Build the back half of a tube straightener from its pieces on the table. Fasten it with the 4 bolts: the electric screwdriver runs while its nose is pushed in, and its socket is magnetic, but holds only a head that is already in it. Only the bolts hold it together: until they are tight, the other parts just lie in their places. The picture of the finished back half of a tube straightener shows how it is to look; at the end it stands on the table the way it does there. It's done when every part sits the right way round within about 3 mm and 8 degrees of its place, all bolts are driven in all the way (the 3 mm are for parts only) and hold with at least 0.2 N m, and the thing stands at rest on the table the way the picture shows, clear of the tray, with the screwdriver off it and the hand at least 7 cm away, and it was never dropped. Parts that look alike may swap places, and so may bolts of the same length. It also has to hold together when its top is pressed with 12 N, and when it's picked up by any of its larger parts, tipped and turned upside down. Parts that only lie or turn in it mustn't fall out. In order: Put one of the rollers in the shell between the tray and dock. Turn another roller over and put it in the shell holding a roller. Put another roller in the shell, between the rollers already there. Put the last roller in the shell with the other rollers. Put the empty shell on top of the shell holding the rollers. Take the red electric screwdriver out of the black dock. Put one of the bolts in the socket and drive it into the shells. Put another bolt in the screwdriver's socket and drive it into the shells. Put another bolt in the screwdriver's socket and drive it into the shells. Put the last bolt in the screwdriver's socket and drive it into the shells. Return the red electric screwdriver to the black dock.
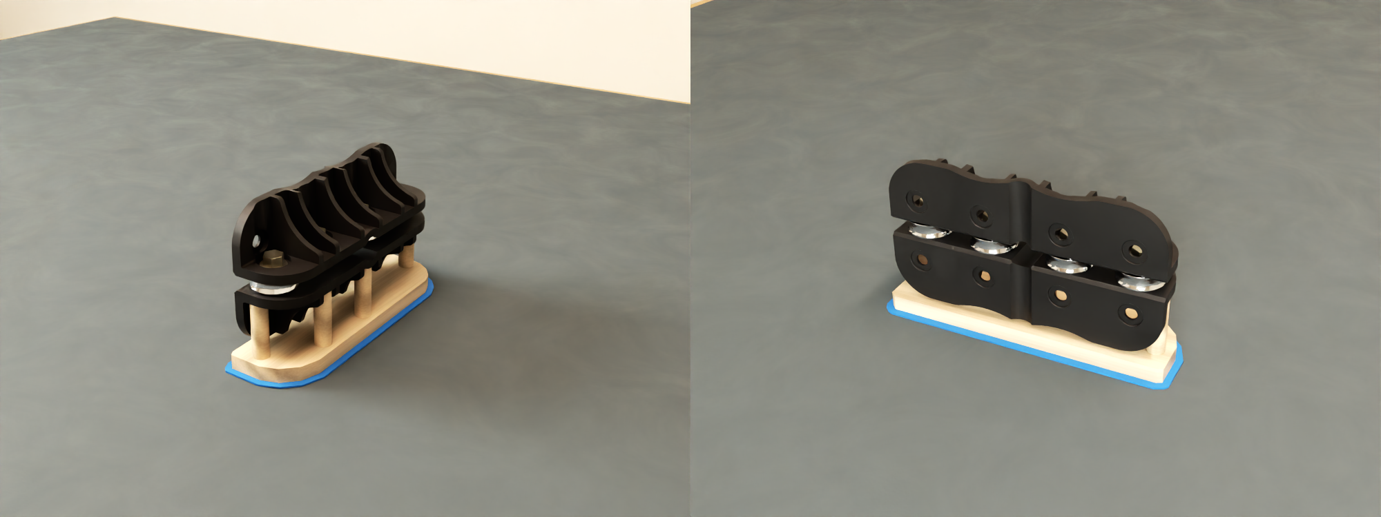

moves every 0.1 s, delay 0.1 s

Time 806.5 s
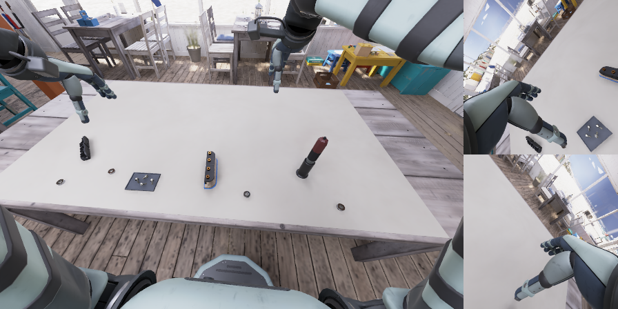C550 R529546356500600499508501600080t513490603i518589604m503589605r489590602e552505265 L422550332500600500492500400081t513510603i518411604m503411605r489410602e459500256

R501499499 L501499499
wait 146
Lm500501500
Li498500500m500516499r500509501
Li497500500m500537488r500536496
Li496500500m501547468r502554473
Li497500500m502536463r502545457
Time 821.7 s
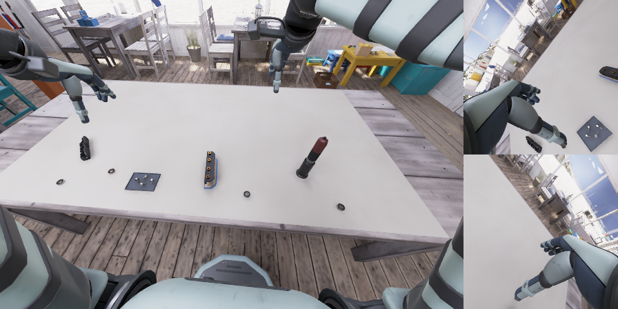C550 R529546356500600499508501600080t513490603i518589604m503589605r489590602e552505265 L422550332500600500492500400074t513510603i516411604m503437600r489433602e459500256

Lm501517472r502522462
Li499500500r501504480
Lm500502494r500501493
Lm500500496r500500496
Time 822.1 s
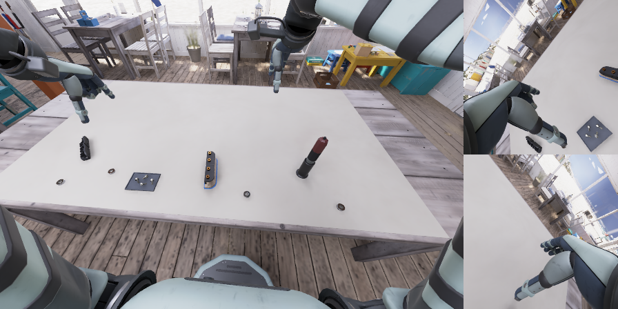C550 R529546356500600499508501600080t513490603i518589604m503589605r489590602e552505265 L422550332500600500492500400060t513511603i513411604m505464566r492467560e459500256

Lr500499496
hold
Lr500499499
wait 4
Lt500499500i500501500
L498494499t500496501i500504501
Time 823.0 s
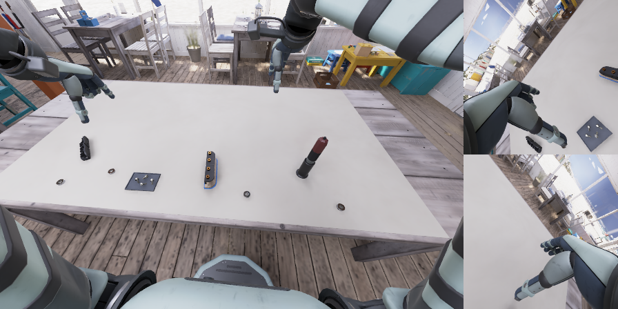C550 R529546356500600499508501600080t513490603i518589604m503589605r489590602e552505265 L422550332500600500492500400061t513511603i513411604m505463562r491466556e459500256

L495489500t500493501i500507501
R500500498 L485499503t500491498i500509496e491503515
L475516506t500489493i500511492e489507529
L469532508t500489488i500510488e487510536
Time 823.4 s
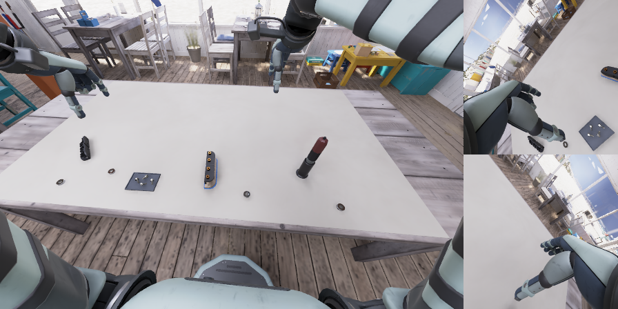C550 R529546356500600499508501600080t513490603i518589604m503589605r489590602e551505265 L419548333500600500492500400050t513504604i513419605m505463562r491466556e457500258

L468539508t500490488i500509490
L469542507t500490492i500509494
L469542506t500492498i499500500
L470541506t500493499i501507498m501500499r500500499
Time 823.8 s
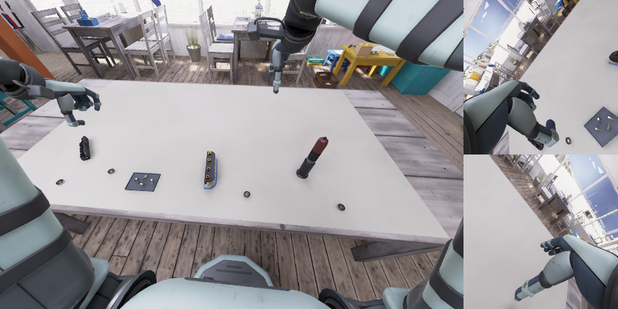C550 R529546356500600499508501600080t513490603i518589604m503589605r489590602e552505264 L406563336500600500492500400030t513490592i513432592m505463562r491466556e449504271

R501499499 L470540508t501484496i503517494m501500497r500500497
L471541508t502477492i505524488
L473542506t502480492i503518491m500500497
L474542505t500510502i498489505m500500502r500500502
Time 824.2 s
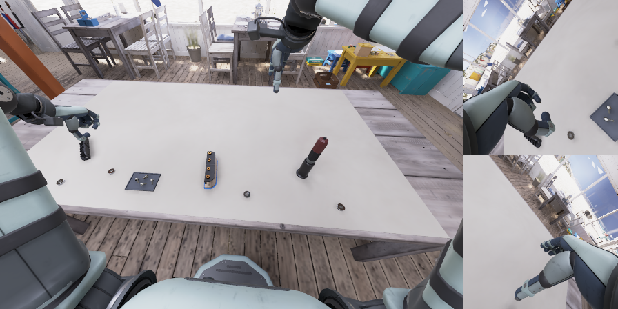C550 R529546356500600499508501600080t513490603i518589604m503589605r489590602e552505264 L393581339500600499492499400005t514474588i516448587m506463560r491466553e437510280

L475542505i497485507m500500502
L474542506t499516505i497486506m500500503
L472542505i499494502
L473543505
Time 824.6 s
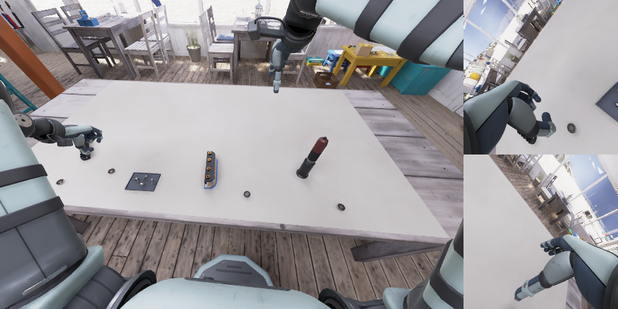C550 R529546356500600499508501600080t513490603i518589604m503589605r489590602e552505264 L380601343500600499492499400018t514482590i514440590m506463562r491466555e421523289

L474544505
L479544504
L485543503
L493534502
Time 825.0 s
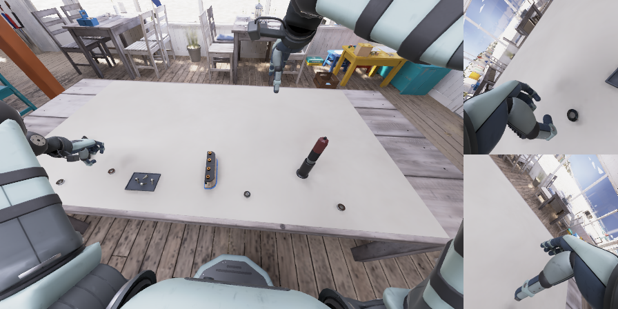C550 R529546356500600499508501600080t513490603i518589604m503589605r489590602e552505264 L370618344500600499492499400020t514483591i514438591m506463562r491466555e411533292

L500523501
L503511500
hold
L501500499
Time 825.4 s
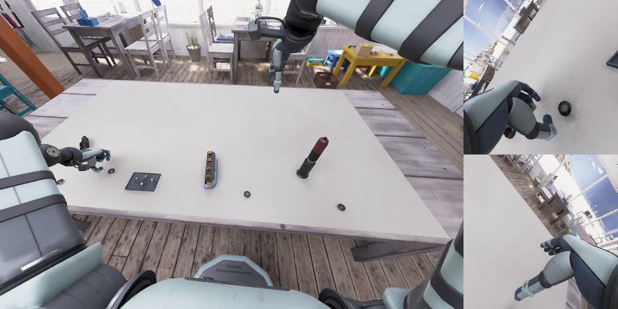C550 R529546356500600499508501600080t513490603i518589604m503589605r489590602e552505264 L369629345500600500492500400020t514483591i514438591m506463562r491466555e408541294

hold
hold
hold
L501498499
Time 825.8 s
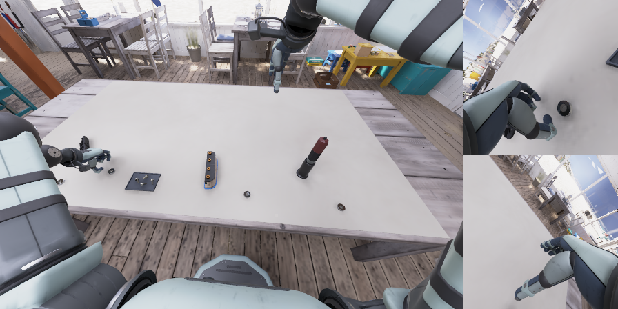C550 R529546356500600499508501600080t513490603i518589604m503589605r489590602e552505264 L369630345500600500492500400020t514483591i514438591m506463562r491466555e407541294

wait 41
L503500497500500498500
L504500496501500496500
L504500495501500495500
L504500495500500494500
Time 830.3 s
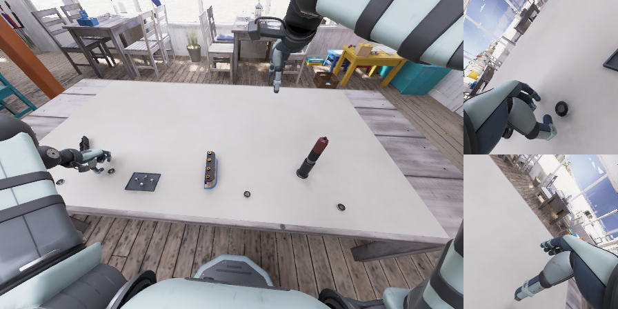C550 R529546356500600499508501600080t513490603i518589604m503589605r489590602e552505264 L370630344504600500492501400020t514483591i514438591m506463562r491466555e406541293

L505501496500500494500
L504500496500500495500
L504500495500500495500
L504500495500500495500
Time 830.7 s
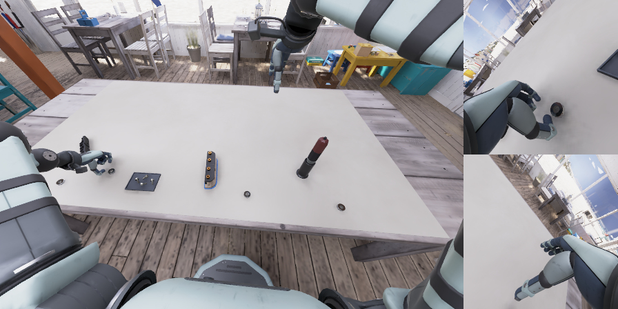C550 R529546356500600499508501600080t513490603i518589604m503589605r489590602e552505264 L371630343511599500492501400020t514483591i514438591m506463562r491466555e403542291

L504500495500500495500
L504500496500500495500
L504502496500500495500
L504503497501500495500
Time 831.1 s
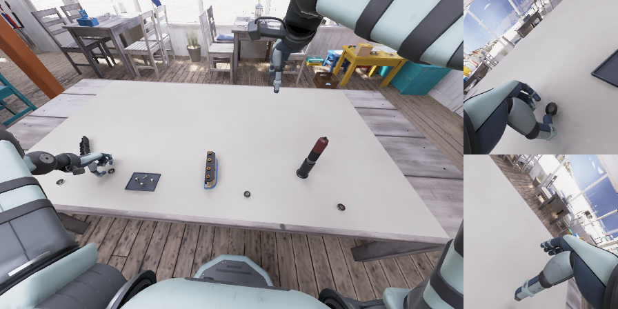C550 R529546356500600499508501600080t513490603i518589604m503589605r489590602e552505264 L373631342519598500492501400020t514483591i514438591m506463562r491466555e401543289

L504504496501500495500
L503504496500500496500
L502504497
L501504498500500499500
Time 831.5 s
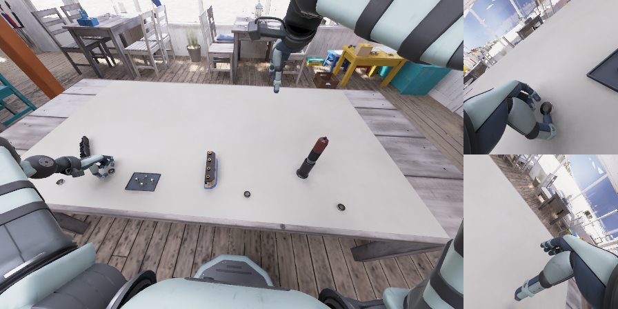C550 R529546356500600499508501600080t513490603i518589604m503589605r489590602e552505264 L374633341525597500492502400020t514483591i514438591m506463562r491466555e398546288

L501503498
L501502499
hold
L501499499
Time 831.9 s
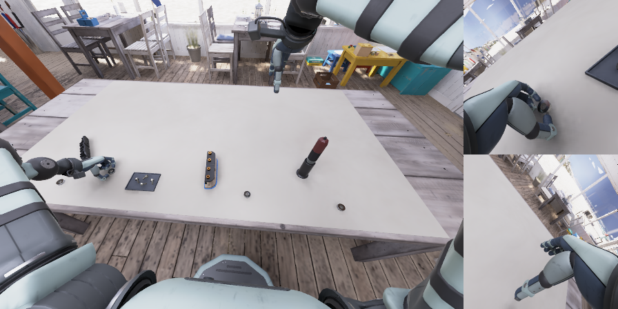C550 R529546356500600499508501600080t513490603i518589604m503589605r489590602e552505264 L374635340526597500492502400020t514483591i514438591m506463562r491466555e397547288

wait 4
L502500499
L503500500
L503501500
L502501499
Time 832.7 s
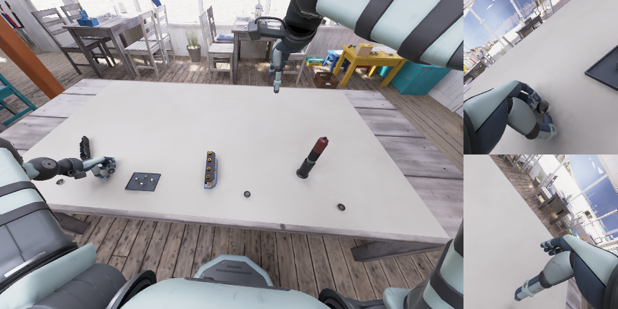C550 R529546356500600499508501600080t513490603i518589604m503589605r489590602e552505264 L375635341526597500492502400020t514483590i514438591m506463562r491466555e397547288

hold
L501501499t500498500i500502500
Lt501495500i501505500
L500501499500499500500
Li501505500
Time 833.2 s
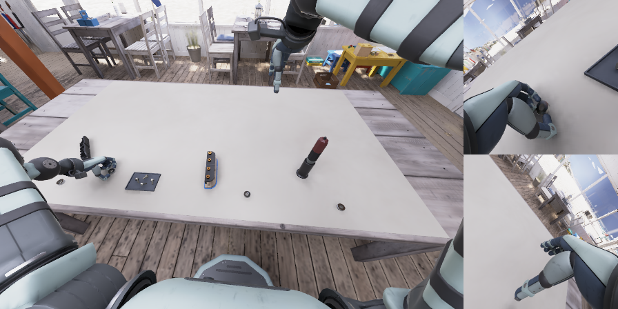C550 R529546356500600499508501600080t513490603i518589604m503589605r489590602e552505265 L375635341526597500492502400016t514481590i514441591m506463562r491466555e397548288

Li500505500
Li500505500
Lt499501500i500501499
Lt500497499i501503498m500500498r500500498
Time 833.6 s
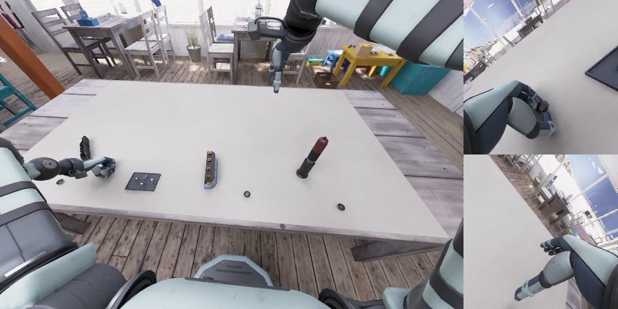C550 R529546356500600499508501600080t513490603i518589604m503589605r489590602e552505265 L375635341526597501493502400013t515480590i514445592m506463562r491466555e397547288

Lt500494498i501506497m500500497
Lr500500497
Lt500493498i501509497m500500497
L501501499m500500497r500500498
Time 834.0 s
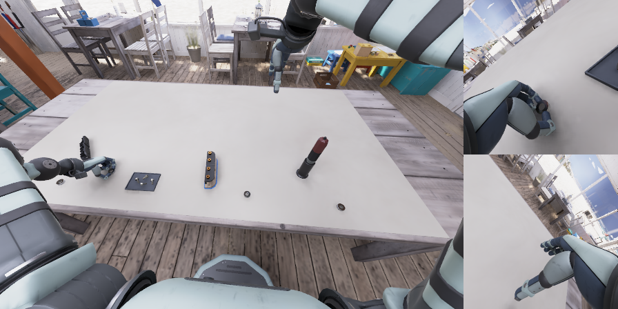C550 R529546356500600499508501600080t513490603i518589604m503589605r489590602e552505265 L375635341526597500493502400011t515478590i514445591m506463559r491466553e397548288

Lr500500498
Lm500500497r500500498
Lr500500498
Lm500500498r500499498
Lm500500498r500499498
Lr500499498e497499496
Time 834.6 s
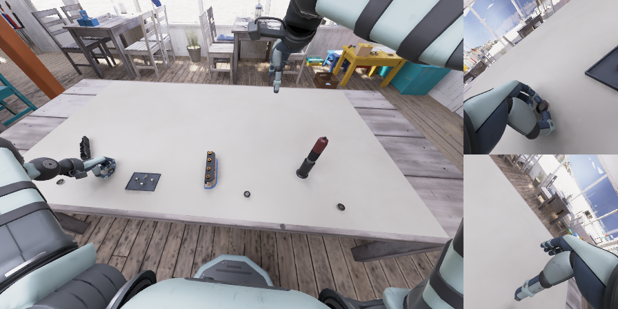C550 R529546356500600499508501600080t513490603i518589604m503589605r489590602e552505265 L375635341526597501493502400011t515478590i514445592m506463555r491465549e397548289

Lm500499498
L501501499500500500500r500499499
Lr500499499
hold
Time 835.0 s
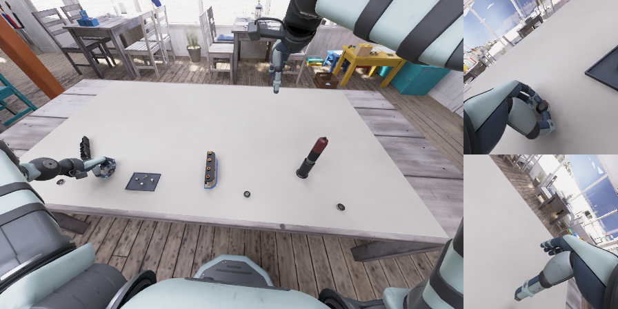C550 R529546356500600499508501600080t513490603i518589604m503589605r489590602e552505265 L375635341525597500493502400012t515478590i514445592m506462553r491464547e396547288

hold
L501497499
L501490499
L506480500500502500500
L512470500500506501500
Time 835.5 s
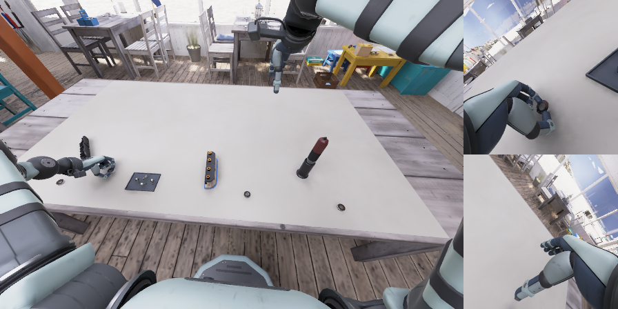C550 R529546356500600499508501600080t513490603i518589604m503589605r489590602e552505264 L375633341525597500493502400012t515478590i514445592m506462553r491464547e397546287

L523468502500511502500
L533472503500516503500
L541478504501519503500
L546482503501520503500
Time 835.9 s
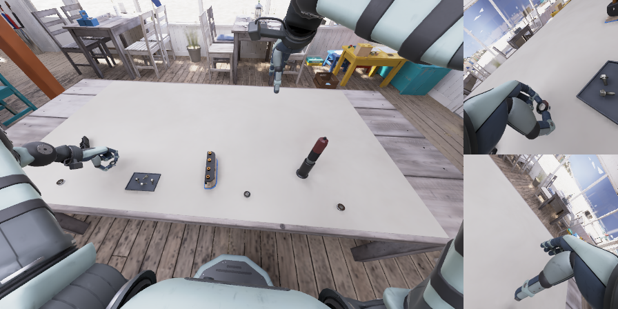C550 R529546356500600499508501600080t513490603i518589604m503589605r489590602e552505264 L385621342522598496475502403012t515478590i514445592m506462553r491464547e403537288

L551484503501519502500
L554486503501519502500
L555489502501519502500
L555491502502519502500
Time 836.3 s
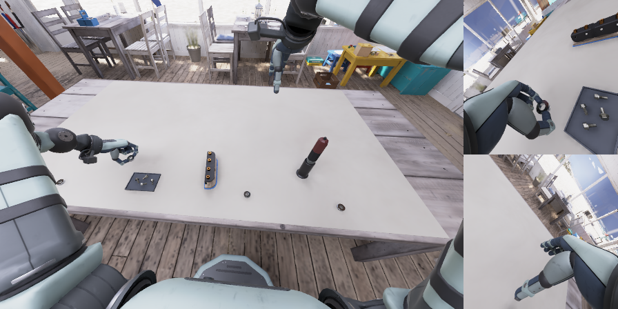C550 R529546356500600499508501600080t513490603i518589604m503589605r489590602e552505264 L406616344517598492449502414012t515478590i514445592m506462553r491464547e416530292

L555492503502519502500
L555493505502519502500
L556494506502519502500e530495505
L557494505502519502500
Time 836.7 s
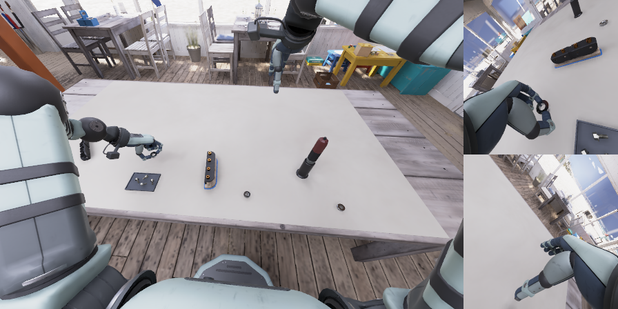C550 R529546356500600499508501600080t513490603i518589604m503589605r489590602e552505264 L429613346511599491427502431012t515478590i514445592m506462553r491464547e430526296

L556495505502519502500i502509496
L553496504502519502500
L551498503503519501500
L549499501503519501500t499494498
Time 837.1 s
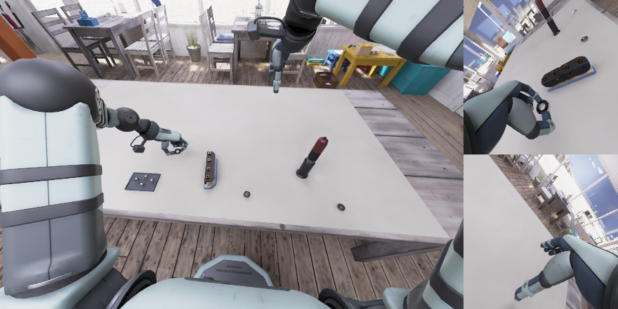C550 R529546356500600499508501600080t513490603i518589604m503589605r489590602e552505264 L454611348505600492410501457011t515478590i515445592m506462553r491464547e445525298

L547500500503519501500
L545501500503519500500
L540505500503519500500
L532509500503517500500e506511508
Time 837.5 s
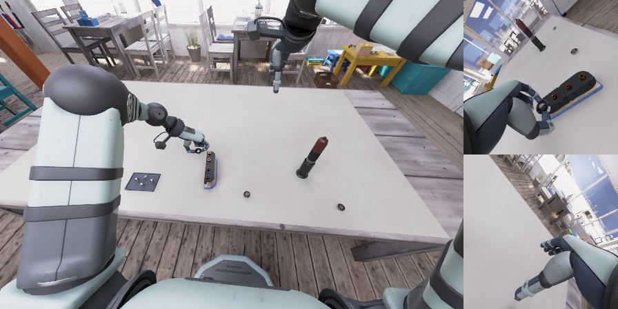C550 R529546356500600499508501600080t513490603i518589604m503589605r489590602e551505264 L470612349503600495402502481011t514477590i515445592m506462553r491464547e452527300

L522511499502513500500
L513512499502507500500
L506510498501503500500t501494497
hold
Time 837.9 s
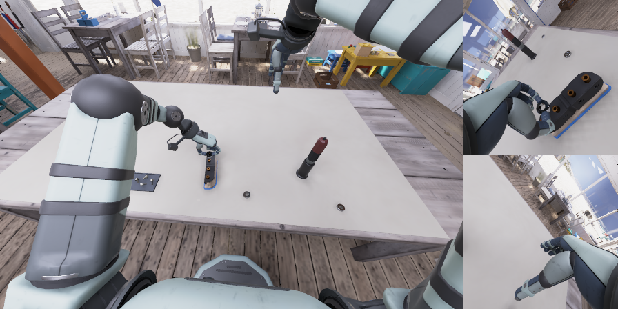C550 R529546356500600499508501600080t513490603i518589604m503589605r489590602e552505264 L479618349502600497400502497011t514477590i515445592m506462553r491464547e455532302

hold
hold
hold
L501499499
hold
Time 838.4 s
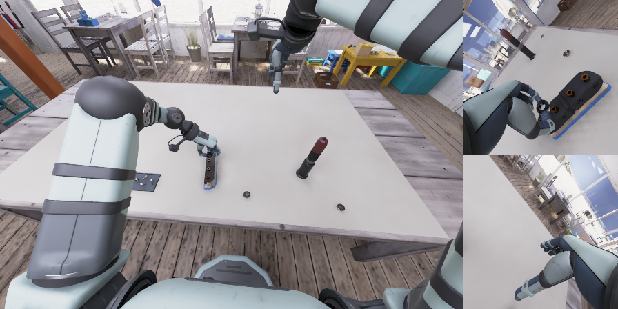C550 R529546356500600499508501600080t513490603i518589604m503589605r489590602e552505264 L479618349502600497400502497011t515477590i515445592m506462553r491464547e455532303

hold
L500499499
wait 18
L500500497501500501500
L499501495
L499502494502500501500
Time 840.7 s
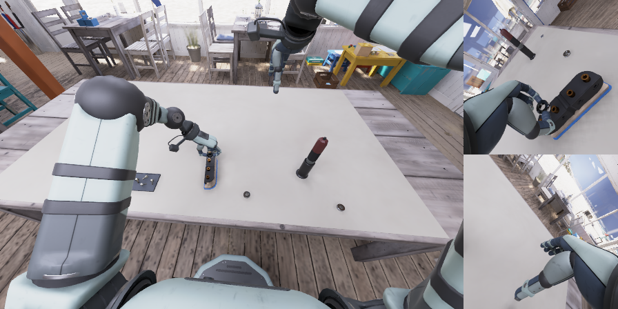C550 R529546356500600499508501600080t513490603i518589604m503589605r489590602e552505264 L479618349501600498400501497011t515477590i515445592m506462553r491464547e456532302

L498502493502500501500
L499502493501500501500
L500502494
hold
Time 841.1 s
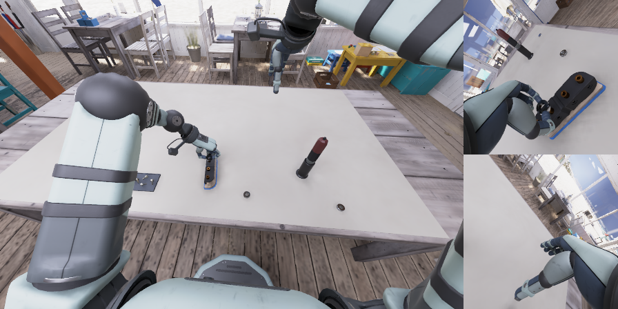C550 R529546356500600499508501600080t513490603i518589604m503589605r489590602e552505264 L478619346500600500400500497011t515477590i515445592m506462553r491464547e458531301

L500500498
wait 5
L499500499
L498502499501500500500
L499503499
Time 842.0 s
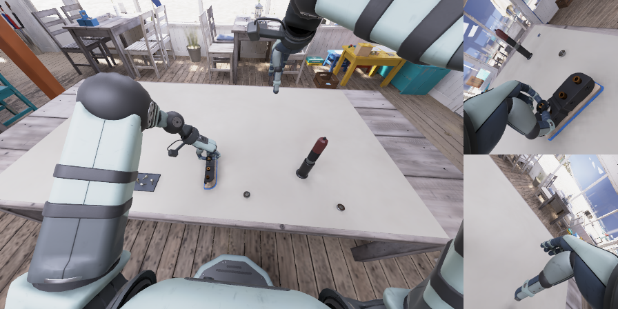C550 R529546356500600499508501600080t513490603i518589604m503589605r489590602e552505264 L478620346500600500400500497011t515477590i515445592m506462553r491464547e458531301

L500503499
L500502499
L500501499
L500501500t501494498
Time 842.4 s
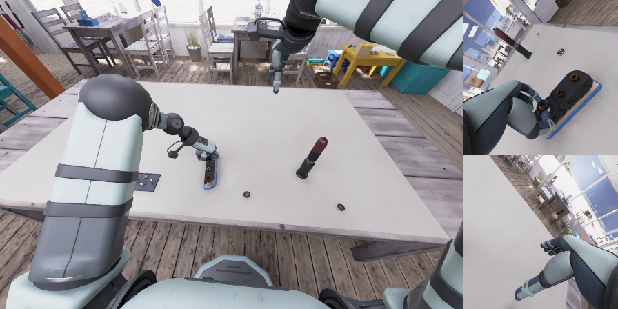C550 R529546356500600499508501600080t513490603i518589604m503589605r489590602e552505264 L477621346500600500400500497011t515477590i515445592m506462553r491464547e458531301

hold
L500501501
L500501501499500500500i501509496
L501501501498500500500
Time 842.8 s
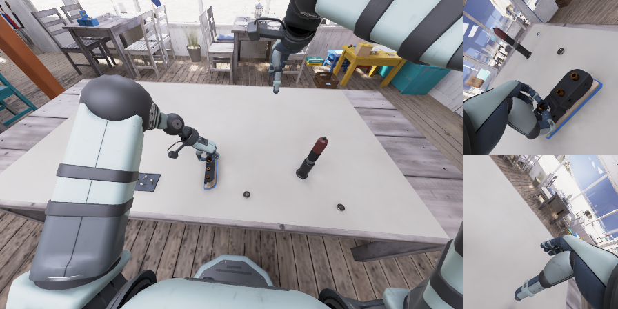C550 R529546356500600499508501600080t513490603i518589604m503589605r489590602e552505264 L477622346500600500400500497011t515477590i515445592m506462553r491464547e458532302

L501500500496500500500
L500500500493500500500
L500500500491500500500t500493497
L500501499491500500500
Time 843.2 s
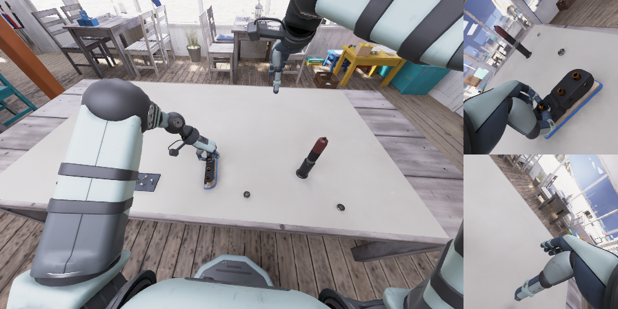C550 R529546356500600499508501600080t513490603i518589604m503589605r489590602e552505264 L477622347500600494400500497011t515478591i515446592m506462553r491464547e456534304

L501501499491500500500
L500501499492500500500
L500502498493500500500
L501502498495500500500
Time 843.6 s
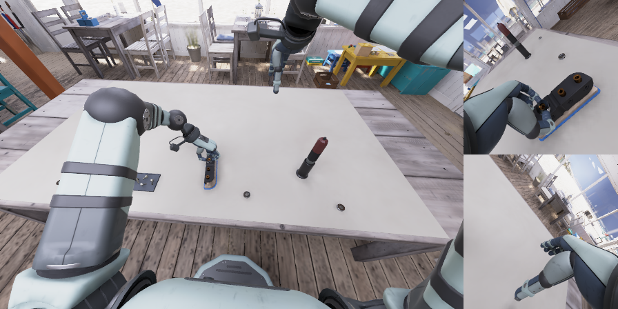C550 R529546356500600499508501600080t513490603i518589604m503589605r489590602e552505264 L477623346500598481400500497011t515477590i515446592m506462553r491464547e451539307

L501502499496500500500
L501502499496500500500
L501502499497500500500
L500502498498500499500i501508497
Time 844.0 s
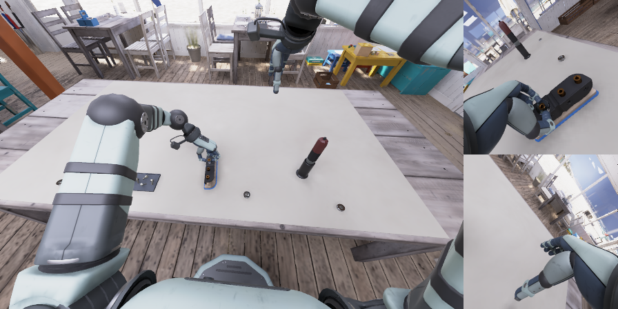C550 R529546356500600499508501600080t513490603i518589604m503589605r489590602e552505264 L477624346500597474400499497011t515477590i515446591m506462553r491464547e448543308

hold
L501501498501500500500
L501501498502500501500
hold
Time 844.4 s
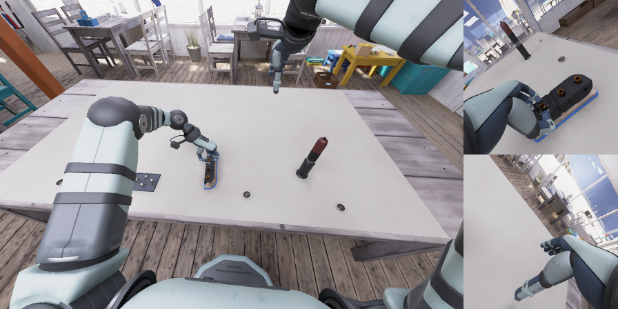C550 R529546356500600499508501600080t513490603i518589604m503589605r489590602e552505264 L477624346501596473400500497011t515477590i515446591m506462553r491464547e448543309

hold
hold
hold
Le489498498
Lt500494498i501507498
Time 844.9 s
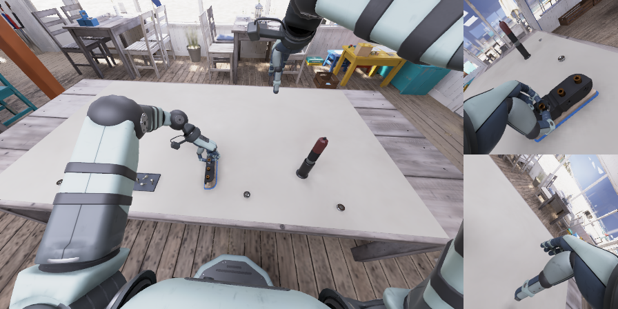C550 R529546356500600499508501600080t513490603i518589604m503589605r489590602e552505264 L477624346500597474400500497011t515477590i515446591m506462553r491464547e446542308

Lt500497499i501503499
Lt500501500i500501500
Li500499500
Lt500501500
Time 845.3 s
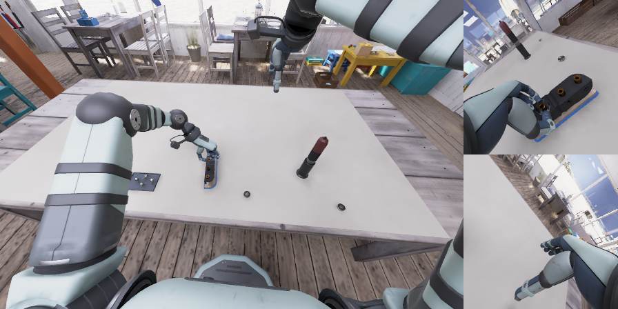C550 R529545356500600499508501600080t513490603i518589604m503589605r489590602e552505264 L478623346501597474400500497012t515478591i515445591m506462553r491464547e445542308

Lt500501499i500499500
Lt500502500i500498501
Lt499506500i499493500m500500501r500501501
Lt498507501i498491501m500501505r500501504
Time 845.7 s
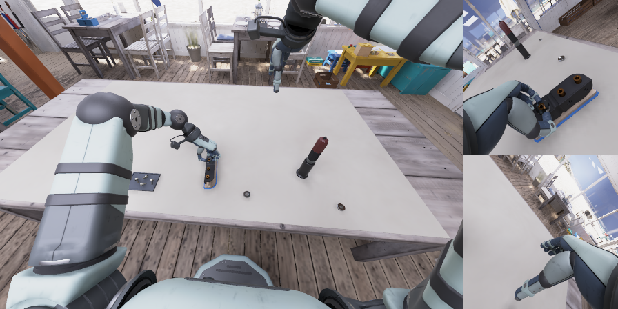C550 R529545356500600499508501600080t513490603i518589604m503589605r489590602e552505264 L478623346501597474400500497014t515480590i515445591m506462553r491464547e445542308

L500500499t499504500i499491501m500502506r500502505
Lt499500500i499493502m500501506r500502505
Li499494502m500500505r500501505
Lt500498500
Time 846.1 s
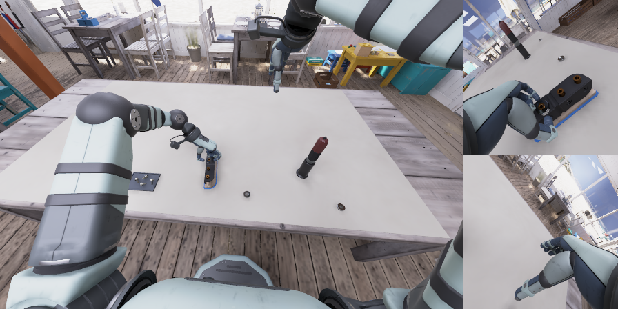C550 R529545356500600499508501600080t513490603i518589604m503589605r489590602e552505264 L477623346501597474400500497022t514485591i514437591m506464559r492466552e445542308

hold
Lm500500501r500500501
Li499497502
Li499498502
hold
hold
Li499498502
Li499499502
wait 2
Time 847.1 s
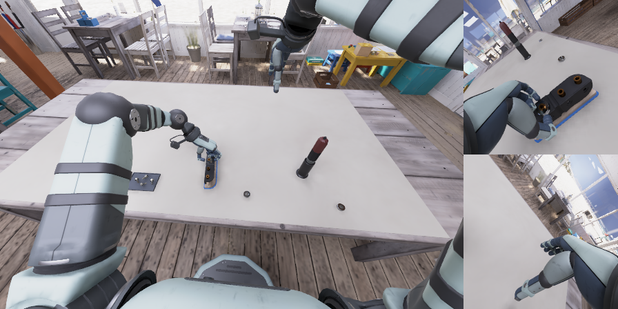C550 R529545356500600499508501600080t513490603i518589604m503589605r489590602e551505264 L478623346501597474400500497020t514483591i513437592m506464562r492466555e445542308

hold
hold
hold
hold
hold
Li500499501
hold
hold
hold
hold
hold
Li499500501
hold
hold
hold
hold
hold
hold
hold
hold
hold
hold
hold
hold
hold
hold
hold
hold
hold
Li499500500
hold
hold
Li500500501
hold
hold
hold
hold
Li500501501
hold
hold
hold
Li499500501
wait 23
Li499500500
Le496501501
Le489498499
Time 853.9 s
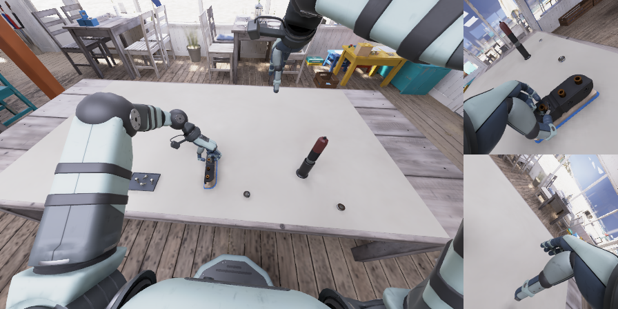C550 R529546356500600499508501600080t513490603i518589604m503589605r489590602e551505264 L478623346501597474400500497020t514483591i514438591m506464562r492466555e445541308

Li500500501e484497497
Le482497497
Le482498497
Le482500497
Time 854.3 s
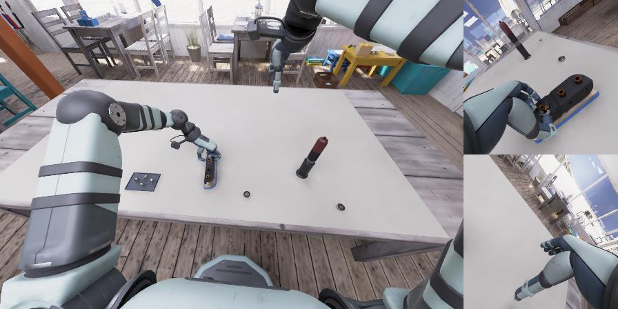C550 R529546356500600499508501600080t513490603i518589604m503589605r489590602e552505264 L478624346501597474400500497020t514483591i514438591m506464562r492466555e440540307

Le482502497
Le483503498
Li499500501e485504498
L498496498
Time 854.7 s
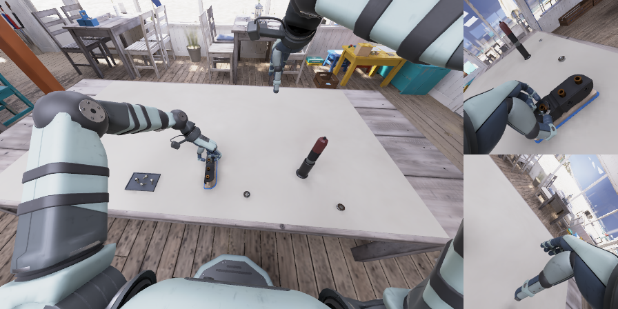C550 R529546356500600499508501600080t513490603i518589604m503589605r489590602e552505264 L478623346501597474400500497020t514483591i514438591m506464562r492466555e431540305

L497490498
L501480497501498500500
L506472495502495500500
L513475490504490501500
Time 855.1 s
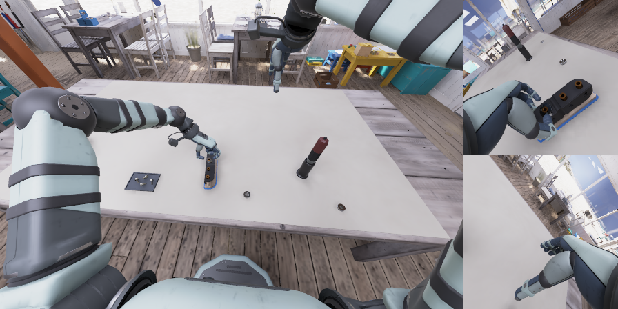C550 R529546356500600499508501600080t513490603i518589604m503589605r489590602e552505264 L478616345501597475400500494020t514483591i513438592m506464562r492466555e429534301

L519484485505486501500i500500499e498475483
L524495481505484501500
L526502480506484501500
L528507479506484502500
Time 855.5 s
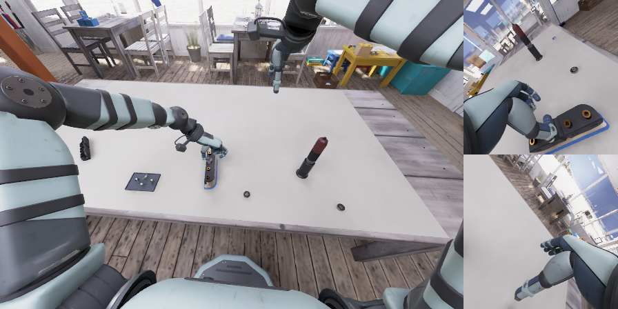C550 R529546356500600499508501600080t513490603i518589604m503589605r489590602e552505264 L487613339504598483404500472020t514483591i514438591m506464562r492466555e430525294

L529509479505483502500
L530511478505483502500
L530513478506484502500
L530514478506484503500
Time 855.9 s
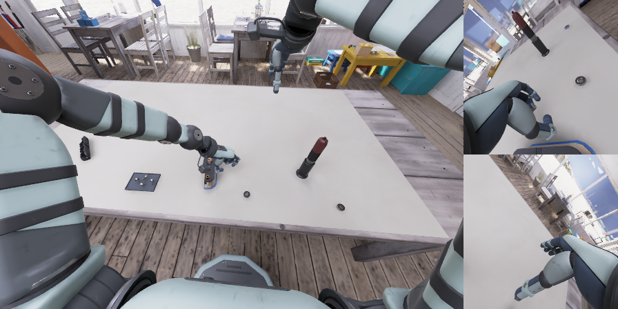C550 R529546356500600499508501600080t513490603i518589604m503589605r489590602e552505264 L498617332504599491412499452020t514483591i514438591m506464562r492466555e435520292

L529515479505484503500
L525517481504485503500
L520520482504486503500
L514519487503490502500
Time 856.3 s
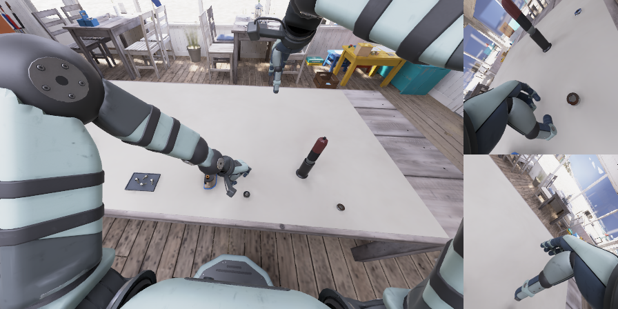C550 R529546356500600499508501600080t513490603i518589604m503589605r489590602e551505264 L510626323501600499427499432020t514483591i514438591m506464562r492466555e456518291

L508516492502495501500
L503509497
hold
L499500499500500500500
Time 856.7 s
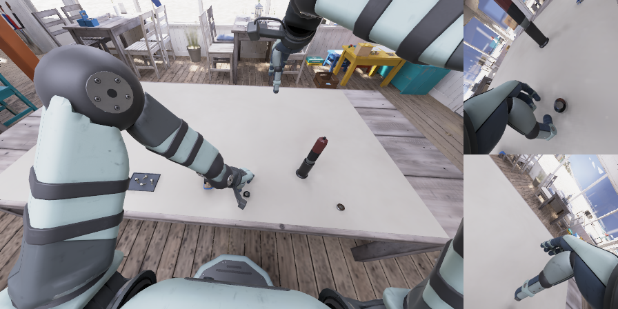C550 R529546356500600499508501600080t513490603i518589604m503589605r489590602e551505264 L512630321500600500430500429020t514483591i514438591m506464562r492466555e462520292

hold
hold
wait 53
L501500498501501501500
L502500497503504502500
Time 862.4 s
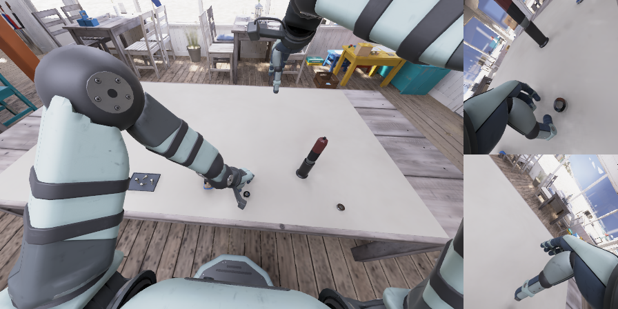C550 R529546356500600499508501600080t513490603i518589604m503589605r489590602e551505264 L512630321500600500430500429020t514483591i514438591m506464562r492466555e462521292

L504501495504507503500
L504501494505509503500
L503501493506510503500
L502500493506510503500
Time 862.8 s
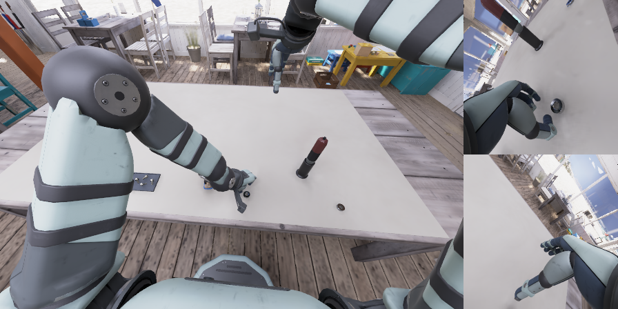C550 R529546356500600499508501600080t513490603i518589604m503589605r489590602e551505264 L513631320496600507423501437020t514483591i514438591m506464562r492466555e465520291

L502501493506510503500
L503501493506510503500
L503502493506509503500
L502502494505508503500
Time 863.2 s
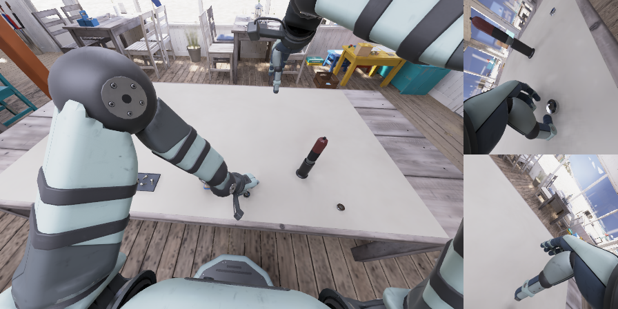C550 R529546356500600499508501600080t513490603i518589604m503589605r489590602e551505264 L514632317493598516414502449020t514483591i514438591m506464562r492466555e468520290

L502503495504507503500
L501504496504505502500
L500505497502503501500
L499506498
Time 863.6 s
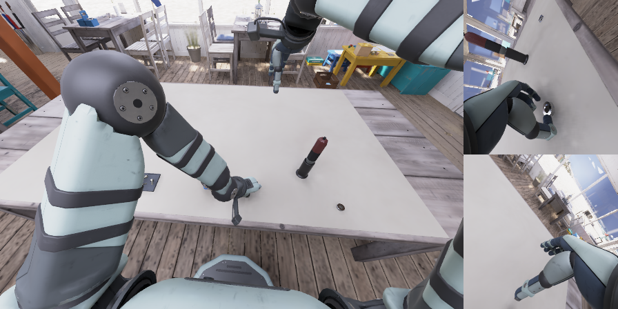C550 R529546356500600499508501600080t513490603i518589604m503589605r489590602e551505264 L515633316491597522410502456020t514483591i514438591m506464562r492466555e470521290

L500505499
hold
hold
hold
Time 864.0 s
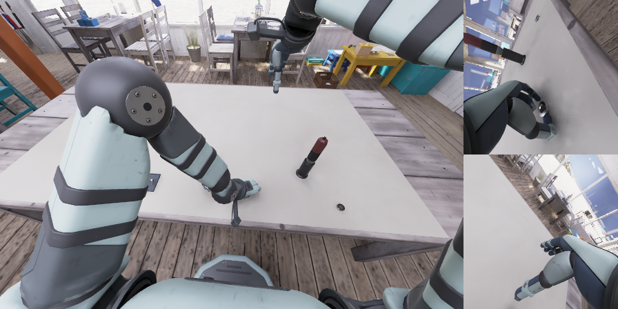C550 R529546356500600499508501600080t513490603i518589604m503589605r489590602e551505264 L515635316491597523410502457020t514483591i514438591m506464562r492466555e470523291

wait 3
L499500499
L498501499501501499500
hold
L499502499
Lt500501500
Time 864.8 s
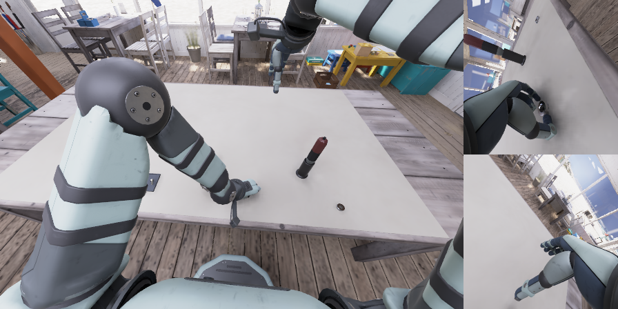C550 R529546356500600499508501600080t513490603i518589604m503589605r489590602e551505264 L514635316492597523409503458020t514483590i514438591m506464562r492466555e470523292

Lt500500501
Lt501496500i501504500
hold
Li501505500
Lt500497501i500504501
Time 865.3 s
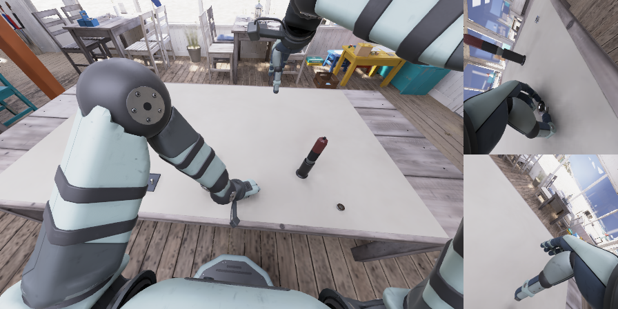C550 R529546356500600499508501600080t513490603i518589604m503589605r489590602e551505265 L514635316492597523409503458016t514480590i514441591m506464562r492466555e470523292

Li500504501
Li500504501
L499501499t500502500i500501500
Lt500499499i500503499
Lt501496498i501505497m500500498r500500498
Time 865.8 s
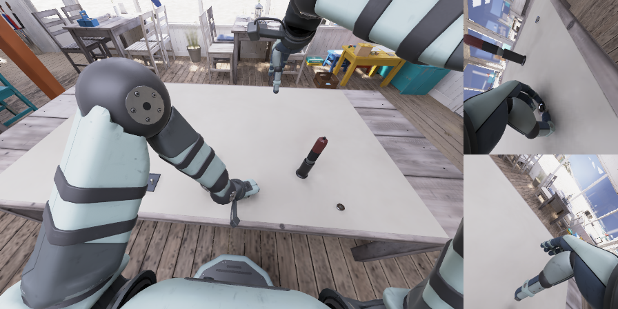C550 R529546356500600499508501600080t513490603i518589604m503589605r489590602e551505265 L514635316492597523409503458013t514479591i514444592m506464562r492466555e470523292

Lt501494498m500500497
Lr500500497
Lt501494499i501506499m500500497
Lt501495499m500500497r500500498
Li501507498r500500498
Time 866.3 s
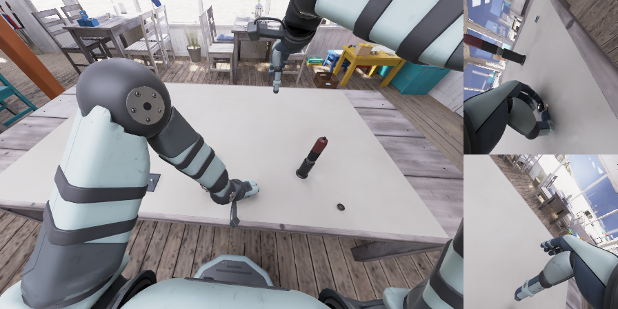C550 R529546356500600499508501600080t513490603i518589604m503589605r489590602e551505264 L514635316492597523409503458011t514478590i515444591m506464559r492466552e470523292

Lm500500497r500500498
Lr500500498
Lm500500498r500499498
Lm500499498r500499498
Lr500499498
L500498499
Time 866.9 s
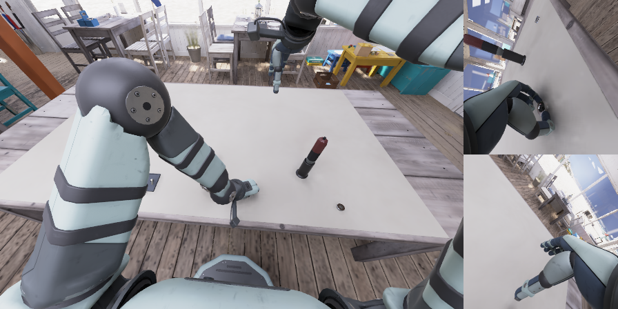C550 R529546356500600499508501600080t513490603i518589604m503589605r489590602e551505265 L514635316492597523409503458011t514478590i514445591m506463554r492466549e470523292

L500493499m500499499r500499499
L500490500498498499500
L499489500494496497500t500495498r500499499
L499491500490494495500
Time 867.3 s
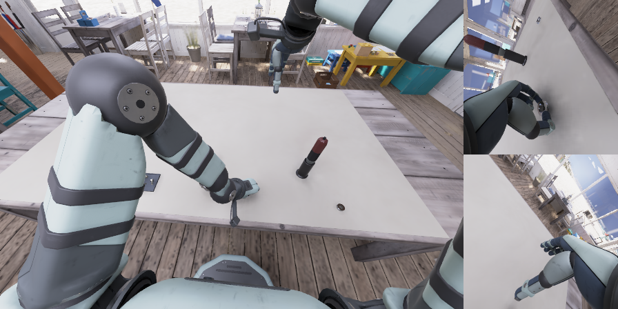C550 R529546356500600499508501600080t513490603i518589604m503589605r489590602e551505264 L514633316492597521410502456012t515478590i514445591m506462553r491464547e467521291

L499493501488493493500
L499495501486492492500
L499496501486492492500
L499497501486492492500
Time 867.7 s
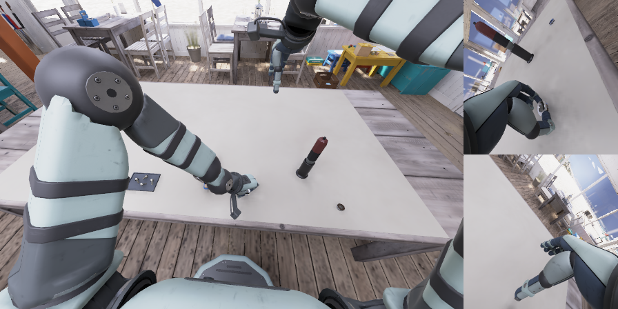C550 R529546356500600499508501600080t513490603i518589604m503589605r489590602e551505264 L514630315500600505415502448012t515477590i514445591m506462553r491464547e460521293

L500497501487492491500
L499498501487492490500
L499499501487492490500
L499499500487492490500
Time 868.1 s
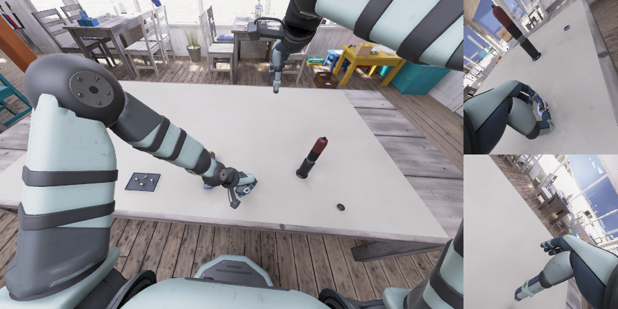C550 R529546356500600499508501600080t513490603i518589604m503589605r489590602e551505264 L514629316513598486422502438012t515477590i514445591m506462553r491464547e451524297

L499499499488492489500
L498500500489492489500
L498501500489492488500t499495498
L498502499489491488500
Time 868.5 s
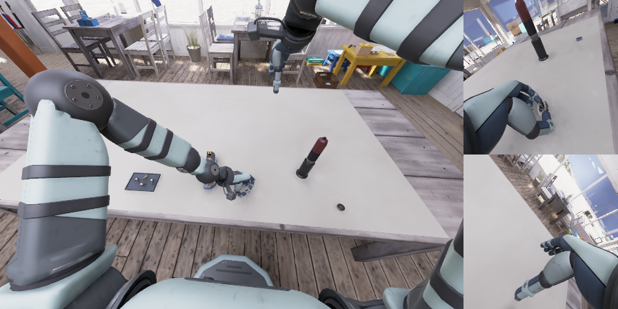C550 R529546356500600499508501600080t513490603i518589604m503589605r489590602e552505264 L514629315530591472430501429012t515477590i514445591m506462553r491464547e441530302

L498502499489491488500
L498503499490492488500
L498504499491493488500
L498505499493494490500
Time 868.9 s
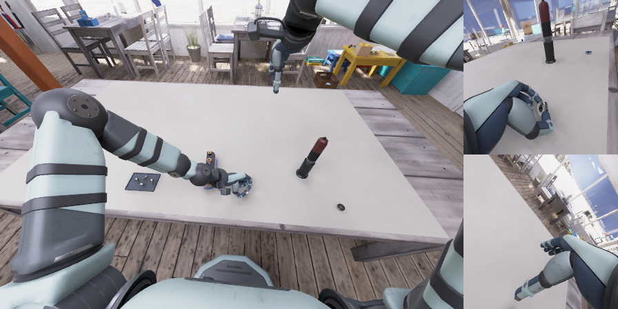C550 R529546356500600499508501600080t513490603i518589604m503589605r489590602e552505264 L514630315552577463440501420012t514477590i514445592m506462553r491464547e430542306

L499506499495496493500
L500505499
L501502499499499499500
hold
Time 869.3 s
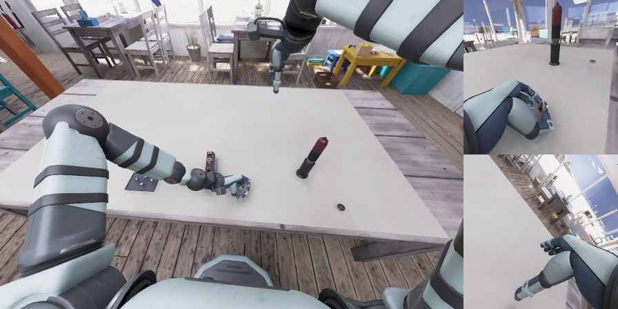C550 R529546356500600499508501600080t513490603i518589604m503589605r489590602e552505264 L514632315560570461444501417012t514477590i514445592m506462553r491464547e427547307

hold
hold
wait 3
L500499499501501500500
L500500500
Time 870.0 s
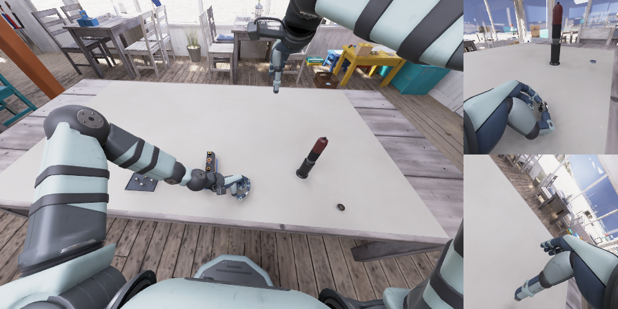C550 R529546356500600499508501600080t513490603i518589604m503589605r489590602e552505264 L514632315560570461445501417012t514477590i514445592m506462553r491464547e427547307

hold
L499501501
L499501501
L499501500
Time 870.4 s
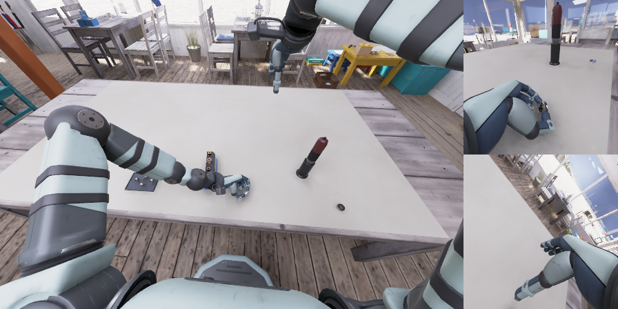C550 R529546356500600499508501600080t513490603i518589604m503589605r489590602e552505264 L514632316560570461444501417012t514477590i514445592m506462553r491464547e427548307

hold
hold
hold
hold
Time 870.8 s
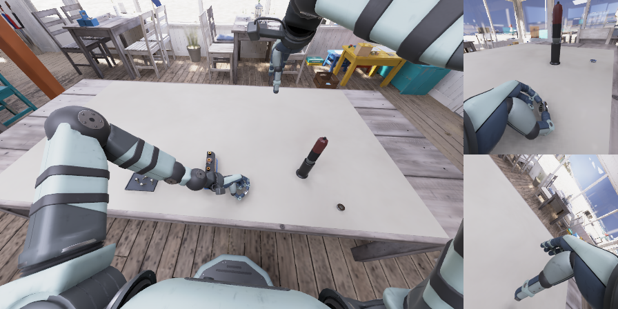C550 R529546356500600499508501600080t513490603i518589604m503589605r489590602e552505264 L514633316560570461444501417011t514477590i514445592m506462553r491464547e427548307

hold
hold
L499500500500500499500
L498501500t501495498
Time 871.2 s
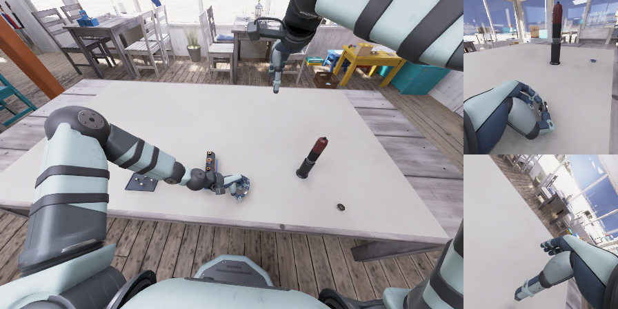C550 R529546356500600499508501600080t513490603i518589604m503589605r489590602e552505264 L514633316560570461444501417011t514477590i514445592m506462553r491464547e427548307

L498501501
L498500501
L497500501
L497500501
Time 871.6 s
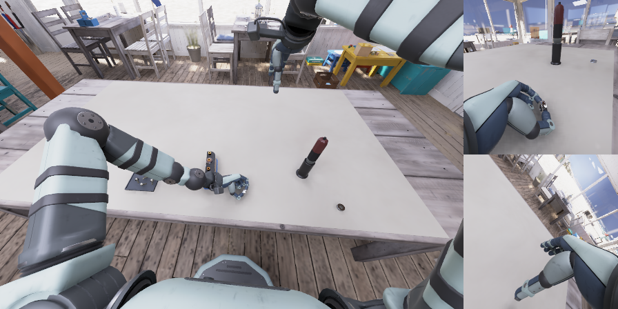C550 R529546356500600499508501600080t513490603i518589604m503589605r489590602e552505264 L512633316560569461444502417011t514477590i514445591m506462553r491464547e426549307

L497500502
L497500502
L496500502
L496501501
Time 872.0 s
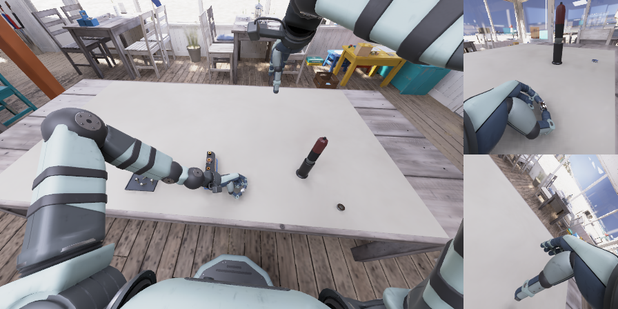C550 R529546356500600499508501600080t513490603i518589604m503589605r489590602e552505264 L511633318560569461444502417011t515477590i514445591m506462553r491464547e425549307

L497501501501500501500
L497500501501500502500
L497500501502500504500t499496499
L498500501504500506500
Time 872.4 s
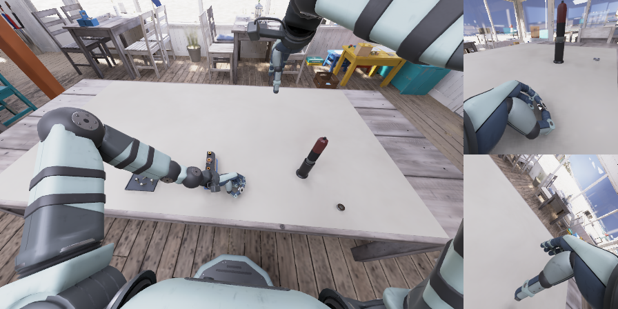C550 R529546356500600499508501600080t513490603i518589604m503589605r489590602e552505264 L510633318559571462444502417011t515477590i515445591m506462553r491464547e424548306

L498500501506500508500
L498500501507500509500
L499501501507500510500
L499501500506500510500
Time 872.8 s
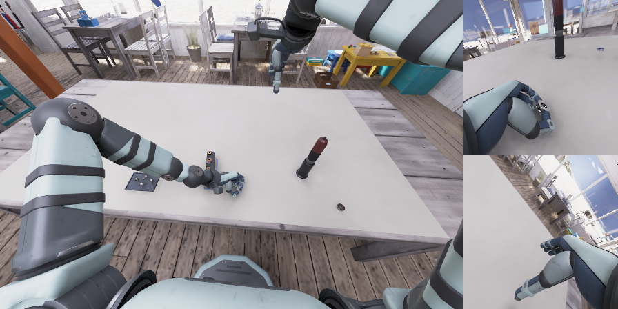C550 R529546356500600499508501600080t513490603i518589604m503589605r489590602e552505264 L508634319550580468444502417011t514477590i515445591m506462553r491464547e428543306

L499500500506500509500
L500500500506500507500
L500500499503500504500
L500500499501500502500
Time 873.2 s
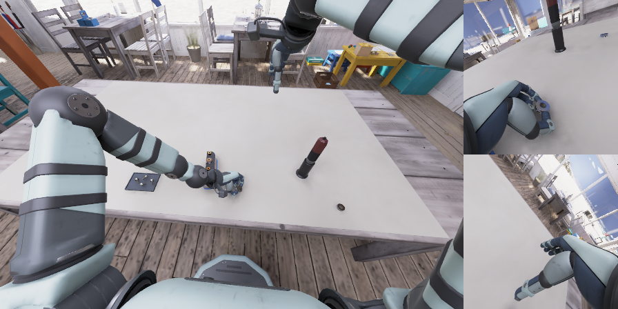C550 R529546356500600499508501600080t513490603i518589604m503589605r489590602e552505264 L508634320540588475444502417011t514477590i515445591m506462553r491464547e434537304

hold
hold
Le510496499
hold
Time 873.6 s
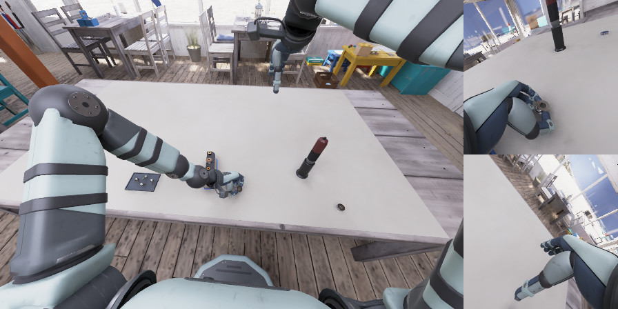C550 R529546356500600499508501600080t513490603i518589604m503589605r489590602e552505264 L508635320540588475444502417011t514477590i515445591m506462553r491464547e435536304

hold
hold
hold
hold
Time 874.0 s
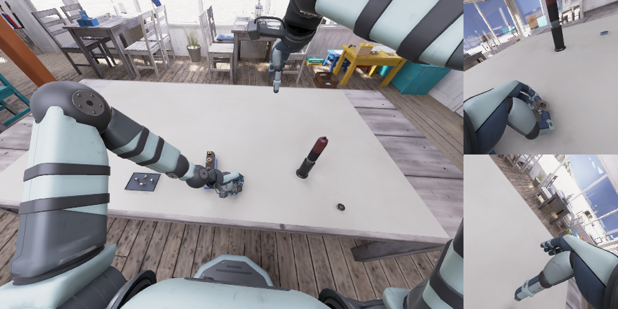C550 R529546356500600499508501600080t513490603i518589604m503589605r489590602e552505264 L508634320540588475444502417011t514477590i515445591m506462553r491464547e437535304

hold
hold
Lt500497499i501505498
Lt500499500i500502500
Lt500501500i500499500
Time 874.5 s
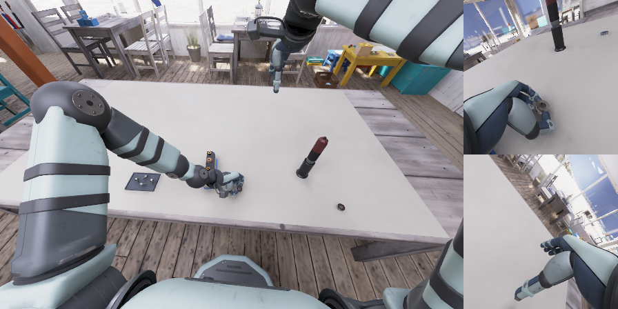C550 R529546356500600499508501600080t513490603i518589604m503589605r489590602e552505264 L508634320540588475444502417011t514477591i515445591m506462553r491464547e437535304

hold
Lt500501500
Lt500501500i500499500
Lt500504500i500497500
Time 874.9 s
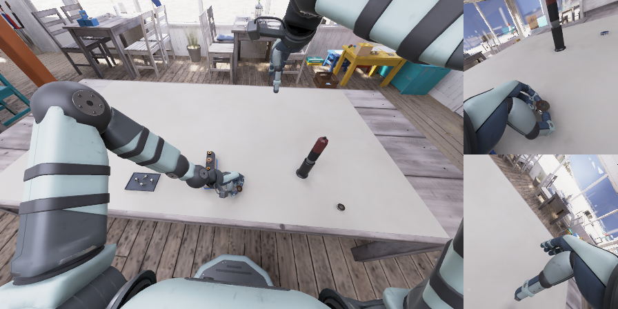C550 R529546356500600499508501600080t513490603i518589604m503589605r489590602e552505264 L508634320540588475444502417013t514478591i514444591m506462553r491464547e437535304

Lt499507501i499493500m500501503r500501502
Lt500505500i499495500m500501506r500502505
Lt500502500m500502506r500502507
L500498499m500501506
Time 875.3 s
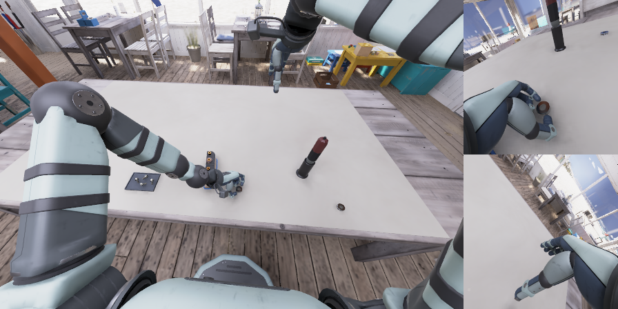C550 R529546356500600499508501600080t513490603i518589604m503589605r489590602e552505264 L508634320540588475444502417021t513484591i514438592m506463558r492466551e437535304

L500494499r500500504
L500490500501500501500m500500503
L499489502504502505500
L498491504506504510500r500500501
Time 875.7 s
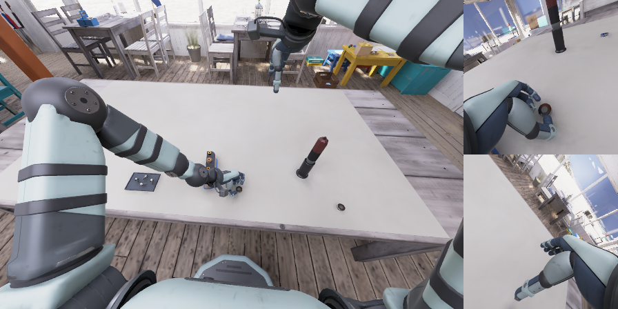C550 R529546356500600499508501600080t513490603i518589604m503589605r489590602e552505264 L507632320539589476444502417020t513484591i514438592m506464562r492466555e437533302

L498494506508505512500
L498495507509506513500
L497495508510507514500
L496496508511506514500
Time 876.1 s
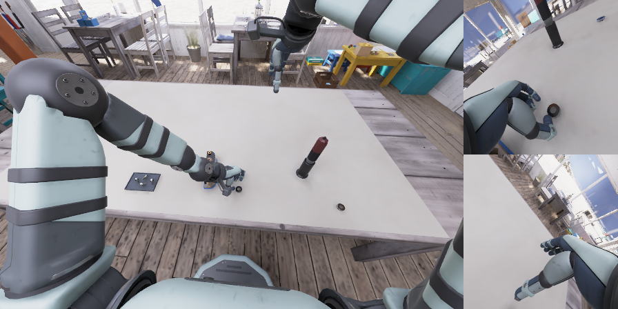C550 R529546356500600499508501600080t513490603i518589604m503589605r489590602e551505264 L506630323521597484437501422020t513484591i514438592m506464562r492466555e444525298

L497497506510505512500
L498498504509505510500
L500500502507504508500
L500502500505503506500
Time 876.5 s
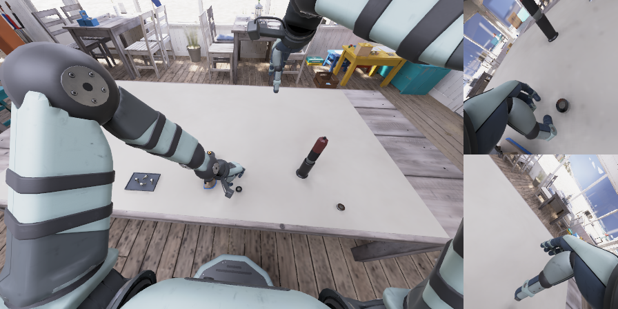C550 R529546356500600499508501600080t513490603i518589604m503589605r489590602e551505264 L504629327503600497431500428020t513484591i514438592m506464562r492466555e453520293

hold
hold
L500499499
hold
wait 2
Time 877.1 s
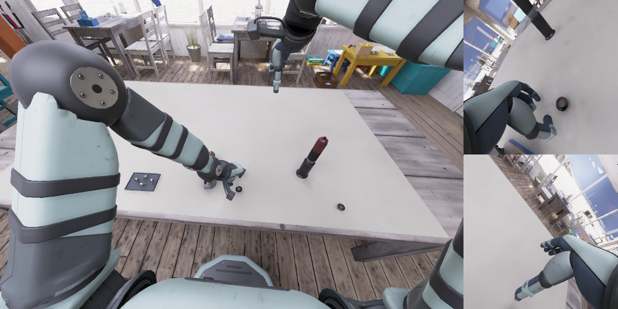C550 R529546356500600499508501600080t513490603i518589604m503589605r489590602e551505264 L504629327500600500430500429020t513484591i514438592m506464562r492466555e457520292

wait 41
L500500499
L501500498499500498500
L502501496497500496500
L502501495496500496500
L502501495496500496500
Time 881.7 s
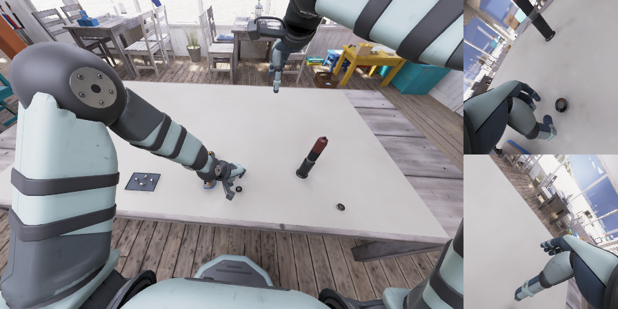C550 R529546356500600499508501600080t513490603i518589604m503589605r489590602e551505264 L504630326502600498430500429020t513484591i514438592m506464562r492466555e455520293

L502501495496500495500
L502501495497499495500
L501501495497500496500
L502501495496500496500
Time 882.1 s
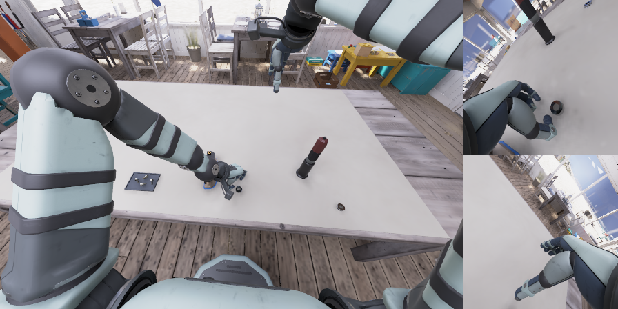C550 R529546356500600499508501600080t513490603i518589604m503589605r489590602e551505264 L505630324509599493430501429020t513484591i514438592m506464562r492466555e452522295

L502501495496500495500
L502502495497500495500
L502503495497500496500
L502504495497500497500
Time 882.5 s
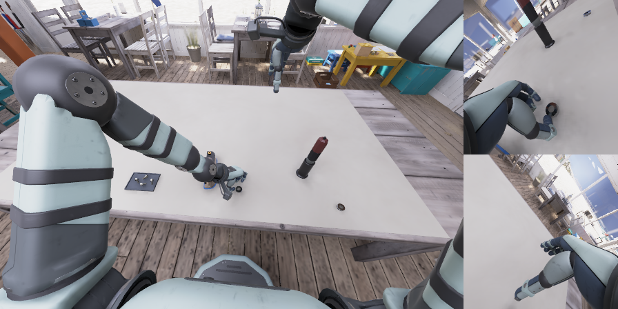C550 R529546356500600499508501600080t513490603i518589604m503589605r489590602e551505264 L507631322515598488430502429020t513484591i514438592m506464562r492466555e448525297

L502505495497500497500
L501505496498500497500
L501505498
L501505499
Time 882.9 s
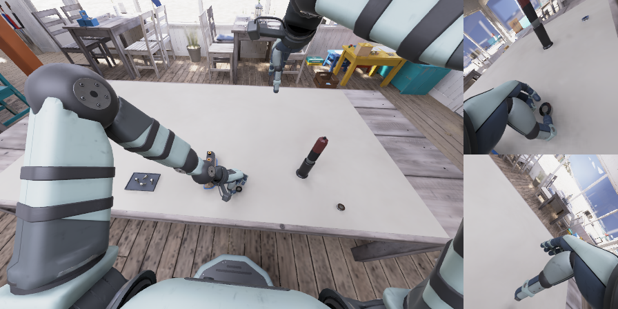C550 R529546356500600499508501600080t513490603i518589604m503589605r489590602e551505264 L507633321520597484430502429020t513484591i514438592m506464562r492466555e446528300

L501505499
hold
hold
hold
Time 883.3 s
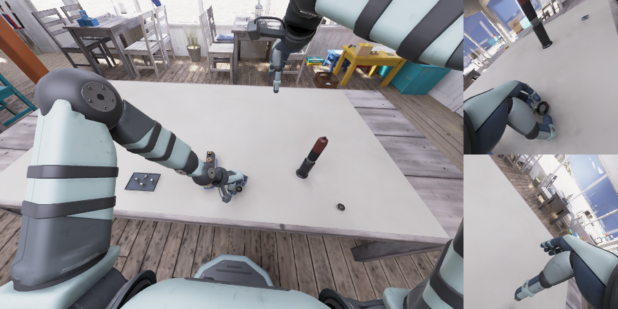C550 R529546356500600499508501600080t513490603i518589604m503589605r489590602e551505264 L508635321520597484430502429020t513484591i514438592m506464562r492466555e446529301

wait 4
L499500499500500501500
L499501498
hold
hold
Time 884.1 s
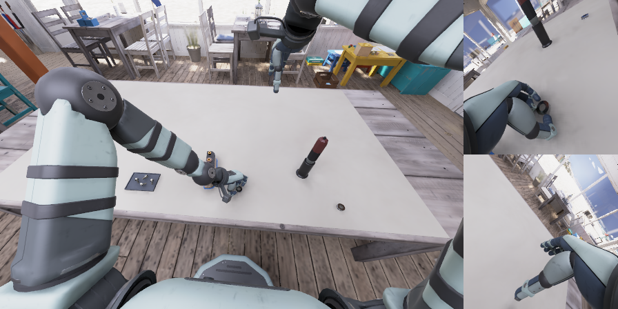C550 R529546356500600499508501600080t513490603i518589604m503589605r489590602e551505264 L507635320519597483430502429019t514483590i514438592m506464562r492466555e447529301

Lt500499500i500502500
Lt501496500i501505500
hold
Lt501496500i501505500
Li500505500
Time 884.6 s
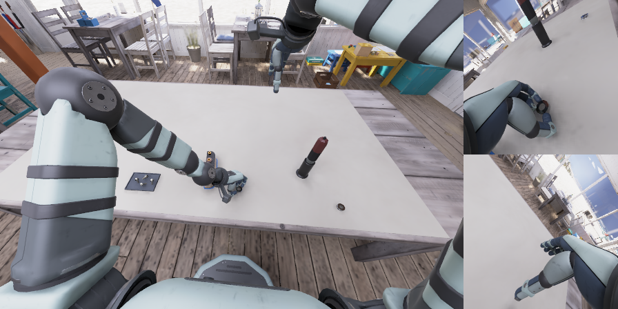C550 R529546356500600499508501600080t513490603i518589604m503589605r489590602e551505264 L507635320519597483430501429014t514480590i515443592m506464562r492466555e447529301

L501501500i500505500
Lt499501500i500501499
L500501499t499497499i500503498m500500499r500500499
Lt500494498i501505497m500500497r500500497
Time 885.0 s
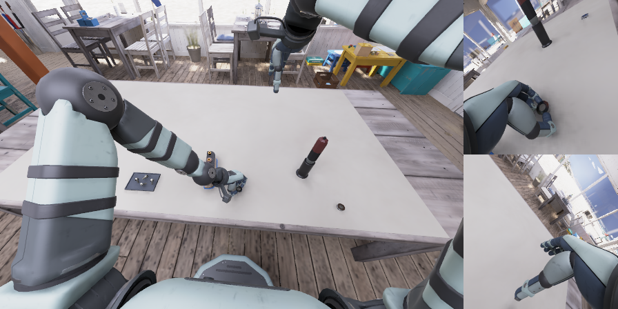C550 R529546356500600499508501600080t513490603i518589604m503589605r489590602e551505264 L507635320519597483430502429013t515480590i515445591m506464562r492466555e447529301

Lt500493498i501507497
Lt500493498i501508497m500500497
Lm500500497r500500498
Lr500500498
Li502509497m500500497r500500498
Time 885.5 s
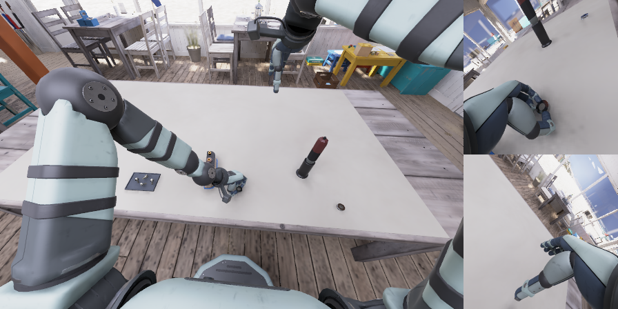C550 R529546356500600499508501600080t513490603i518589604m503589605r489590602e552505265 L507635320519597483430501429011t515478590i514445591m506464558r492466552e447529301

Lr500500498
Lm500500497r500500498
Lr500499498
Lm500499498r500499498
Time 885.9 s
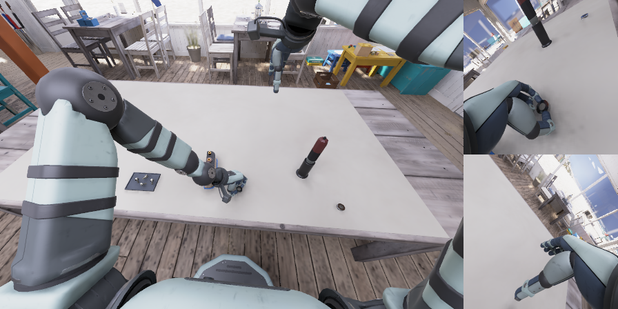C550 R529546356500600499508501600080t513490603i518589604m503589605r489590602e551505264 L507635320519597483430502429011t515478590i515445592m506464555r492466549e447529301

hold
L500498499r500499499
L500493499m500499499r500499499
L500485499
L498475499500502500500r500499499
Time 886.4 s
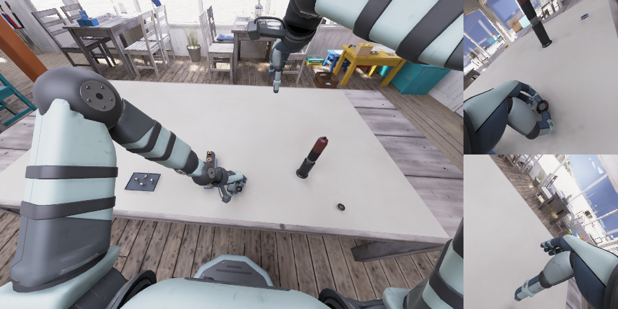C550 R529546356500600499508501600080t513490603i518589604m503589605r489590602e551505264 L507634320519597483430501429011t515478590i515445592m506463553r492464548e447528300

L494468499501506501500
L489464502503511502500
L484467504504515503500
L480474506504517503500
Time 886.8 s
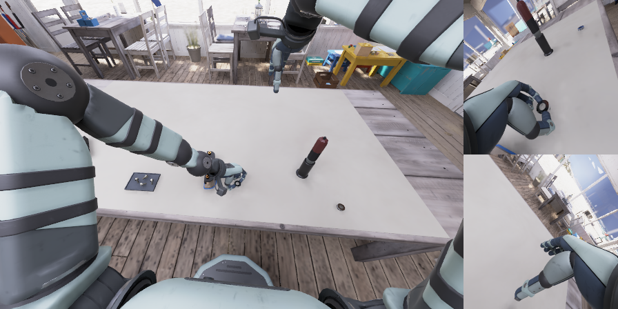C550 R529546356500600499508501600080t513490603i518589604m503589605r489590602e551505264 L504620321515598484423502437012t514478590i515445592m506462552r491463547e440518291

L477482507504517503500
L476486508504517502500
L476489508504517502500
L476491507505517502500
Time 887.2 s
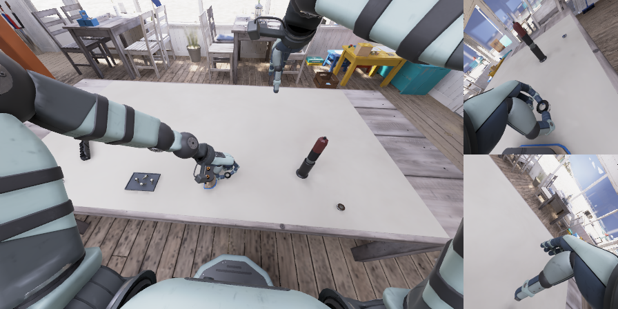C550 R529546356500600499508501600080t513490603i518589604m503589605r489590602e552505264 L495614324509599487411502455012t514478590i515445592m506462552r491463547e434516287

L476494507505517502500
L478496506505517501500
L480501505504517501500
L484507505504516501500
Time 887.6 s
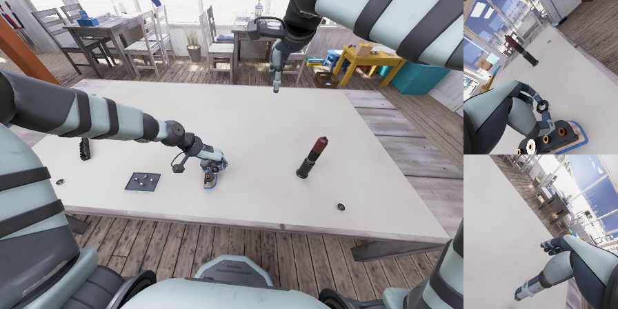C550 R529546356500600499508501600080t513490603i518589604m503589605r489590602e552505264 L485611327504600492402502479012t514478590i515445592m506462552r491463547e429517286

L488513504504512500500
L494515502502507500500t501494498
L498512500501503500500
hold
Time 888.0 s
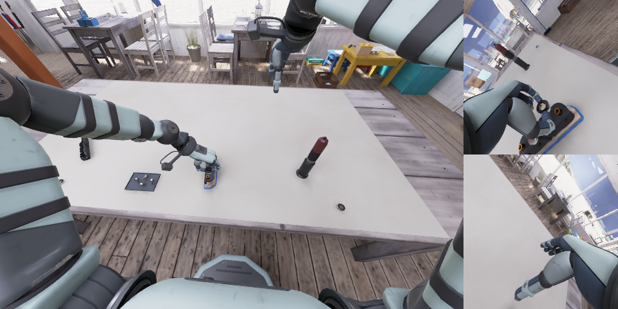C550 R529546356500600499508501600080t513490603i518589604m503589605r489590602e552505264 L480616329503600496400503497012t514478590i515445592m506462552r491463547e428520289

hold
hold
hold
L500500499
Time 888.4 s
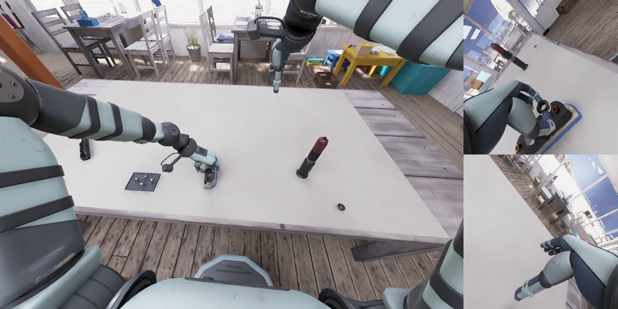C550 R529546356500600499508501600080t513490603i518589604m503589605r489590602e552505264 L479617329503600497400503497012t515478591i515445592m506462552r491463547e428521290

Lt500493497
hold
L501499499
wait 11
Lt501493497
hold
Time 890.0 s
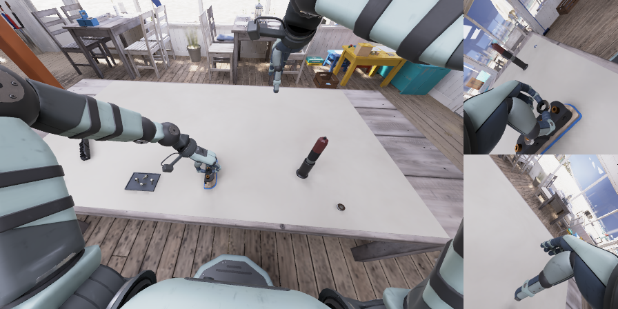C550 R529546356500600499508501600080t513490603i518589604m503589605r489590602e552505264 L480617329503600497400503497012t515478591i515445592m506462552r491463547e428521290

hold
hold
L499500497501500501500
L498501495502500502500
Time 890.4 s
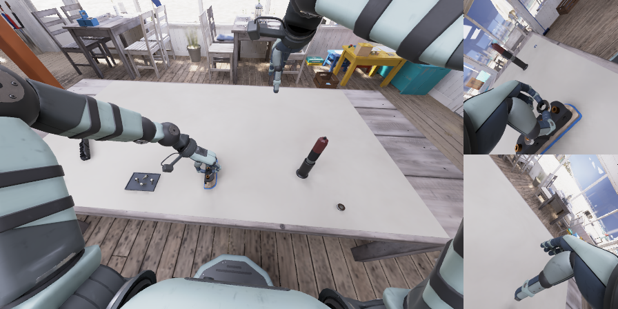C550 R529546356500600499508501600080t513490603i518589604m503589605r489590602e552505264 L479617329502600497400502497012t515478590i515445592m506462552r491463547e428521290

L498502494502500502500
L498501494502500502500
L498501495
L499502495
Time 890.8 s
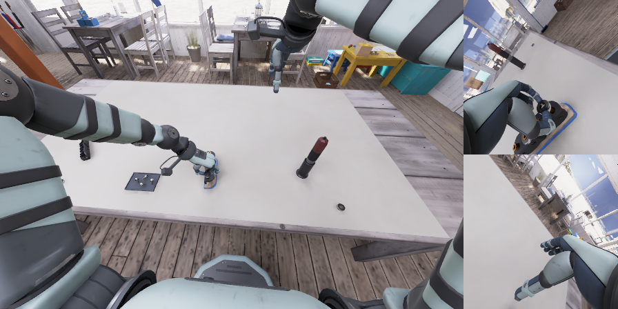C550 R529546356500600499508501600080t513490603i518589604m503589605r489590602e552505264 L478618327500600500400500497012t515478590i515445592m506462552r491463547e429519289

L500502496
hold
hold
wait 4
L500500498501500500500
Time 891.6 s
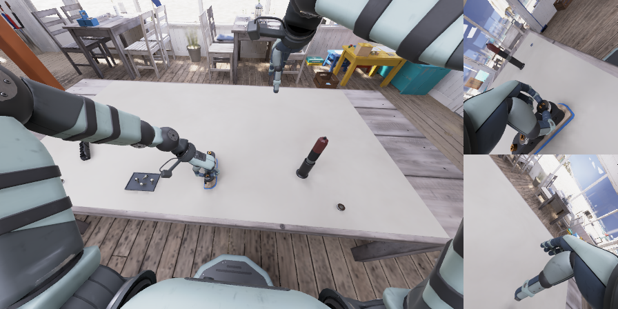C550 R529546356500600499508501600080t513490603i518589604m503589605r489590602e552505264 L478619326500600500400500497012t515478590i515445592m506462552r491463547e429519289

L500502498
L500503498
L500503499
L500502499
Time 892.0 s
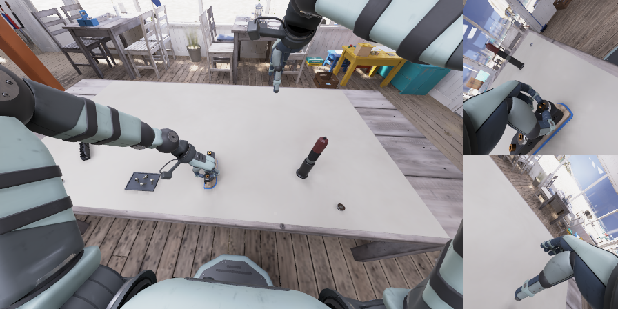C550 R529546356500600499508501600080t513490603i518589604m503589605r489590602e552505264 L478620326500600500400500497012t515478590i515445592m506462552r491463547e429519289

L500501500
L501501500
L501500501
L501500501
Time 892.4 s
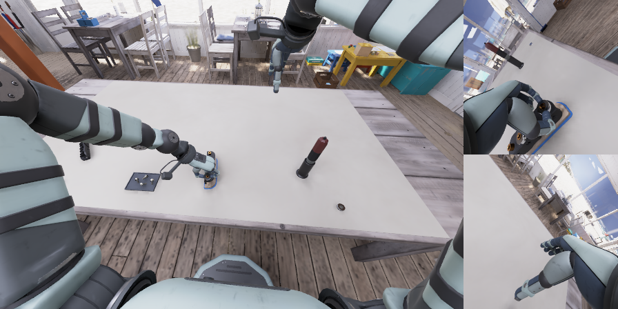C550 R529546356500600499508501600080t513490603i518589604m503589605r489590602e552505264 L478621327500600500400500497012t515478590i515445592m506462552r491463547e429520290

L500500501
L500501500498500500500
L500501500495500500500
L500501500492500500500
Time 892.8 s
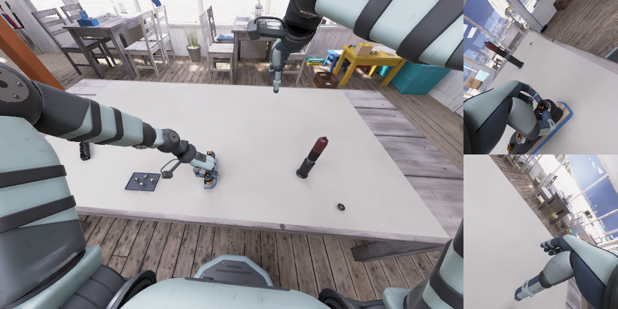C550 R529546356500600499508501600080t513490603i518589604m503589605r489590602e552505264 L478621327500600498400500497012t515478590i515445592m506462552r491463547e429521291

L500501500491500500500
L500501500491500500500
L500501499491500500500
L500501499492500500500
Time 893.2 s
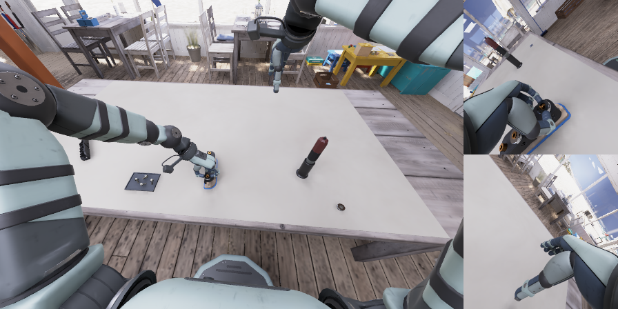C550 R529546356500600499508501600080t513490603i518589604m503589605r489590602e552505264 L478622327500599484400500497012t515477590i515445592m506462552r491463547e429525294

L500502498493500500500
L500502498495500500500
L500501498496500500500
L500501499496500500500
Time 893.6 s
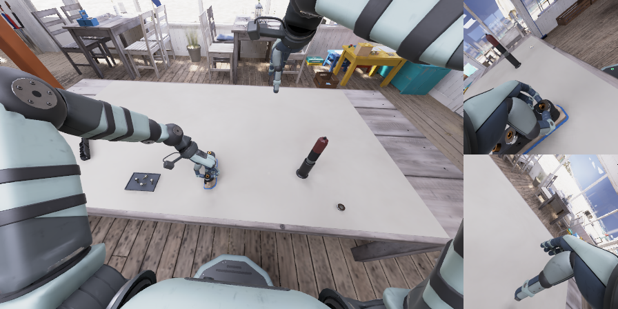C550 R529546356500600499508501600080t513490603i518589604m503589605r489590602e552505264 L478622327500597477400500498011t515477590i515445592m506462552r491463547e428527296

L500501499497500500500
L500501499498500500500
hold
L500501498501500500500
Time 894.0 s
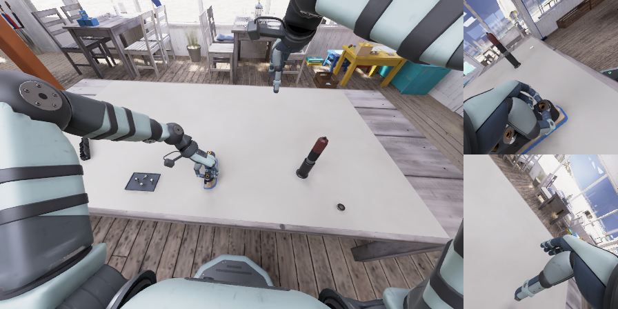C550 R529546356500600499508501600080t513490603i518589604m503589605r489590602e552505264 L478622327500596472400500498011t515477590i515445592m506462552r491463547e428528297

L500501498503500500500
hold
hold
hold
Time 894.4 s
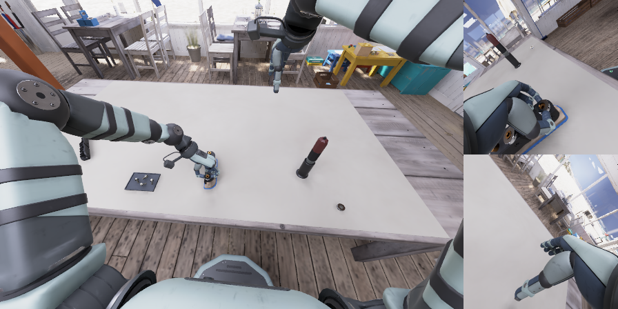C550 R529546356500600499508501600080t513490603i518589604m503589605r489590602e552505264 L478623327501597475400500497011t515477590i515445592m506462552r491463547e428528297

hold
Le513498503
hold
L500500499503500500500t500494498
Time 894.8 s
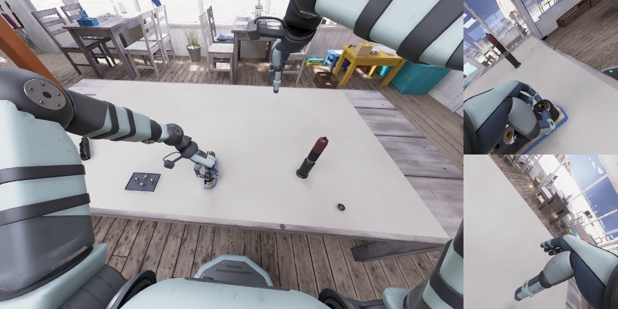C550 R529546356500600499508501600080t513490603i518589604m503589605r489590602e552505264 L478623327500597475400500498011t515477590i515445592m506462552r491463547e431527297

L500500499506500500500
L500500499505499497500
L500500499500498492500
L500501499493498492500
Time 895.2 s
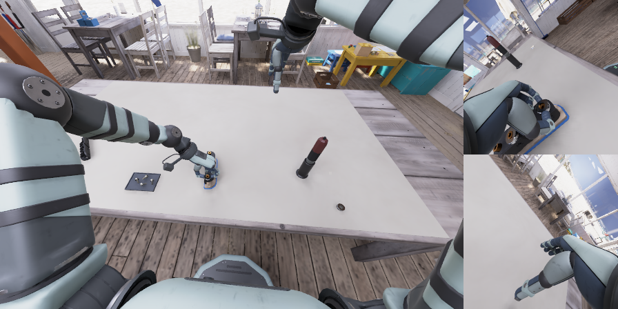C550 R529546356500600499508501600080t513490603i518589604m503589605r489590602e551505264 L478623327504598480400503497011t515477590i515445592m506462552r491463547e431526296

L500501500488500498500
L500500500489502506500
L501500499494504512500
L501500498502503511500
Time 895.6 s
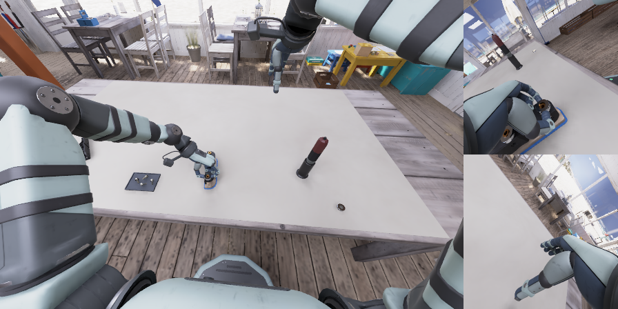C550 R529546356500600499508501600080t513490603i518589604m503589605r489590602e552505264 L478623327503594467400502497011t515477590i515445592m506462552r491463547e428531299

L501500498509502507500i500508497
L500500498508500501500t501494497
L499500498503498495500
L499500499500498494500
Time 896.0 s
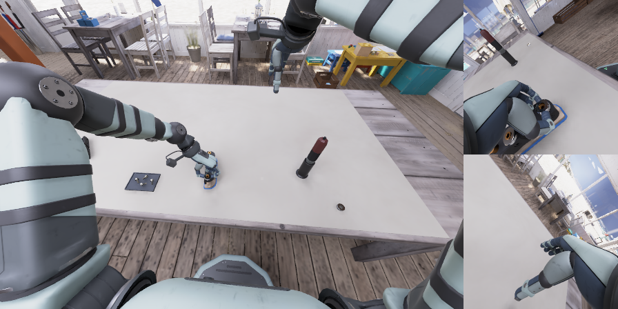C550 R529546356500600499508501600080t513490603i518589604m503589605r489590602e551505264 L478623327497597474400497498010t515476590i515446591m506462552r491463547e433526297

hold
hold
Lt500496499
hold
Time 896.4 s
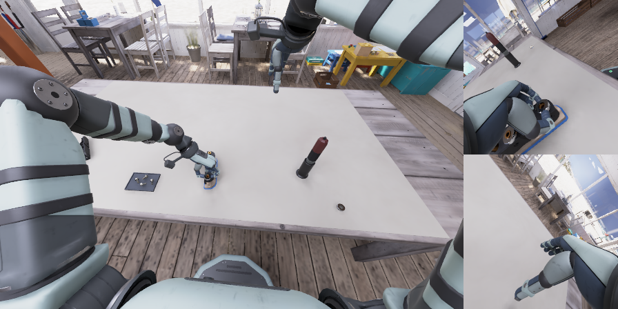C550 R529546356500600499508501600080t513490603i518589604m503589605r489590602e551505264 L478623327500597474400499497009t515476589i515446591m506462552r491463547e432527297

Le505501502
Lt501497499i501505498
Lt500499500i500501500
Lt500501500i500499500
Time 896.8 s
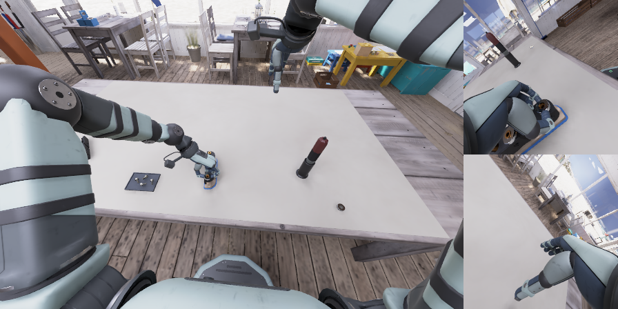C550 R529546356500600499508501600080t513490603i518589604m503589605r489590602e551505264 L478623327500597474400499497010t515476590i515445591m506462552r491463547e433527297

hold
Lt500502500
Li500499500
Lt500504500i500497500
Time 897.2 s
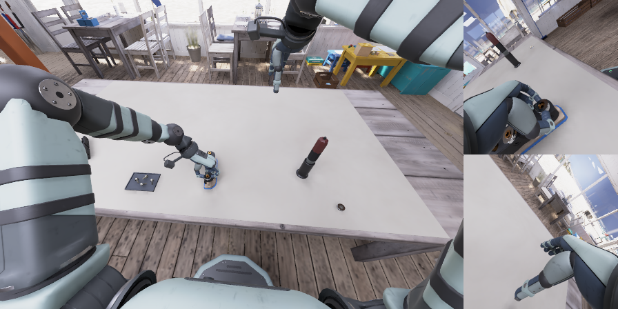C550 R529546356500600499508501600080t513490603i518589604m503589605r489590602e552505264 L478623327500597474400499497012t515477590i514444592m506462552r491463547e433527297

Lt499506501i499493500m500501504r500501503
Lm500502506r500502505
Li499497500m500501507r500502506
Lm500500505r500501505
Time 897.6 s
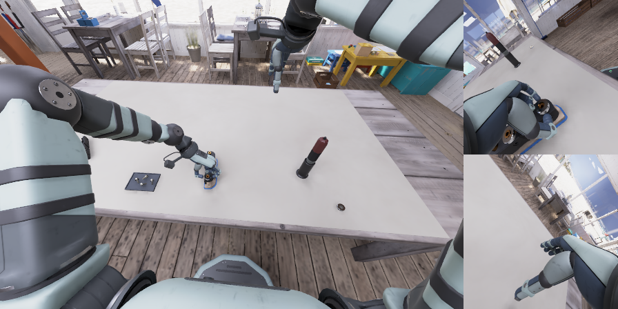C550 R529546356500600499508501600080t513490603i518589604m503589605r489590602e552505264 L478623327500597474400499497020t514483591i514437592m506464557r492465550e433527297

Lm500500504r500501504
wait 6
Lm500500501
hold
hold
hold
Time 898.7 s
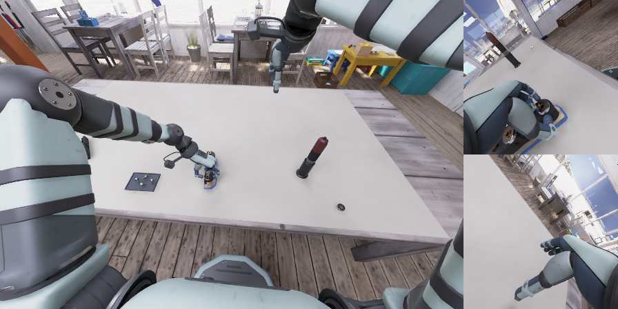C550 R529546356500600499508501600080t513490603i518589604m503589605r489590602e552505264 L478623327500597474400499497021t514484591i513437592m506464563r492466555e433527297

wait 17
L500497499504500500500
L500494499508500500500
L500491499512500500500
L500489498514501501500
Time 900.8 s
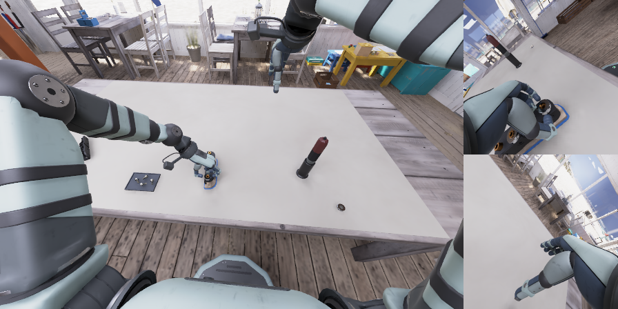C550 R529546356500600499508501600080t513490603i518589604m503589605r489590602e552505264 L478622327500598481400500497021t514484591i513437592m506464563r492466555e434525296

L501491498511501505500
L502494499506501510500
L502497500502501512500
L502498500501501512500
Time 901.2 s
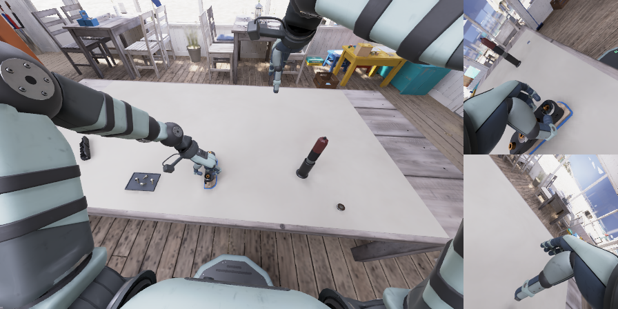C550 R529546356500600499508501600080t513490603i518589604m503589605r489590602e552505264 L478619327491599494400491498021t514484591i513437592m506464563r492466555e439518290

L501499499500500508500
L500499499500500504500
hold
Lt500499500i500501500
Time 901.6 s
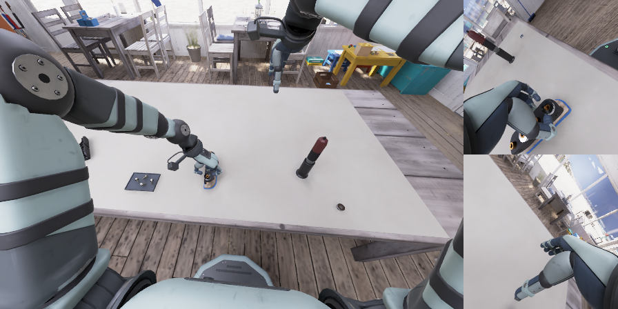C550 R529546356500600499508501600080t513490603i518589604m503589605r489590602e551505264 L478618328481598495402481499020t514484591i513437592m506464563r492466555e445515288

Lt500496500i500505500
Lt500495500i501505500
Li501505500
Li501505500
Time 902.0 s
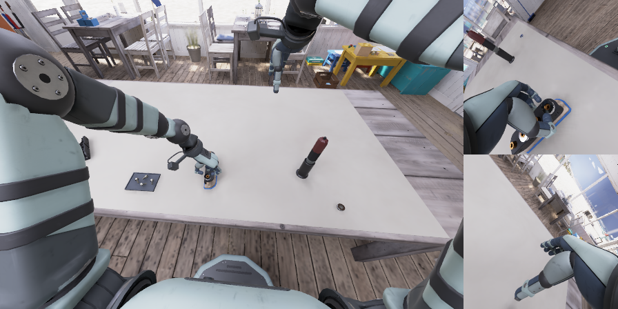C550 R529546356500600499508501600080t513490603i518589604m503589605r489590602e552505264 L478618328481598495402481499015t514480591i514442592m506464563r492466555e445515288

Lt500498500i500505500
Lt500498500i500504500
Lt500497500
Lt500497500
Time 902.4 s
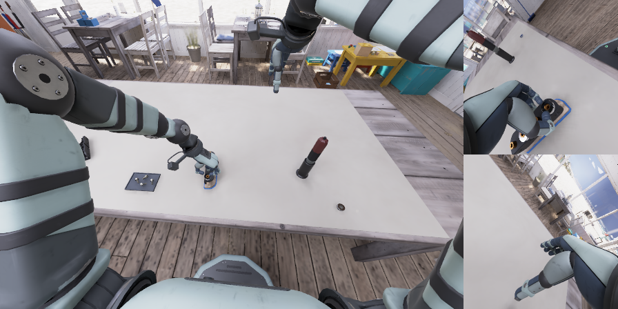C550 R529546356500600499508501600080t513490603i518589604m503589605r489590602e552505264 L478618328481598495402481499009t514477591i515447592m506464563r492466555e445515288

Lt500500499i500501499
Lt501498498i501503498m500500499
Lt501496497i501506497m500500497r500500498
Lt501493497i501507497
Lt500502501i499497501m500500499r500500499
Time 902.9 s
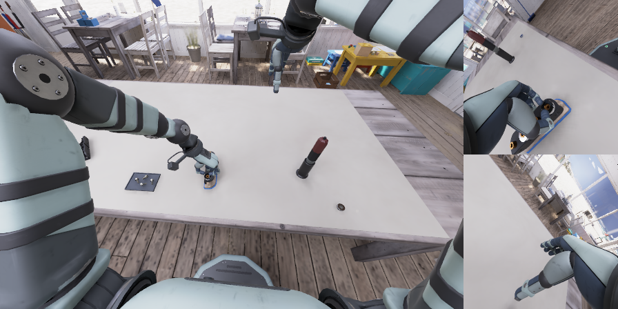C550 R529546356500600499508501600080t513490603i518589604m503589605r489590602e552505264 L478618328481598495402481499005t515474589i515450590m506464561r492466555e445515288

Lt500502502m500500502r500500502
hold
Lt500500501i500498501
hold
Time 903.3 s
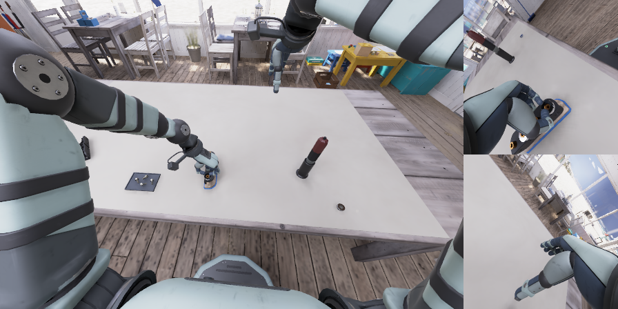C550 R529546356500600499508501600080t513490603i518589604m503589605r489590602e552505264 L478618328481598495402481499006t515474590i515447591m506464562r492466555e445515288

L500502498
L500504498
L500504498500499500500
L501502498501499500500
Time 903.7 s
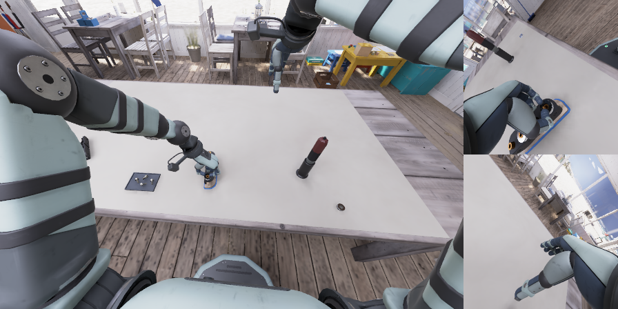C550 R529546356500600499508501600080t513490603i518589604m503589605r489590602e552505264 L478620327481598495402481498005t515473590i515447591m506464562r492466556e446516289

L500501497507500499500
L500501495515500497500
L499500495517501493500
L499499495514502489500i499500501
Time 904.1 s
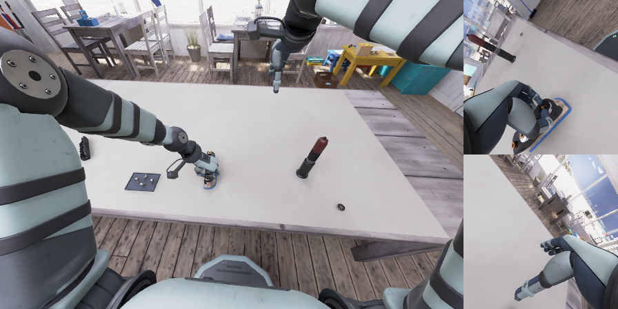C550 R529546356500600499508501600080t513490603i518589604m503589605r489590602e551505264 L478620327484598508401485496005t515473590i515448591m506464562r492466556e446514287

L499500498508502486500
L499500499503502485500
L498501500496502485500
L499501501491502486500
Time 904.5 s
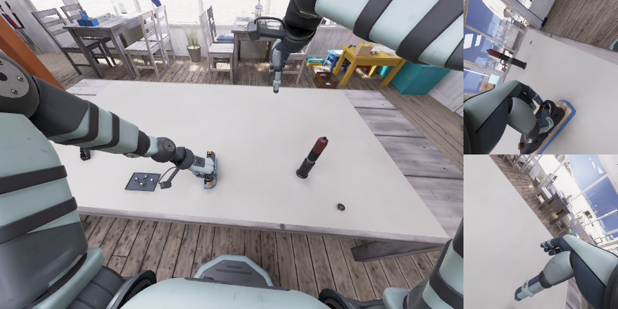C550 R529546356500600499508501600080t513490603i518589604m503589605r489590602e552505264 L478620326505598518400505498005t515473590i515448592m506464562r492466556e435516287

L499501503486501489500
L500501504482500493500
L501501504480500498500
L501499504481500502500
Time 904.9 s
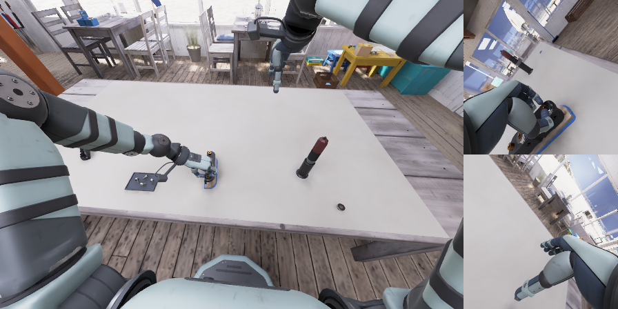C550 R529546356500600499508501600080t513490603i518589604m503589605r489590602e552505264 L478621327518598496402518496005t515473590i515448592m506464562r492466556e426524293

L501499503483501507500
L502500501486503511500
L503500500492504514500
L502500500497504515500
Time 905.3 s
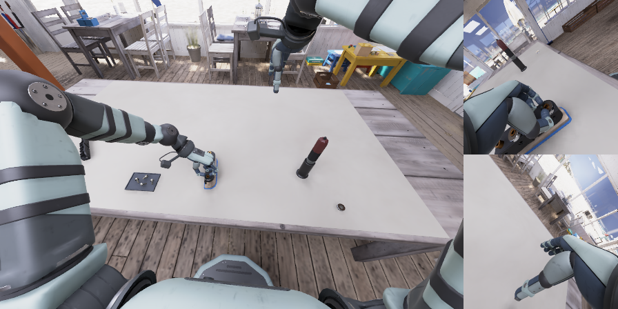C550 R529546356500600499508501600080t513490603i518589604m503589605r489590602e552505264 L478621328507596473400506496005t515473590i515448592m506464562r492466556e429528297

L502500498504503515500
L502500497509503513500
L501500496511502507500
L500500496511500501500
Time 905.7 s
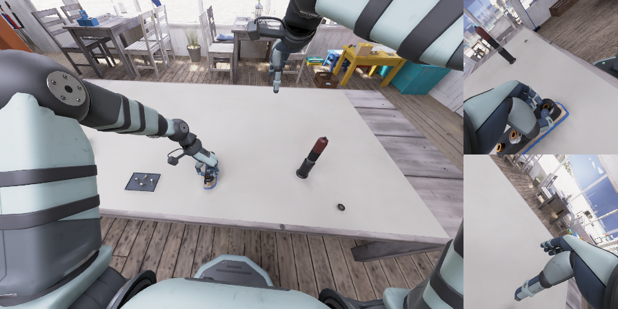C550 R529546356500600499508501600080t513490603i518589604m503589605r489590602e551505264 L478621328487597480401486500005t515473590i515448592m506464562r492466556e441522295

L499500497510499497500i500499500
L499500497510500496500
L499500497507500493500
L499500498503499490500
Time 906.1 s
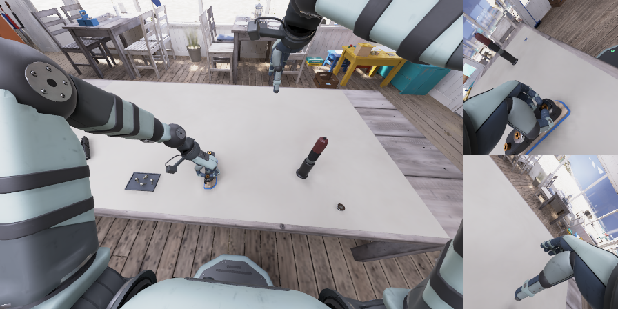C550 R529546356500600499508501600080t513490603i518589604m503589605r489590602e552505264 L478621327491599494400491498005t515474590i515448591m506464562r492466556e442518291

L499500499500499492500
hold
hold
hold
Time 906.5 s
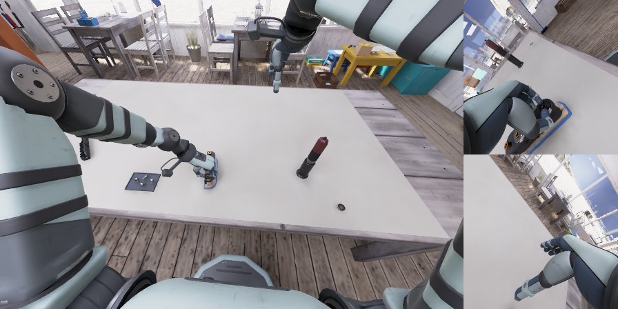C550 R529546356500600499508501600080t513490603i518589604m503589605r489590602e552505264 L478621327500600495400500497005t515474590i515447591m506464562r492466556e437520292

Le504501502
hold
L501499500t500503500i500497500
L501497500t499507500i499494500
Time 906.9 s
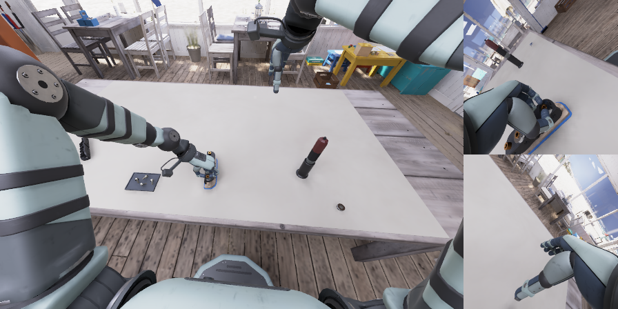C550 R529546356500600499508501600080t513490603i518589604m503589605r489590602e552505264 L478621327500600495400500497005t515474590i515447592m506464562r492466556e437520292

L501495499500501499500t499510501i499491500
L501494499
L501495499t499504500
L501497499
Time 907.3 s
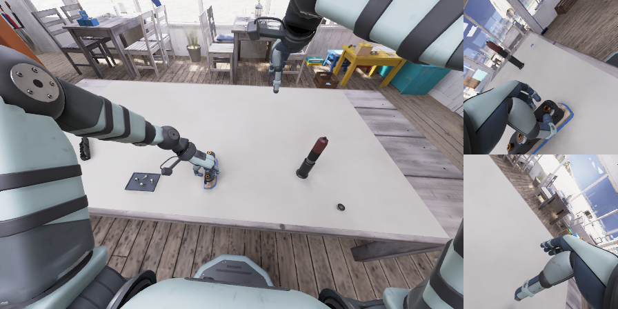C550 R529546356500600499508501600080t513490603i518589604m503589605r489590602e552505264 L478620327501600495400501498019t514483591i514439592m506464562r492466556e437519291

hold
hold
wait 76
L500493499
L499485500
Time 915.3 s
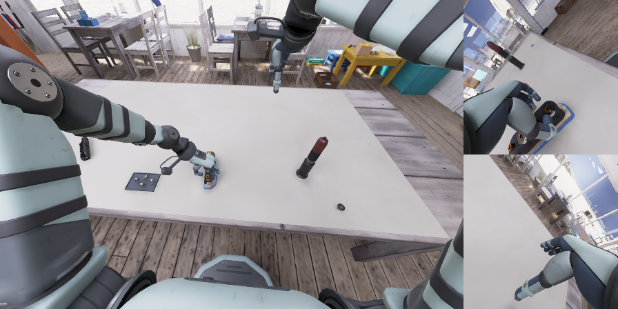C550 R529546356500600499508501600080t513490603i518589604m503589605r489590602e552505264 L478619327501600495400500498020t513483591i514438592m506464562r492466556e437518291

L494480500501496500500
L486479500501492500500
L478482499500487501500
L472487500500483501500
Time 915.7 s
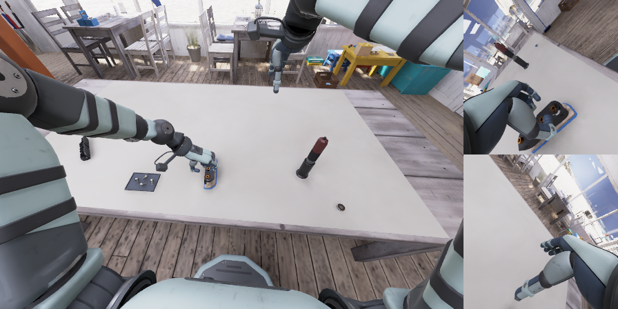C550 R529546356500600499508501600080t513490603i518589604m503589605r489590602e552505264 L474611328501600496401500490020t513483591i514438592m506464562r492466556e433513284

L468492499501481500500
L465496497501481500500
L462497496500480500500
L459497496500480500500
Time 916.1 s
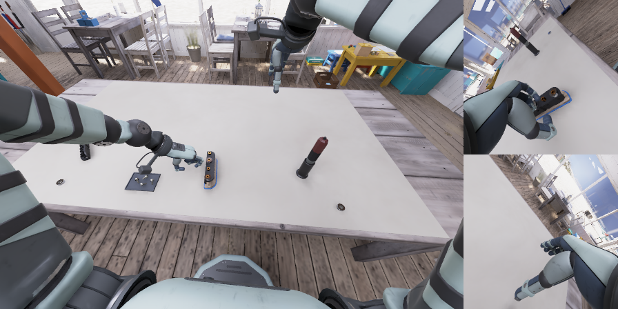C550 R529546356500600499508501600080t513490603i518589604m503589605r489590602e552505264 L462609327502600497406500467020t513483591i514438592m506464562r492466556e428511277

L458500496500481501500
L458502498500481501500
L457503498500481501500e490500490
L456503498501481501500e501498497
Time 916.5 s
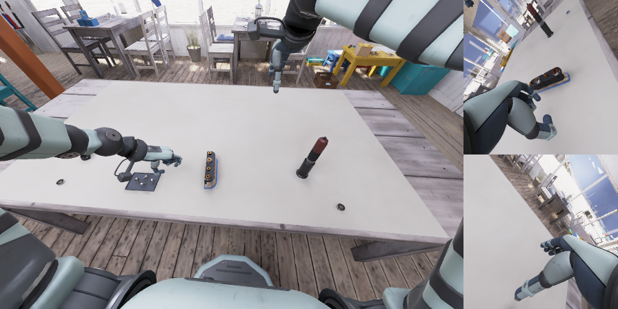C550 R529546356500600499508501600080t513490603i518589604m503589605r489590602e552505265 L445609326502600497419500441020t513483591i514438592m506464562r492466556e420509269

L455503498501480501500e509499506
L453504498500480501500e511502513
L452504498500481501500e508505517
L452504498500481501500e503507515
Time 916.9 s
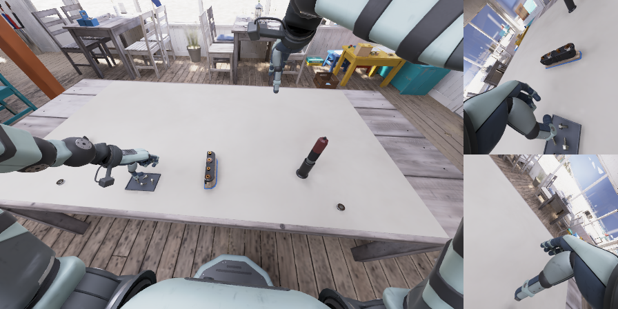C550 R529546356500600499508501600080t513490603i518589604m503589605r489590602e552505265 L425611326502600498439500421020t513483591i514438592m506464562r492466556e422509270

L452504497500480500500
L452504496500480500500e487508504
L452504496501481501500e490509509
L452504497501481501500
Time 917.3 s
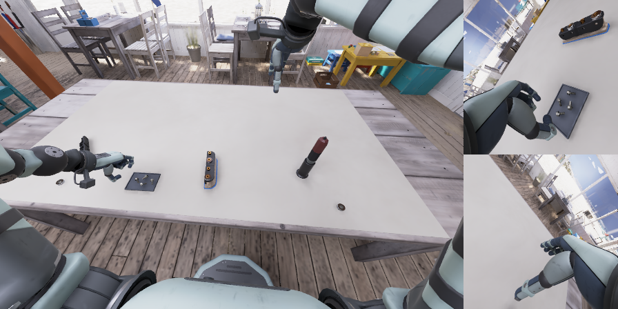C550 R529546356500600499508501600080t513490603i518589604m503589605r489590602e552505264 L405612325503600499464500407020t513483591i514438592m506464562r492466556e420512273

L453504498500481501500
L453504499500480501500
L452505499500480501500
L452505498500480501500
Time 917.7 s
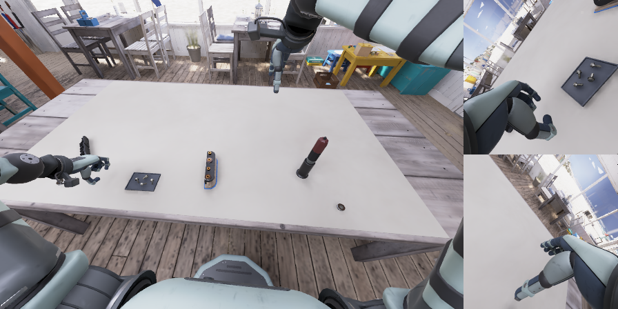C550 R529546356500600499508501600080t513490603i518589604m503589605r489590602e552505264 L385615324502600500491500400020t513483591i514438592m506464562r492466556e414516274

L453506498500481501500
L455506499500481501500
L456505499500480501500
L457504498500480501500
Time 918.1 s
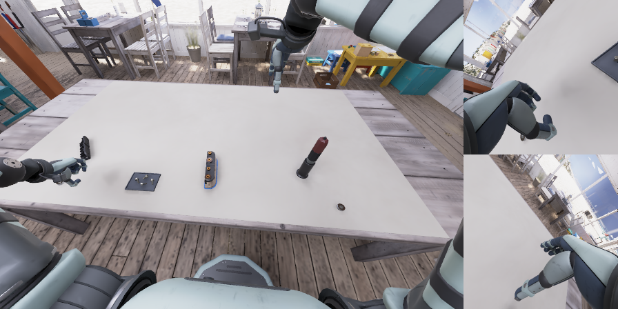C550 R529546356500600499508501600080t513490603i518589604m503589605r489590602e552505265 L362618324501600500523499403020t513483591i514438592m506464562r492466556e405522275

L458504498500481501500
L459504499500481501500
L462504501500480501500
L465505501500480501500
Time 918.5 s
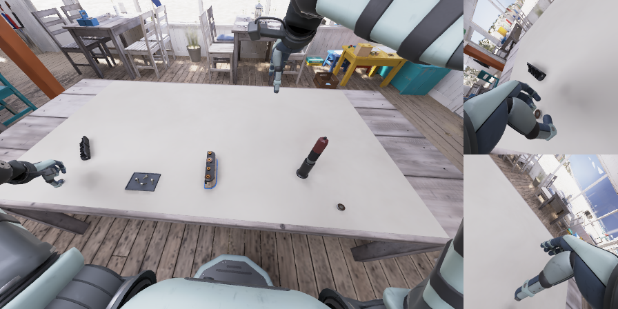C550 R529546356500600499508501600080t513490603i518589604m503589605r489590602e552505265 L346620324501600500546499411020t513483591i514438592m506464562r492466556e401527275

L467506500500481501500
L469507498500481501500
L473509498500481501500e490517504
L478511500500482501500
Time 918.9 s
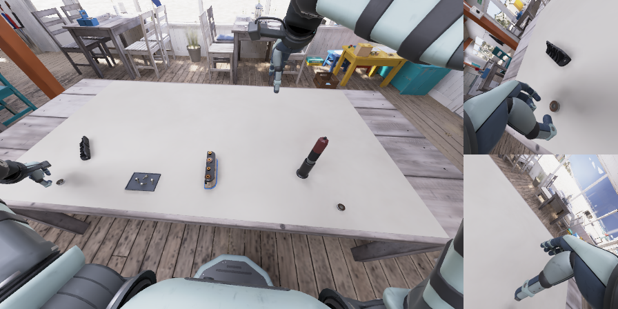C550 R529546356500600499508501600080t513490603i518589604m503589605r489590602e552505264 L332623324501600499570499428020t513483591i514438592m506464562r492466556e397533278

L486512502500487501500
L493512503500493501500
L498507502
L500503500
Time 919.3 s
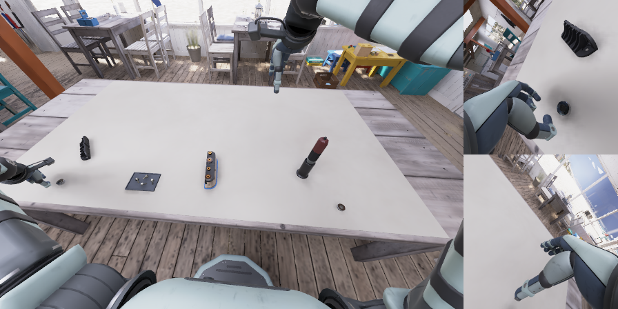C550 R529546356500600499508501600080t513490603i518589604m503589605r489590602e552505264 L325628325500600499582500443020t513483591i514438592m506464562r492466556e395540280

L501499499500500500500
hold
hold
hold
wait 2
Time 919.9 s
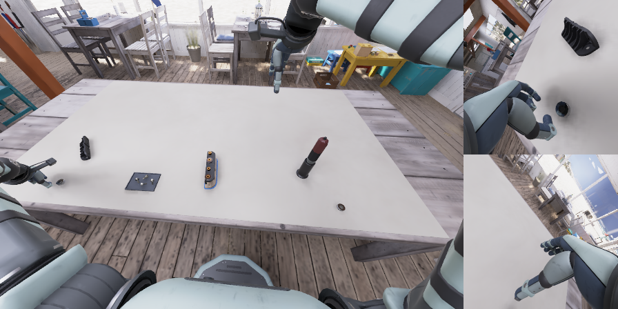C550 R529546356500600499508501600080t513490603i518589604m503589605r489590602e552505264 L324629326500600499582499443020t513483591i514438592m506464562r492466556e394541280

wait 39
L501499500501500500500
L503500500503500499500
L505501500505500497500
L506502500506500497500
L506502500506500497500
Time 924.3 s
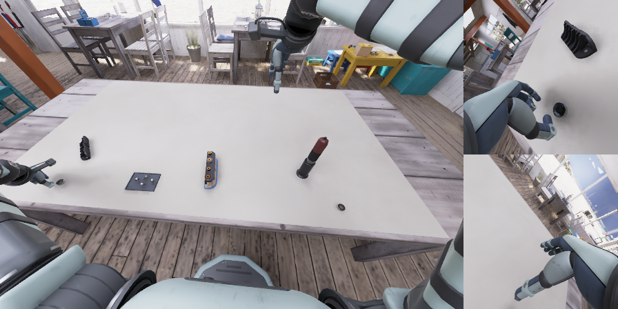C550 R529546356500600499508501600080t513490603i518589604m503589605r489590602e552505264 L326630326503600504582500443020t513483591i514438592m506464562r492466556e393540279

L506502500506500497500
L505501500506500497500
L505502500505500497500
L506502500505500497500
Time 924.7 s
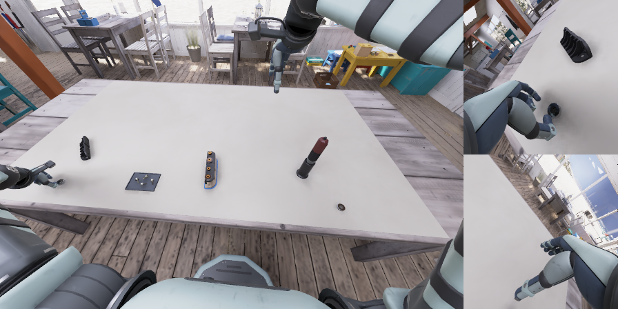C550 R529546356500600499508501600080t513490603i518589604m503589605r489590602e552505264 L328631327507599512582501443020t513483591i514438592m506464562r492466556e391540276

L505502500505500497500
L504502499505500498500
L504503499505500498500
L504504499504500498500
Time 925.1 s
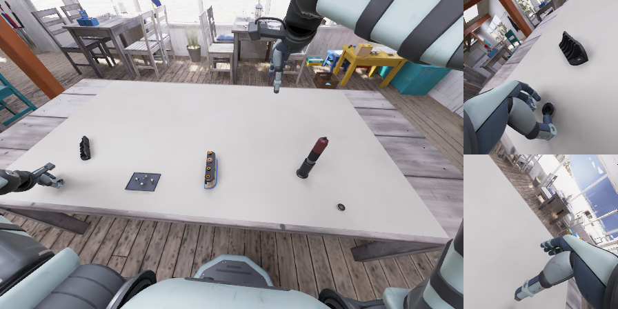C550 R529546356500600499508501600080t513490603i518589604m503589605r489590602e552505264 L330632327511598519582502443020t513483591i514438592m506464562r492466556e389541273

L503504499503500499500
L502505499
L501505499
L500503499
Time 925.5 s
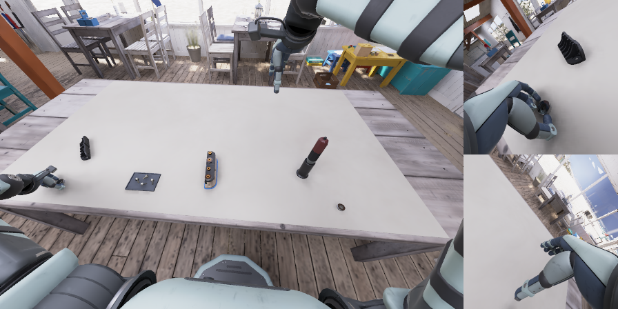C550 R529546356500600499508501600080t513490603i518589604m503589605r489590602e552505265 L330635328512597522583503444020t513483591i514438592m506464562r492466556e388543272

hold
hold
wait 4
L501501499500500499500
L501501500t500501501
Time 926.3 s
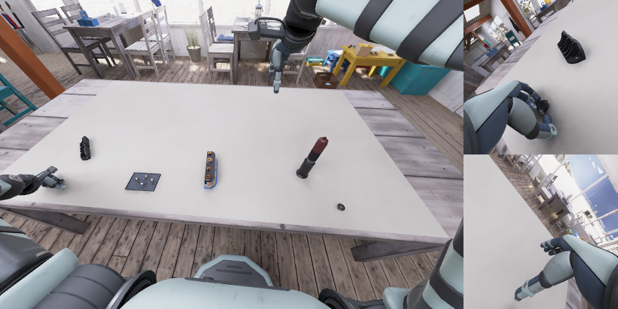C550 R529546356500600499508501600080t513490603i518589604m503589605r489590602e552505265 L330635328512597522582503444020t514483590i514438592m506464562r492466556e387544272

hold
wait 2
Lt501498501i500503500
Lt501495500i500505500
hold
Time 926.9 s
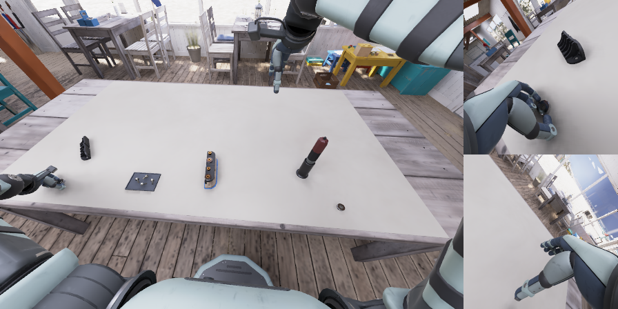C550 R529546356500600499508501600080t513490603i518589604m503589605r489590602e552505265 L330635328513597522582502443019t513483590i514439592m506464562r492466556e387544272

Li501505500
Li500505500
Lt500498500i501505500
Lt499501500i500501499
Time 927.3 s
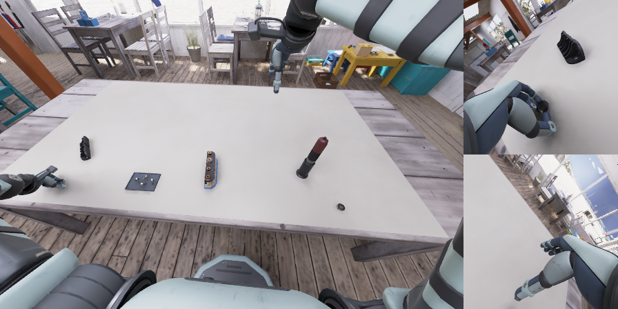C550 R529546356500600499508501600080t513490603i518589604m503589605r489590602e552505265 L330635328513597522582502443013t514480590i514445592m506464562r492466556e387544272

Lt500497499i501503498m500500499r500500498
Lt500494498i501506496m500500497
Lt500493498r500500497
L501501499t500493498i501509497m500500497
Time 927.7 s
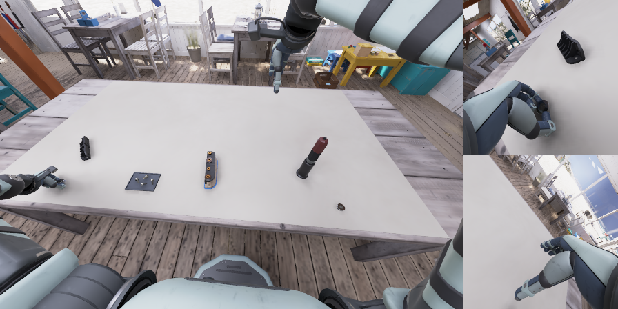C550 R529546356500600499508501600080t513490603i518589604m503589605r489590602e552505265 L330635328513597522582502443011t514478590i515445591m506464560r492466554e387544272

Lm500500497r500500498
Lr500500498
Lm500500497r500500498
Lr500500498
Lm500500497r500500498
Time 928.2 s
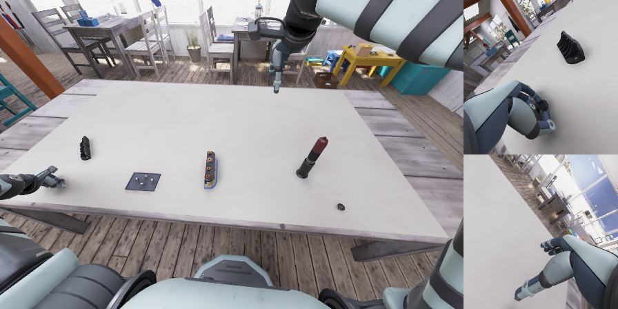C550 R529546356500600499508501600080t513490603i518589604m503589605r489590602e552505265 L330635328513597522582502443011t514478590i514445592m506464556r492466551e387544272

Lr500499498
Lm500499498r500499498e503502507
hold
Lr500499499
Lm500499499r500499499
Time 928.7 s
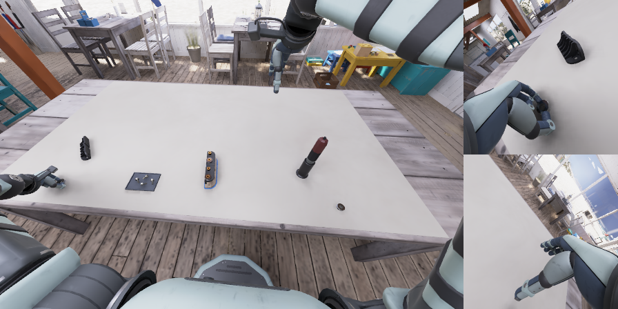C550 R529546356500600499508501600080t513490603i518589604m503589605r489590602e552505265 L330635328513597522582502443011t514478590i514445592m506463553r492465548e388544274

hold
Lr500499499
L501499499
L501493498
L504485498500501500500
L509475499500503500500
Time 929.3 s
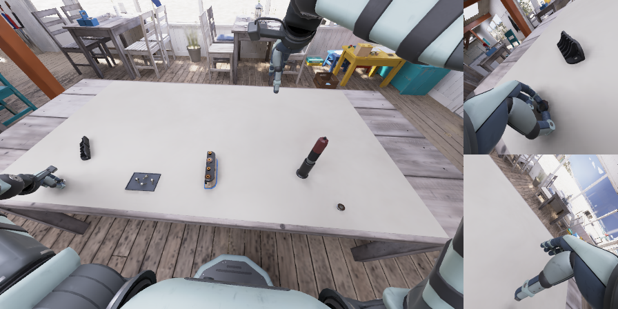C550 R529546356500600499508501600080t513490603i518589604m503589605r489590602e552505264 L331634328513597522582502443012t514478590i514445592m506462552r492464547e389542273

L516472500499508501500
L522475500499514501500
L526481501499517501500
L530485501499519501500
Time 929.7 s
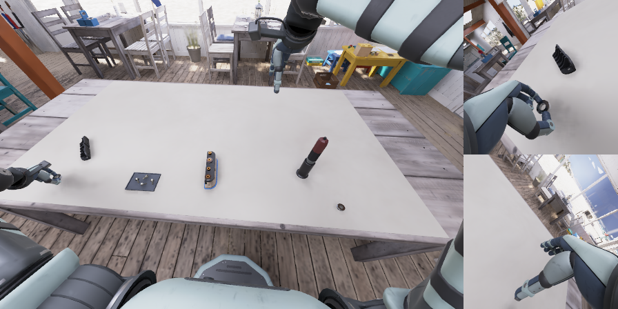C550 R529546356500600499508501600080t513490603i518589604m503589605r489590602e552505265 L337624328515597519574502432012t514478590i514445592m506462552r492464547e393533272

L533486502499519501500
L536487503499519501500
L538489503499519501500
L540491503499519501500
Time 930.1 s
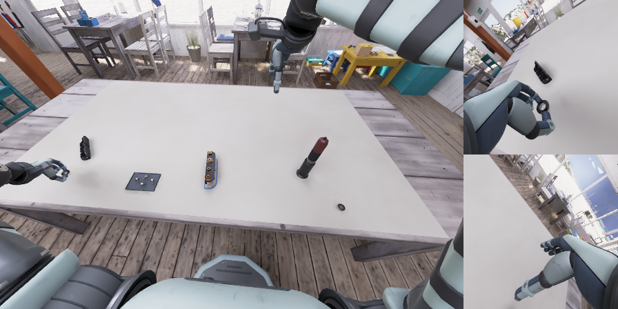C550 R529546356500600499508501600080t513490603i518589604m503589605r489590602e552505265 L350619329517598514555502417012t514478590i514445592m506462552r492464547e397529272

L541492503499519501500
L543492503500519502500
L543492503500518502500
L544493502500518501500
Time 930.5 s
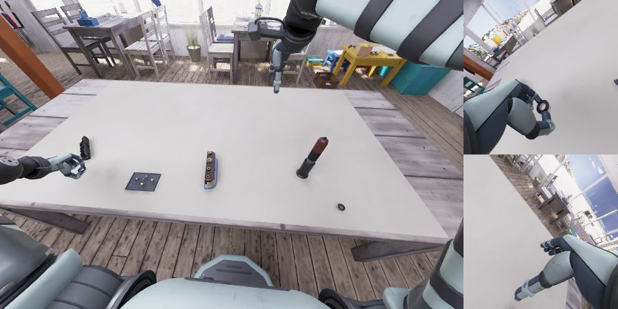C550 R529546356500600499508501600080t513490603i518589604m503589605r489590602e552505264 L369616330518598507527502404012t514478590i514445592m506462552r492464547e405522274

L544495502499519501500
L544496503499519501500
L544496503500519501500
L545495502501519501500
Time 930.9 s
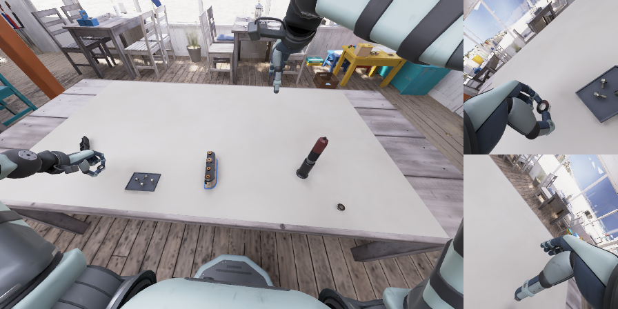C550 R529546356500600499508501600080t513490603i518589604m503589605r489590602e552505265 L384614332517599502504501400012t514478590i514445592m506462552r492464547e410519276

L545495501500519502500
L545496501500519502500
L545497502500519502500
L545497503501518501500
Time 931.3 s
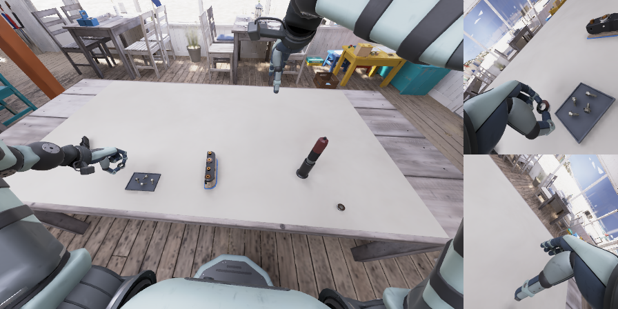C550 R529546356500600499508501600080t513490603i518589604m503589605r489590602e552505264 L405613333514599498473502404012t514478590i514445592m506462552r492464547e419516279

L545497503501518501500
L545497502501519501500
L546497502501519501500
L547497501501519501500
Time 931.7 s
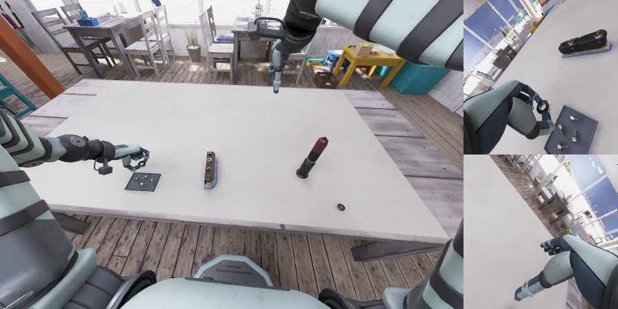C550 R529546356500600499508501600080t513490603i518589604m503589605r489590602e552505264 L421612334512599496451502413012t514478590i514445592m506462552r492464547e426515282

L546497501501518501500
L544496502501518501500
L543497504501519501500
L542499505502519501500
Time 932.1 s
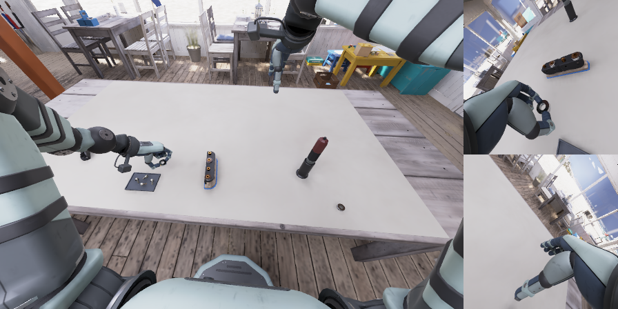C550 R529546356500600499508501600080t513490603i518589604m503589605r489590602e552505264 L442611335508600494427502432012t514478590i514445592m506462552r492464547e437514285

L541500504502519501500
L539499503502518501500
L537499501501518501500
L535500501502519500500
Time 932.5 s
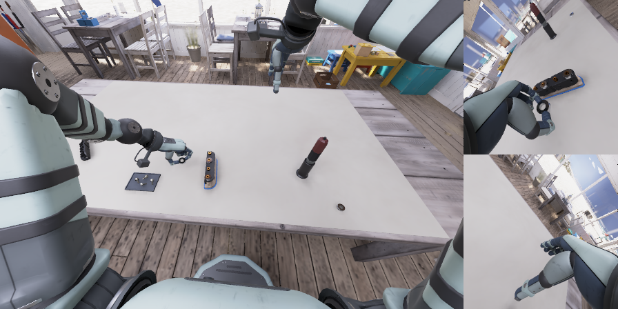C550 R529546356500600499508501600080t513490603i518589604m503589605r489590602e552505264 L457611337505600495413502451012t514478590i514445592m506462552r492464547e443515288

L533503502502519500500
L531505502502518500500
L528506502502518500500
L524506501502517500500
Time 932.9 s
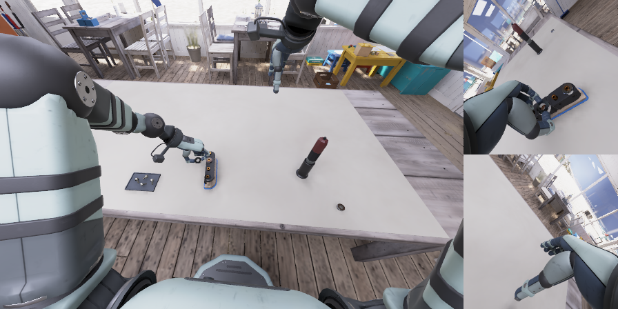C550 R529546356500600499508501600080t513490603i518589604m503589605r489590602e552505264 L471613338503600496403502477012t514478590i514445592m506462552r492464547e449519292

L518508499501514500500
L513510498501508500500
L508509498501503500500
L503504498
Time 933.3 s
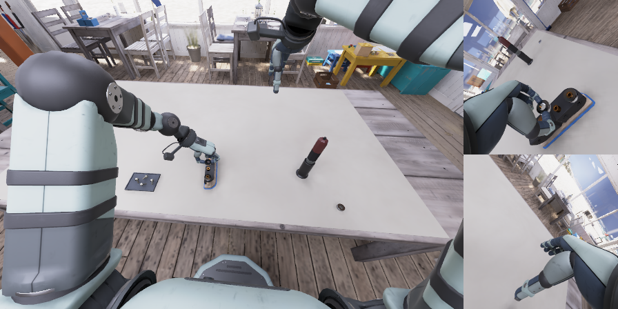C550 R529546356500600499508501600080t513490603i518589604m503589605r489590602e552505264 L479616339502600497400502496012t514478590i514445592m506462552r492464547e452523296

L500501498500500500500
hold
hold
hold
hold
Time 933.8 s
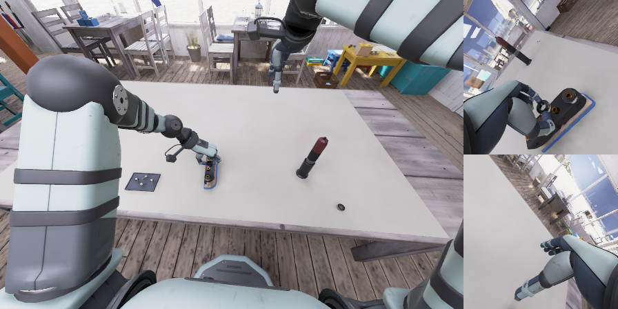C550 R529546356500600499508501600080t513490603i518589604m503589605r489590602e552505264 L479618338502600497400502497012t514478590i514445592m506462552r492464547e453524297

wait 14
L499500498500500501500
L498501496501500501500
L497502494502500501500
L497502494502500502500
L498502494
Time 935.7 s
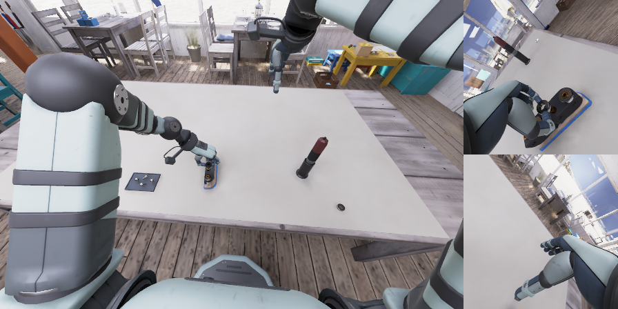C550 R529546356500600499508501600080t513490603i518589604m503589605r489590602e552505264 L478618337501600499400501497012t514478590i514445592m506462552r492464547e453523296

L499502494
L499501495
hold
L500500498
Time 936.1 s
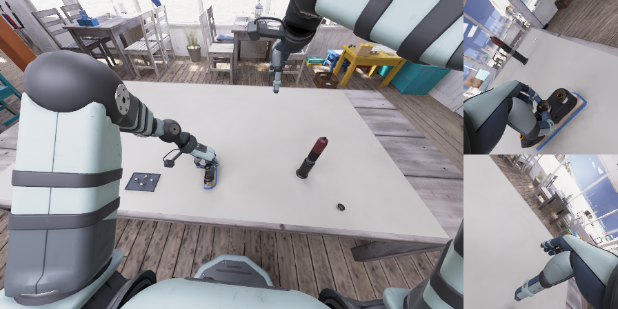C550 R529546356500600499508501600080t513490603i518589604m503589605r489590602e552505264 L478619335500600499400500497012t514478590i514445592m506462552r492464547e455523295

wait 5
L501500499501500500500
L501501500
L500502500
L500503499
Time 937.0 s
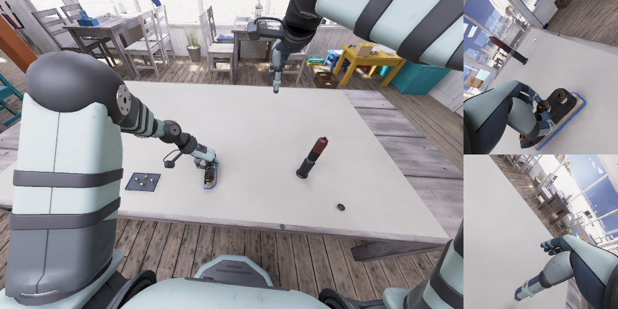C550 R529546356500600499508501600080t513490603i518589604m503589605r489590602e552505264 L478620336500600500400500497012t514478590i514445592m506462552r492464547e455523296

L500502499
L500501500
L500501501
hold
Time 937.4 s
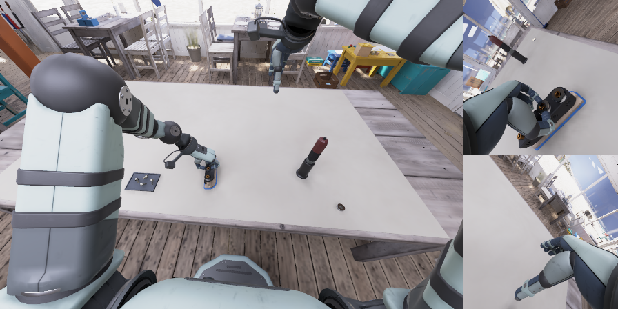C550 R529546356500600499508501600080t513490603i518589604m503589605r489590602e552505264 L478621336500600500400500497012t514478590i514445592m506462552r492464547e455524296

L501500501
L500500501499500500500
L500501501497500500500
L500501500494500500500
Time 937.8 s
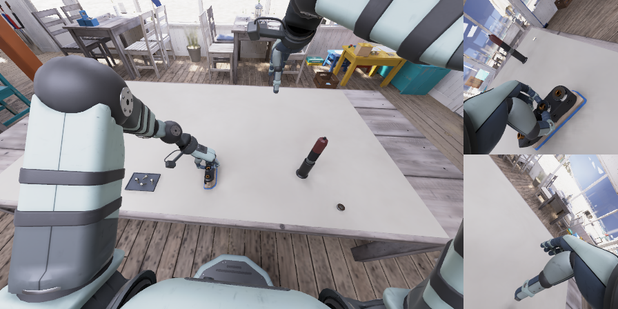C550 R529546356500600499508501600080t513490603i518589604m503589605r489590602e552505264 L478621336500600499400500497011t514477590i514445592m506462552r492464547e454524297

L500501500491500500500
L500501500490500500500
L500501499491500500500
L500501499492500499500
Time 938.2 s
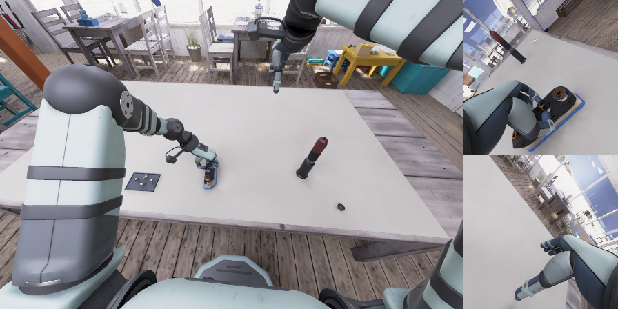C550 R529546356500600499508501600080t513490603i518589604m503589605r489590602e552505264 L478622336500599485400499497011t514477590i514445592m506462552r492464547e451528300

L500502499493500499500
L500502499494500500500
L500502499495500500500
L500502498496500500500
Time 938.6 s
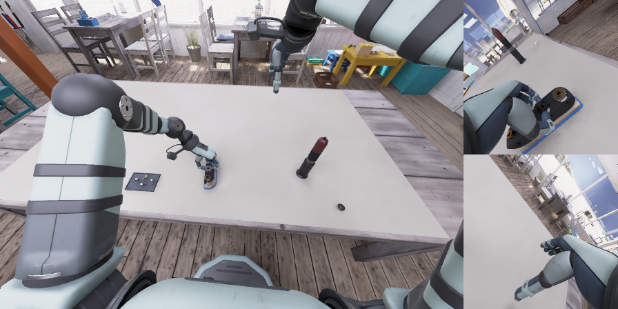C550 R529546356500600499508501600080t513490603i518589604m503589605r489590602e552505264 L478623336500597477400500497011t514477590i514445592m506462552r492464547e448531302

L500502498497500500500
L501501499498500500500t500494497
L501501499
hold
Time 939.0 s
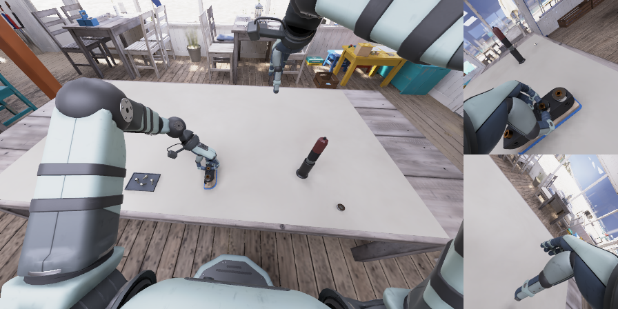C550 R529546356500600499508501600080t513490603i518589604m503589605r489590602e552505264 L478624336501596472400500497011t514477590i515446591m506462552r492464547e447534304

L500501499502500500500
hold
Li501508497
hold
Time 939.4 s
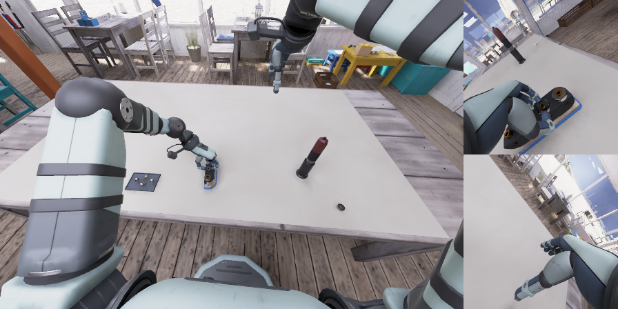C550 R529546356500600499508501600080t513490603i518589604m503589605r489590602e552505264 L478624336501597474400500497011t514477590i515446591m506462552r492464547e447533304

hold
Le492500500
hold
Lt500496498i501505498
Lt500499500i500501500
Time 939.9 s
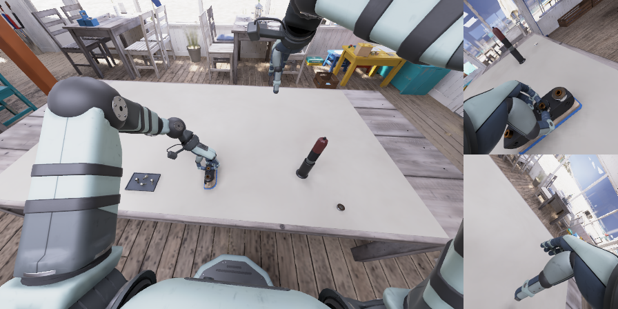C550 R529546356500600499508501600080t513490603i518589604m503589605r489590602e552505264 L478624336501597474400500497011t514477590i515446591m506462552r492464547e445533304

Lt500501500i500500501
Li500499500
Lt500502500
Li500499500
Lt499505500i499496500
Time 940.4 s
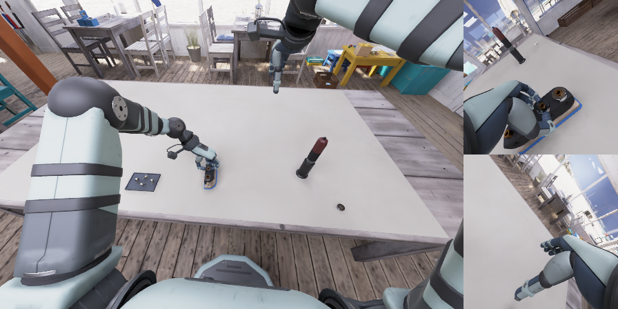C550 R529546356500600499508501600080t513490603i518589604m503589605r489590602e552505264 L478624336501597474400500497013t514479590i515444591m506462552r492464547e445533303

Lt499506500i499492501m500501504r500501503
Lt499504500i498491501m500502506r500501504
Lt500501500i499492501m500501507r500501504
Lm500500505r500501505
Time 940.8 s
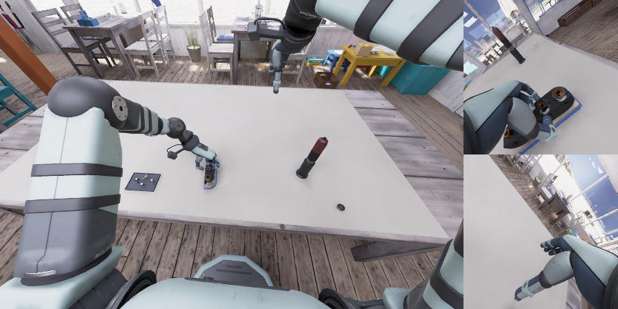C550 R529546356500600499508501600080t513490603i518589604m503589605r489590602e552505264 L478624336501597474400500497021t513484590i514438590m506464558r492465550e445533303

Li499495502m500500504r500501504
Lr500501504
Li499497502
hold
Li499498502
hold
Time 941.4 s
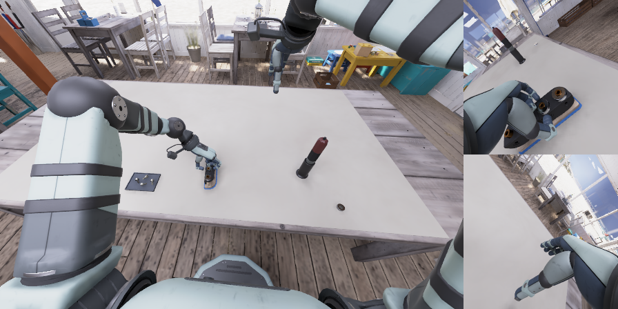C550 R529546356500600499508501600080t513490603i518589604m503589605r489590602e552505264 L478624336501597474400500497021t514484590i514437591m506464562r492466555e445533303

hold
Li499498502
L501501498
Li499499502
hold
hold
hold
hold
hold
hold
hold
hold
hold
hold
hold
hold
Li500499502
hold
hold
hold
hold
hold
hold
hold
Li499498501
hold
hold
hold
Li500499501
hold
hold
hold
hold
Li500499501
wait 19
Li500499500
hold
hold
hold
hold
Li499500501
Li499500502
hold
hold
hold
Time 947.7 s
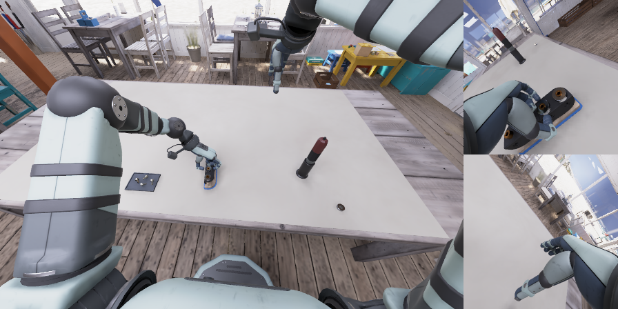C550 R529546356500600499508501600080t513490603i518589604m503589605r489590602e552505264 L478624336501597474400500497020t513483590i514438592m506464562r492466555e445533303

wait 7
Ri499500500m500493500r500498500 Li500499501
Ri497500500m500475495r500479500
Ri496500500m501455478r501454487
Ri496500500m502456461r502450465
Rm501473463r502466454
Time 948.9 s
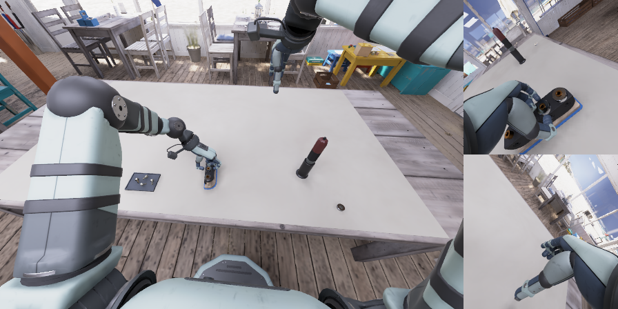C550 R529546356500600499508501600069t513490603i515589604m504553593r490556597e552505264 L478624336501597474400500497020t513483590i514438591m506464562r492466555e445533303

Rm501491479r501489468
Rm501498492r501498485
hold
Rr500500498
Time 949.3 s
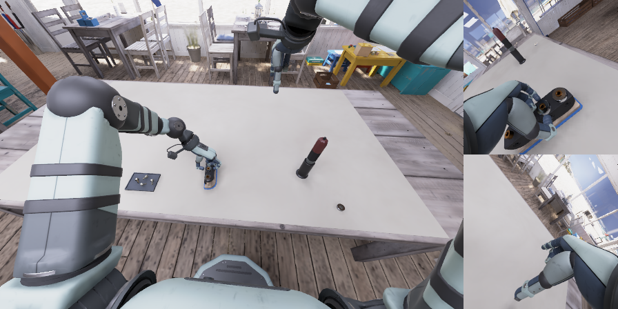C550 R529546356500600499508501600060t513489603i513588604m505537564r491534558e552505264 L478624336501597474400500497020t513483590i514438591m506464562r492466555e445533303

Rr500500499
hold
hold
Li499498501
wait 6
R501499498t500502501i500498501 L500500499
R501493496t500505501i500495501 L499494499i500499501
R503487492500499500500t500508501i500492498 L498485499
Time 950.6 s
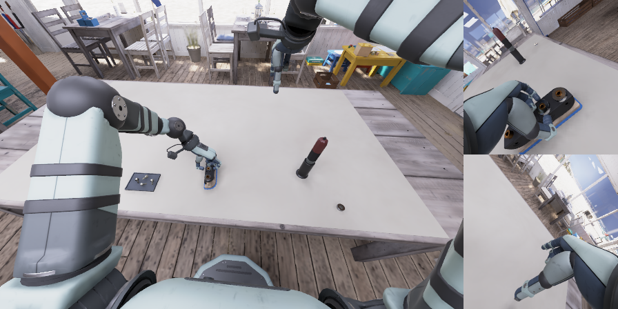C550 R529546356500600499508501600059t513490603i513587604m506536563r492534556e552505264 L478623336501597474400500497020t513483590i514437591m506464562r492466555e445533303

R511488482500495500500t500510497i500490493 L496474499500497500500i500501500
R521494471500491500500t500510494i500490489 L493466500500493500500i500501499
R529506465501489500500i500491488 L488464502500488501500
R532518464500489500500i500491492e552500474 L483467504500484501500
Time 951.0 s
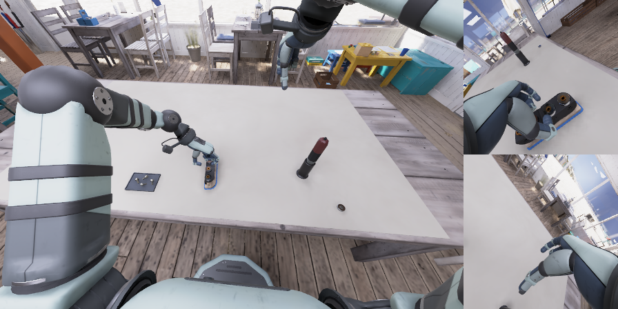C550 R533542349500600499501501600041t512501602i513574599m506536563r492534556e558502257 L476614336502597474400500493021t514484590i513437592m506464562r492466555e443527299

R531526466500490501500i501491496e558510482 L480471505500481500500
R530529470499491500500t499495491i500497499e560518490 L478473506500481500500
R530529474500491500500t499499488i500497500e559524495 L477475506500481500500
R531530476500492500500t499505491e556530497 L476476505500481500500
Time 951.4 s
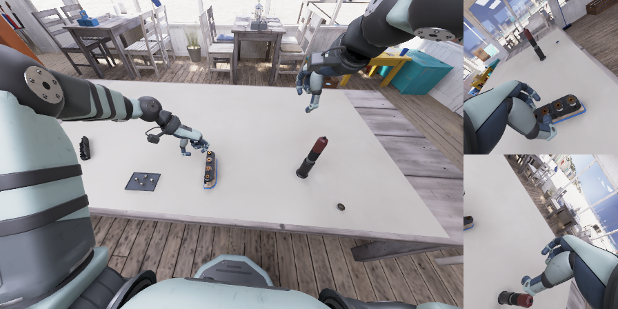C550 R546551336499600500486500599032t513506600i513564591m506536563r492534556e582505249 L468601339508597475405500467021t514484590i514437591m506464562r492466555e436518290

R532532477500492500500t500509494e553536499 L476478504500481500500
R532534478499493500500t501508497e550541500 L475478505500482500500
R531535480499493500500t500504500i501493498m500500499r500500499e545546500 L475479506500482500500
R531536482500493500500t500511498i502486495m500500497r500500497e540550499 L474479508500481500500
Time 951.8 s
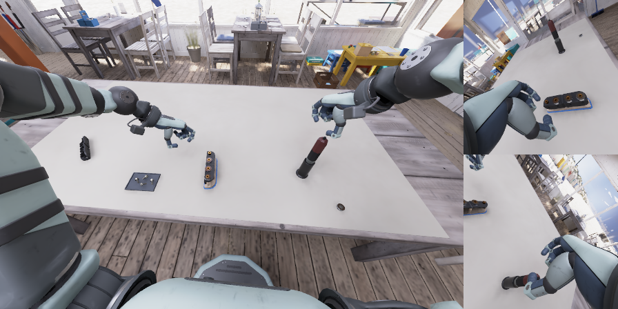C550 R559565327499600500475499597024t513513591i514563591m506536563r492534556e605520247 L458592341515597478418500443021t514484590i514437591m506464562r492466555e431512282

R531537484500493500500t501518495i503481492e535550494 L473480507500481501500
R531538484500493499500t500499499i499506502m500500501r500500501 L472479506500481501500
R530538483500493499500t501495501 L473479506500481500500
R529537484500493500500t500491502 L474478506501481500500
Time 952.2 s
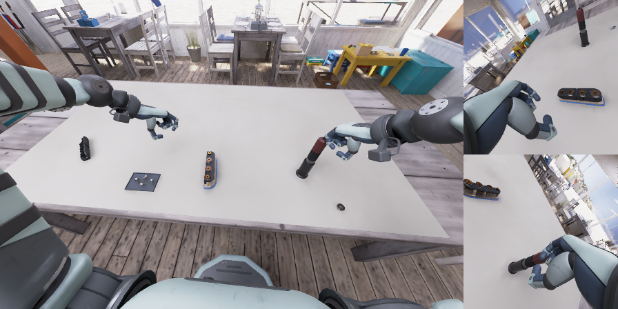C550 R572581320499600501465499594004t514525589i516548586m506536560r492534553e620541244 L447583345519597483437499423021t514484590i514437591m506464562r492466555e428509274

R529539486499493500500 L475480506501482500500
R529541488499493500500 L477481506500482500500
R528542490500494500500 L477483505500481500500
R527543491500494500500 L478484504500481501500
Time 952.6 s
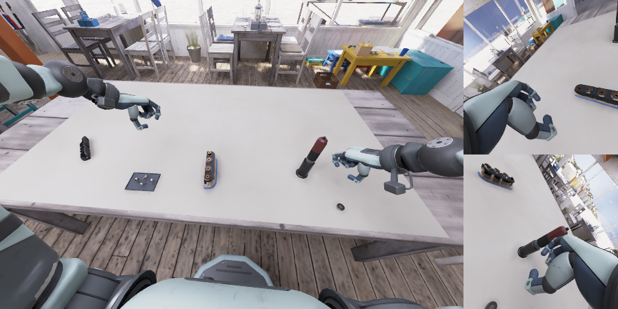C550 R586600314499600500455499589020t514517591i514562591m506536562r492534556e627564234 L436574348524597490463499407021t514484590i514437591m506464562r492466555e428505266

R526545491500493499500 L481486502500482501500
R525546492500493499500 L485489501500484500500
R521544493500493499500e499520487 L489493500500488500500
R515538494500493500500 L493496500500493500500
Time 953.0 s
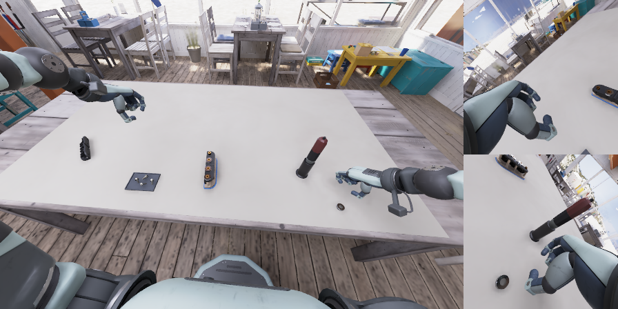C550 R596616311499600500447499585020t514517591i514562591m506536562r492534556e628576230 L429569350525597495485499401021t514484590i514437591m506464562r492466555e430503263

R507529496 L496498500500496500500
R501519498 L498499500
R499509499
R499502499
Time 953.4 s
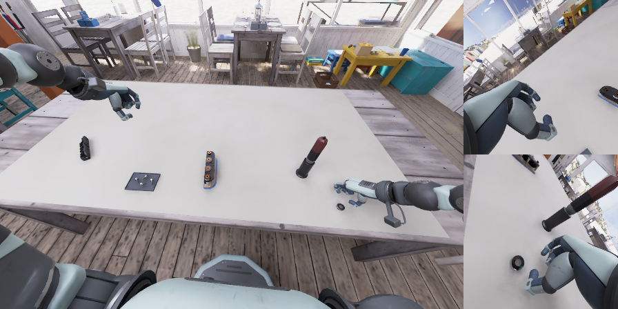C550 R600629310499600500442499582020t514517591i514562591m506536562r492534556e627579227 L427568350525597497492499400021t514484590i514437591m506464562r492466555e431503262

hold
hold
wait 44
R499499498500499501500
R498499496498499504500
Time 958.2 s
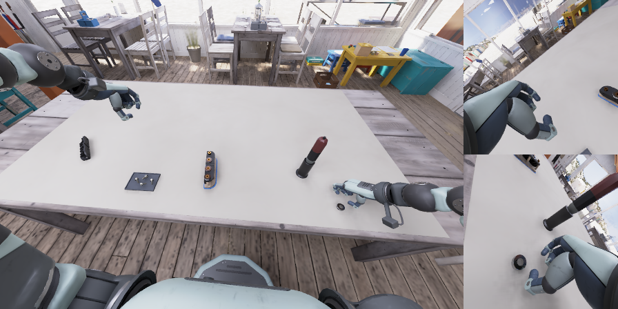C550 R600630310499600500442499582020t514517591i514562591m506536562r492534556e627580227 L427568350525597497492499400021t514484590i514437591m506464562r492466555e431503262

R498500495497500505500
R498500494497500505500
R497500494497500505500
R498500494497500505500
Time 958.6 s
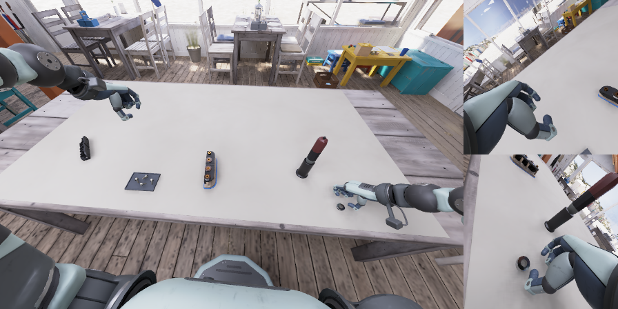C550 R599630308492600497442498581020t514517591i514562591m506536562r492534556e627580226 L427568350525597497492499400021t514484590i514437591m506464562r492466555e431503262

R498501494497500505500
R498501494497500505500
R498500494497500505500
R498501495497500505500
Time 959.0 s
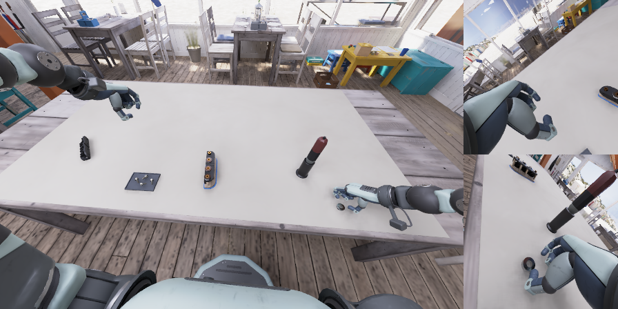C550 R598631306484598492442497581020t514517591i514562591m506536562r492534556e627580226 L427568350525597497492499400021t514484590i514437591m506464562r492466555e431503262

R498502496498500505500
R498502496498500504500
R499503496498500503500
R499504497
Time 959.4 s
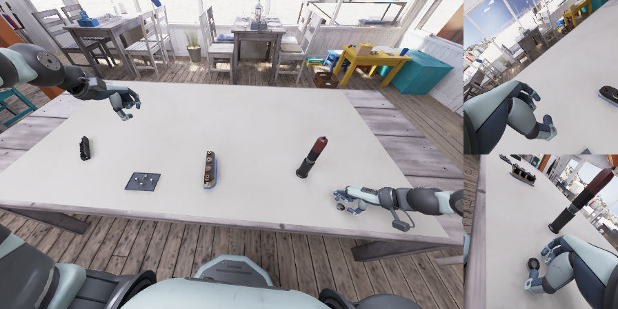C550 R597632304478597489442496582020t514517591i514562591m506536562r492534556e627580226 L427568350525597497492499400021t514484590i514437591m506464562r492466555e431503262

R499505498
R499505498
hold
hold
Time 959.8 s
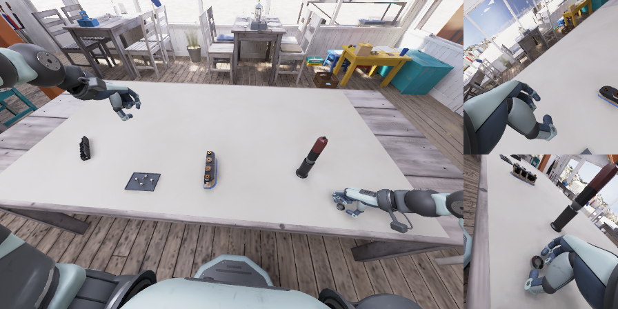C550 R597634303477597488442497582020t514517591i514562591m506536562r492534556e627581226 L427568350525597497492499400021t514484590i514437591m506464562r492466555e431503262

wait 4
R499500500
R498501500500501501500
R499501499
R499501499
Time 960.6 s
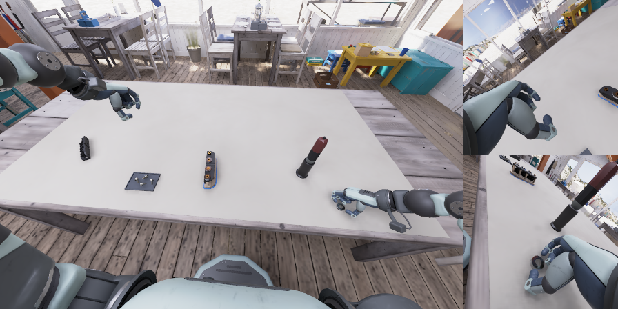C550 R597635304476596488443496582020t514517591i514562591m506536562r492534556e627581226 L427568350525597497492499400021t514484590i514437591m506464562r492466555e431503262

R499501499
R499501499t500502500i500498500
Rt501505500i501495500
hold
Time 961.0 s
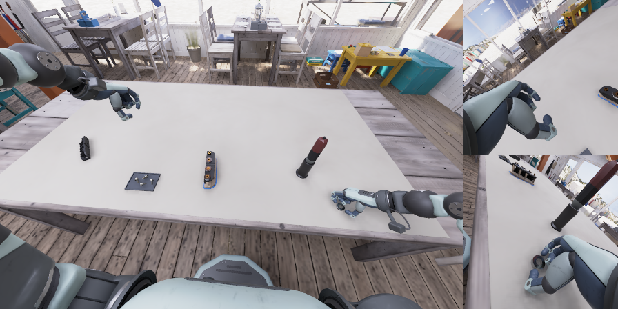C550 R597635304476596488443496582019t514517591i514561591m506536562r492534556e627581226 L427568350525597497492499400021t514484590i514437591m506464562r492466555e431503262

Ri500495500
Rt500502500i500495500
Rt500502500i500495500
Rt499499500i500499500
R500501499t500502499i501497498m500500498r500500498
Rt500506498i501494497m500500497
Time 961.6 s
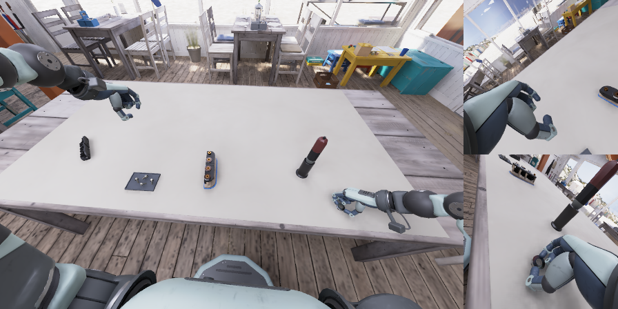C550 R597635303476596488443496582013t514520591i514556592m506536562r492534556e627581226 L427568350525597497492499400021t514484590i514437591m506464562r492466555e431503262

Rt500507498r500500497
R499500499t500508498i501492497m500500497
Rm500500497r500500498
Rr500500498
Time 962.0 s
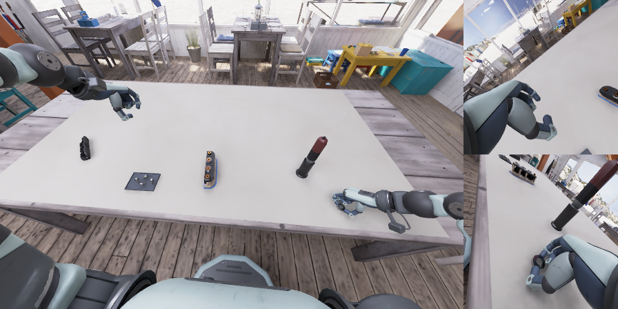C550 R597635303476596488443496582011t515522590i515555591m506536559r492534552e627581226 L427568350525597497492499400021t514484590i514437591m506464562r492466555e431503262

R499501499m500500497r500500498
Rr500500498
Rm500500497r500500498
Rr500500498
Rm500501498r500501498
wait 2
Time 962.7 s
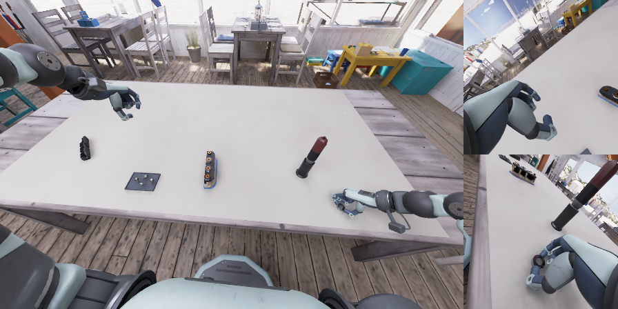C550 R597635303476596488443496582011t515522590i515555591m506537553r492535548e627581226 L427568350525597497492499400021t514484590i514437591m506464562r492466555e431503263

Rm500501499r500501499
Re501492501
Le500500501
Rr500501499
hold
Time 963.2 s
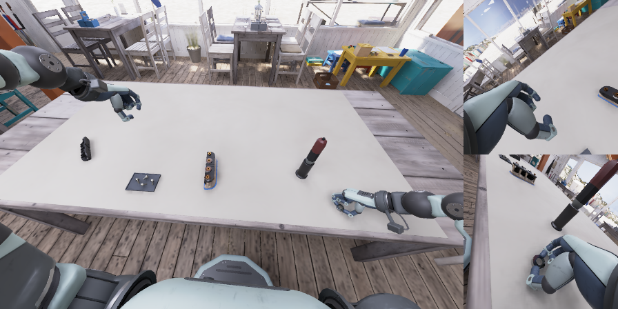C550 R597636303477596488443496582011t515522590i515555591m506538552r492535547e627580226 L427569350525597497492499400021t514484590i514437591m506464562r492466555e431503263

hold
hold
R499500499
R499496499
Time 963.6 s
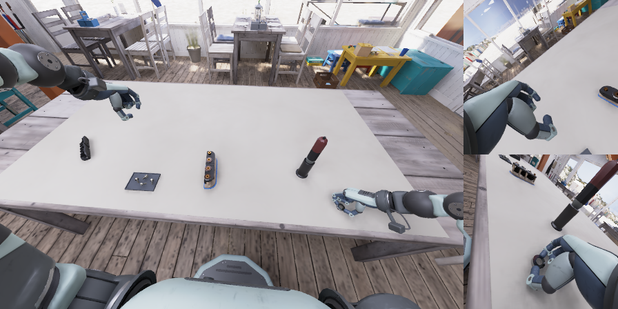C550 R597635303477596488443496582011t515522590i515555591m506538552r492536546e627580226 L427568350525597497492499400021t514484590i514437591m506464562r492466555e431503263

R498490499
R494480502500499499500
R487472505501498499500
R476470510501497498500
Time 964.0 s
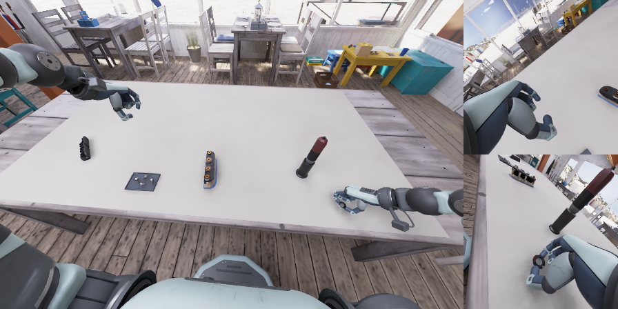C550 R595628304478597488442497581011t514522591i515555591m506538552r492536546e627579227 L427568350525597497492499400021t514484590i514437591m506464562r492466555e431503262

R465473515502496497500
R457478519503495497500
R453484519503495497500t501508497
R453488520502495497500
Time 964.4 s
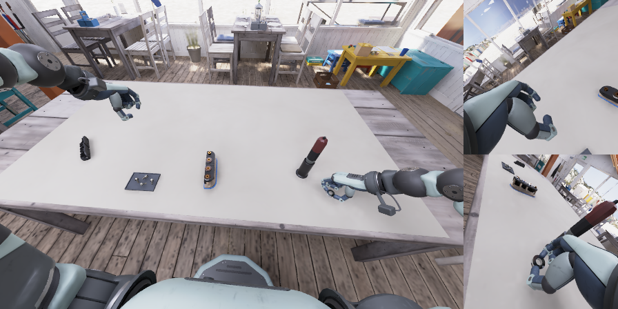C550 R579619312483598489436497577011t514522591i515555591m506538552r492536546e628567237 L427568350525597497492499400021t514484590i514437591m506464562r492466555e431503262

R453489520502496498500e491468539
R453491521503496498500
R453492522503496498500
R452492522503496498500
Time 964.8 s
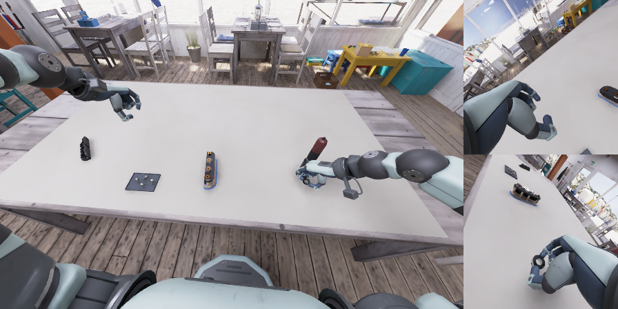C550 R562617319487599491432498573011t515522591i515555591m506538552r492536546e624557249 L427569350525597497492499400021t514484590i514437591m506464562r492466555e431503262

R451493521503496498500
R451494520503496498500
R452494520503497498500
R452495521502497498500e465489539
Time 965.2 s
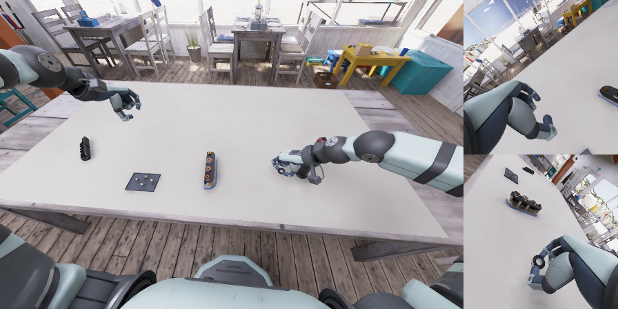C550 R542614328491599493428498569011t515522591i515555591m506538552r492536546e614547267 L427569350525597497492499400021t514484590i514437591m506464562r492466555e431503262

R451496522502497499500
R452496522503497499500
R453494522503497498500
R454495521502497498500
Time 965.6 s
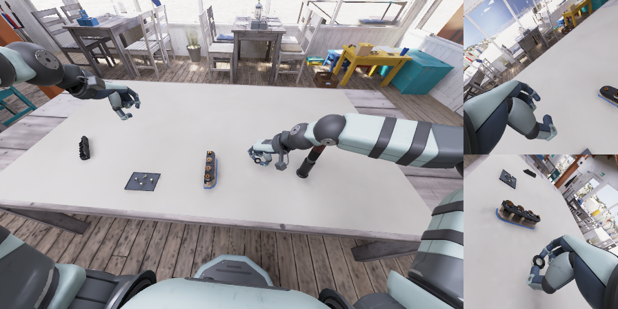C550 R519611339494600496424498565011t515522591i515555591m506538552r492536546e594540286 L427568350525597497492499400021t514484590i514437591m506464562r492466555e431503262

R454496521502497499500
R454498521502498499500
R453500521502498500500e455506522
R453501520
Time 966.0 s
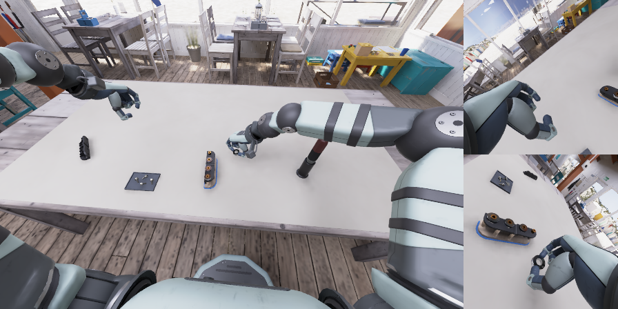C550 R502610347496600497422499563011t515522591i515555591m506538552r492536546e579539293 L427568350525597497492499400021t514484590i514437591m506464562r492466555e432503262

R454501520501500500500
R456504518
R461508516
R473512511
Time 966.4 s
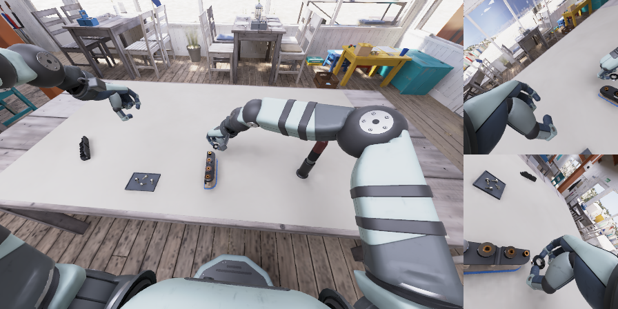C550 R481613357496600498422498562011t515522591i515555591m506538552r492536546e555544301 L427568350525597497492499400021t514484590i514437591m506464562r492466555e432503262

R485513506
R495509502
hold
hold
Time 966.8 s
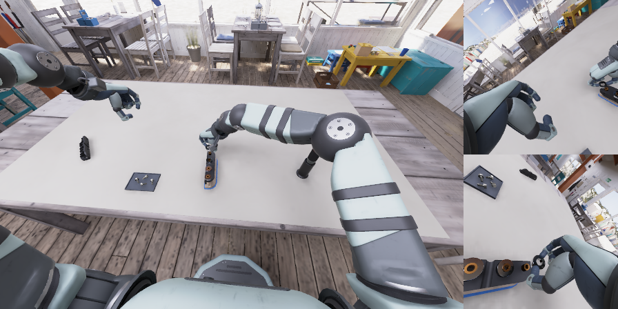C550 R477617358496600498422498562011t515522591i515555591m506538552r492536546e550548302 L428568350525597497492499400021t514484590i514437591m506464562r492466555e432503261

hold
hold
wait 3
Ri501492498
hold
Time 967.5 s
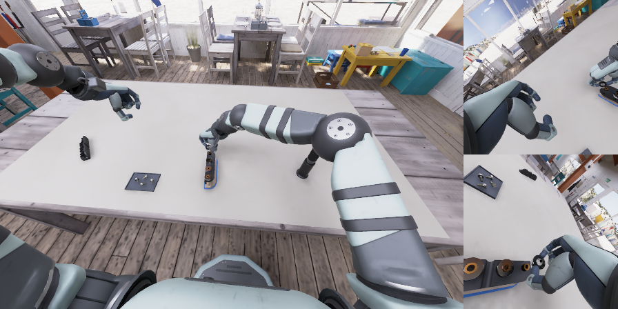C550 R477617358496600498422498562011t515522591i515555591m506538552r492536546e550548302 L427568350525597497492499400021t514484590i514437591m506464562r492466555e432503262

R501500499
Rt501508496i501491497
hold
hold
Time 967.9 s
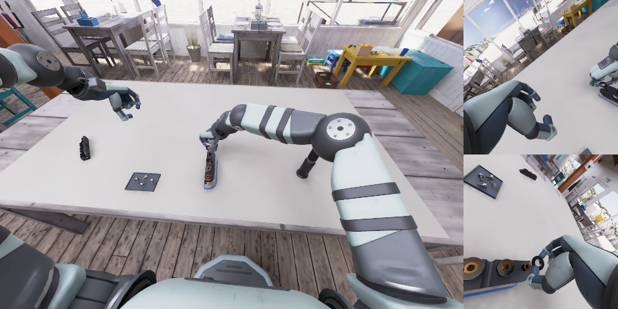C550 R477617358496600498422498562011t515522591i515554592m506538552r492536546e550548302 L427568350526597497492499400021t514484590i514437591m506464562r492466555e432503262

hold
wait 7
Ri502491496
hold
hold
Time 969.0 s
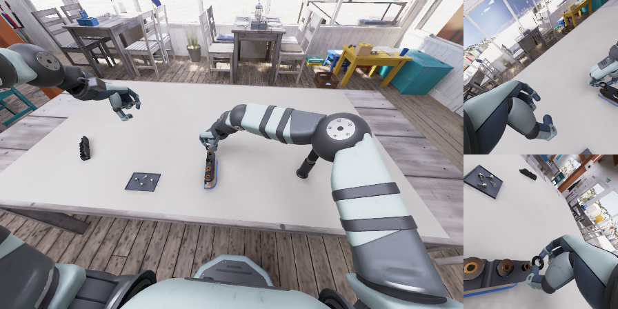C550 R477617358496600498422498562011t515523591i515554592m506538552r492536546e550548302 L427568350525597497492499400021t514484590i514437591m506464562r492466555e432503262

R502500498
R503501496501500498500
R503502495502500497500
R503503495503500497500
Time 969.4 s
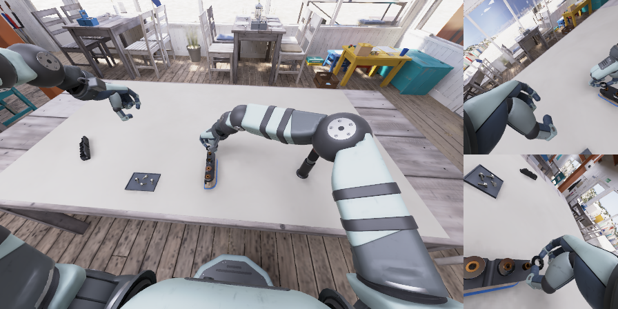C550 R477618358497600499422498563011t515523591i515554592m506538552r492536546e550547302 L427568350525597497492499400021t514484590i514437591m506464562r492466555e432503262

R502503495503500497500
R501503495
R500503495501500499500
hold
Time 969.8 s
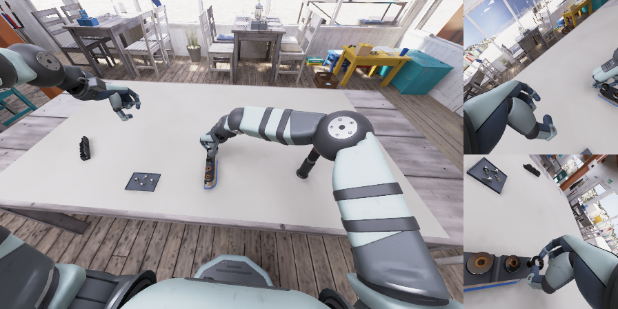C550 R478619356501600502422499562011t515523591i515554592m506538552r492536546e550546301 L427568350526597497492499400021t514484590i514437591m506464562r492466555e432503262

R501500498
hold
hold
hold
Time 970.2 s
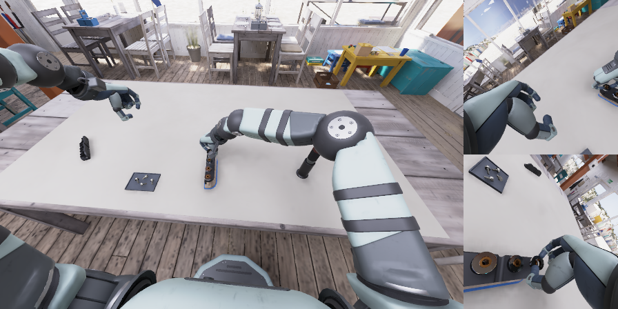C550 R478620356501600503422499562011t515523591i515554592m506538552r492536546e550546301 L427568350525597497492499400021t514484590i514437591m506464562r492466555e432503262

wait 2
R500499498
R499500497
R499502497
R500503498
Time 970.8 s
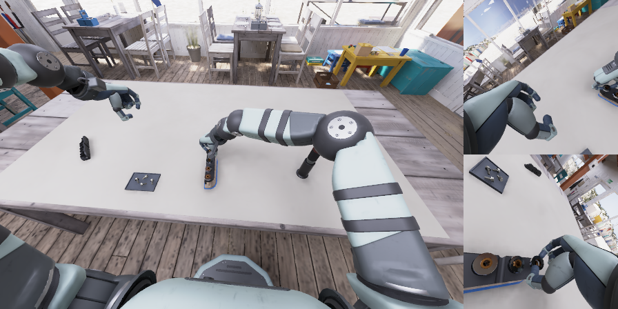C550 R477620355501600503422499563011t515523591i515554592m506538552r492536546e550547301 L427568350525597497492499400021t514484590i514437591m506464562r492466555e432503262

R501502499
R501502500
R501501500
R502501500
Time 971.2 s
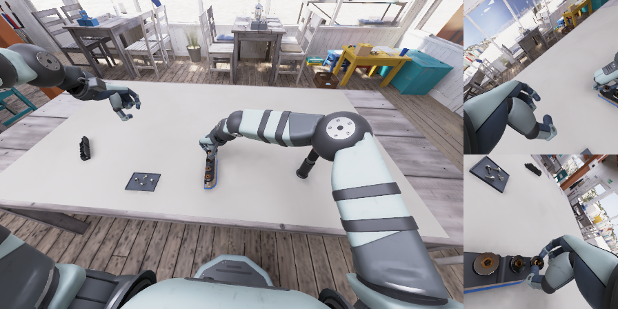C550 R477621356501600503422499563011t516523591i515554592m506538552r492536546e549547302 L427568350525597497492499400021t514484590i514437591m506464562r492466555e432503262

R502500501
R502500501i501491496
R502499500498500501500
R502499501496500503500
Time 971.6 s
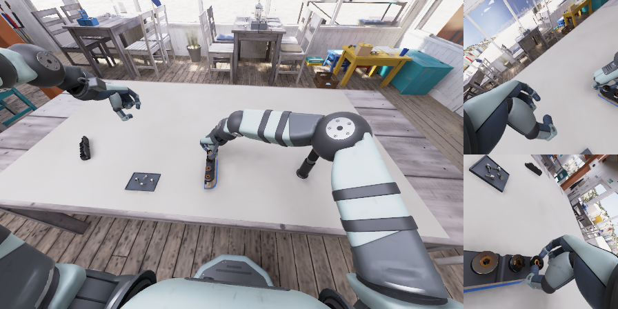C550 R478621356501600502422500562011t516523591i515554592m506538552r492536546e550547301 L427568350526597497492499400021t514484590i514437591m506464562r492466555e432503262

R502500501494500505500t499508497
R502501500493500506500
R502501500493500506500
R502502500493500506500t499508496
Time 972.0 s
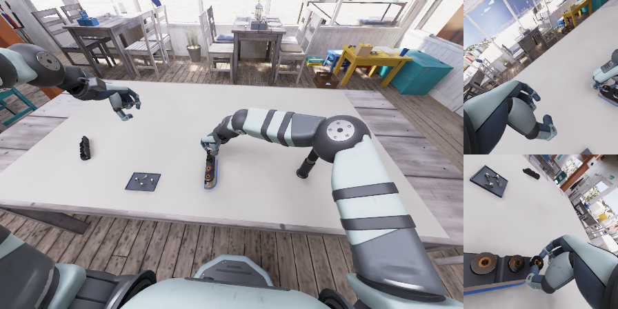C550 R478621356494599492422500562011t516522591i515554592m506538552r492536546e552550303 L427568350525597497492499400021t514484590i514437591m506464562r492466555e432503262

R501502499494500505500
R501501499495501504500
R501501499496501504500
R501502499497500503500
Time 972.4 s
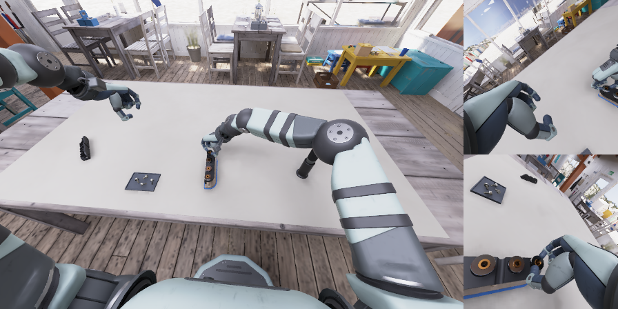C550 R477622356487598485422500563011t515523591i515554592m506538552r492536546e553553303 L427568350525597497492499400021t514484590i514437591m506464562r492466555e432503262

R501502499497500502500
R501501499497500502500
hold
hold
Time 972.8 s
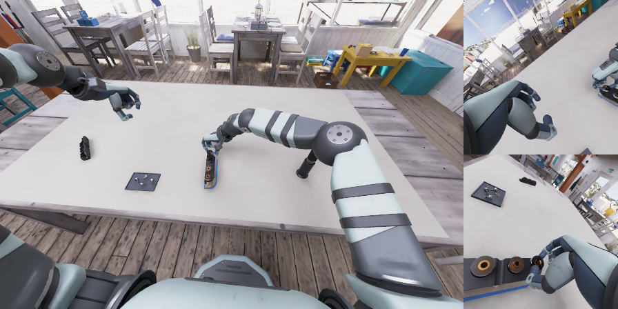C550 R477622356485597481422500563011t515523591i515554592m506538552r492536546e554554304 L427568350526597497492499400021t514484590i514437591m506464562r492466555e432503262

R501501498501500499500
R501501499502500499500
hold
hold
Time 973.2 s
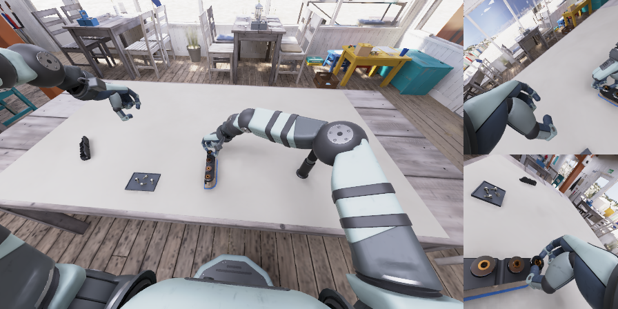C550 R478622356485597483422500563010t515523591i515554592m506538552r492536546e554554304 L427568350526597497492499400021t514484590i514437591m506464562r492466555e432503262

hold
hold
Re483477493
hold
R502501498
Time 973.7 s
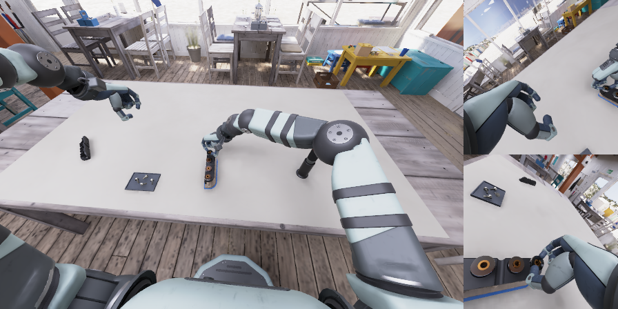C550 R477622356486597483422499562011t516523591i515554592m506538552r492536546e549548302 L427568350525597497492499400021t514484590i514437591m506464562r492466555e431503262

hold
hold
R503501498
hold
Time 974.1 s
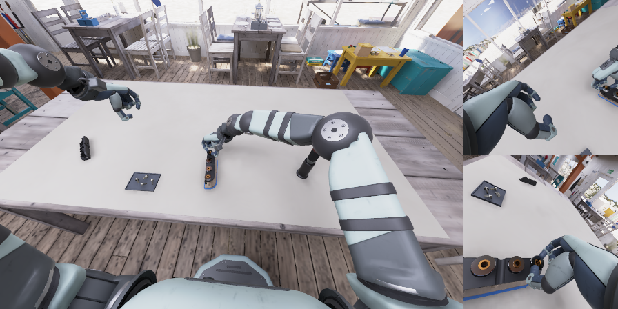C550 R478622356485597483422499563010t515523591i515554592m506538552r492536546e550547302 L427568350526597497492499400021t514484590i514437591m506464562r492466555e432503262

hold
hold
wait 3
Ri502490495
hold
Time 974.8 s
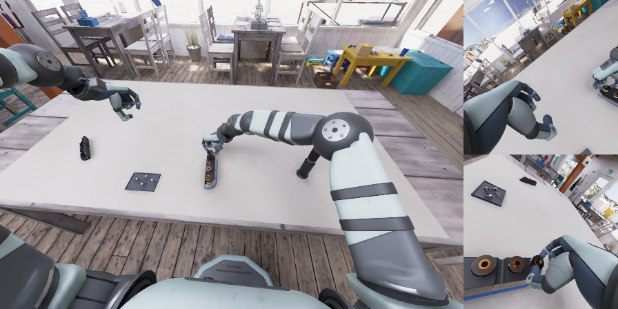C550 R478622356485597483422499563010t515523591i515554592m506538552r492536546e551547302 L428568350526597497492499400021t514484590i514437591m506464562r492466555e432503262

Rt499505498i501494497
Rt500501500i500499500
Rt500499500i499500500
R503501499i500501500
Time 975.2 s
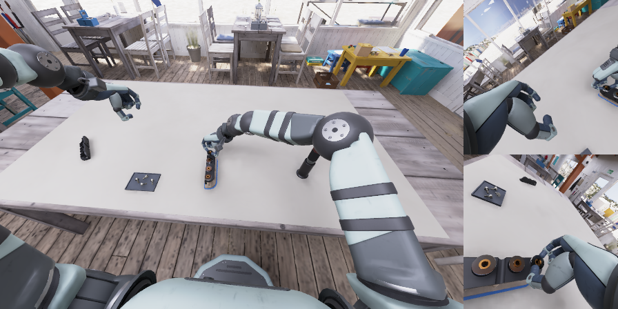C550 R478622356485597483422499563011t515523591i515555592m506538552r492536546e551547302 L428568350526597497492499400021t514484590i514437591m506464562r492466555e432503262

Rt500498500
Rt500498500i500501500
Rt499495500i499503500
Rt499494500i499507499m500499504r500499504
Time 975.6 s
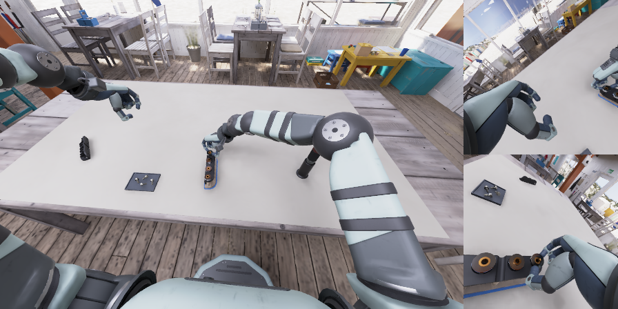C550 R478622356486597483422500563015t515520591i514558592m506538552r492536546e550547301 L427568350525597497492499400021t514484590i514437591m506464562r492466555e432503262

Rt499496500i499507499m500499505
Ri500503499m500500505r500500505
Rt499500500m500500505r500499505
Rm500500505
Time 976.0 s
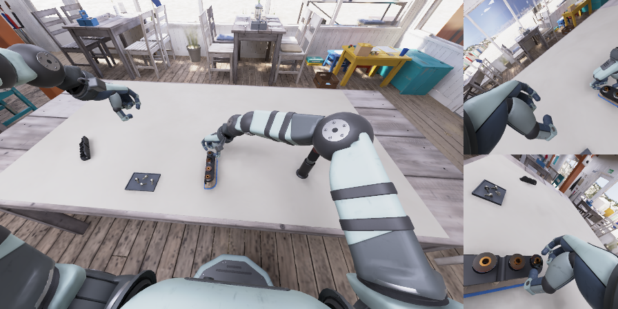C550 R478622356486597483422500563021t514516591i514563591m506537558r492535552e550547302 L427568350525597497492499400021t514484590i514437591m506464562r492466555e432503262

Ri500499500r500499503
Rr500499502
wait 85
R501496499
R501490499
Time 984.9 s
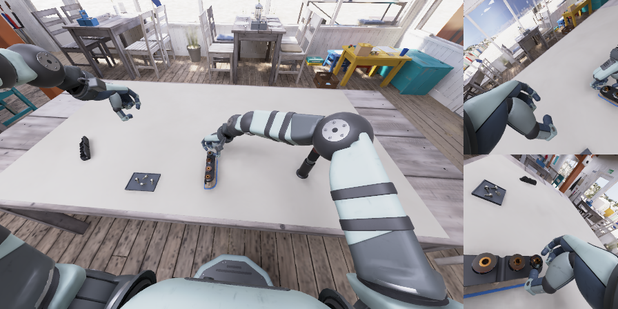C550 R478622356486597483422500563021t514516591i514562591m506537562r492534555e550547302 L427568350525597497492499400021t514484590i514437591m506464562r492466555e432503262

R505481498500501500500
R511472496500502500500
R521465495500505500500
R531465494500509500500
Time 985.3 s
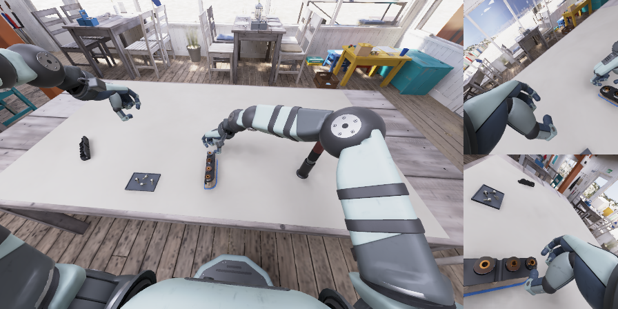C550 R481613355485597483423500564021t514516591i514562591m506537562r492534555e555539298 L427568350526597497492499400021t514484590i514437591m506464562r492466555e432503261

R540468493499512501500
R545472491499512501500
R546475490500511500500
R546478489500511500500
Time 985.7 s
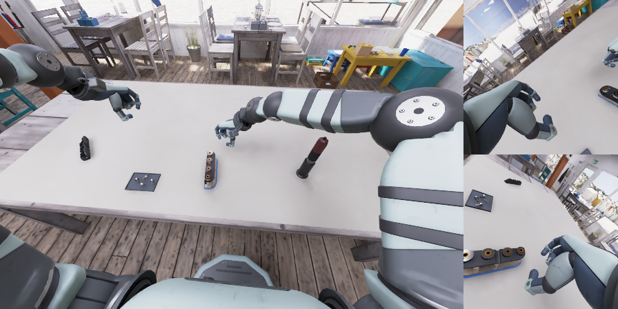C550 R495602353482597485433499575021t514516591i514562591m506537562r492534555e566531292 L427568350526597497492499400021t514484590i514437591m506464562r492466555e432503262

R546480490499511500500
R547481491499510500500
R547482491500510500500e533494476
R548483490500510500500
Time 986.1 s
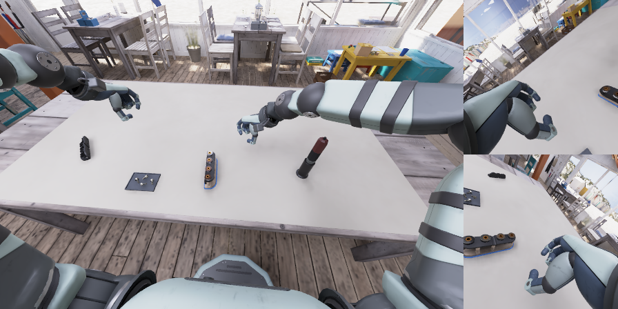C550 R514593349480597487446500584021t514516591i514562591m506537562r492534555e580524282 L427568350526597497492499400021t514484590i514437591m506464562r492466555e432503262

R549482490499510500500
R550482490499510500500
R551482490500510500500
R550483491500510500500
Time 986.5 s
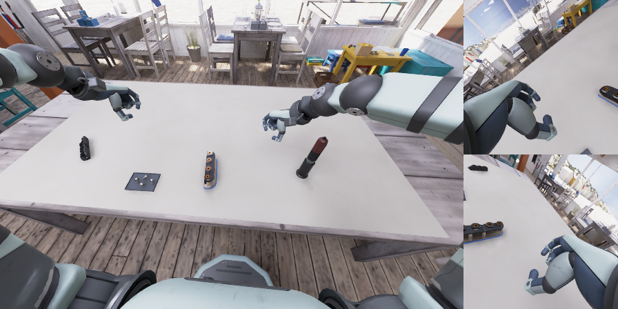C550 R537585345477597491461500592021t514516591i514562591m506537562r492534555e596522267 L427568350525597497492499400021t514484590i514437591m506464562r492466555e431503262

R550483491500510500500
R549483492499511500500
R548483492499511500500
R547484493500511500500
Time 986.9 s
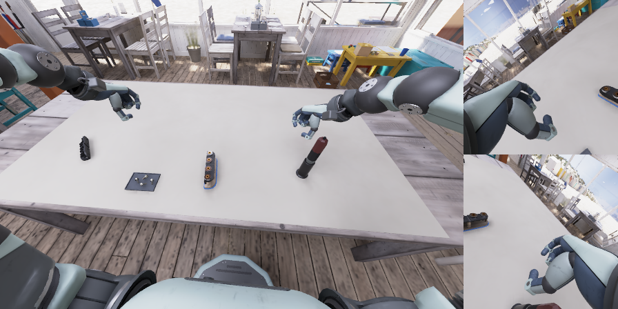C550 R555579342476597494473500596021t514516591i514562591m506537562r492534555e603522258 L427568350525597497492499400021t514484590i514437591m506464562r492466555e431503262

R547484492500511500500
R548485491500512500500e514509482
R547486491500512500500e516514487
R545486492500513500500e515515491
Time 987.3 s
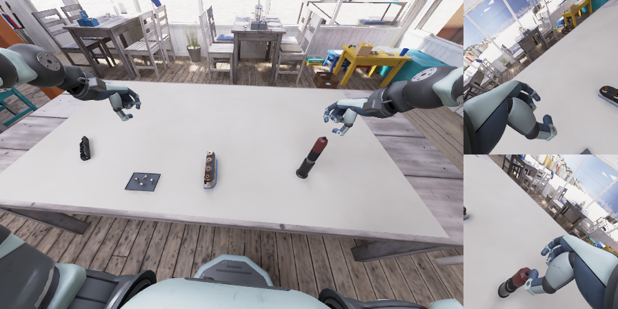C550 R578572339474597498492499600021t514516591i514562591m506537562r492534555e611526247 L427568350525597497492499400021t514484590i514437591m506464562r492466555e431503262

R538488493500511500500e510512495
R526491494500508500500
R514495496500505500500
R504497497e501501502
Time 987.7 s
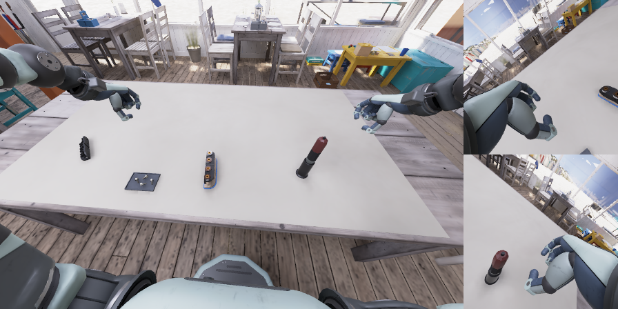C550 R591568337473596502505499600021t514516591i514562591m506537562r492534555e613530244 L427568350525597497492499400021t514484590i514437591m506464562r492466555e431503262

hold
hold
hold
hold
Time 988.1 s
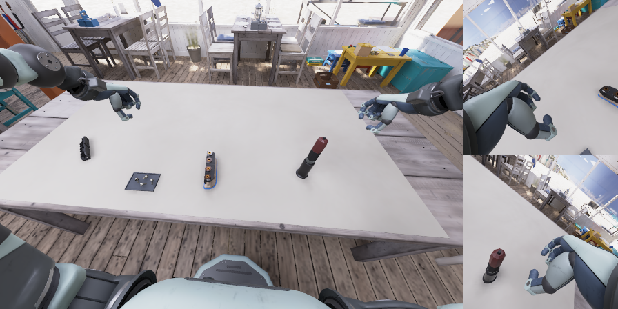C550 R592568337473596502507500600021t514516591i514562591m506537562r492534555e614531244 L427568350525597497492499400021t514484590i514437591m506464562r492466555e431503262

hold
B501506500
B504518500
B507533500
B509546500
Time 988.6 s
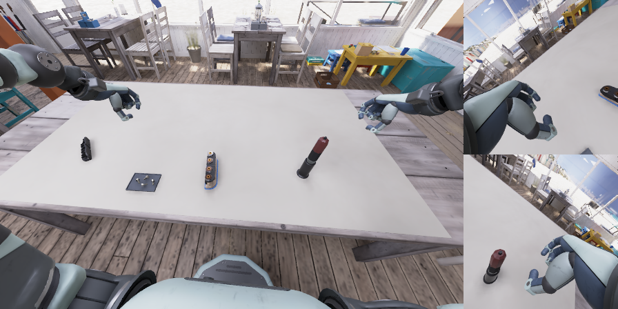C550 R592568337473596502507499600021t514516591i514562591m506537562r492534555e612531245 L427568350525597497492499400021t514484590i514437591m506464562r492466555e429503263

B511555501
R497498499 B511556501
B510551500
B508541500
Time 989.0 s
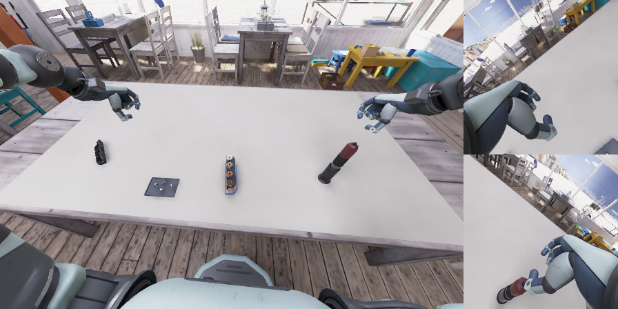C550 R592567337474597502507500600021t514516591i514562591m506537562r492534555e613530245 L427569350526597497492499400021t514484590i514437591m506464562r492466555e430503263

B505527500
hold
hold
hold
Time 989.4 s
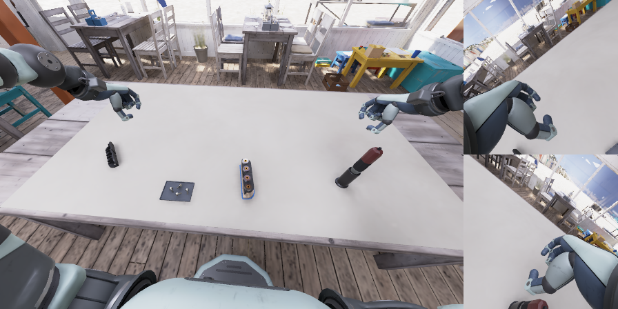C550 R593567337474597502507500600021t514516591i514562591m506537562r492534555e616531244 L428569350526597497492499400021t514484590i514437591m506464562r492466555e433503261

hold
hold
hold
hold
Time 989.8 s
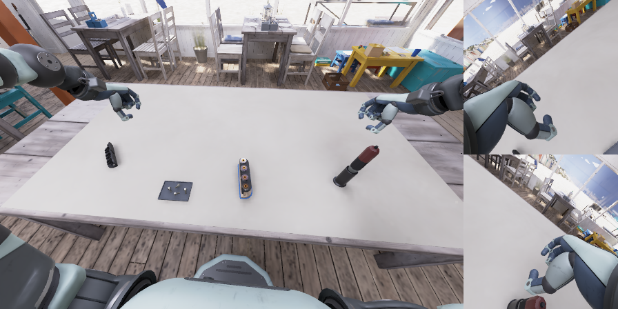C550 R592568337473596502507499600021t514516591i514562591m506537562r492534555e614531244 L427568350525597497492499400021t514484590i514437591m506464562r492466555e431503262

hold
hold
hold
hold
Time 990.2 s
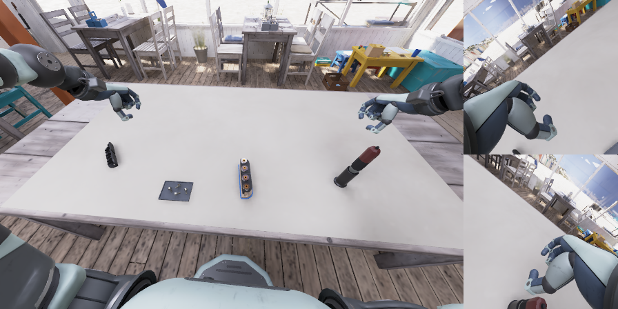C550 R592568337473596502507499600021t514516591i514562591m506537562r492534555e614531244 L427568350525597497492499400021t514484590i514437591m506464562r492466555e431503262

hold
Lt500500501i500499502
Lt501505508i499493509
Lt500514513i498483513
Lt501523512i499478510
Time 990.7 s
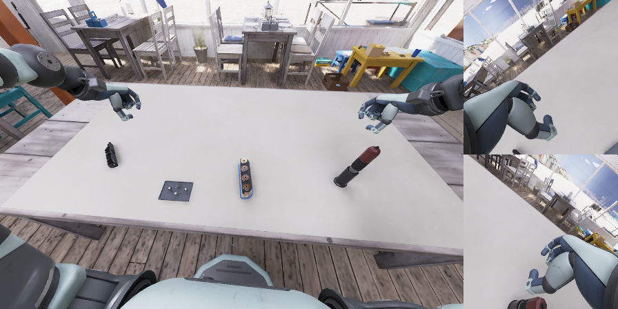C550 R592568337473596502507499600021t514516591i514562591m506537562r492534555e614531244 L427568350525597497492499400025t514486595i513433598m506464562r492466555e431503262

Lt501521506i501483504
Lt499513500i501491499
Lt498506498
hold
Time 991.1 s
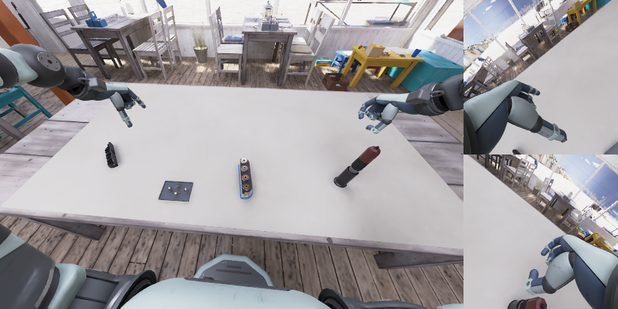C550 R592568337473596502507499600021t514516591i514562591m506537562r492534555e614531244 L427568350525597497492499400058t514509604i513412604m506464562r492466555e431503262

hold
Lt500501500
hold
hold
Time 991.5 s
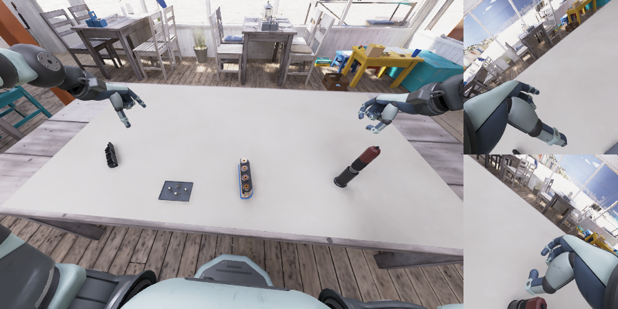C550 R592568337473596502507499600021t514516591i514562591m506537562r492534555e614531244 L427568350525597497492499400061t513511603i513411604m506464562r492466555e431503262

hold
L498496499t500492502i500509502
L497491500500499499500t500488502i500512502
L489491500500497496500t500489501i500514501
L476498501500493492500t500490500i500512500e483506504
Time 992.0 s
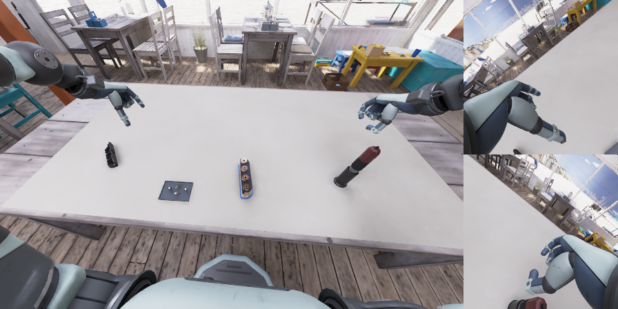C550 R592568337473596502507500600021t514516591i514562591m506537562r492534555e614531244 L427567350526597497492499400051t513505605i513418605m506464562r492466555e431503262

L464509501500490489500t500491500i500511500e480510512
L457521502500489488500t500490500i500511500e478515519
L454528502501489488500t500490500i500511500e472519519
L454531502501489488500t500491500i500505500
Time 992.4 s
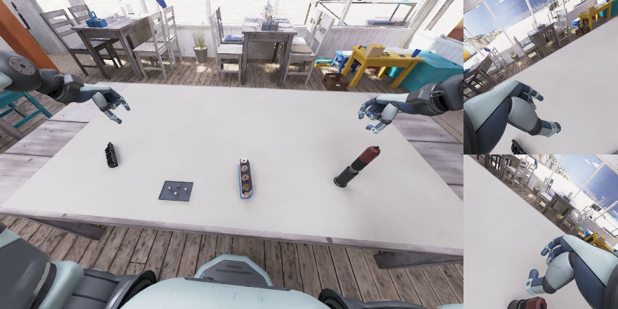C550 R592568337473596502507499600021t514516591i514562591m506537562r492534555e614531244 L412571351541591502507499400029t513491605i513435605m506464562r492466555e420509267

L456532501502490489500t500492500i500505500
L456534499502491490500t500502500i500502500
L457534499502491490500t500497499i501508499r500500499
L458534501503491491500t500491498i501512497m500500498r500500498
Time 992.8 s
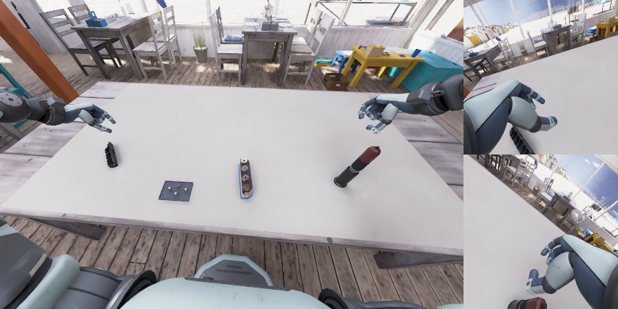C550 R592568337473596502507499600021t514516591i514562591m506537562r492534555e614531244 L396583352553584510519499402020t513484605i513440605m506464562r492466555e407517269

L459534502503491491500t501485497i502515496m500500497r500500497
L460535502503491491500
L460536502504491491500t500502501i499491502m499500502r500500502
L460536503504490491500t499506502m499500502
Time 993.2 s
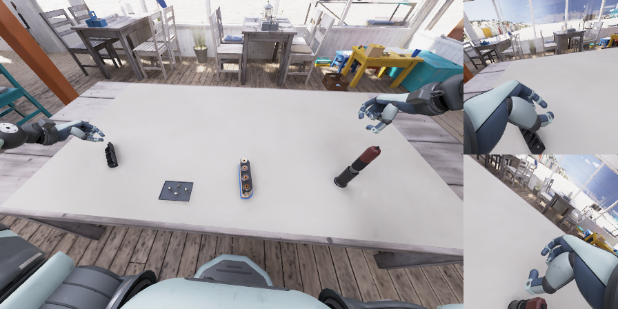C550 R592568337473596502507499600021t514516591i514562591m506537562r492534555e614531244 L377599354563575521533499406000t514472602i515455602m506464559r492466553e388538269

L462535503504490491500m500500502
L467531503504491491500i499496501m500500501
L472527502505492492500
L480522502504493494500t500501500
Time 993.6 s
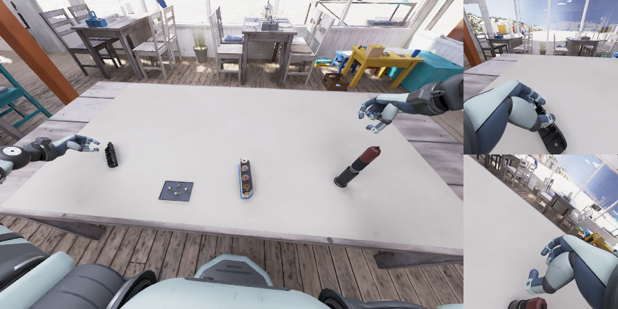C550 R592568337473596502507499600021t514516591i514562591m506537562r492534555e615531244 L364612356568566532543499410013t513479604i513442605m505464561r492466555e381556268

L487517502503494495500
L492513503503495496500
L493513503503495496500
L494513503503495496500
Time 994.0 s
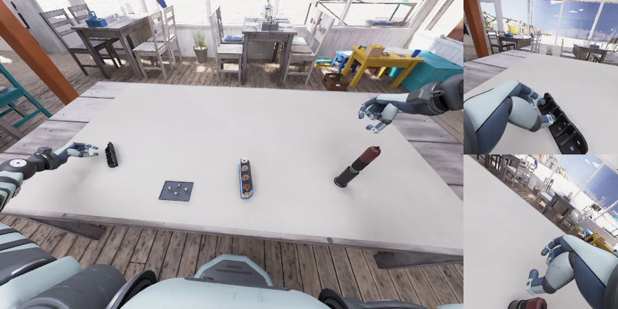C550 R592568337473596502507499600021t514516591i514562591m506537562r492534555e614531244 L356621357570558542552499414014t513479604i513442605m505464562r492466555e379572267

L498513505503496497500
L503511506502498498500
L504506504
hold
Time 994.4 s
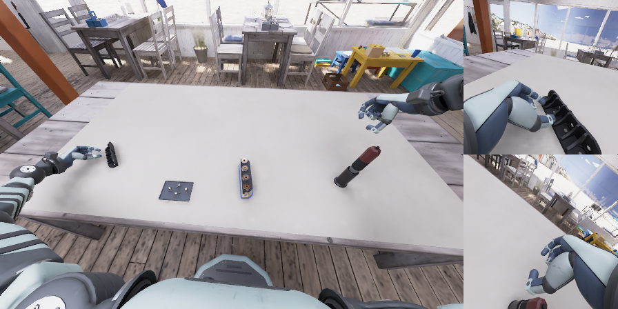C550 R592568337473596502507499600021t514516591i514562591m506537562r492534555e615531244 L355626359570554547555500417014t513479604i513442605m505464562r492466555e380578268

hold
hold
hold
hold
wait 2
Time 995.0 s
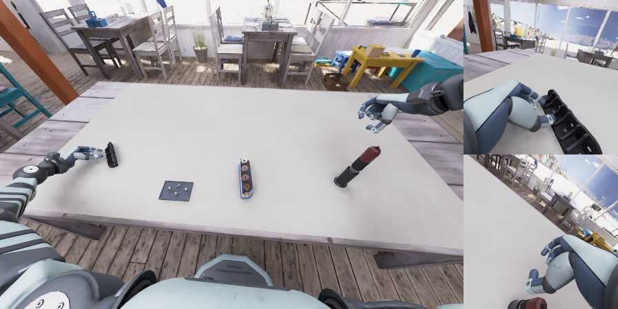C550 R592568337473596502507499600021t514516591i514562591m506537562r492534555e614530244 L356627360571553547555500417014t513479604i513442605m505464562r492466555e380579269

hold
hold
L501499499
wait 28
L501495499
L502489499
L503484500499500502500
L503483500498500504500
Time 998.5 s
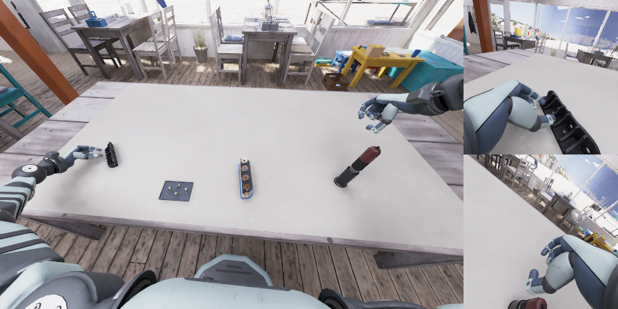C550 R592568337474596502507500600021t514516591i514562591m506537562r492534555e615531244 L356625360571553547555500417014t513479604i513442605m505464562r492466555e379577268

L503483500497500506500
L502484500496500507500
L502483500495500508500
L504484498492500511500
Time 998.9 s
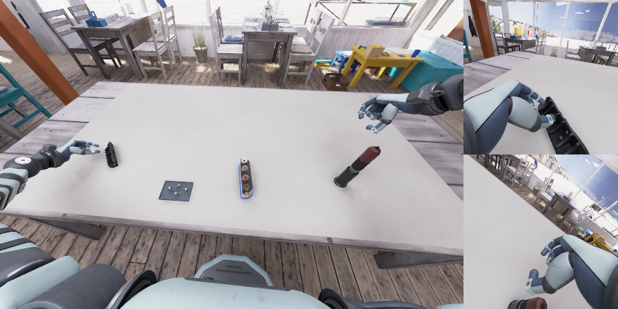C550 R592568337473596502507499600021t514516591i514562591m506537562r492534555e614531244 L356619360566560544555500417014t513479604i513442605m505464562r492466555e379566267

L505486497490500515500
L505490497490500516500
L506495498490500516500
L507499498489500516500
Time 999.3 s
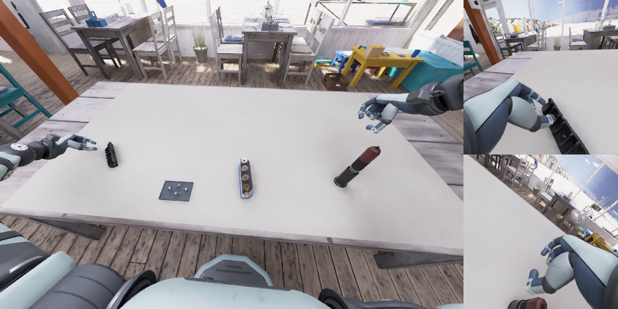C550 R592568337473596502507499600021t514516591i514562591m506537562r492534555e614530244 L358614360551579535555500417014t513479604i513442605m505464562r492466555e385547271

L508503499490500516500
L509510500491500515500
L509515501492500512500
L507517502495500508500
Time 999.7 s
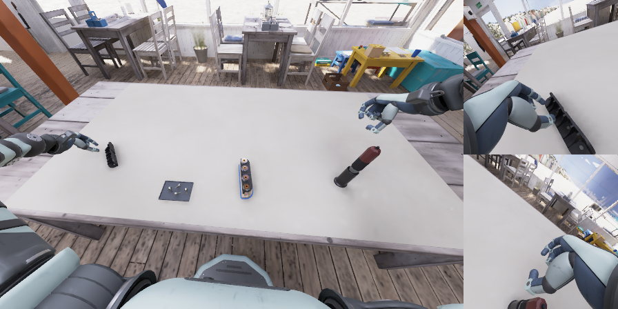C550 R592568337473596502507499600021t514516591i514562591m506537562r492534555e614530244 L360616359534591524555501417014t513479604i513442605m505464562r492466555e392539276

L505514502498500503500
L503508501499500501500
hold
hold
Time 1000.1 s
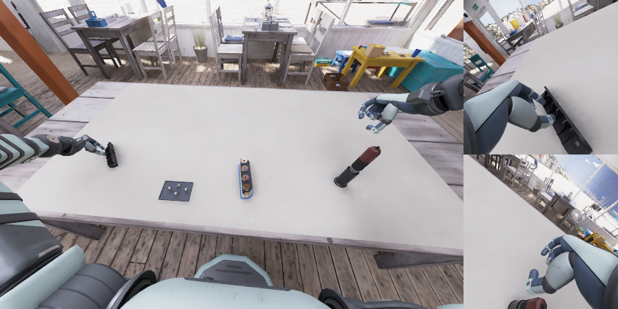C550 R592568337473596502507500600021t514516591i514562591m506537562r492534555e614530244 L362622360528594519555501417014t513479604i513442605m505464562r492466555e395539281

hold
hold
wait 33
L501503500
L503507502
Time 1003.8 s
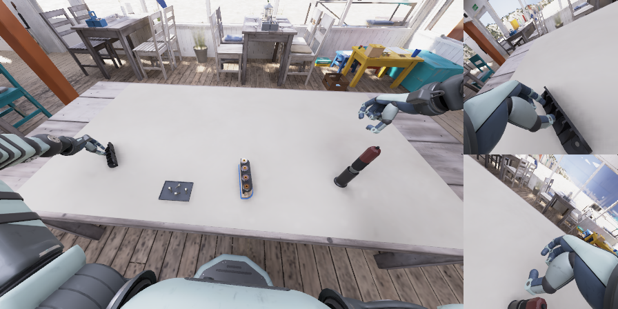C550 R592568337473596502507499600021t514516591i514562591m506537562r492534555e614531244 L362622360528594519555501417014t513479604i513442605m505464562r492466555e395539281

L504510502
L504509502
L504509502
L503508502
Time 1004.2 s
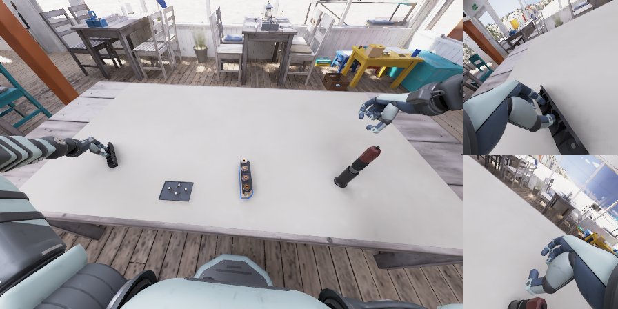C550 R592568337473596502507500600021t514516591i514562591m506537562r492534555e614531244 L363627361528594519555501417014t513479604i513442605m505464562r492466555e395542283

L502505501
hold
hold
Lt500499500i500501500
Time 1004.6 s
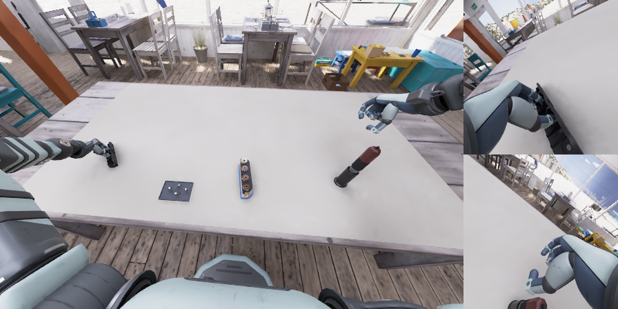C550 R592568337473596502507500600021t514516591i514562591m506537562r492534555e614531244 L364629362528594519555501417014t513479604i513442605m505464562r492466555e395543284

Lt500495500i500504500
Li500505500
Lt500495500i500505500
Lt500499500i500502500
Lt500494498i501506498r500500499
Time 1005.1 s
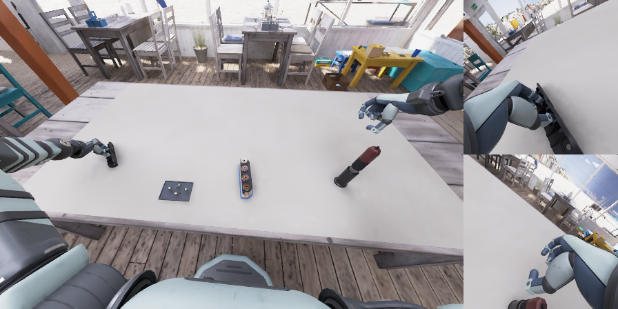C550 R592568337473596502507499600021t514516591i514562591m506537562r492534555e614531244 L364629362528594519555501417010t513476605i512445606m505464562r492466555e395543284

Lt501490497i502511497m500500498r500500497
Lt501487496i502513496m500500497
hold
Lt501487496i502513496m500500497r500500498
Lr500500498
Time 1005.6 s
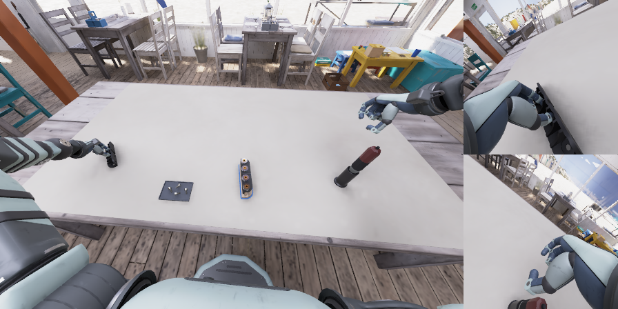C550 R592568337473596502507500600021t514516591i514562591m506537562r492534555e614531244 L364629362528594519555501417008t513475604i513446605m505464559r492466553e395543284

Lm500500497r500500498
Lr500500498
Lm500500497r500500498
Lr500499498
Lm500500498r500499498
Lm500499498
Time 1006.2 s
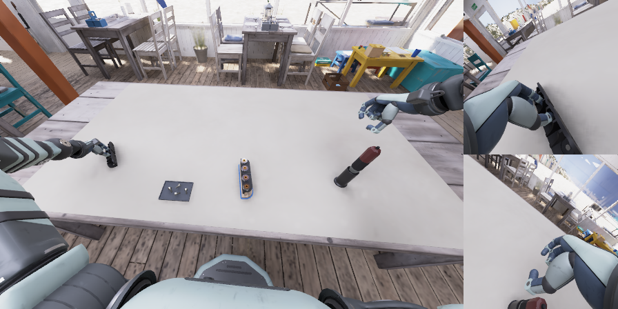C550 R592568337473596502507499600021t514516591i514562591m506537562r492534555e614531244 L364629362528594519555501417008t513475604i513446605m505464554r492465549e395543284

Lr500499499
Lm500499499r500499499
hold
L501498498
L501493498
L501487498t502488497
L501481499
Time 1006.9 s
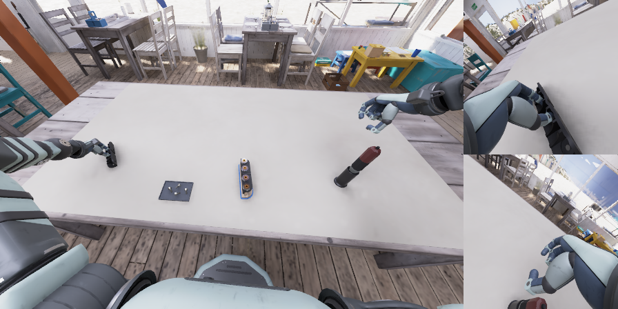C550 R592568337473596502507500600021t514516591i514562591m506537562r492534555e614530244 L364627362528594519555501417008t513475604i513446605m505463553r492464547e395541283

L500478499
L499481498
L500486498t501487496
L500493499
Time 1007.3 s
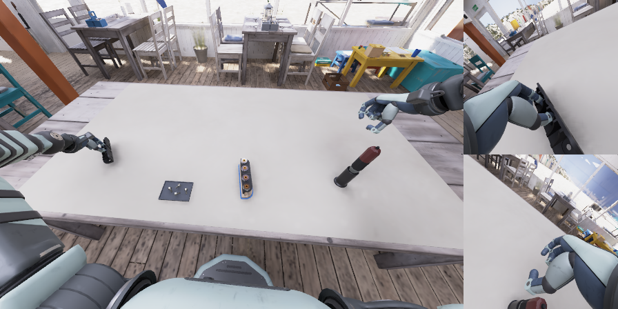C550 R592568337473596502507499600021t514516591i514562591m506537562r492534555e614531244 L364620362527594519555501417009t513475604i513446605m505463553r492464547e396538281

hold
hold
hold
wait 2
B500499495
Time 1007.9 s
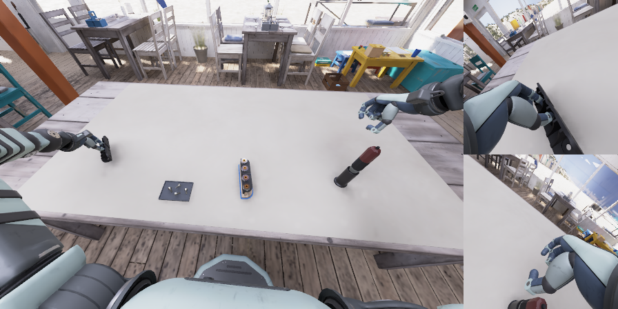C550 R592568337473596502507500600021t514516591i514562591m506537562r492534555e614531244 L364619362528594519555501417008t513475604i513446605m505463553r492464547e397537281

B498496484
B497492469
L503497498500500500500 B495488455
B494485443
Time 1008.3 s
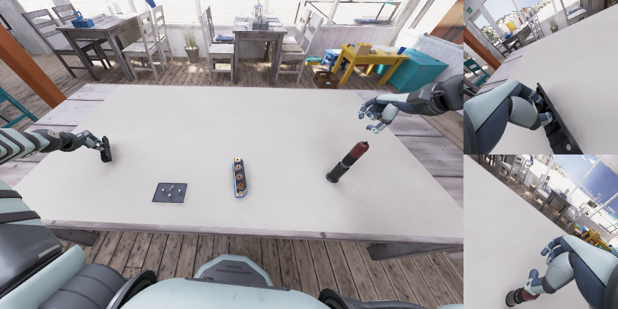C550 R593567337474596502507500600021t514516591i514562591m506537562r492534555e615531244 L364619361528594519555500417008t513475604i513446605m505463553r492464547e397537281

L502497499 B493482434
B492481428
B491480425
B491481425
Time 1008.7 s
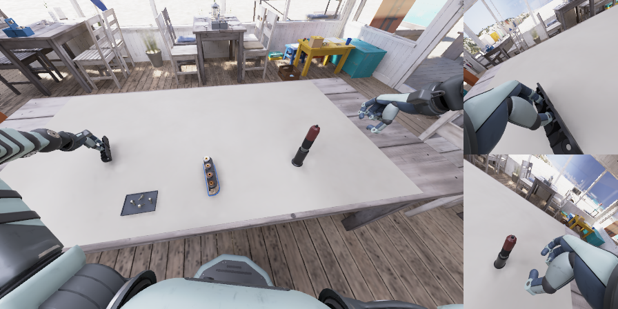C550 R592568337473596502507500600021t514516591i514562591m506537562r492534555e613531247 L364619361528594519555500417008t513475604i513446605m505463553r492464547e394537278

B492481428
B493483435
B494486445
B496489457
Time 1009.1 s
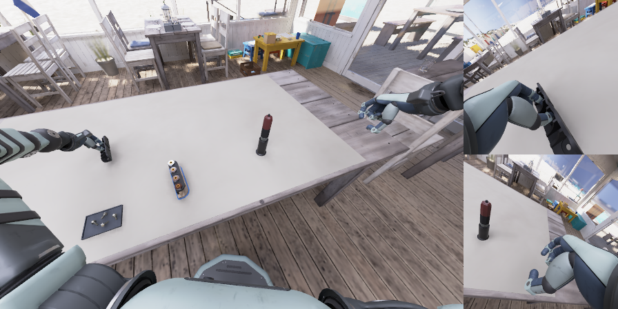C550 R592568337473596502507499600021t514516591i514562591m506537562r492534555e613531247 L363618362528594519555500417008t513475604i513446605m505463553r492464547e394537279

B497492471
B499496486
hold
hold
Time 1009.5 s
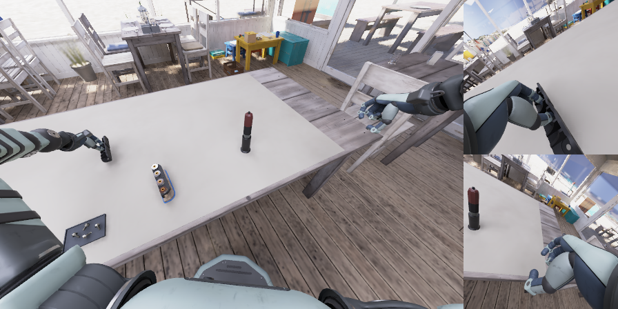C550 R592568337473596502507499600021t514516591i514562591m506537562r492534555e614531244 L363618362528594519555500417008t513475604i513446605m505463553r492464547e396537281

hold
hold
hold
hold
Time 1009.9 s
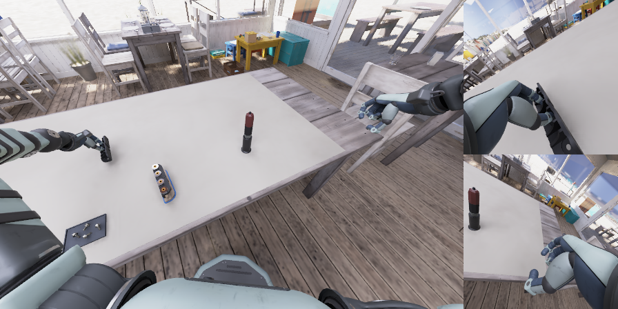C550 R592568337473596502507500600021t514516591i514562591m506537562r492534555e614531244 L364619362528594519555500417008t513475604i513446605m505463553r492464547e397537281

hold
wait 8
L501496499
L501490498
L503483498500498500500
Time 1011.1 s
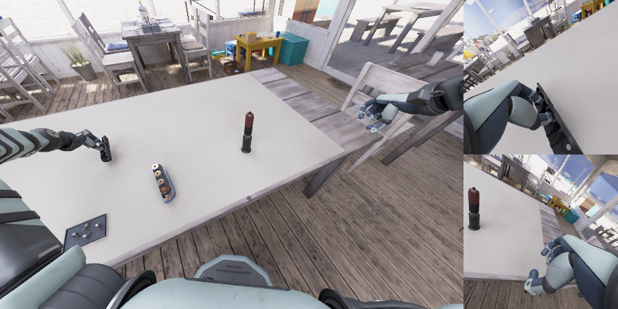C550 R592568337473596502507500600021t514516591i514562591m506537562r492534555e614530244 L364617361528594519555500417008t513475604i513446605m505463553r492464547e397536281

L508477497500492500500
L512476496500486500500
L513480494500482500500t502488496
L514485493500481500500
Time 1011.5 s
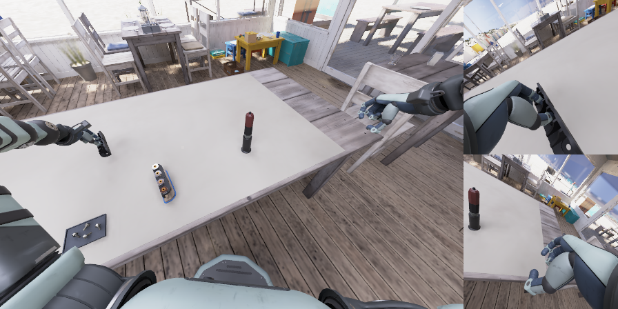C550 R592568337473596502507499600021t514516591i514562591m506537562r492534555e614531244 L367609360524594523569500428008t513475604i513446605m505463553r492464547e403526279

L515487493500481500500
L515489492500481500500
L516490492500480500500t501488497
L517492492500480500500
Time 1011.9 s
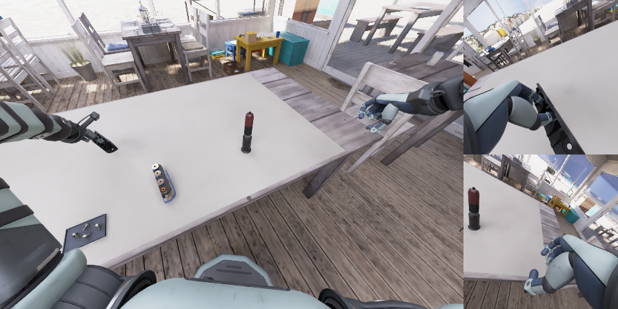C550 R592568337473596502507500600021t514516591i514562591m506537562r492534555e614530244 L373604358517594530587500450008t514475604i513446605m505463553r492464547e413518279

L518494492500481501500
L518495492499481500500
L519496492499481500500
L519496492500481500500
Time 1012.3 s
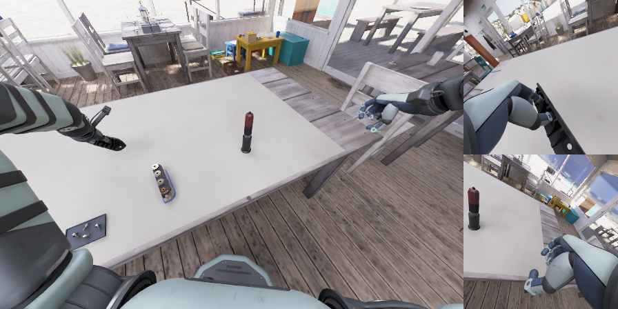C550 R592568337473596502507500600021t514516591i514562591m506537562r492534555e614530244 L381602355508594533597500476008t514475604i513446605m505463553r492464547e424515282

L519496493500480500500
L519496494500480500500
L520497493500481500500
L520498491500481500500
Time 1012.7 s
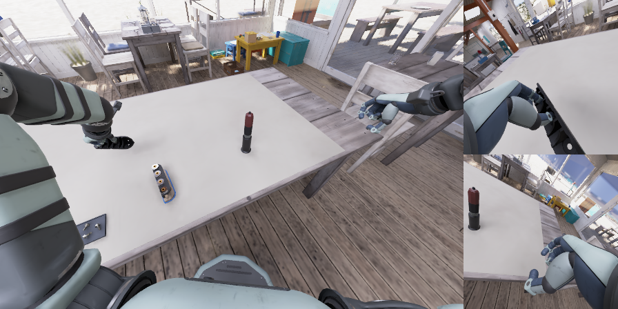C550 R592568337473596502507499600021t514516591i514562591m506537562r492534555e614531244 L388601353499594534600501501008t514475604i513446605m505463553r492464547e433514284

L520498490500481500500
L520499491500481500500
L520498491500480500500
L519498492500480500500
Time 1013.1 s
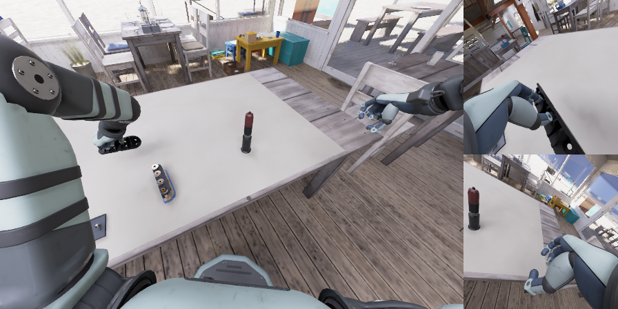C550 R592568337473596502507499600021t514516591i514562591m506537562r492534555e614531244 L397600349488594532595501532008t514475604i513446605m505463553r492464547e444516289

L518498492500481500500
L518499492499481499500
L519499492500481499500
L519500492500481500500
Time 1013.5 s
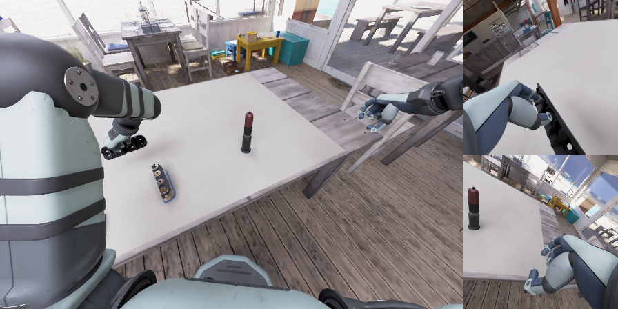C550 R592568337473596502507499600021t514516591i514562591m506537562r492534555e614531244 L404600346481594528584501554008t514475604i513446605m505463553r492464547e449518291

L519500492500481500500t500487496
L520501492500481500500
L519500492500480500500
L519501491499480500500
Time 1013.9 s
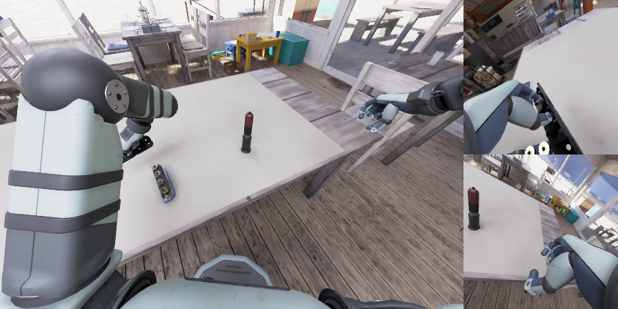C550 R592568337473596502507499600021t514516591i514562591m506537562r492534555e614531244 L412600343474594522566501575008t513475604i513446605m505463553r492464547e455522295

L519502492500481500500
L518502492500481499500
L518502492500481499500t502488497
L518502492500481500500
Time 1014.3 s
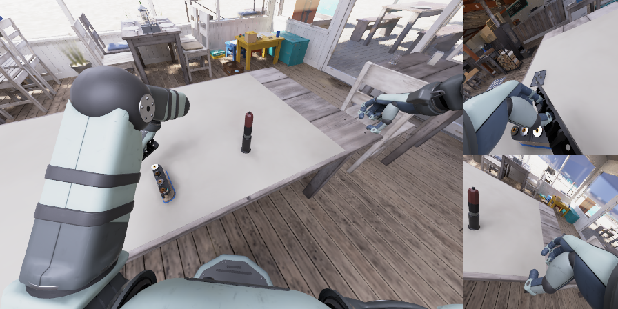C550 R592568337473596502507499600021t514516591i514562591m506537562r492534555e614531244 L421601339469594512538501592008t513475604i513446605m505463553r492464547e461529299

L518502493500481500500
L517501494500481500500e517517506
L516502494500481500500
L515502493500480500500
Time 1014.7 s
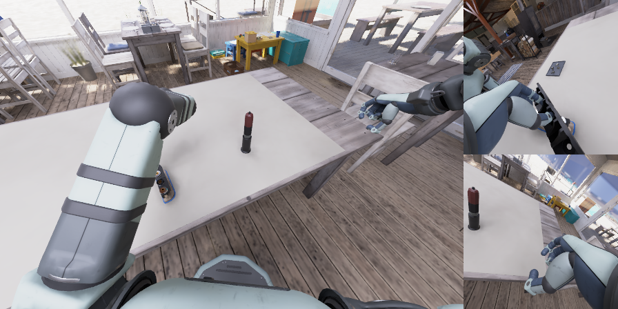C550 R592568337473596502507499600021t514516591i514562591m506537562r492534555e614531244 L428601337466594503512501599008t514475604i513446605m505463553r492464547e467535302

L515503493500480499500e505510504
L514503493500481499500e499503502
L514503493500481500500e494499502
L514503494500481500500e490499503
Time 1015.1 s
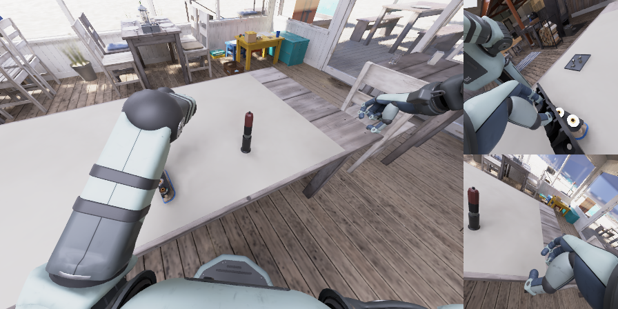C550 R592568337473596502507500600021t514516591i514562591m506537562r492534555e614530244 L434602334466594495487501599008t514475604i513446605m505463553r492464547e468537303

L513504495500481499500
L511506496500481499500e487505506
L509507497500481500500e484504506
L507508497500483500500
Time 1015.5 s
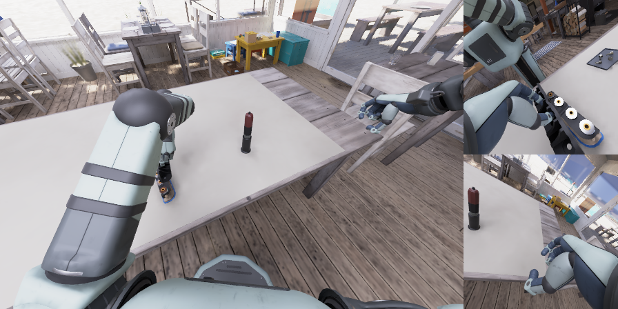C550 R592568337473596502507499600021t514516591i514562591m506537562r492534555e614531244 L440605333469594486460501592008t514475604i513446605m505463553r492464547e464538304

L505509496500489499500e485504505
L503509496500494499500
hold
L500501498
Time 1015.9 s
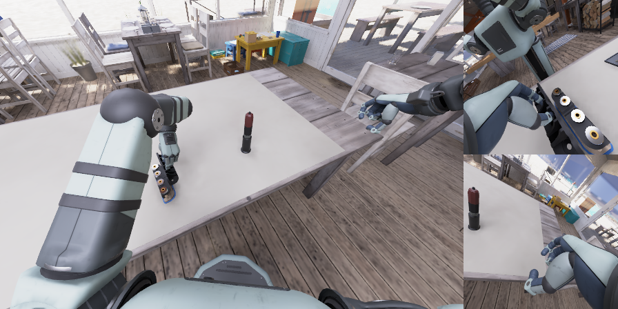C550 R592568337473596502507500600021t514516591i514562591m506537562r492534555e614531244 L442609331472594481447501585008t514475604i513446605m505463553r492464547e457539306

hold
hold
hold
hold
hold
hold
hold
hold
hold
hold
hold
hold
hold
hold
Lt501487496
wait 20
L494501496
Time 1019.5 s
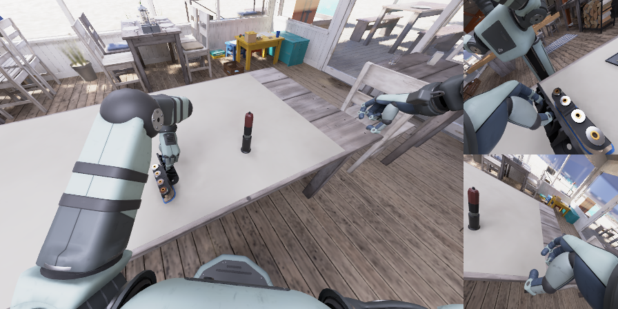C550 R592568337473596502507499600021t514516591i514562591m506537562r492534555e614531244 L442608331472594481447501585008t514475604i513446605m505463553r492464547e457539306

L487502493499500501500
L481502491t500488496
L478503489499501501500
L483506490e487499500
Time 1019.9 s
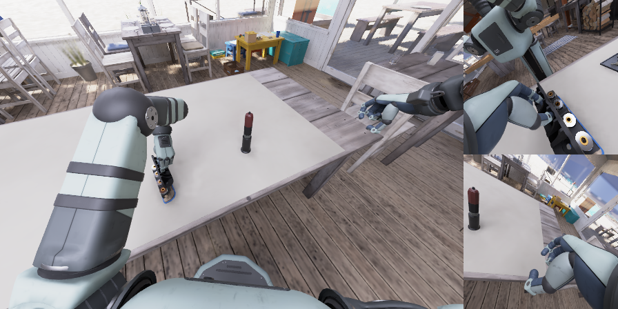C550 R592568337473596502507500600021t514516591i514562591m506537562r492534555e614531244 L437609329471594480447502585008t513475604i513446605m505463553r492464547e455538306

L490508493
L496506497499500500500t501488497e493502502
hold
hold
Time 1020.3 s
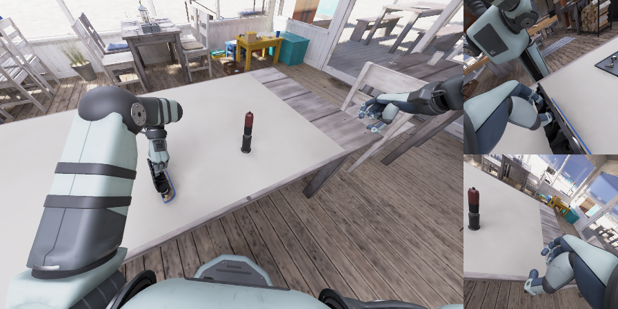C550 R592568337473596502507499600021t514516591i514562591m506537562r492534555e614531244 L433612327471593479447503585008t513475604i513446605m505463553r492464547e450538306

L500500498t502487496
hold
hold
hold
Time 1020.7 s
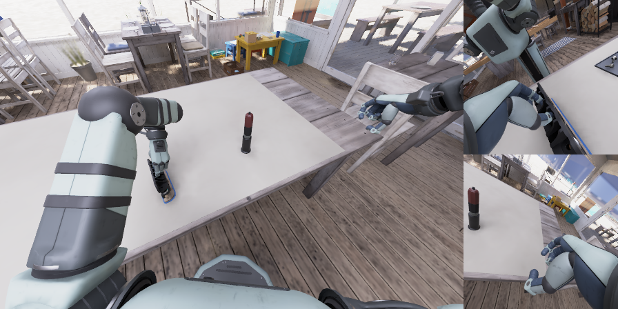C550 R592568337473596502507500600021t514516591i514562591m506537562r492534555e614531244 L434612327470593479448503585008t513475604i513446605m505463553r492464547e450538306

L499501498
L499503498501500500500
L500505498
L499506498
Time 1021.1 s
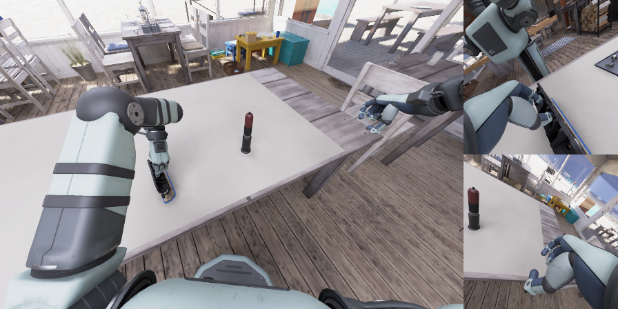C550 R592568337473596502507499600021t514516591i514562591m506537562r492534555e614531244 L434613327470593480448502585008t513475604i513446605m505463553r492464547e448538306

L499505498e494501500
hold
L500500498
hold
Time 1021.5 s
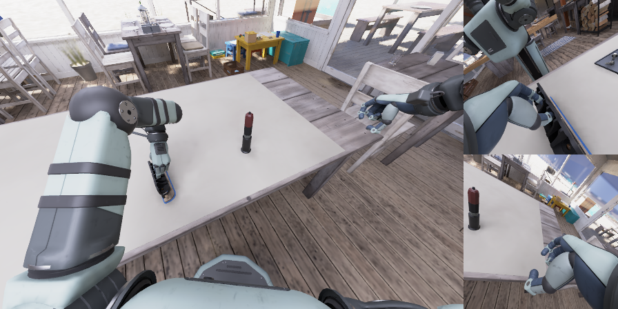C550 R592568337473596502507500600021t514516591i514562591m506537562r492534555e614531244 L433614327470593480447502585008t513475604i513446605m505463553r492464547e446538306

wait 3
L499500499
hold
L499501500
hold
L499501498
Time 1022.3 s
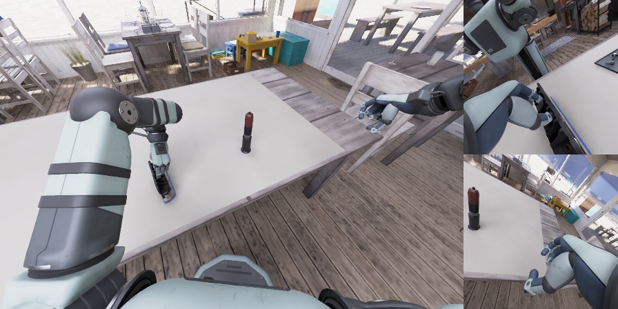C550 R592568337473596502507499600021t514516591i514562591m506537562r492534555e614531244 L433615327470593480447502585008t513475604i513446605m505463553r492464547e446538307

Lt501488497
hold
L500501498
L501501499
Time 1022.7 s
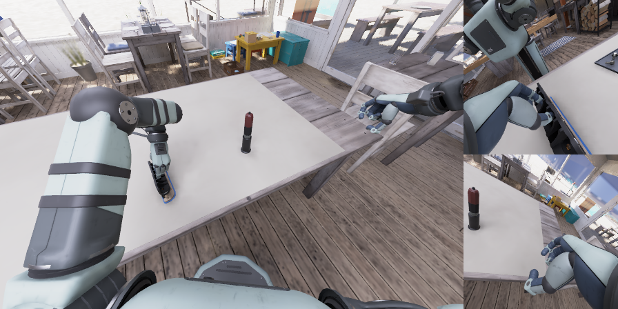C550 R592568337473596502507499600021t514516591i514562591m506537562r492534555e614531244 L433615327470593480448502585008t513475604i513446605m505463553r492464547e446538306

L500500500
L499500501t501487496
L498501500
L497501499
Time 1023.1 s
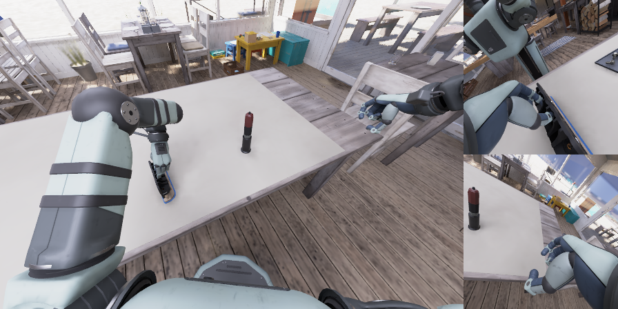C550 R592568337473596502507499600021t514516591i514562591m506537562r492534555e614531244 L434615327470593480447502585008t514475604i513446605m505463553r492464547e447538307

L496500498t501488497
L497500497
L499501497
L501501497t500488496
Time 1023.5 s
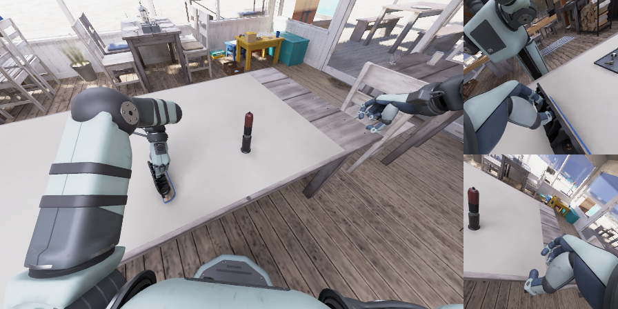C550 R592568337473596502507499600021t514516591i514562591m506537562r492534555e614531244 L433615327470593480448502585006t514473604i514448605m505462553r492464547e446538306

L502500498
L502500499
L501500501
L499500501
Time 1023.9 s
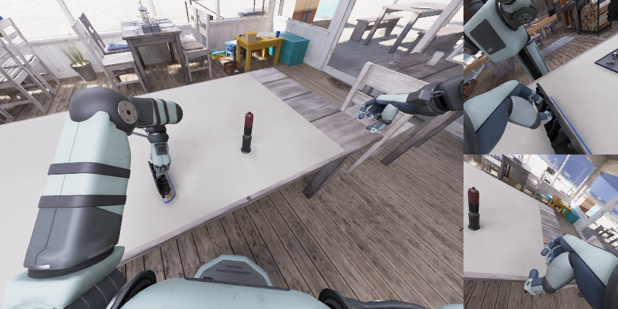C550 R592568337473596502507500600021t514516591i514562591m506537562r492534555e614531244 L434615327470593480448502585004t514473604i514449605m505462553r492464547e446538306

L498500500i501511497
L497501499
L498501498
Lt501490497i502512496
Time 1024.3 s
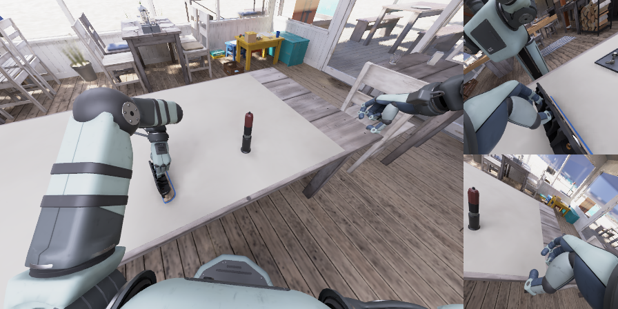C550 R592568337473596502507499600021t514516591i514562591m506537562r492534555e614531244 L433615327470593480447502585004t513472604i513448605m505463553r492464547e446539307

hold
hold
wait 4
Le514514506
hold
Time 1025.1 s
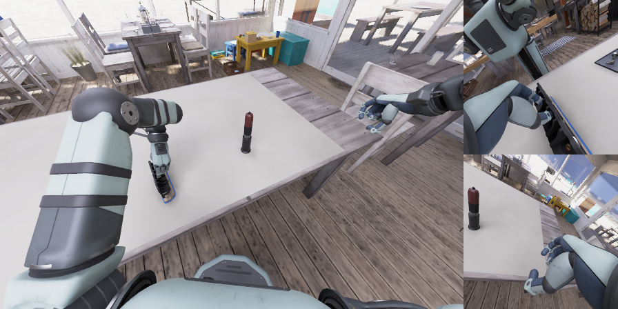C550 R592568337473596502507499600021t514516591i514562591m506537562r492534555e614531244 L433615327470593480447502585004t513472604i513449605m505463553r492464547e448540307

L500501499
hold
hold
hold
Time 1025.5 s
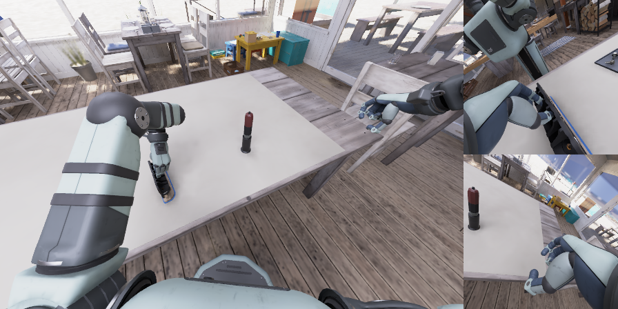C550 R592568337473596502507500600021t514516591i514562591m506537562r492534555e614530244 L433615327470593480448502585004t514473604i513449605m505463553r492464547e449541308

hold
hold
hold
hold
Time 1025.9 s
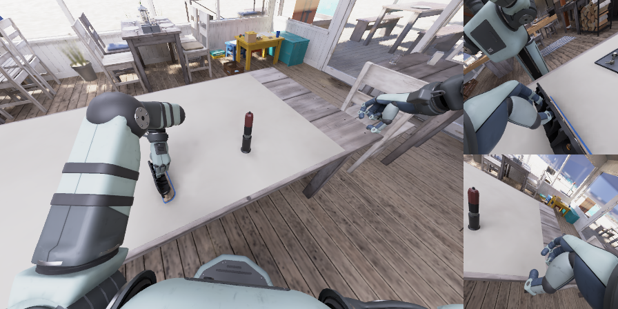C550 R592568337473596502507499600021t514516591i514562591m506537562r492534555e614530244 L433615327470593480448502585004t514473604i513449605m505463553r492464547e449541308

hold
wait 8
L499500498500499499500
L498500497
L498500497500499500500
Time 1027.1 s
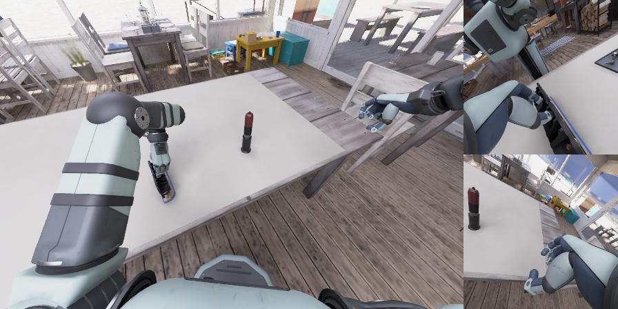C550 R592568337473596502507499600021t514516591i514562591m506537562r492534555e614531244 L433615327471593479447502585004t514473604i513449605m505463553r492464547e449541308

hold
L500500498
L500500499
hold
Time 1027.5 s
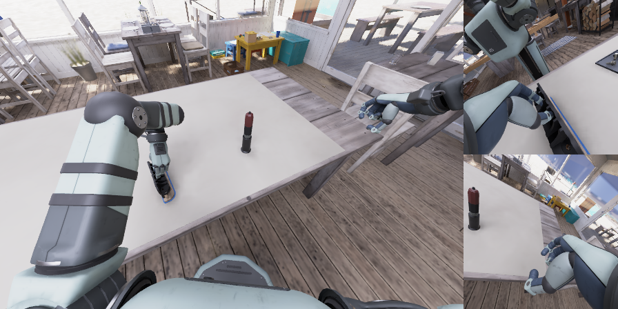C550 R592568337473596502507500600021t514516591i514562591m506537562r492534555e614530244 L433615326471593479447502584005t513473604i513449605m505463553r492464547e449541308

L499501500
L498501500
L498501499
L498501498
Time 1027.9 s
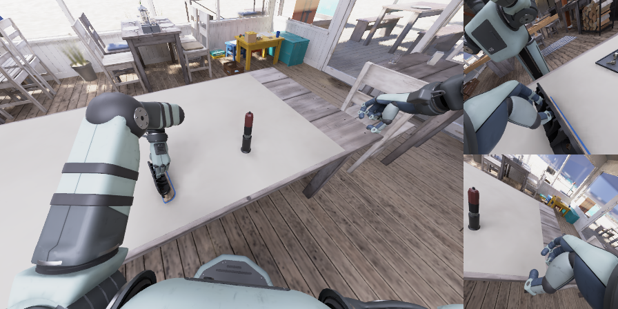C550 R592568337473596502507499600021t514516591i514562591m506537562r492534555e614530244 L433615327471593479446502584004t513472604i513449605m505463553r492464547e449541308

L498501497
Lt500489497
L500500498
hold
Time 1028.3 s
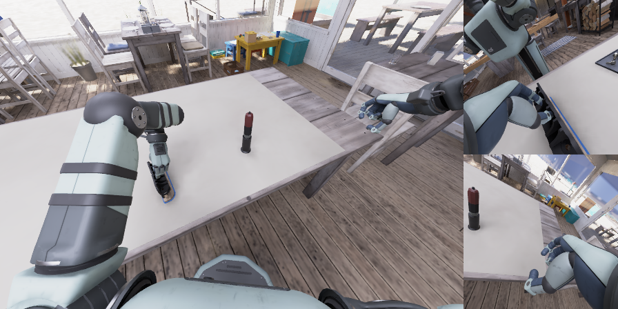C550 R592568337473596502507500600021t514516591i514562591m506537562r492534555e614530244 L433615326471593479447502584004t513472604i513449605m505462553r492464547e448541308

L500501499t501488496
hold
L499500499i502511496
hold
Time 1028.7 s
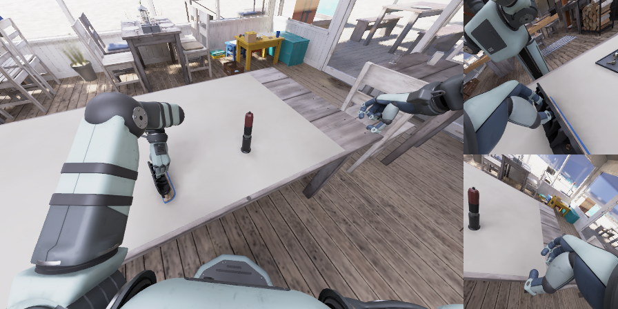C550 R592568337473596502507499600021t514516591i514562591m506537562r492534555e614531244 L433615326471593479446502584004t513472604i513450605m505462553r492464547e449541308

hold
Li502512496
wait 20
Lt501493498i501507498
Lt500499500i500501500
Lt500501500i500499500
hold
Lt500501500i500499500
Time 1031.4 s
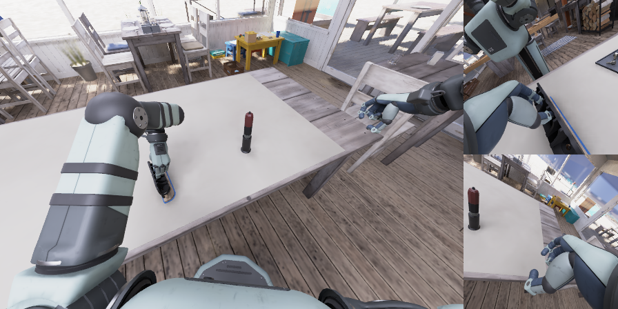C550 R592568337473596502507499600021t514516591i514562591m506537562r492534555e614531244 L433615326471593479446502584006t514474604i514448605m505462553r492464547e449541308

Lt500501500
Lt500504500i500496500
Lt500505500i500495500m500501504r500501503
Lt499504500i499496500m500500505r500502505
Lt499503500m500500505r500502506
L500498499i499499500m500500505r500501505
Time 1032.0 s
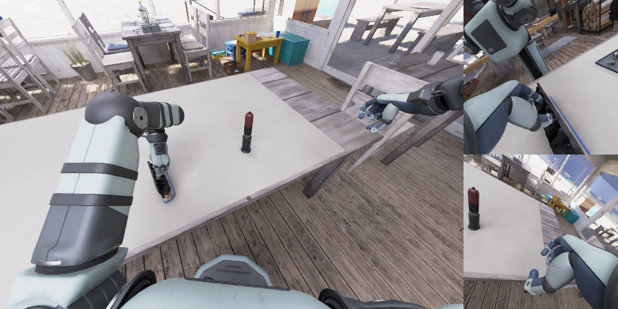C550 R592568337473596502507500600021t514516591i514562591m506537562r492534555e614530244 L433615326471593479446502584013t513478604i514443605m505463556r492465550e449541308

L501494500m500500504
L502488501m500501503r500500502
L504482502m500500502
L506479503r500500501
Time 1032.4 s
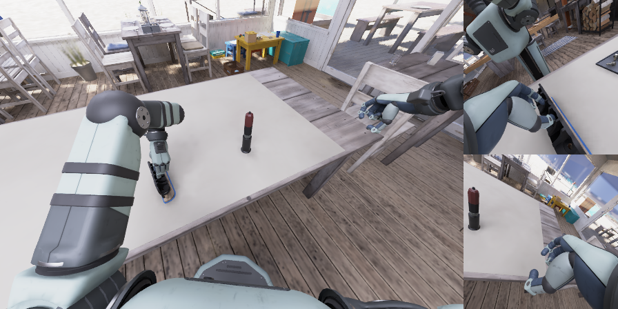C550 R592568337473596502507500600021t514516591i514562591m506537562r492534555e614530244 L434612327471593479446502584014t513480604i513442605m505464561r492466555e453539306

L505481502
L503486500m500500501
L501493499
hold
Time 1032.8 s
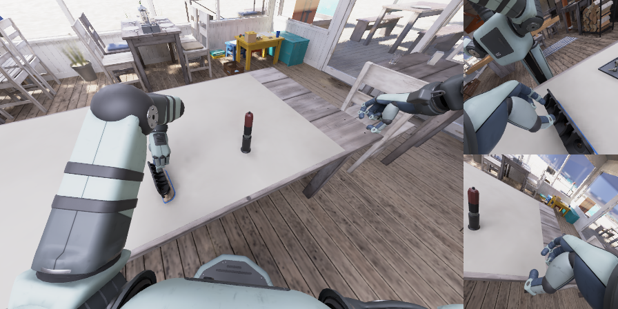C550 R592568337473596502507499600021t514516591i514562591m506537562r492534555e614530244 L436605328471593479446502584015t513480604i513442605m505463562r492466555e456536305

hold
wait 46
Rt500499502i500502504m499499503
Rt500493509i500510511m499503517r500499510
Rt502482513i501520513m498521536r499507531
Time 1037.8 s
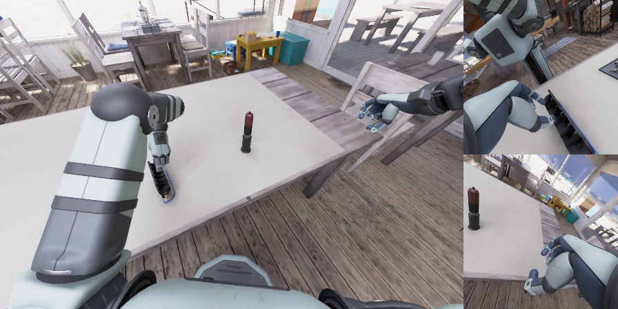C550 R592568337473596502507499600021t514516591i514563592m505537562r492534555e614530244 L436605328471593479446502584015t513480604i513442605m505464562r492466555e457536304

Rt501476510i504522508m498542538r497535545
Rt500480504i504513503m499549525r498550537
Rt498489500i503505500m500533509r499548517
Ri501502500m500517501r500525501
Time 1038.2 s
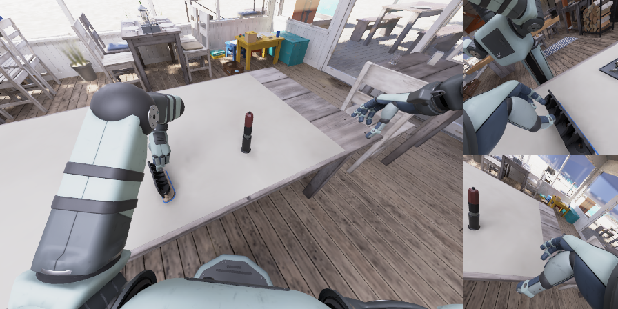C550 R592568337473596502507499600073t515494604i516587605m503572605r490561601e614530244 L436605328471593479446502584015t513480604i513442605m505464562r492466555e457536304

Rr500513498
hold
hold
hold
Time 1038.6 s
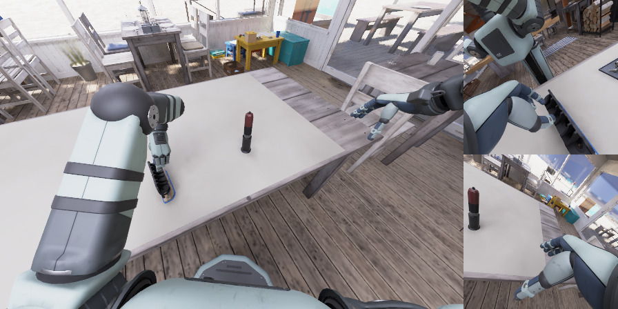C550 R592568337473596502507499600080t513490603i517588605m503589606r489590603e614530244 L436605328471593479446502584015t513480604i513442605m505464562r492466555e457536304

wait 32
R499497499t500502501i500498501m500498500r500498500 L499497499
R498491500t500504501i500495501m500496500r500495500e498499505 L498491499
R495487503500499503500t500504501m500496500 L498485499501501498500
R490489506501498508500t500505501i500496500m500496500r500496499e502506512 L498485499502505494500
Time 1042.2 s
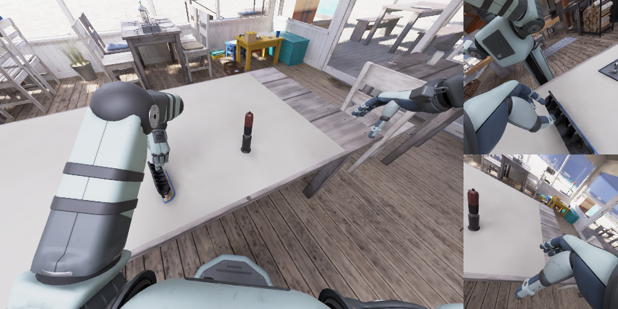C550 R592565337473596502507499600080t513492604i517584606m503587606r490586603e614530244 L436602328471593479447502585015t513480604i513442605m505464562r492466555e458535304

R485494510501496513500m500496500r500496500 L497488500503510491500
R480502514501496517500 L496492500503513489500
R476508518500495518500r500499500 L495494501503514488500
R474512521500495518500 L495495501504514487500
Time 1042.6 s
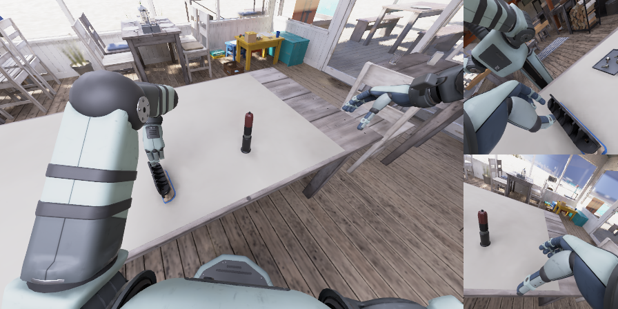C550 R585565342454589501502500600073t513496605i517582605m503582606r490582602e615534249 L435598329481597486460505592015t513480604i513442605m505464562r492466555e456530301

R473515523500495518500i500499500 L494496501504514487500
R473517522500496519500t500502501i500497501m500498500 L495497501504514487500
R472520521500496519500t500508502i500494501m500496500 L495498501505515488500
R471521522500495518500t500514502i500492501m500495500 L496499501505515488500
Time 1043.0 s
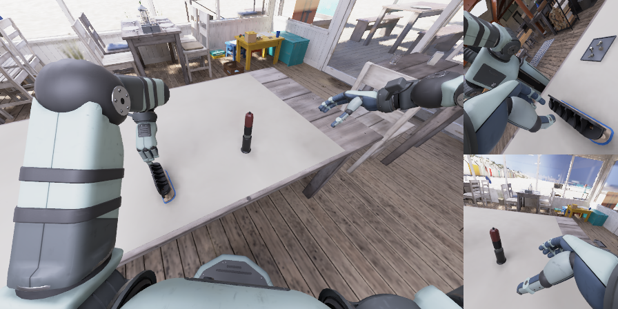C550 R573571352433574496495500600071t513497605i517580606m503581606r490582602e616541257 L434597330498600494481505598015t513480604i513442605m505464562r492466555e452525298

R470522522499495518500 L496500501505514488500
R467523523499496518500 L496501502504514488500
R465524523498496518500t500489498i500508499m500504500 L497501502505515489500
R465525522498495518500 L498501502505515489500
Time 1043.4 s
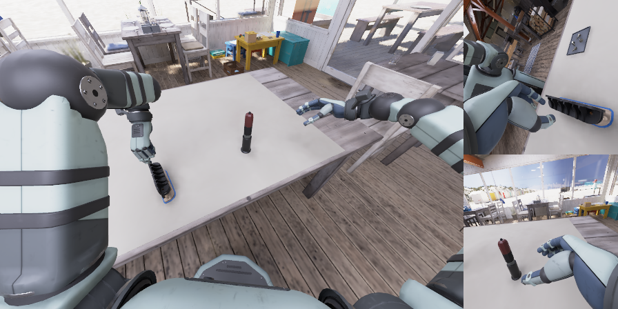C550 R558581362415552489487500599055t513508607i517574606m503578606r490582602e614554271 L433597332516599500505499600015t513480604i513442605m505464562r492466555e446522295

R465525521498495518500t500489498 L498501502506514489500
R467525520497496518500 L498501502506514489500
R468525518497496518500 L498500502506515489500
R468523516497496518500 L499501502506515490500
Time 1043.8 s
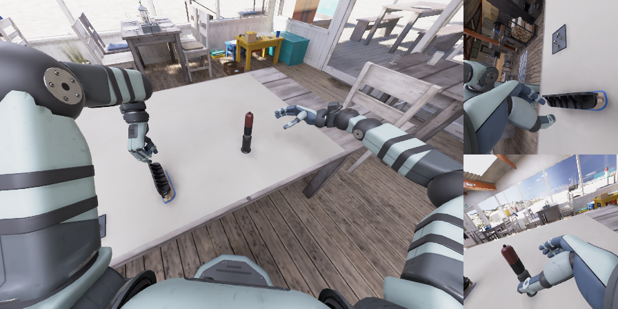C550 R546590370407531481480500598071t513497605i517582606m503581606r490582602e608564281 L434597333530595503523490597015t513480604i513442605m505464562r492466555e442520293

R468521512496496518500 L500501502506515490500
R468517508496496517500 L500500503506515490500
R470513504497497514500 L500500502506515490500
R475507500498498509500 L500500502506515490500
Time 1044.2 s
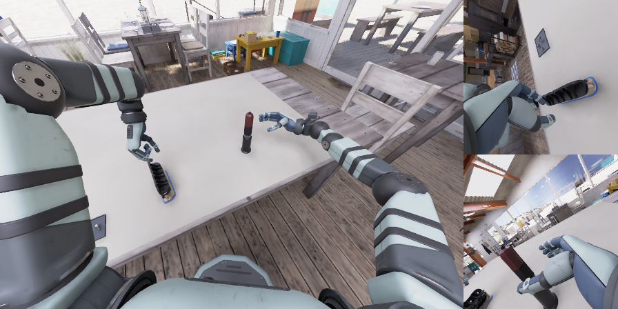C550 R533597375404506474474500597071t513497605i517582605m503581606r490582602e597581291 L434598334545589502541477588015t513480604i513442605m505464562r492466555e438518290

R483502498 L501499503507516491500
R492499498 L502498503507516491500
R497499498 L502498503508515491500
R499499499500500500500 L502498503508515492500
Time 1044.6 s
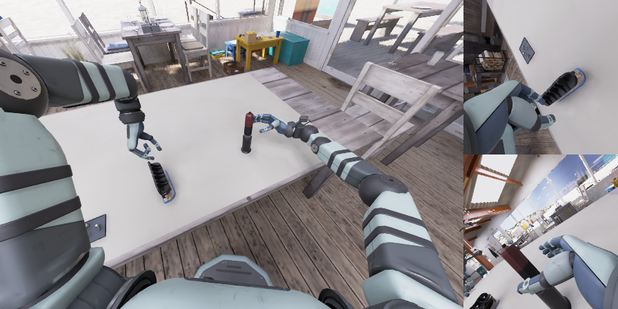C550 R527599375404500473473500596072t513497605i517582605m503581606r490582602e593586293 L435597336558581498557461572015t513480604i513442605m505464562r492466555e434517288

R500499499 L501498503508516492500
L501497503507516492500
L502496503508515492500
L502496503508515493500
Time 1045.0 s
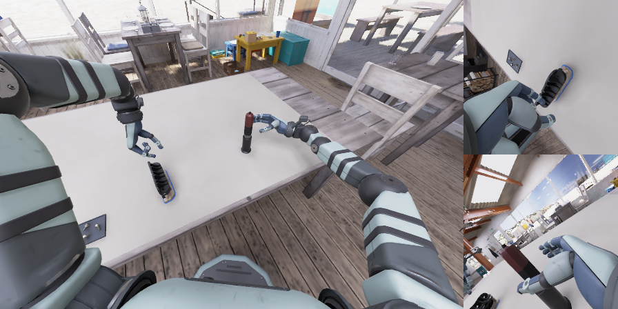C550 R527599375404500473473500596072t513497605i517582605m503581606r490582602e593586293 L436596338566575493566446552015t513480604i513442605m505464562r492466555e432515285

L502496503508516493500
L502495503509516494500
L501494503509516494500
L501494504509516494500
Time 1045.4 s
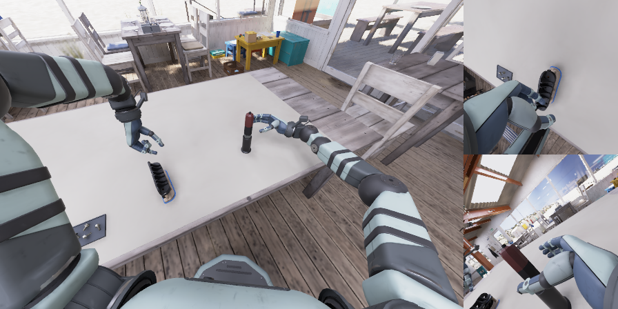C550 R527599375404500473473500596072t513497605i517582605m503581606r490582602e593586293 L437594339570570487570436532015t513480604i513442605m505464562r492466555e431514284

L501494504509516494500
L501493504510516495500
L501492503510516495500
L500492503510515496500e501497496
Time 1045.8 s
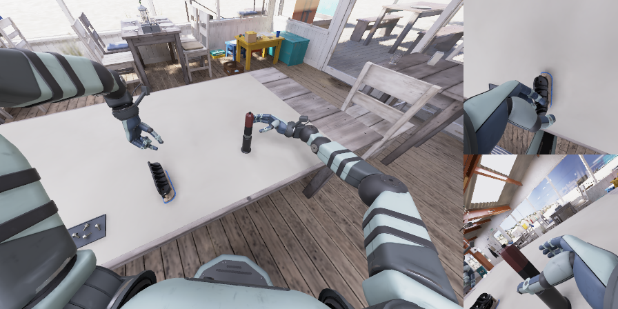C550 R527599375404500473473500596072t513497605i517582605m503581606r490582602e593586293 L438591341571566478569427503015t513480604i513442605m505464562r492466555e429513281

L500492503510515496500
L500491503510516497500
L499491503511516497500
L498490503511515497500
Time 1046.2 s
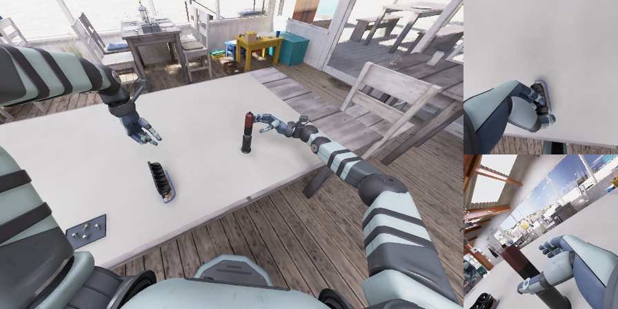C550 R527599375404500473473500596072t513497605i517582605m503581606r490582602e593586293 L438588342569567472564426480015t513480604i513442605m505464562r492466555e429511279

L497489502511515497500
L497489502511516498500
L497490502512516499500
L496490502512515500500
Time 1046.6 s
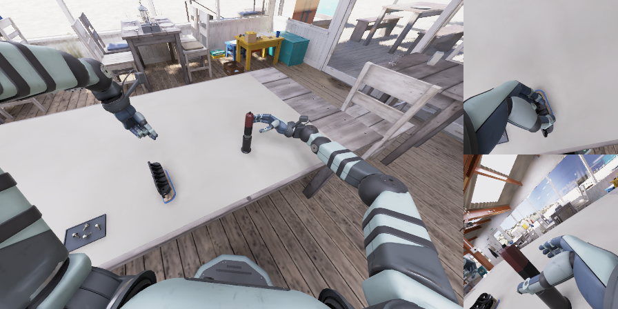C550 R527598375404500473473500596072t513497605i517582605m503581606r490582602e593586293 L436584344565569468553429455015t513480604i513442605m505464562r492466555e428510275

L496489502512515500500
L496489502512515500500
L496489502512514500500
L496489503512514501500
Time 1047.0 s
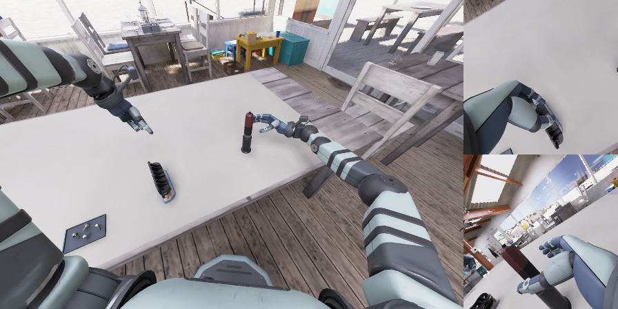C550 R527598375404500473473500596072t513497605i517582605m503581606r490582602e593586293 L434580345557575467541439432015t513480604i513442605m505464562r492466555e427508272

L495488503513514502500
L495488503513514502500
L495489502513514503500
L494489502513513503500
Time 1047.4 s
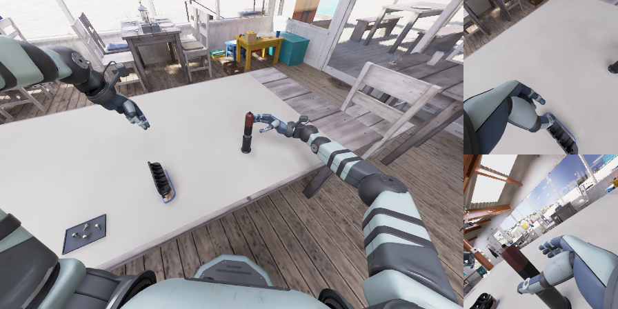C550 R527599375404500473473500596072t513497605i517582605m503581606r490582602e593586293 L432575347547583471525456414015t513480604i513442605m505464562r492466555e426506267

L495489502514513504500
L495489502514513504500
L495489501514512505500
L495489501514512505500
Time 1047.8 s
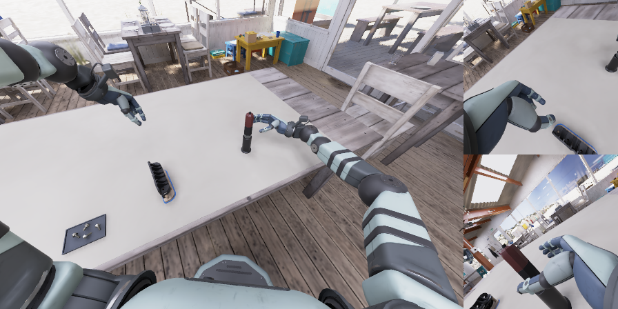C550 R527599375404500473473500596072t513497605i517582605m503581606r490582602e593586293 L429571348537591481509476403015t513480604i513442605m505464562r492466555e426505263

L495490501514511506500
L496492500513510506500e507497496
L498494500512509506500e512497500
L499495500509506504500
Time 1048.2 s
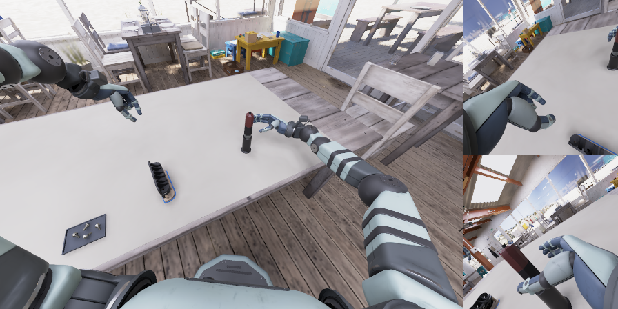C550 R527598375404500473473500596072t513497605i517582605m503581606r490582602e593586293 L427568349528596492497493400015t513480604i513442605m505464562r492466555e427504261

L500497500505504503500
hold
hold
hold
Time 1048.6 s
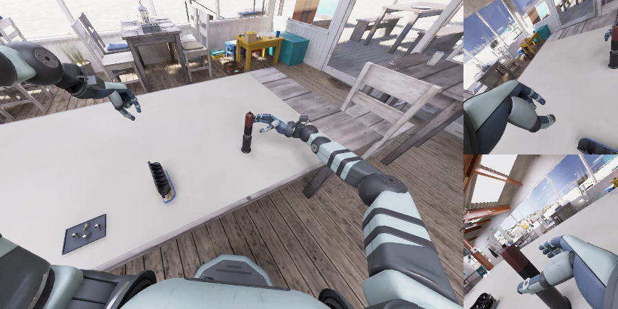C550 R527598375404500473473500596072t513497605i517582605m503581606r490582602e593586293 L427567350524597497492499400015t513480604i513442605m505464562r492466555e429503260

hold
hold
hold
hold
hold
L500499499501500500500
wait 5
R496500497
R489501496
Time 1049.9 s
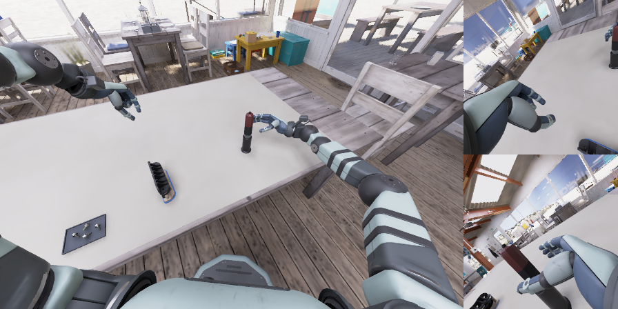C550 R527598375404500473473500596072t513497605i517582605m503581606r490582602e593586293 L427567350525597498492500400015t513480604i513442605m505464562r492466555e429503260

R481501495t500502500i500497500m500497500r500497500
R474501493t500503500i500496500m500496500r500495500
R471500492i500496500m500495500r500495500
R471500492t500503500i501497500r500496500
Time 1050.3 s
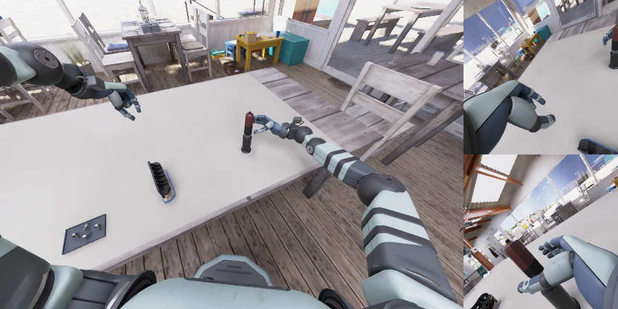C550 R520599373404500473473500596067t513499605i517579606m503579605r490580602e592586294 L427567350525597498492500400015t513480604i513442605m505464562r492466555e429503260

R475500493t500503500i501496500m500495500r500495500
R479500493i500496500m500495500r500495500
R483499494t500502500i500496500
R487498495t500502500
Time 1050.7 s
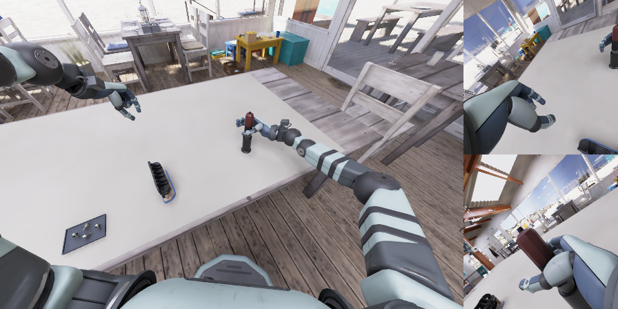C550 R508599370404500473473500596058t513502605i518574606m503573606r490573602e590586295 L427567350525597498492500400015t513480604i513442605m505464562r492466555e429503260

R492499496i500498500
Rt500502500
hold
R500499499t500502500i500498500m500498500r500498500
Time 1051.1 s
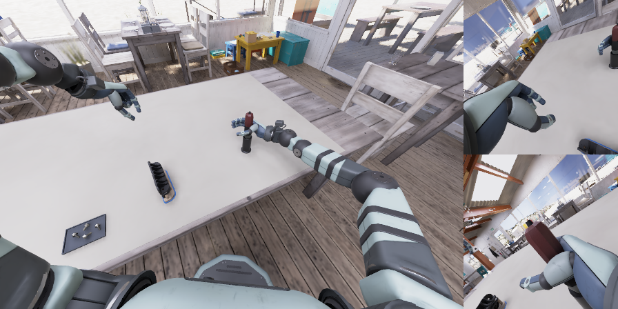C550 R505599370404500473473500596054t513505605i518572606m503572606r490572602e589586295 L427567350525597498492500400015t513480604i513442605m505464562r492466555e429503260

Rt500502500i500496500m500495500r500495500
Rt500502500i500496500m500495500r500495500
Rt500502500i500495500m500495500r500495500
Rt500503500i500495500m500494500r500495500
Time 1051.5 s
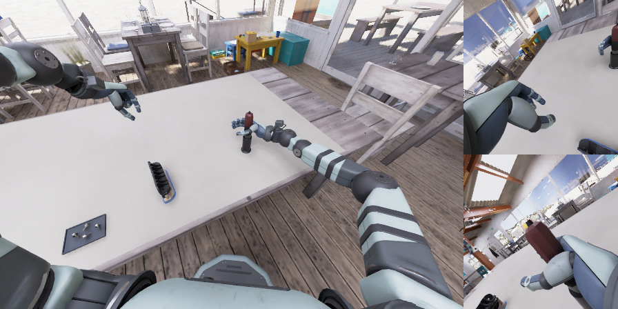C550 R505599370404500473473500596049t513506605i518568606m503567606r490568602e589586295 L427567350525597498492500400015t513480604i513442605m505464562r492466555e429503260

Ri500495500m500494500r500495500
Ri500494500m500494500r500495500
Rt500503500i500494500m500494500r500495500
Ri500494500m500494500r500495500
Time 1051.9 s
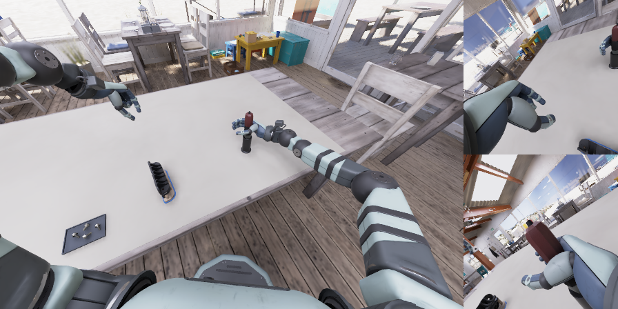C550 R505599370404500473473500596039t513509605i518561606m503560606r490562602e589586295 L427567350525597498492500400015t513480604i513442605m505464562r492466555e429503260

Rt500504500i500494500m500494500r500495500
Rt500498500i500494500m500494500r500495500
Ri500494500m500494500r500495500
Ri500494500m500494500r500495500
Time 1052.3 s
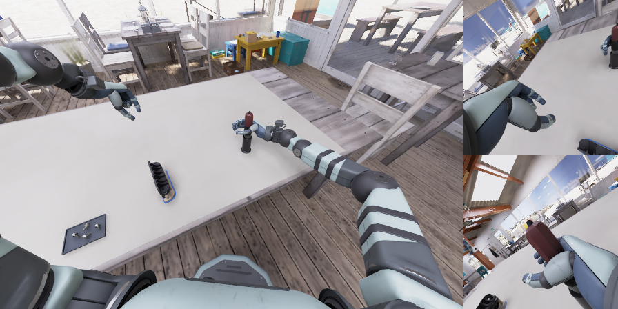C550 R505599370404500473473500596030t513510605i518554606m503553606r490556602e589586295 L427567350525597498492500400015t513480604i513442605m505464562r492466555e429503260

Ri500494500m500494500r500495500
Ri500494500m500494500r500495500
Ri500493500m500494500r500495500
Rt500504499m500497499r500495500
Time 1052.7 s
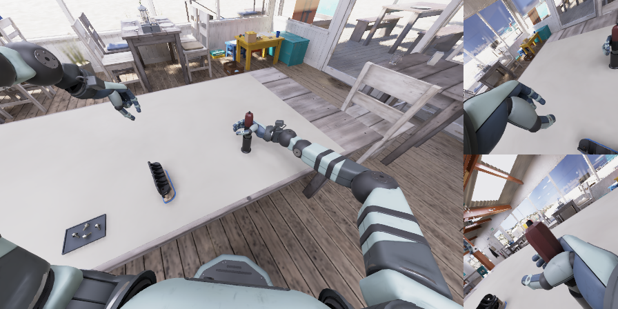C550 R505599370404500473473500596026t513508605i518547606m503546606r490550602e589586295 L427567350525597498492500400015t513480604i513442605m505464562r492466555e429503260

Rt500516498i499493497m500496498r500493500
Rt502530493i499486493m501493496r500491500
Rt504539486i498481488m501490494
Rt503531487i498484490m501491495
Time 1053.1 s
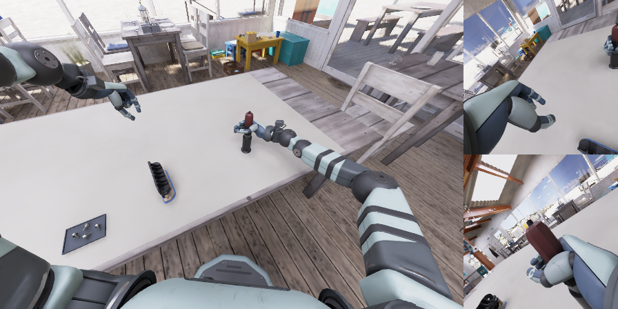C550 R505599370404500473473500596000t514527602i518536602m504539603r490541603e589586295 L427567350525597498492500400015t513480604i513442605m505464562r492466555e429503260

Rt503523490i497484491m501491497
Ri497481489
Rt505521490i497478487m501491497
Rt505523489i496478486
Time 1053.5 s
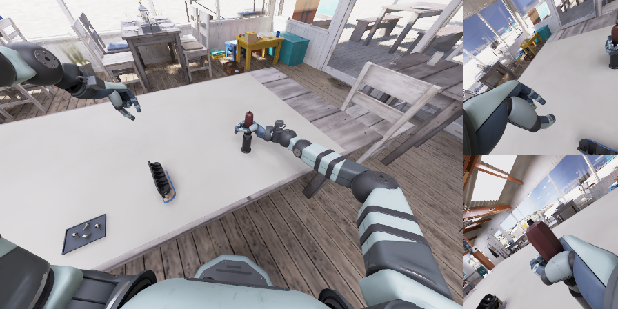C550 R505599370404500473473500596000t512532601i517536603m504534603r490539602e589586295 L427567350525597498492500400015t513480604i513442605m505464562r492466555e429503260

Rt505524488m501493496
Ri496478485
hold
hold
hold
hold
Rt506525487
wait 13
Rt506525488
hold
hold
hold
hold
Rt507525487
hold
hold
hold
hold
hold
hold
Lt500501500i500498500
Lt500507501i500491501
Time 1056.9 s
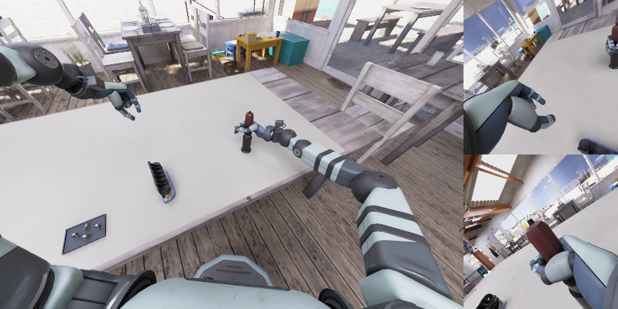C550 R505599370404500473473500596000t512532601i517535603m504533603r490539602e589586296 L427567350525597498492500400015t513480604i513442605m505464562r492466555e429503260

Lt500518502i500480501
Lt500526500i500477500
Lt500524498i500479497
hold
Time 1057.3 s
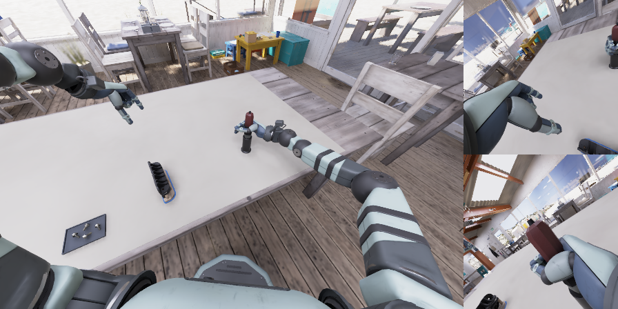C550 R505599370404500473473500596000t512532601i517535603m504533603r490539602e589586296 L427567350525597498492500400046t513500606i512420606m505464562r492466555e429503260

hold
Li500496499
hold
Ri496478485
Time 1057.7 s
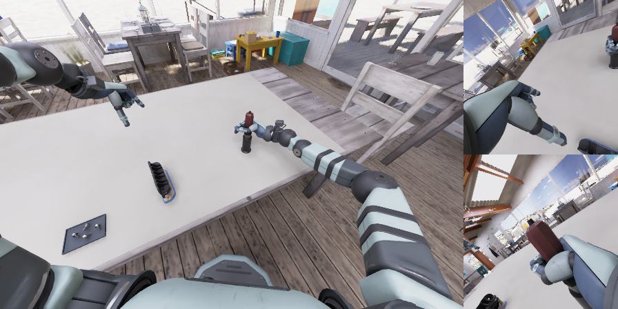C550 R505599370404500473473500596000t512532601i517535603m504533603r490539602e589586296 L427567350525597498492500400059t513510603i512413604m505464562r492466555e429503260

hold
hold
Ri496477484
hold
hold
hold
hold
hold
hold
hold
hold
hold
Rt507524488
hold
hold
hold
hold
hold
hold
hold
hold
Rt508524488
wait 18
Ri496477483
hold
hold
Rt508525487
hold
hold
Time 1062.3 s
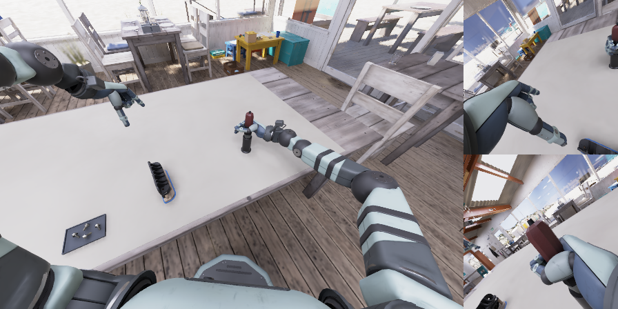C550 R505599370404500473473500596000t512532601i517535603m504533603r490539602e589586295 L427567350525597498492500400060t513510603i512412604m505464562r492466555e429503260

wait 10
R500496499 L499496498t500493501i500504501e504500504
R500490498t509525487e501500499 L498491496500501500500t500490498i500507501e506499504
R501479498 L498489494500505500500t500487493i500509497
R501467498 L496492489500511500500t500488488i500508491e491503503
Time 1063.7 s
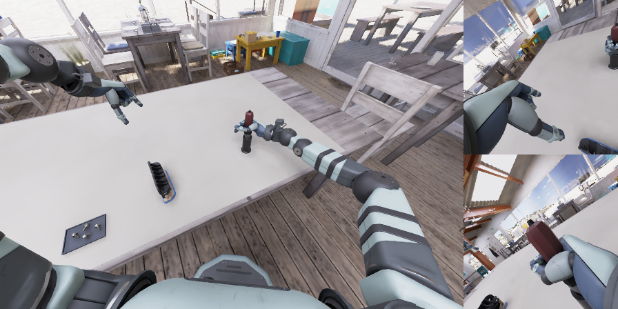C550 R505596369404500473473500596000t512532601i517535603m504533603r490539602e590585295 L426565349524597497489499401046t513500602i512420606m505464562r492466555e430502259

R500460499 L493498486500516499500t500489489i500507489
R498460499 L489503483500518500500t500490493i500506488
R498460498 L488508481500519500500t501490497i501507493e483508508
R498457497500501500500 L488510479500519500500t501491498i501509496e487509511
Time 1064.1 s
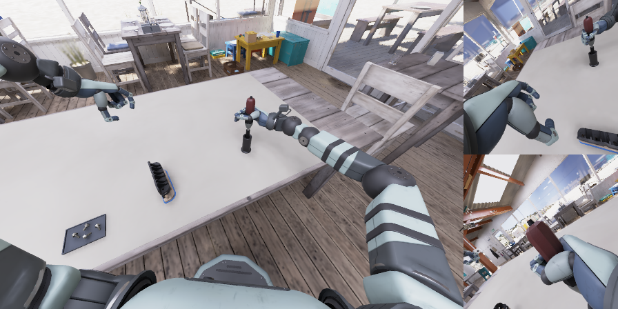C550 R505582370404500473473500596000t512532601i517535603m504533603r490539602e592579295 L423565343523597492469500405029t513488592i513430594m505464562r492466555e425504260

R495455493500504500500 L489513477499519500500t501491499i501510499e487510513
R489453488501507499500 L488514476499519500500t501491500i501510500e487510515
R483453483501509499500 L486515476500519500500t501494500i501508500
R479454480500510499500 L486516478500519500500
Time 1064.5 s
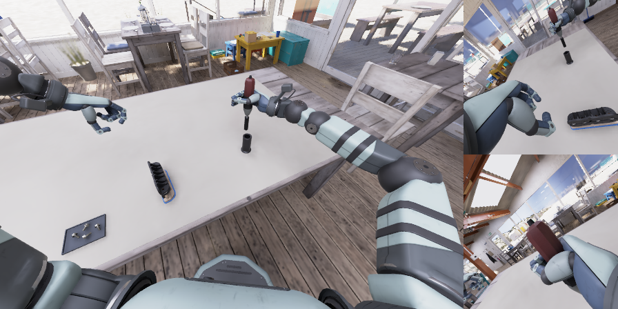C550 R501563367402500480480500598000t512532601i517535603m504533603r490539602e594570294 L417571334520597485444499417013t514478591i514441592m505464562r492466555e420507264

R478456479500510500500 L486518478499520500500t499503500
R478457478501511500500i496477483 L486520477499520500500t499504499i500504499m500500499r500500499
R478458477500511499500 L486521475500519500500t500499498i501508497m500500497r500500497
R476457474500511499500e489472500 L486522473500519500500t501495498i502509497
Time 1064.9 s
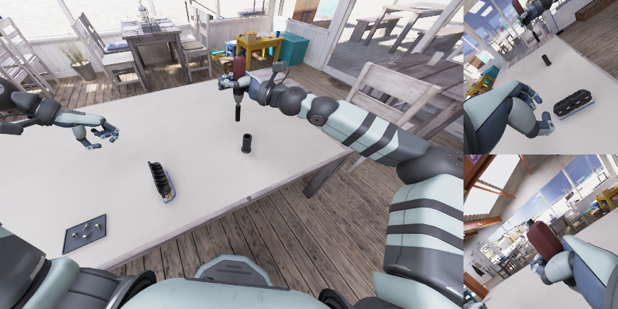C550 R490544358400500497497500600000t512532601i517535603m504533603r490539602e595555291 L410580323514597479421499439010t514478590i515447591m505464561r492466554e411513267

R476459474501511500500 L485522473500519500500t501494498i501506498m500500497
R477463477501511500500 L485522475499519500500t500495499m500500497r500500498e485514505
R482470483500510500500 L486522476499519500500t500501502i499494503m500500502r500500503
R489479487500508500500 L487522476500519500500m500499503e490511503
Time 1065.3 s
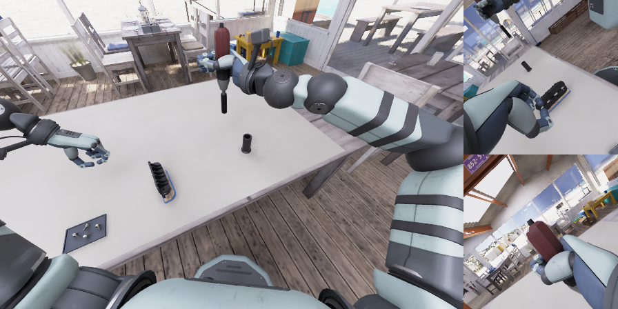C550 R482530350401499510510500599000t512532601i517535603m504533603r490539602e590547292 L404589314509597476408499460001t515472588i516453589m506464558r492466552e407517269

R496488492500505499500 L486522475500519501500i499494502
R501494496 L486522475500519501500m500500502e496509510
L485523476500519501500
L486524477500519500500e502508516
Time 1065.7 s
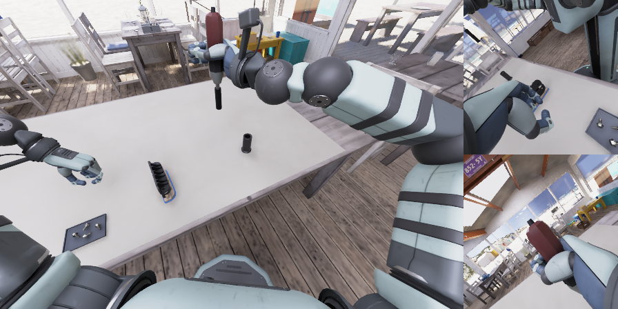C550 R480526348401500516516500599000t512532601i517535603m504533603r490539602e586540291 L398598305502597475401499487007t515475591i515446591m506463562r492466555e405521271

L487524477499519500500
L489523477500519500500e512508524
L490522478500520501500e517509527
L490522478500520501500
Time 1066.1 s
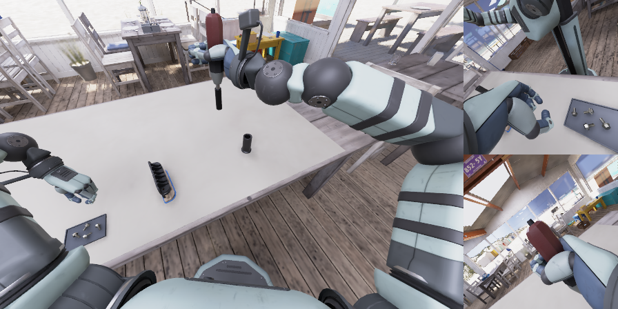C550 R480526348401500516516500599000t512532601i517535603m504533603r490539602e586541291 L392609295495597475401499515007t515475591i515446591m506463562r492466555e407524280

L490523479500520501500e520517532
L490523482500519500500
Rt510525487 L491522484500519500500
L494522486500518500500
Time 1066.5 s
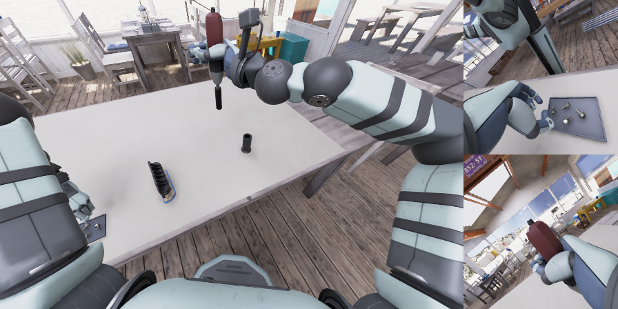C550 R480526348401500516516500599000t512532601i517535603m504533603r490539602e586540291 L387619288488597477409499541007t515475591i515446591m506463562r492466555e415530292

L496520490501514501500
L498518494501508501500
L499512496
L500505498
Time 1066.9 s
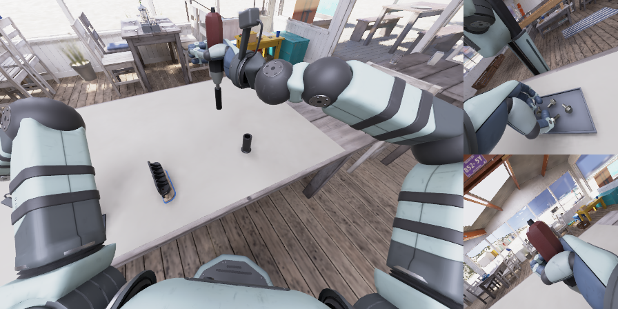C550 R479526348401500516516500599000t512532601i517535603m504533603r490539602e586540291 L385627284484597480417498556007t515475591i515446591m506463562r492466555e422540302

L501501499500500500500
hold
L501499499
hold
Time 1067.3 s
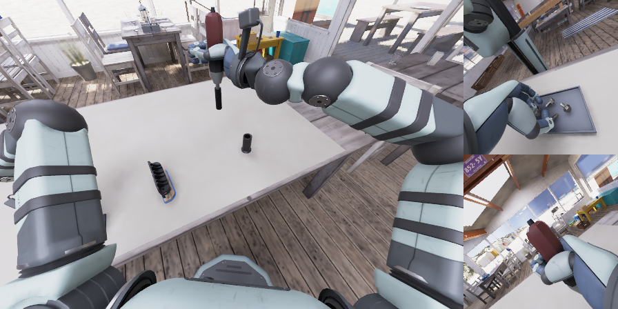C550 R479526348401500516516500599000t512532601i517535603m504533603r490539602e586540291 L385628284484597479417498556007t515475591i515446591m506463562r492466555e422542303

hold
hold
hold
hold
hold
hold
hold
hold
Ri496476482
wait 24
L501500497
Rt511525487 L502501495
L502501494
L503502495
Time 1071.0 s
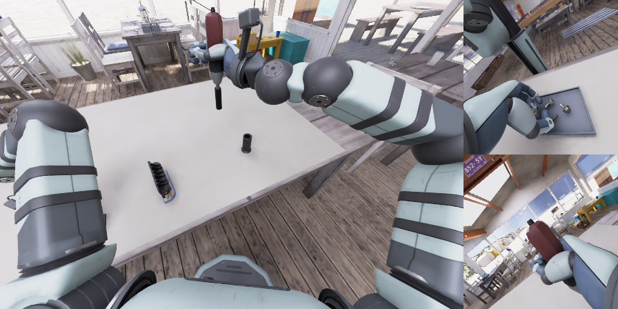C550 R479526348401500516516500599000t512532601i517535603m504533603r490539602e586540291 L385628283484597480417498556007t515475591i515446591m506463562r492466555e422542303

L503502495500499500500
L502503495
L501503494
L502503495
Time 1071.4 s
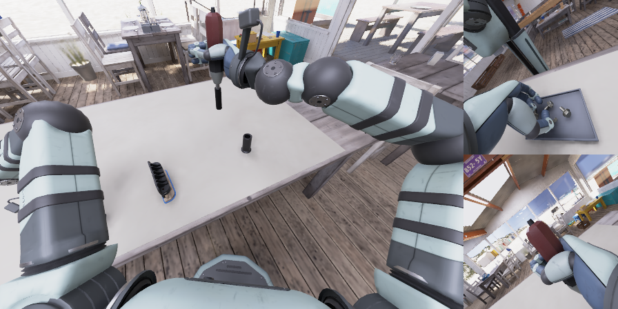C550 R479526348401500516516500599000t512532601i517535603m504533603r490539602e586540291 L386630282484597479417498556007t515475591i515446591m506463562r492466555e423544304

L502503496
L502503497
L502504497
L501504498
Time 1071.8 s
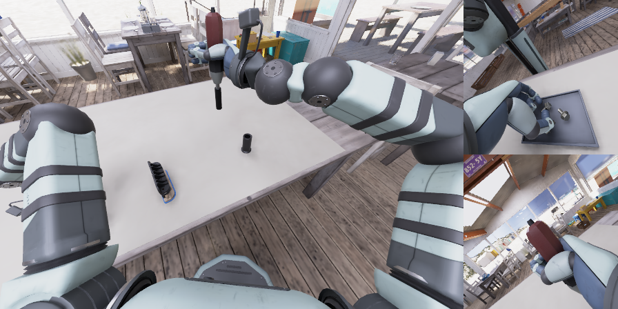C550 R479526348401500516516500599000t512532601i517535603m504533603r490539602e586540291 L386631280484597479417498556007t515475591i515446591m506463562r492466555e423545304

L501504499
L501504500
hold
hold
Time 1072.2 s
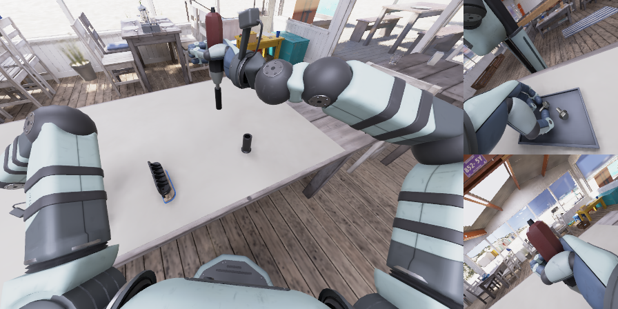C550 R479526348401500516516500599000t512532601i517535603m504533603r490539602e586540291 L386634280484597479417498556007t515475591i515446591m506463562r492466555e422546305

hold
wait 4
L501500499
L501500499501500499500
L501501499
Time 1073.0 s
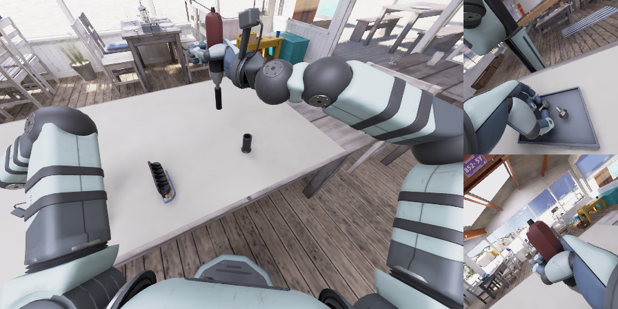C550 R479526348401500516516500599000t512532601i517535603m504533603r490539602e586540291 L386634281484597479417498556007t515475591i515446591m506463562r492466555e422546305

hold
hold
Lt499498500i500502500
hold
Lt500495499i501504499m500500498r500500498
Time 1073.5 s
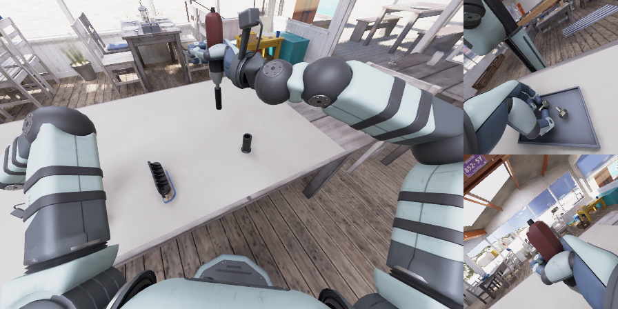C550 R479526348401500516516500599000t512532601i517535603m504533603r490539602e586540291 L386634281485597480417498555005t515473590i515447591m506463562r492466555e422546305

Lt500495498i501504498m500500497
Lr500500497
Lt499497499i500502499m500500497
Lm500500497r500500498
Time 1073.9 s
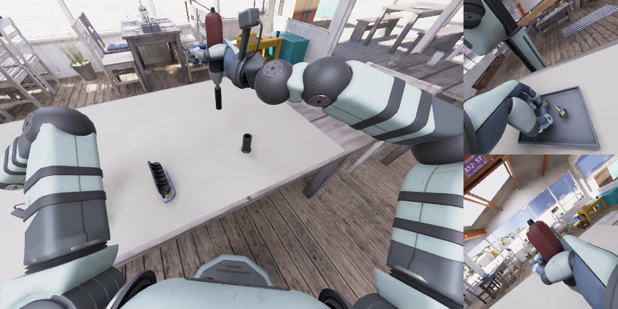C550 R479526348401500516516500599000t512532601i517535603m504533603r490539602e586540291 L386634281485597480417498555000t516469589i516451590m506463559r492466553e422546305

Lt499498500i500502500r500500498
L501500499m500500497r500500498
Lt500498500i500502500r500500498
L501501499t500497500i500502500m500500498r500500498
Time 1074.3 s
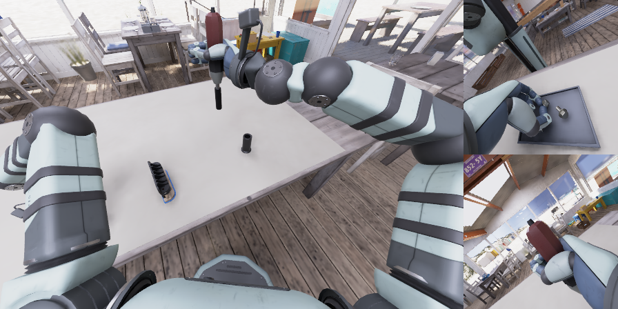C550 R479526348401500516516500599000t512532601i517535603m504533603r490539602e586540291 L387634281485597480417498555000t515468589i516452590m506463556r492466551e422546305

Lt500497499m500500498r500499498
L500500499i501503499r500499498
Lm500499498
Lr500499499
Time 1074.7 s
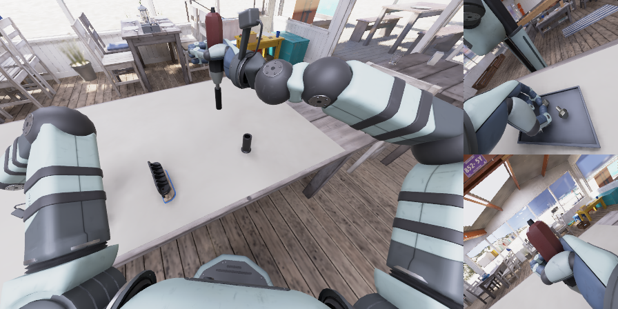C550 R479526348401500516516500599000t512532601i517535603m504533603r490539602e586540291 L386634281485597480417498555000t516467589i516452590m506463554r492465548e422546305

Ri496475481 Lr500499499
L501501499
Lr500499499
Li500503499
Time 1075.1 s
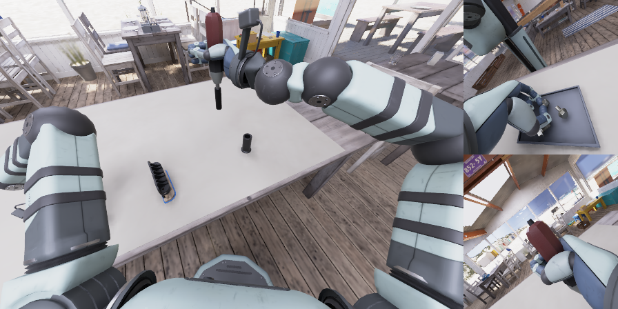C550 R479526348401500516516500599000t512532601i517535603m504533603r490539602e586540291 L386634281485597480417499556000t516467589i516453590m506462553r492464547e422546305

hold
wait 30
L501499499
L500495500
L501490500500499500500t500497500
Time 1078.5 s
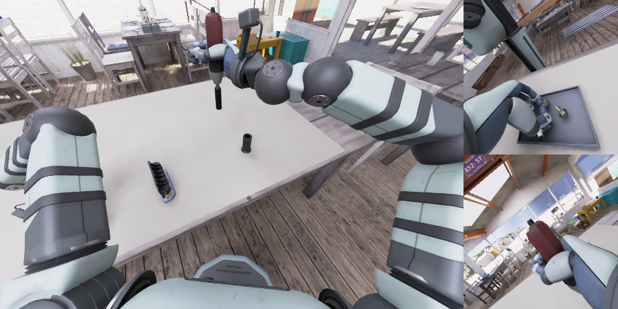C550 R479526348401500516516500599000t512532601i517535603m504533603r490539602e586540291 L386634281485597480417499555000t515467589i516453590m506462553r492464547e422546304

L505482502500497500500
L510475505500493500500t500497499i500504498
L516473510500488501500
L521475514500484500500i501504498
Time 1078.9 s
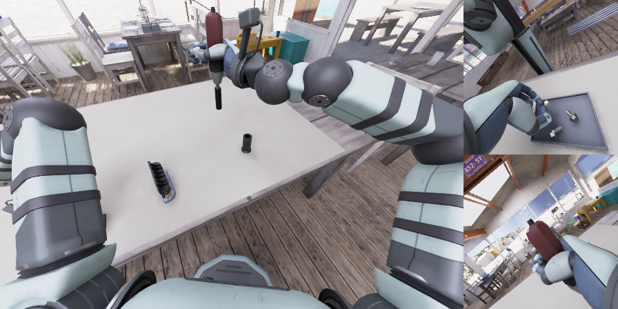C550 R480526348401500516516500599000t512532601i517535603m504533603r490539602e586540291 L389626283486597479413498549000t515467590i516453591m506462553r492464547e422540302

L525477517500482500500t500496498
L527478518500480500500
L529479519500480500500
L531480519500481500500
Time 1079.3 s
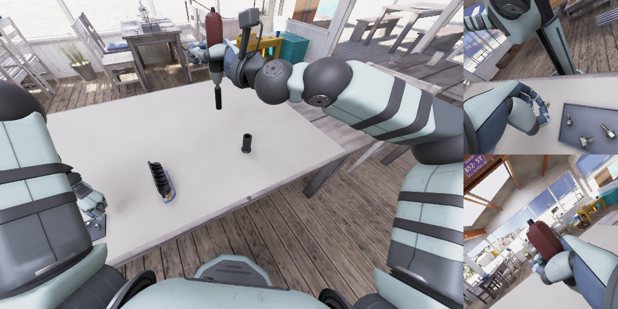C550 R479526348401500516516500599000t512532601i517535603m504533603r490539602e586540291 L400617290492597476403498525000t515467590i516453591m506462553r492464547e421528294

L533480520500481500500
L533480521500481499500
L533481521497481499500
L532483521494482499500
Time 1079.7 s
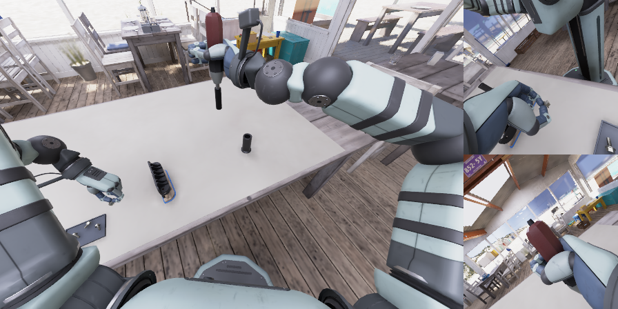C550 R479526348401500516516500599000t512532601i517535603m504533603r490539602e586540291 L413609299499597474400498497000t515467590i516453591m506462553r492464547e422519285

L532483522491483498500
L532483524490484497500
L532483525490484496500
L531483524490484496500
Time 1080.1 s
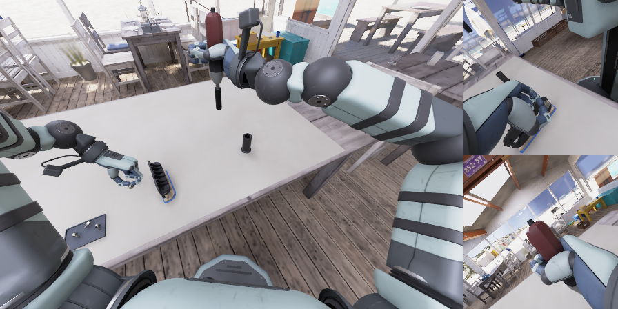C550 R479526348401500516516500599000t512532601i517535603m504533603r490539602e586540291 L427602309509592462403499474000t515467590i516453591m506462553r492464547e420516280

L532482523489485495500
L533482521489486494500
L533483521489486493500
L533484522489486492500
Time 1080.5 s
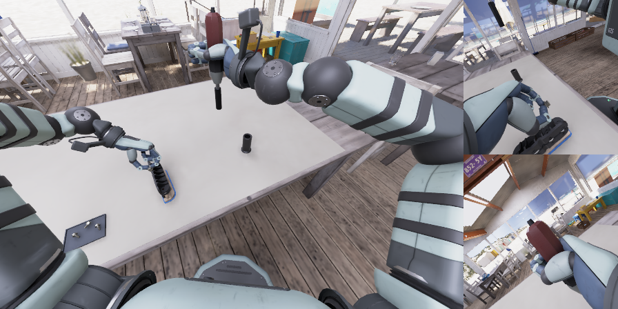C550 R479526348401500516516500599000t512532601i517535603m504533603r490539602e586540291 L440594319525584452411500454000t515467590i516453591m506462553r492464547e414518278

L533485523488487491500
L533485523488488491500
L532484522488489490500
L532482521489490489500
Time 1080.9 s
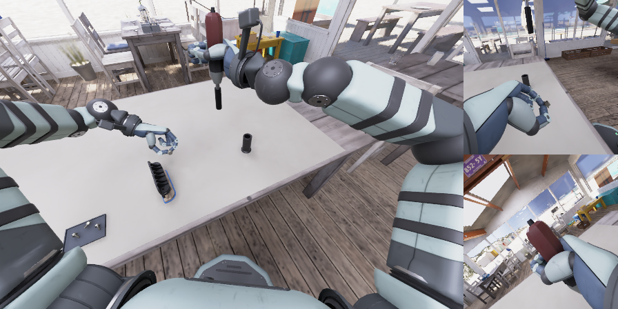C550 R479526348401500516516500599000t512532601i517535603m504533603r490539602e586540291 L455588329544570444421501439000t515467590i516453591m506462553r492464547e409524281

L534483522488494487500
Ri496475481 L538484522487497486500
L538486521487499486500
L536486519487500486500
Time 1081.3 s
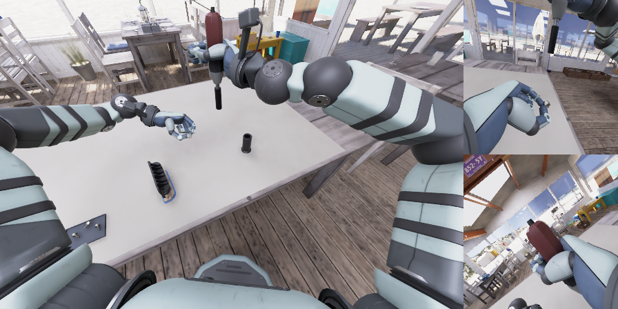C550 R479526348401500516516500599000t512532601i517535603m504533603r490539602e586540291 L470580338559550437426503433000t515467590i516453591m506462553r492464547e406536289

R501498498500500500500 L535485516487500486500
L533483514487500486500
L531483510488500486500
L528485506489500488500
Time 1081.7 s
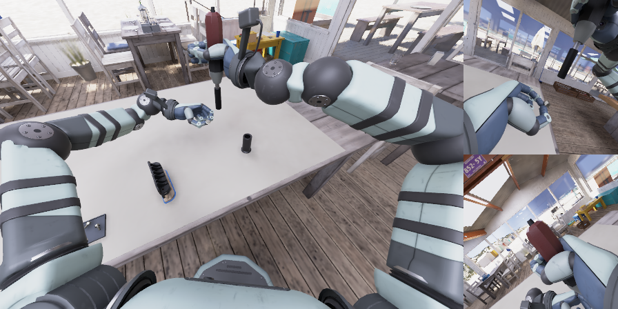C550 R479526348401499516516500599000t512532601i517535603m504533603r490539602e586540291 L484573345566524429426505433000t515467590i516453591m506462553r492464547e409551299

Rt511525488 L523487500492500492500
L517489496496500496500
L509493495499500498500
Rt511526487
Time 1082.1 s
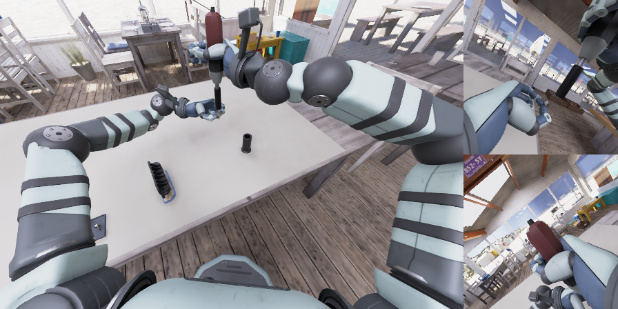C550 R479526348401499516516500599000t513532602i517535603m504532602r490539602e586540291 L492568346568510427426506433000t515467590i516453591m506462553r492464547e412556303

L501499498
hold
hold
hold
hold
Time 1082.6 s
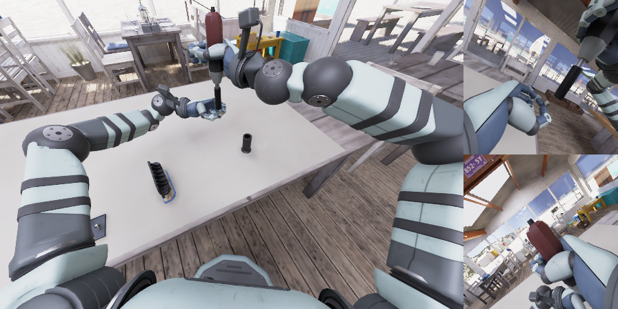C550 R479526348401499516516500599000t513532602i517535603m504532602r490539602e586540291 L492568346568510427427506432000t515467590i516453591m506462553r492464547e412556303

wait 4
Lt501496499
hold
hold
hold
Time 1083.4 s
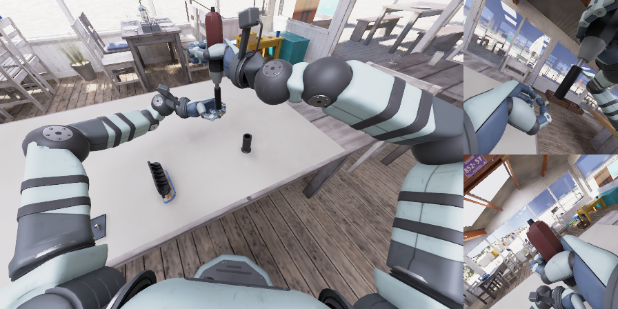C550 R479526348401499516516500599000t513532602i517535603m504532602r490539602e586540291 L492568346568510427427506432000t516467590i516453591m506462553r492464547e412556303

hold
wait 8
Lt500496498
hold
hold
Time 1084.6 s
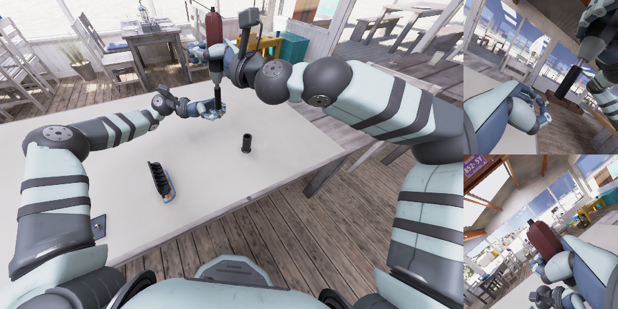C550 R479526348401499516516500599000t513532602i517535603m504532602r490539602e586540291 L492568346568510427427506432000t516466590i516453591m506462553r492464547e412556303

Ri496475481
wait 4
Lt501496497
hold
hold
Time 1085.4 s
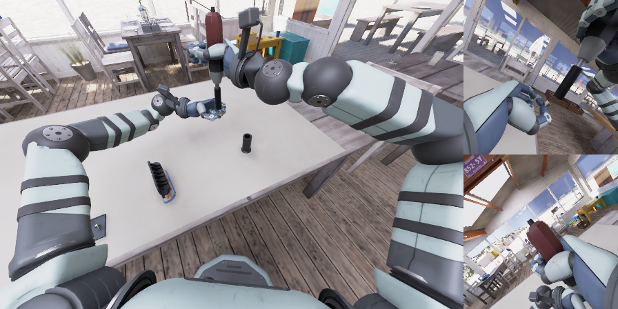C550 R479526348401499516516500599000t513532602i517535603m504532602r490539602e586540291 L492568346568510427427506432000t515466590i516453591m506462553r492464547e412556303

hold
hold
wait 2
Rt511527486 L500499498499500499500
L498499496495501496500
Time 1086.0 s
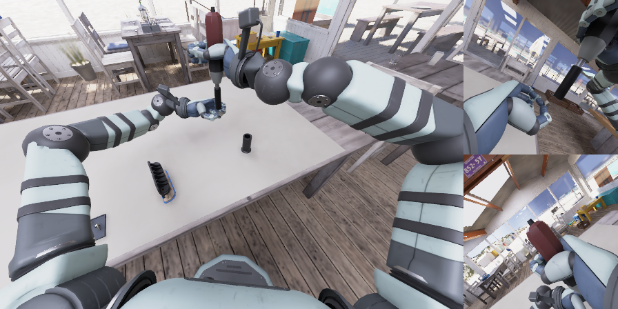C550 R479526348401499516516500599000t513532602i517535603m504532602r490539602e586540291 L492568346568510427427506432000t516467590i516453591m506462553r492464547e412556303

L497499494491502494500
L497499494489502492500
L498499494488502492500
L499500494486503492500
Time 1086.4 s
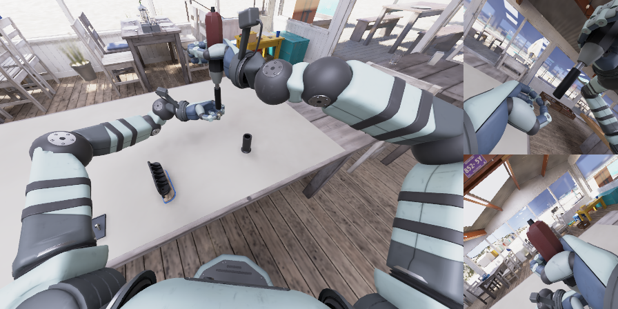C550 R479526348401499516516500599000t513532602i517535603m504532602r490539602e586540291 L491567344567497425426505433000t516467590i516453591m506462553r492464547e411561303

L500500496484504491500
L501500497483504492500
L502499497483504492500
L502497496484504493500
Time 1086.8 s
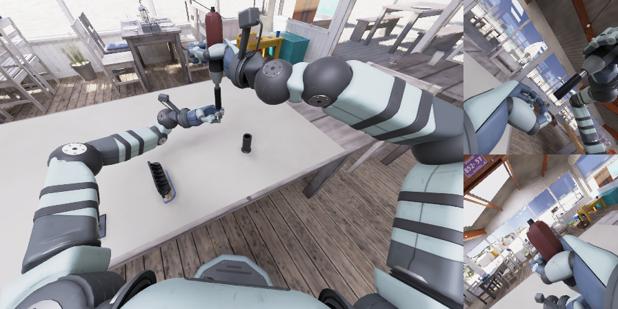C550 R479526348401499516516500599000t513532602i517535603m504532602r490539602e586540291 L491567343561473426423499437000t516467590i516453591m506462553r492464547e410571304

L502497496485504494500
L501496497488503495500
L501495498492502497500
L501493498
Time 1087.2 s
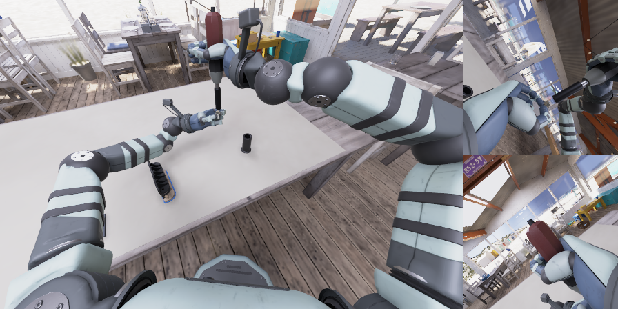C550 R479526348401499516516500599000t513532602i517535603m504532602r490539602e586540291 L491565343554452431419493442000t516467590i516453591m506462553r492464547e411577304

L501494498
Ri496475482 L501495498500500500500
hold
Ri496475481
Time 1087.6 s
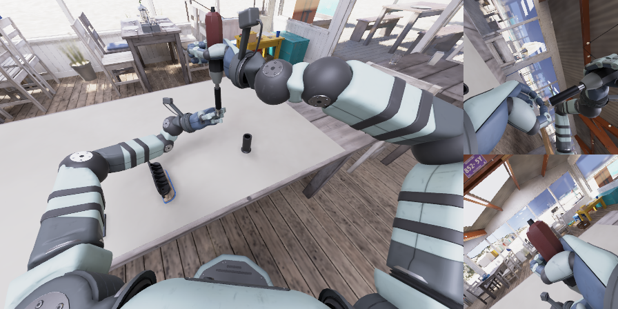C550 R479526348401499516516500599000t513532602i517536603m504532602r490539602e586540291 L491563343553449432418492443000t516467590i516453591m506462553r492464547e410577304

hold
hold
Rt510526486
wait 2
R501500498
hold
R501500499
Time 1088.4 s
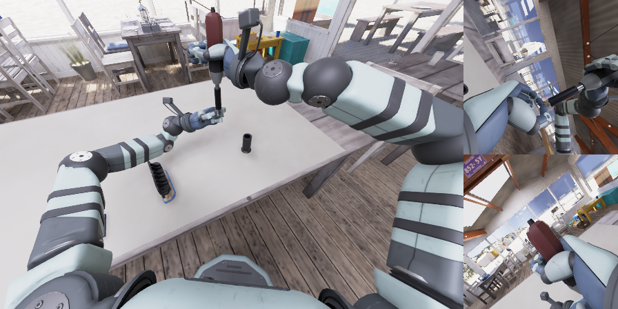C550 R479526348401499516516500599000t513532602i517536603m504532602r490539602e586540291 L491563343553449432418492443000t516467590i516453591m506462553r492464547e410577304

R500500499
hold
R501500498
hold
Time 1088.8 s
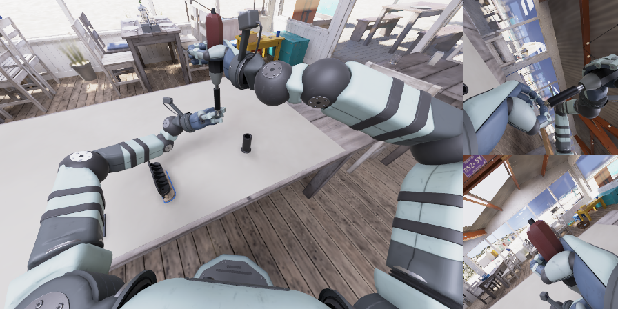C550 R479526348401499516516500599000t513532602i517536603m504532602r490539602e586540291 L491563343553449432418492443000t516467590i516453591m506462553r492464547e410577304

hold
hold
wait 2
Re499483491
hold
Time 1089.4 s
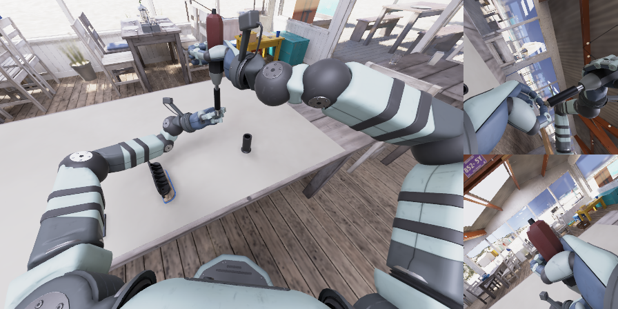C550 R479526348401499516516500599000t513532602i517536603m504532602r490539602e586541291 L491563343553449432418492443000t516467590i516453591m506462553r492464547e410577304

hold
R501500499 L502500498
L503500498500501499500
L502500497
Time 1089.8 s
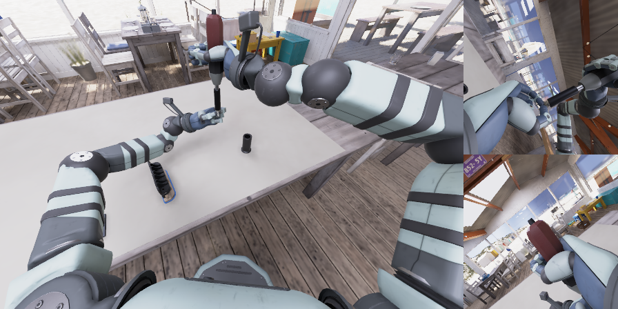C550 R479526348401499516516500599000t513532602i517536603m504532602r490539602e586536288 L491563343552449432418493443000t516467590i516453591m506462553r492464547e410577304

R500499498 L502499496500500500500
L501499495i500503499
L501499495
R501500498 L502499497
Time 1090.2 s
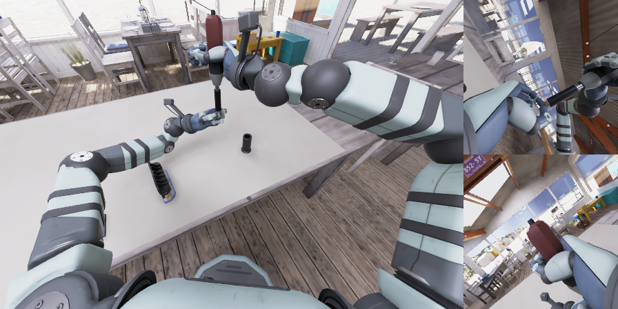C550 R479527348401499516516500599000t513532602i517536603m504532602r490539602e586536288 L491563342552448432418493443000t516467590i516453591m506462553r492464547e410577304

L502499498501497500500
R501499499 L501499498503492501500
L500499498505488502500
R500499498 L500498498506486503500t500496498
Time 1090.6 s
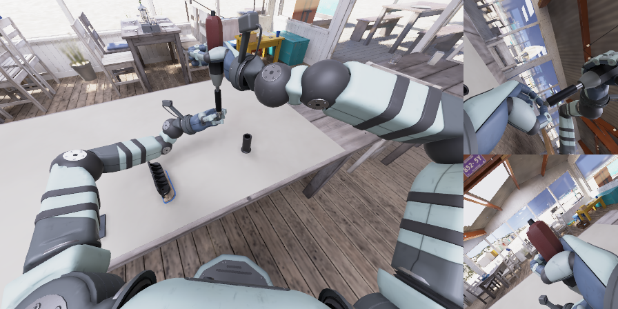C550 R479527348401500516516500599000t513532602i517536603m504532602r490539602e586536288 L492564342559451436424494435000t516467590i516453591m506462553r492464547e407572302

L500499499506486504500
L499499500505485504500
L499499499505485504500
L500498499505486504500
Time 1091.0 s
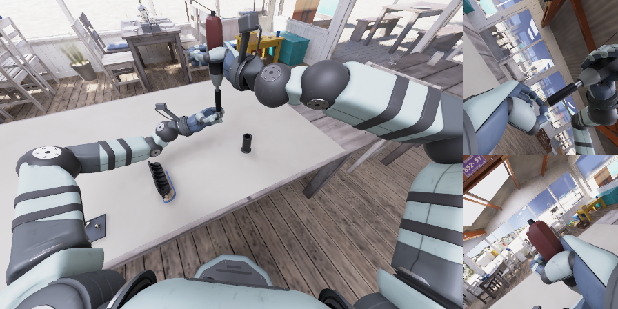C550 R479527348401500516516500599000t513532602i517536603m504532602r490539602e586536288 L492564342572458445438496422000t516467590i516453591m506462553r492464547e402567298

L501498498504486503500
R501500498 L501499498502486502500
L501499497501486501500
R501499499 L501498498500486500500
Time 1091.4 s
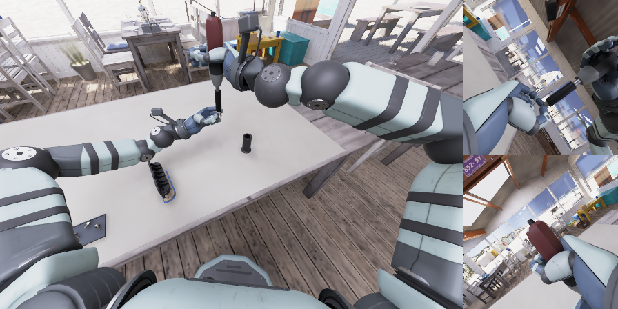C550 R479527348401500516516500599000t513532602i517536603m504532602r490539602e586537288 L492564343584464459455497411000t515467590i516453591m506462553r492464547e398562294

L501499498500486500500i501504498
L501500498500486500500
R501499498 L501500498500485500500
L501500498500485500500
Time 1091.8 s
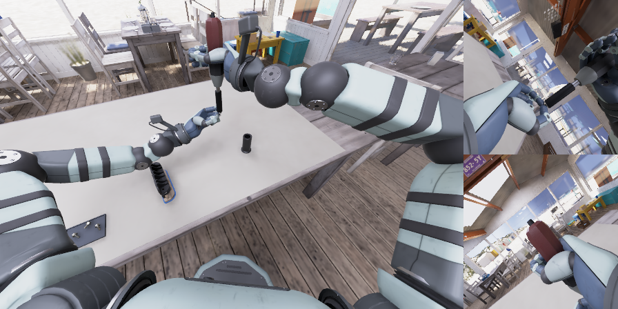C550 R479527348401499516516500599000t513532602i517536603m504532602r490539602e586537289 L493564343591463480478498403000t516467590i516453591m506462553r492464547e394560290

L501500498500486501500
L501499498500486500500
R501500499 L501499498500486500500
L502499498500486500500
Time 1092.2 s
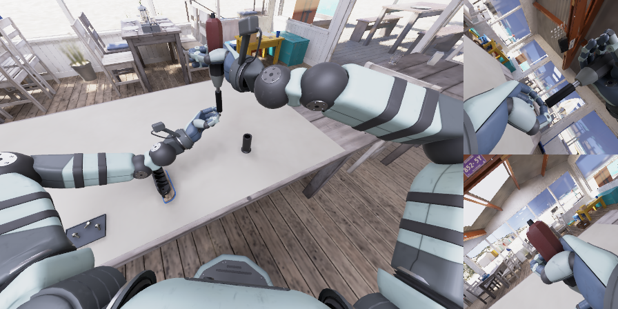C550 R479528348401499516516500599000t513532602i517536603m504532602r490539602e586537289 L493564344593464497496497400000t516467590i516453591m506462553r492464547e394561289

Ri496475482 L502499498500486500500
Rt510526487 L501498498500486500500
L501498498500485500500
R500500498i496474481 L501498499501485500500
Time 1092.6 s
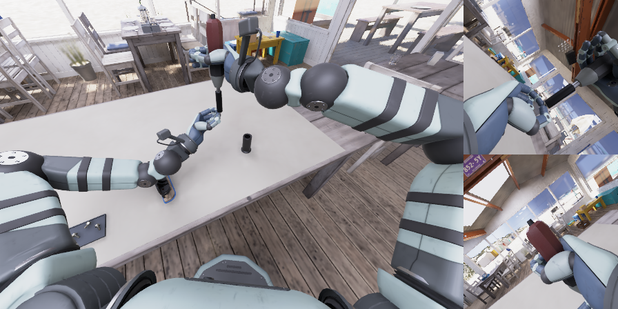C550 R479528348401499516516500599000t513532602i517536603m504532602r490539602e586537289 L493564344592464516517497401000t515467590i516453591m506462553r492464547e395562291

L501499499500489502500
L499499499500494506500
L498497499500500509500
L497497499501505509500
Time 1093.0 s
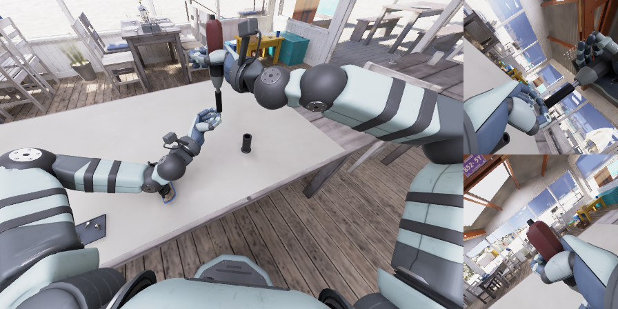C550 R479528348401500516516500599000t513532602i517536603m504532602r490539602e586537289 L492564344591469529530499405000t515467590i516453591m506462553r492464547e398563294

L498498499500508505500
L500499499500507499500
L501499499500505497500
hold
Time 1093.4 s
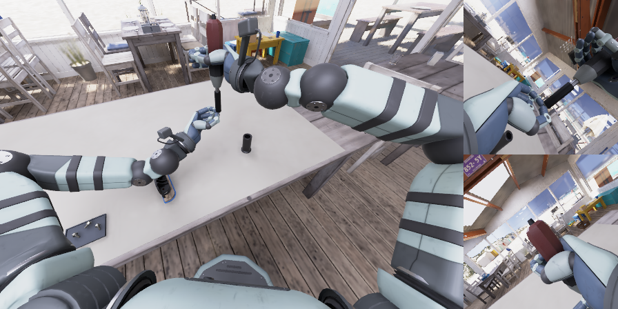C550 R479528348401500516516500599000t513532602i517536603m504532602r490539602e586537289 L492564344594473520521500402000t515467590i516453591m506462553r492464547e394559289

hold
Li500503499
Lt502495497
L501498499
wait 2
R501499498
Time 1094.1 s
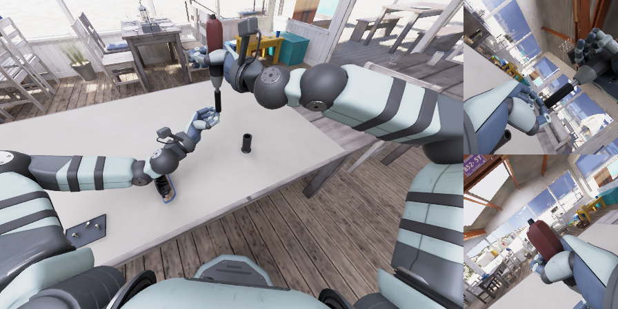C550 R479528348401500516516500599000t513532602i517536603m504532602r490539602e586537289 L492564344594472519519500402000t515467590i516453591m506462553r492464547e394560289

hold
Rt509526487
hold
R501498499
hold
R501499498
L501499499500500500500
R501499498
hold
L501499498
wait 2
R501497499 L501499499500500500500
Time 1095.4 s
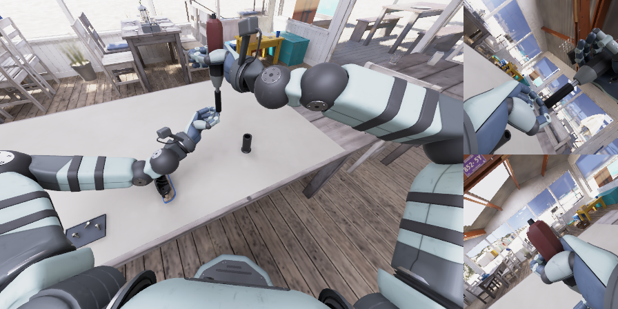C550 R479528348401500516516500599000t513532602i517536603m504532602r490539602e586537289 L492564344594472519520500402000t515467590i516453591m506462553r492464547e394560289

R501495499
hold
hold
hold
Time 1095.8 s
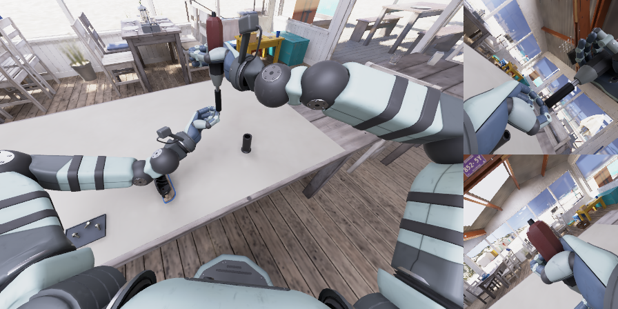C550 R479527348401499516516500599000t513532602i517536603m504532602r490539602e586537288 L492563344594472519520500402000t516467590i516453591m506462553r492464547e394559289

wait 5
L500500498t500496497i500502499
Lt500499499i500501500
Lt500501500i500499500
hold
Lt500501500i500499500
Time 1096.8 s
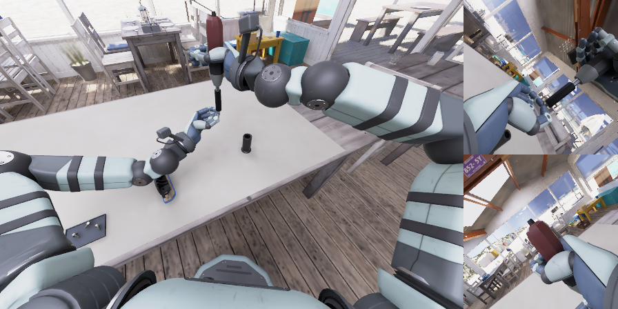C550 R479527348401499516516500599000t513532602i517536603m504532602r490539602e586537289 L492564344594472519520500402000t516467590i515453591m506462553r492464547e394560289

L501499499t499504500i499496500m500501503r500501503
Lt499507500i499494500m500501506r500501504
Lm500501507r500501504
Lr500501505
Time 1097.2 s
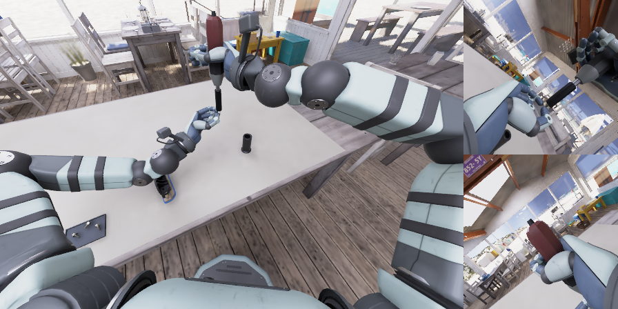C550 R479527348401499516516500599000t513532602i517536603m504532602r490539602e586537288 L492564344594472519520500402004t515472590i515448591m506464557r492465550e394560289

Lm500500504r500501504
L500500498r500501504
L495502497
L489504496
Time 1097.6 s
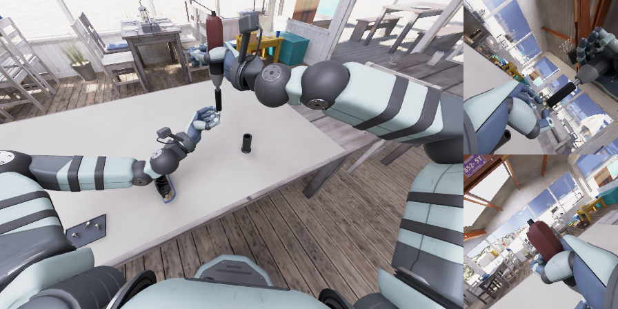C550 R479527348401499516516500599000t513532602i517536603m504532602r490539602e586537288 L492564344594472519519500402007t515475590i515446591m506464561r492466555e393560289

L480507494
Ri496476482 L474508492
L475506493
L481502495
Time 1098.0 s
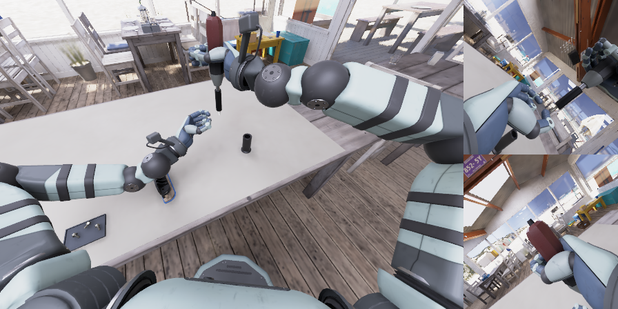C550 R479527348401499516516500599000t513532602i517536603m504532602r490539602e586537288 L483567342594472519520500402007t515475590i515446591m506464562r492466555e386563280

L491500497
hold
Ri496475482 L501499499
hold
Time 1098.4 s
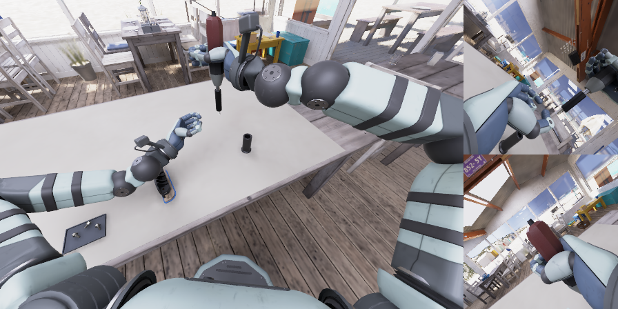C550 R479527348401499516516500599000t513532602i517536603m504532602r490539602e586537289 L479567342594472519520500402007t515475590i515446591m506464562r492466555e384564277

hold
hold
hold
hold
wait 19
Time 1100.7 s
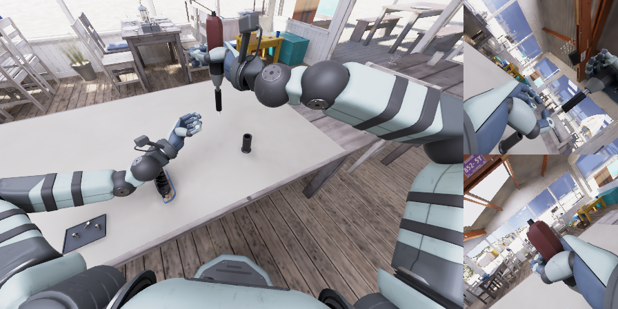C550 R479527348401499516516500599000t513532602i517536603m504532602r490539602e586537289 L479567342594472519520500402007t515475590i515446591m506464562r492466555e384564277

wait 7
B499503506
B496509520
B492517538
B488523553
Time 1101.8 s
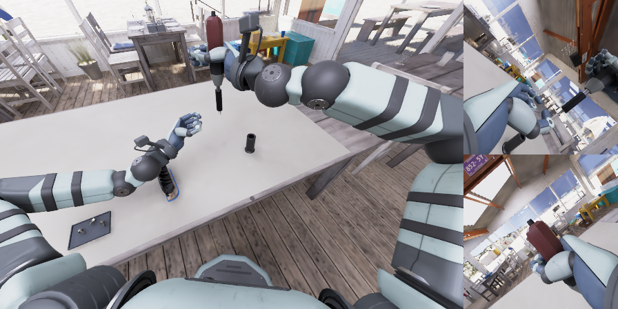C550 R479527348401499516516500599000t513532602i517536603m504532602r490539602e585537288 L479567341594472519520500402007t515475590i515446591m506464562r492466555e383564277

L495499497500500499500 B486527561
B486528561
B488525554
B491518541
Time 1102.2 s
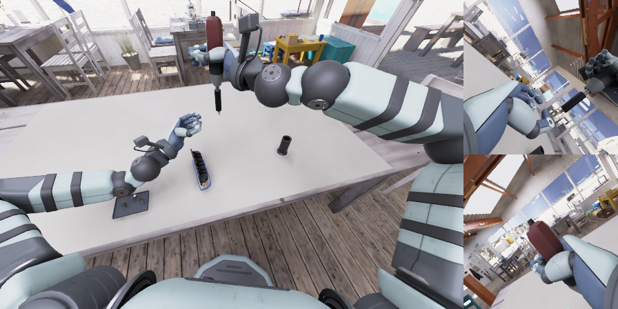C550 R479527348401500516516500599000t513532602i517536603m504532602r490539602e590537287 L479567341594471519519499402007t515475590i515446591m506464562r492466555e388564280

B495509523
hold
hold
hold
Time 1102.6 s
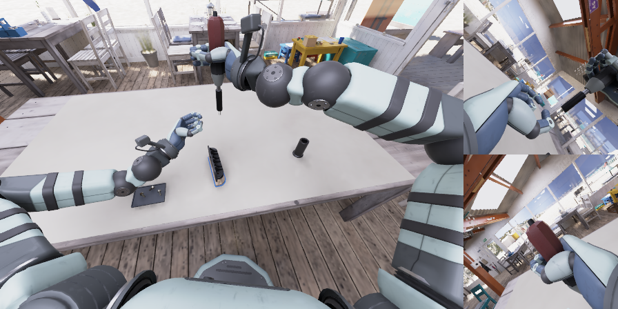C550 R480527348401499516516500599000t513532602i517536603m504532602r490539602e587537289 L480567342594472519519500402007t515475590i515446591m506464562r492466555e385564278

hold
R496498497500500499500
hold
hold
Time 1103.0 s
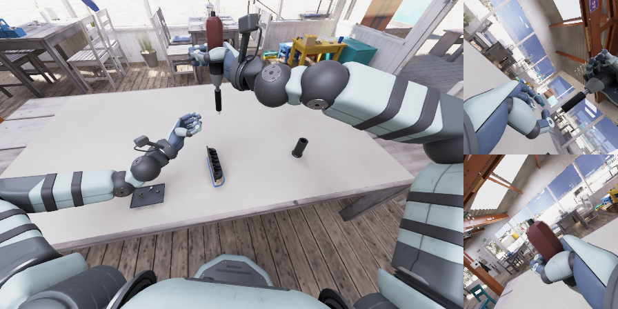C550 R479527348401500516516500599000t513532602i517536603m504532602r490539602e586536289 L479567341594471519519499402007t515475590i515446591m506464562r492466555e385564277

hold
hold
hold
hold
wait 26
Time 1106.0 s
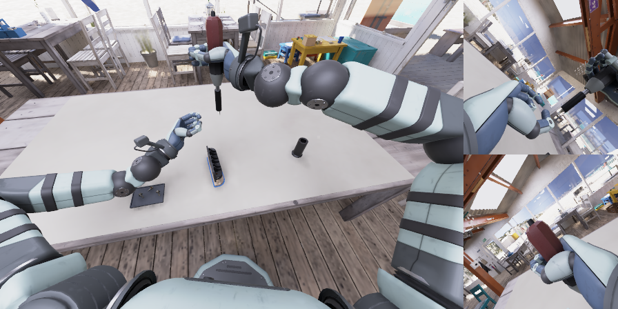C550 R479527348401499516516500599000t513532602i517536603m504532602r490539602e586537289 L479567341594472519519499402007t515475590i515446591m506464562r492466555e384564277

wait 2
R504499498 L498499498500500501500
R511500498 L492500497500500502500
R517508496500497501500 L482501494499500505500
R520522493501492504500 L470501492499500508500
R516536490501489507500 L462502491499500509500
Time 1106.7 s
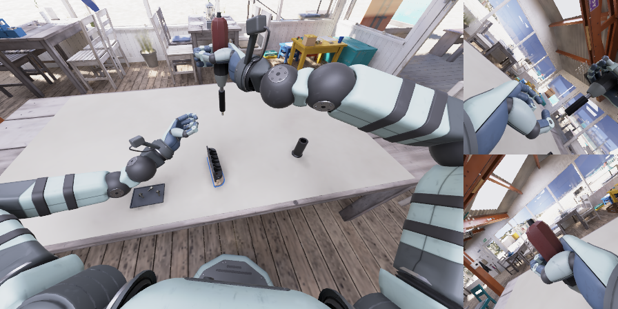C550 R484530347401498513513500599000t513532602i517536603m504532602r490539602e593542287 L474568340595476519520500402007t515475590i515446591m506464562r492466555e379566266

R508546489500488508500 L458505490498500510500
R500552489500488508500 L461505490498500509500
R496554489500488508500 L471504492498500507500
R494551491500488508500e498550510 L484502495499500505500
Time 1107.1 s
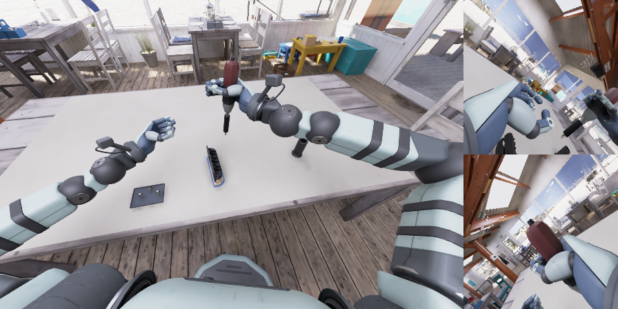C550 R486549343401487497497500600000t512532602i517536603m504532602r490539602e598561291 L457570337597489520520500402007t515475590i515446591m506464562r492466555e375580245

R493547494499489507500
R493539495500492505500 L500499499
R494528495500495503500
R496516496 L500499498
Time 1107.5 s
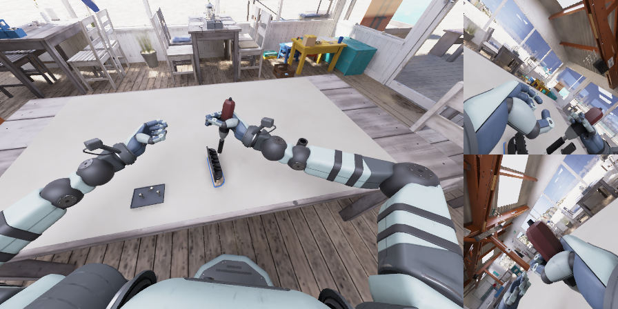C550 R484567340404478485484500599000t512532602i517536603m504532602r490539602e596574293 L454571336598492520520500402007t515475590i515446591m506464562r492466555e375582243

R499506497
hold
hold
hold
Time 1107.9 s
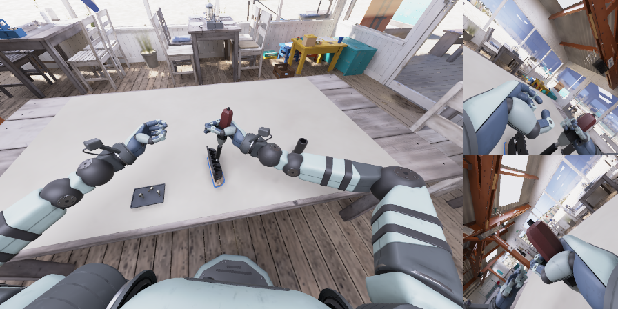C550 R483571340404477483482500598000t512532602i517536603m504532602r490539602e595578294 L454571336598492520520500402007t515475590i515446591m506464562r492466555e375582243

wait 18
Rt510526486
hold
hold
hold
hold
hold
hold
hold
hold
hold
hold
R501499499
R500501499
R499503500
R498505500
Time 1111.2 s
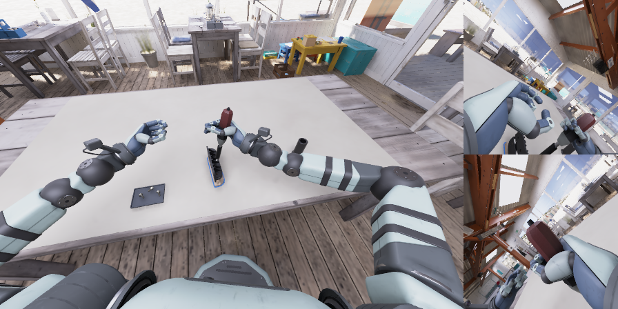C550 R482572340404477483482500598000t513532602i517536603m504532602r490539602e594578294 L454571336598492520520500402007t515475590i515446591m506464562r492466555e375582243

R498505499
R498504499
R499504499
R499505499500500500500
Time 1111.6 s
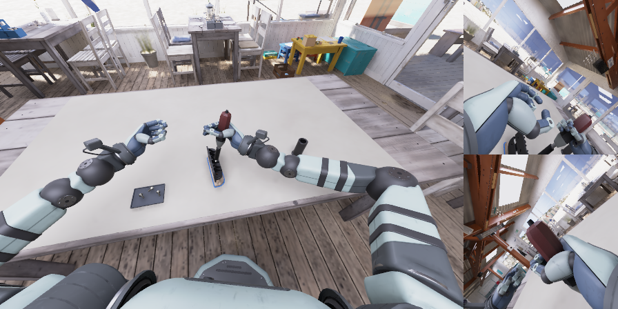C550 R481574340404477483482500598000t513532602i517536603m504532602r490539602e593579294 L454571336598492520520500402007t515475590i515446591m506464562r492466555e375582243

R500505499
R500504499
R500504499
R499504498
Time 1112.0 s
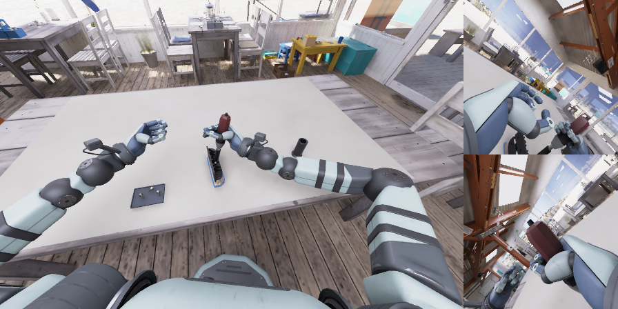C550 R481577340404476483482500598000t513532602i517536603m504532602r490539602e593581295 L454571336598492520520500402007t515475590i515446591m506464562r492466555e375582243

R499504498
R499504498
R500504499
R500502499
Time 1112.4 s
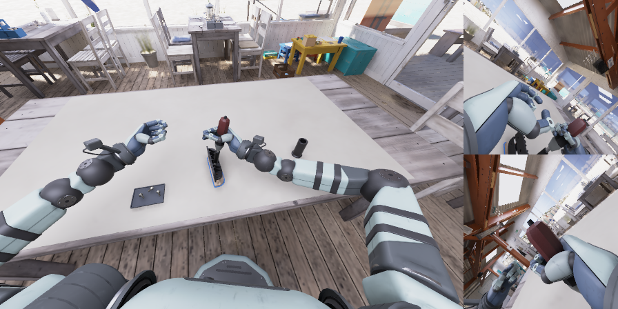C550 R480579340404476483482500598000t513532602i517536603m504532602r490539602e592583295 L454571336598492520520500402007t515475590i515446591m506464562r492466555e375582243

R501501499
R500501498
R500501499
R500500499
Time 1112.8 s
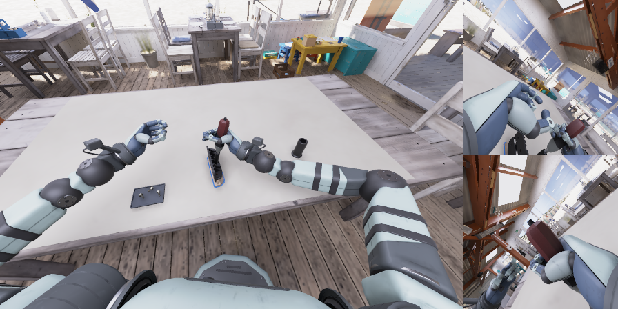C550 R480580340404476483482500598000t513532602i517536603m504532602r490539602e591583295 L454571336598492520520500402007t515475590i515446591m506464562r492466555e375582243

R501500499
hold
R501500498
R500499499
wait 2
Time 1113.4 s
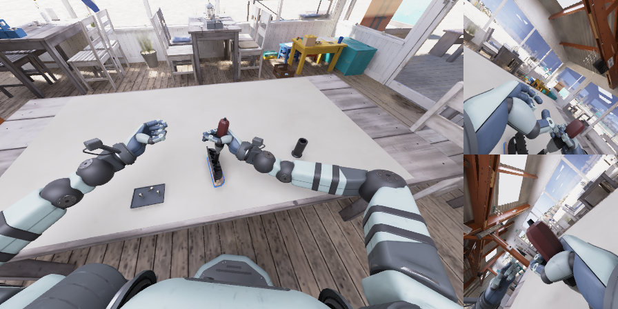C550 R480581340404477483482500598000t513532602i517536603m504532602r490539602e591583295 L454571336598492520520500402007t515475590i515446591m506464562r492466555e375582243

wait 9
R501499498
R502499497
R503500497501500501500
R504500498
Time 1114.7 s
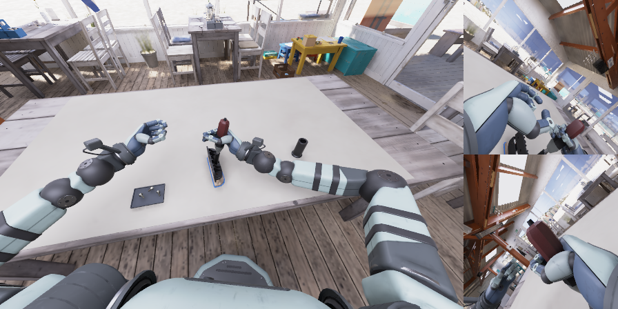C550 R480580340404476483482500598000t513532602i517536603m504532602r490539602e592583295 L454571336598492520520500402007t515475590i515446591m506464562r492466555e375582243

hold
R501501498
R499501498500500499500
R497501498500500497500
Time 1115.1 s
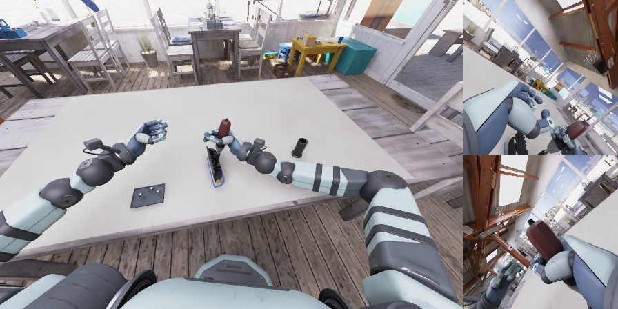C550 R481581340404476483482499598000t513532602i517536603m504532602r490539602e592584294 L454571336598492520520500402007t515475590i515446591m506464562r492466555e375582243

R496501497501500496500
R495501497501500496500
R494501497501500496500
R494501497501500497500
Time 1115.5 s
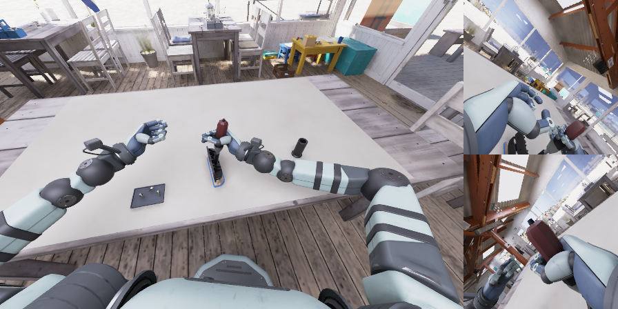C550 R479581339403482483482499598000t513532602i517536603m504532602r490539602e592582295 L454571336598492520520500402007t515475590i515446591m506464562r492466555e375582243

R495501497501500497500
R495501497501500496500
R494501497501500496500
R494501497501500497500
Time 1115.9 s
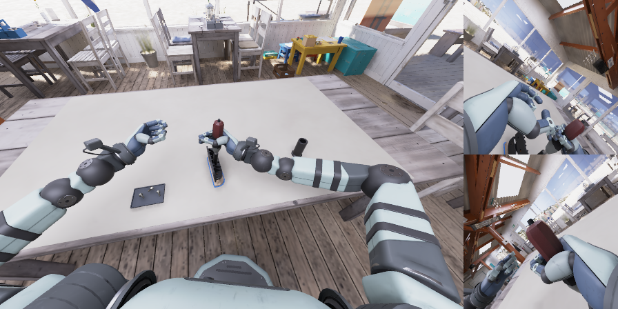C550 R477582338402488482482498598000t513533602i517536603m504532602r490539602e591579296 L454571336598492520520500402007t515475590i515446591m506464562r492466555e375582243

R495501497501500497500
R496501498501500496500
R496501498501500496500
R495501497501500497500
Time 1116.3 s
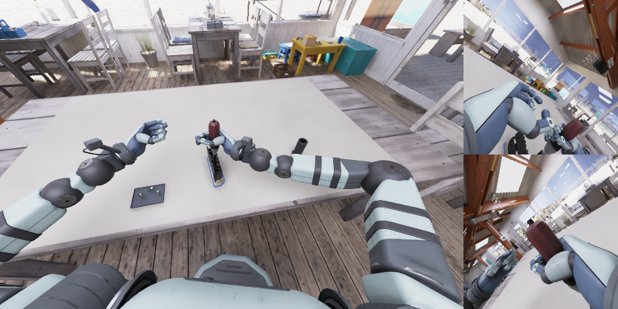C550 R474582337402495482482498598000t513533602i517536603m504532602r490539602e589576297 L454571336598492520520500402007t515475590i515446591m506464562r492466555e375582243

R495502497501500497500
R495502497501500497500
R496502497501500497500
R496502497501500497500
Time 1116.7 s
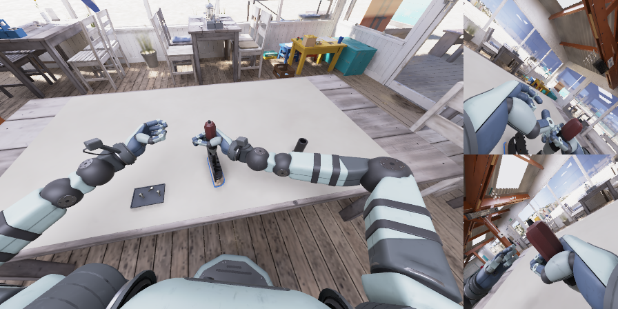C550 R472583337402500482482497598000t513533602i517536603m504532602r490539602e588574298 L454571336598492520520500402007t515475590i515446591m506464562r492466555e375582243

R497502498501500498500
R499503499
hold
R501499499500500500500i496475482
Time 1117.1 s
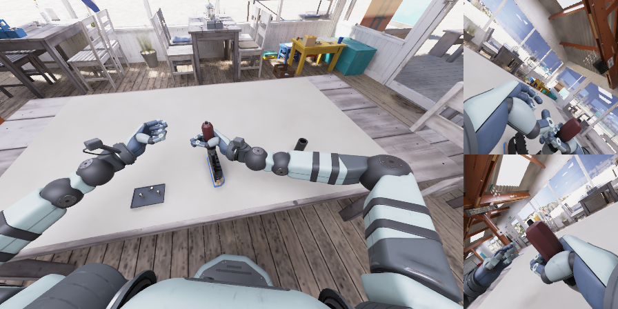C550 R471583336402502482482496598000t513533602i517536603m504532602r490539602e587573299 L454571336598492520520500402007t515475590i515446591m506464562r492466555e375582243

hold
hold
Rt510525487
Ri496474481
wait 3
R501498500
R501494500499500501500
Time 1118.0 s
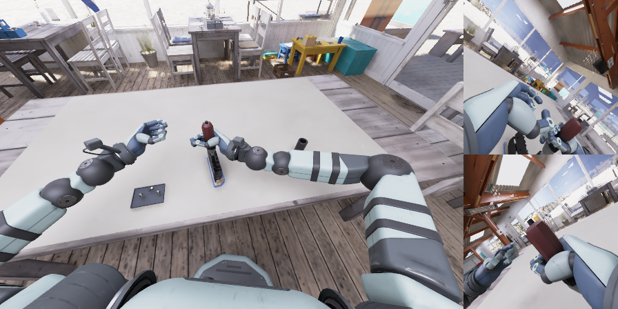C550 R471583336402503482482496598000t513533602i517536603m504532602r490539602e587572298 L454571336598492520520500402007t515475590i515446591m506464562r492466555e375582243

R504489500499500503500
R511485501499500507500
R518485503497500510500
R522485505496500513500
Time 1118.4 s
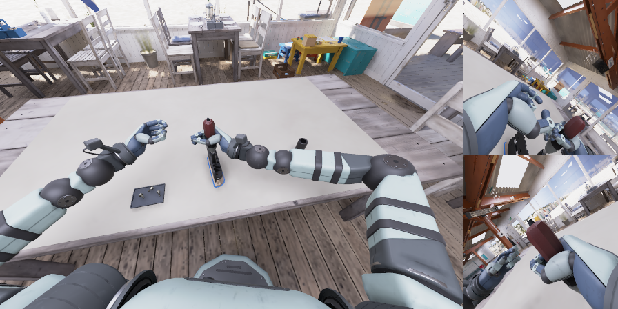C550 R474579337402496482482498598000t513533602i517536603m504532602r490539602e590573297 L455571336598492520520500402007t515475590i515446591m506464562r492466555e375582243

R521487506496500514500
R517490505496500512500
R512493504497500509500
hold
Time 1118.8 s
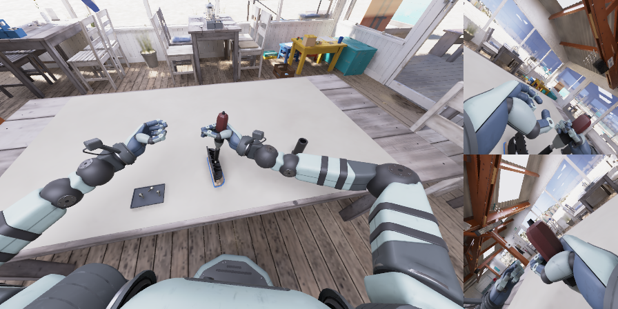C550 R481574340404477483482501598000t513533602i517536603m504532602r490539602e593578294 L454571336598492520520500402007t515475590i515446591m506464562r492466555e375582243

hold
R501498499
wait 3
R501499498
hold
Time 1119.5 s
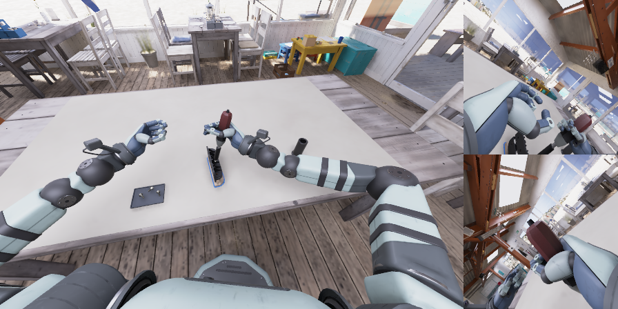C550 R482574340405475483482501598000t513533602i517536603m504532602r490539602e593579294 L454571336598492520520500402007t515475590i515446591m506464562r492466555e375582243

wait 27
R499500498501500499500
R498502497
R497503496501500498500
R498504497
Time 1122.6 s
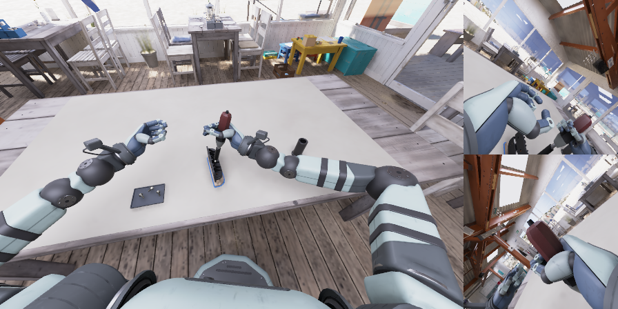C550 R481574340405476483482500598000t513533602i517536603m504532602r490539602e593579295 L454571336598492520520500402007t515475590i515446591m506464562r492466555e375582243

R499504498
R500505498
R500505498
R500505498
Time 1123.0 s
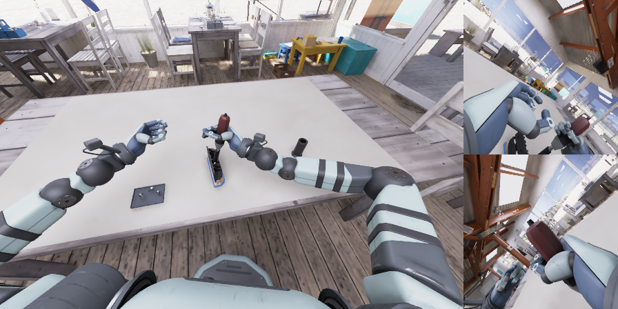C550 R481577339404477482482500598000t513533602i517536603m504532602r490539602e592580295 L454571336598492520520500402007t515475590i515446591m506464562r492466555e375582243

R500504498
R499504498
R499503498
R500502498
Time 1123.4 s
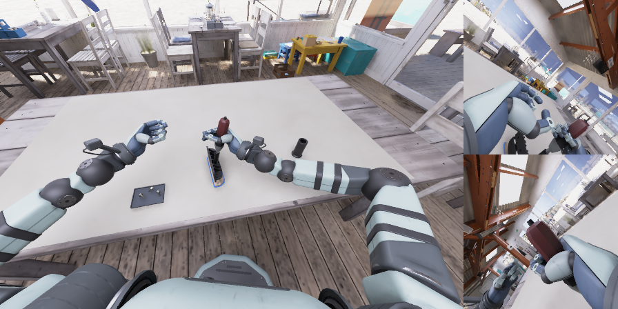C550 R480579339404477482482500598000t513533602i517536603m504532602r490539602e592582295 L454571336598492520520500402007t515475590i515446591m506464562r492466555e375582243

R500501499
hold
R500500498
hold
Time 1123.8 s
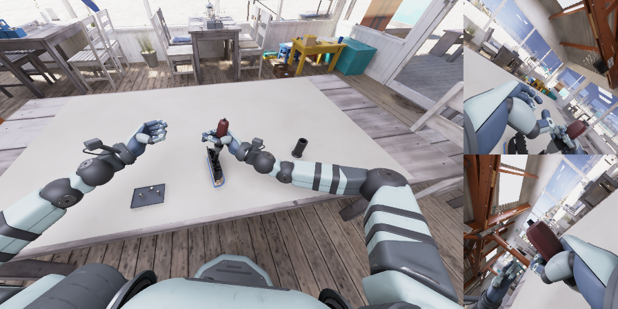C550 R480580339404477483482500598000t513533602i517536603m504532602r490539602e591582295 L454571336598492520520500402007t515475590i515446591m506464562r492466555e375582243

R500500498
R501500499
hold
R501501499
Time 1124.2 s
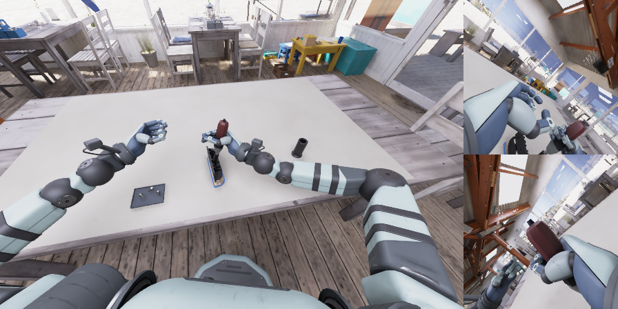C550 R480581339404477482482500598000t513533602i517536603m504532602r490539602e591582295 L454571336598492520520500402007t515475590i515446591m506464562r492466555e375582243

hold
R501499499
hold
hold
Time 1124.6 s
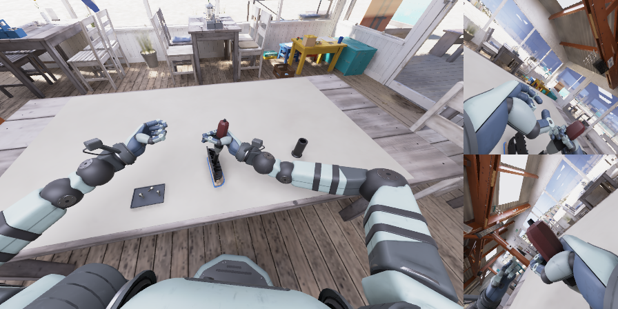C550 R480581339404477482482500598000t513533602i517536603m504532602r490539602e591582295 L454571336598492520520500402007t515475590i515446591m506464562r492466555e375582243

Ri496474480
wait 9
R501499500500501501500
R502499500
R503499500
R503499500
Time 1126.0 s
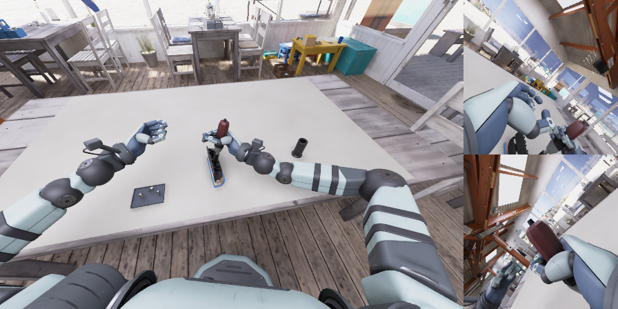C550 R480581339404476483483500599000t513533602i517536603m504532602r490539602e591583295 L454571336598492520520500402007t515475590i515446591m506464562r492466555e375582243

R502500500
R500501500
R498501498501500498500
R496501497501500496500
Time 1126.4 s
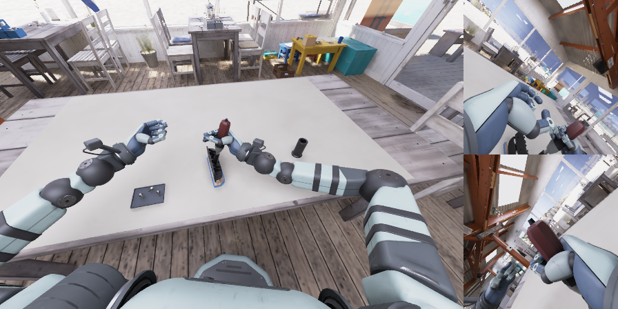C550 R480581340404476483483500599000t513533602i517536603m504532602r490539602e591582295 L454571336598492520520500402007t515475590i515446591m506464562r492466555e375582243

R494501497501500496500
R494501497501499496500
R495501497501499496500
R495501497501500496500
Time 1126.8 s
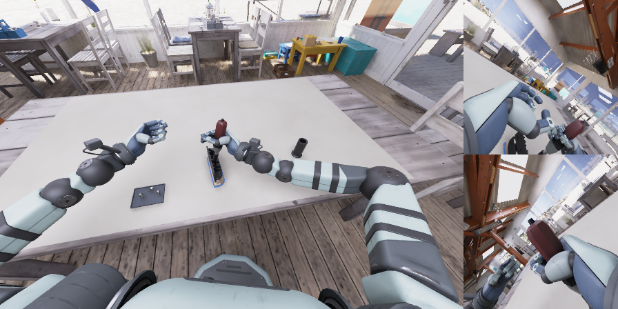C550 R478581339403483482482499598000t513533602i517536603m504532602r490539602e591580296 L454571336598492520520500402007t515475590i515446591m506464562r492466555e375582243

R495501497501500496500
R495501497501500496500
R496502497501500497500
R496502497502500497500
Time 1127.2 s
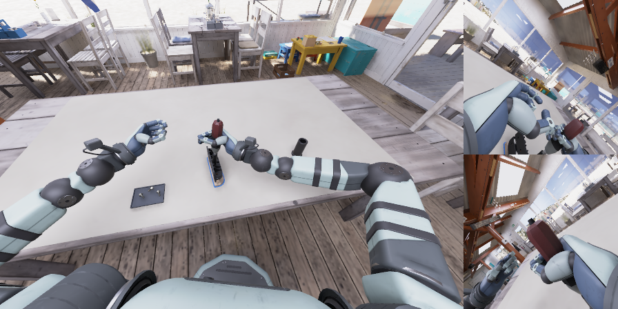C550 R476582338402489482482499598000t513533602i517536603m504532602r490539602e590577297 L454571336598492520520500402007t515475590i515446591m506464562r492466555e375582243

R496502498502500496500
R502499500499500501500
hold
hold
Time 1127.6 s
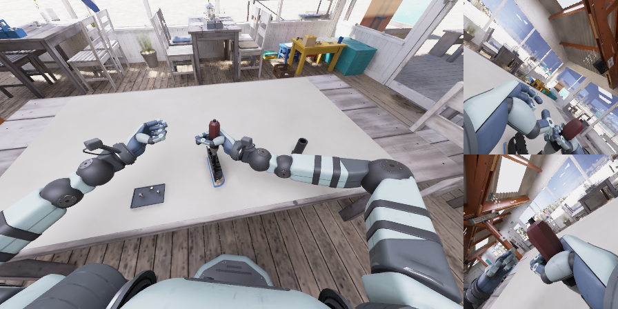C550 R475582338402492482482498598000t513533602i517536603m504532602r490539602e589576297 L454571336598492520520500402007t515475590i515446591m506464562r492466555e375582243

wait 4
R501500499500500501500
R501497500
R502491500500500502500
R507485502500500505500
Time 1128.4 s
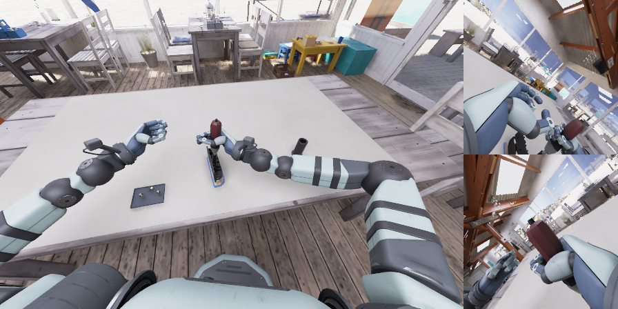C550 R475582338402490482482499598000t513533602i517536603m504532602r490539602e590576297 L454571336598492520520500402007t515475590i515446591m506464562r492466555e375582243

R513481502499500508500
R516485503498501509500
R515488502498500509500
R509493501499500506500
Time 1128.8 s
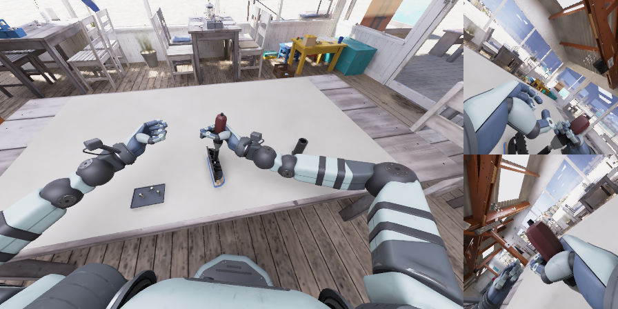C550 R480575339404479483483499599000t512533602i517536603m504532602r490539602e593578295 L454571336598492520520500402007t515475590i515446591m506464562r492466555e375582243

R504496500
hold
hold
hold
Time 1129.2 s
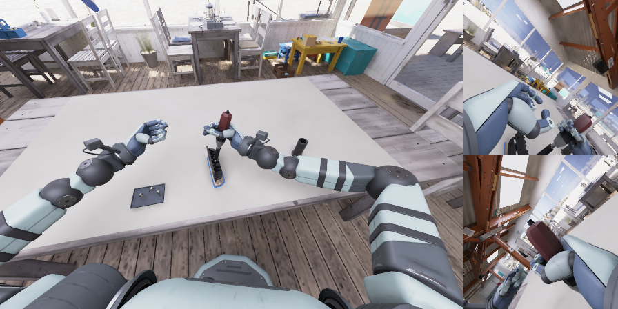C550 R482574340405475483483499598000t512533602i517536603m504532602r490539602e593579295 L454571336598492520520500402007t515475590i515446591m506464562r492466555e375582243

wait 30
R501499498500500499500
R501501497500500498500
R501502497
R500503497500499499500
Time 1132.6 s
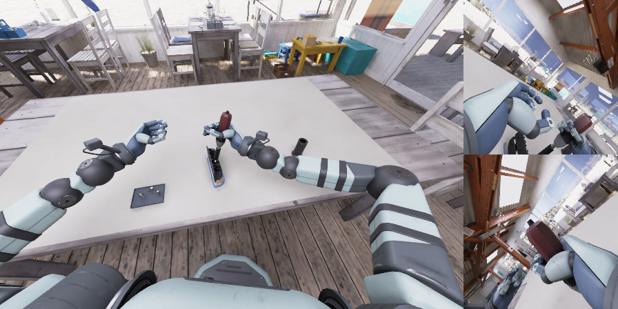C550 R482574340404476483483500598000t512533602i517536603m504532602r490539602e593578294 L454571336598492520520500402007t515475590i515446591m506464562r492466555e375582243

R499504497
R499505498500500499500
R499505498
R499505498
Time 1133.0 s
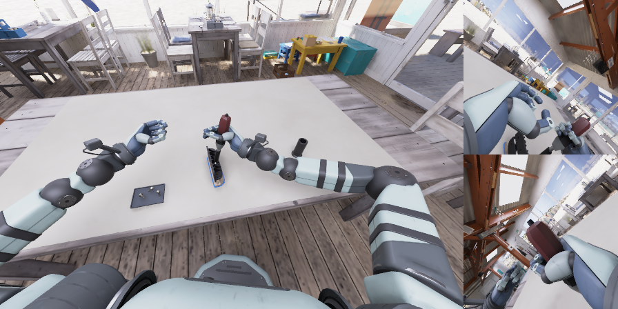C550 R481577339404477483482500598000t512533602i517536603m504532602r490539602e593579295 L454571336598492520520500402007t515475590i515446591m506464562r492466555e375582243

R499504498
R500503499
R500502499
R500502499
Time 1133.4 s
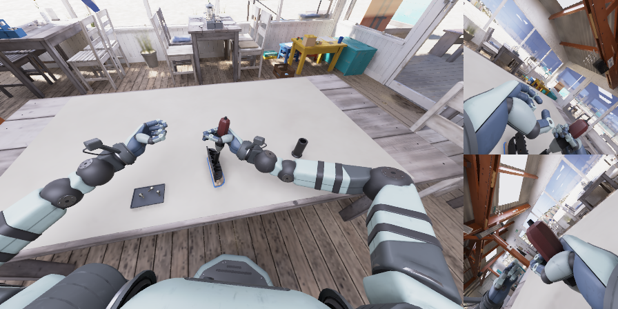C550 R481579339404477483482500598000t512533602i517536603m504532602r490539602e592580295 L454571336598492520520500402007t515475590i515446591m506464562r492466555e375582243

R500501499
R500501499
hold
R501500498
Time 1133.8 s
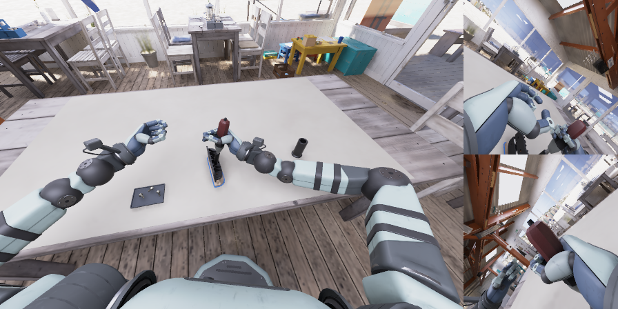C550 R480580339404477483482500598000t512533602i517536603m504532602r490539602e592581295 L454571336598492520520500402007t515475590i515446591m506464562r492466555e375582243

R501500499
R501501499
hold
R501500499
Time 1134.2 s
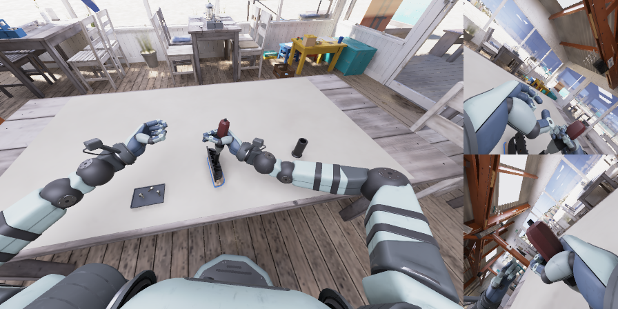C550 R480581339404477483482500598000t512533602i517536603m504532602r490539602e592581295 L454571336598492520520500402007t515475590i515446591m506464562r492466555e375582243

R500500499
hold
R500500499
R501500499
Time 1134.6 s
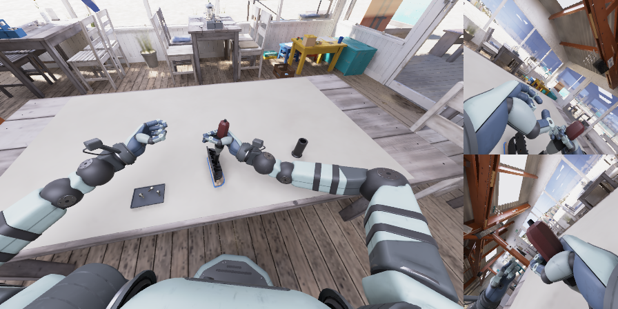C550 R480581339404477483482500598000t512533602i517536603m504532602r490539602e591582295 L454571336598492520520500402007t515475590i515446591m506464562r492466555e375582243

R501501499
R501501499
Ri496474480
hold
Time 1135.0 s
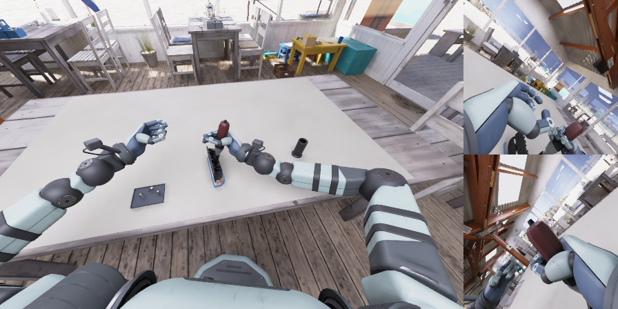C550 R480582339404477483482500598000t512533602i517536603m504532602r490539602e591582295 L454571336598492520520500402007t515475590i515446591m506464562r492466555e375582243

hold
Rt510524488
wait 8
R502499498
R504499498
R505499499
hold
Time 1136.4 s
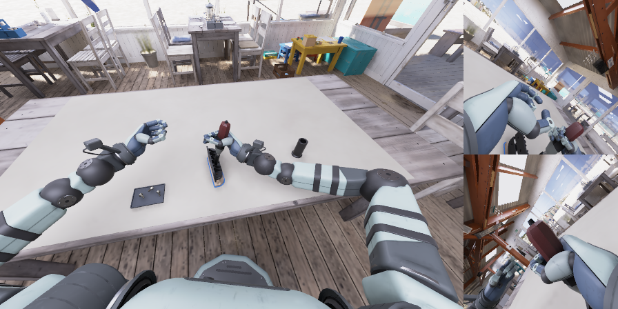C550 R481582339404477483482500598000t513533602i517536603m504532602r490539602e592582295 L454571336598492520520500402007t515475590i515446591m506464562r492466555e375582243

R502499499
R501500498
R500501498501500499500
R498500497501500497500
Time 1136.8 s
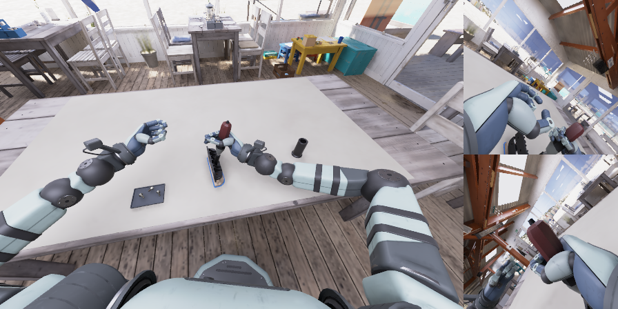C550 R481583339404477483482500598000t513533602i517536603m504532602r490539602e592583295 L454571336598492520520500402007t515475590i515446591m506464562r492466555e375582243

R496500497501500496500
R496499497501500495500
R496499497502500495500
R496498497502500495500
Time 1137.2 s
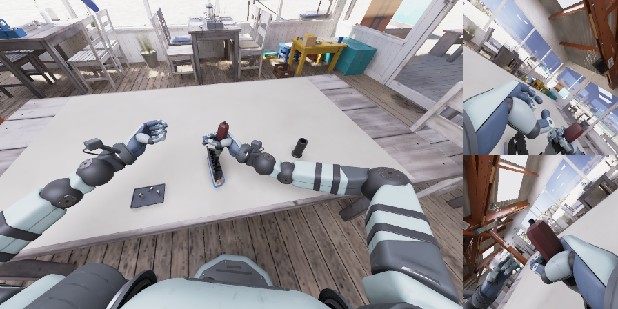C550 R480583339403482483482500598000t513533602i517536603m504532602r490539602e592581295 L454571336598492520520500402007t515475590i515446591m506464562r492466555e375582243

R495499497501500495500
R495499497501500495500
R496499497501500496500
R496499497501500496500
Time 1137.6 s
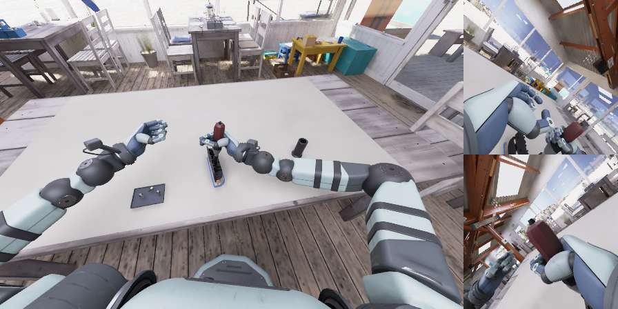C550 R477583338402488482482499598000t513533602i517536603m504532602r490539602e591578296 L454571336598492520520500402007t515475590i515446591m506464562r492466555e375582243

R496500498501500495500
R496500498502500495500
R496499498502500496500
R496499498501500496500
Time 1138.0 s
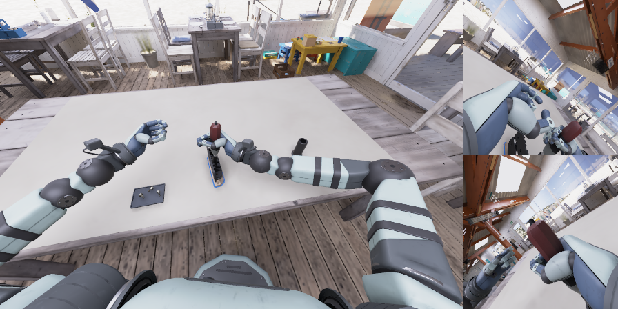C550 R475584337402495482482498598000t513533602i517536603m504532602r490539602e589575297 L454571336598492520520500402007t515475590i515446591m506464562r492466555e375582243

R496500498501500495500
R496500497502500495500
R496501497502500496500
R496500498501500497500
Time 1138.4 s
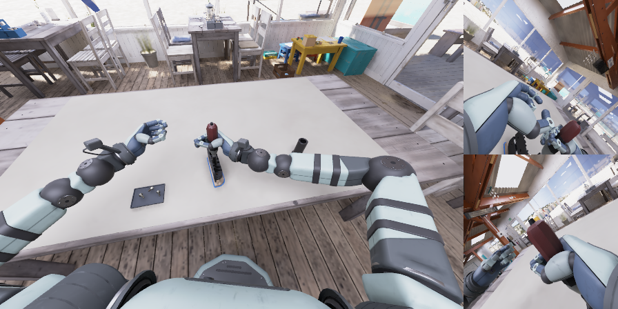C550 R473585337402500482482497598000t513533602i517536603m504532602r490539602e588573298 L454571336598492520520500402007t515475590i515446591m506464562r492466555e375582243

R498500498
hold
R500500498
R500500499500500499500
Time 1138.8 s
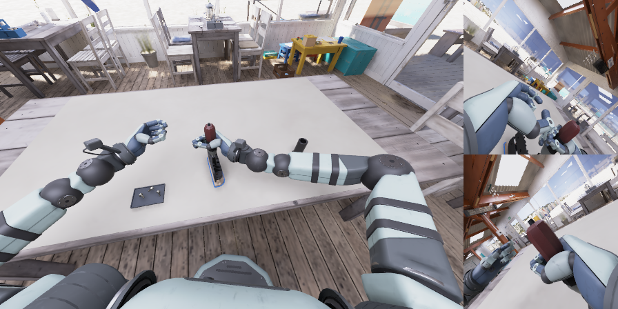C550 R472585336402502482482497598000t513533602i517536603m504532602r490539602e587572298 L454571336598492520520500402007t515475590i515446591m506464562r492466555e375582243

R500500499e500504500
hold
hold
hold
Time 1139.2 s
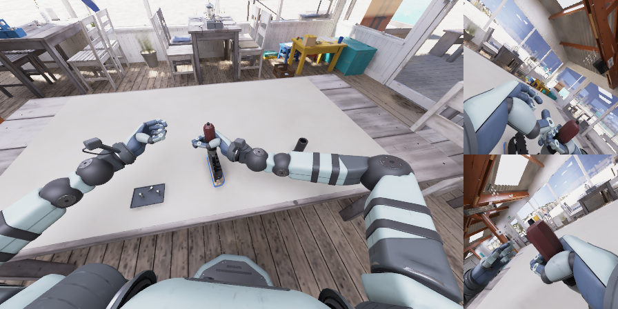C550 R471585337402502482482497598000t513533602i517536603m504532602r490539602e587573298 L454571336598492520520500402007t515475590i515446591m506464562r492466555e375582243

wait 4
R501500499
R500501499
R500502499501499500500
R500503499
hold
hold
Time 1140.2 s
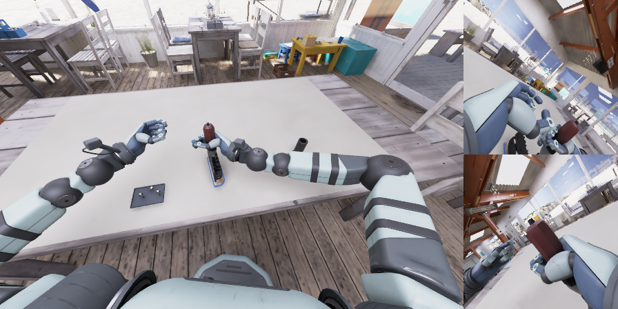C550 R471585337402503481481497598000t513533602i517536603m504532602r490539602e587573298 L454571336598492520520500402007t515475590i515446591m506464562r492466555e375582243

R501503499499500501500
hold
hold
hold
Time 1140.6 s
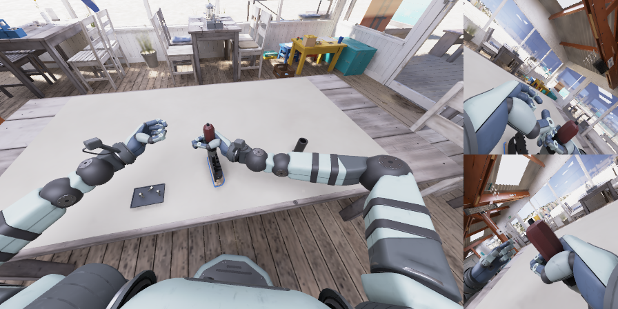C550 R471586337402503481481497598000t513533602i517536603m504532602r490539602e587573299 L454571336598492520520500402007t515475590i515446591m506464562r492466555e375582243

R501503500
hold
hold
hold
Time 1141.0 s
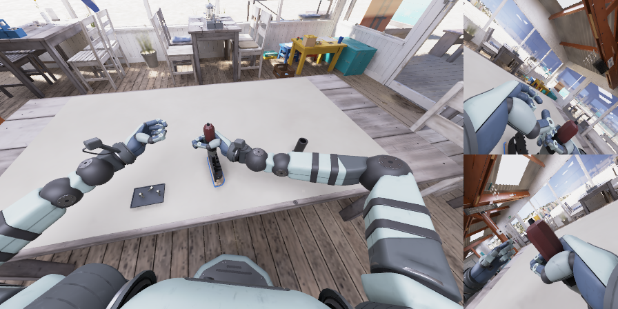C550 R471586337402503481481497598000t513532602i517536603m504532602r490539602e587573299 L454571336598492520520500402007t515475590i515446591m506464562r492466555e375582243

hold
R500503499
hold
R501503499
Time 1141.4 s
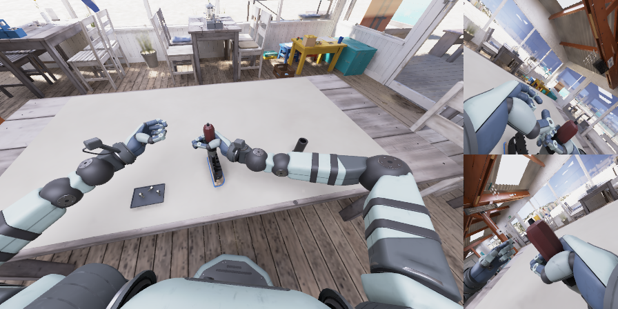C550 R471586337402503481481497598000t513532602i517536603m504532602r490539602e587573299 L454571336598492520520500402007t515475590i515446591m506464562r492466555e375582243

hold
hold
R501503499
hold
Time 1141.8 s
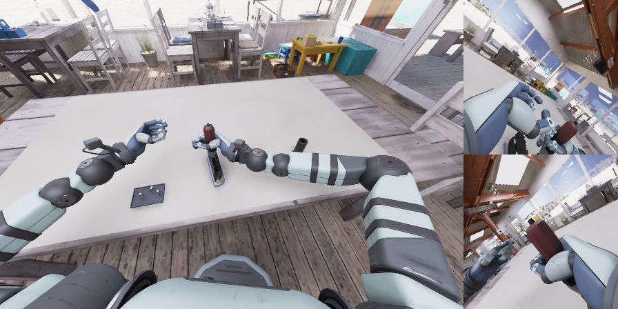C550 R471586337402503481481497598000t513532602i517536603m504532602r490539602e587574299 L454571336598492520520500402007t515475590i515446591m506464562r492466555e375582243

R501503499
hold
hold
R500503499
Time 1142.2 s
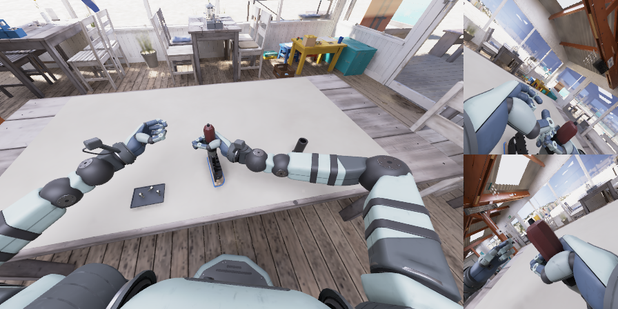C550 R471586337402503481481497598000t513532602i517536603m504531602r490539602e587574299 L454571336598492520520500402007t515475590i515446591m506464562r492466555e375582243

hold
R501503499i496474480
hold
hold
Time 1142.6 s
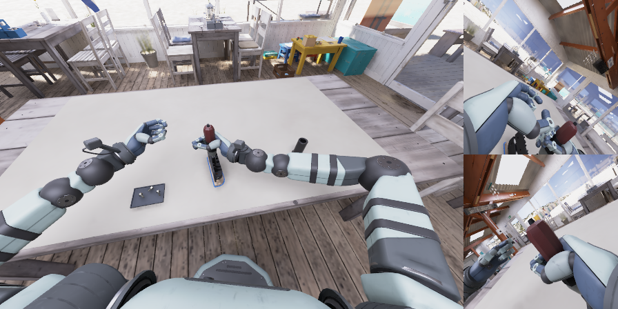C550 R471587337402503481481497598000t513532602i517536603m504531602r490539602e587574299 L454571336598492520520500402007t515475590i515446591m506464562r492466555e375582243

R500503499
hold
hold
hold
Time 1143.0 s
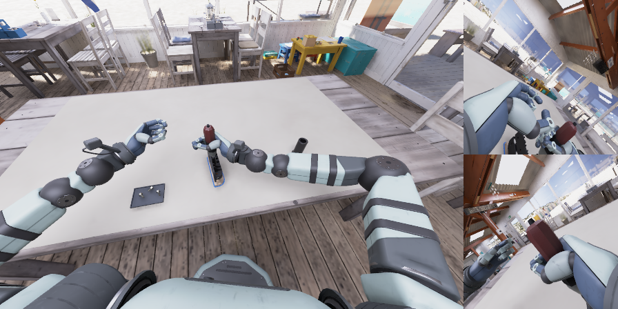C550 R471587337402503481481497598000t513533602i517536603m504531602r490539602e587574299 L454571336598492520520500402007t515475590i515446591m506464562r492466555e375582243

R501503499
Rt510525487
hold
hold
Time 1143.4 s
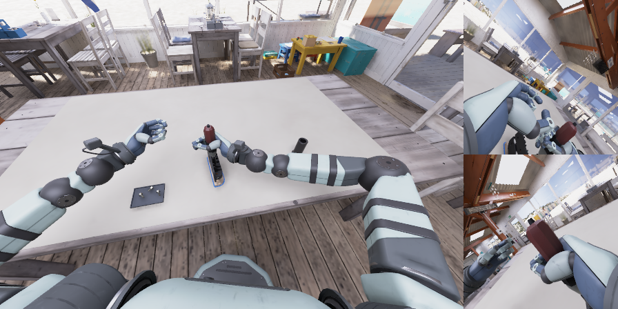C550 R471587337402503481481497598000t513532602i517536603m504531602r490539602e587574299 L454571336598492520520500402007t515475590i515446591m506464562r492466555e375582243

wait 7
Re473446509
R501503499
hold
R503504499
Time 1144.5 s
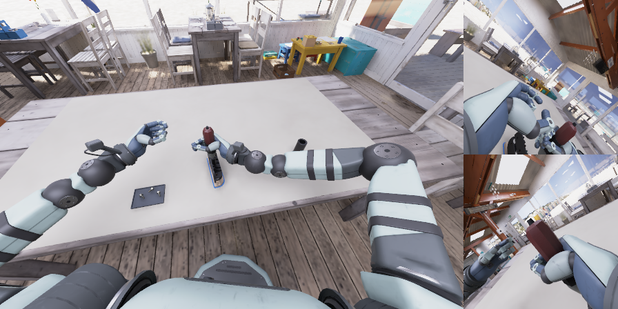C550 R471589337402503481481497598000t513532602i517536603m504531602r490539602e581562301 L454573336598492520520500402007t515475590i515446591m506464562r492466555e375582243

R502501499
R501499499i496474480
R500497498
R501495498
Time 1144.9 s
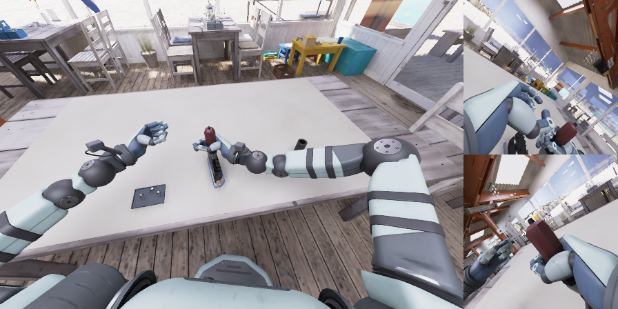C550 R471589337402503481481497598000t513533602i517536603m504531602r490539602e581561300 L454573336598492520520500402007t515475590i515446591m506464562r492466555e375582243

R501493498i496474480
R501490499
hold
R500495498
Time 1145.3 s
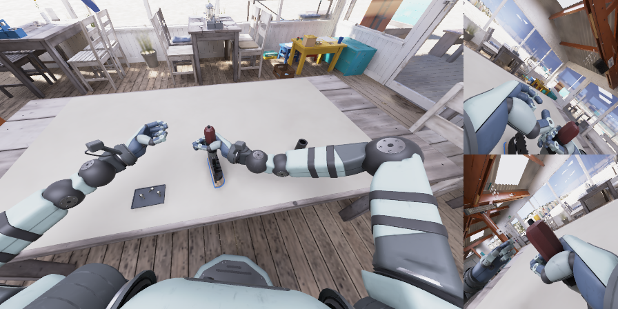C550 R472586336402502481481497598000t513533602i517536603m504531602r490539602e582559299 L454573336598492520520500402007t515475590i515446591m506464562r492466555e375582242

hold
hold
hold
hold
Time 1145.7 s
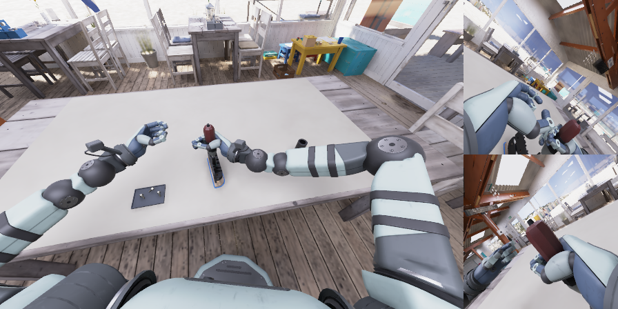C550 R471586336402502481481497598000t513533602i517536603m504531602r490539602e581559300 L454573336598492520520500402007t515475590i515446591m506464562r492466555e375582243

hold
hold
hold
hold
hold
hold
hold
hold
hold
hold
hold
hold
hold
hold
Ri496474480
hold
hold
hold
hold
hold
hold
hold
hold
hold
hold
hold
hold
hold
hold
hold
hold
hold
hold
hold
hold
hold
hold
hold
hold
hold
hold
hold
hold
hold
hold
hold
hold
hold
hold
hold
hold
hold
hold
Ri496474480
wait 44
Ri496474480
hold
hold
hold
hold
hold
hold
hold
hold
hold
hold
hold
hold
hold
hold
hold
hold
hold
hold
hold
hold
hold
hold
hold
hold
hold
hold
hold
hold
hold
hold
hold
hold
hold
hold
hold
hold
hold
R502497499 L501498499
R503490499 L499493499500500501500
R503482500 L497488499500500503500
R503473500 L495487500498500509500
R503466500 L492491502497500514500
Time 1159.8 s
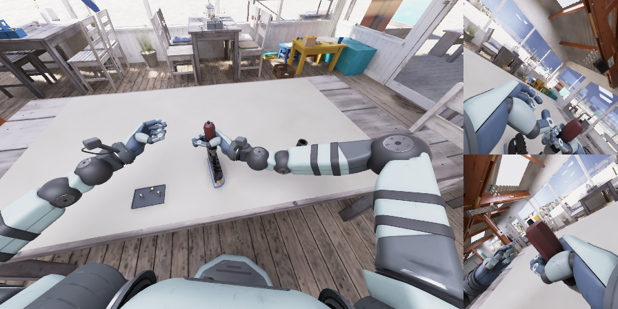C550 R472582336402502481481497598000t513533602i517536603m504531602r490539602e582557299 L454571336598494520520500402007t515475590i515446591m506464562r492466555e375582242

R505457501 L489496501496500517500
R507452504 L488501500496501518500
R509448506 L488504500496501519500
R510446508 L489507501495501520500
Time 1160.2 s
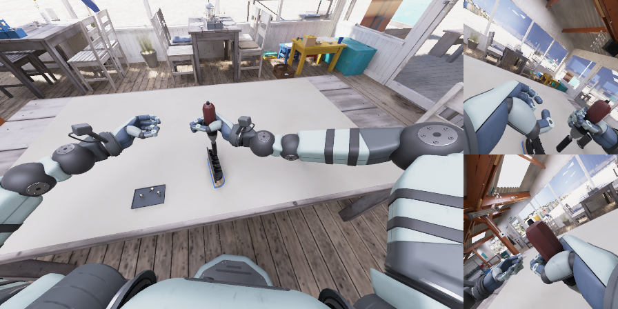C550 R474566338402502481481497598000t513533602i517536603m504531602r490539602e585546294 L449570337597517519519499402007t515475590i515446591m506464562r492466555e375580243

R510445509 L489509500495500520500
R510445509 L489510499496500519500
R510449508501501499500 L488511498496498518500
R509456507 L489512497496496518500
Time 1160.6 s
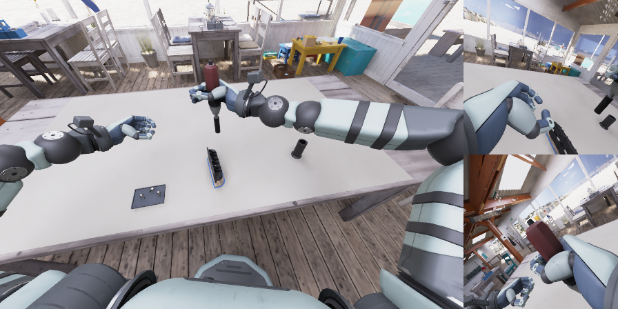C550 R477544342402502481481498598000t513533602i517536603m504531602r490539602e586535287 L444575338588544516519498402007t515475590i515446591m506464562r492466555e374575247

R508467505 L490512496496492516500
R506478503 L491512495495488514500
R504489501 L493511494495486513500
L494511494495486513500
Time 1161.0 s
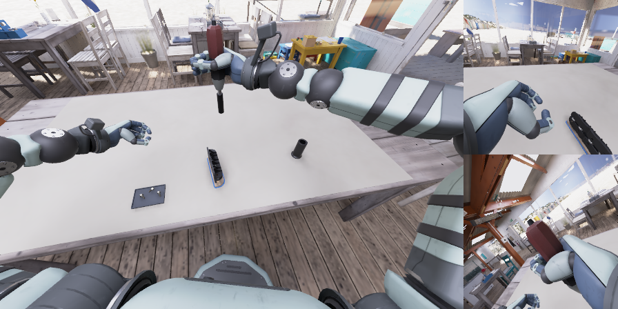C550 R480529345402503482481497598000t513533602i517536603m504531602r490539602e586529283 L438581337572566523533497406007t515475590i515446591m506464562r492466555e375570251

L495512493494485512500
L495512493494484510500
L495511493494484510500
L495511493493485509500
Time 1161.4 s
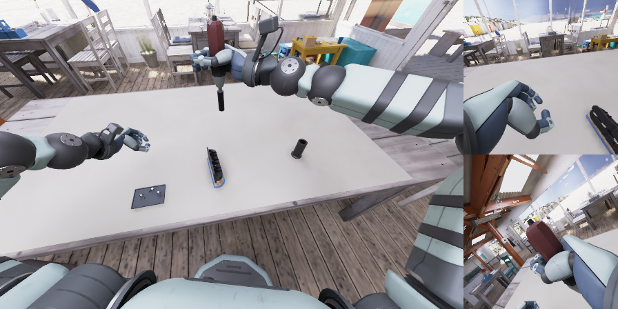C550 R480529345402503482482497598000t513533602i517536603m504531602r490539602e586529283 L435587334554578531553496415007t515475590i515446591m506464562r492466555e377561257

L495511494493485508500e513462516
L494512495493485507500e517454511
R501498498 L493511494494484507500e522450511
L494512493493483507500e527451516
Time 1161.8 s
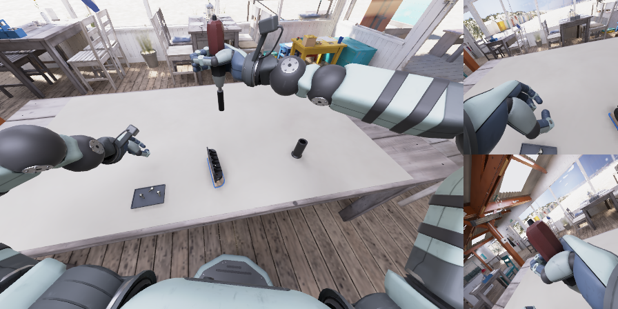C550 R480529345402503482482497598000t513533602i517536603m504531602r490539602e586529283 L432591333540586533569495428007t515475590i515446591m506464562r492466555e381549262

L496512493493483506500e534452518
L497512494492482505500e538455518
L497511494493482504500e541460517
L496512493493482503500e542466516
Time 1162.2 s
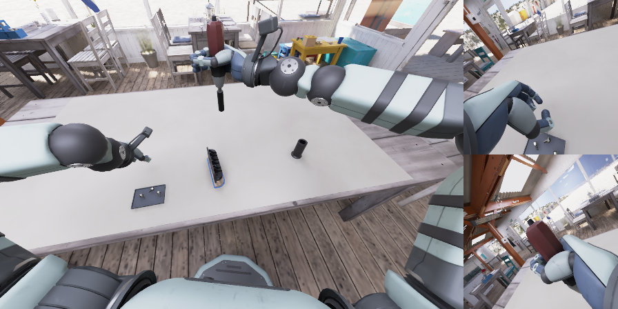C550 R480529345402503482482497598000t513533602i517536603m504531602r490539602e586529283 L429598331524592531585496447007t515475590i515446591m506464562r492466555e394529268

L496511493493482503500e542472514
L496511492493482502500e541478514
L496511492494482501500e539482513
L496511492496482501500e537486513
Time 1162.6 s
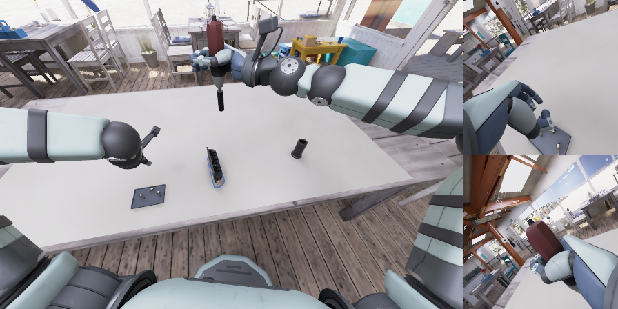C550 R480529345402503482482497598000t513533602i517536603m504531602r490539602e586529283 L426603328512596526597495475007t515475590i515446591m506464562r492466555e415515275

L496512492498481501500
L496512492499481500500
L496512492500481499500e521501514
L496513491500481500500
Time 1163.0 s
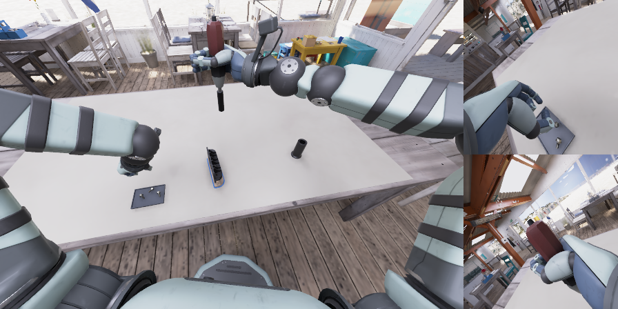C550 R480529345402503482482497598000t513533602i517536603m504531602r490539602e586529283 L424608325505597525600495499007t515475590i515446591m506464562r492466555e422514280

L496512491500481500500
L496512491500481500500
L496512491500480500500
L498513491500480500500
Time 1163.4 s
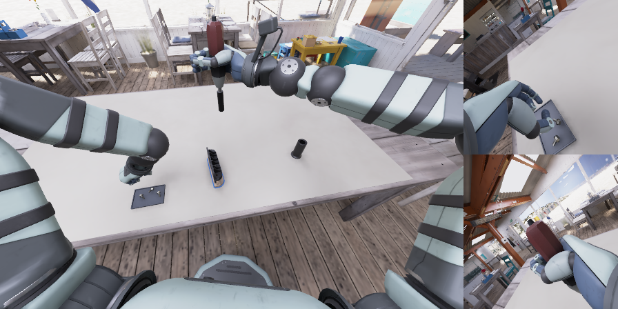C550 R480529344402503482482497598000t513533602i517536603m504531602r490539602e586529283 L422614322498597526596495527007t515475590i515446591m506464562r492466555e428516285

L498513491500481500500
L498514491500481500500
L498514492500481500500
L499514492500481500500
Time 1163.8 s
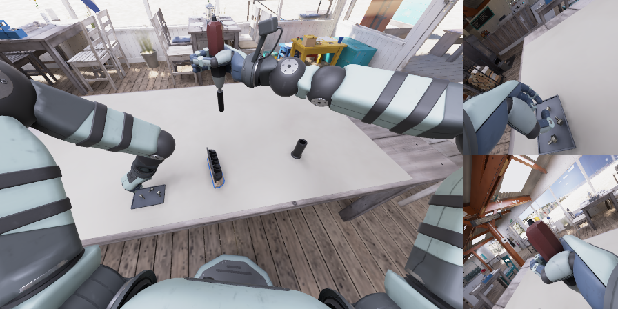C550 R480529344402503482482497598000t513533602i517536603m504531602r490539602e586529283 L421620318490597524583495556007t515475590i515446591m506464562r492466555e430522292

L500513492500482500500
L501513493500483500500
L501514494500488500500
L501514495500494500500
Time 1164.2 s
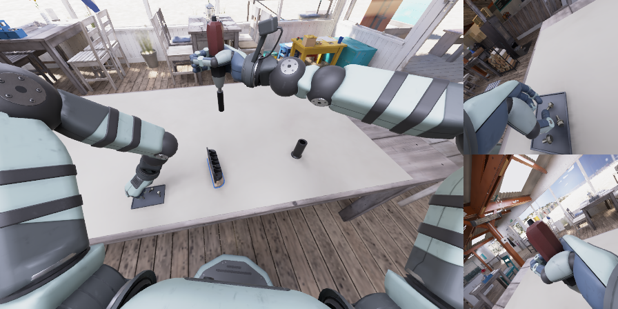C550 R480529344402503482482497598000t513533602i517536603m504531602r490539602e586529283 L420626316484597521568495573007t515475590i515446591m506464562r492466555e429526296

L500509497
hold
hold
L501499499
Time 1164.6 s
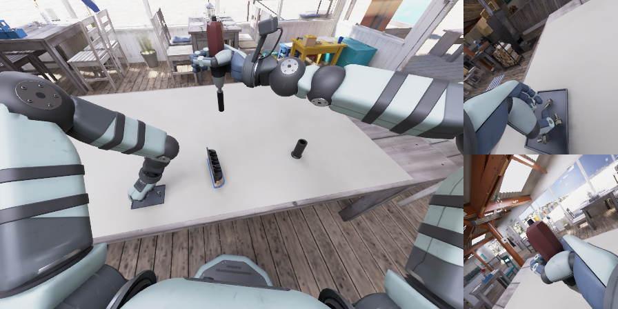C550 R480529344402503482482497598000t513533602i517536603m504531602r490539602e586529283 L420630315483597520564495577007t515475590i515446591m506464562r492466555e429529298

hold
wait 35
L499500499500499500500
L498501498499498500500
L497502498499497500500
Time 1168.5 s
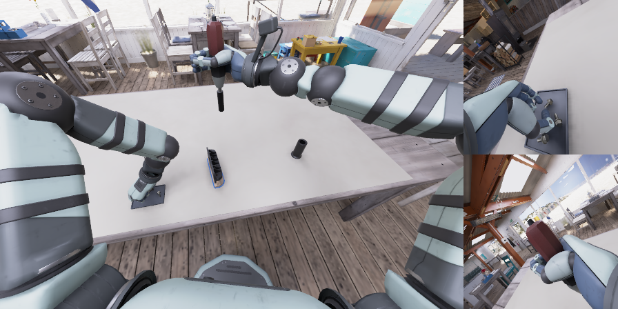C550 R480529344402503482482497598000t513533602i517536603m504531602r490539602e586529283 L420630315483597519563496578007t515475590i515446591m506464562r492466555e429530298

L497503497500497501500
L496503497500496501500
L496502497499496501500
L496502497499496500500
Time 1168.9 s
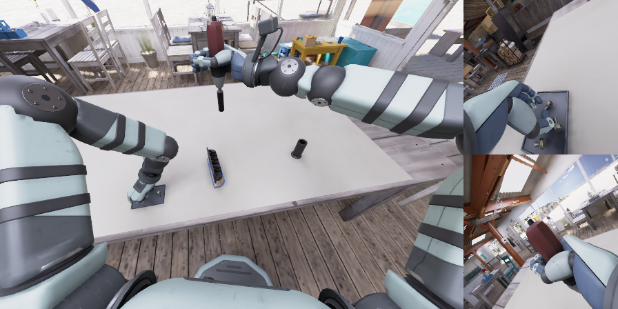C550 R480529344402503482482497598000t513533602i517536603m504531602r490539602e586529283 L419631314481597518559497581007t515475590i515446591m506464562r492466555e428531299

L496502497499497500500
L496503497500497501500
L497504497500497501500
L498505498
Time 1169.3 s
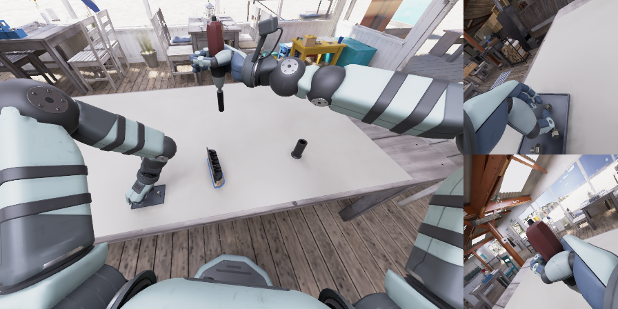C550 R480529344402503482482497598000t513533602i517536603m504531602r490539602e586529283 L417633313480597516555498583007t515475590i515446591m506464562r492466555e428532299

L498505498499498500500
L499504498
L501504498
L501504498
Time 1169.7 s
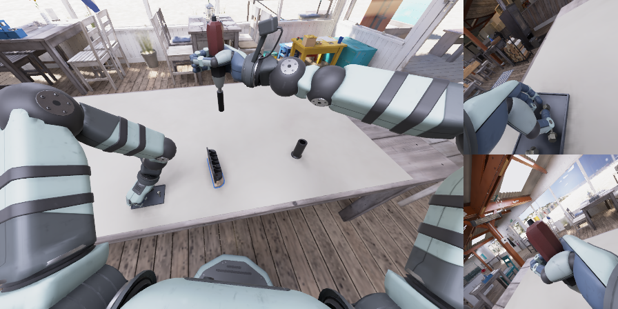C550 R480529344402503482482497598000t513533602i517536603m504531602r490539602e586529283 L416635313479597514553499585007t515475590i515446591m506464562r492466555e427534300

L501504499
Ri496475480 L501503500t499500500
L501502500
Ri496475481 L500499499
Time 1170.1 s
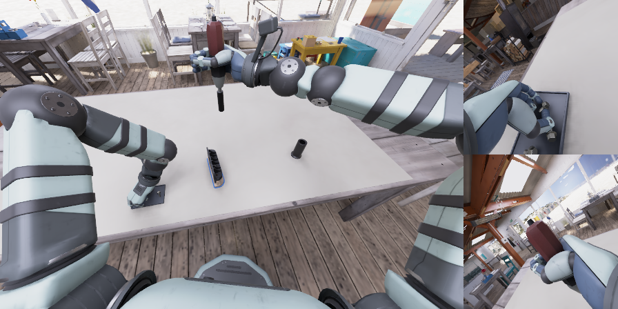C550 R480529344402503482482497598000t513533602i517536603m504531602r490539602e586529283 L416636313479597514553499585007t516474590i515446591m506464562r492466555e427535301

Lt498501501
hold
Lt499501501
hold
hold
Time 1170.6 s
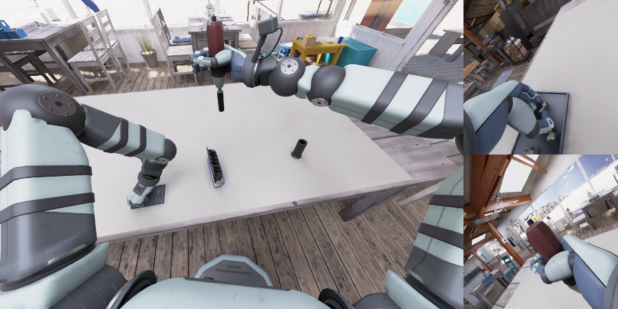C550 R480529344402503482482497598000t513533602i517536603m504531602r490539602e586529283 L416636313479597514553499585008t514475591i515446591m506464562r492466555e427535301

Ri496474480
hold
L502500499
L503500500501500500500
L503501500
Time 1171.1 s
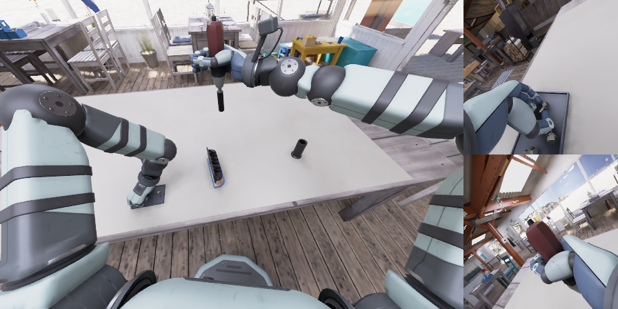C550 R480529344402503482482497598000t513533602i517536603m504531602r490539602e586529283 L417636313479597514553499585008t514475591i515446591m506464562r492466555e427535301

Lt500500499
hold
L500500499
Lt500499500i500501500
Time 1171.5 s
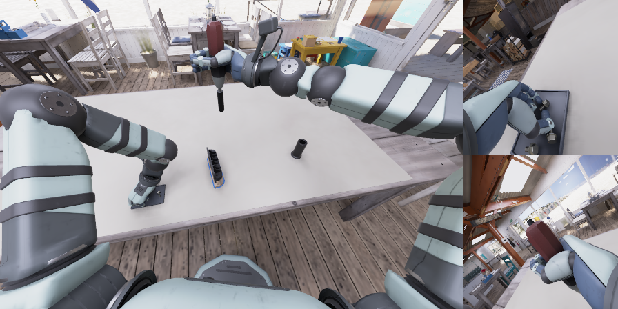C550 R480529344402503482482497598000t513533602i517536603m504531602r490539602e586529283 L417636313480597515553498585008t514475590i515446591m506464562r492466555e427535301

Lt500498499i500502499
Lt501495499i501504499m500500498r500500497
Li501504499m500500497
hold
Lt500498499i500502499m500500497r500500498
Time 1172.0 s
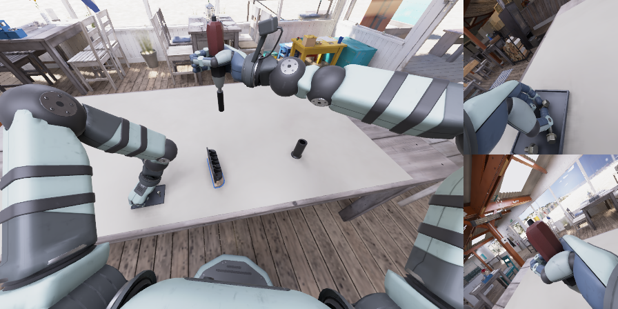C550 R480529344402503482482497598000t513533602i517536603m504531602r490539602e586529283 L417636313480597515553498585001t515471589i516450590m506464559r492466553e427535301

L501500499t500498499i500502499m500500497r500500498
Lt500499500i500502500r500500498
L500500499t500499500m500500497r500500498
Lt500498500i500502500r500500498
Lt500497500m500500498r500499498
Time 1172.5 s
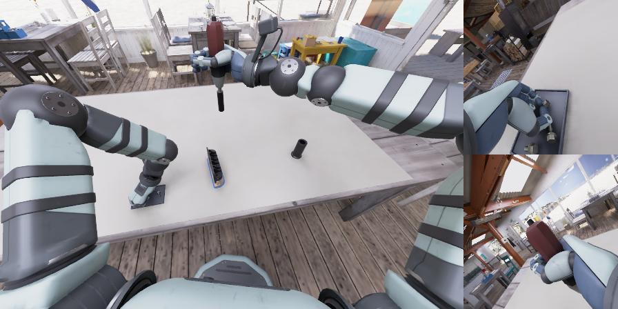C550 R480529344402503482482497598000t513533602i517536603m504531602r490539602e586529283 L417636313479597515553498585000t515469589i516452590m506464555r492466550e427535301

Li501502500m500499498r500499498
L500500499
L500501499t500498499i501503499r500499499
Lt500497499i500503499
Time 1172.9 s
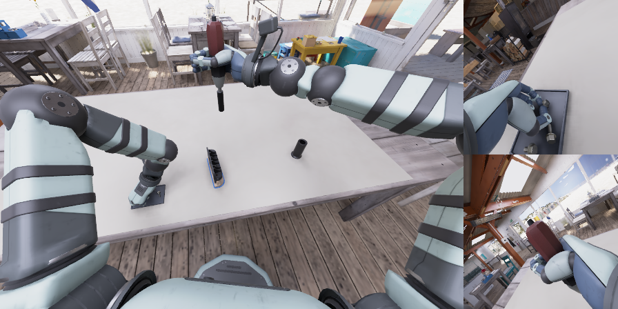C550 R480529344402503482482497598000t513533602i517536603m504531602r490539602e586529283 L417636313479597515553498585000t515467589i516453590m506463553r492465548e427535301

hold
Lr500499499
hold
L501501499
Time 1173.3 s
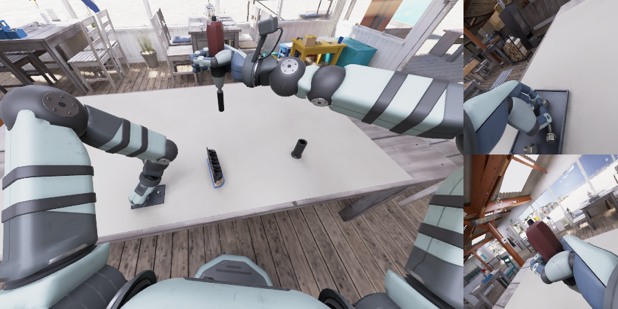C550 R480529344402503482482497598000t513533602i517536603m504531602r490539602e586529283 L417637313479597515553498585000t515467589i516453590m506463553r492464547e427535301

hold
hold
hold
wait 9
Le523490501
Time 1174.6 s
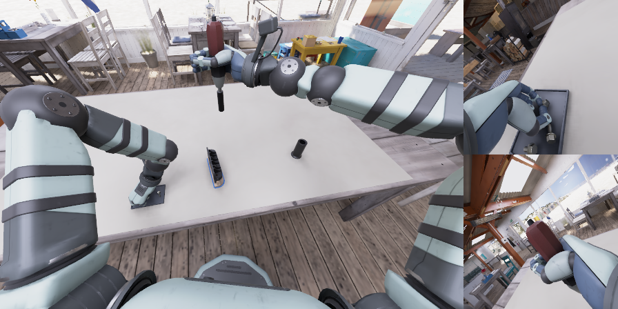C550 R480529344402503482482497598000t513533602i517536603m504531602r490539602e586529283 L417637313479597515553498585000t515467589i516453590m506463553r492463547e428535302

hold
hold
hold
hold
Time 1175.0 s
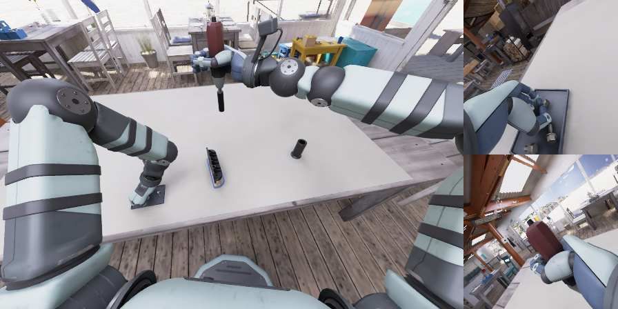C550 R480529344402503482482497598000t513533602i517536603m504531602r490539602e586529283 L417637313479597515553498585000t515467589i516453590m506463553r492463547e433533301

hold
hold
hold
hold
hold
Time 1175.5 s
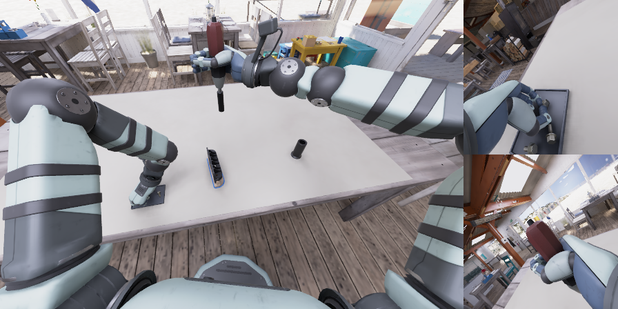C550 R480529344402503482482497598000t513533602i517536603m504531602r490539602e586529283 L417637313479597515553498585000t515467589i516453590m506463553r492463547e433533301

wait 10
L500500499
L500496499
L500492500
L501484503501503501500i500504498
L502479507501507503500
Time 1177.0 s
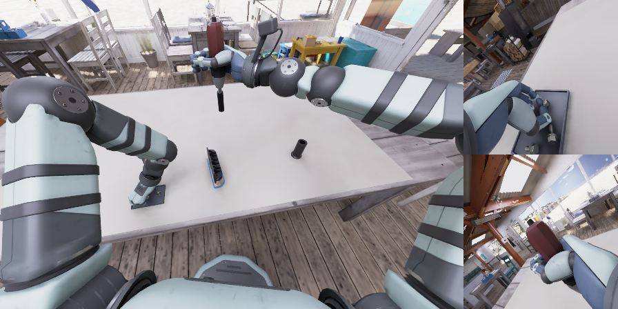C550 R480529344402503482482497598000t513533602i517536603m504531602r490539602e586529283 L417635313479597515553498585000t515467589i516453591m506463553r492463547e433531300

L504480511502512504500
L504483513503516505500
L505485514504518505500
L506486514505518505500
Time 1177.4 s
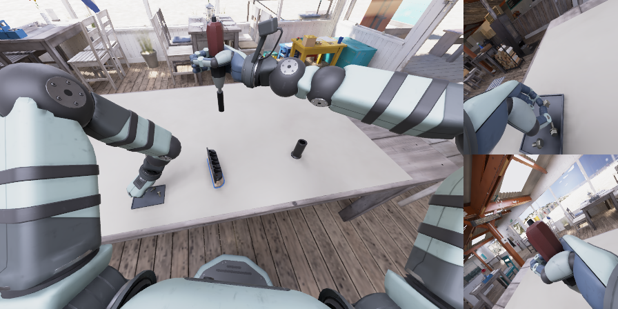C550 R480529344402503482482497598000t513533602i517536603m504531602r490539602e586529283 L418628318478595521566499575000t515467589i516454591m506463553r492463547e439526298

L506487514505518504500
L506487515505518504500
L507487515506519504500
L508488514506519504500
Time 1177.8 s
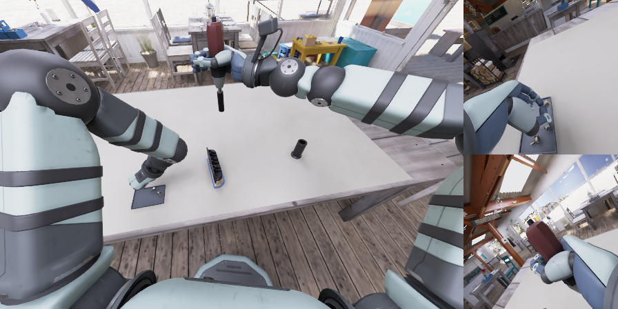C550 R480529344402503482482497598000t513533602i517536603m504531602r490539602e586529283 L421622326479591535585499552000t515467589i516454591m506463553r492463547e446521294

L509487514506518503500
L509487514506518503500
L509487513506519502500
L510488513507519502500
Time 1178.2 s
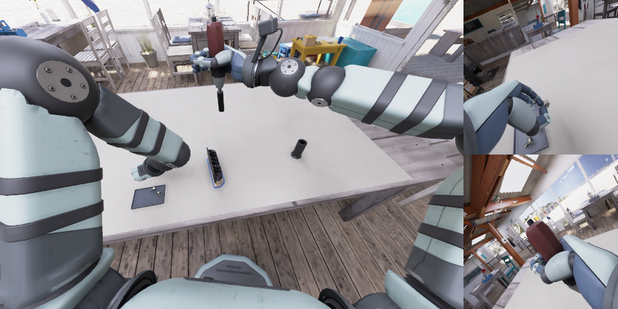C550 R480529344402503482482497598000t513533602i517536603m504531602r490539602e586529283 L425617331485588546595500531000t515467589i516454591m506463553r492463547e449518292

L510488513507518501500
L509488513507518501500
L510488512507518501500
L511488512507518500500e487495493
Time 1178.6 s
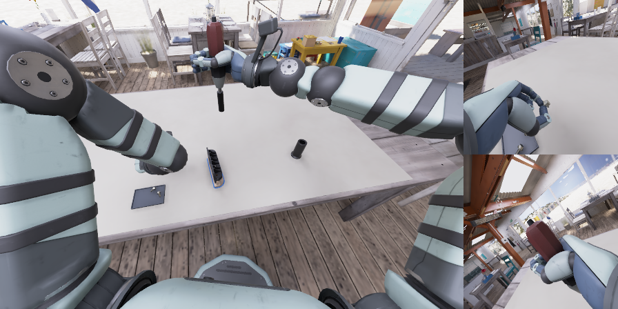C550 R480529344402503482482497598000t513533602i517536603m504531602r490539602e586529283 L430611339499582557600501501000t515467589i516454591m506463553r492463547e448514287

L512489511506519499500
L513489511506519499500
L512488510507518499500
L512488510507518499500
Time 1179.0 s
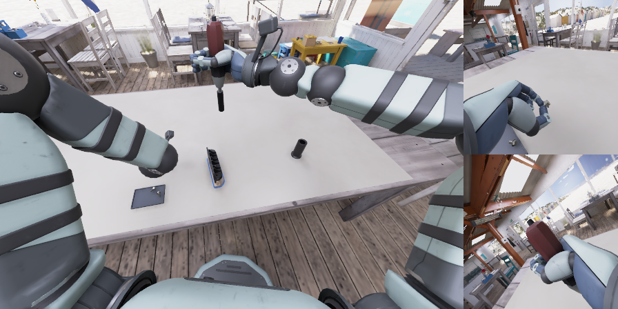C550 R480529344402503482482497598000t513533602i517536603m504531602r490539602e586529283 L435607343514577562597501477000t515467589i516454591m506463553r492463547e443513284

L512489509506519498500
L513490509506519497500
L512490509506518497500
L513490509506518497500
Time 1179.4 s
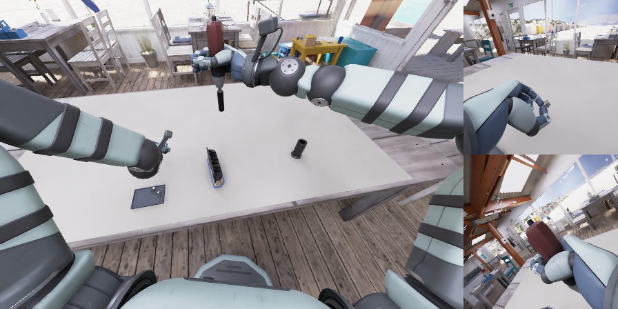C550 R480529344402503482482497598000t513533602i517536603m504531602r490539602e586529283 L441603348533571563588502452000t515467589i516454591m506463553r492463547e429512280

L513489509506519496500t501497499
L514488508505519496500
L514488507505519496500
L515489506505519496500
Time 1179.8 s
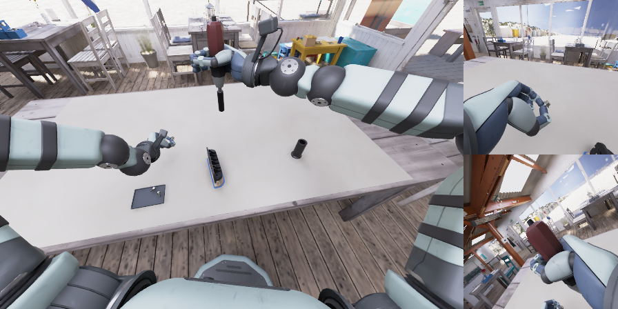C550 R480529344402503482482497598000t513533602i517536603m504531602r490539602e586529283 L447598352552564557573502431000t516467589i516454591m506463553r492463547e406520273

L515489506505519495500
L515488505504519495500
L516488504504519495500
L517488504504519494500
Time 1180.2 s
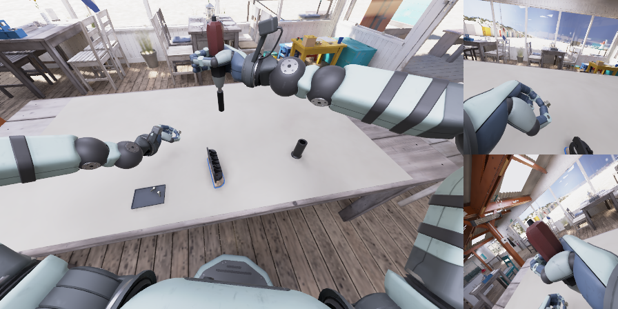C550 R480529345402503482482497598000t513533602i517536603m504531602r490539602e586529283 L454593355572555542549503413000t516467590i516454591m506463553r492463547e390534267

L517489503503519494500
L516489502503519494500
L517490501502519494500
L518490501502519494500
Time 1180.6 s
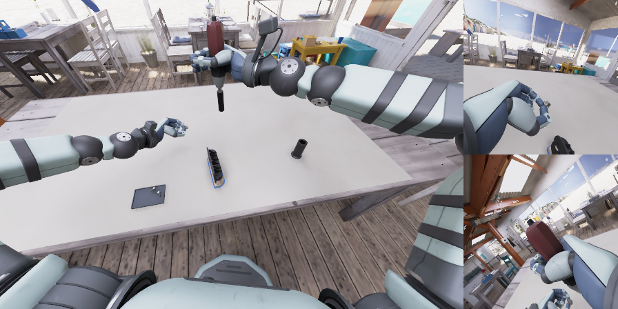C550 R480529345402503482482497598000t513533602i517536603m504531602r490539602e586529283 L461589356584548525527504404000t516467590i516454591m506463553r492463547e388539268

L519490501502519494500
L519490500501518493500
L519490500500518493500
L519491500500518493500
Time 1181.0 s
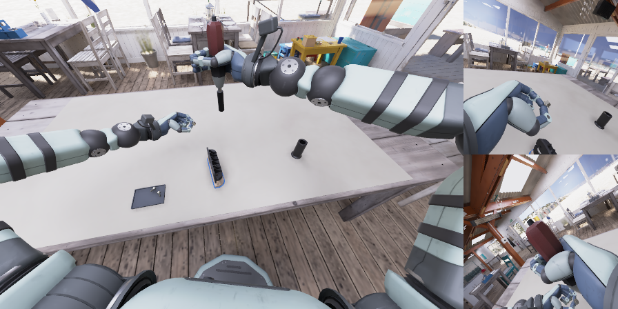C550 R480529344402503482482497598000t513533602i517536603m504531602r490539602e586529283 L468585356592540502500505400000t516467590i516454591m506463553r492463547e390541274

L518491499500519494500
L518491497499519494500i501503499
L519490496498518494500
L519490495498518493500
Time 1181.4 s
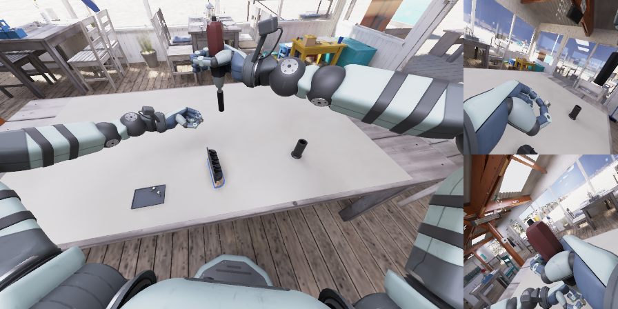C550 R480529344402503482482497598000t513533602i517536603m504531602r490539602e586529283 L476581355592531477474505404000t516467590i516454591m506463553r492463547e395544283

L520490494498518493500t500496498
L520490493498518494500i500504498
L519490493497518494500
L519490492497518494500
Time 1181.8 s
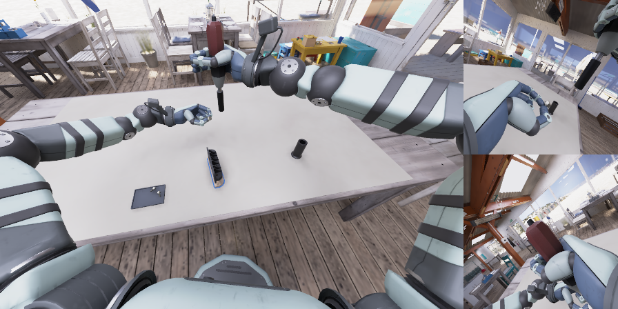C550 R480529344402503482482497598000t513533602i517536603m504531602r490539602e586529283 L484576352584520449447506415000t516467590i516454591m506463553r492463547e403552295

L518491491497518495500
L516491490497517495500
L514492489497511497500
L512492490498505499500
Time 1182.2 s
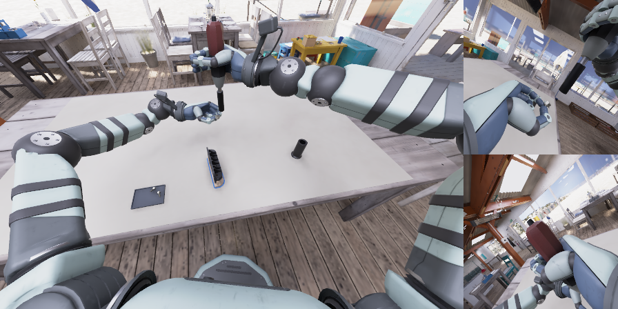C550 R480529344402503482482497598000t513533602i517536603m504531602r490539602e586529283 L490573348570512429428507431000t516467590i516454591m506463553r492463547e410560302

L507493492
hold
L501499498
hold
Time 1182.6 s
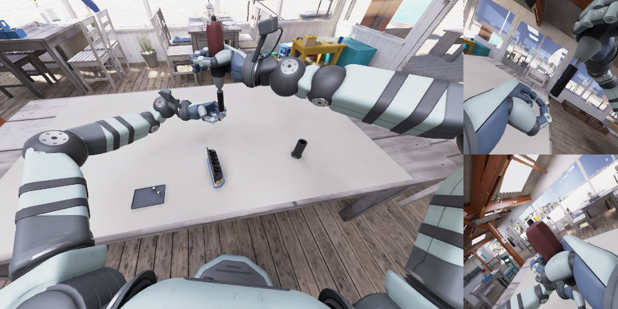C550 R480529344402503482482497598000t513533602i517536603m504531602r490539602e586529283 L493571346568511427427506432000t516467590i516454591m506463553r492463547e410559302

hold
hold
hold
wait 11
Ri496474481
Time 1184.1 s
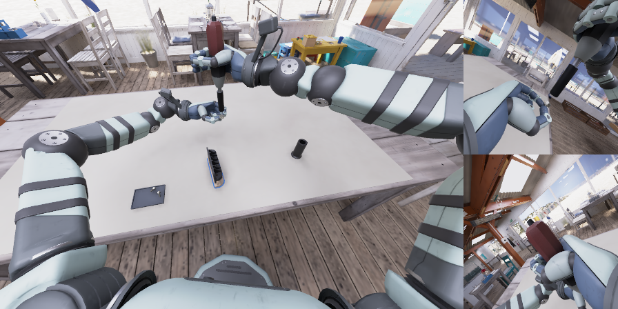C550 R480529344402503482482497598000t513533602i517536603m504531602r490539602e586529283 L493571346568511428427506432000t516467590i516454591m506463553r492463547e410559302

hold
hold
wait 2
Lt500496498
hold
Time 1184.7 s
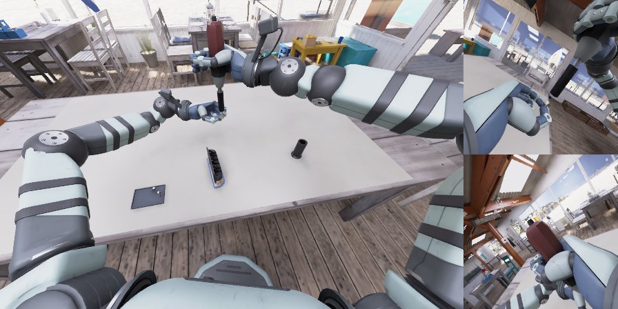C550 R480529344402503482482497598000t513533602i517536603m504531602r490539602e586529283 L493571346568511428427506432000t516467590i516454591m506463553r492463547e410559302

hold
hold
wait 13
L499500500
L495502504
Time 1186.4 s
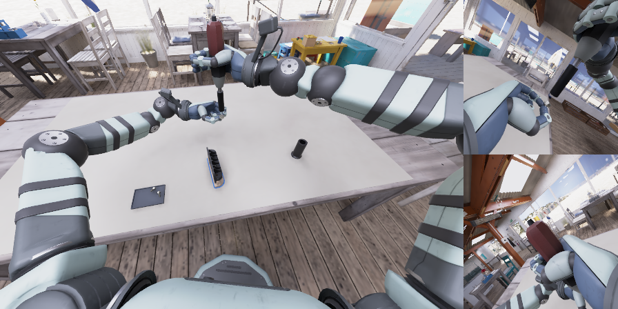C550 R480529344402503482482497598000t513533602i517536603m504531602r490539602e586529283 L493571346568511428427506432000t515467590i516454591m506463553r492463547e410559302

L489506507
L479510508
Ri496474480 L469512505501499501500
L460512498504497503500
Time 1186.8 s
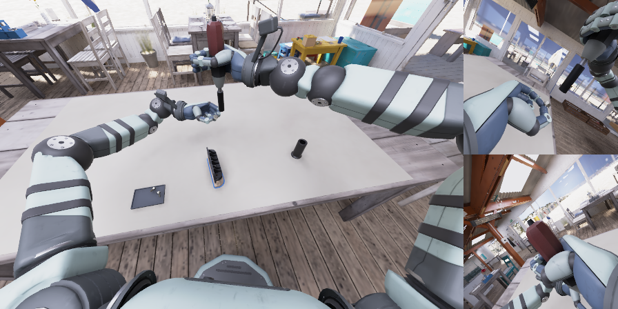C550 R480529344402503482482497598000t513533602i517536603m504531602r490539602e586529283 L486574350568511428427506432000t515467590i516454591m506463553r492463547e409563303

L456512490507496506500
L456516483508495508500
L459520480508494510500
L461524478507494510500
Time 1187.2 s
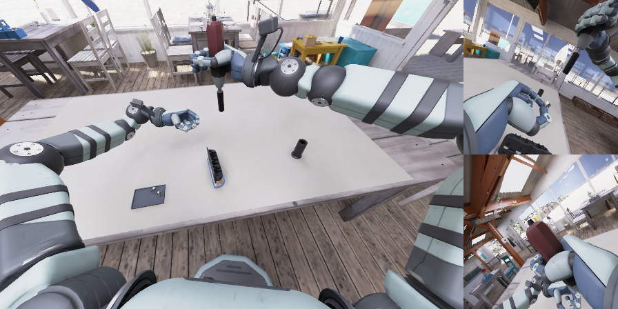C550 R480529344402503482482497598000t513533602i517536603m504531602r490539602e586529283 L468581346571523434431506428000t515467590i516454591m506463553r492463547e400560295

L463525477507494510500
L465526475507494510500
L467524474507494511500
L469524474507494511500
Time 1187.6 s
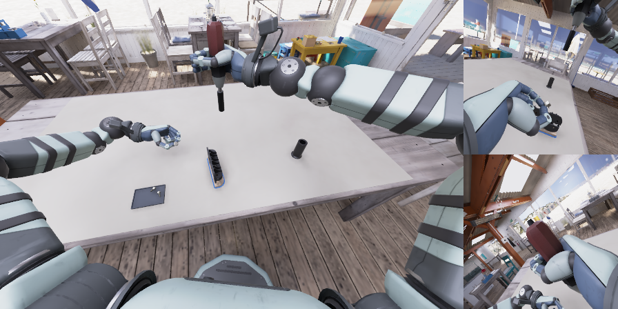C550 R480529344402503482482497598000t513533602i517536603m504531602r490539602e586529283 L451594336573542446438504421000t515467590i516454591m506463553r492463547e391547280

L471526474507494511500
L471529473506494511500
L470531473506494511500
L469531473506494511500
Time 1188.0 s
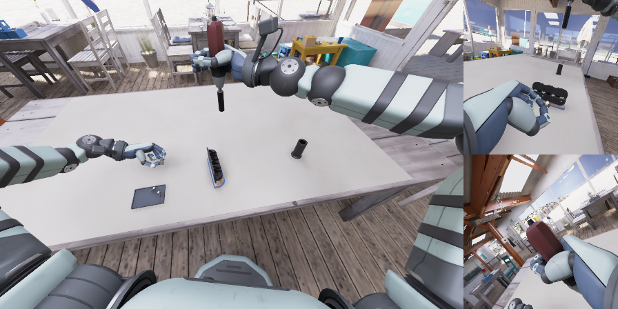C550 R480529344402503482482497598000t513533602i517536603m504531602r490539602e586529283 L440605327570556456445503417000t515467590i516454591m506463553r492463547e391540274

L469531473505494512500
L471532473505494512500
L474533474505494513500
L478534477505494512500
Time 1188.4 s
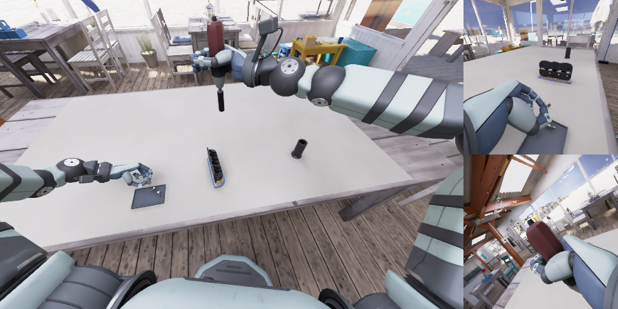C550 R480529345402503482482497598000t513533602i517536603m504531602r490539602e586529283 L427619316563570467452502412000t515467590i516454591m506463553r492463547e392534270

L483531482504495510500
L491524489502497506500
L497515495501499503500
L500506498
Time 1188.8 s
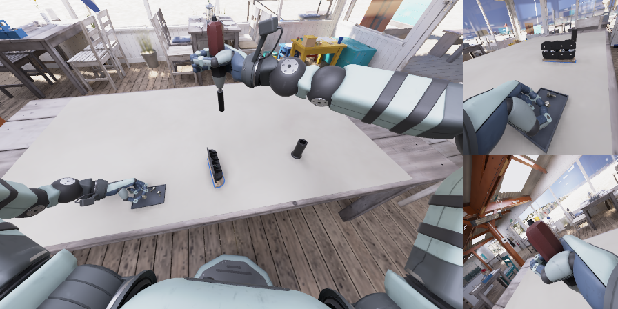C550 R480529345402503482482497598000t513533602i517536603m504531602r490539602e586529283 L421631311556578474458500409000t515467590i516454591m506463553r492463547e392535272

L501501498500500501500
L501499499
hold
hold
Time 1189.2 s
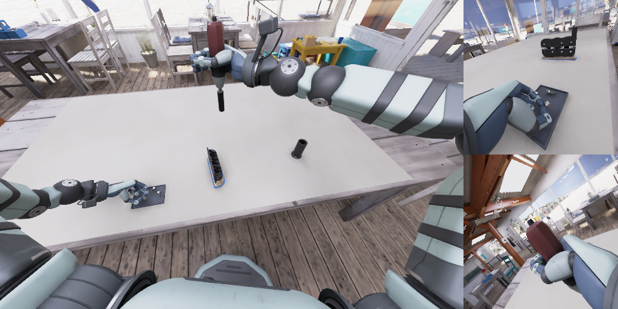C550 R480529345402503482482497598000t513533602i517536603m504531602r490539602e586529283 L420632310556579474458500409000t515467590i516454591m506463553r492463547e392536272

hold
L501498500
L502498501500499500500
L503499502
L502501501
L501503499
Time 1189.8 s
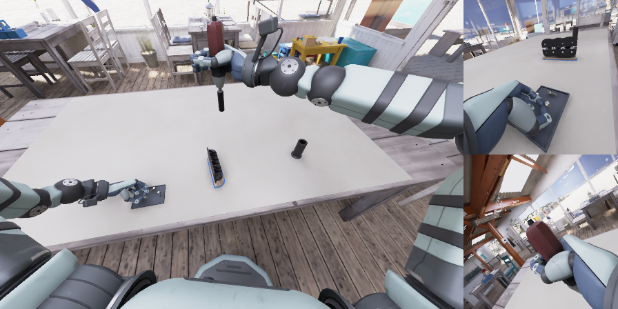C550 R480529345402503482482497598000t513533602i517536603m504531602r490539602e586529283 L421632311556579474458500409000t515467590i516454591m506463553r492463547e392536273

L501503499
L501502499
L500502499
L500502499
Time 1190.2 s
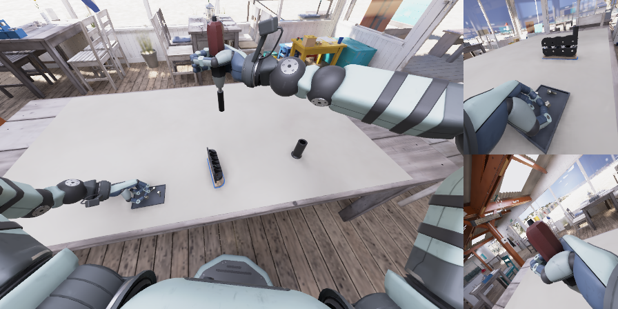C550 R480529345402503482482497598000t513533602i517536603m504531602r490539602e586529283 L421633311556579475459500409000t515467590i516454591m506463553r492463547e391537273

L501501499
Ri496474480 L501500499
hold
hold
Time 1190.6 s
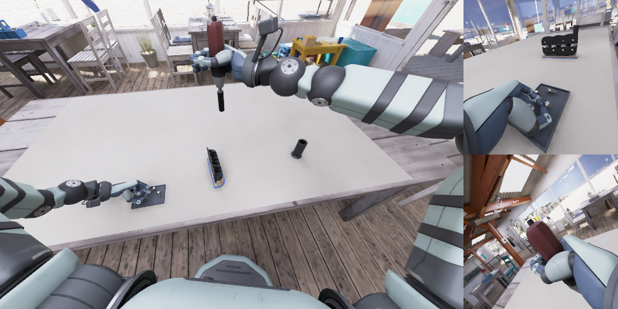C550 R480529345402503482482497598000t513533602i517536603m504531602r490539602e586529283 L421634311556579475459500409000t515467590i516454591m506463553r492463547e391538273

L501499498
Rt510524488
L501499499
Li500503499
Lt500499500i500501500
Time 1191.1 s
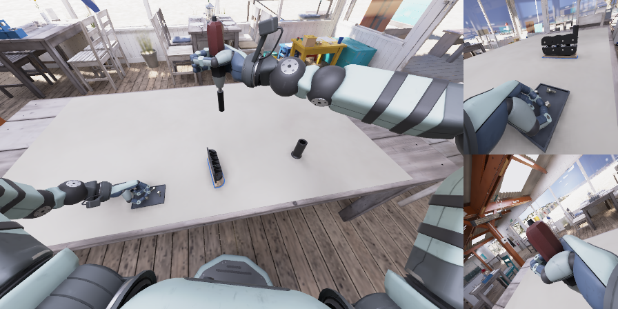C550 R480529345402503482482497598000t513533602i517536603m504531602r490539602e586529283 L421634311556579475459500409000t515467590i516454591m506463553r492463547e391538273

L500498499t500501500i500499500
L500494498
L500489496t500502500i500499500
L499483495t500503500i500497500m500500501r500501501
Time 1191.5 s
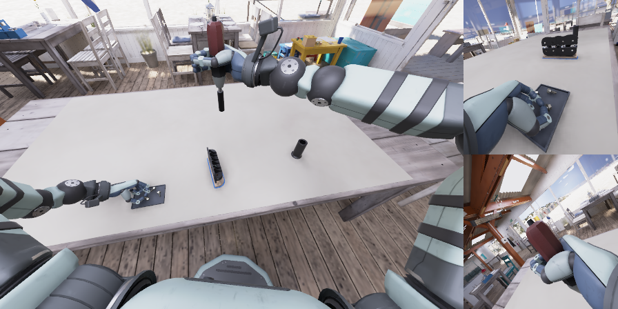C550 R480529345402503482482497598000t513533602i517536603m504531602r490539602e586529283 L421633311556579475459500409000t515468590i516453591m506463553r492463547e391537273

L499479495t500506500i499494500m500501505r500501504
L499481495i499494500m500501506r500501505
L499486495m500501506r500500505
L500492497m499500505r500501504
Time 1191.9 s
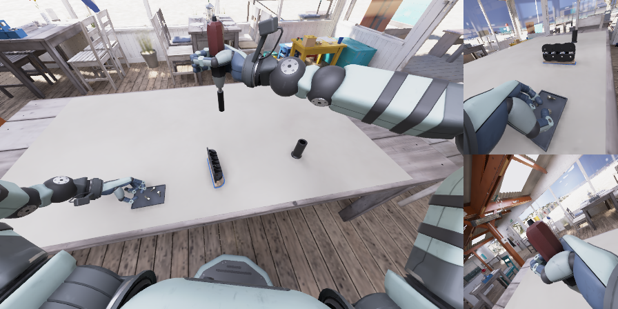C550 R480529345402503482482497598000t513533602i517536603m504531602r490539602e586529283 L420625309556579475459500409006t515474590i515447591m506464559r492465551e394531270

Lr500501504
Lt499501501
Lr500501502
hold
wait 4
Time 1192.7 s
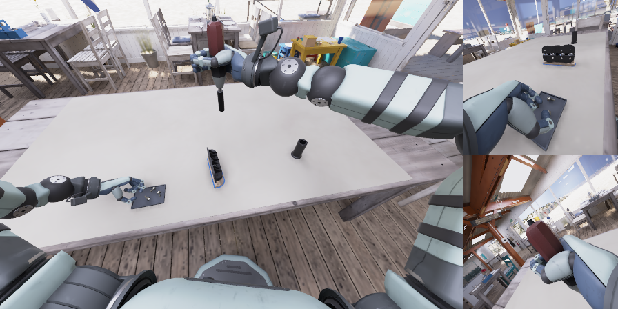C550 R480529345402503482482497598000t513533602i517536603m504531602r490539602e586529283 L420625309556579475459500409007t514475591i515446591m505464562r492466556e394530270

hold
hold
hold
hold
hold
hold
hold
hold
hold
hold
hold
hold
hold
hold
hold
hold
hold
hold
hold
Ri496474480
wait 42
Ri496474480
hold
hold
hold
hold
L500497499500500501500
L500493498501500503500
L499492498503500506500e514488506
L498494499505500510500
L497499500506501513500
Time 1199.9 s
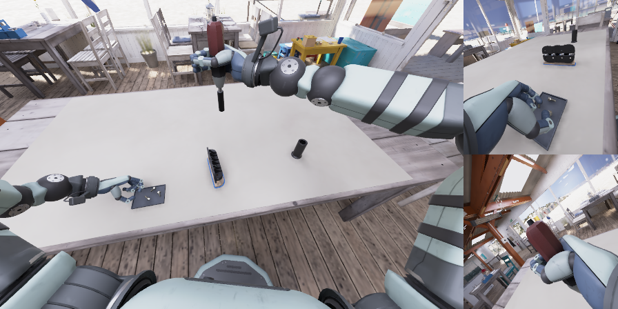C550 R480529345402503482482497598000t513533602i517536603m504531602r490539602e586529283 L420623309552582476459500409007t514475591i515446591m505464562r492466556e397527270

L495504499507501515500
L495508499507500515500
L495510500507500514500
L496510500505500512500
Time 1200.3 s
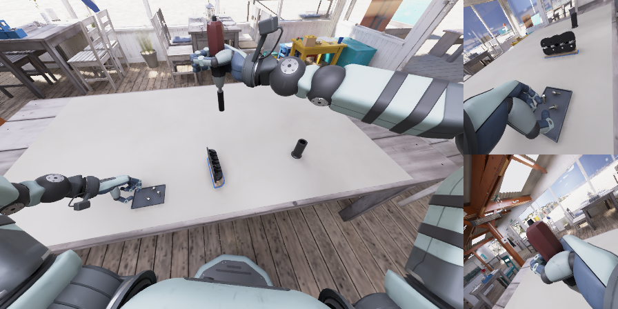C550 R480529345402503482482497598000t513533602i517536603m504531602r490539602e586529283 L417625310535592484458500409007t514475591i515446591m505464562r492466556e404522273

L498509499503500508500
L500507498502500504500
hold
L501500499
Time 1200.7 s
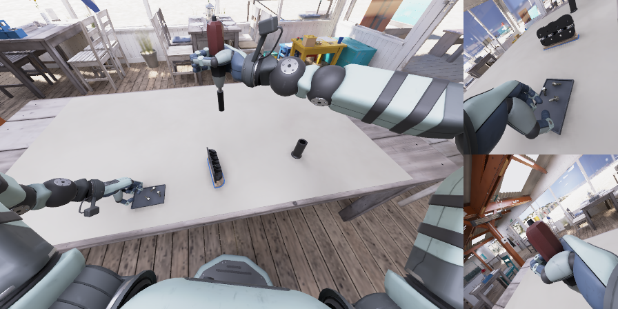C550 R480529345402503482482497598000t513533602i517536603m504531602r490539602e586529283 L415629310523597489458500409007t514475591i515446591m505464562r492466556e406522275

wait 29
Ri496474480
hold
hold
hold
hold
hold
hold
hold
hold
hold
L501497499500501500500
L502494499500503500500
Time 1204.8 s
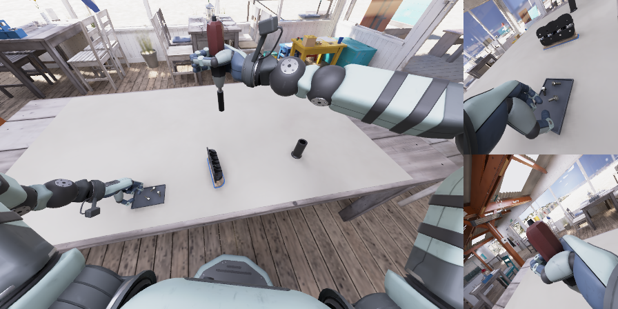C550 R480529345402503482482497598000t513533602i517536603m504531602r490539602e586529283 L415629310523597489458500409007t514475591i515446591m505464562r492466556e406522275

L502492500501507500500
L504492501501512500500
L505495502501516499500
L505497503501518499500
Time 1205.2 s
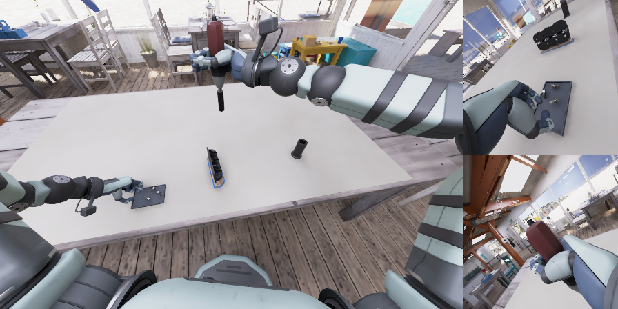C550 R480529345402503482482497598000t513533602i517536603m504531602r490539602e586529283 L416627310522597488449501414007t514475591i515446591m505464562r492466556e407521275

L505500503501519499500
L506501502501519499500
L506503501501518499500
L505505502501517499500
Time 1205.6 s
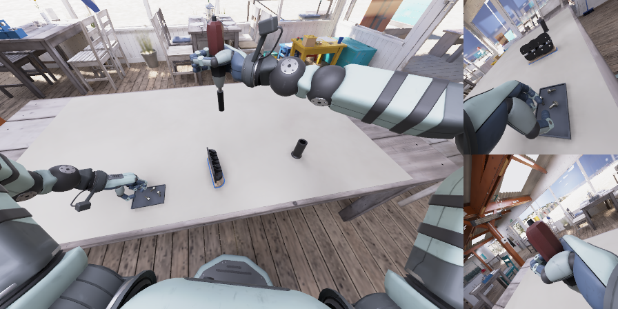C550 R480529345402503482482497598000t513533602i517536603m504531602r490539602e586529283 L418627312519597483428502431007t514475591i515446591m505464562r492466556e407524279

L503506501500513500500
L502507500500509500500
Rt511524488 L502505499500505500500
hold
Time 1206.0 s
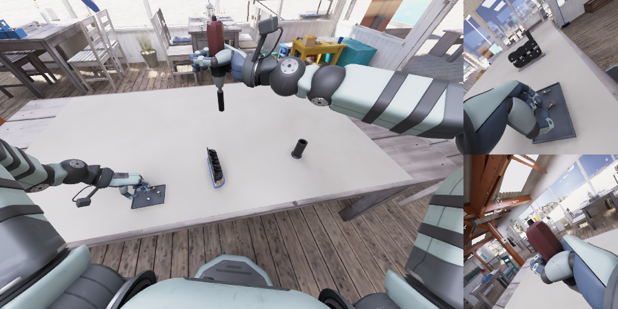C550 R480529344402503482482497598000t513533602i517536603m504531602r490539602e586529283 L419629312516597480416503446007t514475591i515446591m505464562r492466556e407528283

L501500498
hold
hold
hold
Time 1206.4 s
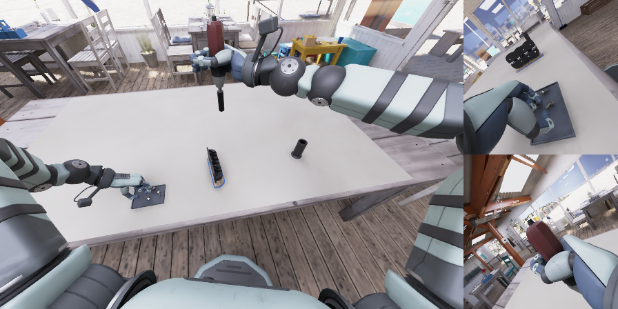C550 R480529344402503482482497598000t513533602i517536603m504531602r490539602e586529283 L419630312516597480415503447007t514475591i515446591m505464562r492466556e407528284

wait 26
Ri496474480
hold
hold
hold
hold
hold
hold
L502501499501501500500
L504502499501502499500
L505502499500503499500
L504501500500503500500
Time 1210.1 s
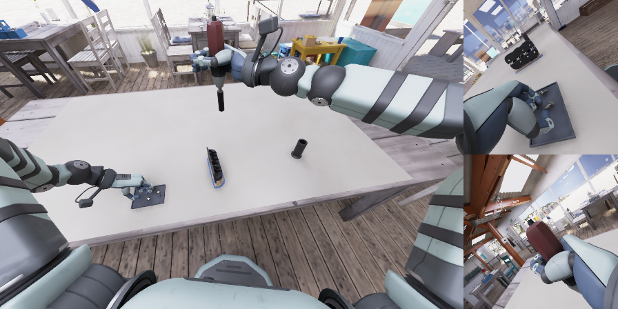C550 R480529344402503482482497598000t513533602i517536603m504531602r490539602e586529283 L420631312517597480414504450007t514475591i515446591m505464562r492466556e407529285

L504502499501503500500
L505503499
L505503498500502499500
L503503499500502499500
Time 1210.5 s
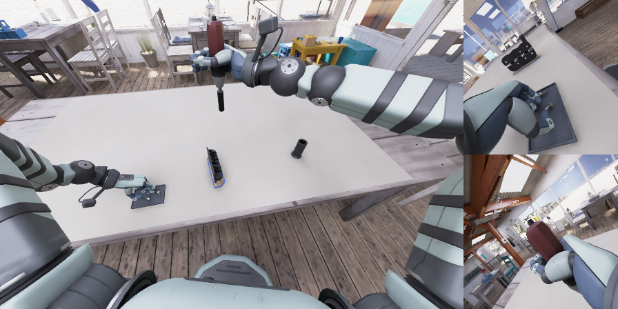C550 R480529344402503482482497598000t513533602i517536603m504531602r490539602e586529283 L422633312517597480412505453007t514475591i515446591m505464562r492466556e407530286

L502503499500502500500
L502504499
L501504499
L501504499
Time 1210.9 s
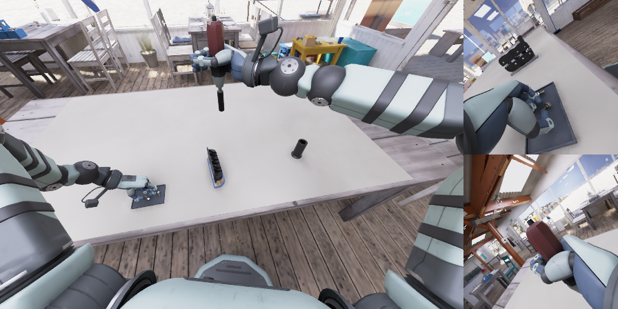C550 R480529344402503482482497598000t513533602i517536603m504531602r490539602e586529283 L422635312516596479411505454007t514475591i515446591m505464562r492466556e407532287

L501504499501500500500
L501503499
hold
L501500499
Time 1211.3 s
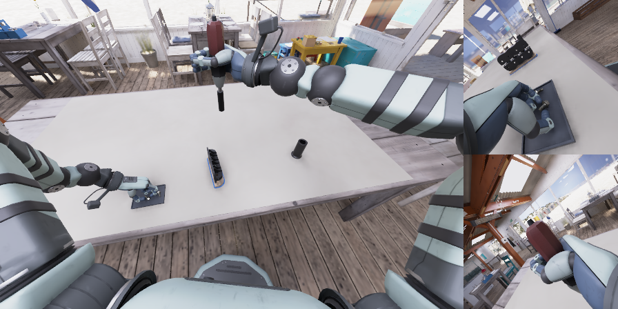C550 R480529344402503482482497598000t513533602i517536603m504531602r490539602e586529283 L422636312516597480411506454007t514475591i515446591m505464562r492466556e407533288

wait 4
L501500498
L502500498
L502500498499500500500
L502500498t501500500
hold
L501500498
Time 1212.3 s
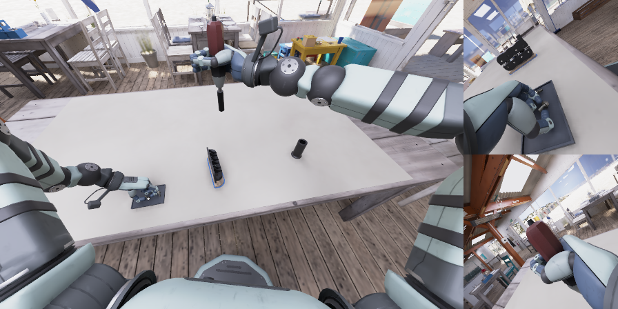C550 R480529345402503482482497598000t513533602i517536603m504531602r490539602e586529283 L422636312516596479411505454007t514475590i515446591m505464562r492466556e407533288

Lt500497500i500503500
Lt500498499i500502499r500500499
Lt500496498i501504498m500500498r500500497
L501500499i501504498m500500497
Lt500497499
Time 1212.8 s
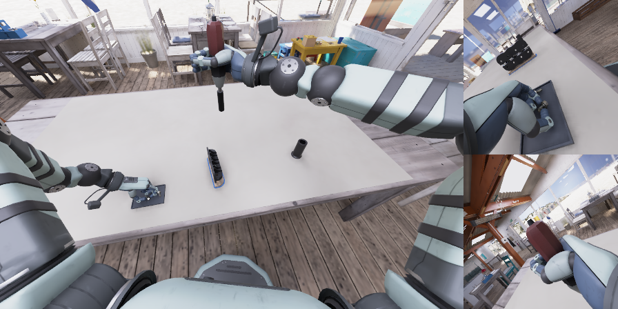C550 R480529344402503482482497598000t513533602i517536603m504531602r490539602e586529283 L422636312516596479411505454004t515472589i515448591m505464561r492466555e407533288

L501500499i500502500m501500497r500500498
Lt500498500i500502500r500500498
L500501499t500498500m500500497r500500498
Lr500500498
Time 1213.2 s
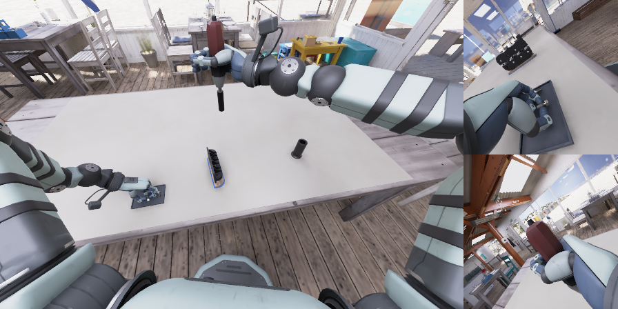C550 R480529344402503482482497598000t513533602i517536603m504531602r490539602e586529283 L423637312516596479411505454000t515469588i516452590m506464557r492466552e407533288

Lt500498501i500502500m500500497r500500498
L501500499r500500498
Li500502500m500499498r500499498
Lt500498500i501502499
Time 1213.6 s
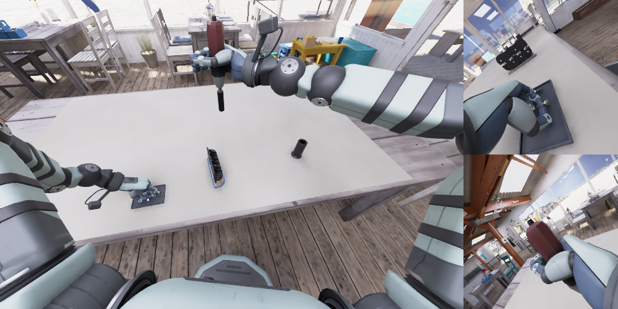C550 R480529345402503482482497598000t513533602i517536603m504531602r490539602e586529283 L422637312516596479411505454000t515468588i516453590m506464554r492466549e407534288

Li501503499m500499499
Lm500499499r500499499
Lt500498500
hold
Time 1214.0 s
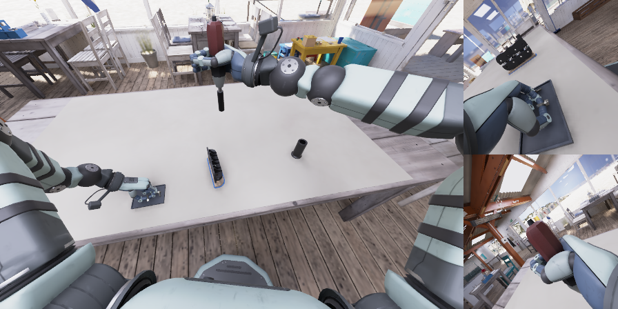C550 R480529345402503482482497598000t513533602i517536603m504531602r490539602e586529283 L422637312516596479411505454000t515467588i517455590m505462553r492465548e407534288

Lt500498501i500501500r500499499
L501500499
Li500502500
Lt500498500
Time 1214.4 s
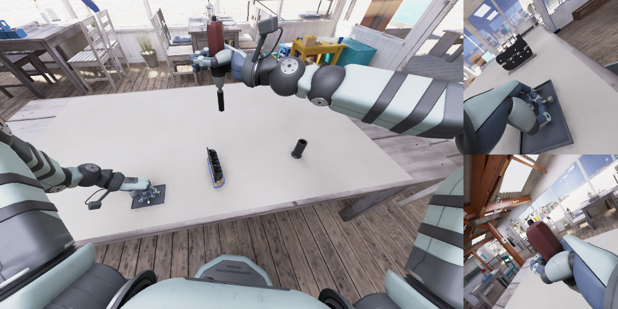C550 R480529345402503482482497598000t513533602i517536603m504531602r490539602e586529283 L422637312516596479411505454000t516465588i516455590m505462553r492464547e407534288

Ri496474480
Li500502499
Le503503505
hold
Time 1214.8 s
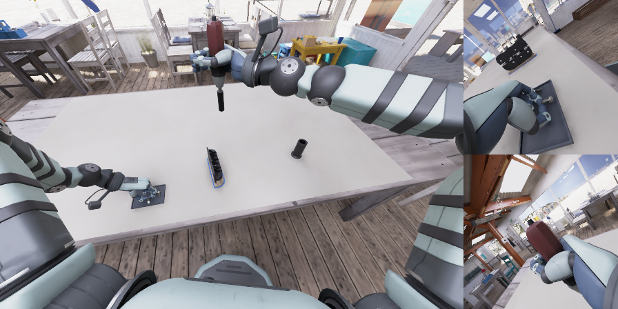C550 R480529345402503482482497598000t513533602i517536603m504531602r490539602e586529283 L422637312516596479411505454000t516465588i516456590m505462553r492464547e407534289

Lt500500501i500500499m500501502r500501502
Lt499506502i499495501m500501506r500501504
Lt499510502i499491501m500501505r500503506
Lt499511502i499492501m500500507r500502506
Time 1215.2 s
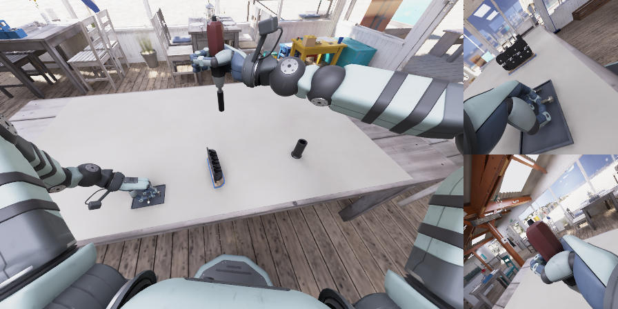C550 R480529345402503482482497598000t513533602i517536603m504531602r490539602e586529283 L422637312516596479411505454000t516465588i516454590m505463555r492465548e407534289

Lt499511502i499493501r500500505
Lt499509503i499497501m500500504r500500503
Lt499508503
hold
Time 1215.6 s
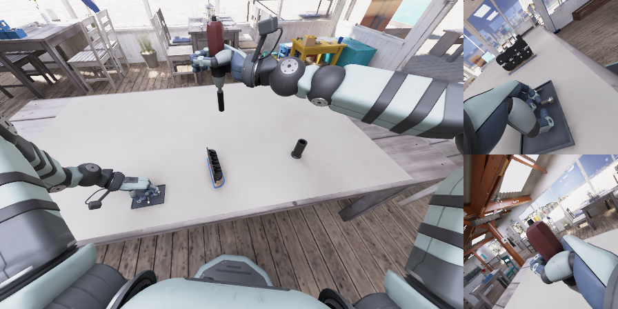C550 R480529345402503482482497598000t513533602i517536603m504531602r490539602e586529283 L423637312516596479411505454006t515473589i515446591m505463561r492466555e407534289

L499498498t499501501i500503499
L498494497t500497500i501505498m500500497r500500497
L497490498
L495487499t500500501i500498500m500500501r500500501
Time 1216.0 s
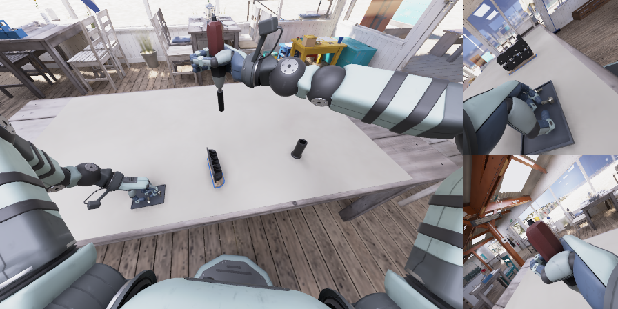C550 R480529344402503482482497598000t513533602i517536603m504531602r490539602e586529283 L422636312516596479411505454007t514475590i515448591m505463562r492466555e408533289

L493489500m500500502
L493492500t500502501i499497501
L495496499m500500501
hold
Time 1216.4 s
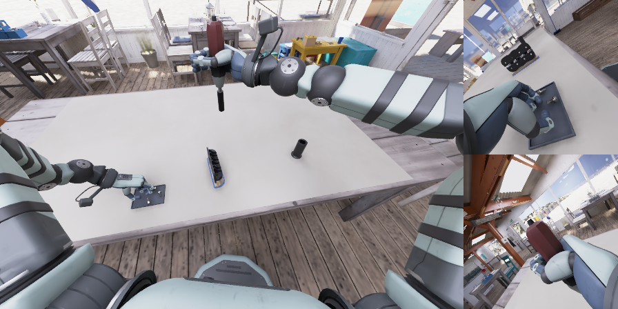C550 R480529344402503482482497598000t513533602i517536603m504531602r490539602e586529283 L419632312516596479411505454007t514475591i515446591m505464562r492467555e407531286

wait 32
Ri496474480
hold
hold
hold
hold
hold
hold
L501498499
L501495499500502500500
L502491499500506501500
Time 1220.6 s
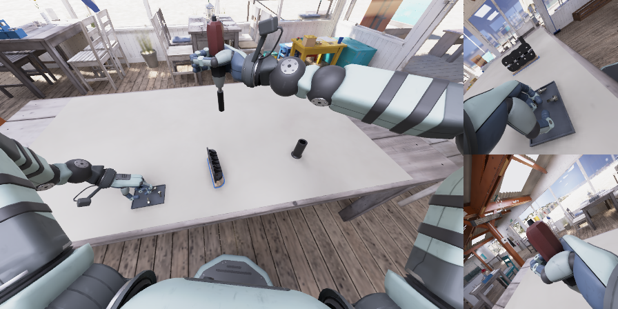C550 R480529344402503482482497598000t513533602i517536603m504531602r490539602e586529283 L419631312516596479411505454008t515475591i515446591m506464562r492466556e407531286

L503490500500511501500
L505491500500515502500
L505494499500518502500
L505496498500519502500
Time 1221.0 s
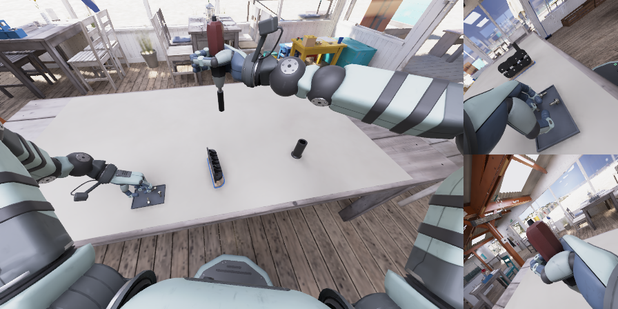C550 R480529344402503482482497598000t513533602i517536603m504531602r490539602e586529283 L420628312511597476405503470008t515475591i515446591m506464562r492466556e412529289

L505499497500518502500
L504502497500516502500
L503505498500512501500
L503507498500507501500
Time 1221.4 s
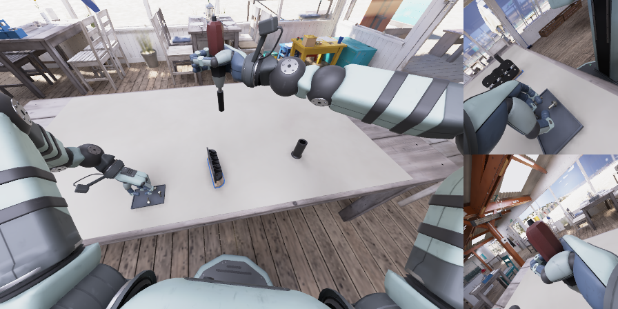C550 R480529344402503482482497598000t513533602i517536603m504531602r490539602e586529283 L421628312503597475400501493008t515475591i515446591m506464562r492466556e416530292

hold
L501501499500501500500
hold
hold
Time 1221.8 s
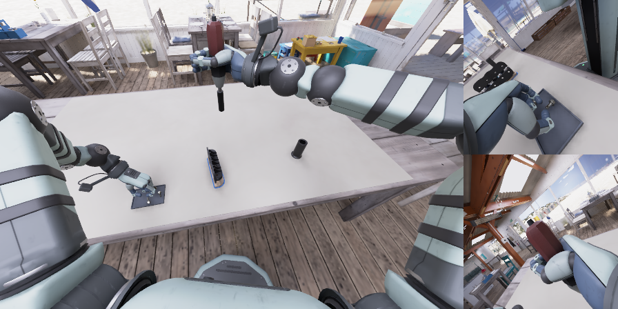C550 R480529344402503482482497598000t513533602i517536603m504531602r490539602e586529283 L421630312501597475400500499008t515475591i515446591m506464562r492466556e417531294

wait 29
Ri496474480
hold
hold
hold
hold
L502500498
L503501496500501500500
L503502496
L503502497500501501500
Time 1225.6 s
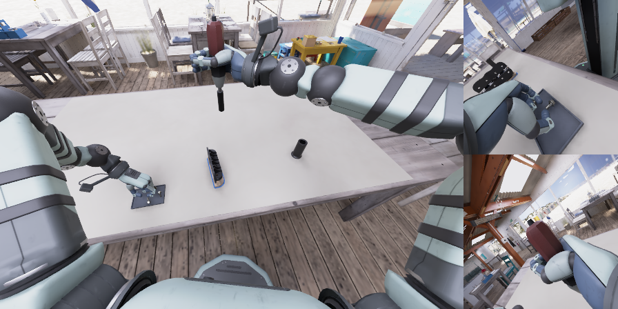C550 R480529344402503482482497598000t513533602i517536603m504531602r490539602e586529283 L422630311501597475400501500008t515475591i515446591m506464562r492466556e418531295

L504502497500502501500
L504503496
L504503497500501500500
L504503498500501500500
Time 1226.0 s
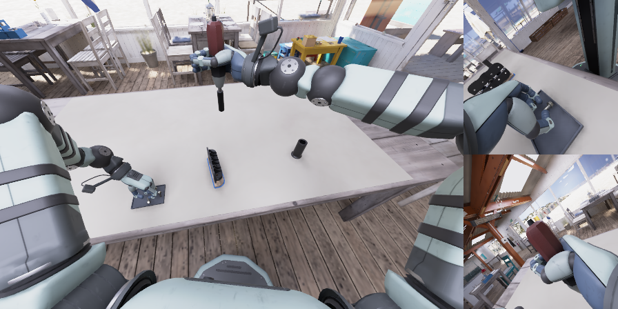C550 R480529344402503482482497598000t513533602i517536603m504531602r490539602e586529283 L423632310499597474400500502008t515475591i515446591m506464562r492466556e420532296

L503503498
L502504497500501500500
L502505497
L501505498
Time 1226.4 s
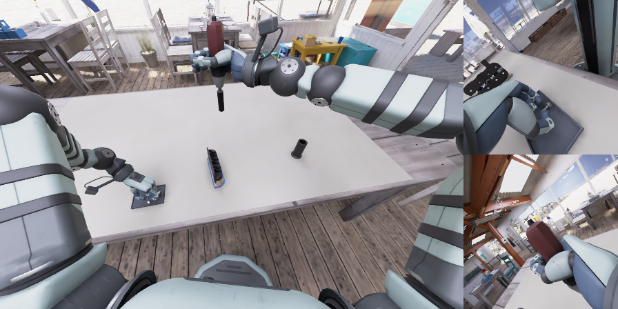C550 R480529344402503482482497598000t513533602i517536603m504531602r490539602e586529283 L424633309499597474400500503008t515475591i515446591m506464562r492466556e420533297

L500505499
L500504499
L501502498
L501500498
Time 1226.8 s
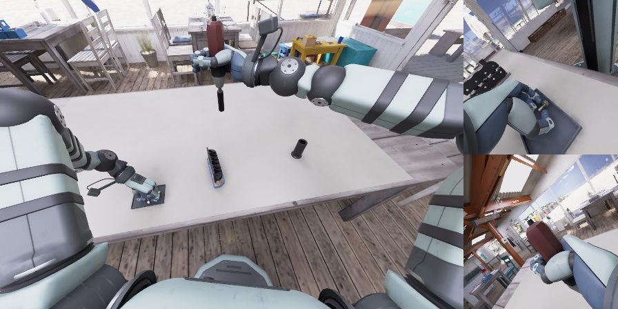C550 R480529344402503482482497598000t513533602i517536603m504531602r490539602e586529283 L424636309499597474400500503008t515475591i515446591m506464562r492466556e420535298

hold
hold
hold
hold
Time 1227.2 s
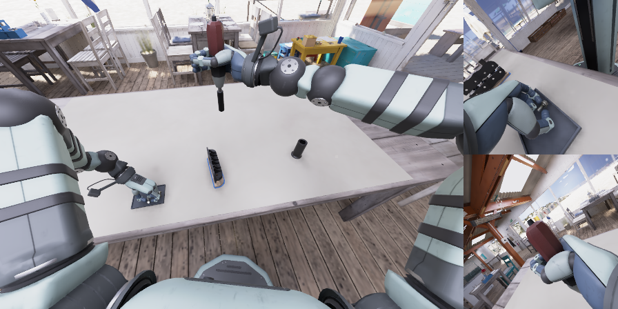C550 R480529344402503482482497598000t513533602i517536603m504531602r490539602e586529283 L424636309499597474400500503008t515475591i515446591m506464562r492466556e420535298

hold
L501500499
hold
L500501499
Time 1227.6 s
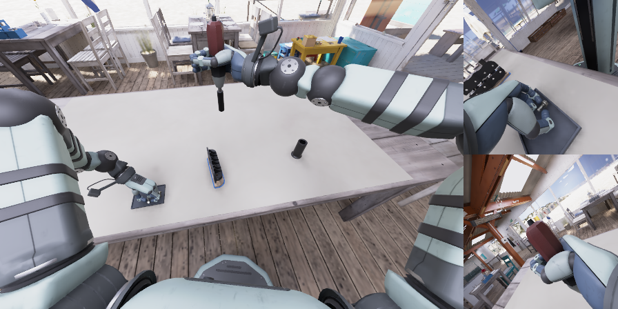C550 R480529344402503482482497598000t513533602i517536603m504531602r490539602e586529283 L424636309499597474400500503008t515475591i515446591m506464562r492466556e420535298

hold
hold
L501501499t499499500i500502500
Lt500499500i500501500
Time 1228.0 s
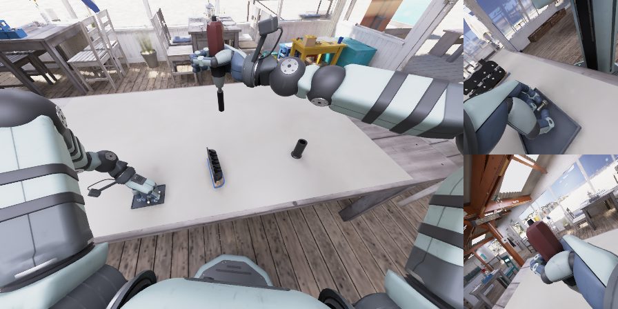C550 R480529344402503482482497598000t513533602i517536603m504531602r490539602e586529283 L424636309499597474400500503007t515475590i515446591m506464562r492466556e420535298

Lt500497499i501503499m500500499r500500499
L500500499t500495499i501504499m500500497r500500497
Lt500496499
Lt500497499m500500497
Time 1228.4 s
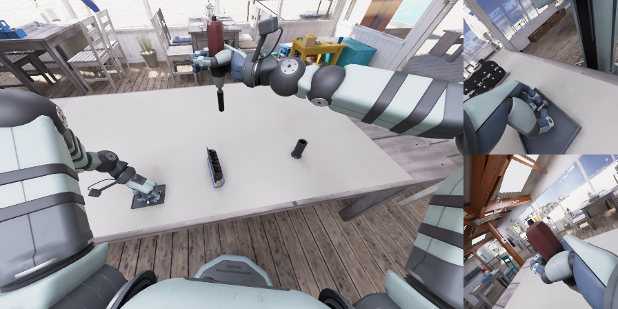C550 R480529344402503482482497598000t513533602i517536603m504531602r490539602e586529283 L424637309499597474400500503003t515472589i515449591m506464561r492466555e420535298

L501500499t500498500i500502500m500500497r500500498
Lt500498500r500500498
L501501499t500498500i500502500m500500497r500500498
Lt500497500i500502500r500500498
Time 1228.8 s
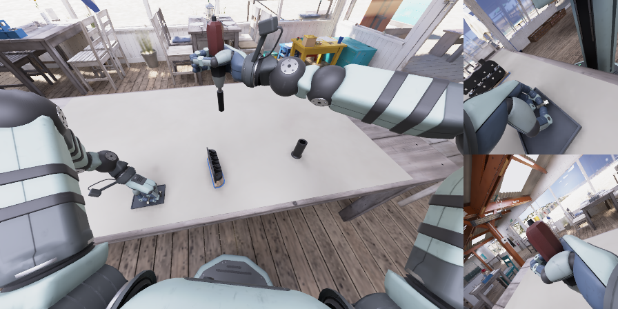C550 R480529344402503482482497598000t513533602i517536603m504531602r490539602e586529283 L424637309499597474400500503000t515469589i516452590m506464557r492466551e420535298

Li500502500m500500497r500500498
Li500502500r500500498
Lt500498500i500502500r500499498
L500500498m500499499
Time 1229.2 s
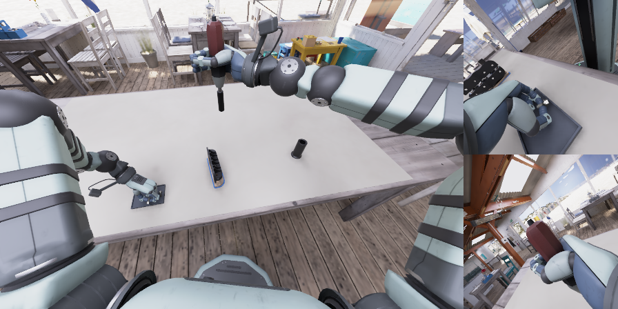C550 R480529344402503482482497598000t513533602i517536603m504531602r490539602e586529283 L424637310499597474400500504000t515467589i516453590m506464554r492466549e420535298

Lt500497499i501503499m500499499
L500501499r500499499
Lm500499499
hold
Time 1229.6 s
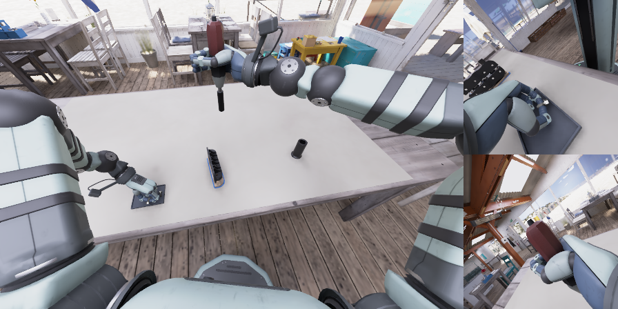C550 R480529344402503482482497598000t513533602i517536603m504531602r490539602e586529283 L424637309499597474400500503000t515466588i516454590m506463553r492465548e420535298

Ri496474480 Lt500498500r499499499
hold
hold
Li500502500
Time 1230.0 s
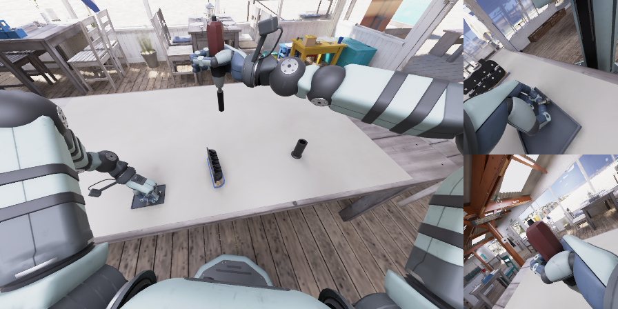C550 R480529344402503482482497598000t513533602i517536603m504531602r490539602e586529283 L424637310499597474400500503000t515465588i517455589m506462553r491464547e420535298

hold
hold
Lt500498500
hold
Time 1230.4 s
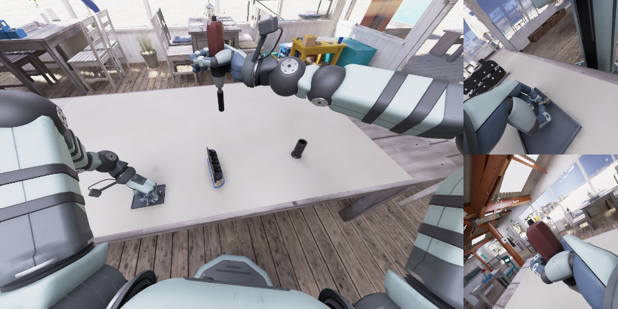C550 R480529344402503482482497598000t513533602i517536603m504531602r490539602e586529283 L424637310499597474400500503000t515465589i516456590m506462553r491464546e420535298

hold
Lr500500501
Lt499502501i499498501m500501503r501501503
Lt500508501i499493501m500502506r501501504
Lt499510502i498491501m500501506r501503506
Lt499511503i498491502r500502506
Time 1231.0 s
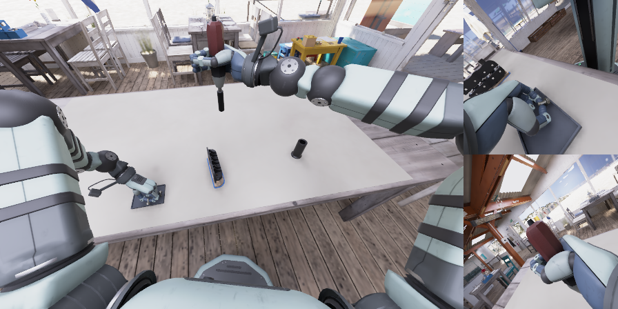C550 R480529344402503482482497598000t513533602i517536603m504531602r490539602e586529283 L424637310499597474400500503000t515469589i516451590m506464558r492465551e420535298

Lt499509502i498492502m500500505r500501505
Lt499508502i499494502m500500502
Lm500500503
L500500498t499505502
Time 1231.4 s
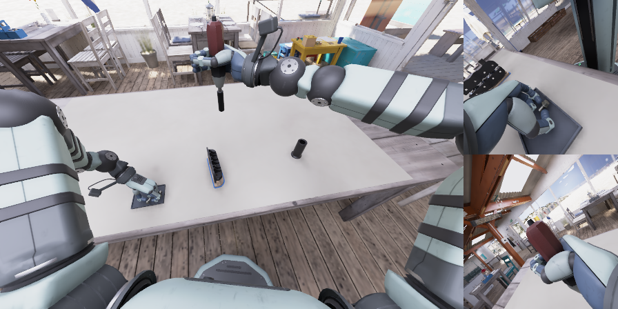C550 R480529344402503482482497598000t513533602i517536603m504531602r490539602e586529283 L424637310499597474400500504008t515476589i515446591m506464561r492466555e420535298

L500497498t500502501i500499501
L499492499t500498499i500503499m500500499r500500499
L497487501t500495498i501506498m500500497r500500497
L495486503
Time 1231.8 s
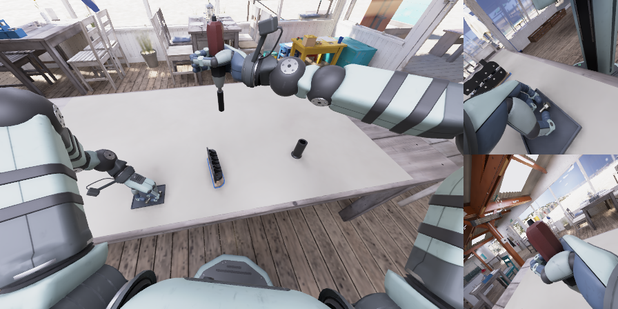C550 R480529344402503482482497598000t513533602i517536603m504531602r490539602e586529283 L424635309499597474400500503009t514477590i515446591m506463562r492466555e420534298

L493489503t500496499m500500497
L494493503t500501501i499497501m500500502r500500502
Lt500502502m500500502
hold
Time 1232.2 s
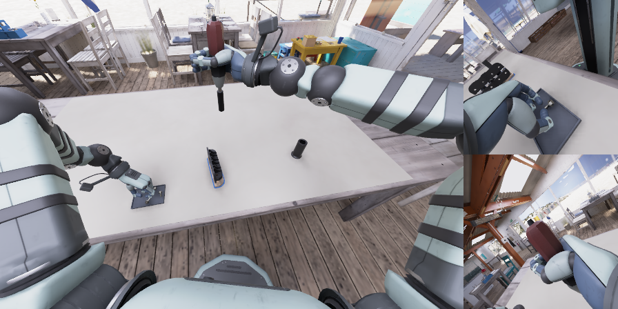C550 R480529344402503482482497598000t513533602i517536603m504531602r490539602e586529283 L421631311499597474400500503005t514473589i515448590m506464560r492466554e418532296

Li500499501m500500502
hold
hold
L500499499
hold
hold
hold
hold
hold
hold
hold
hold
hold
hold
hold
hold
hold
hold
hold
hold
hold
Ri496474480
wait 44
Ri496474480
hold
hold
hold
hold
hold
hold
hold
hold
hold
hold
hold
hold
hold
hold
hold
hold
hold
hold
hold
hold
hold
hold
hold
hold
hold
hold
hold
hold
hold
hold
hold
hold
hold
hold
hold
L501499498500501500500
L503500497500503500500
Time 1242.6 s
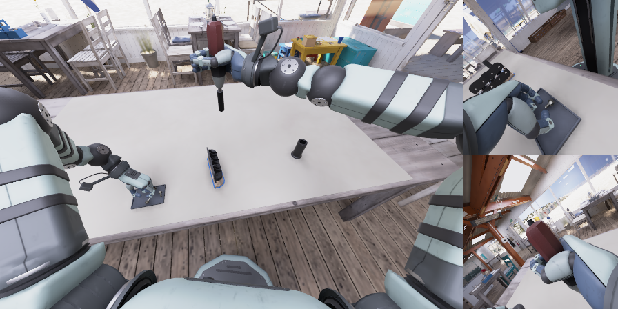C550 R480529344402503482482497598000t513533602i517536603m504531602r490539602e586529283 L421631311499597474400500503008t514475591i515446592m506464563r492466555e418532295

L505502497500504500500
L505502497500505500500
L505502496501505500500
L504502496501505500500
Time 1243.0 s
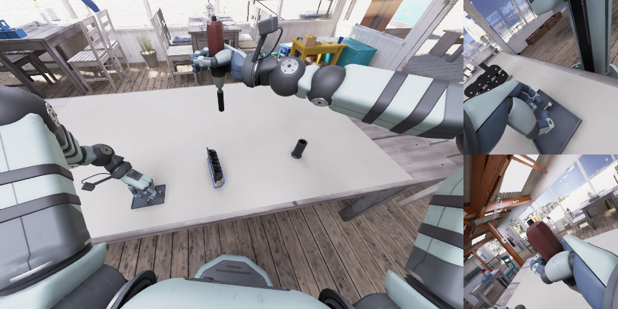C550 R480529344402503482482497598000t513533602i517536603m504531602r490539602e586529283 L422632310498597474400500510008t514475591i515446592m506464563r492466555e421533297

L504503497500504500500
Ri496474480 L503504498500503500500
L503505499500502500500
L502505499
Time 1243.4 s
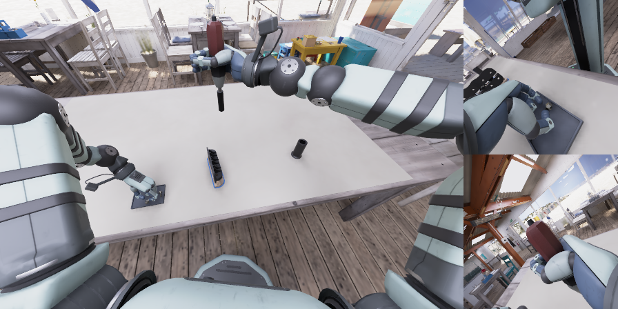C550 R480529344402503482482497598000t513533602i517536603m504531602r490539602e586529283 L423633310496597475401500515008t514475591i515446592m506464563r492466555e422534298

L500504498
L500504498
L500503498
hold
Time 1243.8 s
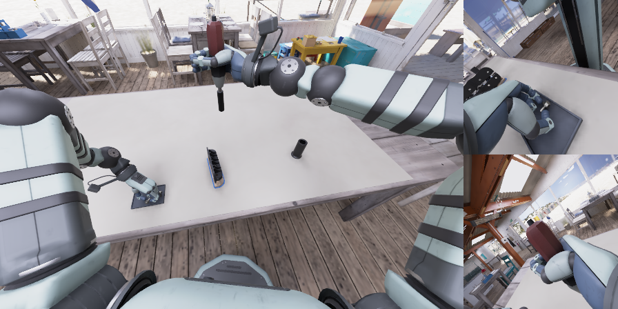C550 R480529344402503482482497598000t513533602i517536603m504531602r490539602e586529283 L423636310496597474401500515008t514475591i515446592m506464563r492466555e422536300

L500500499
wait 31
Lt501501500
hold
Ri496474480
Lt499500500
hold
hold
hold
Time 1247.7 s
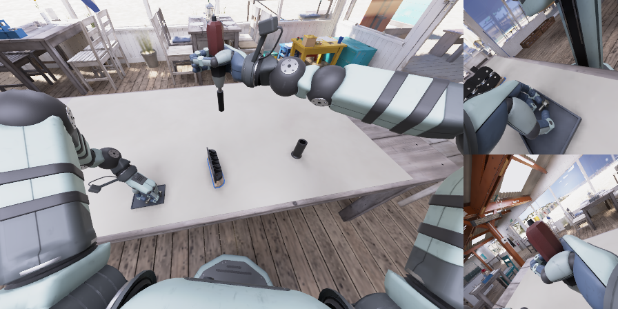C550 R480529344402503482482497598000t513533602i517536603m504531602r490539602e586529283 L423636310496597474401500515008t514475590i515446592m506464563r492466555e422536300

Lt500499500
L501500498500501500500
L501501498
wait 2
Li500501500
Lt500499500
Lt500498499i500503499m500500499
Lt501496498i501505498m500500497r500500498
hold
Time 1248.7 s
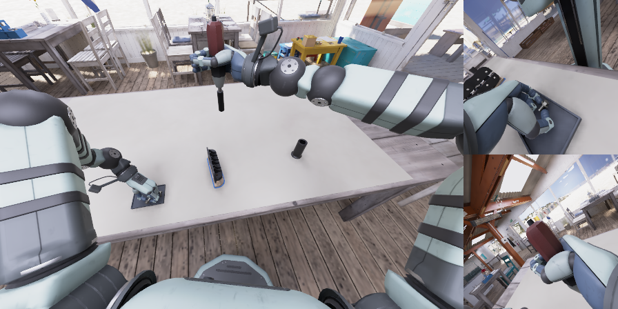C550 R480529344402503482482497598000t513533602i517536603m504531602r490539602e586529283 L423636309496597474401500516006t515474590i515448591m506464563r492466555e422536300

L501500499t500497499m500500497r500500497
L501500499t500498500i500502500m500500497
L501499499t500498500r500500498
Lt500498500i500502500m500500497r500500498
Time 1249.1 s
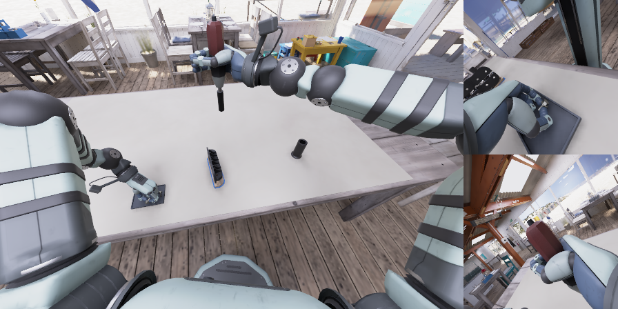C550 R480529344402503482482497598000t513533602i517536603m504531602r490539602e586529283 L423637309496597474401500516000t515470588i516452590m506464558r492466552e422537300

Lt500497500i500502500r500500498
Lt500497500i500502500m500500497r500500498
Lt500497500i500502500r500500498
L500497499i500503499m500500498r500499498
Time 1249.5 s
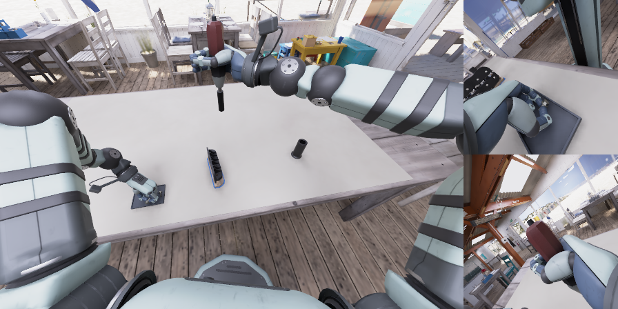C550 R480529344402503482482497598000t513533602i517536603m504531602r490539602e586529283 L423637309496597474401500516000t515468589i516453590m506463555r492466549e422536300

Lt500497499m500499498
L500500498r500499499
Lt500496499i500503499r500499499
L500500499501499501500i501503499
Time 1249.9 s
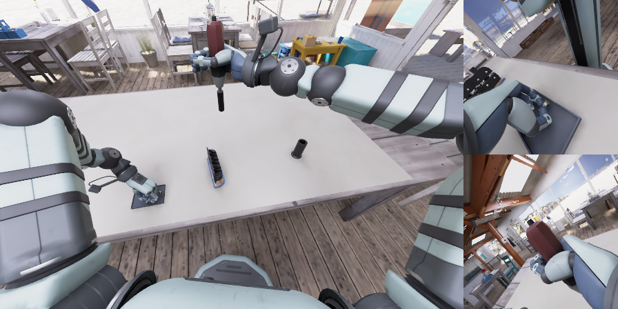C550 R480529344402503482482497598000t513533602i517536603m504531602r490539602e586529283 L423637309496597474401500516000t515468589i516454591m506463553r492465548e422536300

hold
Li501504498r500499499
hold
hold
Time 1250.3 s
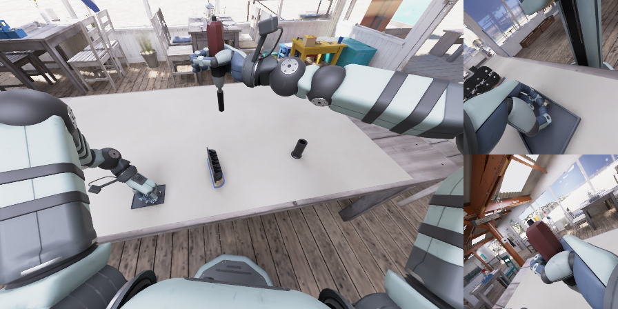C550 R480529344402503482482497598000t513533602i517536603m504531602r490539602e586529283 L423636309496597475401499515000t515468589i516454591m506462553r492464547e423536300

hold
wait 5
Lt501497499
Ri496474480 Li500504499
hold
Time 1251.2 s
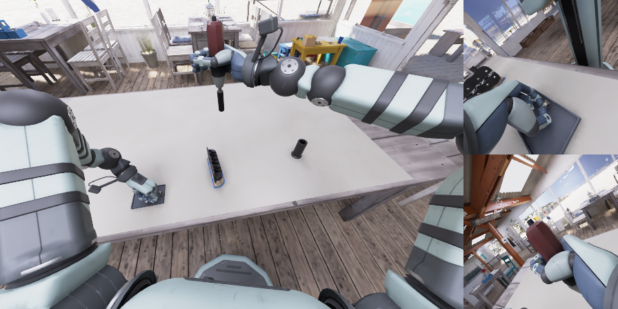C550 R480529344402503482482497598000t513533602i517536603m504531602r490539602e586529283 L423636310496597475401499515000t515468589i516454591m506462553r492464547e423536300

hold
Lt501496498
hold
hold
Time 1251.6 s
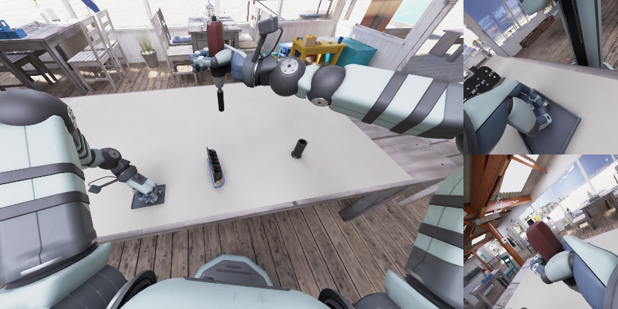C550 R480529344402503482482497598000t513533602i517536603m504531602r490539602e586529283 L423636310496597475401499515000t515468590i516454591m506463553r492464547e423536300

hold
hold
hold
Li501504498
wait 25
Ri496474480
L500499498
L500495498
L501488499499500500500
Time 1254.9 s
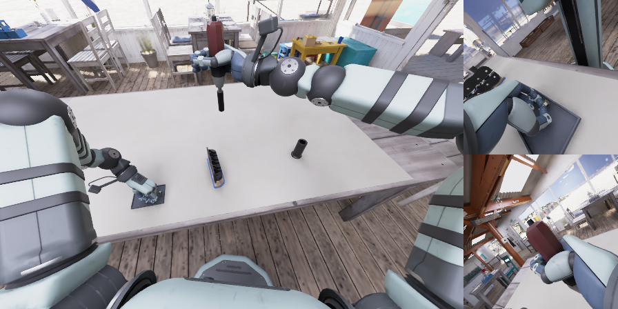C550 R480529344402503482482497598000t513533602i517536603m504531602r490539602e586529283 L423636309496597475401499515000t515468589i516454591m506463553r492464547e423536300

L505479503497498500500t501496499
L511472506494496500500
L518468510490493500500
L523467514486490500500i500505497
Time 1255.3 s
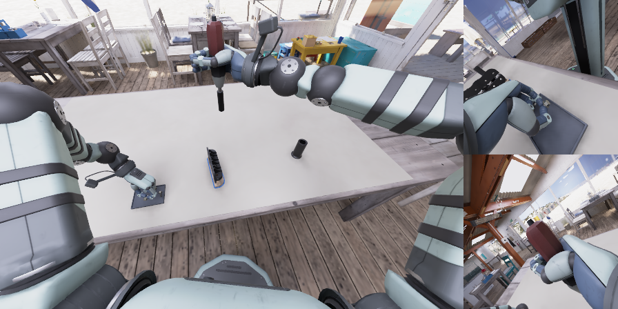C550 R480529344402503482482497598000t513533602i517536603m504531602r490539602e586529283 L426627311497595469401500511000t516467590i516454591m506463553r492464547e422530296

L526468518484489500500
L528471519484489499500t500496498
L530473520484488499500
L531473521484488498500
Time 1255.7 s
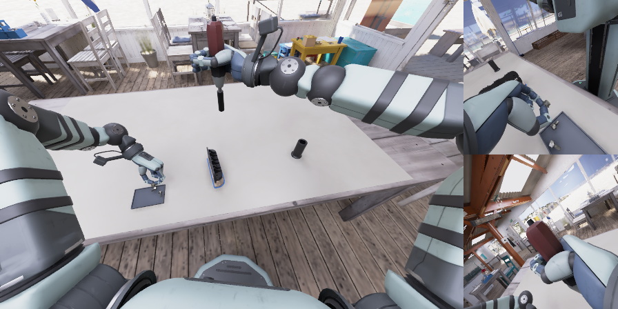C550 R480529344402503482482497598000t513533602i517536603m504531602r490539602e586529283 L435616317502587451400502498000t516467590i516454591m506463553r492464547e415531293

L532472521484488497500
L533472521485488496500
L534474521485488496500
L533475521485488495500
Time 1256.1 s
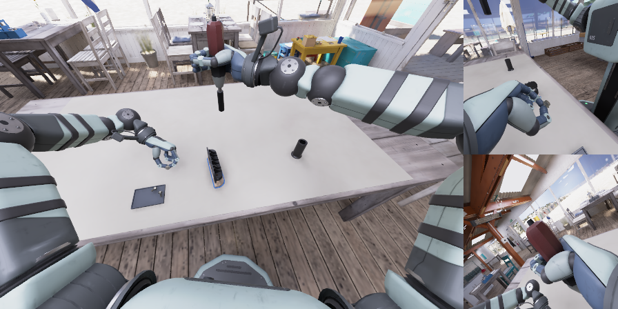C550 R480529344402503482482497598000t513533602i517536603m504531602r490539602e586529283 L451603328517571432402503479000t515467590i516454591m506463553r492464547e405544293

L533476520485488494500
L533476520486489493500
L533476520486489493500
L532476520487488492500
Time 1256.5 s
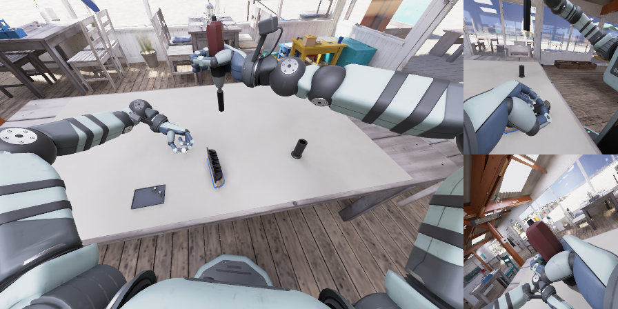C550 R480529344402503482482497598000t513533602i517536603m504531602r490539602e586529283 L463594335532556423407504464000t515467590i516454591m506463553r492464547e404553296

L532476519487488492500
L532476517487488491500
L531477514487488490500
L530478511488489490500
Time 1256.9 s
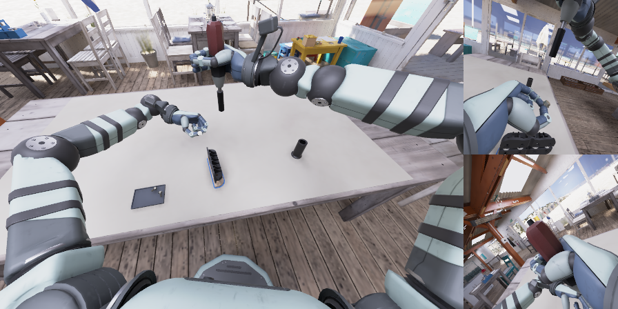C550 R480529344402503482482497598000t513533602i517536603m504531602r490539602e586529283 L477583344550535421415506448000t515467590i516454591m506463553r492464547e406561300

L529479506489489490500
L526481501490490491500
L520484496493493494500i501504498
L514488494497496497500
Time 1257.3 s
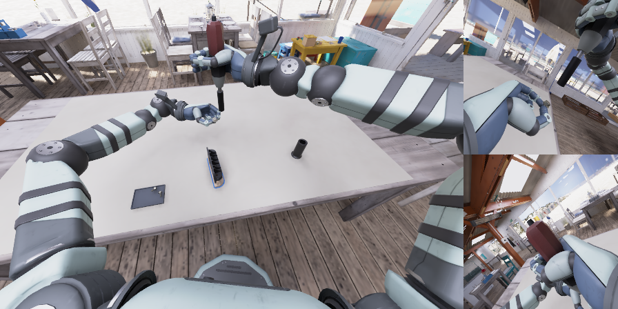C550 R480529344402503482482497598000t513533602i517536603m504531602r490539602e586529283 L490573348566513426425507434000t515467590i516454591m506463553r492464547e406565301

L508493495
hold
hold
hold
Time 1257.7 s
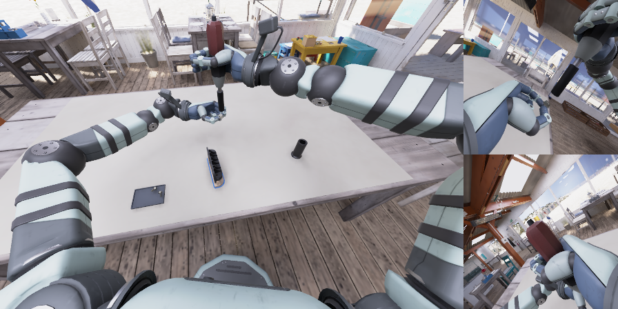C550 R480529344402503482482497598000t513533602i517536603m504531602r490539602e586529283 L493571347568511428427507432000t515467590i516454591m506463553r492464547e406564300

hold
Ri496474480
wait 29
L501499499499500499500
L502497498496502498500
Ri496474480 L503496497491504496500
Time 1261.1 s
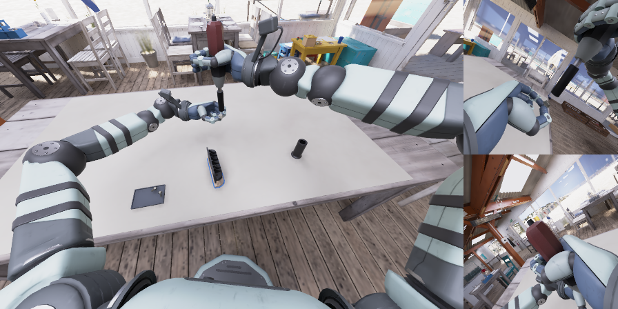C550 R480529344402503482482497598000t513533602i517536603m504531602r490539602e586529283 L493571347568508427426506433000t515467590i516454591m506463553r492464547e406566301

L503497496487504494500
L502499497484504493500
L502499497483505492500t501496498
L502499497483505492500
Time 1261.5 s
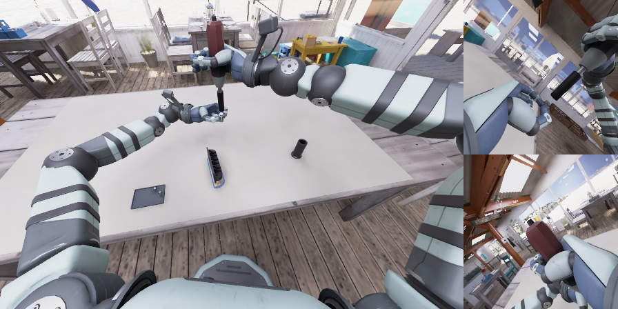C550 R480529344402503482482497598000t513533602i517536603m504531602r490539602e586529283 L493569346562485423422500437000t515467590i516454591m506463553r492464547e408575302

L502498497484505493500
L501497498485504494500
L501496498489503496500
L501495497493502497500
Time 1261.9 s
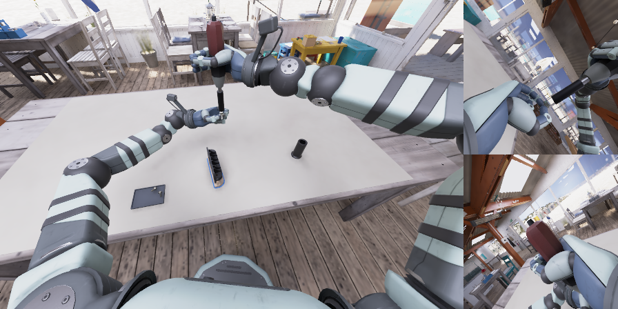C550 R480529344402503482482497598000t513533602i517536603m504531602r490539602e586529283 L493568346556466425419494442000t515467590i516454591m506463553r492464547e409582302

L501494497496501498500
L501494497
hold
hold
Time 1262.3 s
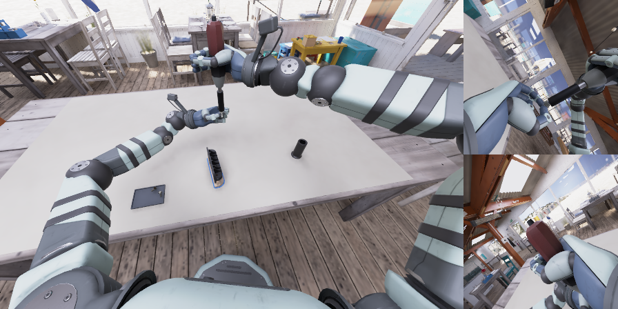C550 R480529344402503482482497598000t513533602i517536603m504531602r490539602e586529283 L494566345554460426418493443000t515467590i516454591m506463553r492464547e409584302

hold
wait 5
R501500498
hold
R501501499
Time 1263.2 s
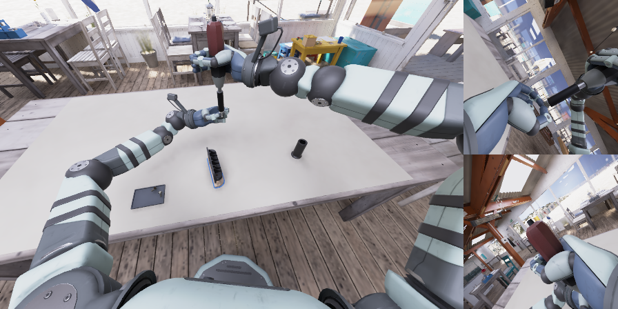C550 R480529344402503482482497598000t513533602i517536603m504531602r490539602e586529283 L494566345555461426418493443000t515467590i516454591m506463553r492464547e409583302

hold
hold
R500500498
hold
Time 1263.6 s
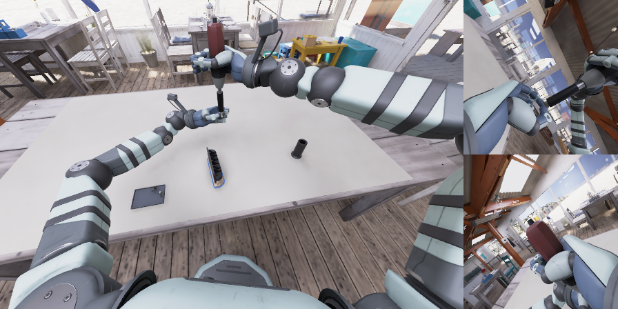C550 R480530344402503482482497598000t513533602i517536603m504531602r490539602e586529283 L494566345555460426418493443000t515467590i516454591m506463553r492464547e409584302

hold
hold
hold
hold
Re497497499
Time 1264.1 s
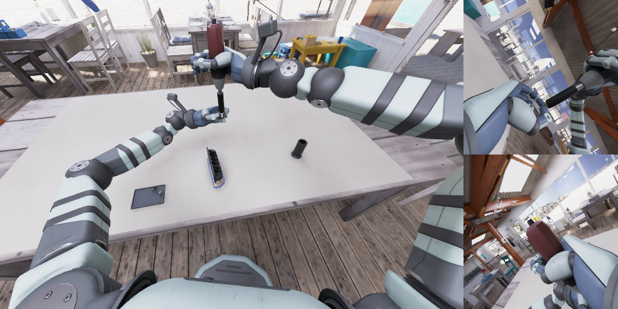C550 R480530344402503482482497598000t513533602i517536603m504531602r490539602e586529283 L494566345555461426418493443000t515467590i516454591m506463553r492464547e409583302

hold
R500499498i496474480 L500499499
L500500500501500501500
R501500499 L500501501
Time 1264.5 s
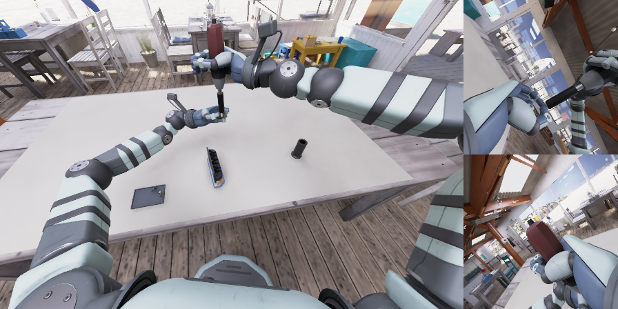C550 R480530344402503482482497598000t513533602i517536603m504531602r490539602e586528283 L493566345555461426418493443000t516467590i516454591m506463553r492464547e409583302

hold
hold
R501499498
R501500498
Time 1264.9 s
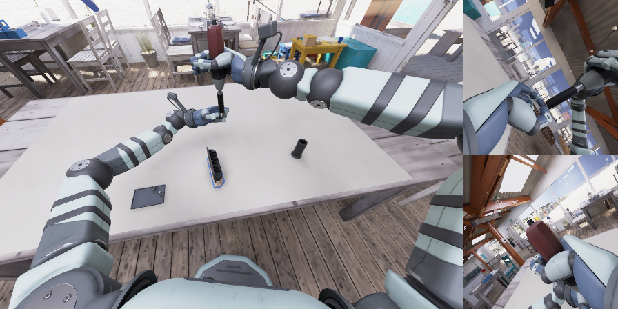C550 R480530344402502482482497598000t513533602i517536603m504531602r490539602e586529283 L493566346555462426418493443000t516467590i516454591m506463553r492464547e410583302

L501500497
hold
R500500498 L501500497
L500499496
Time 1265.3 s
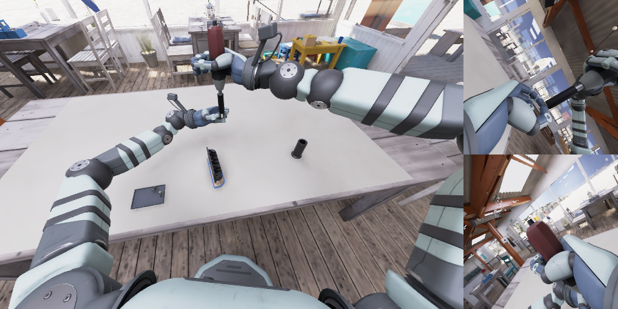C550 R480531344402503482482497598000t513533602i517536603m504531602r490539602e586529283 L493567345555462426418493443000t516467590i516454592m506463553r492464547e409583302

hold
R500500499 L501499497
L501499497
R501500499 L501498497501498500500
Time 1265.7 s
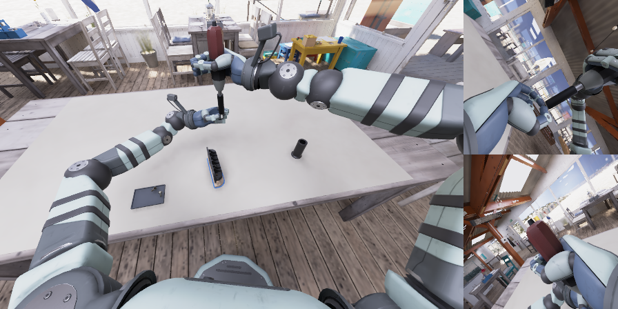C550 R480531344402503482482497598000t513533602i517536603m504531602r490539602e586529283 L494567345555462426418493443000t516467590i516454592m506463553r492464547e409583302

L500498498503493501500
L500497498505488502500
L500498498505486503500
L500498499505485504500
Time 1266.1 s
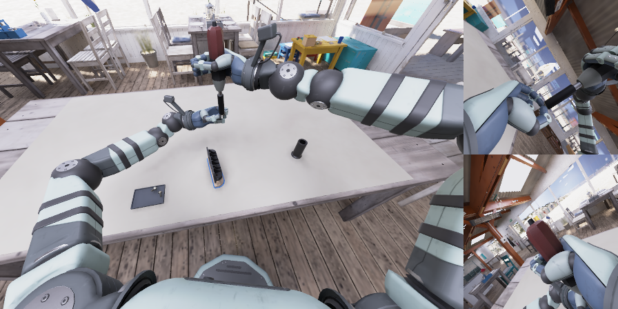C550 R480531344402503482482497598000t513533602i517536603m504531602r490539602e586529283 L494567345564466431425494434000t515467590i516454592m506463553r492464547e405580300

L500499499505485504500
L500498499505485504500
L500498499505486504500
L500498498504486503500
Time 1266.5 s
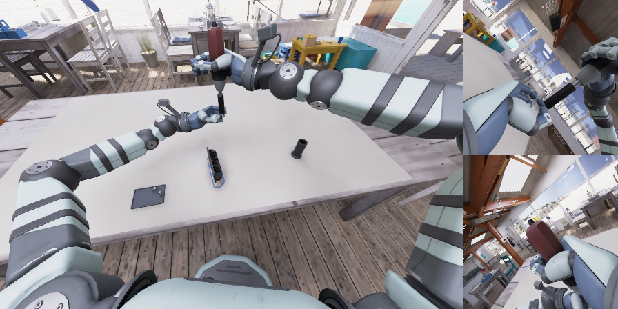C550 R480531344402503482482497598000t513533602i517536603m504531602r490539602e586529283 L494567345579474445442496419000t515467590i516454592m506463553r492464547e398574295

L501499498503486502500
L501499498501485501500
L501499498500485500500
L500498498500486500500
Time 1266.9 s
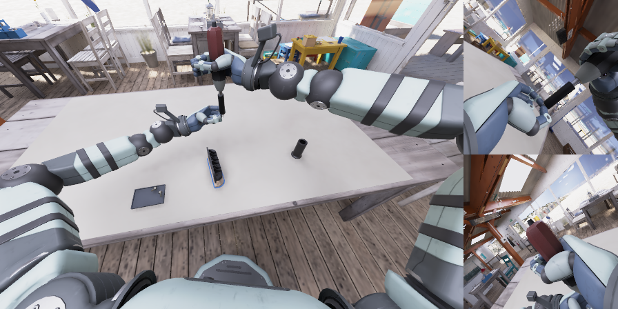C550 R480531344402503482482497598000t513533602i517536603m504531602r490539602e586529283 L494567346590477462460497408000t515467590i516454592m506463553r492464547e393572290

R501500498 L501498499500486500500
L501498499500486500500
R501499499 L501498498500486500500
L501498498500486501500
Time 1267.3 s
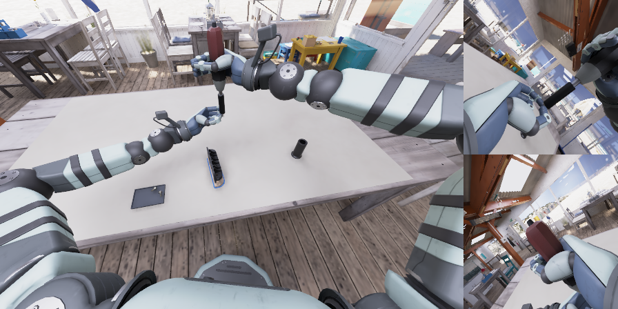C550 R480531344402503482482497598000t513533602i517536603m504531602r490539602e586529283 L494567346595477481480497402000t515467590i516454592m506463553r492464547e391572287

L501499498500486501500
R501500498 L501499498500485500500e500506499
Re499501502 L501499498500485500500
R501498499 L501498498501486500500e503505503
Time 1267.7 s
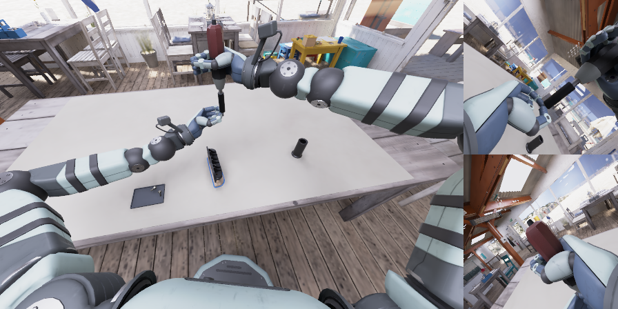C550 R480530344402503482481497598000t513533602i517536603m504531602r490539602e586527283 L495565347597478501501496400000t515467590i516454592m506463553r492464547e389570286

Re500496503 L501496498501486500500
R501502498 L501500498500486500500e507508508
R501498498e500497502 L501497498500486500500i501505497
L500501497500488502500e507507508
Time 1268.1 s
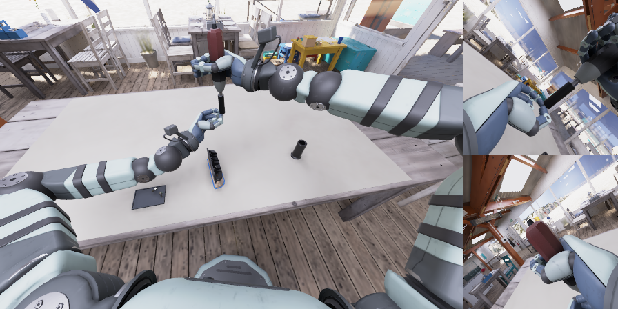C550 R480533344402503482482497598000t513533602i517536603m504531602r490539602e586530283 L494568347595478521521497402000t515467590i516454592m506463553r492464547e391576287

R500499499e498505500 L500499498500493506500
L499495498500499509500
L498498499500504509500
R500498498 L499496499501507506500
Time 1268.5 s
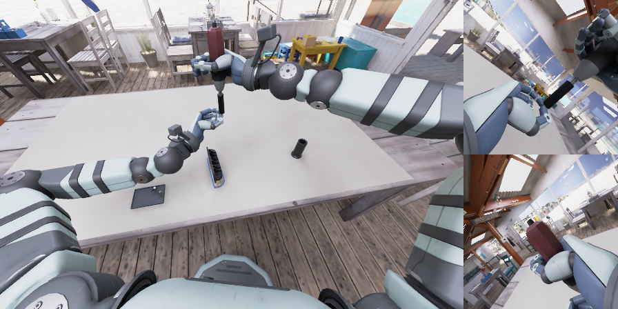C550 R480531344402503482481497598000t513533602i517536603m504531602r490539602e586529283 L494566347595487527527500404000t515467590i516454592m506463553r492464547e390572287

L500499499500507500500
R501500499t511525487 L501499499499505497500
L501498499500503497500
hold
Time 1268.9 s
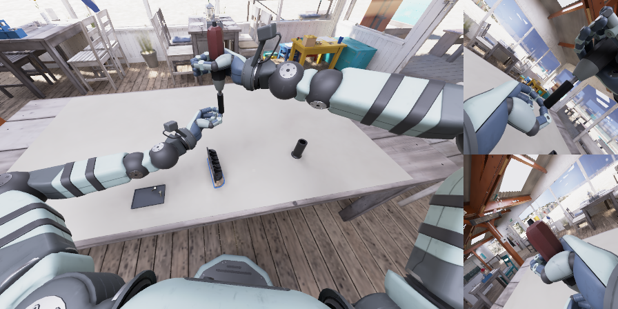C550 R480531344402503482482497598000t513533602i517536603m504531602r490539602e586529283 L494567347597487520520499402000t515468590i516454592m506463553r492464547e389572285

R501499498
R501498498
hold
hold
L501499499
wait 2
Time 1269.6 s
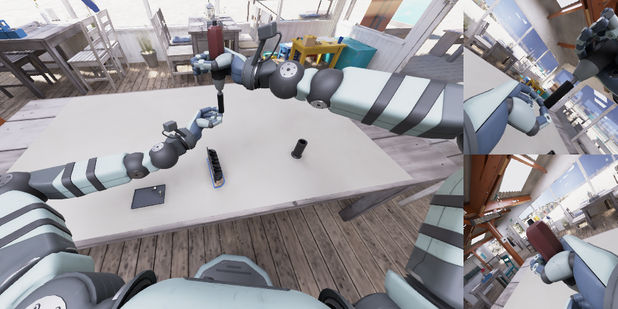C550 R480531344402503482482497598000t513533602i517536603m504531602r490539602e586529283 L494566347597486519520499402000t515468590i516454592m506463553r492464547e389572285

hold
hold
hold
hold
Lt502496498
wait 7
R501497499
R500495499
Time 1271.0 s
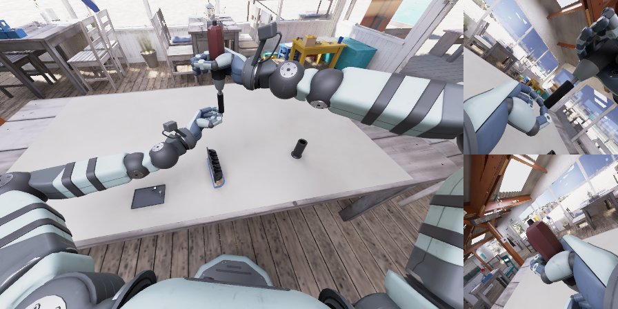C550 R480531345402503482482497598000t513533602i517536603m504531602r490539602e586529283 L494566347597486519520499402000t515468590i516454592m506463553r492464547e389572285

R500494498 Lt502495498
hold
hold
hold
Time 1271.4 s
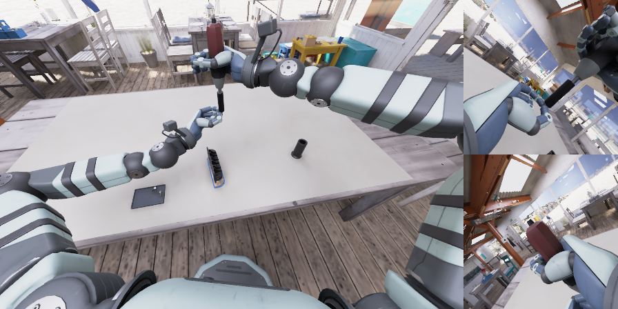C550 R480530344402503482482497598000t513533602i517536603m504531602r490539602e585528283 L494566347597486519520500402000t517468590i516454591m506463553r492464547e389572285

hold
hold
hold
Lt499495497
hold
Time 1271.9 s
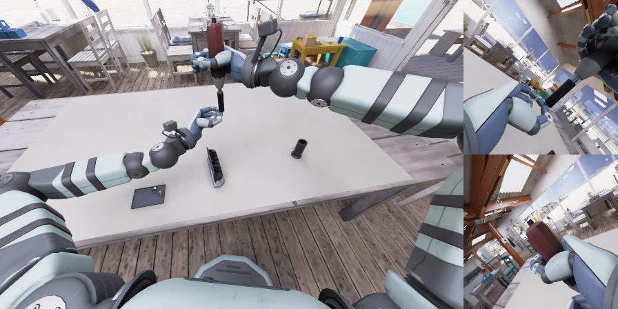C550 R480530344402502482482497598000t513533602i517536603m504531602r490539602e586528283 L494566347597486519520499402000t517468591i516454591m506463553r492464547e389572285

hold
hold
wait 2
Li500504498
hold
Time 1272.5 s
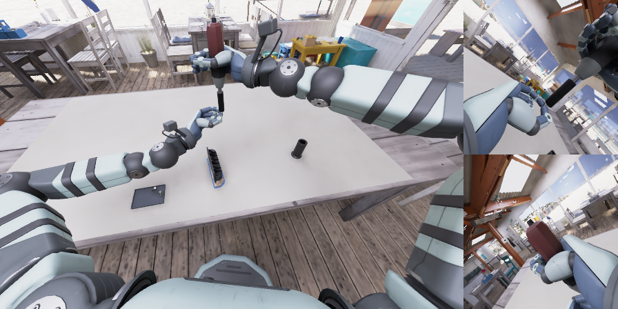C550 R480530344402502482482497598000t513533602i517536603m504531602r490539602e586528283 L494566347597486519520499402000t516468591i516454591m506463553r492464547e389572285

hold
hold
hold
hold
hold
hold
hold
hold
Ri496474480
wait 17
Lt499494496
hold
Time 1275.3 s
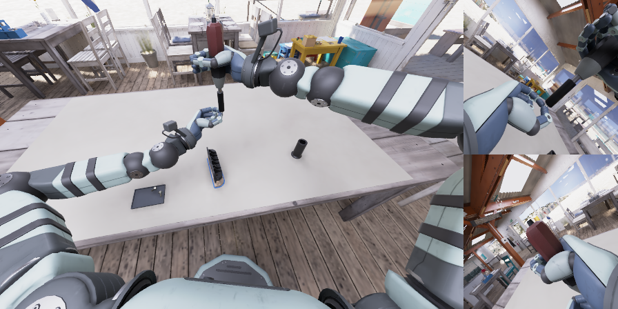C550 R480530344402503482482497598000t513533602i517536603m504531602r490539602e586528283 L494566347597486519520499402000t516468591i516454591m506463553r492464547e389572285

hold
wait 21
Lt500495497i500503499
Lt500498499i500501500
Lt500501500i500499500
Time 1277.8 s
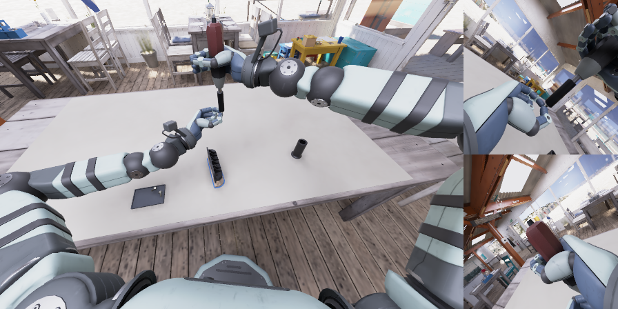C550 R480530344402503482482497598000t513533602i517536603m504531602r490539602e586528283 L494566347597486519520499402000t515468590i516454592m506463553r492464547e389572285

hold
Lt500502500
Lt500502500i500498500
Lt500505500i499495500m500501504r500501503
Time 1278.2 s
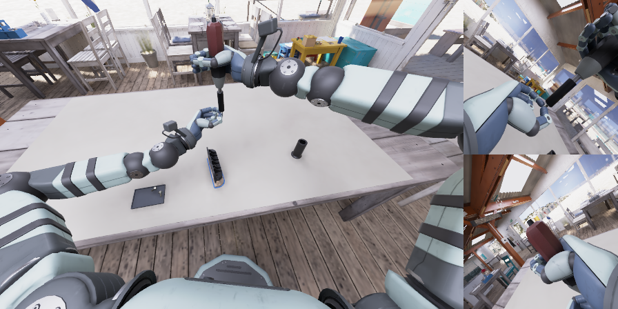C550 R480529344402503482482497598000t513533602i517536603m504531602r490539602e586528283 L494566347597486519520499402000t515469590i516453592m506463553r492464547e389572285

Lt500505500i499493500m500500505r500502505
Li499495500m499500506r500502506
Lm499500505r500501505
Lm500500504r500501504
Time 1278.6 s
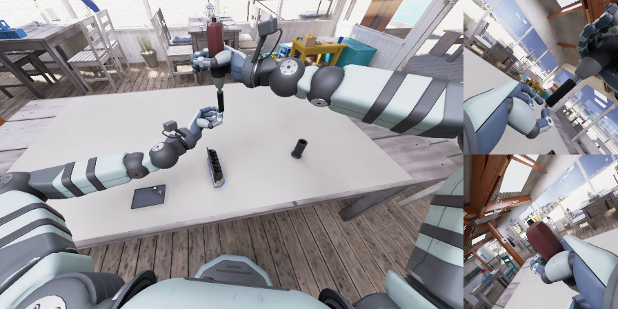C550 R480530344402503482482497598000t513533602i517536603m504531602r490539602e585528283 L494566347597486519520499402006t515474590i515447592m506463557r492466551e389572285

L496501497t500501500m500500502
L489504496m500500502
L478507495
R501498498 L467509495500500501500
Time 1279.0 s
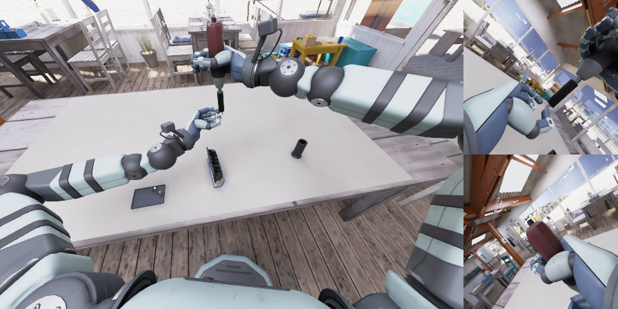C550 R480530344402503482482497598000t513533602i517536603m504531602r490539602e585528283 L492567346597486519520499402008t515475590i515446592m505463561r492467555e388572283

R506499498 L459506493
R513502497500500500500 L454501490500500502500
R517516499499500503500 L451499489
R516532502498500507500 L450499488500500502500
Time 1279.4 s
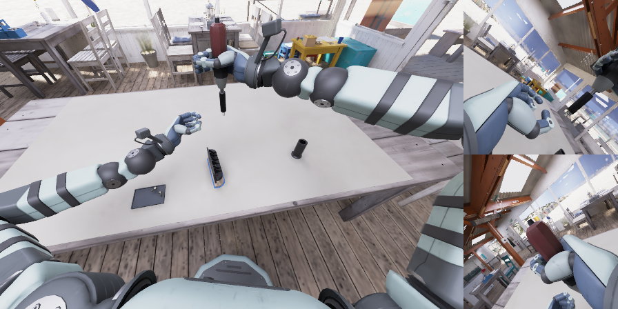C550 R482530344402502482482497598000t513533602i517536603m504531602r490539602e588529282 L476570344597487520520499402008t515475590i515446592m505463562r492467555e380573268

R507545506497500508500 L449500488499500502500
R498549507497500508500 L448499488500500502500
R491551505497499508500 L450498488500500502500
R489552505497499509500 L454498489
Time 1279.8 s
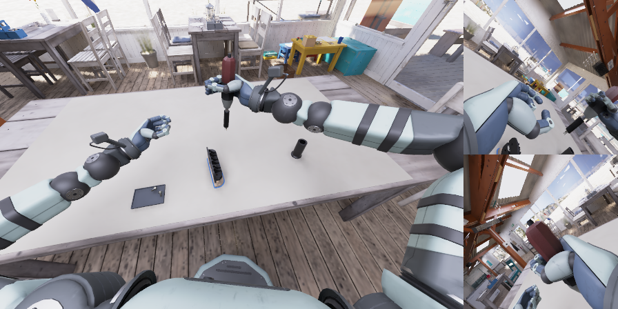C550 R485546347402491482482499598000t513533602i517536603m504531602r490539602e590541288 L454570340597490520520499402008t515475590i515446592m505463562r492467555e374573246

R490551506497500508500 L465499492500501501500
R491547506498500507500 L478501495500501501500
R492535503499500505500 L490500497
R494524499499500502500
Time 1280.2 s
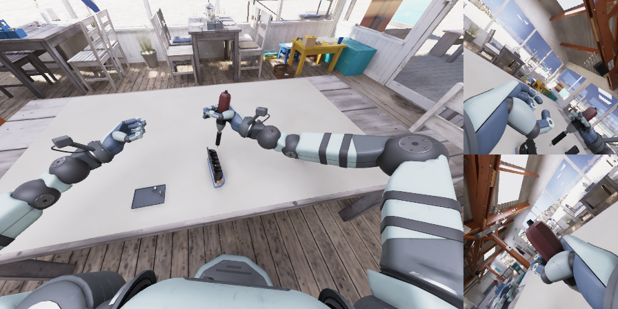C550 R481570350404478482481501598000t513533602i517536603m504531602r490539602e584561299 L438570336598492519520500402008t515475590i515446592m505463562r492467555e375574234

R497511497
hold
R501499499
R501499499
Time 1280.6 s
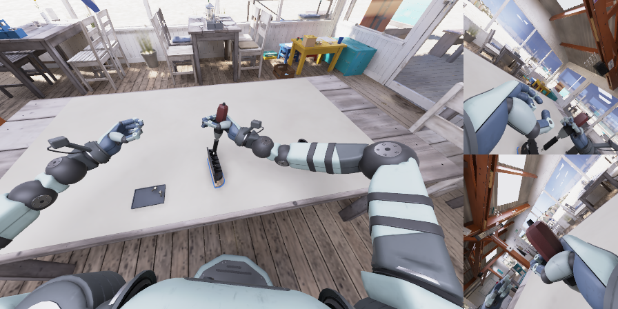C550 R479574350404476482481501598000t513533602i517536603m504531602r490539602e583564300 L437570336598492519519500402008t515475590i515446592m505463562r492467555e375574234

hold
hold
hold
hold
hold
Ri496474480
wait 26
R500501499
R499503499500500500500
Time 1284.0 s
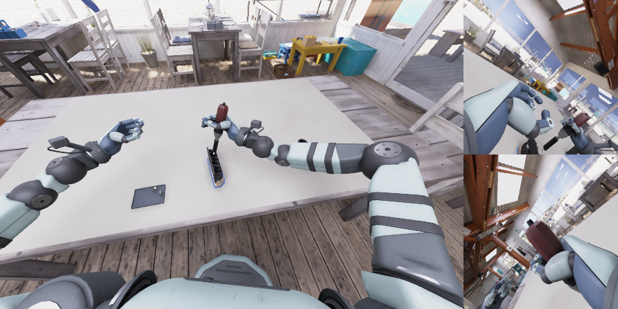C550 R479574350404476482482501598000t513533602i517536603m504531602r490539602e583564300 L437570336598492519519500402008t515475590i515446592m505463562r492467555e374574234

R499505499
R499505498
R498505498
R498505497
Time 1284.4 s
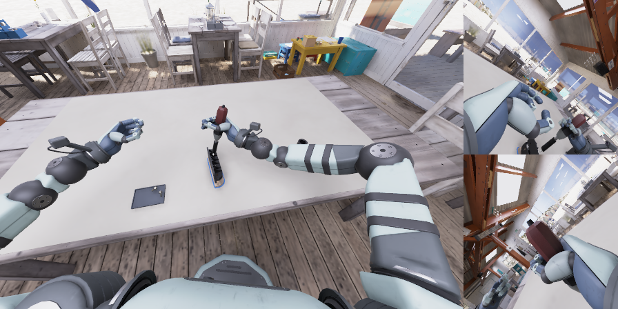C550 R478577350404476482482502598000t513533602i517536603m504531602r490539602e581566300 L437570336598492519519500402008t515475590i515446592m505463562r492467555e374574234

R499504498
R500504498
R500503498
R499504498
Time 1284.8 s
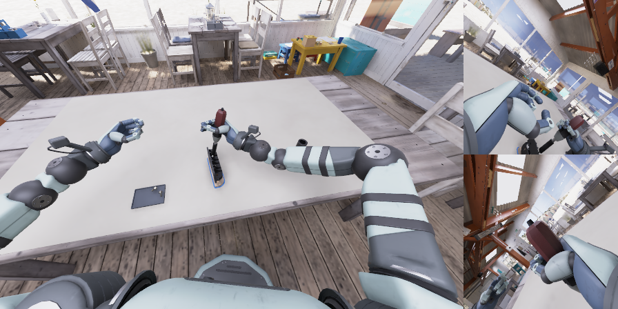C550 R478579350405476482482501598000t513533602i517536603m504531602r490539602e581567301 L438570336598492519519500402008t515475590i515446592m505463562r492467555e375574234

R499503498
R500502498
R501501498
hold
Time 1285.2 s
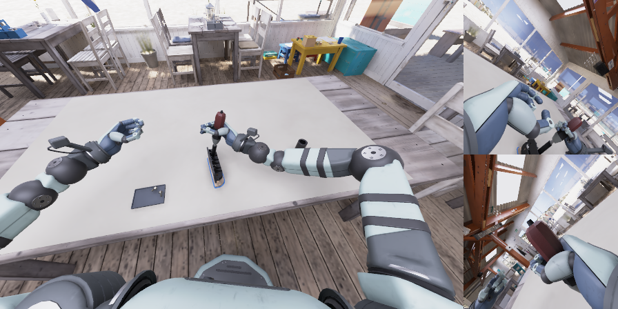C550 R477581349405476482482502598000t513533602i517536603m504531602r490539602e580568301 L438570336598492519519500402008t515475590i515446592m505463562r492467555e375574234

R501500499
R501501499
R501501499
R501501499
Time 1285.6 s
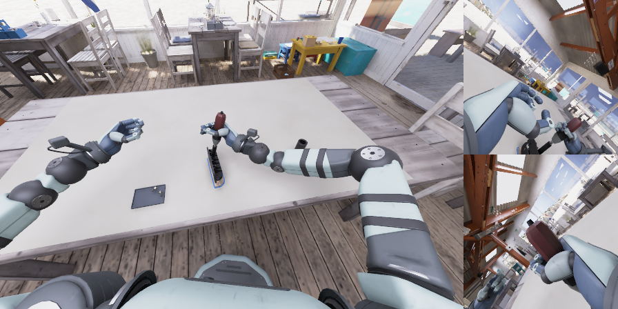C550 R477582349405476482482501598000t513533602i517536603m504531602r490539602e580569301 L438570336598492519519500402008t515475590i515446592m505463562r492467555e375574234

hold
R501500498
R501500498
R501501499
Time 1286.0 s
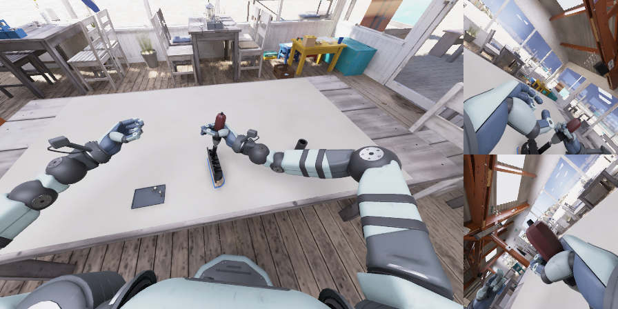C550 R477582349405476482481501598000t513533602i517536603m504531602r490539602e580569301 L438570336598492519519500402008t515475590i515446592m505463562r492467555e374574234

R501501499
hold
R501500498
R501500498
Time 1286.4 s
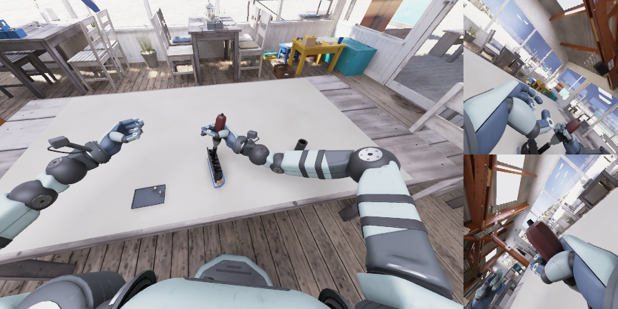C550 R477583349405476482482502598000t513533602i517536603m504531602r490539602e580570301 L438570336598492519519500402008t515475590i515446592m505463562r492467555e374574234

hold
R500500499
hold
hold
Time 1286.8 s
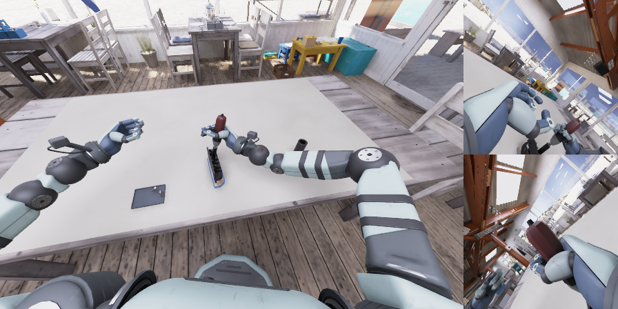C550 R477584349405476482482502598000t513533602i517536603m504531602r490539602e580570301 L438570336598492519519500402008t515475590i515446592m505463562r492467555e374574234

R501498498
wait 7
R501498499
R503498500
R504498501
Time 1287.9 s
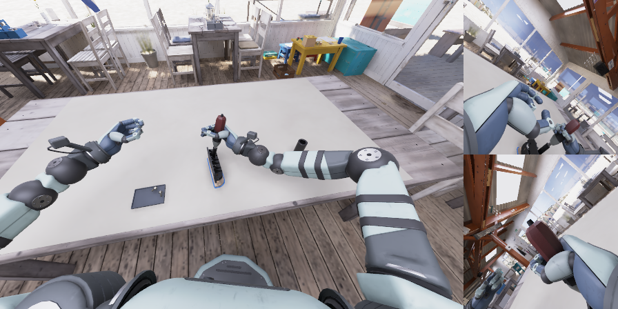C550 R477584349405476482481502598000t513533602i517536603m504531602r490539602e580570301 L438570336598492519519500402008t515475590i515446592m505463562r492467555e375574234

R504499500
hold
R502500499
R500500499500500499500
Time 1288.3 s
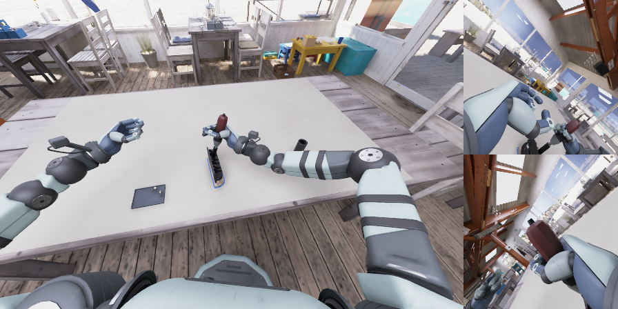C550 R478584350405476482482502598000t513533602i517536603m504531602r490539602e580570301 L438570336598492519519500402008t515475590i515446592m505463562r492467555e374574234

R498500498501500497500
R496499497501500496500
R495498497501500495500
R495498497502500495500
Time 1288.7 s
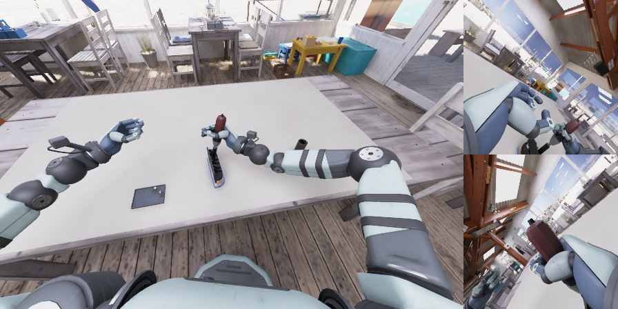C550 R477585349404480482482502598000t513533602i517536603m504531602r490539602e580568301 L438570336598492519519500402008t515475590i515446592m505463562r492467555e375574234

R495498497502500495500
R496499497501500496500
R496499497501500496500
R496500498502500495500
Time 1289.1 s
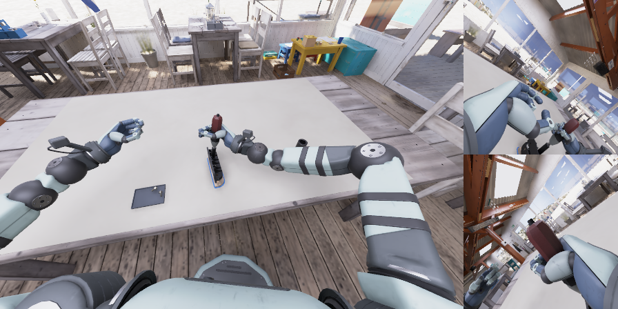C550 R475585349403485482482501598000t513533602i517536603m504531602r490539602e579566302 L438570336598492519519500402008t515475590i515446592m505463562r492467555e375574234

R495499498502500495500
R495499497501500496500
R496500497501500496500
R496500497501500495500
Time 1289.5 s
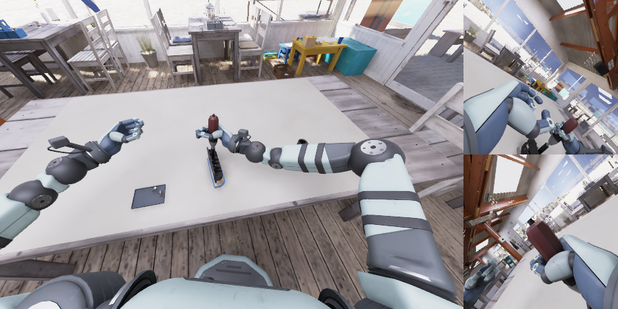C550 R472585348402491482482500598000t513533602i517536603m504531602r490539602e577564302 L438570336598492519519500402008t515475590i515446592m505463562r492467555e375574234

R496500497502500495500
R495500497502500496500
R496500497501500496500
R496500497501500496500
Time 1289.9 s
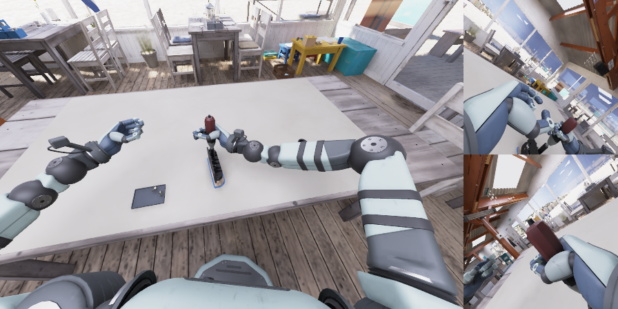C550 R470586347402497482482499598000t513533602i517536603m504531602r490539602e576561302 L438570336598492519519500402008t515475590i515446592m505463562r492467555e375574234

R496501497501500496500
R497501498501500497500
Ri496474480
R500500499
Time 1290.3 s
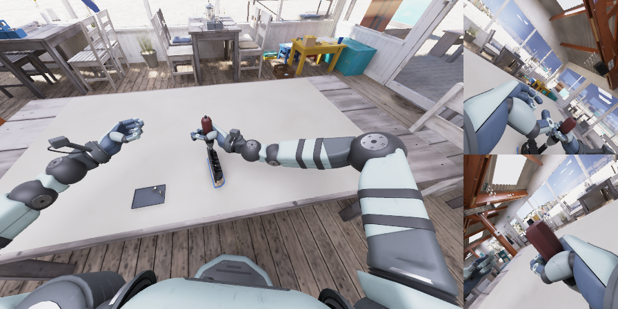C550 R468587347402502482482499598000t513533602i517536603m504531602r490539602e575559302 L438570336598492519519500402008t515475590i515446592m505463562r492467555e375574234

hold
hold
R500501499
hold
R501499499500500499500
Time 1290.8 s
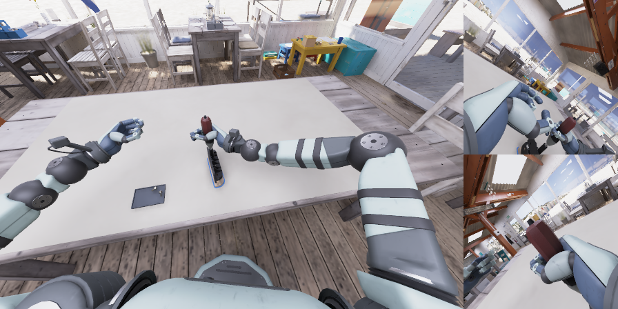C550 R468587347402502482482499598000t513533602i517536603m504531602r490539602e574559302 L438570336598492519519500402008t515475590i515446592m505463562r492467555e374574235

R501499499500500500500
hold
hold
hold
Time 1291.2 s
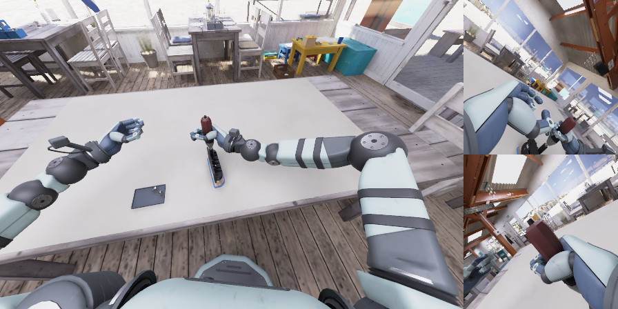C550 R468587347402503482482499598000t513533602i517536603m504531602r490539602e574558302 L438570336598492519519500402008t515475590i515446592m505463562r492467555e374574234

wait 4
R501500498
R501501498500500501500
R501502499
R501502499
hold
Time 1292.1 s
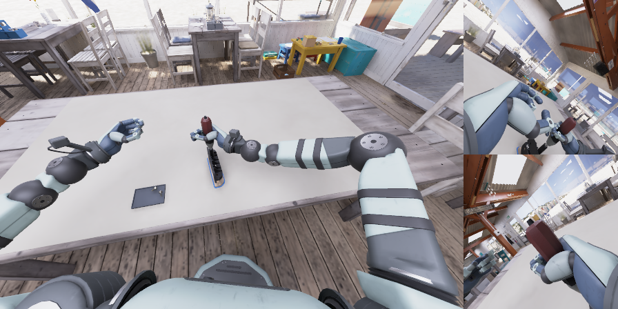C550 R468587347402502482482499598000t513533602i517536603m504531602r490539602e574559302 L438570336598492519519500402008t515475590i515446592m505463562r492467555e374574235

R501502499
R501503499
hold
hold
hold
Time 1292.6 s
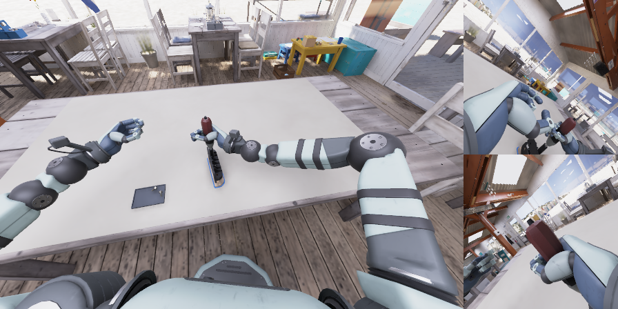C550 R468587347402502482482499598000t513533602i517536603m504531602r490539602e574559302 L438570336598492519519500402008t515475590i515446592m505463562r492467555e374574235

hold
R500503499
hold
hold
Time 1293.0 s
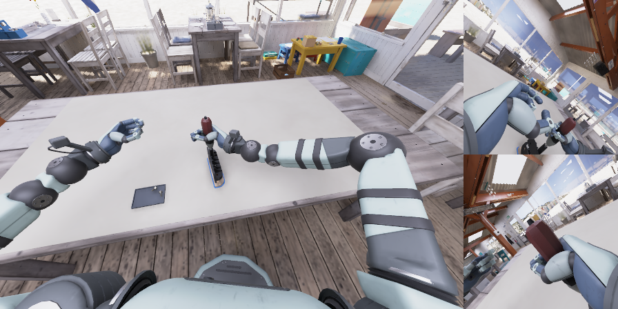C550 R468587347402502482482499598000t513533602i517536603m504531602r490539602e574559302 L438570336598492519519500402008t515475590i515446592m505463562r492467555e374574235

hold
hold
R501503499
hold
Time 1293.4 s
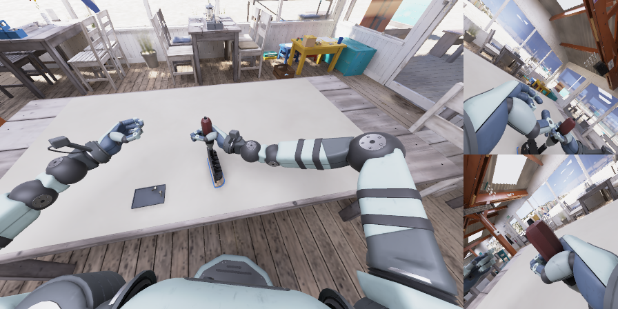C550 R468588347402502482482499598000t513533602i517536603m504531602r490539602e574559302 L437570336598492519519500402008t515475590i515446592m505463562r492467555e374574235

hold
hold
hold
R500503499
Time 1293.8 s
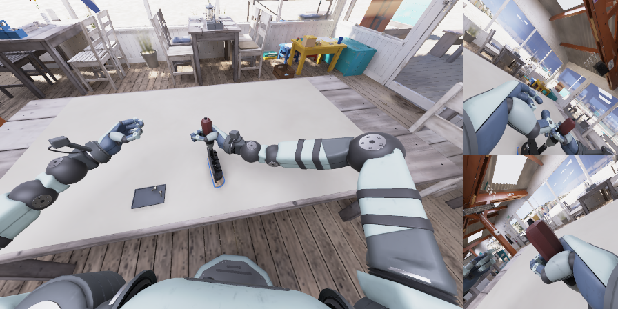C550 R468588347402502482482499598000t513533602i517536603m504531602r490539602e574559302 L437570336598492519519500402008t515475590i515446592m505463562r492467555e374574235

hold
hold
Rt510524488
R501503499
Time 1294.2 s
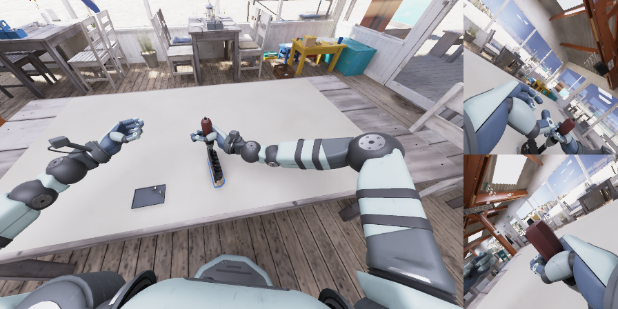C550 R468588347402502482482499598000t513533602i517536603m504531602r490539602e574560303 L437570336598492519519500402008t515475590i515446592m505463562r492467555e374574235

hold
hold
R500503499
hold
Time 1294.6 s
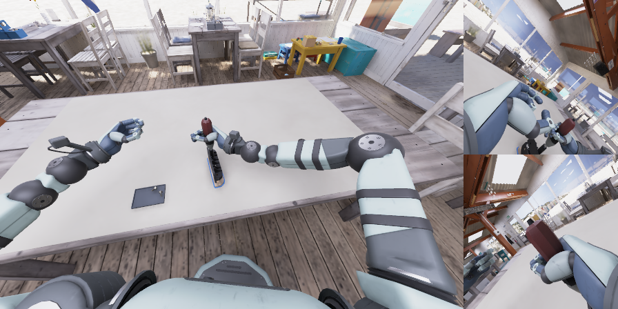C550 R468588347402502482482499598000t513533602i517536603m504531602r490539602e574560303 L437570336598492519519500402008t515475590i515446592m505463562r492467555e374574235

hold
hold
R501503499
hold
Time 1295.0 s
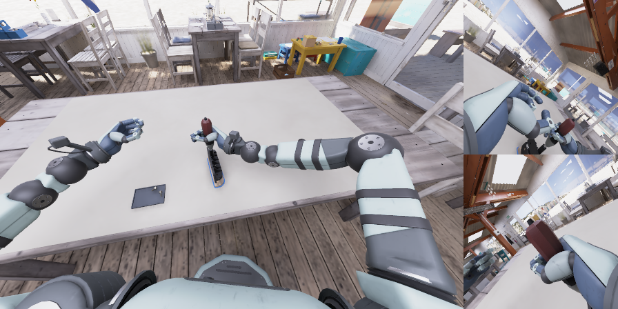C550 R468588347402502482482499598000t513533602i517536603m504531602r490539602e574560303 L437570336598492519519500402008t515475590i515446592m505463562r492467555e374574235

hold
R500503499
hold
hold
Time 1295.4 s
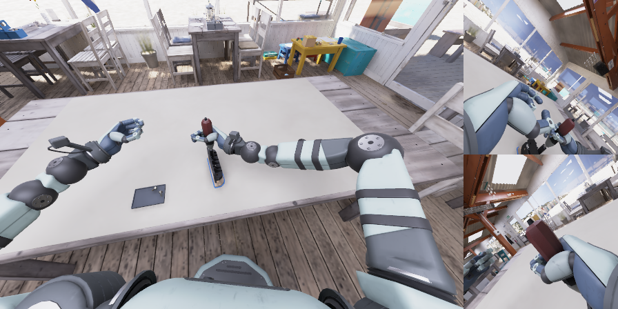C550 R468589347402502482482499598000t513533602i517536603m504531602r490539602e574560303 L437570336598492519519500402008t515475590i515446592m505463562r492467555e374574235

R500503499
R500503499
hold
hold
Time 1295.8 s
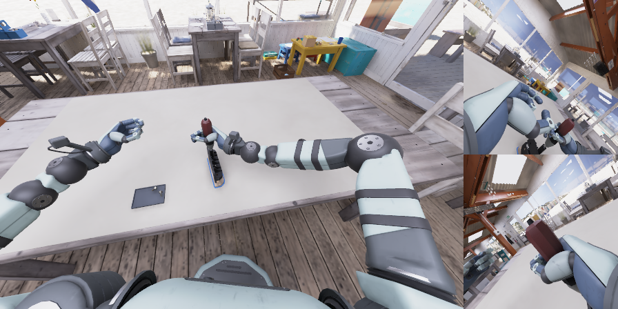C550 R468589347402502482482499598000t513533602i517536603m504531602r490539602e574560303 L437570336598492519519500402008t515475590i515446592m505463562r492467555e374574235

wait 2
Re483487502
Re483487502
R501503499
hold
R502502499
R502500499
R501498499
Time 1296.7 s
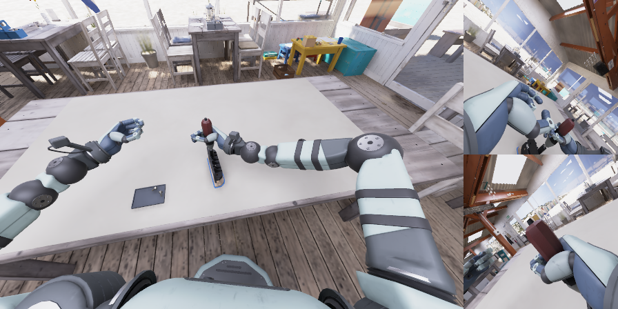C550 R468589347402502482482499598000t513533602i517536603m504531602r490539602e574560303 L438570336598492519519500402008t515475590i515446592m505463562r492467555e374574235

R501496499
R501494499
R501491499
R500490498
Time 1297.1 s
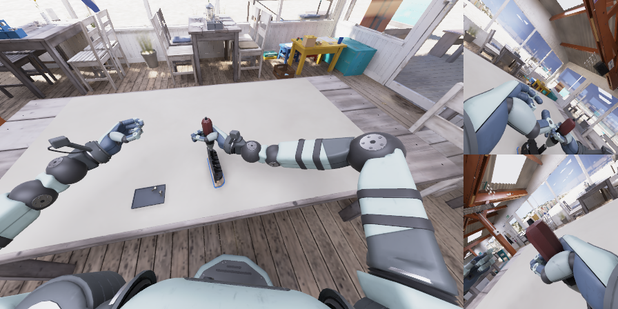C550 R468588347402502482482500598000t513533602i517536603m504531602r490539602e575559302 L438570336598492519519500402008t515475590i515446592m505463562r492467555e375574234

hold
hold
hold
hold
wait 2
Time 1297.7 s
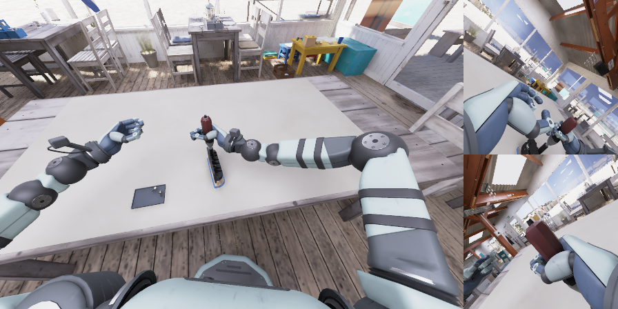C550 R468586347402501482482499598000t513533602i517536603m504531602r490539602e575558302 L438570336598492519519500402008t515475590i515446592m505463562r492467555e375574234

hold
hold
hold
Ri496474480
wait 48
R501498499
hold
hold
hold
hold
hold
hold
hold
hold
hold
hold
hold
Ri496474480
hold
hold
hold
hold
hold
hold
hold
hold
hold
hold
R501497499 L501498499
R502491499 L500493500
R502483499 L498488502500499502500
R502474498 L497489504499495505500
R503467498 L495493505497491509500
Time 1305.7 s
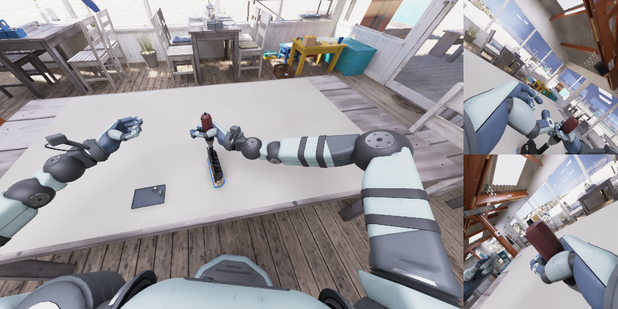C550 R469583347402501482482499598000t513533602i517536603m504531602r490539602e575556301 L437568337598493520520500402008t515475590i515446592m505463562r492467555e375574234

R505458498 L494497506495488511500
R507452498 L493500507495487512500
R509448497 L493503507494487513500
R510446497 L494506506494487513500
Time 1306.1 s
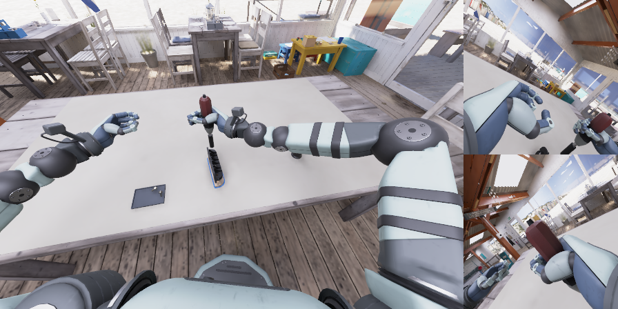C550 R470567346402501482482499598000t513533602i517536603m504531602r490539602e578546297 L434567341593508535535498406008t515475590i515446592m505463562r492467555e375574234

R512445496 L495508504493487512500
R514446495 L496510503492487511500
R515449495501500499500 L496511502492487511500
R515453496 L497512502491487510500
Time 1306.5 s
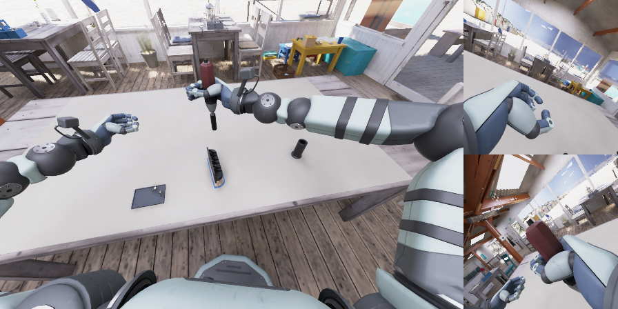C550 R474545345402502482481499598000t513533602i517536603m504531602r490539602e582534289 L431572344582528549552496415008t515475590i515446592m505463562r492467555e374572237

R512464497 L497514502491487510500
R509477498 L498515501490487510500
R505488499 L499516498489487509500
L499516496490488508500
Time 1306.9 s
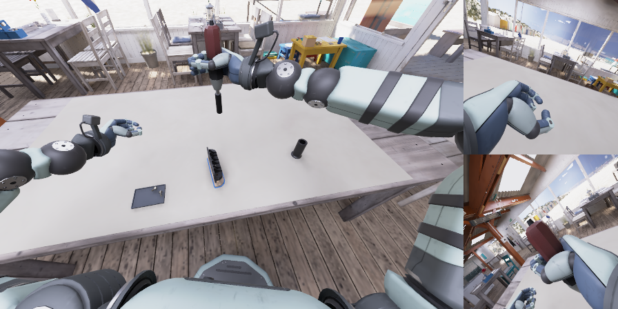C550 R479529344402502481481499598000t513533602i517536603m504531602r490539602e585527283 L429579345565548559570494428008t515475590i515446592m505463562r492467555e375569250

L499512496492490506500
L500507497495493504500
L501505497496495503500
L504506498496497502500e505492516
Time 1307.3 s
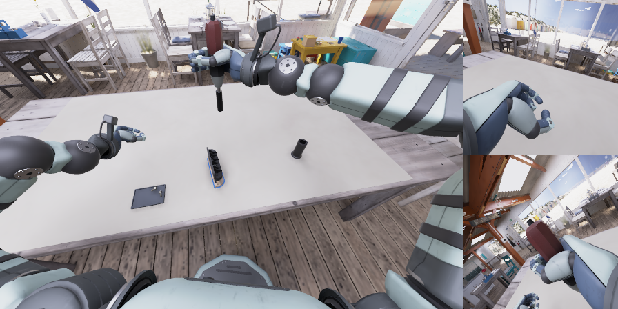C550 R479529344402502481481499598000t513533602i517536603m504531602r490539602e585527282 L428584344553558561579493439008t515475590i515446592m505463562r492467555e377566259

Re500503503 L505505498496497502500e505485513
L502504497496496503500e505478508
L501505496495495504500e508470508
L501507494494493504500e511461508
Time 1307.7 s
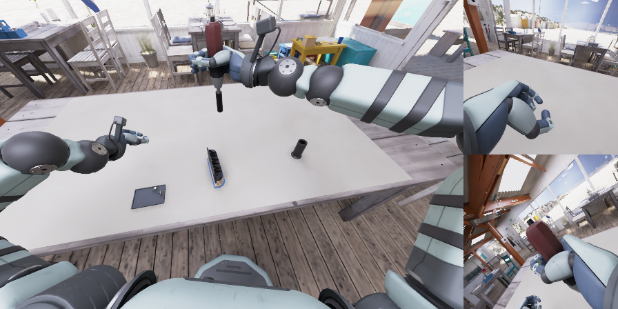C550 R479529344402502481481499598000t513533602i517536603m504531602r490539602e585528283 L428587344548564560582492443008t515475590i515446592m505463562r492467555e379558263

L500510493493492503500e514461509
L499511493492491504500e518461512
L501514493490490504500e526457518
L502516491488488504500e533455521
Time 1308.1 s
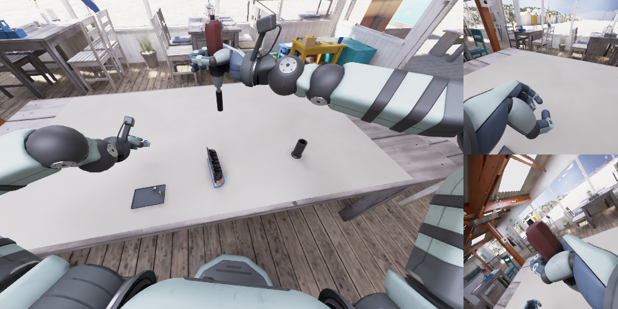C550 R479529344402502481481499598000t513533602i517536603m504531602r490539602e585528283 L428591342539571559587491452008t515475590i515446592m505463562r492467555e384546266

L503517489487487504500e538459523
L503517487487487504500e540466522
L505518486487487503500e540472521
L506519485487487502500e539478520
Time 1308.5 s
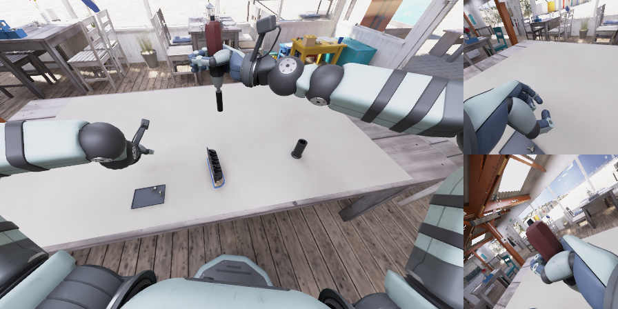C550 R479529344402502481481499598000t513533602i517536603m504531602r490539602e585528283 L428600337523584549596489473008t515475590i515446592m505463562r492467555e402526276

L507520485486487501500e538483520
Ri496474480 L508520485486487500500e536487518
L509519483486487500500e533491516
L509519481486488499500e530494514
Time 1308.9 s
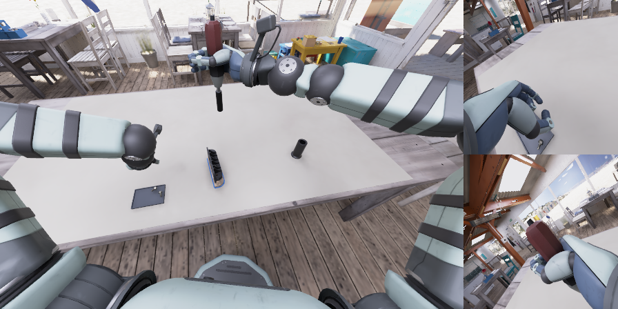C550 R479529344402502481481499598000t513533602i517536603m504531602r490539602e585528283 L430608331515591538599487492008t515475590i515446592m505463562r492467555e414521282

L509519481487488498500e529495512
L508520481487487498500e528496511
L507521481487487497500e522502512
L507521482487487496500
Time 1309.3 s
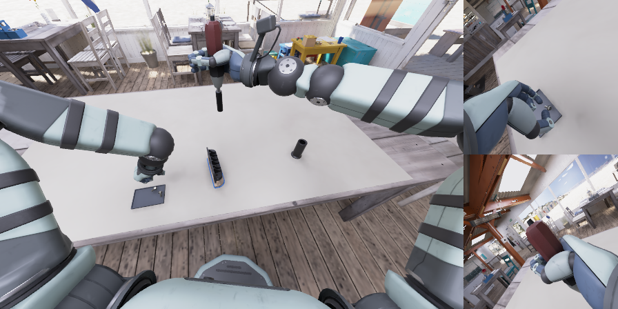C550 R479529344402502481481499598000t513533602i517536603m504531602r490539602e585528283 L434617323511597522598486513008t515475590i515446592m505463562r492467555e426519287

L507521483488488496500
L506519486490490496500
L504518490494494497500
L503515493
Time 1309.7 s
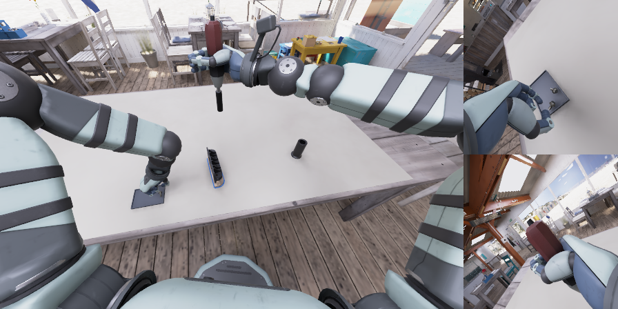C550 R479529344402502482481499598000t513533602i517536603m504531602r490539602e585528283 L437626316514599506593484533008t515475590i515446592m505463562r492467555e428524294

L502508496
L501502498500500500500
hold
hold
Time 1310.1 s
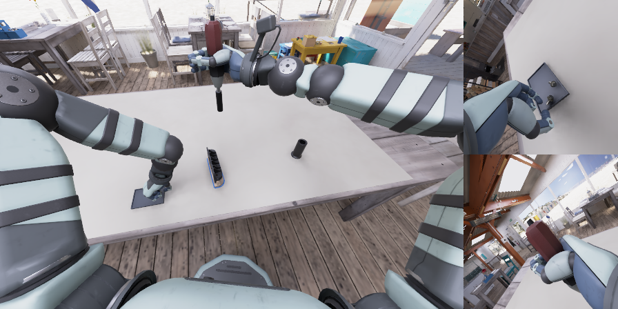C550 R479529344402502481481499598000t513533602i517536603m504531602r490539602e585528283 L437630315515599505593484534008t515475590i515446592m505463562r492467555e429526295

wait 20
Ri496473480
hold
hold
Rt511524488i496473479
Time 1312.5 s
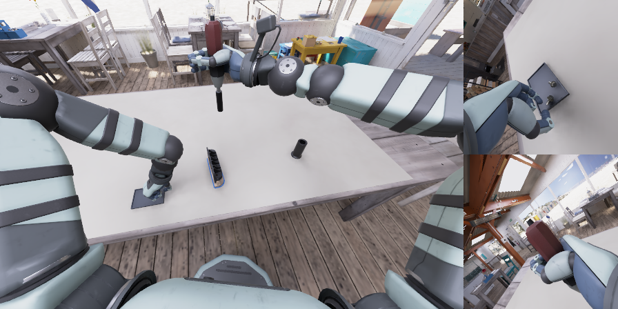C550 R479529344402502481481499598000t513533602i517536603m504531602r490539602e585528283 L437630315515599505593484534008t515475590i515446592m505463562r492467555e429526295

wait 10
L499500499500501500500
L498501499
L497502499500502500500
L496502499500502500500
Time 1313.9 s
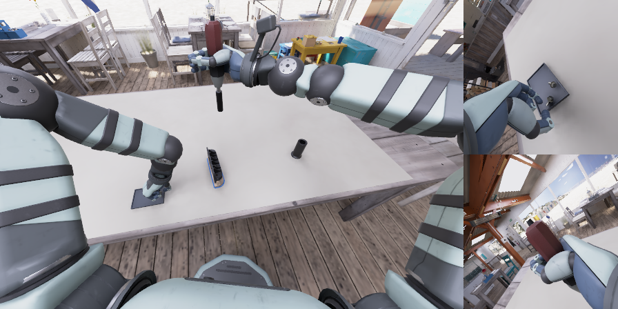C550 R479529344402502481481499598000t513533602i517536603m504531602r490539602e585528283 L437630315515599505593484534008t515475590i515446592m505463562r492467555e428526295

L496502499500502500500
L497502498500502501500
L497502499500502501500
L497503499500502500500
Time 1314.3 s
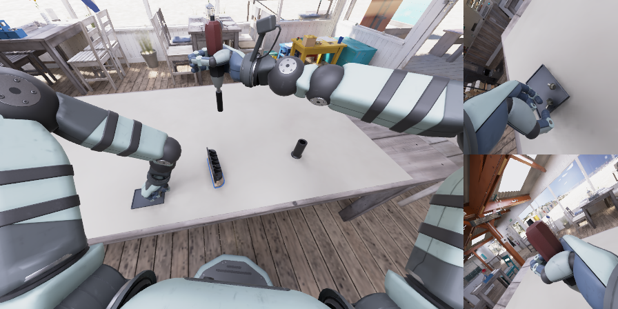C550 R479529344402502481481499598000t513533602i517536603m504531602r490539602e585528283 L435631315515599504594485531008t515475590i515446592m505463562r492467555e428527295

L498504499
L499504499500501500500
L499504499
L499503499
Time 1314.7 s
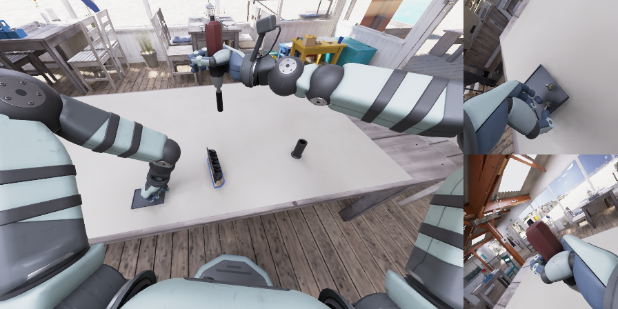C550 R479529344402502481481499598000t513533602i517536603m504531602r490539602e585528283 L434633315515599503595485529008t515475590i515446592m505463562r492467555e428528296

L500503499
L500504499
hold
hold
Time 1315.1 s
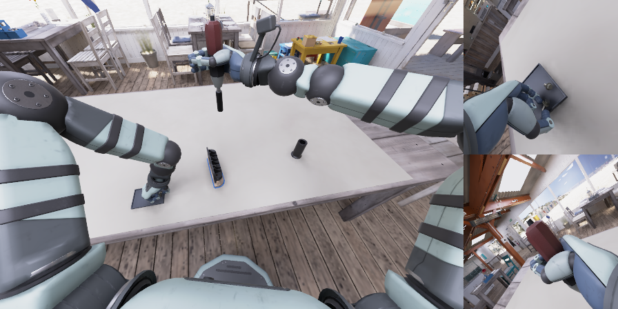C550 R479529344402502481481499598000t513533602i517536603m504531602r490539602e585528283 L434635315515599503595485529008t515475590i515446592m505463562r492467555e428529297

hold
hold
hold
hold
hold
hold
hold
Ri496474480
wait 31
L500500499
L500501499501500500500
L500501499
L500501499
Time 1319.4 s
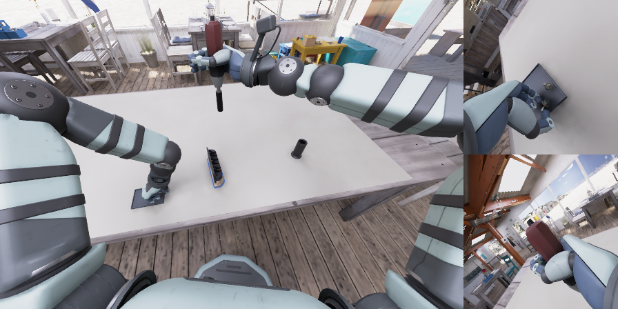C550 R479529344402502481481499598000t513533602i517536603m504531602r490539602e585528283 L434635315515599504595485529008t515475590i515446592m505463562r492467555e428529297

hold
L501501499t500498500i501503500
Li500502499
Lt500496499i501504499m500500498r500499499
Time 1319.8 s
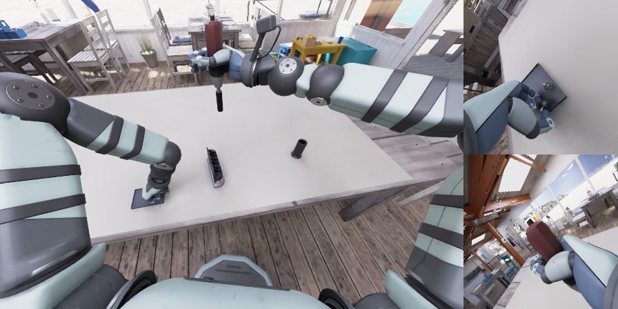C550 R479529344402502481481499598000t513533602i517536603m504531602r490539602e585528283 L434636315515599504595485529007t515475590i515447591m505463562r492467555e428530298

L500500499t500495498i500504498m500500497r500500497
hold
Lm500500497r500500498
L500500499t500499500i500501500m500500497r500500498
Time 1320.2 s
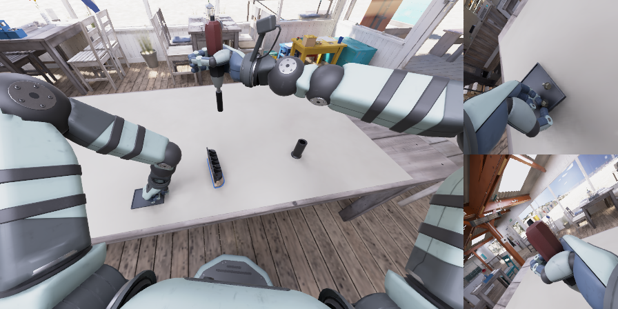C550 R479529344402502481481499598000t513533602i517536603m504531602r490539602e585528283 L434636315515599504595485529000t515470589i515451590m505463559r492466553e428530298

Lt500498500i500502500r500500498
L500501499m500500497r500500498
Lt500498500i500502500r500500498
L500501499r500499498
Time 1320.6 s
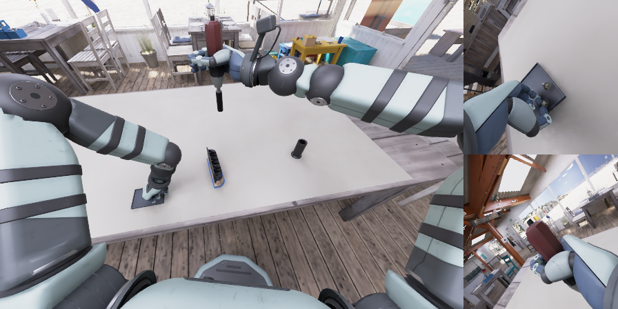C550 R479529344402502481481499598000t513533602i517536603m504531602r490539602e585528283 L434636315515599504595485529000t515468589i516453590m505463555r492466550e428530298

Lt500498500i500502500m500499499
Li500503500m500499499
Lt500497500m500499498r500499499
hold
L501501499i501503499
Lr499499499
Lt501496499
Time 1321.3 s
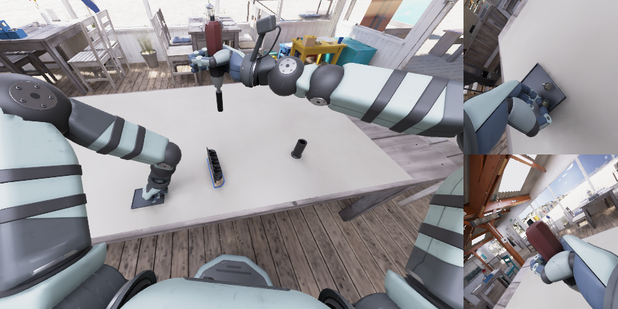C550 R479529344402502481481499598000t513533602i517536603m504531602r490539602e585528283 L434636315515599504595485529000t515468589i516453591m505462553r492465548e428530298

hold
Li500504498
Ri496474480 L500500499
hold
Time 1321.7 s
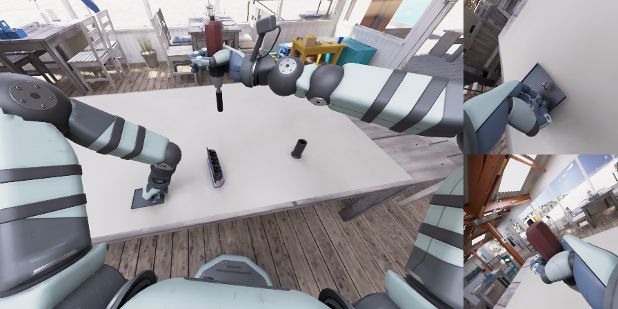C550 R479529344402502481481499598000t513533602i517536603m504531602r490539602e585528283 L434636315515599504595485529000t515468589i516453591m505462553r491464547e428530298

hold
hold
hold
Le532484497
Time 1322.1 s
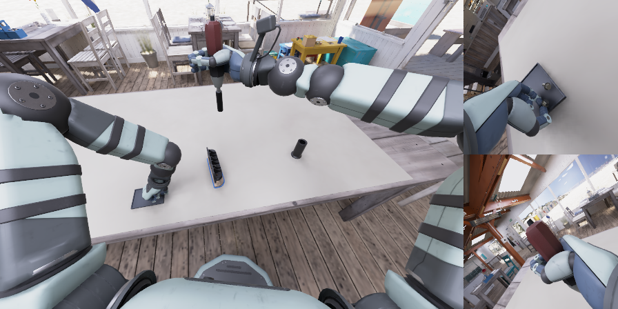C550 R479529344402502481481499598000t513533602i517536603m504531602r490539602e585528283 L434636315515599504595485529000t515468589i516453591m505462553r491464547e428530298

hold
hold
hold
L500501499t500497499
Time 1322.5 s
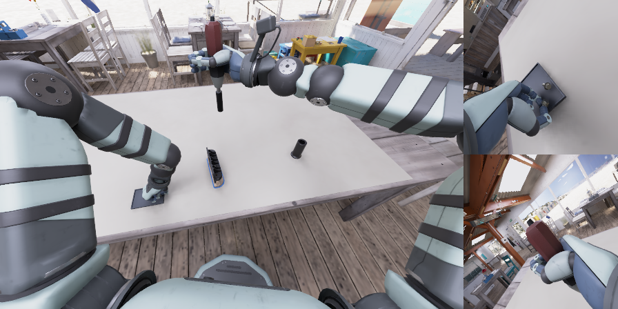C550 R479529344402502481481499598000t513533602i517536603m504531602r490539602e585528283 L434636315515599504595485529000t515468590i516453591m505462553r491464547e435525297

hold
hold
hold
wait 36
L501499498
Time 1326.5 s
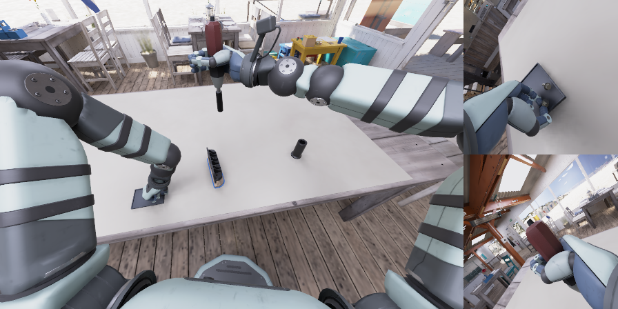C550 R479529344402502481481499598000t513533602i517536603m504531602r490539602e585528283 L434636315515599504595485529000t515468589i516453591m505462553r491464547e435525297

L501494498
Ri496474480 L500489498502500502500
L497486498508499506500i501504498
L495487498513499509500
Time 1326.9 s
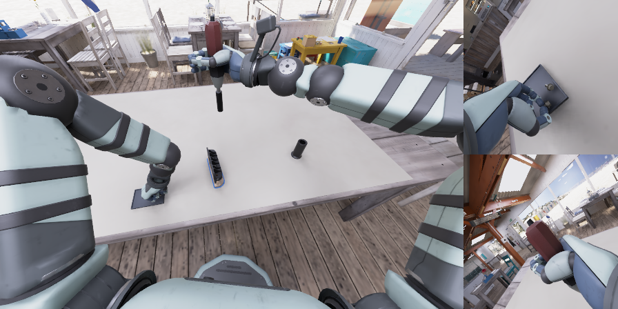C550 R479529344402502481481499598000t513533602i517536603m504531602r490539602e585528283 L434633315513599507595486528000t515468590i516454591m505462553r491464547e436524295

L493491498515499511500t500496498
L492497498516499512500
L493502497516498512500
L495506498514498510500
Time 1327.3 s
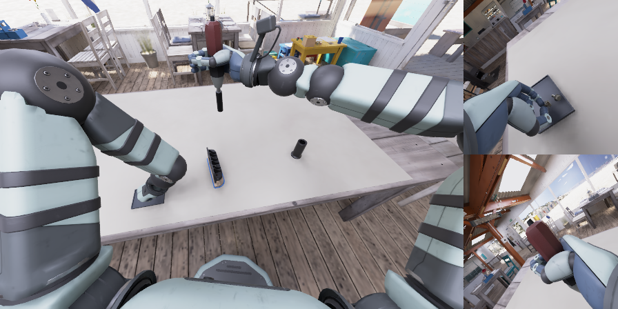C550 R479529344402502481481499598000t513533602i517536603m504531602r490539602e585528283 L430631315497596528596495528000t515468590i516454591m505462553r491464547e443522295

L496509498511499508500
L497510497507499505500
hold
L499501498501500501500
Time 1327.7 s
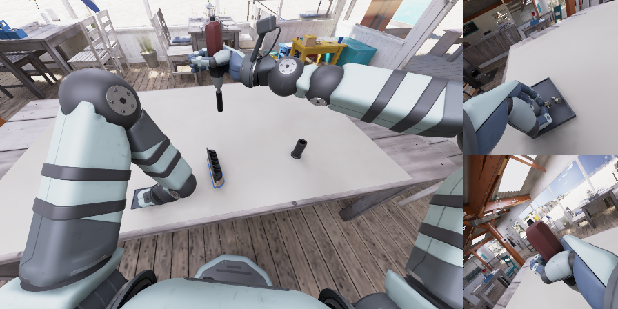C550 R479529344402502481481499598000t513533602i517536603m504531602r490539602e585528283 L428634315487590541596501529000t515468590i516454591m505462553r491464547e454529301

hold
hold
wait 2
L500501500501500499500
L499502500
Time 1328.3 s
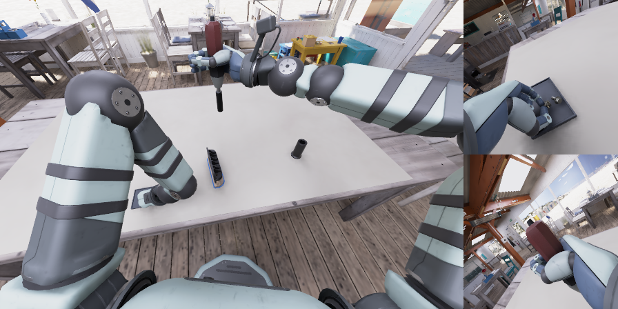C550 R479529344402502481481499598000t513533602i517536603m504531602r490539602e585528283 L428634315486590541596501529000t515468590i516454591m505462553r491464547e455530301

L499503499
L499503499
L500502499
L501501499
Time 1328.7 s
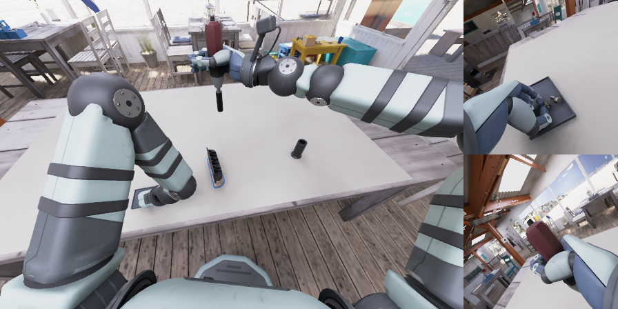C550 R479529344402502481481499598000t513533602i517536603m504531602r490539602e585528283 L428636315487590542596500529000t515468590i516454591m505462553r491464547e454531302

hold
hold
hold
hold
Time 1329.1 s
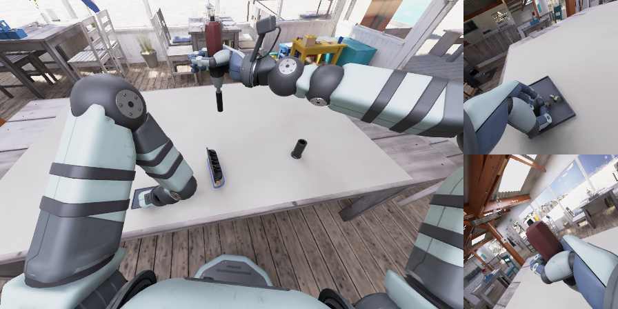C550 R479529344402502481481499598000t513533602i517536603m504531602r490539602e585528283 L428636315487590542596500529000t515468590i516454591m505462553r491464547e454531302

hold
hold
Lt500497499i500503499
Lt500499500i500501500
L500500499t500501500i500499500
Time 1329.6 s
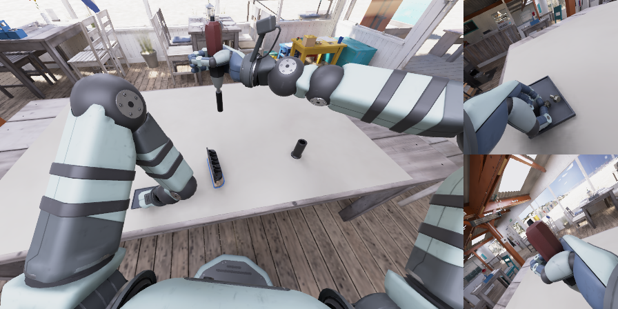C550 R479529344402502481481499598000t513533602i517536603m504531602r490539602e585528283 L428636315487590542596500529000t515468590i516454591m505462553r491464547e454531302

hold
Lt500502500i500498500
Lt500502500i500498500
Lt500504500i500496500
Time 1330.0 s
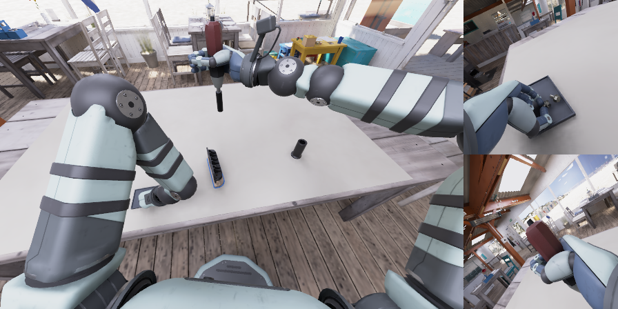C550 R479529344402502481481499598000t513533602i517536603m504531602r490539602e585528283 L428636315487590542596500529000t515470590i516452591m505462553r491464547e455532302

Lt500505500i499495500m500501504r500501503
Lm500502506r501502505
Lm500501507r501502506
L499499499498500499500i500498500m500500505r500501505
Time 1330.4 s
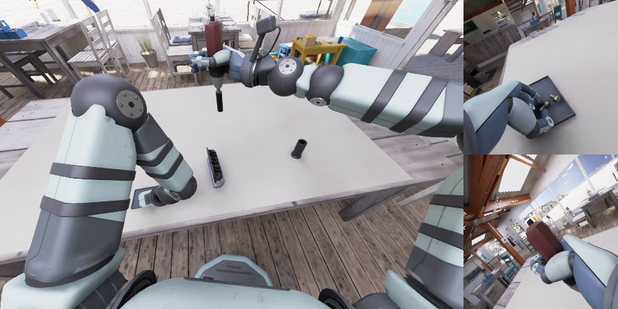C550 R479529344402502481481499598000t513533602i517536603m504531602r490539602e585528283 L428636315487590542596500529006t515474590i515447591m505464558r492466551e455532302

L499499500493500497500m500499504r500500504
L499500502489500496500r500500502
L498501502488500496500r500500501
L498501500490500497500m500500501
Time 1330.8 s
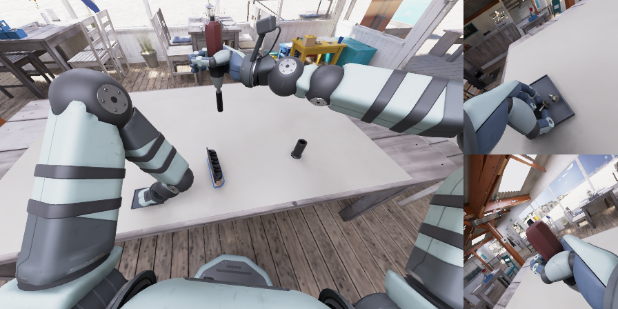C550 R479529344402502481481499598000t513533602i517536603m504531602r490539602e585528283 L428636315491595531596499529008t515475590i515446591m505463562r492466555e450529301

L499500499494500498500i499500501
Lt499500501
hold
hold
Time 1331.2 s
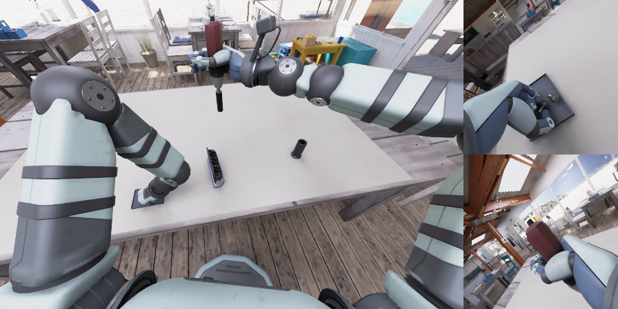C550 R479529344402502481481499598000t513533602i517536603m504531602r490539602e585528283 L427637315493597524596499529007t515475590i515446592m505463562r491466555e446528300

hold
Lt499501500
Ri496474480
L501501498500500501500
L502501498
hold
L501501499t500501501
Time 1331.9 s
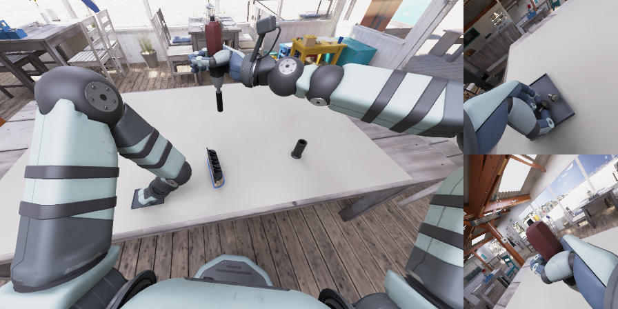C550 R479529344402502481481499598000t513533602i517536603m504531602r490539602e585528283 L428637315492597524596500529008t514475590i515446592m505463562r491466555e447529300

hold
Lt500497500i500503500
Lt500498499i500502499
Lt501496498i501504498m500500497r500500498
Lt501496498i501504498
Lt500497499r500500498
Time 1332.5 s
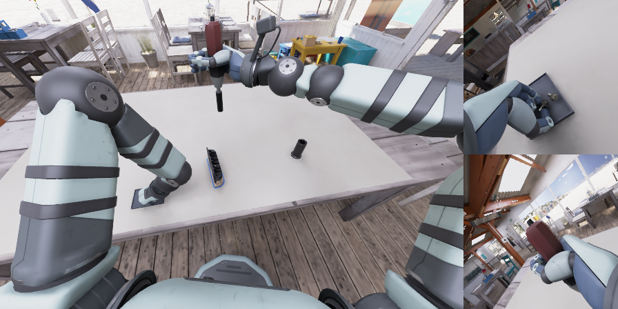C550 R479529344402502481481499598000t513533602i517536603m504531602r490539602e585528283 L428637315493597524596500529003t515472589i515450590m505463560r491466554e447529300

Lm500500497r500500498
Lt500498500i500502500r500500498
L500499499t500498500m500500497r500500498
Lt500498500i500502500m500500497r500500498
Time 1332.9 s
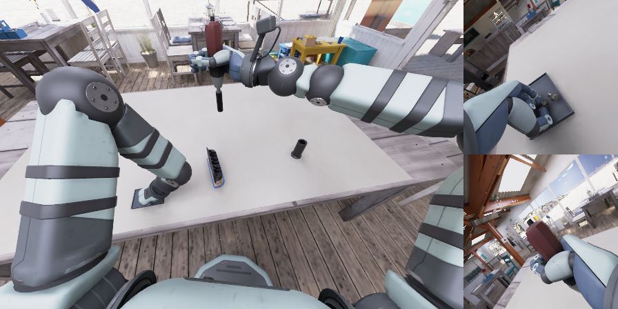C550 R479529344402502481481499598000t513533602i517536603m504531602r490539602e585528283 L428637315493597524596500529000t515470588i516452590m505463557r491466552e447529301

Lt500497500i500502500r500500498
Li500502500m500500498r500500498
Li500502500m500500498r500499498
Lt500497499i501503499m500499498r500499498
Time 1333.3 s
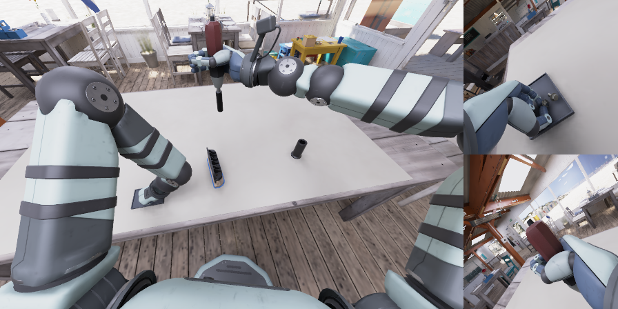C550 R479529344402502481481499598000t513533602i517536603m504531602r490539602e585528283 L428637315492597524596500529000t515468589i516453590m505463555r492466549e447529300

hold
L499501500r500499499
Lt500497499i500503499r500499499
hold
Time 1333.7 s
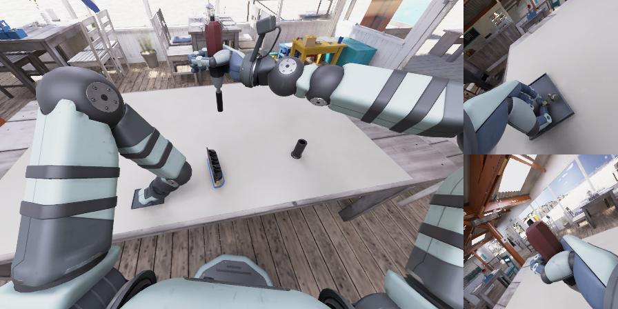C550 R479529344402502481481499598000t513533602i517536603m504531602r490539602e585528283 L428637315492597524596500529000t515468589i516454590m505462553r491464547e447529301

L500500499
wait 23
Ri496474480
hold
hold
hold
hold
hold
hold
hold
hold
hold
hold
hold
Lt501497500
hold
Lt501497499
hold
hold
hold
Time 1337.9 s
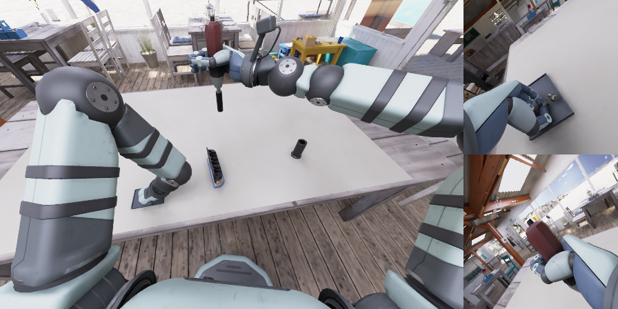C550 R479529344402502481481499598000t513533602i517536603m504531602r490539602e585528283 L428637315492597524596500529000t515468589i516454590m505462553r491464547e447529301

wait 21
L500500499
L500496499
L500491500
L501484503501503500500
L502478507503506501500
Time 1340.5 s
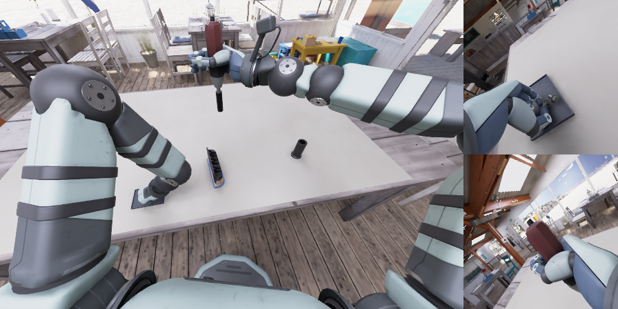C550 R479529344402502481481499598000t513533602i517536603m504531602r490539602e585528283 L428635315492597524596500529000t515468589i516454591m505462553r491464547e447527299

L504477512505510501500
L505480515506514502500i500504498
Ri496474480 L505483517507517502500
L505484517508518501500i501504498
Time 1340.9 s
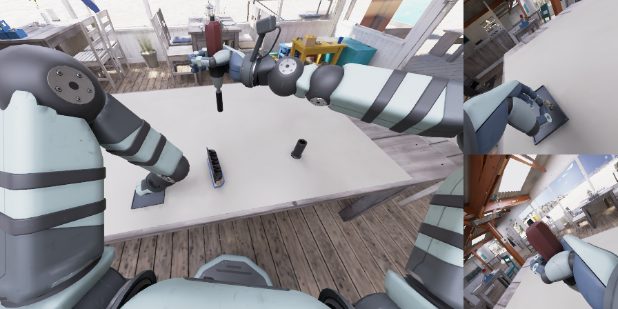C550 R479529344402502481481499598000t513533602i517536603m504531602r490539602e585528283 L429627320495595531599500516000t515468589i516454591m505462553r491464547e448521294

L505484518508518500500
L506485518508517500500
L506485518508517500500
L507485518508518499500
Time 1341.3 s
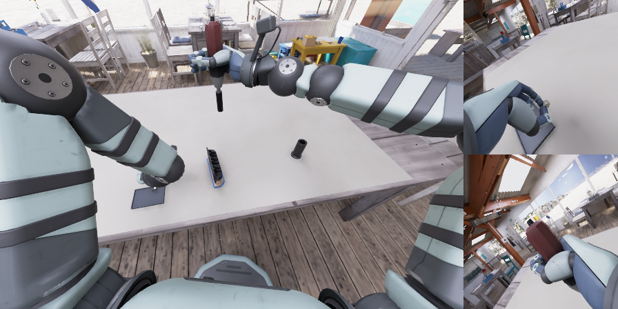C550 R479529344402502481481499598000t513533602i517536603m504531602r490539602e585528283 L432620329503591541600501490000t516468589i516454591m505462553r491464547e447516290

L508486518508518498500
L508487517508517498500
L509488516508517497500
L510487515508518497500e461501490
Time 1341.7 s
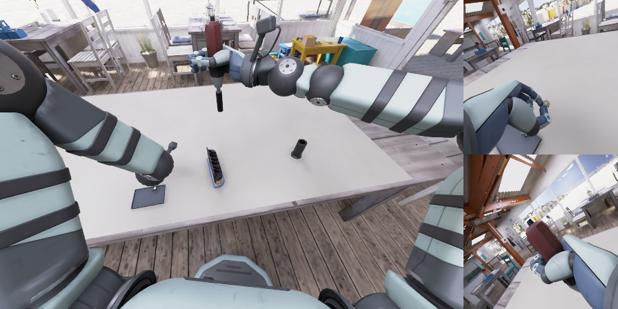C550 R479529344402502481481499598000t513533602i517536603m504531602r490539602e585528283 L435614337516586549594502465000t516468589i516454591m505462553r491464547e439514286

L511487514507518497500
L511487513507517496500
L512486513507517495500
L512486512507518495500
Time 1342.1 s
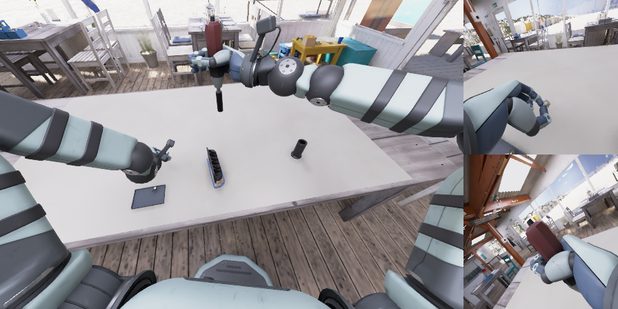C550 R479529344402502481481499598000t513533602i517536603m504531602r490539602e585528283 L440609343533579551582502443000t516468589i516454591m505462553r491464547e422515280

L511487511506518495500
L511487511506518495500
L513487511506518495500
L514487511505518495500
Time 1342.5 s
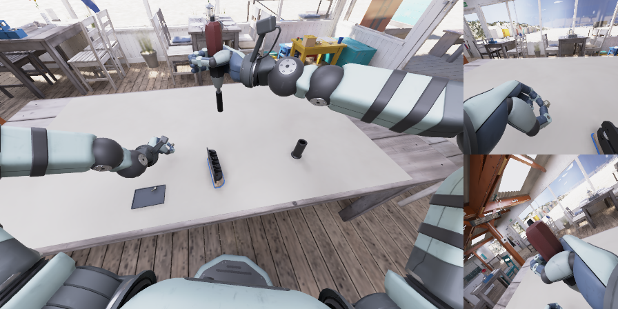C550 R479529344402502481481499598000t513533602i517536603m504531602r490539602e585528283 L446604349552572547565502424000t516468589i516454591m505462553r491464547e400525271

L514487510505518494500
L515486508505518493500
L515487507504518493500
L515486507504518493500
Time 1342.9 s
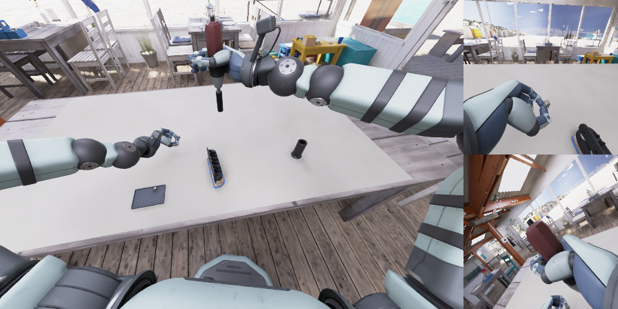C550 R479529344402502482481499598000t513533602i517536603m504531602r490539602e585528283 L452598353568563536544503410000t516468589i516454591m505462553r491464547e389536267

L516486505503518493500
L517486503503517493500
L517487503502517493500
L518488503502517492500
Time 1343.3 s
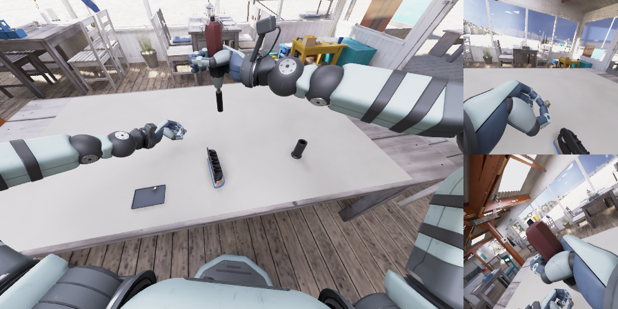C550 R479529344402502482481499598000t513533602i517536603m504531602r490539602e585528283 L459593355582555520521504402000t516468589i516454591m505462553r491464547e387541268

L519488503501518492500
L520488503501518492500
L519488502500517492500
L519488500499517492500
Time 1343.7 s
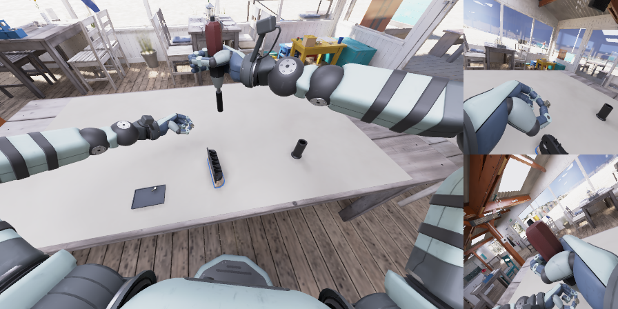C550 R479529344402502482482499598000t513533602i517536603m504531602r490539602e585528283 L467588357589545498495505400000t516468589i516454591m505462553r491464547e390543275

L519488498499517492500
L519488497499517492500
L519488496499518492500
L520488496498518493500
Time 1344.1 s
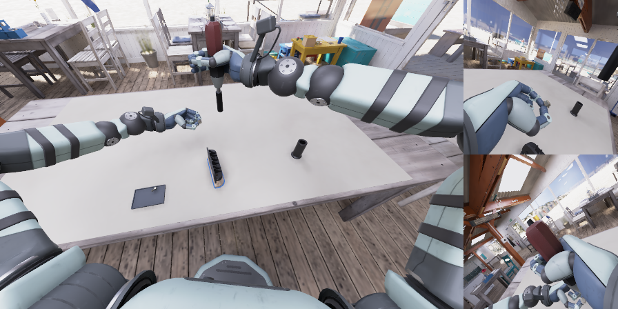C550 R479529344402502482482499598000t513533602i517536603m504531602r490539602e585528283 L474583356591534475472506404000t516468589i516454591m505462553r491464547e394546284

L521489494497517493500
L521488493497517493500
L520488491496517493500
L520489490496517493500
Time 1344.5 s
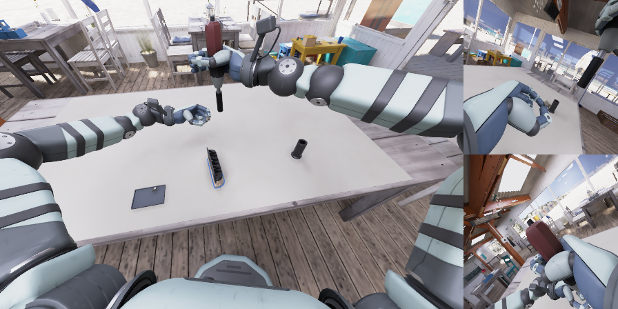C550 R479529344402502482481499598000t513533602i517536603m504531602r490539602e585528283 L483577353583522448446507416000t516468589i516454591m505462553r491464547e402554295

L519489489496517494500
L518490489496516494500
L515490488497511496500
L511491488t500496499
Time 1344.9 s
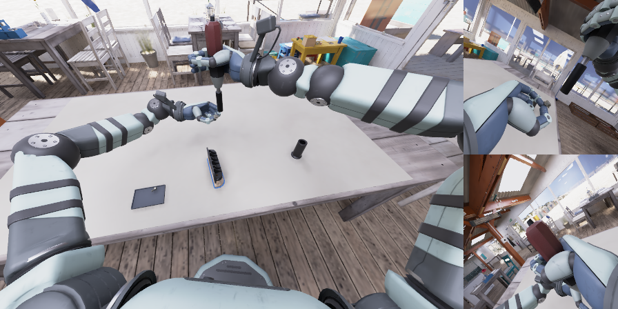C550 R479529344402502482481499598000t513533602i517536603m504531602r490539602e585528283 L489573349571513431430507429000t516468589i516454591m505462553r491464547e408560301

L507493491500501499500
hold
hold
Ri496474480
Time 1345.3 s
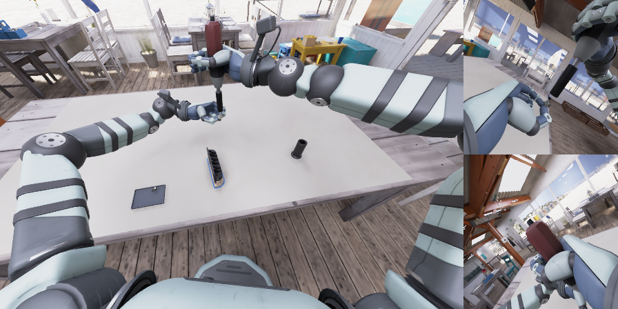C550 R479529344402502481481499598000t513533602i517536603m504531602r490539602e585528283 L492571346568510428427508432000t515467590i516454591m505462553r491464547e409560302

hold
hold
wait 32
L501499498498501500500
L500499498494502498500
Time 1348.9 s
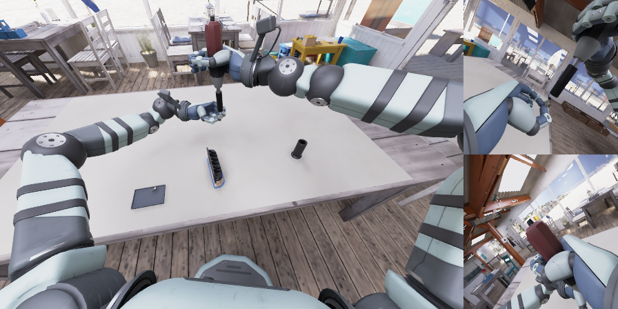C550 R479529344402502481481499598000t513533602i517536603m504531602r490539602e585528283 L492571346568510428427508432000t515467590i516454591m505462553r491464547e409560302

L500499498491502495500
L500499498490502494500
L501499498489503494500
L502499497487504493500
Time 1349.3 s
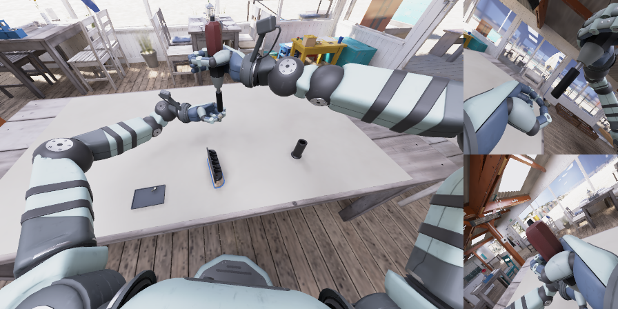C550 R479529344402502481481499598000t513533602i517536603m504531602r490539602e585528282 L492570346566498425425504434000t515467590i516454591m505462553r491464547e409565303

L502499497484504492500
L501499497483505492500
L501499496483505493500
L502498497484504493500
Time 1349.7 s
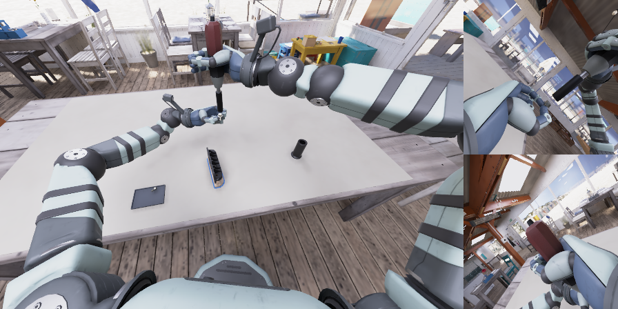C550 R479529344402502481481499598000t513533602i517536603m504531602r490539602e585528282 L492569345559472424421497439000t515467590i516454591m505462553r491464547e411578304

Ri496474480 L502497497486503494500
L502496498491502496500
L501495498495501498500
L501495498
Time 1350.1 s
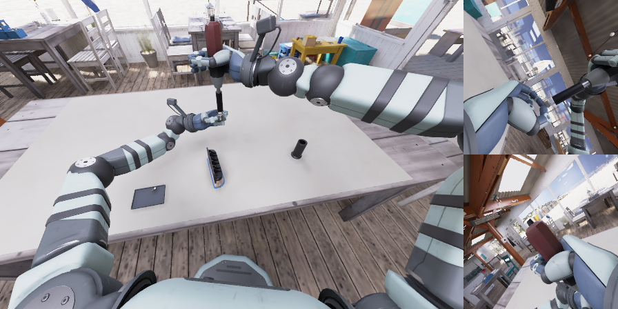C550 R479529344402502481481499598000t513533602i517536603m504531602r490539602e585528282 L492568345554456428418493443000t515467590i516454591m505462553r491464547e411582303

L500495498
hold
hold
hold
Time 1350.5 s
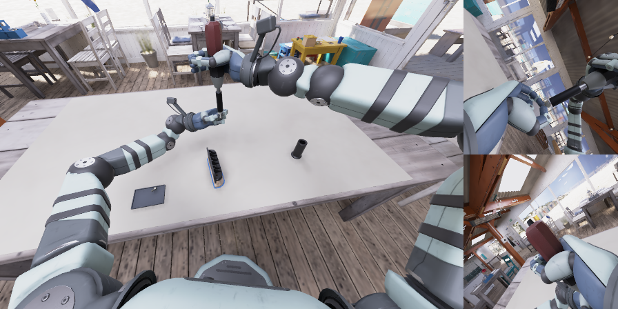C550 R479529344402502481481499598000t513533602i517536603m504531602r490539602e585528283 L492567345553454429418493443000t515467590i516454591m505462553r491464547e411582303

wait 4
R501500498
Lt501496498
R501500499
R500500499
hold
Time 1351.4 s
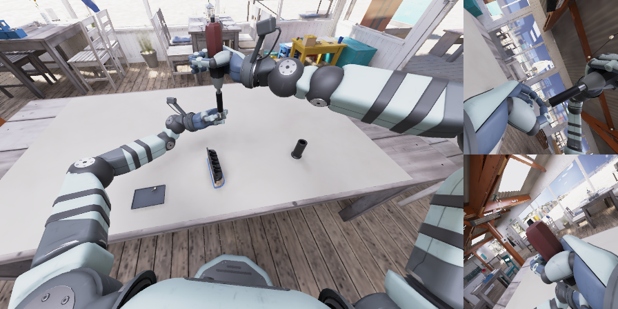C550 R479530344402502482481499598000t513533602i517536603m504531602r490539602e585528283 L492567345553454429418493443000t516467590i516454591m505462553r491464547e411582303

R500500498
R501500498
hold
hold
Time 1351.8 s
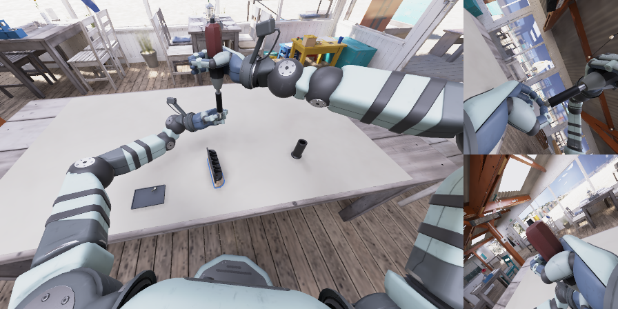C550 R479530344402502481481499598000t513533602i517536603m504531602r490539602e585528283 L492567345553454429418493443000t516467590i516454591m505462553r491464547e411582303

hold
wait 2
Re497498500
R501500498
hold
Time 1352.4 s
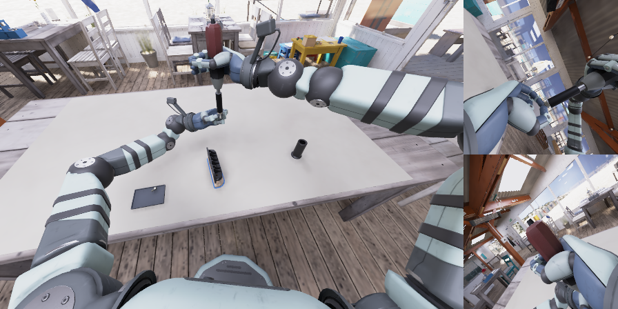C550 R479530344402502481481499598000t513533602i517536603m504531602r490539602e585528282 L492567345553454429418493443000t516467590i516454591m505462553r491464547e411582303

hold
R500499499 L501498497
hold
L501499497
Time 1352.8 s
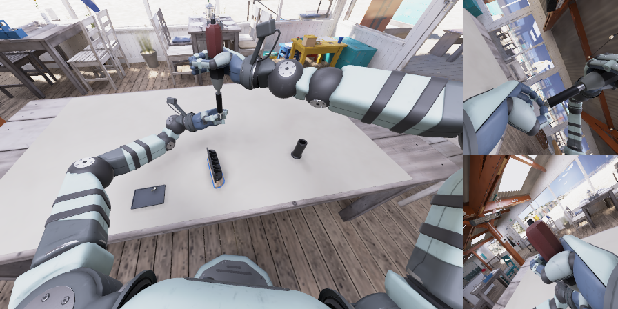C550 R479530344402502481481499598000t513533602i517536603m504531602r490539602e585527282 L493567345553454429418493443000t516467590i516454591m505462553r491464547e410582303

L501499496
L502498496
L502498496501500501500
L502498497503495501500
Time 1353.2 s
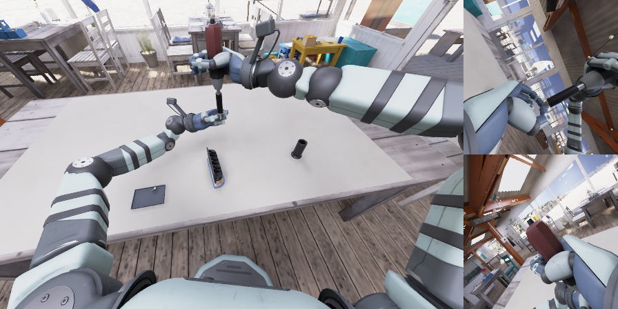C550 R479530344402502481481499598000t513533602i517536603m504531602r490539602e585527282 L493567344554454429418493443000t516467590i516454591m505462553r491464547e410582303

L501498498505489502500
R501499498 L500498499506486503500
L500498499505486503500
L500499499505486503500
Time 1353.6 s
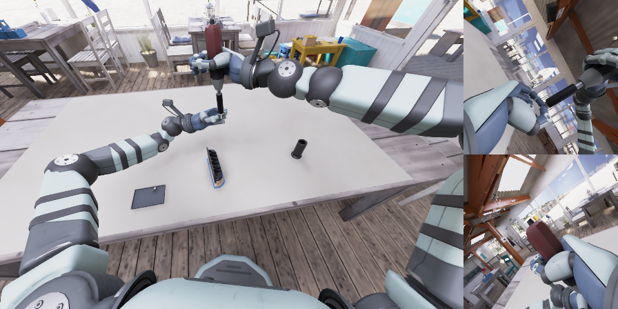C550 R479530344402503482481499598000t513533602i517536603m504531602r490539602e585527282 L493566344567461436430495429000t516467590i516454591m505462553r491464547e404574300

L500499499505485504500
R501499499 L500499499505485504500
L500499498504486504500
L500500498502486503500
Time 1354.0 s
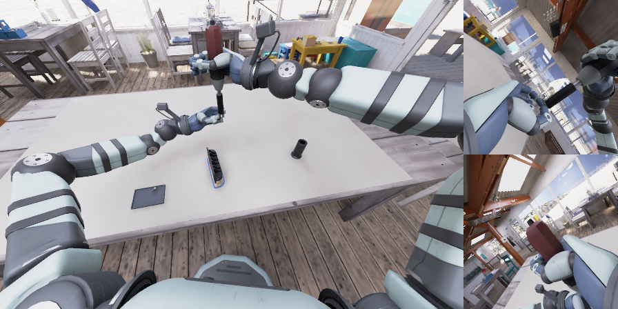C550 R479531344402502482481499598000t513533602i517536603m504531602r490539602e585528283 L494566345579468448444497417000t516467590i516454591m505462553r491464547e399569296

L500500499501486502500
R501500498 L500500498500486500500t500496498
Ri496474480 L501500498500486500500
L501499498500485500500
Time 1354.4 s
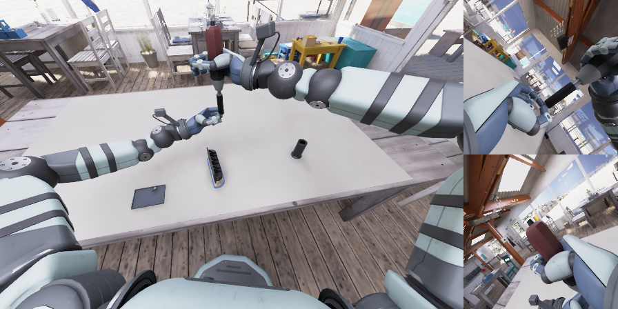C550 R479531344402502481481499598000t513533602i517536603m504531602r490539602e585528283 L494567345589470465462497407000t516467590i516454591m505462553r491464547e395566291

L501499498500485500500
R500499499 L500499498500486500500
R500500499 L500499498500486500500
L500499498500486500500
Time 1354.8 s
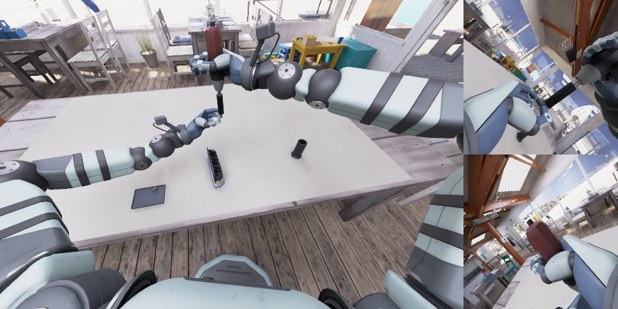C550 R479531344402502481481499598000t513533602i517536603m504531602r490539602e585528283 L494567346594470484483497402000t516467590i516454591m505462553r491464547e392566288

L501498498500486500500e499506499
L501498498500486500500
L501498498500485500500
R501499498 L501498498501485500500
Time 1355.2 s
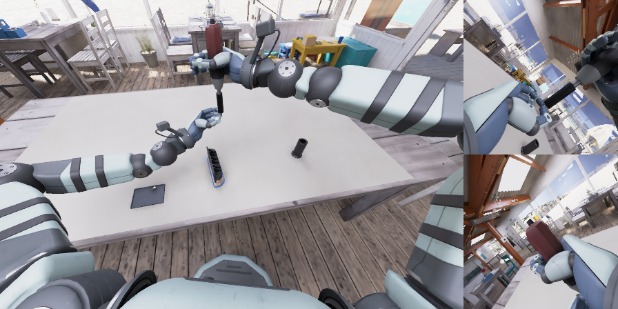C550 R479530344402502481481499598000t513533602i517536603m504531602r490539602e585527283 L494566346595470507506496400000t515467590i516454591m505462553r491464547e391567288

L501499498501486500500
L501498498500486500500
L501498498500487501500
L501498498500492505500
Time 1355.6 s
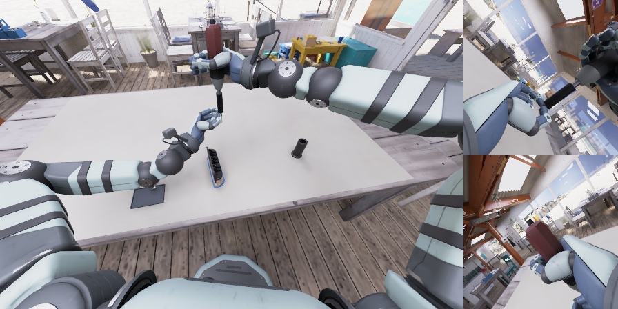C550 R479530344402502481481499598000t513533602i517536603m504531602r490539602e585528283 L494566346593471524524497403000t515467590i516454591m505462553r491464547e393569290

L500498498500497509500
L498497498500503509500
L498498499500507507500
L499498499500508502500
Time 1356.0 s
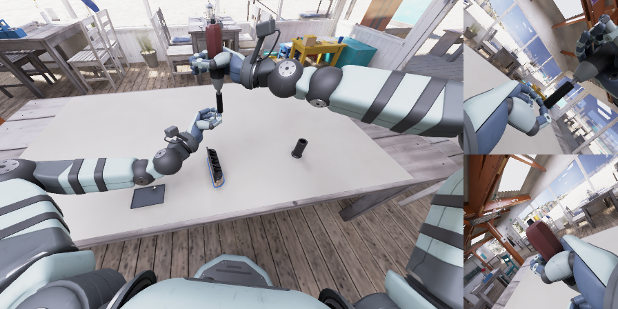C550 R479530344402503481481499598000t513533602i517536603m504531602r490539602e585527283 L493566346595481526526500403000t515467590i516454591m505462553r491464547e392566289

L500498499500506497500
hold
hold
R501499498
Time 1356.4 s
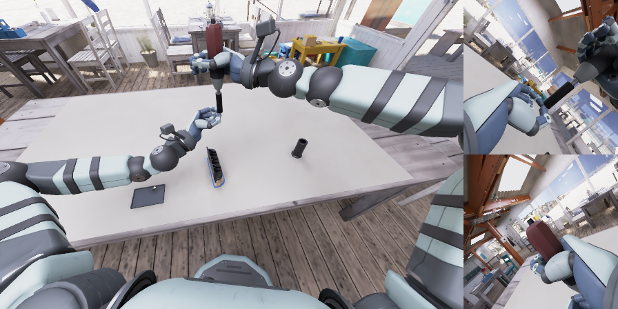C550 R479530344402503482481499598000t513533602i517536603m504531602r490539602e585527283 L493565346596479519519499402000t515467590i516454591m505462553r491464547e391565287

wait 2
R501499499 Lt502496498
hold
Li500504499
R500498498
hold
R501499498
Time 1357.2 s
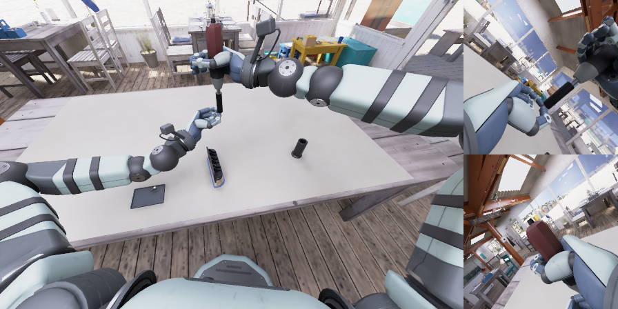C550 R479530344402503482481499598000t513533602i517536603m504531602r490539602e585527282 L493565346596479519519499402000t515468590i516454591m505462553r491464547e391565287

Lt502495497
R501499499
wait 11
R501497498
R500495498
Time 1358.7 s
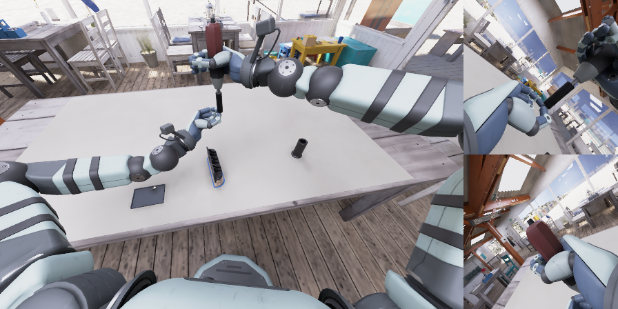C550 R479530344402502482482499598000t513533602i517536603m504531602r490539602e585527283 L493565346596479519519499402000t515468590i516454591m505462553r491464547e391565287

R500494498i496474480 Lt502495497
Li501503498
hold
hold
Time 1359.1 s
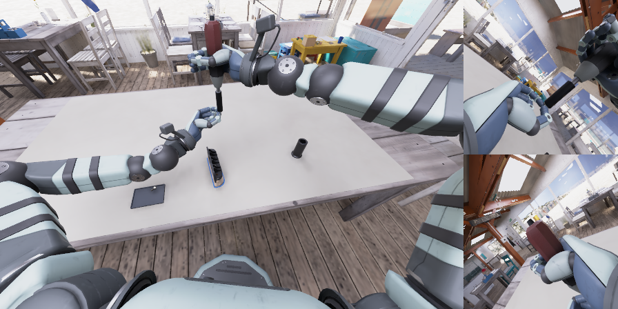C550 R479529344402502481481499598000t513533602i517536603m504531602r490539602e584527282 L493565346596479519519499402000t516468590i516454592m505462553r491464547e391565287

R501498499 L501500499
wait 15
Lt499496497
hold
hold
hold
hold
hold
hold
hold
hold
hold
hold
hold
hold
hold
hold
Lt501495498
L501500498500500499500t500496498
Lt500499499i500501499
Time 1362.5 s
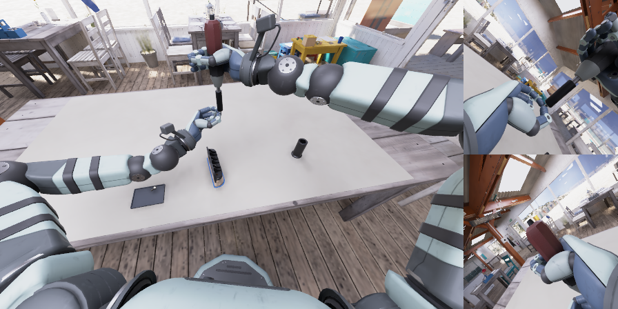C550 R479529344402502482481499598000t513533602i517536603m504531602r490539602e584527282 L493565346596479519519499402000t516468590i516454591m505462553r491464547e391565287

Lt500501500i500499500
hold
Lt500501500i500499500
Lt500502500i500498500
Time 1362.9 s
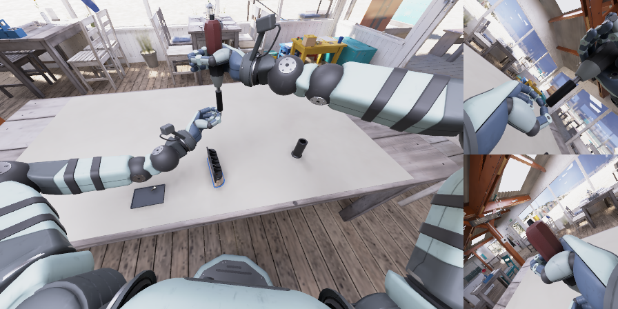C550 R479529344402502482481499598000t513533602i517536603m504531602r490539602e584527282 L493565346596478519519499402000t516468590i516453591m505462553r491464547e391565287

Lt500504500i500497500
Ri496474480 Lt499505500i499494500m500501502r500501502
Lm500500505r500501504
Lt499503500m500500505r500501504
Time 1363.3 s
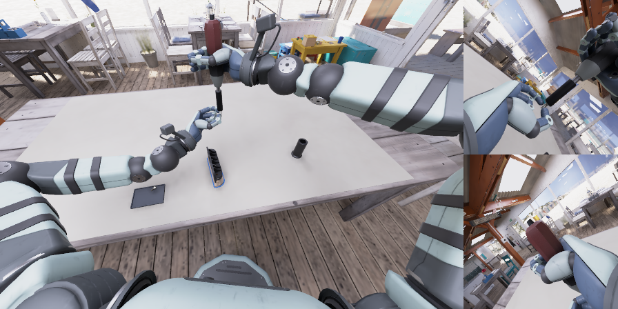C550 R479529344402502482481499598000t513533602i517536603m504531602r490539602e584527282 L493565346596478519519499402004t515472590i516449591m505463554r491465548e391565287

L500499499m500500505r500501505
L495501498t500501501m500500504r500501504
L488504497500500501500m500501504r500501504
L479507494500500503500
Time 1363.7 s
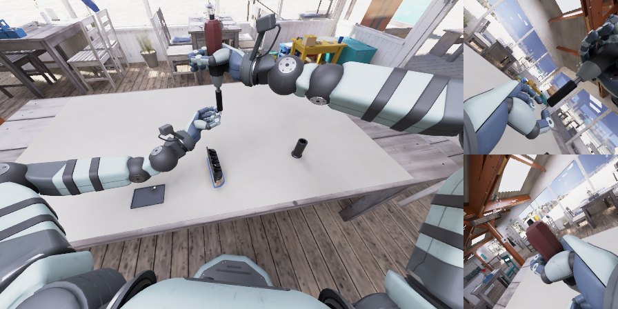C550 R479529344402502481481499598000t513533602i517536603m504531602r490539602e584527282 L491566346596479519519499402007t515475590i515446591m505463561r492466554e389566285

R501498498 L471507491499500507500
R506499498 L464503490498501511500
R511501498500500500500 L461500490497501515500
R515511501499500502500 L460497490497500518500
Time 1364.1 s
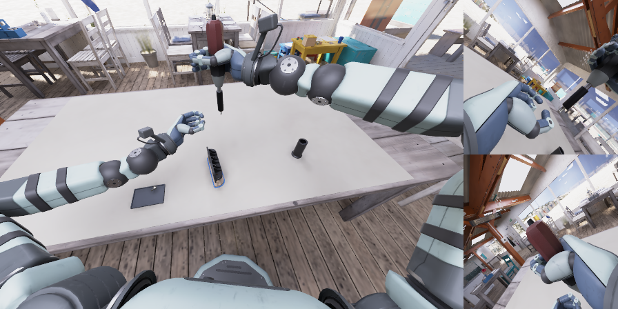C550 R481529344402502481481499598000t513533602i517536603m504531602r490539602e586528282 L477569343598493519519499402007t515475591i515446591m505464562r492466555e380566267

R515524506498500505500 L459496492497500518500
R510535512498500507500 L459497493496500518500
R502542515498500508500 L460498493496500518500
R495543515498500507500 L460498491497500519500
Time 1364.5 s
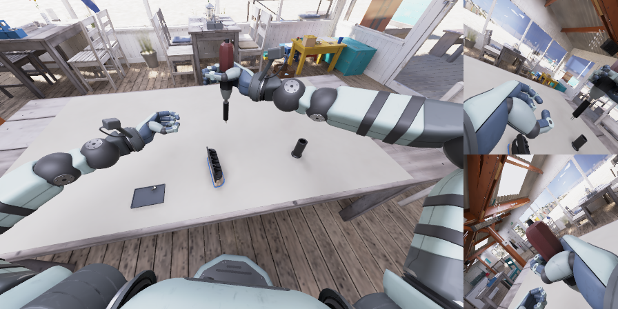C550 R485540348402494482482500598000t513533602i517536603m504531602r490539602e589534286 L461568340597516519519499402007t515475591i515446591m505464562r492466555e375570254

R492543514498500507500 L459498490497500519500
R491542513498500507500 L460498490496500517500
R489542511498500507500 L463499491496500515500
R488540510499500506500 L472500493497500512500
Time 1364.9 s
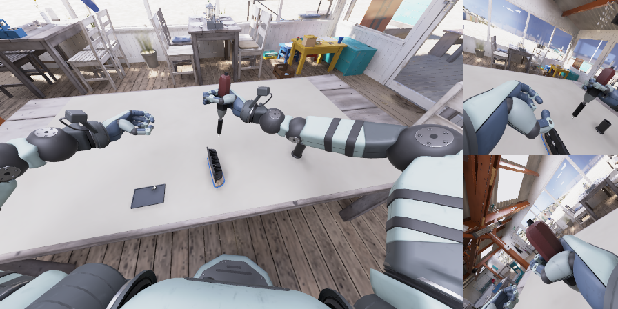C550 R481560355403481482482501598000t513533602i517536603m504531602r490539602e583553297 L442569336589542518520499402007t515475591i515446591m505464562r492466555e374575246

R489537509499500505500 L482500495499500509500
R492529505499500503500 L492499497
R495519500 L498499498500500502500
R498508498500500501500
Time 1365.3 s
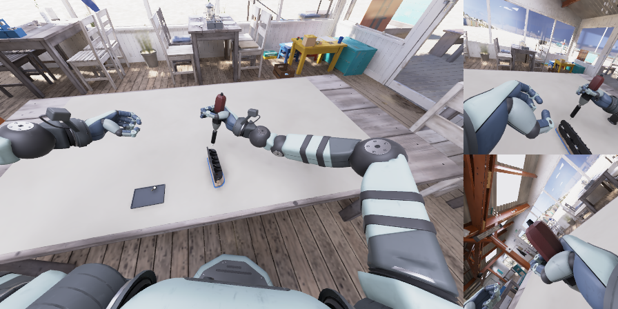C550 R477573358405476482481502598000t513533602i517536603m504531602r490539602e577564302 L437569335585549517520500402007t515475591i515446591m505464562r492466555e375575245

hold
R500499499
hold
R501498499500500499500
R501498498
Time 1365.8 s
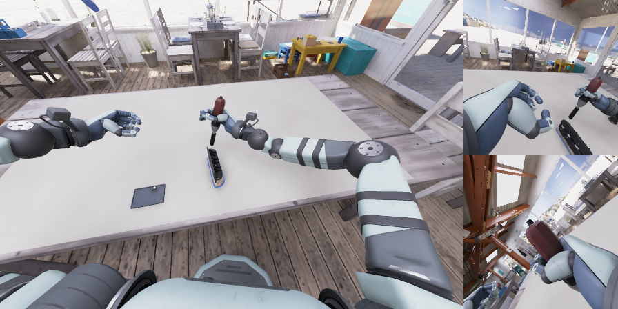C550 R476574358405475482481502598000t513533602i517536603m504531602r490539602e577565302 L437569335585550517520500402007t515475591i515446591m505464562r492466555e374575246

hold
hold
hold
hold
hold
hold
hold
hold
hold
hold
hold
hold
hold
Ri496474480
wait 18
R501500499
R500502500
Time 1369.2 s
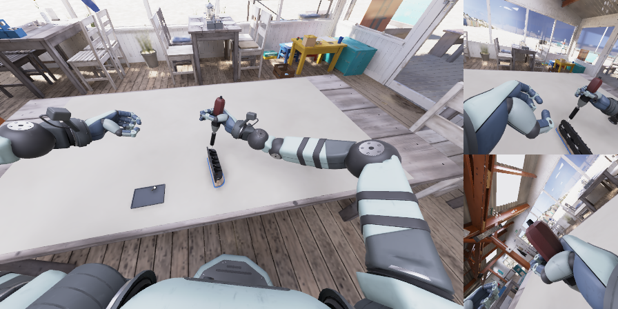C550 R476574358405475482481502598000t513533602i517536603m504531602r490539602e577565302 L437569335585550517520500402007t515475591i515446591m505464562r492466555e374575246

R500505500
R500505499
R499505499
R499504499
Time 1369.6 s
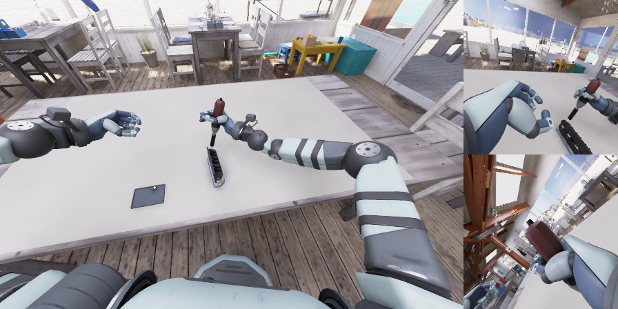C550 R476576358405475482481502598000t513533602i517536603m504531602r490539602e576566302 L437569335585550517520500402007t515475591i515446591m505464562r492466555e374575246

R499505499
R500504499
R499504498
R499503498
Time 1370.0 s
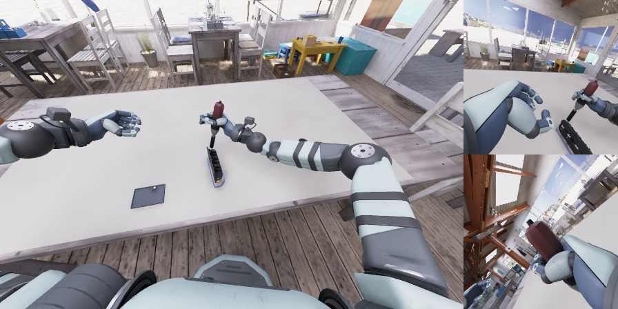C550 R476579359405475482481502598000t513533602i517536603m504531602r490539602e575569303 L437569335585550517520500402007t515475591i515446591m505464562r492466555e374575246

R499503498
R500502499
hold
R501500498
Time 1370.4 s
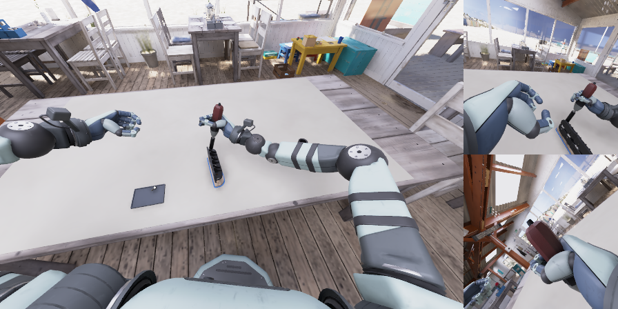C550 R475580358405475482481502598000t513533602i517536603m504531602r490539602e574569303 L437569335585550517520500402007t515475591i515446591m505464562r492466555e374575246

R501501498
R501502498
R501501499
hold
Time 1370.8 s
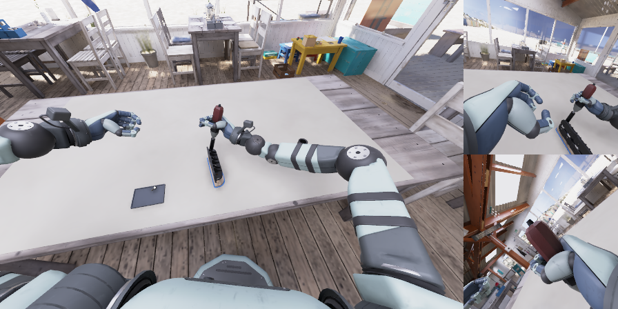C550 R475581358405475482481502598000t513533602i517536603m504531602r490539602e574570303 L437569335585550517520500402007t515475591i515446591m505464562r492466555e374575246

R500499499
R500499499
R501500499
R501500499
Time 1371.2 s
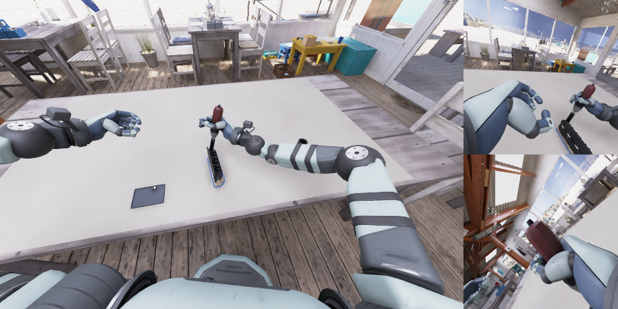C550 R475582358405475482481502598000t513533602i517536603m504531602r490539602e574571303 L437569335585550517520500402007t515475591i515446591m505464562r492466555e374575246

R501500499
R501500499
R501500498i496474480
R501500498
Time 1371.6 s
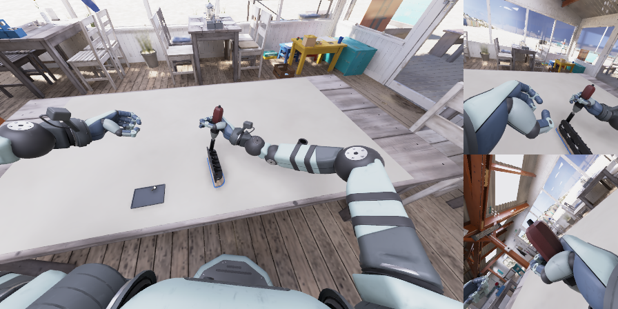C550 R475582359405475482481502598000t513533602i517536603m504531602r490539602e574571303 L437569335585550517520500402007t515475591i515446591m505464562r492466555e374575246

R501500498
R501500498
hold
hold
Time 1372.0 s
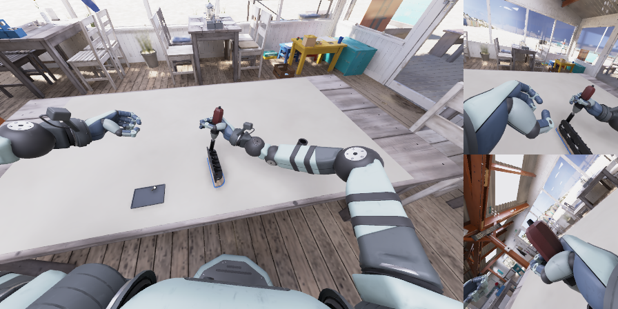C550 R475583358405475482481502598000t513533602i517536603m504531602r490539602e574571303 L437569335585550517520500402007t515475591i515446591m505464562r492466555e374575246

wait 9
R503499499
R504499498
R504499498
R503499499
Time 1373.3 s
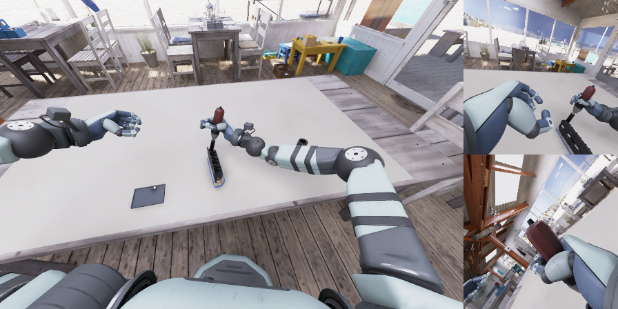C550 R476583358405475482481502598000t513533602i517536603m504531602r490539602e575571303 L437569335585550517520500402007t515475591i515446591m505464562r492466555e374575246

R502500499
R501500499500500499500
R498500498501500497500
R496499497501500496500
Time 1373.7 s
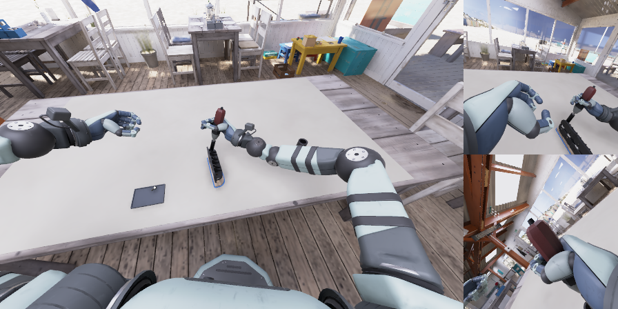C550 R476584358405476482481502598000t513533602i517536603m504531602r490539602e575571303 L437569335585550517520500402007t515475591i515446591m505464562r492466555e374575246

R495499497501500495500
R495499497501500495500
R495499496502500495500
R496499496502500496500
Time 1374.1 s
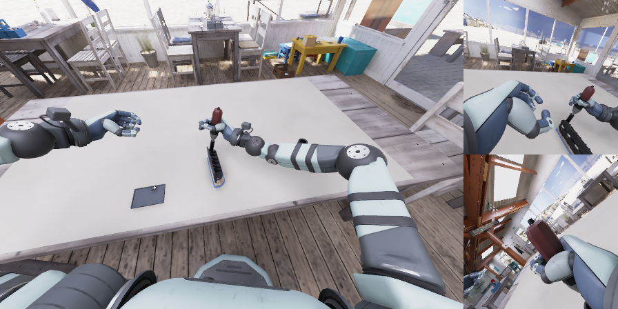C550 R474584358403481482481502598000t513533602i517536603m504531602r490539602e574569303 L437569335585550517520500402007t515475591i515446591m505464562r492466555e374575246

R496499496501500495500
R495499496501500495500
R495499496501500496500
R495500497501500496500
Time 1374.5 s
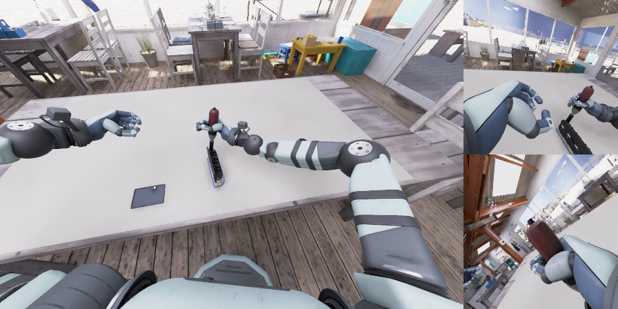C550 R471584356402488482482501598000t513533602i517536603m504531602r490539602e573566303 L437569335585550517520500402007t515475591i515446591m505464562r492466555e374575246

R495500497501500496500
R495500497502500496500
R495501497501500495500
R495501497501500495500
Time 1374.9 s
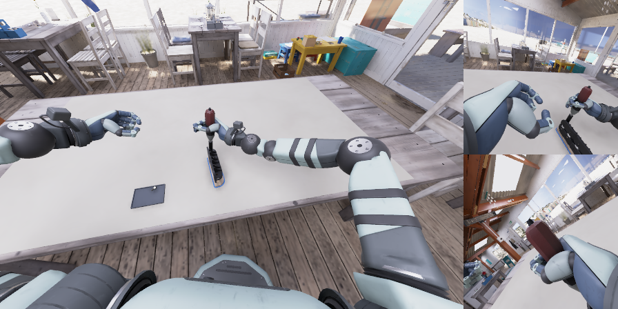C550 R469585356402494482482500598000t513533602i517536603m504531602r490539602e571563303 L437569335585550517520500402007t515475591i515446591m505464562r492466555e374575246

R496501498501500496500
R496501498501500496500
R497500498501500496500
R498500498
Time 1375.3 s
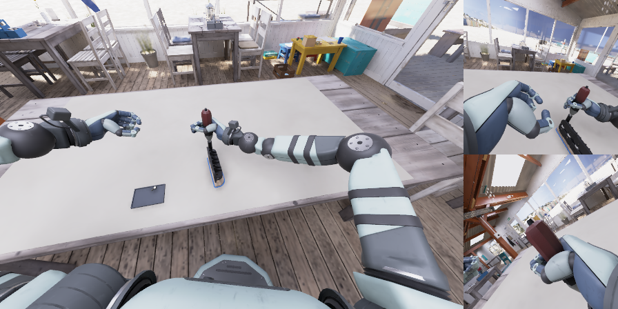C550 R466586355402500481481500598000t513533602i517536603m504531602r490539602e569560303 L437569335585550517520500402007t515475591i515446591m505464562r492466555e374575246

R499499499
hold
hold
R501500499i496474480
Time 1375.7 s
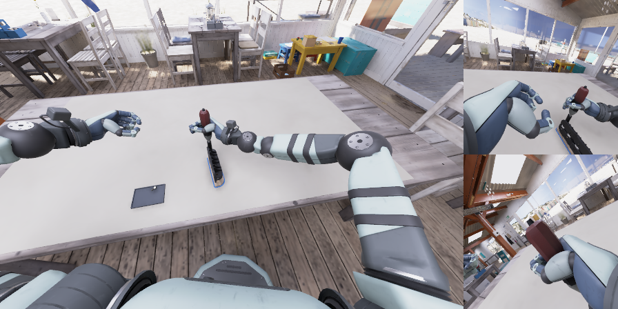C550 R466586355402502481481499598000t513533602i517536603m504531602r490539602e569560303 L437569335585550517520500402007t515475591i515446591m505464562r492466555e374575246

hold
hold
hold
L501499499
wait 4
R500501500500500501500
hold
R501502499
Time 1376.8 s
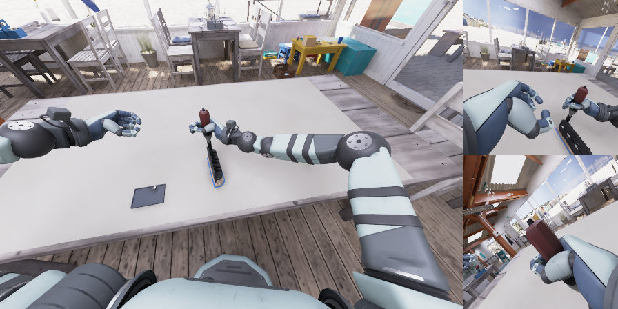C550 R466586356402502481481499598000t513533602i517536603m504531602r490539602e569560304 L437569335585550517520500402007t515475591i515446591m505464562r492466555e374575246

hold
R501502499
hold
R501502499
R501502499
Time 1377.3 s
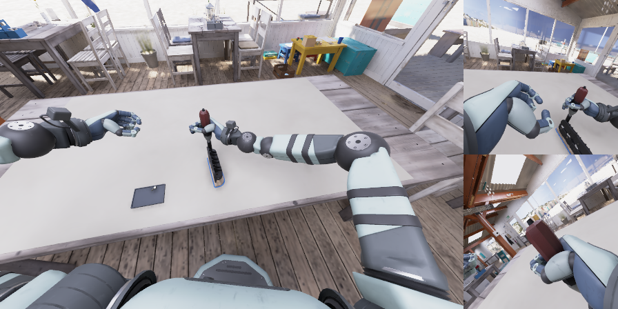C550 R466586356402502481481499598000t513533602i517536603m504531602r490539602e569560304 L437569335585550517520500402007t515475591i515446591m505464562r492466555e374575246

hold
R501503499
hold
hold
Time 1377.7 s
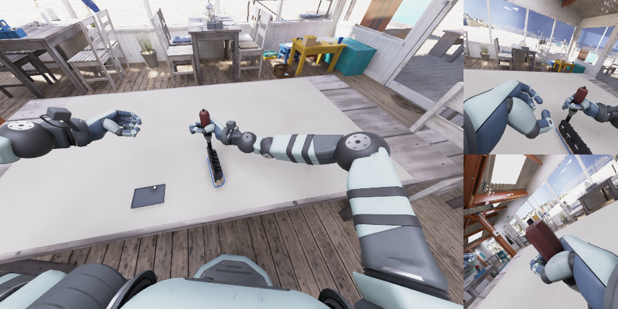C550 R466587356402502481481499598000t513533602i517536603m504531602r490539602e569560304 L437569335585550517520500402007t515475591i515446591m505464562r492466555e374575246

hold
hold
hold
hold
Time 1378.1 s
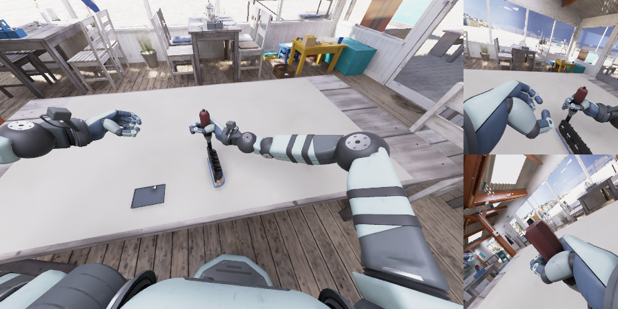C550 R466587356402502481481499598000t513533602i517536603m504531602r490539602e569561304 L437569335585550517520500402007t515475591i515446591m505464562r492466555e374575246

R501502499
hold
R501502499
hold
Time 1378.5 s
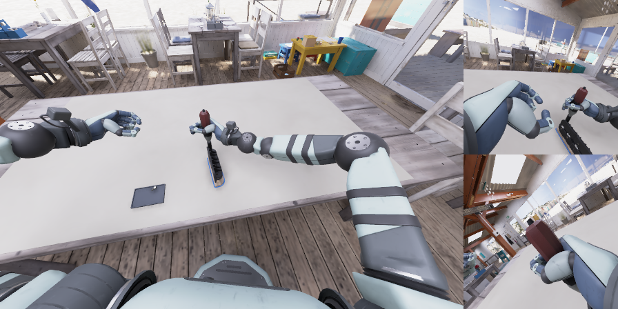C550 R466587356402502481481499598000t513533602i517536603m504531602r490539602e569561304 L437569335585550517520500402007t515475591i515446591m505464562r492466555e374575246

R501502499
hold
R501502499
R500503499
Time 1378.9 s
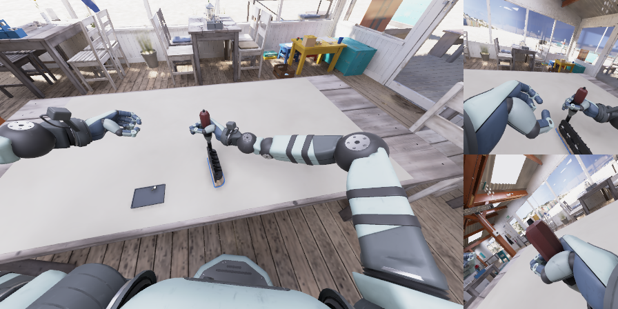C550 R466587356402502481481499598000t513533602i517536603m504531602r490539602e569561304 L437569335585550517520500402007t515475591i515446591m505464562r492466555e374575246

hold
R501502499
hold
hold
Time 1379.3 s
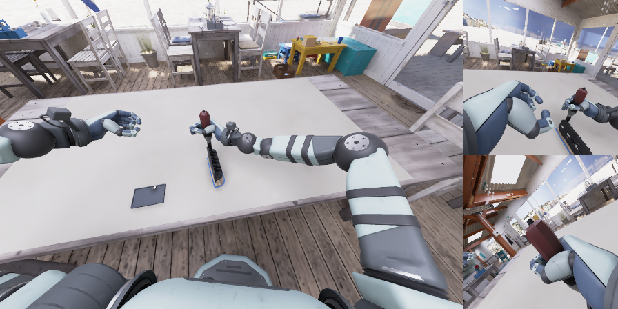C550 R466588356402502481481499598000t513533602i517536603m504531602r490539602e569561304 L437569335585550517520500402007t515475591i515446591m505464562r492466555e374575246

R500502499
hold
R501502499
R501502499
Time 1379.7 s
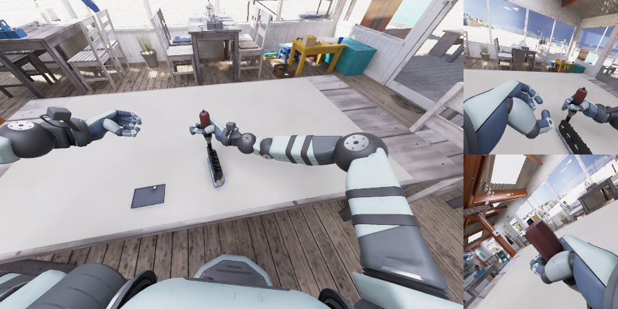C550 R466588356402502481481499598000t513533602i517536603m504531602r490539602e569561304 L437569335585550517520500402007t515475591i515446591m505464562r492466555e374575246

hold
R500503499 L501499499
hold
hold
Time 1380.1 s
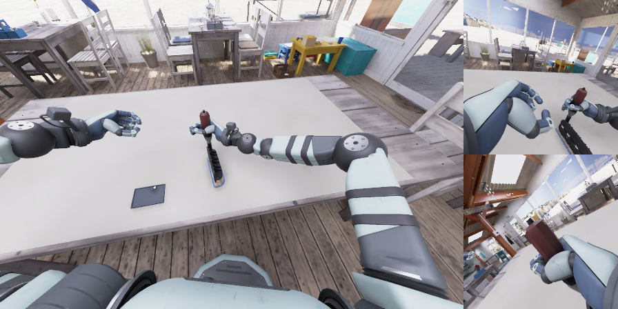C550 R466588356402502481481499598000t513533602i517536603m504531602r490539602e568561304 L437569335585550517520500402007t515475591i515446591m505464562r492466555e374575246

hold
hold
hold
R501503499
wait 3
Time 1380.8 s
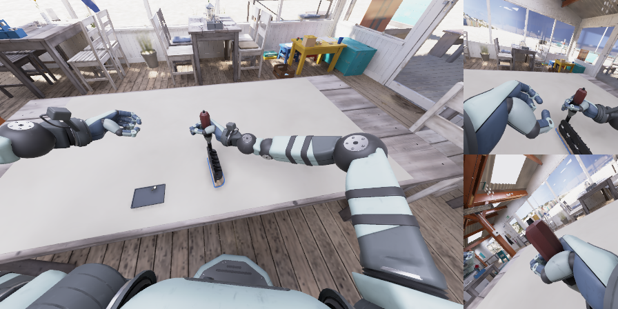C550 R466588356402502482481499598000t513533602i517536603m504531602r490539602e568561304 L437569335585550517520500402007t515475591i515446591m505464562r492466555e374575246

hold
Re487492501
hold
hold
R502502499
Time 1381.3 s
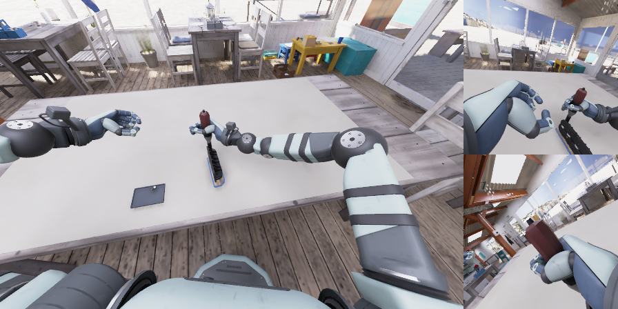C550 R466588356402502481481499598000t513533602i517536603m504531602r490539602e566558304 L437569335585549517520500402007t515475591i515446591m505464562r492466555e375574247

R503501499
R502499499
R501497499
R501495498
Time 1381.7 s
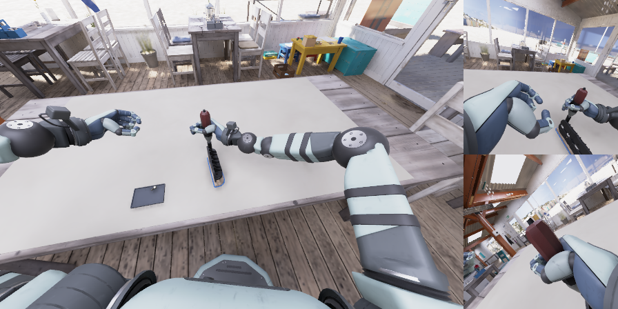C550 R466587356402502481481499598000t513533602i517536603m504531602r490539602e566557304 L437569335585550517520500402007t515475591i515446591m505464562r492466555e374574247

R501493498
R501490498
R501490498i496473480
hold
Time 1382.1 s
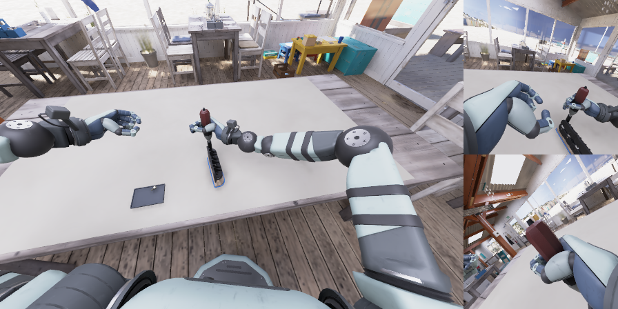C550 R466585355402501481481500598000t513533602i517536603m504531602r490539602e567556303 L437569335585550517520500402007t515475591i515446591m505464562r492466555e375574246

R501498498500500500500
Ri496473479
hold
hold
hold
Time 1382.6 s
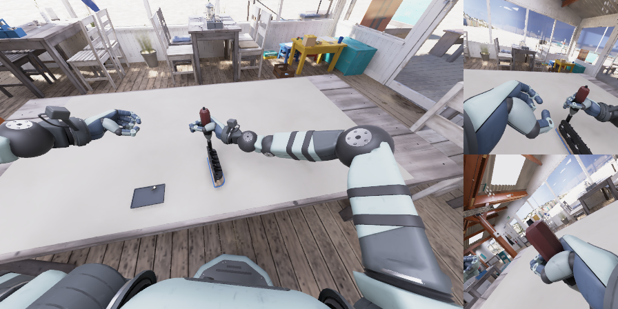C550 R466584355402500481481500598000t513533602i517536603m504531602r490539602e567556303 L437569335585550517520500402007t515475591i515446591m505464562r492466555e375574246

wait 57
Ri496474480
hold
hold
hold
hold
hold
hold
hold
hold
hold
hold
hold
hold
hold
hold
hold
hold
hold
hold
hold
hold
hold
hold
hold
hold
hold
hold
hold
hold
hold
hold
hold
hold
hold
hold
hold
R501498499
R501493499
R502486499
R503476499
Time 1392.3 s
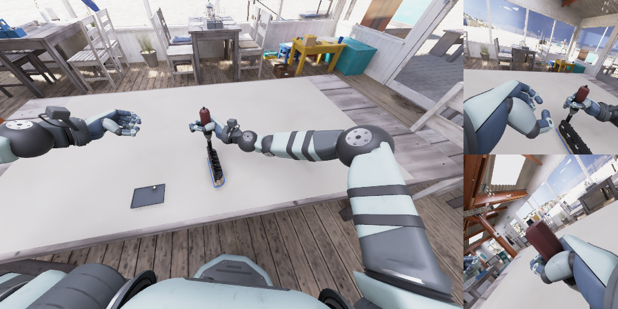C550 R466583355402500481481500598000t513533602i517536603m504531602r490539602e567554302 L437569335585550517520500402007t515475591i515446591m505464562r492466555e375574246

R504468499
R509461497
R517455493
R526453490
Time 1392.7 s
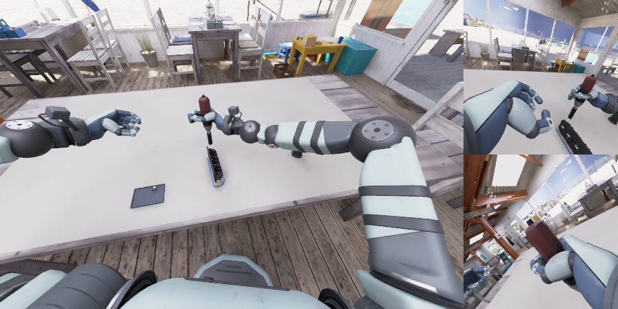C550 R468572355402500481481500598000t513533602i517536603m504531602r490539602e570547300 L437569335585550517520500402007t515475591i515446591m505464562r492466555e375574246

R533454488
R535457487
R533458486
R533459486
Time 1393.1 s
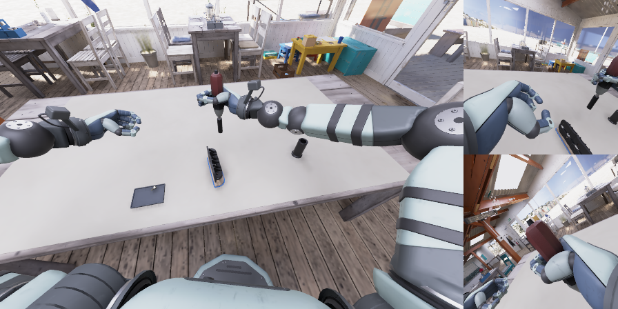C550 R480553351402500482482500598000t513533602i517536603m504531602r490539602e581535290 L437569335585550517520500402007t515475591i515446591m505464562r492466555e374574246

R536459486
R536460487
R533462487501500499500
R526470490
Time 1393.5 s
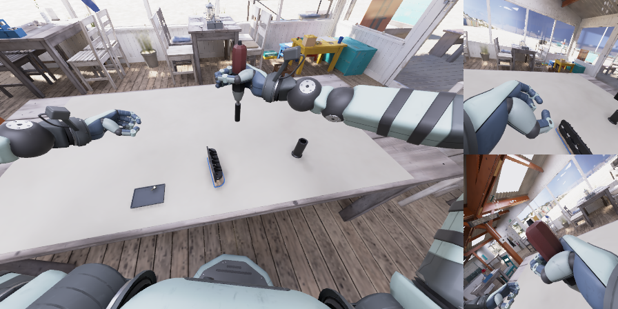C550 R494537346402500482482500598000t513533602i517536603m504531602r490539602e592528278 L437569335585550517520500402007t515475591i515446591m505464562r492466555e374574246

R519479492
R510488496
R504494498
hold
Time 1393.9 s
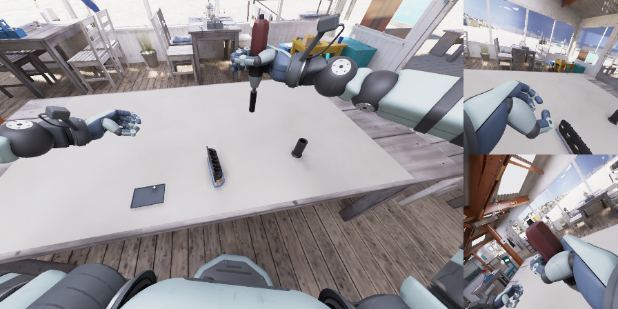C550 R502528343402501482482499598000t513533602i517536603m504531602r490539602e597526271 L437569335585550517520500402007t515475591i515446591m505464562r492466555e374574246

hold
hold
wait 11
Ri496473480
hold
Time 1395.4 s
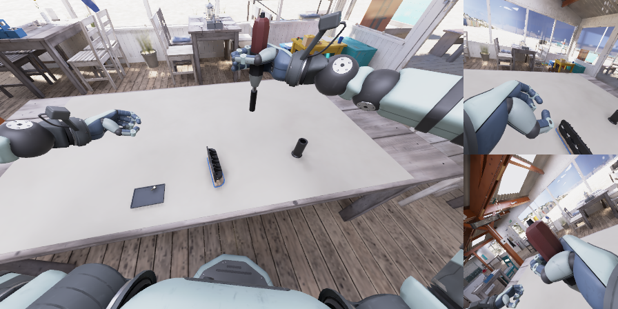C550 R502528343402501482482499598000t513533602i517536603m504531602r490539602e597526271 L437569335585550517520500402007t515475591i515446591m505464562r492466555e374574246

Ri496473479
hold
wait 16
L501495499
L502488499
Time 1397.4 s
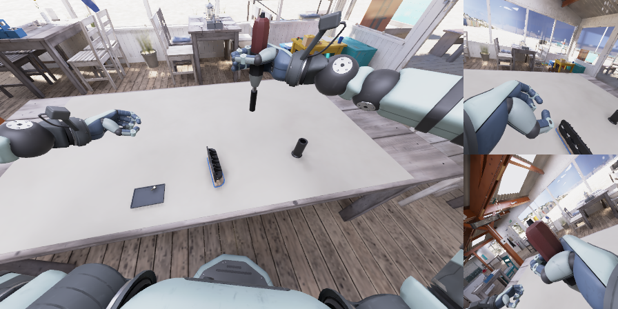C550 R502528343402501482482499598000t513533602i517536603m504531601r490539602e597526271 L437569335585550517520500402007t515475591i515446591m505464562r492466555e374574246

L501481501499502504500
L498477504498504510500
L496479508498505515500
L496486510498506517500
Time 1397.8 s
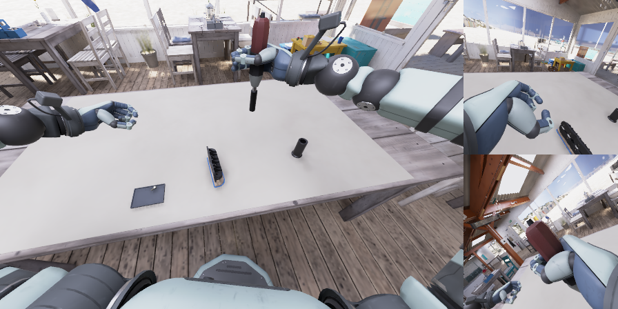C550 R502527343402501482482499598000t513533602i517536603m504531601r490539602e597526271 L436562336582555514517499402007t515475591i515446591m505464562r492466555e375568251

L495495511498506518500
L495501512498506518500
L495505512498506518500
L495508513499507518500
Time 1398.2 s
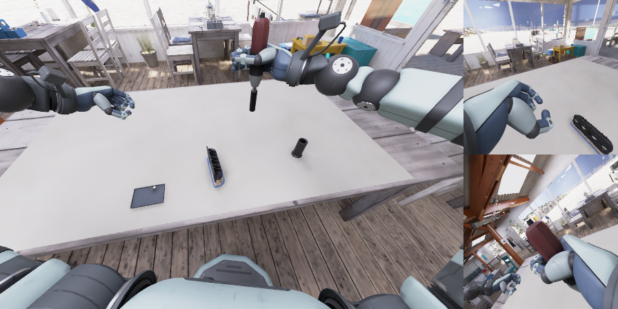C550 R502528343402501482482499598000t513533602i517536603m504531601r490539602e597526271 L433561342565576504508499400007t515475591i515446591m505464562r492466555e380553262

L494509513500507518500
L495510512500506518500
L495508510500506518500e513478511
L496507509501506517500
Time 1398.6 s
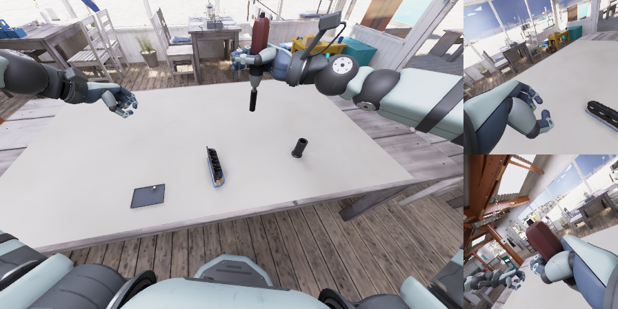C550 R502528343402501482482499598000t513533602i517536603m504531601r490539602e597525271 L430565347543590498498499400007t515475591i515446591m505464562r492466555e385545268

L497505506501504514500e510483505
R501499498 L498505503501503510500
L499501501501502506500
hold
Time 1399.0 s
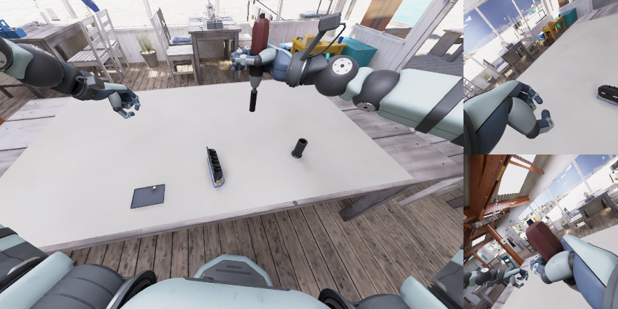C550 R502528343402501482482499598000t513533602i517536603m504531601r490539602e597526271 L427568350527596497492499400007t515475591i515446591m505464562r492466555e387540269

hold
hold
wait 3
R501495498 L501496498e501494499
R501489498e500491502 L501490498
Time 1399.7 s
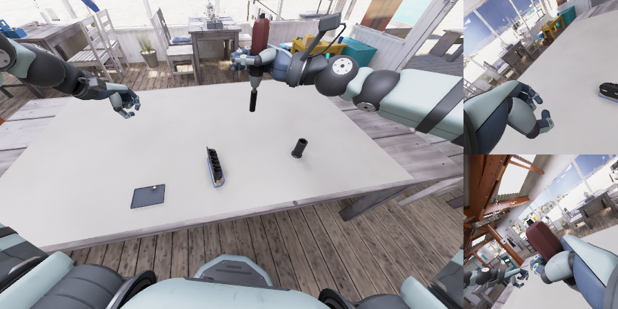C550 R502528343402501482482499598000t513533602i517536603m504531601r490539602e597526271 L427568350525597497491499400007t515475591i515446591m505464562r492466555e388540270

R501481498e500483502 L501481498e501481501
R501476498e499477502 L501476498e501476502
R501471499e498472502 L501472499e501472502
R501468499e499468502 L501468499e501468502
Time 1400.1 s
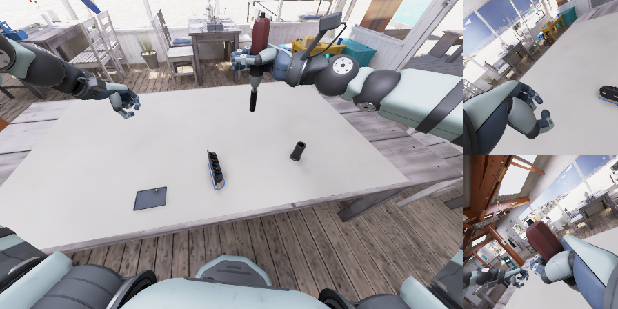C550 R502527342402501482482499598000t513533602i517536603m504531601r490539602e597526271 L427568350525597497492499400007t515475591i515446591m505464562r492466555e388539269

R501465498e500464503 L500465499e500465502
R500464498e501462504 L501464498e498463502
R500465498e503461505 L501466498e496463503
R501468498e505462507 L501468499e494465504
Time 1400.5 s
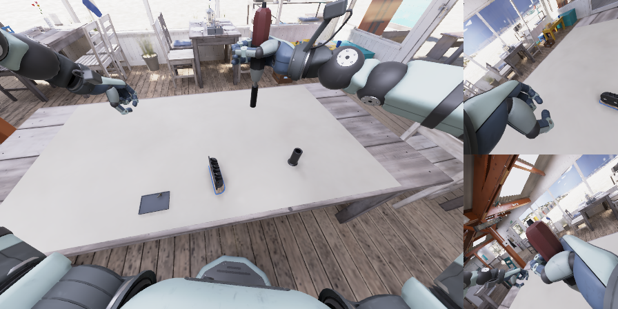C550 R502524342402501482481499598000t513533602i517536603m504531601r490539602e596523269 L427564350525597497491499400007t515475591i515446591m505464562r492466555e390536269

R501472499e507465508 L500472499e493468505
R501478499i496474480e507469509 L501478499e491473505
R501485499e508475509 L501485499e491480505
R501492498e507483508 L501492498e492488505
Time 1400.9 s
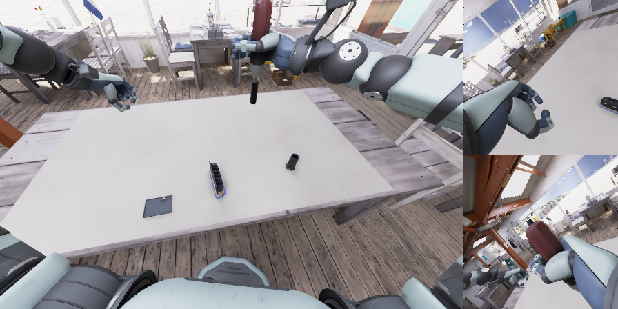C550 R502522343402501482482499598000t513533602i517536603m504531601r490539602e595523269 L427563350525597497492500400007t515475591i515446591m505464562r492466555e390535268

Re505490507
Ri496473479
hold
hold
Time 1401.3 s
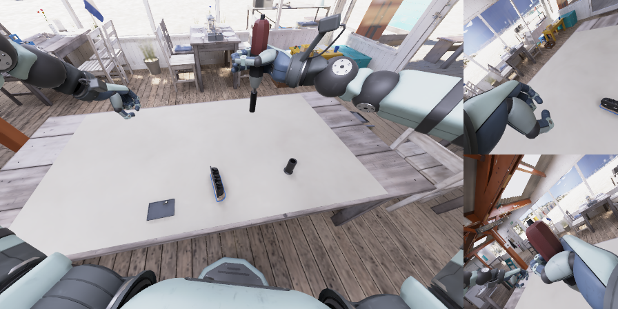C550 R502528342402501482482499598000t513533602i517536603m504531601r490539602e597526271 L427569350525597497492499400007t515475591i515446591m505464562r492466555e388540269

hold
hold
hold
hold
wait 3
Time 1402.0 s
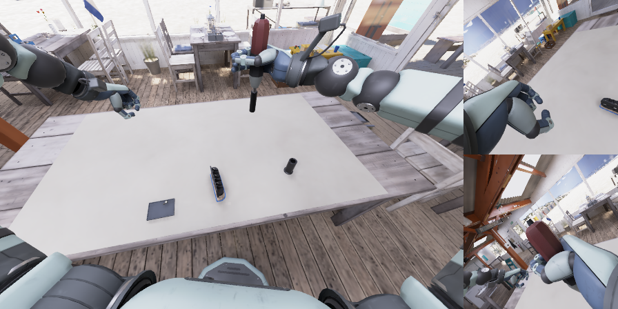C550 R502528342402501482482499598000t513533602i517536603m504531601r490539602e597526271 L427568350525597497492499400007t515475591i515446591m505464562r492466555e388539269

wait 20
R500495498 L500496498500499500500
R498489498 L500491496501498500500
R491497498 L500500490502495500500
R482515499 L499520482502491500500
R475531499 L497538479503489500500
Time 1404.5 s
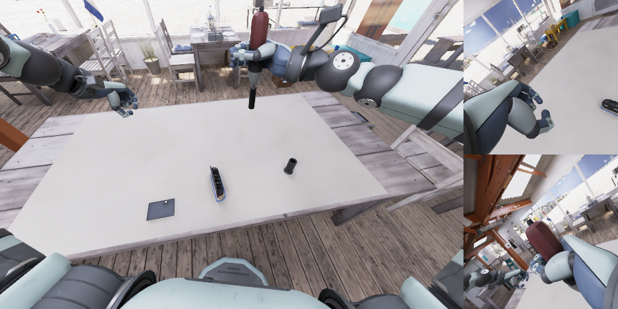C550 R500526342402501482482499598000t513533602i517536603m504531601r490539602e596525271 L427567348525597499495501400007t515475591i515446591m505464562r492466555e387540267

R473537500 L495546480503489500500
R474542501 L497548481503490500500
R476546503 L500549481502491500500
R479545503 L501550481502492500500
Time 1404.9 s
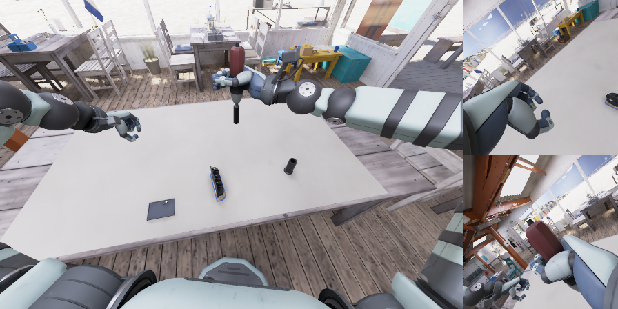C550 R490541343402501482482499598000t513533602i517536603m504531601r490539602e591528279 L426585341524597507511505401007t515475591i515446591m505464562r492466555e380553261

R482540501 L500552482502492500500
R486531500 L499551482502492501500
R491521499 L499549481502492501500
R496510499 L500549480502492501500
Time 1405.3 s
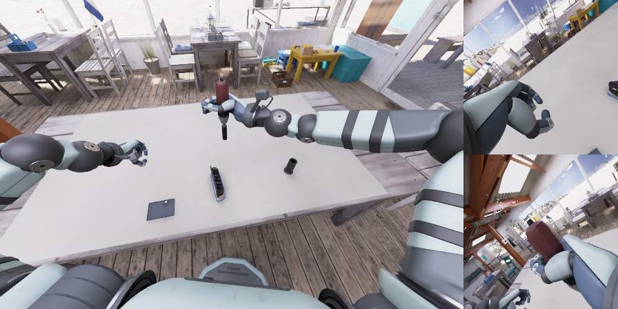C550 R481559344402501482482499598000t513533602i517536603m504531601r490539602e584535289 L425607334523596513523508403007t515475591i515446591m505464562r492466555e376566255

L500549480502492500500
R501499498 L499549480502492500500
L498549480503492501500
L499548482503492501500e500518479
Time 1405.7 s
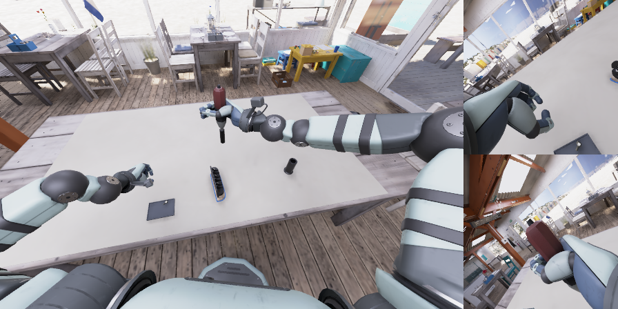C550 R480562345402501482482499598000t513533602i517536603m504531601r490539602e583537291 L425628326521596518534510406007t515475591i515446591m505464562r492466555e375577248

L500545483502492501500e502520478
L500543485502492501500e508537470
L502540489503492501500e516554463
L502538491502493501500e524559464
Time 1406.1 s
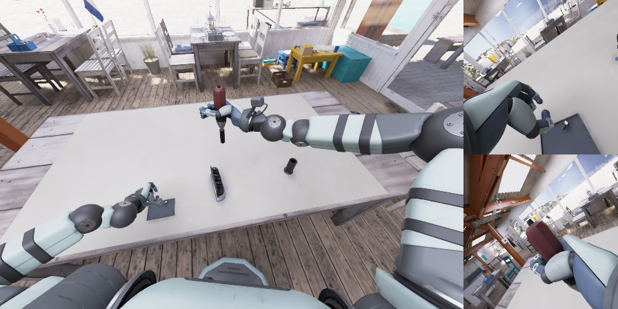C550 R480562345402501482482499598000t513533602i517536603m504531601r490539602e583537291 L424650319516596523545514412007t515475591i515446591m505464562r492466555e378594233

L501530494
L501521497
L500510499
L500502500501499500500
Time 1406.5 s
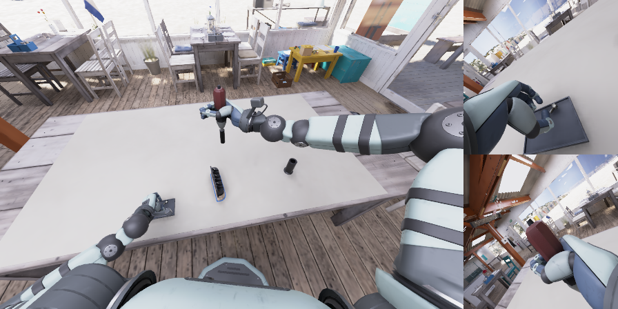C550 R480562345402501482482499598000t512533602i517536603m504531601r490539602e583537291 L425662317515596525550515414007t515475591i515446591m505464562r492466555e384606227

hold
L501498499501500500500
Ri496474480
hold
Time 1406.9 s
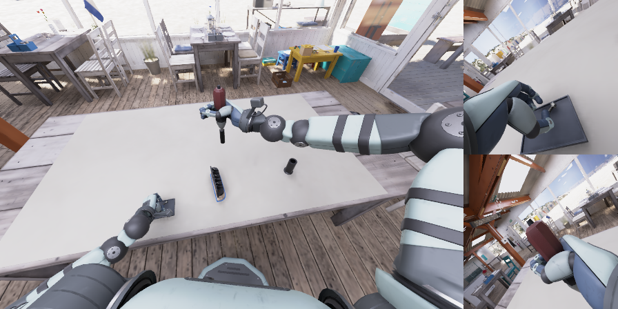C550 R480562345402501482482499598000t512533602i517536603m504531601r490539602e583537291 L424663317514596526550515415007t515475591i515446591m505464562r492466555e385607226

hold
Ri496473479
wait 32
L501500499500499500500
L501502501500497500500
L501503502500495500500
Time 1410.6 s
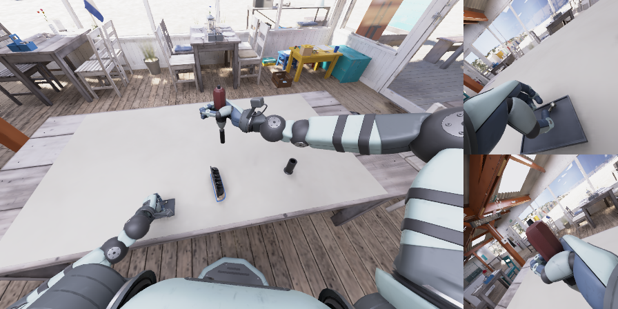C550 R480562345402501482482499598000t513533602i517536603m504531601r490539602e583537291 L425663318514596526551516415007t515475591i515446591m505464562r492466555e385608226

L501503502500495500500
L501503502500495500500e513520500
L501503502500495501500
L502503502501495500500
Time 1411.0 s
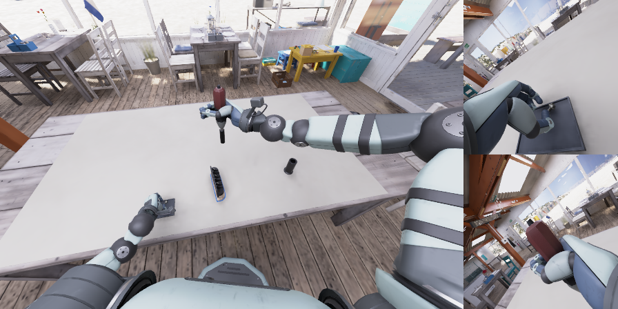C550 R480561345402501482482499598000t513533602i517536603m504531601r490539602e583537291 L425664319512596527558515420007t515475591i515446591m505464562r492466555e390616226

L502504502500495500500
L501504502500496500500
L501504501500497501500
L500505500
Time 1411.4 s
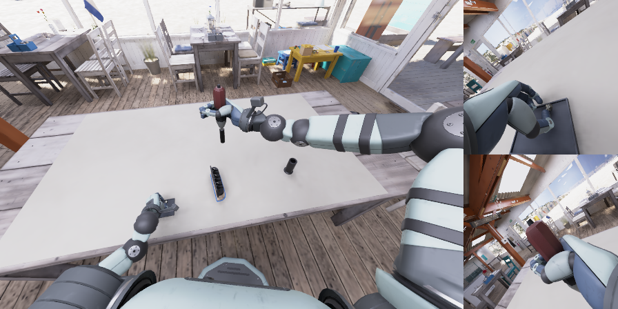C550 R480561345402501482482499598000t513533602i517536603m504531601r490539602e582537291 L425666321510596528562516423007t515475591i515446591m505464562r492466555e394621229

L500506499500499500500
L500505499
L501503499
L501502499
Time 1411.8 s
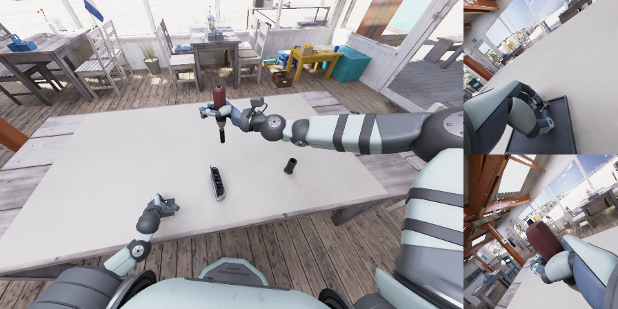C550 R480561345402501482482499598000t513533602i517536603m504531601r490539602e583537291 L425668321510596528563515424007t515475591i515446591m505464562r492466555e395622229

hold
hold
Lt500501500
hold
hold
hold
Lt499501500
hold
Lt499501501
hold
hold
hold
Lt499502501
Ri496474480
hold
hold
Ri496473479
hold
hold
hold
hold
hold
Lt500502501
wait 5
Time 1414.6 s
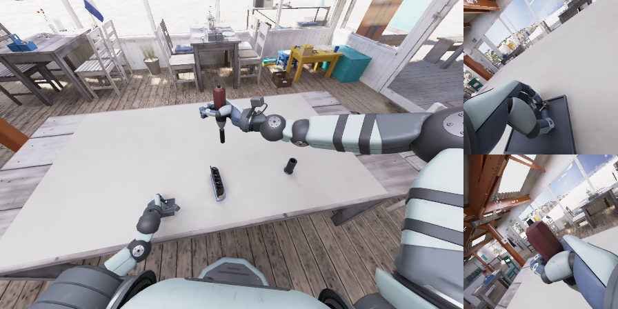C550 R480561345402501482482499598000t513533602i517536603m504531601r490539602e582537291 L425669321510596528563515424007t515475590i515446591m505464562r492466555e395622229

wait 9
Lt499502501
hold
hold
L501501499501499500500
hold
hold
L500500499t500502501
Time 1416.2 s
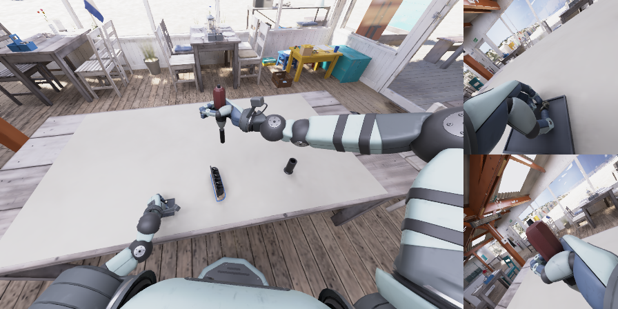C550 R480561345402501482482499598000t513533602i517536603m504531601r490539602e582537291 L425669321510595528563516424007t514475590i515447591m505464562r492466555e395622229

hold
Lt500501501
Lt500499500i500501500
Li500502499r500500499
Lt500496499i500504499m500500497r500500497
Li500504499
L501500500t500496499
Li500502499m500500497r500500498
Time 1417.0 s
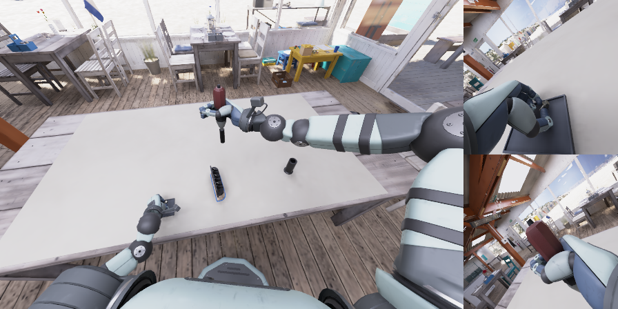C550 R480561345402501482482499598000t513533602i517536603m504531601r490539602e582537291 L425669321510595528563516424002t514471589i515450590m505464559r492466553e395622229

L501500499t500498499i500502499r500500498
Lt500498500i500502500m500500497r500500498
L500500499i500502500m500500497r500500498
L500501499t500498500i500502500r500500498
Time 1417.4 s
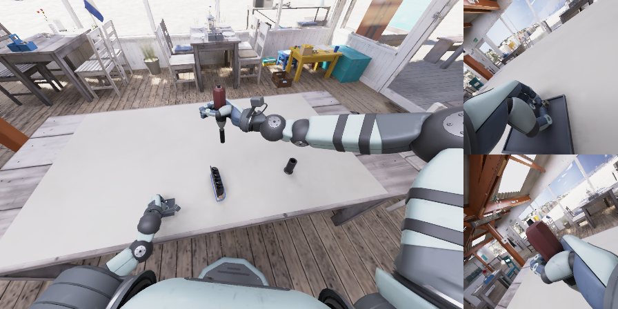C550 R480561345402501482482499598000t513533602i517536603m504531601r490539602e582537291 L425669321510595528563516424000t515469589i516452590m506464556r492466551e395623229

Lm500500498r500499498
Lm500499499
Li500502500
Lt500498500r500499500
Lm500500501
hold
Li500502499
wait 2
Lt500498500i500503499
Lt500497500
Lm500499499r500499499
hold
Li501504498m500499498
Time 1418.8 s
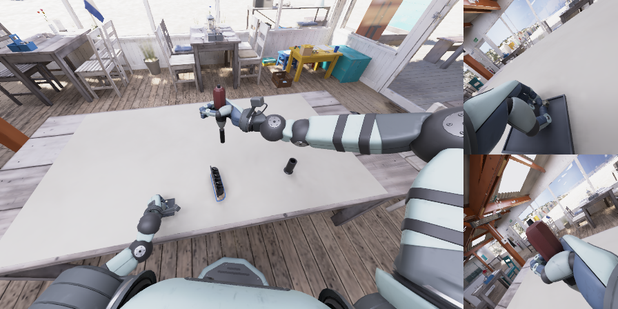C550 R480561345402501482482499598000t512533602i517536603m504531601r490539602e582537291 L425669321510595529564516424000t515468589i516453591m506463554r492464548e395623229

Lr500500499
hold
L501502499e463459549
hold
hold
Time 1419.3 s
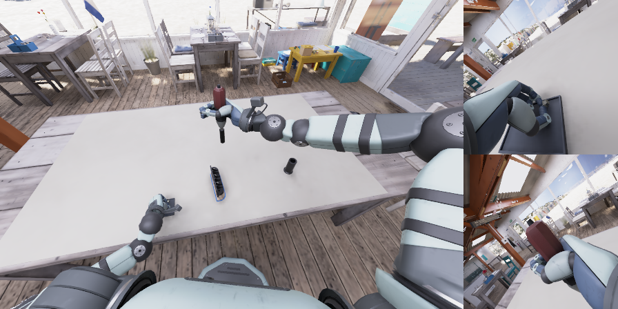C550 R480561345402501482482499598000t512533602i517536603m504531601r490539602e582537291 L425669321510595529563516424000t515467589i516454591m506462553r492464547e387614240

R500499499500499499500
hold
R501498498
hold
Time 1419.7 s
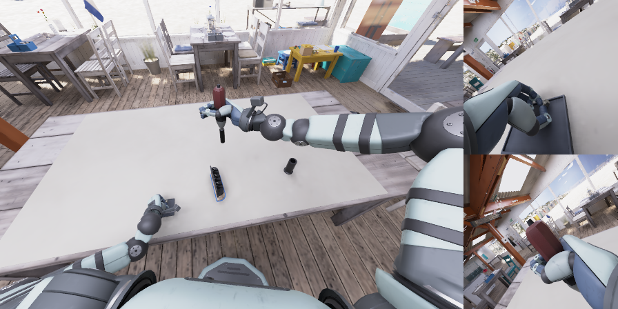C550 R480561345402501481481499598000t512533602i517535603m504531601r490539602e582537291 L425669321510595529564516425000t515467589i516453591m506462553r492464547e386612241

hold
hold
hold
hold
hold
Ri496474480
hold
hold
Ri496473479
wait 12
Lt499499500
hold
hold
hold
hold
hold
Li501505497
hold
hold
hold
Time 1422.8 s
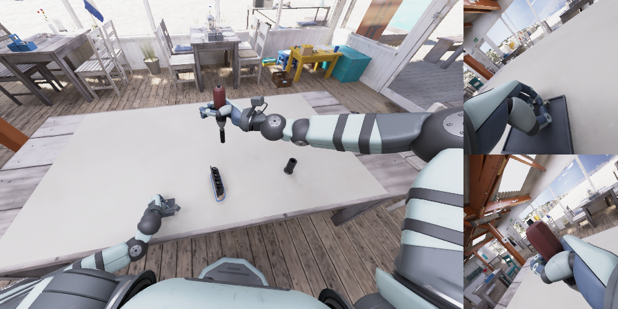C550 R480561345402501481481499598000t513533602i517536603m504531601r490539602e582537291 L425669321510595529564516425000t515467589i516454591m506462553r492464547e386612241

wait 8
L500500498
L500498498e501501498
L500495498500501499500e499498494
L502492497501501495500
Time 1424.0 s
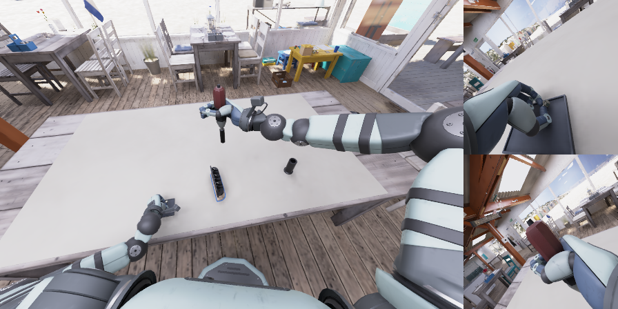C550 R480561345402501481481499598000t513533602i517536603m504531601r490539602e582537291 L425669321510595528564516424000t515468590i516454590m506462553r492464547e386612241

L502492494501501490500t500497499e485473492
L503495492500501487500
L504499491499501486500t500496499i500504498
L504501493499501489500
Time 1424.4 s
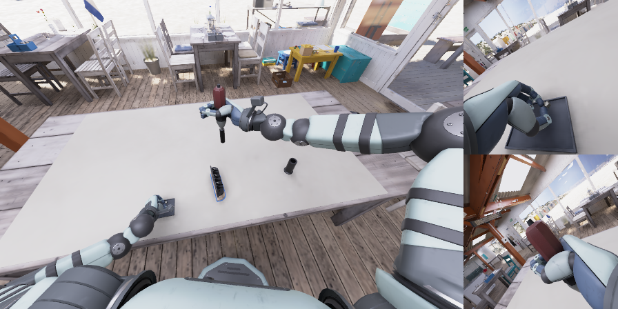C550 R480561345402501481481499598000t513533602i517536603m504531601r490539602e583537291 L426667318526592528564505423000t515469590i516455590m506462553r492464547e379599238

L503502494500501492500e496489500
hold
L501500498500500499500
hold
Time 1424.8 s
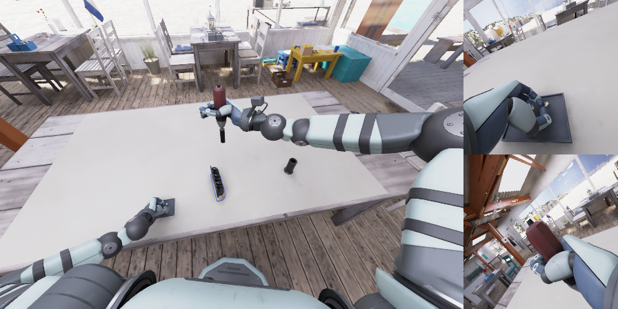C550 R480561345402501481481499598000t513533602i517536603m504531601r490539602e583537291 L427667317533590528563500423000t514468591i516454591m506462553r492464547e378596238

hold
hold
Lt501496498
L501500499
L501501499
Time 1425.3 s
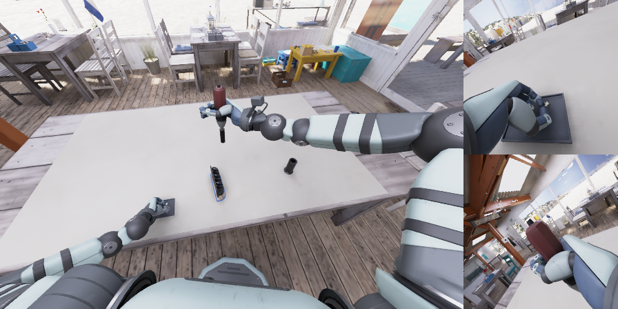C550 R480561345402501481481499598000t512533602i517536603m504531601r490539602e583537291 L427667317533590528564500423000t515468591i516454591m506462553r492464547e378596238

L502502499500500499500
L502502499
L501502498
hold
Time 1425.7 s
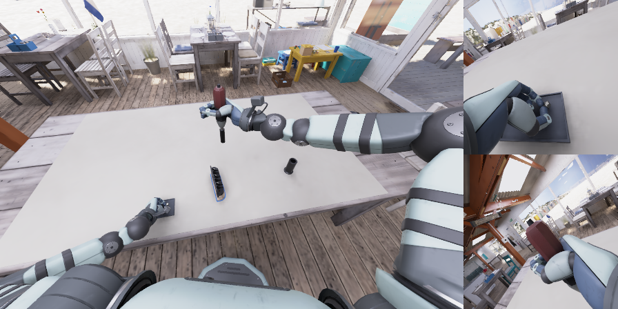C550 R480561345402501481481499598000t512533602i517536603m504531601r490539602e583537291 L427669317534590527564500423000t515468590i516454591m506462553r492464547e379597238

Lt500495498
L500500499
hold
Lt500496498
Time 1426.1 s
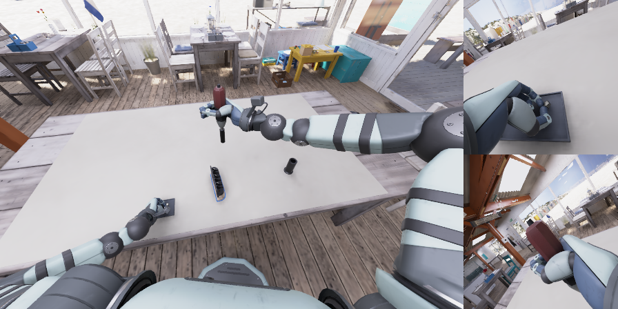C550 R480561345402501481481499598000t512533602i517536603m504531601r490539602e583537291 L427669317534590528564500423000t515468590i516454591m506462553r492464547e379597238

L501499499
hold
Li501504498
hold
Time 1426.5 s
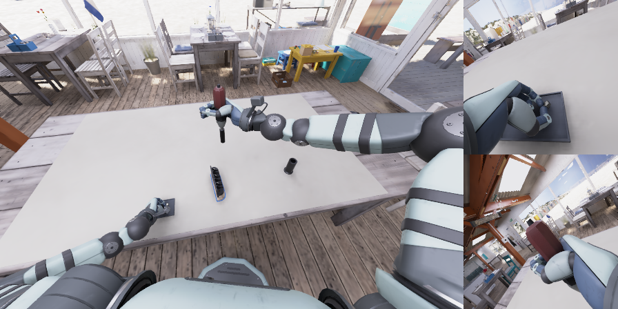C550 R480561345402501481481499598000t512533602i517536603m504531601r490539602e583537291 L427669317534590527564500423000t515468590i516454591m506462553r492464547e379597238

Lt500495498
hold
hold
Lt500497498i500503498
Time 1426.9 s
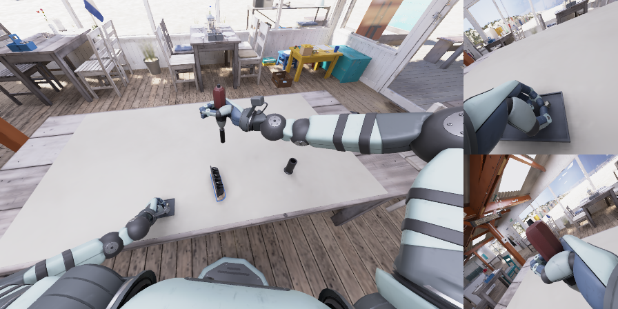C550 R480561345402501481481499598000t512533602i517536603m504531601r490539602e583537291 L427669317534590527564500423000t515468590i516454591m506462553r492464547e379597238

Lt500499499i500501499
Lt500501500i500499500
hold
Lt500501500i500499500
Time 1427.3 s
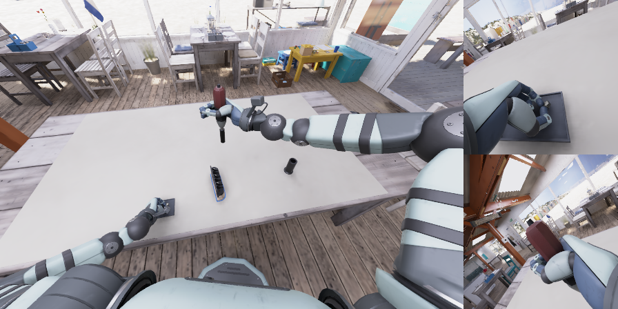C550 R480561345402501481481499598000t512533602i517535603m504531601r490539602e583537291 L427669317534590527564500423000t515468590i516454591m506462553r492464547e379597238

Lt500502500i500498500
Lt500504500i500497500
Lt500506500i499494500m500501503r500501502
Li499495501m500501506r500502505
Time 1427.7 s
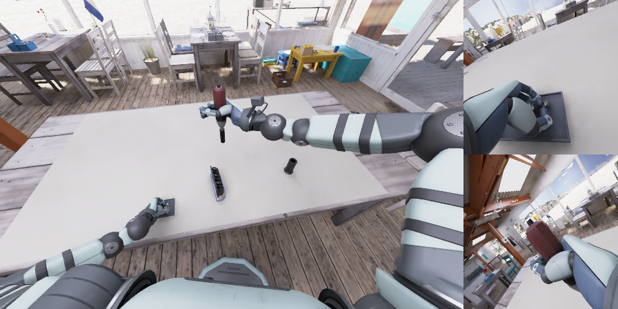C550 R480561345402501481481499598000t512533602i517535603m504531601r490539602e583537291 L427669317534590527564500423003t515472590i516450591m506462553r492464547e379597238

Li499496501m500502506r500502506
L501499499499500501500m500501506r500501505
L502499500496500505500r500500504
L503499500493500509500m500499503
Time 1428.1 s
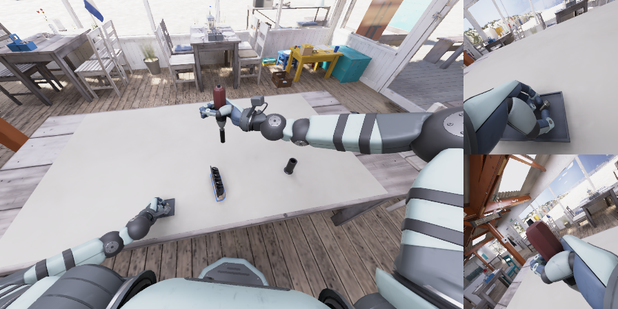C550 R480561345402501481481499598000t512533602i517535603m504531601r490539602e583537291 L427669317533591526564499423007t515475590i515447592m506464560r492466553e379598238

L503500500492500510500
L502500500493500509500e511525501
L500500499496500506500
L500500498
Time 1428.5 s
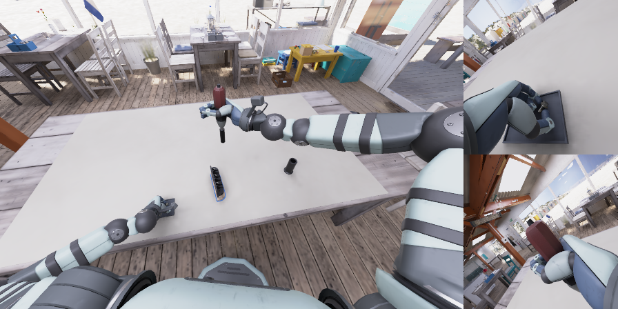C550 R480561345402501481481499598000t512533602i517535603m504531601r490539602e583537291 L427669318521596517564500423008t515475590i515446592m506463562r492466555e381604240

hold
Ri496474480
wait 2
Ri496473479
L501501498
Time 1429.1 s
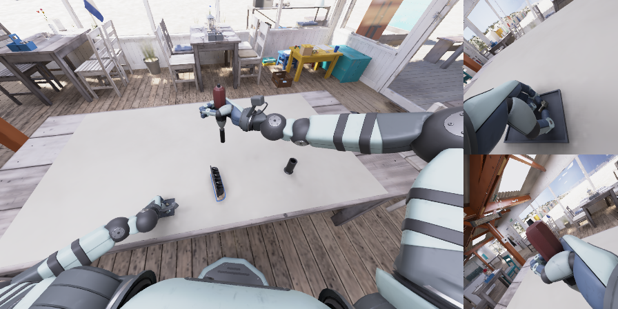C550 R480561345402501481481499598000t513533602i517536603m504531601r490539602e583537291 L427669318520597516564500423008t515475590i515446592m506463562r492466555e382606240

hold
L501502499
hold
L500501499
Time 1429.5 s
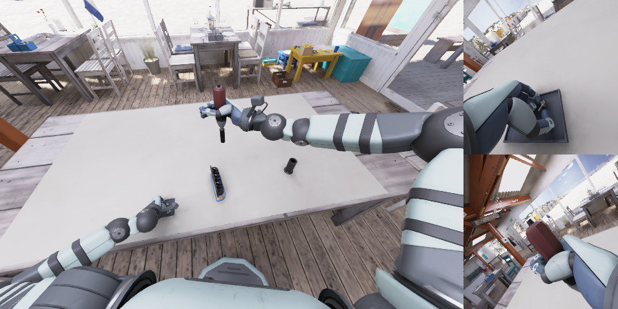C550 R480561345402501481481499598000t513533602i517536603m504531601r490539602e582537291 L427669318520597517564500423008t515475590i515447591m506463562r492466555e382605240

Lt500497501i500502501
Lt500498500i500502500
Lt500496499i501504499m500500498r500500498
Lt500496498i501504498m500500497
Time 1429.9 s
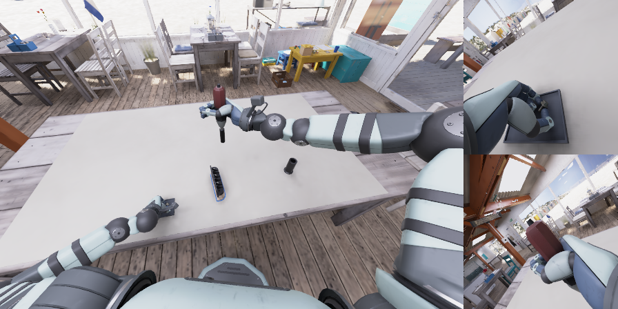C550 R480561345402501481481499598000t513533602i517536603m504531601r490539602e582537291 L427669318520597516564500423004t515473590i515449591m506463562r492466555e382605240

L501500498r500500498
Li500502499m500500497r500500498
L501500499t500498500i500502500r500500498
Lt500498500m500500497r500500498
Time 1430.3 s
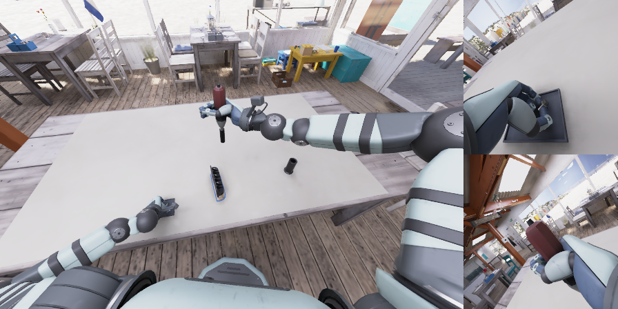C550 R480561345402501481481499598000t513533602i517536603m504531601r490539602e583537291 L427669317520597516564500423000t515469588i516452590m506463558r492466552e382605240

L500501499t500498500i500502500r500500498
Lt500497500i500502500m500500497r500500498
Li500502500r500500498
Lm500500498r500499498
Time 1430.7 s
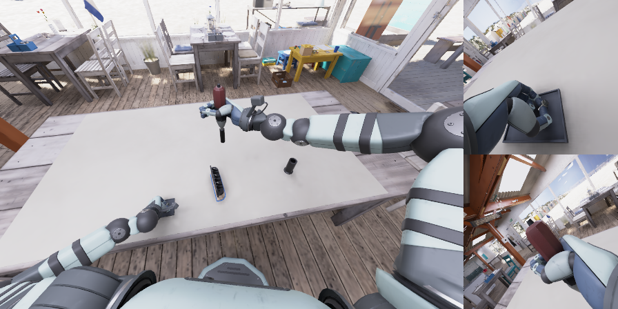C550 R480561345402501481481499598000t513533602i517536603m504531601r490539602e582537291 L427670318520597517564500423000t515468588i516453590m506463555r492466550e382605240

Li500502500m500499498r500499498
Lt500497500
L501501498i501503499r500499499
Lr500499499
hold
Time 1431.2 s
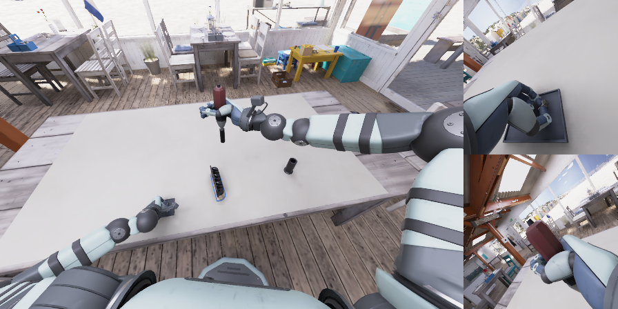C550 R480561345402501481481499598000t513533602i517536603m504531601r490539602e582537291 L427669318520597517564500423000t515467589i516453590m506462553r492464548e382605240

L500500499
hold
hold
Lt500497499
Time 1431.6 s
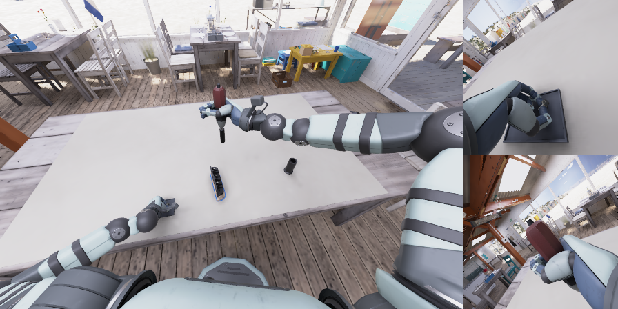C550 R480561345402501481481499598000t513533602i517536603m504531601r490539602e582537291 L427669318520597516564500423000t515467589i516453590m506462553r492464547e382605240

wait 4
Le493482521
hold
L499501499
Li500504499
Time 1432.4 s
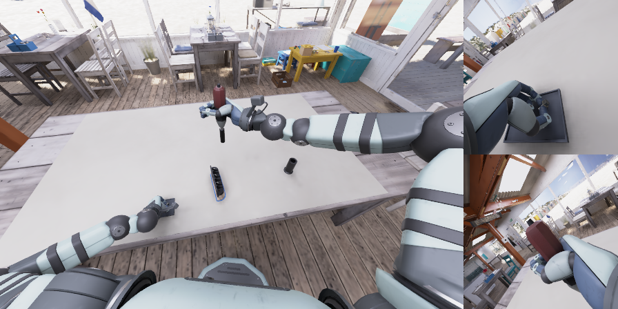C550 R480561345402501481481499598000t513533602i517536603m504531601r490539602e583537291 L427669318520597516564500423000t515467589i516453590m506462553r492464547e380600245

hold
hold
Li500503499
hold
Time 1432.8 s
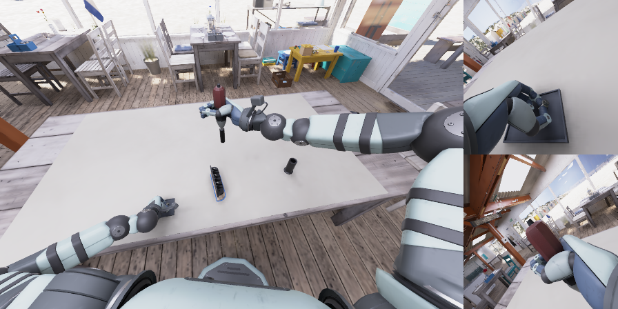C550 R480561345402501481481499598000t513533602i517536603m504531601r490539602e582537291 L427669318520597517564500423000t515467589i516454591m506462553r492464547e380600245

hold
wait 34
L501499498
L501494498
L503486500500501499500t501497499e502505496
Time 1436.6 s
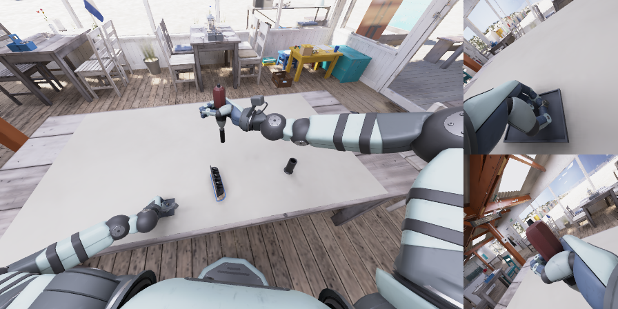C550 R480561345402501481481499598000t512533602i517536603m504531601r490539602e583537291 L427669317520597516564500423000t515467589i516453591m506462553r492464547e380600245

L505478503502503498500i501504498
L508475504503506496500
L510475505505511494500
L513476506506514492500t500496499e488464503
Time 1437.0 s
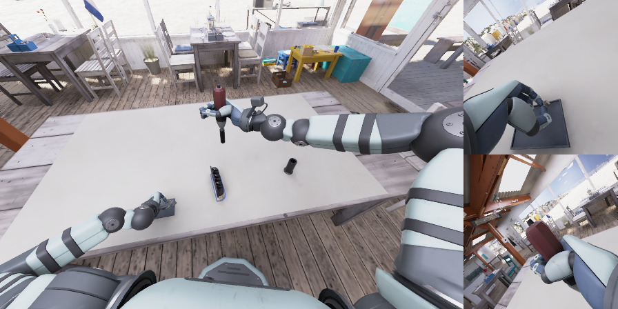C550 R480562345402501481481499598000t512533602i517535603m504531601r490539602e583537291 L430660319527595518557500418000t515467589i516454591m506462553r492464547e378595245

L515476508507515490500
L517477509506515490500
L520478510506515490500t501496498
L521479511505515489500i501504498
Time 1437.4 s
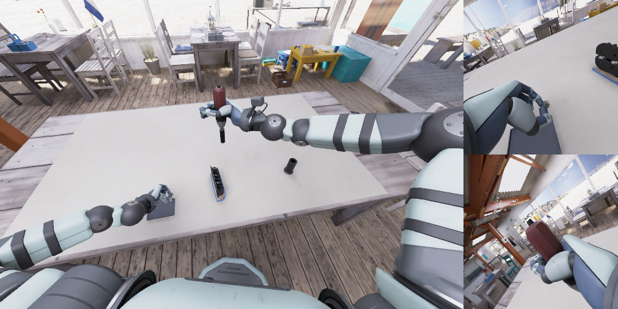C550 R480561345402501481481499598000t512533602i517535603m504531601r490539602e583537291 L437651323541589518540501408000t515467590i516454591m506462553r492464547e375582248

L521479510505515489500
L520479510504514489500
L520480511503514489500e502475523
L520481511502515489500
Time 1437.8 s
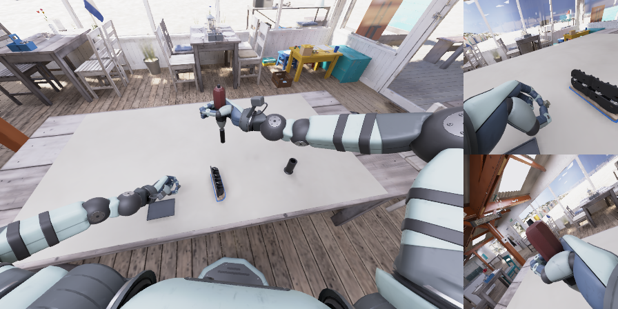C550 R480561345402501481481499598000t512533602i517535603m504531601r490539602e583537291 L446643328558580513520502402000t515467590i517454591m506462553r492464547e375577251

L521481511502515488500
L521480512502515488500
L521480513501515488500
L523479513500515488500
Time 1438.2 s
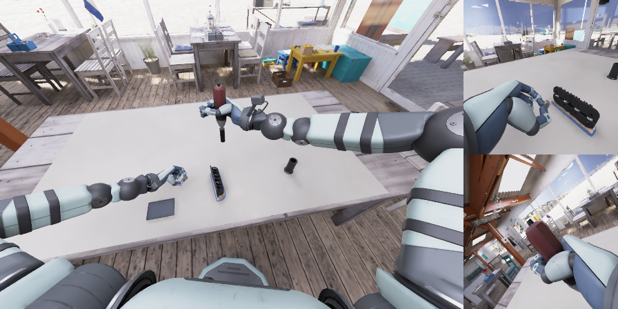C550 R480561345402501481481499598000t512533602i517535603m504531601r490539602e583536290 L455634333572569501498503400000t515467590i517454591m506462553r492464547e378566262

L524478513500514488500
L523479513499514489500
L523482513499515489500
L524484513498515489500
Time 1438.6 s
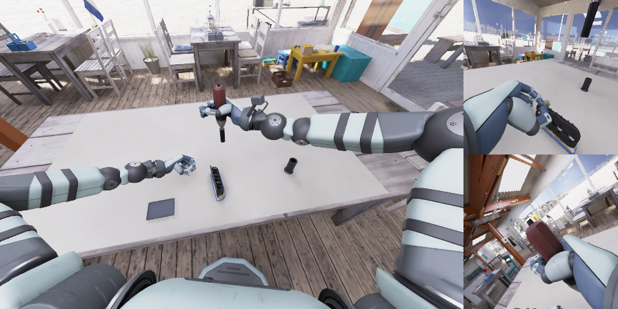C550 R480561345402501481481499598000t512533602i517535603m504531601r490539602e583536290 L464625338581556483478504403000t515467590i517454591m506462553r492464547e384560275

L524484512497514489500
L524482511496514489500
L523482510496515489500
L523482510496515489500i500504498
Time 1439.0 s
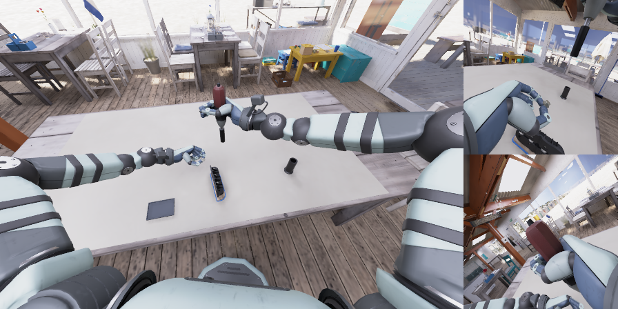C550 R480561344402501481481499598000t512533602i517535603m504531601r490539602e583536290 L474618343583541463458504410000t515467590i517454591m506462553r492464547e392561287

L523482509495514490500
L523482507495514490500
L523482505494514490500
L523483502493514491500
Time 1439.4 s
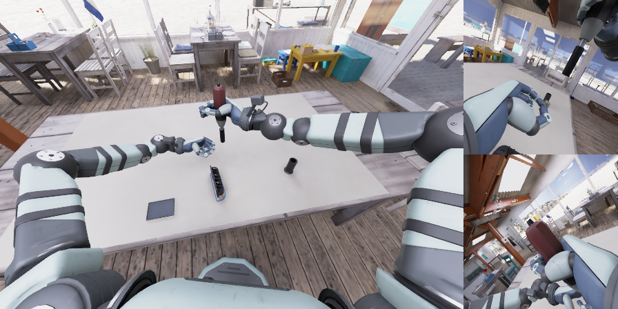C550 R480561344402501481481499598000t512533602i517535603m504531601r490539602e583536290 L483610347578526443440506420000t515467590i516454591m506462553r492464547e401568297

L521484499493514492500
L518486497495511493500
L514489494497506496500
L510492493499502498500
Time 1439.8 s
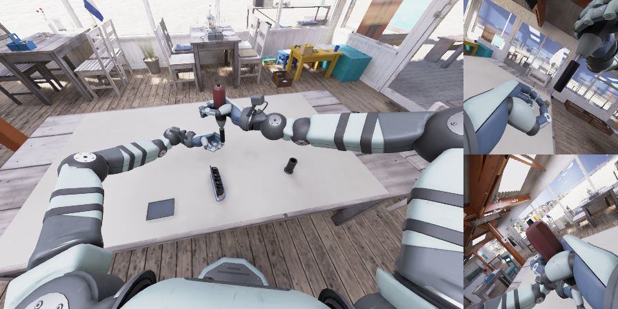C550 R480561344402501481481499598000t512533602i517535603m504531601r490539602e582536290 L491604346569512428427507432000t515467590i516454591m506462553r492464547e410577303

L505495495
Ri496474480
hold
hold
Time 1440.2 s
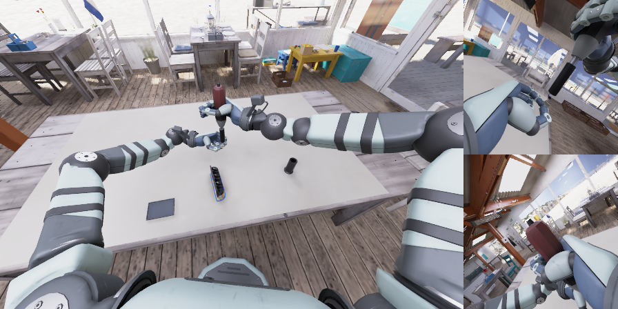C550 R480560344402501481481499598000t513533602i517536603m504531601r490539602e583536290 L493602345568511428427507432000t515467590i516454591m506462553r492464547e410577304

Ri496473479
hold
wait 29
L501498500499502501500
L501498502496503502500
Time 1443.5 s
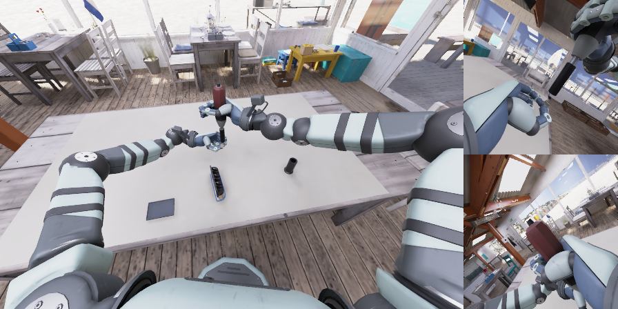C550 R480561344402501481481499598000t513533602i517536603m504531601r490539602e582536290 L493603345568511428427507432000t515467590i516454591m506462553r492464547e410577303

L502499501491504499500
L502499499486505494500
L501499497483505492500
L500498497483505492500
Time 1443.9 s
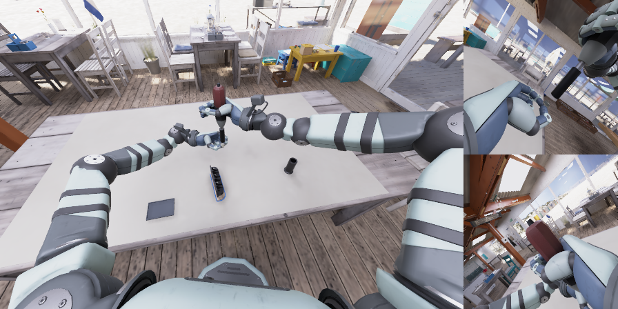C550 R480561344402501481481499598000t513533602i517536603m504531601r490539602e582536290 L493602346563497422422500437000t515467590i516454591m506462553r492464547e414586304

L501498497484504493500
L501498497486504494500
L501496498489503496500
L501495499493502498500
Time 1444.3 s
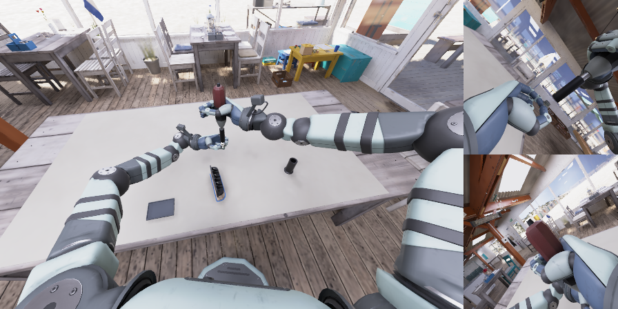C550 R480561344402501481481499598000t513533602i517536603m504531601r490539602e582536290 L493601346558476422419495442000t515467590i516454591m506462553r492464547e416594303

L501494499
L501495498
L501496498
hold
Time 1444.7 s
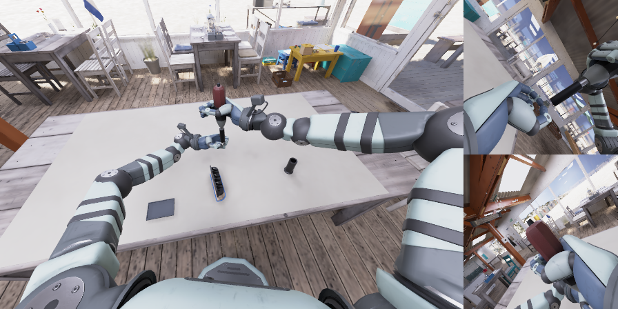C550 R480561344402501481481499598000t512533602i517536603m504531601r490539602e582536290 L493599346556470423418493444000t515467590i516454591m506462553r492464547e417595303

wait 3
Ri496473479
hold
hold
R501500498
hold
R501501499
hold
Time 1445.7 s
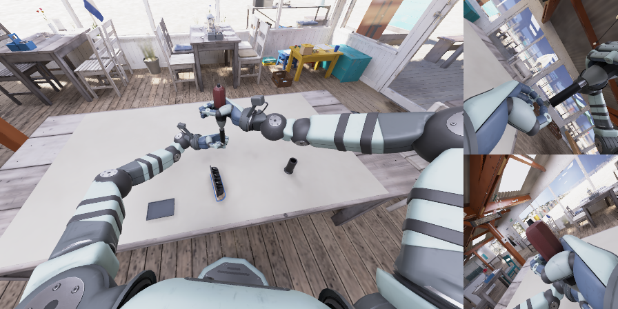C550 R480561344402501481481499598000t513533602i517536603m504531601r490539602e583537290 L493599346556470423418493444000t515467590i516454591m506462553r492464547e417595303

R500500498
R500500498
hold
hold
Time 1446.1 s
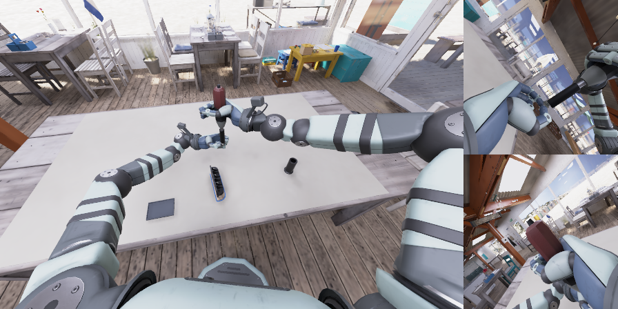C550 R480562344402501481481499598000t513533602i517536603m504531601r490539602e582537290 L493599346556470423418493444000t515467590i516454591m506462553r492464547e417595303

L501498498
hold
hold
Rt512524488
hold
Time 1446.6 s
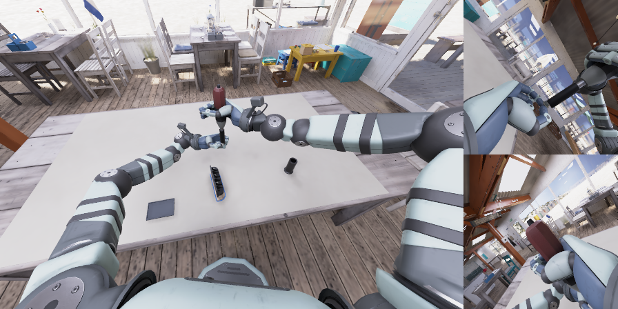C550 R480562344402501481481499598000t513533602i517536603m504531601r490539602e582537290 L493599346556470423418493444000t515467590i516454591m506462553r492464547e417595303

L500499497
L500499496
L500499495
hold
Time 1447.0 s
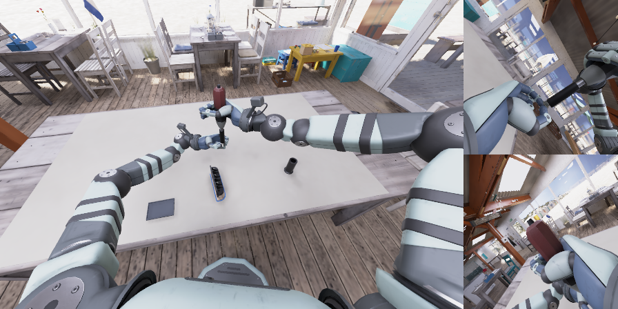C550 R480562344402502481481499598000t513533602i517536603m504531601r490539602e582537290 L493599345556470423418493444000t515467590i516454591m506462553r492464547e416595302

R501500498 L501499497
L502499497t501496499
R501499499 L502499496
L501498496501499499500
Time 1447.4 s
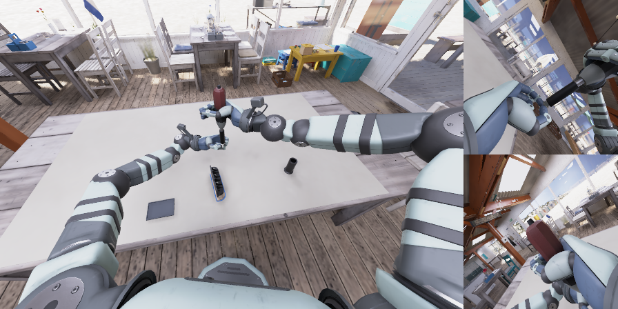C550 R480562344402501481481499598000t513533602i517536603m504531601r490539602e582537290 L493599344556470423418492444000t515467590i516454591m506462553r492464547e416595302

R500499498 L501498497502495500500
L501498498504490502500
L500498498506487503500
L500498498506485503500
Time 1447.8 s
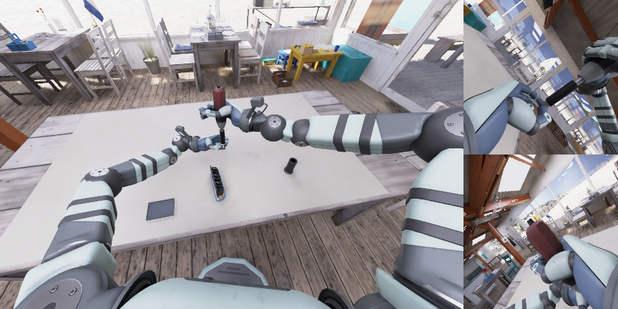C550 R480562344402501481481499598000t513533602i517536603m504531601r490539602e582537290 L493599344563473427424494436000t515467590i516454591m506462553r492464547e412592301

L500498499505485503500
L500498499505486503500
L500498499505486504500
L499499499505485504500
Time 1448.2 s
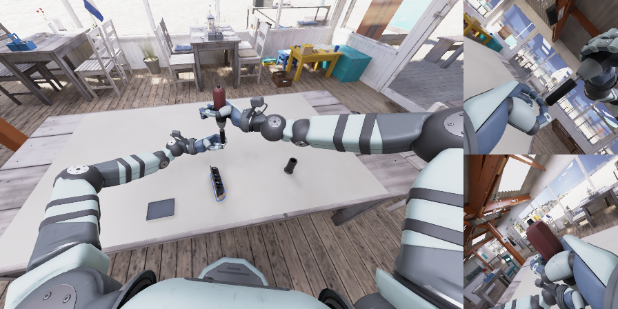C550 R480562344402502481481499598000t513533602i517536603m504531601r490539602e582537290 L494599345580482442441496419000t515467590i516454592m506462553r492464547e403583298

L499498498503485503500
L500498497501486502500t502497498
L501498497501486501500
L501498497501486500500
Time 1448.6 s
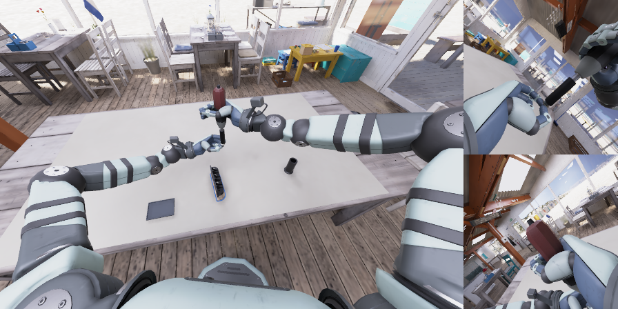C550 R480562344402502481481499598000t513533602i517536603m504531601r490539602e582537290 L494599345591487460460497409000t516467590i516454591m506462553r492464547e397579293

L501498497500486500500
L501498498500486500500
L501498498500485500500
R501499499 L501498498500485500500
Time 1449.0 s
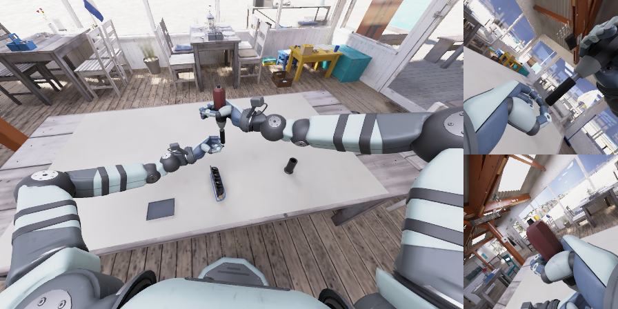C550 R480562344402502481481499598000t513533602i517536603m504531601r490539602e582537290 L494599345596486477477497403000t516467590i516454591m506462553r492464547e395579291

L501498498500486500500e497507495
L501498499500486500500
R501499498 L501499499500486500500
L502499498501486500500
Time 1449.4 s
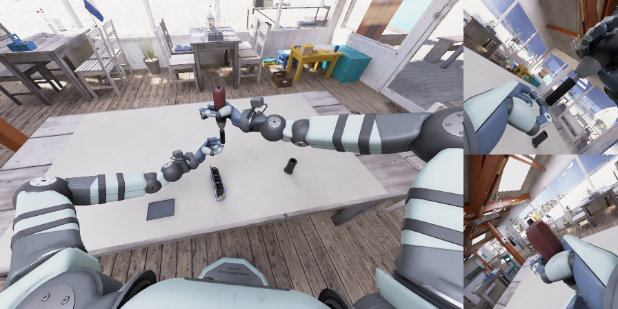C550 R480562345402502481481499598000t513533602i517536603m504531601r490539602e582537291 L494599346599486498498497400000t516467590i516454591m506462553r492464547e393582288

L502498498501486500500
L502498497500485500500
Rt512524487 L502498497500485500500
L502498497500486500500
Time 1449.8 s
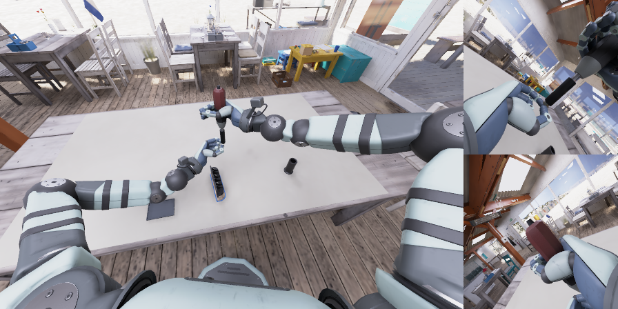C550 R480562344402502481481499598000t513533602i517536603m504531601r490539602e582537290 L494599346597486519519497402000t516467590i516454591m506462553r492464547e394585289

L500498498500491504500
R501498499 L499498498500496509500
R500497498 L498500499500502510500t500496499
R500498498 L499499499500507508500
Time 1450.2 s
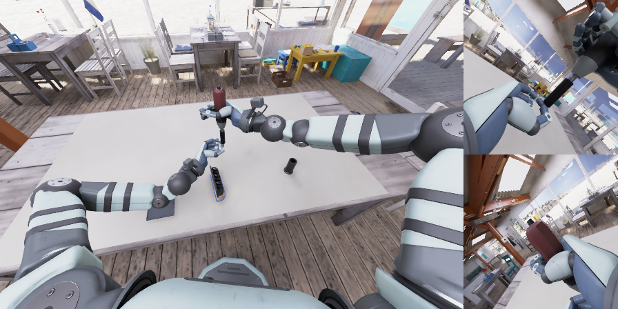C550 R480562345402502481481500598000t513533602i517536603m504531601r490539602e582537291 L494599346595494529529500404000t517467590i516454591m506462553r492464547e396587290

L499500499500508503500
R501499499 L500500499500506498500i501505497
L500500499500504497500t500496498
hold
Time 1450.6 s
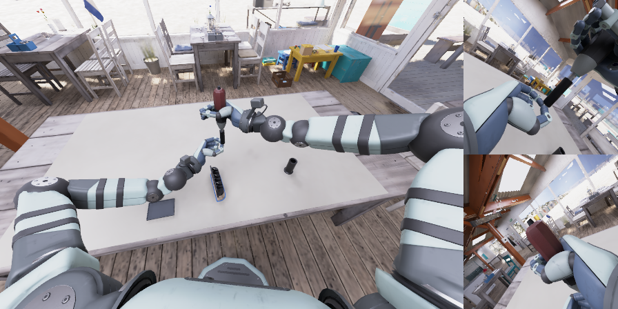C550 R480563345402501481481499598000t513533602i517536603m504531601r490539602e582538291 L493599346598495520520500402000t517467590i516454591m506462553r492464547e393583288

R501500498 Li500505497
hold
hold
hold
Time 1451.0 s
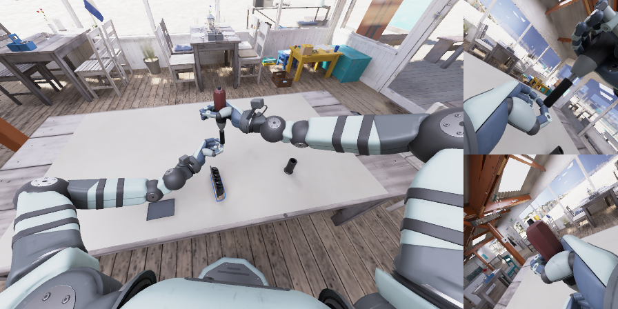C550 R480563344402501481481499598000t513533602i517536603m504531601r490539602e582538291 L493599346598495519519500402000t516467590i516454591m506462553r492464547e393583288

hold
hold
R500500498
Lt500496498
Ri496473479
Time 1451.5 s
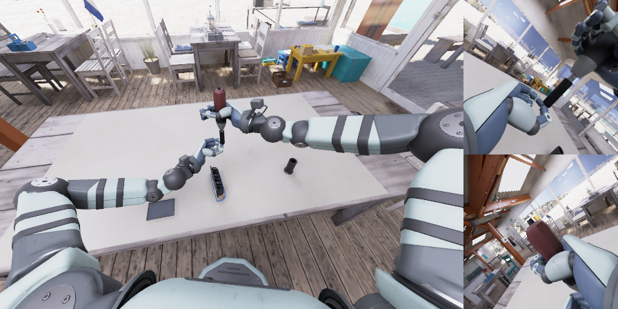C550 R480563344402501481481499598000t513533602i517536603m504531601r490539602e582538291 L493599346598495519519500402000t516467590i516454591m506462553r492464547e393583288

R501499499
hold
hold
R501499498
hold
hold
L501499499
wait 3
R501498498
hold
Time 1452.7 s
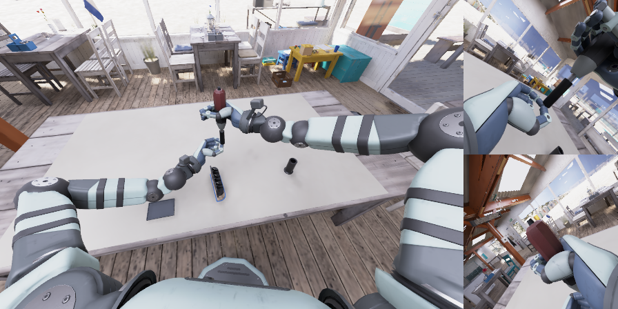C550 R480563344402502481481499598000t513533602i517536603m504531601r490539602e582538291 L493599346598495519519500402000t516467590i516454591m506462553r492464547e393583288

hold
R501498499t512523488
hold
hold
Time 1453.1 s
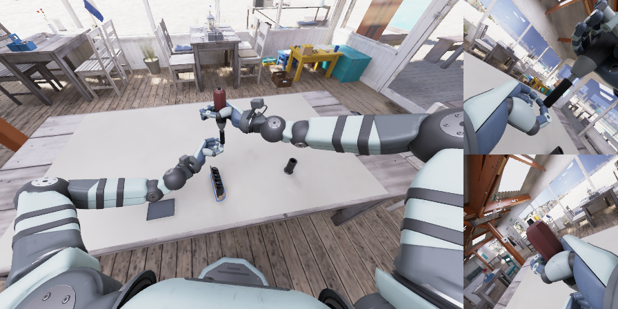C550 R480563345402501481481499598000t513533602i517536603m504531601r490539602e582538291 L493599346598495519519500402000t516467590i516454591m506462553r492464547e393583288

hold
R501498498
hold
R501497498
Lt500496498
hold
Ri496472478
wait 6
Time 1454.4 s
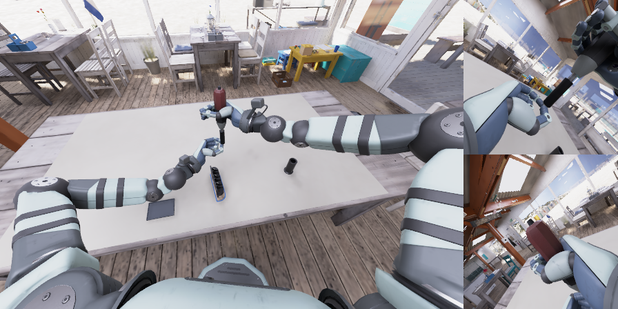C550 R480562344402501481481499598000t513533602i517536603m504531601r490539602e583538291 L493599346598495519519500402000t516467590i516454591m506462553r492464547e393582288

hold
hold
hold
hold
hold
hold
Lt499496498
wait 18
L501500498
Lt500498499i501502499
Lt500501500i500499500
hold
Lt500501500
L501499499500500499500t500501500i500499500
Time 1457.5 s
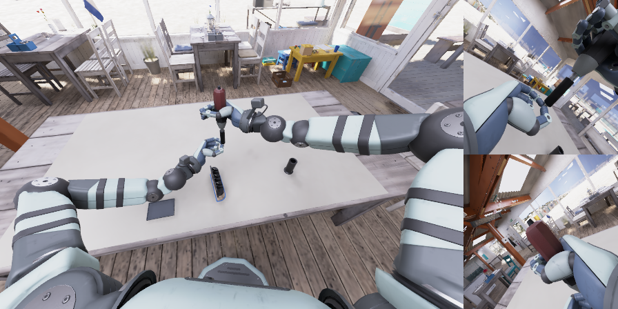C550 R480562344402501481481499598000t513533602i517536603m504531601r490539602e583538291 L493599346598495519519500402000t516468590i516453592m506462553r492464547e393583288

Lt500503500i500498500
Lt500506500i499494500m500500501r500501501
R500499499 Lt499506500i499494500m500501504r500501504
Lm500500505
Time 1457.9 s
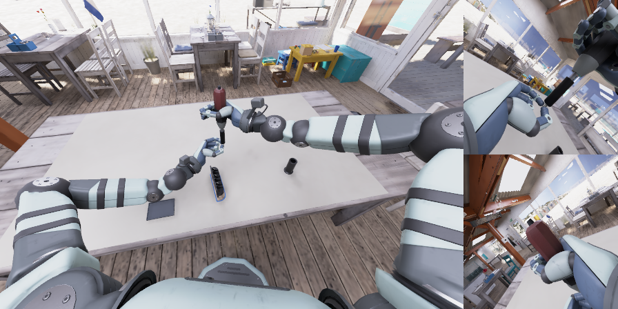C550 R480562344402501481481499598000t513533602i517536603m504531601r490539602e583537291 L494599346598495519519500402002t516471590i515451592m506462553r492464547e393583289

Lm500500505r500501505
Lm500500505r500501504
L500499498r500501504
L496501498m500501503
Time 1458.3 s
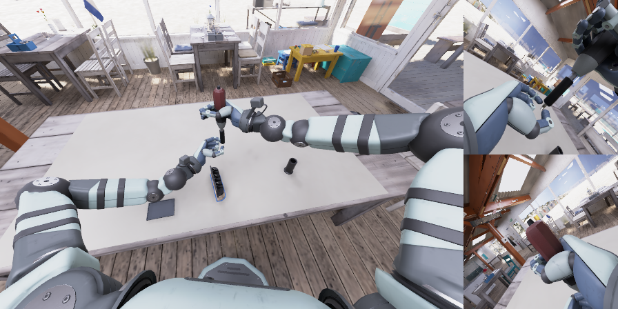C550 R480562345402501481481499598000t512533602i517536603m504531601r490539602e582537291 L494599346598494519519500402008t515475590i515446592m506462559r492466553e393583289

L490503497
L481507495r500500501
L473510494
R505499497 L466508492500500499500
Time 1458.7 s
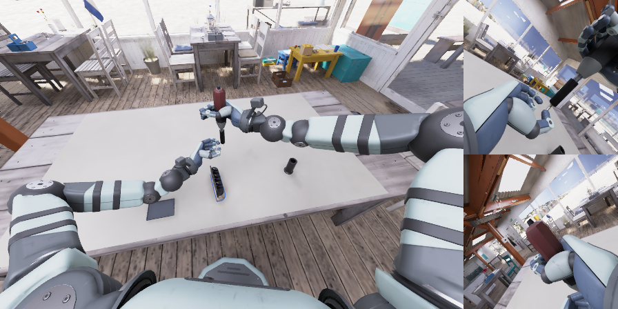C550 R480562345402501481481499598000t512533602i517536603m504531601r490539602e582537291 L488601345598495519519500402008t514475590i515446592m506463562r492466555e389583283

R511500496 L460502491
R516507494500500502500 L457498489500500499500
R519517490499500504500 L456498488501500499500
R516530487498500506500 L459499489501500499500
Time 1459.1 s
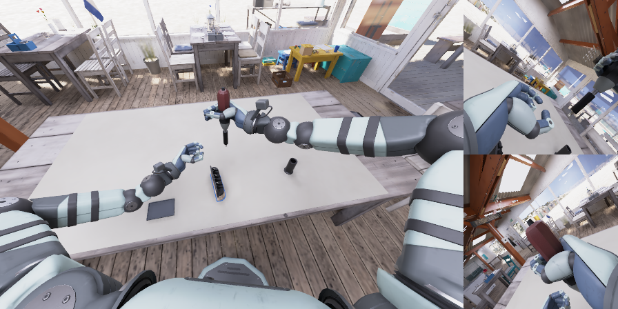C550 R485565343402499481481499598000t512533602i517536603m504531601r490539602e587541290 L471603342598493520520499402008t514475590i515446592m506464562r492466556e380579269

R509539485497500507500 L464499492500500499500
R502545484497500507500 L472499494500500499500
R499545483498500506500 L480499496500500499500
R497545483498500506500 L490499497
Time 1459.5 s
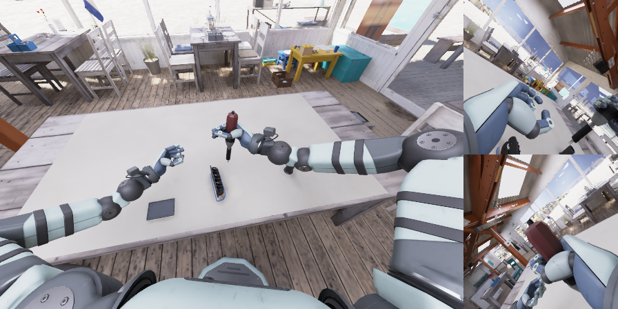C550 R488579338402490482481501598000t512533602i517536603m504531601r490539602e589552294 L457603339598492520520499402008t514475590i515446592m506464562r492466556e377578260

R496546484498500507500 L497499498
R496544486498500506500
R495540488498500505500
R495530490499500504500
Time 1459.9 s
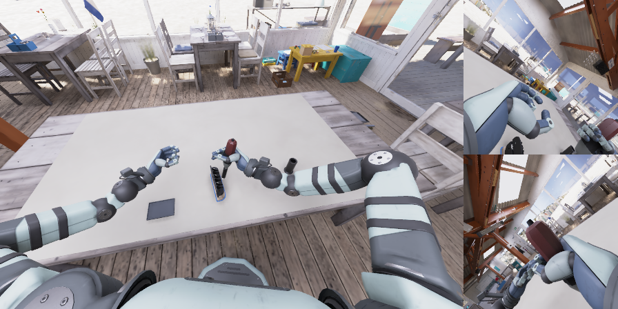C550 R486598332404480482482502598000t512533602i517535603m504531601r490539602e586571299 L454603339598491520520499402008t514475590i515446592m506464562r492466556e376577257

R495521493
R497510496
hold
R501499499
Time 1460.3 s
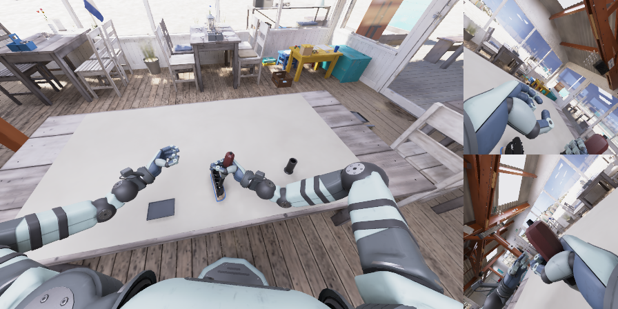C550 R484608330404476483482503598000t512533602i517535603m504531601r490539602e582582300 L455603339598491520520499402008t514475590i515446592m506464562r492466556e376577257

hold
hold
hold
hold
hold
hold
Ri496473478
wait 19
Rt512524488
hold
hold
hold
hold
hold
R501500499
R502502501
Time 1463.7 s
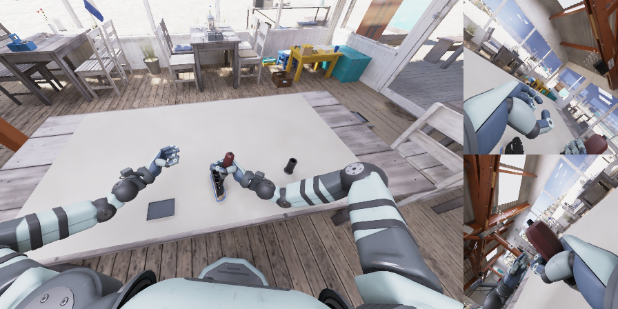C550 R484608330404476483482503598000t512533602i517535603m504531601r490539602e582582300 L455603339598491520520499402008t514475590i515446592m506464562r492466556e376577257

R503503502500499500500
R503503502
R501504500
R499505498
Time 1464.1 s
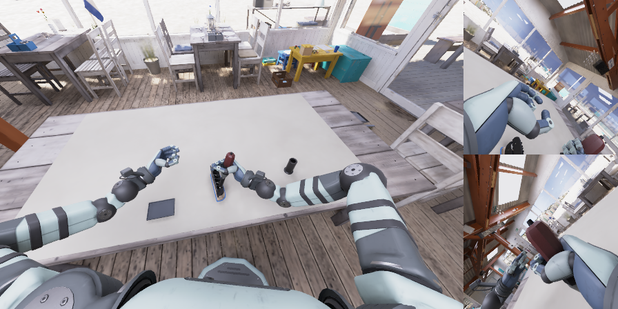C550 R485609331405476482481503598000t512533602i517535603m504531601r490539602e582584299 L455603339598491520520499402008t514475590i515446592m506464562r492466556e376577257

R498505498
R499504499
R499503499
R499503498i496473478
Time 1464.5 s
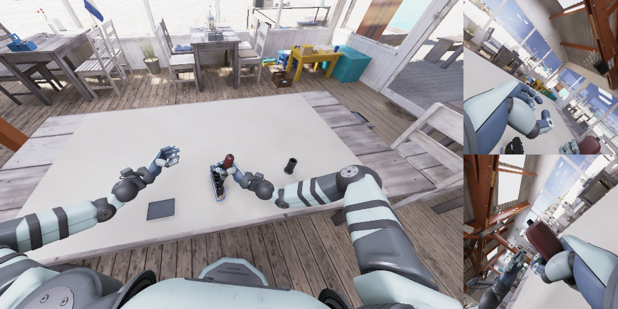C550 R484612331405476482481503598000t512533602i517535603m504531601r490539602e581586300 L455603339598491520520499402008t514475590i515446592m506464562r492466556e376577257

R499503498
R500502498
R501501498
R501501499
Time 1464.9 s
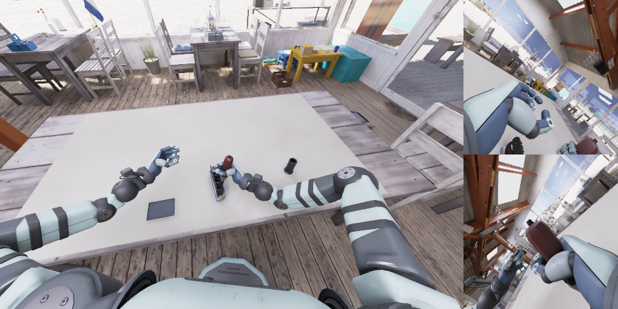C550 R483613331405476482481503598000t512533602i517535603m504531601r490539602e580587300 L455603339598491520520499402008t514475590i515446592m506464562r492466556e376577257

R500501500
R500501499
hold
R502500499
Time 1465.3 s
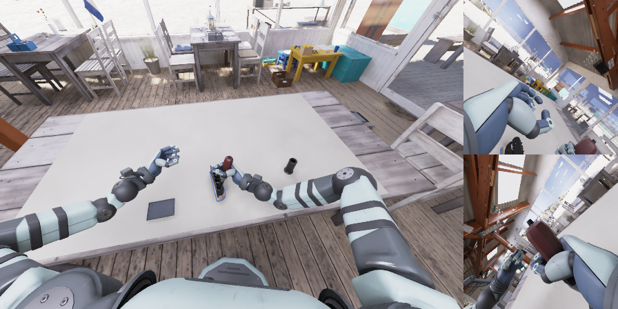C550 R483614331405476482481503598000t512533602i517535603m504531601r490539602e580588299 L455603339598491520520499402008t514475590i515446592m506464562r492466556e376577257

R501500499
R501501499
R500501499
R501501499
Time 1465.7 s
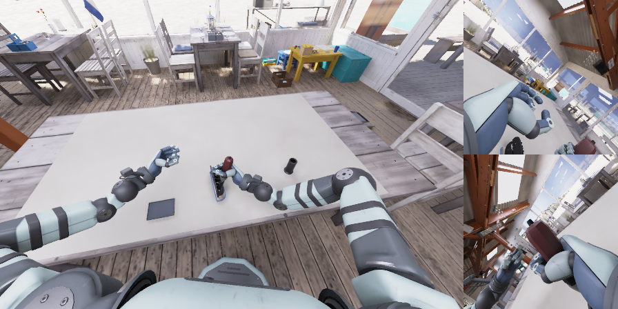C550 R483615331405476482481503598000t512533602i517535603m504531601r490539602e579588299 L455603339598491520520499402008t514475590i515446592m506464562r492466556e376577257

R501498499
hold
hold
hold
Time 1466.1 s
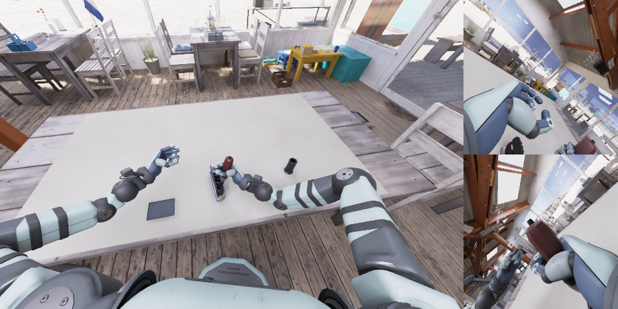C550 R483615331405476482481503598000t512533602i517535603m504531601r490539602e580588299 L455603339598491520520499402008t514475590i515446592m506464562r492466556e376577257

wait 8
R501499498
R502499497
R503499497500501499500
R503499498
R503500499
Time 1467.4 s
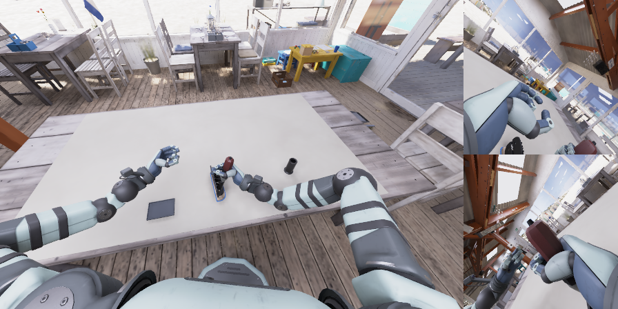C550 R484615331404476482481503598000t512533602i517535603m504531601r490539602e580588299 L455603339598491520520499402008t514475590i515446592m506464562r492466556e376577257

hold
R499500498
R496500497501500497500
R495500497501500496500
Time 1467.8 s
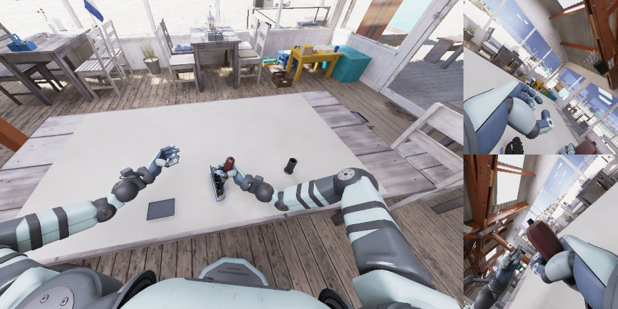C550 R484615331404476483482503598000t512533602i517535603m504531601r490539602e580588299 L455603339598491520520499402008t514475590i515446592m506464562r492466556e376577257

R495500497501499496500t512524487
R495500497501500496500
R495501497501500496500
R495501498501500496500
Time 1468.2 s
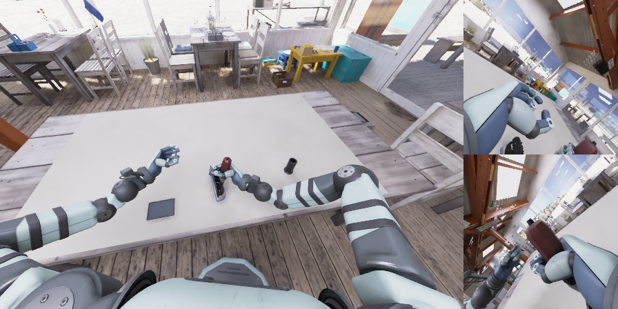C550 R482615330403482482482503598000t512533602i517535603m504531601r490539602e579585300 L454603339598491520520499402008t514475590i515446592m506464562r492466556e376577258

R495501498501500496500
R502499499500500501500
hold
hold
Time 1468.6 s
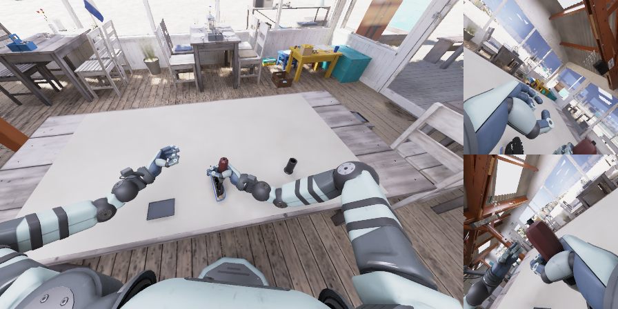C550 R480616330403486482482502598000t512533602i517535603m504531601r490539602e579583301 L455603339598491520520499402008t514475590i515446592m506464562r492466556e376577258

hold
hold
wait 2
R501499499500500501500
R502496499
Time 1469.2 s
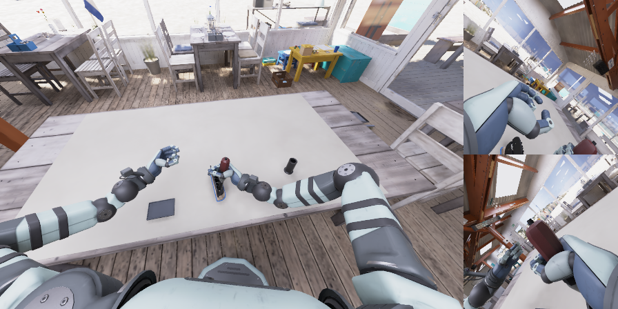C550 R481615330403485482481502598000t512533602i517535603m504531601r490539602e579584301 L455603339598491520520499402008t514475590i515446592m506464562r492466556e376577258

R502492499
R504487500500500502500
R507484500499500505500
R510485501499500506500
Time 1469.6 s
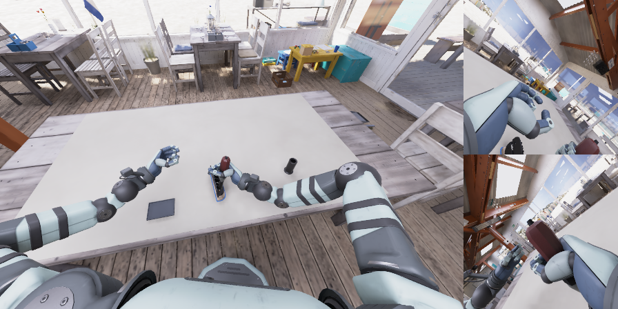C550 R482613330403483482481503598000t512533602i517535603m504531601r490539602e580583300 L455603339598491520520499402008t514475590i515446592m506464562r492466556e376577257

R510488501499500506500
R507492501499500504500
R503496500
hold
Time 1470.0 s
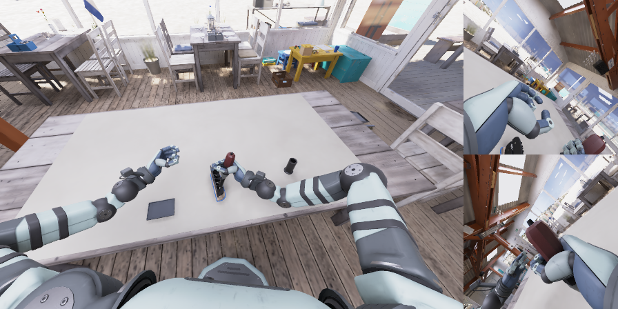C550 R485608331405475483481503598000t512533602i517535603m504531601r490539602e582583299 L455602339598491520520499402008t514475590i515446592m506464562r492466556e376577257

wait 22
Ri496473479
hold
hold
Ri496472478
hold
hold
hold
hold
hold
hold
R500500498
R498502498501500498500
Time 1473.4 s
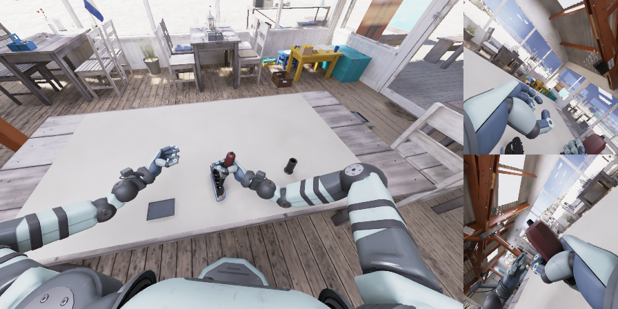C550 R485608331405475483481503598000t513533602i517536603m504531601r490539602e582583299 L455603339598491520520499402008t514475590i515446592m506464562r492466556e376577257

R498503498
R499503499
R500504498
R500505498
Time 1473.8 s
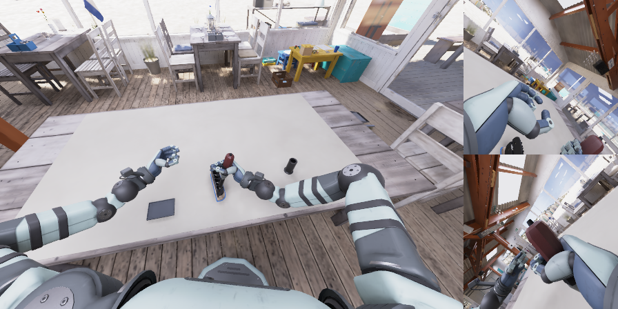C550 R484610331404476482481503598000t513533602i517536603m504531601r490539602e581584300 L455603339598491520520499402008t514475590i515446592m506464562r492466556e376577257

R500505498
R499504498
R499503499
R499503499
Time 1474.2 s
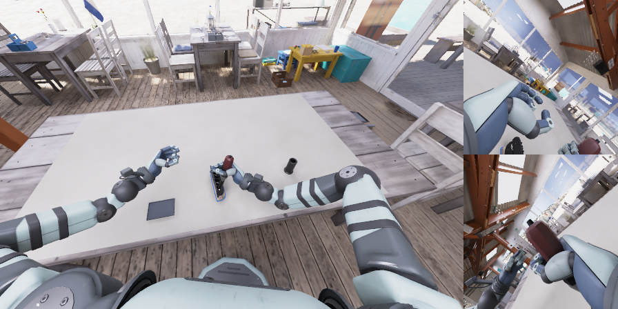C550 R483613330404476482481503598000t513533602i517536603m504531601r490539602e580586300 L455603339598491520520499402008t514475590i515446592m506464562r492466556e376577257

R500502499
R500501498
R501500499
R501500499
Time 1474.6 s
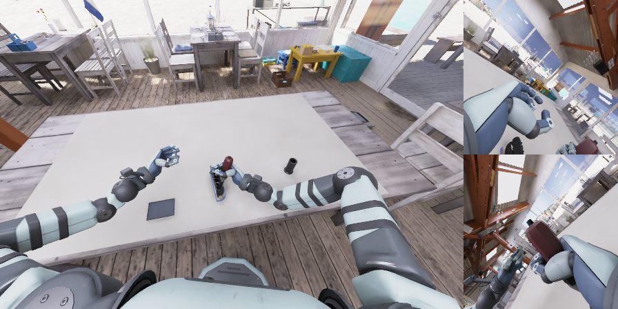C550 R483614331404476482481503598000t512533602i517536603m504531601r490539602e580587300 L455603339598491520520499402008t514475590i515446592m506464562r492466556e376577257

R501500499
R501501499
hold
R500501499
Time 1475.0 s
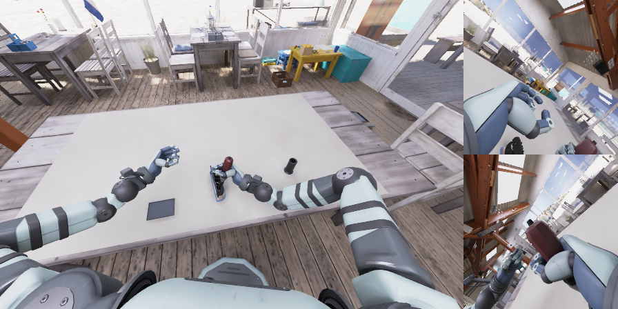C550 R483615331404476482481503598000t512533602i517536603m504531601r490539602e580587300 L455603339598491520520499402008t514475590i515446592m506464562r492466556e376577257

hold
R501500498
R501500499
R501501499
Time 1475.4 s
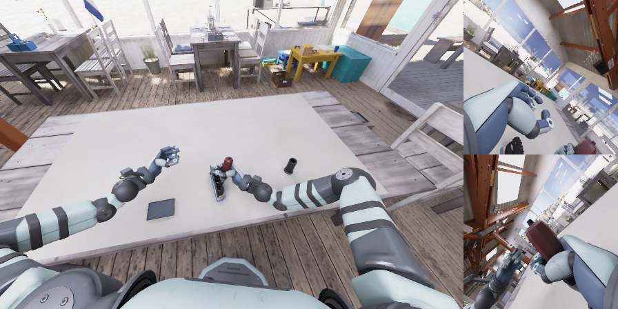C550 R483615331404476482481503598000t512533602i517536603m504531601r490539602e579588300 L455603339598491520520499402008t514475590i515446592m506464562r492466556e376577257

hold
R501500498
hold
R501500498
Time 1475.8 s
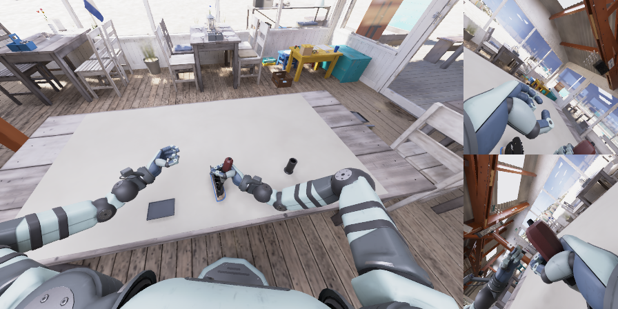C550 R483616331404476482481503598000t512533602i517536603m504531601r490539602e579588299 L455603339598491520520499402008t514475590i515446592m506464562r492466556e376577257

hold
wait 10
R501499499
R502500499500500500500
R503500500
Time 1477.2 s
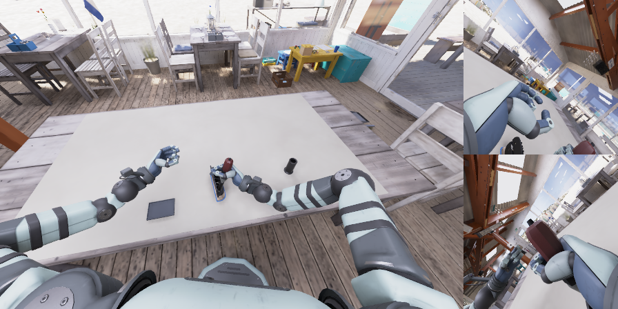C550 R483616331404476482481503598000t512533602i517535603m504531601r490539602e579589299 L455603339598491520520499402008t514475590i515446592m506464562r492466556e376577257

R504500500
hold
R501500499
R499500499500500498500
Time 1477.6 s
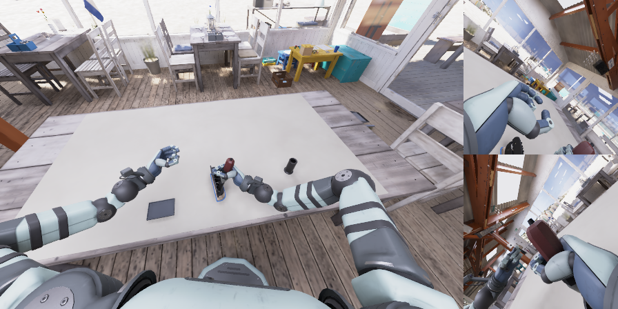C550 R484617331405476483481503598000t512533602i517535603m504531601r490539602e580589299 L455603339598491520520499402008t514475590i515446592m506464562r492466556e376577257

R497500498501500497500
R495499497502500496500
R495499496502500495500
R495499497501500495500
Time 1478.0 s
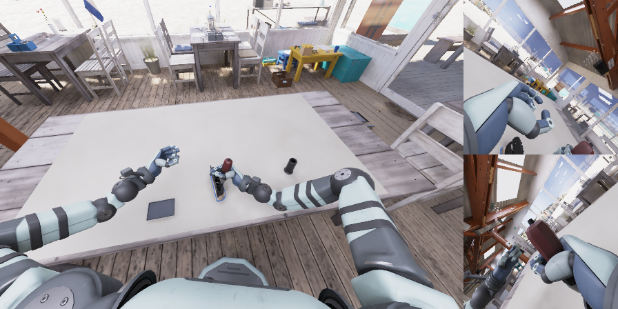C550 R482617330404481482481502598000t512533602i517535603m504531601r490539602e579587300 L455603339598491520520499402008t514475590i515446592m506464562r492466556e376577257

R495499497501500495500
R495500497502499495500
R495500497502499495500
R496500497501500495500
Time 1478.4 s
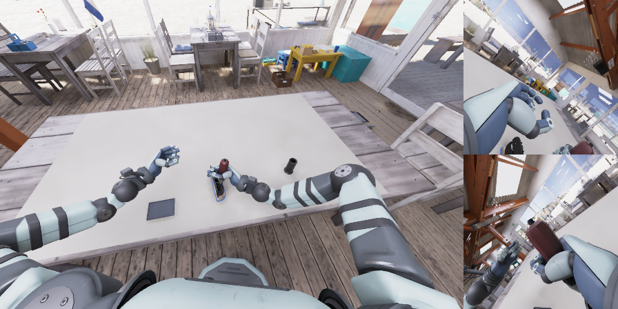C550 R480618330403486481481502598000t512533602i517535603m504531601r490539602e578585301 L455603339598491520520499402008t514475590i515446592m506464562r492466556e376577257

R496499497501500496500
R496499497502500496500
R496500497502500496500
R496500497501500495500
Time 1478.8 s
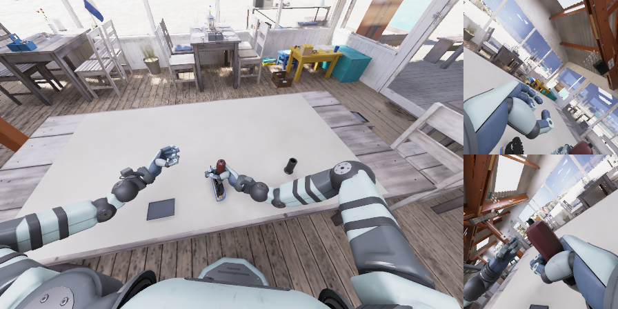C550 R478618329402492481481501598000t512533602i517535603m504531601r490539602e577583301 L455603339598491520520499402008t514475590i515446592m506464562r492466556e376577257

R496500497501500495500
R495500497501500496500
R495500497502500496500
R496500498502500496500
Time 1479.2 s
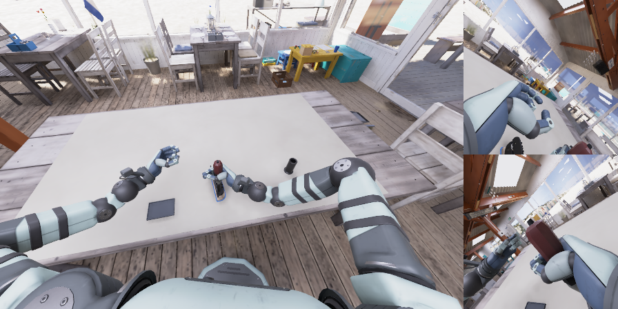C550 R475619328402498481481501598000t512533602i517535603m504531601r490539602e575581302 L455603339598491520520499402008t514475590i515446592m506464562r492466556e376577257

R497500498501500496500
hold
R499499499
hold
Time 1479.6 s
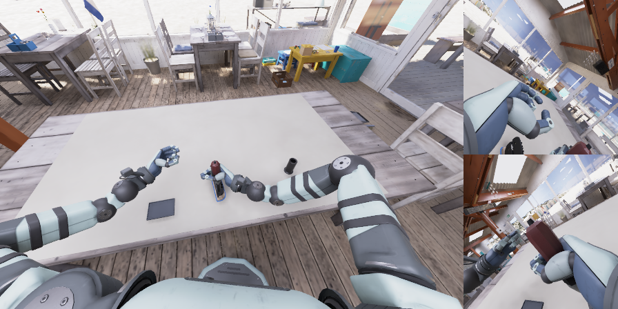C550 R474619328402502481481501598000t512533602i517535603m504531601r490539602e574579303 L455603339598491520520499402008t514475590i515446592m506464562r492466556e376577257

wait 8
R501500499
R502501499
R502502498501501500500
R502503498
R501503498
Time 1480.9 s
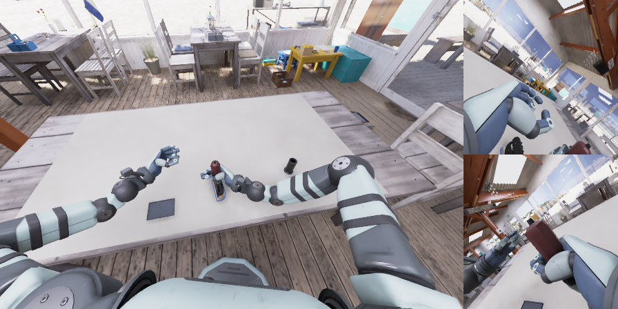C550 R474620328402502482482500598000t512533602i517535603m504531601r490539602e574579303 L455603339598491520520499402008t514475590i515446592m506464562r492466556e376577258

R501503499
hold
hold
R501503499
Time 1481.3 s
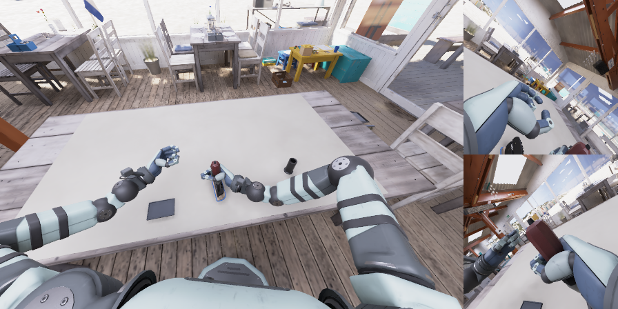C550 R474620328402502482482500598000t512533602i517535603m504531601r490539602e574580303 L455603339598491520520499402008t514475590i515446592m506464562r492466556e376577258

hold
hold
hold
hold
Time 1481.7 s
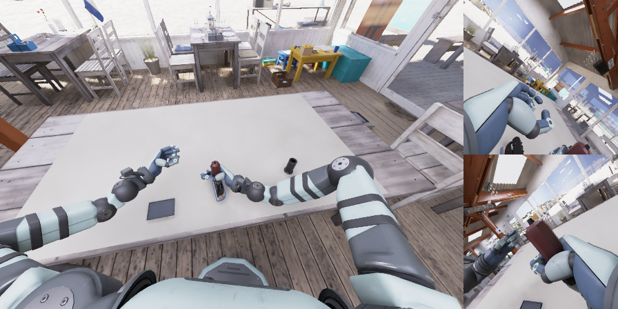C550 R474620328402503482482500598000t512533602i517535603m504531601r490539602e574580303 L455603339598491520520499402008t514475590i515446592m506464562r492466556e376577258

R501503499
hold
hold
hold
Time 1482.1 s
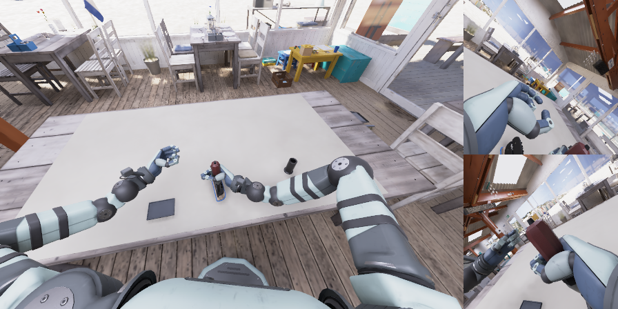C550 R474621328402503482482500598000t512533602i517535603m504531601r490539602e574580303 L455603339598491520520499402008t514475590i515446592m506464562r492466556e376577258

hold
R501503498
hold
hold
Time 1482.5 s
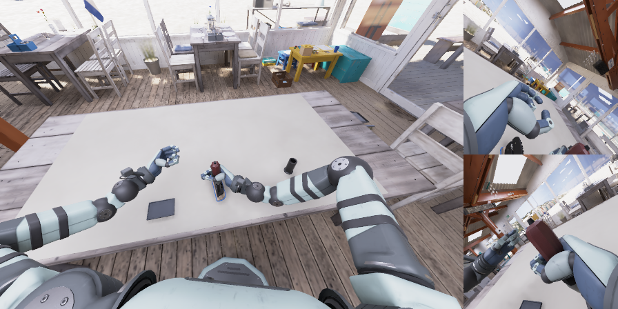C550 R474621328402503482482500598000t512533602i517535603m504531601r490539602e574580303 L455603339598491520520499402008t514475590i515446592m506464562r492466556e376577258

hold
hold
R501503499
hold
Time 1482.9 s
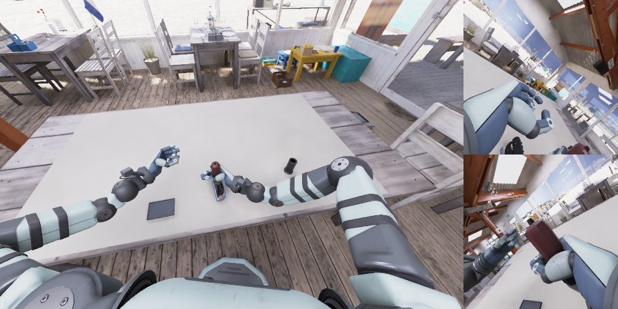C550 R474621328402503482482500598000t512533602i517535603m504531601r490539602e574580303 L455603339598491520520499402008t514475590i515446592m506464562r492466556e376577258

hold
R501502499499500501500i496473479
hold
R501503500
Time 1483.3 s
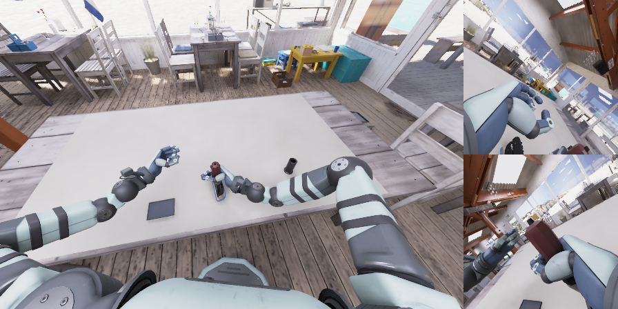C550 R474621328402502482482501598000t513534602i517536603m504531601r490539602e574580303 L455603339598491520520499402008t514475590i515446592m506464562r492466556e376577258

Ri496472478
hold
hold
hold
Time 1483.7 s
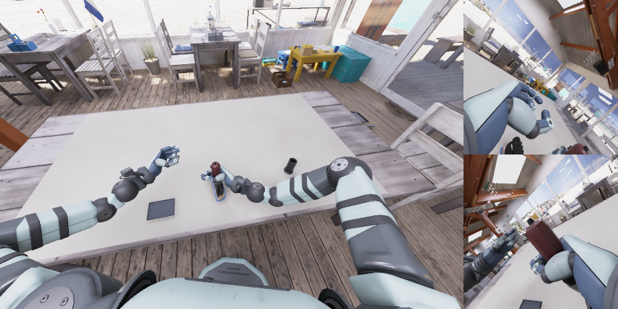C550 R474621328402502482482501598000t513534602i517536603m504531601r490539602e574581303 L455603339598491520520499402008t514475590i515446592m506464562r492466556e376577258

hold
R501503499i496473479
Ri496472478
hold
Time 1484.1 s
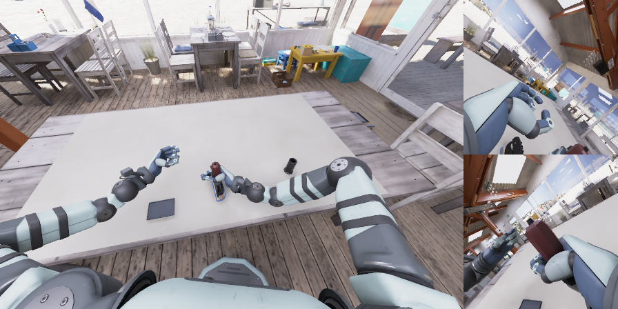C550 R474622328402502482482501598000t513534601i517536603m504531601r490539602e574581303 L455602339598491520520499402008t514475590i515446592m506464562r492466556e376577258

Ri496473480
Ri496472478
R500502499500500501500
R501503499
R501503499
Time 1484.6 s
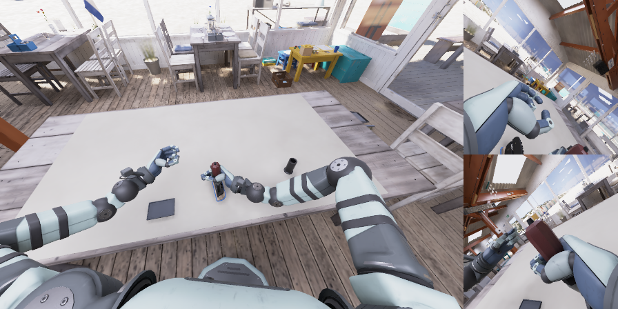C550 R474622328402502482482500598000t513534601i517536603m504531601r490539602e574581303 L455603339598491520520499402008t514475590i515446592m506464562r492466556e376577258

hold
hold
hold
Re489497503
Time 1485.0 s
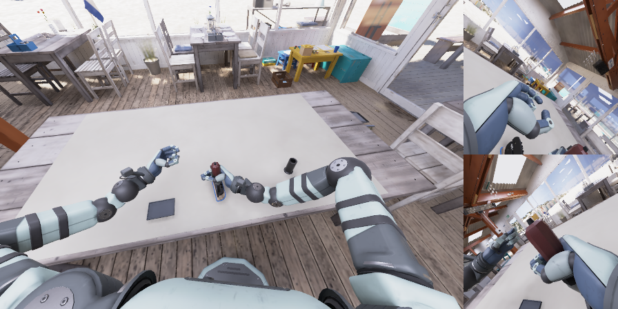C550 R474622328402502482482500598000t513534601i517536603m504531601r490539602e573581303 L455602339598491520520499402008t514475590i515446592m506464562r492466556e376577258

hold
hold
R502503498
R503502497
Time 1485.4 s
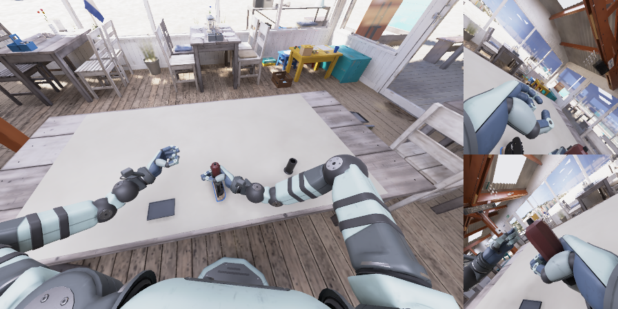C550 R474622328402502482482500598000t513534601i517536603m504531601r490539602e571579304 L455603339598491520520499402008t514475590i515446592m506464562r492466556e377577258

R503500497
R502498498
R501496498
R501494498
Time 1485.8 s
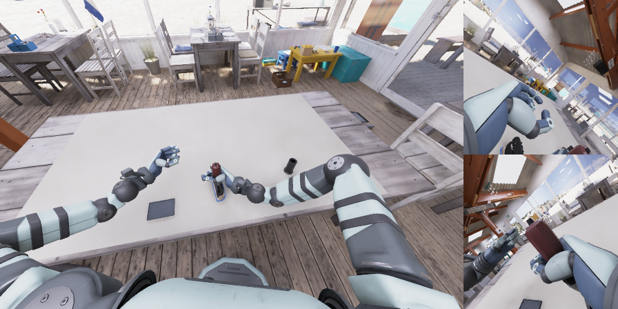C550 R474622328402502482482500598000t513534601i517536603m504531601r490539602e572579304 L455603339598491520520499402008t514475590i515446592m506464562r492466556e376577258

R501491498
R501490498
R501493498
hold
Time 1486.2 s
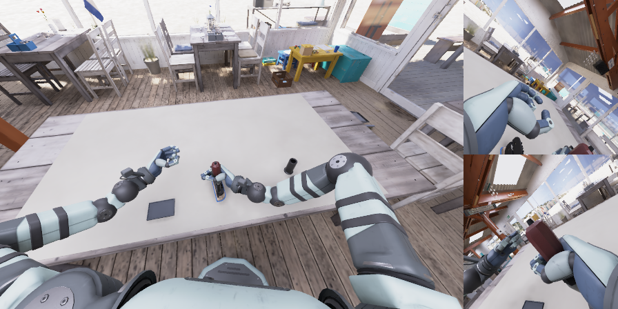C550 R474619327402501482482501598000t513534601i517536603m504531601r490539602e572577303 L455603339598491520520499402008t514475590i515446592m506464562r492466556e376577257

hold
hold
hold
hold
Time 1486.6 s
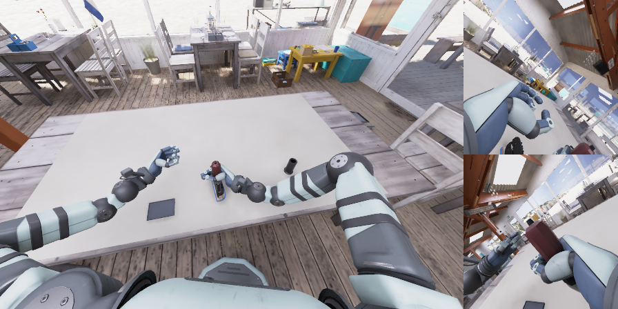C550 R474619327402501482482501598000t512534601i517536603m504531601r490539602e572577303 L455603339598491520520499402008t514475590i515446592m506464562r492466556e376577258

hold
Rt512523488
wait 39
Ri496472478
R502493498 L500493498
R502486499 L500485498500500501500
R504476499 L498479500499501506500
R506470500 L496478502498503512500
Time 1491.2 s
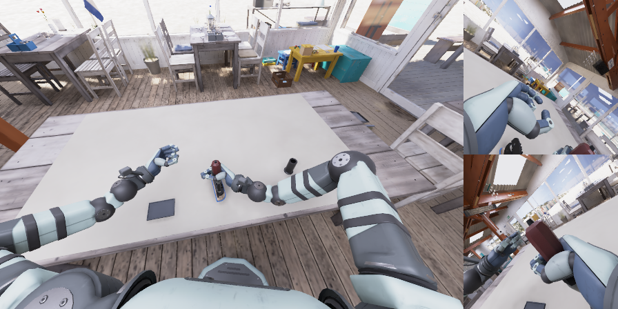C550 R475615327402501482482501598000t513534601i517536603m504531601r490539602e574572303 L454599339598493520520499402008t514475590i515446592m506464562r492466556e376576253

R518468505500502499500 L492481504497504516500
R532471512500504499500 L490487504497504518500
R543478518500505499500 L488493505497503519500
R546485520501505500500 L488497504498504520500
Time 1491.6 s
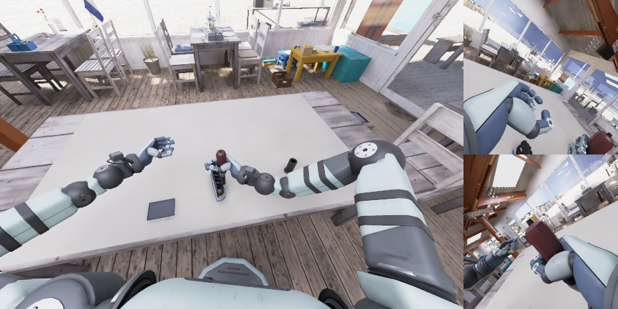C550 R484603331401502486486501599000t513534601i517536603m504531601r490539602e584561299 L451594341598516514515499401008t514475590i515446592m506464562r492466556e375574248

R547491521501505500500 L487499504498504520500
R547493521500505499500 L486500505498504519500
R547494521500505499500 L487502506498504519500
R547496521500505500500 L488503506498504519500
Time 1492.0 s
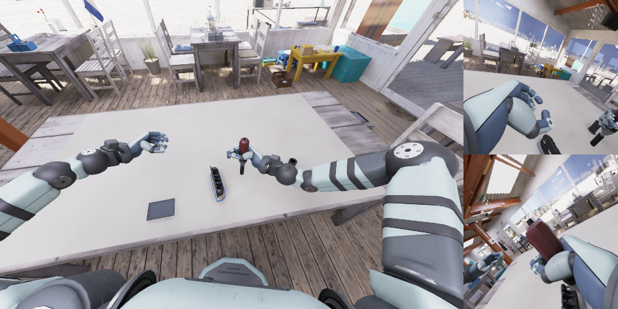C550 R501600340400502492492500600000t513534601i517536603m504531601r490539602e592558294 L445594343592539509510500401008t514475590i515446592m506464562r492466556e374573248

R548498521500505500500 L488503505499504520500
R548498521500505499500 L488504504499504520500
R548497521500505499500 L487505504499504519500
R547497521500504500500 L487505504499504519500
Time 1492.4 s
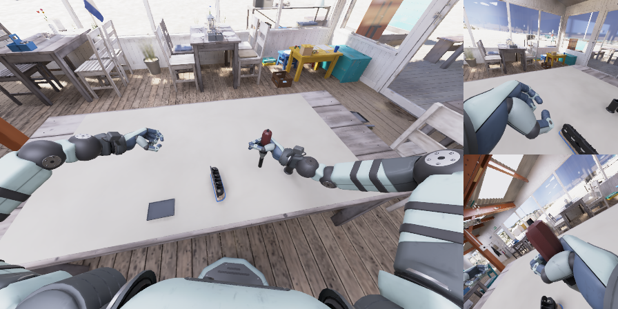C550 R520599349400502500500501600000t513534601i517536603m504531601r490539602e601557287 L439597345577563503504500400008t514475590i515446592m506464562r492466556e375570254

R547499520501505500500 L487505504500504519500
R547502518501505499500 L489504504500504520500
R548504518500505499500 L490505503501504520500
R549506518500505499500 L491505503501504519500
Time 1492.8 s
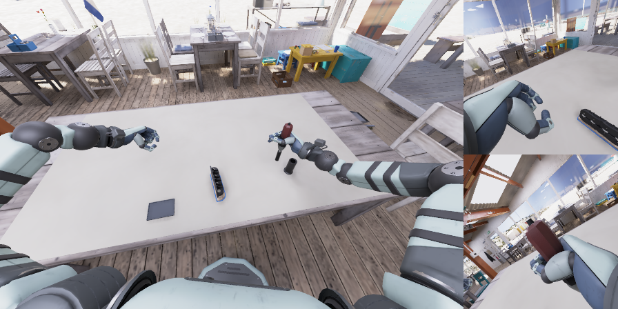C550 R540600358400502506506500600000t512534601i517536603m504531601r490539602e606559283 L433600347557582499499500400008t514475590i515446592m506464562r492466556e377567260

R545511517500506500500 L492505503501503518500
R539515516500506500500 L494504503501503517500
R526517511500505499500 L495502502501503514500
R513515505 L497501501500502509500
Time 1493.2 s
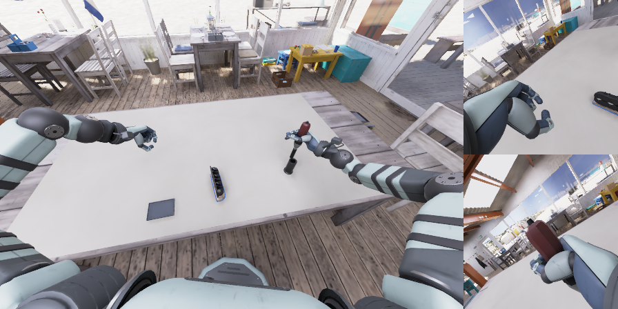C550 R559605366401502514514501599000t512534601i517536603m504531601r490539602e608567282 L428602349534594498493500400008t514475590i515446592m506464562r492466556e379564266

R503510501 L498500499500501505500
hold
hold
hold
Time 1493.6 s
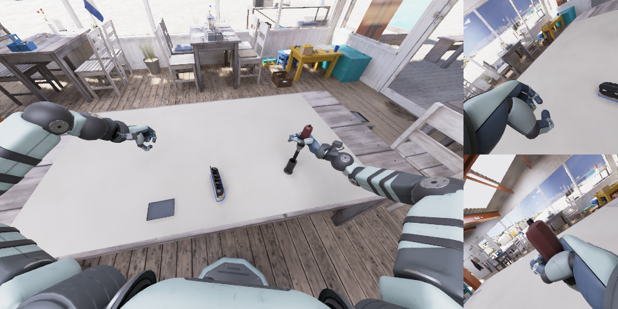C550 R562610368401503516516500599000t512534601i517536603m504531601r490539602e608572282 L427603349525597497491499400008t514475590i515446592m506464562r492466556e380562268

hold
hold
hold
hold
R500498498
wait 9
R500499499500500500500
R502501499
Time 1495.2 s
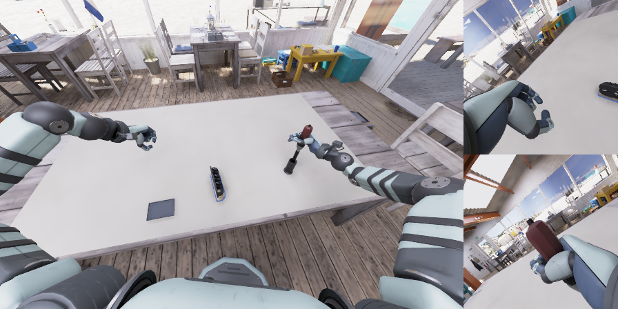C550 R562609368401503516516500599000t512534601i517535603m504531601r490539602e608572282 L427603350525597497491499400008t514475590i515446592m506464562r492466556e380562268

R502503499
R501504500
R500504500499500500500
R500504500
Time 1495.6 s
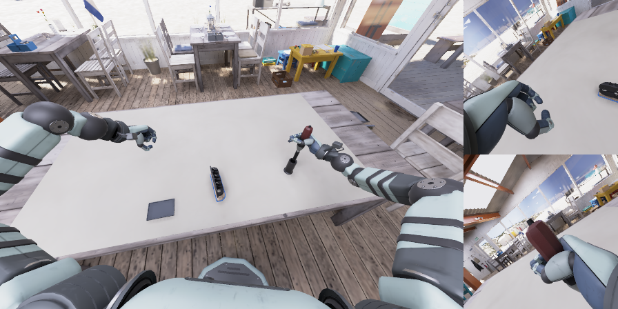C550 R563611368401502516516500599000t512534601i517535603m504531601r490539602e607573283 L427603350525597497491499400008t514475590i515446592m506464562r492466556e380562268

R501504499
R501504500
R500504500
R500503499
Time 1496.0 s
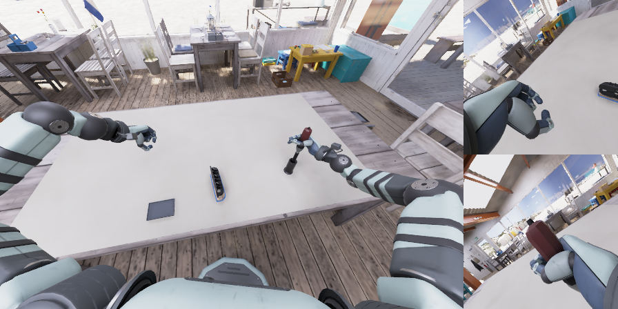C550 R563613369401502516516501599000t512534601i517535603m504531601r490539602e607576283 L427603350525597497491499400008t514475590i515446592m506464562r492466556e380562268

R500503498
R500502498
R500503498
R500503499
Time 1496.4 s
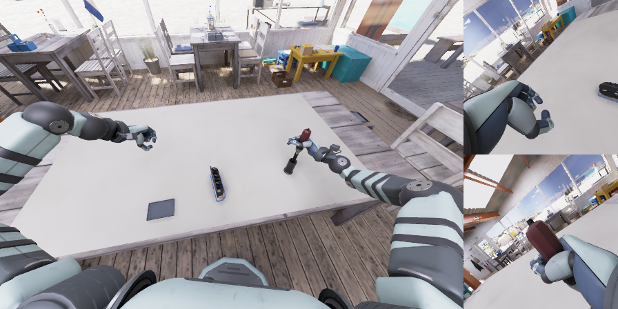C550 R563615369401502516516501599000t512534601i517535603m504531601r490539602e606577284 L427603350525597497491499400008t514475590i515446592m506464562r492466556e380562268

R500503499
hold
hold
hold
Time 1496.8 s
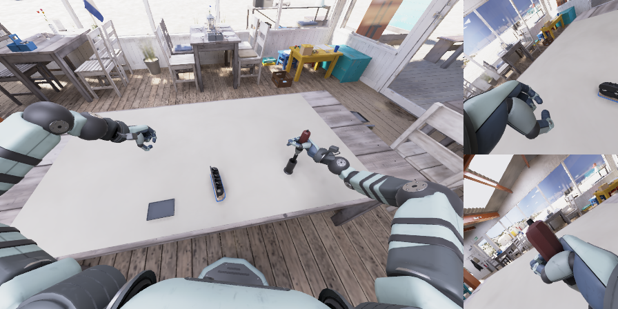C550 R563617369401502516516501599000t512534601i517535603m504531601r490539602e606579284 L427603350525597497491499400008t514475590i515446592m506464562r492466556e380562268

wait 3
R500503499
R500510499
R499520498
R498528497501500499500
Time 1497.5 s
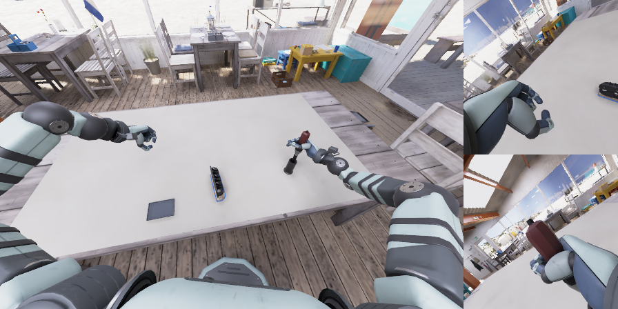C550 R563620369401502516516501599000t512534601i517535603m504531601r490539602e605583285 L427603350525597497491499400008t514475590i515446592m506464562r492466556e380562268

R498529497
R498524498
R499514498
hold
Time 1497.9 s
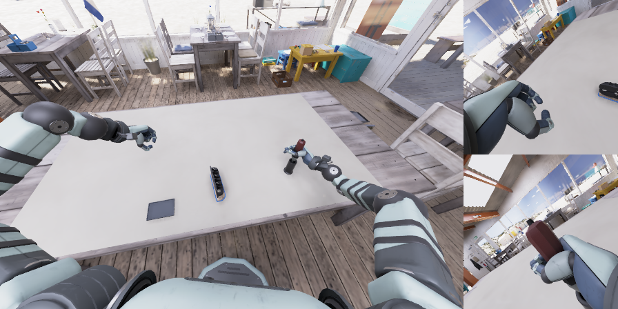C550 R562630368401502516516500599000t512534601i517535603m504531601r490539602e601592285 L427603349525597497491499400008t514475590i515446592m506464562r492466556e380562268

hold
hold
hold
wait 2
R500500500
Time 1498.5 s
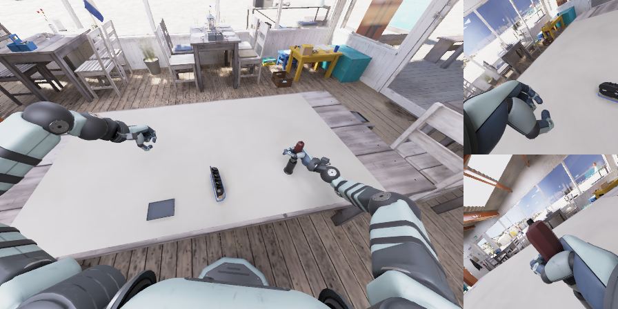C550 R562632368401502516516500599000t512534601i517535603m504531601r490539602e600594285 L427603350525597497491499400008t514475590i515446592m506464562r492466556e380562268

R500501502
R498501500
R498500497i496473478
R498501495
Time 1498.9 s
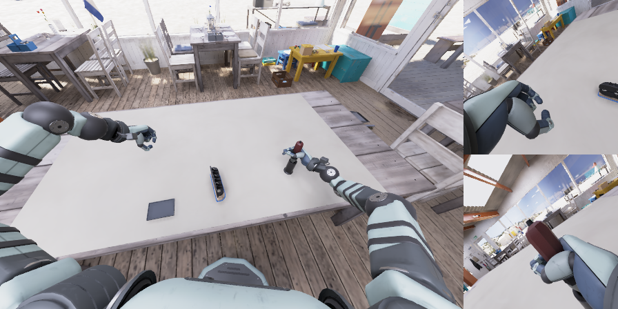C550 R562633369401502516516500599000t512534601i517535603m504531601r490539602e599595285 L427603350525597497491499400008t514475590i515446592m506464562r492466556e380562268

R500500495
R501500495
R503500496
R503501498
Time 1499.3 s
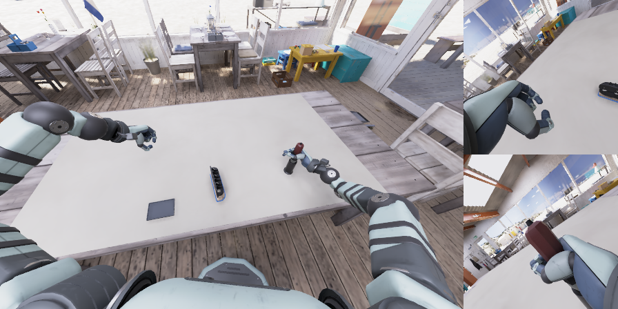C550 R562633367401503516516500599000t512534601i517535603m504531601r490539602e600595285 L427603350525597497491499400008t514475590i515446592m506464562r492466556e380562268

R503500500
R502500502
R500499503
R498499502
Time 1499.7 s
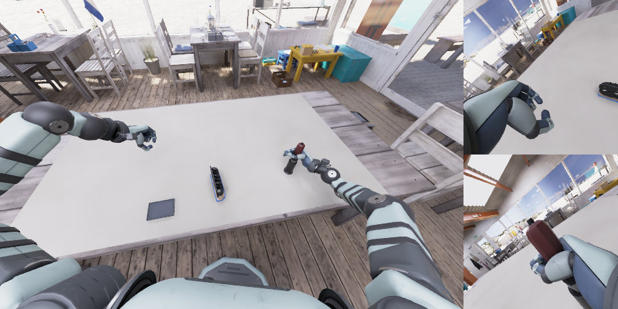C550 R563634368401503516516500599000t512534601i517535603m504531601r490539602e599597284 L427603350525597497491499400008t514475590i515446592m506464562r492466556e380562268

R497499501
R498500498
R499500496
hold
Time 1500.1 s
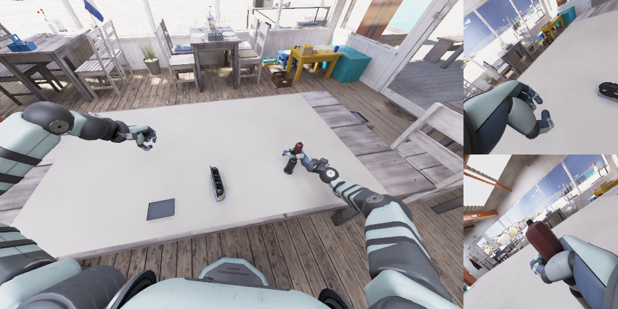C550 R563635369401503516516501599000t512534601i517535603m504531601r490539602e599597285 L427603350525597497491499400008t514475590i515446592m506464562r492466556e380562268

R500499498
hold
hold
hold
hold
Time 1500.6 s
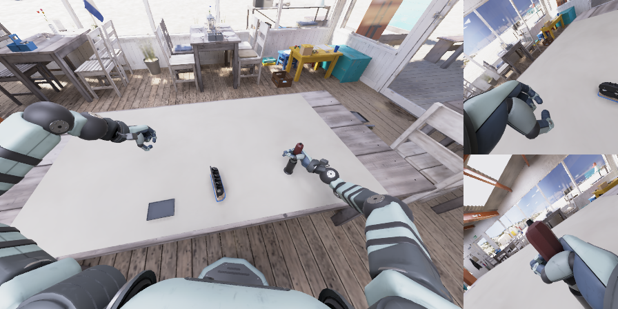C550 R563635368401503516516500599000t513534601i518537603m504531601r490539602e599598285 L427603350525597497491499400008t514475590i515446592m506464562r492466556e380562268

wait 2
Rt510520490i497479485
Rt505509497i498489494m500499499
Rt500499500i500499500m500501500
Ri500499499r500501500
Ri500499499m500501500r500502500
Rt499499500m500502500
Rt499498501i500500499m500503501r500503500
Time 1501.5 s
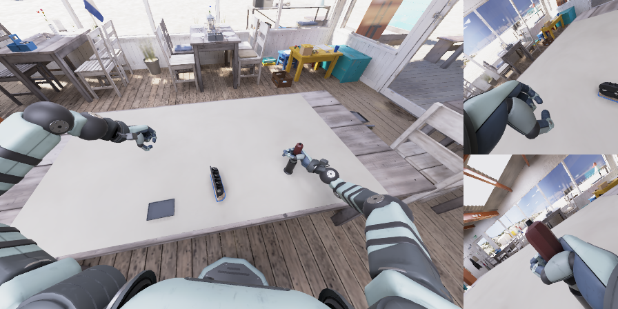C550 R563635368401503516516500599000t513532601i518539604m504531601r490540602e599597285 L427603350525597497491499400008t514475590i515446592m506464562r492466556e380562268

Rt499492501i500506499m500509502r500507500
Rt499485502i500516500m500519505r500511500
Rt499478503i500520500m499522505r500513500
Rt500476501i499519501m499518502r500514500
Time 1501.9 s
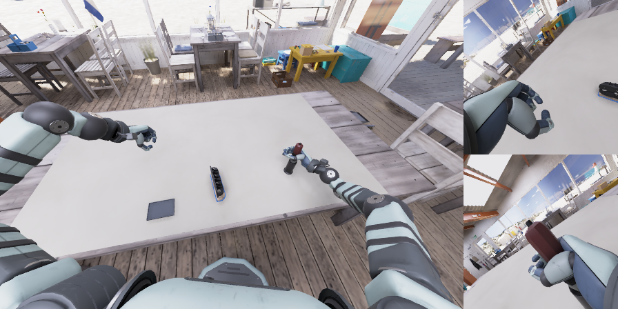C550 R563635368401503516516500599010t512523603i519549604m504544604r490548602e599597285 L427603350525597497491499400008t514475590i515446592m506464562r492466556e380562268

Rt500486501i499514501m499515500r500515500
Rt500491500i499511501m500515500r500516500
Rt500494500i500510501m500516500r500514500
Rt500493500i500510500m500514500r500512500
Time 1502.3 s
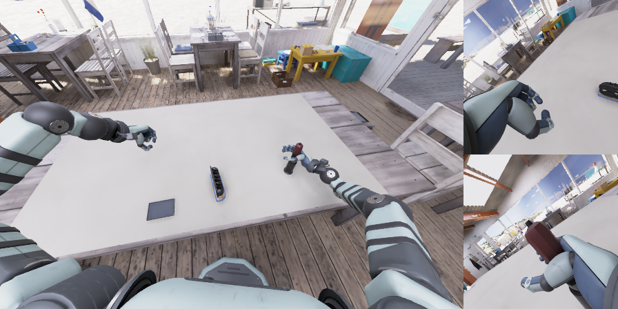C550 R563635368401503516516500599051t512504604i518569605m503567605r490569602e599597285 L427603350525597497491499400008t514475590i515446592m506464562r492466556e380562268

Rt500495500
Rt500498500
Rt500501500i500501500
R500499498t500501500i500502500m500502500r500502500
R505499497t500497500i500505500m500505500r500505500
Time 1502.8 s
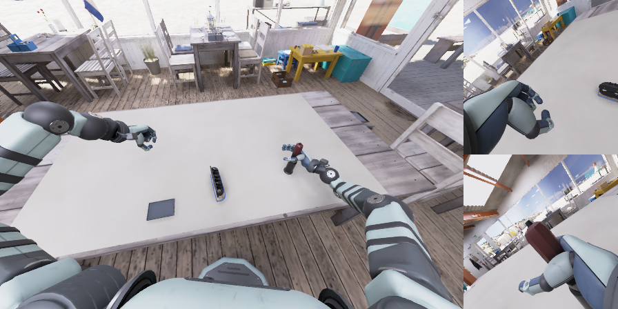C550 R563635368401503516516500599063t512500604i518576605m503576605r490576602e599597285 L427603350525597497491499400008t514475590i515446592m506464562r492466556e380562268

R511499496t500498500m500505500
R520499495
R528499494
R531499494e494527489
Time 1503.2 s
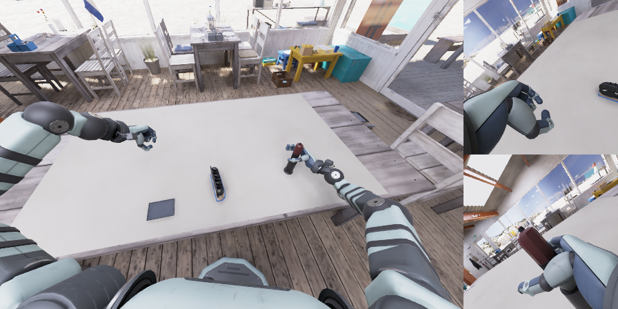C550 R569635367401503516516500599070t512498604i518580605m503580605r490581602e600599283 L427603350525597497491499400008t514475590i515446592m506464562r492466556e380562268

R531499494 Le501504502
R532496494
R533491493
R530483493
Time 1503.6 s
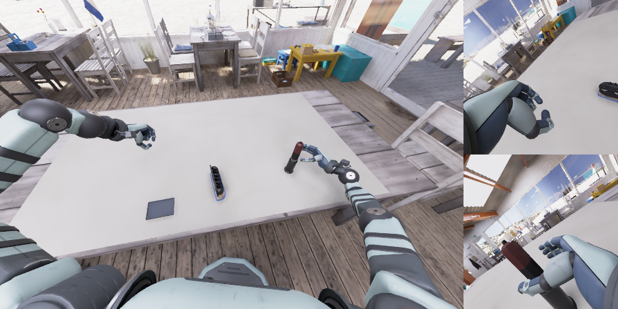C550 R582632366401503516516500599070t512498604i518580605m503580605r490581602e599607279 L427601350525597497491500400008t514475590i515446592m506464562r492466556e380562269

R524475494e508489496
R518475495
R513482496 L500500499
R506491496500500501500
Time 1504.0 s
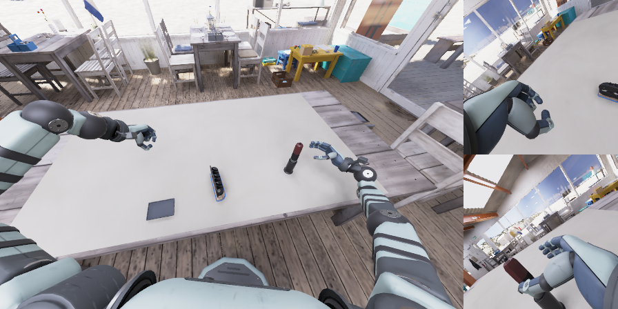C550 R592625364401503516516500599070t512498604i518580605m503580605r490581602e602605277 L427602350525597497491499400008t514475590i515446592m506464562r492466556e380562269

R502495498
hold
hold
R499499498
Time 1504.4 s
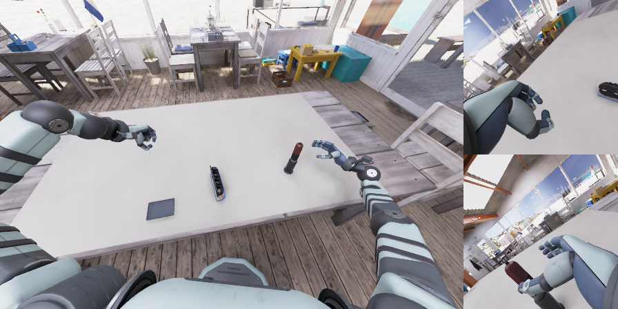C550 R594623363401503516516500599070t512498604i518580605m503580605r490581602e603604277 L427602350525597497491499400008t514475590i515446592m506464562r492466556e380562269

hold
hold
hold
hold
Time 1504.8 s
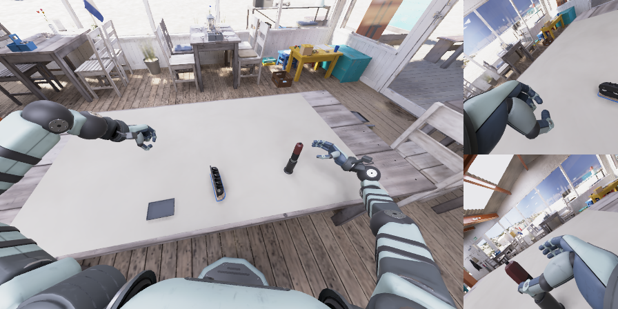C550 R593624363401503516516500599070t512498604i518580605m503580605r490581602e603604277 L427602350525597497491499400008t514475590i515446592m506464562r492466556e380562269

hold
hold
hold
hold
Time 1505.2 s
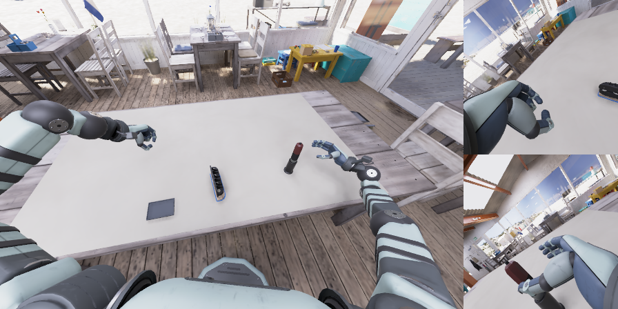C550 R593624363401503516516500599070t512498604i518580605m503580605r490581602e603604277 L427602350525597497491499400008t514475590i515446592m506464562r492466556e380562269

done
